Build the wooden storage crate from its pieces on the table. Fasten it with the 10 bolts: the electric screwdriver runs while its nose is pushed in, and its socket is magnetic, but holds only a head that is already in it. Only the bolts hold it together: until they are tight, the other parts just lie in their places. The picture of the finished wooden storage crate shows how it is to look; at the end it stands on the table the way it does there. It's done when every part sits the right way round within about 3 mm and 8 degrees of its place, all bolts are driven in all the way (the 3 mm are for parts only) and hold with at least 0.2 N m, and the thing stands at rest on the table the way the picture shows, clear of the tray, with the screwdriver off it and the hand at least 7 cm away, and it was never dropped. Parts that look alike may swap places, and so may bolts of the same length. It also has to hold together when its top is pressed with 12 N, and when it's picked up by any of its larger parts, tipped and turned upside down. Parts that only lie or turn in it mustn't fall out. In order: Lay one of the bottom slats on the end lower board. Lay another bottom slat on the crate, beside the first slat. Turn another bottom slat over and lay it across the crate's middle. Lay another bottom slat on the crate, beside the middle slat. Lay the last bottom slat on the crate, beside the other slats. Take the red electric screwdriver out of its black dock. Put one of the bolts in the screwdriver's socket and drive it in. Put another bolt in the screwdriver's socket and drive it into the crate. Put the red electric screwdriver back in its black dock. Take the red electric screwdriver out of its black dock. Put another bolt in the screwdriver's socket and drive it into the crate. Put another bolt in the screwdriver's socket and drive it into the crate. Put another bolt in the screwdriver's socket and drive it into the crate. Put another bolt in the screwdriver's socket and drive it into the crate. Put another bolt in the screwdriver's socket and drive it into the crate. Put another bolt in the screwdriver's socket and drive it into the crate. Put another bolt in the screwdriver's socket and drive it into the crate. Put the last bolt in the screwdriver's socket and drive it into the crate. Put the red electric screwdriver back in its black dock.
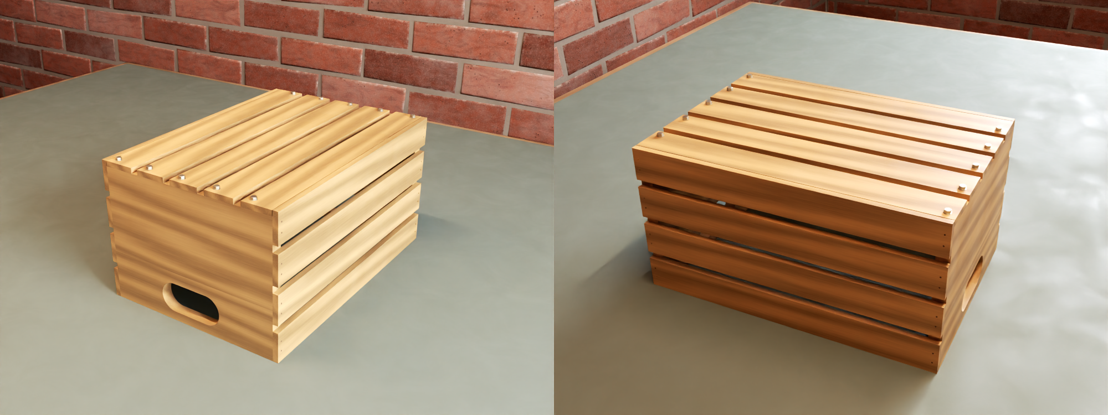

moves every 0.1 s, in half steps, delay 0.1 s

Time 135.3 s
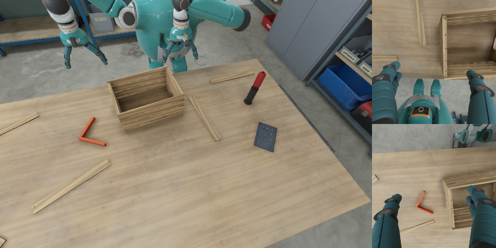C557 R395632411500600500596500529126t500425646i512574647m488574647e370569481 L495632425500600501404500472126t500575645i512426647m488426647e559601452

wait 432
Lt500497500i500504500m500504500
L510506506500494500500t500488500i500512500m500512500e516492505
Re500500500 L524512513500486500500t500488500i500512500m500512500e534484515
L543522523500476500500t500489500i500511500m500511500e559472530
L561534532502466500500t500493500i500511500m500511500e575470542
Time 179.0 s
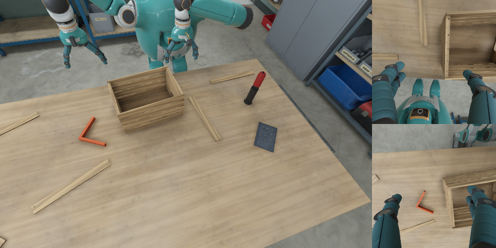C557 R395632411500600499596500529126t500425646i512574647m488574647e369568481 L498633426500600500406500467113t500566646i512436647m488436647e563599454

L571528538498460500500t500494500i500511500m500511500
L577540542500458500500t500495500i500511500m500511500e583504545
L579542542502456500500t500494500i500511500m500511500
L581540541502456500500t500493500i500511500m500511500
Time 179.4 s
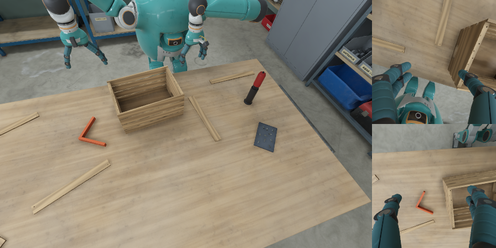C557 R395632411500600500596500529126t500425646i512574647m488574647e370569481 L513641434500600500419500441092t500557646i512448647m488448647e580596463

L583544541502456500500t500492500i500511500m500511500
L583544541500456500500t500491500i500512500m500512500
L583544541500456500500t500491500i500512500m500512500
L583542539502456500500t500491500i500512500m500512500
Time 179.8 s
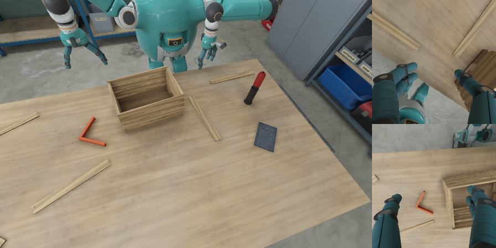C557 R395632411500600500596500529126t500425646i512574647m488574647e370569481 L531651443500600500444500417071t500549646i512461647m488461647e598600477

L583540537502456500500t500491500i500512500m500512500
L585538535500456500500t500490500i500512500m500512500
L581540535500456498500t500488500i500506500m500506500
L575540540500456498500t500488500i500505500m500505500
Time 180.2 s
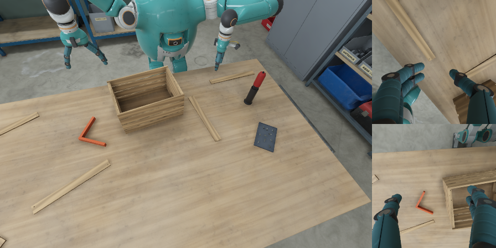C557 R395632411500600500596500529126t500425646i512574647m488574647e370569481 L549660452499600500475500403046t500538646i512475647m488475647e611604495

L577540542500456500500t500487500
L581540541500456500500t500497499i500505499m500505499
L579538538500458500500t500490496i500510497m500510497
L571536534502462500500t500483493i500515495m500515495
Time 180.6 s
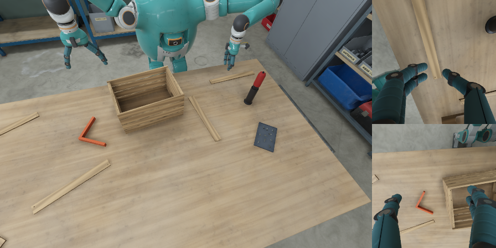C557 R395632411500600500596500529126t500425646i512574647m488574647e370569481 L567669461499600500509500400028t500525646i512480647m488480647e617605517

L555528524502472500500
L536518515500482498500t500502503i500493502m500493502
L520508507500490498500t500509505
hold
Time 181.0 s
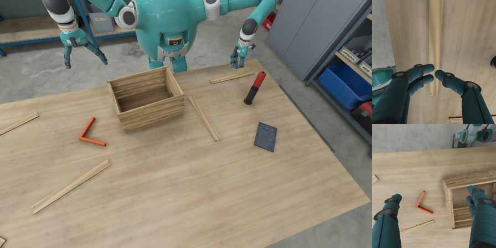C557 R395632411500600500596500529126t500425646i512574647m488574647e370569481 L580675467500600500531500405009t500514643i512488644m488488644e617604530

hold
hold
hold
hold
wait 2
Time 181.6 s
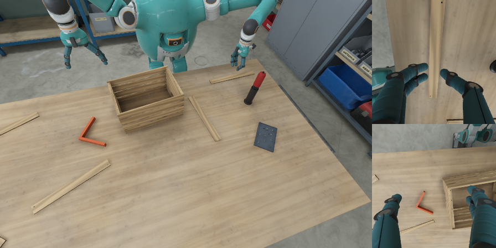C557 R395632411500600500596500529126t500425646i512574647m488574647e370569481 L580675467500600501532501405024t500521646i512480647m488480647e617604530

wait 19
L500502500
L500508500
L500518500
L500534500
L500546498
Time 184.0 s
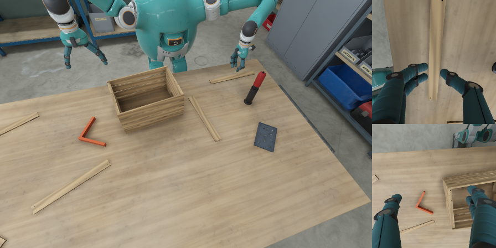C557 R395632411500600500596500529126t500425646i512574647m488574647e370569481 L580678467500600501532501405024t500521646i512480647m488480647e617604530

L500548500
L500546502
L500536500
L500524500498498500500
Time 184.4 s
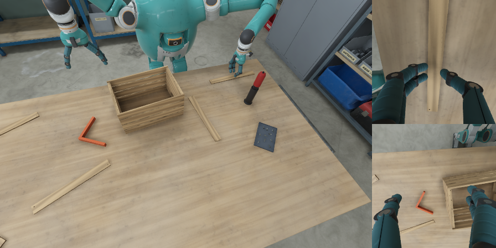C557 R395632411500600500596500529126t500425646i512574647m488574647e370569481 L580689467500600501532501405024t500521646i512480647m488480647e618607527

L500516500
L500510500
L500504498
hold
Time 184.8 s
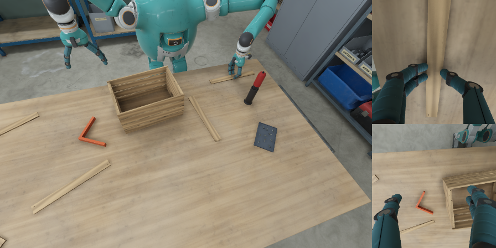C557 R395632411500600500596500529126t500425646i512574647m488574647e370569481 L580692467499600500533500406024t500521646i512480647m488480647e618608526

L500500500
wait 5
L500502500
hold
L500502500t500499500i500501500m500501500
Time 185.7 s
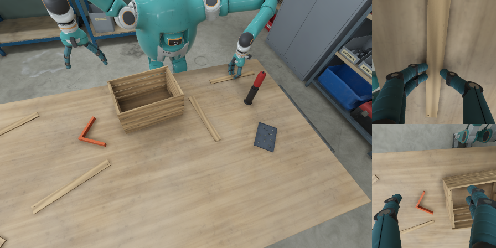C557 R395632411500600500596500529126t500425646i512574647m488574647e370569481 L580692466500600500533500406024t500521646i512480647m488480647e618608526

L500504500t500496499i500502499m500502499
Lt500491497i500507498m500507498
Lt500486495i500511497m500511497
hold
Lt500488495i500509497m500509497
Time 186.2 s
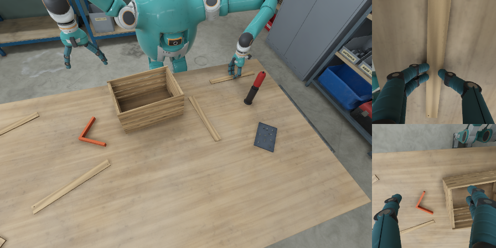C557 R395632411500600500596500529126t500425646i512574647m488574647e370569481 L580692467499600500533500406017t500517644i512483646m488483646e618609526

Li500509497m500509497
hold
hold
L500502498
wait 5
Le504522506
hold
hold
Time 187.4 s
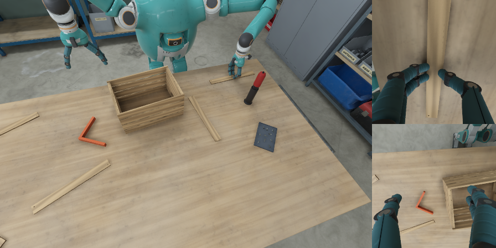C557 R395632411500600500596500529126t500425646i512574647m488574647e370569481 L580692466499600500533500405016t500517644i512483646m488483646e619610526

L500500500
hold
L500492502
L500480502
L500468500
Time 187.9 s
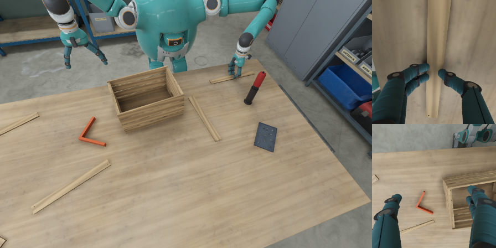C557 R396632411500600500596500529126t500425646i512574647m488574647e370569481 L580691467499600500533500406016t500517644i512483646m488483646e619611527

L498462500
L498462500
L500472500
L502482498
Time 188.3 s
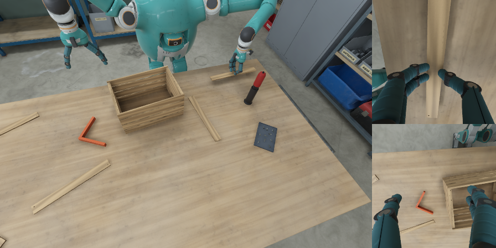C557 R395632411500600500596500529126t500425646i512574647m488574647e370569481 L580684467500600500533500406016t500517644i512483646m488483646e618608529

hold
L500498500
hold
hold
hold
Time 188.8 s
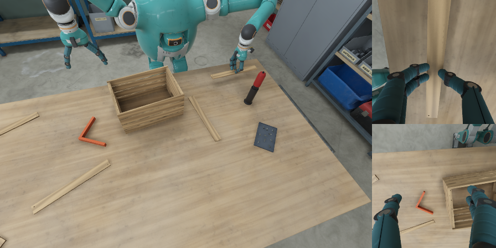C557 R395632411500600500596500529126t500425646i512574647m488574647e370569481 L580681467500600500533500406016t500517644i512483646m488483646e618607529

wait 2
B501498501
B502493502
B503488504
B504484506
B505480508
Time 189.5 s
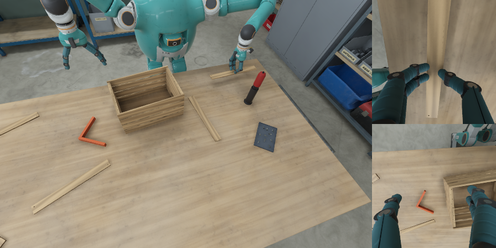C557 R394632409500600500596500530126t500425646i512574647m488574647e368569479 L578682466499600500533500406016t500517644i512483646m488483646e616607529

B506477509
B507473510
B508470512
B508467513
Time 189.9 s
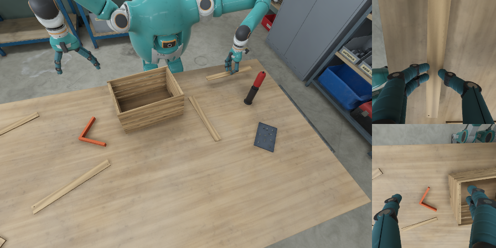C557 R388632400500600500595500533126t500425646i512574647m488574647e358569468 L570682463499600500536500407016t500517644i512483646m488483646e604607526

B509466513
B509464513
B510463514
B510463514
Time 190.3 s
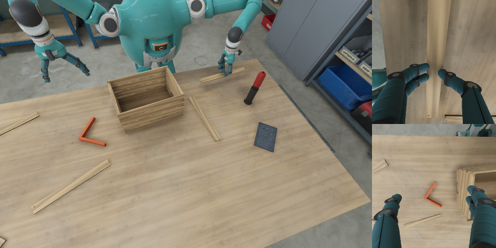C557 R381632390500600500593500536126t500425646i512574647m488574647e350569458 L560682459499600500540500408016t500517644i512483646m488483646e594607524

B509464514
B509465514
B509467513
B508469512
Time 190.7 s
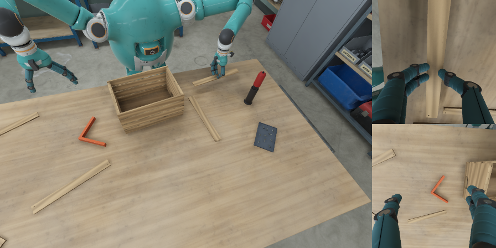C557 R372632376500600500591500540126t500425646i512574647m488574647e337569440 L548681453500600500544500410016t500517644i512483646m488483646e577607520

B508471511
B507474510
B506478509
B504482507
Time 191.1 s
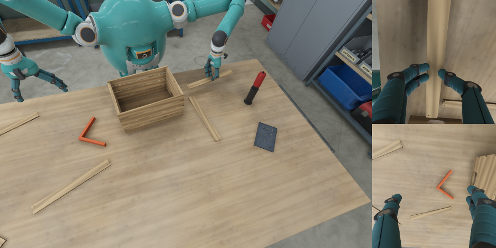C557 R367632366500600500590500543126t500425646i512574647m488574647e331569432 L540681449500600500547500412016t500517644i512483646m488483646e569607517

B503486505
B502490504
B502495502
hold
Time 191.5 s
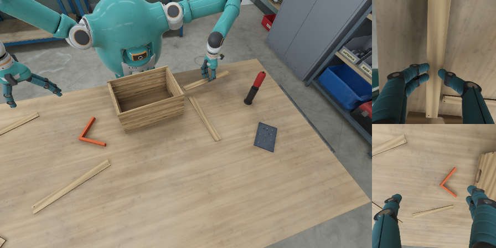C557 R364632361500600500589500545126t500425646i512574647m488574647e327569426 L536681447500600500548500412016t500517644i512483646m488483646e563607515

hold
hold
hold
hold
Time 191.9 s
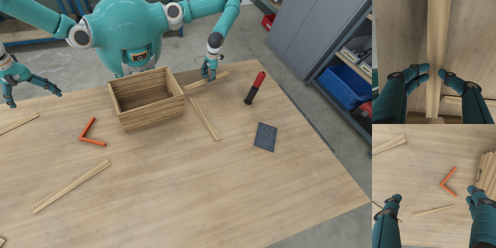C557 R364632361500600500589500545126t500425646i512574647m488574647e327569426 L536682447499600500548500412016t500517644i512483646m488483646e563607515

hold
hold
hold
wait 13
L500496500
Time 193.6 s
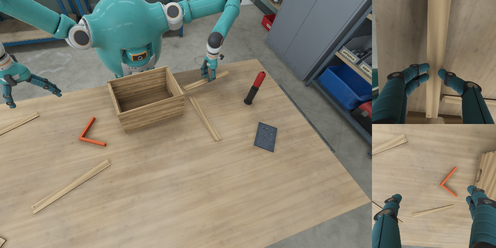C557 R364632361500600500589500545126t500425646i512574647m488574647e327569426 L536681447500600500548500412016t500517644i512483646m488483646e563607515

L496484498
L492466498
L488440496
L486422496
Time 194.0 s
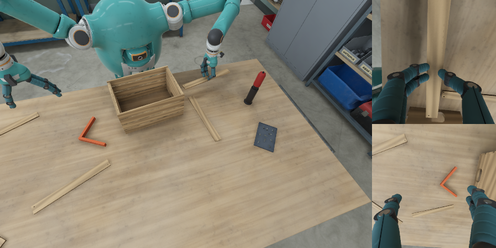C557 R364632361500600500589500545126t500425646i512574647m488574647e327569426 L535676446500600500548500412016t500517644i512483646m488483646e563606515

L484410495
L480404493
L474408491
L464422489502502500500
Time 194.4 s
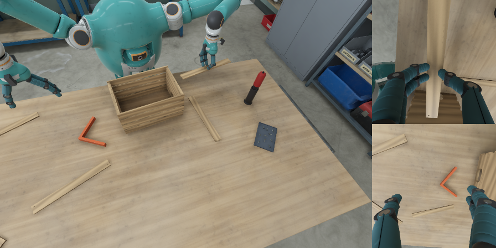C557 R364632361500600500589500545126t500425646i512574647m488574647e327569426 L530653445500600500548500412016t500517644i512483646m488483646e563604512

L445444484
L425462478500502500500e505504414
L413480475500504500500
L407492475m500509497
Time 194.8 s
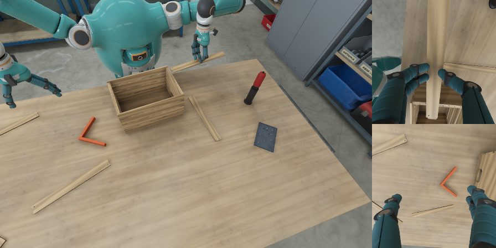C557 R364632361500600500589500545126t500425646i512574647m488574647e327569426 L517644441500600500547500412016t500517644i512483646m488483646e564605499

L405498473500502502500
L401500473500502502500
L401498473500502502500e457488389
L401496475500504502500
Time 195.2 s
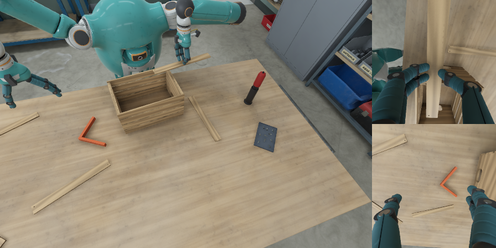C557 R364632361500600500589500545126t500425646i512574647m488574647e327569426 L493644435500600500545500411016t500517644i512483646m488483646e557604468

L403496473
L403498469500502502500
L403498471500502500500
L403498471500502500500
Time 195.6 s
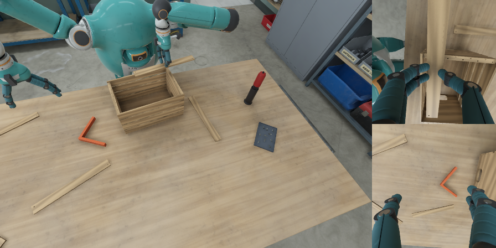C557 R364632361500600500589500545126t500425646i512574647m488574647e327569426 L475643429500600501543501410016t500517644i512483646m488483646e547602451

L407498473500504502500
L413500475
L423506478
L437514482498502500500
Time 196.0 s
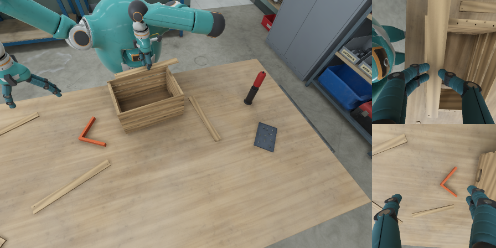C557 R364632361500600500589500545126t500425646i512574647m488574647e327569426 L455643423500600501541501409016t500517644i512483646m488483646e529599435

L462524489
L482530497
L496526498
L500516500
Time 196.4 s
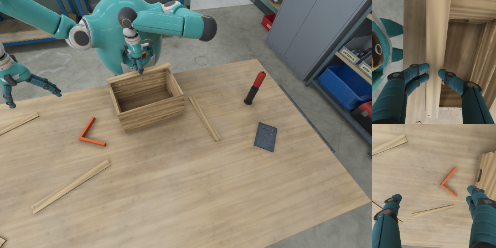C557 R364632361500600500589500545126t500425646i512574647m488574647e327569426 L447649421500600501541500409016t500516644i512483646m488483646e520601430

hold
L500502500
hold
hold
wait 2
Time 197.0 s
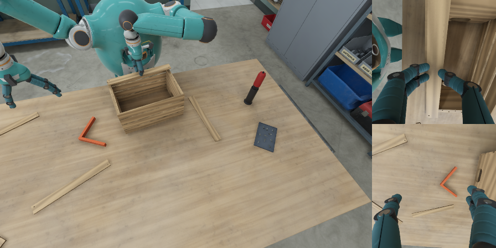C557 R364632361500600500589500545126t500425646i512574647m488574647e327569426 L447650421500600500541500409016t500516644i512483646m488483646e521602430

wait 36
L500500498
L498502496
L498506496
L498508498500500502500
L498508500
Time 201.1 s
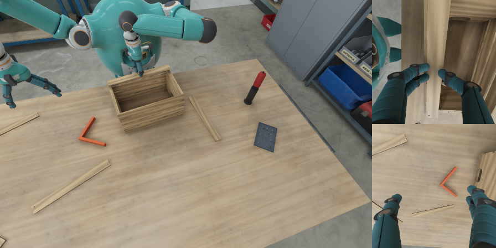C557 R364632361500600500589500545126t500425646i512574647m488574647e327569426 L447651421500600500541500409016t500516644i512483646m488483646e520602429

L498508500
L500508500
L500508500
hold
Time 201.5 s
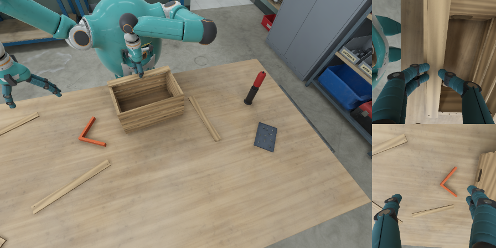C557 R364632361500600500589500545126t500425646i512574647m488574647e327569426 L447653421499600500541501409016t500516644i512483646m488483646e520604429

L498502500
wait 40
Lt500491497i500507498m500507498
Lt500494498i500505499m500505499
Lt500496499i500503499m500503499
Lt500497499i500502499m500502499
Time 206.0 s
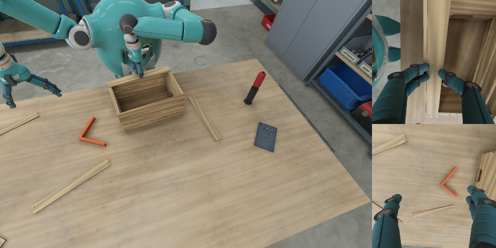C557 R364632361500600500589500545126t500425646i512574647m488574647e327569426 L446653421499600500541501409016t500517645i512484646m488484646e520604429

Lt500498499i500501499m500501499
Lt500499500
Li500500501m500500501
Lt500500499
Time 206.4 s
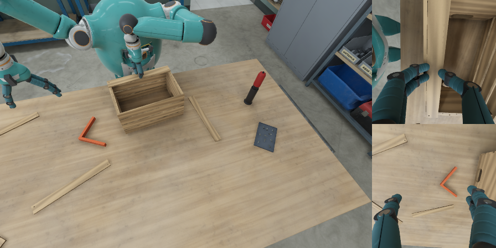C557 R364632361500600500589500545126t500425646i512574647m488574647e327569426 L446653421499600500541501409016t500517645i512483646m488483646e520604429

Lt500500499
Li500499500m500499500
Lt500500501
Lt500499501i500500499m500500499
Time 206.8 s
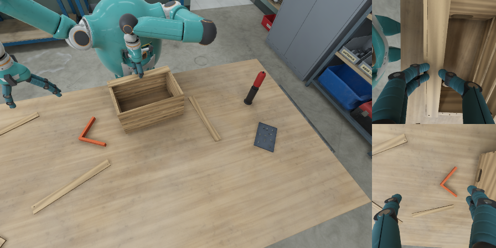C557 R364632361500600500589500545126t500425646i512574647m488574647e327569426 L446653421499600500541501409017t500517645i512483646m488483646e520604429

hold
L500498500i500501500m500501500
L500498498i500500501m500500501
L500498498t500502500i500499501m500499501
L500498500t500504500i500497500m500497500
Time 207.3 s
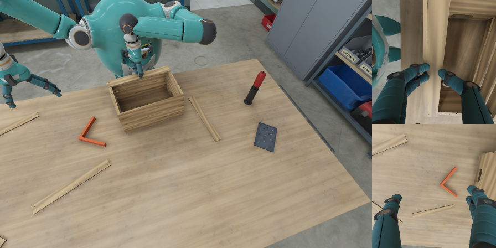C557 R364632361500600500589500545126t500425646i512574647m488574647e327569426 L446653420499600500541501409016t500516645i512483646m488483646e520604429

Lt500505500i500497500m500497500
hold
hold
hold
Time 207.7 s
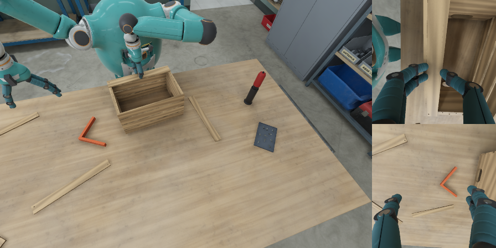C557 R364632361500600500589500545126t500425646i512574647m488574647e327569426 L446653420499600500541501409024t500521645i512480646m488480647e520604429

L500498500
L500496500
L500494500
hold
L500498500
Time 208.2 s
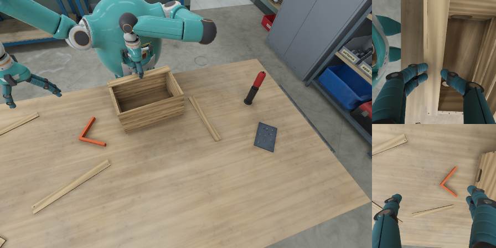C557 R364632361500600500589500545126t500425646i512574647m488574647e327569426 L446652420499600500541501409024t500522645i512480646m488480647e520603429

hold
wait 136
R498500498500498500500
R496500490498494498500
R489500480496490496500
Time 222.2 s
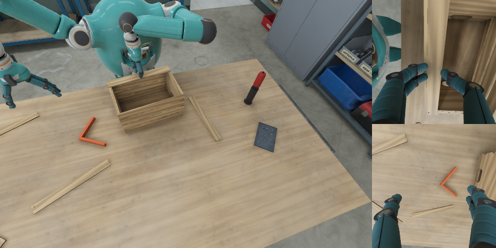C557 R363632360501600499588500547126t500425646i512574647m488574647e326570425 L446652421499600500541501409024t500522645i512480646m488480647e520603429

R485502468496484494500e477526483
R481504459494478492500
R476508449492474490500e471546469
R472514441492470490500e469558461
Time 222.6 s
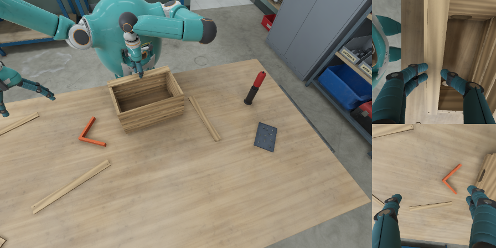C557 R360633353506600496582498558126t500425646i512574647m488574647e323574422 L446652420499600500541501409024t500522645i512480646m488480647e520603429

R472520435490464492500e475564453
R476530429490460494500e482568449
R484540424490458494500
R490546424490454496500
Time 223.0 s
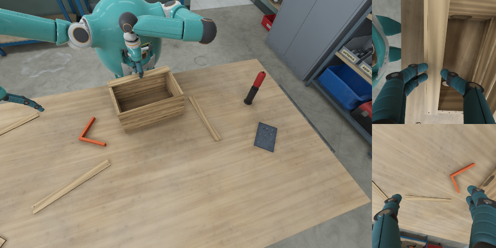C557 R355638338514599492562497578126t500425646i512574647m488574647e317589412 L446652421499600500541501409024t500522645i512480646m488480647e520603429

R500552424490450498500
R512558426492450502500e524576427
R526560429494448504500
R540556433494446506500e552556428
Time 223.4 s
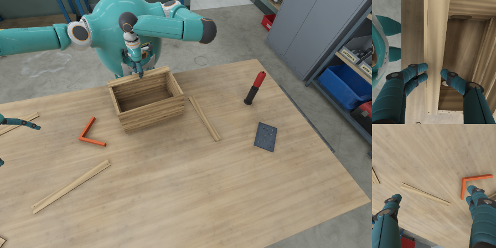C557 R357651319518598493524502597126t500425646i512574647m488574647e322608393 L446652420499600500541500409024t500522645i512480646m488480647e520603429

R548556440494446508500
R554546446494446510500
R559542454496448510500e568530446
R559532462496452510500
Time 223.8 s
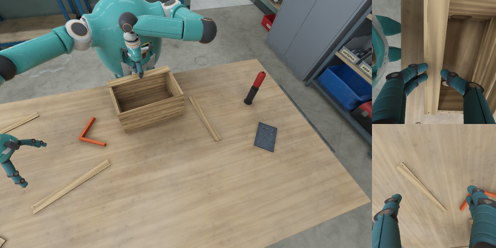C557 R367661309515599497487505599126t500425646i512574647m488574647e333617382 L446652420499600500541501409024t500522645i512480646m488480647e520603429

R557522470496458512500
R553514476498462510500 L500496500500500500500
R545512483500468510500
R536508487498474508500 L500502500
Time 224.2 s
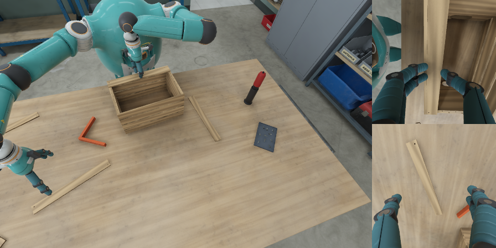C557 R380666302507600500454503589126t500425646i512574647m488574647e351620372 L447652420499600501541501409024t500522645i512480646m488480647e520603429

R526504491498482506500
R516502496500490504500
R508502498500496502500
hold
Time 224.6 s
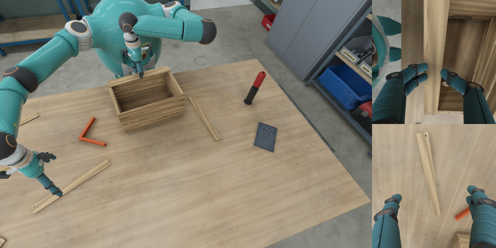C557 R383667301503600500446502584126t500425646i512574647m488574647e356620370 L447652420499600501541501409024t500522645i512480646m488480647e520603429

hold
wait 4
R500502500500498500500t500506500i500494500m500494500 L500496500
R506510500500496500500t500512500i500488500m500488500 L498488502
R512518498500494502500 L502478504500502500500
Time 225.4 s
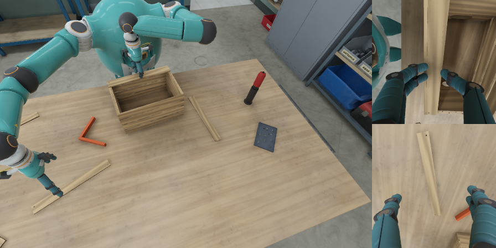C557 R384667301503600500446502584126t500426646i512573647m488573647e356621370 L446651421499600501541501409024t500522645i512480646m488480647e520603429

R516528498500490504500t500510499i500490499m500490499 L514466508500506500500
R518532497498488504500t500507500i500489500m500489500 L532460509498512498500
R516530498498490502500t500506500i500489500m500489500 L558466514496522496500
R512522498500492502500t500505500i500488500m500488500 L579478518494528496500e570474554
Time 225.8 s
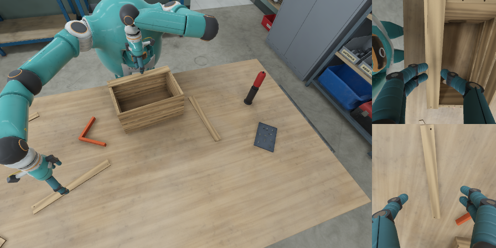C557 R387674300501600499439501579099t500441646i512556647m488556647e358624369 L451644422500600499534499406024t500522645i512480646m488480647e526599433

Rt500506500i500489500m500489500 L591488519494532496500e580476568
Rt500507500i500488500m500488500 L597492519494534494500
R498502500t500508500i500488500m500488500 L599490523494534492500
Rt500509500i500488500m500488500 L597486527496532492500e573504584
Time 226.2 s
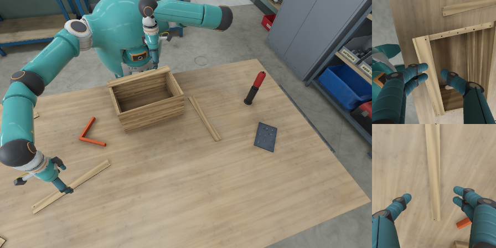C557 R388675300500600500437501578081t500447646i512545647m488545647e360624369 L469641426502600494513494401024t500522645i512480646m488480647e539597445

Rt500509500i500488500m500488500 L593484527496532492500e565490598
Rt500509500i500488500m500488500 L591484525494534492500
Rt500509500i500488500m500488500 L591484525496534492500e551506600
Rt500511500i500489500m500489500 L593486523496534490500
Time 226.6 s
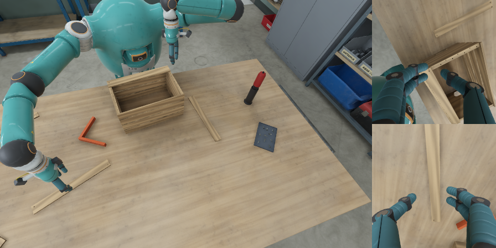C557 R388676300500600500437500578057t500457646i512531647m488531647e359625369 L490638431505599489488489401024t500522645i512480646m488480647e554598465

Rt500512500i500494500m500494500 L593486521496534490500
Rt500512500i500496500m500496500 L593486519496532490500
Rt500513500 L593488519496532490500
Rt500504499i500495499m500495499 L591490519496534488500e504498614
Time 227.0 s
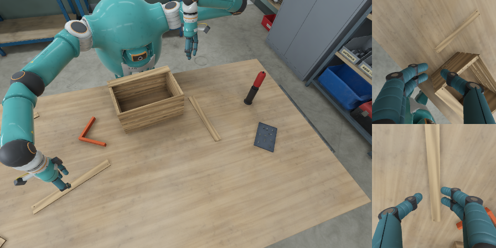C557 R388676300500600500437500578035t500470646i512521647m488521647e359624369 L511635436508598483463487408024t500522645i512480646m488480647e562600489

Rt500512495i500489496m500489496 L589490519498532488500
Rt500499500i500500499m500500499 L577488518498528490500
Rt500502501i500503501m500503501 L556492514498520492500
L536496509498512494500
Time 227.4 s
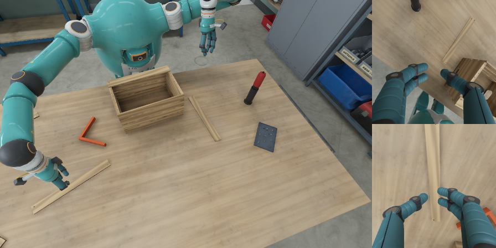C557 R388676300500600500437501578019t500479644i512515645m488515645e359624369 L531632441510597478440489421024t500522645i512480646m488480647e561599516

L516498503
L504498500500502500500
L500500500
hold
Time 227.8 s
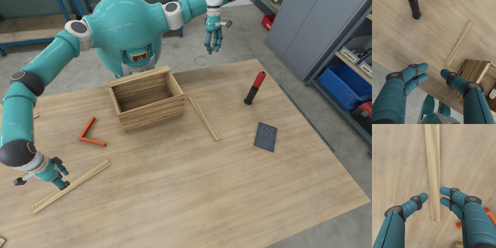C557 R388676300500600500437501578024t500479646i512520647m488520647e359624369 L534632441511597477437489423024t500522645i512480646m488480647e560599518

hold
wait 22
R500502500
R498510500
R498522500
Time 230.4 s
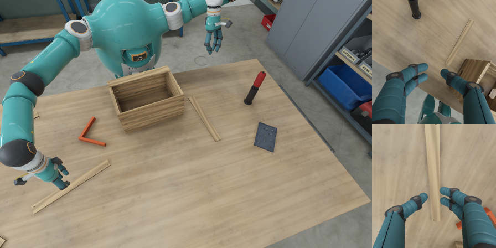C557 R388676300500600500437501578024t500479646i512520647m488520647e359624369 L534632441511597477437489423024t500522645i512480646m488480647e560599518

R498538500
R498548502
R498550502
R498544502
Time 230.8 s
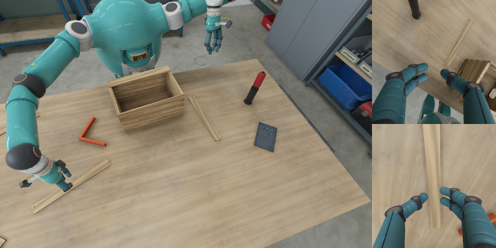C557 R387685300500600500437500578024t500479646i512520647m488520647e358629369 L534632441511597477437489423024t500522645i512480646m488480647e560599518

R498534500
R498522498
R498512500
R500506500
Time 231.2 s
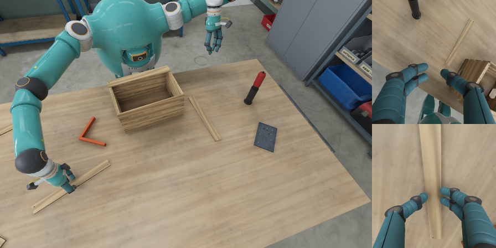C557 R387691300500600500437500578024t500479646i512520647m488520647e358631369 L534632441511597477437489423024t500522645i512480646m488480647e560599518

R500502498
hold
R500500500
hold
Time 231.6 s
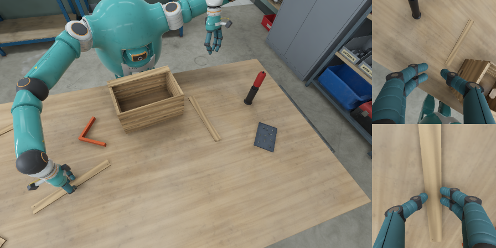C557 R387692300500600500437500578024t500479646i512520647m488520647e358632369 L534632441511597477437489423024t500522645i512480646m488480647e560599518

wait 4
R500502500
hold
R500502500t500501500i500499500m500499500
Rt500505499i500496499m500496499
Rt500506498i500495499m500495499
R500504500t500506498
Rt500505499i500495499m500495499
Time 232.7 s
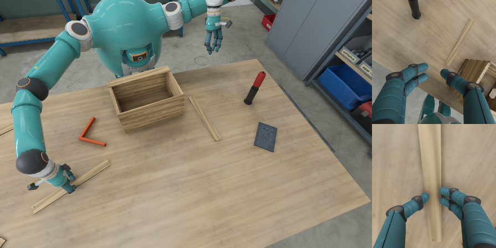C557 R387692300500600500437500578018t500483645i512517646m488517646e358632369 L534632441511597477437489423024t500522645i512480646m488480647e560599518

Rt500505498i500495498m500495498
R500502500t500506498i500494498m500494498
Rt500507497
Rt500508497i500494498m500494498
Rt500509497i500493498m500493498
Rt500510497i500492498
Rt500511496i500492497m500492497
Ri500491497m500491497
Rt500512495
Rt500513494i500490496m500490496
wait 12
R500498500
R500492500
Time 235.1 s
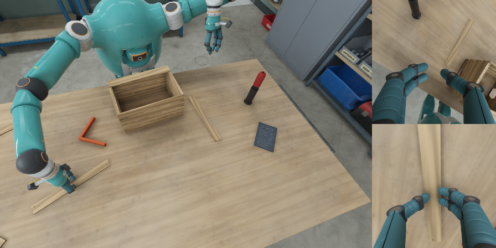C557 R387692300500600500437500578016t500483645i512516646m488516646e358632369 L534632441511597477437489423024t500522645i512480646m488480647e560599518

R500474500
R502458506500496500500
R511448522500484500500
R521446537500472500500
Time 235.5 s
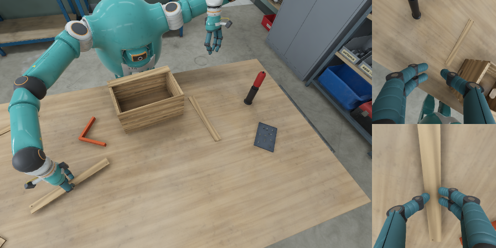C557 R387687301500600500436500577016t500483645i512516646m488516646e357629370 L534632441511597477437489423024t500522645i512480646m488480647e560599518

R534446557500458500500
R542450573500448500500
R546452579502442500500
R546452577502440500500
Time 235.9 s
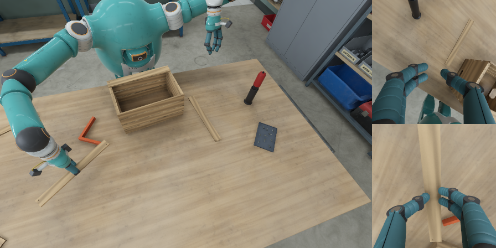C557 R394675313500600499416501555016t500483645i512516646m488516646e349624372 L534632441511597477437489423024t500522645i512480646m488480647e560599518

R546448575502440500500
R546446575502440500500
R548446577502440500500
R548448579502442500500
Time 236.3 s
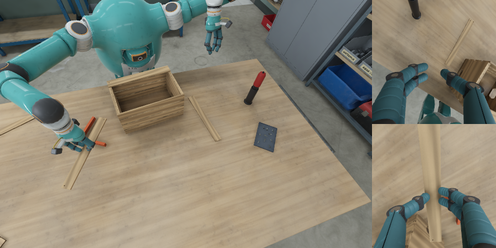C557 R405663332500600499400500506016t500483645i512516646m488516646e346619374 L534632441511597477437489423024t500522645i512480646m488480647e560599518

R549452581502442500500
R549454581502440500500e514470498
R546456579502440500500 Le500496500
R544458579502440498500e518462497
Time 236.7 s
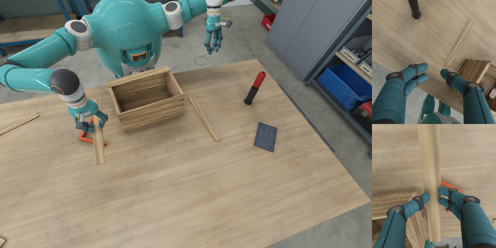C557 R415653347500600499406500467016t500483645i512516646m488516646e348615374 L534632441511597477437489423024t500522645i512480646m488480647e560598519

R545466583502438500500 Le502510496
R551458582500438498500e532456495
R549482587502438502500e538464493 Le502512494
R551482584500438500500
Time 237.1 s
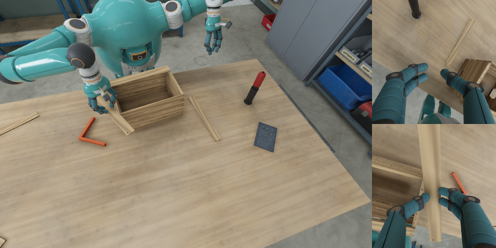C557 R425645365500600500431500428016t500483645i512516646m488516646e354609372 L534632442511597478437489423024t500522645i512480646m488480647e560597519

R549502583502438502500e552490488
R550494576502436498500e552476492 Le500498500
R548502579502436500500t500513495
R551500580502438500500
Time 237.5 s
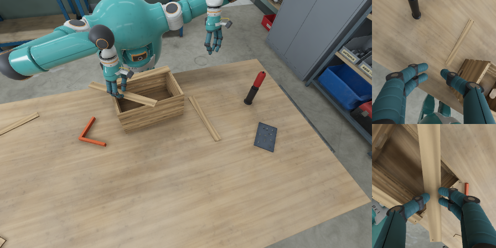C557 R437643386500600499479499402016t500483645i512516646m488516646e368603370 L534631441511597477437489423024t500522645i512480646m488480647e560598518

R551502582502438500500
R547500583502440498500e578496498
R538508573502448500500 Le498500500
R530518555500458500500e556506502
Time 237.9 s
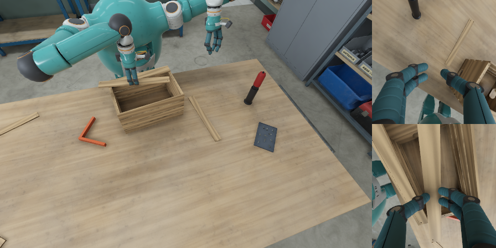C557 R446643402500600500520500402016t500483645i512516646m488516646e382603369 L534632441511597477437489423024t500522645i512480646m488480647e560598518

R517526533500474500500 L500500500
R508522516500488498500
R502524504
R500516498
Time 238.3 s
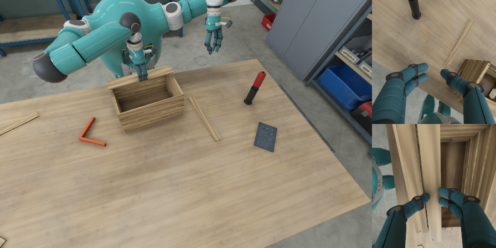C557 R451648410500600500541500409016t500483645i512516646m488516646e391605369 L534631441511597477437489423024t500522645i512480646m488480647e560599518

hold
R500502500
hold
hold
hold
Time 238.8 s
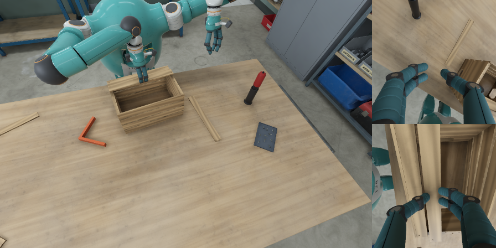C557 R451650410500600500541500409016t500483645i512516646m488516646e390606368 L534632441511597477437489423024t500522645i512480646m488480647e560599518

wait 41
R500502500
R500504500
R500506500
R500508500
R500508498
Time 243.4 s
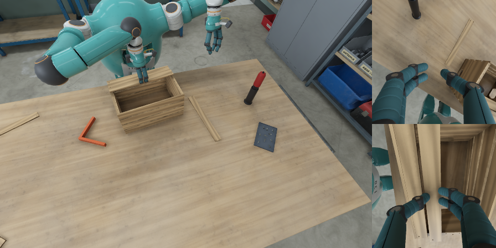C557 R451651410500600500541500409016t500483645i512516646m488516646e390607368 L534632441511597477437489423024t500522645i512480646m488480647e560599518

R500508498
R500506498500502502500
R500504500
R500504500500500500500
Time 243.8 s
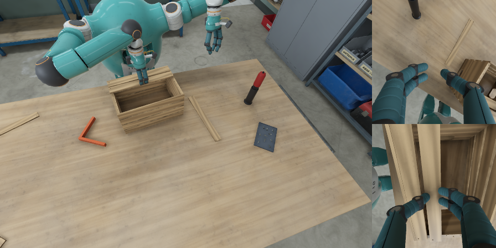C557 R451653410500600500540500408016t500483645i512516646m488516646e390608368 L534632441511597477437489423024t500522645i512480646m488480647e560599518

hold
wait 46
R500502502
hold
hold
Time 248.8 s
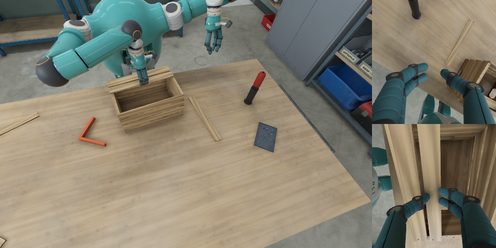C557 R451653410500600500540500409016t500483645i512516646m488516646e390608368 L534632441511597477437489423024t500522645i512480646m488480647e560599518

R500502500
hold
R500502500
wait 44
Rt500511495i500491497m500491497
Rt500508497i500494498m500494498
Rt500506498i500496499m500496499
Rt500504498i500497499m500497499
R500502500t500503499
Rt500501500i500499500m500499500
Rt500498500i500502500m500502500
R500500500t500496501i500503501m500503501
R498498500i500504501m500504501
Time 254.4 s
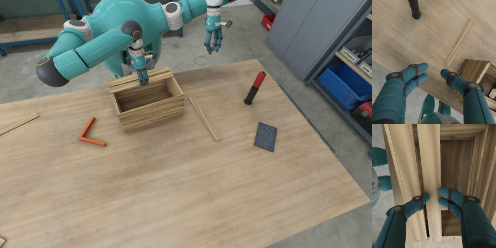C557 R451653410500600500541500409016t500483645i512516646m488516646e391608368 L534632441511597477437489423024t500522645i512480646m488480647e560599518

R498494500t500496501
R500492500
Rt500499500
hold
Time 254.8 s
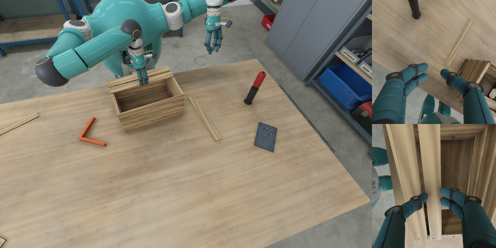C557 R451652410500600500540500409024t500479646i512520647m488520647e390608368 L534632441511597477437489423024t500522645i512480646m488480647e560599518

Rt500501500
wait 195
R500496500 L500504494
R500486500 L498514484502504500500
R496474496500504500500 L497528470506508500500e511508462
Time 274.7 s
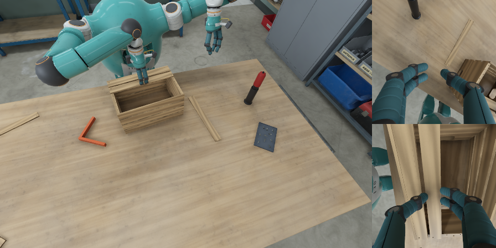C557 R451651410500600500541500409024t500479646i512520647m488520647e391607368 L534633440511597478436490424024t500522645i512480646m488480647e561600516

R488462490498512500500 L495542452508512500500
R473460483498524498500 L492552436508516500500
R459468473496540496500 L490562430510516502500
R449478468494552496500 L486562428510518502500
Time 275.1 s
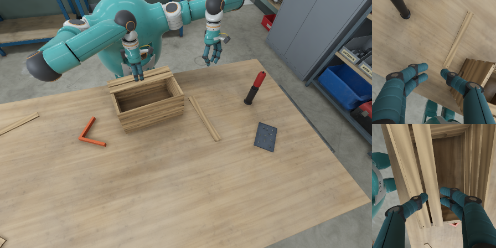C557 R447644407501600499527498404024t500479646i512520647m488520647e386603369 L533642429508598483429494430024t500522645i512480646m488480647e564603505

R445482464494556494500e420478508 L486560432510518502500
R443486462494558494500 L488562434510518502500e498542420
R443488460496560492500 L490562432510520502500
R443488460496560492500 L494564428510520502500
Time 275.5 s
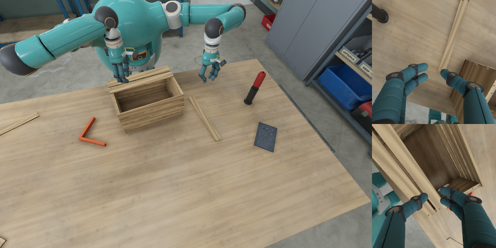C557 R433640398504600493478494403024t500479646i512520647m488520647e364599371 L530658412504600492419498442024t500522645i512480646m488480647e564615481

R443484462496560492500 L496562424508518502500
R443486466496560492500 L494564428508518504500
R443486466496560490500 L494558432508518504500
R443488464498560488500e419492545 L494546444506514502500
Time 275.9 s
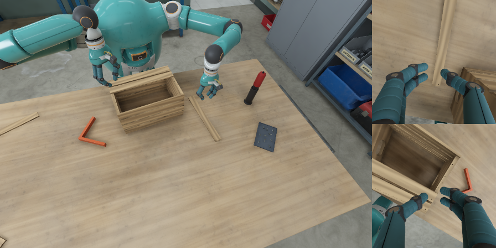C557 R422637391506599488441494419024t500479646i512520647m488520647e351598376 L529670398501600498412500452024t500522645i512480646m488480647e560622469

R443488462498560488500 L495530460502510502500
R443488460498558488500 L497516478500506502500
R443486460498558486500 L500506492500502500500
R441486460498558486500
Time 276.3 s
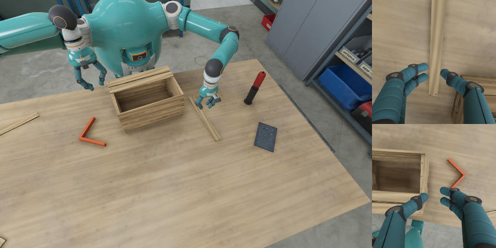C557 R409634382509598483411500454024t500479646i512520647m488520647e334597386 L528676391499600500409499458024t500522645i512480646m488480647e556626460

R445488464498554486500
R455492469498546488500 L500500500
R467492477500534492500
R482494485500518494500
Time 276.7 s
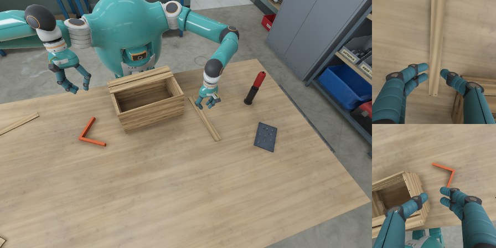C557 R398632374512597477401510490024t500479646i512520647m488520647e322597398 L528676391500600500409500458024t500522645i512480646m488480647e556626460

R492498492500508498500
hold
hold
hold
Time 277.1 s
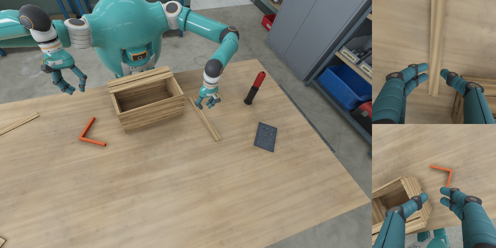C557 R397631373512597477401511496024t500479646i512520647m488520647e320597400 L528676391500600500409500458024t500522645i512480646m488480647e556627460

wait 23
L500502500
L500510502
L500520502
L500536500
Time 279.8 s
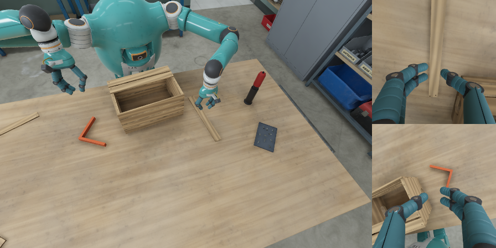C557 R397631373512597477401511496024t500479646i512520647m488520647e320597400 L528678391500600500409500458024t500522645i512480646m488480647e556627460

L498548500
L496550500
L498542500
L500534500500498500500
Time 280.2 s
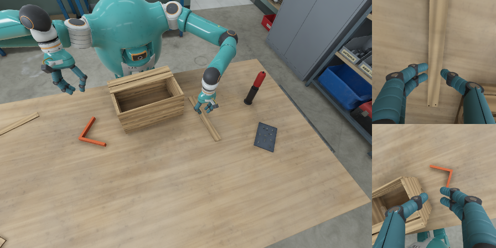C557 R397631373512597477401511496024t500479646i512520647m488520647e320597400 L527687391500600500409500458024t500522645i512480646m488480647e556631460

L500522498
L500514500
L500508500
hold
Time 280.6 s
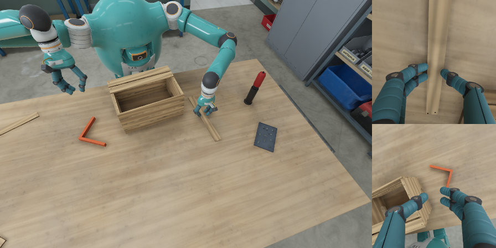C557 R397631373512597477401511496024t500479646i512520647m488520647e320597400 L527692391500600500410500457024t500521645i512480646m488480647e555634460

hold
hold
hold
Lt500500501
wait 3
L500502500
hold
L500504500t500498500i500501500m500501500
Lt500497499m500502500
Lt500493498i500505499m500505499
Lt500492497i500506498m500506498
Lt500495498i500504499m500504499
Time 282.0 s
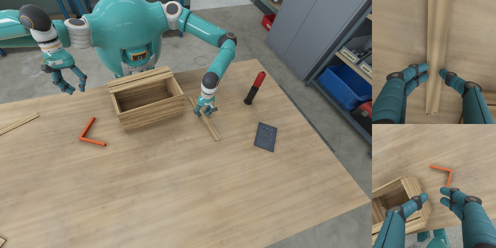C557 R396631373512597477401511496024t500479646i512520647m488520647e320597400 L527692391500600500409500457019t500517645i512482646m488482646e555634460

Lt500495499i500503499m500504499
L500502500t500494498i500503499
Lt500493498i500504499m500504499
Lm500505499
Lt500492497i500505498
Lt500491496i500506498m500506498
Lt500490496m500507498
Lt500489496i500507498
Lt500488495i500508497m500508497e500510502
Lm500509497
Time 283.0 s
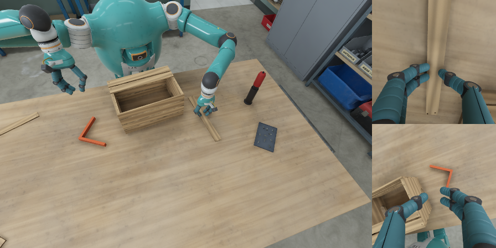C557 R396631373512597477401511496024t500479646i512520647m488520647e320597400 L527692391500600500409500458016t500517645i512484646m488484646e555635460

Lt500487495i500509497
Rt500499500
R508498502502498496500 L500500500
R520498501508494488500 L500496500
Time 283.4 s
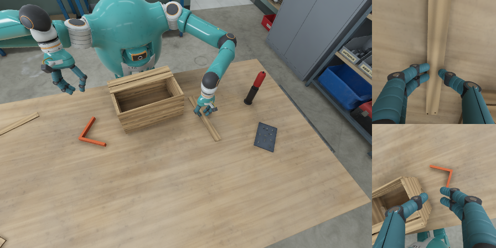C557 R397631373512597477401511496024t500479646i512520647m488520647e320597400 L527692391500600500409500458016t500517645i512484646m488484646e555635460

R538496503515488478500 L500484500
R554492502521482467500 L500468498
R566490502525480459500 L496452500498500504500
R574492502527478455500 L490440502496500508500
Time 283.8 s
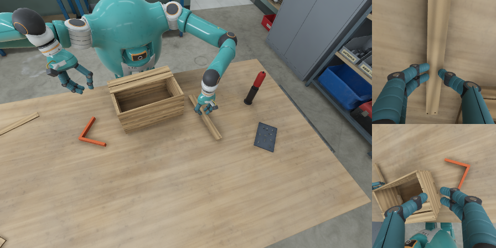C557 R407630374532594492406531488025t500479646i512520647m488520647e320598400 L527687391499600500409499458016t500517645i512483646m488483646e555634460

R576490504527478453500 L484430502492500514500
R574488506524480449500 L480424503491500520500
R574490504522480447500 L476422503489500524500
R574494502520482447500 L474420501489500524500
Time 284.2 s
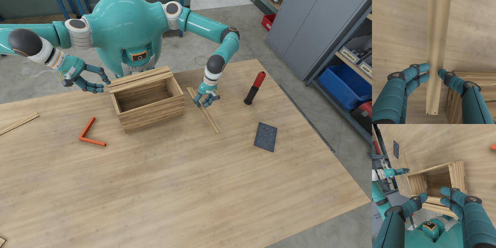C557 R424627375563576516426565484025t500478646i512520647m488520647e321599397 L523671391487599494410486458016t500517645i512483646m488483646e557628463

R574496504520482447500 L474420499489500526500
R576494506520484445500e523520469 L476420501487500526500
R578492506518486445500 L474428503487498526500
R578490506516488445500 L472438505489498526500
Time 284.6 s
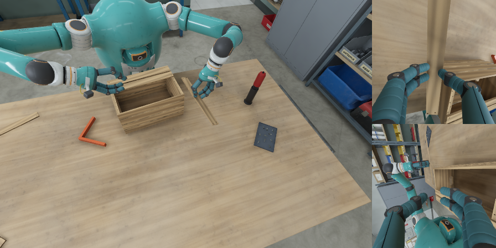C557 R444624377585537537464593489025t500478646i512520647m488520647e327605389 L516652391466593483416462460016t500516645i512483646m488483646e560624467

R578492508516492449500 L472452503489500524500
R576492510515494456500 L474464501489500524500
R566492514509496466500 L474470499487500526500
R553494516505498480500 L474472499487500526500
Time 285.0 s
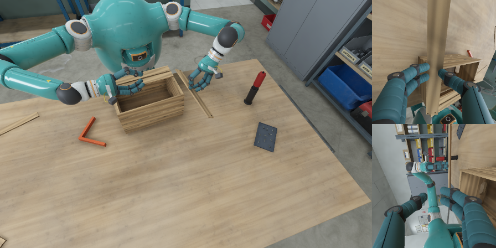C557 R459622379589506544494600498025t500478646i512520647m488520647e335614381 L510643391452584476424446464016t500516645i512483646m488483646e561625470

R536498515 L472474501489500526500
R522502511500500496500 L470476501489500526500
R510502508500500498500 L470480501487500526500
R504502504 L470484501487500526500e507520520
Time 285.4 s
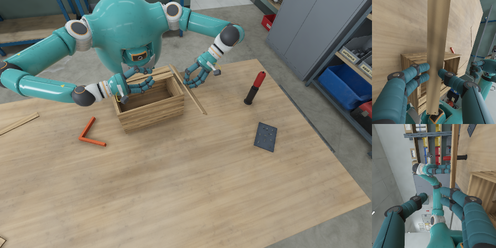C557 R466622381589500545500600499025t500478646i512520647m488520647e341620376 L504637391436570469437429469016t500516645i512483646m488483646e562628473

Re500492500 L470484503487500524500
L470484503489500524500
L472482501489500526500
L472486501489500526500
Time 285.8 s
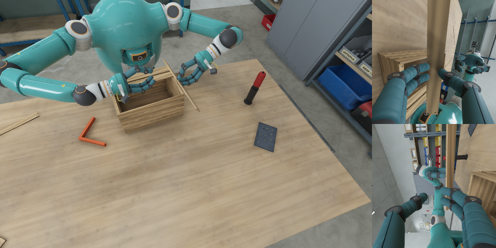C557 R466622382589500545500600500025t500478646i512520647m488520647e342620376 L497633392424554463451416477016t500516645i512483646m488483646e563633477

L472482501487500526500
L472484501487500526500
L470484501487500526500
L470482501487500524500
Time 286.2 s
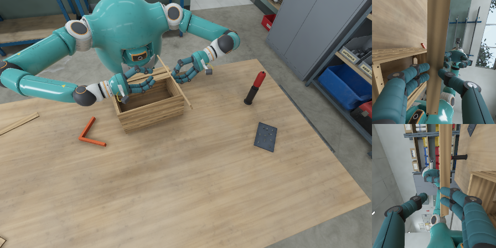C557 R466622382589500545500600500025t500478646i512520647m488520647e342620376 L490629392416534458469406485016t500516645i512483646m488483646e562641479

L470480501489500524500
L470480503489500526500
L472482503489500524500
L472484501489500524500
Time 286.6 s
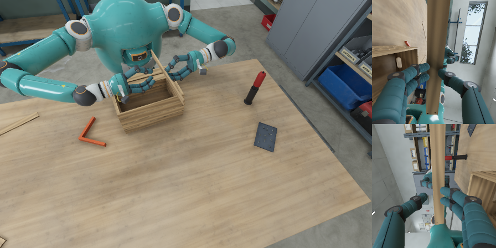C557 R466622382589500545500600500025t500478646i512520647m488520647e342620376 L484624392411514456488401494016t500516645i512483646m488483646e560650480

L476490499491500518500
L482492499494500512500
L490494500496500508500
hold
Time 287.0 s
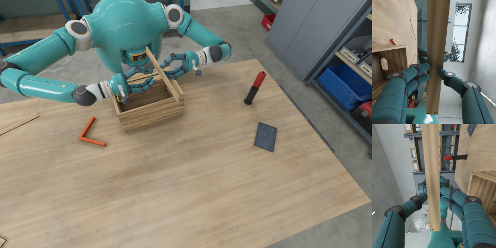C557 R466622382589500545500600500025t500478646i512520647m488520647e342620376 L479622392410500456500400499016t500516645i512483646m488483646e557657479

hold
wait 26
R502500502
R508500504
R514498510500500502500
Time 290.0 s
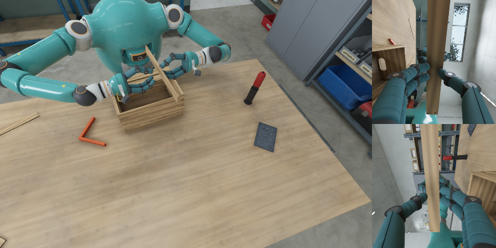C557 R466622382589500545500600500025t500478646i512520647m488520647e342620376 L479621392410499456501400500016t500516645i512483646m488483646e556658479

R518498513500500504500
R518498513
R518500511
R514500508
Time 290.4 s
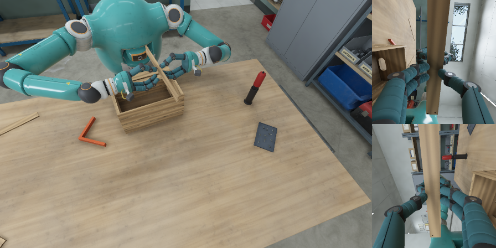C557 R470622384589501545499600500025t500478646i512520647m488520647e345620375 L479621392410499456501400500016t500516645i512483646m488483646e556658479

R510500504
hold
R502500500
hold
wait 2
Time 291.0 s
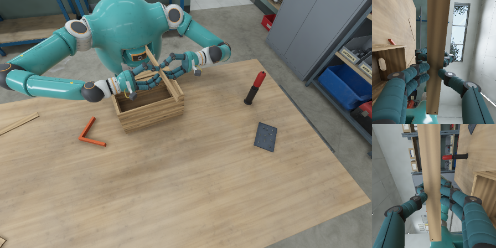C557 R472622385589501545499600500024t500479646i512520647m488520647e347620374 L479622392410499456501400500016t500516645i512483646m488483646e556658479

hold
Rt500501500
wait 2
R502500500
R502500502
R502500502t500502500i500498500m500498500
Rt500504499i500497499m500497499 Lm500510496
Rt500507498i500494498m500494498
Rt500508497i500494498m500494498
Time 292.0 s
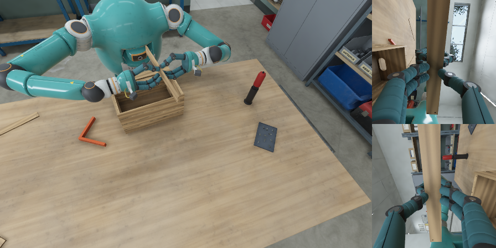C557 R472622385589501545499600500020t500481645i512518646m488518647e347620374 L479622392410499456501400500016t500516645i512483646m488483646e556658479

hold
R502500502t500506498i500495499m500495499
Rt500507498
Rt500508497i500494498m500494498
Rt500509497i500494498m500494498
Rt500510496i500493498m500493498
Rt500511496
Rt500512495i500492497m500492497
Ri500491497m500491497
Rt500513494i500490496
Rm500490497
Re504566498
hold
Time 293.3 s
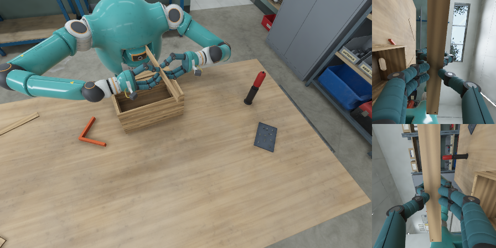C557 R473622386589502545498600499016t500483645i512516646m488516646e347620374 L479621392410499456501400500016t500516645i512483646m488483646e557658479

hold
R502498500498500500500 Lt500490496i500508497m500508497
R502500502 Lt500493497i500506498m500506498
Lt500495498i500504499m500504499
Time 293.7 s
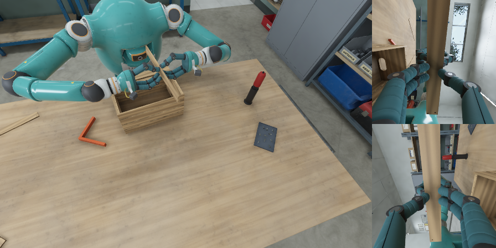C557 R473622385589502545498600499016t500483645i512516646m488516646e347628373 L479621392410499456501400500016t500516645i512483646m488483646e557658479

Lt500497499i500503499m500503499
Li500502499
Lt500500499i500501500m500500499
Lt500504500i500497500m500497500
Lt500506501i500496501m500496501
Lt500506501i500495501m500496501
Lt500505501i500495501
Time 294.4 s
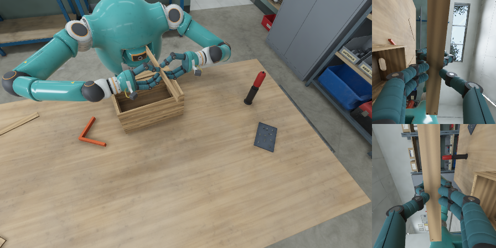C557 R473622385589502545498600499016t500483645i512516646m488516646e347628373 L479621392410499456501400500022t500520645i512481646m488481646e557658479

Lt500504501m500498500
Li500499500
hold
Lt500499500i500501500
hold
hold
hold
Lt500498499
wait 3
Rt500513495 Lt500499500
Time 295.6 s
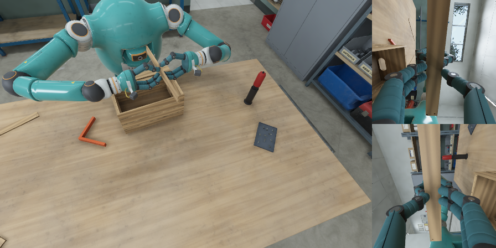C557 R473622386589502545498600499016t500483645i512516646m488516646e347628373 L479621392410499456501400500027t500522645i512478647m488478647e556658479

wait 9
R500500500
R496500498 L502502500
R492500496 L508502502
R488500494 L518500507
R484498495496500502500 L530502515500500498500t500501500
R484500497488500504500 L545502525504500494500
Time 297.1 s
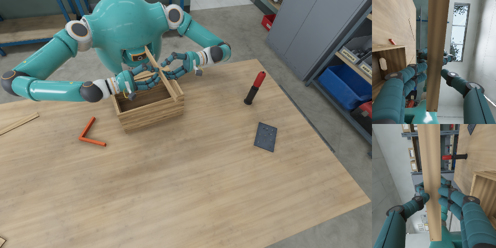C557 R471622385589502545498600499016t500483645i512516646m488516646e346628374 L481622393410499456501400500027t500522645i512478647m488478647e557658480

R486502500480500507500 L553502532510498488500
R490506504472498509500 L555504540517496477500
R492506508466496511500 L552506548525494467500
R490508510464494513500 L552506552529492459500
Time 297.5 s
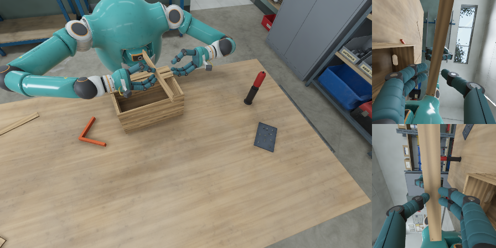C557 R468623385589515544493598481016t500483645i512516646m488516646e343620375 L493623401412515454488401490028t500523645i512478647m488478647e564647493

R490508510464494515500 L554508554531490455500
R490506510464492515500 L556508554531488453500
R490506510464490513500 L556506554531486453500
R490506510464490513500 L556504552529484455500
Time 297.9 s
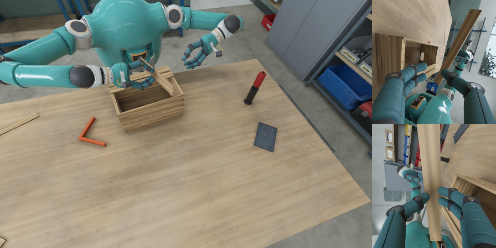C557 R466625387584533542485590458016t500483645i512516646m488516646e344614376 L504626411425549455461413469028t500523645i512478647m488478647e566629503

R492506510464488515500 L556504552529484453500
R492506512466486515500 L556506552527482453500
R492508512466486515500 L556510550525480453500
R492508512468484515500 L554510550523480453500
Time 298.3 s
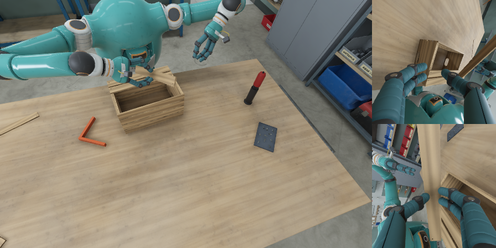C557 R464627389575555537482571432016t500483645i512516646m488516646e347607375 L518628425458582462439443444028t500523645i512478647m488478647e564608513

R494508512468482515500 L556508552522480451500
R494508512468482515500 L552508552521480453500
R492508512471482517500 L546510549517482457500
R492508512471480517500 L535510537511486466500
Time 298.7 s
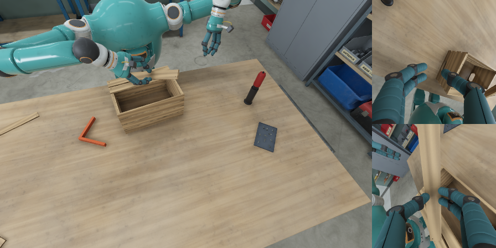C557 R462629392565569532484553417016t500483645i512516646m488516646e351604374 L530630435491595471435472430028t500523645i512479647m488478647e563604515

R494508510473478517500e534474495 L523506523507490478500
R494508510473478519500 L510504512504494488500
R494510510475478519500 L504502504502498496500
R492514512477476519500 L500502502
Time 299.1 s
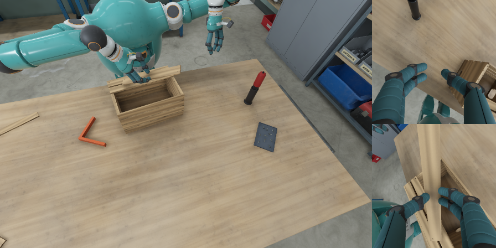C557 R460631394550583525493532406016t500483645i512516646m488516646e358599373 L536631441511597477437489423028t500523645i512479647m488478647e562602516

R492516512477476519500
R494516512477476521500
R494516512479474521500
R494518512481474521500
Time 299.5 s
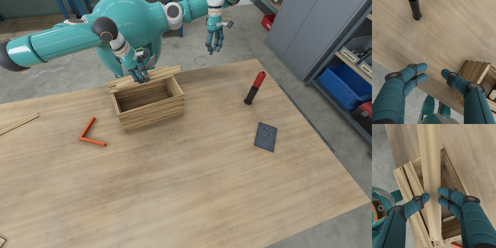C557 R458635396533593516507515401016t500483645i512516646m488516646e367596372 L536632441511597477437489423028t500523645i512479647m488478647e562602516

R494520510481474523500
R494520512483472523500
R496520512485474522500e548486505
R496524510487478520500
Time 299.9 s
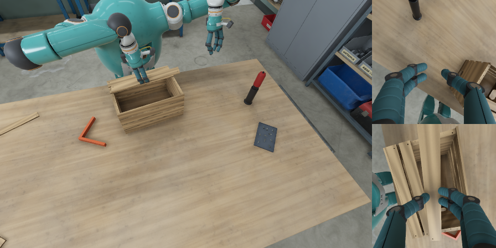C557 R456639399515599507526503404016t500483645i512516646m488516646e378594372 L536632441511597477437489423028t500523645i512479647m488478647e562603516

R496528510489480518500
R496530508494486512500
R498534504498494506500
R498528502
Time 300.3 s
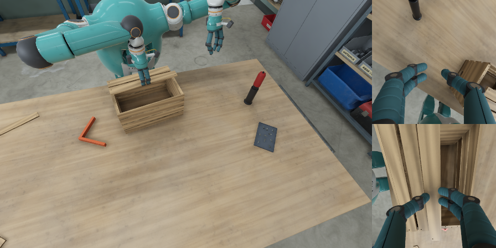C557 R455645401501600501540500408016t500483645i512516646m488516646e386593372 L536631441511597477437489423028t500523645i512479647m488478647e562603515

R500520502
R500510500
hold
hold
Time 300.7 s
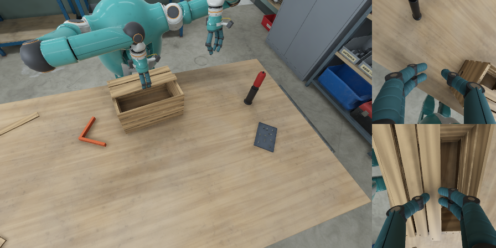C557 R455650401500600500541500409016t500483645i512516646m488516646e386595371 L536632441511597477437489423028t500523645i512478647m488478647e562603515

hold
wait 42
R500502500498500500500
R498506500
R498506498498500500500
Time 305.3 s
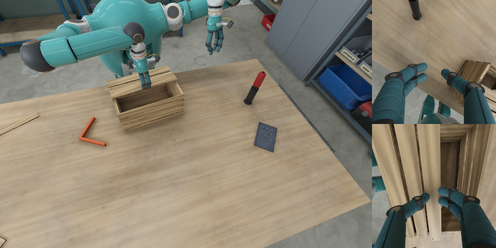C557 R455650401500600500541500409016t500483645i512516646m488516646e386595371 L536632441511597477437489423028t500523645i512478647m488478647e562603515

R500506498
R500508500498500502500
R500508500
R500508500
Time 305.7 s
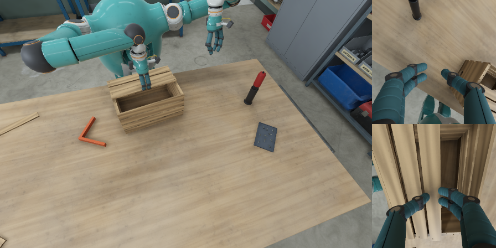C557 R455652401499600498541499409016t500483645i512516646m488516646e387596371 L536632441511597477437489423028t500523645i512479647m488478647e562603515

R500508498
hold
R500502500
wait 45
Rt500511496i500492497m500492497
Rt500508497i500495498m500495498
Rt500505498i500497499m500497498
Rt500504499i500498499m500498499
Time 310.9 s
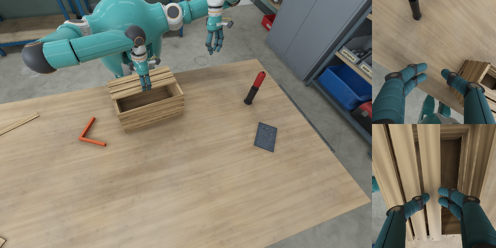C557 R455653400499600498541499409016t500483645i512516646m488516646e387597371 L536632441511597477437489423028t500523645i512479647m488478647e562603515

hold
Rt500501500i500499500m500499500
Rt500498500i500502500m500502500
R500500498t500497501i500503501m500503501
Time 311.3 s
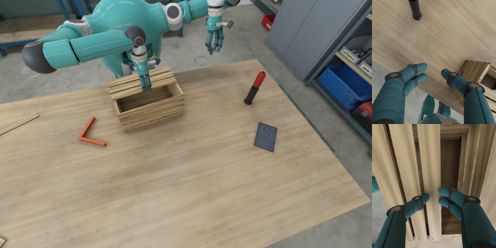C557 R455653400499600498541499409016t500483645i512516646m488516646e387597371 L536632441511597477437489423028t500523645i512479647m488478647e562603515

R500498500t500496501i500504501m500504501
R502494500i500502501
R502494500t500499500i500501500m500501500
R502496500
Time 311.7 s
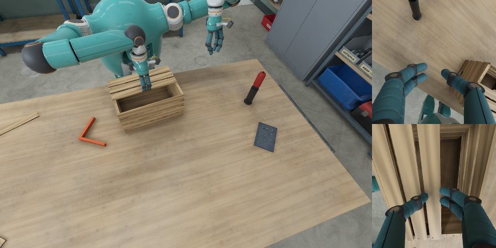C557 R455653400499600498541499409023t500480646i512519647m488519647e387596371 L536632441511597477437489423028t500523645i512478647m488478647e562603515

hold
hold
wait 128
R500496500
R500486502
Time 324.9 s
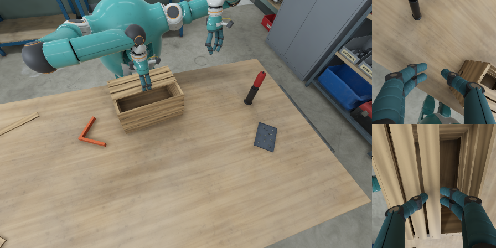C557 R455652400499600498541499409023t500480646i512519646m488519647e387596371 L536632441511597477437489423028t500523645i512479647m488478647e562603515

R494476498500502498500t500499500i500501500m500501500
R482466491500508498500e474478505
R465466481500518500500
R445478470500530500500
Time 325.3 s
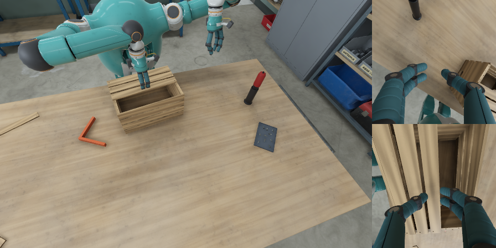C557 R453647400500600498538499408024t500479646i512520646m488520647e384594372 L536632441511597477437489423028t500523645i512479647m488478647e562603516

R429494458500540500500
R416502453500546500500
R410506453500548500500e397506521
R412506453500548500500
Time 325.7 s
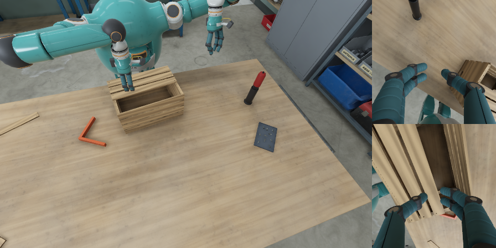C557 R439645391500600498511498401025t500479646i512520647m488520647e367593373 L536632441511597477437489423028t500523645i512479647m488478647e562602516

R414506451500548500500
R414510453500548500500
R413516455500548500500
R411518459500548500500
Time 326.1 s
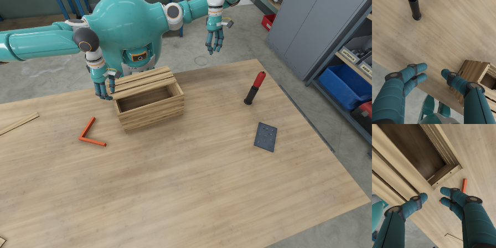C557 R419646380501600499474499403025t500479646i512520647m488520647e345596380 L536631441511597477437489423028t500523645i512479647m488478647e562603515

R409518463500546502500
R407520465500546502500
R407522467500546500500
R407522469500546500500
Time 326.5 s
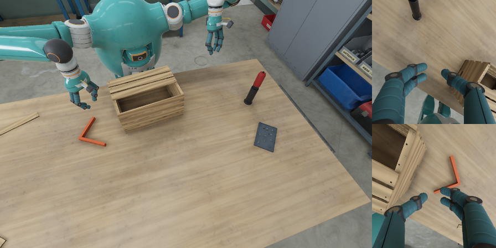C557 R399651372500600499441499419025t500479646i512520647m488520647e327599391 L536632441511597477437489423028t500523645i512479647m488478647e562603516

R407524473500546500500
R409524477500546500500
R407522481498546500500
R405522485498546502500e462506563
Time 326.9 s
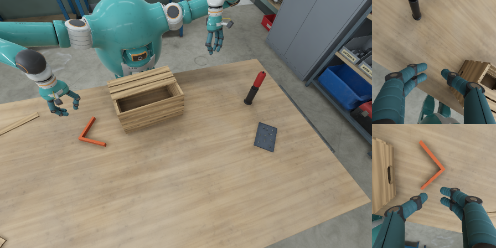C557 R379656366500600500417500445025t500479646i512520647m488520647e315600405 L536632441511597477437489423028t500523645i512479647m488478647e562603515

R404522489500544502500
R404522489500544500500
R404522491500544500500
R404520493500544500500e482504549
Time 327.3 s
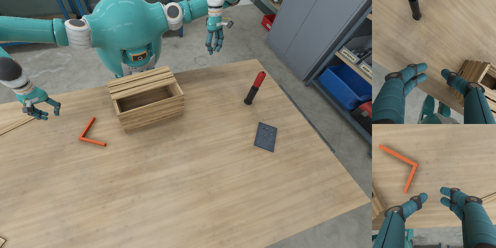C557 R357661363500600499403500476025t500479646i512520647m488520647e308601419 L535632441511597477437489423028t500523645i512479647m488478647e562603516

R406520495500544500500
R404520497500542500500
R402520501500542502500
R402518501500542502500e493502532
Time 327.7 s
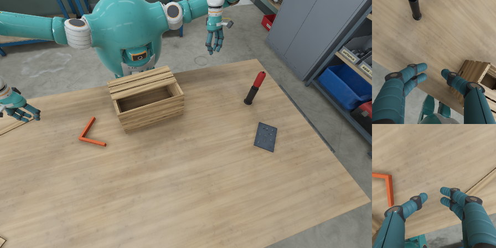C557 R333666361500600500401500513025t500479646i512520647m488520647e304601431 L536632441511597477437489423028t500523645i512479647m488478647e562602516

R404518501500542500500
R406520505500542500500
R406520507500542502500e497502518
R402520507500542502500
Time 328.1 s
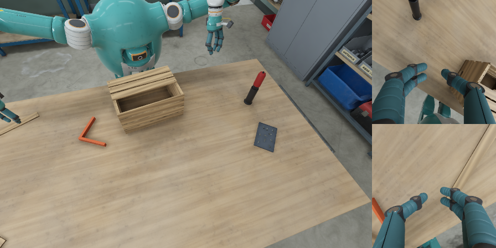C557 R315670362501600500409501541025t500479646i512520647m488520647e303601435 L535632441511597477437489423028t500523645i512478647m488478647e562602516

R402518505498540500500
R406518503500538502500
R422518500500532502500e500508488
R446512500500522502500
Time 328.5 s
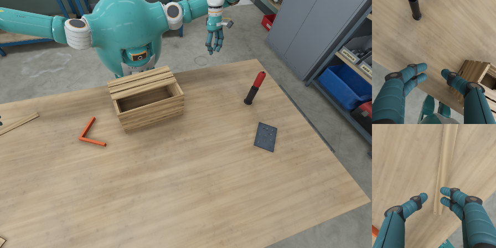C557 R291674363500600500428500569025t500479646i512520647m488520647e303602435 L535632441511597477437489423028t500523645i512478647m488478647e562602516

R468506503500514500500
R486502502
hold
R500500500500500502500
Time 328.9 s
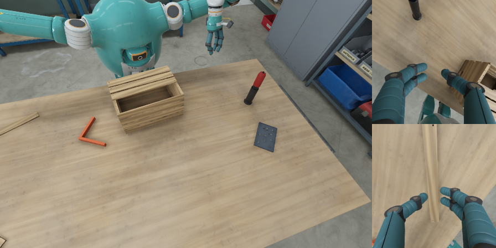C557 R285676363500600500434500575025t500479646i512520647m488520647e303603434 L536632441511597477437489423028t500523645i512478647m488478647e562602516

R500500500
hold
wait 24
R500502500
R500510500
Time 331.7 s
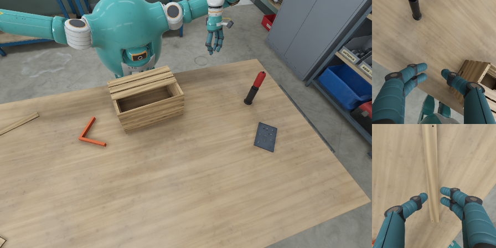C557 R285676363499600500434500575025t500479646i512520647m488520647e303602434 L536632441511597477437489423028t500523645i512479647m488478647e562602516

R502522500
R504538500
R504548500
R502548498e500514490
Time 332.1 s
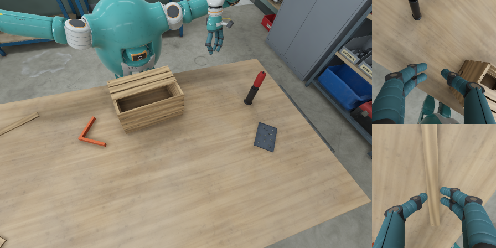C557 R285682363499600500434499575025t500479646i512520647m488520647e303603432 L536632441511597477437489423028t500523645i512479647m488478647e562602516

R500544498
R500534498
R500524500
R498514502
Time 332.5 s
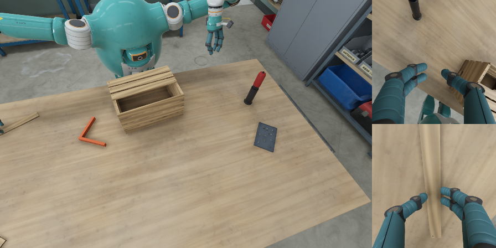C557 R286690363500600500434500575025t500479646i512520647m488520647e303605430 L535631441511597477437489423028t500523645i512479647m488478647e562603515

R498506500
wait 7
R500502500t500501500
hold
hold
Rt500502500i500498500m500498500
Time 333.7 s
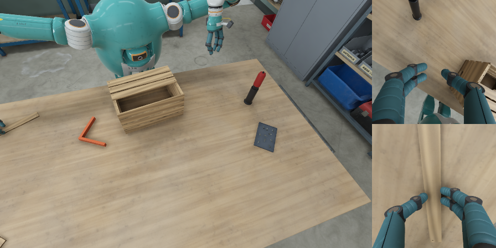C557 R285692363500600500434500575023t500480645i512520646m488520647e304605430 L536632441511597477437489423028t500523645i512479647m488478647e562603515

Rt500503499i500498499m500497499
R500502500t500508497i500494498m500493498
Rt500509497i500494498m500493498
Rt500507498
Rt500506498i500496499
Rt500507498i500495499m500495499
Rt500508497m500494498
Rt500509497i500494498m500493498
Ri500493498
Rt500511496m500492498
Ri500492497m500491497
Rt500512495i500491497
Re531434457
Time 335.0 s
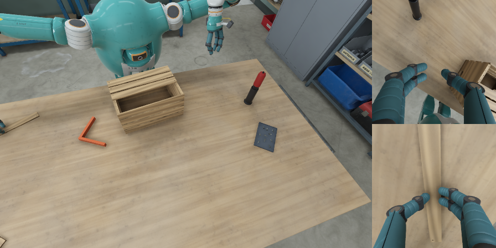C557 R285692363499600500434500575017t500483645i512517646m488516646e304605430 L536632441511597477437489423028t500523645i512479647m488478647e562603515

hold
hold
hold
hold
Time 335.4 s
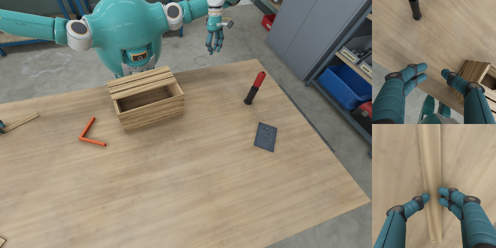C557 R285692363499600500434499575017t500483645i512517646m488517646e307597424 L536632441511597477437489423028t500523645i512479647m488478647e562603515

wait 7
R500500500
R502498500
R502484500
R502466500
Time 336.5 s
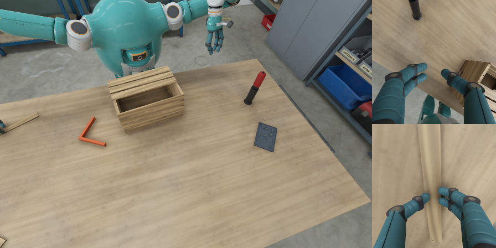C557 R286692363500600500434500575017t500483645i512517646m488516646e307597425 L536632441511597477437489423028t500523645i512479647m488478647e562603516

R514456502498494500500
R532452505500484500500
R556454508500474498500
R578460510500464498500
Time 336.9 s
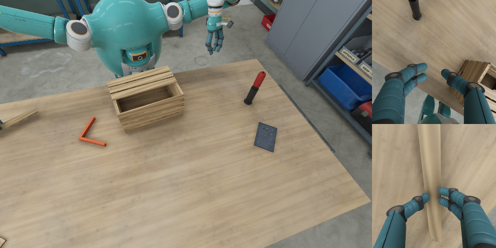C557 R289683363499600500430500571016t500483645i512517646m488516646e307594429 L535632441511597477437489423028t500523645i512479647m488478647e562603515

R588464513500458500500e501486532
R591468515500456500500
R595470517500456500500
R597472517502456500500e500494514
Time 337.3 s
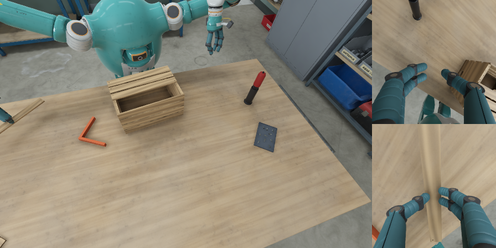C557 R308675366500600499412500547016t500483645i512517646m488516646e308590437 L536632441511597477437489423028t500523645i512479647m488478647e562603515

R597472517502456498500
R595470515502454498500
R595468515500454498500
R596468511500456498500e498510484
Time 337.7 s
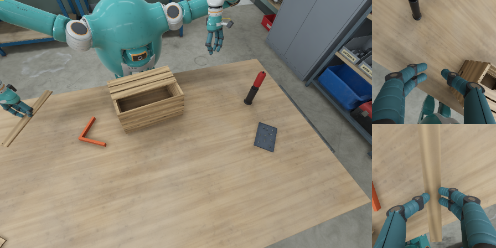C557 R329668370499600500401499515016t500483645i512516646m488516646e308588439 L535632441511597477437489423028t500523645i512479647m488478647e562603515

R596468513502456498500
R597468515502456498500
R595466517500456500500
R597464515500456500500
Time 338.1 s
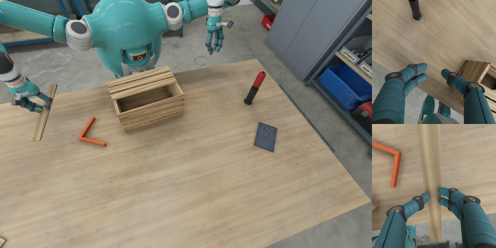C557 R350661373500600500402500481016t500483645i512516646m488516646e308590434 L535632441511597477437489423028t500523645i512479647m488478647e562603515

R596464513502456498500
R596462513502456498500
R595464515500456500500
R593470519500456500500
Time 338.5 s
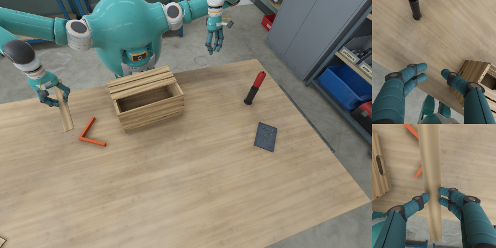C557 R371653377500600500414500449016t500483645i512516646m488516646e310593420 L536632441511597477437489423028t500523645i512479647m488478647e562603515

R593472517502454498500
R595472515502454498500
R596476513500454500500e575528396
R598484511500454500500
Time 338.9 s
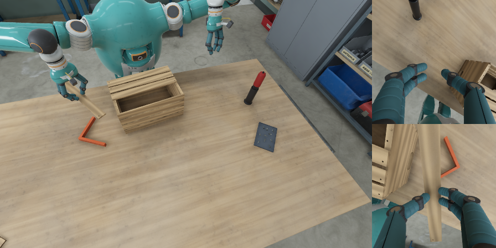C557 R392646380500600500437500422016t500483645i512516646m488516646e320600398 L535632441511597477437489423028t500523645i512479647m488478647e562603515

R598490513500454500500
R599496515502454500500
R599496517500454498500
R599498517500454498500e606510449
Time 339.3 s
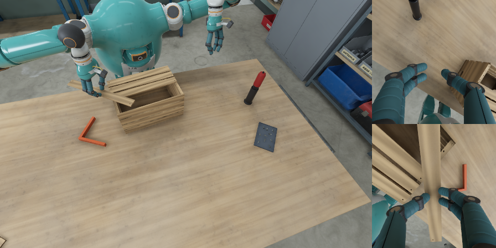C557 R414644383500600500468500405016t500483645i512516646m488516646e342605378 L536632441511597477437489423028t500523645i512479647m488478647e562603515

R599498515500452500500e605492465 Le498496504
R600500513500452500500e603486475
R600500513500454498500e600482485 L500500500e500504498
R601496517500454498500e598480495
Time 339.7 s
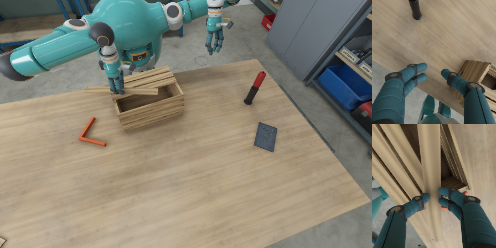C557 R436644387499600500504500400016t500483645i512516646m488516646e366605370 L535632441511597478437489423028t500523645i512479647m488478647e562602516

R591506515500458500500 Le502508496
R578506512500464498500
R552518508500476498500
R526530505500488498500
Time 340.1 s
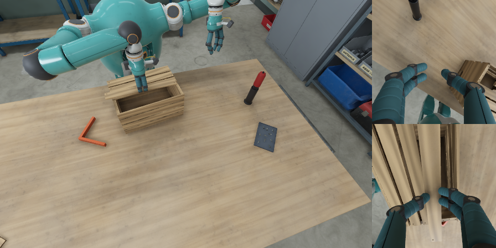C557 R456644390500600500535500406016t500483645i512516646m488516646e386602369 L536631441511597477437489423028t500523645i512479647m488478647e562603515

R510524502500494498500
R502518502
R500510502
R500504500
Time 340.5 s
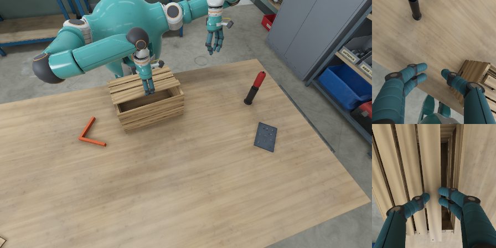C557 R460649391500600500541500409016t500483645i512516646m488516646e390605369 L535632441511597477437489423028t500523645i512478647m488478647e562603515

hold
hold
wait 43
R500502500
R500504500
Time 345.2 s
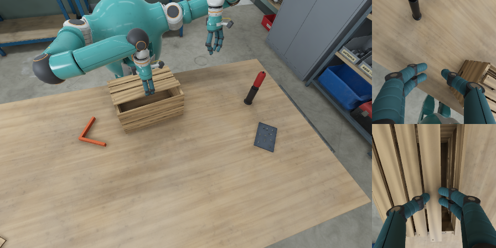C557 R460650391500600500541500409016t500483645i512516646m488516646e390606369 L536632441511597477437489423028t500523645i512479647m488478647e562603515

R500508500
R500510500498502500500
R500510500
R500508502
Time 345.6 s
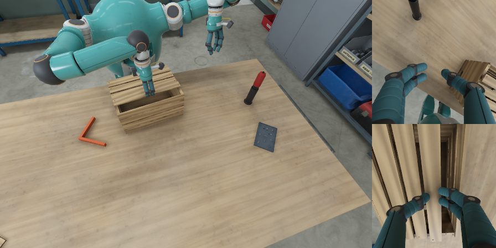C557 R460651391500600499540499408016t500483645i512516646m488516646e390606368 L536632441511597477437489423028t500523645i512479647m488478647e562603515

R500508502
R498508500
R498506500
hold
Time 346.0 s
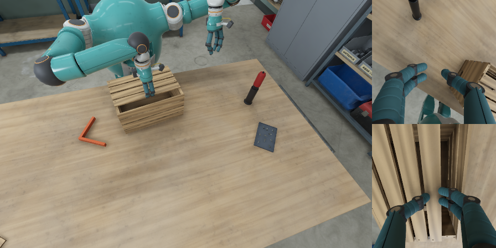C557 R459653391500600499540499408016t500483644i512516646m488516646e390607368 L536632441511597477437489423028t500523645i512478647m488478647e562603515

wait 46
Rt500508497i500494498m500494498
Rt500506498i500496499m500496499
Rt500504499i500498499m500497499
Rt500502499i500499499m500498499
Rm500499499
Rt500499500i500501500m500501500
Rt500496501i500503501m500503501
Rm500503501
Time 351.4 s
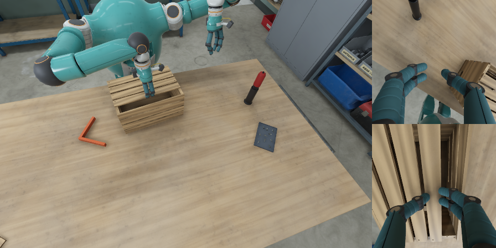C557 R459653391500600499540499408017t500483644i512517645m488517646e389607368 L535632441511597477437489423028t500523645i512479647m488478647e562603515

hold
R500498500
R500496500t500499500m500501500
R500492500i500501500
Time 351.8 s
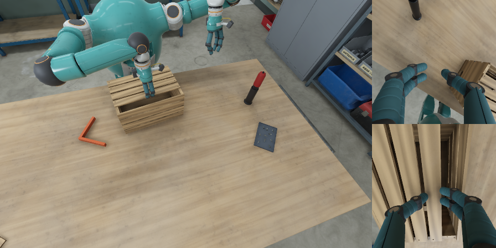C557 R459653391500600499540499408023t500480645i512519646m488519647e389607368 L536632441511597477437489423028t500523645i512479647m488478647e562603515

hold
hold
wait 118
R500498500
R500494500
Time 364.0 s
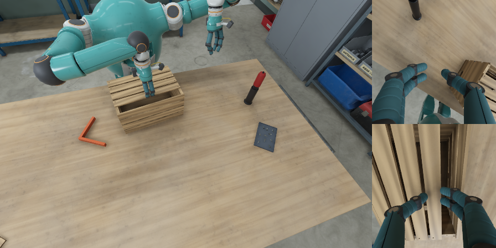C557 R459652391500600499540499408024t500479645i512520646m488520647e390607368 L536632441511597477437489423028t500523645i512479647m488478647e562603515

R500486498
R500474498
R500464500
R500466500
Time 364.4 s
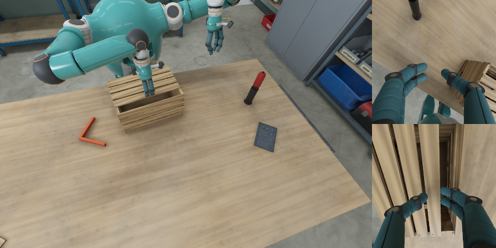C557 R459649391500600499540499409024t500479645i512520646m488520647e390605369 L536632441511597477437489423028t500523645i512479647m488478647e562603515

R500472500e498474506
R500486502
R500494500
hold
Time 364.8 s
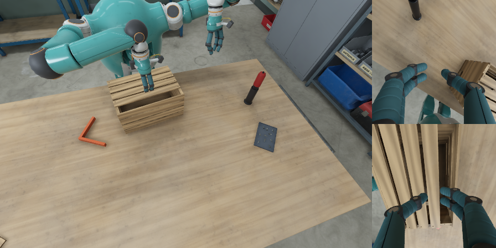C557 R459643391500600499540499408024t500479645i512520646m488520647e390601370 L535631441511597477437489423028t500523645i512478647m488478647e562602516

hold
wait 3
B500499500
B499496501
B498493502
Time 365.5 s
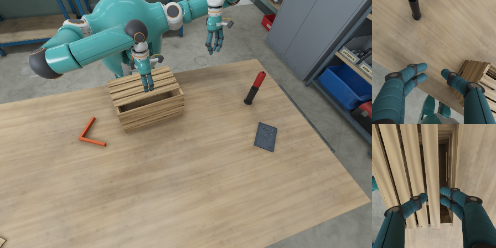C557 R459643391500600499540499408024t500479645i512520646m488520647e389601370 L535632441511597477437489423028t500523645i512479647m488478647e562602516

B497489503
B496486504
B495483505
B494480505
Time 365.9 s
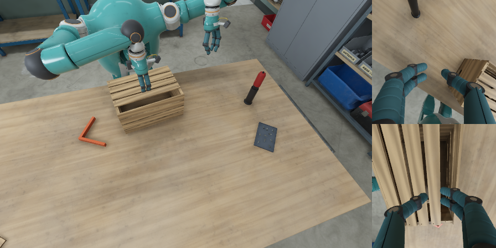C557 R456643390500600499541499409024t500479645i512520646m488520647e386601368 L531632441511597477438489422028t500523645i512479647m488478647e557602516

B493477506
B493475507
B492472508
B492470508
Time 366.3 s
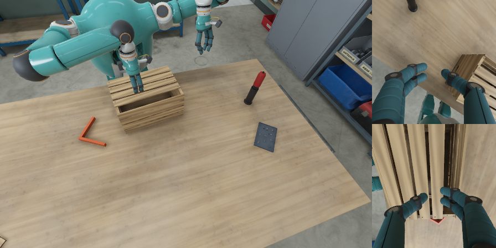C557 R446643389500600499543499410024t500479645i512520646m488520647e376601365 L521631441512597478439489421028t500523645i512479647m488478647e543602517

B491468508
B491466509
B490464510
B490463510
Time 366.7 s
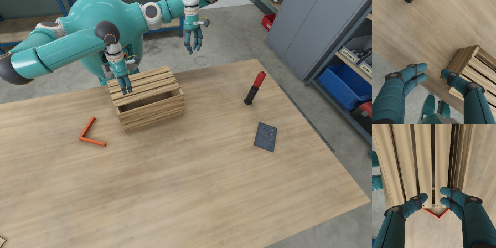C557 R436643387500600499545499411024t500479645i512520646m488520647e367601362 L509632441512597478441489420028t500523645i512479647m488478647e532602517

B489463510
B489462510
B489461510
B490461510
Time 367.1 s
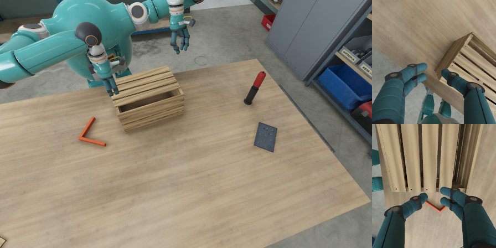C557 R422643384500600499548499412024t500479645i512520646m488520647e355601357 L494632440513597478444489418028t500523645i512478647m488478647e514602517

B490462510
B489462510
B489463510
B490464510
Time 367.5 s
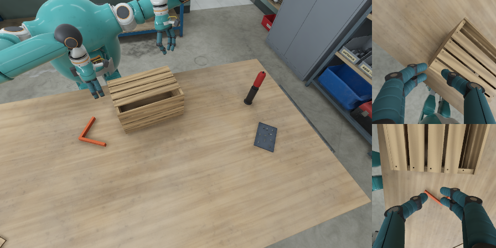C557 R409643380500600499551499414024t500479645i512520646m488520647e342601351 L478632439514597479446489416028t500523645i512479647m488478647e496602516

B491466510
B491468509
B492470508
R500500502 B492472507
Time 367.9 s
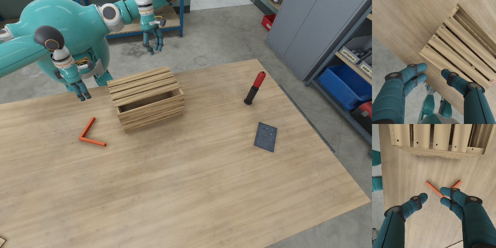C557 R396643377500600499553499415024t500479645i512520646m488520647e330601346 L464632437514597479449489415028t500523645i512479647m488478647e480602515

B493474507
B493477506
B494480505
B495483505
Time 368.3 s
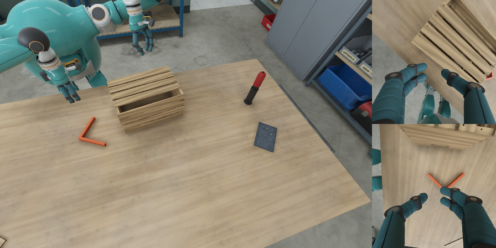C557 R386643374500600500555499417024t500479645i512520646m488520647e320601341 L453631436515597479451489414028t500523645i512479647m488478647e465602514

B496486504
B497489503
B498493502
B499496501
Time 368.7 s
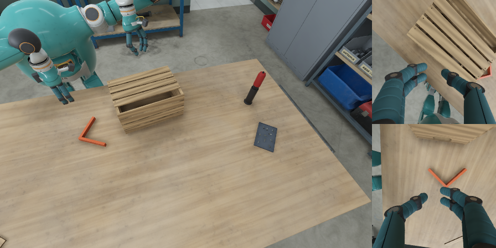C557 R381643372500600499556499417024t500479645i512520646m488520647e317601339 L447631435515597480452489413028t500523645i512479647m488478647e460602513

hold
hold
hold
hold
hold
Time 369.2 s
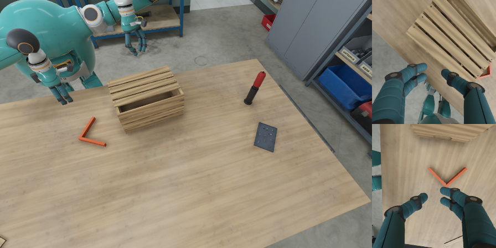C557 R381643372500600499556499417024t500479645i512520646m488520647e316601339 L447632435515597480452489413028t500523645i512479647m488478647e460602513

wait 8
R498500498
R490504486500504500500
R479510471500508500500
R465514453500512500500
R454516439500516500500
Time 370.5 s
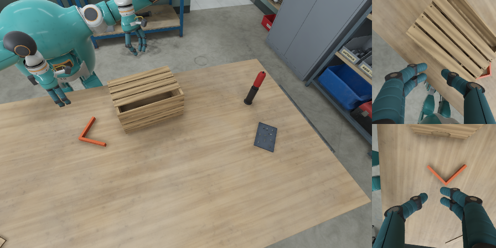C557 R379644369500600499554499416024t500479645i512520646m488520647e313602338 L447632435515597480452489413028t500523645i512479647m488478647e459602513

R450520428500520500500
R450522422500520500500
R448524422500520500500e426510494
R446524424500522500500 Le500500500
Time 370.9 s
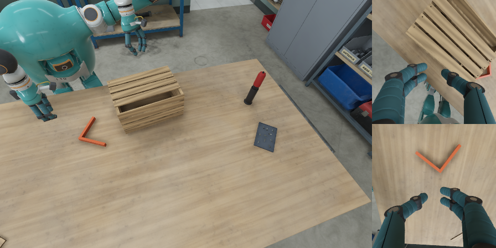C557 R368648354500600500541500409024t500479645i512520646m488520647e298605334 L447631435515597480452489413028t500523645i512479647m488478647e459602513

R446522424500522500500
R448522422500520500500e440506506
R447518418498520500500
R445522418498522502500
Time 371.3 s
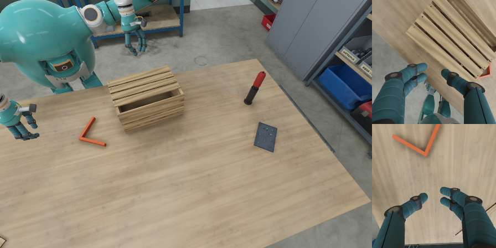C557 R356653337501600500526500403024t500479645i512520646m488520647e282607335 L447631435515597480452489413028t500523645i512479647m488478647e459603513

R445524418500522500500
R445526418500520500500
R447526418498520500500
R447524420498522500500
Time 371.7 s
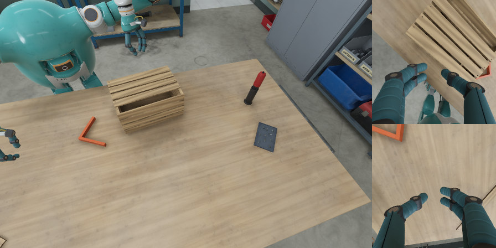C557 R344659318500600500510500401024t500479645i512520646m488520647e272609336 L447631435515597479452489413028t500523645i512479647m488478647e460603513

R446524422500522500500e478500507
R444526422500520500500
R445526420498520500500
R448530422498522502500
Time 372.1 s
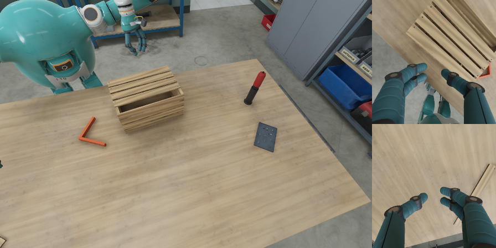C557 R332664300501600500494500400024t500479645i512520646m488520647e268610338 L447631435515597480452489413028t500523645i512478647m488478647e459602513

R450524422500522500500
R448522422500520500500
R446520424498520500500
R448524426498520500500
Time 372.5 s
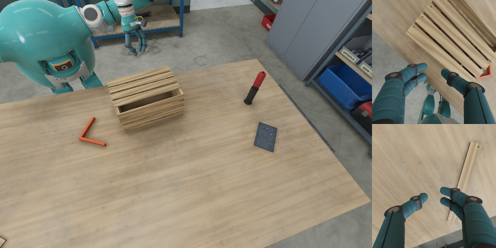C557 R321669283500600501478501402024t500479645i512520646m488520647e269614337 L447632435515597480452489413028t500523645i512478647m488478647e459602513

R450524428498520500500
R454520431498518500500
R464514449498514502500
R479510469498508502500
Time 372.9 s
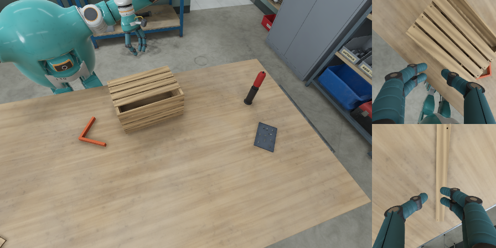C557 R309675267501600500464501407024t500479645i512520646m488520647e277618334 L447631435515597480452489413028t500523645i512479647m488478647e459602513

R492504486
R498502496
hold
hold
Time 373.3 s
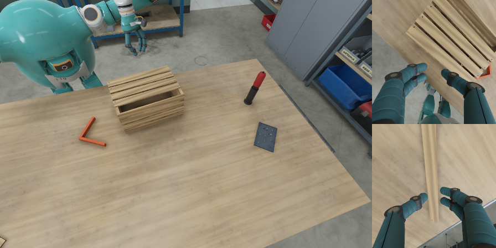C557 R306676263500600500460500408024t500479645i512520646m488520647e281619333 L447631435515597480452489413028t500523645i512479647m488478647e459602513

hold
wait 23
R500508500
R502518500
R504534502
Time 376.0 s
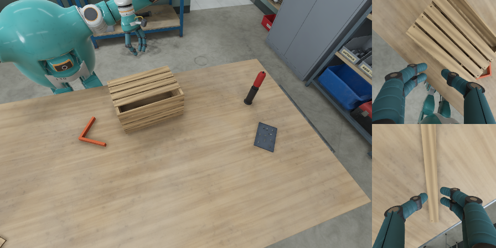C557 R307678263500600500460500408024t500479645i512520646m488520647e281620333 L447631435515597480452489413028t500523645i512479647m488478647e459602513

R504546504
R504550504
R504546502
R504538502
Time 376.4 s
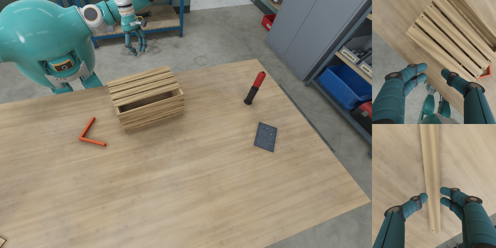C557 R307687263500600500460500408024t500479645i512520646m488520647e281624333 L447631435515597480452489413028t500523645i512479647m488478647e459602513

R502526500
R500514498
R500506498
hold
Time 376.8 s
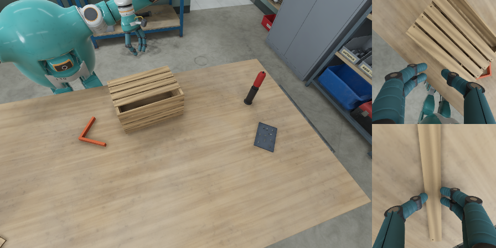C557 R308692263500600500460500408024t500479645i512520646m488520647e282627333 L447631435515597480452489413028t500523645i512479647m488478647e459602513

hold
R500502500
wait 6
R500502500
hold
Rt500501500i500499500m500498500
Rt500507498i500495498m500494498
Rt500513496i500490497m500490497
R500504500t500508497i500494498m500494498
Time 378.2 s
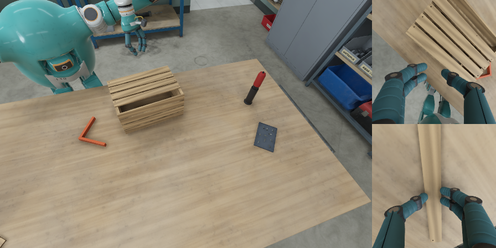C557 R308692263500600500460500408022t500480645i512519646m488519646e282627333 L447632435515597480452489413028t500523645i512479647m488478647e459602513

R500504500t500506498i500495499m500495499
R500502500t500507498m500494499
Rt500508497i500494498m500493498
Rt500509497i500493498
Rt500510496m500492497
Rt500511496i500492498
Ri500491497m500491497
Rt500512495
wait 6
R500500500
R500494500
R500484500
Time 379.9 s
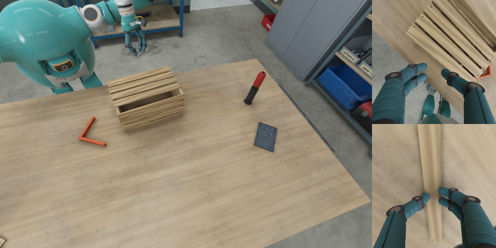C557 R308692263500600500460499408016t500483644i512517646m488516646e282627333 L447632435515597480452489413028t500523645i512479647m488478647e459602513

R500472500
R500462500
R500460498
R500470498
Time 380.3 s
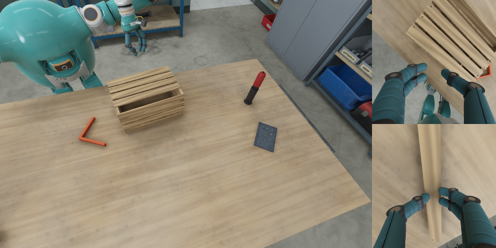C557 R308685263500600499460499408016t500483644i512517646m488516646e281624333 L447631435515597480452489413028t500523645i512479647m488478647e459602513

R500480500
hold
R500496500
hold
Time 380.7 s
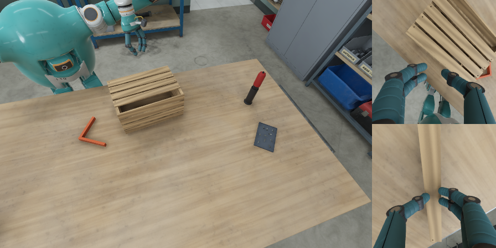C557 R308682263500600500460500408016t500483644i512517646m488516646e281622333 L447631435515597480452489413028t500523645i512478647m488478647e459602513

hold
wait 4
B501502500
B502505500
B502507500
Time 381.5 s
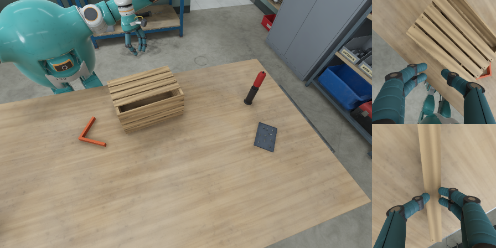C557 R308682263500600500460500408016t500483644i512517646m488516646e282622333 L447631435515597480452489413028t500523645i512479647m488478647e460602513

B503509500
B504511500
B504512500
B505514500
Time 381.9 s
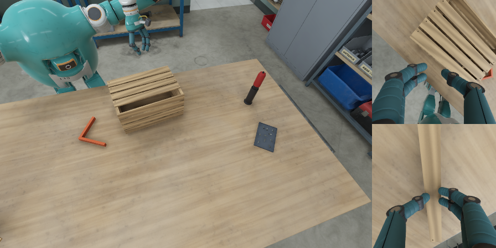C557 R312682265500600500460500408016t500483644i512517646m488516646e285622335 L452631436515597480452489413028t500523645i512479647m488478647e464602515

B506516500
B507519500
B507520500
B508522500
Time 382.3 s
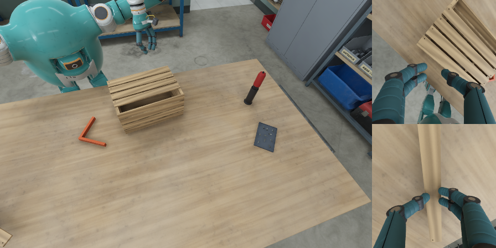C557 R321682267500600500460500408016t500483644i512517646m488516646e295622338 L461632439515597480452489413028t500523645i512479647m488478647e473602518

B508524500
B509525500
B510526500
B510528500
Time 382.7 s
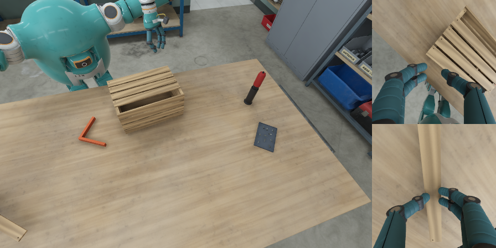C557 R331682270500600500460499408016t500483644i512517646m488516646e303622340 L470631442515597480452489413028t500523645i512479647m488478647e481602520

B510530499
B511531499
B512533500
B512534500
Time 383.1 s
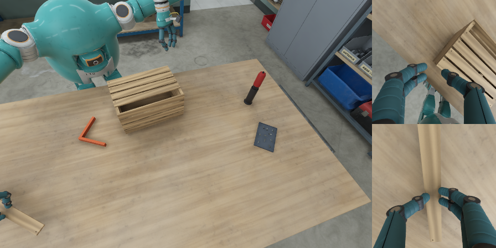C557 R344681275500600500460499408016t500483644i512517646m488516646e316622344 L484631446515597480452489413028t500523645i512479647m488478647e494602524

B512535500
B513536500
B513536500
B513537500
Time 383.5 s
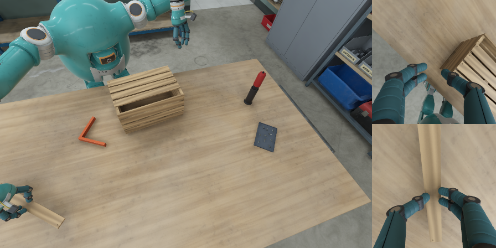C557 R360682280500600500460500408016t500483644i512517646m488516646e332622349 L500631451515597480452489413028t500523645i512479647m488478647e510602529

B513538500
B514539500
B514539500
B514539500
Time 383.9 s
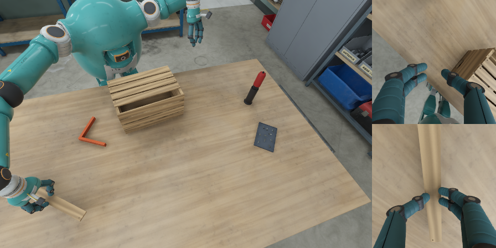C557 R377682285500600500460499408016t500483644i512517646m488516646e349622354 L517631457515597480452489413028t500523645i512478647m488478647e527602534

B514540500
B515540499
B515540499
B514540500
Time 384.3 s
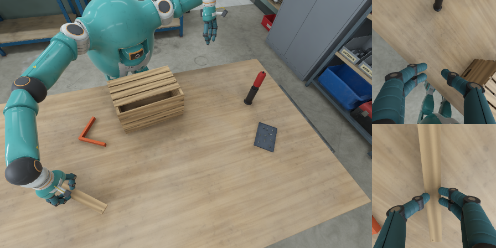C557 R395681291500600500460499408016t500483644i512517646m488516646e366622360 L535631462515597480452489413028t500523645i512478647m488478647e545602540

B514540500
B514540500
B514539500
B514539500
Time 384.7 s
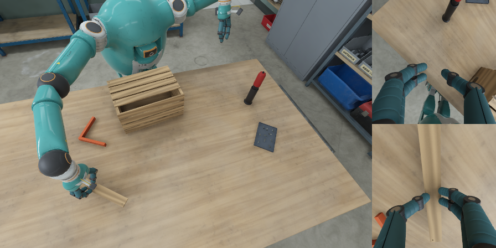C557 R413682296500600500460500408016t500483644i512517646m488516646e384622366 L553631467515597480452489413028t500523645i512478647m488478647e563602545

B513538500
B513538500
B513537500
B513536500
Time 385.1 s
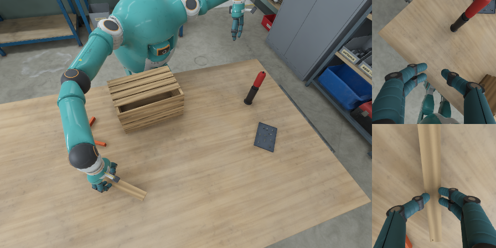C557 R430682301500600500460499408016t500483644i512517646m488516646e401622371 L570631473515597480452489413028t500523645i512479647m488478647e580602550

B513535500
B512533500
B511532500
B511532499
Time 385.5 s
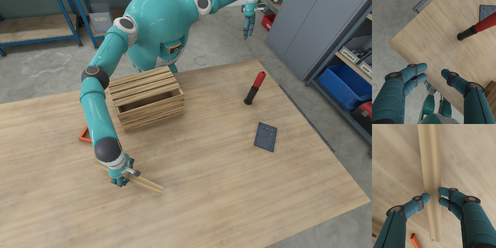C557 R445682306500600500460499408016t500483644i512517646m488516646e417622376 L585632477515597480452489413028t500523645i512479647m488478647e596602555

B511530499
B510529500
B510527500
B509526500
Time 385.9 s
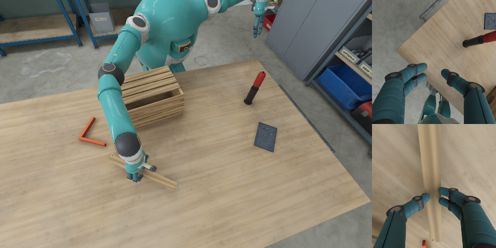C557 R458682310500600500460500408016t500483644i512517646m488516646e431622380 L599632481515597480452489413028t500523645i512478647m488478647e610602559

B509524500
B508522500
B507520500
B506519500
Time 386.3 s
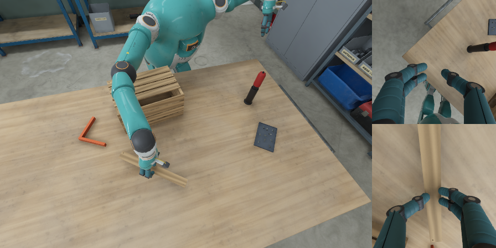C557 R469682313500600500460499408016t500483644i512517646m488516646e442622383 L609632485515597480452489413028t500523645i512478647m488478647e621602563

B506517500
B506515500
B505513500
B504511500
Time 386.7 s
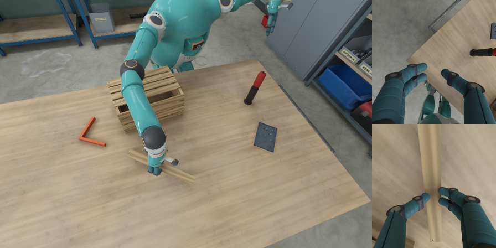C557 R476682316500600500460499408016t500483644i512517646m488516646e449622386 L616632487515597480452489413028t500523645i512479647m488478647e628602565

B503509500
B502507500
B502505500
B501503500
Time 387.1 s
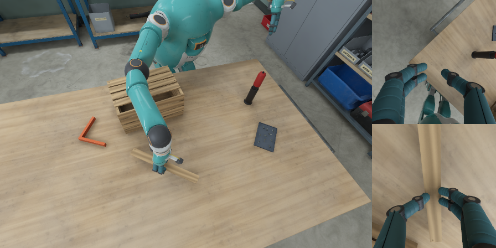C557 R480682317500600500460499408016t500483644i512517646m488516646e453622387 L620632488515597480452489413028t500523645i512479647m488478647e633602566

hold
hold
hold
hold
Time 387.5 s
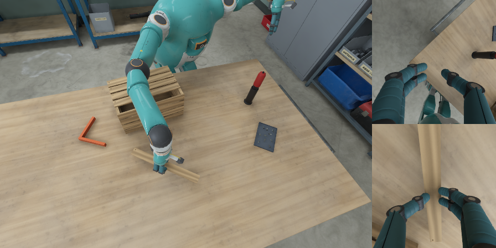C557 R480682317500600500460500408016t500483644i512517646m488516646e454622387 L620631488515597480452489413028t500523645i512479647m488478647e633602567

hold
R500500500
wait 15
R498492506500498500500
R497480516500494500500
R491464534500488500500
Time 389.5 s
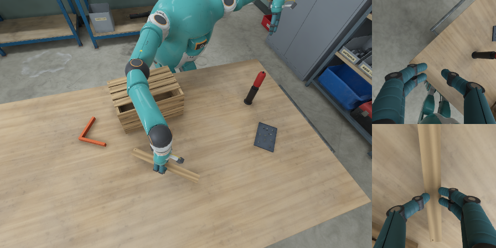C557 R480681318500600500461500408016t500483644i512517646m488516646e453622387 L621632488515597480452489413028t500523645i512479647m488478647e633602567

R488448552500480500500
R484436567500476500500
R484430571502474500500
R486428572502474500500
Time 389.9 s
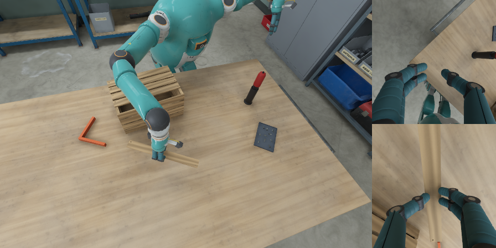C557 R478670328500600499473499404016t500483644i512516646m488516646e438615392 L620631488515597480452489413028t500523645i512479647m488478647e633602567

R488426574502472500500
R486428574502472500500
R484432573504472500500
R482442577504470500500
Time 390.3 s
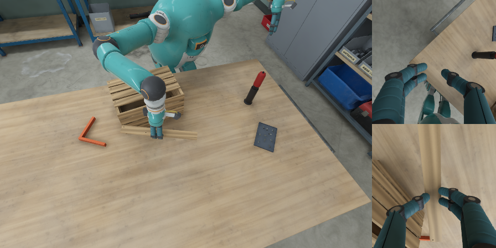C557 R475655344499600498494498400016t500483644i512516646m488516646e425606400 L621632488515597480452489413028t500523645i512479647m488478647e633602567

R483454583502466498500
R481468589502464498500
R479480597502462500500
R479492591502464500500
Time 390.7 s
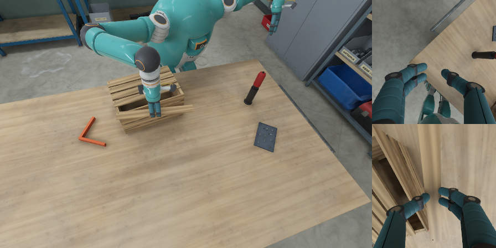C557 R471644362500600499518499402016t500483644i512516646m488516646e414600410 L621632488515597480452489413028t500523645i512479647m488478647e633602567

R480500575502470500500
R486512550502478500500e473494535
R493526528502488500500
R498526512
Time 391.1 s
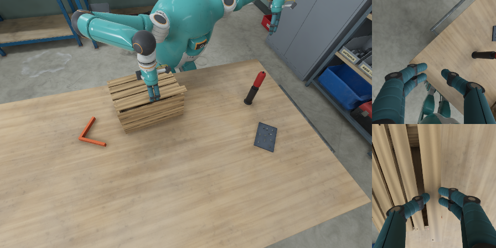C557 R466645379500600499540499408016t500483644i512516646m488516646e406597421 L620631488515597479452489413028t500523645i512478647m488478647e633602567

R498522506502498500500
R500512502
hold
hold
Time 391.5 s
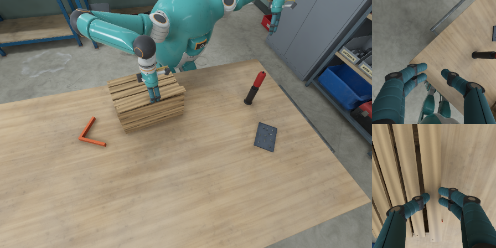C557 R466649381500600500542500409016t500483644i512516646m488516646e405596423 L621632488515597480452489413028t500523645i512479647m488478647e633602567

hold
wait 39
R498502502
R496506502500502500500
R492508504
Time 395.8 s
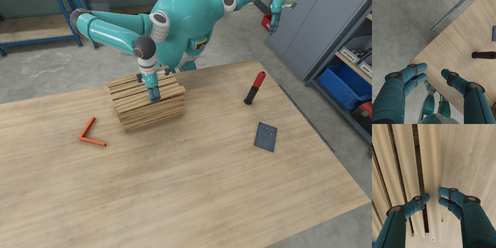C557 R466650381500600500542500409016t500483644i512516646m488516646e404596423 L621632488515597480452489413028t500523645i512479647m488478647e633602567

R490508504
R490506504
R490506502498502500500
R494508502
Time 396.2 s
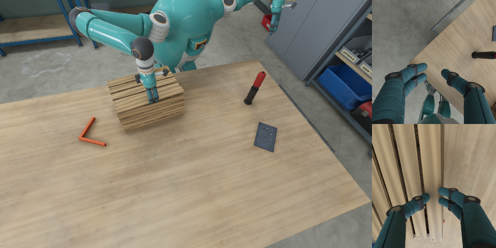C557 R464651382500600500541500409016t500483644i512516646m488516646e403596425 L620631488515597480452489413028t500523645i512479647m488478647e633602567

R498508502
R502508500
R502506498
R502504498
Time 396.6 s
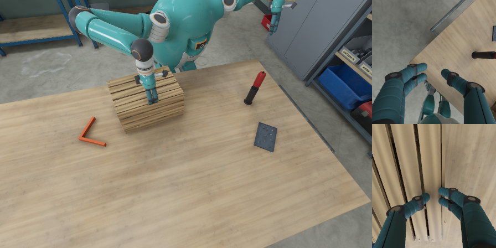C557 R464653382500600499541499409016t500483644i512516646m488516646e403596426 L621632488515597480452489413028t500523645i512478647m488478647e633602567

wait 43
Rt500509497i500493498m500493498
Rt500506498i500496499m500495499
Rt500504498i500497499m500497499
Rt500502499i500499499m500498499
R500502500m500499499
Rt500501500i500500499
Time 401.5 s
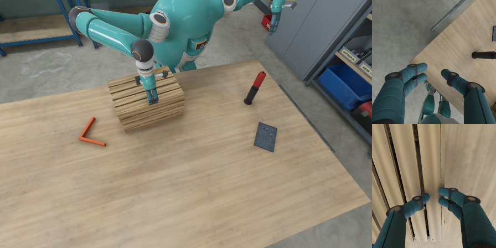C557 R464653381500600499541499409017t500483644i512516646m488516646e403596426 L620631488515597480452489413028t500523645i512479647m488478647e633602567

Ri500500501m500500501
Rt500500501
Ri500501501
Rm500501500
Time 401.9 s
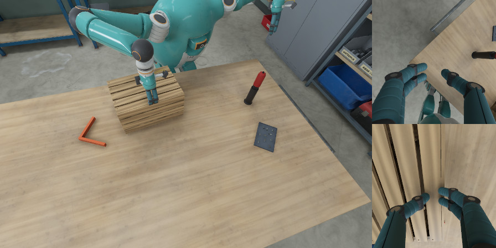C557 R464653381500600499541499409017t500483645i512516646m488516646e403596426 L621631488515597480452489413028t500523645i512478647m488478647e633602567

Rt500499500
hold
R500500500
R500498500
Rt500499500m500501500
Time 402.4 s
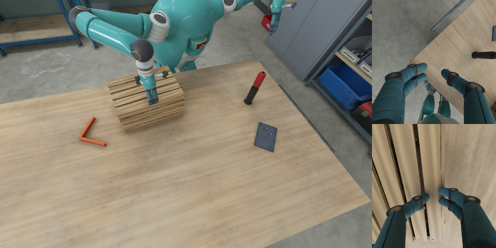C557 R464653381500600499541499409018t500482645i512517646m488517646e403596426 L621632488515597480452489413028t500523645i512479647m488478647e633602567

Rt500498500i500502500m500502500
Rt500497500i500503500m500503500
hold
R500498500
R500496500
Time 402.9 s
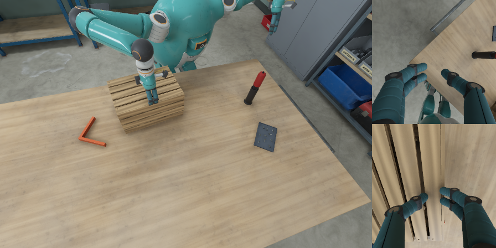C557 R464653381500600499541499409023t500479645i512519646m488519646e403596426 L621631488515597480452489413028t500523645i512479647m488478647e633602567

R500496500
R498496500
hold
hold
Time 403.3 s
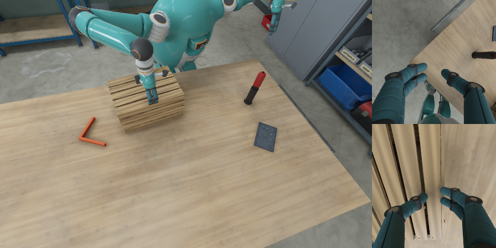C557 R463652381500600499541499409024t500479645i512520646m488520646e403596426 L621631488515597480452489413028t500523645i512479647m488478647e633602567

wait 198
R502498500
R502490500
R504478502t500495500i500505500m500505500
R516466505500504500500t500487500i500513500m500514500
R532458507500510500500t500479500i500521500m500521500
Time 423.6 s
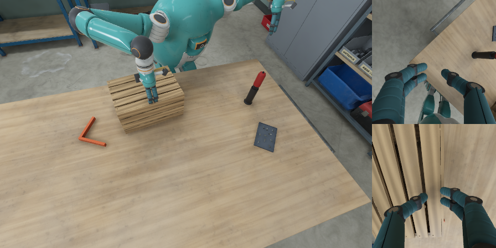C557 R464649382500600499540499408028t500477645i512522646m488522646e404596425 L620631488515597480452489413028t500523645i512479647m488478647e633602567

R556464514500518500500t500474500i500526500m500526500
R579476522502524500500t500478500i500523500m500522500
R593484525502526500500m500515500
R599488529500528500500
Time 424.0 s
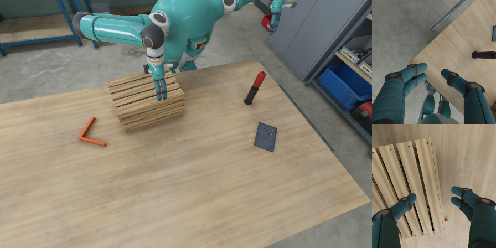C557 R478642386500600500526500404082t500450646i512549647m488548647e413598412 L620631488515597480452489413028t500523645i512479647m488478647e633602567

R601494529500528500500
R599496525500528500500
R595494525500530498500e588512443
R595492527500530498500 Le500502500
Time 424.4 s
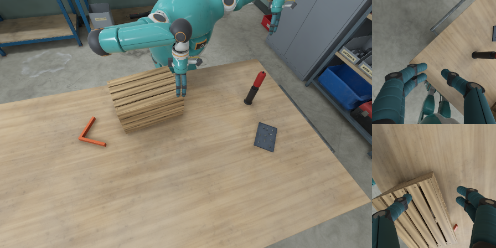C557 R498640391499600500508500400089t500446645i512553647m488553647e427602400 L621632488515597480452489413028t500523645i512479647m488478647e633602567

R595490529500528498500e597500461
R597488529500528500500
R597486527500530500500
R595492527500528500500e594478491
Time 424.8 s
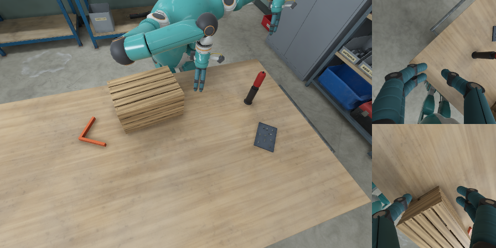C557 R519638397500600499486499401090t500446645i512553646m488553647e448603391 L621631488515597480452489413028t500523645i512479647m488478647e633602567

R595492527500528498500 Le500504498
R595490529500528498500
R595492527500528498500e590476509
R595494523500528498500e587468519
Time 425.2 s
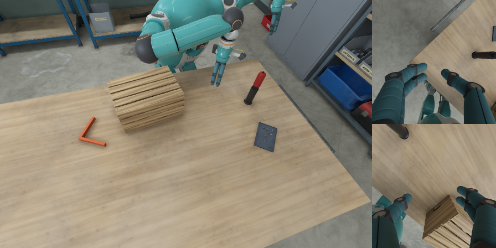C557 R543636404500600500462500407090t500446645i512553646m488553647e475597391 L620631488515597480452489413028t500523645i512479647m488478647e633602567

R597490525500528498500
R597492529500528498500
R597488531500528498500
R595488533500528500500
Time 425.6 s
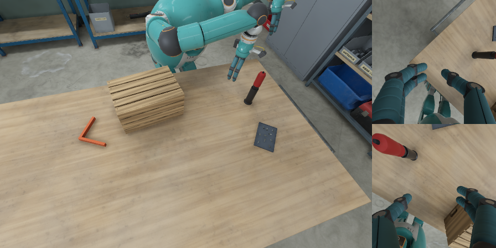C557 R561634409500600500445500416090t500446645i512553646m488553647e490594395 L621632488515597480452489413028t500523645i512478647m488478647e633602567

R595490533498528500500
R595492531498528498500
R589498525500526498500
R579508522500524498500
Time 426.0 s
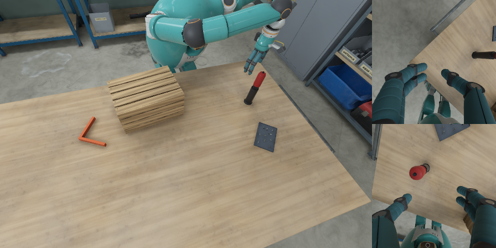C557 R582632417500600500429500430090t500446645i512553646m488553647e511592407 L621632488515597480452489413028t500523645i512479647m488478647e633602566

R558524512498516498500
R534538503498510498500
R512548498
R502548498
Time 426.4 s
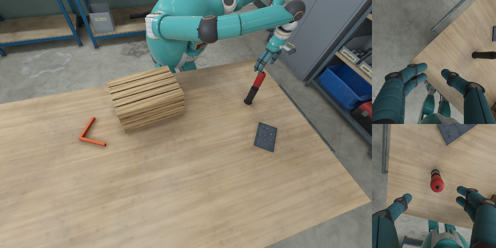C557 R596636420500600500420500440090t500446645i512553646m488553647e523595416 L621632488515597480452489413028t500523645i512478647m488478647e633602567

R500538498
R500524498
Re496498498
R500502500 Le500500500
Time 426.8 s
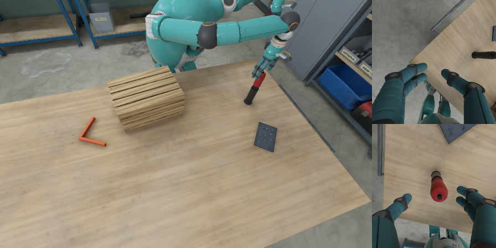C557 R596645419500600500420500440090t500446645i512553646m488553647e522599413 L621632488515597480452489413028t500523645i512479647m488478647e633602567

hold
hold
hold
hold
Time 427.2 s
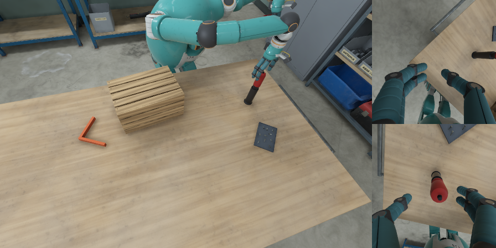C557 R596645419500600500420500441090t500446645i512553646m488553647e522597413 L620632488515597480452489413028t500523645i512479647m488478647e633602567

hold
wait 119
R500504500
R500508496
R498516494
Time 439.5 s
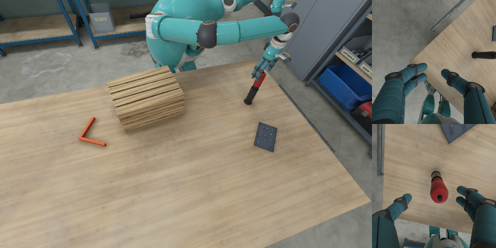C557 R596646419500600500420500440090t500446645i512553646m488553647e522598413 L620631488515597480452489413028t500523645i512479647m488478647e633602567

R498530492
R498540490t500509500i500493500m500493500
R498546492t500514500i500488500m500488500
R500546496i500488500m500488500
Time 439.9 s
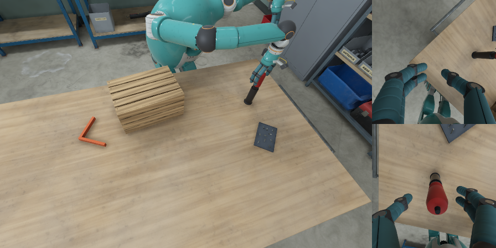C557 R595652417500600500420500440083t500450646i512550646m488550647e521601411 L621632488515597480452489413028t500523645i512479647m488478647e633602567

R500544498t500507500i500495500m500495500
R498540500i500495500m500495500
R498530500t500493500i500499500m500499500
R500518500t500502499i500490499m500490499
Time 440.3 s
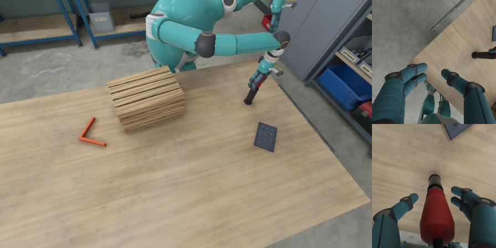C557 R595662417500600500420500440065t500459646i512541646m488541647e521606409 L621632488515597480452489413028t500523645i512479647m488478647e633602567

R500512500t500513498i500485498m500485498
R502506502t500524496i500480497m500480497
Rt500500501i500504501m500504501
R500500500
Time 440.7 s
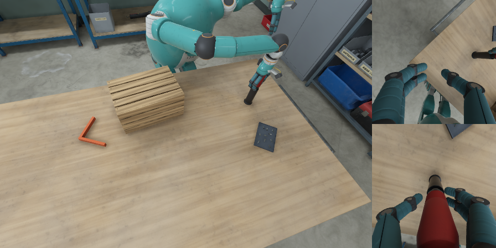C557 R595664417500600500420500440036t500473643i512526645m488526645e521607409 L621631488515597480452489413028t500523645i512479647m488478647e633602567

Rt500498502i500501502m500504502
Ri500496500m500501500
Rt500505500i500495500m500499500
Rt500505500i500495500m500502500
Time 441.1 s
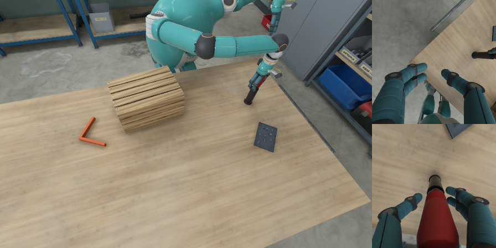C557 R595664417500600500420500440045t500469646i512530647m488533647e521607409 L620631488515597480452489413028t500523645i512479647m488478647e633602567

Rt500505500i500495500
Rt500505500i500495500m500501500
Rt500505500i500495500
Rt500505500i500495500
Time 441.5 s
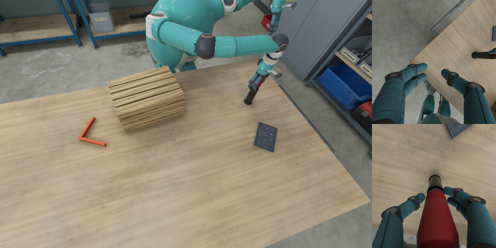C557 R595664417500600500420500440039t500474646i512525647m488535647e521607409 L620631488515597480452489413028t500523645i512479647m488478647e633602567

Rt500505500i500495500
Rt500505500i500499500
Rt500501500i500499500
Rt500507497i500493498m500494499
Rt500515494i500486496m500487498
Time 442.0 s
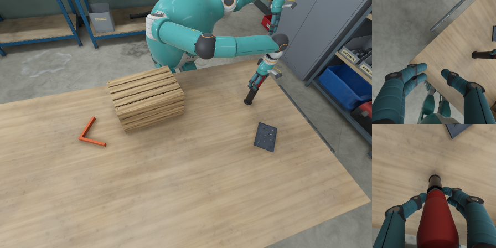C557 R595664417500600500420500440034t500479646i512524647m488535647e521607409 L621632488515597480452489413028t500523645i512479647m488478647e633602567

Rt500522490i500480493m500482496
hold
Rt500522490i500479492m500489497
Rt500522491i500479493
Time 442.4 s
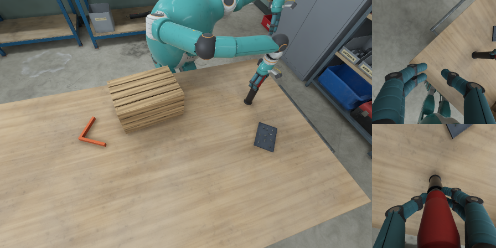C557 R595664417501600500420500440025t500481645i512522647m488524645e521607409 L621632488515597480452489413028t500523645i512479647m488478647e633602567

Rm500491498
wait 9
R500496498
R500494498
R500486498m500490497
R500476498
R500464500i500478492
R500454502
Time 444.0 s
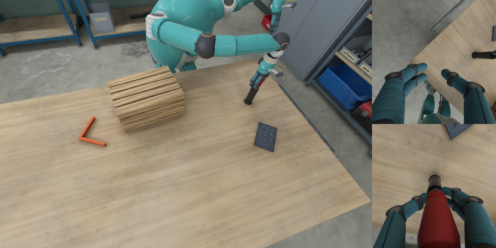C557 R595662417500600500420500440025t500482645i512522647m488524645e521606409 L621632488515597480452489413028t500523645i512478647m488478647e633602567

R500442502
R500434502
R500430502
R502430500t500521491
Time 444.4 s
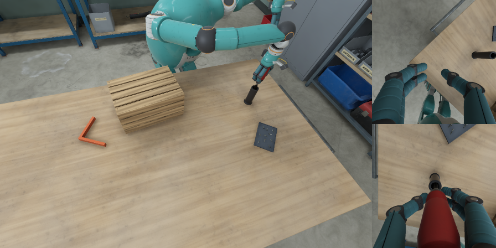C557 R595648417501600500420500441025t500482645i512522647m488524645e521598412 L621632488515597480452489413028t500523645i512479647m488478647e633602567

R504432500
R502438500
R500450498
R500464498
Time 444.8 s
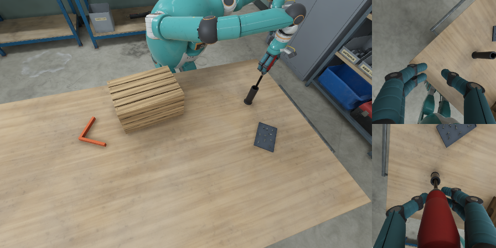C557 R596635417500600500420500440025t500482645i512522647m488524645e523594416 L621632488515597480452489413028t500523645i512479647m488478647e633602567

R502478500
R502490500
R500496500
hold
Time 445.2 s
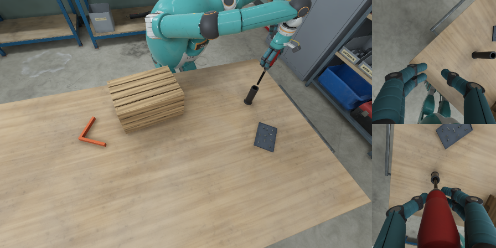C557 R596630417500600500420500440025t500482645i512522647m488524645e524591418 L621632488515597480452489413028t500523645i512479647m488478647e633602567

hold
hold
hold
hold
hold
hold
hold
hold
hold
hold
hold
hold
hold
hold
hold
hold
hold
hold
hold
hold
hold
hold
hold
hold
hold
hold
hold
hold
hold
hold
hold
hold
hold
hold
hold
hold
hold
hold
Rt500520491
hold
hold
hold
hold
hold
hold
hold
hold
hold
hold
hold
hold
hold
hold
hold
hold
hold
hold
hold
hold
hold
hold
hold
hold
hold
hold
hold
hold
hold
hold
Rt500520492
hold
hold
hold
hold
hold
hold
hold
hold
hold
hold
hold
hold
hold
hold
hold
hold
hold
hold
hold
hold
hold
hold
hold
hold
hold
hold
hold
hold
Ri500477491
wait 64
Rm500489496
hold
hold
Rm500490497
hold
hold
hold
hold
hold
hold
hold
hold
hold
hold
hold
hold
hold
hold
hold
hold
hold
hold
hold
R498496500
hold
R498494500
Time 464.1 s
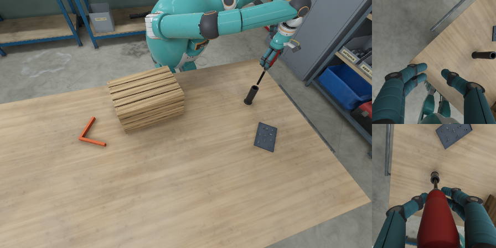C557 R596630416500600500420500440024t500481645i512522647m488524645e524591418 L621632488515597480452489413028t500523645i512479647m488478647e633602567

R498492502
hold
R500496500
hold
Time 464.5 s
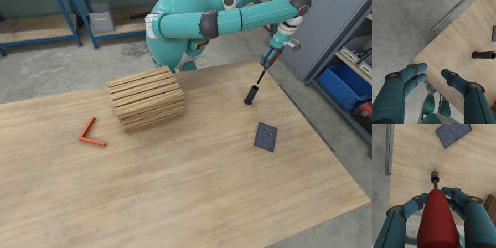C557 R596629417500600500420500440024t500481645i512522647m488524645e523591418 L621632488515597480452489413028t500523645i512479647m488478647e633602567

hold
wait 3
B500499496
B500497486
B500493472
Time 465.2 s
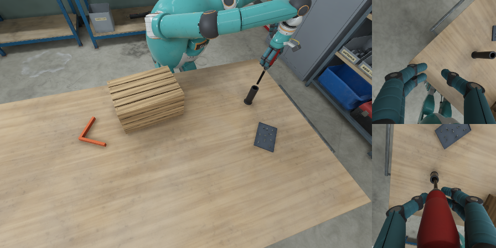C557 R595629416500600500419500441024t500481645i512522647m488524645e523591418 L620632487515597479451489414028t500523645i512478647m488478647e633602566

B500489458
B501487447
B501485438
B500483431
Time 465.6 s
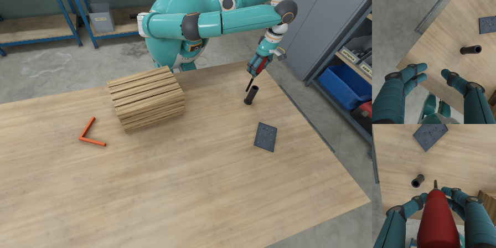C557 R572629398500600500411500455024t500481645i512522647m488524645e501591412 L608632464511597477437489423028t500523645i512478647m488478647e634602539

B499482428
B500482428
B500483430
B500485435
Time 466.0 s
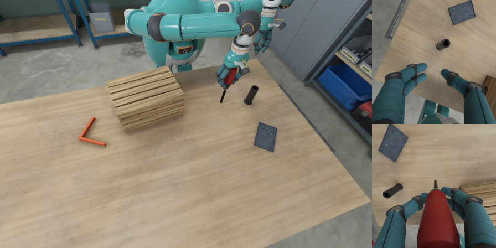C557 R536629381501600500403500476024t500481645i512522647m488524645e470591410 L586631438506597476422489438028t500523645i512479647m488478647e628602505

B500486442
B500489453
B500492465
B500495479
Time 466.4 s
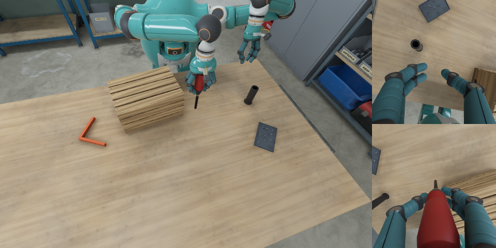C557 R510629374501600500400501491024t500481645i512522647m488524645e450591413 L569631423502597475414489451028t500523645i512479647m488478647e620602483

B500498492
hold
hold
hold
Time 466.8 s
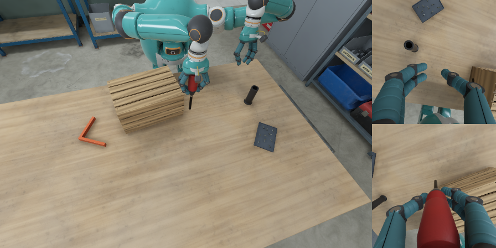C557 R508629374500600500400500492024t500481645i512522647m488524645e448591414 L567632422502597475413489452028t500523645i512479647m488478647e620602481

hold
hold
hold
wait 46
L502502500t500504500i500495500m500496500
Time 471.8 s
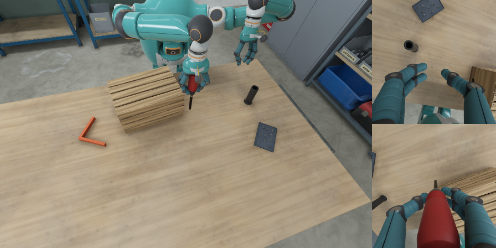C557 R508629374500600500400500492024t500481645i512522647m488524645e448591414 L567632421502597475413489452028t500523645i512479647m488478647e620602481

L506508492502504498500t500513500i500487500m500487500
L513516480504510498500t500521500i500479500m500479500
L527528459506518498500t500526500i500474500m500474500
L538538443506524496500t500527500i500472500m500472500
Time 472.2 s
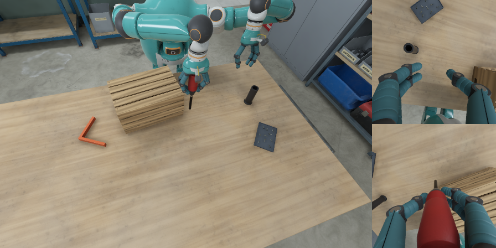C557 R508629374500600500400500492024t500481645i512522647m488524645e448591414 L570634418502597477410491457056t500538646i512464647m488464647e620603480

L544548435508528494500t500522500i500475500m500475500
L546554433508528494500t500515500i500483499
L546554431508530494500t500510499
L548550428508530494500
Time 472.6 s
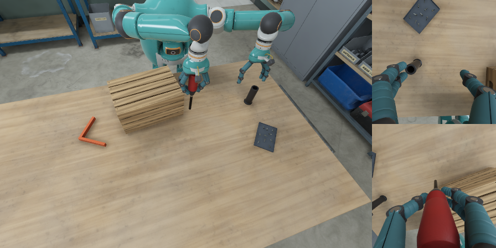C557 R508629374500600500400500492024t500481645i512522647m488524645e448591414 L579645404501599483403496476109t500563646i512437647m488437647e620611473

L548552428508530496500t500503500
L546554427508530496500t500501500
L546554425508532496500
L546550423506532496500t500499500
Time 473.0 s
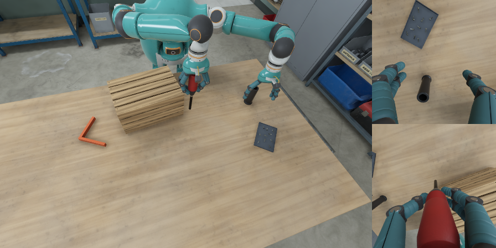C557 R508629374500600499400500492024t500481645i512522647m488524645e448591414 L590657388500599490400500499115t500567645i512435647m488435647e617621462

L546552425506530496500
L548554426506530498500
L546554429506530498500
L544552433506530498500
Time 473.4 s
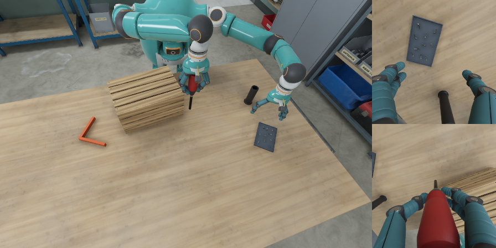C557 R508629374500600499400500492024t500481645i512522647m488524645e448591414 L600669372499600496403500523114t500566645i512435647m488435647e609628449

L536548443506524498500
L529542455502518498500
L517532473500510498500
L506522488
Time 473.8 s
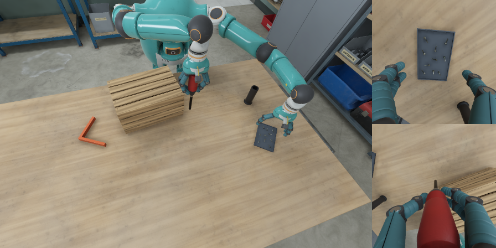C557 R508629374500600500400500492024t500482645i512522647m488524645e448591414 L607679361499600500408499539114t500566645i512435647m488435647e598630436

hold
L500502500
hold
hold
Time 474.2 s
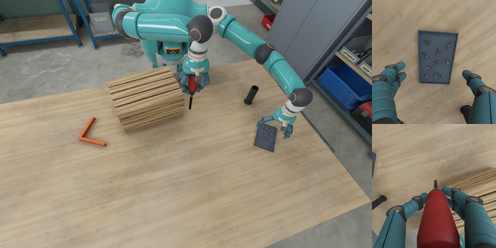C557 R508629374500600500400500492024t500482645i512522647m488524645e448591414 L608681360500600500408500539114t500566645i512435647m488435647e596630434

hold
hold
hold
L500500500
hold
hold
hold
hold
hold
hold
hold
hold
hold
hold
hold
hold
hold
hold
hold
hold
hold
hold
hold
hold
hold
hold
Ri500477490
hold
hold
Ri500477491
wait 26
L498502500
L496508500
L494518500500502500500
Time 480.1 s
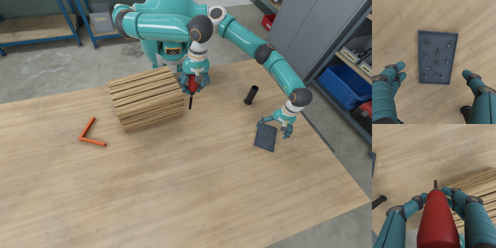C557 R508629374500600500400500492024t500481645i512522647m488523645e448591414 L607682360500600500408500539114t500566645i512435647m488435647e596631434

L492528500
L492534500
L494532500
L496528500
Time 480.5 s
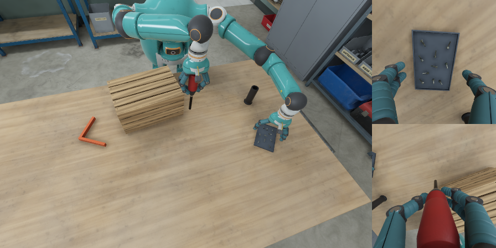C557 R508629374500600500400500492024t500481645i512522647m488523645e448591414 L606688360500600500408500540114t500566645i512435647m488435647e596633435

L498520498
L500514500
L500508500
L500506500
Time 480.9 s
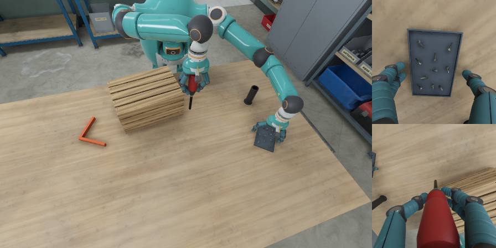C557 R508629374500600500400500492024t500481645i512522647m488523645e448591414 L605692360499600500408500540114t500566645i512435647m488435647e596636435

hold
L500500500
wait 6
L498498502
L496498502
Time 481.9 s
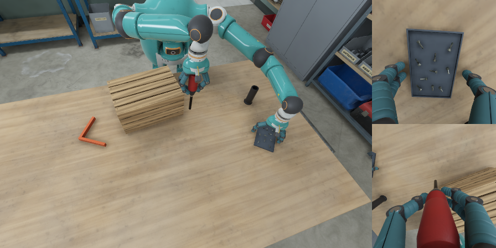C557 R508629374500600500400500492024t500481645i512522647m488523645e448591414 L605693360499600500408500540114t500566645i512435647m488435647e596636435

L492500504
L486500506
L482498509
L478500511
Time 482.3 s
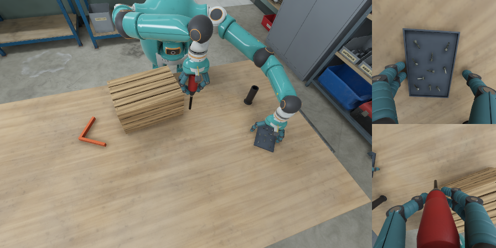C557 R508629374500600500400500492024t500481645i512522647m488523645e448591414 L603692361500600500408500540115t500566645i512434646m488434647e598637436

L470500513m500502500
L462502515i500503501m500504501
L459504517i500504501m500505501
L457502519
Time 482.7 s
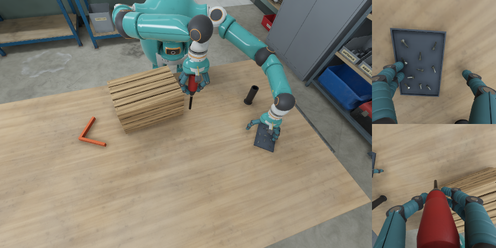C557 R508629374500600500400500492024t500481645i512522647m488523645e448591414 L597692363500600500408500540116t500566645i512433646m488433646e600637439

L453500519i500501500m500501500
L449502520
L447500520
L447500524
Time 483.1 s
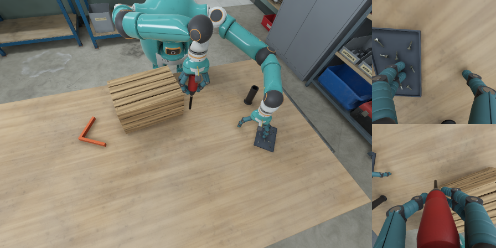C557 R508629374500600500400500492024t500481645i512522647m488523645e448591414 L586693368500600500408500540114t500566646i512435646m488435646e602639442

L447500524
L447500524
L443504526i500503501
L447502524
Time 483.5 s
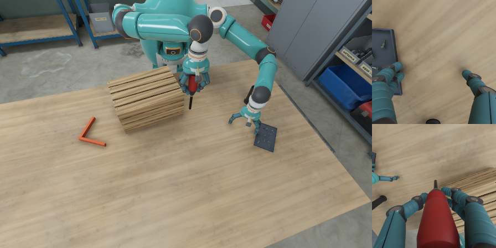C557 R508629374500600500400500492024t500481645i512522647m488523645e448591414 L574692373500600500408500540115t500566646i512434646m488434646e603641443

L449500522
L451500522
L451498522
L453498521
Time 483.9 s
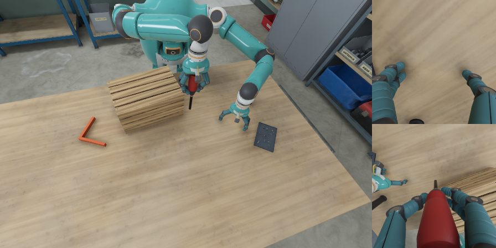C557 R508629374500600500400500492024t500481645i512522647m488523645e448591414 L564693378500600500408500540114t500566645i512435646m488435646e602642442

L457498521
L461498519
L465500517
L474500513
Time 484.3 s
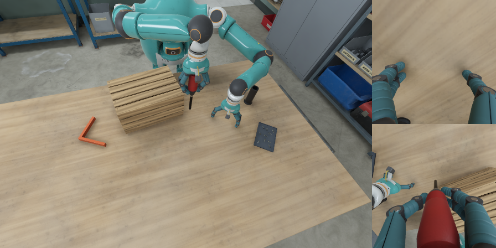C557 R508629374500600500400500492024t500481645i512522647m488523645e448591414 L554692382500600500408500540114t500566645i512435646m488435646e600643441

L482500509
L488500506
L490500504
hold
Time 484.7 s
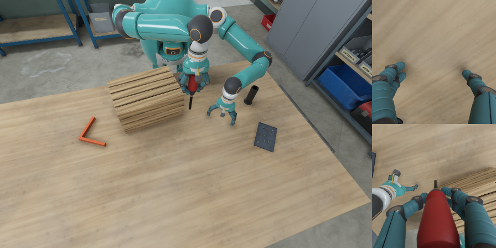C557 R508629374500600500400500492024t500481645i512522647m488523645e448591414 L550692384500600500408500540114t500566645i512435646m488435646e599644440

hold
hold
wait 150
L500496500
L500488500
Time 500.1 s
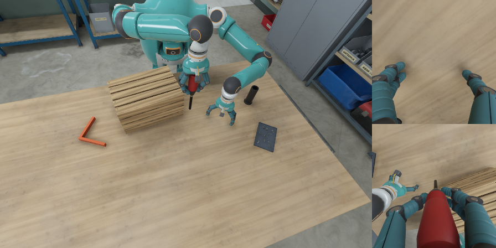C557 R508629374500600500400500492024t500481645i512522647m488523645e448591414 L549692384500600500408500540114t500566645i512435646m488435646e599644440

L504478498
L512466496
L530462487
L555470476
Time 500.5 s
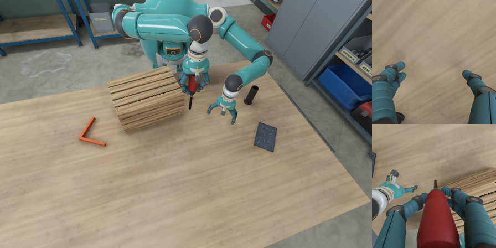C557 R508629374500600500400500492024t500481645i512522647m488523645e448591414 L550688384500600500408500540114t500566645i512435646m488435646e599642439

L577484468
Rm500491498 L589494465
L593498465
L595498461
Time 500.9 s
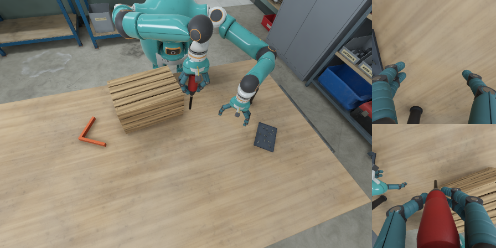C557 R508629374500600500400500492024t500481645i512522647m488523645e448591414 L566683378499600500408499540114t500566645i512435646m488435646e603637442

Rm500491497 L593500459
L591502461
L589502463
L587502459
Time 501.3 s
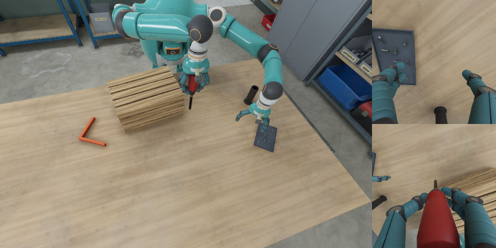C557 R508629374500600500400500492024t500481645i512522647m488523645e448591414 L586684369499600500408499540114t500566645i512435646m488435646e603635442

L577508462
L559518470
L539524481
L520528489
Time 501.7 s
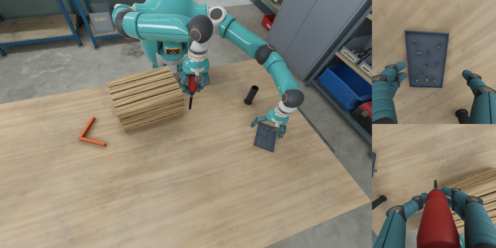C557 R508629374500600500400500492024t500481645i512522647m488523645e448591414 L603686361499600500408499540114t500566645i512435646m488435646e598633436

L508528496
L502524498
L500516498
L500510500
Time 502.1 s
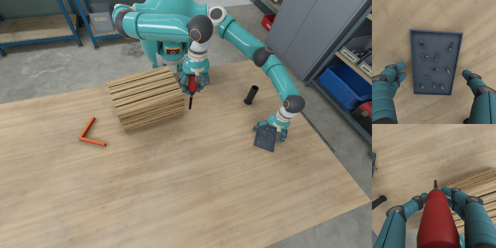C557 R508629374500600500400500492024t500481645i512522647m488523645e448591414 L606691360499600500408499540114t500566645i512435646m488435646e596635434

L500506500
hold
hold
hold
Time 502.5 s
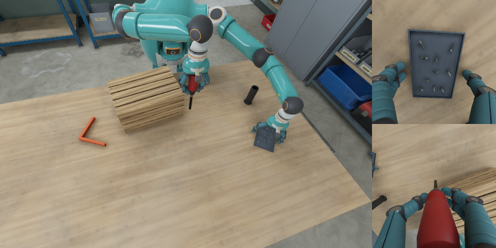C557 R508629374500600500400500492024t500481645i512522647m488523645e448591414 L606693359499600500408500540114t500566645i512435646m488435646e595635434

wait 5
L500502500
hold
hold
L500502500
L500504500
hold
hold
hold
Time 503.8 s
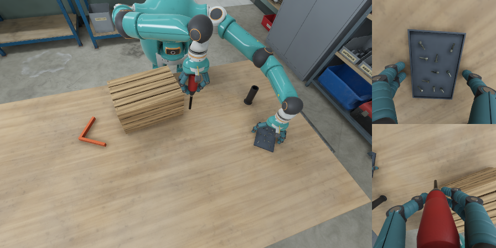C557 R508629374500600500400500492024t500481645i512522647m488523645e448591414 L606693359500600500408500540114t500566645i512434646m488435646e595636434

Li500499500
hold
hold
hold
hold
Lm500500501
Li500501500
hold
hold
hold
hold
hold
Lm500499499
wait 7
Li500499500
Lm500500501
hold
Li500500501m500501501
hold
Li500501500m500501500
hold
hold
hold
Lm500501500
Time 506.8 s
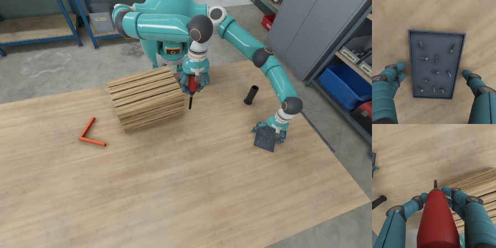C557 R508629374500600500400500492024t500481645i512522647m488523645e448591414 L606693359500600500408500540114t500566645i512435646m488435646e595636434

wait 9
Lm500502500
hold
hold
Li500499501m500501501
Lm500501501
hold
hold
L500504502
Li500500499
hold
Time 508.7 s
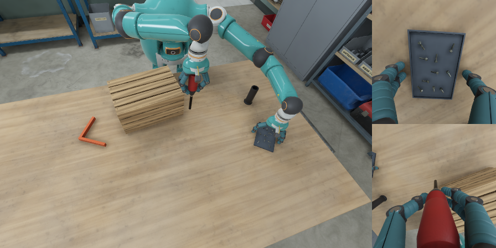C557 R508629374500600500400500492024t500481645i512522647m488523645e448591414 L606693359500600499408500540114t500566645i512434647m488435647e595636434

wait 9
Lm500501500
Lm500501500
Lm500500499
Lm500501500
Lt500495500i500506500m500506500
hold
Lt500490500
L500502500i500506500m500507500
Lt500491500i500506500
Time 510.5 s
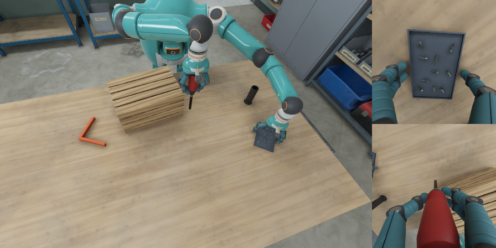C557 R508629374500600500400500492024t500481645i512522647m488523645e448591414 L606693359500600500408500540104t500560645i512439646m488439646e595636434

Lt500493500i500506500m500507500
L500502502i500507501m500507501
Lt500503501i500503501m500503501
Lt500500501i500505501m500505501
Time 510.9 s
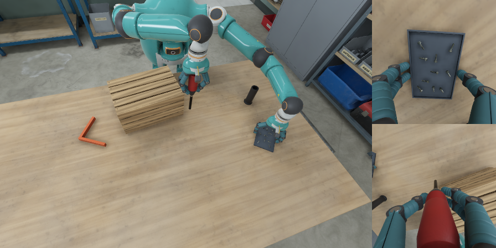C557 R508629374500600500400500492024t500481645i512522647m488523645e448591414 L606693359500600499408500540095t500557646i512445647m488445646e595636434

Lt500499501
Lt500495500i500506500m500507500
Li500506500
Lt500495500i500507500
Lm500507501e500490498
Lt500494501
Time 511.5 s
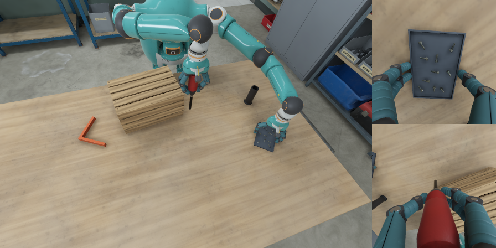C557 R508629374500600500400500492024t500481645i512522647m488523645e448591414 L606693359500600499408500540092t500556646i512447646m488447646e596636434

hold
L496504502
L492504504
L488502506t500495500
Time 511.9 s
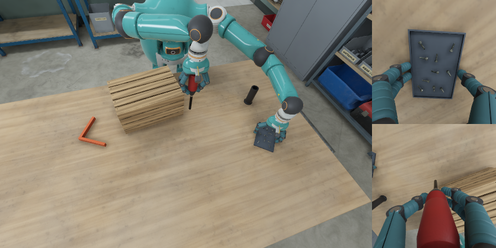C557 R508629374500600500400500492024t500481645i512522647m488523645e448591414 L606693359500600499408500540092t500555646i512447646m488447646e596634434

L482502509
L476502511t500497500i500509501
L468502513
L460504515t500499500i500510501
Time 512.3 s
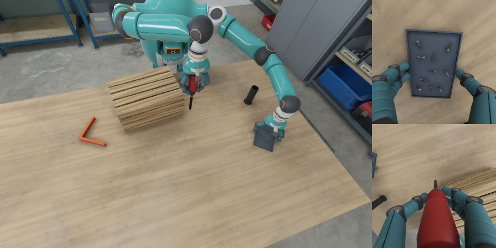C557 R509629374500600500400500492024t500481645i512522647m488523645e448591414 L603693361501600499408501539092t500552646i512443646m488443646e599635437

L453504517t500499500i500510501
L449506520m500512501
L447506522
L514500496500500500500
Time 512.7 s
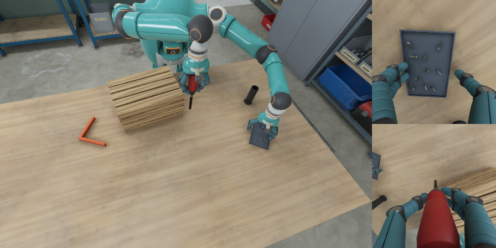C557 R508629374500600500400500492024t500481645i512522647m488523645e448591414 L595692364502600499408502539093t500551646i512441646m488441646e601635439

L532500487
Lt500498500i500506500m500506500
Lt500494500i500503500m500502500
Lt500493500
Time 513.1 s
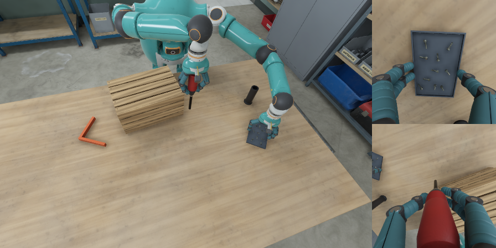C557 R508629374500600500400500492024t500481645i512522647m488523645e448591414 L598692363501600499408502539083t500554645i512453646m488454647e600635439

L502498500i500499500m500499500
Lt500495500i500498500m500498500
L502506500t500501500i500496500m500496500
Lt500504500i500496500m500496500
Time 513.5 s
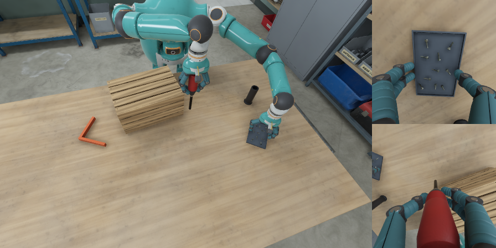C557 R508629374500600500400500492024t500481645i512522647m488523645e448591414 L598692363501600499408502539080t500549645i512452647m488452647e601635439

hold
Lt500504500m500498500
hold
Lt500504500
hold
L498504500t500504501
Lt500505501
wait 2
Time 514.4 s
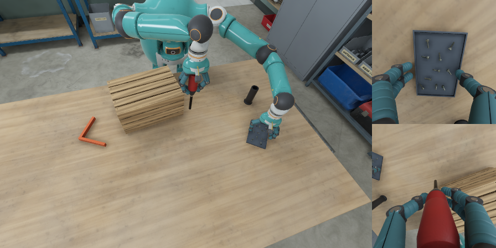C557 R508629374500600500400500492024t500481645i512522647m488523645e448591414 L599692363501600499408502539087t500553646i512449647m488449647e600635439

hold
Lt500503499
hold
Lt500502499
hold
Lt500501500
hold
hold
Lt500501500
hold
hold
Lt500501500
Lt500500501
hold
hold
hold
hold
hold
Lt500500499
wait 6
Lt500500501
hold
hold
hold
Ri500478491
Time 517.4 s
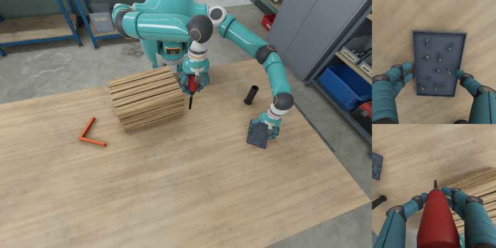C557 R508629374500600500400500492024t500481645i512522647m488523645e448591414 L598692363501600499408502539086t500552646i512449647m488449647e600635439

hold
hold
hold
hold
hold
hold
hold
Lt500501500
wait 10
Lt500499500
Lt500499500
Lt500499500
Lt500501500
hold
hold
hold
hold
hold
L500502502
L500500502t500506500i500494500m500494500
Lt500514500i500487500m500487500
L496498500500500500500t500515500
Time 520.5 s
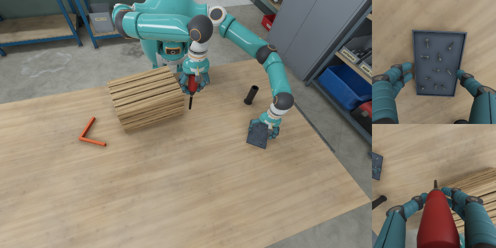C557 R508629374500600500400500492024t500481645i512522647m488523645e448591414 L598692363501600499408502539090t500554645i512447647m488447647e601635439

L494498500500498502500t500515499
L494496498t500504500
L496498500502498502500t500499500
L496498500t500496500i500499500
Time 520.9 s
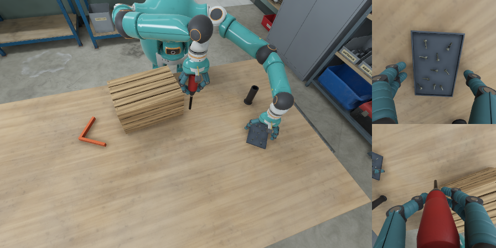C557 R508629374500600500400500492024t500481645i512522647m488523645e448591414 L597691363500600499408501538115t500569645i512437647m488437647e601635439

L496502502
L496506502t500499500
L500508500
L500510498
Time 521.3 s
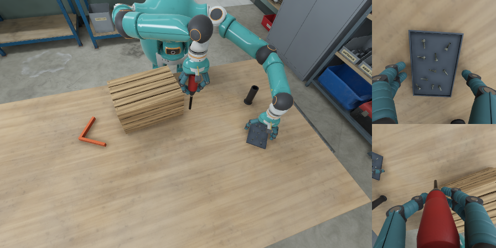C557 R508629374500600500400500492024t500481645i512522647m488523645e448591414 L597692363500600500407500538112t500565645i512436647m488437647e600635439

L500508500
L500504500
hold
L500502500
Lm500499500
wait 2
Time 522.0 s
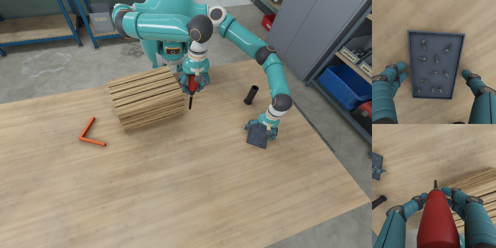C557 R508629374500600500400500492024t500481645i512522647m488523645e448591414 L597693363500600500407500538112t500565645i512436647m488436647e600635438

hold
hold
hold
hold
L502504500
hold
L500504500
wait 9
Rt500520491 L498504502t500499501
L496506502
L494506502
L490506504
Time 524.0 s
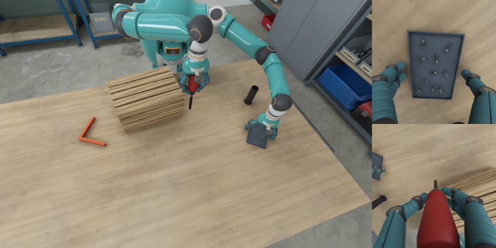C557 R508629374500600500400500492024t500481645i512522647m488523645e448591414 L597693363500600500407500538112t500565646i512436647m488435647e600635439

L484506506
L480504509t500501499m500501500
L476504511
L470506511t500502499m500502500
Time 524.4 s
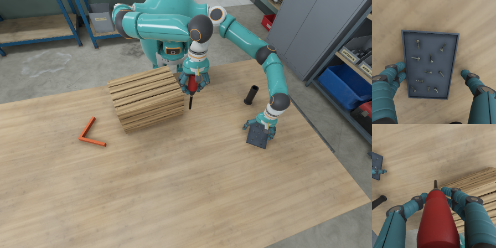C557 R508629374500600500400500492024t500481645i512522647m488523645e448591414 L594693364500600500407500538112t500564646i512434646m488434646e601636439

L464504515i500505501m500506501
L459504517i500509502m500509502
L455504517t500502500i500512503m500512503
L453508517t500501500i500515504m500515504
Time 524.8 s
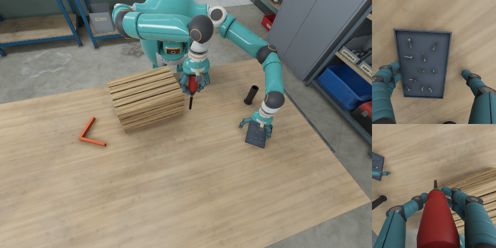C557 R509629374500600500400500492024t500481645i512522647m488523645e448591414 L589693367501600499407501537121t500565645i512427644m488427644e602636441

L453506517t500499500i500517504m500517504
L455506519502500504500i500514504m500514504
L461506517t500499500i500507502m500507502
L462508515
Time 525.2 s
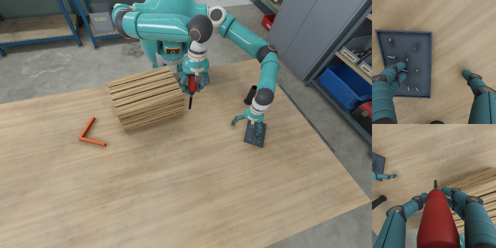C557 R508629374500600500400500492024t500481645i512522647m488523645e448591414 L579693370501600499407501537111t500565645i512437647m488437646e603637442

L461506517
L461506517m500504501
L460506515i500504501
L461506517
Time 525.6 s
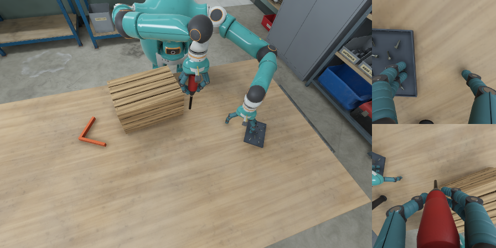C557 R508629374500600500400500492024t500481645i512522647m488523645e448591414 L571693374501600499407502537111t500565645i512437647m488437647e603637442

L461504517
L457504517m500506502
L455506519m500509503
L455506519i500512503m500512503
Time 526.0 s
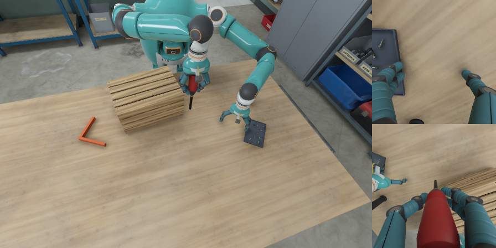C557 R509629374500600500400500492024t500481645i512522647m488523645e448591414 L565693376502600499407502537117t500565645i512430645m488431645e602638441

L453504519i500516504m500516504
L455504517i500518504m500519504
L468500511i500502500m500502500
L472502511i500498500m500499500
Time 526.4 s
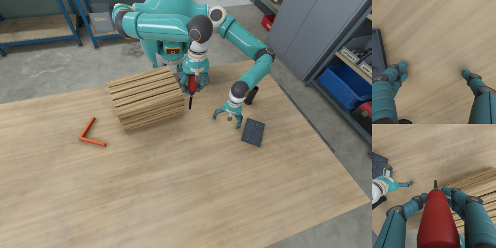C557 R508629374500600500400500492024t500481645i512522647m488523645e448591414 L556693380501600500407501538108t500565645i512440648m488440648e601639440

L476504511i500496499m500497499
L478504511i500497500m500498500
L482502509i500499500m500499500
L486502504
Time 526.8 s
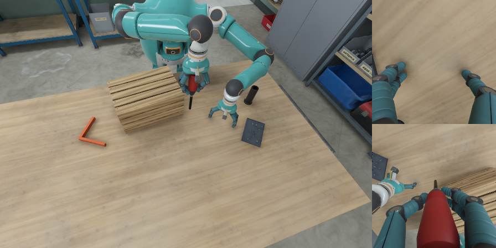C557 R508629374500600500400500492024t500481645i512522647m488523645e448591414 L551693382500600500407500538112t500565645i512436647m488436647e600640439

L490502502i500501500
L494504502i500502500
hold
Lm500503500
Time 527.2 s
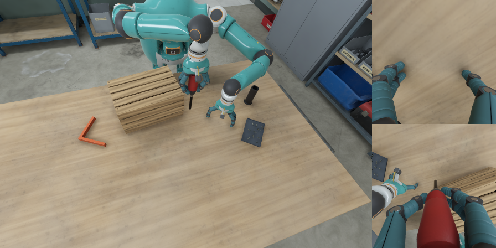C557 R508629374500600500400500492024t500481645i512522647m488523645e448591414 L549693383500600500407500537113t500565645i512435646m488434646e599641439

Li500503501
Lm500504501
Le502492500
hold
Lt500500501i500504501m500504501
hold
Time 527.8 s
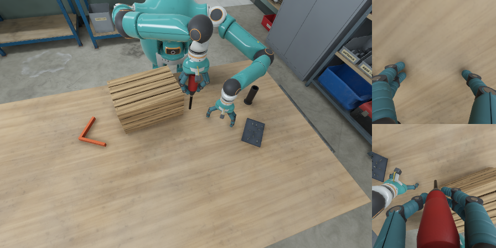C557 R508629374500600500400500492024t500481645i512522647m488523645e448590414 L549693383500600500407500537113t500565645i512435646m488435646e599639439

Ri500478492
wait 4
Lm500503501
Lt500501499
hold
hold
hold
Lt500499500
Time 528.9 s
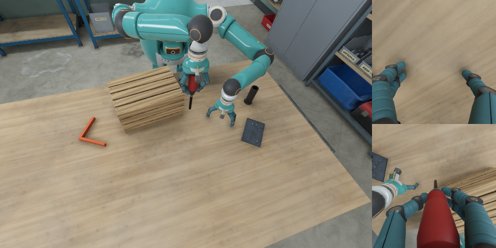C557 R508629374500600500400500492024t500481645i512522647m488523645e448591414 L549693383500600500407500537113t500566645i512436647m488436647e599639439

Li500504501
hold
hold
hold
hold
Lt500500501
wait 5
Li500503501
hold
Lt500499499i500502500
Lm500502501
hold
hold
Lt500501500
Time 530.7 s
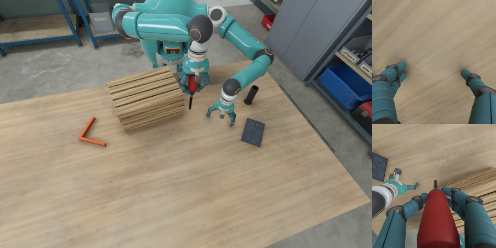C557 R508629374500600500400500492024t500481645i512522647m488523645e448591414 L549693383500600500407501538111t500564645i512437647m488436647e599639438

hold
hold
Li500500501m500502500
hold
hold
hold
L502504500i500499500
hold
Lm500499500
Li500499499
hold
hold
Lm500499500
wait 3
Lm500498499
hold
hold
Lm500498500
hold
Li500500501
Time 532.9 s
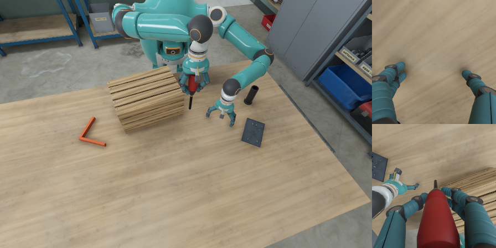C557 R508629374500600500400500492024t500481645i512522647m488523645e448591414 L549693383500600500407500538113t500565645i512436646m488435646e599639438

hold
hold
Lm500501500
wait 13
Li500500499
hold
hold
hold
hold
Li500500501m500501501
hold
hold
hold
hold
hold
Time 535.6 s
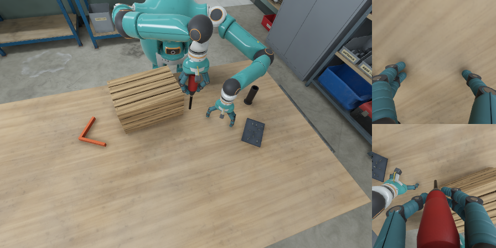C557 R508629374500600500400500492024t500481645i512522647m488523645e448591414 L549693383500600500407500538112t500566645i512436646m488436646e599639439

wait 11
Lm500502500
hold
Li500500499
hold
Lm500501500
hold
Li500500501
hold
hold
hold
Lm500500501
hold
hold
hold
hold
Rm500490497
hold
hold
hold
Lm500499500
hold
hold
hold
hold
hold
Lm500499499
hold
hold
hold
hold
Lm500500501
hold
hold
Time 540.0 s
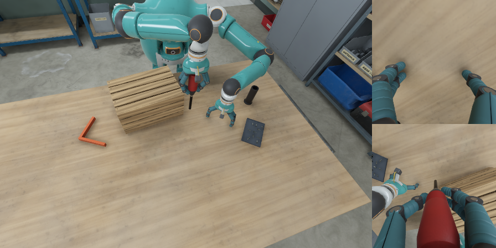C557 R508629374500600500400500492024t500481645i512522647m488523645e448591414 L549693383500600500407500538113t500565645i512436647m488435647e599639439

Lm500501500
hold
hold
Li500500499
hold
hold
hold
Li500500501
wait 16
Li500501500
hold
hold
hold
hold
Lm500501501
hold
hold
hold
hold
Li500499500
hold
Lm500501500
hold
hold
hold
hold
Li500501500
hold
hold
hold
hold
hold
hold
hold
hold
hold
hold
hold
hold
hold
hold
L502500500
L500492502
L500478502
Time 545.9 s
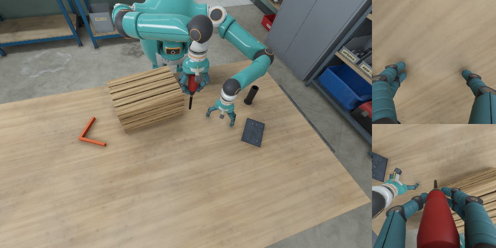C557 R508629374500600500400500492024t500481645i512522647m488523645e448591414 L549693383500600500407500538112t500565645i512436646m488436647e599639439

L498460500
L498454498
L500462498m500499500
L502476500
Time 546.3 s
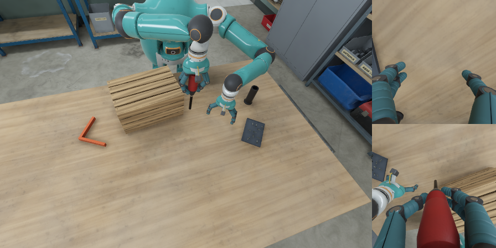C557 R508629374500600500400500492024t500481645i512522647m488523645e448590414 L549685383500600500407500538112t500565645i512436646m488437647e599635438

hold
hold
L500500500
hold
hold
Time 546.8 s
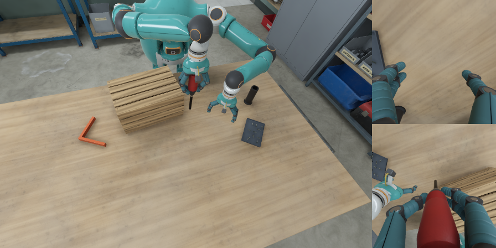C557 R508629374500600500400500492024t500481645i512522647m488523645e448591414 L549683383500600500407500538118t500568646i512433647m488433647e599635438

hold
hold
Lt500501500i500499500m500499500
Lt500504501i500496501m500496500
Lt500507500i500492500m500493500
Lt500508500i500492500m500492500
Lt500506500i500494500
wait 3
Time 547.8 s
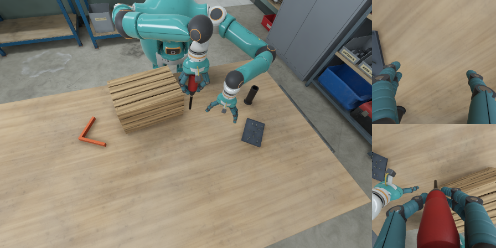C557 R508629374500600500400500492024t500481645i512522647m488523645e448591414 L549683383500600500407500538126t500575645i512426647m488426647e599635438

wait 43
L502500500500498500500t500495500i500505500m500505500
L508498498500490500500
L518498493502478500500
L530498491502464502500t500496500i500504500m500504500
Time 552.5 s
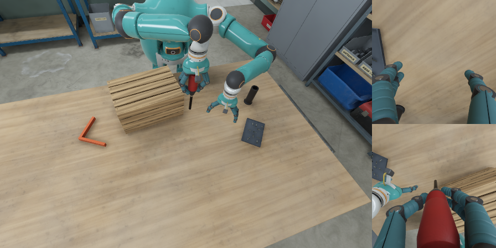C557 R508629374500600500400500492024t500481645i512522647m488523645e448591414 L550683382500600500405499532123t500571646i512431647m488431647e599635438

L540498489502452502500i500504500m500504500
L546498487504444500500t500496500i500504500m500504500
L548496485504442500500i500503500m500504500
L547496483504442500500t500497500i500503500m500504500
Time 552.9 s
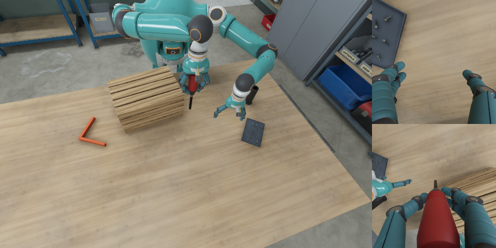C557 R508629374500600500400500492024t500481645i512522647m488523645e448591414 L559682380498600503400498495114t500567646i512435647m488436647e601634440

L545498483504442500500t500497500i500503500m500504500
L545498483502440498500t500497500i500503500m500504500
L547496481504440498500t500497500i500503500m500504500
L547494481504440498500t500497500i500503500m500504500
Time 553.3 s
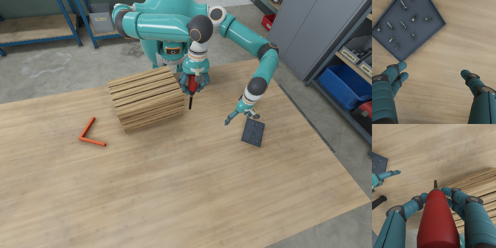C557 R508629374500600500400500492024t500481645i512522647m488523645e448591414 L569682376497600505413500451107t500563646i512439647m488440647e602633441

L545494481504442498500t500497500i500503500m500504500
L545496481504442498500t500497500i500503500m500504500
L543500483504444496500t500497500i500503500m500504500
L538506485504454496500t500497500i500503500m500504500
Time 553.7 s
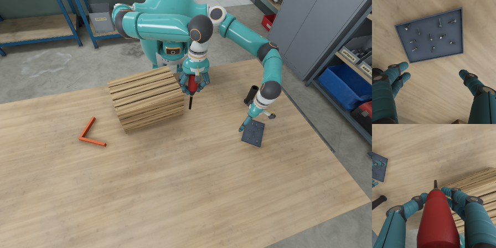C557 R508629374500600500400500492024t500481645i512522647m488523645e448591414 L580681371495600507443503418099t500559646i512442647m488445647e602632440

L530510489502466498500t500497500i500504500m500504500
L518512493500480498500t500497500m500504500
L510512498500490498500t500497500i500504500m500504500
Lt500497500i500504500m500504500
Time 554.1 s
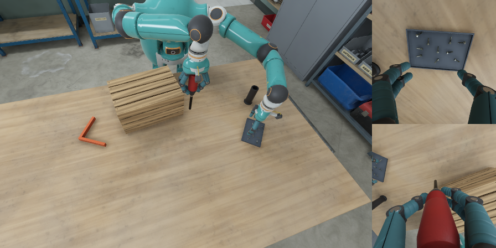C557 R508629374500600500400500492024t500481645i512522647m488523645e448591414 L585683369496600508463505407091t500556646i512446647m488450647e601633439

L500502500t500497500m500504500
Lt500497500i500504500m500505500
Lt500496499i500504499m500505499
Li500504500m500505498
Lt500496500i500504500m500505495
Lt500496500i500505499m500505493
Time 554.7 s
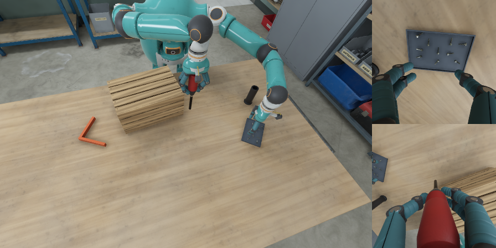C557 R508629374500600500400500492024t500481645i512522647m488523645e448591414 L585684369496600508463505407078t500550645i512452647m488457646e601633439

Lt500496500i500505498m500504493
Lt500496500i500505496m500504493
Lt500496498i500505493m500504493
Lt500496497i500505493m500505493
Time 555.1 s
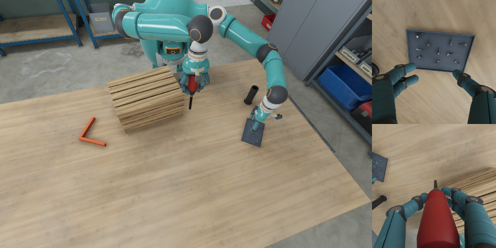C557 R508629374500600500400500492024t500481645i512522647m488523645e448591414 L585684369496600508463505407068t500546645i512459644m488464637e601633439

Lt500495494i500504494m500505495
Lt500495493i500504493m500505497
Lt500495493i500504494m500504499
Lt500496494i500504494m500504500
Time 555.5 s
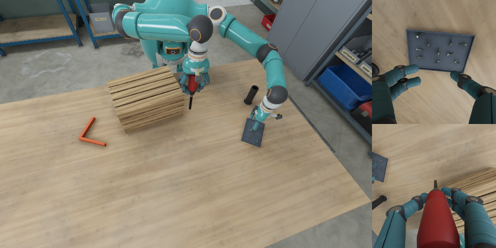C557 R508629374500600500400500492024t500481645i512522647m488523645e448591414 L585684369496600508463505407055t500539639i512465635m488470631e601633439

Ri500477491 Lt500497494i500505496m500505499
Lt500497495i500505498m500505500
Lt500497496m500505500
Lt500496497i500505500m500505500
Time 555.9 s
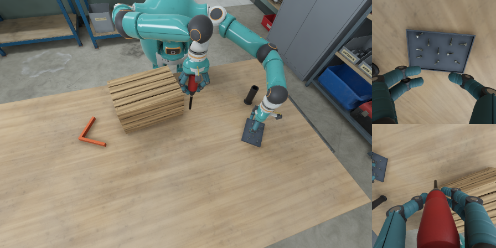C557 R508629374500600500400500492024t500481645i512522647m488523645e448591414 L585684369496600508463505407045t500535631i512470631m488475631e601633439

Lt500496499i500505500m500505500
Lt500496500i500505500m500505500
Lt500496500i500505500m500505500
Lt500494500i500505500m500505500
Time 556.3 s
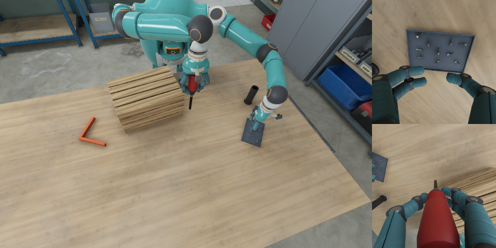C557 R508629374500600500400500492024t500481645i512522647m488523645e448591414 L585684369496600508463505407035t500530630i512476631m488480631e601633439

Lt500494500i500505500m500505500
Lt500495500i500505500m500505500
Lt500495500i500505500m500505500
Lt500495500i500505500m500505500
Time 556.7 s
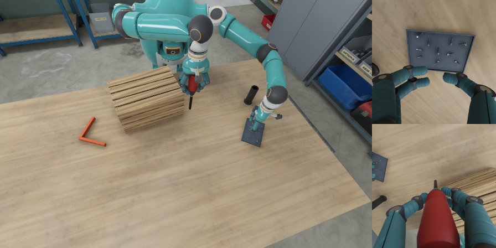C557 R508629374500600500400500492024t500481645i512522647m488523645e448591414 L585684369496600508463505407023t500524630i512481631m488486631e601633439

Lt500495500i500505500m500504500
Lt500495500i500505500
Lt500495499i500505500
Lt500495499i500504500
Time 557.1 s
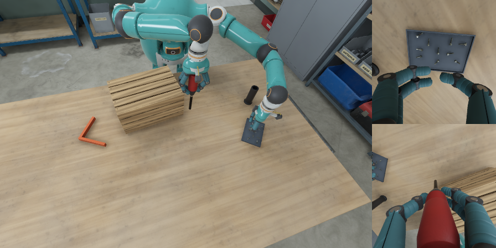C557 R508629374500600500400500492024t500481645i512522647m488523645e448591414 L585684369496600508463505407013t500518630i512487631m488490631e601633439

Lt500495500i500503500
Lt500495500
Lt500500499m500501500
Lt500498498i500503499m500502499
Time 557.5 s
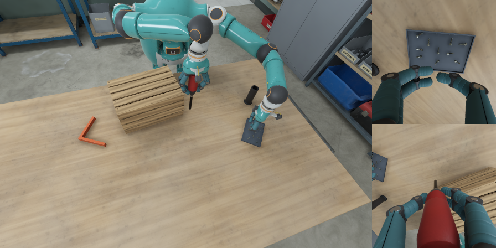C557 R508629374500600500400500492024t500481645i512522647m488523645e448591414 L585684369496600508463505407005t500512630i512490631m488490631e601633439

Rt500520492 Lm500503499
hold
Lt500499501i500499500m500499500
Li500498501m500498501
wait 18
L500502500
L498510500
L498522500
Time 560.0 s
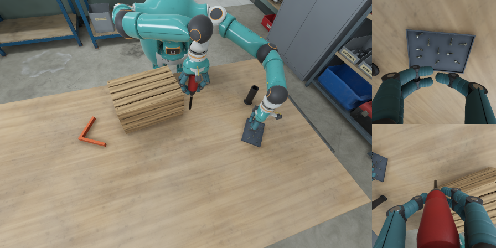C557 R508629374500600500400500492024t500481645i512522647m488523645e448591414 L585684369496600508463505407003t500511629i512491631m488491631e601633439

L498536500
L498544500500498500500
L498542500
L500532500
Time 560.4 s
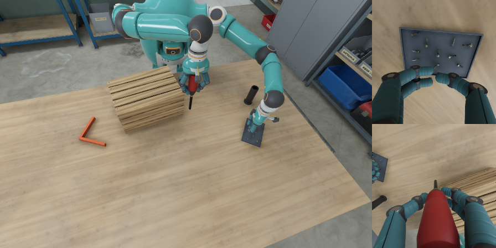C557 R508629374500600500400500492024t500481645i512522647m488523645e448591414 L585691369496600508464506407003t500511629i512491631m488491631e600636439

L502518500
L502508500
hold
hold
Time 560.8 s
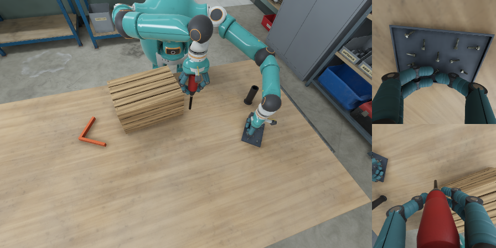C557 R508629374500600500400500492024t500481645i512522647m488523645e448591414 L585696369496600508464505407003t500511629i512491631m488491631e600638439

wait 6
L500502500
L500504500
hold
L498504502
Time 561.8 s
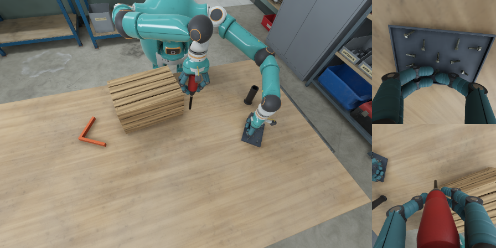C557 R508629374500600500400500492024t500481645i512522647m488523645e448591414 L585696369496600508464505407003t500511629i512491631m488491631e600638439

hold
L500504500
Lm500499500
Lt500499501
Li500499501
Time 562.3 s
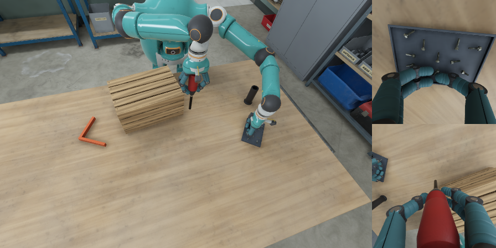C557 R508629374500600500400500492024t500481645i512522647m488523645e448591414 L585696369496600507464505407003t500511629i512491630m488491630e600638439

Ri500478491
Lt500500501
hold
Lt500501501i500499501
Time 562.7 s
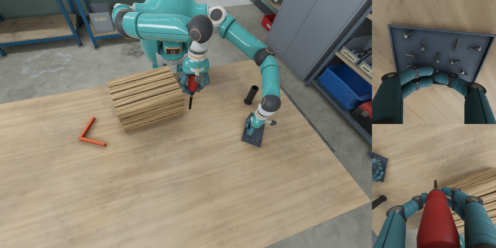C557 R508629374500600500400500492024t500481645i512522647m488523645e448591414 L585696369496600507464505407002t500510629i512491630m488490630e600638439

hold
Lt500496500i500504500m500505500
L500506502i500505500
Lt500496500
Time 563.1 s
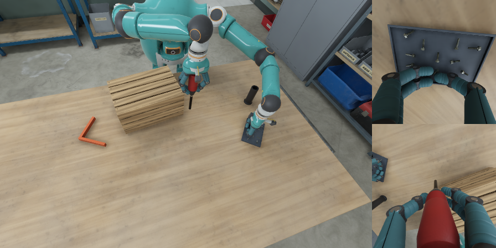C557 R508629374500600500400500492024t500481645i512522647m488523645e448591414 L585696369496600507464505407000t500508629i512492630m488492631e600638439

Rt500520491 Lt500498499i500502499m500502499
Lt500495497i500504498m500504497
Lt500494496i500504498m500505497
Lt500497499i500502500m500502499
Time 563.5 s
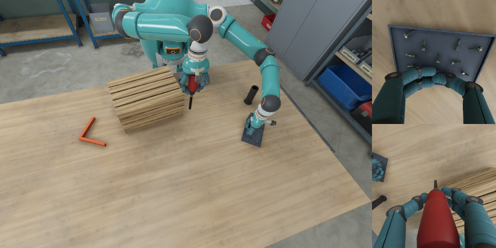C557 R508629374500600500400500492024t500481645i512522647m488523645e448591414 L585697369496600507464505407000t500505628i512495629m488496629e600639439

Lt500499499i500501500
L500496502
L500486500
L500476500m500501500
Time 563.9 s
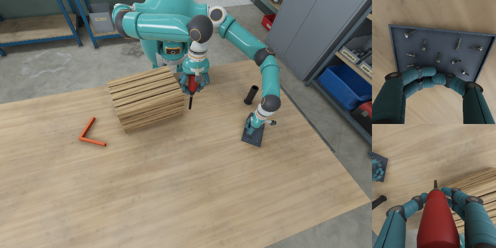C557 R508629374500600500400500492024t500481645i512522647m488523645e448591414 L585695369496600507464505407000t500505628i512495629m488496629e600638439

L502468500
L502468498
L500474498
L498484500
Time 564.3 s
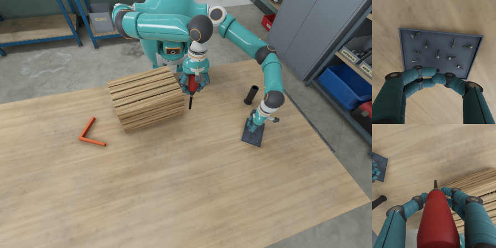C557 R508629374500600500400500492024t500481645i512522647m488523645e448591414 L585689369496600507464505407000t500505628i512495629m488496630e600635439

hold
hold
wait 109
R498498500500502498500 L498494500500502502500
R494498502500504494500 L494486502500504502500
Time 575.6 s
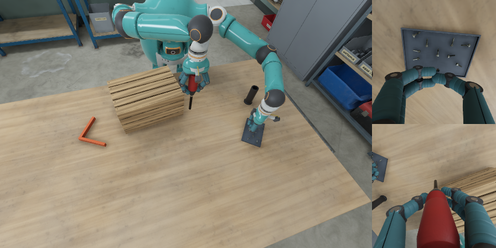C557 R508629374500600500400500492024t500481645i512522647m488523645e447591413 L585688369495600508464505407000t500505628i512495629m488496630e600635439

R490500500502506490500 L484478502498512506500
R484500500502508484500 L472474503496524514500
R482502501503512480500 L462476505495536520500
R478502501503514476500 L450482508491544524500
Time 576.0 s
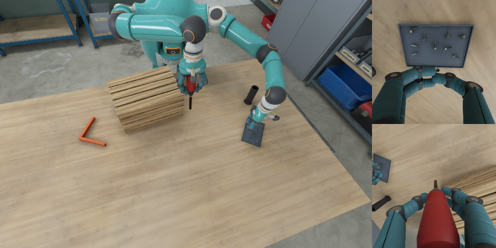C557 R507630374508600500400508496024t500481645i512522647m488523645e440591412 L581684369491599507455502411000t500505628i512495629m488496630e601634439

R476502499503514476500 L442486510487550526500
R474502499505512476500 L440488510485552526500
R476502501507512476500 L440490508481550527500
R478504501507514476500 L440490508479548527500
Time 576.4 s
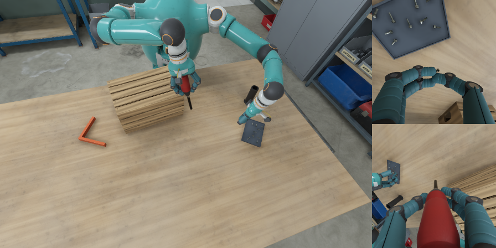C557 R502630374526597501404526507024t500482645i512522647m488523645e425595409 L569681371474596504427483434000t500505628i512495629m488496630e602635441

R478504501507514476500 L444490508479548527500
R478504501507512478500 L444490506477548527500
R476502499507512478500 L444490506473548525500
R476502501507512476500 L444490508471546525500
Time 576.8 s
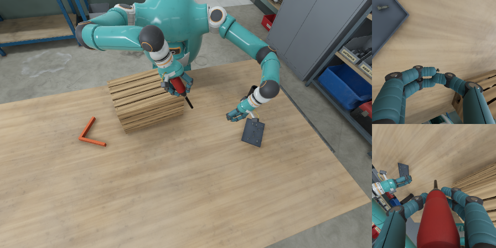C557 R497632374545589503412544520024t500482645i512522647m488523645e408602409 L554678373454589501414456474000t500505628i512495629m488496630e603640443

R476504501509512476500 L442490508469544525500
R478506499509510478500 L440492508465542525500
R480506497509510478500 L440492508463542523500
R482506499511510478500 L440494510463540523500
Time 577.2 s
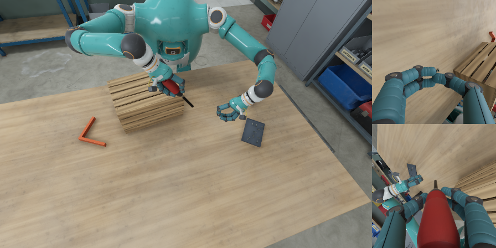C557 R493633374559581503422555529024t500482645i512522647m488523645e398607411 L542676374440580497420441510000t500505628i512495629m488496630e603645445

R486506498509508480500 L442494510463536523500
R496510500506506486500 L448494510463534521500
R508516502504504492500 L458494509469528517500
R518520503 L470494507478518511500
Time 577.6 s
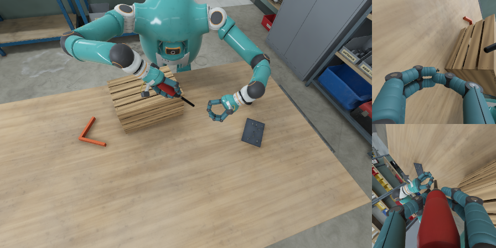C557 R491635373571571504434564538024t500482645i512522647m488523645e391614413 L528674376425566495441438553000t500505628i512495629m488496630e601654446

R522524503 L484496504486510506500
R524524503 L494500502
R518520503
R512512504 L500500500
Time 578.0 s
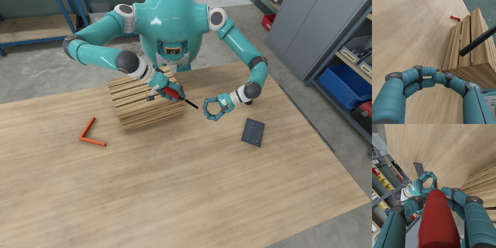C557 R495640374571570504434565539024t500482645i512522647m488523645e393616412 L525673377422563494448441561000t500505628i512495629m488496630e600656447

R506504500
R502500500
hold
hold
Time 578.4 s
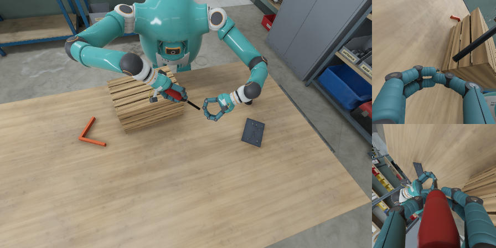C557 R497641374571570504434565539024t500482645i512522647m488523645e394617411 L525673377422563494448441561000t500505628i512495629m488496630e600656447

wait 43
R504504500
R510512498
R516516496
R516516500
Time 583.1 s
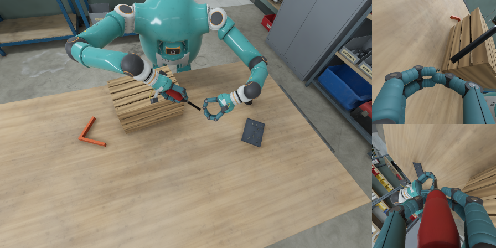C557 R498643374571570504434565539024t500482645i512522647m488523645e394617411 L525673377422563494448441561000t500505628i512495629m488496630e600656447

R514514502
R510510502
R508506502 L500498500
R506504502
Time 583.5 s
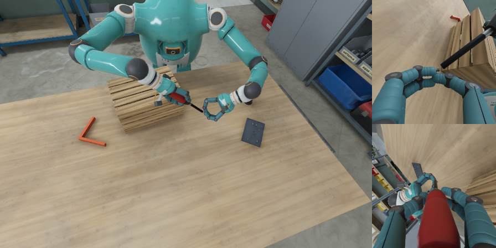C557 R501646374571570504434565539024t500482645i512522647m488523645e397619410 L525673377422563494448441561000t500505628i512495629m488496630e600656447

R504502500
R502500500
R502498500
hold
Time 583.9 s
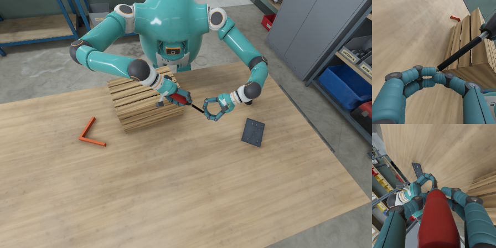C557 R502647374571570504434565539024t500482645i512522647m488523645e398619409 L525673377422563494448441561000t500505628i512495629m488496630e600656447

R502496500
R502494498
R502494500
R502496504
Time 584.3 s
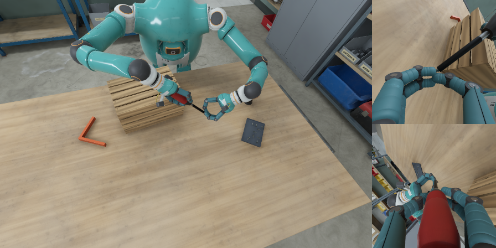C557 R503647374571570504434565539024t500482645i512522647m488523645e398619409 L525673377422563494448441561000t500505628i512495629m488496630e600656447

R502498504494494500500e500494500
R500500502484484498500
R498500500478476499500
R498500500474474499500
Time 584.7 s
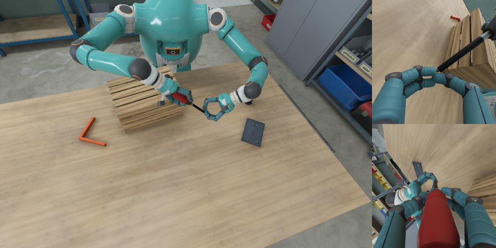C557 R503647374571570504432568528024t500482645i512522647m488523645e398619409 L525673377422563494448441561000t500505628i512495629m488496630e600656447

R500500500474474497500
R500500502474474497500
R498502502474474499500
R498500502474474499500
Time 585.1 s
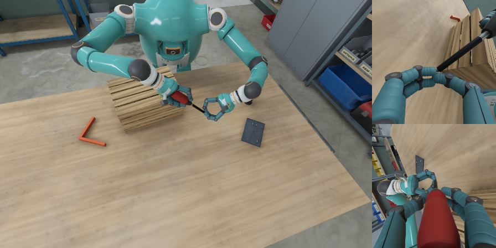C557 R503647374572570505430571504024t500482645i512522647m488523645e398621409 L525673377422563494448441561000t500505628i512495629m488496630e600656446

R500500502476474499500
R500500502476474499500
R500500502474474499500
R500500504474474499500
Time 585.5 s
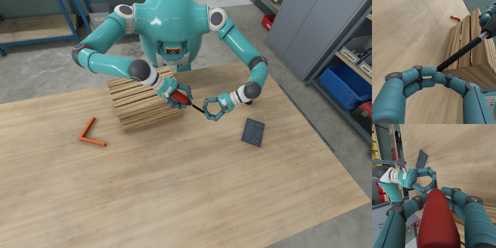C557 R502647374572570505434570473024t500482645i512522647m488523645e398623409 L525673377422563494448441561000t500505628i512495629m488496630e600656446

R498500502476476499500
R500500502476476499500
R500498502474474499500
R500498502474474499500
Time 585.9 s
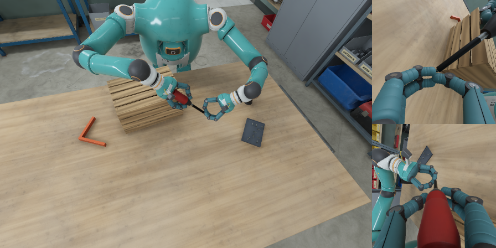C557 R502647375572570505441564451024t500482645i512522647m488523645e398624409 L525673377422563494448441561000t500505628i512495630m488496630e600656446

R498500502480480499500
hold
hold
hold
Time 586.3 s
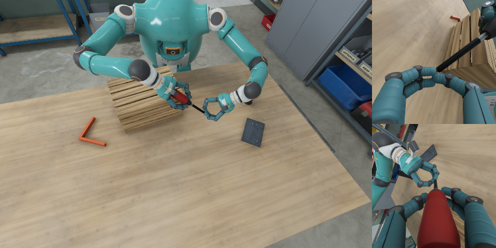C557 R502647375572570505450556434024t500482645i512522647m488523645e398625409 L525673377422563494448441561000t500505628i512495630m488496630e600656446

hold
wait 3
R500498500
hold
hold
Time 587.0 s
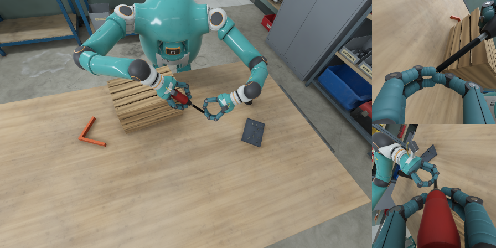C557 R502647375572570505450557435024t500482645i512522647m488523645e398625409 L525673377422563494448441561000t500505628i512495630m488496630e600656446

hold
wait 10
R500498498
R500498498510508502500
R502498498520520501500
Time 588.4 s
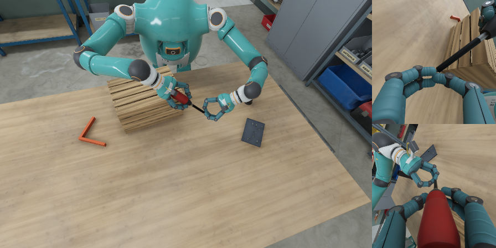C557 R502647375572570505450557435024t500482645i512522647m488523645e398625409 L525673377422563494448441561000t500505628i512495630m488496630e600656446

R502498500524526501500
R500498500526526503500e498486500
R500496500526526503500
R500496498526526501500
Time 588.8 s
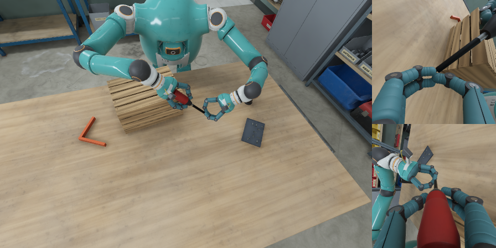C557 R503647375571570505438566458024t500482645i512522647m488523645e398623409 L525673377422563494448441561000t500505628i512495630m488496630e600656446

R500498498526526501500
R500498498526526503500
R500498498524524503500
R500498498524524501500
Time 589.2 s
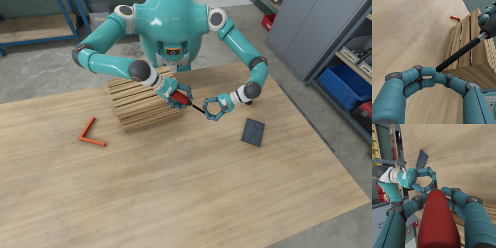C557 R503647374571570505432571482024t500482645i512522647m488523645e398622409 L525673377422563494448441561000t500505628i512495630m488496630e600656446

R500498498524526501500
R500498498524526503500
R500498498526526503500
R500498498526526501500
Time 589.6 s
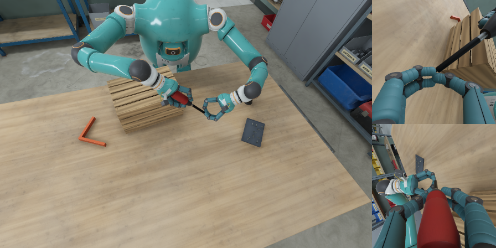C557 R503647374571570505430570512024t500482645i512522647m488523645e399620409 L525673377422563494448441561000t500505628i512495630m488496630e600656446

R498498500524526501500
R498498500524524501500
R500498500516516502500
R500498500
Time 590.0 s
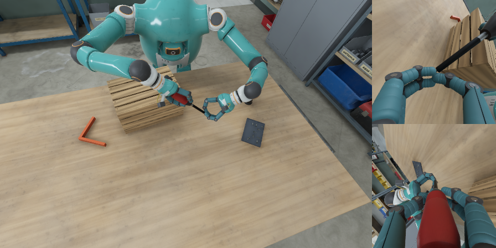C557 R503647374571570505434565537024t500482645i512522647m488523645e398619409 L525673377422563494448441561000t500505628i512495630m488496630e600656446

hold
hold
hold
hold
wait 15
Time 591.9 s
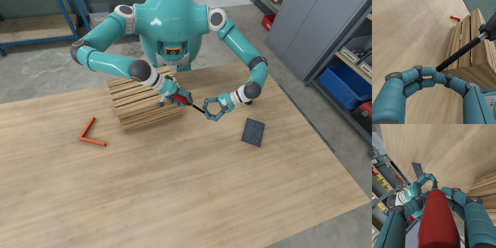C557 R503647374571570504434565538024t500482645i512522647m488523645e398619409 L525673377422563494448441561000t500505628i512495630m488496630e600656446

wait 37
Rt500519492
hold
hold
hold
hold
hold
hold
hold
hold
hold
hold
hold
hold
hold
hold
hold
hold
hold
L500502500t500499500
Lt500501500i500499500m500498500
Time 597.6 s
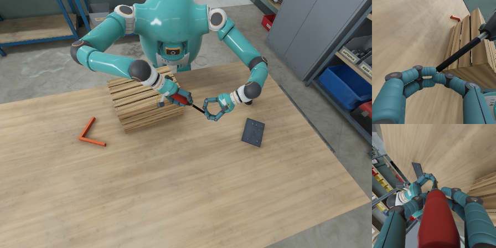C557 R503647374571570504434565538024t500482645i512522647m488523645e398619409 L525673377422563494448441561000t500505628i512495630m488496630e600656446

Lt500505501i500496501m500495501
Lt500507501i500494501m500493501
hold
hold
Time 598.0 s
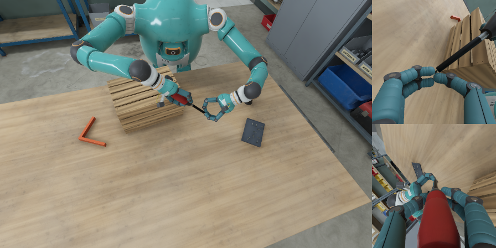C557 R503647374571570504434565538024t500482645i512522647m488523645e398619409 L525673377422563494448441561002t500510629i512491630m488491631e600656446

R498498500 Lm500499500
R496498500
R492492500
R482482501
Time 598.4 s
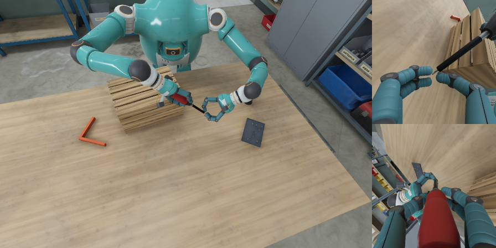C557 R503647374571570504434565539024t500482645i512522647m488523645e398619409 L525673377422563494448441561006t500512629i512489631m488489631e600656446

R470468503500500502500
R458452507498498504500
R448438514496496508500e471456519 L502500500502498498500
R443432520494494514500 L512500502506494496500
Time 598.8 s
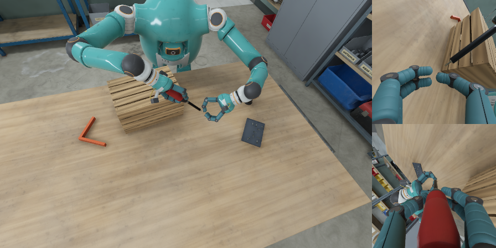C557 R496641374570571504433564538024t500482645i512522647m488523645e394616411 L525673377422563494448441561006t500512629i512489631m488489631e600656446

R439430526493492516500 L528500501514490492500
R433438530493492518500 L552506502525482483500
R427440532491490520500 L570504502533472475500
R419450535491490522500 L580506504537464471500
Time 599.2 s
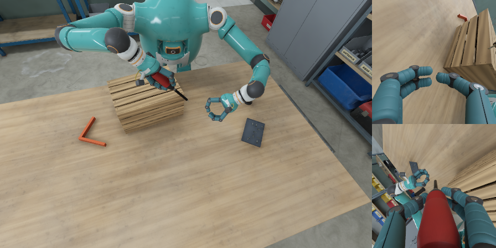C557 R483627379562579503425558531024t500482645i512522647m488523645e387605416 L532674377428569495439439550006t500512629i512489631m488489631e602652447

R415462537493488522500 L584506503537462469500
R409474537493486524500 L586510503535460467500
R409482539493486526500 L584512503533458465500
R411486537493488526500 L584510503529456465500
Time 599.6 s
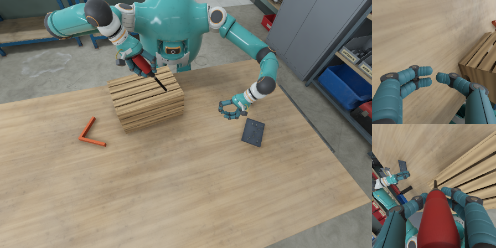C557 R463618387547588502414546520024t500482645i512522647m488523645e379599423 L551676378446584499416447512006t500512629i512489631m488489631e606642448

R415488537493486526500 L584510501527454465500
R413488537495486526500e467482539 L586510503523452465500
R411488537495486526500 L584510503521452465500
R411488539495486526500 L580508502517452463500
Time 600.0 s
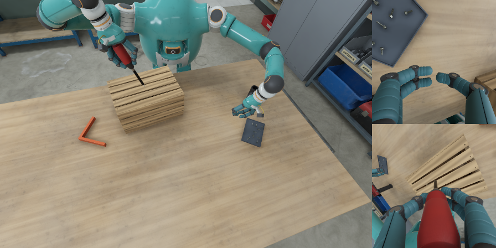C557 R444616395530595501405529509024t500482645i512522647m488523645e372595431 L570679379470595503408472472006t500512629i512489631m488489631e608635448

R411490537497484526500 L574510500513452464500
R411494535497486524500 L568514502509458470500
R417498535499488522500 L556520504507470476500
R435508530501490518500e473498543 L534520503504482486500
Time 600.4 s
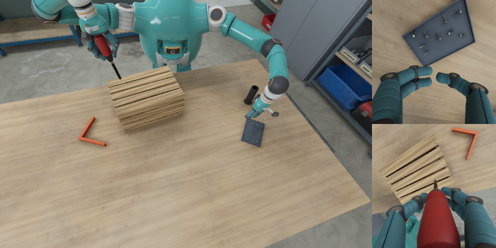C557 R421614404510600499401510497024t500482645i512522647m488523645e362594443 L589682379495600508422501437006t500512629i512489631m488489631e608632448

R457516521500492514500 L514516502500492494500
R478518511 L506510502500498496500
R492516502
hold
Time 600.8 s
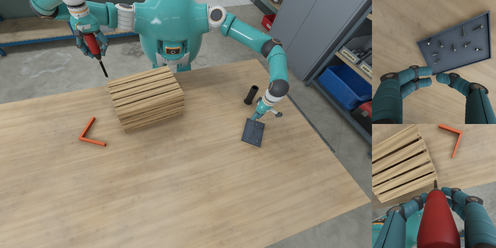C557 R413618408502600499400502492024t500482645i512522647m488523645e359595448 L592685380499600509426506432006t500512629i512489631m488489631e608632448

hold
hold
hold
hold
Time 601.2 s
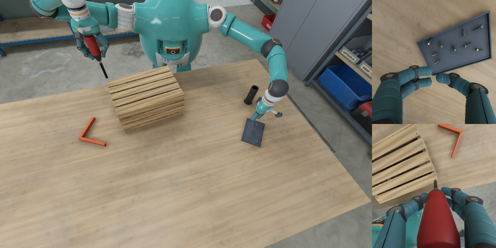C557 R412619408502600500400502492024t500482645i512522647m488523645e359595448 L592685380500600509426506433006t500512629i512489631m488489631e608632448

hold
hold
hold
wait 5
Ri500478492
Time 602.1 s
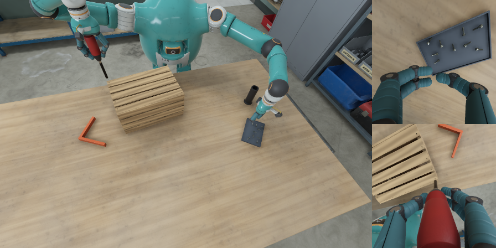C557 R413619408502600500400502492024t500482645i512522647m488523645e359595448 L592685380500600509426505433006t500512629i512489631m488489631e608632448

hold
hold
hold
hold
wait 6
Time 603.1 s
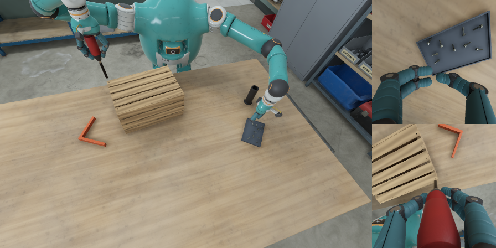C557 R412619408502600500400502492024t500482645i512522647m488523645e359595448 L592685380500600509426506433006t500512629i512489631m488489631e608632448

hold
hold
hold
hold
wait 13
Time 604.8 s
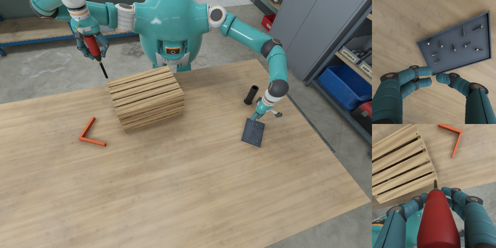C557 R413619408502600500400502492024t500482645i512522647m488523645e359595448 L592685380500600509426506433006t500512629i512489631m488489631e608632448

hold
hold
hold
hold
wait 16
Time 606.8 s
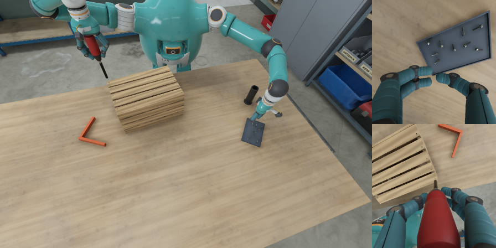C557 R412619408502600500400502492024t500482645i512522647m488523645e359595448 L592685380500600509426506433006t500512629i512489631m488489631e608632448

hold
hold
hold
hold
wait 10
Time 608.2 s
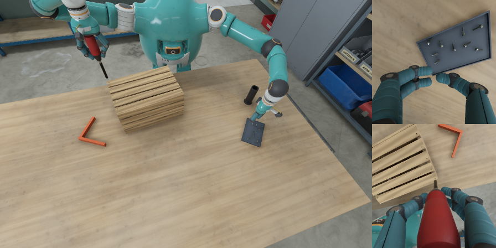C557 R413619408502600500400502492024t500482645i512522647m488523645e359595448 L592685380500600509426506433006t500512629i512489631m488489631e608632448

hold
R500500500
R502504498 L500510500
R504510496498500502500 L500522498
R502512498 L502538498
R500510500500500500500 L502546498500498500500
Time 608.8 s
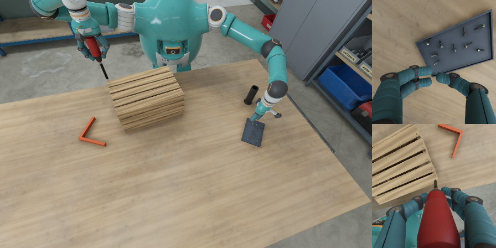C557 R413620408501600499400501492024t500482645i512522647m488523645e359595448 L592687380499600509426505433006t500512629i512489631m488489631e608633448

R498506500 L500540498
R498502500 L500528498
R500502500 L500518500
L500510502t500496500i500504500m500504500
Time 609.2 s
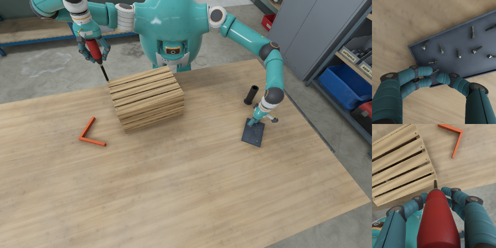C557 R413622407501600499400501492024t500482645i512522647m488523645e359596449 L592696379499600509427505432006t500512629i512489631m488489631e607637448

R500502500 Lt500495500i500505500m500505500
R500502498 L500506500
R500504498 Lt500496500i500504500m500504500
R502504500 Lt500500499i500501500m500501500
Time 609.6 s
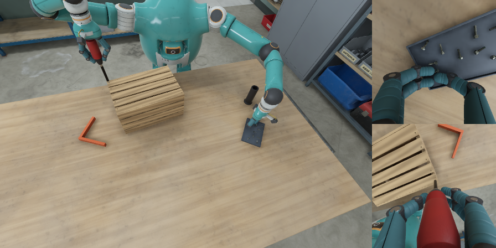C557 R413622407501600499400501492024t500482645i512522647m488523645e358596449 L592696379499600508427505432000t500508629i512493630m488494630e607637448

R502504500 L500504502t500496497i500504498m500503498
Lt500493495i500506496m500506496
R500504500 L498502500t500492495i500507497m500506497
L496498500t500495498i500504499m500503499
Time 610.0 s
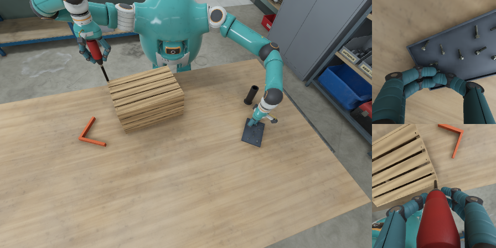C557 R413623407501600499400501492024t500482645i512522647m488523645e358596449 L592697379500600509427505432000t500506628i512496629m488496629e608637448

L498488500t500498499i500502500m500500501
L500476502t500499500i500501500m500499501
L500466502m500501500
L502466500t500498499i500502499
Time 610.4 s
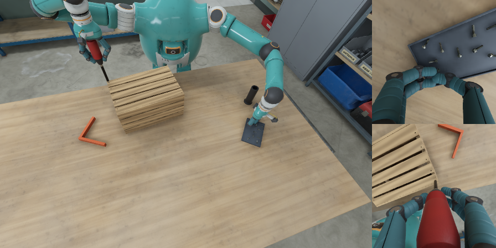C557 R413623407501600499400501492024t500482645i512522647m488523645e358596449 L592694379499600509427505432000t500505628i512496629m488497629e608636448

L502472498i500502500m500501500
L502480498
L500490498
L500496500i500502499m500502499
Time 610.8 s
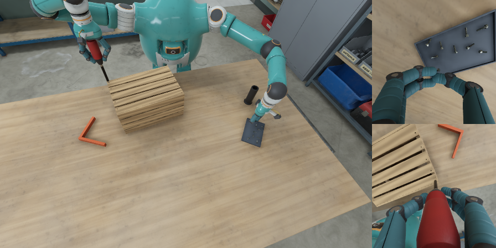C557 R413623407501600499400501492024t500482645i512522647m488523645e358596449 L592688379499600508427505432000t500506629i512496630m488496630e608633448

L500500500
Lt500497498i500503499
Lt500496498m500503499
Li500503498m500503498
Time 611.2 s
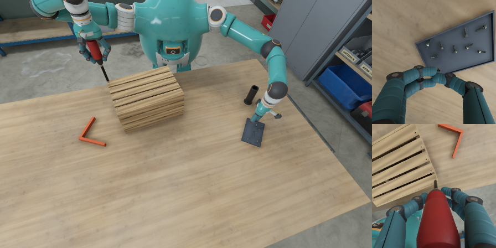C557 R413623407501600499400501492024t500482645i512522647m488523645e358596449 L592688379499600509427505432000t500506629i512497630m488497630e608633448

hold
hold
Lt500495497i500504498m500503499
hold
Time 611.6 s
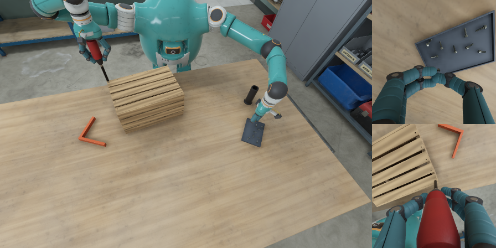C557 R413623407501600499400501492024t500482645i512522647m488523645e358596449 L592688379499600509427505432000t500505629i512496630m488497629e608633448

Li500505497m500504498
hold
Lm500503498
Lt500495497m500503498
Lt500494496
Lm500504498
hold
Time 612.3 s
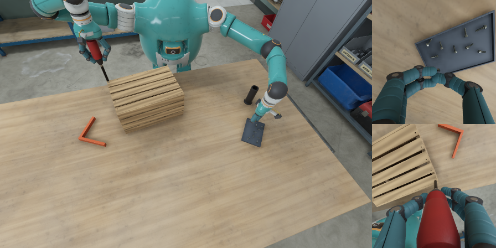C557 R413623407501600499400501492024t500482645i512522647m488523645e358596449 L592688379499600509427505432000t500505629i512496630m488498630e608633448

hold
Lt500495497m500503498
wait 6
R502506500
hold
R502506500
R502508500
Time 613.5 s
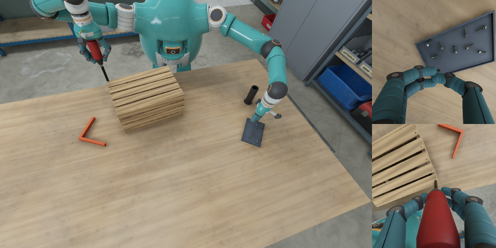C557 R413623407501600499400501492024t500482645i512522647m488523645e358596449 L592688379499600509427505432000t500505629i512496630m488498630e608633448

hold
R500506502
R498504502
R498500500
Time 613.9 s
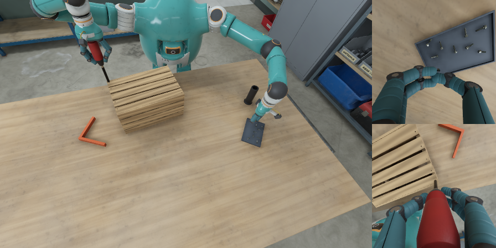C557 R413624408501600499400501492024t500482645i512522647m488523645e358596449 L592688379499600509427505432000t500505629i512496630m488498630e608633448

R498502500
R498504498
R500506498
R500508498
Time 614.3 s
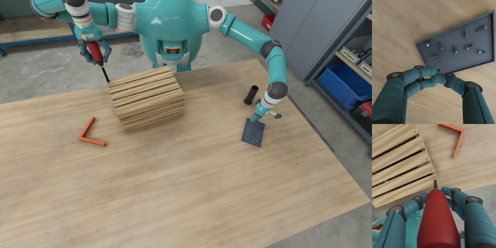C557 R413625407501600499400501492024t500482645i512522647m488523645e358596450 L592688379499600509427505432000t500505629i512496630m488498630e608633448

R502506498
hold
R502506500
R502508502
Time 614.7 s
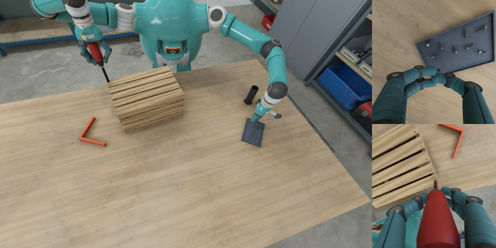C557 R413625407501600499400501492024t500482645i512522647m488523645e358596449 L592688379499600509427505432000t500505629i512496630m488498630e608633448

R502506502
R500506502
R498506502
hold
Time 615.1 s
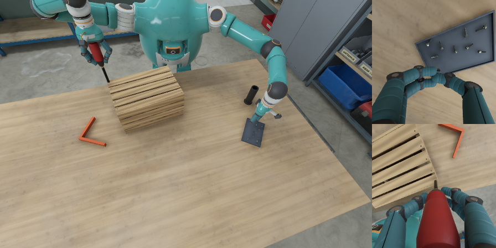C557 R413625408501600498400501492024t500482645i512522647m488523645e358597450 L592688379499600509427505432000t500505629i512496630m488498630e608633448

R496506500
R498508498
R498508496
R500506496
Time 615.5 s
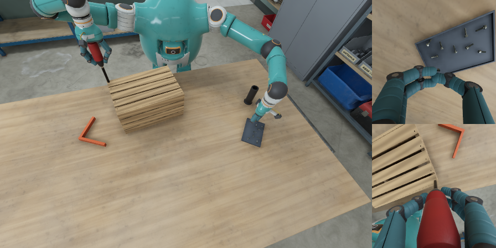C557 R413625408501600498400501492024t500482645i512521647m488523645e358597450 L592688379499600509427505432000t500505629i512496630m488498630e608633448

R502506496
R502508498
R500508502
R500506502
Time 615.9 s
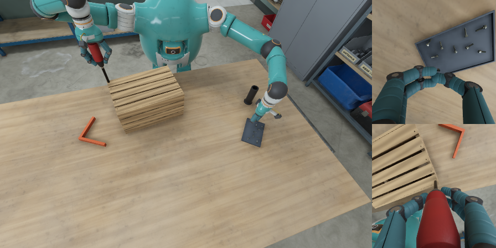C557 R413626407501600499400501492024t500482645i512521647m488523645e358597449 L592688379499600509427505432000t500505629i512496630m488498630e608633448

hold
hold
R500508500
hold
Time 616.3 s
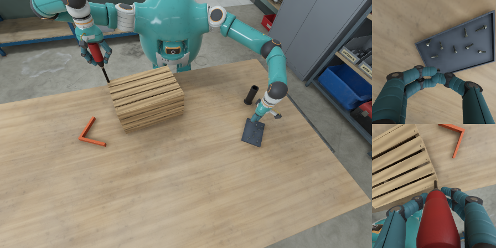C557 R413626407501600499400501492024t500482645i512521647m488523645e358597450 L592688379499600509427505432000t500505629i512496630m488498630e608633448

hold
hold
hold
R500508500
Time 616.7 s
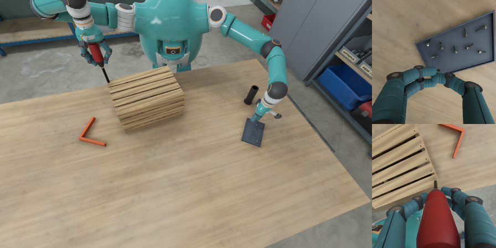C557 R413626407501600499400501492024t500482645i512521647m488523645e358597450 L592688379499600509427505432000t500505629i512496630m488498630e608633448

hold
hold
hold
hold
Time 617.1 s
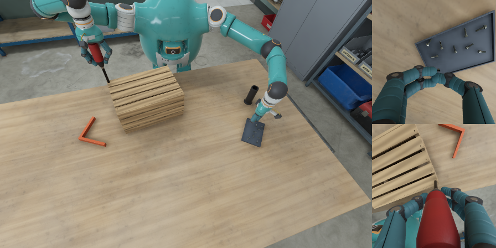C557 R413626407501600499400501492024t500482645i512521647m488523645e358597450 L592688379499600509427505432000t500505629i512496630m488498630e608633448

hold
hold
Re503558464
hold
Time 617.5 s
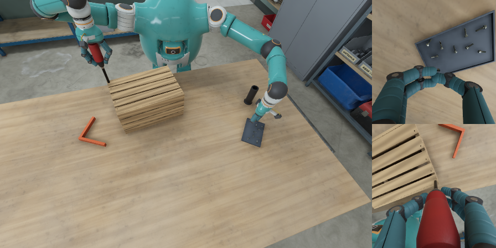C557 R413626407501600499400501492024t500482645i512521647m488523645e358597450 L592688379499600509427505432000t500505629i512496630m488498630e608633448

hold
hold
hold
R500508500
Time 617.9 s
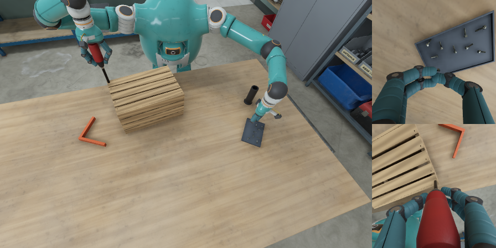C557 R413626407501600499400501492024t500482645i512521647m488523645e358604445 L592687379499600509427505432000t500505629i512496630m488498630e608634448

hold
hold
hold
R500508500
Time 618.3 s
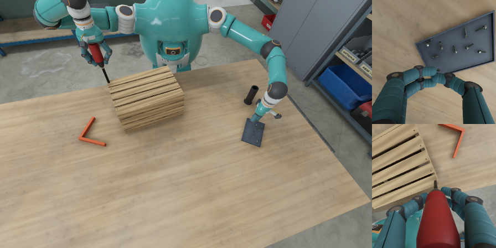C557 R413626408501600499400501492024t500482645i512521647m488523645e358604445 L592688379499600509427505432000t500505629i512496630m488498630e608634448

hold
hold
hold
hold
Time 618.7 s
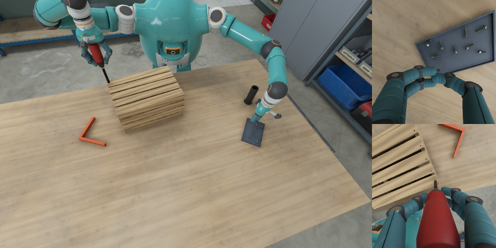C557 R413626408501600498400501492024t500482645i512521647m488523645e358604445 L592688379499600509427505432000t500505629i512496630m488498630e608634448

hold
R500508500
Rt500519492i500480492
hold
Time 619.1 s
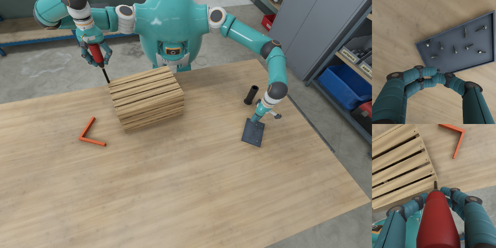C557 R413627407501600498400501492023t500482645i512520646m488523645e358604445 L592688379499600509427505432000t500505629i512496630m488498630e608634448

hold
hold
R500508502
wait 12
R500508502
hold
Re500508496
hold
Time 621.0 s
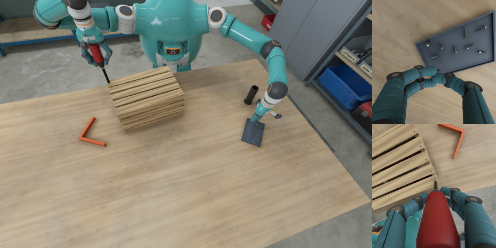C557 R413627407501600498400501492023t500482645i512520646m488523645e358604446 L592688379499600509427505432000t500505629i512496630m488498630e608634448

hold
hold
R500504502504498500500
R500500502504496500500
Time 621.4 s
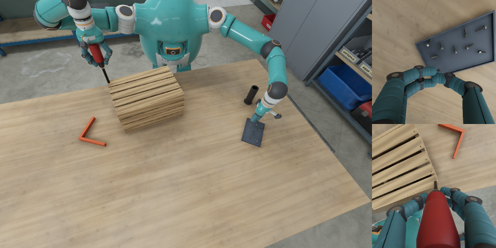C557 R413626407501600498400501492023t500482645i512520646m488523645e358605445 L592688379499600509427505432000t500505629i512496630m488498630e608634448

R500496502502496500500e500490504
R500494502502496500500
R500490502502494500500e500486506
R500488502
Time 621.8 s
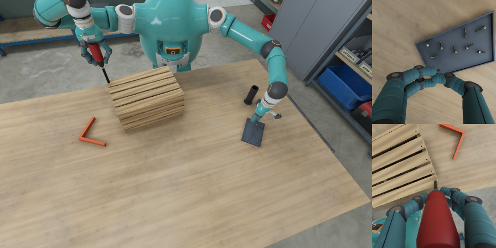C557 R413626407501600498401501489023t500482645i512520647m488523645e358603445 L592688379499600509427505432000t500505629i512496630m488498630e608634448

R500486502502498500500t500520491
R500488502502498500500
Re500492502
hold
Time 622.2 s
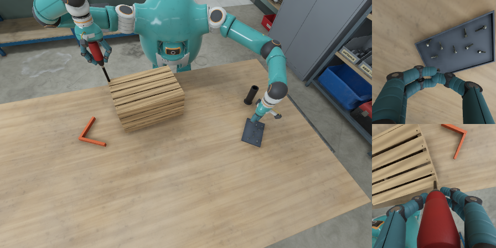C557 R413624408502600499401501487023t500482645i512520647m488523645e359602446 L592688379499600509427505432000t500505629i512496630m488498630e608634448

hold
hold
hold
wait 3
R500496502500498502500
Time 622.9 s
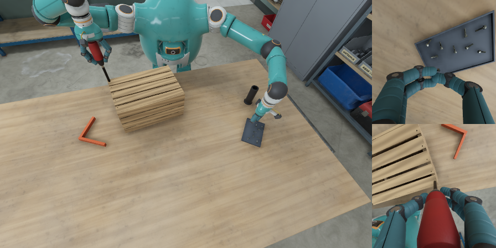C557 R413624408502600499401502487023t500482645i512520647m488523645e358601446 L592688379499600509427505432000t500505629i512496630m488498630e608634448

R500498502
R500500500500496502500
R498502500
R498502500500496500500
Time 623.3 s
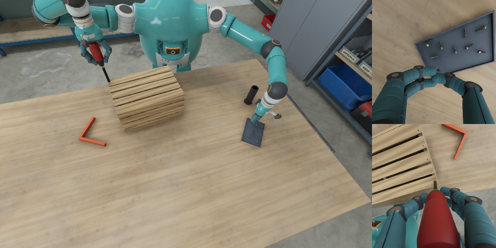C557 R413625408501600499401501485023t500482645i512520647m488523645e358601447 L592688379499600509427505432000t500505629i512496630m488498630e608634448

R500500500500496500500
R502500500500496502500
R502502500
R500502500502498500500
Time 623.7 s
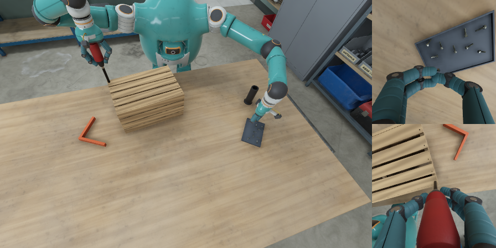C557 R413626408501600499402501482023t500482645i512520647m488523645e358601447 L592688379499600509427505432000t500505629i512496630m488498630e608634448

R500502500
hold
hold
hold
hold
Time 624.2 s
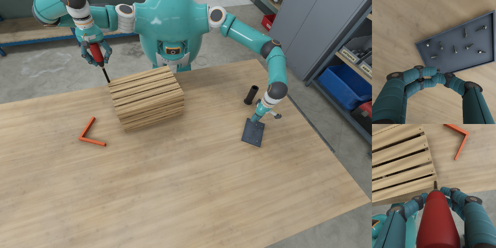C557 R413626408501600499402501482023t500482645i512520647m488523645e358601446 L592688379499600509427505432000t500505629i512496630m488498630e608634448

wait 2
R500502500500500500500
R500498500
R500496500500504500500
R500490500500506500500
R500486502500506500500
R500488502
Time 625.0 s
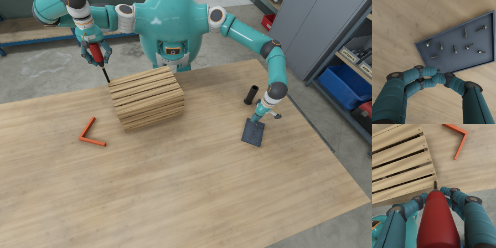C557 R413625407501600499401501484023t500482645i512520647m488523645e358601446 L592688379499600509427505432000t500505629i512496630m488498630e608634448

R500494500500502500500
R500496500500502500500
hold
hold
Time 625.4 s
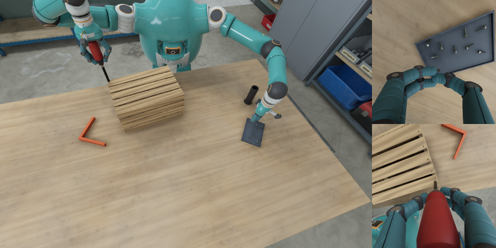C557 R413624408501600499401501487023t500482645i512520647m488523645e359601446 L592688379499600509427505432000t500505629i512496630m488498630e608634448

hold
hold
hold
hold
hold
hold
hold
hold
hold
hold
hold
hold
R500498500
hold
hold
hold
hold
hold
hold
hold
hold
hold
hold
hold
hold
hold
hold
hold
hold
hold
hold
hold
hold
hold
hold
hold
hold
hold
hold
hold
hold
hold
hold
hold
Ri500481493
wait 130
R500494500 L498498500500500502500
R502486498e504488502 L494490498500504504500
R508474496500502498500e508478500 L486484498498508506500
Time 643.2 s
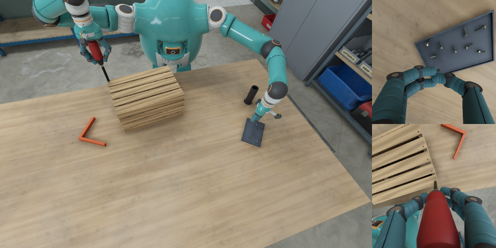C557 R413623408501600499401501487023t500482645i512520647m488523645e359601446 L592687379498600509427505432000t500505629i512496630m488498630e608634448

R520464491500504494500 L468478501496518514500
R538464485502506490500e521482475 L448476502495530522500
R559478474503512482500 L428484498491540530500
R575488466503516478500 L418486497487544534500
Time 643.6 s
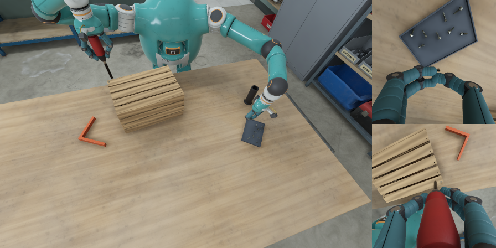C557 R422616404509600500401509492023t500482645i512520647m488523645e364596441 L580682379484599506414489450000t500505629i512496630m488498630e608634448

R579494462503516476500 L416484497483546535500
R579496460503516474500 L416484497481546535500
R581502459505516474500 L416488499479544535500
R585508459507516474500 L416492499475542535500
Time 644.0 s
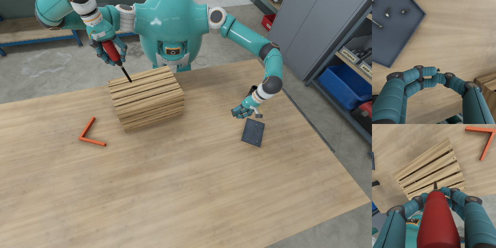C557 R440616395528596502404528505023t500482645i512520647m488523645e371598431 L561679378461592502409461485000t500505629i512496630m488498630e607638448

R587510461507516474500t500520491 L416492495473542535500
R587510461507516474500e529510469 L416490493471540533500
R585512459507516474500 L416488495467538533500
R585514461507516474500 L420486498465536531500
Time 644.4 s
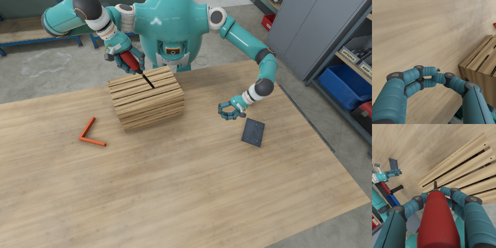C557 R457618388544590503411543517023t500482645i512520647m488524645e376600425 L544677377441581498420443518000t500505629i512496630m488498630e605644447

R583522463509514474500 L424490498465532529500
R581526463509514474500 L432490498469526525500
R577536464509514476500 L450492500477518519500i500504498
R571544466509512480500 L470494501484512512500
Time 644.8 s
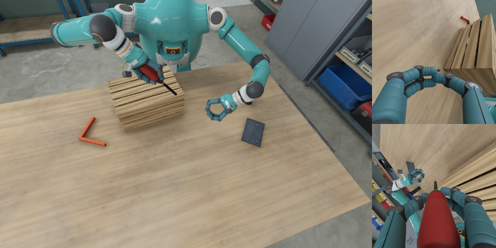C557 R476623379561579504424557530023t500482645i512520647m488524645e384606418 L528674377426567495440437549000t500505629i512497630m488498630e602652446

R565554470507508482500 L486496500
R559558478506506486500
R554556488504504492500
R546546497
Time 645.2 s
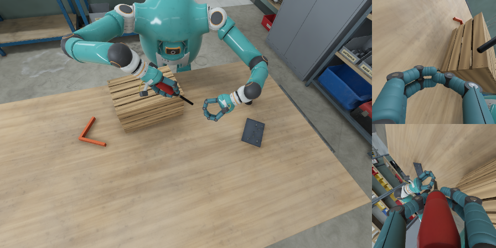C557 R490635374570571505433564538023t500482645i512520647m488524645e390615413 L525673376423563495445437555000t500505629i512497630m488498630e600655446

R532530501500502498500
R516516503e506502498
R506506502
hold
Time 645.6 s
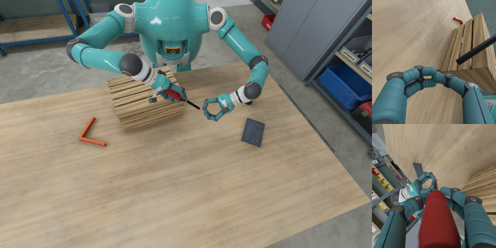C557 R496641374571570504434565539023t500482645i512520647m488524645e394619411 L525673376423563495445437555000t500505629i512497630m488498630e600654446

hold
hold
hold
hold
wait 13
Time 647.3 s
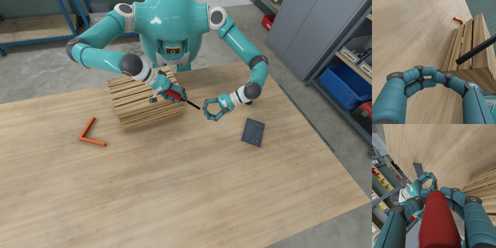C557 R497642374571570504434565539023t500482645i512520647m488524645e394618411 L525673377423563495445437555000t500505629i512497630m488498630e600654446

hold
hold
hold
hold
hold
hold
hold
Rm500489496
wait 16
R500500500
R504508496
R512518490
R516520490
R518518495
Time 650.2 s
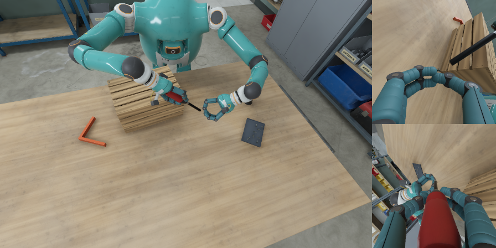C557 R498644372571570504434564539023t500482645i512520647m488524645e396619410 L525673377423563495444437554000t500505629i512497630m488498630e600654446

R516512500
R512508500
R506506500 L500498500
R504504502
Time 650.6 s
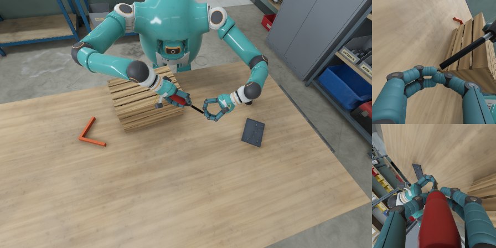C557 R502647372571570504434565539023t500482645i512520647m488524645e398621409 L525673377423563495445437555000t500505629i512497630m488498630e600654446

hold
Ri500480492
R502498500 Lt500496497
R504496500
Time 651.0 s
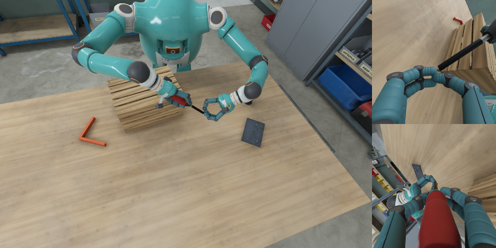C557 R502648372571570504434565539023t500482645i512520647m488524645e399621409 L525673376423563495444437554000t500505629i512496630m488498630e600654446

R504496500
R504496500
hold
R502498502
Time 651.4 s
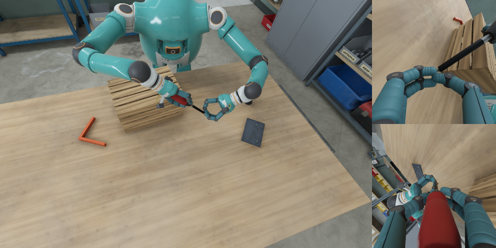C557 R503647372571570504434564539023t500483645i512521647m488524645e399621409 L526673376423563495445437554000t500505629i512496630m488498630e600654446

R500500504492492498500
R498500504480482499500
R498500502476476497500
R498500502474474497500
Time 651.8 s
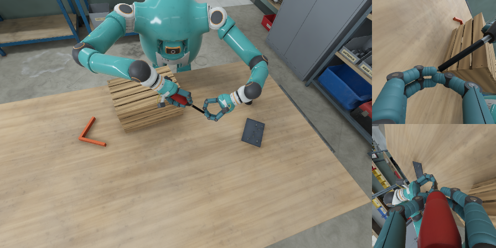C557 R503647372571570504431568526023t500483645i512520647m488524645e399621409 L525673377423563495445437554000t500505629i512497630m488498630e600654446

R500500502474474497500 L500500500
R502500502474476497500
R500500502474476499500
R498498502474474499500
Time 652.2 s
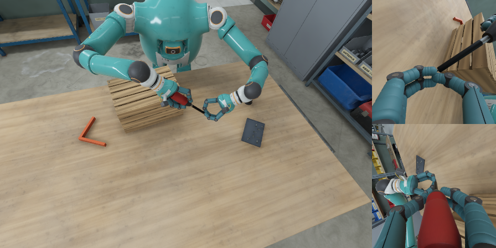C557 R503648373572569504431572499023t500483645i512520647m488524645e399624409 L525673376423563495445437555000t500505629i512497630m488498630e600654446

R498498500476474499500
R500498500476474497500
R500498500474474497500
R498500502474476499500
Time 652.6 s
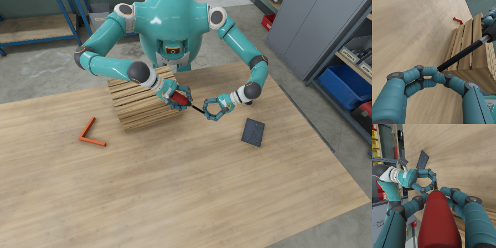C557 R503648373573569505435571471023t500483645i512520647m488524645e399626409 L525673377423563495445437555000t500505629i512497630m488498630e600654446

R498500502474476499500 Lm500502498
R500498502474474499500
R500498502474474499500
R498500502474476499500 Lt500495497i500504497m500503498
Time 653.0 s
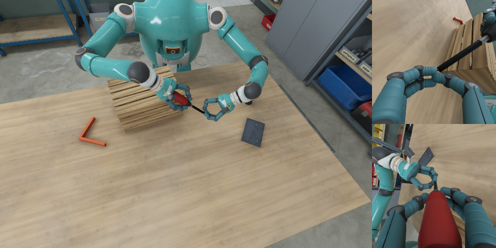C557 R503648373573568505444563446023t500483645i512520647m488524645e399627409 L525673377423563495444437554000t500505629i512497631m488497630e600654446

R498500500482484499500
hold
R498498500500498500500
hold
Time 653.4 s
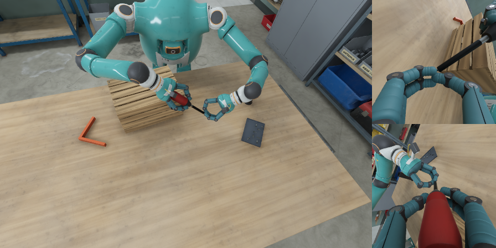C557 R502648373573568505451558434023t500483645i512520647m488524645e399628409 L525673376423563495444437554000t500504629i512496631m488497629e600654446

hold
R500498500
hold
hold
hold
hold
hold
hold
hold
hold
hold
hold
hold
hold
hold
hold
hold
hold
hold
hold
hold
hold
hold
hold
hold
hold
hold
hold
hold
hold
hold
hold
hold
hold
hold
hold
Rm500489497
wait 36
Lt500496497
Lt500499498i500500498m500500499
Lt500505500i500495500m500495501
Rt500519492 Lt500507501i500493500m500492501
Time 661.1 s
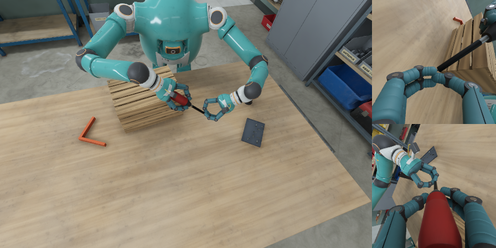C557 R502648373573568505451558435023t500483645i512520647m488524645e399628409 L525673377423563495444437554000t500504629i512496630m488497629e600654446

Lt500507501i500493501
Lt500505501
L500502500t500502500i500498500
hold
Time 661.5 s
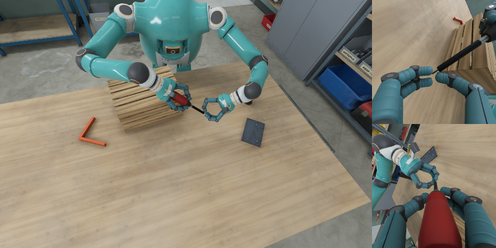C557 R502648373573568506451558435023t500483645i512520647m488524645e399628409 L525673376423563495445437555006t500512630i512489631m488490630e600654446

hold
R498496500
R492490500
R480480499
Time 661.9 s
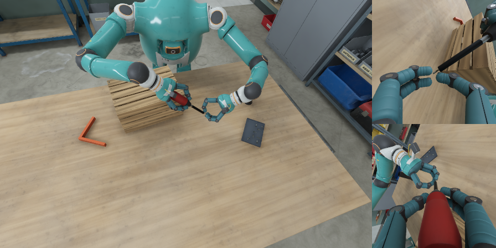C557 R502647373573568506451558435023t500483645i512520647m488524645e399628409 L525673376423563495445437554006t500512629i512489630m488489631e600654446

R468468501500502504500
R456452507502504508500
R444438514504506512500 L502498502
R435432518506510516500 L510500502502498496500
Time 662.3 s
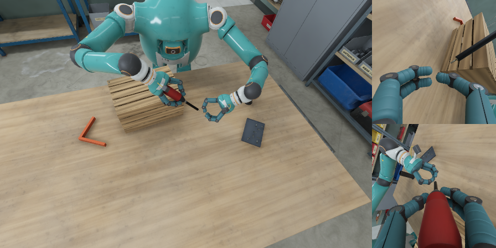C557 R494639374570571505448556436023t500483645i512520647m488524645e395624410 L525673376423563495445437554006t500512629i512489630m488489631e600654446

R429432522509512520500e469436519 L524502501508494492500
R425432524511514524500 L546502501517488483500
R423436528511514526500 L568504502523482475500
R419446531509516526500 L584504503527476469500
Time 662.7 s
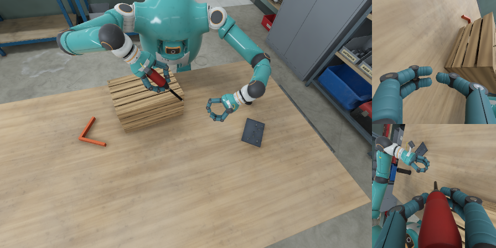C557 R478625379559581503433551446023t500483645i512520647m488524645e388611415 L533674377429571496436438545006t500512629i512489630m488489631e602651447

R413456533509518528500 L594508505529472467500
R409470533509520530500 L596508501527470465500
R409482531507522530500 L596510499525470465500
R407488529507522530500 L594508499523468463500
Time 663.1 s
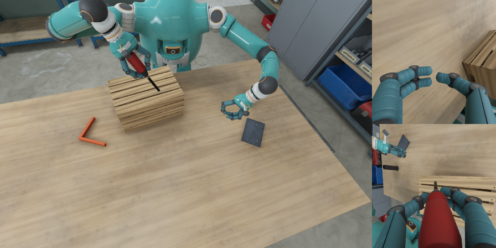C557 R456617387539592500415537461023t500483645i512520647m488524645e379600423 L557676377452588500413453513006t500512629i512489630m488489631e607639448

R405488529507522530500 L592506499521468463500
R407488531505522530500 L594510497519466463500
R409488531503522530500e467470547 L594514497515466464500
R409490531501522530500e468464553 L596512497513466462500
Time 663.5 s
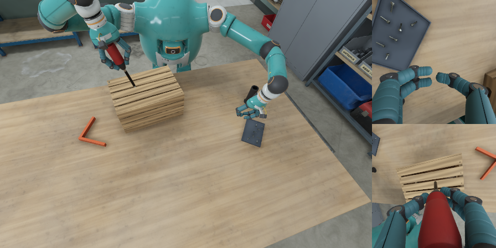C557 R437615392521598499405521476023t500483645i512520647m488524645e373597429 L575679377474597504404475487006t500512629i512489630m488489631e607634447

R413494529501522528500e470474551 L592508499511466464500
R429504522501518522500 L576510500507472468500
R451514518500512516500 L556522500505478476500
R476518509 L532520499502488486500
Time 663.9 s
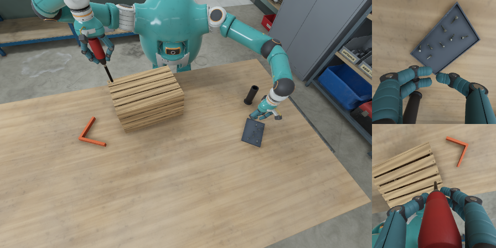C557 R419615398503600497401503490023t500483645i512520647m488524645e366592439 L594682377498600508407501464006t500512629i512489630m488489631e607632446

R492516504 L512516502500496494500
R498508502 L502508502500498496500
R500500500
hold
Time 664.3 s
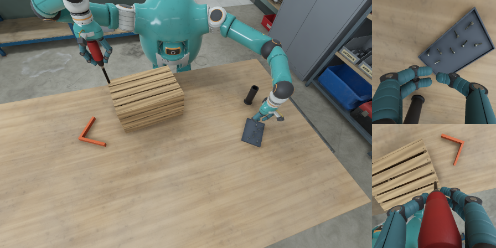C557 R417618399501600497400501491023t500483645i512520647m488524645e364593442 L597684377502600509409506460006t500512629i512489630m488489631e607632446

L500500500
hold
hold
hold
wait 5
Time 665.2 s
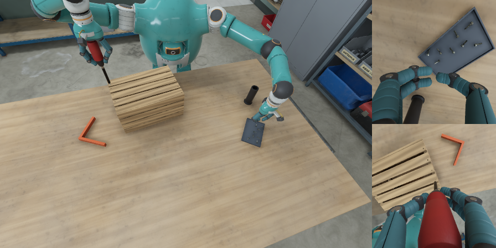C557 R417618399501600497400501491023t500483645i512520647m488524645e364593442 L597684377502600509409506460006t500512629i512489630m488489631e607632446

hold
hold
hold
hold
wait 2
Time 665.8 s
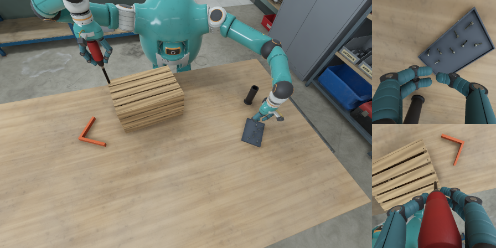C557 R417618399501600497400501491023t500483645i512520647m488524645e364593442 L597684377502600509409506460006t500512629i512489630m488489631e607632446

hold
hold
hold
hold
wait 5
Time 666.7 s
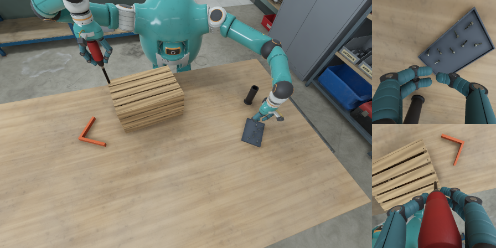C557 R417618399501600497400501491023t500483645i512520647m488524645e364593442 L597684377502600509408506460006t500512629i512489630m488489631e607632446

hold
hold
hold
hold
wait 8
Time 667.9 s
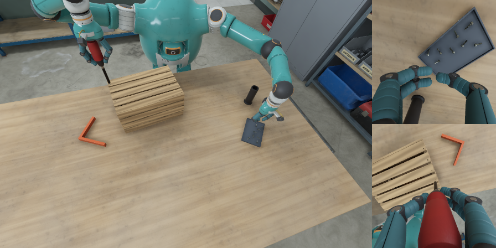C557 R417618399501600497400501491023t500483645i512520647m488524645e364593442 L597684377502600509409506460006t500512629i512489630m488489631e607632446

hold
hold
hold
hold
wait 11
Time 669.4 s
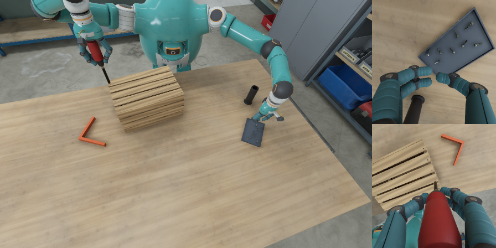C557 R417618399501600497400501491023t500483645i512520647m488524645e364593442 L597684377502600509409506460006t500512629i512489630m488489631e607632446

hold
hold
hold
hold
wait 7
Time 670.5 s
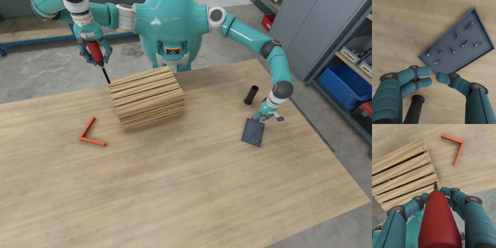C557 R417618399501600497400501491023t500483645i512520647m488524645e364593442 L597684377502600509408506460006t500512629i512489630m488489631e607632446

hold
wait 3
R500504498 L500508500
R498510494 L498518500
R500512494498500502500 L498534500
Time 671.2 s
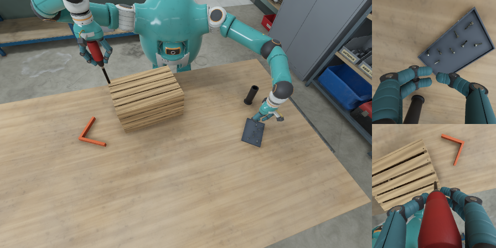C557 R417619399501600497400501491023t500483645i512520647m488524645e364594442 L597685377502600508409506460006t500512629i512489630m488489631e607633446

R502510498 L500546500
R502508500500500500500 L502546502
R500508500 L500534502
R498506502 L498522502
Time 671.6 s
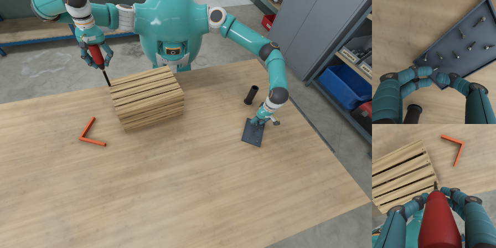C557 R418621398501600497400500491023t500483645i512520647m488524645e364594442 L597694377502600509409506460006t500512629i512489630m488489631e607636447

R498502502 L498512500t500498500i500501500m500502500
R500502500 L500506500t500495500i500505500m500504500
R500502500t500518492 Lt500495500m500504501
R500502500 L498506500t500495500i500505500m500504501
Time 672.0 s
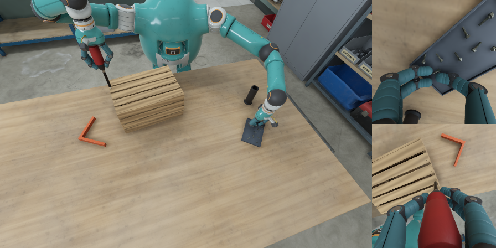C557 R417623398501600497400500491023t500483645i512520647m488524645e363595442 L597696377502600509409506460001t500509629i512491631m488492629e607637447

R502502500 L498506500i500504500m500503501
Lt500499499i500502499m500501500
L500506502t500495497i500505498m500503498
Lt500494496i500505497m500504497
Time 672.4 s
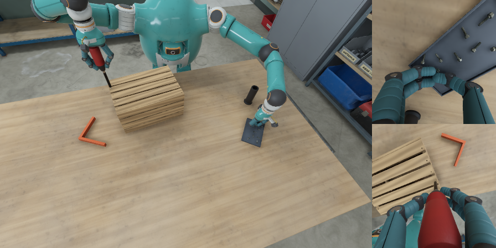C557 R417623398501600497400501491023t500483645i512520647m488524645e363595442 L597696377502600508409506460000t500506629i512495630m488495630e607637447

L500502500t500497498i500503499m500502499
L500494500t500499499i500501500m500500501
L498486502
L498474502
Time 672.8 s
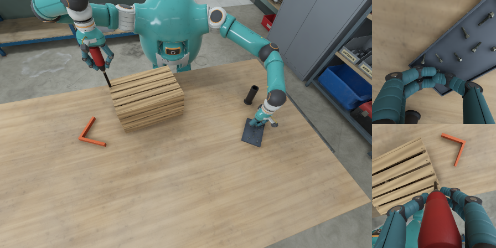C557 R417623398501600497400500491023t500483645i512520647m488524645e363595442 L597696377502600509409506460000t500505628i512496629m488496629e607637447

L498464502i500502500
L500466502500498502500
L502478502t500498499
R500498500 L502488500500500500500
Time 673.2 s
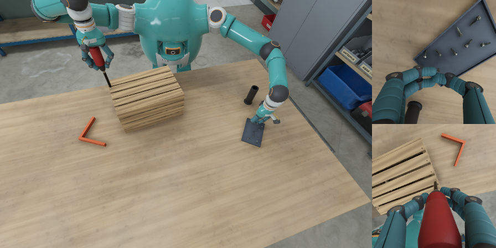C557 R417623398501600497400500491023t500483645i512520647m488524645e363595442 L596690378502600508409505460000t500506628i512496630m488495630e608635447

Lm500501499
Lt500497499i500502499m500502499
Lt500497498
Lt500496498i500503498
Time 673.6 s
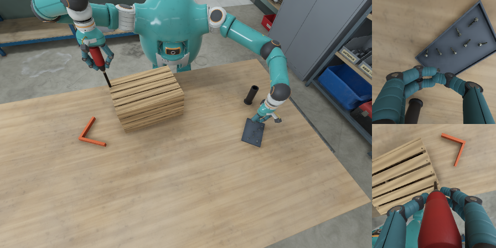C557 R417623398501600497400500491023t500483645i512520647m488524645e363595442 L597688378502600508409505460000t500505629i512496630m488496629e608634447

Lt500496497i500504498m500503499
Lt500495497
R500500500
R500504500 Lt500494496i500505497m500503498
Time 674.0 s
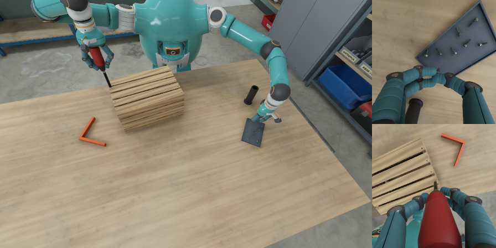C557 R417623398501600497400500491023t500483645i512520647m488524645e363595442 L597688378502600508409505460000t500505629i512496630m488496629e608634447

R500508500
R500508500 Lm500504498
R500508502 Lt500494496i500506497
R500510500i500480492m500488496 Lm500504498
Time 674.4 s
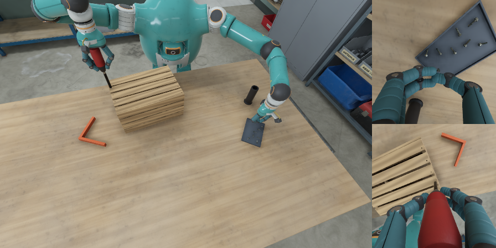C557 R417625398501600497400500491023t500483645i512520647m488524645e363595443 L597688378502600508409505460000t500505629i512496630m488497629e608634447

hold
hold
hold
R500506500
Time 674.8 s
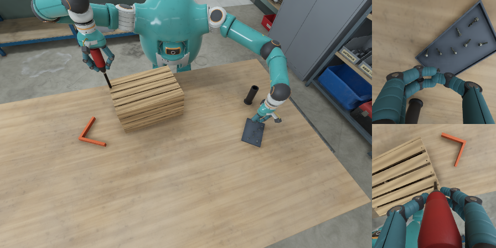C557 R417625398501600496400500491023t500483645i512520647m488524645e363596443 L597688378502600508409505460000t500505629i512496630m488497629e608634447

hold
R500508500
hold
hold
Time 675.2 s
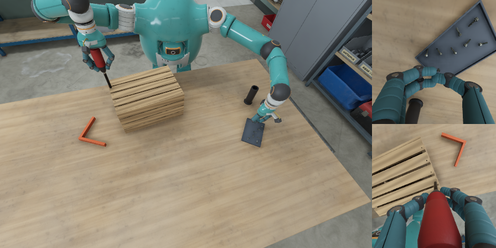C557 R417625398501600496400500491023t500483645i512520647m488524645e363596443 L597688378502600508409505460000t500505629i512496630m488497629e608634447

hold
R500508500
hold
hold
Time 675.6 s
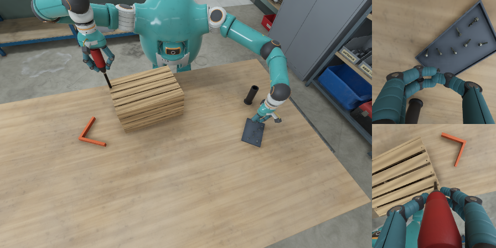C557 R417626398501600496400500491023t500483645i512520647m488524645e363596443 L597688378502600508409505460000t500505629i512496630m488497629e608634447

hold
hold
R500508500
hold
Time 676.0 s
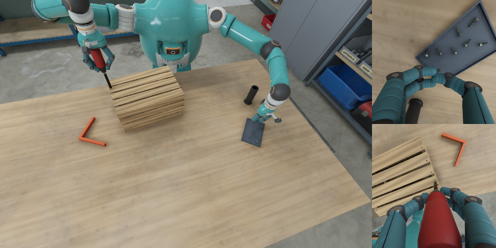C557 R417626398501600496400500491023t500483645i512520647m488524645e363596443 L597688378502600508409505460000t500505629i512496630m488497629e608634447

hold
hold
R500508500
hold
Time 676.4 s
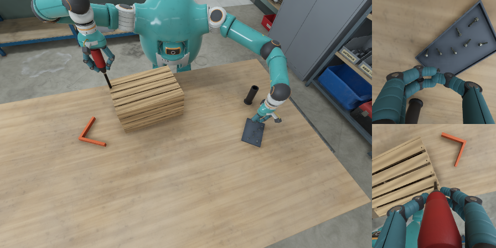C557 R417626398501600496400500491023t500483645i512520647m488524645e363596443 L597688378502600508409505460000t500505629i512496630m488497629e608634447

hold
hold
R498508500
hold
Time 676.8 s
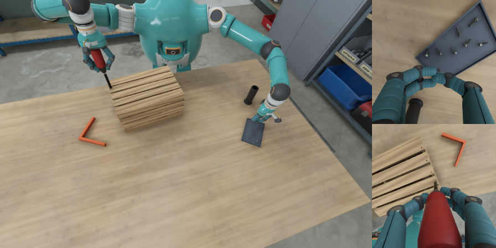C557 R417626398501600496400500491023t500483645i512520647m488524645e362596443 L597688378502600508409505460000t500505629i512496630m488497629e608634447

R500508500
hold
hold
R500508500
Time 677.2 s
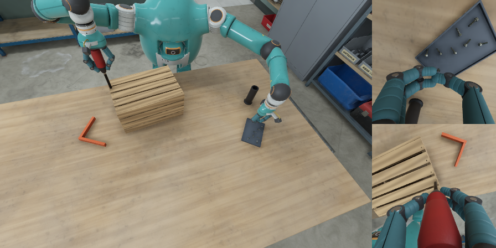C557 R417626398501600496400500491023t500483645i512520646m488524645e362596443 L597688378502600508409505460000t500505629i512496630m488497629e608634447

hold
hold
R500508500
hold
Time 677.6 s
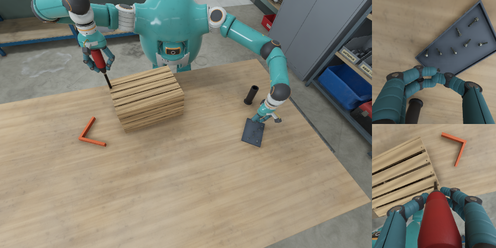C557 R417626398501600496400500491023t500483645i512520646m488524645e362596443 L597688378502600508409505460000t500505629i512496630m488497629e608634447

hold
R500508500
hold
hold
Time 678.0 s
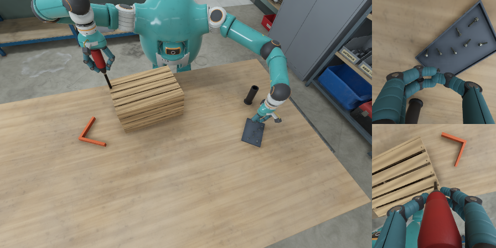C557 R417626398501600496400500491023t500483645i512520646m488524645e362596443 L597688378502600508409505460000t500505629i512496630m488497629e608634447

R500508500
hold
hold
R498508500
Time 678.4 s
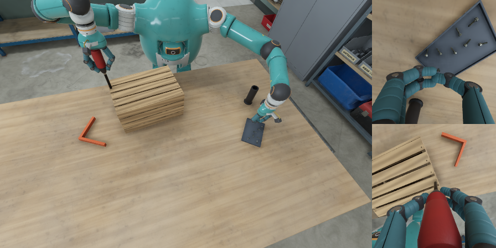C557 R417626398501600496400500491023t500483645i512520646m488524645e362596443 L597688378502600508409505460000t500505629i512496630m488497629e608634447

hold
R500508500
hold
R500508500
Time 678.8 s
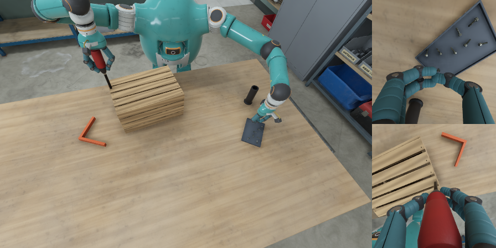C557 R417627398501600496400500491023t500483645i512520646m488524645e362596443 L597688378502600508409505460000t500505629i512496630m488497629e608634447

hold
hold
R498510504t500520491m500483495
Rt500517493i500490496m500478494 L500498500
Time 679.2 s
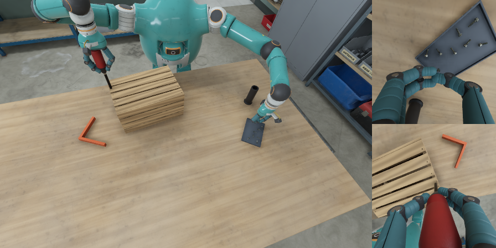C557 R418627397501600495400500490017t500486644i512512645m488528645e362596443 L597688378502600509409505460000t500505629i512496630m488497629e608634447

Rt500512495i500496500m500486497
R500504500t500510496i500494499
R500500500500500500500t500510495i500491498m500499501
Rt500510495i500490497m500497500 L500500500
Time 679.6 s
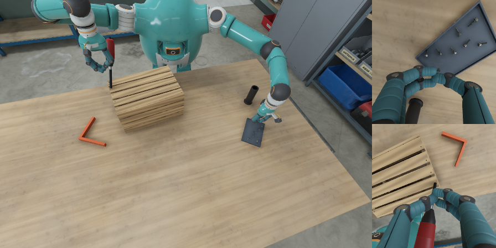C557 R417628398501600497400500491000t500500640i512505642m488510641e362596443 L597688378502600508409505460000t500505629i512496630m488497629e608634447

Rt500510495
Rt500510495i500490496m500496499
Rt500511494i500489496m500496499
Rt500511494m500495499
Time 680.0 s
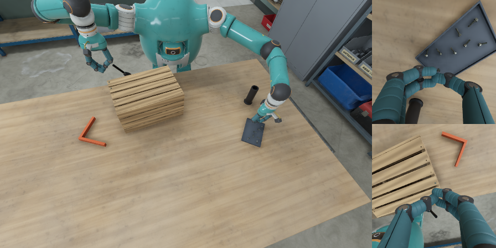C557 R417628398501600496400500491000t500500640i512504643m488509642e362596443 L597688378502600508409505460000t500505629i512496630m488497629e608634447

Rt500511494i500488496
Rt500512494i500488495
Ri500488495m500495498
Rt500513493i500487494m500494498
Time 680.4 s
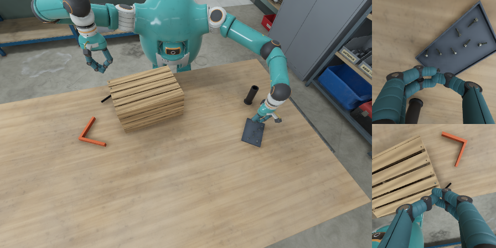C557 R417628398501600496400500491000t500501641i512504644m488508643e362596443 L597688378502600508409505460000t500505629i512496630m488497629e608634447

hold
Rt500513492
Ri500486494
Rt500513492m500493497
hold
hold
hold
Rt500514492
hold
hold
Ri500486493
Rm500493497
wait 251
L500506500
L500512500
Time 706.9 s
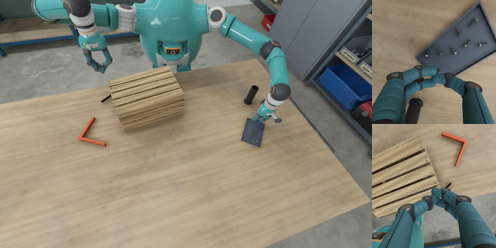C557 R417628398501600496400500491000t500502642i512503645m488508643e362596443 L597688378502600508409505460000t500505629i512496630m488497629e608634447

L500520500
L500526500
L500528500
L500524502
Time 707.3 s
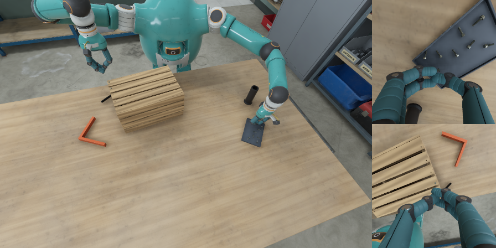C557 R417628398501600496400500491000t500502642i512503645m488508643e362596443 L597693378502600508409505460000t500505629i512496630m488497629e607636447

L500516500
L500508500
L500504500
hold
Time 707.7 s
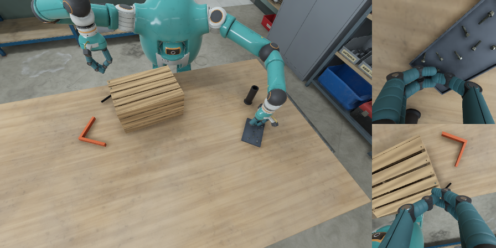C557 R417628398501600496400500491000t500502642i512503645m488508643e362596443 L597696378502600508409505460000t500505629i512496630m488497629e607637447

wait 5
Lt500495497i500504498m500502499
Lt500497498i500503498m500501499
Li500502499m500501500
Lt500498499m500501500
Lt500499499i500501499m500500499
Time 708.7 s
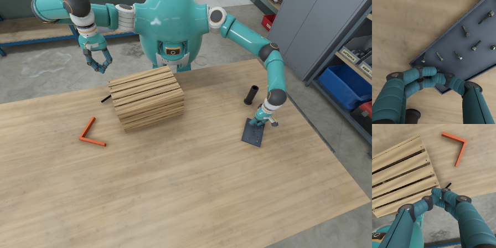C557 R417628398501600496400500491000t500502642i512503645m488508643e362596443 L597696378502600508409505460000t500505629i512496630m488496630e607637447

Lt500502500i500498500m500497500
Lt500506500i500495500m500494500
Lt500507501i500493501m500493501
hold
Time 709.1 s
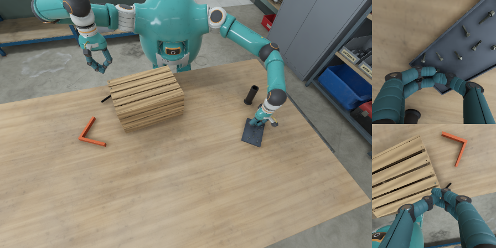C557 R417628398501600496400500491000t500502642i512503645m488508643e362596443 L597696378502600508409505460000t500509629i512492630m488492629e607637447

Lm500496501
Lt500501500m500497501
hold
L500498500m500497502
L500490500
L500480498
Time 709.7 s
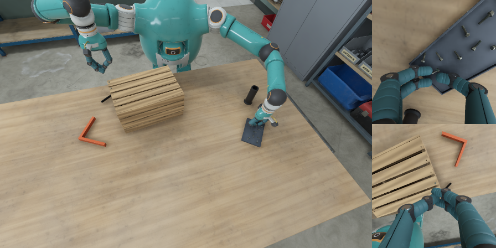C557 R417628398501600496400500491000t500502642i512503645m488508643e362596443 L597696378502600509409505460006t500512629i512489631m488488631e607637447

L500468498m500501500
L500458500
L500450502
L498446500m500501499
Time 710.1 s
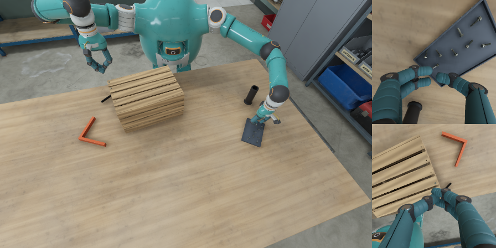C557 R417628398501600496400500491000t500502642i512503645m488508643e362596443 L597689378502600508409505460006t500512629i512489631m488488631e608634447

L498450500
L500460500
L502472498
L502482498
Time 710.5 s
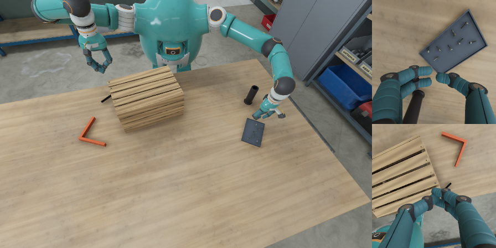C557 R417628398501600496400500491000t500502642i512503645m488508643e362596443 L597679378502600508409505460006t500512629i512489631m488489630e608630447

hold
hold
hold
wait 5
L500492500
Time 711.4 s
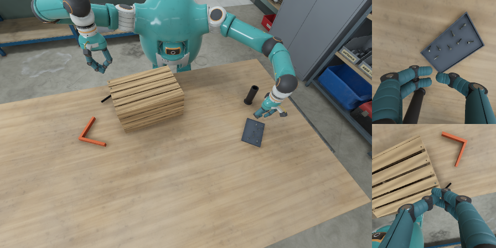C557 R417628398501600496400500491000t500502642i512503645m488508643e362596443 L597677377502600508409505460006t500512629i512489631m488489630e607629446

L500482500
L500476502
L500478502
L502484500
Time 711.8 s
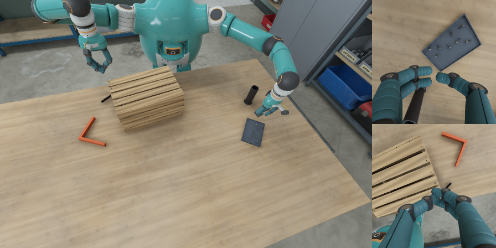C557 R417628398501600496400500491000t500502642i512503645m488508643e362596443 L597673378502600508409505460006t500512629i512489631m488489630e607628446

hold
Le500492500
hold
hold
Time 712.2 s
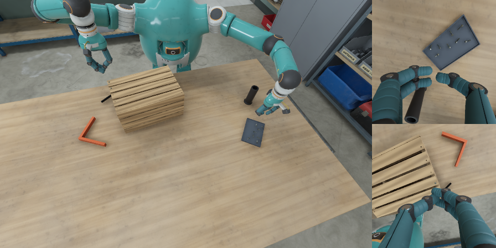C557 R417628398501600496400500491000t500502642i512503645m488508643e362596443 L597671378502600509409505460006t500512629i512489631m488489630e607626446

hold
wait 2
B500501500
B499505501
L500500500 B498511503
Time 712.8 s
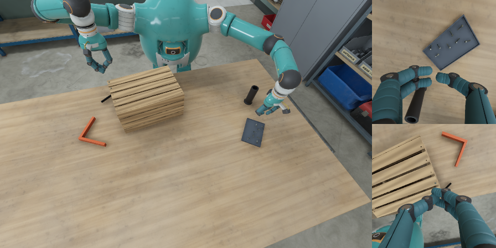C557 R417628398501600496400500491000t500502642i512503645m488508643e362596443 L597671378502600509409505460006t500512629i512489631m488489630e608626446

B496516504
B495521505
B494525506
B494529507
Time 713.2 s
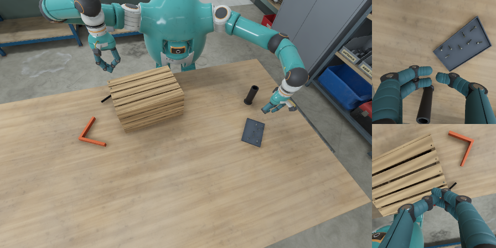C557 R428628400501600496401500489000t500502642i512503645m488508643e372596444 L608671383502600508409505458006t500512629i512489631m488489630e618626451

B493532508
B493534508
B492535509
B492535509
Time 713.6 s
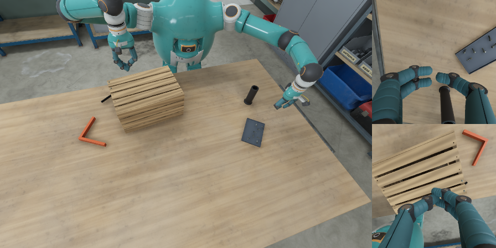C557 R444628403501600496401500487000t500502642i512503645m488508643e384596446 L624671389502600508410505456006t500512629i512489631m488489630e630626457

B492535508
B493534508
B493531508
B494528507
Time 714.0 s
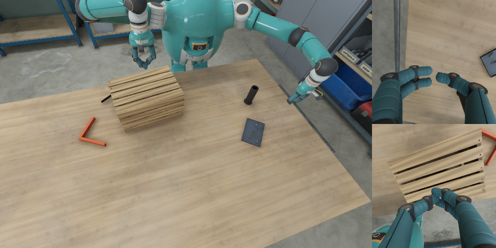C557 R462628406501600496401500485000t500502642i512503645m488508643e401596448 L642671398501600509411505454006t500512629i512489631m488489630e646626465

B495524506
B496520505
B497515504
B498510502
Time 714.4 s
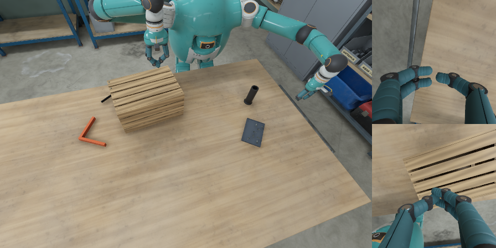C557 R474628409501600496401500483000t500502642i512503645m488508643e413596449 L654671403501600509412505452006t500512629i512489631m488489630e658626472

hold
hold
hold
hold
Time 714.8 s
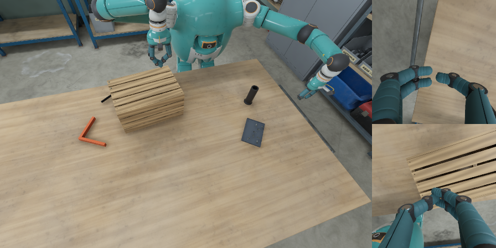C557 R475628410501600496402500483000t500502642i512503645m488508643e416596450 L656671404501600509412505452006t500512629i512489631m488489630e661626473

hold
hold
hold
hold
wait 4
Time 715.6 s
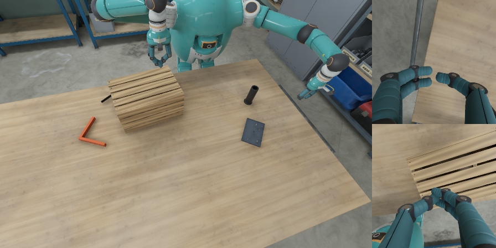C557 R475628410501600496402500483000t500502642i512503645m488508643e416596450 L656671404501600509412505452006t500512629i512489631m488489630e660626473

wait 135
R496502502500506500500t500506495i500493496m500498499
R492504504500516500500t500484503i500513502m500514503
R484506508500532498500t500468504i500532502m500522504
R476508513502546498500t500463504i500530502m500529503
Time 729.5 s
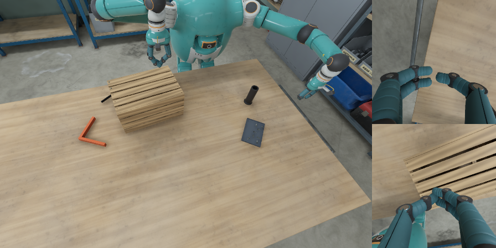C557 R474628410501600496400500492000t500496643i512507645m488513644e415596451 L656671404501600509412505452006t500512629i512489631m488489630e660626473

R470510513502554498500t500471502i500525501m500523502
R468512513502560498500t500482499i500515499m500514500
R470514513502562498500
R472514513500562500500
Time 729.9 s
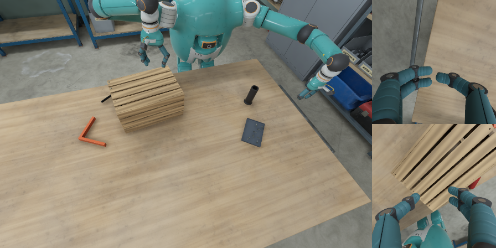C557 R467631413501600497406502534060t500461646i512537647m488539647e411597457 L656671404501600509412505452006t500512629i512489631m488489630e660626473

R470512513500562500500t500498500i500502500
R468510515502562498500
R466510515502562498500
R466508515502562498500
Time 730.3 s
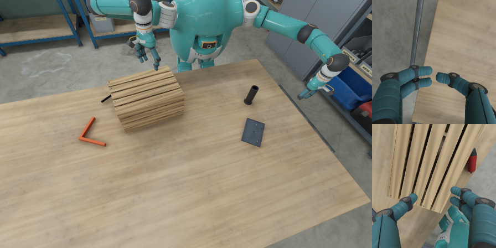C557 R461633416501600497432503573065t500458645i512540646m488540647e407598463 L656671404501600509412505452006t500512629i512489631m488489630e660626473

R468510515500562500500
R468510515500562500500
R468510513502562498500
R468512513502562498500
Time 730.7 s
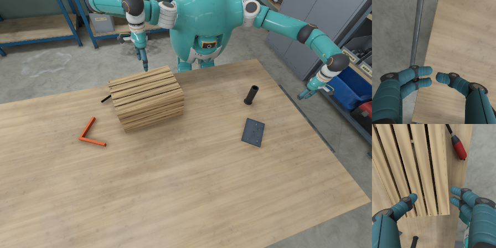C557 R453636419501600497473503596065t500458645i512541647m488540647e404599471 L656671404501600509412505452006t500512629i512489631m488489630e660626473

R468514513502562500500
R466514513500562500500
R468512515500562500500e489508534
R469510517502562498500
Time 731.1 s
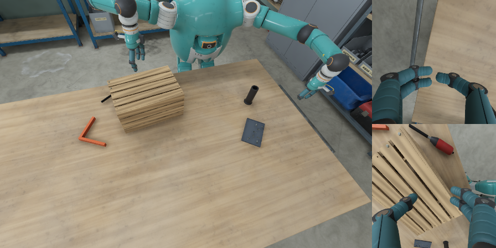C557 R445639423500600498527502596065t500458645i512541647m488540647e401599481 L656671404501600509412505452006t500512629i512489631m488489630e660626473

R469510517502562498500
R471510517500562500500
R470510515500562500500
R468514513502562500500
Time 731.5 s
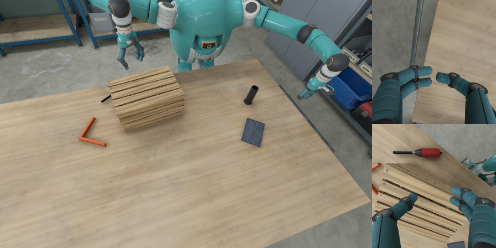C557 R439641426501600498568501573065t500458645i512541647m488540647e399600489 L656671404501600509412505452006t500512629i512489631m488489630e660626473

R468514515502562500500e497504530
R471512517500562500500
R469510517500562500500
R466510515502562500500
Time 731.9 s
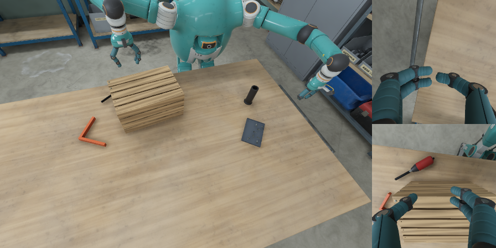C557 R432644430500600499594500534065t500458645i512541647m488540647e399600496 L656671404501600509412505452006t500512629i512489631m488489630e660626473

R466512515502562500500e499500530
R468512515500562500500
R470520515500562500500
R468534515500562500500
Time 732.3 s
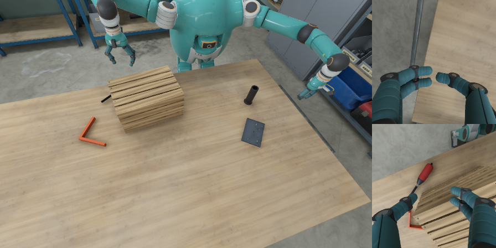C557 R425646433500600499600500492065t500458645i512541647m488540647e399599501 L656671404501600509412505452006t500512629i512489631m488489630e660626473

R468548513500562500500e505498530
R468562515500562500500
R472568513500554500500
R476568511500542500500e502498510
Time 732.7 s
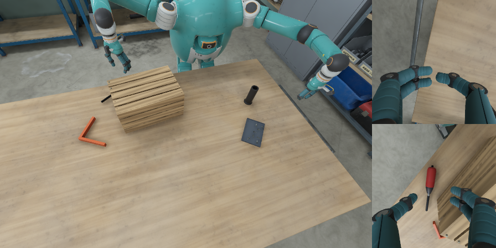C557 R418660436500600500583500444065t500458645i512541647m488540647e401597509 L656671404501600509412505452006t500512629i512489631m488489630e660626473

R486560506500526500500
R494550504500512500500
R498536502
R500524498
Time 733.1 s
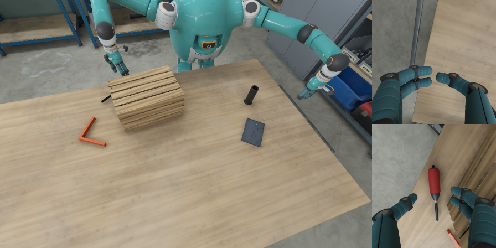C557 R416671437500600500575500434065t500458645i512541647m488540647e400597509 L656671404501600509412505452006t500512629i512489631m488489630e660626473

R502512498
hold
hold
hold
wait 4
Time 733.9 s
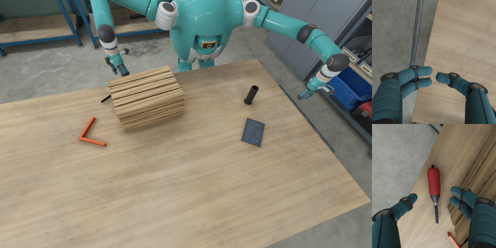C557 R416673437500600500575500434065t500458645i512541647m488540647e400597508 L656671404501600509412505452006t500512629i512489631m488489630e660626473

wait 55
R500502500
R502508500
R504516500
R504526500
R504534502500498500500e498506492
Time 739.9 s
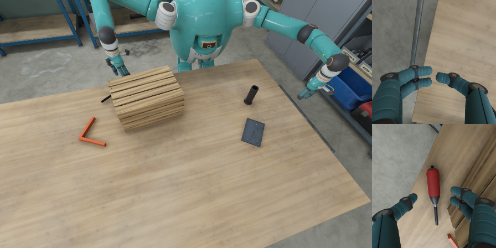C557 R416675437500600500575500434065t500458645i512541647m488540647e400597507 L656671404501600509412505452006t500512629i512489631m488489630e660626473

R506540504500496500500
R506540504
R504534504500498500500
R500528502
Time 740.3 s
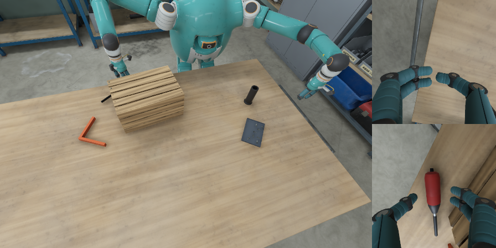C557 R418685438500600500577500436065t500458645i512541647m488540647e400598504 L656671404501600509412505452006t500512629i512489631m488489630e660626473

R498522502
R498518502
R498518502
R500518500
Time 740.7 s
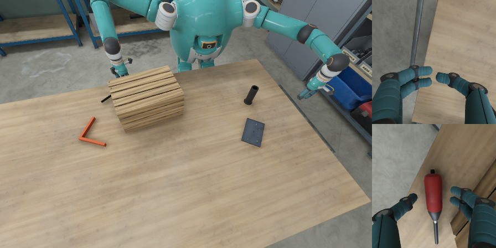C557 R417689438500600500577500436065t500458645i512541647m488540647e400597503 L656671404501600509412505452006t500512629i512489631m488489630e660626473

R500512498
R500506498
hold
hold
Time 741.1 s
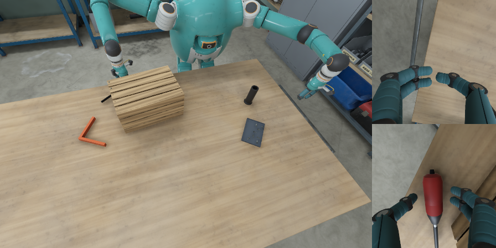C557 R417691438500600500577500436065t500458645i512540647m488540647e400598502 L656671404501600509412505452006t500512629i512489631m488489630e660626473

Rt500503500i500497500m500497500
Rt500505500i500495500m500495500
Rt500505500i500495500
Rt500505500i500495500m500496500
Rt500507499i500495499m500495499
Rt500515497i500489498m500488498
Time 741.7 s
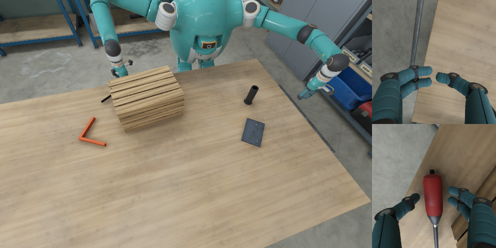C557 R417691438500600500577500436055t500464645i512535647m488535647e400598502 L656671404501600509412505452006t500512629i512489631m488489630e660626473

Rt500518496i500486497m500485497
Rt500521494i500482496m500482496
Rt500517495i500486497m500486497
Rt500521492i500484496m500483495
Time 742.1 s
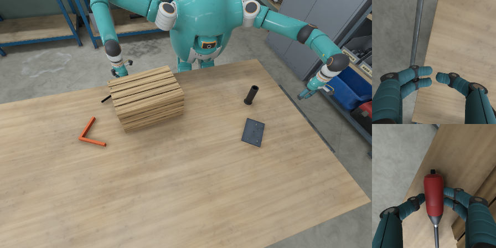C557 R417691438500600500577500436032t500476643i512525645m488525645e400598502 L656671404501600509412505452006t500512629i512489631m488489630e660626473

hold
Rt500524491i500482495m500481495
hold
hold
Rm500481494
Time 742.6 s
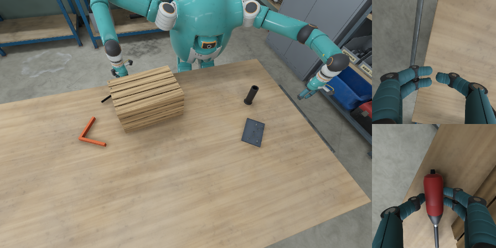C557 R417691438500600500577500436031t500476644i512524645m488524646e400598502 L656671404501600509412505452006t500512629i512489631m488489630e660626473

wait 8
R500500500
R500494500
R500488500
R500480500e498504512
R500468500m500480493
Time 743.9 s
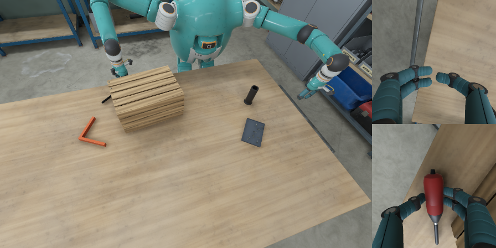C557 R417689438500600500577500436031t500477644i512524645m488524646e400597502 L656671404501600509412505452006t500512629i512489631m488489630e660626473

R498464500
R498464500
R498470498
R500478498
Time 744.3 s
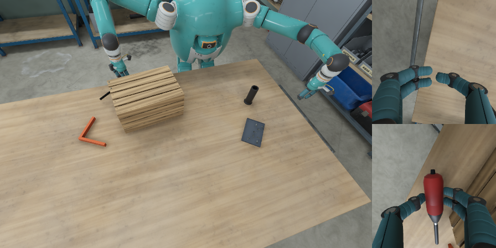C557 R417682438500600500577500436031t500477644i512524645m488524646e400597506 L656671404501600509412505452006t500512629i512489631m488489630e660626473

R500488498
R500494500
hold
hold
hold
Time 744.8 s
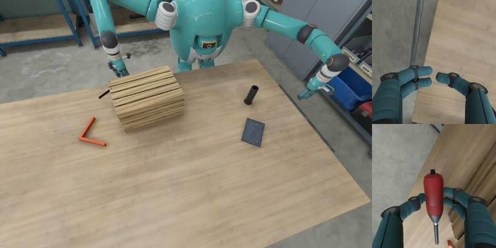C557 R417680438500600500577500436031t500477644i512524645m488524646e400597506 L656671404501600509412505452006t500512629i512489631m488489630e660626473

hold
hold
hold
hold
hold
hold
hold
hold
hold
hold
hold
hold
Ri500482495
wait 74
Rt500523491
hold
hold
hold
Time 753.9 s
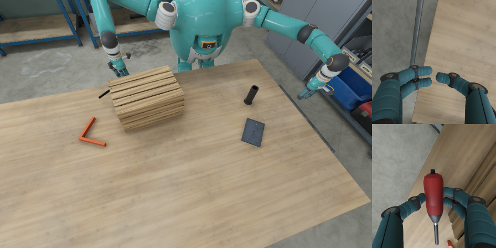C557 R417680438500600500577500436031t500476644i512524645m488524646e400597506 L656671404501600509412505452006t500512629i512489631m488489630e660626473

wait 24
R500494500
R500484500
R500468498e500504510
R500448498m500479492
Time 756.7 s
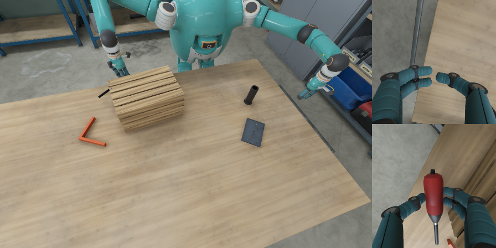C557 R417678438500600500577500436031t500476644i512524645m488524646e400597507 L656671404501600509412505452006t500512629i512489631m488489630e660626473

R500436500
R500432500e500502514
R502430500
R500428500
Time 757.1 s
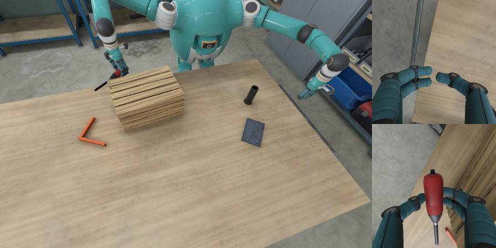C557 R417664437500600500577500436031t500476644i512524645m488524646e400598510 L656671404501600509412505452006t500512629i512489631m488489630e660626473

R500426500
R500424500e500502498
R506430500498496502500
R518442497496490500500
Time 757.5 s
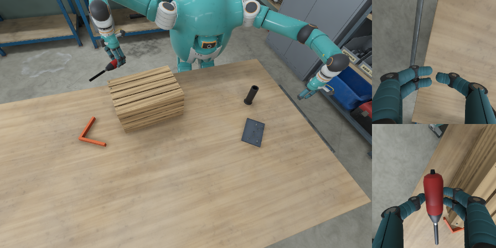C557 R417648438500600500577500436031t500476644i512524645m488524646e401597510 L656672404501600509412505452006t500512629i512489631m488489630e660626473

R536456491492480500500
R559468480486468502500e493510478
R577476472482456503500
R585484465478448505500
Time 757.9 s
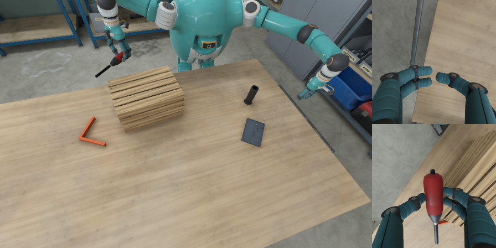C557 R427639434500600491588496453031t500476644i512524645m488524646e400598508 L656671404501600509412505452006t500512629i512489631m488489630e660626473

R591488465476444507500
R593488467476444509500
R595486469476444511500
R595488469476446513500
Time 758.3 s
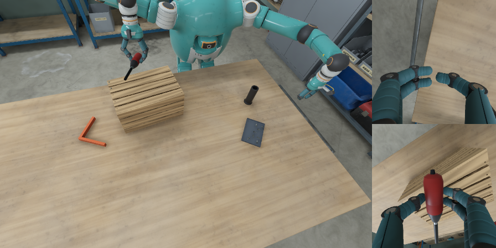C557 R450636426501596473600499499031t500476644i512524645m488524646e399598494 L656671404501600509412505452006t500512629i512489631m488489630e660626473

R595490469477446517500i500483495
R593490471475446519500
R593490473475448521500
R593488473475450523500
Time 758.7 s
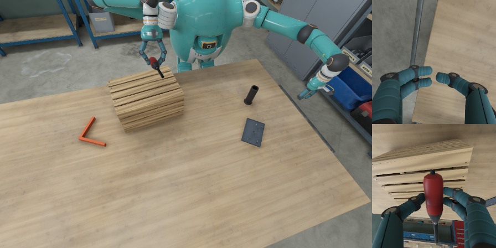C557 R468635419502591458593514534031t500476644i512524645m488524646e401598480 L656671404501600509412505452006t500512629i512489631m488489630e660626473

R591488473475450525500e545494395
R591490477477452527500
R593490481475452529500e569490398
R596492485475452533500
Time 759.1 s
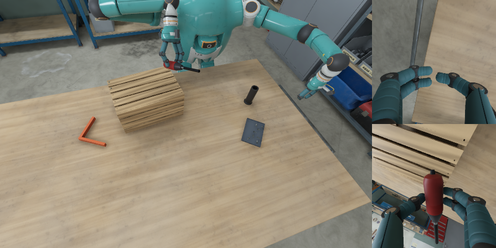C557 R491632413503581441565543562031t500476644i512524645m488524646e416597450 L656671404501600509412505452006t500512629i512489631m488489630e660626473

R594490485475456535500
R592490487475458535500e598488421
R592488489473460537500
R592486493473460539500e607472451
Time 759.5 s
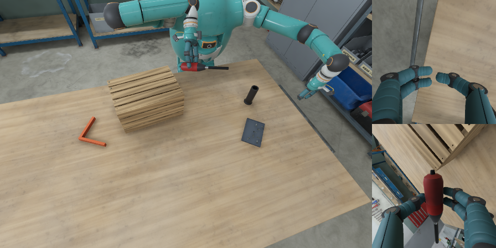C557 R512630410504569428528569567030t500477644i512524646m488524646e438594431 L656671404501600509412505452006t500512629i512489631m488489630e660626473

R594486497475462541500e605446473
R594488499475464543500e610428493
R592492501473466545500e612432505
R588494505473468545500
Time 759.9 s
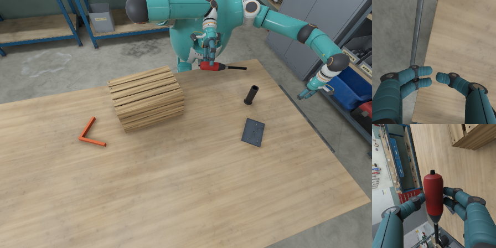C557 R533628409505555417484583554030t500477644i512524646m488524646e463581428 L656671404501600509412505452006t500512629i512489631m488489630e660626473

R588494507475470547500e612472505
R588490507475474547500
R588488509474476549500
R586488509474476551500e603480531
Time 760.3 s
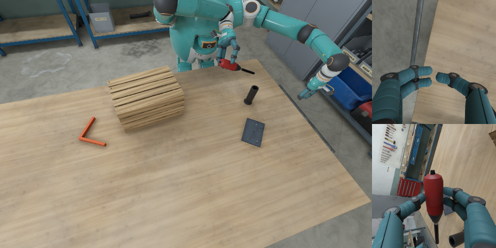C557 R552626410505540408445578531030t500477644i512524646m488524646e488576431 L656671404501600509412505452006t500512629i512489631m488489630e660626473

R584488509474478551500
R584488513476482551500
R585488515476486553500
R587490515474486555500
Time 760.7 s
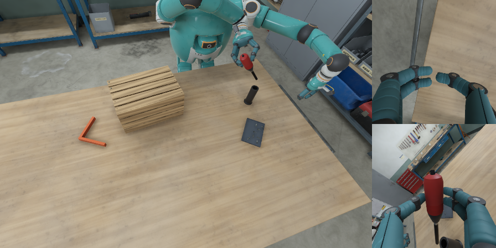C557 R571623413505523403415552508030t500477644i512524646m488524646e510573440 L656671404501600509412505452006t500512629i512489631m488489630e660626473

R587492515474488555500
R585490517474492553500
R577492516476494549500
R560502514481496541500
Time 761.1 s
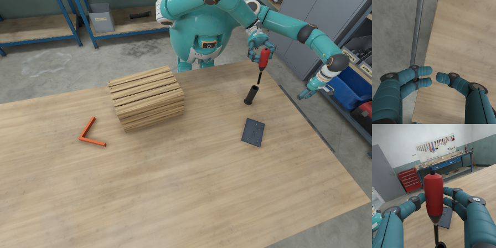C557 R590621416505505400401515495030t500477644i512524646m488524646e528576454 L656671404501600509412505452006t500512629i512489631m488489630e660626473

R538508509487498528500t500523490
R520510505492498514500
R506508502498498504500m500480493
R500504500
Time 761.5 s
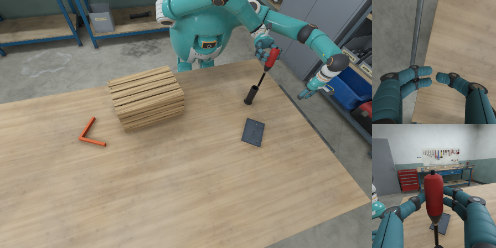C557 R595623418506500400400500494030t500477644i512524646m488524646e534579458 L656671404501600509412505452006t500512629i512489631m488489630e660626473

hold
hold
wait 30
Ri500482495
hold
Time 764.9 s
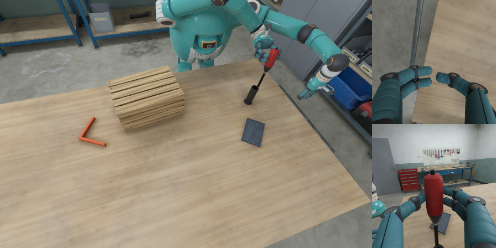C557 R595623417506500400400501494030t500477644i512524646m488524646e534579458 L656671404501600509412505452006t500512629i512489631m488489630e660626473

hold
hold
hold
hold
hold
Ri500482494
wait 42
Rm500481493
hold
hold
hold
hold
hold
hold
hold
hold
hold
hold
hold
hold
hold
hold
hold
Ri500481493
hold
hold
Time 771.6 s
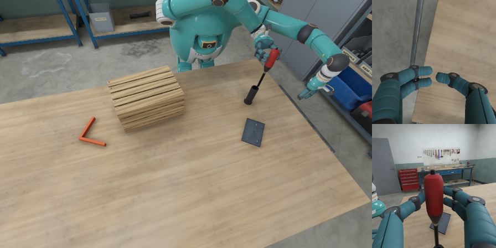C557 R595623417506500400400501494030t500477644i512524646m488524646e534579458 L656671404501600509412505452006t500512629i512489631m488489630e660626473

Rm500481494
Ri500482494
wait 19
R500500500
R500502502
R498506502502500502500
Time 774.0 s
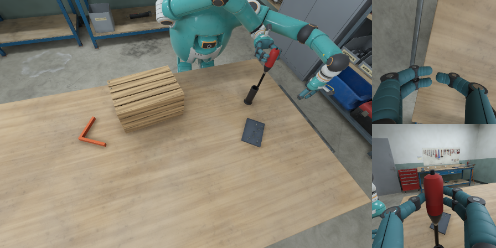C557 R595623417506500400400501494030t500477644i512524646m488524646e534579458 L656671404501600509412505452006t500512629i512489631m488489630e660626473

R496510502504500502500
R494514500504500500500
R494516500504500500500
R496518498
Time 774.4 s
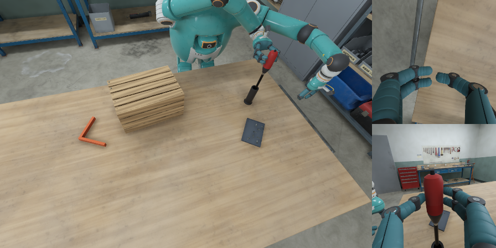C557 R595626418506503400400500494030t500477644i512524646m488524646e534579457 L656671404501600509412505452006t500512629i512489631m488489630e660626473

R498518498
R498520500
R500524500
R500532500
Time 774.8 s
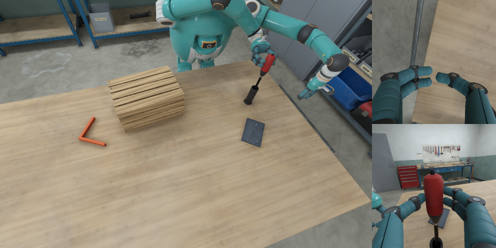C557 R594630417506503400400500494030t500477644i512524646m488524646e535582456 L656671404501600509412505452006t500512629i512489631m488489630e660626473

R498538500
R496542502
R500544502
R502536500
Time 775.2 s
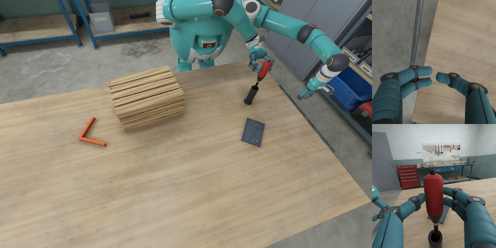C557 R594639418506503400400500494030t500477644i512524646m488524646e537587455 L656671404501600509412505452006t500512629i512489631m488489630e660626473

R500526500
R498512500
hold
R500500502
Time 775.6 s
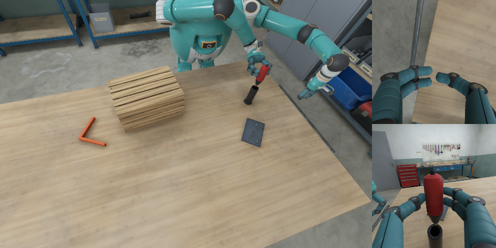C557 R594644418506503400400500494030t500477644i512524646m488524646e539591455 L656671404501600509412505452006t500512629i512489631m488489630e660626473

hold
Ri500481493
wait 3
R500500500
R502502500
R502506500
R502508500
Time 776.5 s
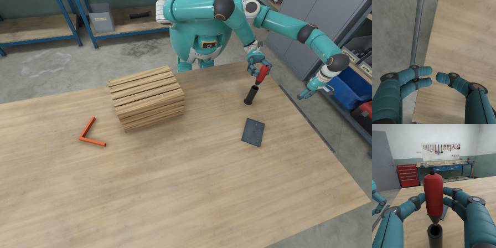C557 R594645418506503400400500494030t500477644i512524646m488524646e540592455 L656671404501600509412505452006t500512629i512489631m488489630e660626473

R500510500
R500510500
R500510500
R500510500
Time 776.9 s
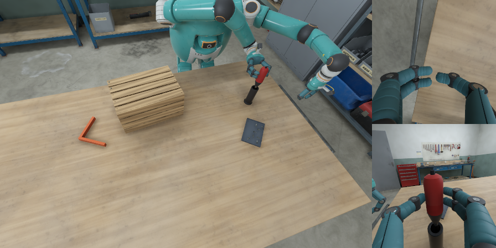C557 R594647418506503400400500494030t500477644i512524646m488524646e540593455 L656671404501600509412505452006t500512629i512489631m488489630e660626473

R500508500
R500508500
R502510500
R502510500
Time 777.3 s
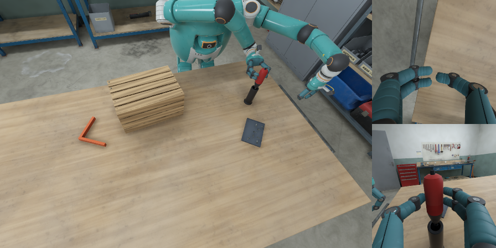C557 R594649418506503400400500494030t500477644i512524646m488524646e541595455 L656671404501600509412505452006t500512629i512489631m488489630e660626473

R500508500
R500508502
R500510502
R498510502
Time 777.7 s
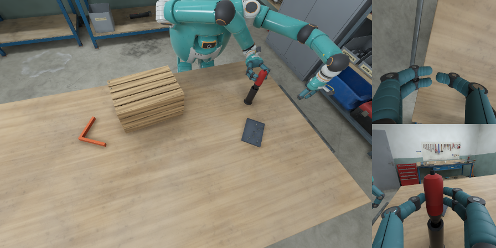C557 R595651418506503400400500494030t500477644i512524646m488524646e542597455 L656671404501600509412505452006t500512629i512489631m488489630e660626473

R498510500
R498510500
R500510500
R500508500
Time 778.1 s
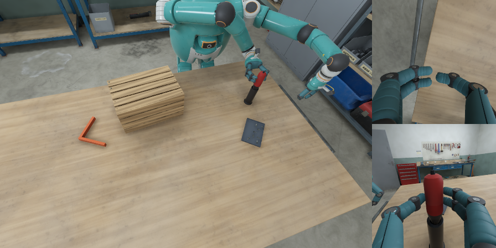C557 R594654418506504400400500494030t500476644i512524646m488524646e542599455 L656671404501600509412505452006t500512629i512489631m488489630e660626473

hold
hold
hold
R500500500
hold
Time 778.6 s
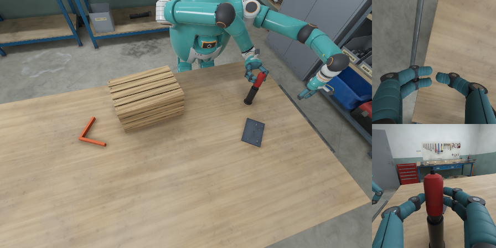C557 R594655418506503400400500494030t500476644i512524646m488524646e543599455 L656671404501600509412505452006t500512629i512489631m488489630e660626473

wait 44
Rm500482494
hold
hold
hold
hold
hold
hold
hold
hold
hold
hold
hold
hold
hold
hold
hold
hold
hold
hold
hold
hold
hold
hold
hold
Rt500515495i500488496m500489497
Rt500503500i500498500m500498500
Rt500499500i500501500m500501500
R500500498t500498500i500502500m500502500
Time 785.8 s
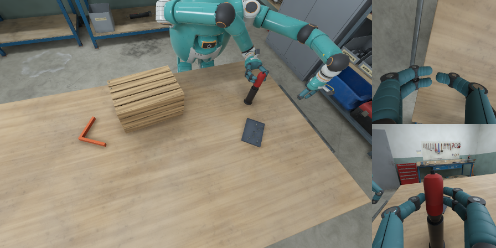C557 R594655418506504400400500494032t500475645i512525646m488525646e543599455 L656671404501600509412505452006t500512629i512489631m488489630e660626473

Rt500497500i500503500m500503500
Rt500494500i500506500m500507500
Rt500483500i500515500m500515500
Rt500477500i500522500m500522500
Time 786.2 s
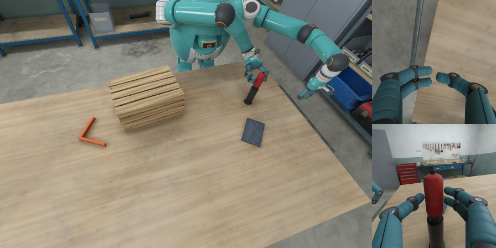C557 R594655418506503400400500494041t500471645i512529646m488529646e543599455 L656671404501600509412505452006t500512629i512489631m488489630e660626473

Rt500478500i500522500m500521500
Rt500486500m500515500
hold
hold
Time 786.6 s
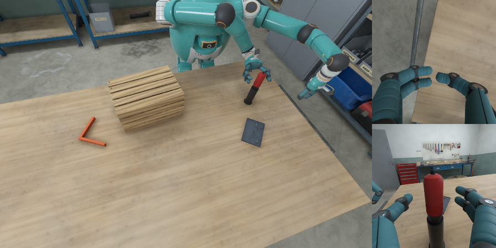C557 R594655418506503400400500494087t500447645i512551647m488551646e543599455 L656671404501600509412505452006t500512629i512489631m488489630e660626473

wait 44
R498500502
R498500508
R499500520
R497500534
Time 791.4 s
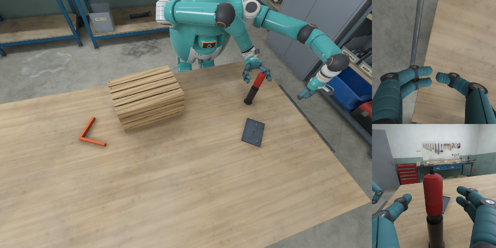C557 R594655419506503400400500494090t500446645i512553646m488553646e543599456 L656671404501600509412505452006t500512629i512489631m488489630e660626473

R497494540
R499482540
R501468534
R501450524
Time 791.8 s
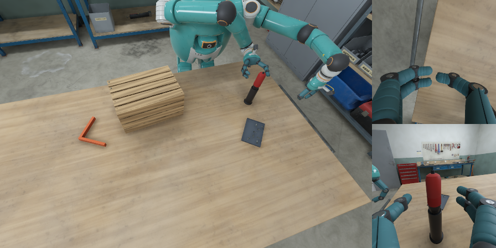C557 R594652428507504400400500494090t500446645i512553646m488553646e544597459 L656671404501600509412505452006t500512629i512489631m488489630e660626473

R500436514
R498428510
R498428506506500500500
R500440500516500502500
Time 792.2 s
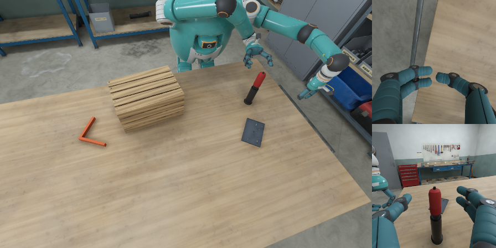C557 R594640431506504400400500494090t500446645i512553646m488553646e541589460 L656671404501600509412505452006t500512629i512489631m488489630e660626473

R502458492530500505500
R502476486544500507500
R499486480554500506500
R499492476560498506500
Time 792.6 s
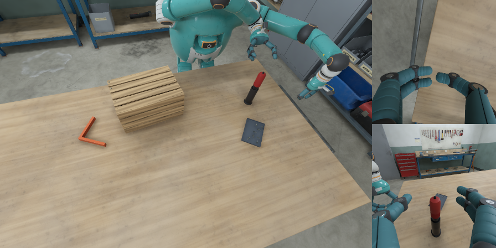C557 R594630430506526403400498493090t500446645i512553646m488553646e532580455 L656671404501600509412505452006t500512629i512489631m488489630e660626473

R499496474562498506500
R501498474562498506500
R503500476560496506500
R501500474562496506500
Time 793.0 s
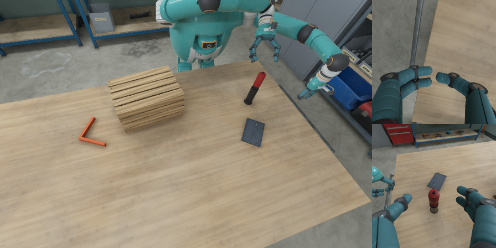C557 R594630425504566425400497491090t500446645i512553646m488553646e522580443 L656671404501600509412505452006t500512629i512489631m488489630e660626473

R501500474562496506500
R501500472560496506500
R501502472558494504500
R501506474554496504500
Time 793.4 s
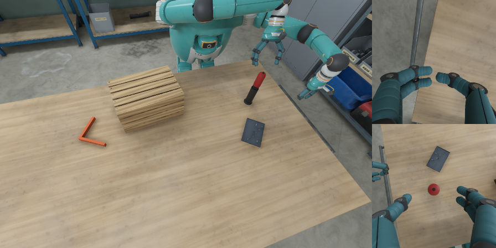C557 R594631420502593464401497487090t500446645i512553646m488553646e519587437 L656671404501600509412505452006t500512629i512489631m488489630e660626473

R501514480544496505500
R502530488530498501500
R500542492516500500500
R496548496
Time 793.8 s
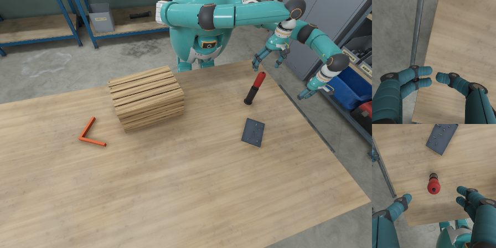C557 R594635416500600497401500484090t500446645i512553646m488553646e524594437 L656671404501600509412505452006t500512629i512489631m488489630e660626473

R496544498
R500532498500500500500
R502520500
hold
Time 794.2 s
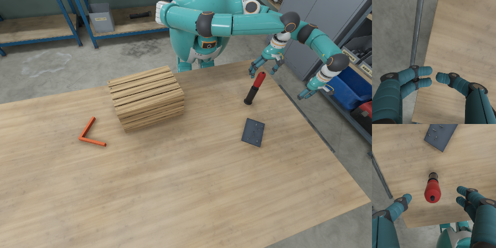C557 R594644416500600500401500483090t500446645i512553646m488553646e523599434 L656671404501600509412505452006t500512629i512489631m488489630e660626473

hold
hold
R500500498
hold
hold
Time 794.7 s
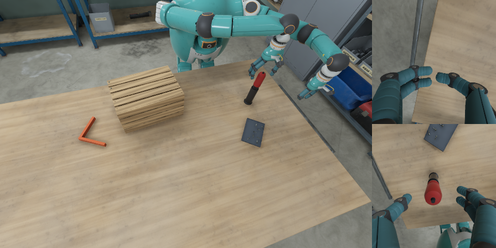C557 R594645416500600500401500483090t500446645i512553646m488553646e523600434 L656671404501600509412505452006t500512629i512489631m488489630e660626473

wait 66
R500502502
R500510502
R502518500
R502528500
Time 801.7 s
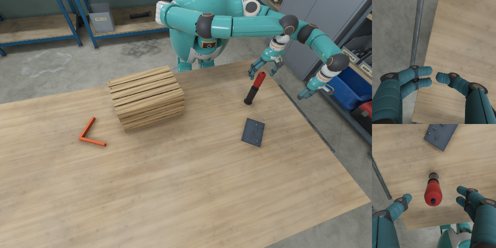C557 R594646416500600500401500484090t500446645i512553646m488553646e522600434 L656671404501600509412505452006t500512629i512489631m488489630e660626473

R502538502t500510500i500492500m500492500
R504546502i500487500m500488500
R504546500t500513500m500488500
R502544500t500500501i500499500m500499500
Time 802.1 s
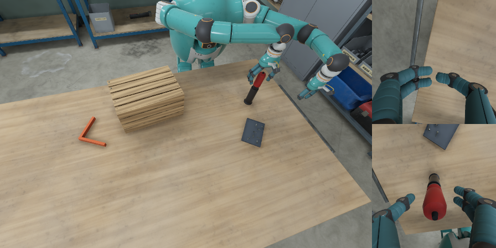C557 R595655416500600500401500483073t500454645i512545646m488545646e522605432 L656671404501600509412505452006t500512629i512489631m488489630e660626473

R500536500t500506500i500496500m500496500
R498528500t500514498i500490499m500490499
R500518502t500524496i500482498m500482498
R500510502t500523495i500480497m500480497
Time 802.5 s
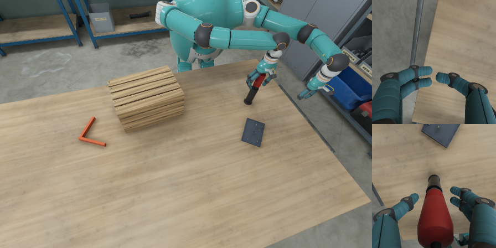C557 R595662416500600500401500483056t500465645i512537646m488537646e522609431 L656671404501600509412505452006t500512629i512489631m488489630e660626473

R500506500t500492502i500504501m500504501
Rt500484503
Rt500480503m500512502
Rt500503501i500496501m500496501
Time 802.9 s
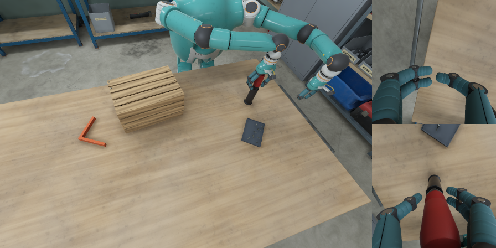C557 R595663416500600500401500483053t500464645i512535646m488535647e522610431 L656671404501600509412505452006t500512629i512489631m488489630e660626473

Rt500505500i500495500m500495500
Rt500505500
Rt500506500i500494500m500494500
Rt500506500
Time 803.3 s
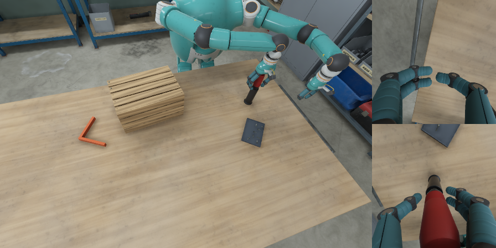C557 R595663416500600500401500483048t500467646i512531647m488532647e521610431 L656671404501600509412505452006t500512629i512489631m488489630e660626473

Ri500495500m500495500
Rt500506500i500494500m500494500
Rt500506500i500494500m500494500
Rt500506500i500494500m500494500
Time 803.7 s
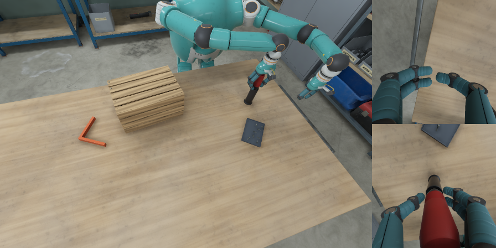C557 R595663416500600500401500483032t500475646i512524647m488524647e521610431 L656671404501600509412505452006t500512629i512489631m488489630e660626473

Rt500506500i500494500m500494500
Rt500501500i500498500m500499500
Rt500509497i500494498m500493498
Rt500517493i500488495m500487495
Rt500524489i500482493m500481493
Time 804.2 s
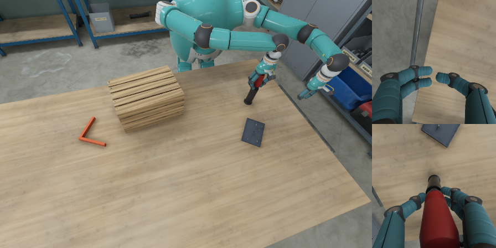C557 R595663416500600500401500483028t500477646i512521647m488523647e521610431 L656671404501600509412505452006t500512629i512489631m488489630e660626473

hold
Rm500481493
hold
Rt500522491
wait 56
Rt500519493i500486495m500483494
Rt500514496i500489497m500487496
Rt500511497i500492498m500490497
Rt500508497i500494498m500492497
Rt500506498i500496499m500495498
Rt500502500i500499500m500498500
Rt500499500i500501500m500501500
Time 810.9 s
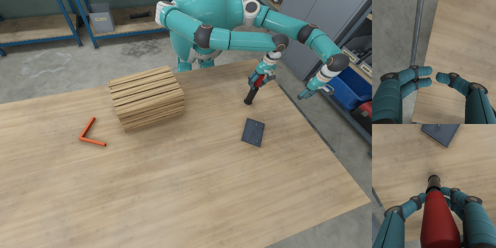C557 R595663416500600500401500483028t500477646i512521647m488523647e521610431 L656671404501600509412505452006t500512629i512489631m488489630e660626473

Rt500498500i500502500m500502500
Rt500497500i500503500m500503500
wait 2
Ri500501500
Rt500496500i500505500m500503500
Rm500504500
hold
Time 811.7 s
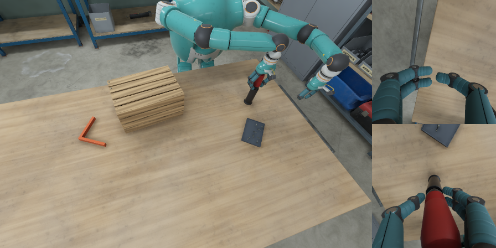C557 R595663416500600500401500483037t500473646i512526647m488527647e521610431 L656671404501600509412505452006t500512629i512489631m488489630e660626473

hold
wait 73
R500500502
R498502504502500498500
R498502504502500494500
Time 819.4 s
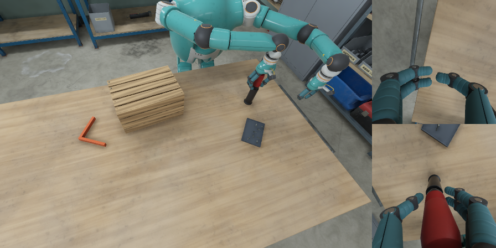C557 R595663417501600501401501483042t500470646i512529647m488529647e521610430 L656671404501600509412505452006t500512629i512489631m488489630e660626473

R498502502500500494500
R500500502500500494500
R500500502
R498500500500500498500
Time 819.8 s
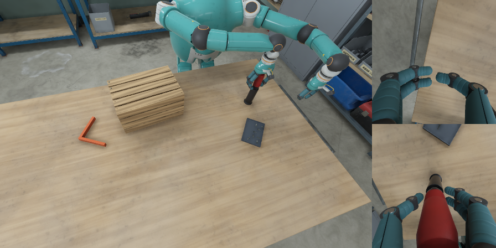C557 R595664417505600501402505483042t500470646i512529647m488529647e518610429 L656671404501600509412505452006t500512629i512489631m488489630e660626473

hold
hold
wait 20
R502502500
R502502500500500498500
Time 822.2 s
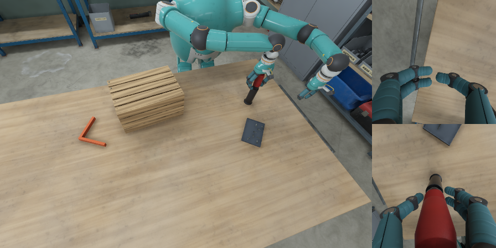C557 R594664417505600501402505483042t500470646i512529647m488529647e518610428 L656671404501600509412505452006t500512629i512489631m488489630e660626473

R500500498
hold
hold
R500498500
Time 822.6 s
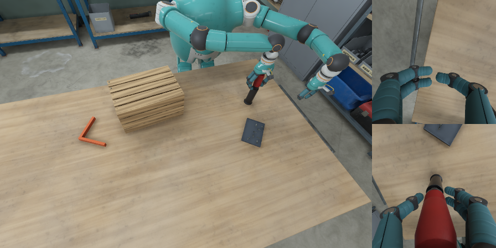C557 R595664417506600501402506483042t500470646i512529647m488529647e517610428 L656671404501600509412505452006t500512629i512489631m488489630e660626473

hold
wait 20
Rt500504500i500496500m500496500
Rt500507498i500495499m500495499
Rt500515495i500489497m500489497
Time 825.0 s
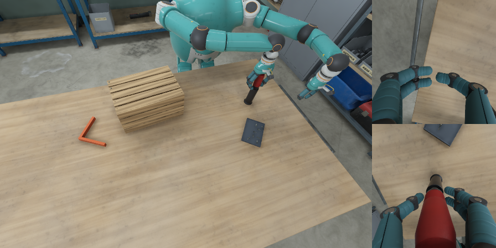C557 R595663417506600501402506483036t500473646i512526647m488527647e517610428 L656671404501600509412505452006t500512629i512489631m488489630e660626473

Rt500501500i500499500m500498500
Rt500498501i500498501m500498501
Rt500505499i500496499m500497500
Rt500516495i500488497m500489497
Rt500521492i500485495m500485495
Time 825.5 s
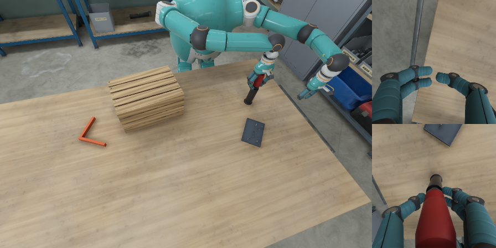C557 R595663417506600501402506483030t500476645i512523647m488523647e517610428 L656671404501600509412505452006t500512629i512489631m488489630e660626473

Ri500485495
Rt500520492i500484495m500486495
hold
Rm500486495
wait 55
Ri500484494
hold
hold
hold
hold
hold
hold
hold
R500496500
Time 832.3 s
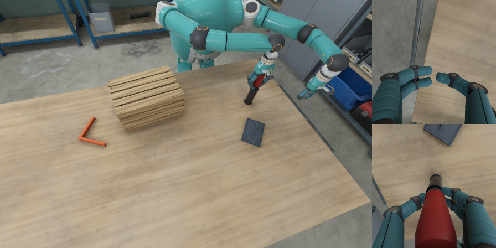C557 R595664417506600501402506483026t500479645i512521646m488521646e517610428 L656671404501600509412505452006t500512629i512489631m488489630e660626473

R500492500
R498484498
R496474498
R496458498
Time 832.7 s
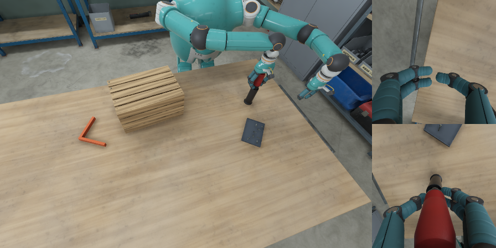C557 R594662417506600501402506483025t500479645i512521646m488521646e517610428 L656671404501600509412505452006t500512629i512489631m488489630e660626473

R498442500
R496432500
R496428500
R496426500
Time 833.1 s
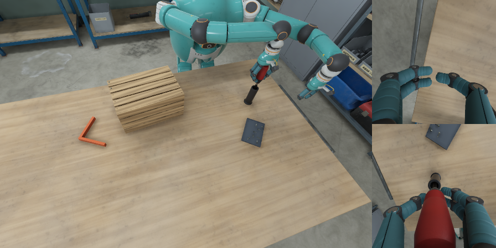C557 R594649416506600501402506483025t500479645i512521646m488521646e517604429 L656671404501600509412505452006t500512629i512489631m488489630e660626473

R496424502
R498424500
R500424502500500504500
R502426502500500506500
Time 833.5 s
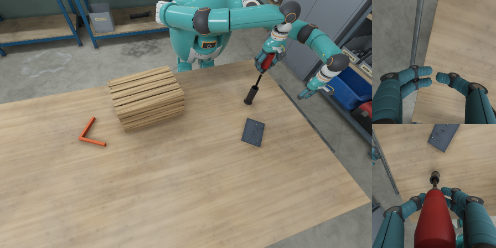C557 R593633416506600501402506484025t500479645i512521646m488521646e519595433 L656671404501600509412505452006t500512629i512489631m488489630e660626473

R502428500500500506500
R500442500500500506500
R498458500500500506500
R498476500
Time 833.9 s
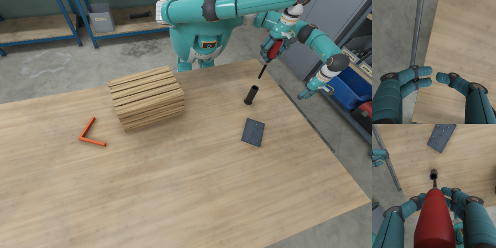C557 R593619417501600501401502483025t500479645i512521646m488521646e528588444 L656671404501600509412505452006t500512629i512489631m488489630e660626473

hold
hold
R500498500
hold
hold
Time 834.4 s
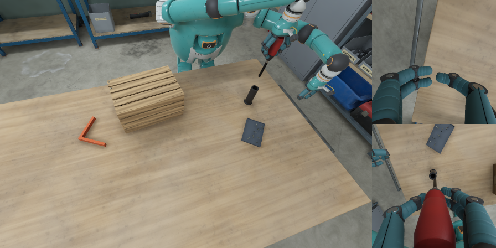C557 R593617416500600501401501483025t500479645i512521646m488521646e532587448 L656671404501600509412505452006t500512629i512489631m488489630e660626473

hold
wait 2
B501497499
B502492498
B503486497
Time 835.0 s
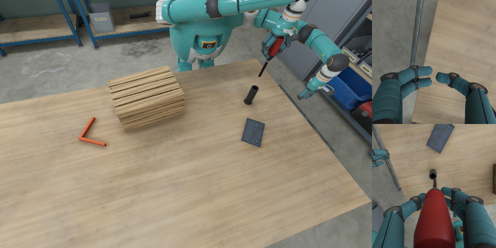C557 R593617416500600501401500484025t500479645i512521646m488521646e531587448 L656671404501600509412505452006t500512629i512489631m488489630e660626473

B504481495
B505476494
B506472493
B507469492
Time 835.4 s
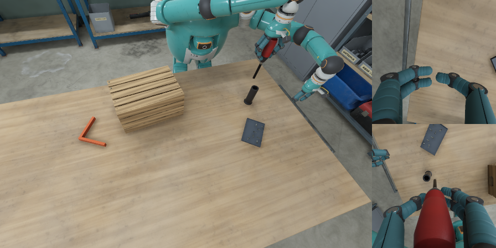C557 R584617413500600501401500485025t500479645i512521646m488521646e522587445 L646671399501600509412505453006t500512629i512489631m488489630e652626468

B507466492
B507465492
B507465491
B507465491
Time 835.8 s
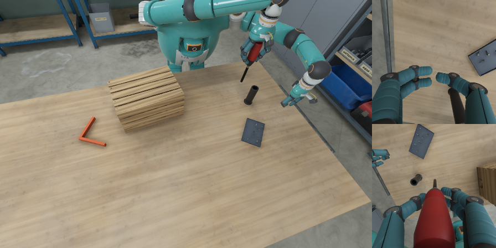C557 R564617405500600501401501488025t500479645i512521646m488521646e502587439 L626671390502600509410505456006t500512629i512489631m488489630e632626458

B507466491
B507469492
B506472493
B505476494
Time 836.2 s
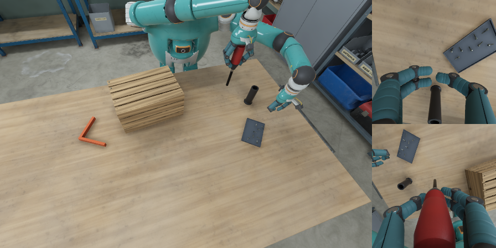C557 R549617399501600501400501490025t500479645i512521646m488521646e490587435 L611671383502600509409505458006t500512629i512489631m488489630e620626451

B504480495
B504485496
B502491498
hold
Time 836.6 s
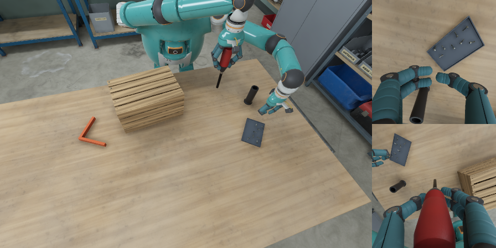C557 R538617396501600501400501492025t500479645i512521646m488521646e480587432 L599671378502600509409505460006t500512629i512489631m488489630e610626447

hold
hold
hold
hold
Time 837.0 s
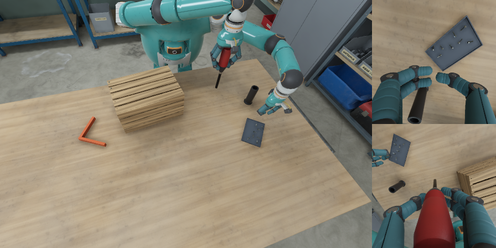C557 R538617396500600501400501492025t500479645i512521646m488521646e479587432 L599671378502600508409505460006t500512629i512489631m488489630e609626446

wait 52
Rm500487496
hold
hold
hold
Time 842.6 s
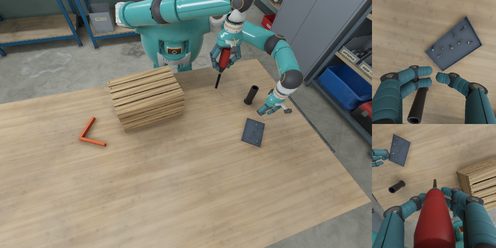C557 R537617396501600501400501492025t500479645i512521646m488521646e479587432 L599671378502600508409505460006t500512629i512489631m488489630e609626446

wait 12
Ri500484495
hold
hold
Rt500520491
hold
hold
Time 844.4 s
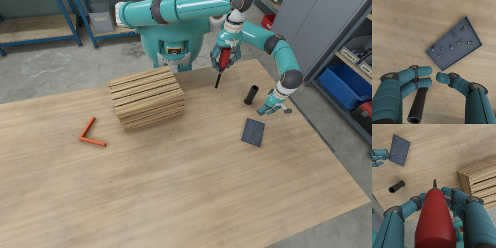C557 R537617396501600501400501492025t500479644i512522646m488521646e479587432 L599671378502600508409505460006t500512629i512489631m488489630e609626446

Rm500486495
Ri500483494
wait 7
Rt500519492
hold
hold
hold
hold
R490498500
R476496503
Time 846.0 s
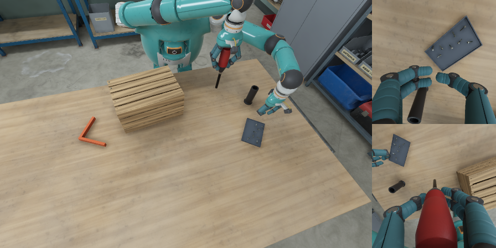C557 R537617396500600501400501492025t500479644i512522646m488521646e477586431 L599671378502600508409505460006t500512629i512489631m488489630e609626446

R452494501
R430494500e398488443
R412496501e382476454
R400500505e377474466
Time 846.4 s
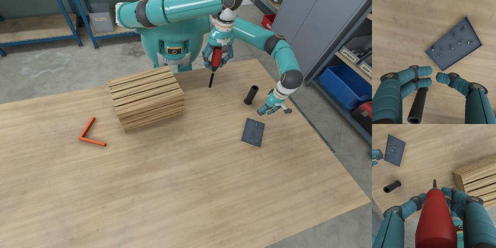C557 R528616396501600501400501492025t500479644i512522646m488521646e463585422 L599671378502600508409505460006t500512629i512489631m488489630e609626446

R396502507
R398498505
R398494503e394494493
R398492505500500500500e394482509
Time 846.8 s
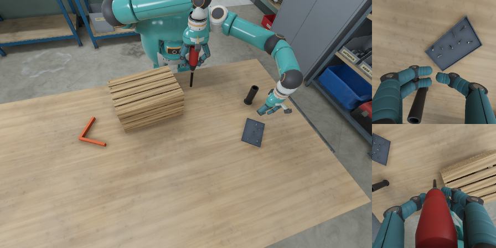C557 R506617397501600501400501492025t500479644i512522646m488521646e437582415 L599671378502600508409505460006t500512629i512489631m488489630e609626446

R398492507
R400492505e404496517
R398492503502500500500
R396492503
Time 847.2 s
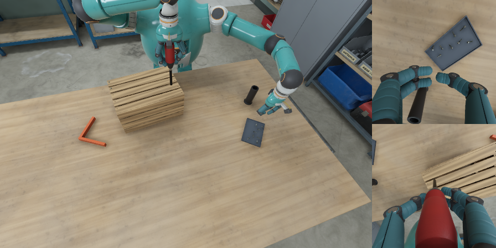C557 R483616398501600500400501492025t500479644i512522646m488521646e414580417 L599671378502600508409505460006t500512629i512489631m488489630e609626446

R396494505
R398494505
R402496505e421512538
R406500505500500500500
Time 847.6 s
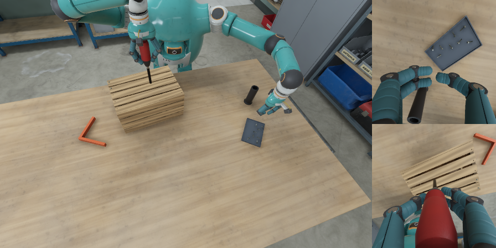C557 R457615399502600501400502492025t500479644i512522646m488521646e389583425 L599671378502600508409505460006t500512629i512489631m488489630e609626446

R406500505
R402498501
R398498499e438516550
R398498501
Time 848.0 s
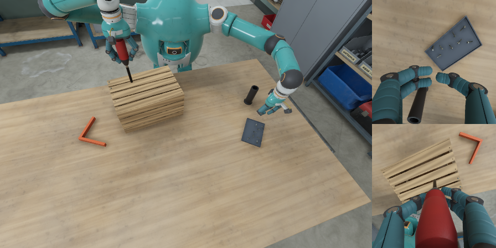C557 R436615399502600500400502492025t500479644i512522646m488521646e374588436 L599671378502600508409505460006t500512629i512489631m488489630e609626446

R412500501
R430508502
R454512501500500500500
R478512501
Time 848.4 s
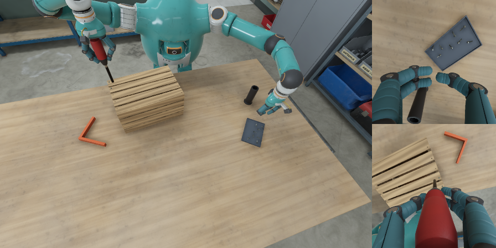C557 R419616399502600501400502492025t500479644i512522646m488521646e367591443 L599671378502600508409505460006t500512629i512489631m488489630e609626446

R494510500
hold
hold
hold
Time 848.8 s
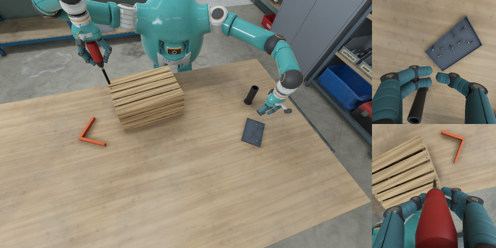C557 R416619399502600501400502492025t500479644i512522646m488521646e365592445 L599671378502600508409505460006t500512629i512489631m488489630e609626446

hold
hold
hold
hold
hold
hold
hold
hold
hold
hold
Ri500482493
hold
hold
hold
Rm500487496
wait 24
Rt500519493
hold
hold
hold
hold
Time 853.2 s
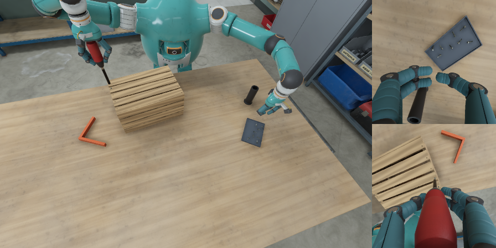C557 R416619399502600501400502492025t500479645i512522646m488520646e365592445 L599671378502600508409505460006t500512629i512489631m488489630e609626446

Rt500519492
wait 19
R502502500t500523490i500479492m500484495
R502510496498500502500i500479491m500483494
R502516496498500504500t500524489
R502514498i500478491
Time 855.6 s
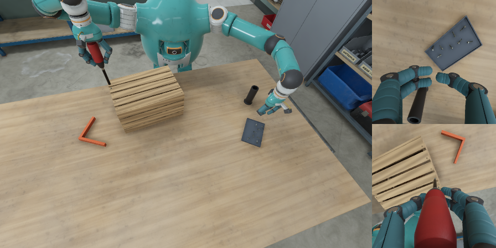C557 R417620399502600500400502492025t500479645i512522646m488520646e365592444 L599671378502600508409505460006t500512629i512489631m488489630e609626446

R500512500
R500512502
R500508502
R500504502
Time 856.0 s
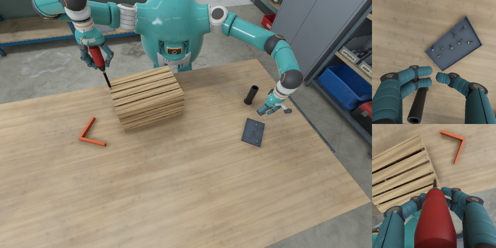C557 R417623399501600500400501492024t500479645i512521646m488520646e364593445 L599671378502600508409505460006t500512629i512489631m488489630e609626446

R500502500
hold
R500500500
R500502500
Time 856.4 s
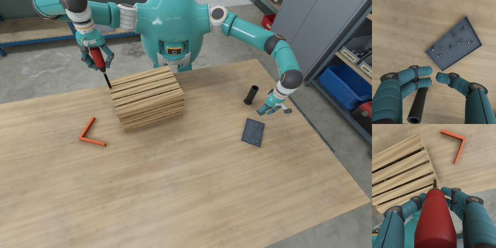C557 R417624399501600500400501492024t500479645i512521646m488520646e364593445 L599671378502600508409505460006t500512629i512489631m488489630e609626446

hold
R500500502
hold
hold
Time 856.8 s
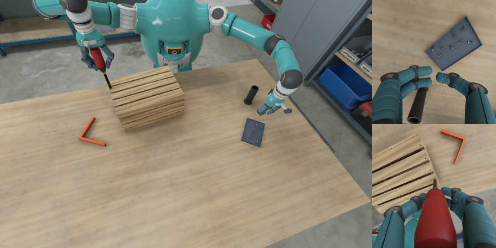C557 R417625399501600500400501492024t500479644i512521646m488520646e364594445 L599671378502600508409505460006t500512629i512489631m488489630e609626446

hold
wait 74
R502500500
hold
R502500500
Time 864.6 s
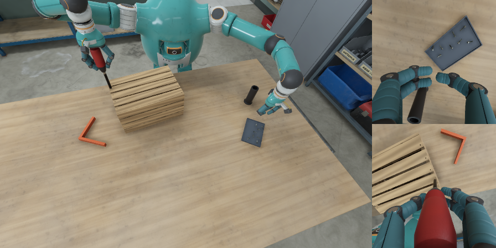C557 R417625399501600500400501492024t500480644i512521646m488520646e364594445 L599671378502600508409505460006t500512629i512489631m488489630e609626446

hold
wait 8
R500504500
R500506500
R500506500
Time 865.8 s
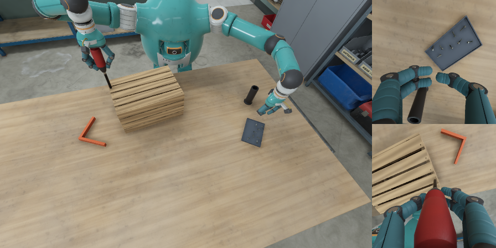C557 R417625399500600500400500492024t500480644i512521646m488520646e364594445 L599671378502600508409505460006t500512629i512489631m488489630e609626446

R500506500
R500506500
R500506500
R500506500
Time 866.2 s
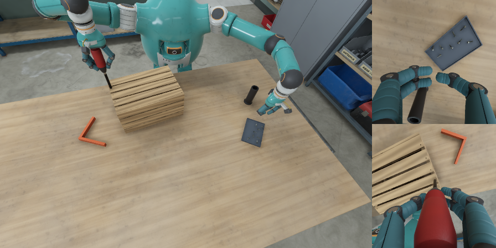C557 R417625399501600499400500492024t500480644i512521646m488520646e364594445 L599671378502600508409505460006t500512629i512489631m488489630e609626446

R500508500
hold
hold
hold
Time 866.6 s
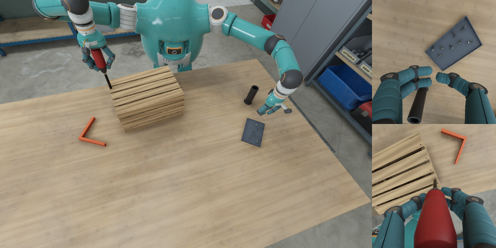C557 R417626399501600499400500492024t500480644i512521646m488520646e364594445 L599671378502600508409505460006t500512629i512489631m488489630e609626446

R500506500
hold
R500506500
hold
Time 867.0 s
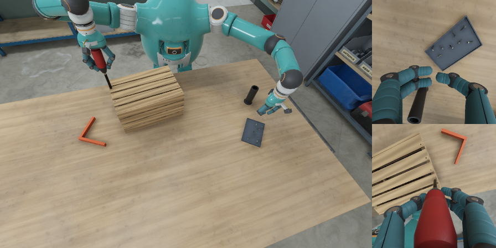C557 R417626399501600499400500491024t500480644i512521646m488520646e364594445 L599671378502600508409505460006t500512629i512489631m488489630e609626446

R500506500
hold
hold
Re499544476
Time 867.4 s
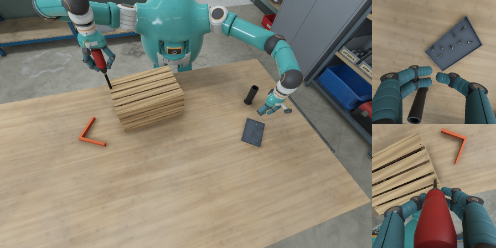C557 R417626399501600499400500492024t500480644i512521646m488520646e364594445 L599671378502600508409505460006t500512629i512489631m488489630e609626446

hold
hold
Rt500523490
Ri500479492
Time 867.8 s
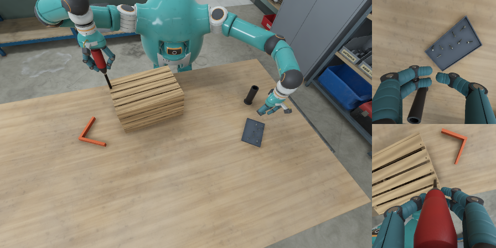C557 R417626399501600499400501491024t500480644i512521646m488520646e364599442 L599671378502600508409505460006t500512629i512489631m488489630e609626446

hold
hold
hold
hold
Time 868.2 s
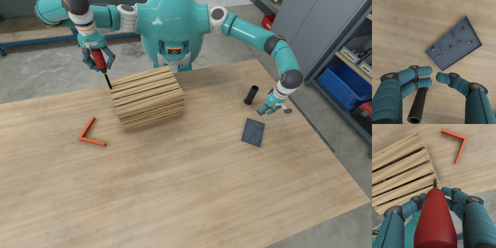C557 R417626399501600499400501492024t500480644i512521646m488520646e364599442 L599671378502600508409505460006t500512629i512489631m488489630e609626446

hold
hold
hold
hold
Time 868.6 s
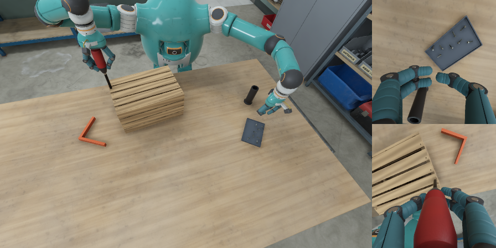C557 R417626399501600499400501492024t500480644i512521646m488520646e364599442 L599671378502600508409505460006t500512629i512489631m488489630e609626446

hold
hold
hold
hold
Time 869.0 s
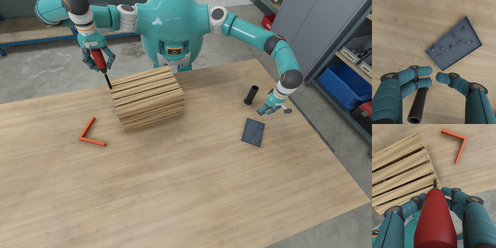C557 R417626399501600499400501492024t500480644i512521646m488520646e364599442 L599671378502600508409505460006t500512629i512489631m488489630e609626446

hold
hold
hold
hold
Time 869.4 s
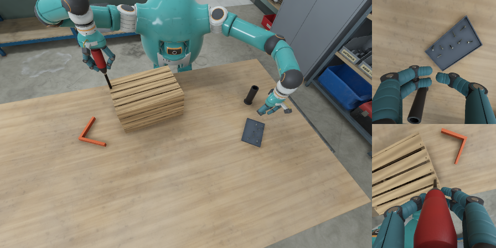C557 R417626399501600499400501492024t500480644i512521646m488520646e364599442 L599671378502600508409505460006t500512629i512489631m488489630e609626446

hold
hold
hold
hold
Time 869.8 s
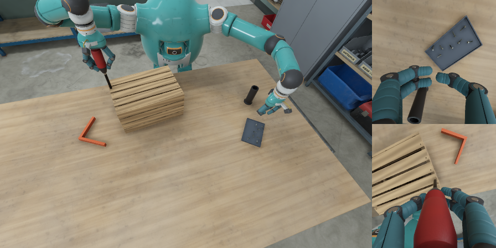C557 R417626399501600499400501492024t500480644i512521646m488520646e364599442 L599671378502600508409505460006t500512629i512489631m488489630e609626446

hold
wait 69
Rt500522491i500480493m500485495
R500502500500498500500t500521491i500481493m500486495
R500500500500496500500t500520491
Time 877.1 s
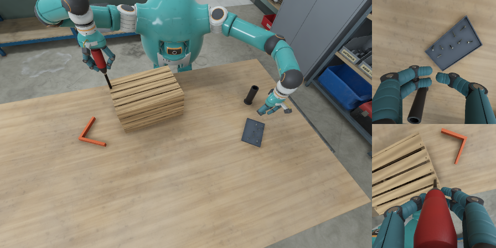C557 R417626399501600499400501492024t500480644i512521646m488520646e364599442 L599671378502600508409505460006t500512629i512489631m488489630e609626446

R502498502500496500500t500520492i500482494
R502494502500496500500t500519492m500487496
R500490500500494500500
R500486500
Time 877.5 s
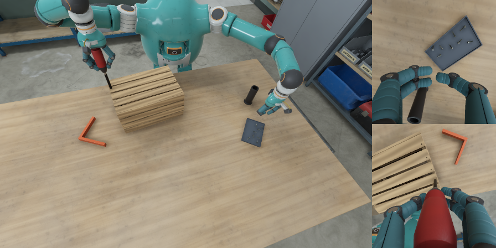C557 R417625399500600499401500489024t500480644i512522646m488520646e364599442 L599671378502600508409505460006t500512629i512489631m488489630e609626446

R500486500500498500500
R500492500
hold
hold
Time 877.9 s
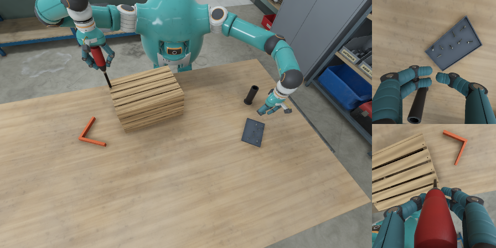C557 R417623399500600499401500487024t500480644i512522646m488520646e365599441 L599671378502600508409505460006t500512629i512489631m488489630e609626446

hold
hold
hold
hold
hold
hold
hold
hold
hold
hold
hold
hold
hold
hold
hold
hold
hold
Rm500487495
hold
hold
hold
Rt500518492
hold
hold
hold
hold
hold
hold
hold
hold
hold
hold
hold
Rt500518493
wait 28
R500496500
R500492500 L500502498500506500500
R502484500 L498504494500516502500
R502478500500498500500e504486500 L496508490498528504500
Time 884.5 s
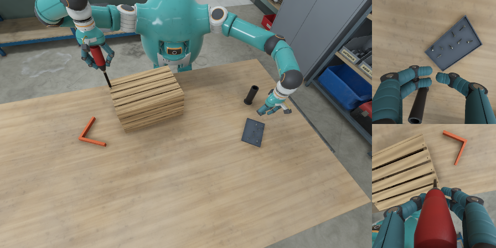C557 R417622399500600499401500487024t500479644i512522646m488520646e365599441 L599672378502600508407505463006t500512629i512489631m488489630e609626446

R500474500e504476504 L496512488498542504500
R498476500 L496514484498550504500
R498480502e502484506 L493516480496554504500
L493516480496558504500
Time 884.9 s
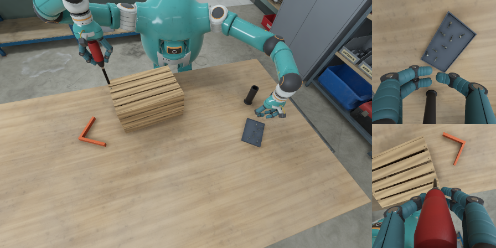C557 R417618399500600499401500486024t500479644i512522646m488520646e366595441 L598674375501600506400501494006t500512629i512489631m488489630e608626445

R500492502 L495514482496558504500
L495514480496558504500
R500498500 L493514480496558502500
L493516482496558502500
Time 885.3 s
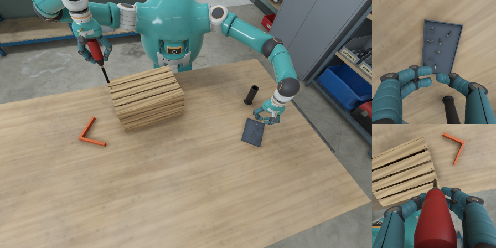C557 R417617399500600499401500486024t500479644i512522646m488520646e366594442 L596678369500600503410499543006t500512629i512489631m488489630e606628442

L495516482498556502500
L496520484498548502500
L494522488496538500500
L498522494498524500500
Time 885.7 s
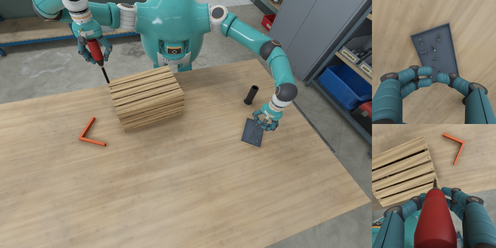C557 R417617399500600499401500486024t500479644i512522646m488520646e366594442 L595682366499600501429499570006t500512629i512489631m488489630e604630440

L498518498498512500500
L498510500500506500500
L500502500500502500500
hold
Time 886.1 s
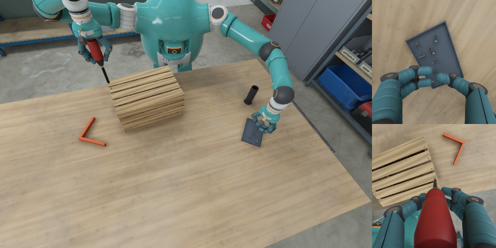C557 R417617399500600499401500486024t500479644i512522646m488520646e366594442 L595685366500600500436500577006t500512629i512489631m488489630e604631440

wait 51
L500502500
L500510500
L500522500500498500500
L500536500
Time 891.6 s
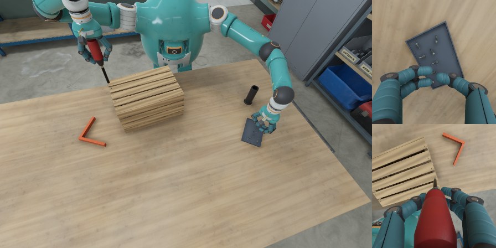C557 R417617399500600499401500486024t500479644i512522646m488520646e366594442 L595686366500600500436500576006t500512629i512489631m488489630e603632440

L502546502500496500500
L502542502
L500530500
L500518500
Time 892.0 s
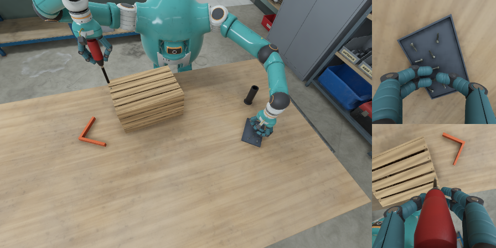C557 R417617399500600499401500486024t500479644i512522646m488520646e366594442 L595694366500600500434499575006t500512629i512489631m488489630e603635440

L500510500
hold
hold
Lt500496500i500504500m500504500
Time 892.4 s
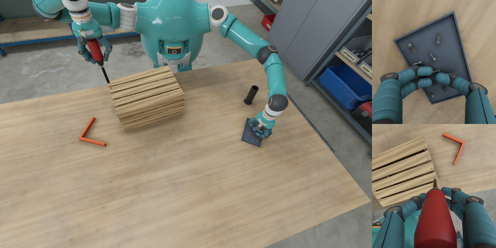C557 R417617400501600499401500486024t500479644i512522646m488520646e366594442 L595696366500600500434500575006t500512629i512489631m488489630e603636440

Li500505500
Lt500496500m500505500
Lt500496500i500504500m500505500
Lt500499499i500501499m500501499
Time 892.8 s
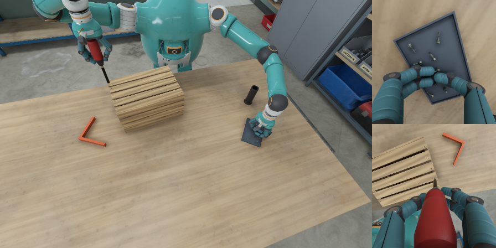C557 R417617399500600499401500486024t500479644i512522646m488520646e366594442 L595697366500600500434500575000t500508629i512493630m488492630e603636440

Lt500495497i500504498m500504498
Ri500482493 Lt500492494i500507496m500507496
L498502500i500507496
L498498500t500495497i500505498m500504498
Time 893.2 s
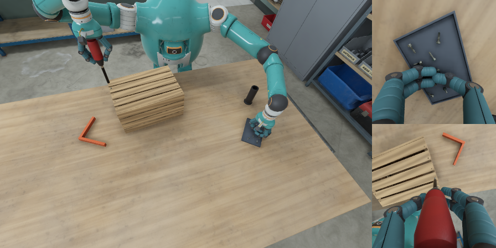C557 R417617399500600499401500486024t500479644i512522646m488520646e366594442 L595697366500600500434500575000t500505628i512496629m488495629e603636441

L500488500t500498499i500503499m500501500
L500476500
L500468500t500497498i500503499
L500466500t500496498m500502499
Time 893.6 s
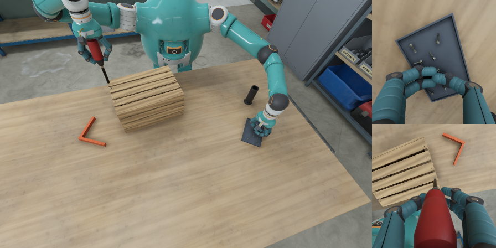C557 R417617399500600499401500486024t500479644i512522646m488520646e366594442 L595694366500600500434500575000t500505628i512496629m488497629e603635440

L500472500i500504498
L502482500t500495497m500503499
L502492500i500505497
L500498500t500494496i500506497m500504498
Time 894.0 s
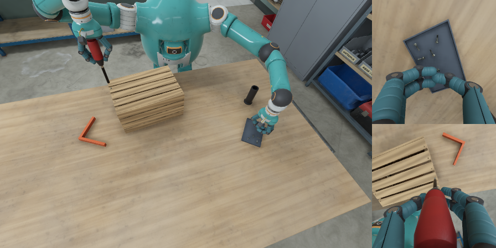C557 R417617399500600499401500486024t500479644i512522646m488520646e366594442 L595688365500600500434500575000t500505628i512496630m488497629e603633440

hold
Lt500493495m500505497
hold
Li500507497
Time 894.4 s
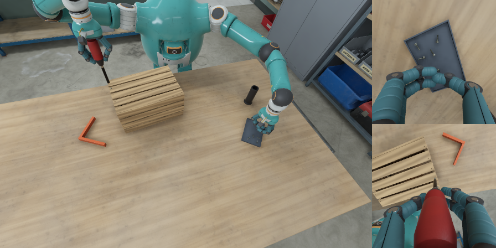C557 R417617399500600499401500486024t500479644i512522646m488520646e366594442 L595688365500600500434500575000t500505628i512496630m488498629e603632440

hold
Lm500504498
Lt500494496i500506497
Li500505497m500503498
hold
Lm500503498
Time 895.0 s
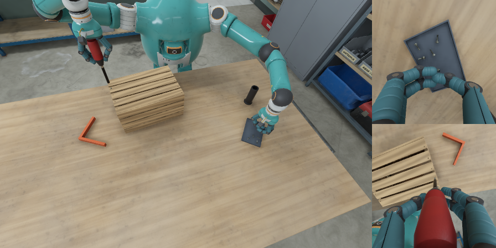C557 R417617399500600499401500486024t500479644i512522646m488520646e366594442 L595688365500600500434500575000t500505629i512497630m488498629e603632440

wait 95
R504496498500502498500 L498496502
R514494496500504494500 L494488502500498502500
R532492489502506490500 L484480502500498506500
R553492482502510484500 L466474507498496514500
R571496476503514478500e523496473 L448474510499494522500
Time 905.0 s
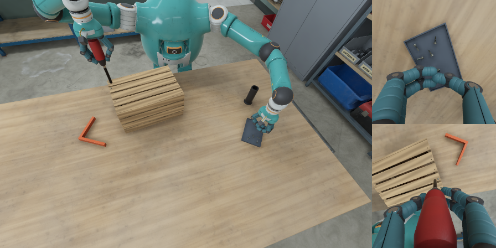C557 R420616398505600500401505489024t500479644i512522646m488520646e367594440 L593686366498600500433498574000t500505629i512497630m488498629e604632440

R579502472505516476500 L430478514499490528500
R583506469505516474500 L418484515499490532500
R583508469505516472500 L412488515501490534500
R583508469505518472500 L410488517501490534500
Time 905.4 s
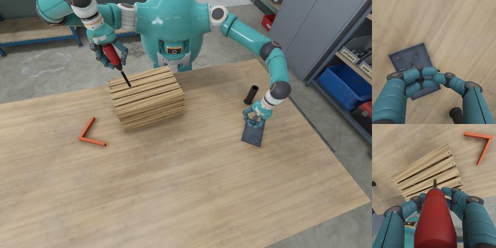C557 R440617391525597502403525502024t500479644i512522646m488520646e374594431 L575680369475597498430483569000t500505629i512497630m488498629e606634443

R583510467507518472500e525510473 L408484517501488534500
R583512465507516472500 L410482515503490534500
R581514467509516474500 L412484517503490536500
R579518468509516474500 L414484517503490536500
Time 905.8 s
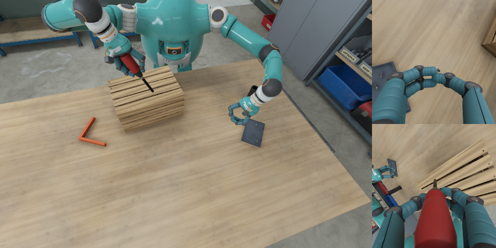C557 R457619385543590503410542515024t500479644i512522646m488520646e379597426 L557677372455589497431467564000t500505629i512497630m488498629e607638444

R581522469509514474500 L414486517503492534500
R581528469509514474500 L414486515505492534500
R575536472509512476500e523530475 L422490512505492532500
R571546476509510478500 L434494510503494528500
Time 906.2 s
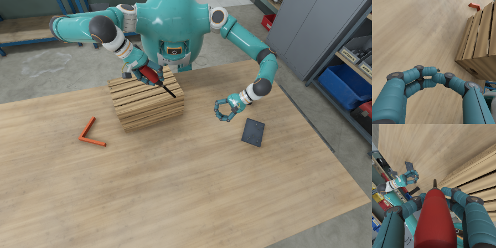C557 R475624378560580504422556528024t500479644i512522646m488520646e385602419 L538673375434575495437448558000t500505629i512497630m488498629e606644446

R567550482509510482500 L452496507503496520500
R560554488508508486500 L470502505502498512500
R550548494 L488498502
R538542501500502496500
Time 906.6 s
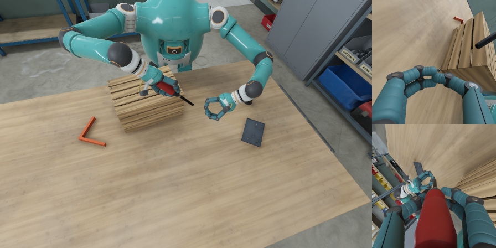C557 R492636374571570505434564538024t500479644i512522646m488520646e392612414 L526672377423564494444437555000t500505629i512497630m488498629e604649447

R528528503
R518516503 L500500500
hold
R500500500
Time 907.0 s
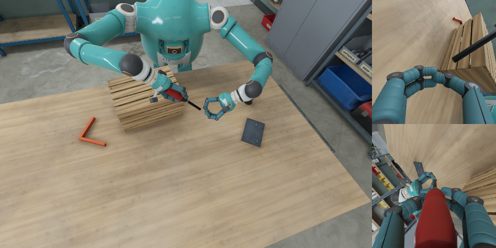C557 R498642374572569505435565538024t500479644i512522646m488520646e394614412 L526672377423563494444437555000t500505629i512497630m488498629e604649447

hold
hold
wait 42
R506504500
R512512500
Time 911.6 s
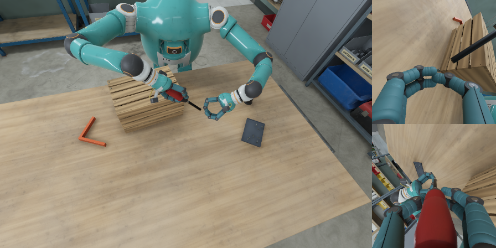C557 R498642374572569505435565538024t500479644i512522646m488520646e394614412 L526672377423563494444438555000t500505629i512497630m488498629e604649447

R516516502
R516514502
R512512502
R508510502e504498498
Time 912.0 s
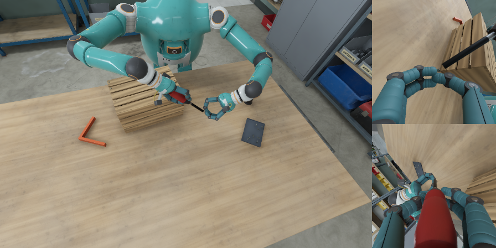C557 R501646374572569505435565538024t500479644i512522646m488520646e397616411 L526672377423563494444437555000t500505629i512497630m488498629e604649447

R504506502
R502500500
R502496500
R502500500
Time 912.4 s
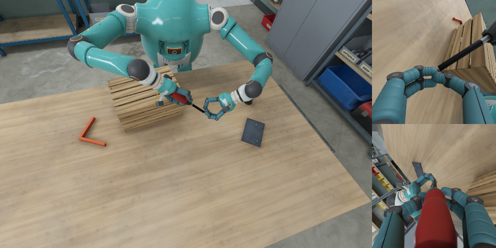C557 R502647374572569505435565538024t500479644i512521646m488520646e397615411 L526672377423563494444438555000t500505629i512497630m488498629e604650446

R502500500 L500500500
R502498502
R502496502
R504496502
hold
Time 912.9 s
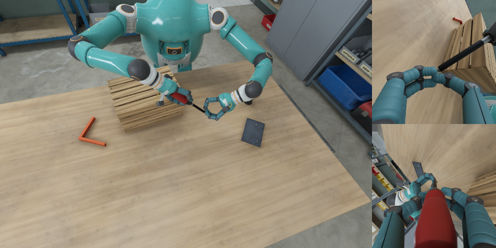C557 R503646374572569505435565538024t500479644i512521646m488519646e397615411 L526672377423563494444437555000t500505629i512497630m488498629e604650446

R500498502
R500500502492492500500
R500500502482482499500
R500500500476476497500
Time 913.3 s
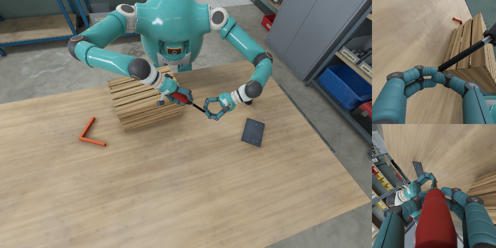C557 R503646375572570505434566535024t500479644i512521646m488519646e398615411 L526672377423563494444437555000t500505629i512497630m488498629e604650446

R500500500474474497500
R502500500474474499500
R500502502474474499500
R500502502474474499500
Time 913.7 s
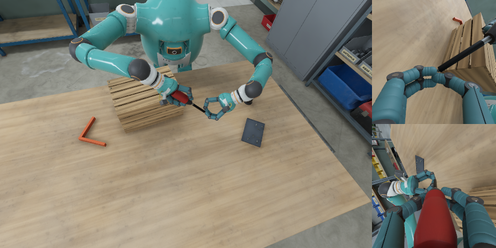C557 R503646375572569505431572509024t500480644i512521646m488519646e398617410 L526672377423563494444437555000t500504629i512497630m488498629e604650446

R498502502474474499500
R498500500474474499500
R500498500476476499500
R500500500476476499500
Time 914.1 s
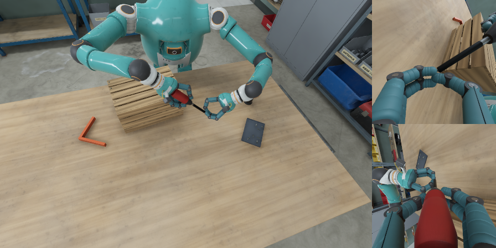C557 R503647375572569505433571481024t500479644i512521646m488519646e398620410 L526672377423563494444437555000t500504629i512497630m488498629e604650446

R498502500474474499500
R498500500474474499500
R500498500474474499500i500483494
R498500500474474499500
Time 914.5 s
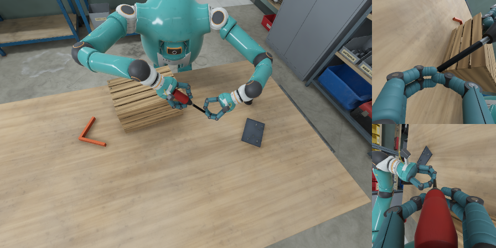C557 R503647375572569506441565452024t500479644i512521646m488519646e398622410 L526672377423564494444438555000t500504629i512497630m488498629e604650446

R498500500476476499500
R498500500482482499500
hold
hold
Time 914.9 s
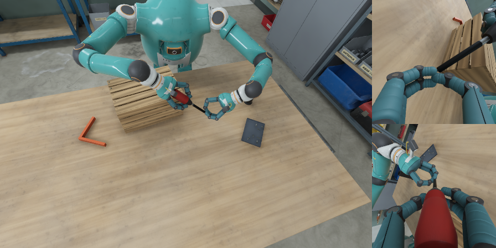C557 R502647375572569506451557435024t500479644i512521646m488519646e398623410 L526672377423564494444438555000t500504628i512497630m488498629e604650446

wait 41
Rm500488496
hold
hold
hold
hold
hold
hold
hold
hold
hold
hold
hold
hold
hold
hold
hold
hold
hold
hold
hold
hold
hold
hold
hold
hold
hold
hold
hold
hold
hold
hold
hold
hold
hold
hold
L500500500t500496498i500504498m500502499
Lt500501499i500499499m500498500
Lt500506500i500494500m500493501
Lt500508501i500492500m500492501
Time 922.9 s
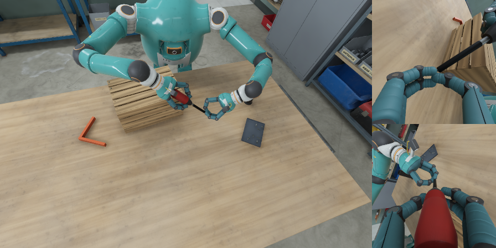C557 R502647375572569506451557434024t500479644i512521646m488519646e398623410 L526672377423564494444438555000t500504629i512497630m488497629e604650446

Lt500507501i500492501
Li500496501
Lt500501500
hold
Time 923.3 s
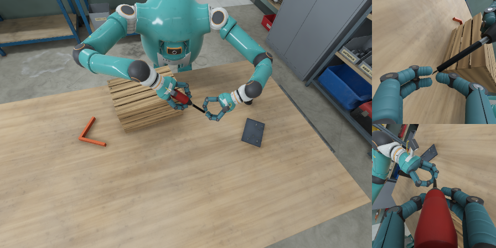C557 R502647375572569506451557434024t500479644i512521646m488520646e398623410 L526672377423563494444438555006t500512629i512488631m488489631e604650446

hold
R498496502
R490488502
R480478501e486482506
R468466499500502504500
R456454501504504508500
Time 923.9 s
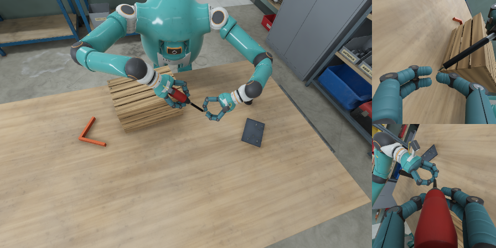C557 R499644375572570506451557434024t500479644i512521646m488520646e397622411 L526672377423563494444438555006t500512629i512488631m488489631e604650446

R444444506506506512500 L504502502502498498500
R438434510506510516500 L512502500506496496500
R434432514509512520500 L530502499512490492500
R430434516511514524500 L554504500521482483500
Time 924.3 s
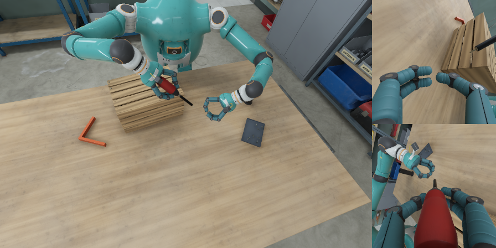C557 R487632377565576505441554440024t500479644i512521646m488520646e392613414 L528673377425565495442437551006t500512629i512488631m488489631e605649446

R426442516511516526500 L576506500529476475500
R423452518509518528500 L590504499533470471500
R417464519509518528500 L596504499535464467500
R411472521509520530500 L596506497533462465500
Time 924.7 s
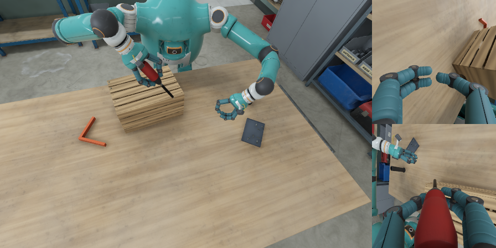C557 R470620380550587504425545452024t500479644i512521646m488519646e387602418 L546674377439579497422441523006t500512629i512488631m488489631e608641448

R407478521509522530500e473466533 L592510497531462465500
R407482521507522530500t500519492 L590514501527460465500
R405486523505522530500 L590514505525458463500
R405488521505524532500 L592510505521456463500
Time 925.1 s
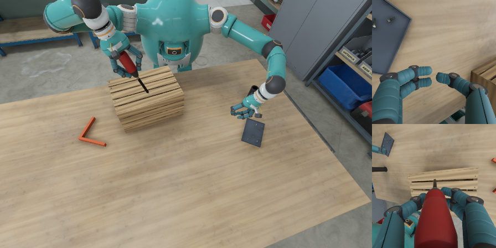C557 R449616385530595502410529468024t500479644i512521646m488519646e381596425 L567677377462593502408463486006t500512629i512488631m488489631e610634448

R405492519503524532500 L590510503519456463500
R411492521501524530500e471478537 L590510501517456461500
R423498518501520524500 L580512500513460466500
R440510512501514518500e479490527 L566518500507466470500
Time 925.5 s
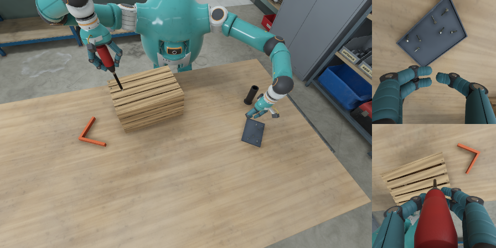C557 R428615389509600500401509486024t500480644i512521646m488519646e374592433 L587679378488599507413492452006t500512629i512489631m488489631e610629447

R464520505500510514500 L546524501503476478500
R486516500 L524518499502488488500
R496510500 L510514502
L502506502500498498500
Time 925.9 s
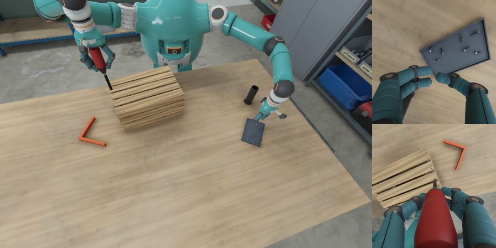C557 R421619390501600500400501492024t500479644i512521646m488519646e371592437 L596684378500600509421505439006t500512629i512489631m488489631e609628447

hold
hold
hold
hold
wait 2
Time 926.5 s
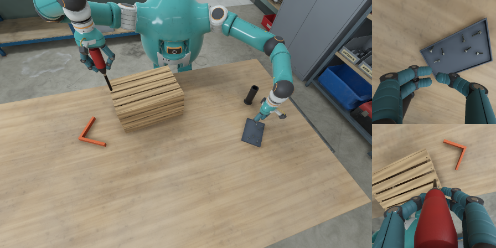C557 R421619390501600500400501492024t500479644i512521646m488519646e371592437 L596684378500600509421506438006t500512629i512489631m488489631e610628447

hold
hold
hold
hold
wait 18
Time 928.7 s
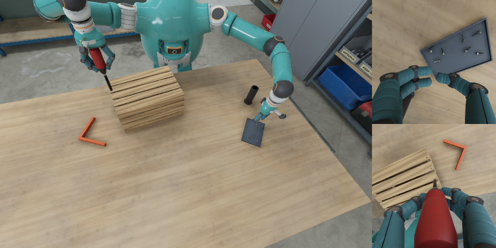C557 R421619390501600500400501492024t500479644i512521646m488519646e371592437 L596684378500600509421506438006t500512629i512489631m488489631e610628447

hold
hold
hold
hold
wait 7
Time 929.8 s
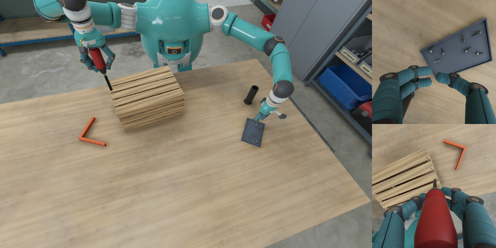C557 R421619390501600500400501492024t500479644i512521646m488519646e371592437 L596684378500600509421506438006t500512629i512489631m488489631e610628447

hold
hold
hold
hold
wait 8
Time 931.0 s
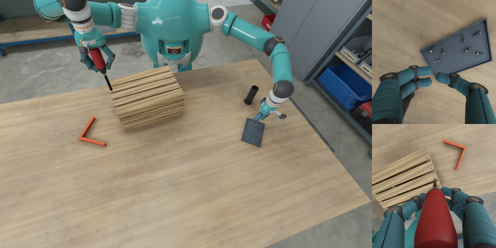C557 R421619390501600500400501492024t500479644i512521646m488519646e371592437 L596684378500600509421506438006t500512629i512489631m488489631e610628447

hold
hold
hold
hold
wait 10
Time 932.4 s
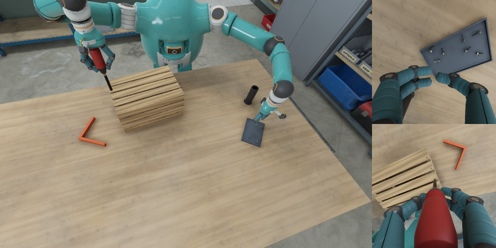C557 R421619390501600500400501492024t500479644i512521646m488519646e371592437 L596684378500600509421506438006t500512629i512489631m488489631e610628447

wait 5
R500502500 L500506500
R500506498 L498518500
R500510496 L498532500
R500510496 L498544498
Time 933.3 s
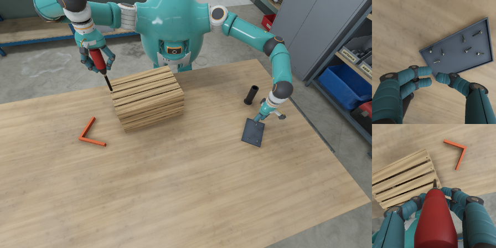C557 R421620390501600500400501492024t500479644i512521646m488519646e370592437 L596686378500600509421506438006t500512629i512489631m488489631e609629447

R500506498 L500546498
R500504500 L500538498
R500504502 L500526498
R500504502 L500514498
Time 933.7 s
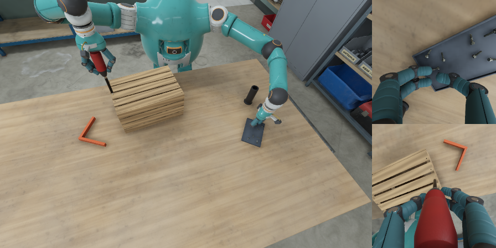C557 R421622389501600500400501492024t500479644i512521646m488519646e370593437 L596695378500600509421506438006t500512629i512489631m488489631e609633446

R502502500 L500508500t500495500i500505499m500505500
Li500505500
R502502498 L502506500
R500502500 L502506502t500497501i500504501m500504501
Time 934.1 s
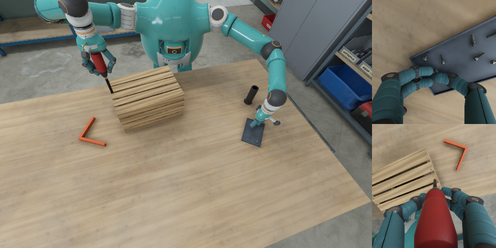C557 R421623390501600500400501492024t500480644i512521646m488519646e370593437 L596697377500600509421506438000t500509629i512492630m488492630e608634446

R500502500 Lt500499499i500501499m500501499
Lt500495497i500504498m500505498
Lt500491494i500507496m500507496
L500502502t500493496i500506497m500506497
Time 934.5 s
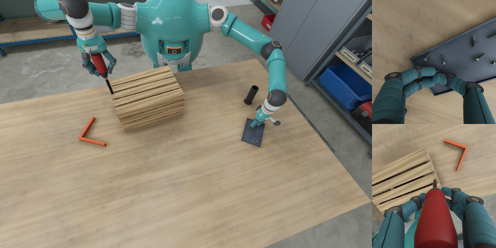C557 R421624389501600500400501492024t500479644i512521646m488519646e370593437 L596697377500600509421506438000t500506628i512495629m488495629e608634446

L500496502t500496498i500503499m500502499
L500486500t500499499i500501500m500500501
L500476500t500499500i500501501m500499501
L500466498
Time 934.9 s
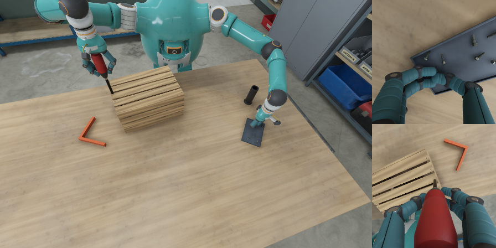C557 R421623389501600500400501492024t500479644i512521646m488519646e370593437 L596696377500600509421506438000t500505628i512496629m488497629e609633446

L500464498m500501500
L500472500
L500484502m500502499
Li500502499
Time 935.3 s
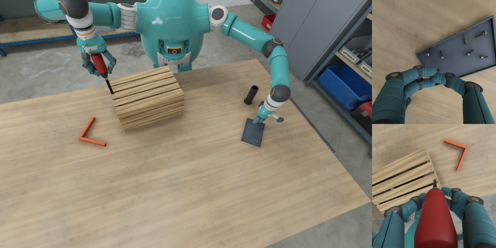C557 R421623389501600500400501492024t500479644i512521646m488519646e370593437 L596689377500600509421506438000t500505629i512496630m488496630e609631446

hold
Lt500498499
hold
hold
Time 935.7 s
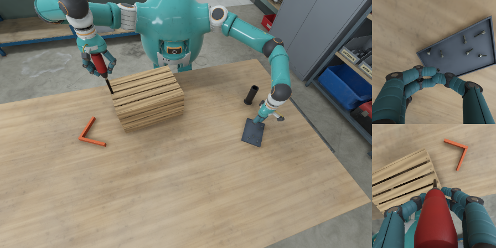C557 R421623389501600500400501492024t500479644i512521646m488519646e370593437 L596688377500600509421506438000t500505629i512496630m488496630e609630446

hold
Rt500522490i500480492m500486495
R500502500t500523489i500479492m500485494
R500508500t500524489
R500510500
R500510500
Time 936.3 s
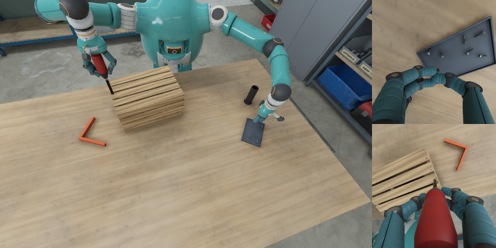C557 R421624389501600500400501492023t500480644i512521646m488519645e369594437 L596688377500600509421506438000t500505629i512496630m488496630e609630446

R500510500
hold
hold
R500508500
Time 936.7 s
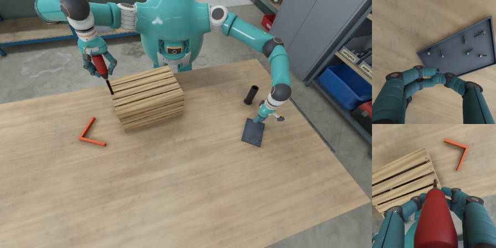C557 R421625390501600499400501492023t500480644i512521646m488519645e369594437 L596688377500600509421506438000t500505629i512496630m488496630e609630446

hold
R500508498502500500500
hold
R500510500
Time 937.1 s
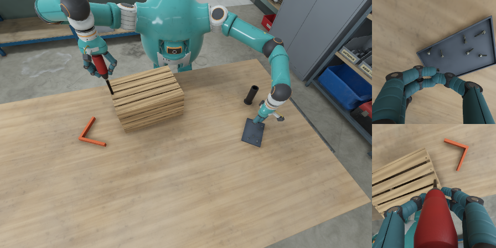C557 R421625390501600500400501492023t500480644i512521646m488519645e369594437 L596688377500600509421506438000t500505629i512496630m488496630e609630446

hold
hold
hold
hold
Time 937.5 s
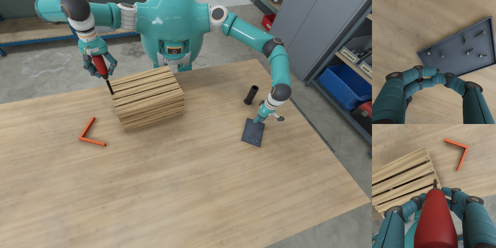C557 R421625390501600500400501492023t500480644i512521646m488519645e369594437 L596688377500600509421506438000t500505629i512496630m488496630e609630446

hold
R498510500m500485495
hold
hold
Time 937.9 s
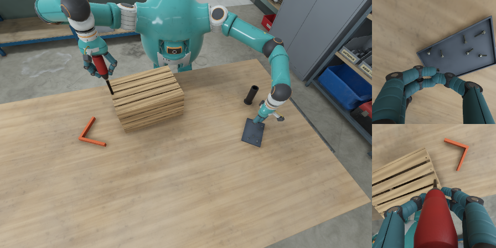C557 R421626390501600500400501492023t500480644i512521646m488519645e369594437 L596688377500600509421506438000t500505629i512496630m488496630e609630446

hold
hold
R500510498
hold
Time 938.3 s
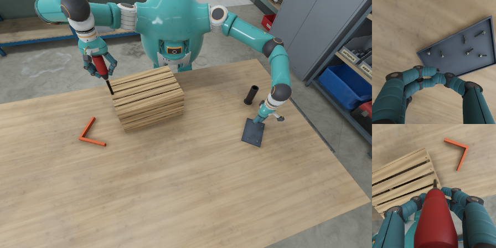C557 R421626390501600500400501492023t500480644i512521646m488519645e369594437 L596688377500600509421506438000t500505629i512496630m488496630e609630446

hold
hold
hold
hold
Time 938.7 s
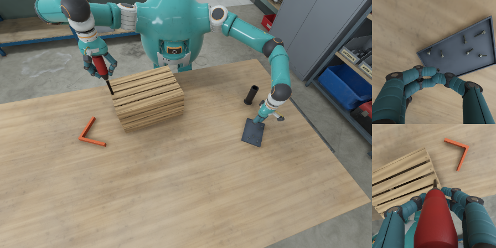C557 R421626389501600500400501492023t500480644i512521646m488519645e369594437 L596688377500600509421506438000t500505629i512496630m488496630e609630446

R500510500
hold
hold
hold
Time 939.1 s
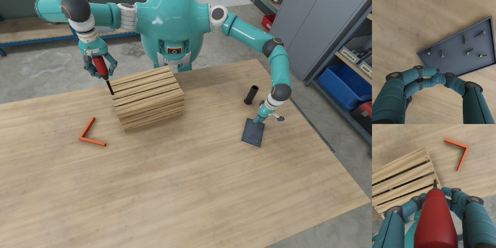C557 R421626390501600500400501492023t500480644i512521646m488519645e369594437 L596688377500600509421506438000t500505629i512496630m488496630e609630446

hold
hold
hold
R498510500
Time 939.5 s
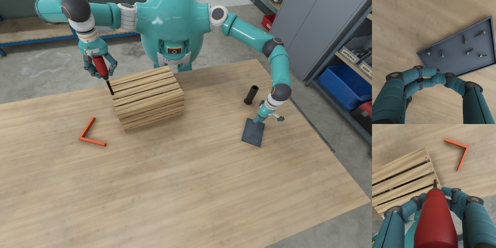C557 R421626390501600500400501492023t500480644i512521646m488519645e369594437 L596688377500600509421506438000t500505629i512496630m488496630e609630446

hold
hold
hold
hold
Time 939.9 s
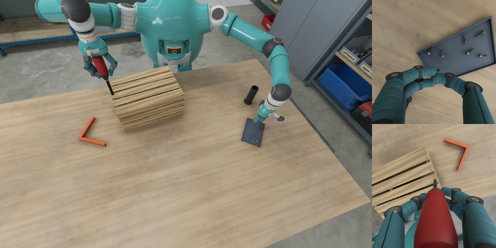C557 R421626390501600500400501492023t500480644i512521646m488519645e369594437 L596688377500600509421506438000t500505629i512496630m488496630e609630446

R500510500
hold
hold
hold
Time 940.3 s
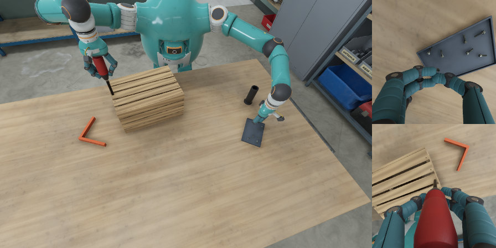C557 R421626390501600500400501492023t500480644i512521646m488519645e369594437 L596688377500600509421506438000t500505629i512496630m488496630e609630446

hold
hold
hold
hold
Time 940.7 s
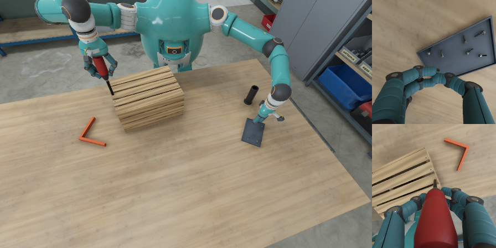C557 R421626390501600500400501492023t500480644i512521646m488519645e369594437 L596688377500600509421506438000t500505629i512496630m488496630e609630446

R500510500
hold
hold
hold
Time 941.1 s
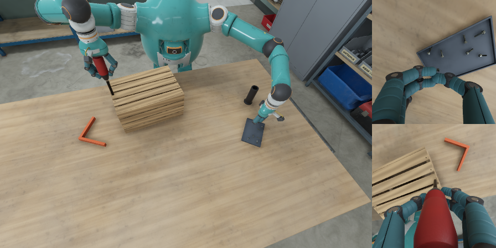C557 R421627390501600500400501492023t500480644i512521646m488519646e369594437 L596688377500600509421506438000t500505629i512496630m488496630e609630446

hold
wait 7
Re505574462
hold
R496512498
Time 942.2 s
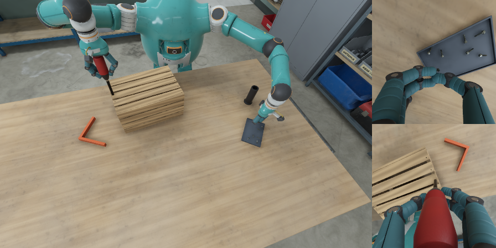C557 R421627390501600499400501492023t500480644i512522646m488519646e370602433 L596688378500600509421506438000t500505629i512496630m488496630e609630446

hold
hold
hold
hold
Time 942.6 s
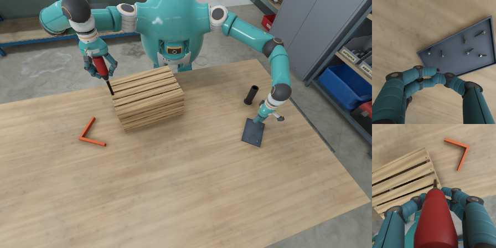C557 R421627390501600499400501492023t500480644i512521646m488519646e370603432 L596688378500600509421506438000t500505629i512496630m488496630e609630446

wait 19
Rt500521490m500486495
R500506498t500520491i500480492m500487495
R498504498502498500500i500481493m500488496e498494504
R498502500500496500500t500519492
R498498502500494500500e498488508
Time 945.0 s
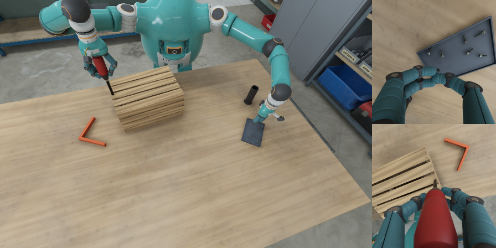C557 R421626389501600500400501491023t500480644i512521646m488519646e370602433 L596688377500600509421506438000t500505629i512496630m488496630e609630446

R498494500
R500490500502496500500i500482493m500489496e502488502
R500490500500496500500t500519492
R500490500
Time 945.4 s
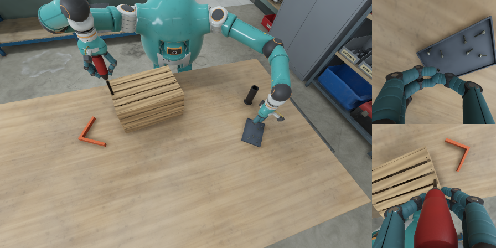C557 R421625389501600500401501488024t500480644i512522646m488519646e370600433 L596688377500600509421506438000t500505629i512496630m488496630e609631446

hold
R502496500
hold
hold
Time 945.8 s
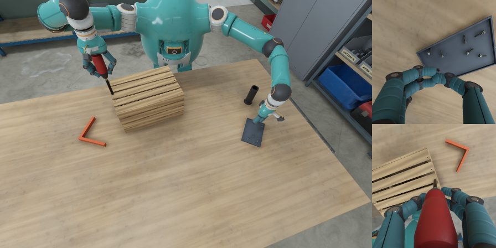C557 R421624389501600500401501487024t500480644i512522646m488519646e370600433 L596688377500600509421506438000t500505629i512496630m488496630e609630446

hold
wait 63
R500494500e500492502 L498496500500500502500
R500484500 L494486502500502504500
R508472500500502498500 L478478503498510508500
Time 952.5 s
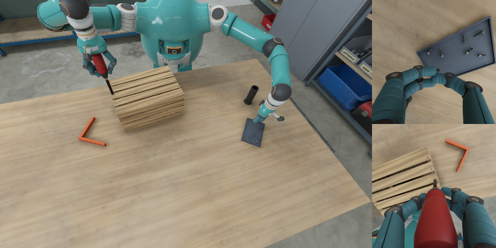C557 R421623389501600500401501487024t500480644i512522646m488519646e370599434 L596687377499600509421505439000t500505629i512496630m488496630e609630446

R522466497502504492500e516482494 L458474501497522516500
R542470491502508486500e520474495 L440474500493532524500
R564484484503514480500e520474491 L424478500489540532500
R579494482503518474500 L414482501485546534500
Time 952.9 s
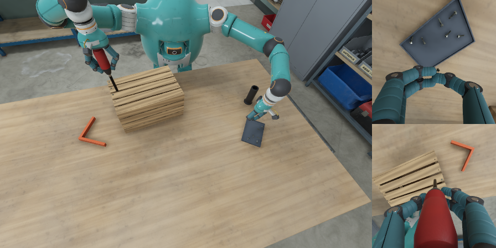C557 R430617388512599501401512493024t500480644i512522646m488519646e375594432 L582681378483598505410487459000t500505629i512496630m488496630e610630447

R587502479505518470500 L410488499483546537500
R589508481507518470500e523508477 L410494501481546537500
R588504483507520470500 L414488499477544535500
R588504483507520470500 L414488501475542533500
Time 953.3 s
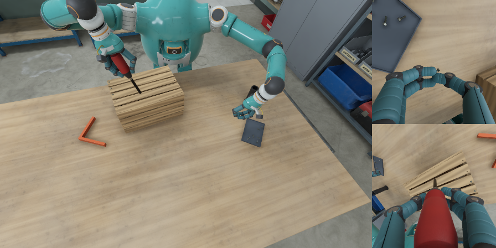C557 R448618384531595503405530506024t500480644i512522646m488519646e378594428 L564679377462592502408462491000t500505629i512496630m488496630e610633448

R587510481509518470500 L414484501471540533500
R585520479511516470500 L414486499469540535500t500497498m500502499
R583526477511516472500 L414488497467538533500i500503499m500503499
R583534477511516474500 L416490499467534531500i500503498m500503498
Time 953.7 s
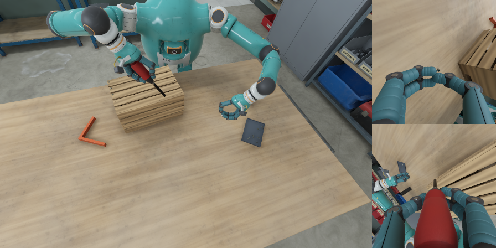C557 R467621380551586504416549522024t500480644i512522646m488519646e383598422 L545675377440580497423443528000t500505629i512496630m488496630e608640448

R579544482511514474500 L422490498467532529500t500496497i500504498
R576548484509512476500 L434492500469526525500m500503498
R572548486509510478500 L452494501479516517500t500495497m500504498
R564546490507508484500 L474496501488508510500i500504498
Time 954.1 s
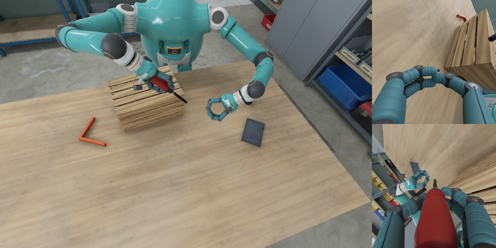C557 R485631375567574505429561534024t500480644i512522646m488519646e388606417 L529673377425566495444440557000t500505628i512496630m488497629e605648446

R554544494504504492500 L490500500t500494497
R542536499500502496500
R526526501 L500500502
R512516504 Lt500495497
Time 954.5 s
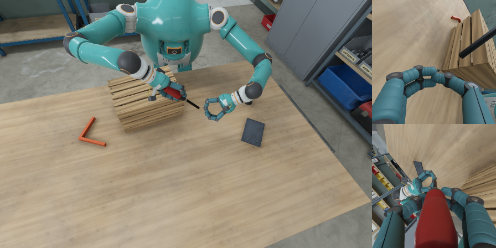C557 R496640374572570505434565538024t500480644i512522646m488519646e394613413 L526673377422563494447440560000t500504629i512496630m488497630e604651446

hold
hold
Rm500489497
hold
hold
R500498500m500489496
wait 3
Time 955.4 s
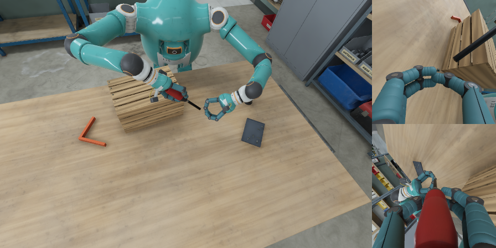C557 R497641375572570505434565538024t500480644i512522646m488519646e394614412 L526673377423563494447440560000t500504629i512496630m488497630e604651447

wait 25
Ri500482494
hold
hold
hold
hold
hold
hold
hold
hold
hold
hold
hold
hold
R504502498
R514510496
R520516495
R520518501
R514516504
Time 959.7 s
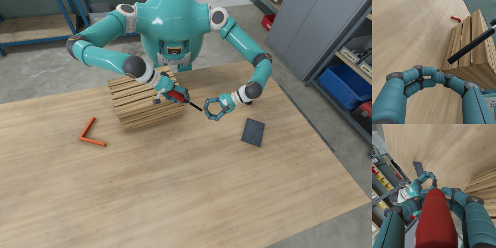C557 R501644374572570505434565538024t500480644i512522646m488519646e397616411 L526673377423563494447440560000t500504629i512496630m488497630e604651446

R510512502
R508508500i500482493 L500498500
R504506502
hold
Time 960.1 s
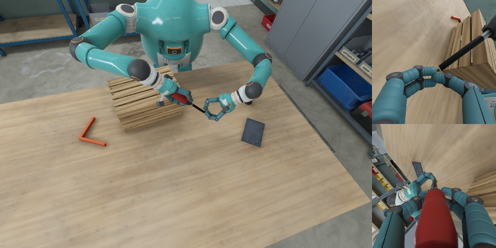C557 R503647374572570505434565538024t500480644i512522646m488519646e398617410 L526673377423563494447440560000t500504629i512496630m488497630e604651446

R500500502
R502500502
hold
R502498500 Lt500496497
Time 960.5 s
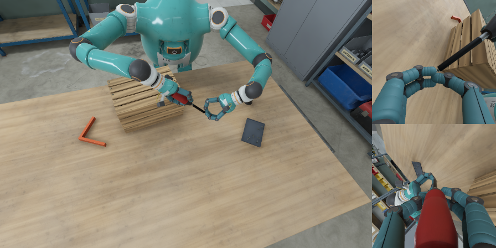C557 R503647374572570505434565538024t500480644i512522646m488519646e398617410 L526673377423563494447440560000t500504629i512496630m488497630e604651446

hold
R502498502
R502498504
R502500504494494500500
R500500502484482498500
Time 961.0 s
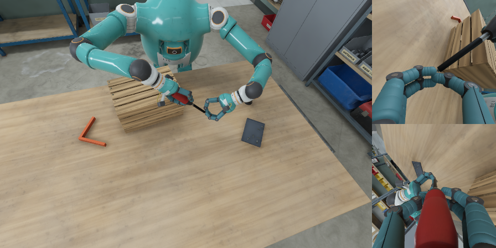C557 R503647375572570505434565538024t500480644i512522646m488519646e398617410 L526673377423563494447440560000t500504629i512496630m488497630e604651447

R498502500478476499500
R498502498476474499500
R500500498474474499500
R500498500474474499500
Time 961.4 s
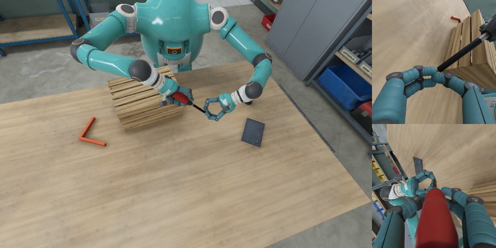C557 R503647375572570506431570517024t500480644i512522646m488519646e398619410 L526673377422563494447440560000t500504629i512496630m488497630e604651446

R500500502474474499500
R500500502474474499500
R500500502476474499500
R500500502476474499500
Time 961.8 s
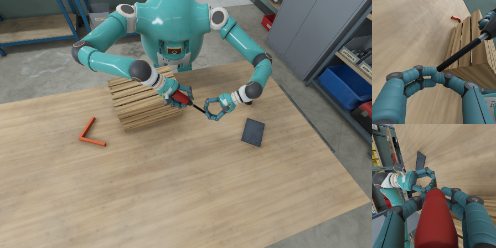C557 R503647375572570506431572489024t500480644i512522646m488519646e399620410 L526673377423563494447440560000t500504629i512496630m488497630e604651446

R500500500474474499500
R498500500474474499500e498500500
R498500502476474499500 Le502496500
R498500502476474499500
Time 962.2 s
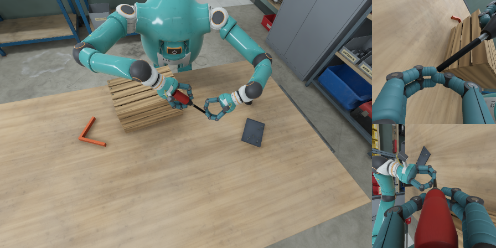C557 R503648375571570506438567459024t500480644i512522646m488519646e399622410 L526673377423563494447440560000t500504629i512496630m488497630e604651446

R498498500474474499500 L500496498498500500500
R498504502476474499500 L500502500
R498500502480480499500
hold
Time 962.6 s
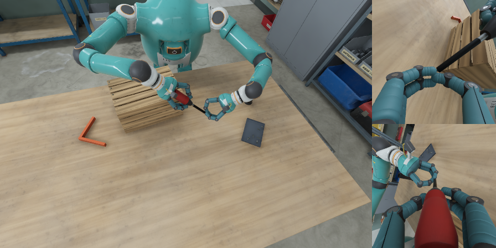C557 R503648375571570507448559438024t500480644i512522646m488519646e399623410 L526673377423563494447441561000t500504629i512496630m488497630e604650446

R500498500
hold
hold
hold
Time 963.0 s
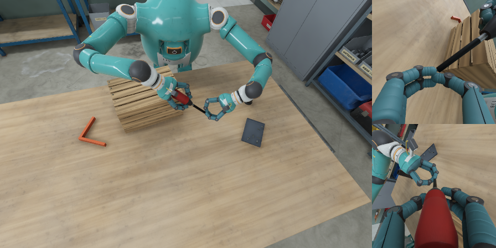C557 R503648375571570506451557434024t500480644i512522646m488519646e399623410 L526673377423563494447441561000t500504629i512496630m488497630e604650447

hold
hold
hold
hold
hold
hold
hold
hold
hold
hold
hold
hold
hold
hold
hold
hold
hold
Rt500518492
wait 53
L500502500m500503498
Lt500500499i500500499m500499500
Rm500488496 Lt500505500i500495500m500494501
Lt500508501i500493500m500492501
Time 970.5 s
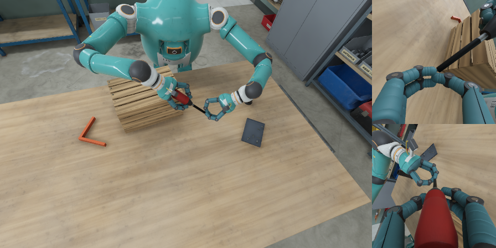C557 R503648375571570506450557434024t500480644i512522646m488519646e399623410 L526673377423563494447441561000t500505629i512496630m488496630e604650447

Lt500508501i500493501
Lt500506500
Lt500504500i500498500
Lt500501500
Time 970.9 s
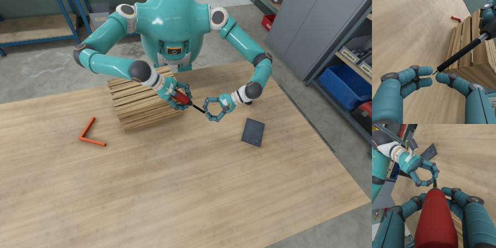C557 R503648375571570507450557434024t500480644i512522646m488519646e399623410 L526673377423563494447441561006t500512629i512489631m488490631e604650447

R498496500 Lt500499501
R496494500 Lt500498500
R492488498
R482478497
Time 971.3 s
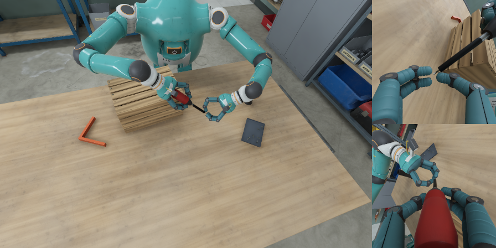C557 R502647375571570507450557434024t500480644i512522646m488519646e399623410 L526673377423563494447441561007t500513630i512489630m488489631e604650447

R466466497502502504500
R446452502504504510500
R432442504506508514500 L504500500500500498500
R422438506509512520500 L514500500498502494500
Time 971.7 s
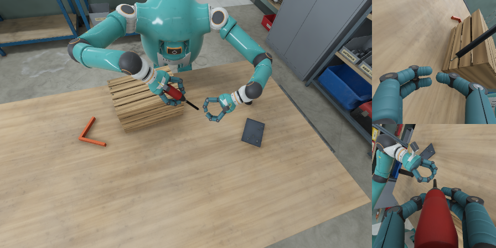C557 R493639375568573507446556437024t500480644i512522646m488519646e395619411 L526673377423563494447441561006t500512629i512489630m488489631e604650447

R418436509511516526500 L530502497494506486500
R420434506511518528500 L554506494487510476500
R422436506511518528500 L576508492485516466500
R420440508509520530500 L590512491483518463500
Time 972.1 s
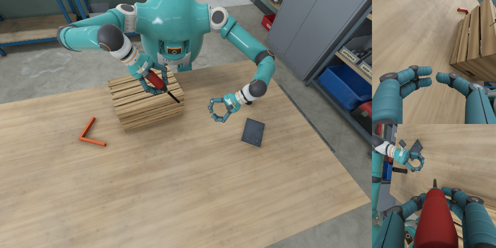C557 R475626376554584505430549448024t500480644i512522646m488519646e390607416 L536674376432573494443453567006t500512629i512489630m488489631e606647447

R414448509509522532500 L596514489483520461500
R406464509509522532500i500482494e483458525 L594510489485522458500
R400478507507524534500 L592506489487524456500
R400482507505526534500 L594506491489524456500
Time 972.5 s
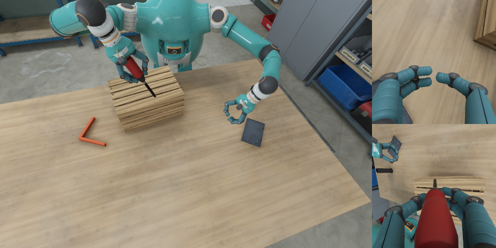C557 R455616378535594503413533464024t500480644i512522646m488519646e387597420 L557677373455589492445479581006t500512629i512489630m488489631e608639447

R404486507505526534500e481466531 L596512495491524458500
R406488507503526534500e479454541 L598508495493524458500
R414494509501524530500e479460541 L596508495495526458500
R432508506499520522500 L596508493497526458500
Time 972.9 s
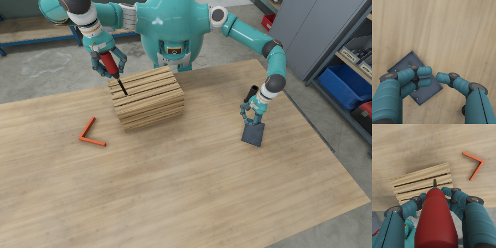C557 R434614380511599501402511483024t500480644i512522646m488519646e382589427 L579679372484598492458501591006t500512629i512489630m488489631e610633448

R454518503498514516500e483496519 L590512491499524460500
R478520501500506510500 L574518488499520466500
R494516500 L554522490499516474500
L532520495500510484500
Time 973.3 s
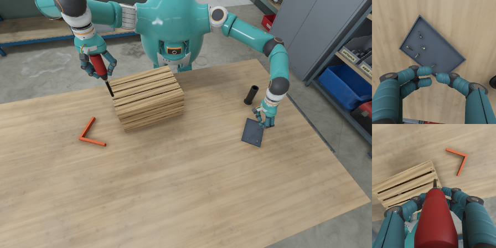C557 R425618380501600500400501492024t500480644i512522646m488519646e378587432 L597683370509599492476511597006t500512629i512489630m488489631e610631448

L514514498500504492500
L504508500
hold
hold
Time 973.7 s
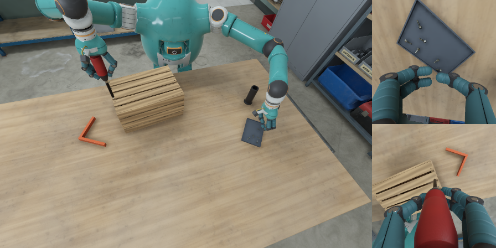C557 R425619380501600500400501492024t500480644i512522646m488519646e378587432 L601685369515599491480512597006t500512629i512489630m488489631e610631448

hold
hold
hold
hold
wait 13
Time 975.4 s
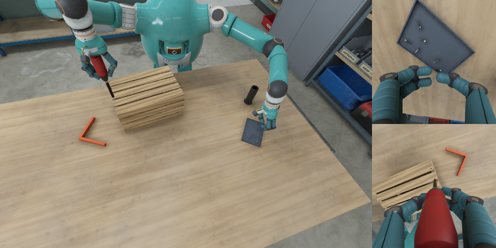C557 R425619380501600500400501492024t500480644i512522646m488519646e378587432 L601685369514599491480512597006t500512629i512489630m488489631e610631448

hold
hold
hold
hold
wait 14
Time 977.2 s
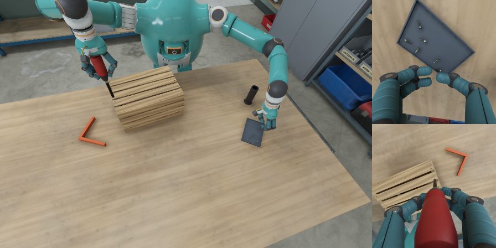C557 R425619380501600500400501492024t500480644i512522646m488519646e378587432 L601685369514599491480512597006t500512629i512489630m488489631e610631448

hold
hold
hold
hold
Ri500482493
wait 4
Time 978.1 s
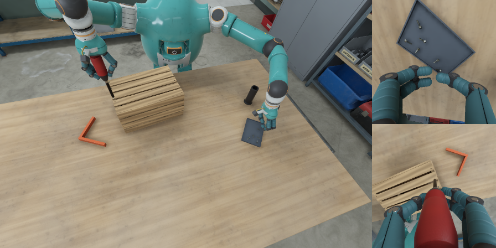C557 R425619380501600500400501492023t500480644i512522646m488519646e378587432 L601685369514599491480512597006t500512629i512489630m488489631e610631448

hold
hold
hold
hold
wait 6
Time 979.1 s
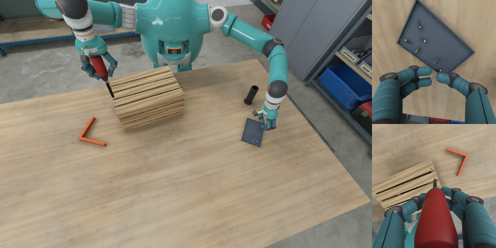C557 R425619380501600500400501492023t500480644i512522646m488519646e378587432 L601685369514599491480512597006t500512629i512489630m488489631e610631448

hold
hold
hold
hold
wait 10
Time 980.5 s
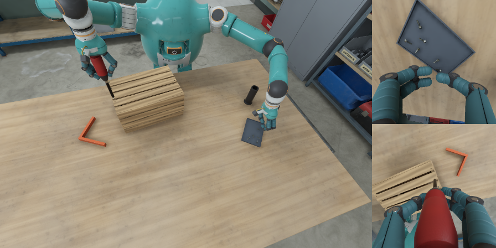C557 R425619380501600500400501492023t500480644i512522646m488519646e378587432 L601685369514599491480512597006t500512629i512489630m488489631e610631448

hold
hold
hold
hold
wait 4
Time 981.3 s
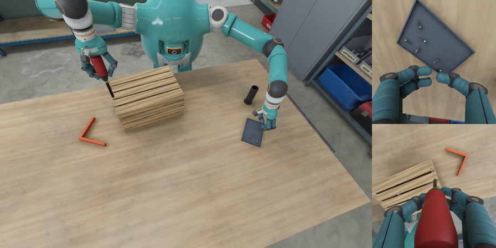C557 R425619380501600500400501492023t500480644i512522646m488519646e378587432 L601685369514599491480512597006t500512629i512489630m488489631e610631448

hold
hold
hold
hold
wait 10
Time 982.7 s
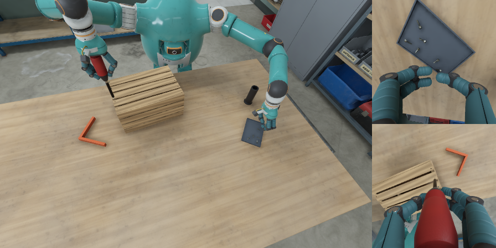C557 R425619380501600500400501492023t500480644i512522646m488519646e378587432 L601685369514599491480512597006t500512629i512489630m488489631e610631448

hold
hold
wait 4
R500500500 L500504500
R500506500 L502514500
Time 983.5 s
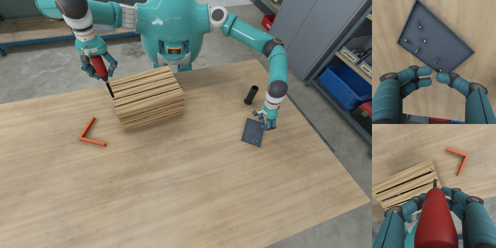C557 R425619380501600500400501491023t500480644i512522646m488519646e378588432 L601685369514599491480512597006t500512629i512489630m488489631e610632448

R500510498 L502528500500498500500
R500510498 L502540498500496500500
R500508500 L500542496
R500506500 L498536498500498500500
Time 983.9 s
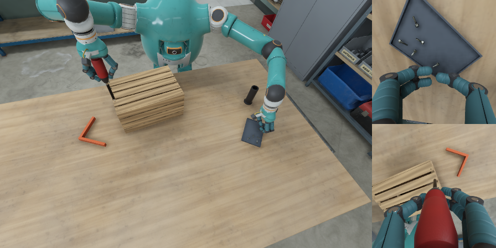C557 R425621380501600500400501492023t500480644i512522646m488519646e377588432 L601693369515599492478511597006t500512629i512489630m488489631e609635447

R498504502 L498526500
R500504502 L500514500
L500506500t500496500i500505500m500505500
R500502498
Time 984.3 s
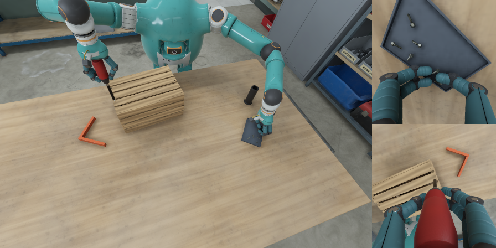C557 R425622380501600500400501492023t500480644i512522646m488519646e377589432 L601696369515599491477512597006t500512629i512489630m488489630e609636447

R500502498
R500504500 L500506502t500496500i500504500m500504500
R502506500 Lt500500499i500501500m500501500
Lt500496498i500503499m500503499
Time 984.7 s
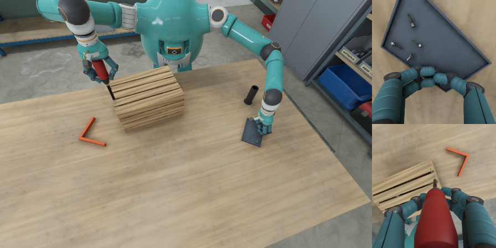C557 R425623380501600500400501492023t500480644i512522646m488519646e377589432 L601696369515599491477512597000t500507629i512494630m488495630e609636447

Rt500518493 Lt500493495i500506497m500506497
L500502500t500492495i500507496m500507496
L500496500t500494497i500505498m500505498
L500486500t500497499i500503500m500502500
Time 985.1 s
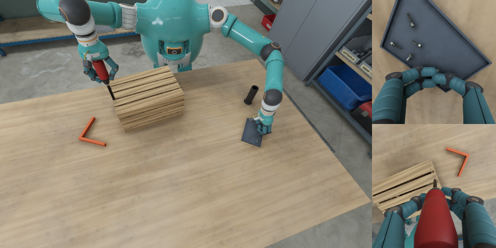C557 R425623380501600500400501492023t500480644i512522646m488519646e377589432 L601696369515599492477512597000t500505627i512496628m488498629e609636447

L500476500t500499499i500502500m500501500
L500466500t500498499
L500466500t500497498i500503499m500503499
L500474500t500496498
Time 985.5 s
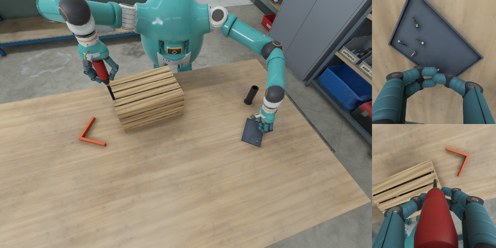C557 R425623380501600500400501492023t500480644i512522646m488519646e377589432 L601691369515599491478512597000t500505628i512497629m488497630e609634447

L500486500t500495497i500504498m500504498
L500494500
Lt500495497
hold
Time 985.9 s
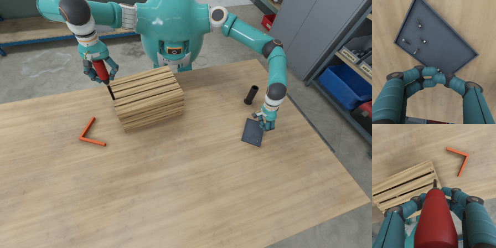C557 R425623380501600500400501492023t500480644i512522646m488519646e377589432 L601688369515599492478512597000t500505628i512497630m488498630e609633447

hold
Lt500494497i500505498
Lt500494496i500505497
hold
Lt500495497i500504498
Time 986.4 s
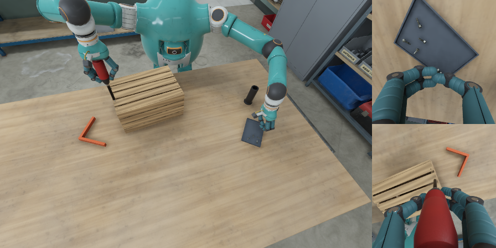C557 R425623380501600500400501492023t500480644i512522646m488519646e377589432 L601688369515599492478512597000t500505629i512497630m488498630e609633447

hold
hold
Lm500503498
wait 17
Rt500519492m500488495
R500506498t500522490i500479492m500485494
Rt500523490
R500508498
R502508498m500485494
Ri500478491
R500508500
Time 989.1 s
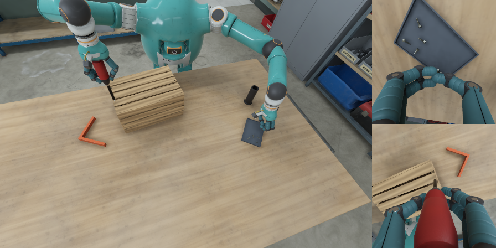C557 R425623380501600500400501492023t500480644i512522646m488519646e377589432 L601688369515599492478512597000t500504629i512497630m488498630e609633447

hold
R498508500
R498504500
R498502500 L500498500
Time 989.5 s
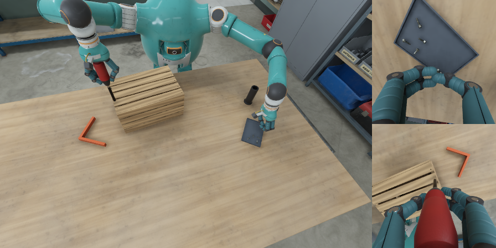C557 R425624380501600501400501492023t500480645i512521646m488519646e377590432 L601688369515599492478512597000t500504629i512497630m488498630e609633447

R498504498t500523489
R500506498
R500508498
R502508498
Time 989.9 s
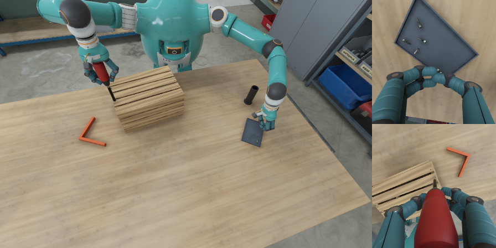C557 R425625380502600500400502492023t500480644i512521646m488519646e376590432 L601688369515599492478512597000t500504629i512497630m488498630e609633447

hold
R502508500
hold
R500508502
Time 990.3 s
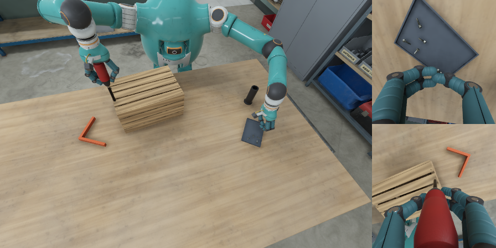C557 R425625380501600500400501492023t500480644i512522646m488519646e377590432 L601688369515599492478512597000t500504629i512497630m488498630e609633447

R498508502
hold
R496508500
R496508498
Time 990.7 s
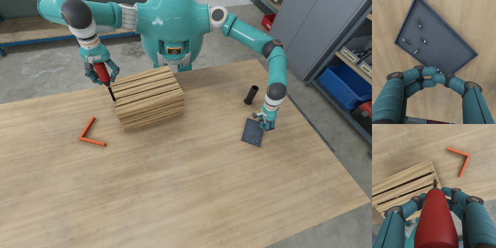C557 R425625380501600500400501492023t500480644i512521646m488519646e376590432 L601688369515599492478512597000t500504629i512497630m488498630e609633447

R498508496
hold
R500508496
R502510496
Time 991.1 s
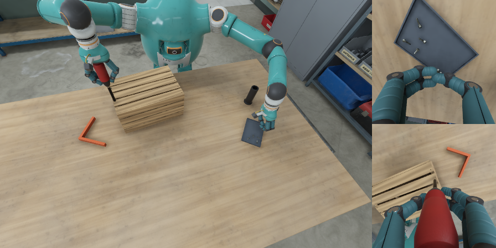C557 R425625380502600500400502491023t500480644i512521646m488519646e376590432 L601688369515599492478512597000t500504629i512497630m488498630e609633447

hold
R500508500
hold
R498508500
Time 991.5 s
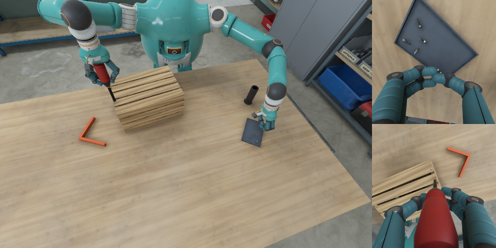C557 R425626380501600501400501491023t500480644i512521646m488519646e376590432 L601688369515599492478512597000t500504629i512497630m488498630e609633447

hold
hold
R500508500
R500510500
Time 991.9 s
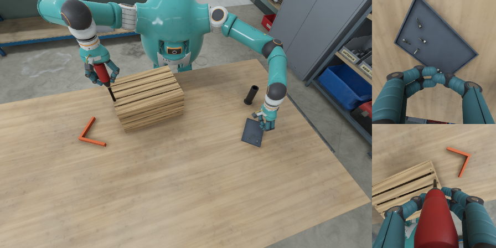C557 R425626380501600500400501491023t500480644i512521646m488519646e376590432 L601688369515599492478512597000t500504629i512497630m488498630e609633447

hold
R500508498
hold
hold
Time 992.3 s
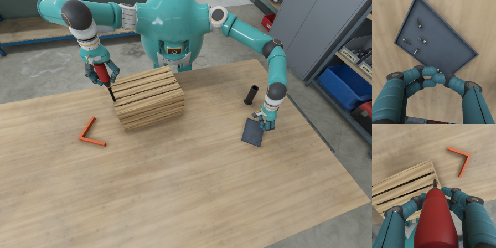C557 R425626380501600500400501492023t500480644i512521646m488519646e376590432 L601688369515599492478512597000t500504629i512497630m488498630e609633447

hold
hold
hold
hold
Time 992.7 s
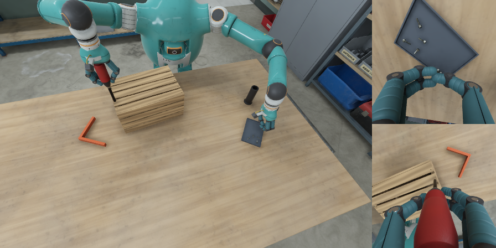C557 R425626380501600500400501492023t500480644i512521646m488519646e376590432 L601688369515599492478512597000t500504629i512497630m488498630e609633447

Re505596454
hold
hold
hold
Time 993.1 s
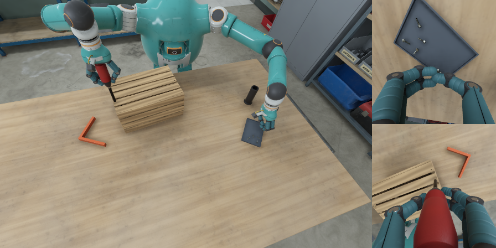C557 R426626380501600500400501491023t500481644i512522646m488519646e377599427 L601688369515599492478512597000t500504629i512497630m488498630e609633447

hold
R500508498
hold
hold
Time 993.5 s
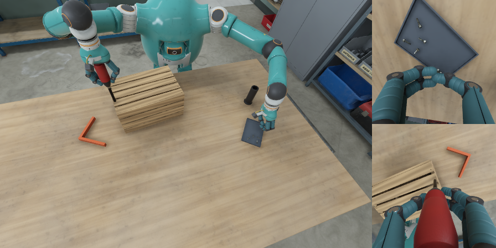C557 R425626380501600500400501492023t500480644i512521646m488519645e377602426 L601688369515599492478512597000t500504629i512497630m488498630e609633447

R500508500
hold
hold
R500508498
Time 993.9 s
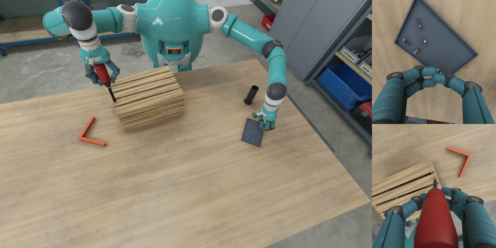C557 R425626380501600500400501491023t500480644i512521646m488519645e377602426 L601688369515599492478512597000t500504629i512497630m488498630e609633447

hold
R500510498
hold
hold
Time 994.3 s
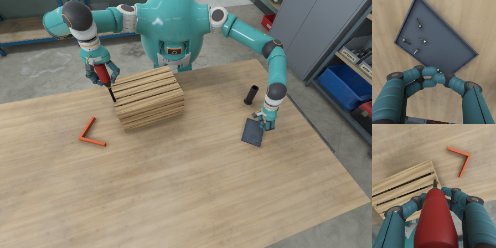C557 R425627380501600500400501491023t500480644i512521646m488519645e377602426 L601688369515599492478512597000t500504629i512497630m488498630e609633447

hold
hold
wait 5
R498510500
hold
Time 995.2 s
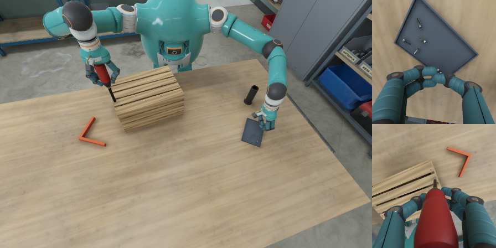C557 R425627380501600500400501492023t500480644i512521646m488519645e377602426 L601688369515599492478512597000t500504629i512497630m488498630e609633447

R500508498
hold
R500510498
hold
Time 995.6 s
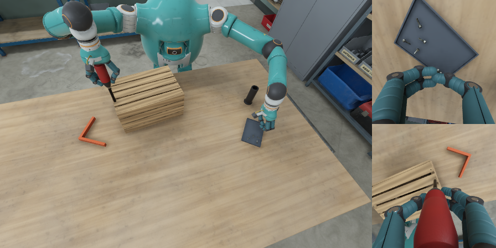C557 R425627380501600500400501492023t500480644i512521646m488519645e377602426 L601688369515599492478512597000t500504629i512497630m488498630e609633447

hold
hold
hold
hold
hold
hold
hold
hold
hold
hold
hold
hold
hold
hold
hold
hold
hold
hold
hold
hold
hold
hold
hold
hold
hold
hold
Rm500486495
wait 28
Rt500521490i500479492m500487495
R500506498t500520491i500480492m500488496
R500504498500498500500
R500500498500496500500t500519492i500481493e498490504
R500496500500494500500m500489496
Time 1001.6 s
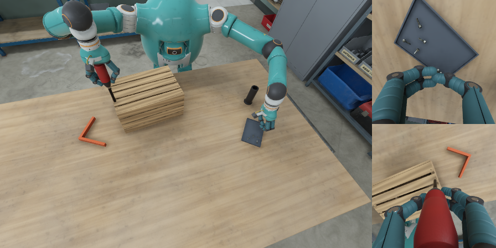C557 R425626380501600500400501490023t500480644i512522646m488519646e377602426 L601688369515599492478512597000t500504629i512497630m488498630e609633447

R500492500500494500500e500486504
R500492498
R500490498500498500500t500519492e502484506
R500490500500498500500i500482493
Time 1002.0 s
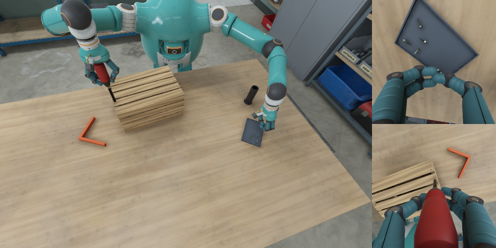C557 R425625379501600501401501487023t500480645i512522646m488519646e377599427 L601688369515599492478512597000t500504629i512497630m488498630e609633447

hold
Rt500518492m500489497
hold
hold
hold
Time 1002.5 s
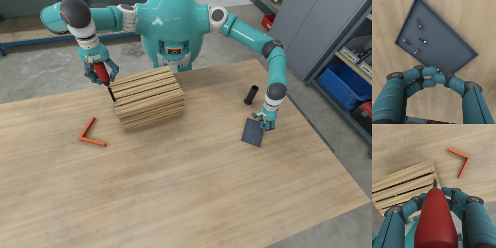C557 R425624379501600501401501487023t500480645i512522646m488519646e377598427 L601688369515599492478512597000t500504629i512497630m488498630e609633447

hold
hold
hold
hold
hold
hold
hold
hold
hold
hold
hold
hold
hold
hold
hold
hold
hold
Rm500489496
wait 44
R500494502 L498498500
R502486502 L494490500500498502500
R504478500e506482502 L484480500500496508500
R514468498500502494500e510472504 L464472503498490516500
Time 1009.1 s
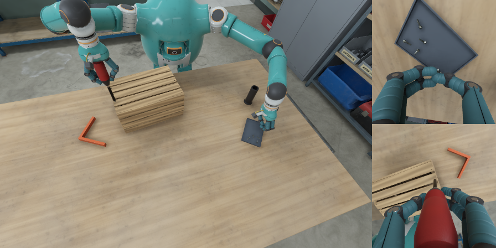C557 R425623380501600501401501487023t500480645i512522646m488519646e378596427 L599686369513599492476511597000t500504629i512497630m488498630e609632447

R528464497502506488500e514470502 L442470506499482524500
R550476494501512482500e516474498 L424474506501476534500
R570488492503516476500e516478498 L412480507501472540500
R580498490505520472500 L410488513505472542500
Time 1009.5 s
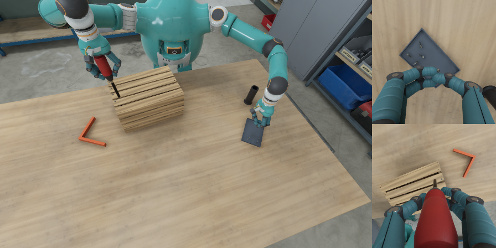C557 R432617379510600501401510491023t500480645i512522646m488519646e380592427 L588681370497600492463507593000t500504629i512497630m488498630e609631447

R584502489505520470500 L410490517507472542500t500496497
R582502491507520470500 L410488513507472542500
R582506493509518470500e512510488 L406490511509472542500
R582512495509518470500 L406492511513474542500
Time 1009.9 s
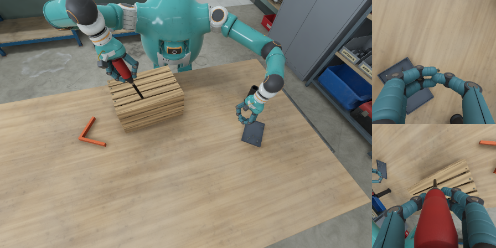C557 R453618377534594503406534509023t500480645i512522646m488519646e385593423 L564677373465593492443485581000t500505629i512497630m488498630e609637447

R582522497509518470500 L406494511515474544500
R578532496509516472500 L406494509515476544500
R576538494511516472500 L410494509517478541500
R578542494511514472500 L414492511519480539500
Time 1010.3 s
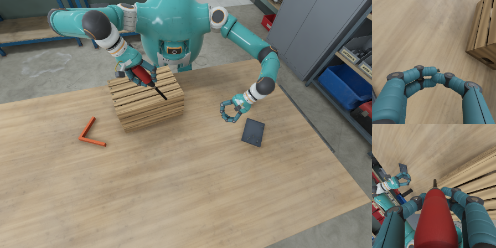C557 R469622376552586504416550522023t500480645i512522646m488519646e386597421 L545676375441581493438461568000t500504629i512497630m488498630e607643447

R576542494511514474500 L424492510517482533500
R570542496511512478500 L444490506513488526500
R562542498507508484500 L466492503509494518500
R554544502504504490500 L484496500
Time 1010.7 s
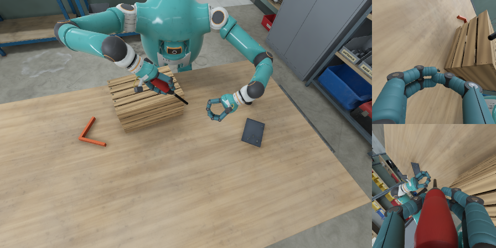C557 R486632374568574505430562535023t500480645i512522646m488519646e389605417 L529674377424565494443438553000t500504629i512497630m488498630e605650447

R546544505502502494500
R534532505
R522518503
R510506502
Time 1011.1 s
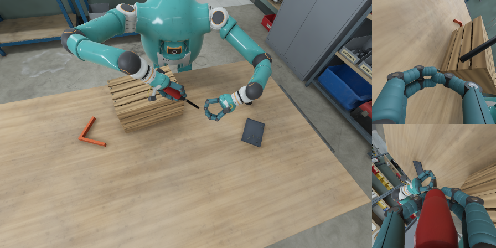C557 R496641375572570506434565538023t500480645i512522646m488519646e393610413 L527673377422562494444435552000t500504629i512497630m488498630e604651447

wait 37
Ri500482494
hold
Rm500488495
hold
hold
hold
hold
hold
hold
R504504498
R512512492
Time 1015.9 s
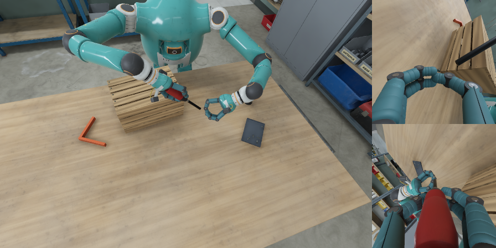C557 R498642375572570505434565538023t500480645i512522646m488519646e394611413 L527673377422562494444435552000t500504629i512497630m488498630e604651447

R518518491
R518518495
R516516502
R512512502
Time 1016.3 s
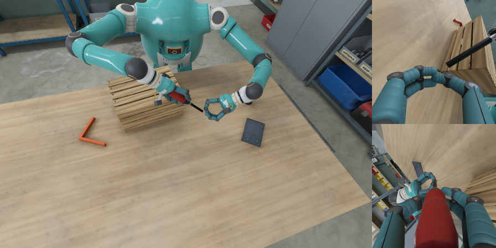C557 R501645374572570506434565538023t500480645i512522646m488519646e397613411 L527673377422562494444435552000t500504629i512497630m488498630e604651447

R508506500 L500498500
R506502500
R504502500
R502502500
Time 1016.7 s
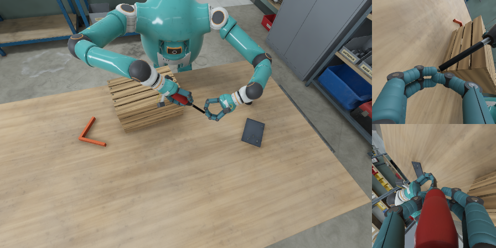C557 R503647374572570505434565538023t500480645i512522646m488519646e398614411 L527673377422562494444435552000t500504629i512497630m488498630e604651447

hold
R502498500
R504496500m500489496
R506494500
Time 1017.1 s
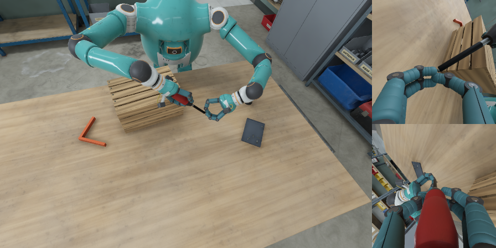C557 R503648374572570505434565538023t500480645i512522646m488519646e399614410 L527673377422562494444435552000t500504629i512497630m488498630e604651447

hold
R502498502
R500500504494494500500
R500502504484484498500
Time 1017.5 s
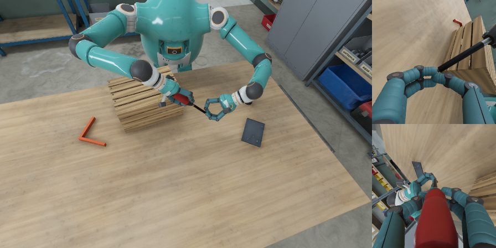C557 R504647374571570505434565537023t500480644i512522646m488519646e399613410 L527673377422562494444435552000t500504628i512497630m488498630e604651447

R500502502476476497500
R500502500474474497500
R500500500474474499500
R500500500474474499500i500482493
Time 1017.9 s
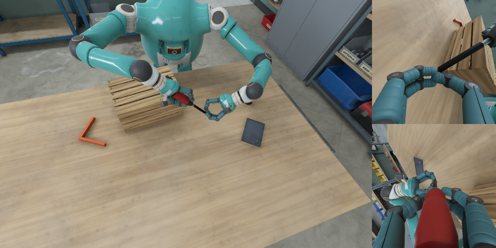C557 R504647374572570505431570517023t500480644i512522646m488519646e399615410 L527673377422562494444435552000t500504628i512497630m488498630e604651447

R500500500474474497500
R500502500476474497500
R500502500476474499500
R500502502474476499500
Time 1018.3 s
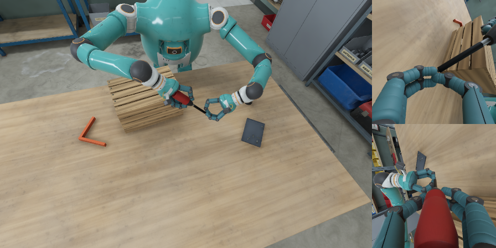C557 R504648374572569506432572486023t500480645i512522646m488519646e399618410 L527673377422562494444435552000t500504628i512497630m488498630e604651447

R498502502474476499500
R498502500474474499500
R498500500474474497500
R498500500474474499500
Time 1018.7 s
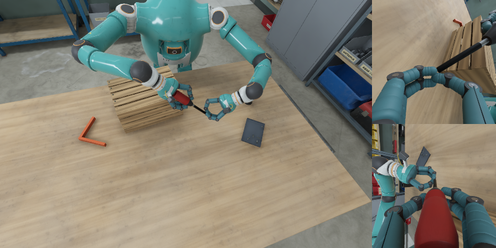C557 R504648374571570506438567459023t500480645i512522646m488519646e399620410 L527673377422562494444435552000t500504629i512497630m488498630e604651447

R498500502474474499500
R498500502474474499500
R498498502480482499500
R500498500492492500500
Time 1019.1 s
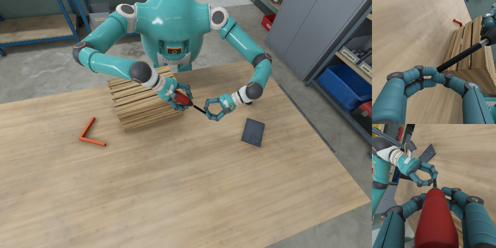C557 R503648375571570506450558436023t500480645i512522646m488519646e399622410 L527673377422562494444435552000t500504629i512497630m488498630e604651447

R500498500
hold
hold
hold
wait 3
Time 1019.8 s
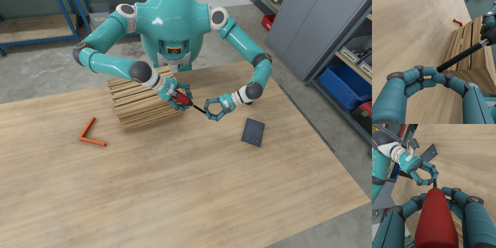C557 R503648375571570506451557434023t500480645i512522646m488519646e399622410 L527673377422562494444435552000t500504629i512497630m488498630e604651447

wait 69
Lt500497498i500502498m500501499
Lt500502500i500498499m500497500
Lt500507501i500493500m500493501
Lt500508501i500493500m500492501
Lt500507501i500493501
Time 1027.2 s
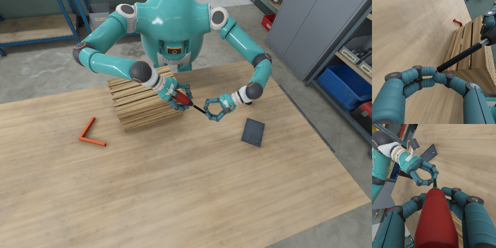C557 R503648375571570506451557434023t500480645i512522646m488519646e399622410 L527673377422562494444435552000t500509629i512492630m488492630e604651447

Lt500505500i500497500m500497500
Lt500503500i500499500
hold
R498496500
R496494500
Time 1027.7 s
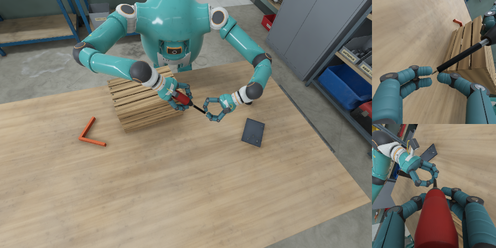C557 R503648375571570507451557434023t500480645i512522646m488519646e399621410 L527673377422562494444435552008t500514629i512489630m488489630e604651447

R488488500e492488504 Lt500499500
R478478499 Lt500498500
R462464497502502504500 L500502502
R446456496504506510500
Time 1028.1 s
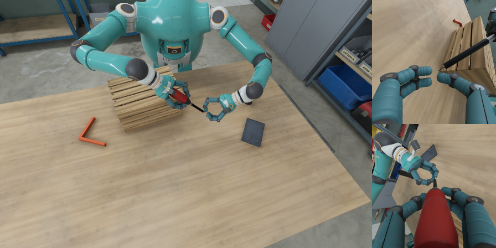C557 R500645374571570507450557434023t500480645i512522646m488519646e398619411 L527673377422562494444435552007t500513629i512489630m488489630e604650447

R432446496507510518500 L506500498500500498500
R422444500511514526500 L516500496498502492500
R418444501513518528500 L536502489491506482500
R418448501511520530500 L559506482487512472500
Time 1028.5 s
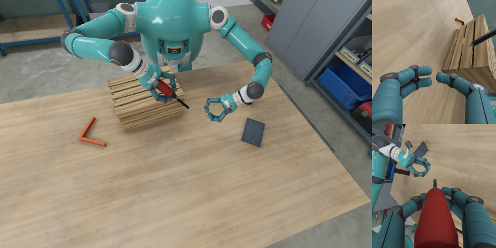C557 R484634374561579505437552443023t500480645i512522646m488519646e392611414 L529673376424565494442438554006t500512629i512489630m488489630e604650447

R418448497511520530500 L577506478487516464500
R420444492509520530500 L587508475485518458500
R422448492509522532500 L591508475485518456500
R420454494507524532500e504452516 L591508477487520458500
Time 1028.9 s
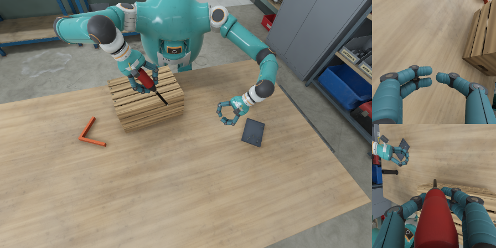C557 R466623373543590504419540458023t500480645i512522646m488519646e390600417 L547676371444583494436462567006t500512629i512489630m488489630e605642444

R414464495505524532500 L591508473491522458500
R408474495505526534500 L591508467493522456500
R408480493503526534500e493468518 L591506467491522456500
R410488495501526534500e489460524 L589512473495524456500
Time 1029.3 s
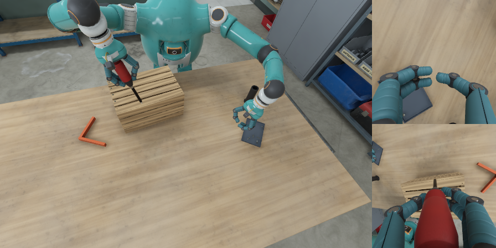C557 R446616371521598502405520476023t500480645i512522646m488519646e390592421 L568678364472596494440487579006t500512629i512489630m488489630e603636440

R426496496501522528500e489464526 L587510473497524456500
R444506496501516520500 L587510471499524458500
R464512497498510512500 L581514473499522462500
R482514501498504506500 L571520478499518468500
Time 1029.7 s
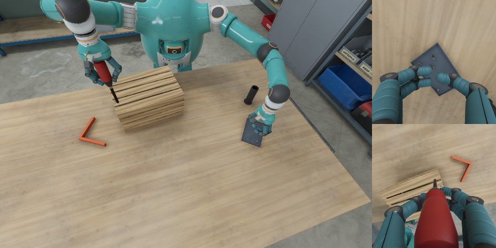C557 R431616370503600500400503491023t500480645i512522646m488519646e387586425 L589680359502600495455506589006t500512629i512489630m488489630e600630436

R496510502 L548522487499512478500
L524518493500506488500
L510512498500502494500
hold
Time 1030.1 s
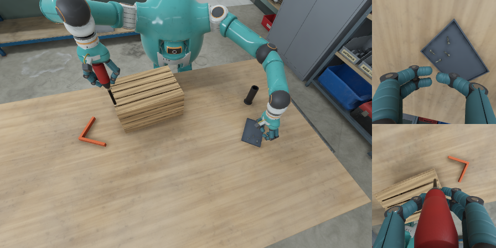C557 R429618370501600500400501491023t500480645i512522646m488519646e386587426 L598684356515599494463511592006t500512629i512489630m488489630e597630434

L500500500
hold
hold
hold
hold
hold
hold
hold
hold
hold
L500500500
hold
hold
hold
hold
hold
hold
hold
Ri500481493
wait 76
R500500500 L500502500
R498506500 L498512500
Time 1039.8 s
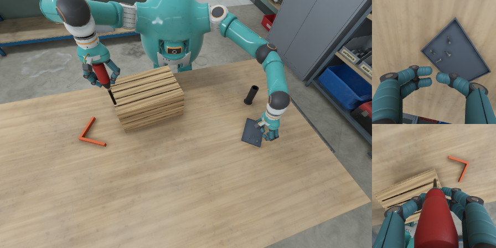C557 R429618370501600500400501491023t500480645i512522646m488519646e386587426 L598685356516599494463512592006t500512629i512489630m488489630e597630434

R498510500 L498526502
R498510500 L498540502
R500508500 L498546502
R500506500 L500542502
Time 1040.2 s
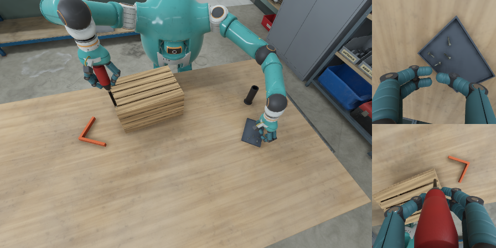C557 R429620370501600500400501491023t500480645i512522646m488519646e385588426 L598690356516599494463512592006t500512629i512489630m488489630e597633434

R500504500 L500530500
R500502500 L500518500
R502502500 L500510500t500495500i500505500m500505500
R502504498 L500510502m500504501
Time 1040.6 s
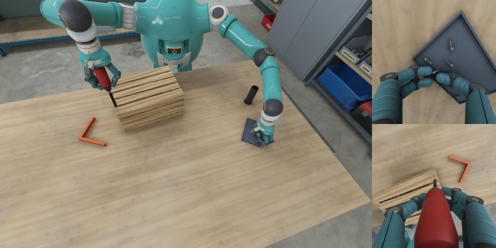C557 R429622370501600500400501491023t500480645i512522646m488519646e385588426 L597696356516599494463512592006t500512629i512489630m488490630e597636434

R500504498 Li500505500
R500502500 Lt500497501i500504501m500503502
R500500500 L500508504t500499500i500501500m500500501
Lt500496497i500504498m500504499
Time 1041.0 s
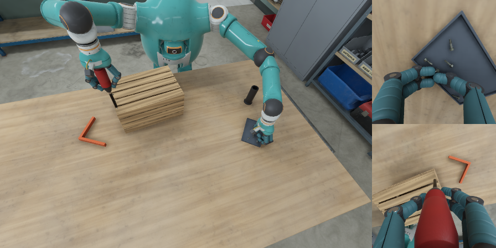C557 R429623370501600500400501491023t500480645i512522646m488519646e384589426 L597696356516599493463512592000t500507629i512494630m488494629e597636435

Lt500492494i500507496m500507497
L502506502
L502500502t500495497i500504498m500503499
L502490502t500498499i500502500m500500501
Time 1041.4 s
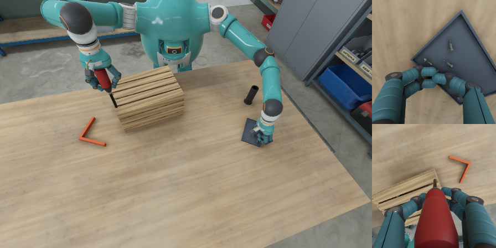C557 R429623370502600500400502491023t500480645i512522646m488519646e384589426 L597697356516599494463512592000t500505628i512496629m488497628e597636435

L500478502t500499499i500501500m500499501
L500468500t500499500
L500464498
L500472500
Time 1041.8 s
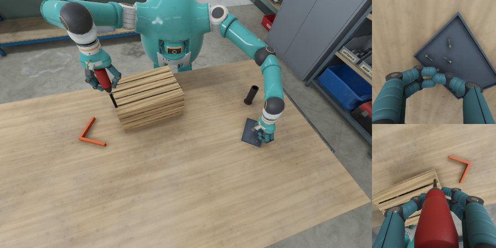C557 R429623370501600500400501491023t500480645i512522646m488519646e384589426 L598692356516599494463512592000t500505628i512496629m488496629e597634435

L500482502
hold
L500496500
hold
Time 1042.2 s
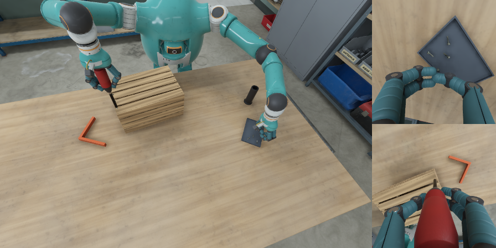C557 R429623370501600500400501491023t500480645i512522646m488519646e384589426 L598688356516599494463512592000t500505628i512496630m488496629e598632435

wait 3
R500500500t500519492i500480492m500488496
R500502500t500522490i500478491m500486495
R500506500
R500510500
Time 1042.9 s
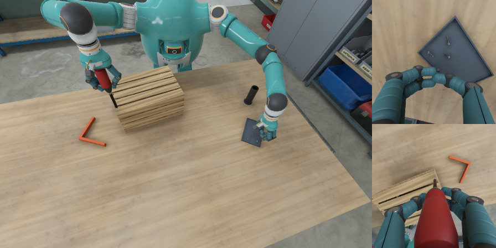C557 R429624370501600500400501491023t500480645i512522646m488519646e384589426 L598688356516599494463512592000t500505628i512496630m488496629e598632435

R500510500
R500510500
R500510500
hold
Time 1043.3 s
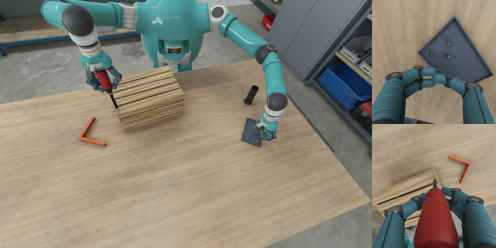C557 R429625370501600500400501491023t500480644i512522646m488518646e384589426 L598688357516599494463512592000t500505628i512496630m488496629e598632435

R500508498i500478491
hold
R500510500
hold
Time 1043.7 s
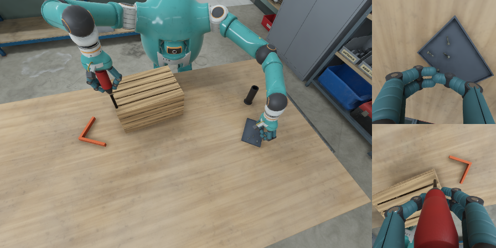C557 R429625370501600500400501491023t500480644i512522646m488518646e384590426 L598688357516599494463512592000t500505628i512496630m488496629e598632435

hold
hold
R500510498
hold
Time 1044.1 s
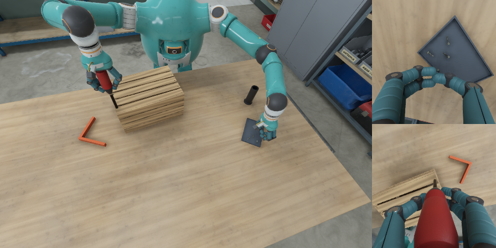C557 R429625370501600500400501491023t500480644i512522646m488518646e383590426 L598688357516599494463512592000t500505628i512496630m488496629e598632435

hold
hold
hold
R500510500
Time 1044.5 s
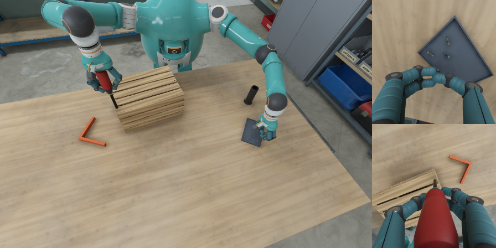C557 R429625370501600500400501491023t500480644i512521646m488518646e384590426 L598688357516599494463512592000t500505628i512496630m488496629e598632435

hold
hold
R500510498
hold
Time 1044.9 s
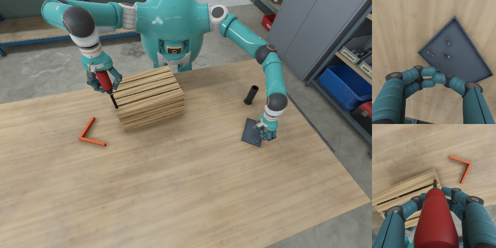C557 R429626370501600500400501491023t500480644i512522646m488518646e383590426 L598688357516599494463512592000t500505628i512496630m488496629e598632435

hold
hold
hold
R500510498
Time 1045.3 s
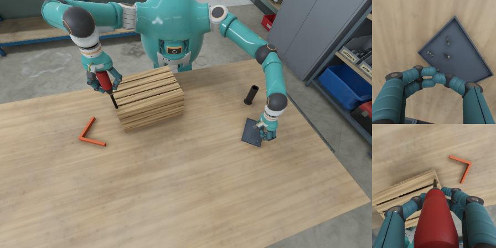C557 R429626370501600500400501491023t500480644i512522646m488518646e383590426 L598688357516599494463512592000t500505628i512496630m488496629e598632435

hold
R500510500
hold
R498510498
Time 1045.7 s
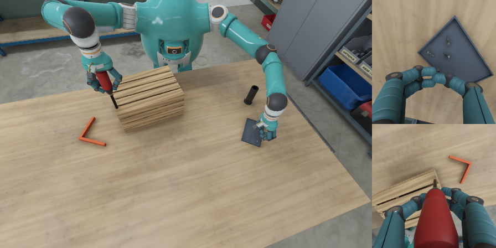C557 R429626370501600500400501491023t500480644i512522646m488518646e383590426 L598688357516599494463512592000t500505628i512496630m488496629e598632435

hold
R500510498
hold
R500510500
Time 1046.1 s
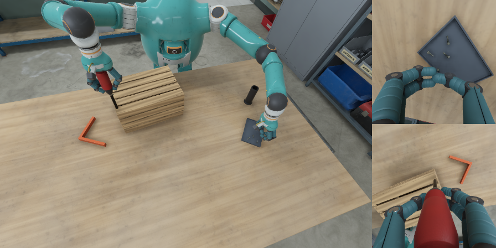C557 R429626370501600500400501491023t500480644i512521646m488518646e383590426 L598688357516599494463512592000t500505628i512496630m488496629e598632435

hold
hold
R500510498
hold
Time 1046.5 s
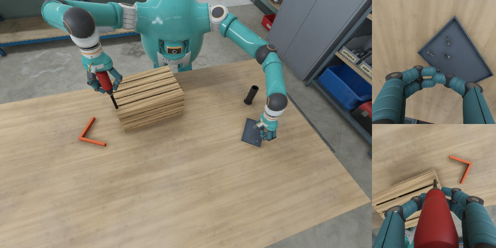C557 R429626370501600500400501491023t500480644i512521646m488518646e383590426 L598688357516599494463512592000t500505628i512496630m488496629e598632435

R500512498
hold
hold
hold
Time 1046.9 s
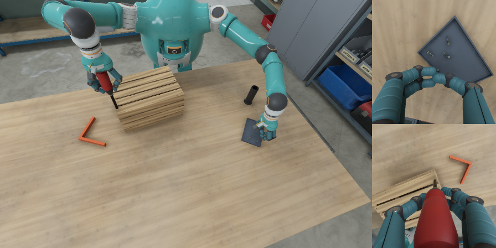C557 R429626370501600500400501491023t500480644i512521646m488518646e383590426 L598688357516599494463512592000t500505628i512496630m488496629e598632435

hold
hold
hold
hold
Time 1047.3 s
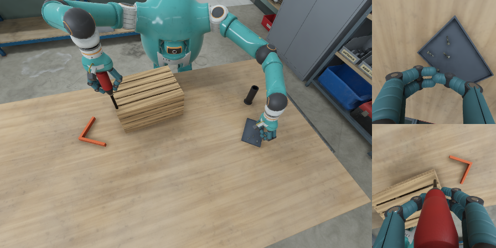C557 R429627370501600500400501491023t500480644i512521646m488518646e383590426 L598688357516599494463512592000t500505628i512496630m488496629e598632435

hold
hold
R498512500
hold
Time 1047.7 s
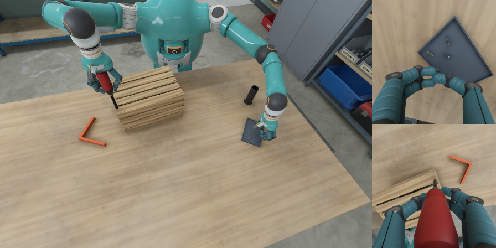C557 R429627370501600500400501491023t500480644i512521646m488519646e383590426 L598688357516599494463512592000t500505628i512496630m488496629e598632435

R500510498
hold
hold
hold
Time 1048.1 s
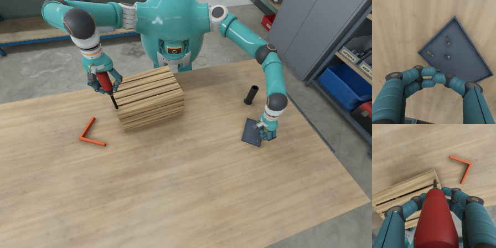C557 R429627370501600500400501491023t500480644i512522646m488518646e383590426 L598688357516599494463512592000t500505628i512496630m488496629e598632435

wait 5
Re505602458
hold
R494512498i500477491
hold
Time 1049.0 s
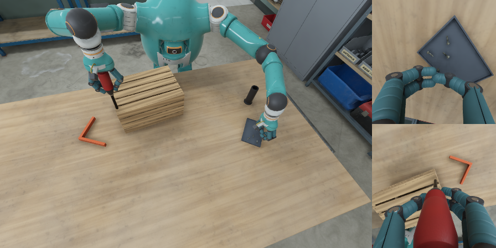C557 R430627370501600499400501491023t500481644i512522646m488519646e384600421 L598688357516599494463512592000t500505628i512496630m488496629e598632435

hold
hold
hold
hold
hold
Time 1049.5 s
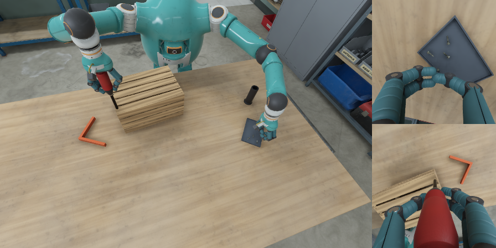C557 R429627370502600500400501491023t500481644i512522646m488518646e384602420 L598688357516599494463512592000t500505628i512496630m488496629e598632435

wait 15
Ri500478491
Rt500520491i500479492m500488496
R498508498500498500500i500480492
R500504498500496500500t500519491m500489496e498490504
R500500500502496502500t500519492
R500496500500496502500t500518492i500481493e500486504
R500494500500494500500m500490496
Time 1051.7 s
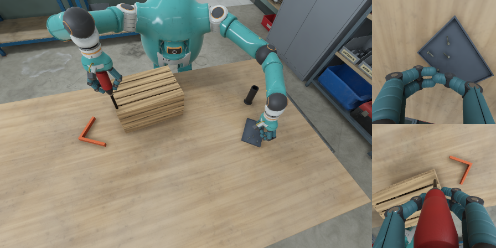C557 R429626370501600500401501489023t500480644i512522646m488518646e384601421 L598688357516599494463512592000t500505628i512496630m488496629e598632435

R498494500e500486506
R498492500500498500500
L502498500
R500492500
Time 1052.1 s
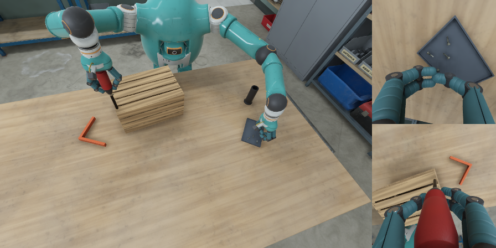C557 R429625370501600500401501486023t500480645i512522646m488519646e384598422 L598688356516599494463512592000t500505628i512496630m488496629e598632435

hold
hold
hold
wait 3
R500496502498498500500e496490506
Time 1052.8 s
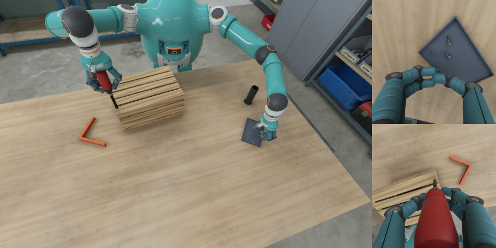C557 R429625370501600500401501487023t500480645i512522646m488519646e384598422 L598688356516599494463512592000t500505628i512496630m488496629e598632435

R500498502
R500498500500496500500e498488506
R500502500500494500500
R500502500498494500500e498492506
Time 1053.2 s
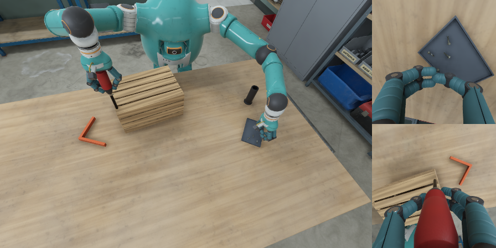C557 R429626370502600500401502485023t500480645i512522646m488519646e384597423 L598688356516599494463512592000t500505628i512496630m488496629e598632435

R500504500500496500500
R500504500500496500500e498492504
R498506500
R498506500
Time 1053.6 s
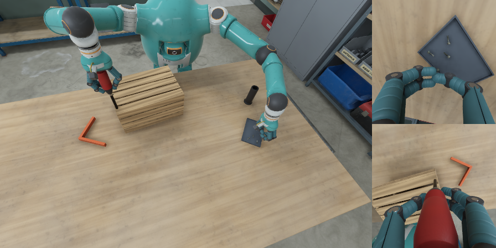C557 R429626370502600500402501481023t500480644i512522646m488519646e383594424 L598687356516599494463512592000t500505628i512496630m488496629e598632435

hold
Rm500490497
hold
hold
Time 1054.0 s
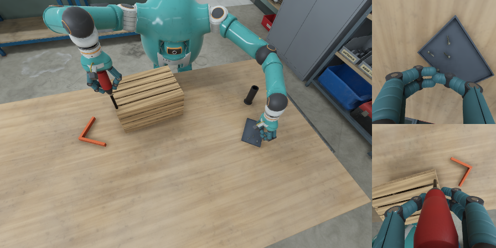C557 R429626370502600500402502481023t500480644i512522646m488519646e383595424 L598688356516599494463512592000t500505628i512496630m488496629e598632435

hold
hold
R500502500500502502500e500494502
R500500498
R500498498500504500500e502488504
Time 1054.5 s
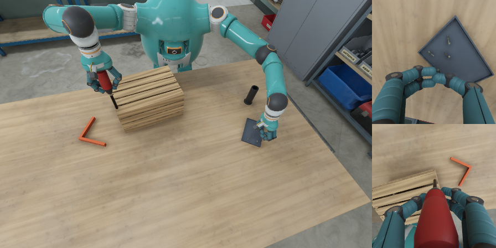C557 R429626370501600500402501482023t500480645i512522646m488519646e383594424 L598688356516599494463512592000t500505628i512496630m488496629e598632435

R500494498500506500500
R500492500500506500500
R502490500500504500500
hold
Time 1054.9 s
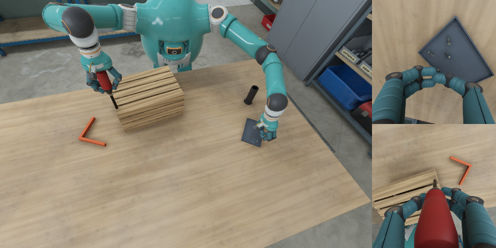C557 R429625370501600500401501485023t500480645i512522646m488519646e384592424 L598688356516599494463512592000t500505628i512496630m488496629e598632435

hold
hold
hold
hold
hold
Rm500490496
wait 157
R500496500
R498488502e500488506 L494492502500498502500
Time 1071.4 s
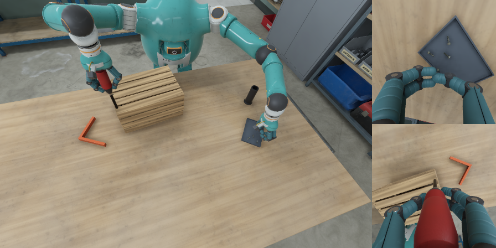C557 R429625370501600500401501486023t500480645i512522646m488519646e384592424 L598688356516599494463512592000t500505628i512496630m488496629e598632435

R500480502 L488482504500496506500
R508470502500504496500e508476506 L470474513498494514500
R520466503500506492500 L449472520499490522500
R542470503502510484500 L429478524501486532500
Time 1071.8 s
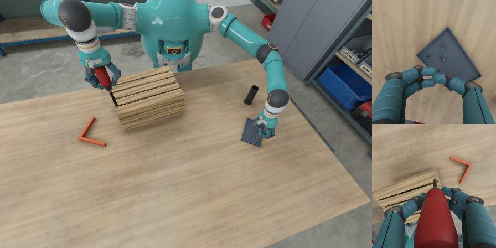C557 R430620370503600500401503488023t500480645i512522646m488519646e385589425 L593684358509599494459509591000t500505628i512496630m488496629e599631436

R562484502503516476500 L417486527501482538500
R574494500505518472500 L415490527501480540500
R576500502505520470500 L415488527503482542500
R578508504507520470500e504510494 L413488527505482542500
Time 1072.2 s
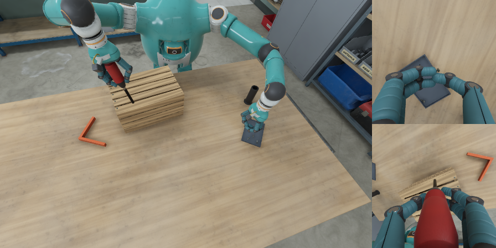C557 R445617371522598502402522500023t500480645i512522646m488519646e388588423 L574680364482598494446496584000t500505628i512496630m488496629e603633439

R580514504509518470500 L409490527505482542500
R582522505509518470500 L409490523507482542500
R578528506509518470500 L413488521509484542500
R574534508509518472500 L413486523509484542500
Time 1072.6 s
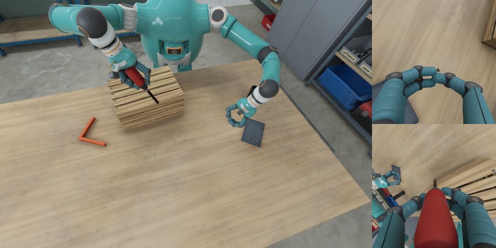C557 R463621372543590503411542515023t500480645i512522646m488519646e389592421 L553677369453588494440474576000t500505629i512496630m488496629e605638443

R572534508511516472500 L413484525511486542500
R572534506511516472500 L417486527511488540500
R572536504511514472500 L421492524511488536500i500502500
R570538504511512476500 L439494518509490528500
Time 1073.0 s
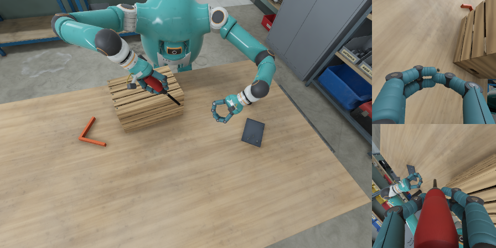C557 R480629373562579504424558530023t500480644i512522646m488519646e388599419 L534674375430571494444450566000t500505629i512496630m488496629e605646445

R566538504509510482500 L462496511507494520500m500501500
R558538504506506488500 L482498507t500498499i500502499
R546536503 L494500502t500497498m500502499
R532530503500500498500 Li500503498
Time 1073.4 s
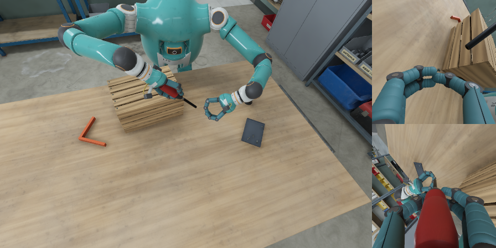C557 R494637374571570505434564539023t500480644i512522646m488519646e392606415 L527673377422563494448441562000t500505629i512497630m488496629e604651447

R520520501 Lt500496497m500503499
R508510500
R502502500 Lt500495497i500504498m500503499
hold
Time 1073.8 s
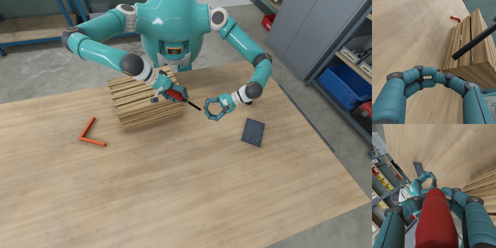C557 R498642374571570505434565538023t500480644i512522646m488519646e394608413 L527673377422563494448441562000t500505629i512497630m488497629e604651447

Lm500503499
hold
hold
Lt500495497
Lm500504498
Li500505497
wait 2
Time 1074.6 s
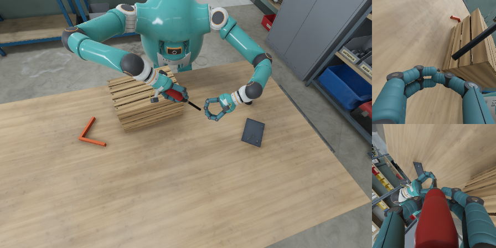C557 R498642374571570505434565538023t500480644i512522646m488519646e394608413 L527673377422563494448441562000t500504629i512497630m488497629e604651447

Li500504498
hold
hold
Lm500503499
hold
hold
hold
Lt500496497
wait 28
R506506500
R514514500
R518518501
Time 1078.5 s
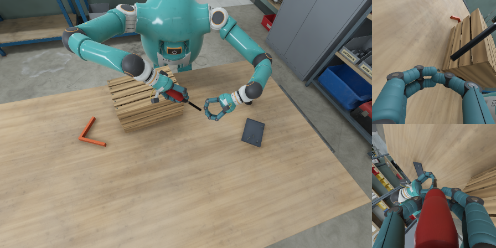C557 R499643374571570505434565538023t500480644i512522646m488519646e395609412 L527673377422563494448441562000t500504629i512497630m488497630e604651447

R516516502i500480492m500490497
R512512502
R508508502
R506506502
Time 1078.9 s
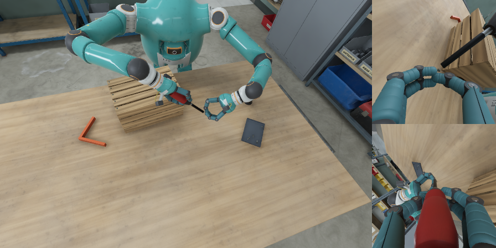C557 R502646374571570505434565538023t500480644i512522646m488519646e397610412 L527673377422563494448441562000t500504629i512497630m488497630e604651447

R506504502
hold
hold
R502498500 L500498500
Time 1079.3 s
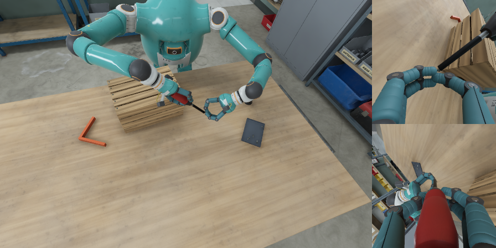C557 R503647374571570505434565538023t500480644i512522646m488519646e398611411 L527673377422563494448441562000t500504629i512497630m488497630e604651447

hold
R502496500
R502496502
hold
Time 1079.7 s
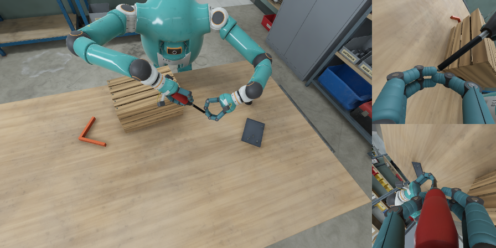C557 R503647374571570505434565538023t500480644i512522646m488519646e398611411 L527673377422563494448441562000t500504629i512497630m488497630e604651447

R500498504498498500500
R500498504488490500500 Li500503498
R498500502480480499500
R498502500476474499500
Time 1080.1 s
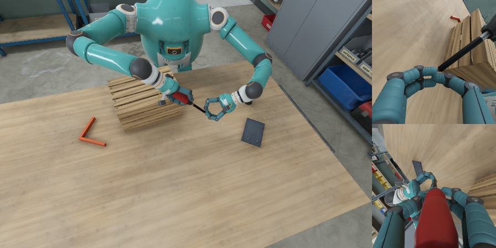C557 R503647375571570504432567531023t500480644i512522646m488519646e398611411 L527673377422563494448441562000t500504629i512497630m488497630e604651447

R500502500474474499500
R500500502474474499500
R500500502474474499500
R500500502476474499500
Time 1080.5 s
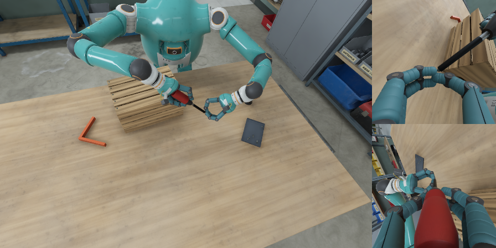C557 R503647375571570505430571503023t500480644i512522646m488519646e398613411 L527673377422563494448441562000t500504629i512497630m488497630e604651447

R498500502476474499500
R500500502474474497500e500504500
R500500502474474499500
R500502502474474499500
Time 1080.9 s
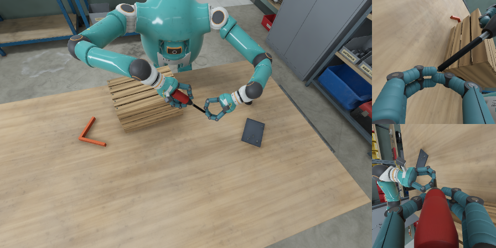C557 R503647375572569505433571476023t500480644i512522646m488519646e398615411 L527672377422563494448441562000t500504629i512497630m488497630e604650447

R500504502476474499500
R500500502476474499500
R498500502474474499500
R498500502474474499500
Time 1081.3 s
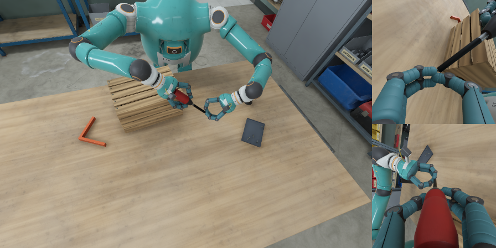C557 R503648376572570505442564450023t500480644i512522646m488519646e398617411 L527673377422563494448441562000t500504629i512497630m488497630e604650447

R500500500478476499500 Li500504498
R500500500488486498500
R500500500496494500500
hold
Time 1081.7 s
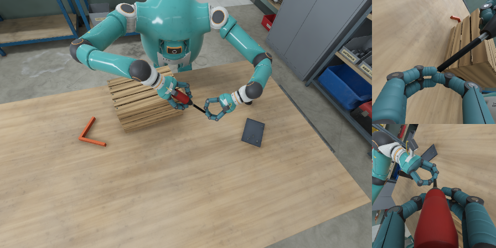C557 R503648375572569506450557434023t500480644i512522646m488519646e398618411 L527673377422563494448441562000t500504629i512497630m488497630e604650447

R500498502
hold
Li500503498
hold
hold
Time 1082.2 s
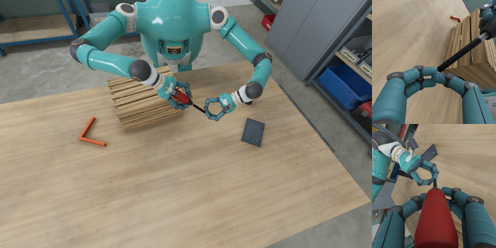C557 R503648376572570506450556434023t500480644i512522646m488519646e398618411 L527673377422563494448441562000t500504629i512497630m488497630e604650447

hold
hold
hold
hold
hold
hold
hold
hold
hold
hold
Rm500490496
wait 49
L500502500m500502499
Lt500500499i500499499m500499500
Lt500505500i500495500m500494500
L500500500t500507501i500492501m500492501
Lt500508501i500493501
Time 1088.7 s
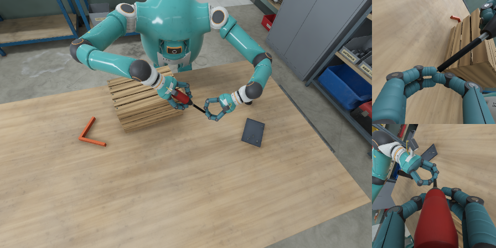C557 R503648376571570506450556434023t500480644i512522646m488519646e398618410 L527673377422563494448441562000t500507629i512494630m488495630e604650447

Lt500506501
Lm500498500
hold
Li500500499
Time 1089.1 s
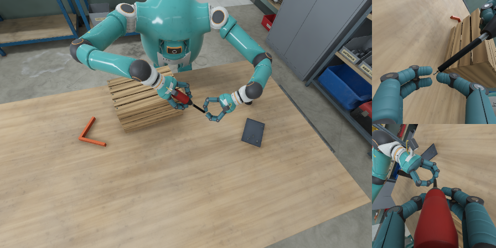C557 R503648376571570506450556434023t500480644i512522646m488519646e398618410 L527673377422563494448441562008t500514630i512489631m488489631e604650447

R498496500
R494492500
R486484498
R478474501502502502500 Lt500499500
R476462507504506510500
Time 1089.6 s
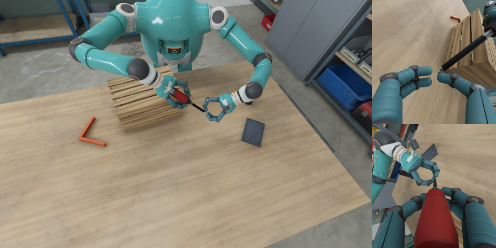C557 R501646376571570506450557434023t500480644i512522646m488519646e397618411 L527673377422563494448441562008t500514630i512489630m488489631e604650447

R483450517509512520500 L504500500502498500500t500498499
R491436528513520532500 L516500494508494496500
R497428536515526540500e540408503 L534504487518486487500t500499500
R503424540515530544500 L553506480527476479500e506470488
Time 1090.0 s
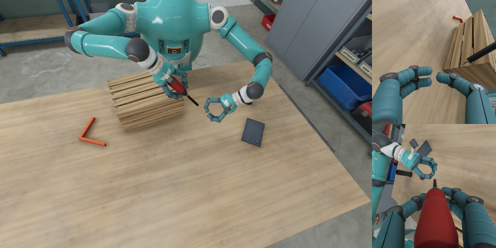C557 R497634380558581505434551445023t500480644i512522646m488519646e398607412 L529673376424565494444440557006t500512629i512489630m488489631e604650447

R505426540513532546500e570406510 L569508474533466475500
R503438538511534548500 L577512472537460471500
R505434538505534546500t500517493 L581502465535458469500
R503460540505534544500 L583512469533456469500
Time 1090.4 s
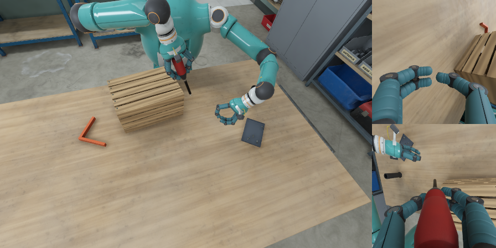C557 R497620388529596502409528469023t500480644i512522646m488519646e412587414 L545675370440580495422442524006t500512630i512489630m488489631e604641443

R505474536503532538500 L583508471529454469500
R505494528501524528500 L583510473527452469500
R505506518499516518500 L581512471523450467500
R502514508 L581512469521448467500
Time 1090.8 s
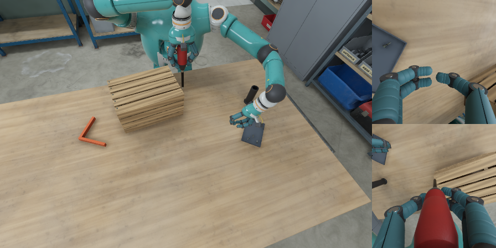C557 R498616396504600500401504490023t500480645i512522646m488519646e426577417 L564678364461592497410461482006t500512630i512489630m488489631e602634439

R500514502500502504500 L581510469517448467500
L579506472513448468500
L573506474511450468500
L565510476507456472500
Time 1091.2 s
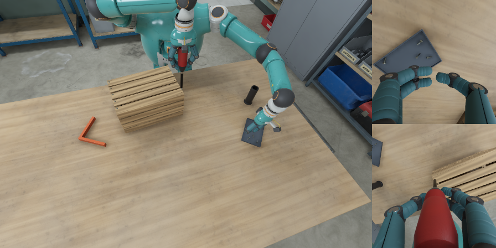C557 R498618396501600500400501492023t500480645i512522646m488519646e428577417 L582680357485599499419487443006t500512630i512489630m488489631e597629433

L547516481503468478500
L526518487502482486500
L510516494500492494500
hold
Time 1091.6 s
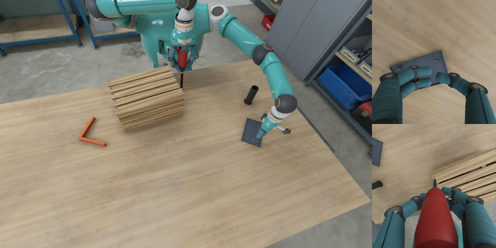C557 R498618396501600500400501492023t500480645i512522646m488519646e428577417 L591684353499600500431499427006t500512630i512489630m488489631e591628429

hold
hold
hold
hold
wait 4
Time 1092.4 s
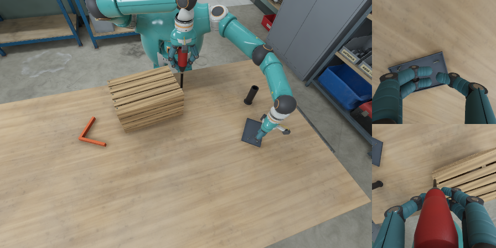C557 R498618396501600500400501492023t500480645i512522646m488519646e428577417 L591684353499600500432499427006t500512630i512489630m488489631e590628429

hold
hold
hold
hold
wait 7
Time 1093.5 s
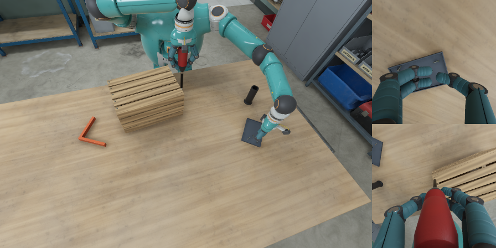C557 R498618396501600500400501492023t500480645i512522646m488519646e428577417 L591684353499600500432499427006t500512630i512489630m488489631e591628429

hold
hold
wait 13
Rt500518492
hold
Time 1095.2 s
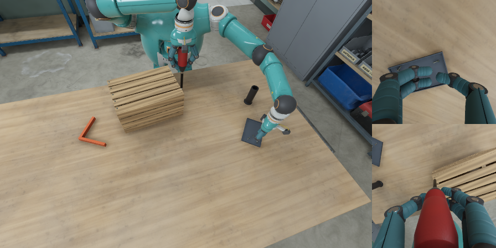C557 R498618396501600500400501492023t500480645i512522646m488519646e428577417 L591684353499600500432499427006t500512630i512489630m488489631e591628429

hold
hold
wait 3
Rm500491497
hold
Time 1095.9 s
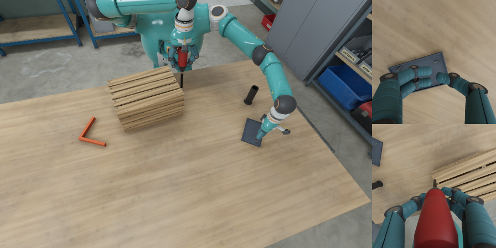C557 R498618396501600500400501492023t500480645i512522646m488519646e428577417 L591684353499600500432499427006t500512630i512489630m488489631e591628429

hold
hold
hold
hold
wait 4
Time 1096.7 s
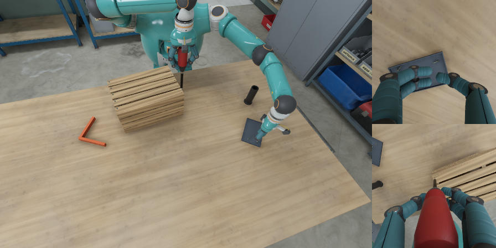C557 R498618396501600500400501492023t500480645i512522646m488519646e428577417 L591684353499600500432499427006t500512630i512489630m488489631e591628429

hold
hold
hold
hold
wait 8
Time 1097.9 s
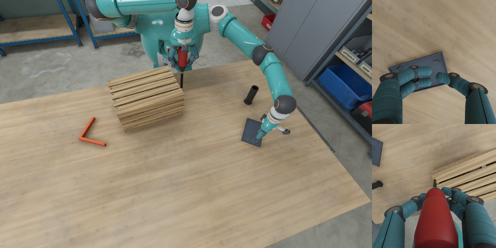C557 R498618396501600500400501492023t500480645i512522646m488519646e428577417 L591684353499600500432499427006t500512630i512489630m488489631e591628429

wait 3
R500502498 L500510498
R500508494 L498520498500498500500
R498512494 L498534500
R498510498 L498544500
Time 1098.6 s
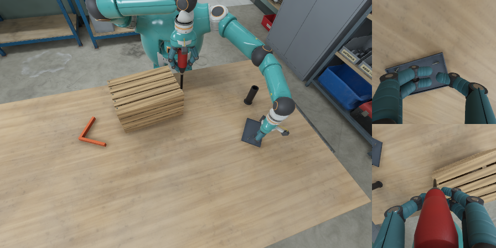C557 R498620395501600500400501492023t500480645i512522646m488519646e427578417 L591689353499600500432499426006t500512630i512489630m488489631e590630428

R500506500 L498542498
R502506500 L498532498
L500520498
R500502502 L500512498t500498500i500502500m500502500
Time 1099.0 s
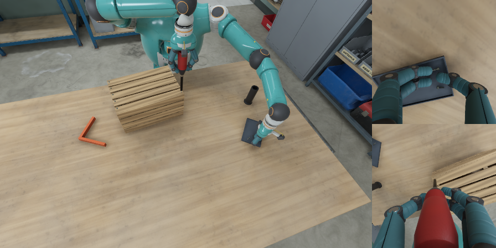C557 R498622395501600500400501492023t500480645i512522646m488519646e427579416 L591696353499600500432499426006t500512630i512489630m488489631e589633428

R498502502 Lt500495500i500505500m500505500
R498502502 L500504500
R500502500 Lt500496500i500505500m500505500
R502502500 L502504502t500500499i500501500m500501500
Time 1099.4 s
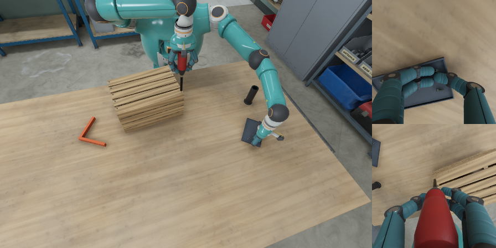C557 R498622395501600500400501492023t500480645i512522646m488519646e427579416 L591697353499600500432499426000t500508629i512493630m488493630e588634428

R502504500 Lt500496497i500503498m500504498
Lt500492495i500506497m500506497
Lt500491494i500507496m500507496
L502500498t500494497i500505498m500504498
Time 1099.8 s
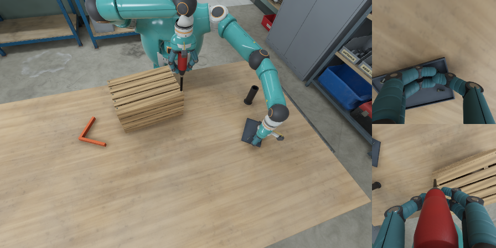C557 R498623395501600500400501492023t500480644i512522646m488519646e427579416 L591697353499600500432499426000t500505628i512496629m488497629e588634428

L502492498t500497498i500503499m500502499
L502480498t500499500i500501500m500500501
L502470498
L502466500t500498499i500502499m500501499
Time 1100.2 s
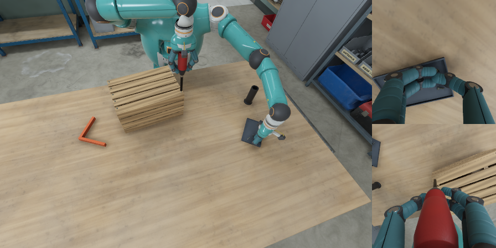C557 R498623395501600500400501492023t500480644i512522646m488519646e427579416 L592694353499600500432499426000t500505628i512496629m488497630e588633428

L500470500t500498499i500502499m500501499
L500478500
L500488500i500502500
hold
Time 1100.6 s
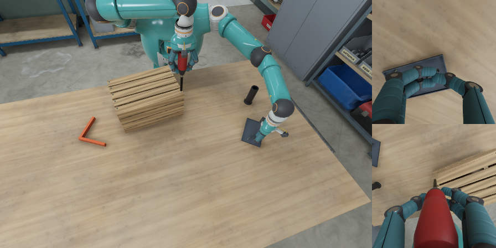C557 R498623395501600500400501492023t500480644i512522646m488519646e427579416 L592688353499600500432499426000t500505628i512496630m488496630e589630428

hold
hold
Li500502499
Lt500497498m500502499
Lt500496498i500503498m500503499
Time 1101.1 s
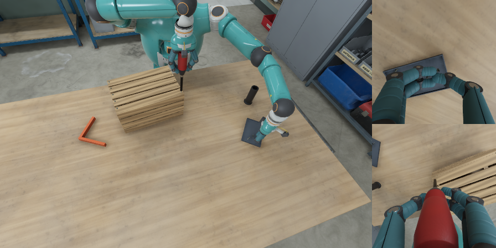C557 R498623395501600500400501492023t500480644i512522646m488519646e427579416 L592688353499600500432499426000t500505629i512496630m488496630e589630428

hold
Lt500495497m500503498
Li500504498m500503498
hold
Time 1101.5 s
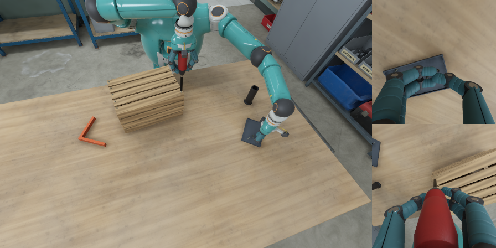C557 R498623395501600500400501492023t500480644i512522646m488519646e427579416 L592688353499600500432499426000t500505629i512496630m488497630e589630428

Lm500504498
Lt500495497
Lt500494496i500505497
Lm500504498
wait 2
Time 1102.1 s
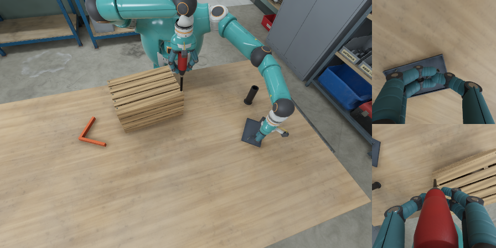C557 R498623395501600500400501492023t500480644i512522646m488519646e427579416 L592688353499600500432499426000t500504629i512496630m488498630e589630428

Li500506497
hold
hold
Li500505497
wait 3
Rt500520491i500478491m500489496
R502506498t500522490i500477490m500487495
hold
R502508498
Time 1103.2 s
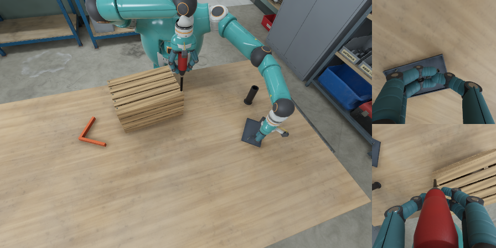C557 R498623395501600500400501492023t500480644i512522646m488518646e427579416 L592688353499600500432499426000t500504629i512496630m488498630e589630428

hold
R502508500
hold
R500502502
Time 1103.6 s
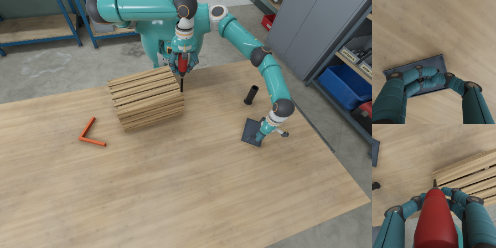C557 R498624395501600500400501492023t500480644i512522646m488518646e427580416 L592688353499600500432499426000t500504629i512496630m488498630e589630428

R498502502
R498506500
R498510498
hold
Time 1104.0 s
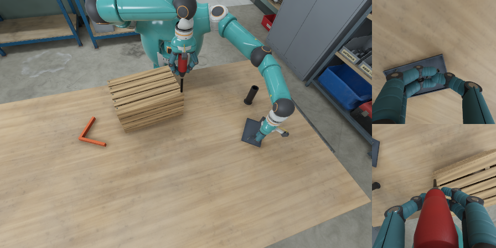C557 R498625395501600499400501492023t500480644i512522646m488518646e427580416 L592688353499600500432499426000t500504629i512496630m488498630e589630428

R500506498500500500500
R502508496
hold
R502508500
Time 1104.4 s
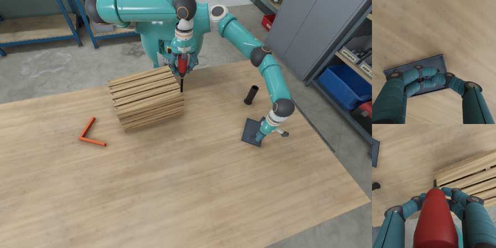C557 R498625395501600500400501492023t500480644i512522646m488518646e427580415 L592688353499600500432499426000t500504629i512496630m488498630e589630428

hold
R502508502
hold
R500508502
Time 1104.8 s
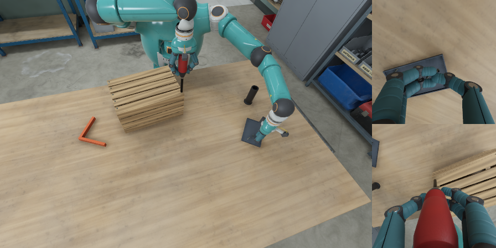C557 R498625395501600499400501492023t500481644i512522646m488518646e427580416 L592688353499600500432499426000t500504629i512496630m488498630e589630428

R498508500
R496508498
hold
R498508496t500522489m500487496
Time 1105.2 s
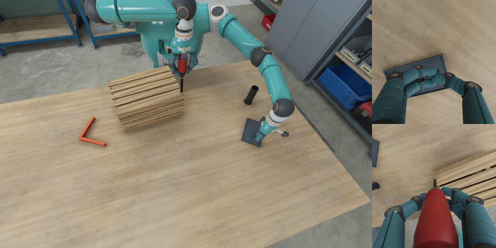C557 R498625395501600499400501492023t500480644i512521646m488518646e426580415 L592688353499600500432499426000t500504629i512496630m488498630e589630428

R500508494
R502508496
hold
R502510498
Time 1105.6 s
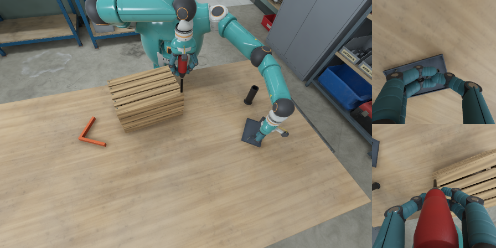C557 R498626395501600500400501492022t500481644i512522646m488518646e427581415 L592688353499600500432499426000t500504629i512496630m488498630e589630428

R500508500t500522490
R500508500
hold
R500510500
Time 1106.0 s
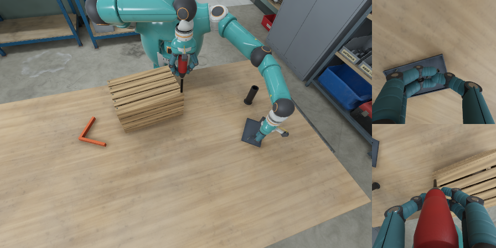C557 R498626395501600500400501492022t500481644i512522646m488518646e427581415 L592688353499600500432499426000t500504629i512496630m488498630e589630428

hold
R500508498
hold
hold
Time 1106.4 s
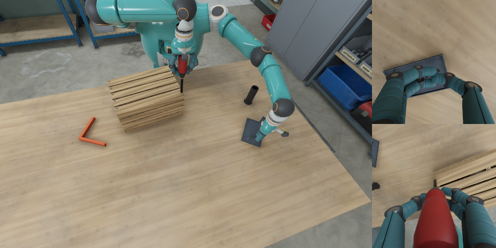C557 R498626395501600499400501492022t500481644i512522646m488518646e427581415 L592688353499600500432499426000t500504629i512496630m488498630e589630428

R500510498
hold
hold
hold
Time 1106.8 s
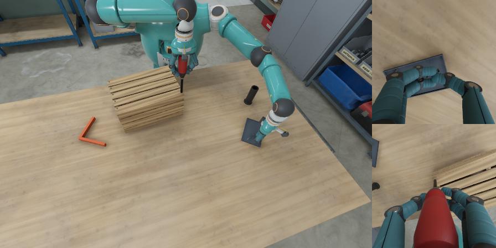C557 R498626395501600499400501492022t500481644i512522646m488518646e427581415 L592688353499600500432499426000t500504629i512496630m488498630e589630428

hold
Rm500487495
hold
Re513602454
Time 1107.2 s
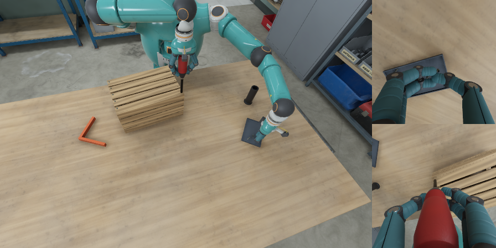C557 R498626395501600499400501492022t500481644i512522646m488518646e427581415 L592688353499600500432499426000t500504629i512496630m488498630e589630428

hold
hold
hold
hold
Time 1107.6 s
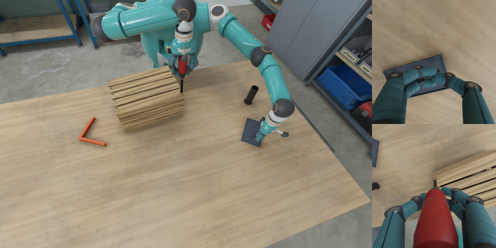C557 R498626395501600500400501492022t500481644i512522646m488518646e428593410 L592688353499600500432499426000t500504629i512496630m488498630e589630428

hold
hold
R500510500
hold
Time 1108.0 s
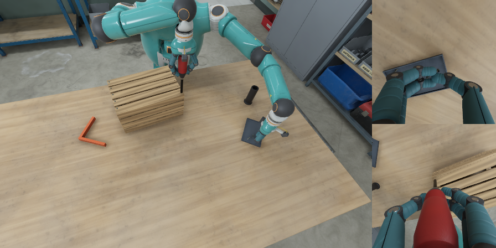C557 R498626395501600499400501492022t500481644i512522646m488518646e429593410 L592688353499600500432499426000t500504629i512496630m488498630e589630428

R500508498
hold
hold
R500510498
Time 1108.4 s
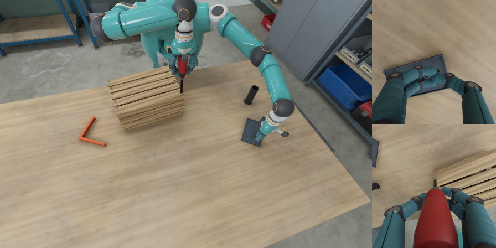C557 R498626395501600499400501492022t500481644i512522646m488518646e429593410 L592688353499600500432499426000t500504629i512496630m488498630e589630428

hold
hold
hold
hold
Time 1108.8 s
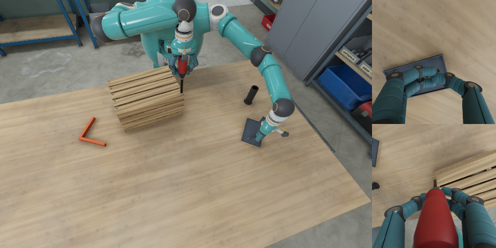C557 R498627395501600499400501492023t500481644i512522646m488519646e428593409 L592688353499600500432499426000t500504629i512496630m488498630e589630428

hold
R500510498
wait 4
Re504528492
hold
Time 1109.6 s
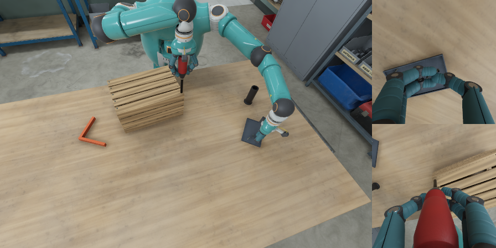C557 R498627395501600499400501492023t500481644i512522646m488519646e428593409 L592688353499600500432499426000t500504629i512496630m488498630e589630428

hold
hold
hold
hold
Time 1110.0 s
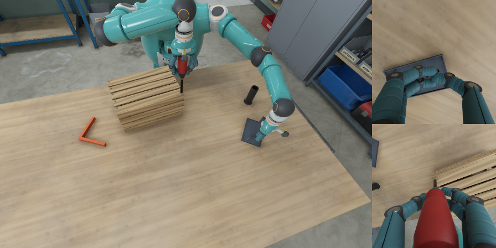C557 R498627395501600499400501492023t500481644i512522646m488518646e429596409 L592688353499600500432499426000t500504629i512496630m488498630e589630428

hold
hold
hold
hold
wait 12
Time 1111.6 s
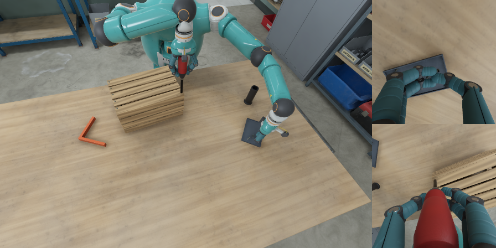C557 R498627395501600499400501492023t500481644i512522646m488518646e429596409 L592688353499600500432499426000t500504629i512496630m488498630e589630428

R500508500t500521491i500478491m500488496
R500506500t500520491e496494502
R500504500500498500500t500519492i500479492m500489497
R500498500500496500500m500490497e496486504
R500496500500494500500t500518492i500480492e496482506
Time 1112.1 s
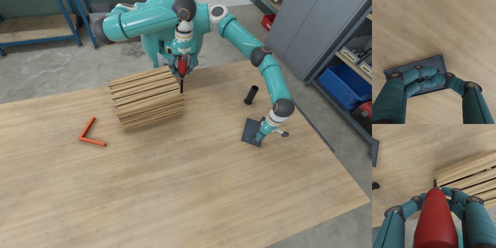C557 R498626395501600499400501491023t500480644i512522646m488519646e429595409 L592688353499600500432499426000t500504629i512496630m488498630e589630428

R500492500500494500500e496482508
R500490498500496500500
R500488498e496482508
R500488500500498500500
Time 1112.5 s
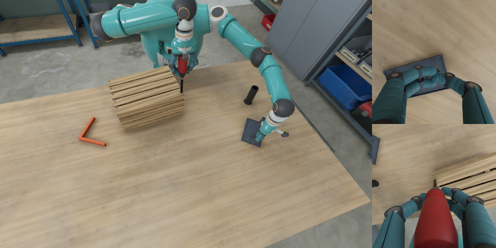C557 R498625395501600499401501488023t500480645i512522646m488519646e428590411 L592688352499600500432499426000t500504629i512496630m488498630e589630428

hold
hold
hold
hold
hold
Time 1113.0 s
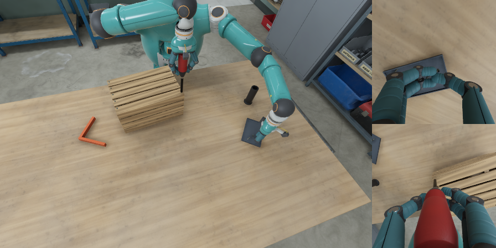C557 R498624395501600500401501487023t500480645i512522646m488519646e428590411 L592688353499600500432499426000t500504629i512496630m488498630e589630428

hold
hold
hold
hold
hold
hold
hold
hold
hold
hold
hold
hold
hold
hold
Ri500481492
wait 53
Rm500490496
hold
hold
Ri500481493
hold
hold
hold
hold
hold
hold
hold
hold
hold
hold
hold
hold
hold
hold
hold
hold
hold
hold
hold
hold
hold
hold
hold
hold
hold
hold
hold
hold
hold
hold
hold
hold
hold
hold
hold
hold
hold
hold
R500494500 L496494502
R498486500e496482506 L492484502500504502500
R498476498500502498500e494470512 L478474507498514508500
R498466496500502494500e493466516 L456470515497526516500
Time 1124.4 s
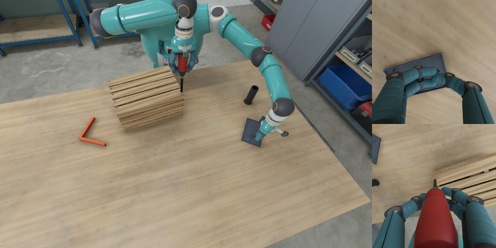C557 R498623395501600500401501487023t500480645i512522646m488519646e428588412 L591687353498600500431499427000t500504629i512496630m488498630e590629428

R496470492502506490500e482472515 L441478524495538524500
R493474482501512482500 L429480526491548530500
R489488474503516474500 L421488528489550532500
R485502468505520470500 L417492531485550532500
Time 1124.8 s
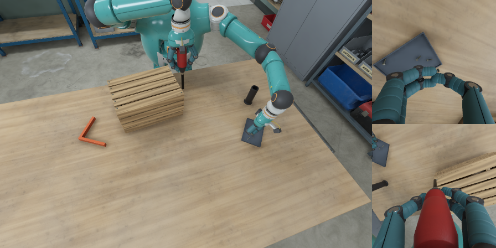C557 R497617393509600500401509492023t500480645i512522646m488519646e424583414 L578681357482598498416483449000t500504629i512496630m488498630e596629433

R483508469507522468500e436526498 L415488533481550533500
R483516473509520466500 L419484533479548533500
R485524472509520466500e436552496 L419486533475548533500
R485532468509520468500 L421488530473546533500
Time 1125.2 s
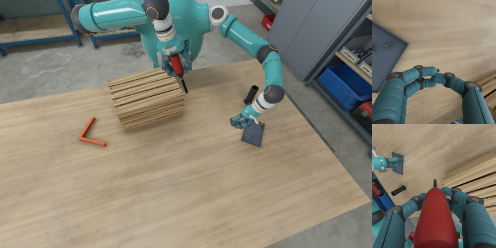C557 R495619386533594502406533508023t500480644i512522646m488519646e411589413 L559678364458591496410458486000t500504629i512496630m488498630e602635439

R485538468513520468500 L421490530471544531500
R485536470513518468500 L419484531467542531500
R485540470513516470500 L421488532467538531500
R489540470513516470500 L427486528467534529500
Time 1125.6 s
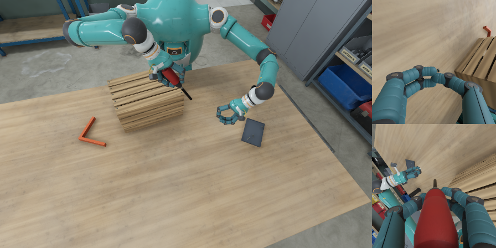C557 R492627379556583503419553526023t500480644i512522646m488519646e398602413 L541675371437577495425440528000t500504629i512496630m488498630e605643443

R499542476511512476500 L441490524471528523500
R510542486509508484500 L459494517479518517500
R522536495506504490500 L478498509488510510500
R528530499 L492500504
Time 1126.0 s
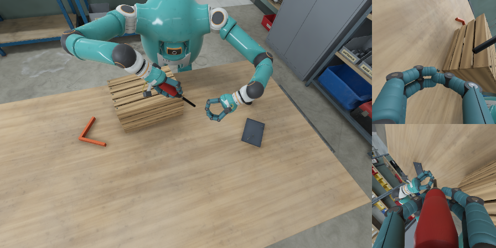C557 R492636374570571504433564538023t500480644i512522646m488519646e392612414 L527672376423564494444438555000t500504629i512496630m488498630e604650446

R524524499
R516516502 L500500500
R508508502
hold
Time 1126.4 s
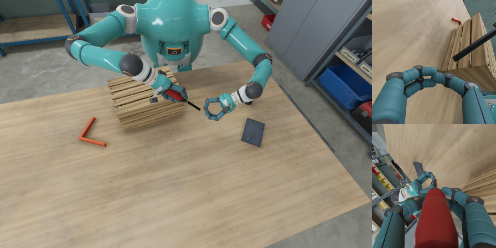C557 R497642374572570505435565539023t500480644i512522646m488519646e394616412 L526672377422562494446438557000t500504629i512496630m488498630e604651446

R500498500
hold
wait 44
R506504500
R514510498
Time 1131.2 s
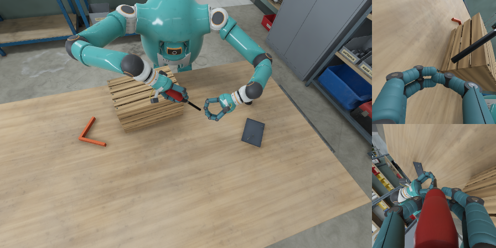C557 R498642374572570505435565539023t500480644i512522646m488519646e394616412 L526672376422562494446438557000t500504629i512496630m488498630e604651446

R518514497
R516514500
R512512502
R508508504
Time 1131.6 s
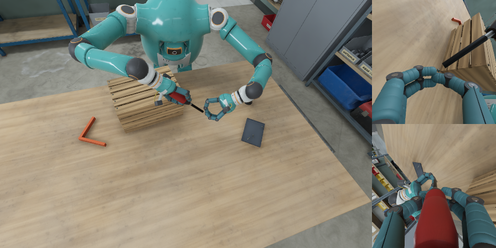C557 R501646374572570505434565539023t500480644i512522646m488519646e397617411 L526672376422562494446438557000t500504629i512496630m488498630e604651446

R506506502 L500498500
hold
R502500500
R502500500
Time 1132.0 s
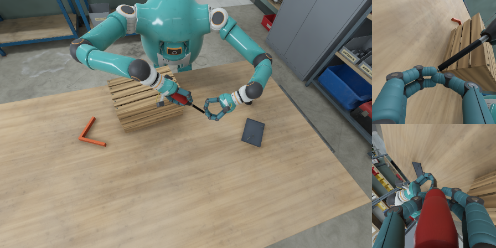C557 R503647374572570505434565539023t500480644i512522646m488519646e398618410 L526672376422562494446438557000t500504629i512496630m488498630e604651446

R504498502
R502496502 Lt500495497
R502496500
R504496500
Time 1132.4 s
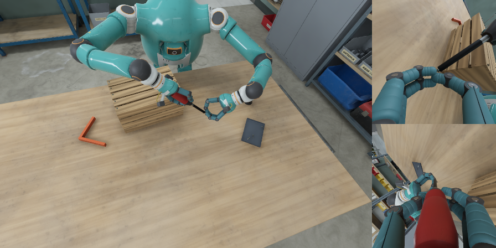C557 R503647374572570504435565539023t500480644i512522646m488519646e398618410 L526672376422562494446438557000t500504629i512496630m488497630e604651446

R504496502
R502498504
R500500504492492500500
R498500502482482499500
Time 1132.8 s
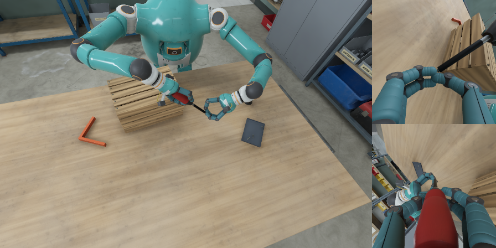C557 R504646374571570504434565538023t500480644i512522646m488519646e399618410 L526672376422562494446438557000t500504629i512496630m488497630e604651446

R498500502476476497500 L500500500
R498500500474474497500
R500500500474474499500
R500500500474474499500e504502500
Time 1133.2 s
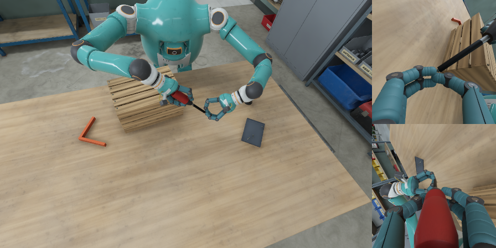C557 R503647375572569504431571513023t500480644i512522646m488519646e398620410 L526672377422562494446438557000t500504629i512496630m488497630e604651446

R500500502476474499500
R498500502476474499500
R498506502474474499500
R498500502474474497500
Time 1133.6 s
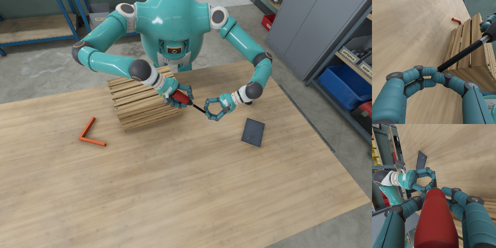C557 R503647375572569505432572485023t500480644i512522646m488519646e399621410 L526672377422562494446438557000t500504629i512496630m488497630e604650447

R498500502476474499500
R498498500476474499500
R500500500474474499500
R500500500474474499500 Li500504498m500503498
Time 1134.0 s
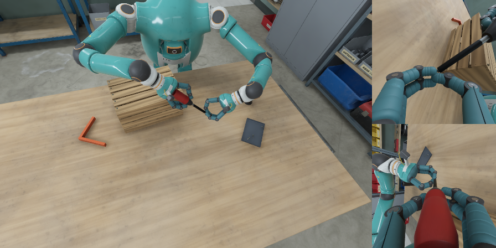C557 R503647375572569506439567458023t500480644i512522646m488519646e399623410 L526672376422562494446438557000t500504629i512496630m488497630e604650447

R498500500474474499500
R498502500476476499500 Lt500496497
R500500500482482501500
R500500500
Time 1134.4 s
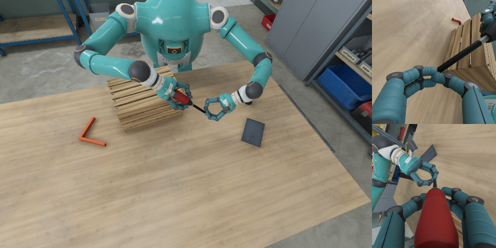C557 R503648375572569506450558436023t500480644i512522646m488519646e399625410 L526672376422562494446438557000t500504629i512496630m488497630e604650447

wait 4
R500498500500500500500
hold
hold
hold
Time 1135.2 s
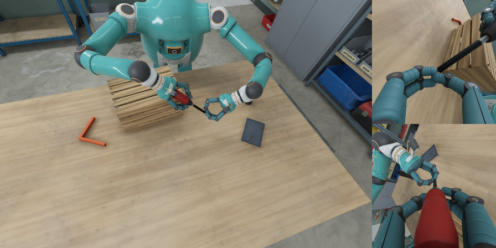C557 R503648375572569506451557434023t500480644i512522646m488519646e399625410 L526672376422562494446438557000t500504629i512496630m488497630e604650447

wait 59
Lt500497498i500503498m500502499
Lt500501499i500499499m500499500
Lt500506500i500495500m500494500
Lt500508501i500493501m500492501
L500502500t500507501i500493501
Lt500505501i500496501
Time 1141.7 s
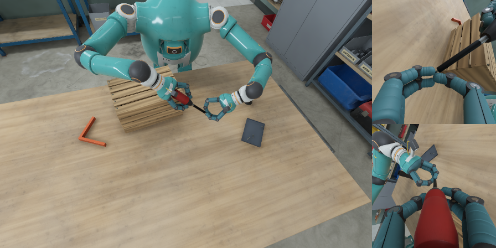C557 R503648375572569506451557434023t500480644i512522646m488519646e399625410 L526672376422562494446438557001t500510629i512492631m488492630e604650447

hold
hold
hold
R496496500
R492492500
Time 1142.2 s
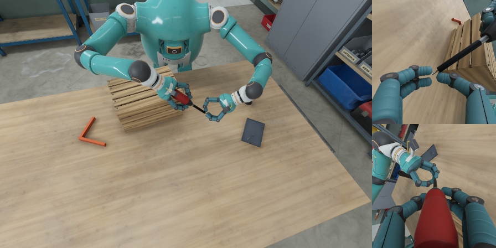C557 R503648375572569506451557434023t500480644i512522646m488519646e399625410 L526672376422562494446438557007t500513630i512489631m488489631e604650447

R484484500
R476468505502502504500 Lt500499500
R474448515504506512500
R479434529509512522500 L502498500502498500500
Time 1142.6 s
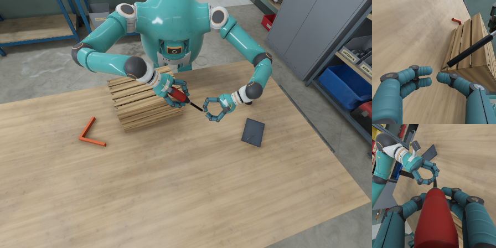C557 R499643375570571506449557435023t500480644i512522646m488519646e397623411 L526673376422562494446438557007t500513630i512489631m488489631e604650447

R489426540513520532500e518414501 L506500498508494498500
R495420546515526538500 L512502496516486498500e504496498
R498418554515528542500e546402505 L520504493526476495500
R496432558513532546500 L526508493538468493500
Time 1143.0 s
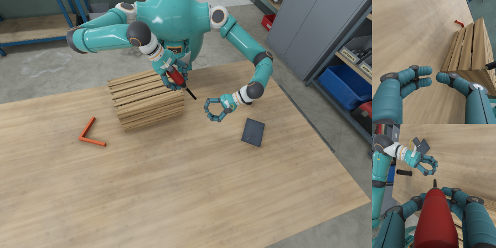C557 R496628384552585504427547451023t500480644i512522646m488519646e401606411 L528674376423564494441434546006t500512630i512489631m488489631e604649446

R498432560509534544500 L532496489540462491500
R498458562509534546500 L534506491544458491500
R498470560505534544500 L534504489542456491500
R500484554501532540500 L534504491542456491500
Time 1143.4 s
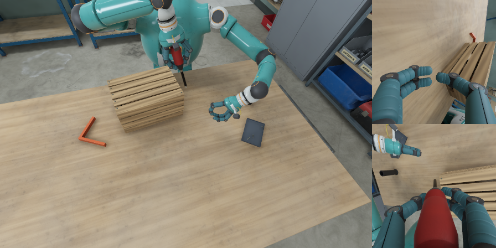C557 R495616398522598501406521475023t500480644i512522646m488519646e413588414 L535674374430571494429430505006t500512630i512489631m488489631e606645446

R499498542499526530500 L534504493540456491500
R499510526501516518500 L534502491540454491500
R498516512500506508500 L532502489538452491500
R498514504500502504500 L532502489536452489500
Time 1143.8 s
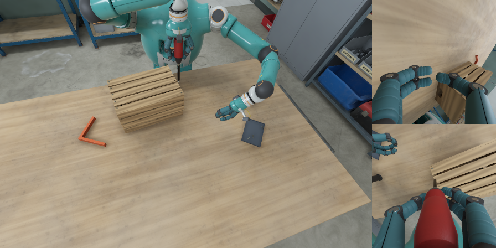C557 R494616406502600499400502491023t500480644i512522646m488519646e422580416 L543675372437577494431440460006t500512630i512489631m488489631e606640445

L532504489536452489500
L532504489534450491500
L534506489534448491500
L534506489532448491500
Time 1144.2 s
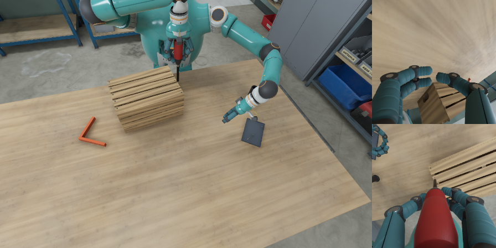C557 R494618406501600499400501492023t500480644i512522646m488519646e422581416 L551676369447584493453464419006t500512630i512489631m488489631e606635444

L532506489530448491500
L530506489530448491500
L530506491528446491500
L532504491526446491500
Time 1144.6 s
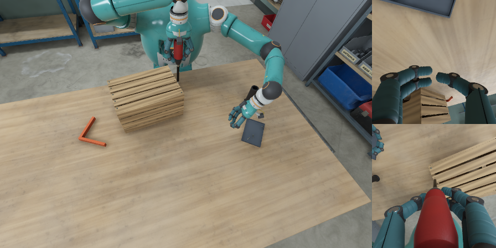C557 R494618406501600499400501492023t500480644i512522646m488519646e422581416 L557677367454588493483484403006t500512630i512489631m488489631e606632443

R500498500 L534502489524446491500
L534504489524444491500
L534506491524444491500
L532504491522444491500
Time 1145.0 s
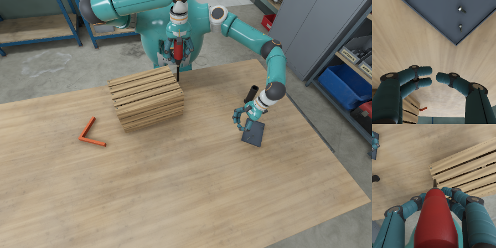C557 R494618406501600499400501492023t500480644i512522646m488519646e422581416 L565679364463593493525502403006t500512630i512489631m488489631e605630442

L532502491520442489500
L532502489518442489500
L530500487516442492500
L530502487516442492500
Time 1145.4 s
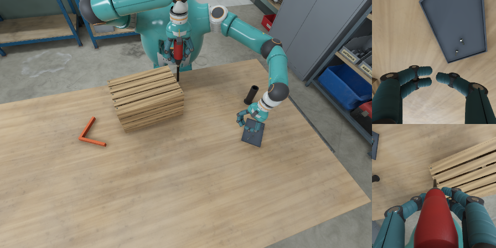C557 R494618406501600499400501492023t500480644i512522646m488519646e422581416 L572679362473596493564513424006t500512630i512489631m488489631e604628440

L532504489514442492500
L532506489512440492500
L532504491510440490500
L532504491510440490500
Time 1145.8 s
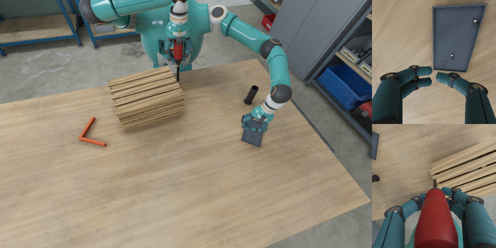C557 R494618406501600499400501492023t500480644i512522646m488519646e422581416 L580680359482598493591514461006t500512630i512489631m488489631e602626438

L534504489508440492500
L530508489506444492500
L524514491504452492500
L518518493502466494500
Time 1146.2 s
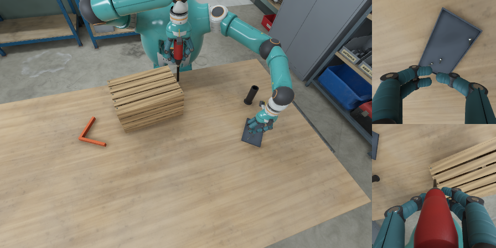C557 R494618406501600499400501492023t500480644i512522646m488519646e422581416 L586682357492599493600509504006t500512630i512489631m488489631e600626436

L512518496500482498500
L504514498500492500500
hold
L500500500
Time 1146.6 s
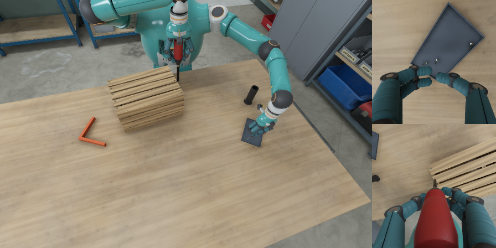C557 R494618406501600499400501492023t500480644i512522646m488519646e422581416 L589685356494600493598507518006t500512630i512489631m488489631e599627436

hold
hold
hold
hold
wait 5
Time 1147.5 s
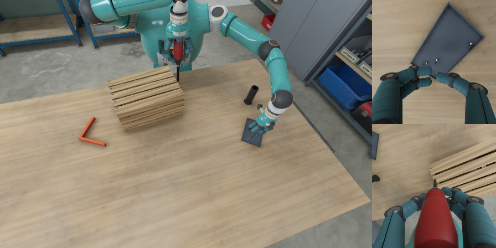C557 R494618406501600499400501492023t500480644i512522646m488519646e422581416 L589685356494600493598507517006t500512630i512489631m488489631e599627436

hold
hold
hold
hold
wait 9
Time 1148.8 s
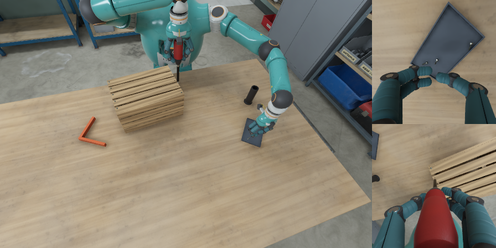C557 R494618406501600499400501492023t500480644i512522646m488519646e422581416 L589685356494600493598507517006t500512630i512489631m488489631e599627436

hold
hold
hold
hold
hold
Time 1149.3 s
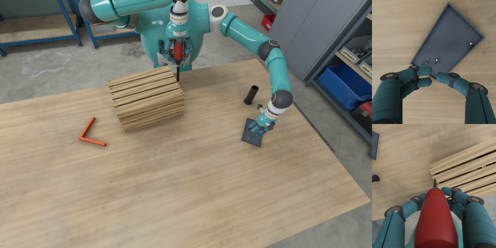C557 R494618406501600499400501492023t500480644i512522646m488519646e422581416 L589685356494600493598507517006t500512630i512489631m488489631e599627436

hold
hold
hold
hold
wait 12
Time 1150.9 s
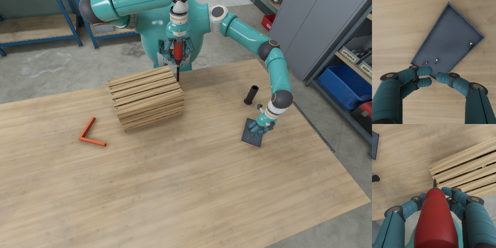C557 R494618406501600499400501492023t500480644i512522646m488519646e422581416 L589685356494600493598507517006t500512630i512489631m488489631e599627436

hold
hold
hold
hold
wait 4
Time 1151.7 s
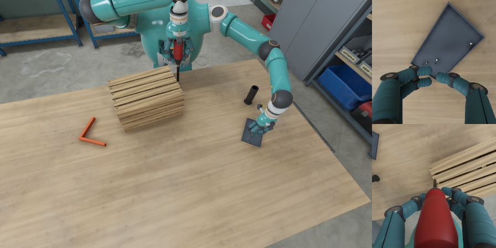C557 R494618406501600499400501492023t500480644i512522646m488519646e422581416 L589685356494600493598507517006t500512630i512489631m488489631e599627436

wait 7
Rm500490497
hold
hold
hold
hold
hold
hold
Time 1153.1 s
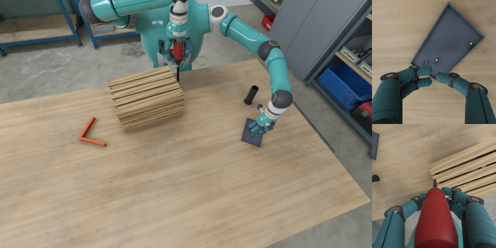C557 R494618406501600499400501492023t500480644i512522646m488519646e422581416 L589685356494600493598507517006t500512630i512489631m488489631e599627436

hold
hold
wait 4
R500500500 L500502500
R500506498 L500510500
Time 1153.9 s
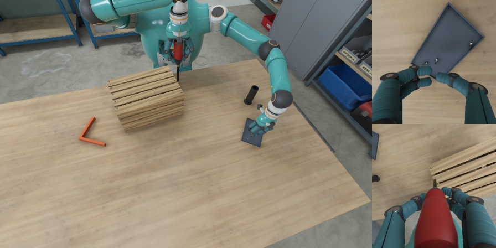C557 R494618406501600499400501492023t500480644i512522646m488519646e422581416 L589685356494600493598507517006t500512630i512489631m488489631e599627436

R500512496 L500520502
R500512496 L498532500
R500510498 L496542498
R500508498 L498540500500498498500
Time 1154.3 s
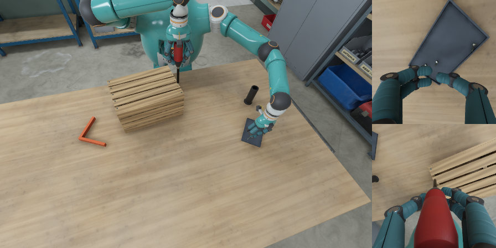C557 R494620405501600499400501492023t500480644i512522646m488519646e422582415 L589689356494600493598507517006t500512630i512489631m488489631e599629436

R500504498 L502528500
R500502500 L500516500500500500500
R500502500 L500510500t500496500i500505500m500505500
R498502500 Lt500495500
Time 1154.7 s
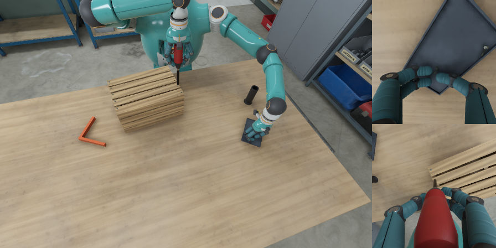C557 R494622405501600499400501492023t500480644i512522646m488519646e421583415 L588696356495600493598506518006t500512630i512489631m488489631e599632435

R498502500 L500502502i500506500m500506500
R500502500 L500504502t500496500i500504500
R500502500 Lt500498498i500503498m500503498
Lt500494496i500505497m500506496
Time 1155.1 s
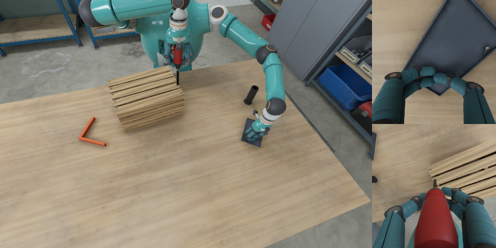C557 R493622405501600499400501492023t500480644i512522646m488519646e421583414 L588696356495600493598506518000t500507629i512495630m488494631e599632435

R500502500 Lt500492494i500507496m500508495
Lt500495497i500504498m500505498
L500496500t500498499i500502500m500501500
L500488502t500499499i500501500
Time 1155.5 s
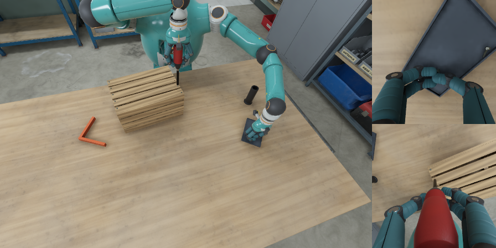C557 R493622405501600499400501492023t500480644i512522646m488519646e421583414 L588697357495600493598506518000t500505628i512496629m488498629e599632435

L500478502
L500468502i500502500
L500464500
L500472500
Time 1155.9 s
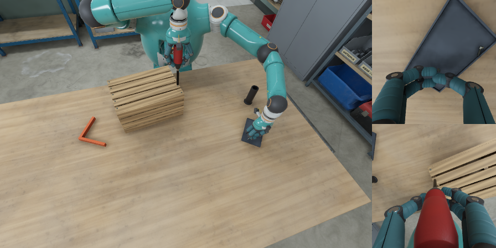C557 R493622405501600499400501492023t500480644i512522646m488519646e421583414 L588692357495600492598506518000t500506628i512496630m488497630e600630436

L498480500t500498499
hold
L500496500
hold
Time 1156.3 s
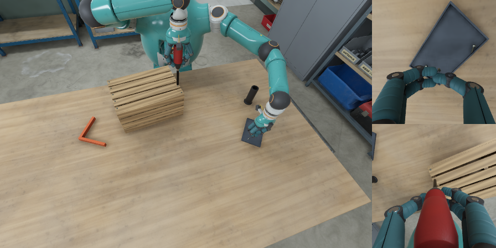C557 R493622405501600499400501492023t500480644i512522646m488519646e421583414 L588688357495600493598506518000t500506629i512497630m488497630e600628436

L500500500
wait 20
R500504500t500521490i500478491m500487495 Lt500497499
R502506500t500522490i500477491m500486495 Li500502499m500502499
R502506500 Lt500496498
R502506500 Li500503498
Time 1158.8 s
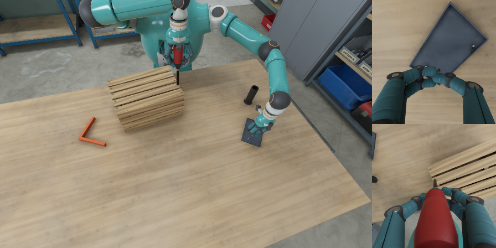C557 R494623405501600499400501492023t500481644i512522646m488518646e421583414 L588688357495600493598506518000t500506629i512497630m488497630e600628436

R502506502 Lm500503499
hold
R500506502 Lt500496497m500503498
R498508502
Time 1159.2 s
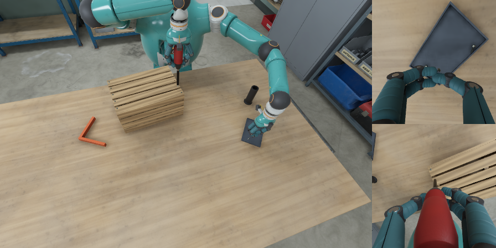C557 R494623405501600499400501492023t500481644i512522646m488518646e421583414 L588688357495600493598506518000t500505629i512497630m488498630e600628436

R498508500 Lt500495497i500504498
R498506498 Lm500503498
R498498498 Lt500494497m500504498
R500502498
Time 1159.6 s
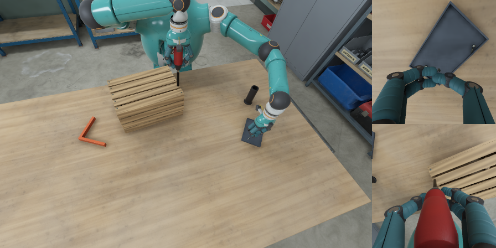C557 R494624405501600499400501492023t500480644i512522646m488518646e421584414 L588688357495600493598506518000t500505629i512497630m488498630e600628436

R500506498 Lm500503498
R502508498500500500500 Lt500496497
Li500503498m500502499
R502506500
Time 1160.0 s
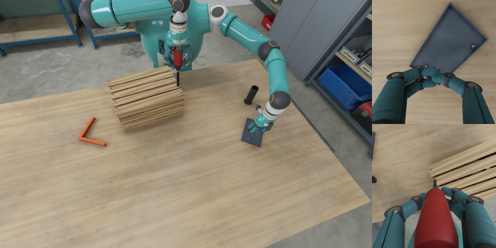C557 R494625405502600499400502492023t500481644i512522646m488518646e421584414 L588687357495600493598506518000t500505629i512497630m488498630e600628436

R502508502
R502508504 Lm500503498
R500508502
R498508502
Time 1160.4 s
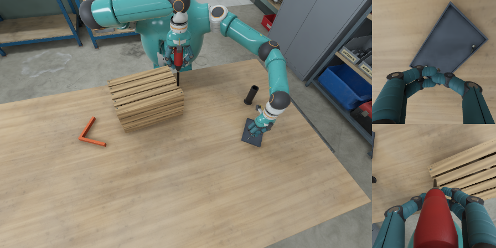C557 R494625405501600499400501492023t500481644i512522646m488518646e421584414 L588688357495600493598506518000t500505629i512497630m488497630e600628436

R498508500 Li500504498
R498506498
R498508496
hold
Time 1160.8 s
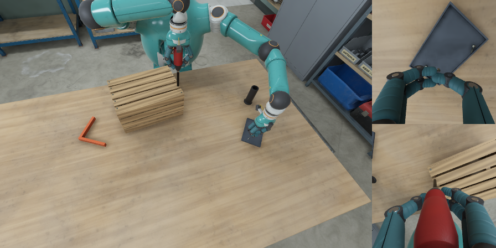C557 R494625405502600499400502492022t500480644i512522646m488518646e420584414 L588688357495600493598506518000t500505629i512497630m488498630e600628436

R500508496
R502508496
R502508498
R502508500
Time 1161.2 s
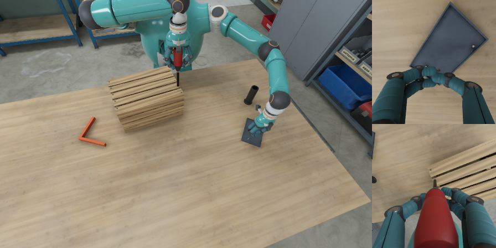C557 R494625405502600499400502492022t500481644i512522646m488518646e420585414 L588688357495600493598506518000t500505629i512497630m488498630e600628436

R500510502
hold
hold
hold
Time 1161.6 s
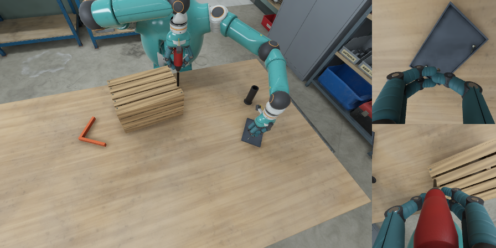C557 R494626405502600499400502492022t500481644i512522646m488518646e420585414 L588688357495600493598506518000t500505629i512497630m488498630e600628436

hold
hold
hold
hold
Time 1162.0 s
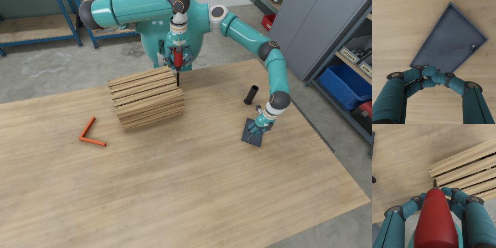C557 R494626405502600499400502492022t500481644i512522646m488518646e420585414 L588688357495600493598506518000t500505629i512497630m488498630e600628436

hold
R500510498
hold
hold
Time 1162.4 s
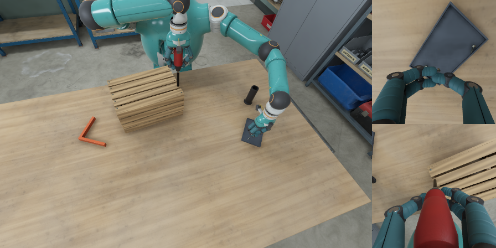C557 R494626405502600499400502492022t500481644i512522646m488518646e420585414 L588688357495600493598506518000t500505629i512497630m488498630e600628436

hold
hold
Re525598459
hold
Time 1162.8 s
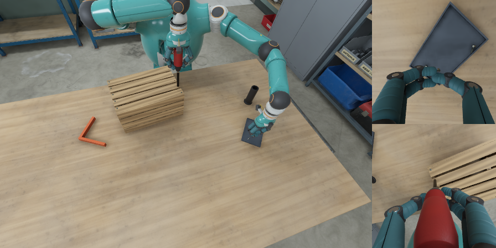C557 R494626405502600499400502492022t500481644i512522646m488518646e420585414 L588688357495600493598506518000t500505629i512497630m488498630e600628436

hold
R500506500
hold
hold
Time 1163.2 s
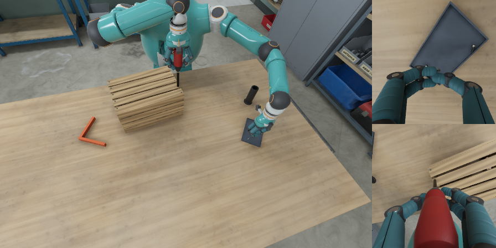C557 R494626405502600499400502492022t500480644i512522646m488518646e424596409 L588687357495600493598506518000t500505629i512497630m488498630e600628436

hold
R502508500
hold
R500508500
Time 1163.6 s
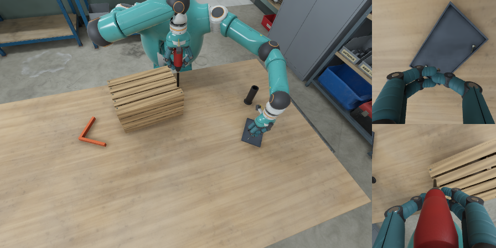C557 R494626405502600499400502492022t500481644i512522646m488518646e424596409 L588687357495600493598506518000t500505629i512497630m488498630e600628436

hold
R500508500
hold
R500508498
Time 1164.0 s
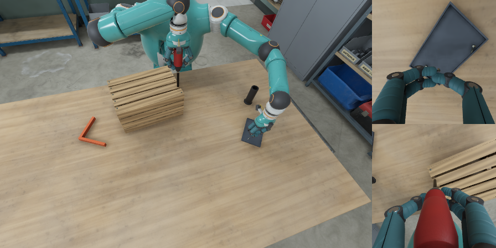C557 R494626405502600499400502492022t500481644i512522646m488518646e424597409 L588688357495600493598506518000t500505629i512497630m488498630e600628436

hold
R500508500
hold
R502508500
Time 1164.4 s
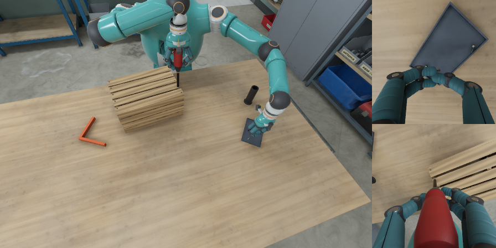C557 R494627405502600499400502492022t500481644i512522646m488518646e424597409 L588688357495600493598506518000t500505629i512497630m488498630e600628436

hold
R500508500
hold
Rt500523489
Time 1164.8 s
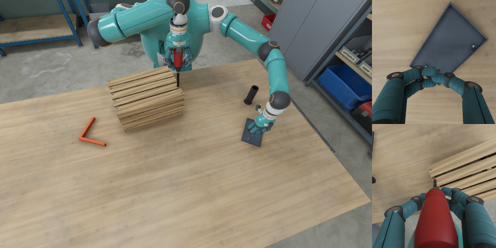C557 R494627405502600499400502492023t500480644i512522646m488518646e424597409 L588688357495600493598506518000t500505629i512497630m488498630e600628436

R500510500
hold
hold
hold
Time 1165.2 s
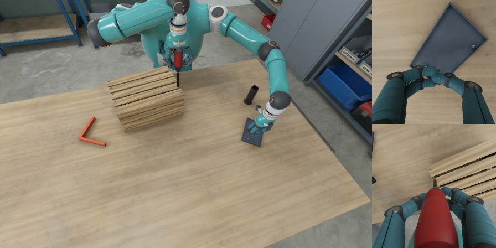C557 R494627405502600499400502492022t500480644i512522646m488518646e424597409 L588688357495600493598506518000t500505629i512497630m488498630e600628436

hold
hold
Re510528492
Le500494500
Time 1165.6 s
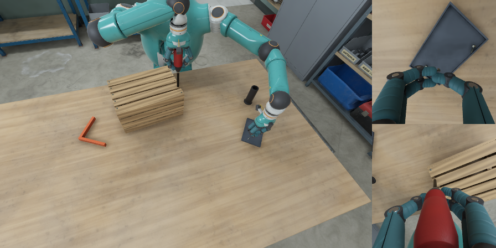C557 R494627405502600499400502492022t500480644i512522646m488518646e424597409 L588688357495600493598506518000t500505629i512497630m488498630e600628436

hold
Ri500480493m500484493
hold
hold
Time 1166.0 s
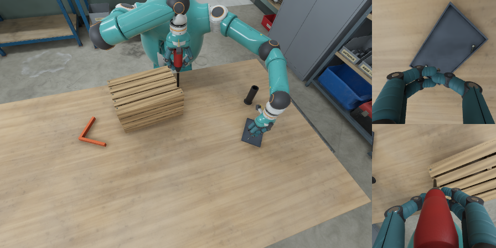C557 R494627405502600499400502492022t500480644i512522646m488518646e424599408 L588688357495600493598506518000t500505629i512497630m488498630e600628436

R500508498m500485494
hold
hold
hold
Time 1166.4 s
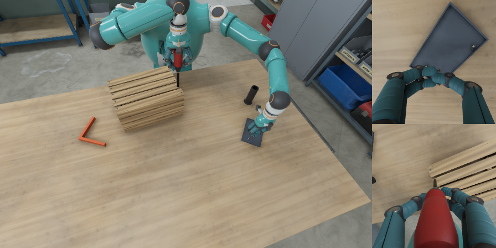C557 R494627405502600499400502492022t500480644i512522646m488518646e425599408 L588688357495600493598506518000t500505629i512497630m488498630e600627436

hold
hold
hold
hold
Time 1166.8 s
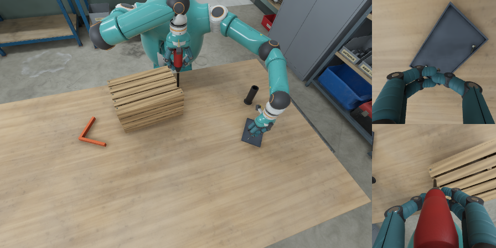C557 R494627405502600499400502492022t500480644i512522646m488518646e425599408 L588688357495600493598506518000t500505629i512497630m488498630e600627436

hold
hold
hold
hold
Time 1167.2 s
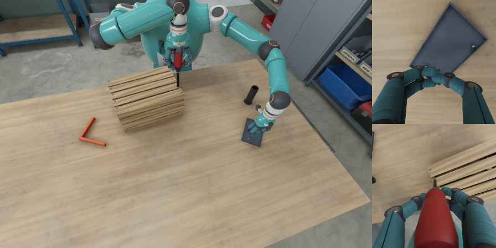C557 R494627405502600499400502492022t500480644i512522646m488518646e425599408 L588687357495600493598506518000t500505629i512497630m488498630e600627436

hold
hold
hold
hold
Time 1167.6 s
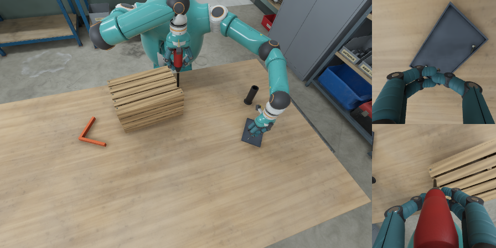C557 R494627405502600499400502492022t500480644i512522646m488518646e425599408 L588688357495600493598506518000t500505629i512497630m488498630e600627436

hold
hold
hold
hold
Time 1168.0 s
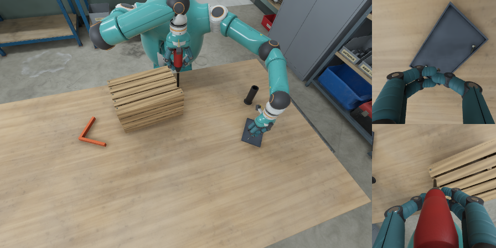C557 R494627405502600499400502492022t500480644i512522646m488518646e425599408 L588688357495600493598506518000t500505629i512497630m488498630e600627436

Rt500522489i500481493m500486494
R500506500t500521491i500482494m500487495
R502504500500498500500t500520491e496494502
R502500498500496500500i500483494m500488495e496486504
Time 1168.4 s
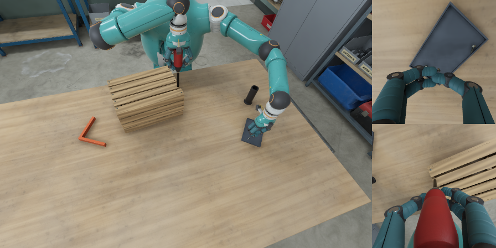C557 R494627405502600499400502492023t500480644i512522646m488518646e425599408 L588688357495600493598506518000t500505629i512497630m488498630e600627436

R500496498500494500500t500519491e496484506
R500494500e496482506
R500490500500496500500
R500490500500496500500e494480506
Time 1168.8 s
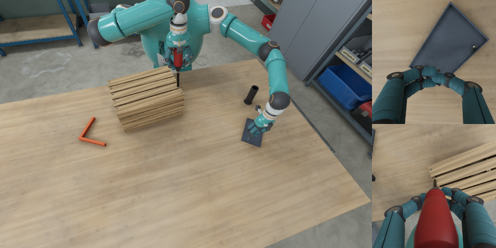C557 R494626405502600499401502489023t500480644i512522646m488518646e424596409 L588688357495600493598506518000t500505629i512497630m488498630e600628436

R498494500
Rt500519492m500488496
hold
hold
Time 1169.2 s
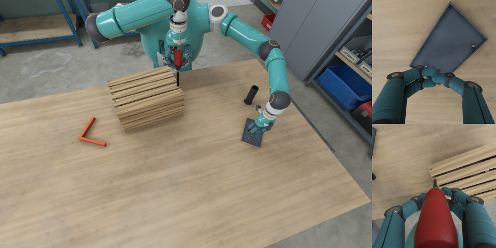C557 R494624405502600499401502487023t500480644i512522646m488518646e423593410 L588688357495600493598506518000t500505629i512497630m488498630e600627436

hold
hold
hold
hold
hold
hold
Rm500489495
hold
hold
hold
hold
hold
hold
hold
Rm500489496
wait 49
Re498492504 L500498500
R500494500 L498492500500504500500
R500488500e498482508 L494482500500512502500
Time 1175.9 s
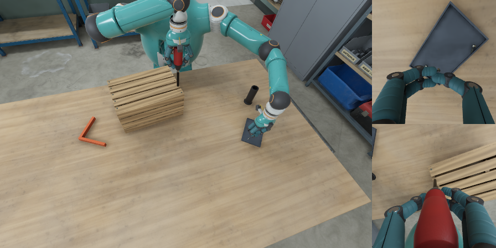C557 R494624405502600499401502487023t500480645i512522646m488518646e423593410 L588688357495600493598506518000t500505629i512497630m488498630e600627436

R500480502 L488476500498524504500
R500476500e500474510 L480480505496536506500
R502474500e500470512 L472486509496550508500
R500476498500500498500 L470492513494558508500
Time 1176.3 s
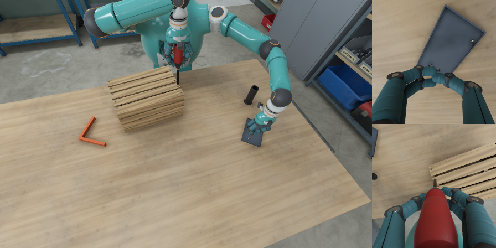C557 R494621405502600499401502487023t500480645i512522646m488518646e423588412 L585683357491599492600509501000t500505629i512497630m488498630e600626437

R498480492500502496500m500490497e490482510 L468496513492558508500
R498482488500506492500e484480512 L468494511490558508500
R498490484502508488500e476484511 L468494511488558508500
R497496480502510484500e470490509 L470494511488558510500
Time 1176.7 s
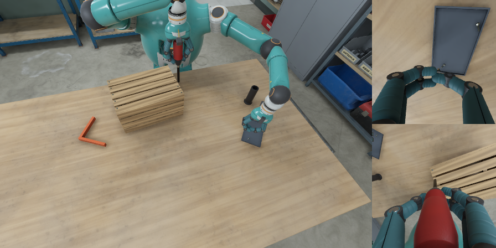C557 R494617403505600499401505489023t500480645i512522646m488519646e421584414 L578682360482598493589514457000t500505629i512497630m488498630e602627438

R495498478502510484500 L470494509486558510500
R495500478503510484500 L470498509486558508500
R495500478503510484500 L470496509484556508500
R493502476503510484500 L466496509482556509500
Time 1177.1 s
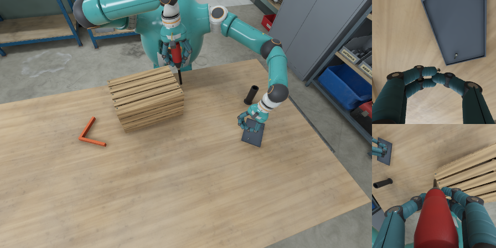C557 R493617399517599501401517496023t500480645i512522646m488519646e415584415 L572681362472596493561512422000t500505629i512497630m488498630e604628440

R495504476503510484500 L466496511480556509500
R495504476503510484500 L466496511478556511500
R497502478503510484500 L468496511478556511500
R495502478503510484500 L468496513476554509500
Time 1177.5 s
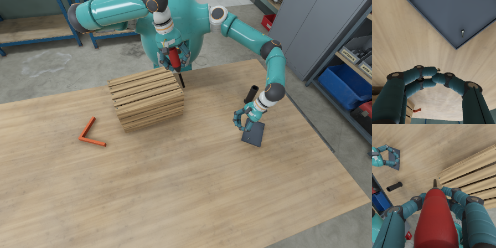C557 R492618394529596502404529505023t500480645i512522646m488519646e409588414 L564680364462592493522502403000t500505629i512497630m488498630e605630441

R495504478503510484500m500489496 L466494513474554509500
R493508478505510484500 L466494513474552509500
R495512480505510484500 L468496511472552509500
R493516478505510484500 L468498509470552509500
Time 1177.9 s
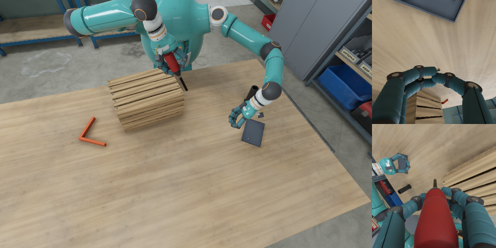C557 R492619389541591502409540513023t500480645i512522646m488519646e404593414 L556678367453588493482483403000t500505629i512497630m488498630e606633443

R493516480505510484500 L468498509470550509500
R493518480506508486500 L470498511470550509500
R495520480506508486500 L470494511468550509500
R497522480507510484500 L468492511466548509500
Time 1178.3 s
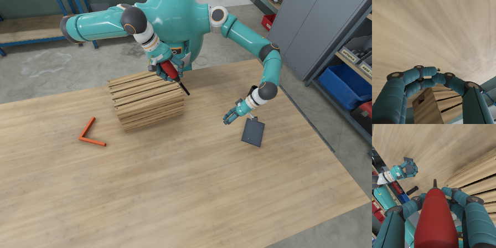C557 R491624384552585503417551522023t500480645i512522646m488519646e397600414 L548677370444582493446457427000t500505629i512497630m488498630e606637444

R497520480507508484500 L466492511464548511500
R497520480508508486500 L466494511464548511500
R495522478508508486500 L464496513462546509500
R493522478506508486500 L466496513460544509500
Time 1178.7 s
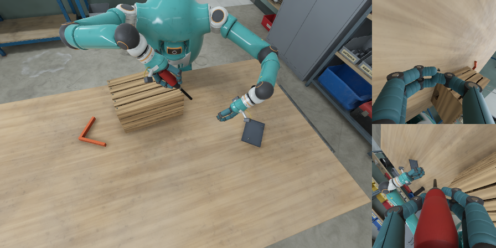C557 R490628379563578504425559531023t500480645i512522646m488519646e393606414 L541676372435576494430437465000t500505629i512497630m488498630e606642445

R495522480506508486500 L468494511460544509500
R500522484506506488500 L468494511460542509500
R506522488506504492500 L468494509458542509500
R510520494504502494500 L468496509458540509500
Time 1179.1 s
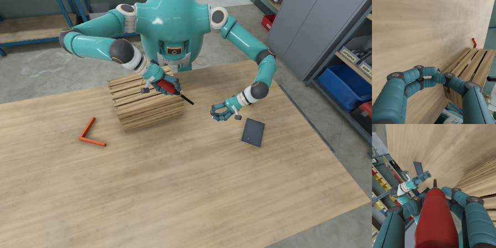C557 R490633375570572504432564537023t500480645i512522646m488519646e391611415 L534675374429570493430429504000t500505629i512497630m488498630e606645446

R516516500 L470496509458538509500
R516516503i500482493 L474496509462532507500
R518514503t500518492 L484498506474522505500
R518514501 L490498504484514504500
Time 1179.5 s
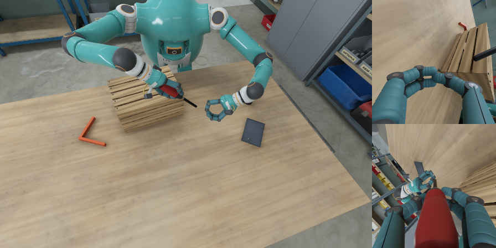C557 R493637375572570505434565538023t500480645i512522646m488519646e392614413 L528673376423563493441433544000t500505629i512497630m488498630e604650447

R518514501 L494500502492508502500
R516512502
R510508502
R504506502
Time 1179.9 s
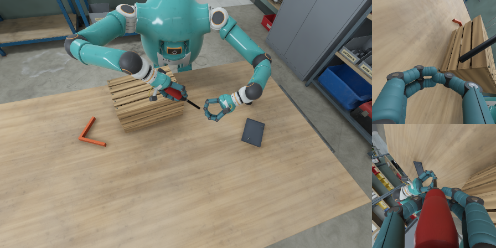C557 R497640375572570505434565538023t500480644i512522646m488519646e394615412 L526673377421562494445435553000t500505629i512497630m488498630e604652447

hold
hold
R500498500
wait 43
R500500500
R508510496
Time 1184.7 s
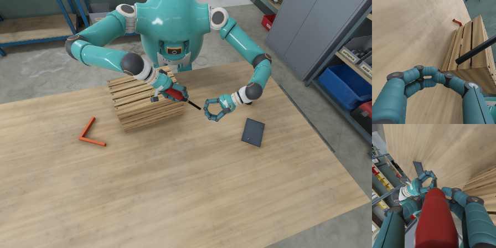C557 R498641375572570505434565538023t500480644i512522646m488519646e394616412 L526673377422562494445435553000t500505629i512497630m488498630e604652447

R514520494
R518520495
R516516498
R514512500
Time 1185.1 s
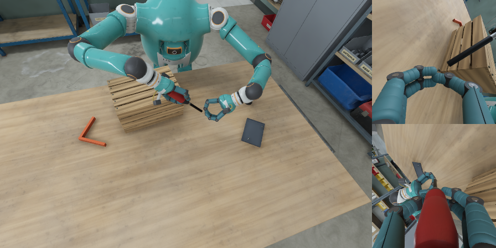C557 R500645374572570505434565538023t500480644i512522646m488519646e397617411 L526673376422562494445435553000t500505629i512497630m488498630e604652447

R510508500 L500498500
R506504500
R502502500
hold
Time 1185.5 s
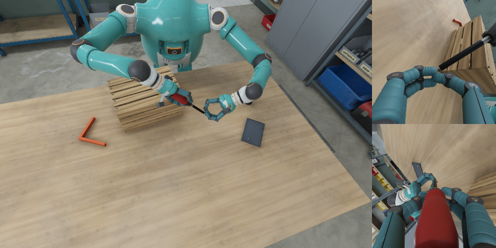C557 R503647374572570505434565538023t500480644i512522646m488519646e398619410 L526673376422562494445435553000t500505629i512497630m488498630e604652447

hold
R502498500
R504496500
hold
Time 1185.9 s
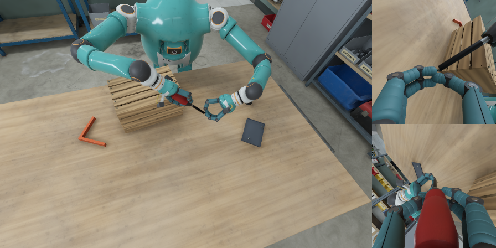C557 R503647374572570505434565538023t500480644i512522646m488519646e398619410 L526673376422562494445435553000t500505629i512497630m488498630e604652447

R504496500
R502496502
R500498504498498500500
R498500504488490498500
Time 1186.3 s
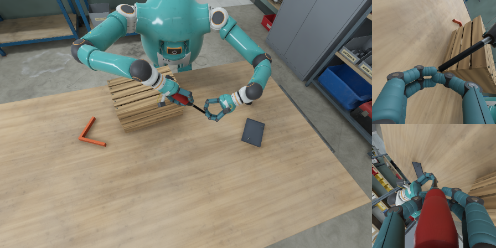C557 R504647374571570505434565538023t500480644i512522646m488519646e399618410 L526673376421562494445435553000t500505629i512497630m488498630e604652447

R498500502478480499500
R498500500474474499500
R500500500474474499500m500490496
R498502500474474499500 Li500503498
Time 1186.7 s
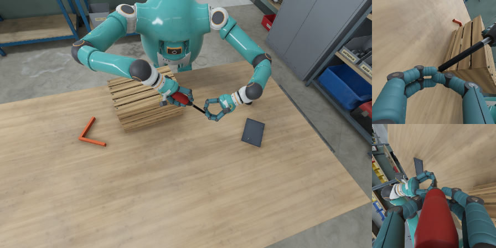C557 R503647374572570505431570517023t500480644i512522646m488519646e399620410 L526673376422562494445435553000t500505629i512497630m488498630e604652447

R498502502474474499500
R498502502476474499500
R498502502476474499500
R498502500474476499500
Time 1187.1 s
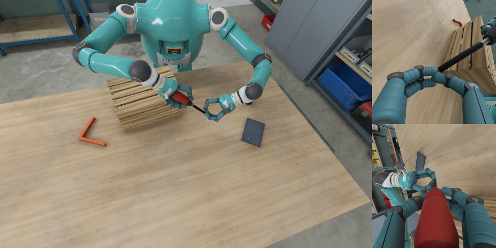C557 R503648375572569506431572489023t500480644i512522646m488519646e399622410 L526673377422562494445435553000t500505629i512497630m488498630e604652447

R496500500474476499500
R498498502474474499500
R498498502474474499500
R498500500474474499500
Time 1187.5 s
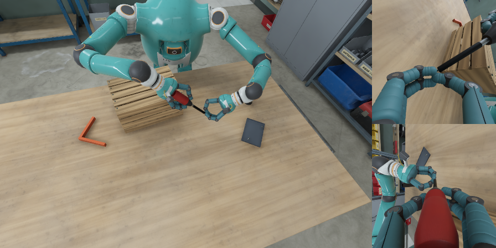C557 R503648375572569506437568462023t500480645i512522646m488519646e399624410 L526673376422562494445435553000t500505629i512497631m488498630e604652447

R498500500474474499500
R500500500476476499500
R500500500478476499500
R500500500486484500500
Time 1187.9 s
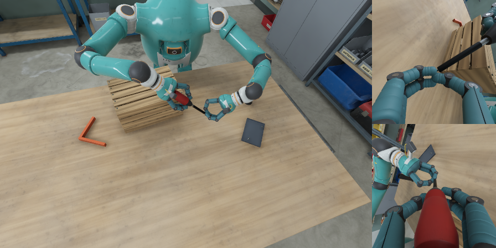C557 R503649375572569506449558436023t500480644i512522646m488519646e399626410 L526673376422562494445435553000t500505629i512497631m488498630e604652447

hold
hold
hold
hold
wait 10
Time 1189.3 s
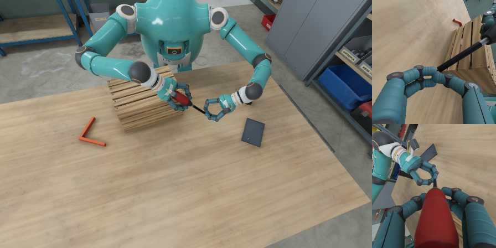C557 R503649375572569506451557434023t500480645i512522646m488519646e399626410 L526673376422562494445435553000t500505629i512497631m488498630e604652447

hold
hold
hold
hold
hold
hold
hold
hold
hold
hold
hold
hold
hold
hold
hold
hold
hold
hold
hold
hold
hold
hold
Ri500481492
hold
hold
hold
hold
hold
hold
Rm500490497
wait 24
L500500500m500502498
Lt500500499i500500499m500499500
Lt500505500i500495499m500494500
Rm500490496 Lt500507501i500493500m500492501
Lt500507501i500492500
Lt500505501i500495501
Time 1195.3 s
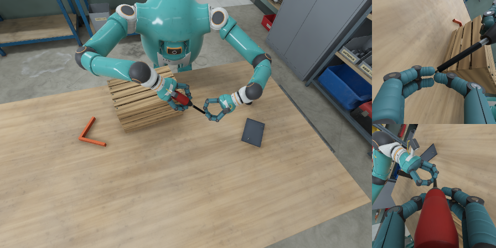C557 R503649375572570507451557434023t500480644i512522646m488519646e399626410 L526673376422562494445435553003t500510629i512491630m488491630e604652447

Lt500504500i500498500
hold
R498496502
R496496502
R492490500 Lt500499500
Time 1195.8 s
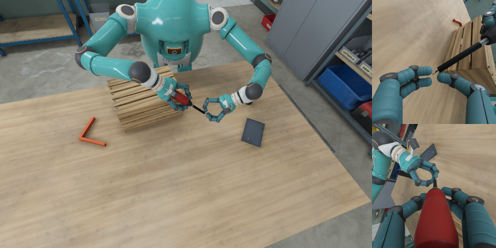C557 R502649375571570506451557434023t500480644i512522646m488519646e399626410 L526673376422562494445435553008t500514629i512489630m488489631e604652447

R482480499 Lt500498500
R474464505500502504500
R471448519504506512500
R475432535509512520500 L502500500502498500500
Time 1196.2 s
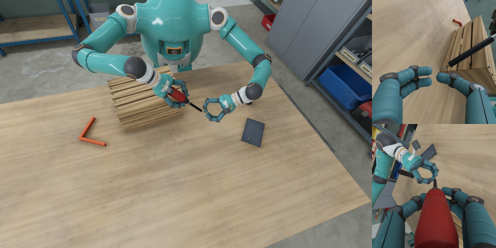C557 R498643376570571506449556435023t500480644i512522646m488519646e397624410 L526673376422562494445435553007t500513629i512489630m488489631e604652447

R484422549513518528500e506418506 L506500500508494498500
R490420558513522534500 L512502496516486496500
R492422566513526538500 L518502491528476495500
R492436570513528542500 L526506489538466493500
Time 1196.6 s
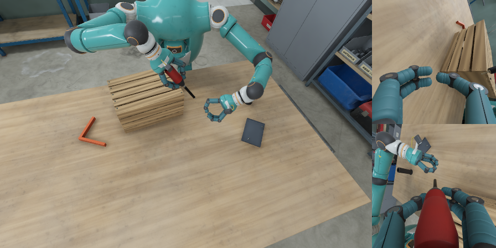C557 R494627387554584504429548449023t500480644i512522646m488519646e398607412 L528674376423564494440432542006t500512629i512489630m488489631e604649447

R492444572511532544500 L530500485540460491500
R492458576509534546500 L532502487542458491500
R491470582505536546500e553426520 L534502487544456491500
R490482576503536542500 L534502487542456491500e506476492
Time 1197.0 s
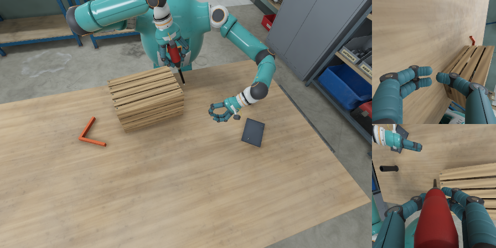C557 R492617403524597501407523473023t500480644i512522646m488519646e408590414 L535674373429571493429429500006t500512629i512489630m488489631e605645446

R492498558501528534500 L534502487540454491500
R497508538499518522500 L532498485538452491500
R499518518500510512500 L532506485540452491500
R500514506 L531504483538452491500
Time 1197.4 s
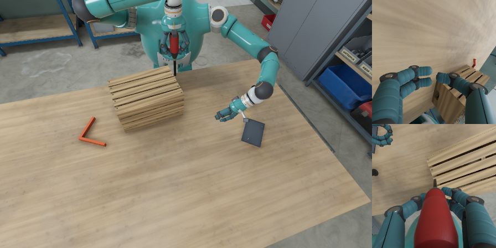C557 R490617415502600499400502491023t500480645i512522646m488519646e416580417 L542675370437577492433441454006t500512629i512489630m488489631e606640444

L532506485536450491500
L532508489534450491500
L534506489532448491500
L534504487532448491500
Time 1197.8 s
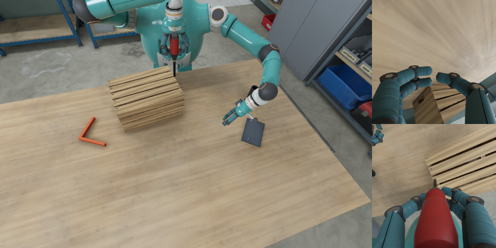C557 R490619415501600499400501492023t500480645i512522646m488519646e417580417 L551677366447584492458465416006t500512629i512489630m488489631e605635442

L536502485530446493500
L534502485528446493500
L534502485528446491500
L532502485528444491500
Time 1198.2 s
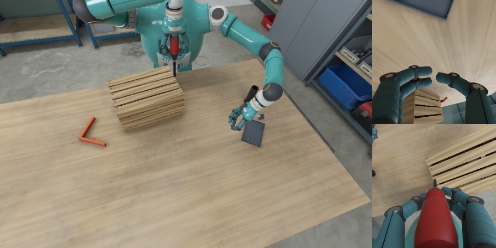C557 R490619415501600499400501492023t500480645i512522646m488519646e417580417 L558677363454588491490485402006t500512629i512489630m488489631e604633441

L532504485526444491500
L532504485524444491500
L532506487522442491500
L530504487520442493500
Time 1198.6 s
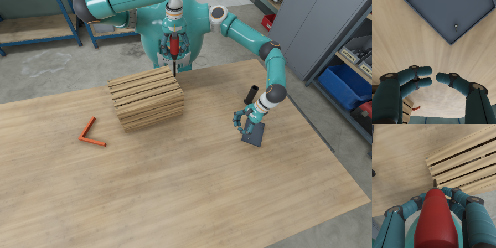C557 R490619415501600499400501492023t500480645i512522646m488519646e417580417 L565678360463593491532504405006t500512629i512489630m488489631e602630439

L530506487518442493500
L528504485518442491500
L530504485516440492500
L532504485514440494500
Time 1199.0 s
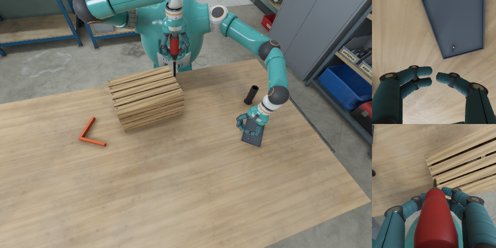C557 R490619415501600499400501492023t500480645i512522646m488519646e417580417 L572680357473596491570513430006t500512629i512489630m488489631e601628437

L534504487514440494500
L532506487512444492500
L526510489508452494500
L520516493506462496500
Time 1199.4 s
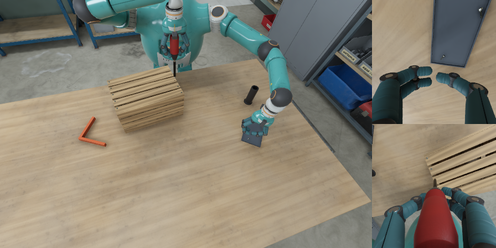C557 R490619415501600499400501492023t500480645i512522646m488519646e417580417 L579681354482598490594513468006t500512629i512489630m488489631e598627435

L514518496502478498500
L506514498500492498500
L502508500
hold
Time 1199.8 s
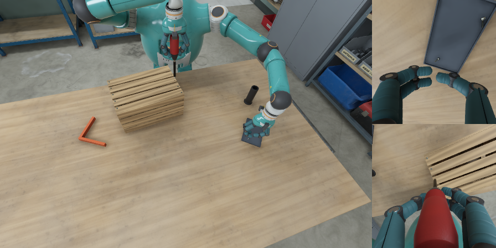C557 R490619415501600499400501492023t500480645i512522646m488519646e417580417 L581684353486598489598512482006t500512629i512489630m488489631e598628434

L500500500500500500500
hold
hold
hold
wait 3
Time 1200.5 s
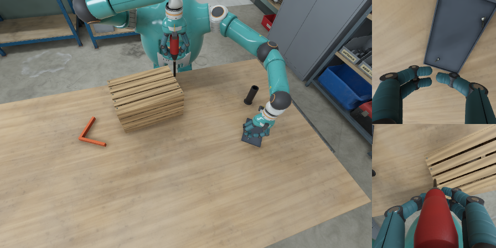C557 R490619415501600499400501492023t500480645i512522646m488519646e417580417 L581684353486598489598512482006t500512629i512489630m488489631e598628434

hold
hold
hold
hold
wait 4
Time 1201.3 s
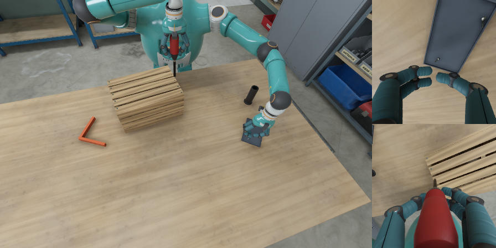C557 R490619415501600499400501492023t500480645i512522646m488519646e417580417 L581684353486598489598512482006t500512629i512489630m488489631e598628434

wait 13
Rm500490497
hold
hold
hold
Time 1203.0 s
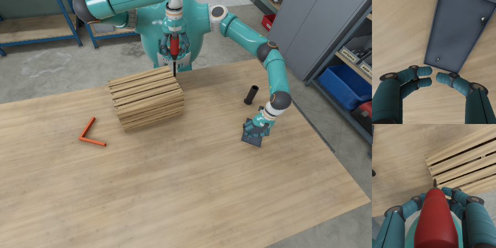C557 R490619415501600499400501492023t500480645i512522646m488519646e417580417 L581684353486598489598512482006t500512629i512489630m488489631e598628434

hold
hold
hold
hold
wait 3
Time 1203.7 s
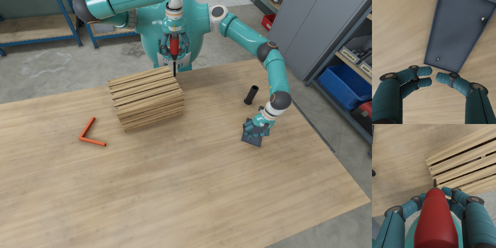C557 R490619415501600499400501492023t500480645i512522646m488519646e417580417 L581684353486598489598512482006t500512629i512489630m488489631e598628434

hold
hold
hold
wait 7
Ri500482493
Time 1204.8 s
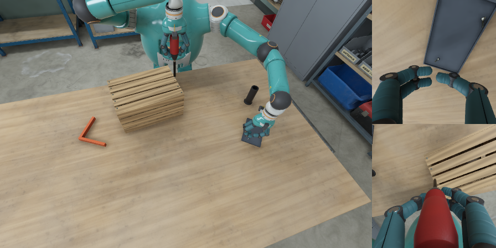C557 R490619415501600499400501492023t500480645i512522646m488519646e417580417 L581684353486598489598512482006t500512629i512489630m488489631e598628434

hold
hold
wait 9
R500500500 L500502500
R498504498 L500512500
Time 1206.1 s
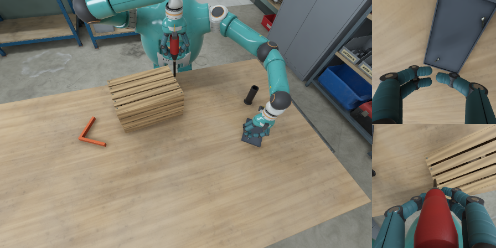C557 R490619415501600499400501492023t500480645i512522646m488519646e417580417 L581684353486598489598512482006t500512629i512489630m488489631e598628434

R498508498 L502524500
R498510500 L500538502500498500500
R500510500 L498548502
R500508500 L498544502
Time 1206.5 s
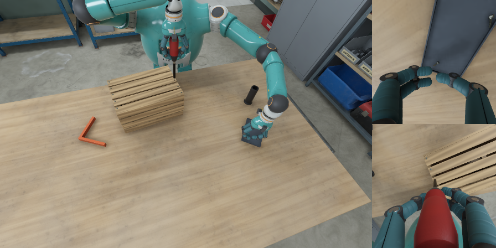C557 R489621415501600499400501491023t500480645i512522646m488519646e416581416 L581691353486598489598512483006t500512629i512489630m488489631e598630434

R498504500 L500532502
R498502500 L500518502
Lt500496500i500504500m500505500
R502502500 L500506502
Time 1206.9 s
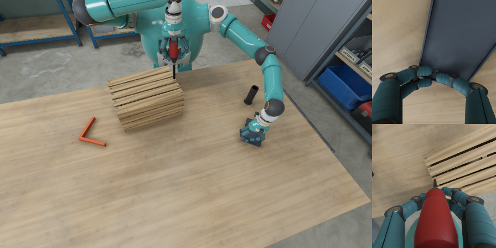C557 R489622415501600499400501492023t500480645i512522646m488519646e416582416 L581696353486598489598512483006t500512629i512489630m488490630e597633434

R502502500 Li500505500
R502504500 L502506500t500496501i500505501m500504501
Lt500501500i500500501m500499500
Lt500497498i500502499m500502499
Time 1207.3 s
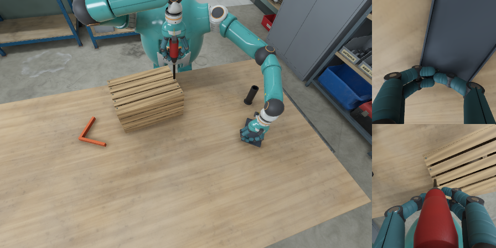C557 R489623415501600499400501492023t500480644i512522646m488519646e416582416 L581696353485598489598513483000t500507629i512494630m488495630e597633434

Lt500493495i500505497m500506497
Rm500490496 L500504500t500491494i500508496m500508496
L500500502t500493496i500506497m500506498
L500490502t500496498i500503499m500503500
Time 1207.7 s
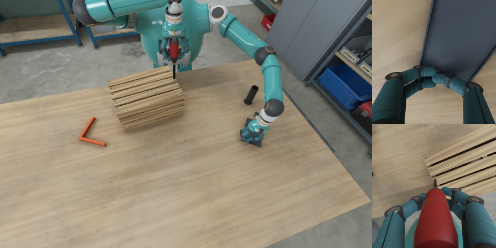C557 R489623415501600499400501492023t500480644i512522646m488518646e416582416 L581696354486598489598512483000t500505628i512496628m488498628e597633434

L500478500t500499500i500501501m500500501
L500466496i500501500
L500464496t500498499i500502500m500502500
L500470498t500497498m500503499
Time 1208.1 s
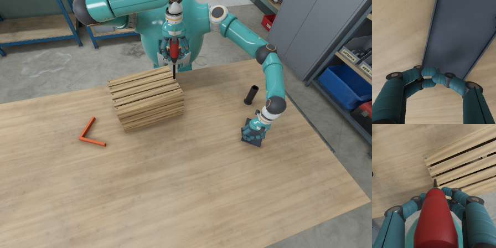C557 R489623415501600499400501492023t500480644i512522646m488519646e416582416 L581690353486598489598512483000t500505628i512496630m488497630e598631434

L498478502t500496498i500503499
hold
L500498500i500503498m500503498
hold
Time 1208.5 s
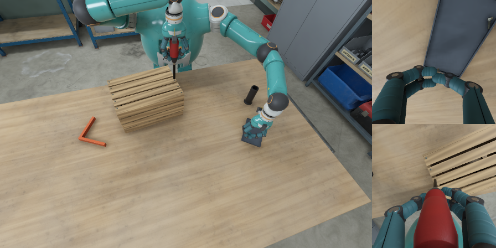C557 R489623415501600499400501492023t500481644i512522646m488519646e416582416 L581687354486598489598512483000t500505629i512496630m488497630e598629435

Lt500495497i500504498
hold
Lm500504498
hold
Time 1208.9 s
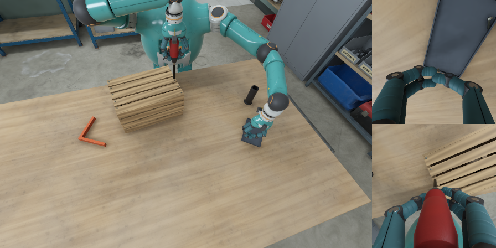C557 R489623415501600499400501492023t500481644i512522646m488519646e416582416 L581687353486598489598512483000t500505629i512496630m488498629e598629434

hold
Lt500495496i500505497
Lt500494496
hold
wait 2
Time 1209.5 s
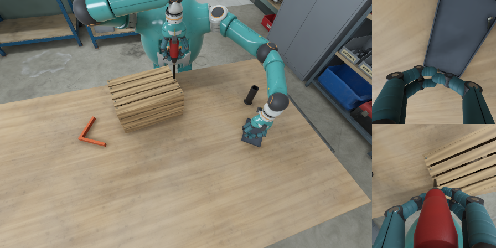C557 R489623415501600499400501492023t500481644i512522646m488519646e416582416 L581687353486598489598512483000t500505629i512497630m488498630e598629434

Lt500495497
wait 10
R500504500t500521490i500479491m500487495
R502506502t500522489i500478491m500486495
Rt500523489
R502508502
R502508500
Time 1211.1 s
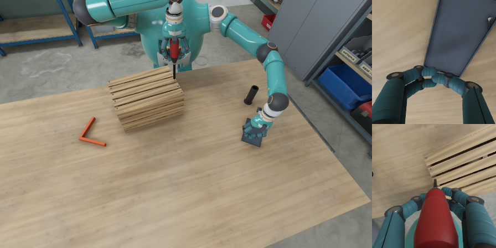C557 R490623415501600499400501492022t500481644i512522646m488518646e416582416 L581687353486598489598512483000t500505629i512497630m488498630e598629434

R502506500
R502506502
R500508502
R498504500
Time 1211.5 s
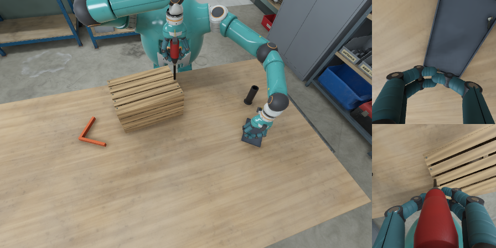C557 R490624415501600499400501492023t500481644i512522646m488518646e416582416 L581688353486598489598512483000t500505629i512497630m488498630e598629434

R498502500
R498504500
R500506498
R500506496
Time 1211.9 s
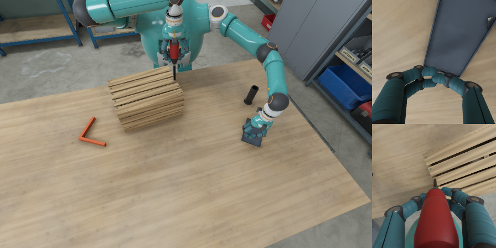C557 R490625415502600499400502492022t500481644i512522646m488518646e416583415 L581687353486598489598512483000t500505629i512497630m488498630e598629434

R502506498
R502506498
R502506500
R502508500
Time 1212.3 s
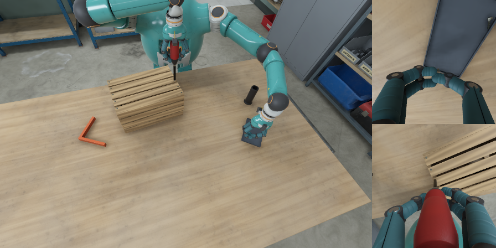C557 R490625415501600499400501492022t500481644i512522646m488518646e416583415 L581687354486598489598512483000t500505629i512497630m488498630e598629434

R502508502
R500506502
R498506502
hold
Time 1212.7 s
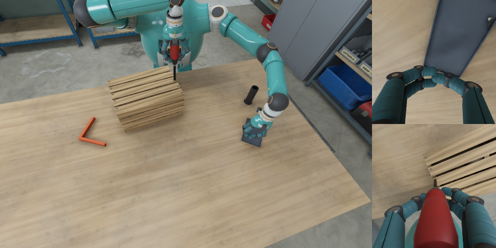C557 R490625415501600499400501492022t500481644i512522646m488518646e416583415 L581687353486598489598512483000t500505629i512497630m488498630e598629434

R498508500
R496508498
R498506496
R500508496
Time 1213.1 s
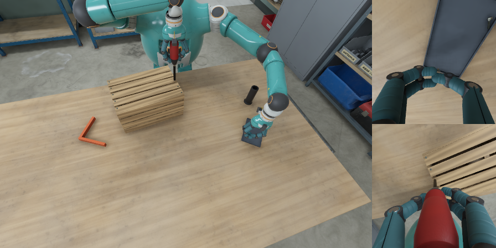C557 R490625415502600499400502492022t500481644i512522646m488518646e416583415 L581687354486598489598512483000t500505629i512497630m488498630e598629434

R502508496
R502508498
hold
R500508502
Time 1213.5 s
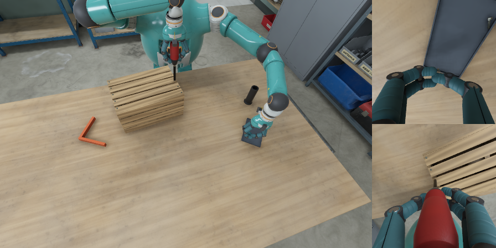C557 R490626415501600499400501492022t500481644i512522646m488518646e416583415 L581687354486598489598512483000t500505629i512497630m488498630e598629434

hold
hold
hold
hold
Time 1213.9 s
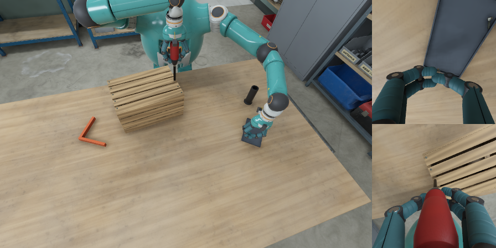C557 R490626415501600499400501492022t500481644i512522646m488518646e416583415 L581687354486598489598512483000t500505629i512497630m488498630e598629434

R500508500
hold
hold
hold
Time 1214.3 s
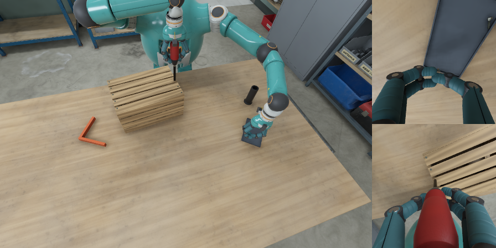C557 R490626415501600499400501492022t500481644i512522646m488518646e416583415 L581687354486598489598512483000t500505629i512497630m488498630e598629434

R500508500
hold
hold
hold
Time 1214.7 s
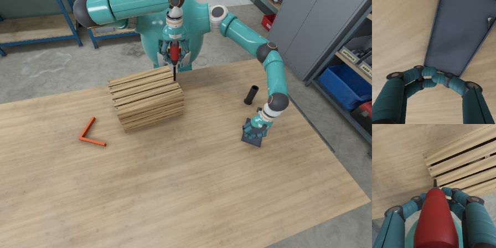C557 R490626415501600499400501492022t500481644i512522646m488518646e416583415 L581687354486598489598512483000t500505629i512497630m488498630e598629434

hold
hold
Re534616449
Le500494498
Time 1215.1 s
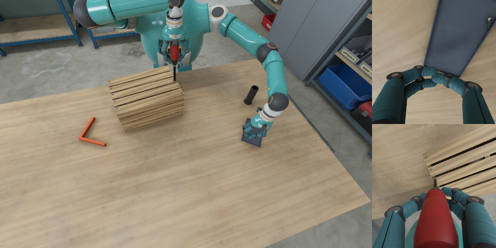C557 R490626415501600498400501491022t500481644i512522646m488518646e416583415 L581687354486598489598512483000t500505629i512497630m488498630e598629434

R498508494
Ri500480493m500484493 Lm500503498
hold
R500508500
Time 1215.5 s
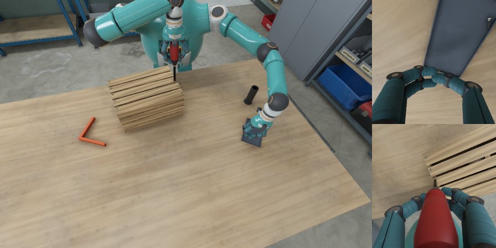C557 R490626415502600499400502492022t500481644i512522646m488518646e420597409 L581687354486598489598512483000t500505629i512497630m488498630e598628434

hold
hold
R500508500
hold
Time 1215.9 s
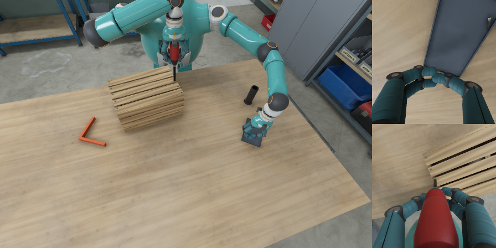C557 R490626415502600499400502492022t500481644i512522646m488518646e420597409 L581687354486598489598512483000t500505629i512497630m488498630e598628434

hold
hold
R500508500
Rm500485494
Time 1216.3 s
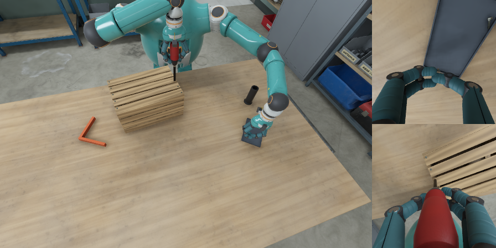C557 R490627415502600499400502492022t500481644i512522646m488518646e420597409 L581687354486598489598512483000t500505629i512497630m488498630e598628434

R500508498
hold
R500508500
hold
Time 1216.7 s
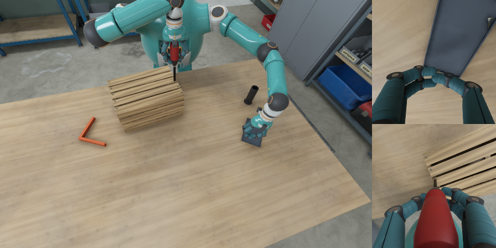C557 R490627415502600499400502491022t500481644i512522646m488518646e420597409 L581687354486598489598512483000t500505629i512497630m488498630e598628434

R500508500
hold
R500510500
hold
R500508500
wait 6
Re514536490
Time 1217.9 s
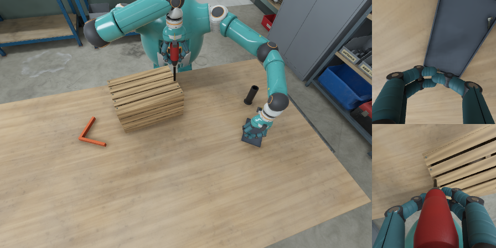C557 R490627415502600499400502492022t500481644i512522646m488518646e420597409 L581687354486598489598512483000t500505629i512497630m488498630e598628434

hold
R500508498
hold
hold
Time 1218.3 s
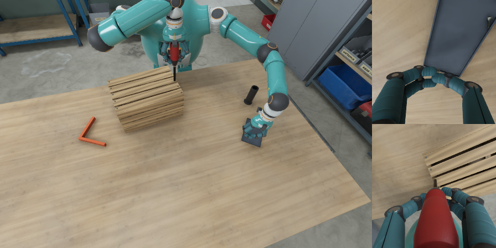C557 R490627415502600499400502492022t500481644i512522646m488518646e422601408 L581687353486598489598512483000t500505629i512497630m488498630e598629434

hold
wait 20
Rt500521490i500481493m500486494
R500504498502498500500t500520491i500482494e494494502
R500500498502496500500t500519491m500487495
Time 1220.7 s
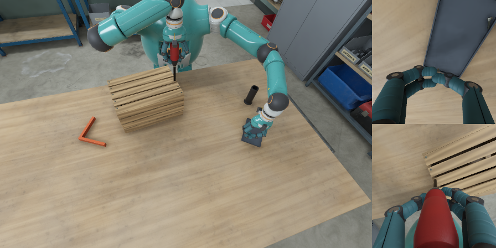C557 R490627415502600499400502491022t500481644i512522646m488518646e422601407 L581687354486598489598512483000t500505629i512497630m488498630e598629434

R500496500500496500500i500483494e494484506
R500494502500496500500m500488495e492478508
R500492502500496500500t500518492
R500490500500496500500e494480506
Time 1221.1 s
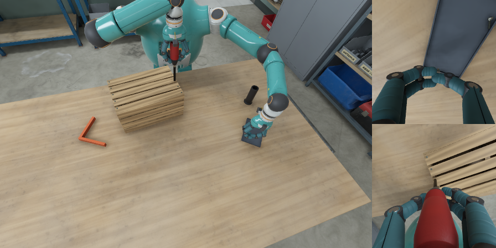C557 R490626415502600500401501488023t500481644i512522646m488519646e421597409 L581687353486598489598512483000t500505629i512497630m488498630e599630434

R500488500500496500500
Re494484506
hold
hold
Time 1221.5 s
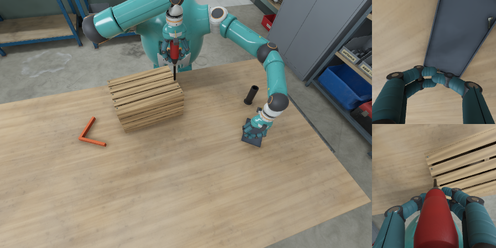C557 R490624415502600500401502486023t500481644i512522646m488518646e420594410 L581688354486598489598512483000t500505629i512497630m488498630e598629434

hold
hold
hold
L500500500
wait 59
Rm500488496
hold
hold
hold
hold
hold
hold
hold
hold
hold
hold
hold
hold
hold
hold
hold
hold
hold
hold
hold
hold
hold
hold
Rm500488495
hold
hold
hold
hold
hold
hold
hold
hold
hold
hold
hold
hold
hold
hold
hold
hold
hold
hold
hold
hold
hold
hold
hold
hold
hold
hold
hold
hold
hold
hold
hold
hold
hold
hold
hold
hold
Ri500484495
hold
hold
Ri500483494
hold
hold
hold
hold
hold
hold
hold
hold
hold
hold
hold
hold
hold
hold
hold
R500496500 L500496500500502500500
R498492500e496488504 L498488502500504500500
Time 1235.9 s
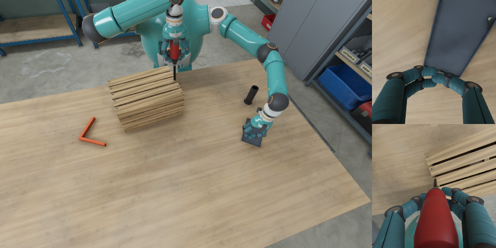C557 R490624415502600500401502486023t500481644i512522646m488518646e420594410 L581687353486598489598512483000t500505629i512497630m488498630e598629434

R498486502 L494482504498512502500
R500480502e498476512 L486478506496528502500
R502476500e498472514 L478482511494542504500
R500472496500502498500 L472486513490552506500
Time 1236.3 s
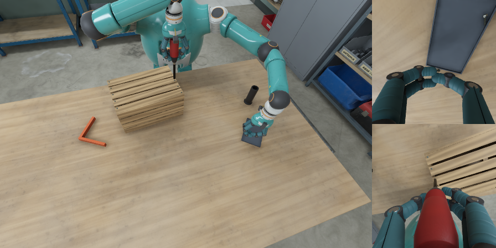C557 R490622415502600500401501486023t500481644i512522646m488518646e419591411 L579684354484598490595513472000t500505629i512497630m488498630e599628435

R500472492500504494500e488476512 L468488515488558506500
R498484484502506490500 L466496515488558506500
R497490476502508486500e474496507 L466492513486558506500
R499496468502512484500 L466492511484558508500
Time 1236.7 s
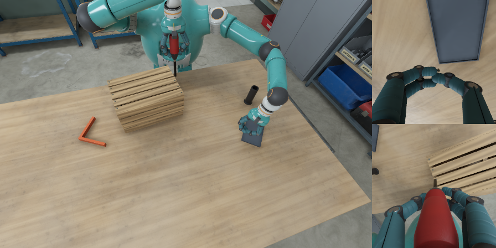C557 R490617412507600500401507490023t500481644i512522646m488518646e415587414 L572681358474596490571512430000t500505629i512497630m488498630e602629437

R499498466501512482500 L468492513482558509500
R497500466503512480500 L470494515480558507500
R497502466503512480500 L470496515480558507500
R497502464503512482500 L470496513480558507500
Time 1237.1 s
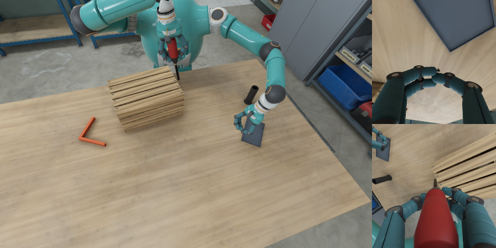C557 R490617405521598501402521499023t500481644i512522646m488519646e409591414 L564680361464593490533503406000t500505629i512497630m488498630e603631439

R497502464503512482500 L468494513478556507500
R499502466505512480500 L468496515476556509500
R499504466505512480500 L470496515474554509500
R499506466505512482500 L466494515472554509500
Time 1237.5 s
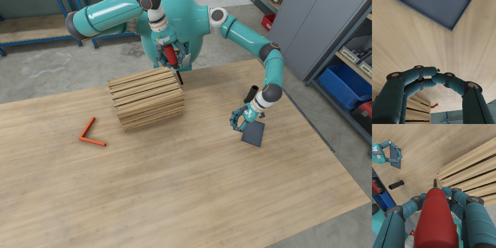C557 R490618397536593502407535509023t500481644i512522646m488519646e403596413 L557679364455589492491486401000t500505629i512497630m488498630e605634441

R497508464505512482500 L467494517470554507500
R497508464507510482500 L466494515470554507500
R497510466507510482500 L468496513470552507500
R499516470505510484500 L468498513468552509500
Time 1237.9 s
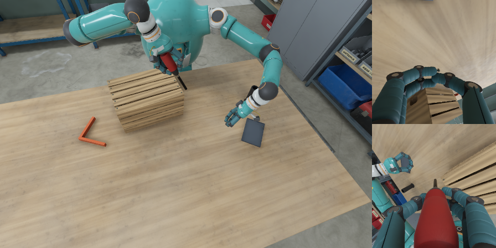C557 R490620390547588503413546518023t500481644i512523646m488519646e400601413 L551677367448585492459466415000t500505629i512497630m488498630e605636442

R501520472505510484500 L468496513466550509500
R501522472507508484500 L468496515466550509500
R499524472508508486500 L470494513464550507500
R497524472506508486500 L468494513462548507500
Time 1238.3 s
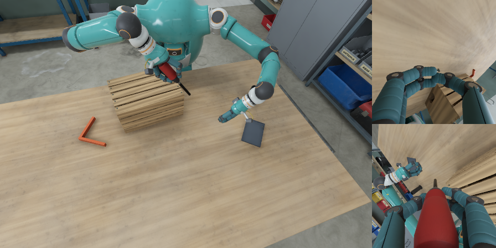C557 R490624383558581504421555526023t500481644i512523646m488519646e396607413 L543676370440580492434445448000t500505629i512497630m488498630e606640443

R497524474506508486500 L468494513462546509500
R497524476508508486500 L468494513460546509500
R497524478508506488500 L468494513460546509500
R501522480506504490500 L468494515460544509500
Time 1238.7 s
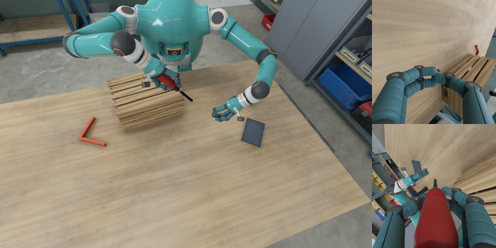C557 R490630378567574504429562534023t500481644i512523646m488519646e393614413 L536675372433573493427432492000t500505629i512497630m488498630e606644445

R507522484504504492500 L470494515458542509500
R516522492 L472494515458540507500e498514506
R520522497500502498500 L476494513464534507500
R520520499 L482496509474524507500
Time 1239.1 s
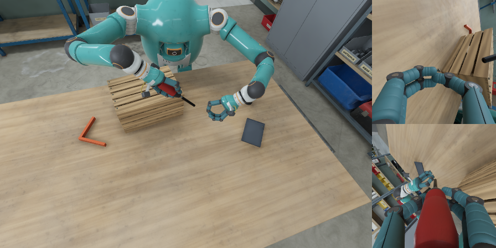C557 R491635374571570505434564538023t500481644i512523646m488519646e393618412 L530673376426567493436433536000t500505629i512497630m488498630e605648446

R518522503 L488502506484514504500
R518518503 L494498502492506500500
R516518503
R510512504 L500500502
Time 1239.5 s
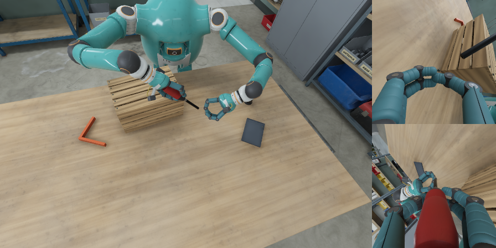C557 R496640374572570504434565538023t500481644i512523646m488519646e395621411 L527673377423564493443437553000t500505629i512497630m488498630e605650446

R506506502
hold
hold
hold
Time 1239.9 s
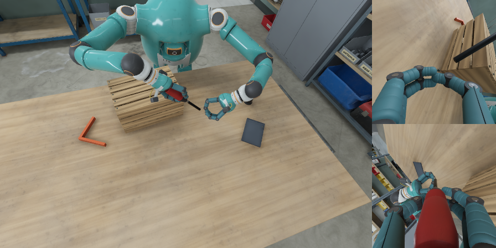C557 R498642375572570504434565538023t500481644i512523646m488519646e395622411 L527673377423564494443437553000t500505629i512497630m488498630e605650446

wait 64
R504502500
R514508500
R520514499
R520518499
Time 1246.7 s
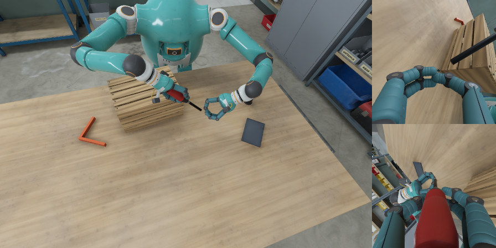C557 R500643375572570504434565538023t500481644i512523646m488519646e396622411 L527673377423564494443437553000t500505629i512497630m488498630e605650446

R516516502
R512510504
R506506502 L500498500
R504504500
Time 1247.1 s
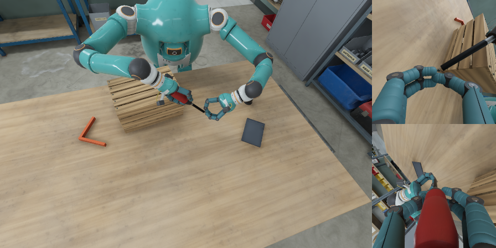C557 R503646375572570504434565538023t500481644i512523646m488519646e399624410 L527673377423564494443437553000t500505629i512497630m488498630e605650446

hold
hold
R502498500
hold
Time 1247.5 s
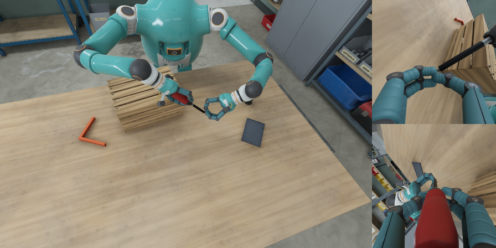C557 R503647375572570504434565538023t500481644i512523646m488519646e399624409 L527673377423564494443437553000t500505629i512497630m488498630e605650446

R502498500
R504496500
hold
R502498504 Li500504498
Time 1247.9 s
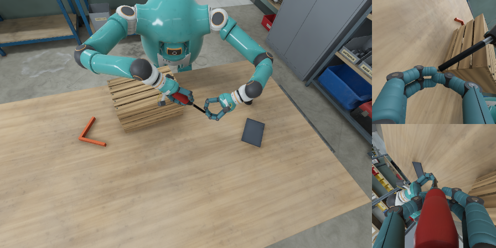C557 R504647374572570504434565538023t500481644i512523646m488519646e400624409 L527673377423564494443437553000t500504629i512497630m488498630e605650446

R500498504494494500500
R500498502484484498500
R500500502476476499500
R498500500474474499500
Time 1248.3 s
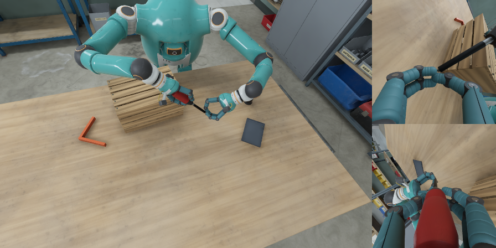C557 R504647375572570504432568528023t500481644i512523646m488519646e400624409 L527673377423564494443437553000t500504629i512496630m488498630e605650446

R498500500474474499500
R498500500476474499500
R500500502476474499500
R500502502474474499500
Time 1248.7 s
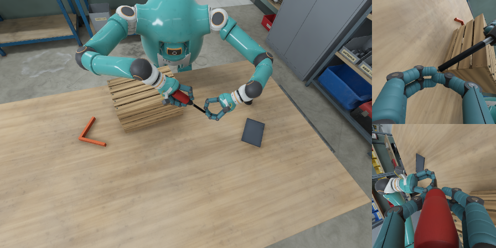C557 R504647375571570505430572500023t500481644i512523646m488519646e400626409 L527673377423564494443437553000t500504629i512496630m488498630e605650446

R500502504474474499500
R500502504476474499500 Lt500496497
R500502502476474499500
R500502500474474499500
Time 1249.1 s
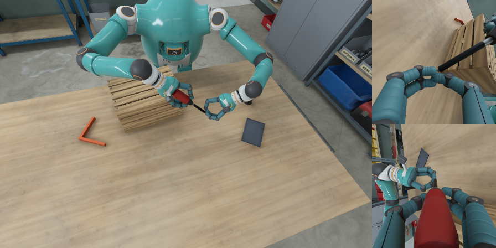C557 R504647375571570505434570473023t500481644i512523646m488519646e400627409 L527673377423564494443437553000t500504629i512496630m488498630e605650446

R498502500474474499500
R498502502476474499500
R500502502476474499500
R498500500474474499500
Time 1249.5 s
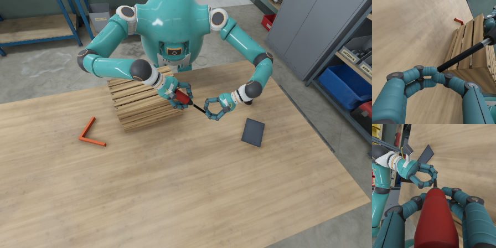C557 R503648376571570506443563447023t500481644i512523646m488519646e400629409 L527673377423564494443437553000t500504629i512496630m488498630e605650446

R498500500480480499500
R498500500492490500500
hold
R500498500
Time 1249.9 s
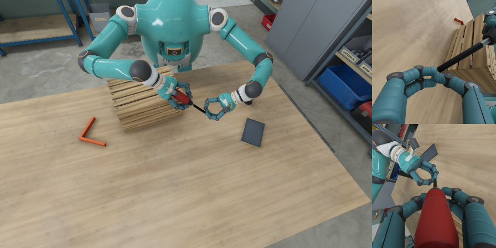C557 R503648375571570506451556434023t500481644i512523646m488519646e401630409 L527673377423564494443437553000t500504629i512496630m488498630e605650446

hold
hold
hold
hold
hold
hold
hold
hold
hold
hold
hold
hold
hold
hold
hold
hold
hold
hold
hold
hold
hold
hold
hold
hold
Ri500482493
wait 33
L500500500m500502499
Lt500499498i500501498m500499499
Lt500504500i500496500m500495501
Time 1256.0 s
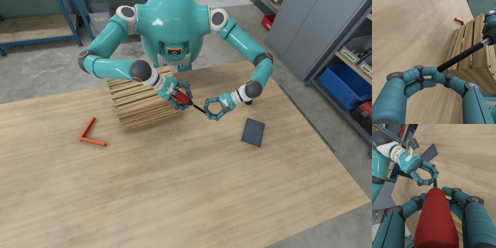C557 R503648375571570506450557434023t500481644i512522646m488519646e401630409 L527673377423564494443437553000t500505629i512496630m488497630e605650446

Lt500507501i500493500m500492501
Lt500507501i500493501
Lt500506501
Lt500505500
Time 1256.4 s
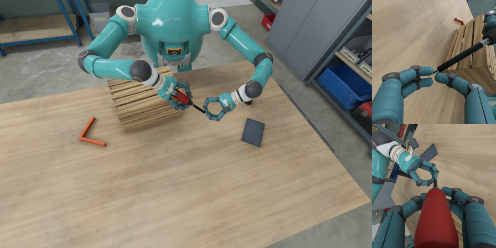C557 R503648375571570506450556434023t500481644i512523646m488519646e401630409 L527673377423564494443437553004t500511629i512490631m488490631e605650446

Li500499500
hold
R498496500
R496492500 Lt500499500
R486482500 Lt500498500
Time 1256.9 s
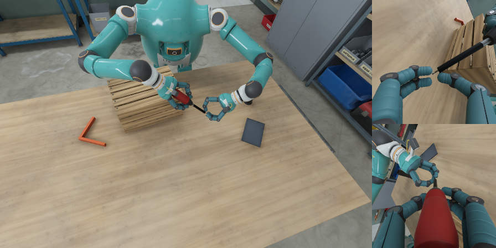C557 R503648375571570506450557434023t500481644i512522646m488519646e401630409 L527673377423564494443437553009t500515629i512489631m488489631e605650446

R476472503500500502500
R472460515502504506500 Lt500498500
R473448529506508512500 L502500500502500500500
R477438545509512522500 L506500502508494500500
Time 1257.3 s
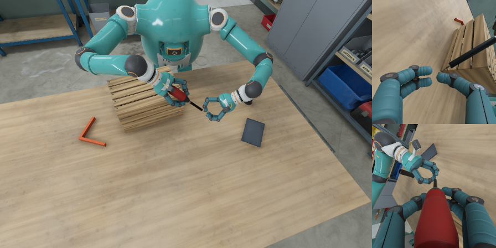C557 R499642377570571506448556435023t500481644i512522646m488519646e398627410 L527673377423564494443437553007t500513629i512489631m488489631e605650446

R480432557511516528500 L512502502516486498500
R482432563513518530500 L522504499528476493500
R482436565513522532500 L530504497538466491500
R484442571511524534500 L534504495544458491500
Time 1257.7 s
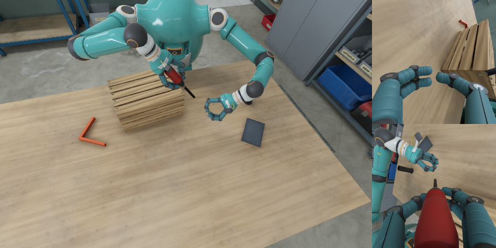C557 R494629388556582505432550446023t500481644i512522646m488519646e398613411 L529673377426566494437433539006t500512629i512489631m488489631e606648447

R484450577509526538500 L536504495546456491500
R485460585509530540500t500517493 L538502497544456491500
R485470589507532540500e536426515 L536504497542454491500
R483478589505532540500 L536504497542452489500
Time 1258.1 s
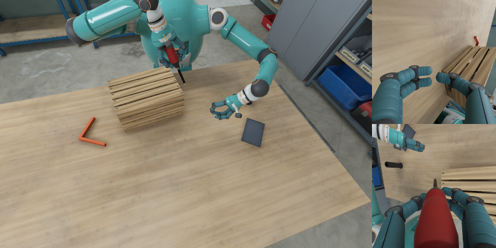C557 R489618407529596502409528469023t500481644i512522646m488518646e406592414 L538674376433574495427433487006t500512629i512489631m488489631e608641447

R483484581503530538500 L536504497540452489500
R488498562503524530500m500489496 L536504497538452489500
R495508542501518520500 L538502495538450489500
R499512522500510510500 L538502497538448489500
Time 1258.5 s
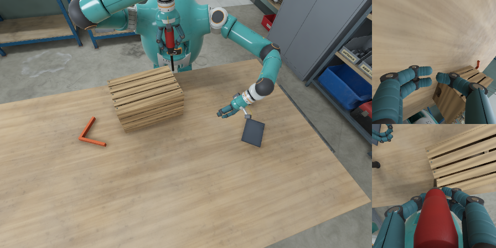C557 R485616422506600500401506488023t500481644i512522646m488518646e412584416 L546675375440580495433447448006t500512629i512489631m488489631e609637447

R500512508 L538500497536448489500
L538502497534448489500
L536502495532446489500
R500498502 L534502497532446489500
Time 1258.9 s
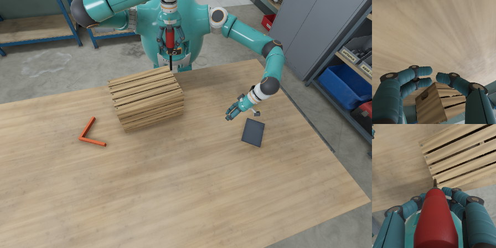C557 R485618425502600500400502492023t500481644i512522646m488518646e414583416 L554676374449586496458471414006t500512629i512489631m488489631e610633447

R500498502 L536502497530446489500
L536502495528444489500
L536502495528442487500
L536504497526442487500
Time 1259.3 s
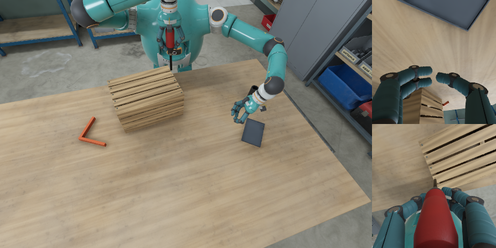C557 R485618425502600500400502492023t500481644i512522646m488518646e414583416 L562677374458590497496495400006t500512629i512489631m488489631e610630447

L534504497524444489500
L534502497522442489500
L536502499522442487500
L536502499520440487500
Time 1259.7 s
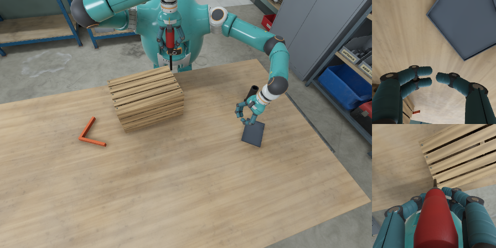C557 R485618425502600500400502492023t500481644i512522646m488518646e414583416 L570677373467594498540512409006t500512629i512489631m488489631e610628447

L536502497518440487500
L536502497516440488500
L534504499516440488500
L534504499514438488500
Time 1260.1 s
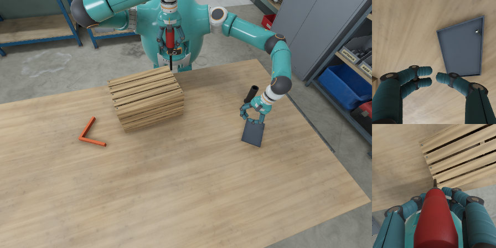C557 R485618425502600500400502492023t500481644i512522646m488518646e414583416 L579678372477597498577517438006t500512629i512489631m488489631e609625446

L534504497512438486500
L536506495512440486500
L534506495510440488500
L534504497506438486500e500488498
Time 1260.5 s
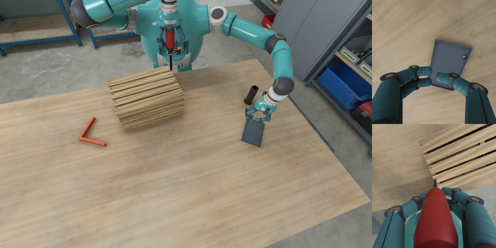C557 R485618425502600500400502492023t500481644i512522646m488518646e414583416 L588679372488599500598512487006t500512629i512489631m488489631e609624445

Re498496504 L536504499506438486500
L536504501504438488500
L538504499502438486500
L538510499502438486500
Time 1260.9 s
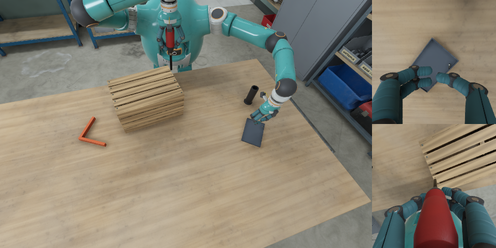C557 R485618425502600500400502492023t500481644i512522646m488518646e413583416 L595680371497600500596503529006t500512629i512489631m488489631e609622445

Rt500518492 L536506495500440486500
L530510495498448488500
L524514497498458490500
L516518500498474494500
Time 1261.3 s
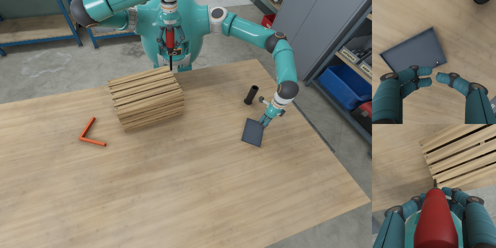C557 R485618425502600500400502492023t500481644i512522646m488518646e413583416 L603682371506600502574494567006t500512629i512489631m488489631e608622444

L508516500498488496500
L502508502500496498500
L500502502
hold
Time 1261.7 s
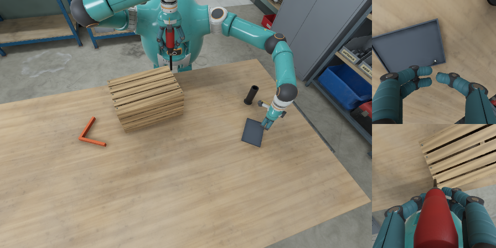C557 R485618425502600500400502492023t500481644i512522646m488518646e413583416 L605685371509600502564492576006t500512629i512489631m488489631e608624444

hold
hold
hold
hold
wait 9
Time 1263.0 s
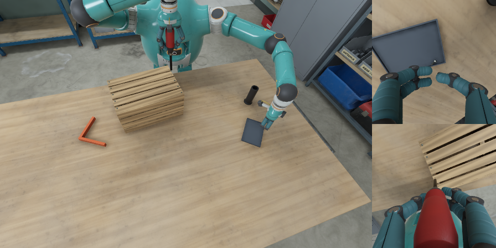C557 R485618425502600500400502492023t500481644i512522646m488518646e413583416 L605685371509600502565492576006t500512629i512489631m488489631e608624444

hold
hold
hold
hold
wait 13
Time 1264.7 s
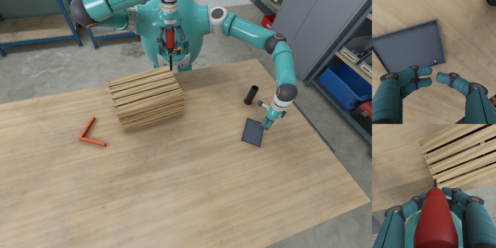C557 R485618425502600500400502492023t500481644i512522646m488518646e413583416 L605685371509600502565492576006t500512629i512489631m488489631e608624444

hold
hold
hold
hold
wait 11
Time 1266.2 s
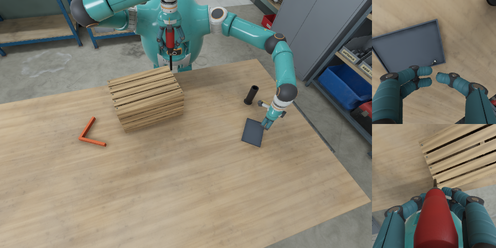C557 R485618425502600500400502492023t500481644i512522646m488518646e413583416 L605685371509600502565492576006t500512629i512489631m488489631e608624444

hold
hold
hold
hold
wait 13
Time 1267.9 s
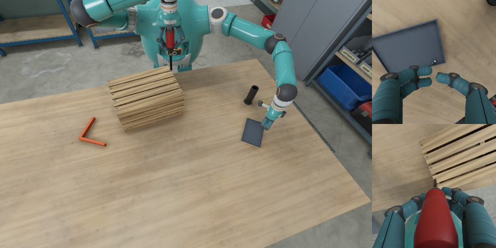C557 R485618425502600500400502492023t500481644i512522646m488518646e413583416 L605685371509600502565492576006t500512629i512489631m488489631e608624444

hold
hold
hold
hold
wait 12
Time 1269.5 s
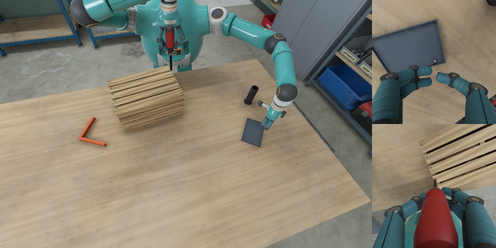C557 R485618425502600500400502492023t500481644i512522646m488518646e413583416 L605685371509600502565492576006t500512629i512489631m488489631e608624444

R500500498
R500504496
R500510496
R500512498
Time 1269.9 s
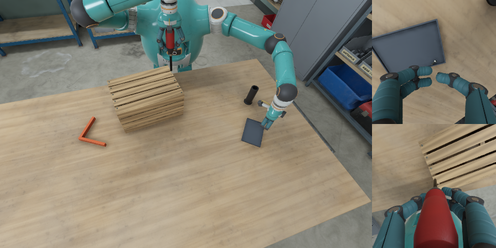C557 R485619425502600500400502492023t500481644i512522646m488518646e413583416 L605685371509600502565492576006t500512629i512489631m488489631e608624444

R502510500
R502506500
R500504498
R500502498
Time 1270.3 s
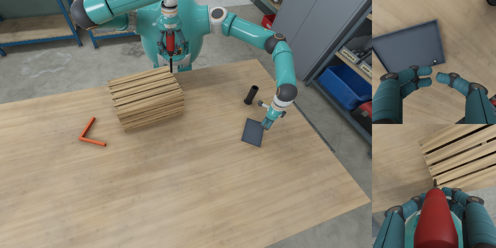C557 R485622424502600500400502492023t500481644i512522646m488518646e413585415 L605685371509600502565492576006t500512629i512489631m488489631e608624444

R500502500
R500504502
R500504500
R500502500
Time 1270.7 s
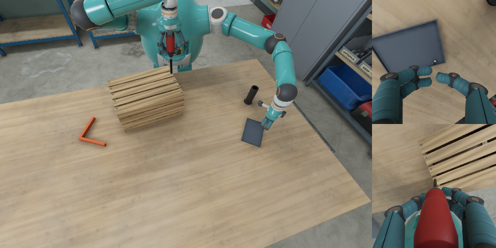C557 R485623424502600500400502492023t500481644i512522646m488518646e413585415 L605685371509600502565492576006t500512629i512489631m488489631e608624444

hold
R500500502
hold
R500498500
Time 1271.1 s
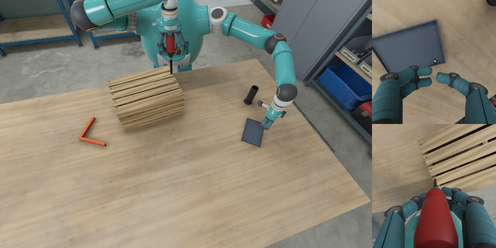C557 R485623424502600500400502492023t500481644i512522646m488518646e413586415 L605685371509600502565492576006t500512629i512489631m488489631e608624444

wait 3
Rt500521490i500480492m500488495
R500502500t500522489i500479492m500486495
R500506500t500523489
R500508500
R500508500
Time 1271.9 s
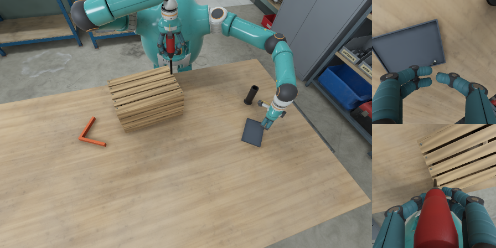C557 R485624424502600500400502492022t500481644i512522646m488518646e413586415 L605685371509600502565492576006t500512629i512489631m488489631e608624444

R500510500
hold
R500506500
R500506500
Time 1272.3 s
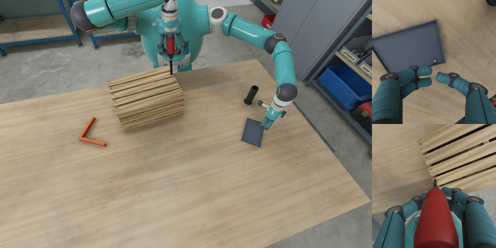C557 R485625424502600500400502492022t500481644i512522646m488518646e413586415 L605685371509600502565492576006t500512629i512489631m488489631e608624444

R500508500i500478491
hold
hold
hold
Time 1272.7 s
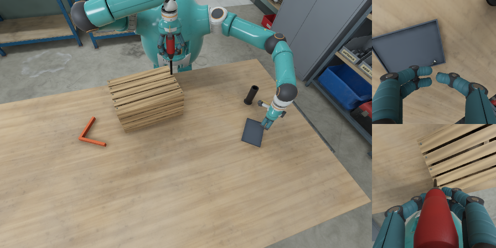C557 R485625424502600500400502492022t500481644i512522646m488518646e413587415 L605685371509600502565492576006t500512629i512489631m488489631e608624444

R500508500
hold
hold
hold
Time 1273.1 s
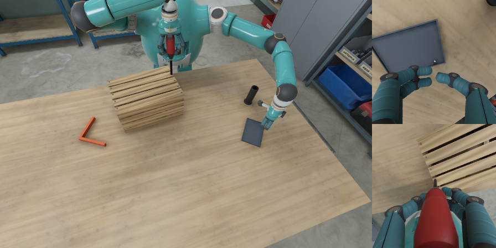C557 R485625424502600500400502492022t500481644i512522646m488518646e413587414 L605685371509600502565492576006t500512629i512489631m488489631e608624444

R500508500
hold
hold
hold
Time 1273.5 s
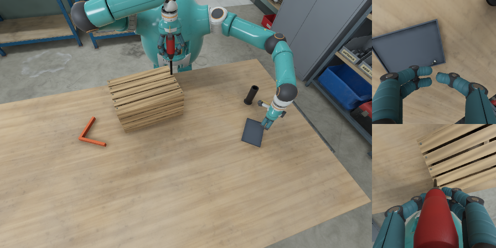C557 R485626425502600500400502492022t500481644i512522646m488518646e413587414 L605685371509600502565492576006t500512629i512489631m488489631e608624444

R500508500
hold
hold
hold
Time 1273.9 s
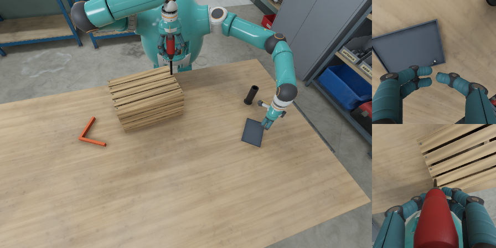C557 R486626425502600500400502492022t500481644i512522646m488518646e413587414 L605685371509600502565492576006t500512629i512489631m488489631e608624444

R500508500
hold
hold
R500508498
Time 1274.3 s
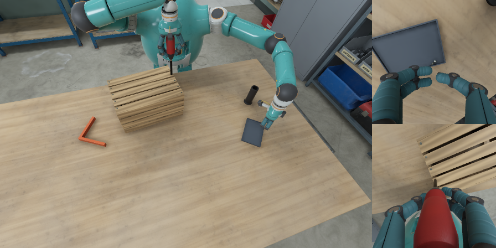C557 R486626425502600500400502492022t500481644i512522646m488518646e413587414 L605685371509600502565492576006t500512629i512489631m488489631e608624444

hold
R500508500
hold
R500508500
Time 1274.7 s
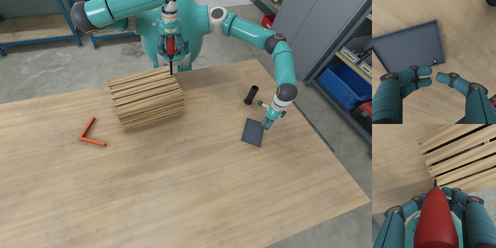C557 R486626424502600500400502492022t500481644i512522646m488518646e413587414 L605685371509600502565492576006t500512629i512489631m488489631e608624444

hold
hold
R500510500
hold
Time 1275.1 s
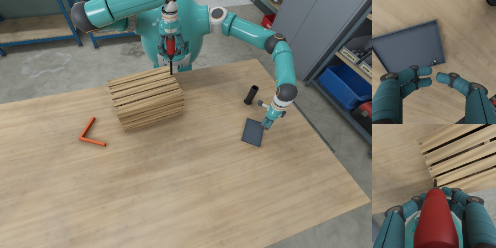C557 R486626424502600500400502492022t500481644i512522646m488518646e413587414 L605685371509600502565492576006t500512629i512489631m488489631e608624444

hold
hold
hold
hold
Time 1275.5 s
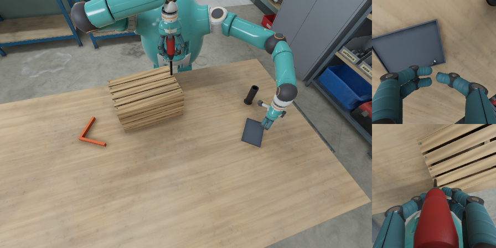C557 R486626425502600500400502492022t500481644i512522646m488518646e413587414 L605685371509600502565492576006t500512629i512489631m488489631e608624444

hold
hold
hold
hold
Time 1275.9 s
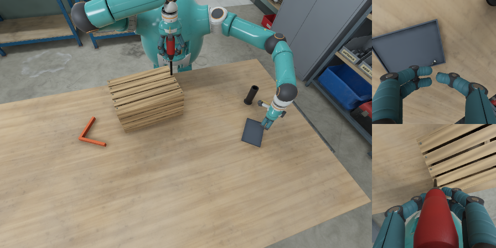C557 R486626425502600500400502492022t500481644i512522646m488518646e413587414 L605685371509600502565492576006t500512629i512489631m488489631e608624444

R500508498
hold
hold
R500510500
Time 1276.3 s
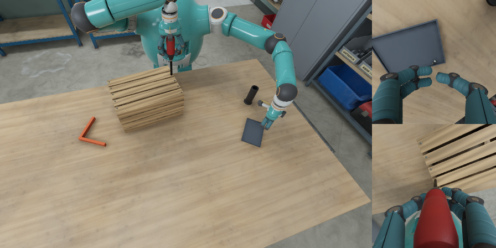C557 R486627424502600500400502492022t500481644i512522646m488518646e413587414 L605685371509600502565492576006t500512629i512489631m488489631e608624444

hold
hold
Rm500485494
hold
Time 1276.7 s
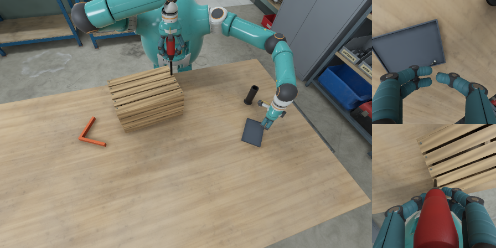C557 R486627424502600500400502491022t500481644i512522646m488518646e413587414 L605685371509600502565492576006t500512629i512489631m488489631e608624444

hold
hold
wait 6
Re558630444
hold
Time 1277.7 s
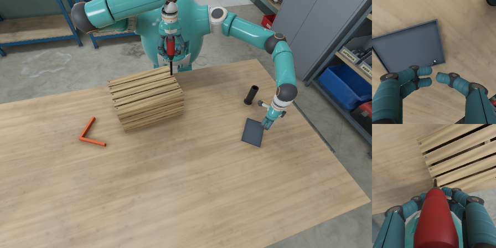C557 R486626425502600499400502492022t500481644i512522646m488518646e413587414 L605685371509600502565492576006t500512629i512489631m488489631e608624444

Ri500480493m500485494
hold
hold
hold
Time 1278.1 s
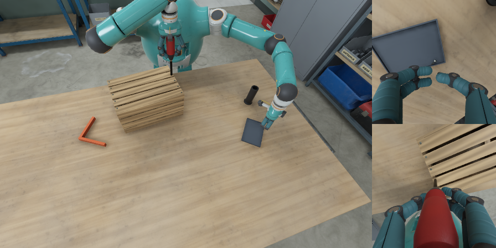C557 R485627425502600500400502492022t500481644i512522646m488518646e420603407 L605685371510600502565492576006t500512629i512489631m488489631e608625444

hold
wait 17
Rt500522490
Rt500521490i500481493m500486494
R500506500500498502500t500520491i500482494m500487495e494492502
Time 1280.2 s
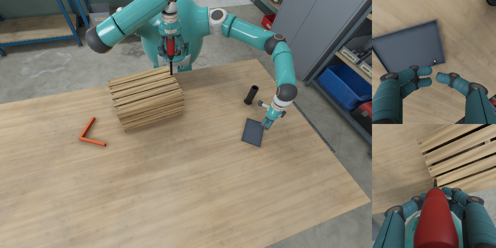C557 R486627424502600500400502492022t500481644i512522646m488518646e420603407 L605685371509600502565492576006t500512629i512489631m488489631e608625444

R500502498500496502500t500519491
R500498498500496500500m500488495e492484506
R500496500500496500500i500483494e490482508
R500492500500494500500t500518492e492480508
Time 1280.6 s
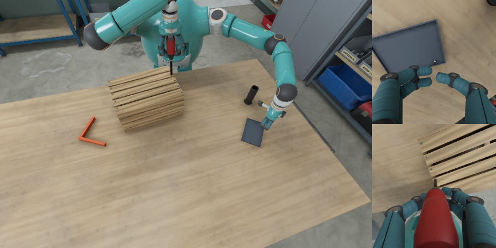C557 R486626424502600500401502490023t500481644i512522646m488518646e419600408 L605685371509600502565492576006t500512629i512489631m488489631e608625444

R500492500
R500490502500498500500e492480506
hold
R500496500
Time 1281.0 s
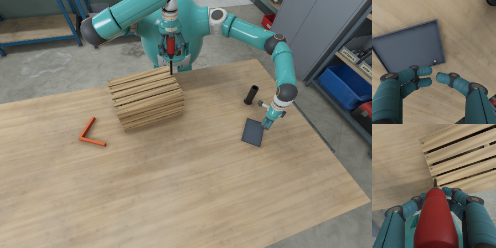C557 R486624425502600500401502487023t500481644i512523646m488518646e418597410 L605685371509600502565492576006t500512629i512489631m488489631e608624444

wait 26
Rm500488496
hold
hold
hold
Rm500488495
hold
hold
hold
hold
hold
hold
hold
hold
hold
hold
hold
hold
hold
hold
hold
hold
hold
hold
hold
hold
hold
hold
hold
hold
R500496500 L500500500500502500500t500495500i500505500m500505500
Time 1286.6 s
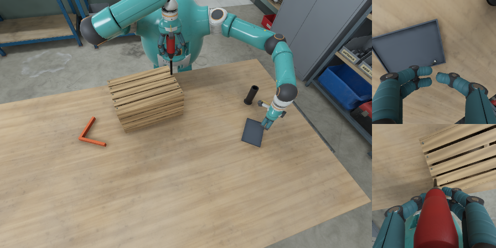C557 R486625424502600500401502487023t500481644i512523646m488518646e418596410 L605685371509600502565492576006t500512629i512489631m488489631e608624444

R500490500e496488506 L500496500500508500500
R500484502e494478510 L502492500502516500500i500505500m500505500
R498478502e494474512 L502488500504532500500i500502500m500501500
R498474500 L500490500504546500500t500498498i500503498m500503498
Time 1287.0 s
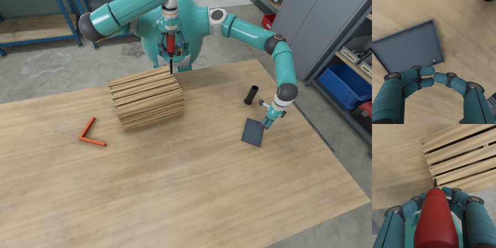C557 R486622425502600500401502487023t500481644i512523646m488518646e417594411 L605684371510600502572492569000t500508629i512494631m488494631e608624444

R500478498e496476512 L500498500506556500500t500495496i500505497m500505497
R500482498 L502500500506560500500t500491494i500508495m500508495
R500488500 L502500502506562500500
L502500502508562500500i500506497m500506497
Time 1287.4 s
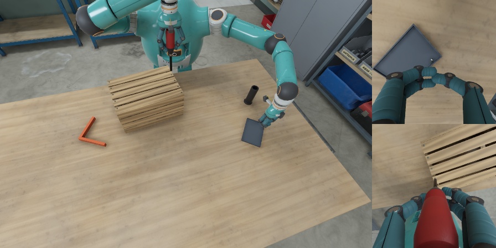C557 R485618424502600500401502487023t500481644i512523646m488518646e416589413 L605683371511599502594490533000t500504627i512497629m488497629e608624444

L502500502508562500500
L502498502508562500500
L502498502508562500500t500494496m500506497
L502498502508562500500
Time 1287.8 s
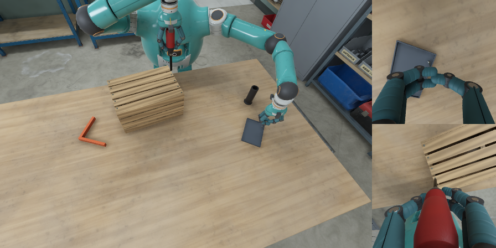C557 R485618424502600500401502487023t500481644i512523646m488518646e416589413 L606683371512599502598489485000t500504627i512498629m488498629e608624445

L502500502508562500500
L502498502508562500500i500506497
L502498504508562500500
L502500504508562500500
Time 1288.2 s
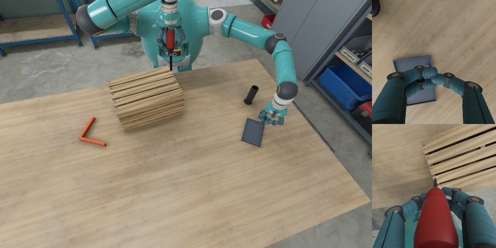C557 R485618424502600500401502487023t500481644i512523646m488518646e416589413 L606683372513599502577491437000t500504627i512498629m488498629e609624445

L502500502508562500500
L502500502508562500500t500494497
L502498502508560500500i500505497
L502498502508562500500
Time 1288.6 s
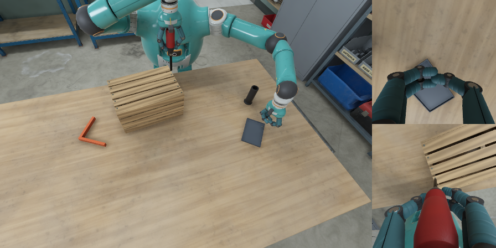C557 R485618424502600500401502487023t500481644i512523646m488518646e416589413 L607683372514599502540496408000t500504627i512498629m488498629e609623446

L502498502510562500500i500505498m500505498e500490502
Re498494502 L502500502510562500500t500495497
L502500502510562500500i500504498
L502500502510562500500t500496498m500503498
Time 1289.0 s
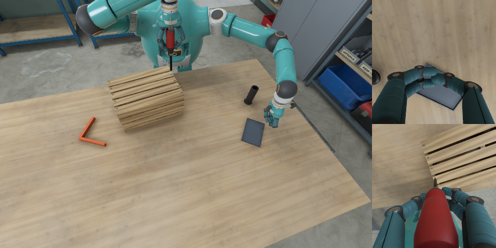C557 R485618424502600500401502487023t500481644i512523646m488518646e416588413 L607682372515599502499502400000t500504627i512498630m488498630e609622446

L500500502510560500500i500503498
L500498502508562500500
L502498502510562500500
L502498502510560500500m500504498
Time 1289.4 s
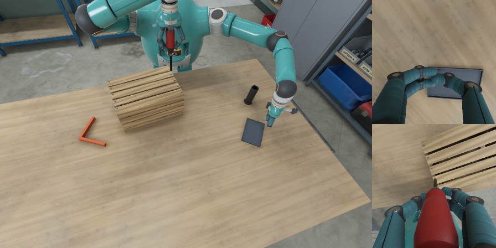C557 R485618424502600500401502487023t500481644i512523646m488518646e416588413 L608682373516599501454509412000t500504628i512498630m488497630e610622446

L502498500510562500500i500504498
L502498500510562500500
L502500502510560500500
L502500502512562500500
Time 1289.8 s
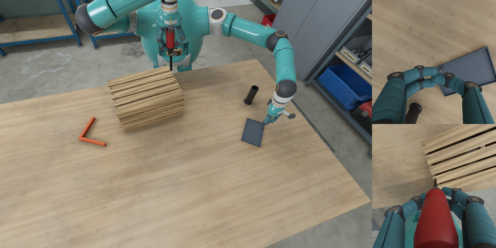C557 R485618424502600500401502487023t500481644i512523646m488518646e416588414 L608682373517599501416515448000t500504628i512498630m488498630e610621447

L502498502512562500500i500503498
L502498502510562500500m500503498
L502498502510562500500
L502500502512560498500
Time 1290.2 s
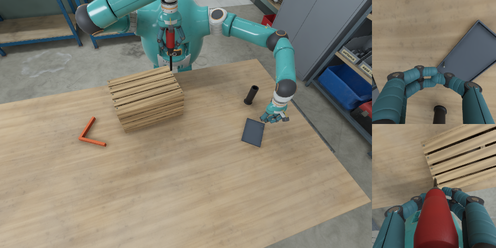C557 R485618424502600500401502487023t500481644i512523646m488518646e416588414 L609682373518598501402518487000t500504628i512497630m488497630e610621447

L502500502512560498500i500504498m500504498
L500500502512562500500
L502500502512562500500
L502502502512558500500
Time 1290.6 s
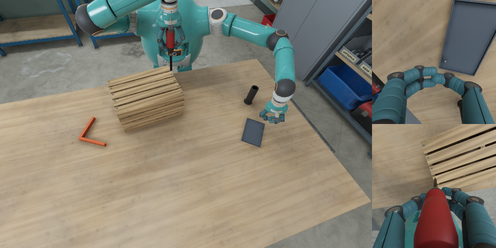C557 R485618424502600500401502487023t500481644i512523646m488518646e416588414 L609682374520598501410518540000t500504628i512497630m488497630e610621447

L502508502512552500500t500496498i500503498m500503498
L500518502510544500500
L500534502506528500500
L500548502502512500500
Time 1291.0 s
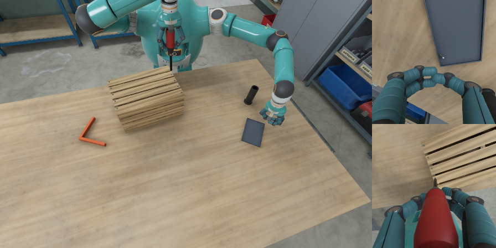C557 R485618424502600500401502487023t500481644i512523646m488518646e416588414 L609685374520598501427514566000t500504628i512497630m488497630e610622447

L502548500500504500500
L502540502
L500526502
L498512500
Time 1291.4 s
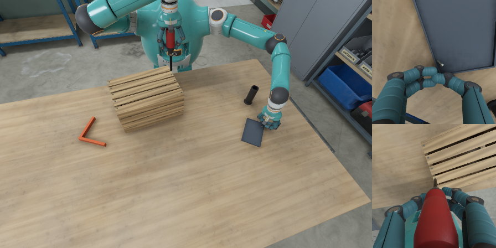C557 R485618424502600500401502487023t500481644i512523646m488518646e416588414 L609694375520598501429514569000t500504628i512497630m488497630e610626447

L498504500
L496502500
L492500498
L490500498
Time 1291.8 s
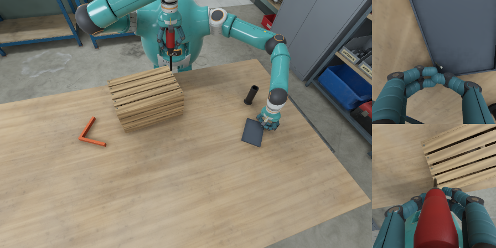C557 R485618424502600500401502487023t500481644i512523646m488518646e416588414 L609695374520598501429514569000t500504628i512497630m488497630e610626447

L490500498
L490500498e496494494
L488502498
L488502498
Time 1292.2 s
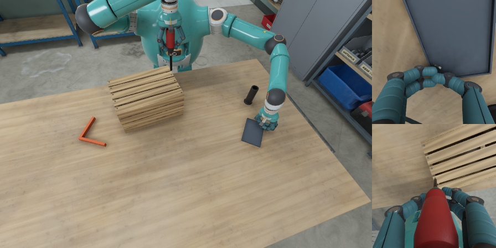C557 R485618424502600500401502487023t500481644i512523646m488518646e416588414 L606695374520598501429514569000t500504628i512497630m488497630e610626446

L488504498
L488502498
L488502498
L490502498
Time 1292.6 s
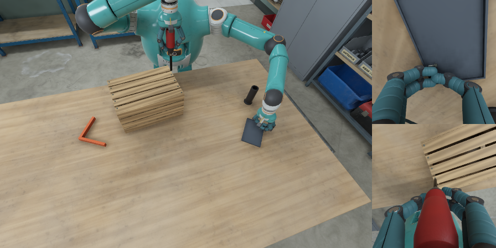C557 R485618424502600500401502487023t500481644i512523646m488518646e416588414 L604696374520598501429514569000t500504628i512497630m488497630e609626445

L492500498
L496496498
L504484500
L512470502
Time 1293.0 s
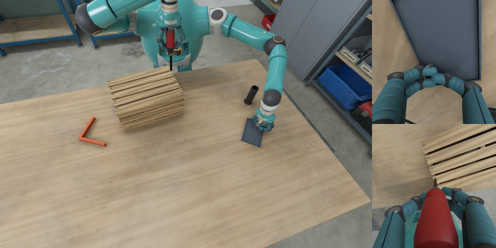C557 R485618424502600500401502487023t500481644i512523646m488518646e416588414 L602695373520598501429514569000t500504628i512497630m488497630e608626445

L516458503
L516454505
L514462504
L510476502
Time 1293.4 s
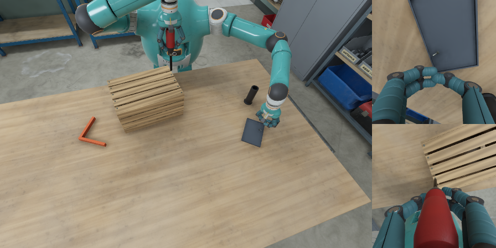C557 R485618424502600500401502487023t500481644i512523646m488518646e416588414 L606686374520598501429514569000t500504628i512497630m488497630e610623446

L506490502
hold
L502500500
hold
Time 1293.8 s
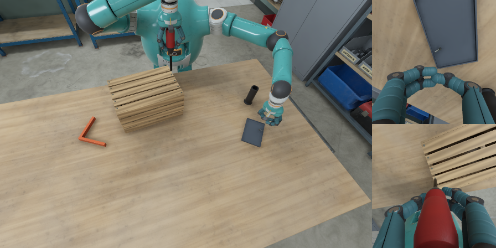C557 R485618424502600500401502487023t500481644i512523646m488518646e416588414 L607684374520598501429514569000t500504628i512497630m488497630e610622447

L500500500
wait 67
Rt500517492
hold
hold
hold
hold
hold
hold
hold
hold
hold
hold
hold
hold
hold
L500498498498494500500
L500496496496486500500
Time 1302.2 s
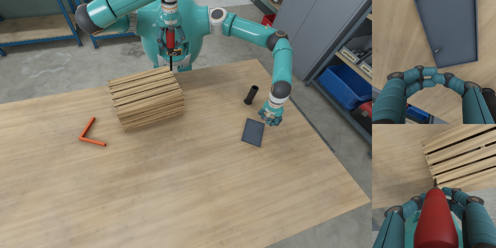C557 R485618424502600500401502487023t500481644i512522646m488518646e416588414 L607684374520598501429514569000t500504628i512497630m488497630e610622447

L498494492494472500500
L496494488490458502500
L496496486486448502500
L496500486486442502500
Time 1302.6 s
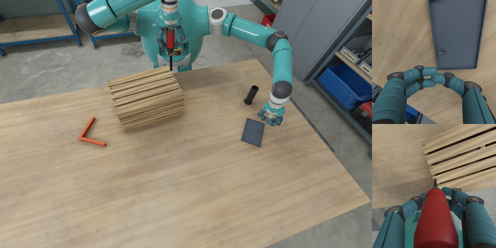C557 R485618424502600500401502487023t500481644i512522646m488518646e416588414 L606683372519598501416516552000t500504628i512497630m488497630e609622446

L496500484486438502500
L496500484486438502500
L496498486486440502500
L496498486486440502500
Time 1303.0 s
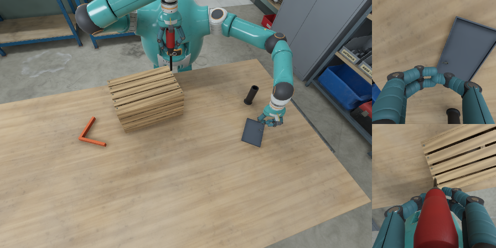C557 R485618424502600500401502487023t500481644i512522646m488518646e416588414 L605683369518598499402518507000t500504628i512497630m488497630e608623444

L496498486486438502500
L496498486486440504500e496496494
L496500486486440504500
L496498486486438504500
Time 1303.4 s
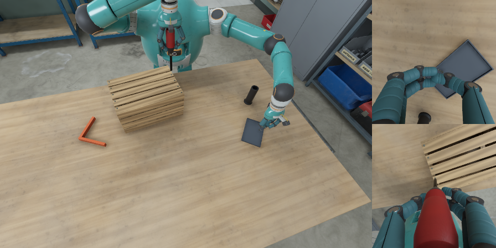C557 R485619424502600500401502487023t500481644i512522646m488518646e416589413 L604683365516599496411513456000t500504628i512497630m488497630e606623442

L494496486486438504500
L496500486488440504500
L496500486488440506500
L496500486486438506500
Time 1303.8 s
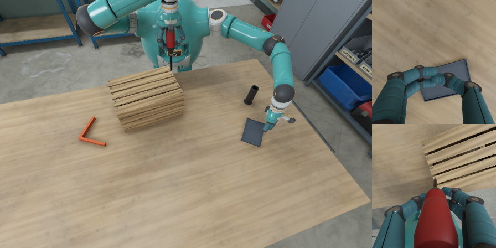C557 R485618424502600500401502487023t500481644i512522646m488518646e416589414 L603683363515599494436505423000t500504628i512497630m488497630e605624440

L496500486488438506500
L494500486488440506500
L494498484488440506500
L498498484488438506500
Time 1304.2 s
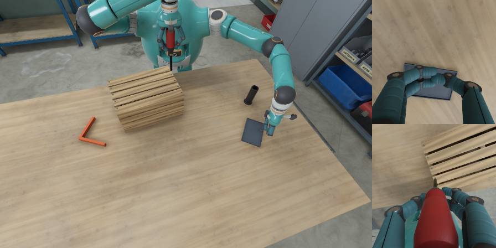C557 R485618424502600500401502487023t500481644i512522646m488518646e416589414 L602683359513599492484494402000t500504628i512497630m488497630e603625438

L498498484488438508500
L496498484490440508500
L496500486490440508500
L496500486490438508500
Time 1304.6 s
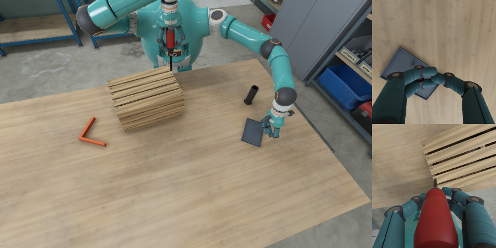C557 R485618424502600500401502487023t500481644i512522646m488518646e416589414 L601682356511599490525487404000t500504628i512497630m488497630e601626437

L496500486490438508500
L496498486490440508500
L496498486490440510500
L496498486490438510500
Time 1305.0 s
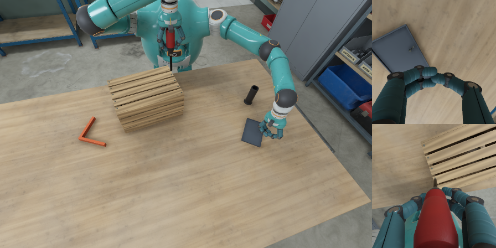C557 R485618424502600500401502487023t500481644i512522646m488518646e416589414 L600682352510599488571484431000t500504628i512497630m488497630e599627434

L496500486490438510500
L494500486490440510500
L494500486492440510500
L496500486492438510500
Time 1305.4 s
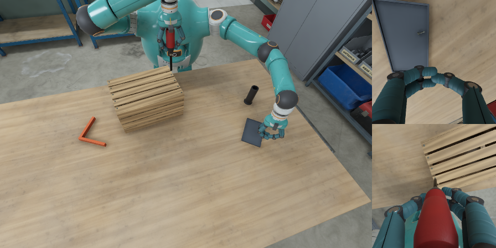C557 R485618424502600500401502487023t500481644i512522646m488518646e416589414 L599682349508599486593487466000t500504628i512497630m488497630e598627433

L496500486492438510500
L498500486492440512500
L496498484492440512500
L494498486492440512500
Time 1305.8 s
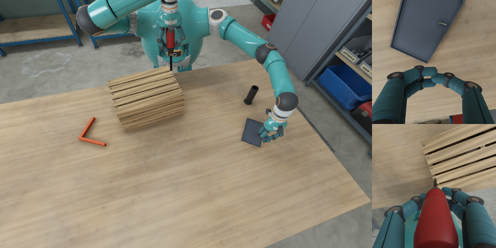C557 R485618424502600500401502487023t500481644i512522646m488518646e416589414 L598682346507598484599495513000t500504628i512497630m488497630e595628431

L494498486492440512500
L496500484492438512500
L494500484492440514500
L496502486492444514500
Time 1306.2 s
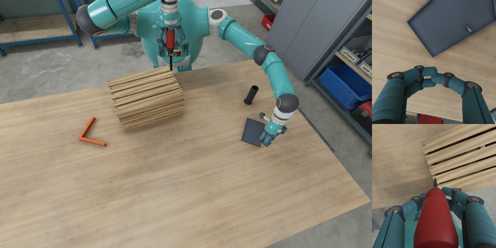C557 R485618424502600500401502487023t500481644i512522646m488518646e416589414 L597682343506598482583505556000t500504628i512497630m488497630e592628429

L498514490494454510500
L500528496498468506500
L500542498498482504500
L500552500
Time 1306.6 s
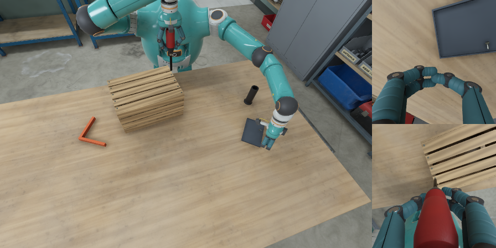C557 R485618424502600500401502487023t500481644i512522646m488518646e416589414 L596685341504598480558514580000t500504628i512497630m488497630e590630427

L500546500
L500530500
L500516500
L500508502e498496500
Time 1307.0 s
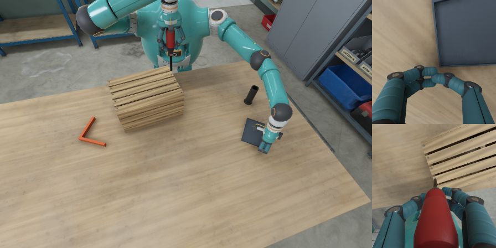C557 R485618424502600500401502487023t500481644i512522646m488518646e416589414 L596694340504598480555515582000t500504628i512497630m488497630e590635428

L500504504
L498500506
L498502510
L498496508
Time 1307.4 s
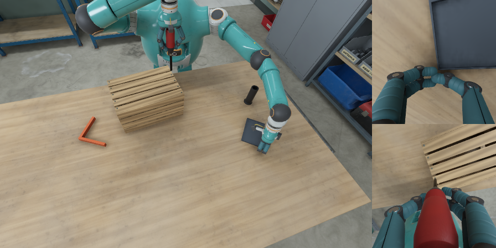C557 R485618424502600500401502487023t500481644i512522646m488518646e416588413 L596695342504598480556515582000t500504628i512497630m488497630e592634429

L496498510t500492495i500507496m500507496
L496500510
L498500510t500497498i500503498m500503498
L496502510t500499499i500501499m500501499
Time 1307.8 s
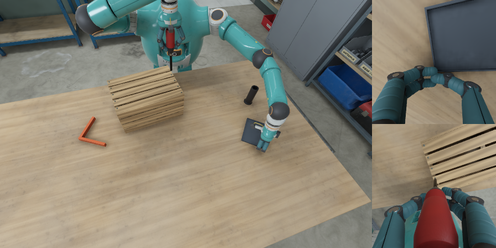C557 R485618424502600500401502487023t500481644i512522646m488518646e416588414 L595695344504598479555515582000t500503628i512498630m488498630e594634431

L496500510
L496498510t500497498i500503498m500503498
L496500510t500495497i500504497m500504497
L496504510
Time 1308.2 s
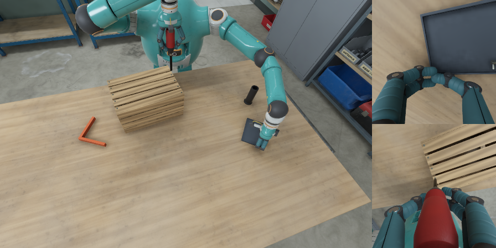C557 R485618424502600500401502487023t500481644i512522646m488518646e416588414 L595695346504598479556515582000t500504628i512497630m488497630e596634433

L498504510i500504498
L498504510m500504498
L498504510t500496498
L498502510
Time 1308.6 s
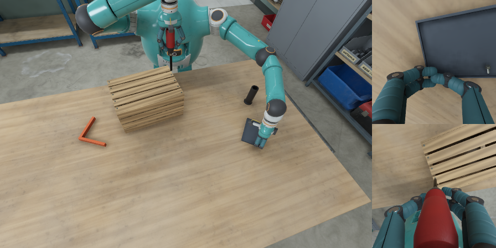C557 R485618424502600500401502487023t500481644i512522646m488518646e416588414 L594696348504598480555515582000t500503628i512497630m488497630e599634435

L498500510t500497498
L498498506i500503498m500503498
L500488498t500497498
L502474492
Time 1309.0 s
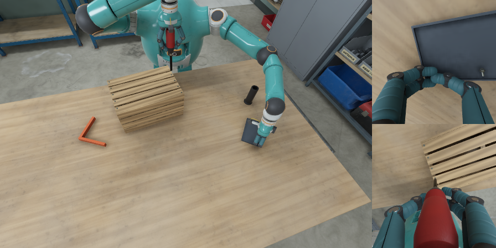C557 R485618424502600500401502487023t500481644i512522646m488518646e416588414 L594696350504598480556515582000t500503628i512497630m488497630e600634436

L504462486
L505454482
L506458486m500504498
L504470492
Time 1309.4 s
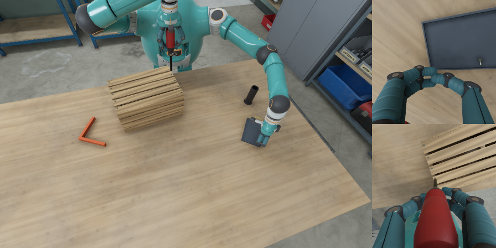C557 R485618424502600500401502487023t500481644i512522646m488518646e416588414 L594688347504598479556515582000t500503628i512497630m488497630e598631434

L502484494
Ri500482493 L500494498m500503498
hold
hold
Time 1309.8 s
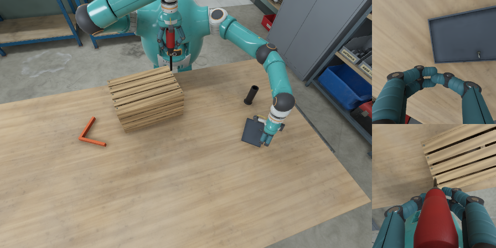C557 R485618424502600500401502487023t500481644i512522646m488518646e416588414 L595684345504598480556515582000t500503628i512497630m488497630e597629433

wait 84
Rm500489496
L500498502502508498500t500500499i500501499m500501499
L500494502502516496500t500505501i500496500m500496500
L500494504502530494500t500508502i500492501m500492501
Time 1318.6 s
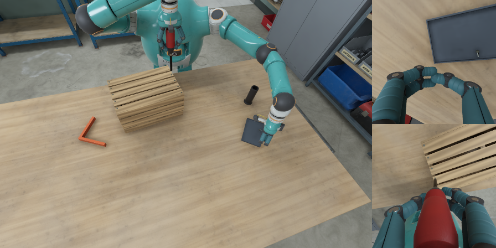C557 R485618424502600500401502487023t500481644i512522646m488518646e416588414 L595684346504598480559513580000t500504628i512497630m488497630e597629432

L500496508504544490500t500508502
L502498508506554488500
L504498506506558488500
L504498508506560488500
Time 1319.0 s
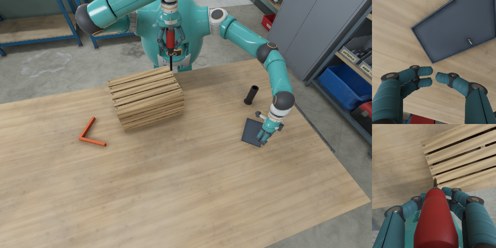C557 R485618424502600500401502487023t500481644i512522646m488518646e416588414 L595683347505598481584506554005t500512630i512490631m488490631e597628433

L504498510506560486500
L504500510506560486500
L504500510506560488500
L504500512508562488500
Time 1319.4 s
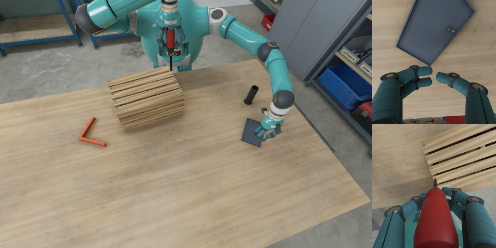C557 R485618424502600500401502487023t500481644i512522646m488518646e416588414 L596683349507598482599495512006t500512630i512489631m488489631e599628434

L504500512508562488500
L504500510506560490500
L504500508506560490500
L502498508508560488500
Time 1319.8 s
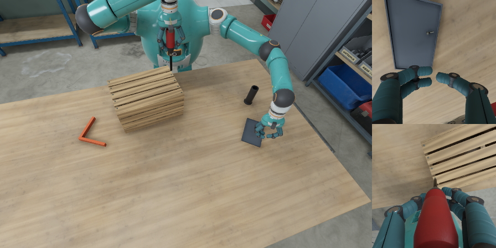C557 R485618424502600500401502487023t500481644i512522646m488518646e416588414 L597683351507598484593487466006t500512630i512489631m488489631e600627436

L502498508508560488500
L502498508508560490500
L504500510508560490500
L502500510508560490500
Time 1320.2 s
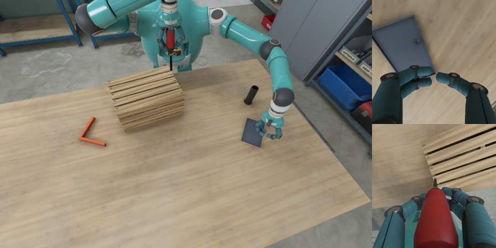C557 R485618424502600500401502487023t500481644i512522646m488518646e416588414 L598683353509599485566483427006t500512630i512489631m488489631e601627436

L502500510508560490500
L502498510508562490500
L502498512510562492500
L502500512510560492500
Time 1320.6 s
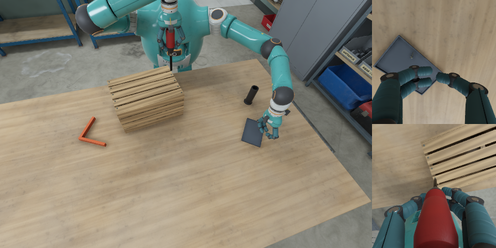C557 R485618424502600500401502487023t500481644i512522646m488518646e416588414 L598682356510599487525485404006t500512630i512489631m488489631e602626438

L504498510508560492500
L504500510508560492500
L502500510510560492500
L502500508510560492500
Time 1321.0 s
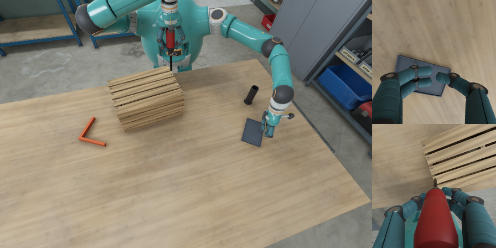C557 R485618424502600500401502487023t500481644i512522646m488518646e416588414 L599682358510599489479491403006t500512630i512489631m488489631e604625439

L504498508508562492500
L504498510508562492500
L504500512510560492500
L502500510510560492500
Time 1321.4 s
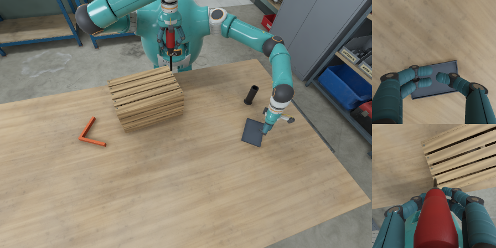C557 R485618424502600500401502487023t500481644i512522646m488518646e416588414 L600682360512599490432501426006t500512630i512489631m488489631e605625441

L502498508510560492500
L502498508512562494500
L502498508512562494500
L504500508510560494500e504490504
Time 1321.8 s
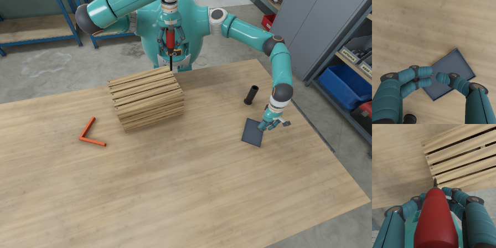C557 R485618424502600500401502487023t500481644i512522646m488518646e416588414 L600682362513599492409508460006t500512630i512489631m488489631e605624441

L504498510510560494500
L504498510510560494500
L504496508510560494500
L504500510512560496500
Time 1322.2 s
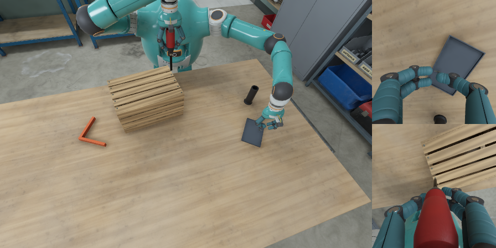C557 R485618424502600500401502487023t500481644i512522646m488518646e416589414 L601682364514599493401515505006t500512630i512489631m488489631e606623442

L504500510512560496500
L502500510512560496500
L502500510512562494500
L502500510512562496500
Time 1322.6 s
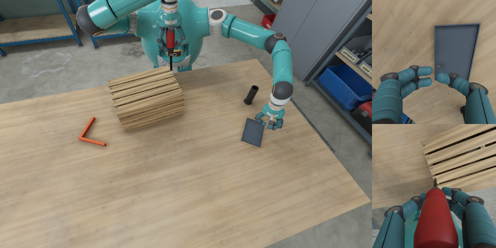C557 R485618424502600500401502487023t500481644i512522646m488518646e416589414 L602681366515599495415516550006t500512630i512489631m488489631e607622443

L502502510512558496500
L502506508510550496500
L502512506508542498500
L502514502506526498500
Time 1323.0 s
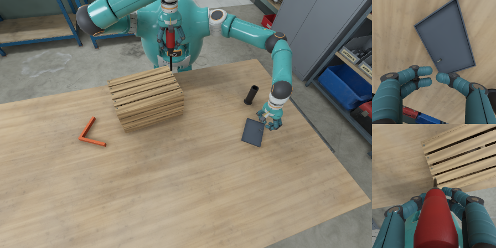C557 R485618424502600500401502487023t500481644i512522646m488518646e416589414 L602682368516599496443513581006t500512630i512489631m488489631e608622444

L500514500504512498500
L498510500
hold
L500500500
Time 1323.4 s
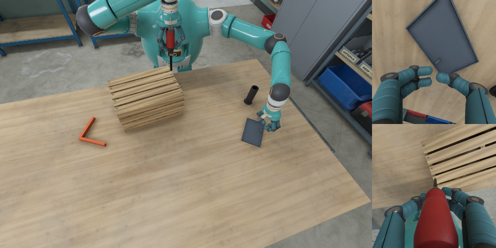C557 R485618424502600500401502487023t500481644i512522646m488518646e416589414 L603685368517599497451511586006t500512630i512489631m488489631e608623444

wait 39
Rt500517493 L500508500500502500500
L502518500500504502500
L502532500500506502500
L502544500500508500500
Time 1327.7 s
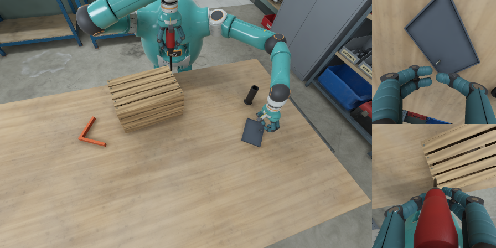C557 R485618424502600500401502487023t500480644i512522646m488518646e416589414 L603687368516599496452511587006t500512630i512489631m488489631e608624444

L502542500
L502532502500504500500
L502518502
L502510502
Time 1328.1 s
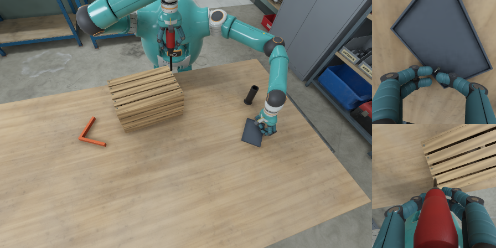C557 R485618424502600500401502487023t500480645i512522646m488518646e416589414 L603695368516599496456511589006t500512630i512489631m488489631e608628444

L500506500
hold
Li500499501
Lt500494500i500504501m500505500
L500506502
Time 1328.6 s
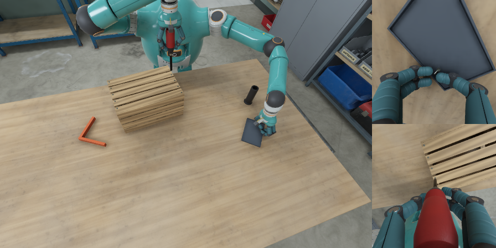C557 R485618424502600500401502487023t500480645i512522646m488518646e416589414 L603696368516599495456511589006t500512630i512490630m488489631e608628444

L498506502m500505500
Lt500499500m500502499
Lt500499498i500500499m500504497
Lt500496496i500503498m500507495
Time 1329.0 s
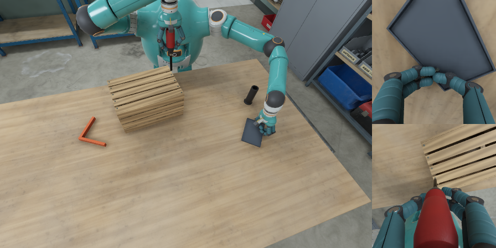C557 R485618424502600500401502487023t500480645i512522646m488518646e416589413 L603696368516599495456511589000t500507629i512494630m488491632e608628444

Lt500493494i500505497m500510494
L498502500
L498496500t500493496i500505498m500510494
L498488500
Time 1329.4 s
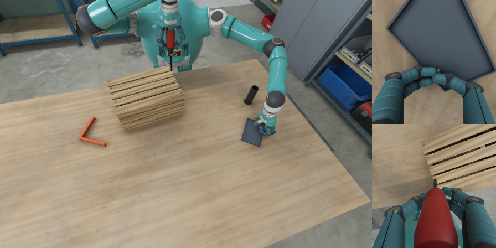C557 R485618424502600500401502487023t500480645i512522646m488518646e416589414 L603696368516599496456511589000t500505627i512496628m488491632e608628444

L498476500
L498462498m500511493
L498454500e500476502
L498464500
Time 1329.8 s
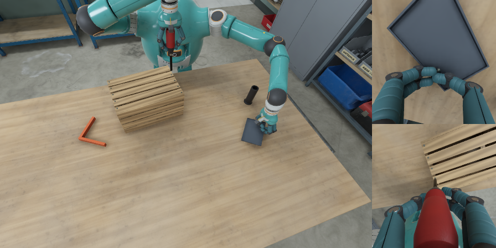C557 R485618424502600500401502487023t500480645i512522646m488518646e416589414 L603690368516599495456511589000t500504628i512496629m488494630e608625444

L500484502t500493495i500506496m500509495
L500502502m500506497
Lt500492495
hold
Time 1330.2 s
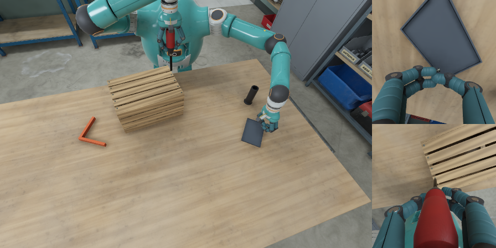C557 R485618424502600500401502487023t500480645i512522646m488518646e416588413 L603688368516599496456511589000t500504628i512495629m488498629e608624444

Li500507497m500505497
hold
hold
Lt500493496i500506497m500505498
Lt500494496
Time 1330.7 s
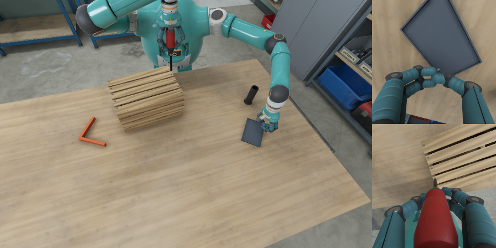C557 R485618424502600500401502487023t500480645i512522646m488518646e416588414 L603688368516599496456511589000t500504628i512496630m488498629e608624444

Lm500504498
Lt500495497i500505498
hold
Lm500503498
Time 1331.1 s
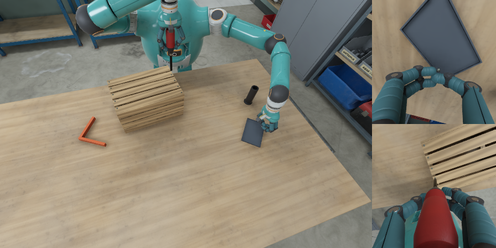C557 R485618424502600500401502487023t500480645i512522646m488518646e416588414 L603688368516599496456511589000t500504629i512496630m488498630e608624444

Lt500496498i500504498
hold
hold
hold
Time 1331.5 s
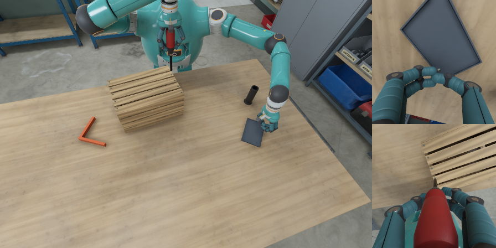C557 R485618424502600500401502487023t500480645i512522646m488518646e416588414 L603688368516599496456511589000t500504629i512496630m488497630e608624444

Li500503498m500503499
hold
Lt500497498
Lm500502498
hold
hold
Lm500503498
Li500504498
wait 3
Lt500496497
hold
hold
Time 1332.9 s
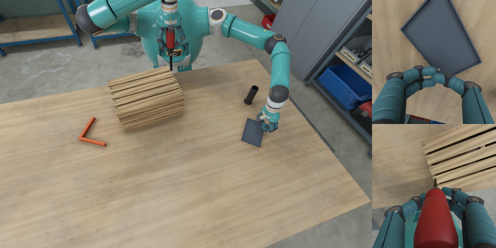C557 R485618424502600500401502487023t500480645i512522646m488518646e416588414 L603688368516599496456511589000t500504629i512496631m488497630e608624444

hold
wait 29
R500496498 L498496500
R500492490500502496500e488490506 L492486502498500502500
R499490476500506490500e474488511 L478476503498496510500
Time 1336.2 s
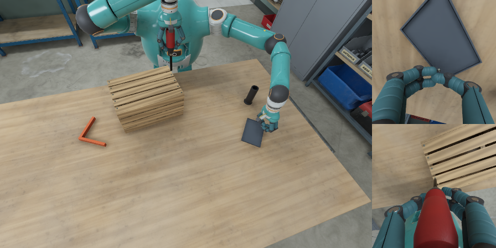C557 R485618424502600500401502487023t500480645i512522646m488518646e416588414 L603688368516599496456511589000t500504629i512496631m488497630e608624444

R499492460501512482500e464498509 L456468503499490520500
R502496446503516476500 L436470506499486528500
R504498436505516472500 L420478506499482534500
R504502432505518470500 L410488509501480540500
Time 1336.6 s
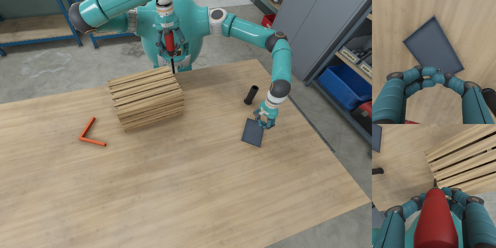C557 R486617414517599501402517497023t500480645i512522646m488518646e407591414 L591681369499600495447504585000t500504629i512496631m488497630e609622446

R502506432507520470500 L406492511503482542500
R504506432507520470500 L406492511503482542500
R504508432509518470500 L406488513505480542500
R504514434509516472500 L406486515507480542500e506508508
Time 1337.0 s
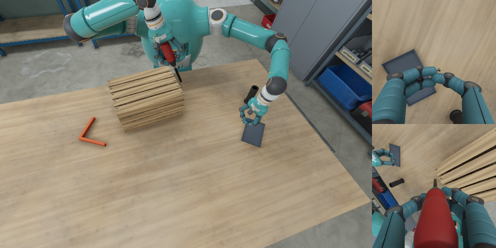C557 R488618399539592503409539512023t500480645i512522646m488518646e399600414 L569679371470595494437484576000t500504629i512496630m488497630e610625447

R506520438509516472500 L406486517507482542500
R504526442511516474500 L406488517509484542500
R500534446511514474500 L406490517509484542500i500503498
R500542450509512476500 L406492513511484540500
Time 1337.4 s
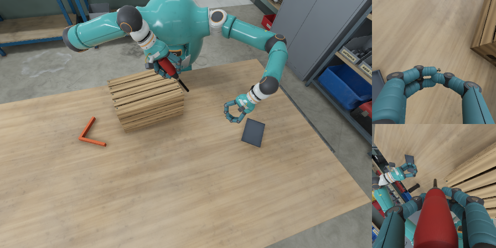C557 R489622387556583504419553525023t500480644i512522646m488518646e396607413 L551676375446584494435463567000t500504629i512496630m488497630e611627447

R501544454509512480500 L412492507513486538500
R507542460509510484500 L426492504511490534500
R519542471508506486500 L446494506507492526500
R528538485504504492500 L468496505504494514500
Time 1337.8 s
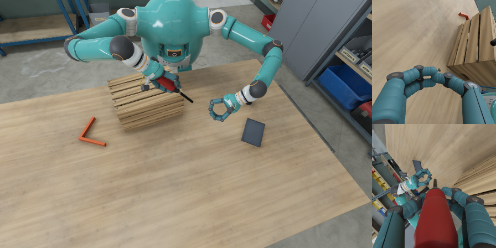C557 R491633375570571505432564537023t500481644i512522646m488518646e393620412 L530673376424565494443439555000t500504629i512497630m488497630e610635446

R530534497 L486498502502498506500
R526528503
R520520503500500500500
R510510502
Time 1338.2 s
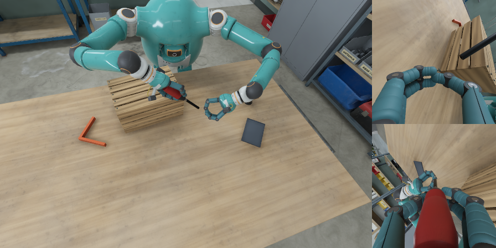C557 R497640375572570505434565538023t500481644i512522646m488518646e396623410 L527673377421561494445435553000t500504629i512497630m488497630e609636446

R504502502
hold
hold
hold
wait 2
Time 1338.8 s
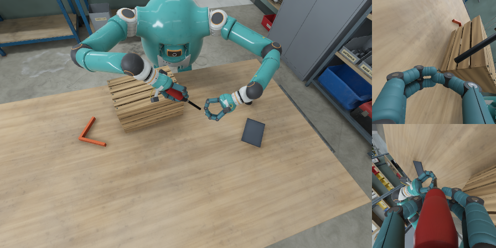C557 R498641375572569505434565538023t500481644i512522646m488518646e396624410 L527673377421561494445435553000t500504629i512497630m488497630e609636446

hold
hold
hold
hold
hold
hold
hold
Rt500518492
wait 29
R500500500
R508506498
R516514496
R518516495
R516514500
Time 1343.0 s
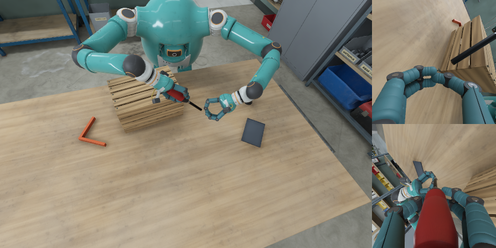C557 R500643374572569505434565538023t500481644i512522646m488518646e398625410 L527673377421561494445435553000t500504629i512497630m488497630e609636446

R512512502
R510510502
R506506502 L502498502
R504502502
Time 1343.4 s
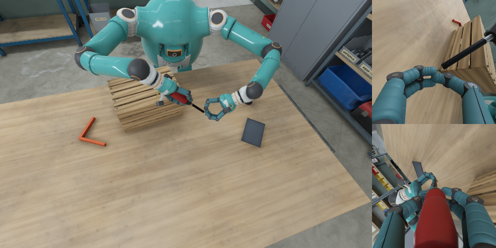C557 R503646374572569505434565538023t500481644i512522646m488518646e399626409 L527673377421561494445435553000t500504629i512497630m488497630e609636446

hold
R502500500 L498502500
R502498500 L498500500
hold
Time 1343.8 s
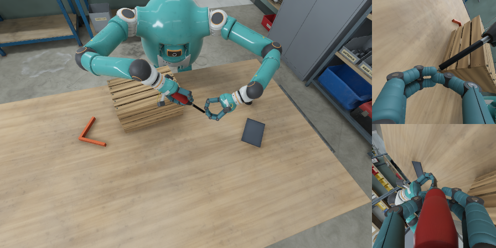C557 R503647374572569505434565538023t500481644i512522646m488518646e400626409 L527673377421561494445435553000t500504629i512497630m488497630e610636446

R502496502
R502494502
R502496502
R500498502498498500500
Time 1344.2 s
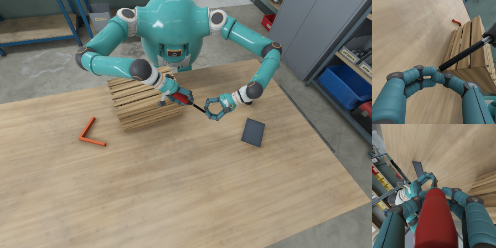C557 R504646375572570505434565538023t500481644i512522646m488518646e400626409 L527673377421561494445435553000t500504629i512496630m488497630e610636446

R500500502490490500500 L500500500
R500500500480480499500
R500500498476474497500
R498500498474474497500 L500500500
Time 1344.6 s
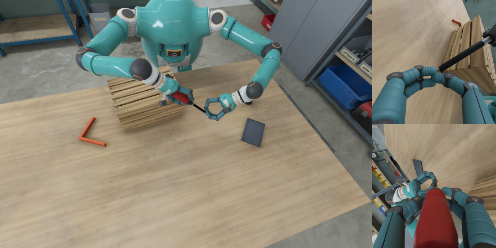C557 R504646375572570505432568528023t500481644i512522646m488518646e400627408 L527672377421561494445435553000t500504629i512496630m488497630e610636446

R498500500474476499500
R498500502474476499500
R500502502474474499500
R500502502474474499500
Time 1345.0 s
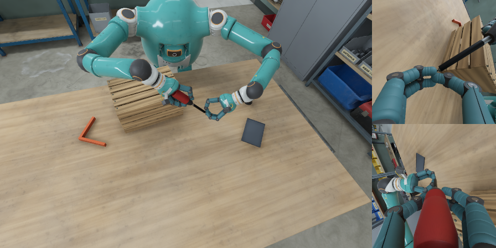C557 R504647375572569506430572501023t500481644i512522646m488518646e401628408 L527673377421561494445435553000t500504629i512496630m488497630e610636446

R498500502474474499500 Lt500497498
R498500500474474499500
R498500500476474497500
R500502500476474497500
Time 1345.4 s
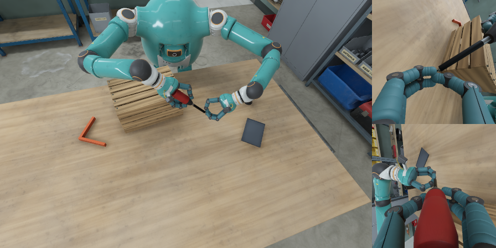C557 R503647375571570506434570473023t500481644i512522646m488518646e401630408 L527673377421561494445435553000t500504629i512496630m488497630e610636446

R500500502474476499500
R498500502474476499500
R498500502474474499500
R498500500476476499500
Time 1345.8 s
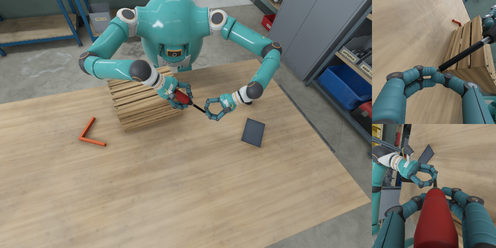C557 R503647375572569507443563448023t500481644i512522646m488518646e401631408 L527673377421561494445435553000t500504629i512496630m488497630e610636446

R500500500484484498500
hold
hold
hold
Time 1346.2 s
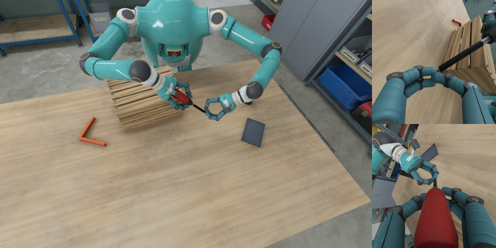C557 R503647375572569507451557434023t500481644i512522646m488518646e401632408 L527673377421561494445435553000t500504629i512496630m488497630e610636446

hold
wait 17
R502500500506506502500
R502498502518518503500e500488500
R502498502524524503500
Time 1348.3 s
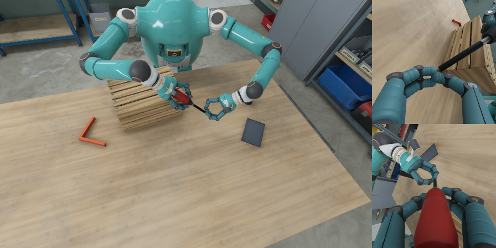C557 R503648375572570507450558436023t500481644i512522646m488518646e401632408 L527673377421561494445435553000t500504629i512496630m488497630e610636446

R502498500524526503500
R500500500526526503500
R500498500526526501500
R500498500526526501500
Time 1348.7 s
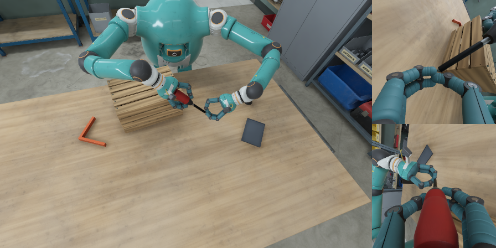C557 R503647375571570507438567459023t500481644i512522646m488518646e401630408 L527673377421561494445435553000t500504629i512496630m488497630e609635446

R502498500524524503500
R502498500524524503500
R502498500526526503500
R500498498526526503500 Lt500496498
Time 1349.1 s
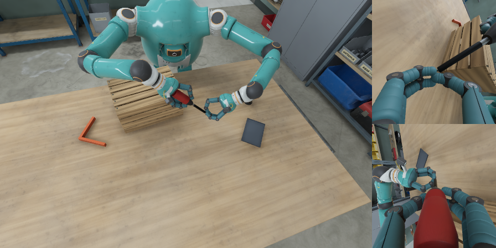C557 R504647375572569506432572485023t500481644i512522646m488518646e401629408 L527673377421561494445435553000t500504629i512496631m488497630e609635446

R500496498526526503500
R500496498524526503500
R500496498524524503500 Lt500497498
R500496498524524501500 Lt500498498i500503498
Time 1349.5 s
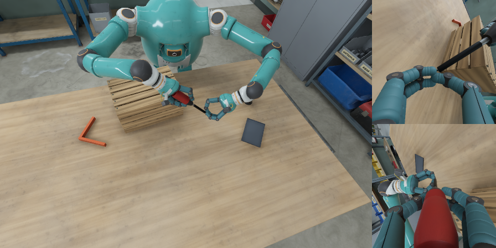C557 R504647375572570506430570514023t500481644i512522646m488518646e401628408 L527673377421561494445435553000t500503629i512496631m488497630e609635446

R500496498526526501500
R500496500518520501500 Lt500497498
R500498500508508502500 Lt500496497i500504497m500504498
hold
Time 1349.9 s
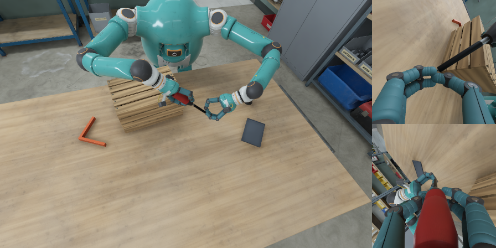C557 R504647374572569505434565537023t500481644i512522646m488518646e401627408 L527672377421561494445435553000t500504629i512496630m488497630e609635446

R500498500500500500500
hold
hold
hold
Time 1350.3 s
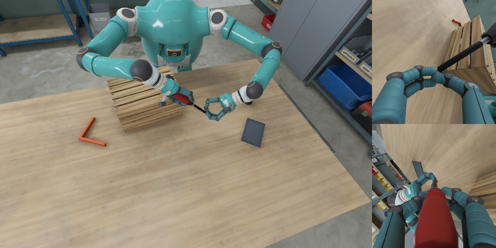C557 R504647374572570506434565538023t500481644i512522646m488518646e401627408 L527672377421561494445435553000t500504629i512496630m488497630e609635446

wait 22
L500502500t500497498i500503498m500502498
Lt500501499i500499499m500498499
Lt500506500i500494500m500494500
Lt500508501i500493500m500492501
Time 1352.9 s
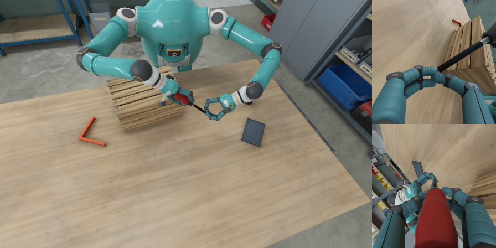C557 R504647374572570506434565538023t500481644i512522646m488518646e401627408 L527673377421561494445435553000t500504628i512496630m488496629e609636446

Lt500508502i500493501
Lt500504501
Li500498500
hold
R498498500
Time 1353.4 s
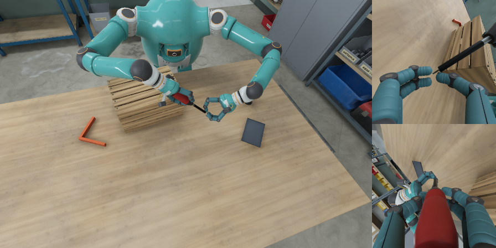C557 R504647374572569505434565538023t500481644i512522646m488518646e401627408 L527673377421561494445435553006t500512629i512489630m488489631e609636446

R496496500
R492490500
R484482500
R474470507498498502500
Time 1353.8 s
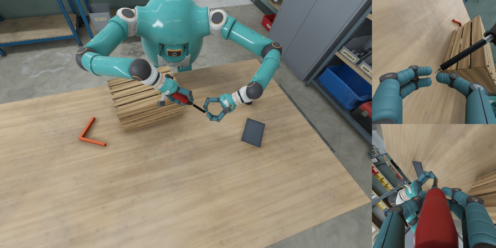C557 R503645374572569505434565538023t500481644i512522646m488518646e400626409 L527673377421561494445435553007t500512629i512489630m488489631e609636446

R471456517496498506500
R471444533494496512500e484450510 L502496504500500498500
R476438553493492518500 L506494508502498496500
R480436565491488524500 L515486518506492492500
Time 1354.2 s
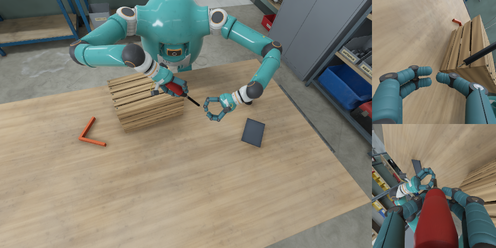C557 R497635379567574505429562534023t500481644i512522646m488518646e396620410 L527672377422562494445436553007t500512629i512489630m488489631e609635447

R482440567489488526500 L525474531511484484500
R482438571489486526500 L537456543515476478500
R478448579489486528500 L546452555519472473500
R481460583491484530500 L550450560519468471500
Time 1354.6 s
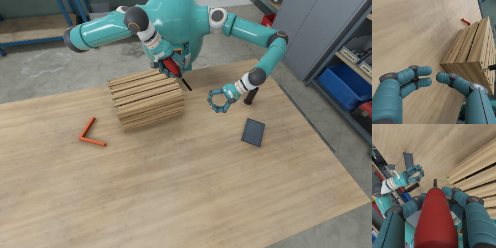C557 R492623395551586504416549522023t500481644i512522646m488518646e397607412 L534666385432573490430440538007t500512629i512489630m488489631e614625452

R485468585491482532500 L550448560517466471500
R485476589491482534500 L552446558517464471500
R481480593493482534500e532446513 L554446558515462472500
R477480593495480534500 L554446558511462472500
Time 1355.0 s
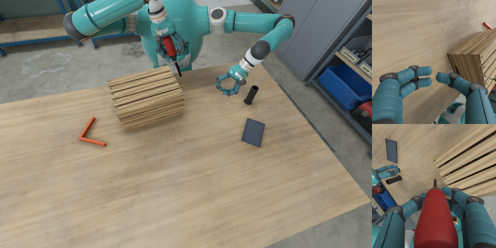C557 R487617414528596502404528508023t500481644i512522646m488518646e403595414 L546654398453587485412454510007t500512629i512489630m488489631e619612465

R475480587495480532500 L550444558509460474500
R478488573497484528500 L550442556505460474500
R484506555499488522500 L550448554503460474500
R491516534500492514500 L550450552503460476500
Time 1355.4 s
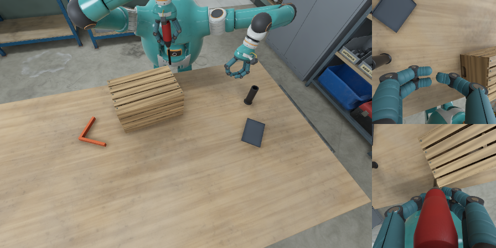C557 R482615432506600500400506494023t500481644i512522646m488518646e410585417 L558643411478595478406473480007t500512629i512489630m488489631e620605476

R496516514 L546452553501462478500
R500510504 L537460545499468482500
L527472531498478486500
R502500500 L516484515500488492500
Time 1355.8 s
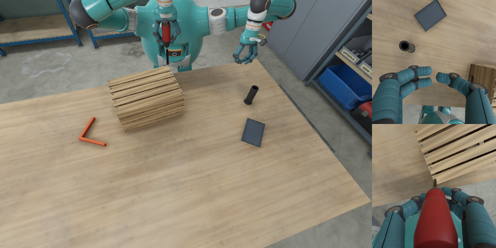C557 R481618435502600501400502492023t500481644i512522646m488518646e412585416 L568633421499597474412487455007t500512629i512489630m488489631e621602483

L508494506
hold
hold
L498500500
hold
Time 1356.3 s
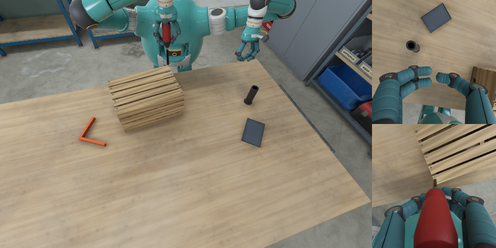C557 R481618435502600501400502492023t500481644i512522646m488518646e412585416 L569632422502597475413489452007t500512629i512489630m488489631e621601484

hold
hold
hold
hold
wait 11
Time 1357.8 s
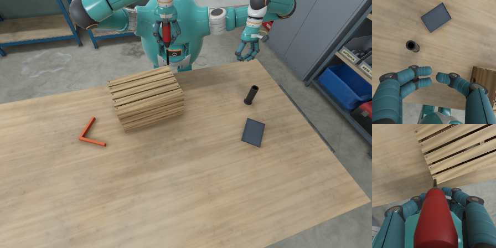C557 R481618435502600501400502492023t500481644i512522646m488518646e412585416 L569632422502597475413489452007t500512629i512489630m488489631e621601484

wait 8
Ri500483494
hold
hold
hold
R498504498
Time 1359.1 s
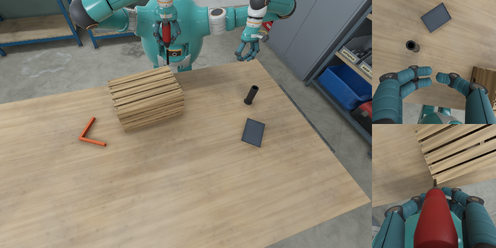C557 R481618435502600501400502492023t500481644i512522646m488518646e412585416 L569632422502597475413489452007t500512629i512489630m488489631e621601484

R498508496
R500510496
R502510498
R502508500
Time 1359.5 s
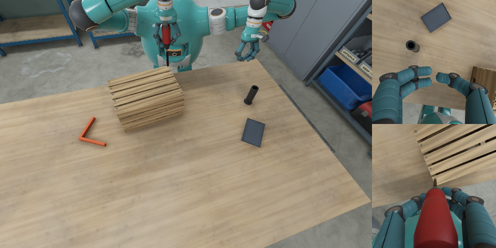C557 R481620434502600501400502492023t500481644i512522646m488518646e411586416 L569632422502597475413489452007t500512629i512489630m488489631e621601484

R500508500
R500506500
R502504500
R502502502
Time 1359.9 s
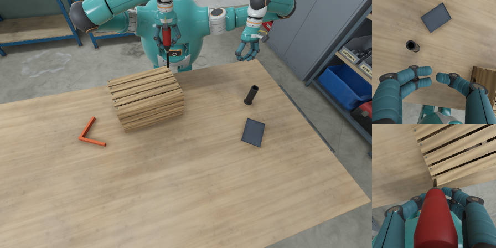C557 R481622434502600501400502492023t500481644i512522646m488518646e412587415 L569632422502597475413489452007t500512629i512489630m488489631e621601484

R500504500
R500504500
R500502500
hold
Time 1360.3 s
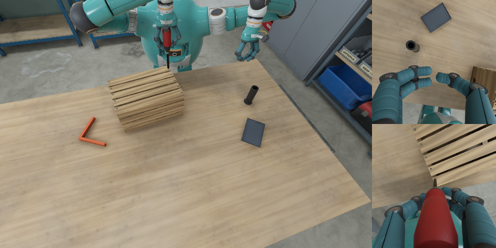C557 R481623434502600501400502492023t500481644i512522646m488518646e411587415 L569632422502597475413489452007t500512629i512489630m488489631e621601484

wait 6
R500500500t500520491i500481493m500487495
R500504500t500522489i500479492m500485494
R500506500
R500508500t500523489
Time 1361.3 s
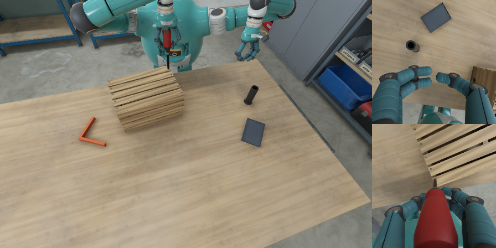C557 R481624434502600501400502492023t500481644i512522646m488518646e411588415 L569632422502597475413489452007t500512629i512489630m488489631e621601484

R500508500
R500508500
hold
R500506500
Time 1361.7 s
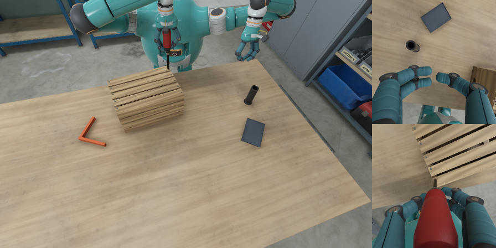C557 R481625434502600501400502492022t500481644i512522646m488518646e411588415 L569632423502597475413489452007t500512629i512489630m488489631e621601484

R498506500
R498508500
hold
hold
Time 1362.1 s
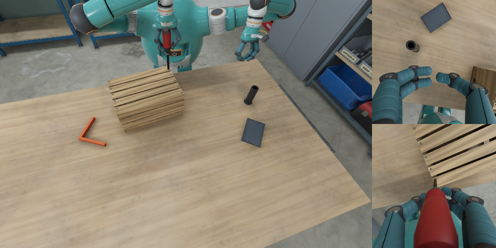C557 R481625434502600500400502492022t500481644i512522646m488518646e411588415 L569632423502597475413489452007t500512629i512489630m488489631e621601484

hold
R500506500
R500508500
R500508500500500500500
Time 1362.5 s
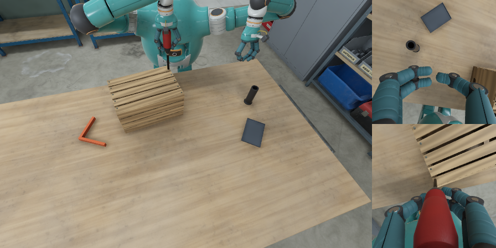C557 R481625434502600500400502492022t500481644i512522646m488518646e411589415 L569632423502597475413489452007t500512629i512489630m488489631e621601484

hold
hold
hold
hold
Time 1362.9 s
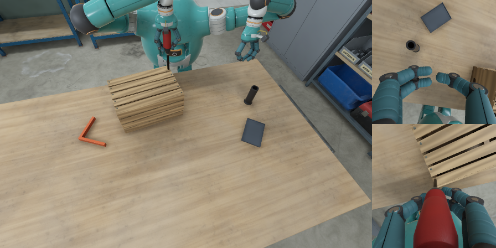C557 R481626434502600500400502492022t500481644i512522646m488518646e411589414 L569632423502597475413489452007t500512629i512489630m488489631e621601484

R498508500
hold
R500506500
hold
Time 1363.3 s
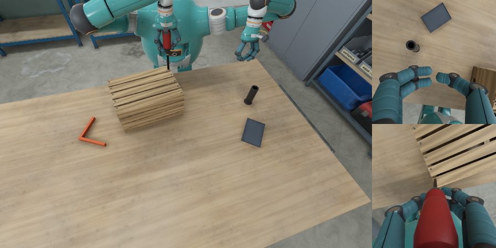C557 R481626434502600500400502492022t500481644i512522646m488518646e411589414 L569632423502597475413489452007t500512629i512489630m488489631e621601484

hold
R500508500
hold
hold
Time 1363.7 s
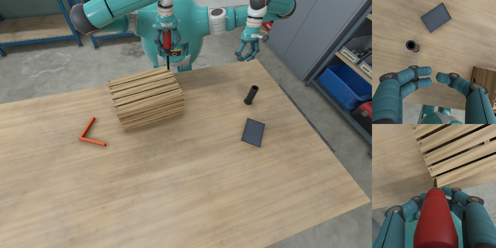C557 R481626434502600500400502492022t500481644i512522646m488518646e411589414 L569632423502597475413489452007t500512629i512489630m488489631e621601484

hold
hold
hold
R498508500
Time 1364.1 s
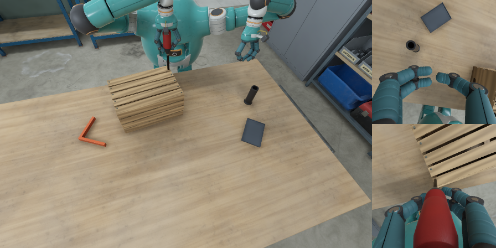C557 R481626434502600500400502492022t500481644i512522646m488518646e411589414 L569632423502597475413489452007t500512629i512489630m488489631e621601484

hold
hold
hold
hold
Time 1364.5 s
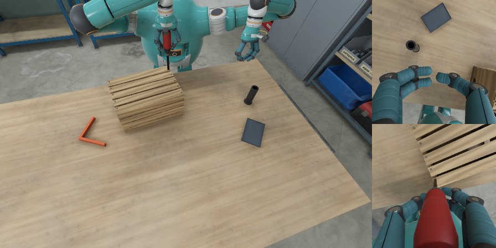C557 R481626434502600500400502492022t500481644i512522646m488518646e411589414 L569632423502597475413489452007t500512629i512489630m488489631e621601484

R500508500
hold
hold
hold
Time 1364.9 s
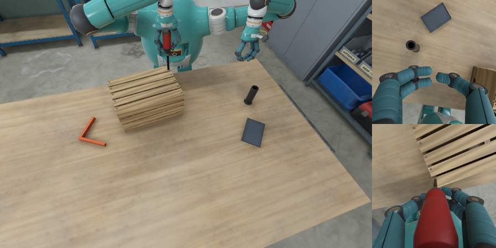C557 R481626434502600500400502492022t500481644i512522646m488518646e411589414 L569632423502597475413489452007t500512629i512489630m488489631e621601484

hold
R500508500
hold
hold
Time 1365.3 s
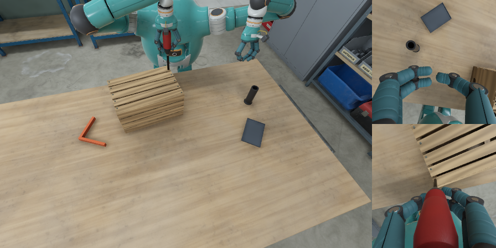C557 R481626434502600500400502492022t500481644i512522646m488518646e411589414 L569632423502597475413489452007t500512629i512489630m488489631e621601484

hold
hold
R498508500
hold
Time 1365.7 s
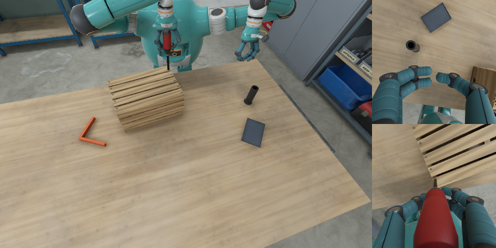C557 R481627434502600500400502492022t500481644i512522646m488518646e411589414 L569632423502597475413489452007t500512629i512489630m488489631e621601484

hold
hold
R500508500
hold
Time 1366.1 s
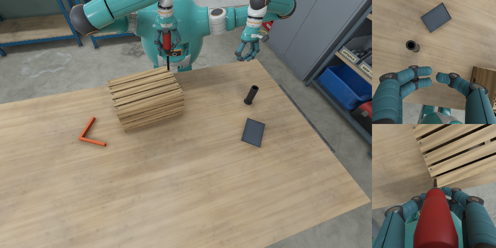C557 R481627434502600500400502492022t500481644i512522646m488518646e411589414 L569632423502597475413489452007t500512629i512489630m488489631e621601484

hold
hold
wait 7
Re566618444
Le500498502
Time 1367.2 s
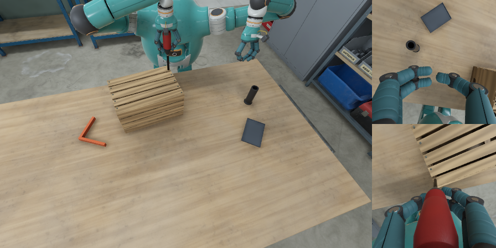C557 R481627434502600500400502492022t500481644i512522646m488518646e411589414 L569632423502597475413489452007t500512629i512489630m488489631e621601484

hold
Ri500480493m500485494
hold
R500508498
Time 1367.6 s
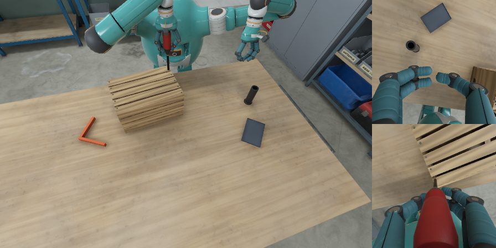C557 R481627434502600500400502492022t500481644i512522646m488518646e419603407 L569632423502597475413489452007t500512629i512489630m488489631e621601484

hold
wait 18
Rt500521490i500481493m500486494
R500506500t500520490
R500502500500498500500t500520491i500482494m500487495e492492504
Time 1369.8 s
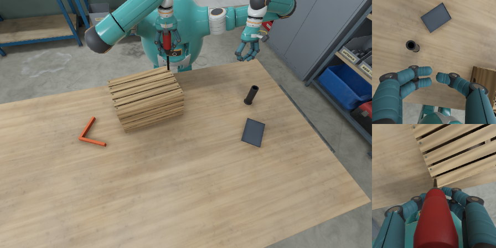C557 R481627434502600500400502492022t500481644i512522646m488518645e419603407 L569632423502597475413489452007t500512629i512489630m488489631e621601484

R498498498500494500500t500519491e488484506 Le500500502
R498494498500494500500i500483494m500488495e488482506
R498492498500496500500t500519492e490480506
R498490500500496502500t500518492e492482508 Le500502500
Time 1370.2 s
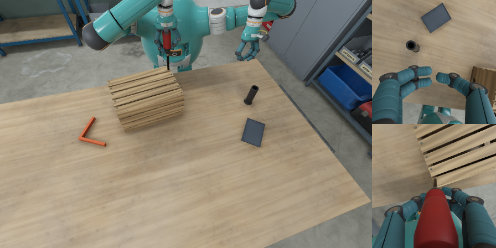C557 R481626434502600500401502489023t500481644i512522646m488518646e418600409 L569632423502597474413489452007t500512629i512489630m488489631e621601484

R498488500e492480508
R500492500500498500500
Re496490504
R500498500
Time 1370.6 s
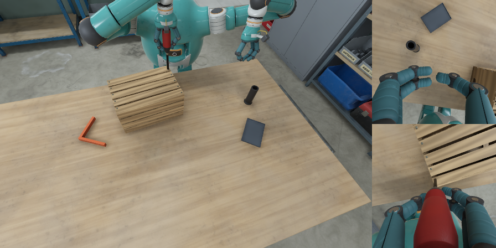C557 R481624434502600501401502487023t500481644i512522646m488518646e416597410 L569632422502597475413489452007t500512629i512489630m488489631e621600485

hold
hold
hold
hold
hold
hold
hold
Rm500489495
hold
hold
hold
hold
hold
hold
hold
hold
hold
hold
hold
hold
hold
hold
hold
hold
hold
hold
hold
hold
hold
hold
Rm500489496
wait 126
Rm500490497
hold
hold
hold
hold
hold
hold
hold
hold
hold
Rm500489496
hold
hold
hold
hold
hold
hold
hold
hold
R500490502e498488506
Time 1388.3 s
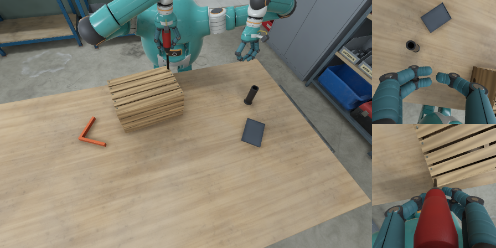C557 R481624434502600501401502487023t500481644i512522646m488518646e416596410 L569632422502597475413489452007t500512629i512489630m488489631e621600485

R500482504e494476510
R500474502e491466516
R500468500e491460520
R500470500e493466518
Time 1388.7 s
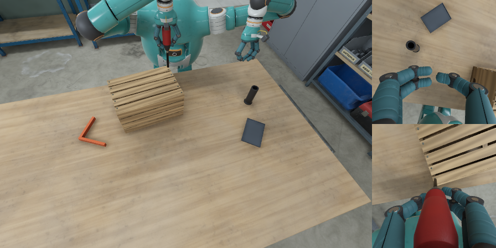C557 R481621434502600501401502487023t500481644i512522646m488518646e414592412 L569632422502597475413489452007t500512629i512489630m488489631e621601484

R502474500
R502486500e498486508
hold
hold
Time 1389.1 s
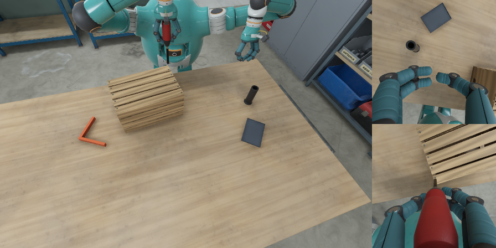C557 R481616434502600501401502487023t500481644i512522646m488518646e414586415 L569632422502597475413489452007t500512629i512489630m488489631e621601484

hold
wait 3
B500500503
B500502513
B500504526
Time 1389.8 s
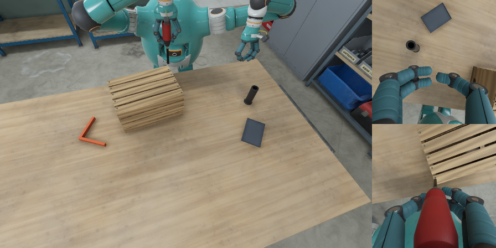C557 R481616434502600501401502486023t500481644i512522646m488518646e414586415 L569632423502597475413489452007t500512629i512489630m488489631e621601485

R502498502 B500505539
B499506551
B499508561
B499509568
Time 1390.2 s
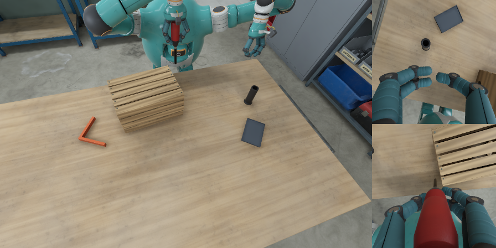C557 R492616435502600501403502476023t500481644i512523646m488518646e427586408 L581632433505597475419489443007t500512629i512489630m488489631e625601500

B499509572
B499509573
B499509572
B500508568
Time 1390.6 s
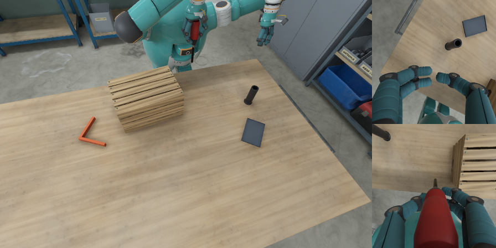C557 R513616439502600501411502455023t500481644i512523646m488518646e455586399 L600632457510597477433489426007t500512629i512489630m488489631e629601532

B500508562
B499507553
B499505543
B500503531
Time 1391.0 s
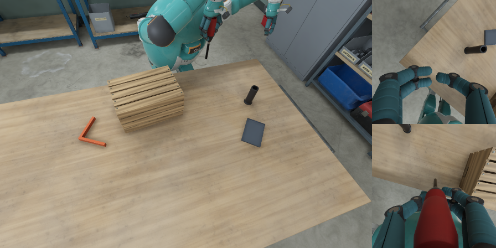C557 R530616447501600502421502439023t500481644i512523646m488518646e481586397 L612632481514597479448489415007t500512629i512489630m488489631e626601560

B500502517
hold
hold
hold
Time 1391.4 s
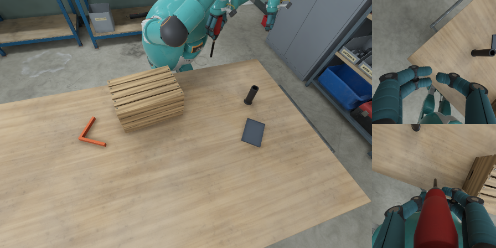C557 R535616450501600502425502434023t500481644i512523646m488518646e489586397 L615632489515597480454489412007t500512629i512489630m488489631e624601569

hold
hold
hold
hold
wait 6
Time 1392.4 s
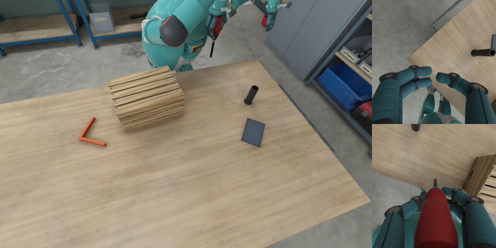C557 R535616450501600502425502434023t500481644i512523646m488518646e489586397 L615632489515597480454489412007t500512629i512489630m488489631e624601569

R506500498500502500500
R516504492500506500500e492488504
R531508483500512500500e488478508
R549510472500520500500e494478510
R565512464500528500500
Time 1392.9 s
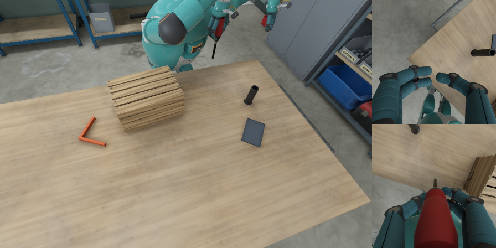C557 R539618448501600502422502438023t500481644i512523646m488518646e488584397 L615632489515597480454489412007t500512629i512489630m488489631e624601569

R573514458500532500500
R577516456500532498500
R581518455498532498500e536508515
R583518455498532500500
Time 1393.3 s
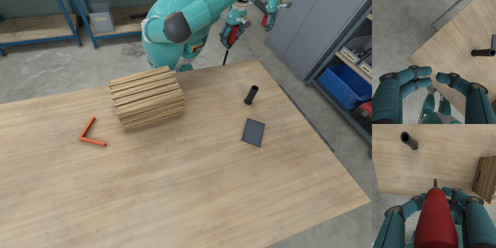C557 R554621439501600502410502457023t500481644i512523646m488518646e493585399 L615632489515597480454489412007t500512629i512489630m488489631e624601569

R585514455500532500500
R587512455500532498500
R585512457498532498500
R583512457498532498500
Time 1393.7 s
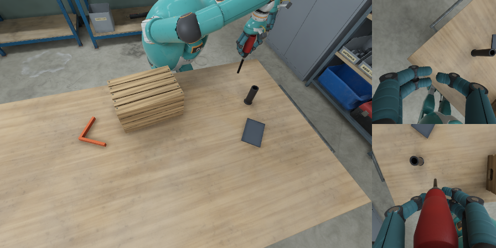C557 R573625429501600502402501480023t500481644i512522646m488518646e504587405 L615632489515597480454489412007t500512629i512489630m488489631e624601569

R581514457498532498500
R571516462500530498500
R557518470500522498500
R537518481498514498500
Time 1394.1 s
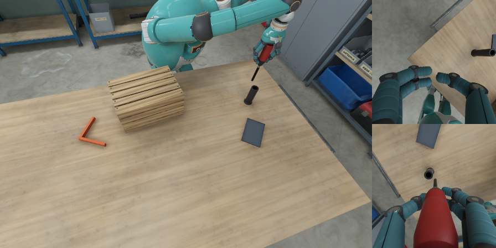C557 R590628420501600501400501504023t500481644i512522646m488518646e518591414 L615632489515597480454489412007t500512629i512489630m488489631e624601568

R518514491498508498500
R506508496
hold
hold
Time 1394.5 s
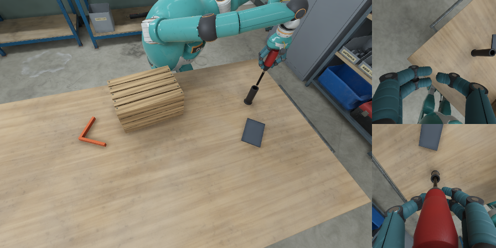C557 R595632417502600500401502511023t500481644i512522646m488518646e522593418 L615632489515597480454489412007t500512629i512489630m488489631e624601569

hold
hold
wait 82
R498500502
R498506502
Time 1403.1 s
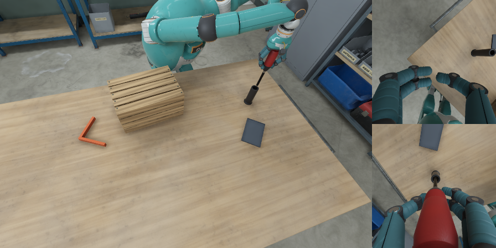C557 R595632417502600500401502511023t500481644i512522646m488518646e522593417 L615632489515597480454489412007t500512629i512489630m488489631e624601569

R498514502
R498524502
R498536502
R496548500
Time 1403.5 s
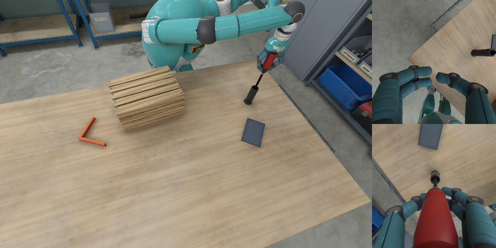C557 R595636417502600500401502511023t500481644i512522646m488518646e521595415 L615632489515597480454489412007t500512629i512489630m488489631e624601569

R496556502m500489495
R498562502
R500562502
R500560500m500489496e496522484
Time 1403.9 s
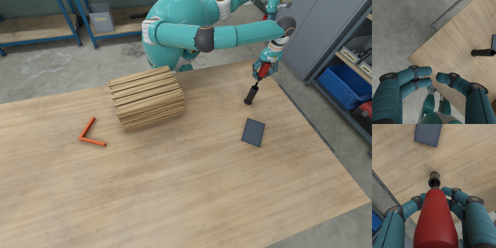C557 R595651417502600500401502511023t500481644i512522646m488518646e519602410 L615632489515597480454489412007t500512629i512489630m488489631e624601569

R498554498 Le500496502
R498546500e498518490
R498542500 Le502510496
R502512502e498502498
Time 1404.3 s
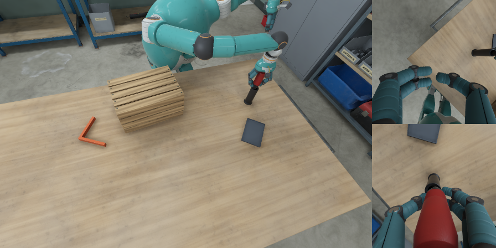C557 R595662417503600500401503511023t500481644i512522646m488518646e519606407 L615632489515597480454489412007t500512629i512489630m488489631e624600569

R498516502
R498502500m500490496
R498504500
hold
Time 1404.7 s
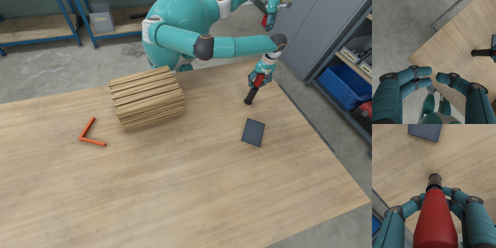C557 R595664417503600500401503511023t500480644i512522646m488518646e519607407 L615632489515597480454489412007t500512629i512489630m488489631e624600569

R498502500
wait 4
R496502500t500514494i500488496m500493497
Rt500505498i500496499m500497499
Rt500499500i500501500m500501500
Rt500498500i500502500m500502500
Rt500498500i500504500m500504500
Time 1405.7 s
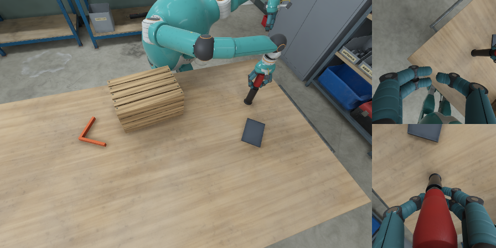C557 R595664417503600500401503511026t500478645i512523647m488518646e519607407 L615632489515597480454489412007t500512629i512489630m488489631e624600569

Rt500497500i500505500m500505500
R500502500t500488500i500512500m500514501
Rt500477500i500518500m500521501
Rt500481500i500515500m500519501
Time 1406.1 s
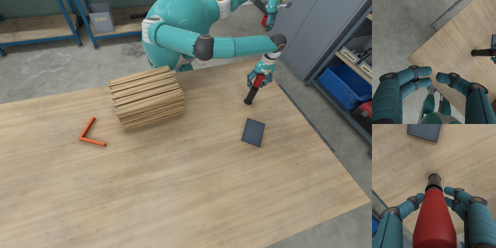C557 R595664417502600500401502511042t500470645i512530647m488527646e519607407 L615632489515597480454489412007t500512629i512489630m488489631e624600569

Rt500489500
Rt500498500
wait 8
R500498500
R502492500
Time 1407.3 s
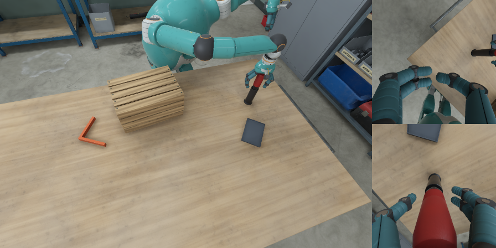C557 R595664417502600500401502511070t500456645i512542647m488542647e519607407 L615632489515597480454489412007t500512629i512489630m488489631e624600569

R504476498
R504456500
R504440500
R506430498
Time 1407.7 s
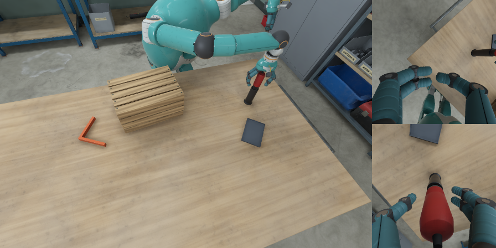C557 R595659417502600500401502511070t500456645i512542647m488542647e520605408 L615632489515597480454489412007t500512629i512489630m488489631e624600569

R502424498
R496426498
R496428500
R498432504
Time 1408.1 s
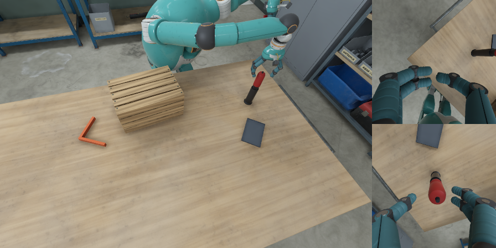C557 R595643417502600500401502511070t500456645i512542647m488542647e520598413 L615632489515597480454489412007t500512629i512489630m488489631e624600569

R498450506
R500468504
R500484500
hold
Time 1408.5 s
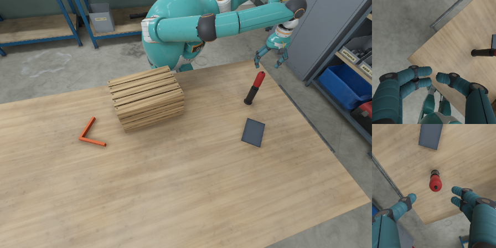C557 R595631418502600500401502511070t500456645i512542647m488542647e521592417 L615632489515597480454489412007t500512629i512489630m488489631e624600569

R500500500
hold
hold
hold
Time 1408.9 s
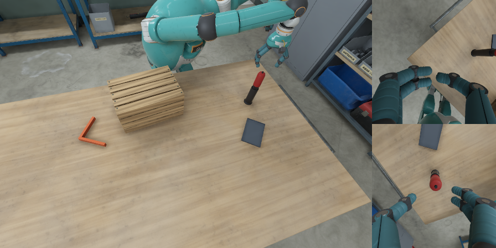C557 R595631418502600500401502511070t500456645i512542647m488542647e522592417 L615632489515597480454489412007t500512629i512489630m488489631e624600569

hold
hold
hold
hold
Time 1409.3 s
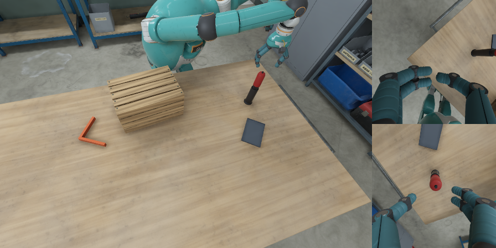C557 R595631418502600500401502511070t500456645i512542647m488542647e522592417 L615632489515597480454489412007t500512629i512489630m488489631e624600569

done
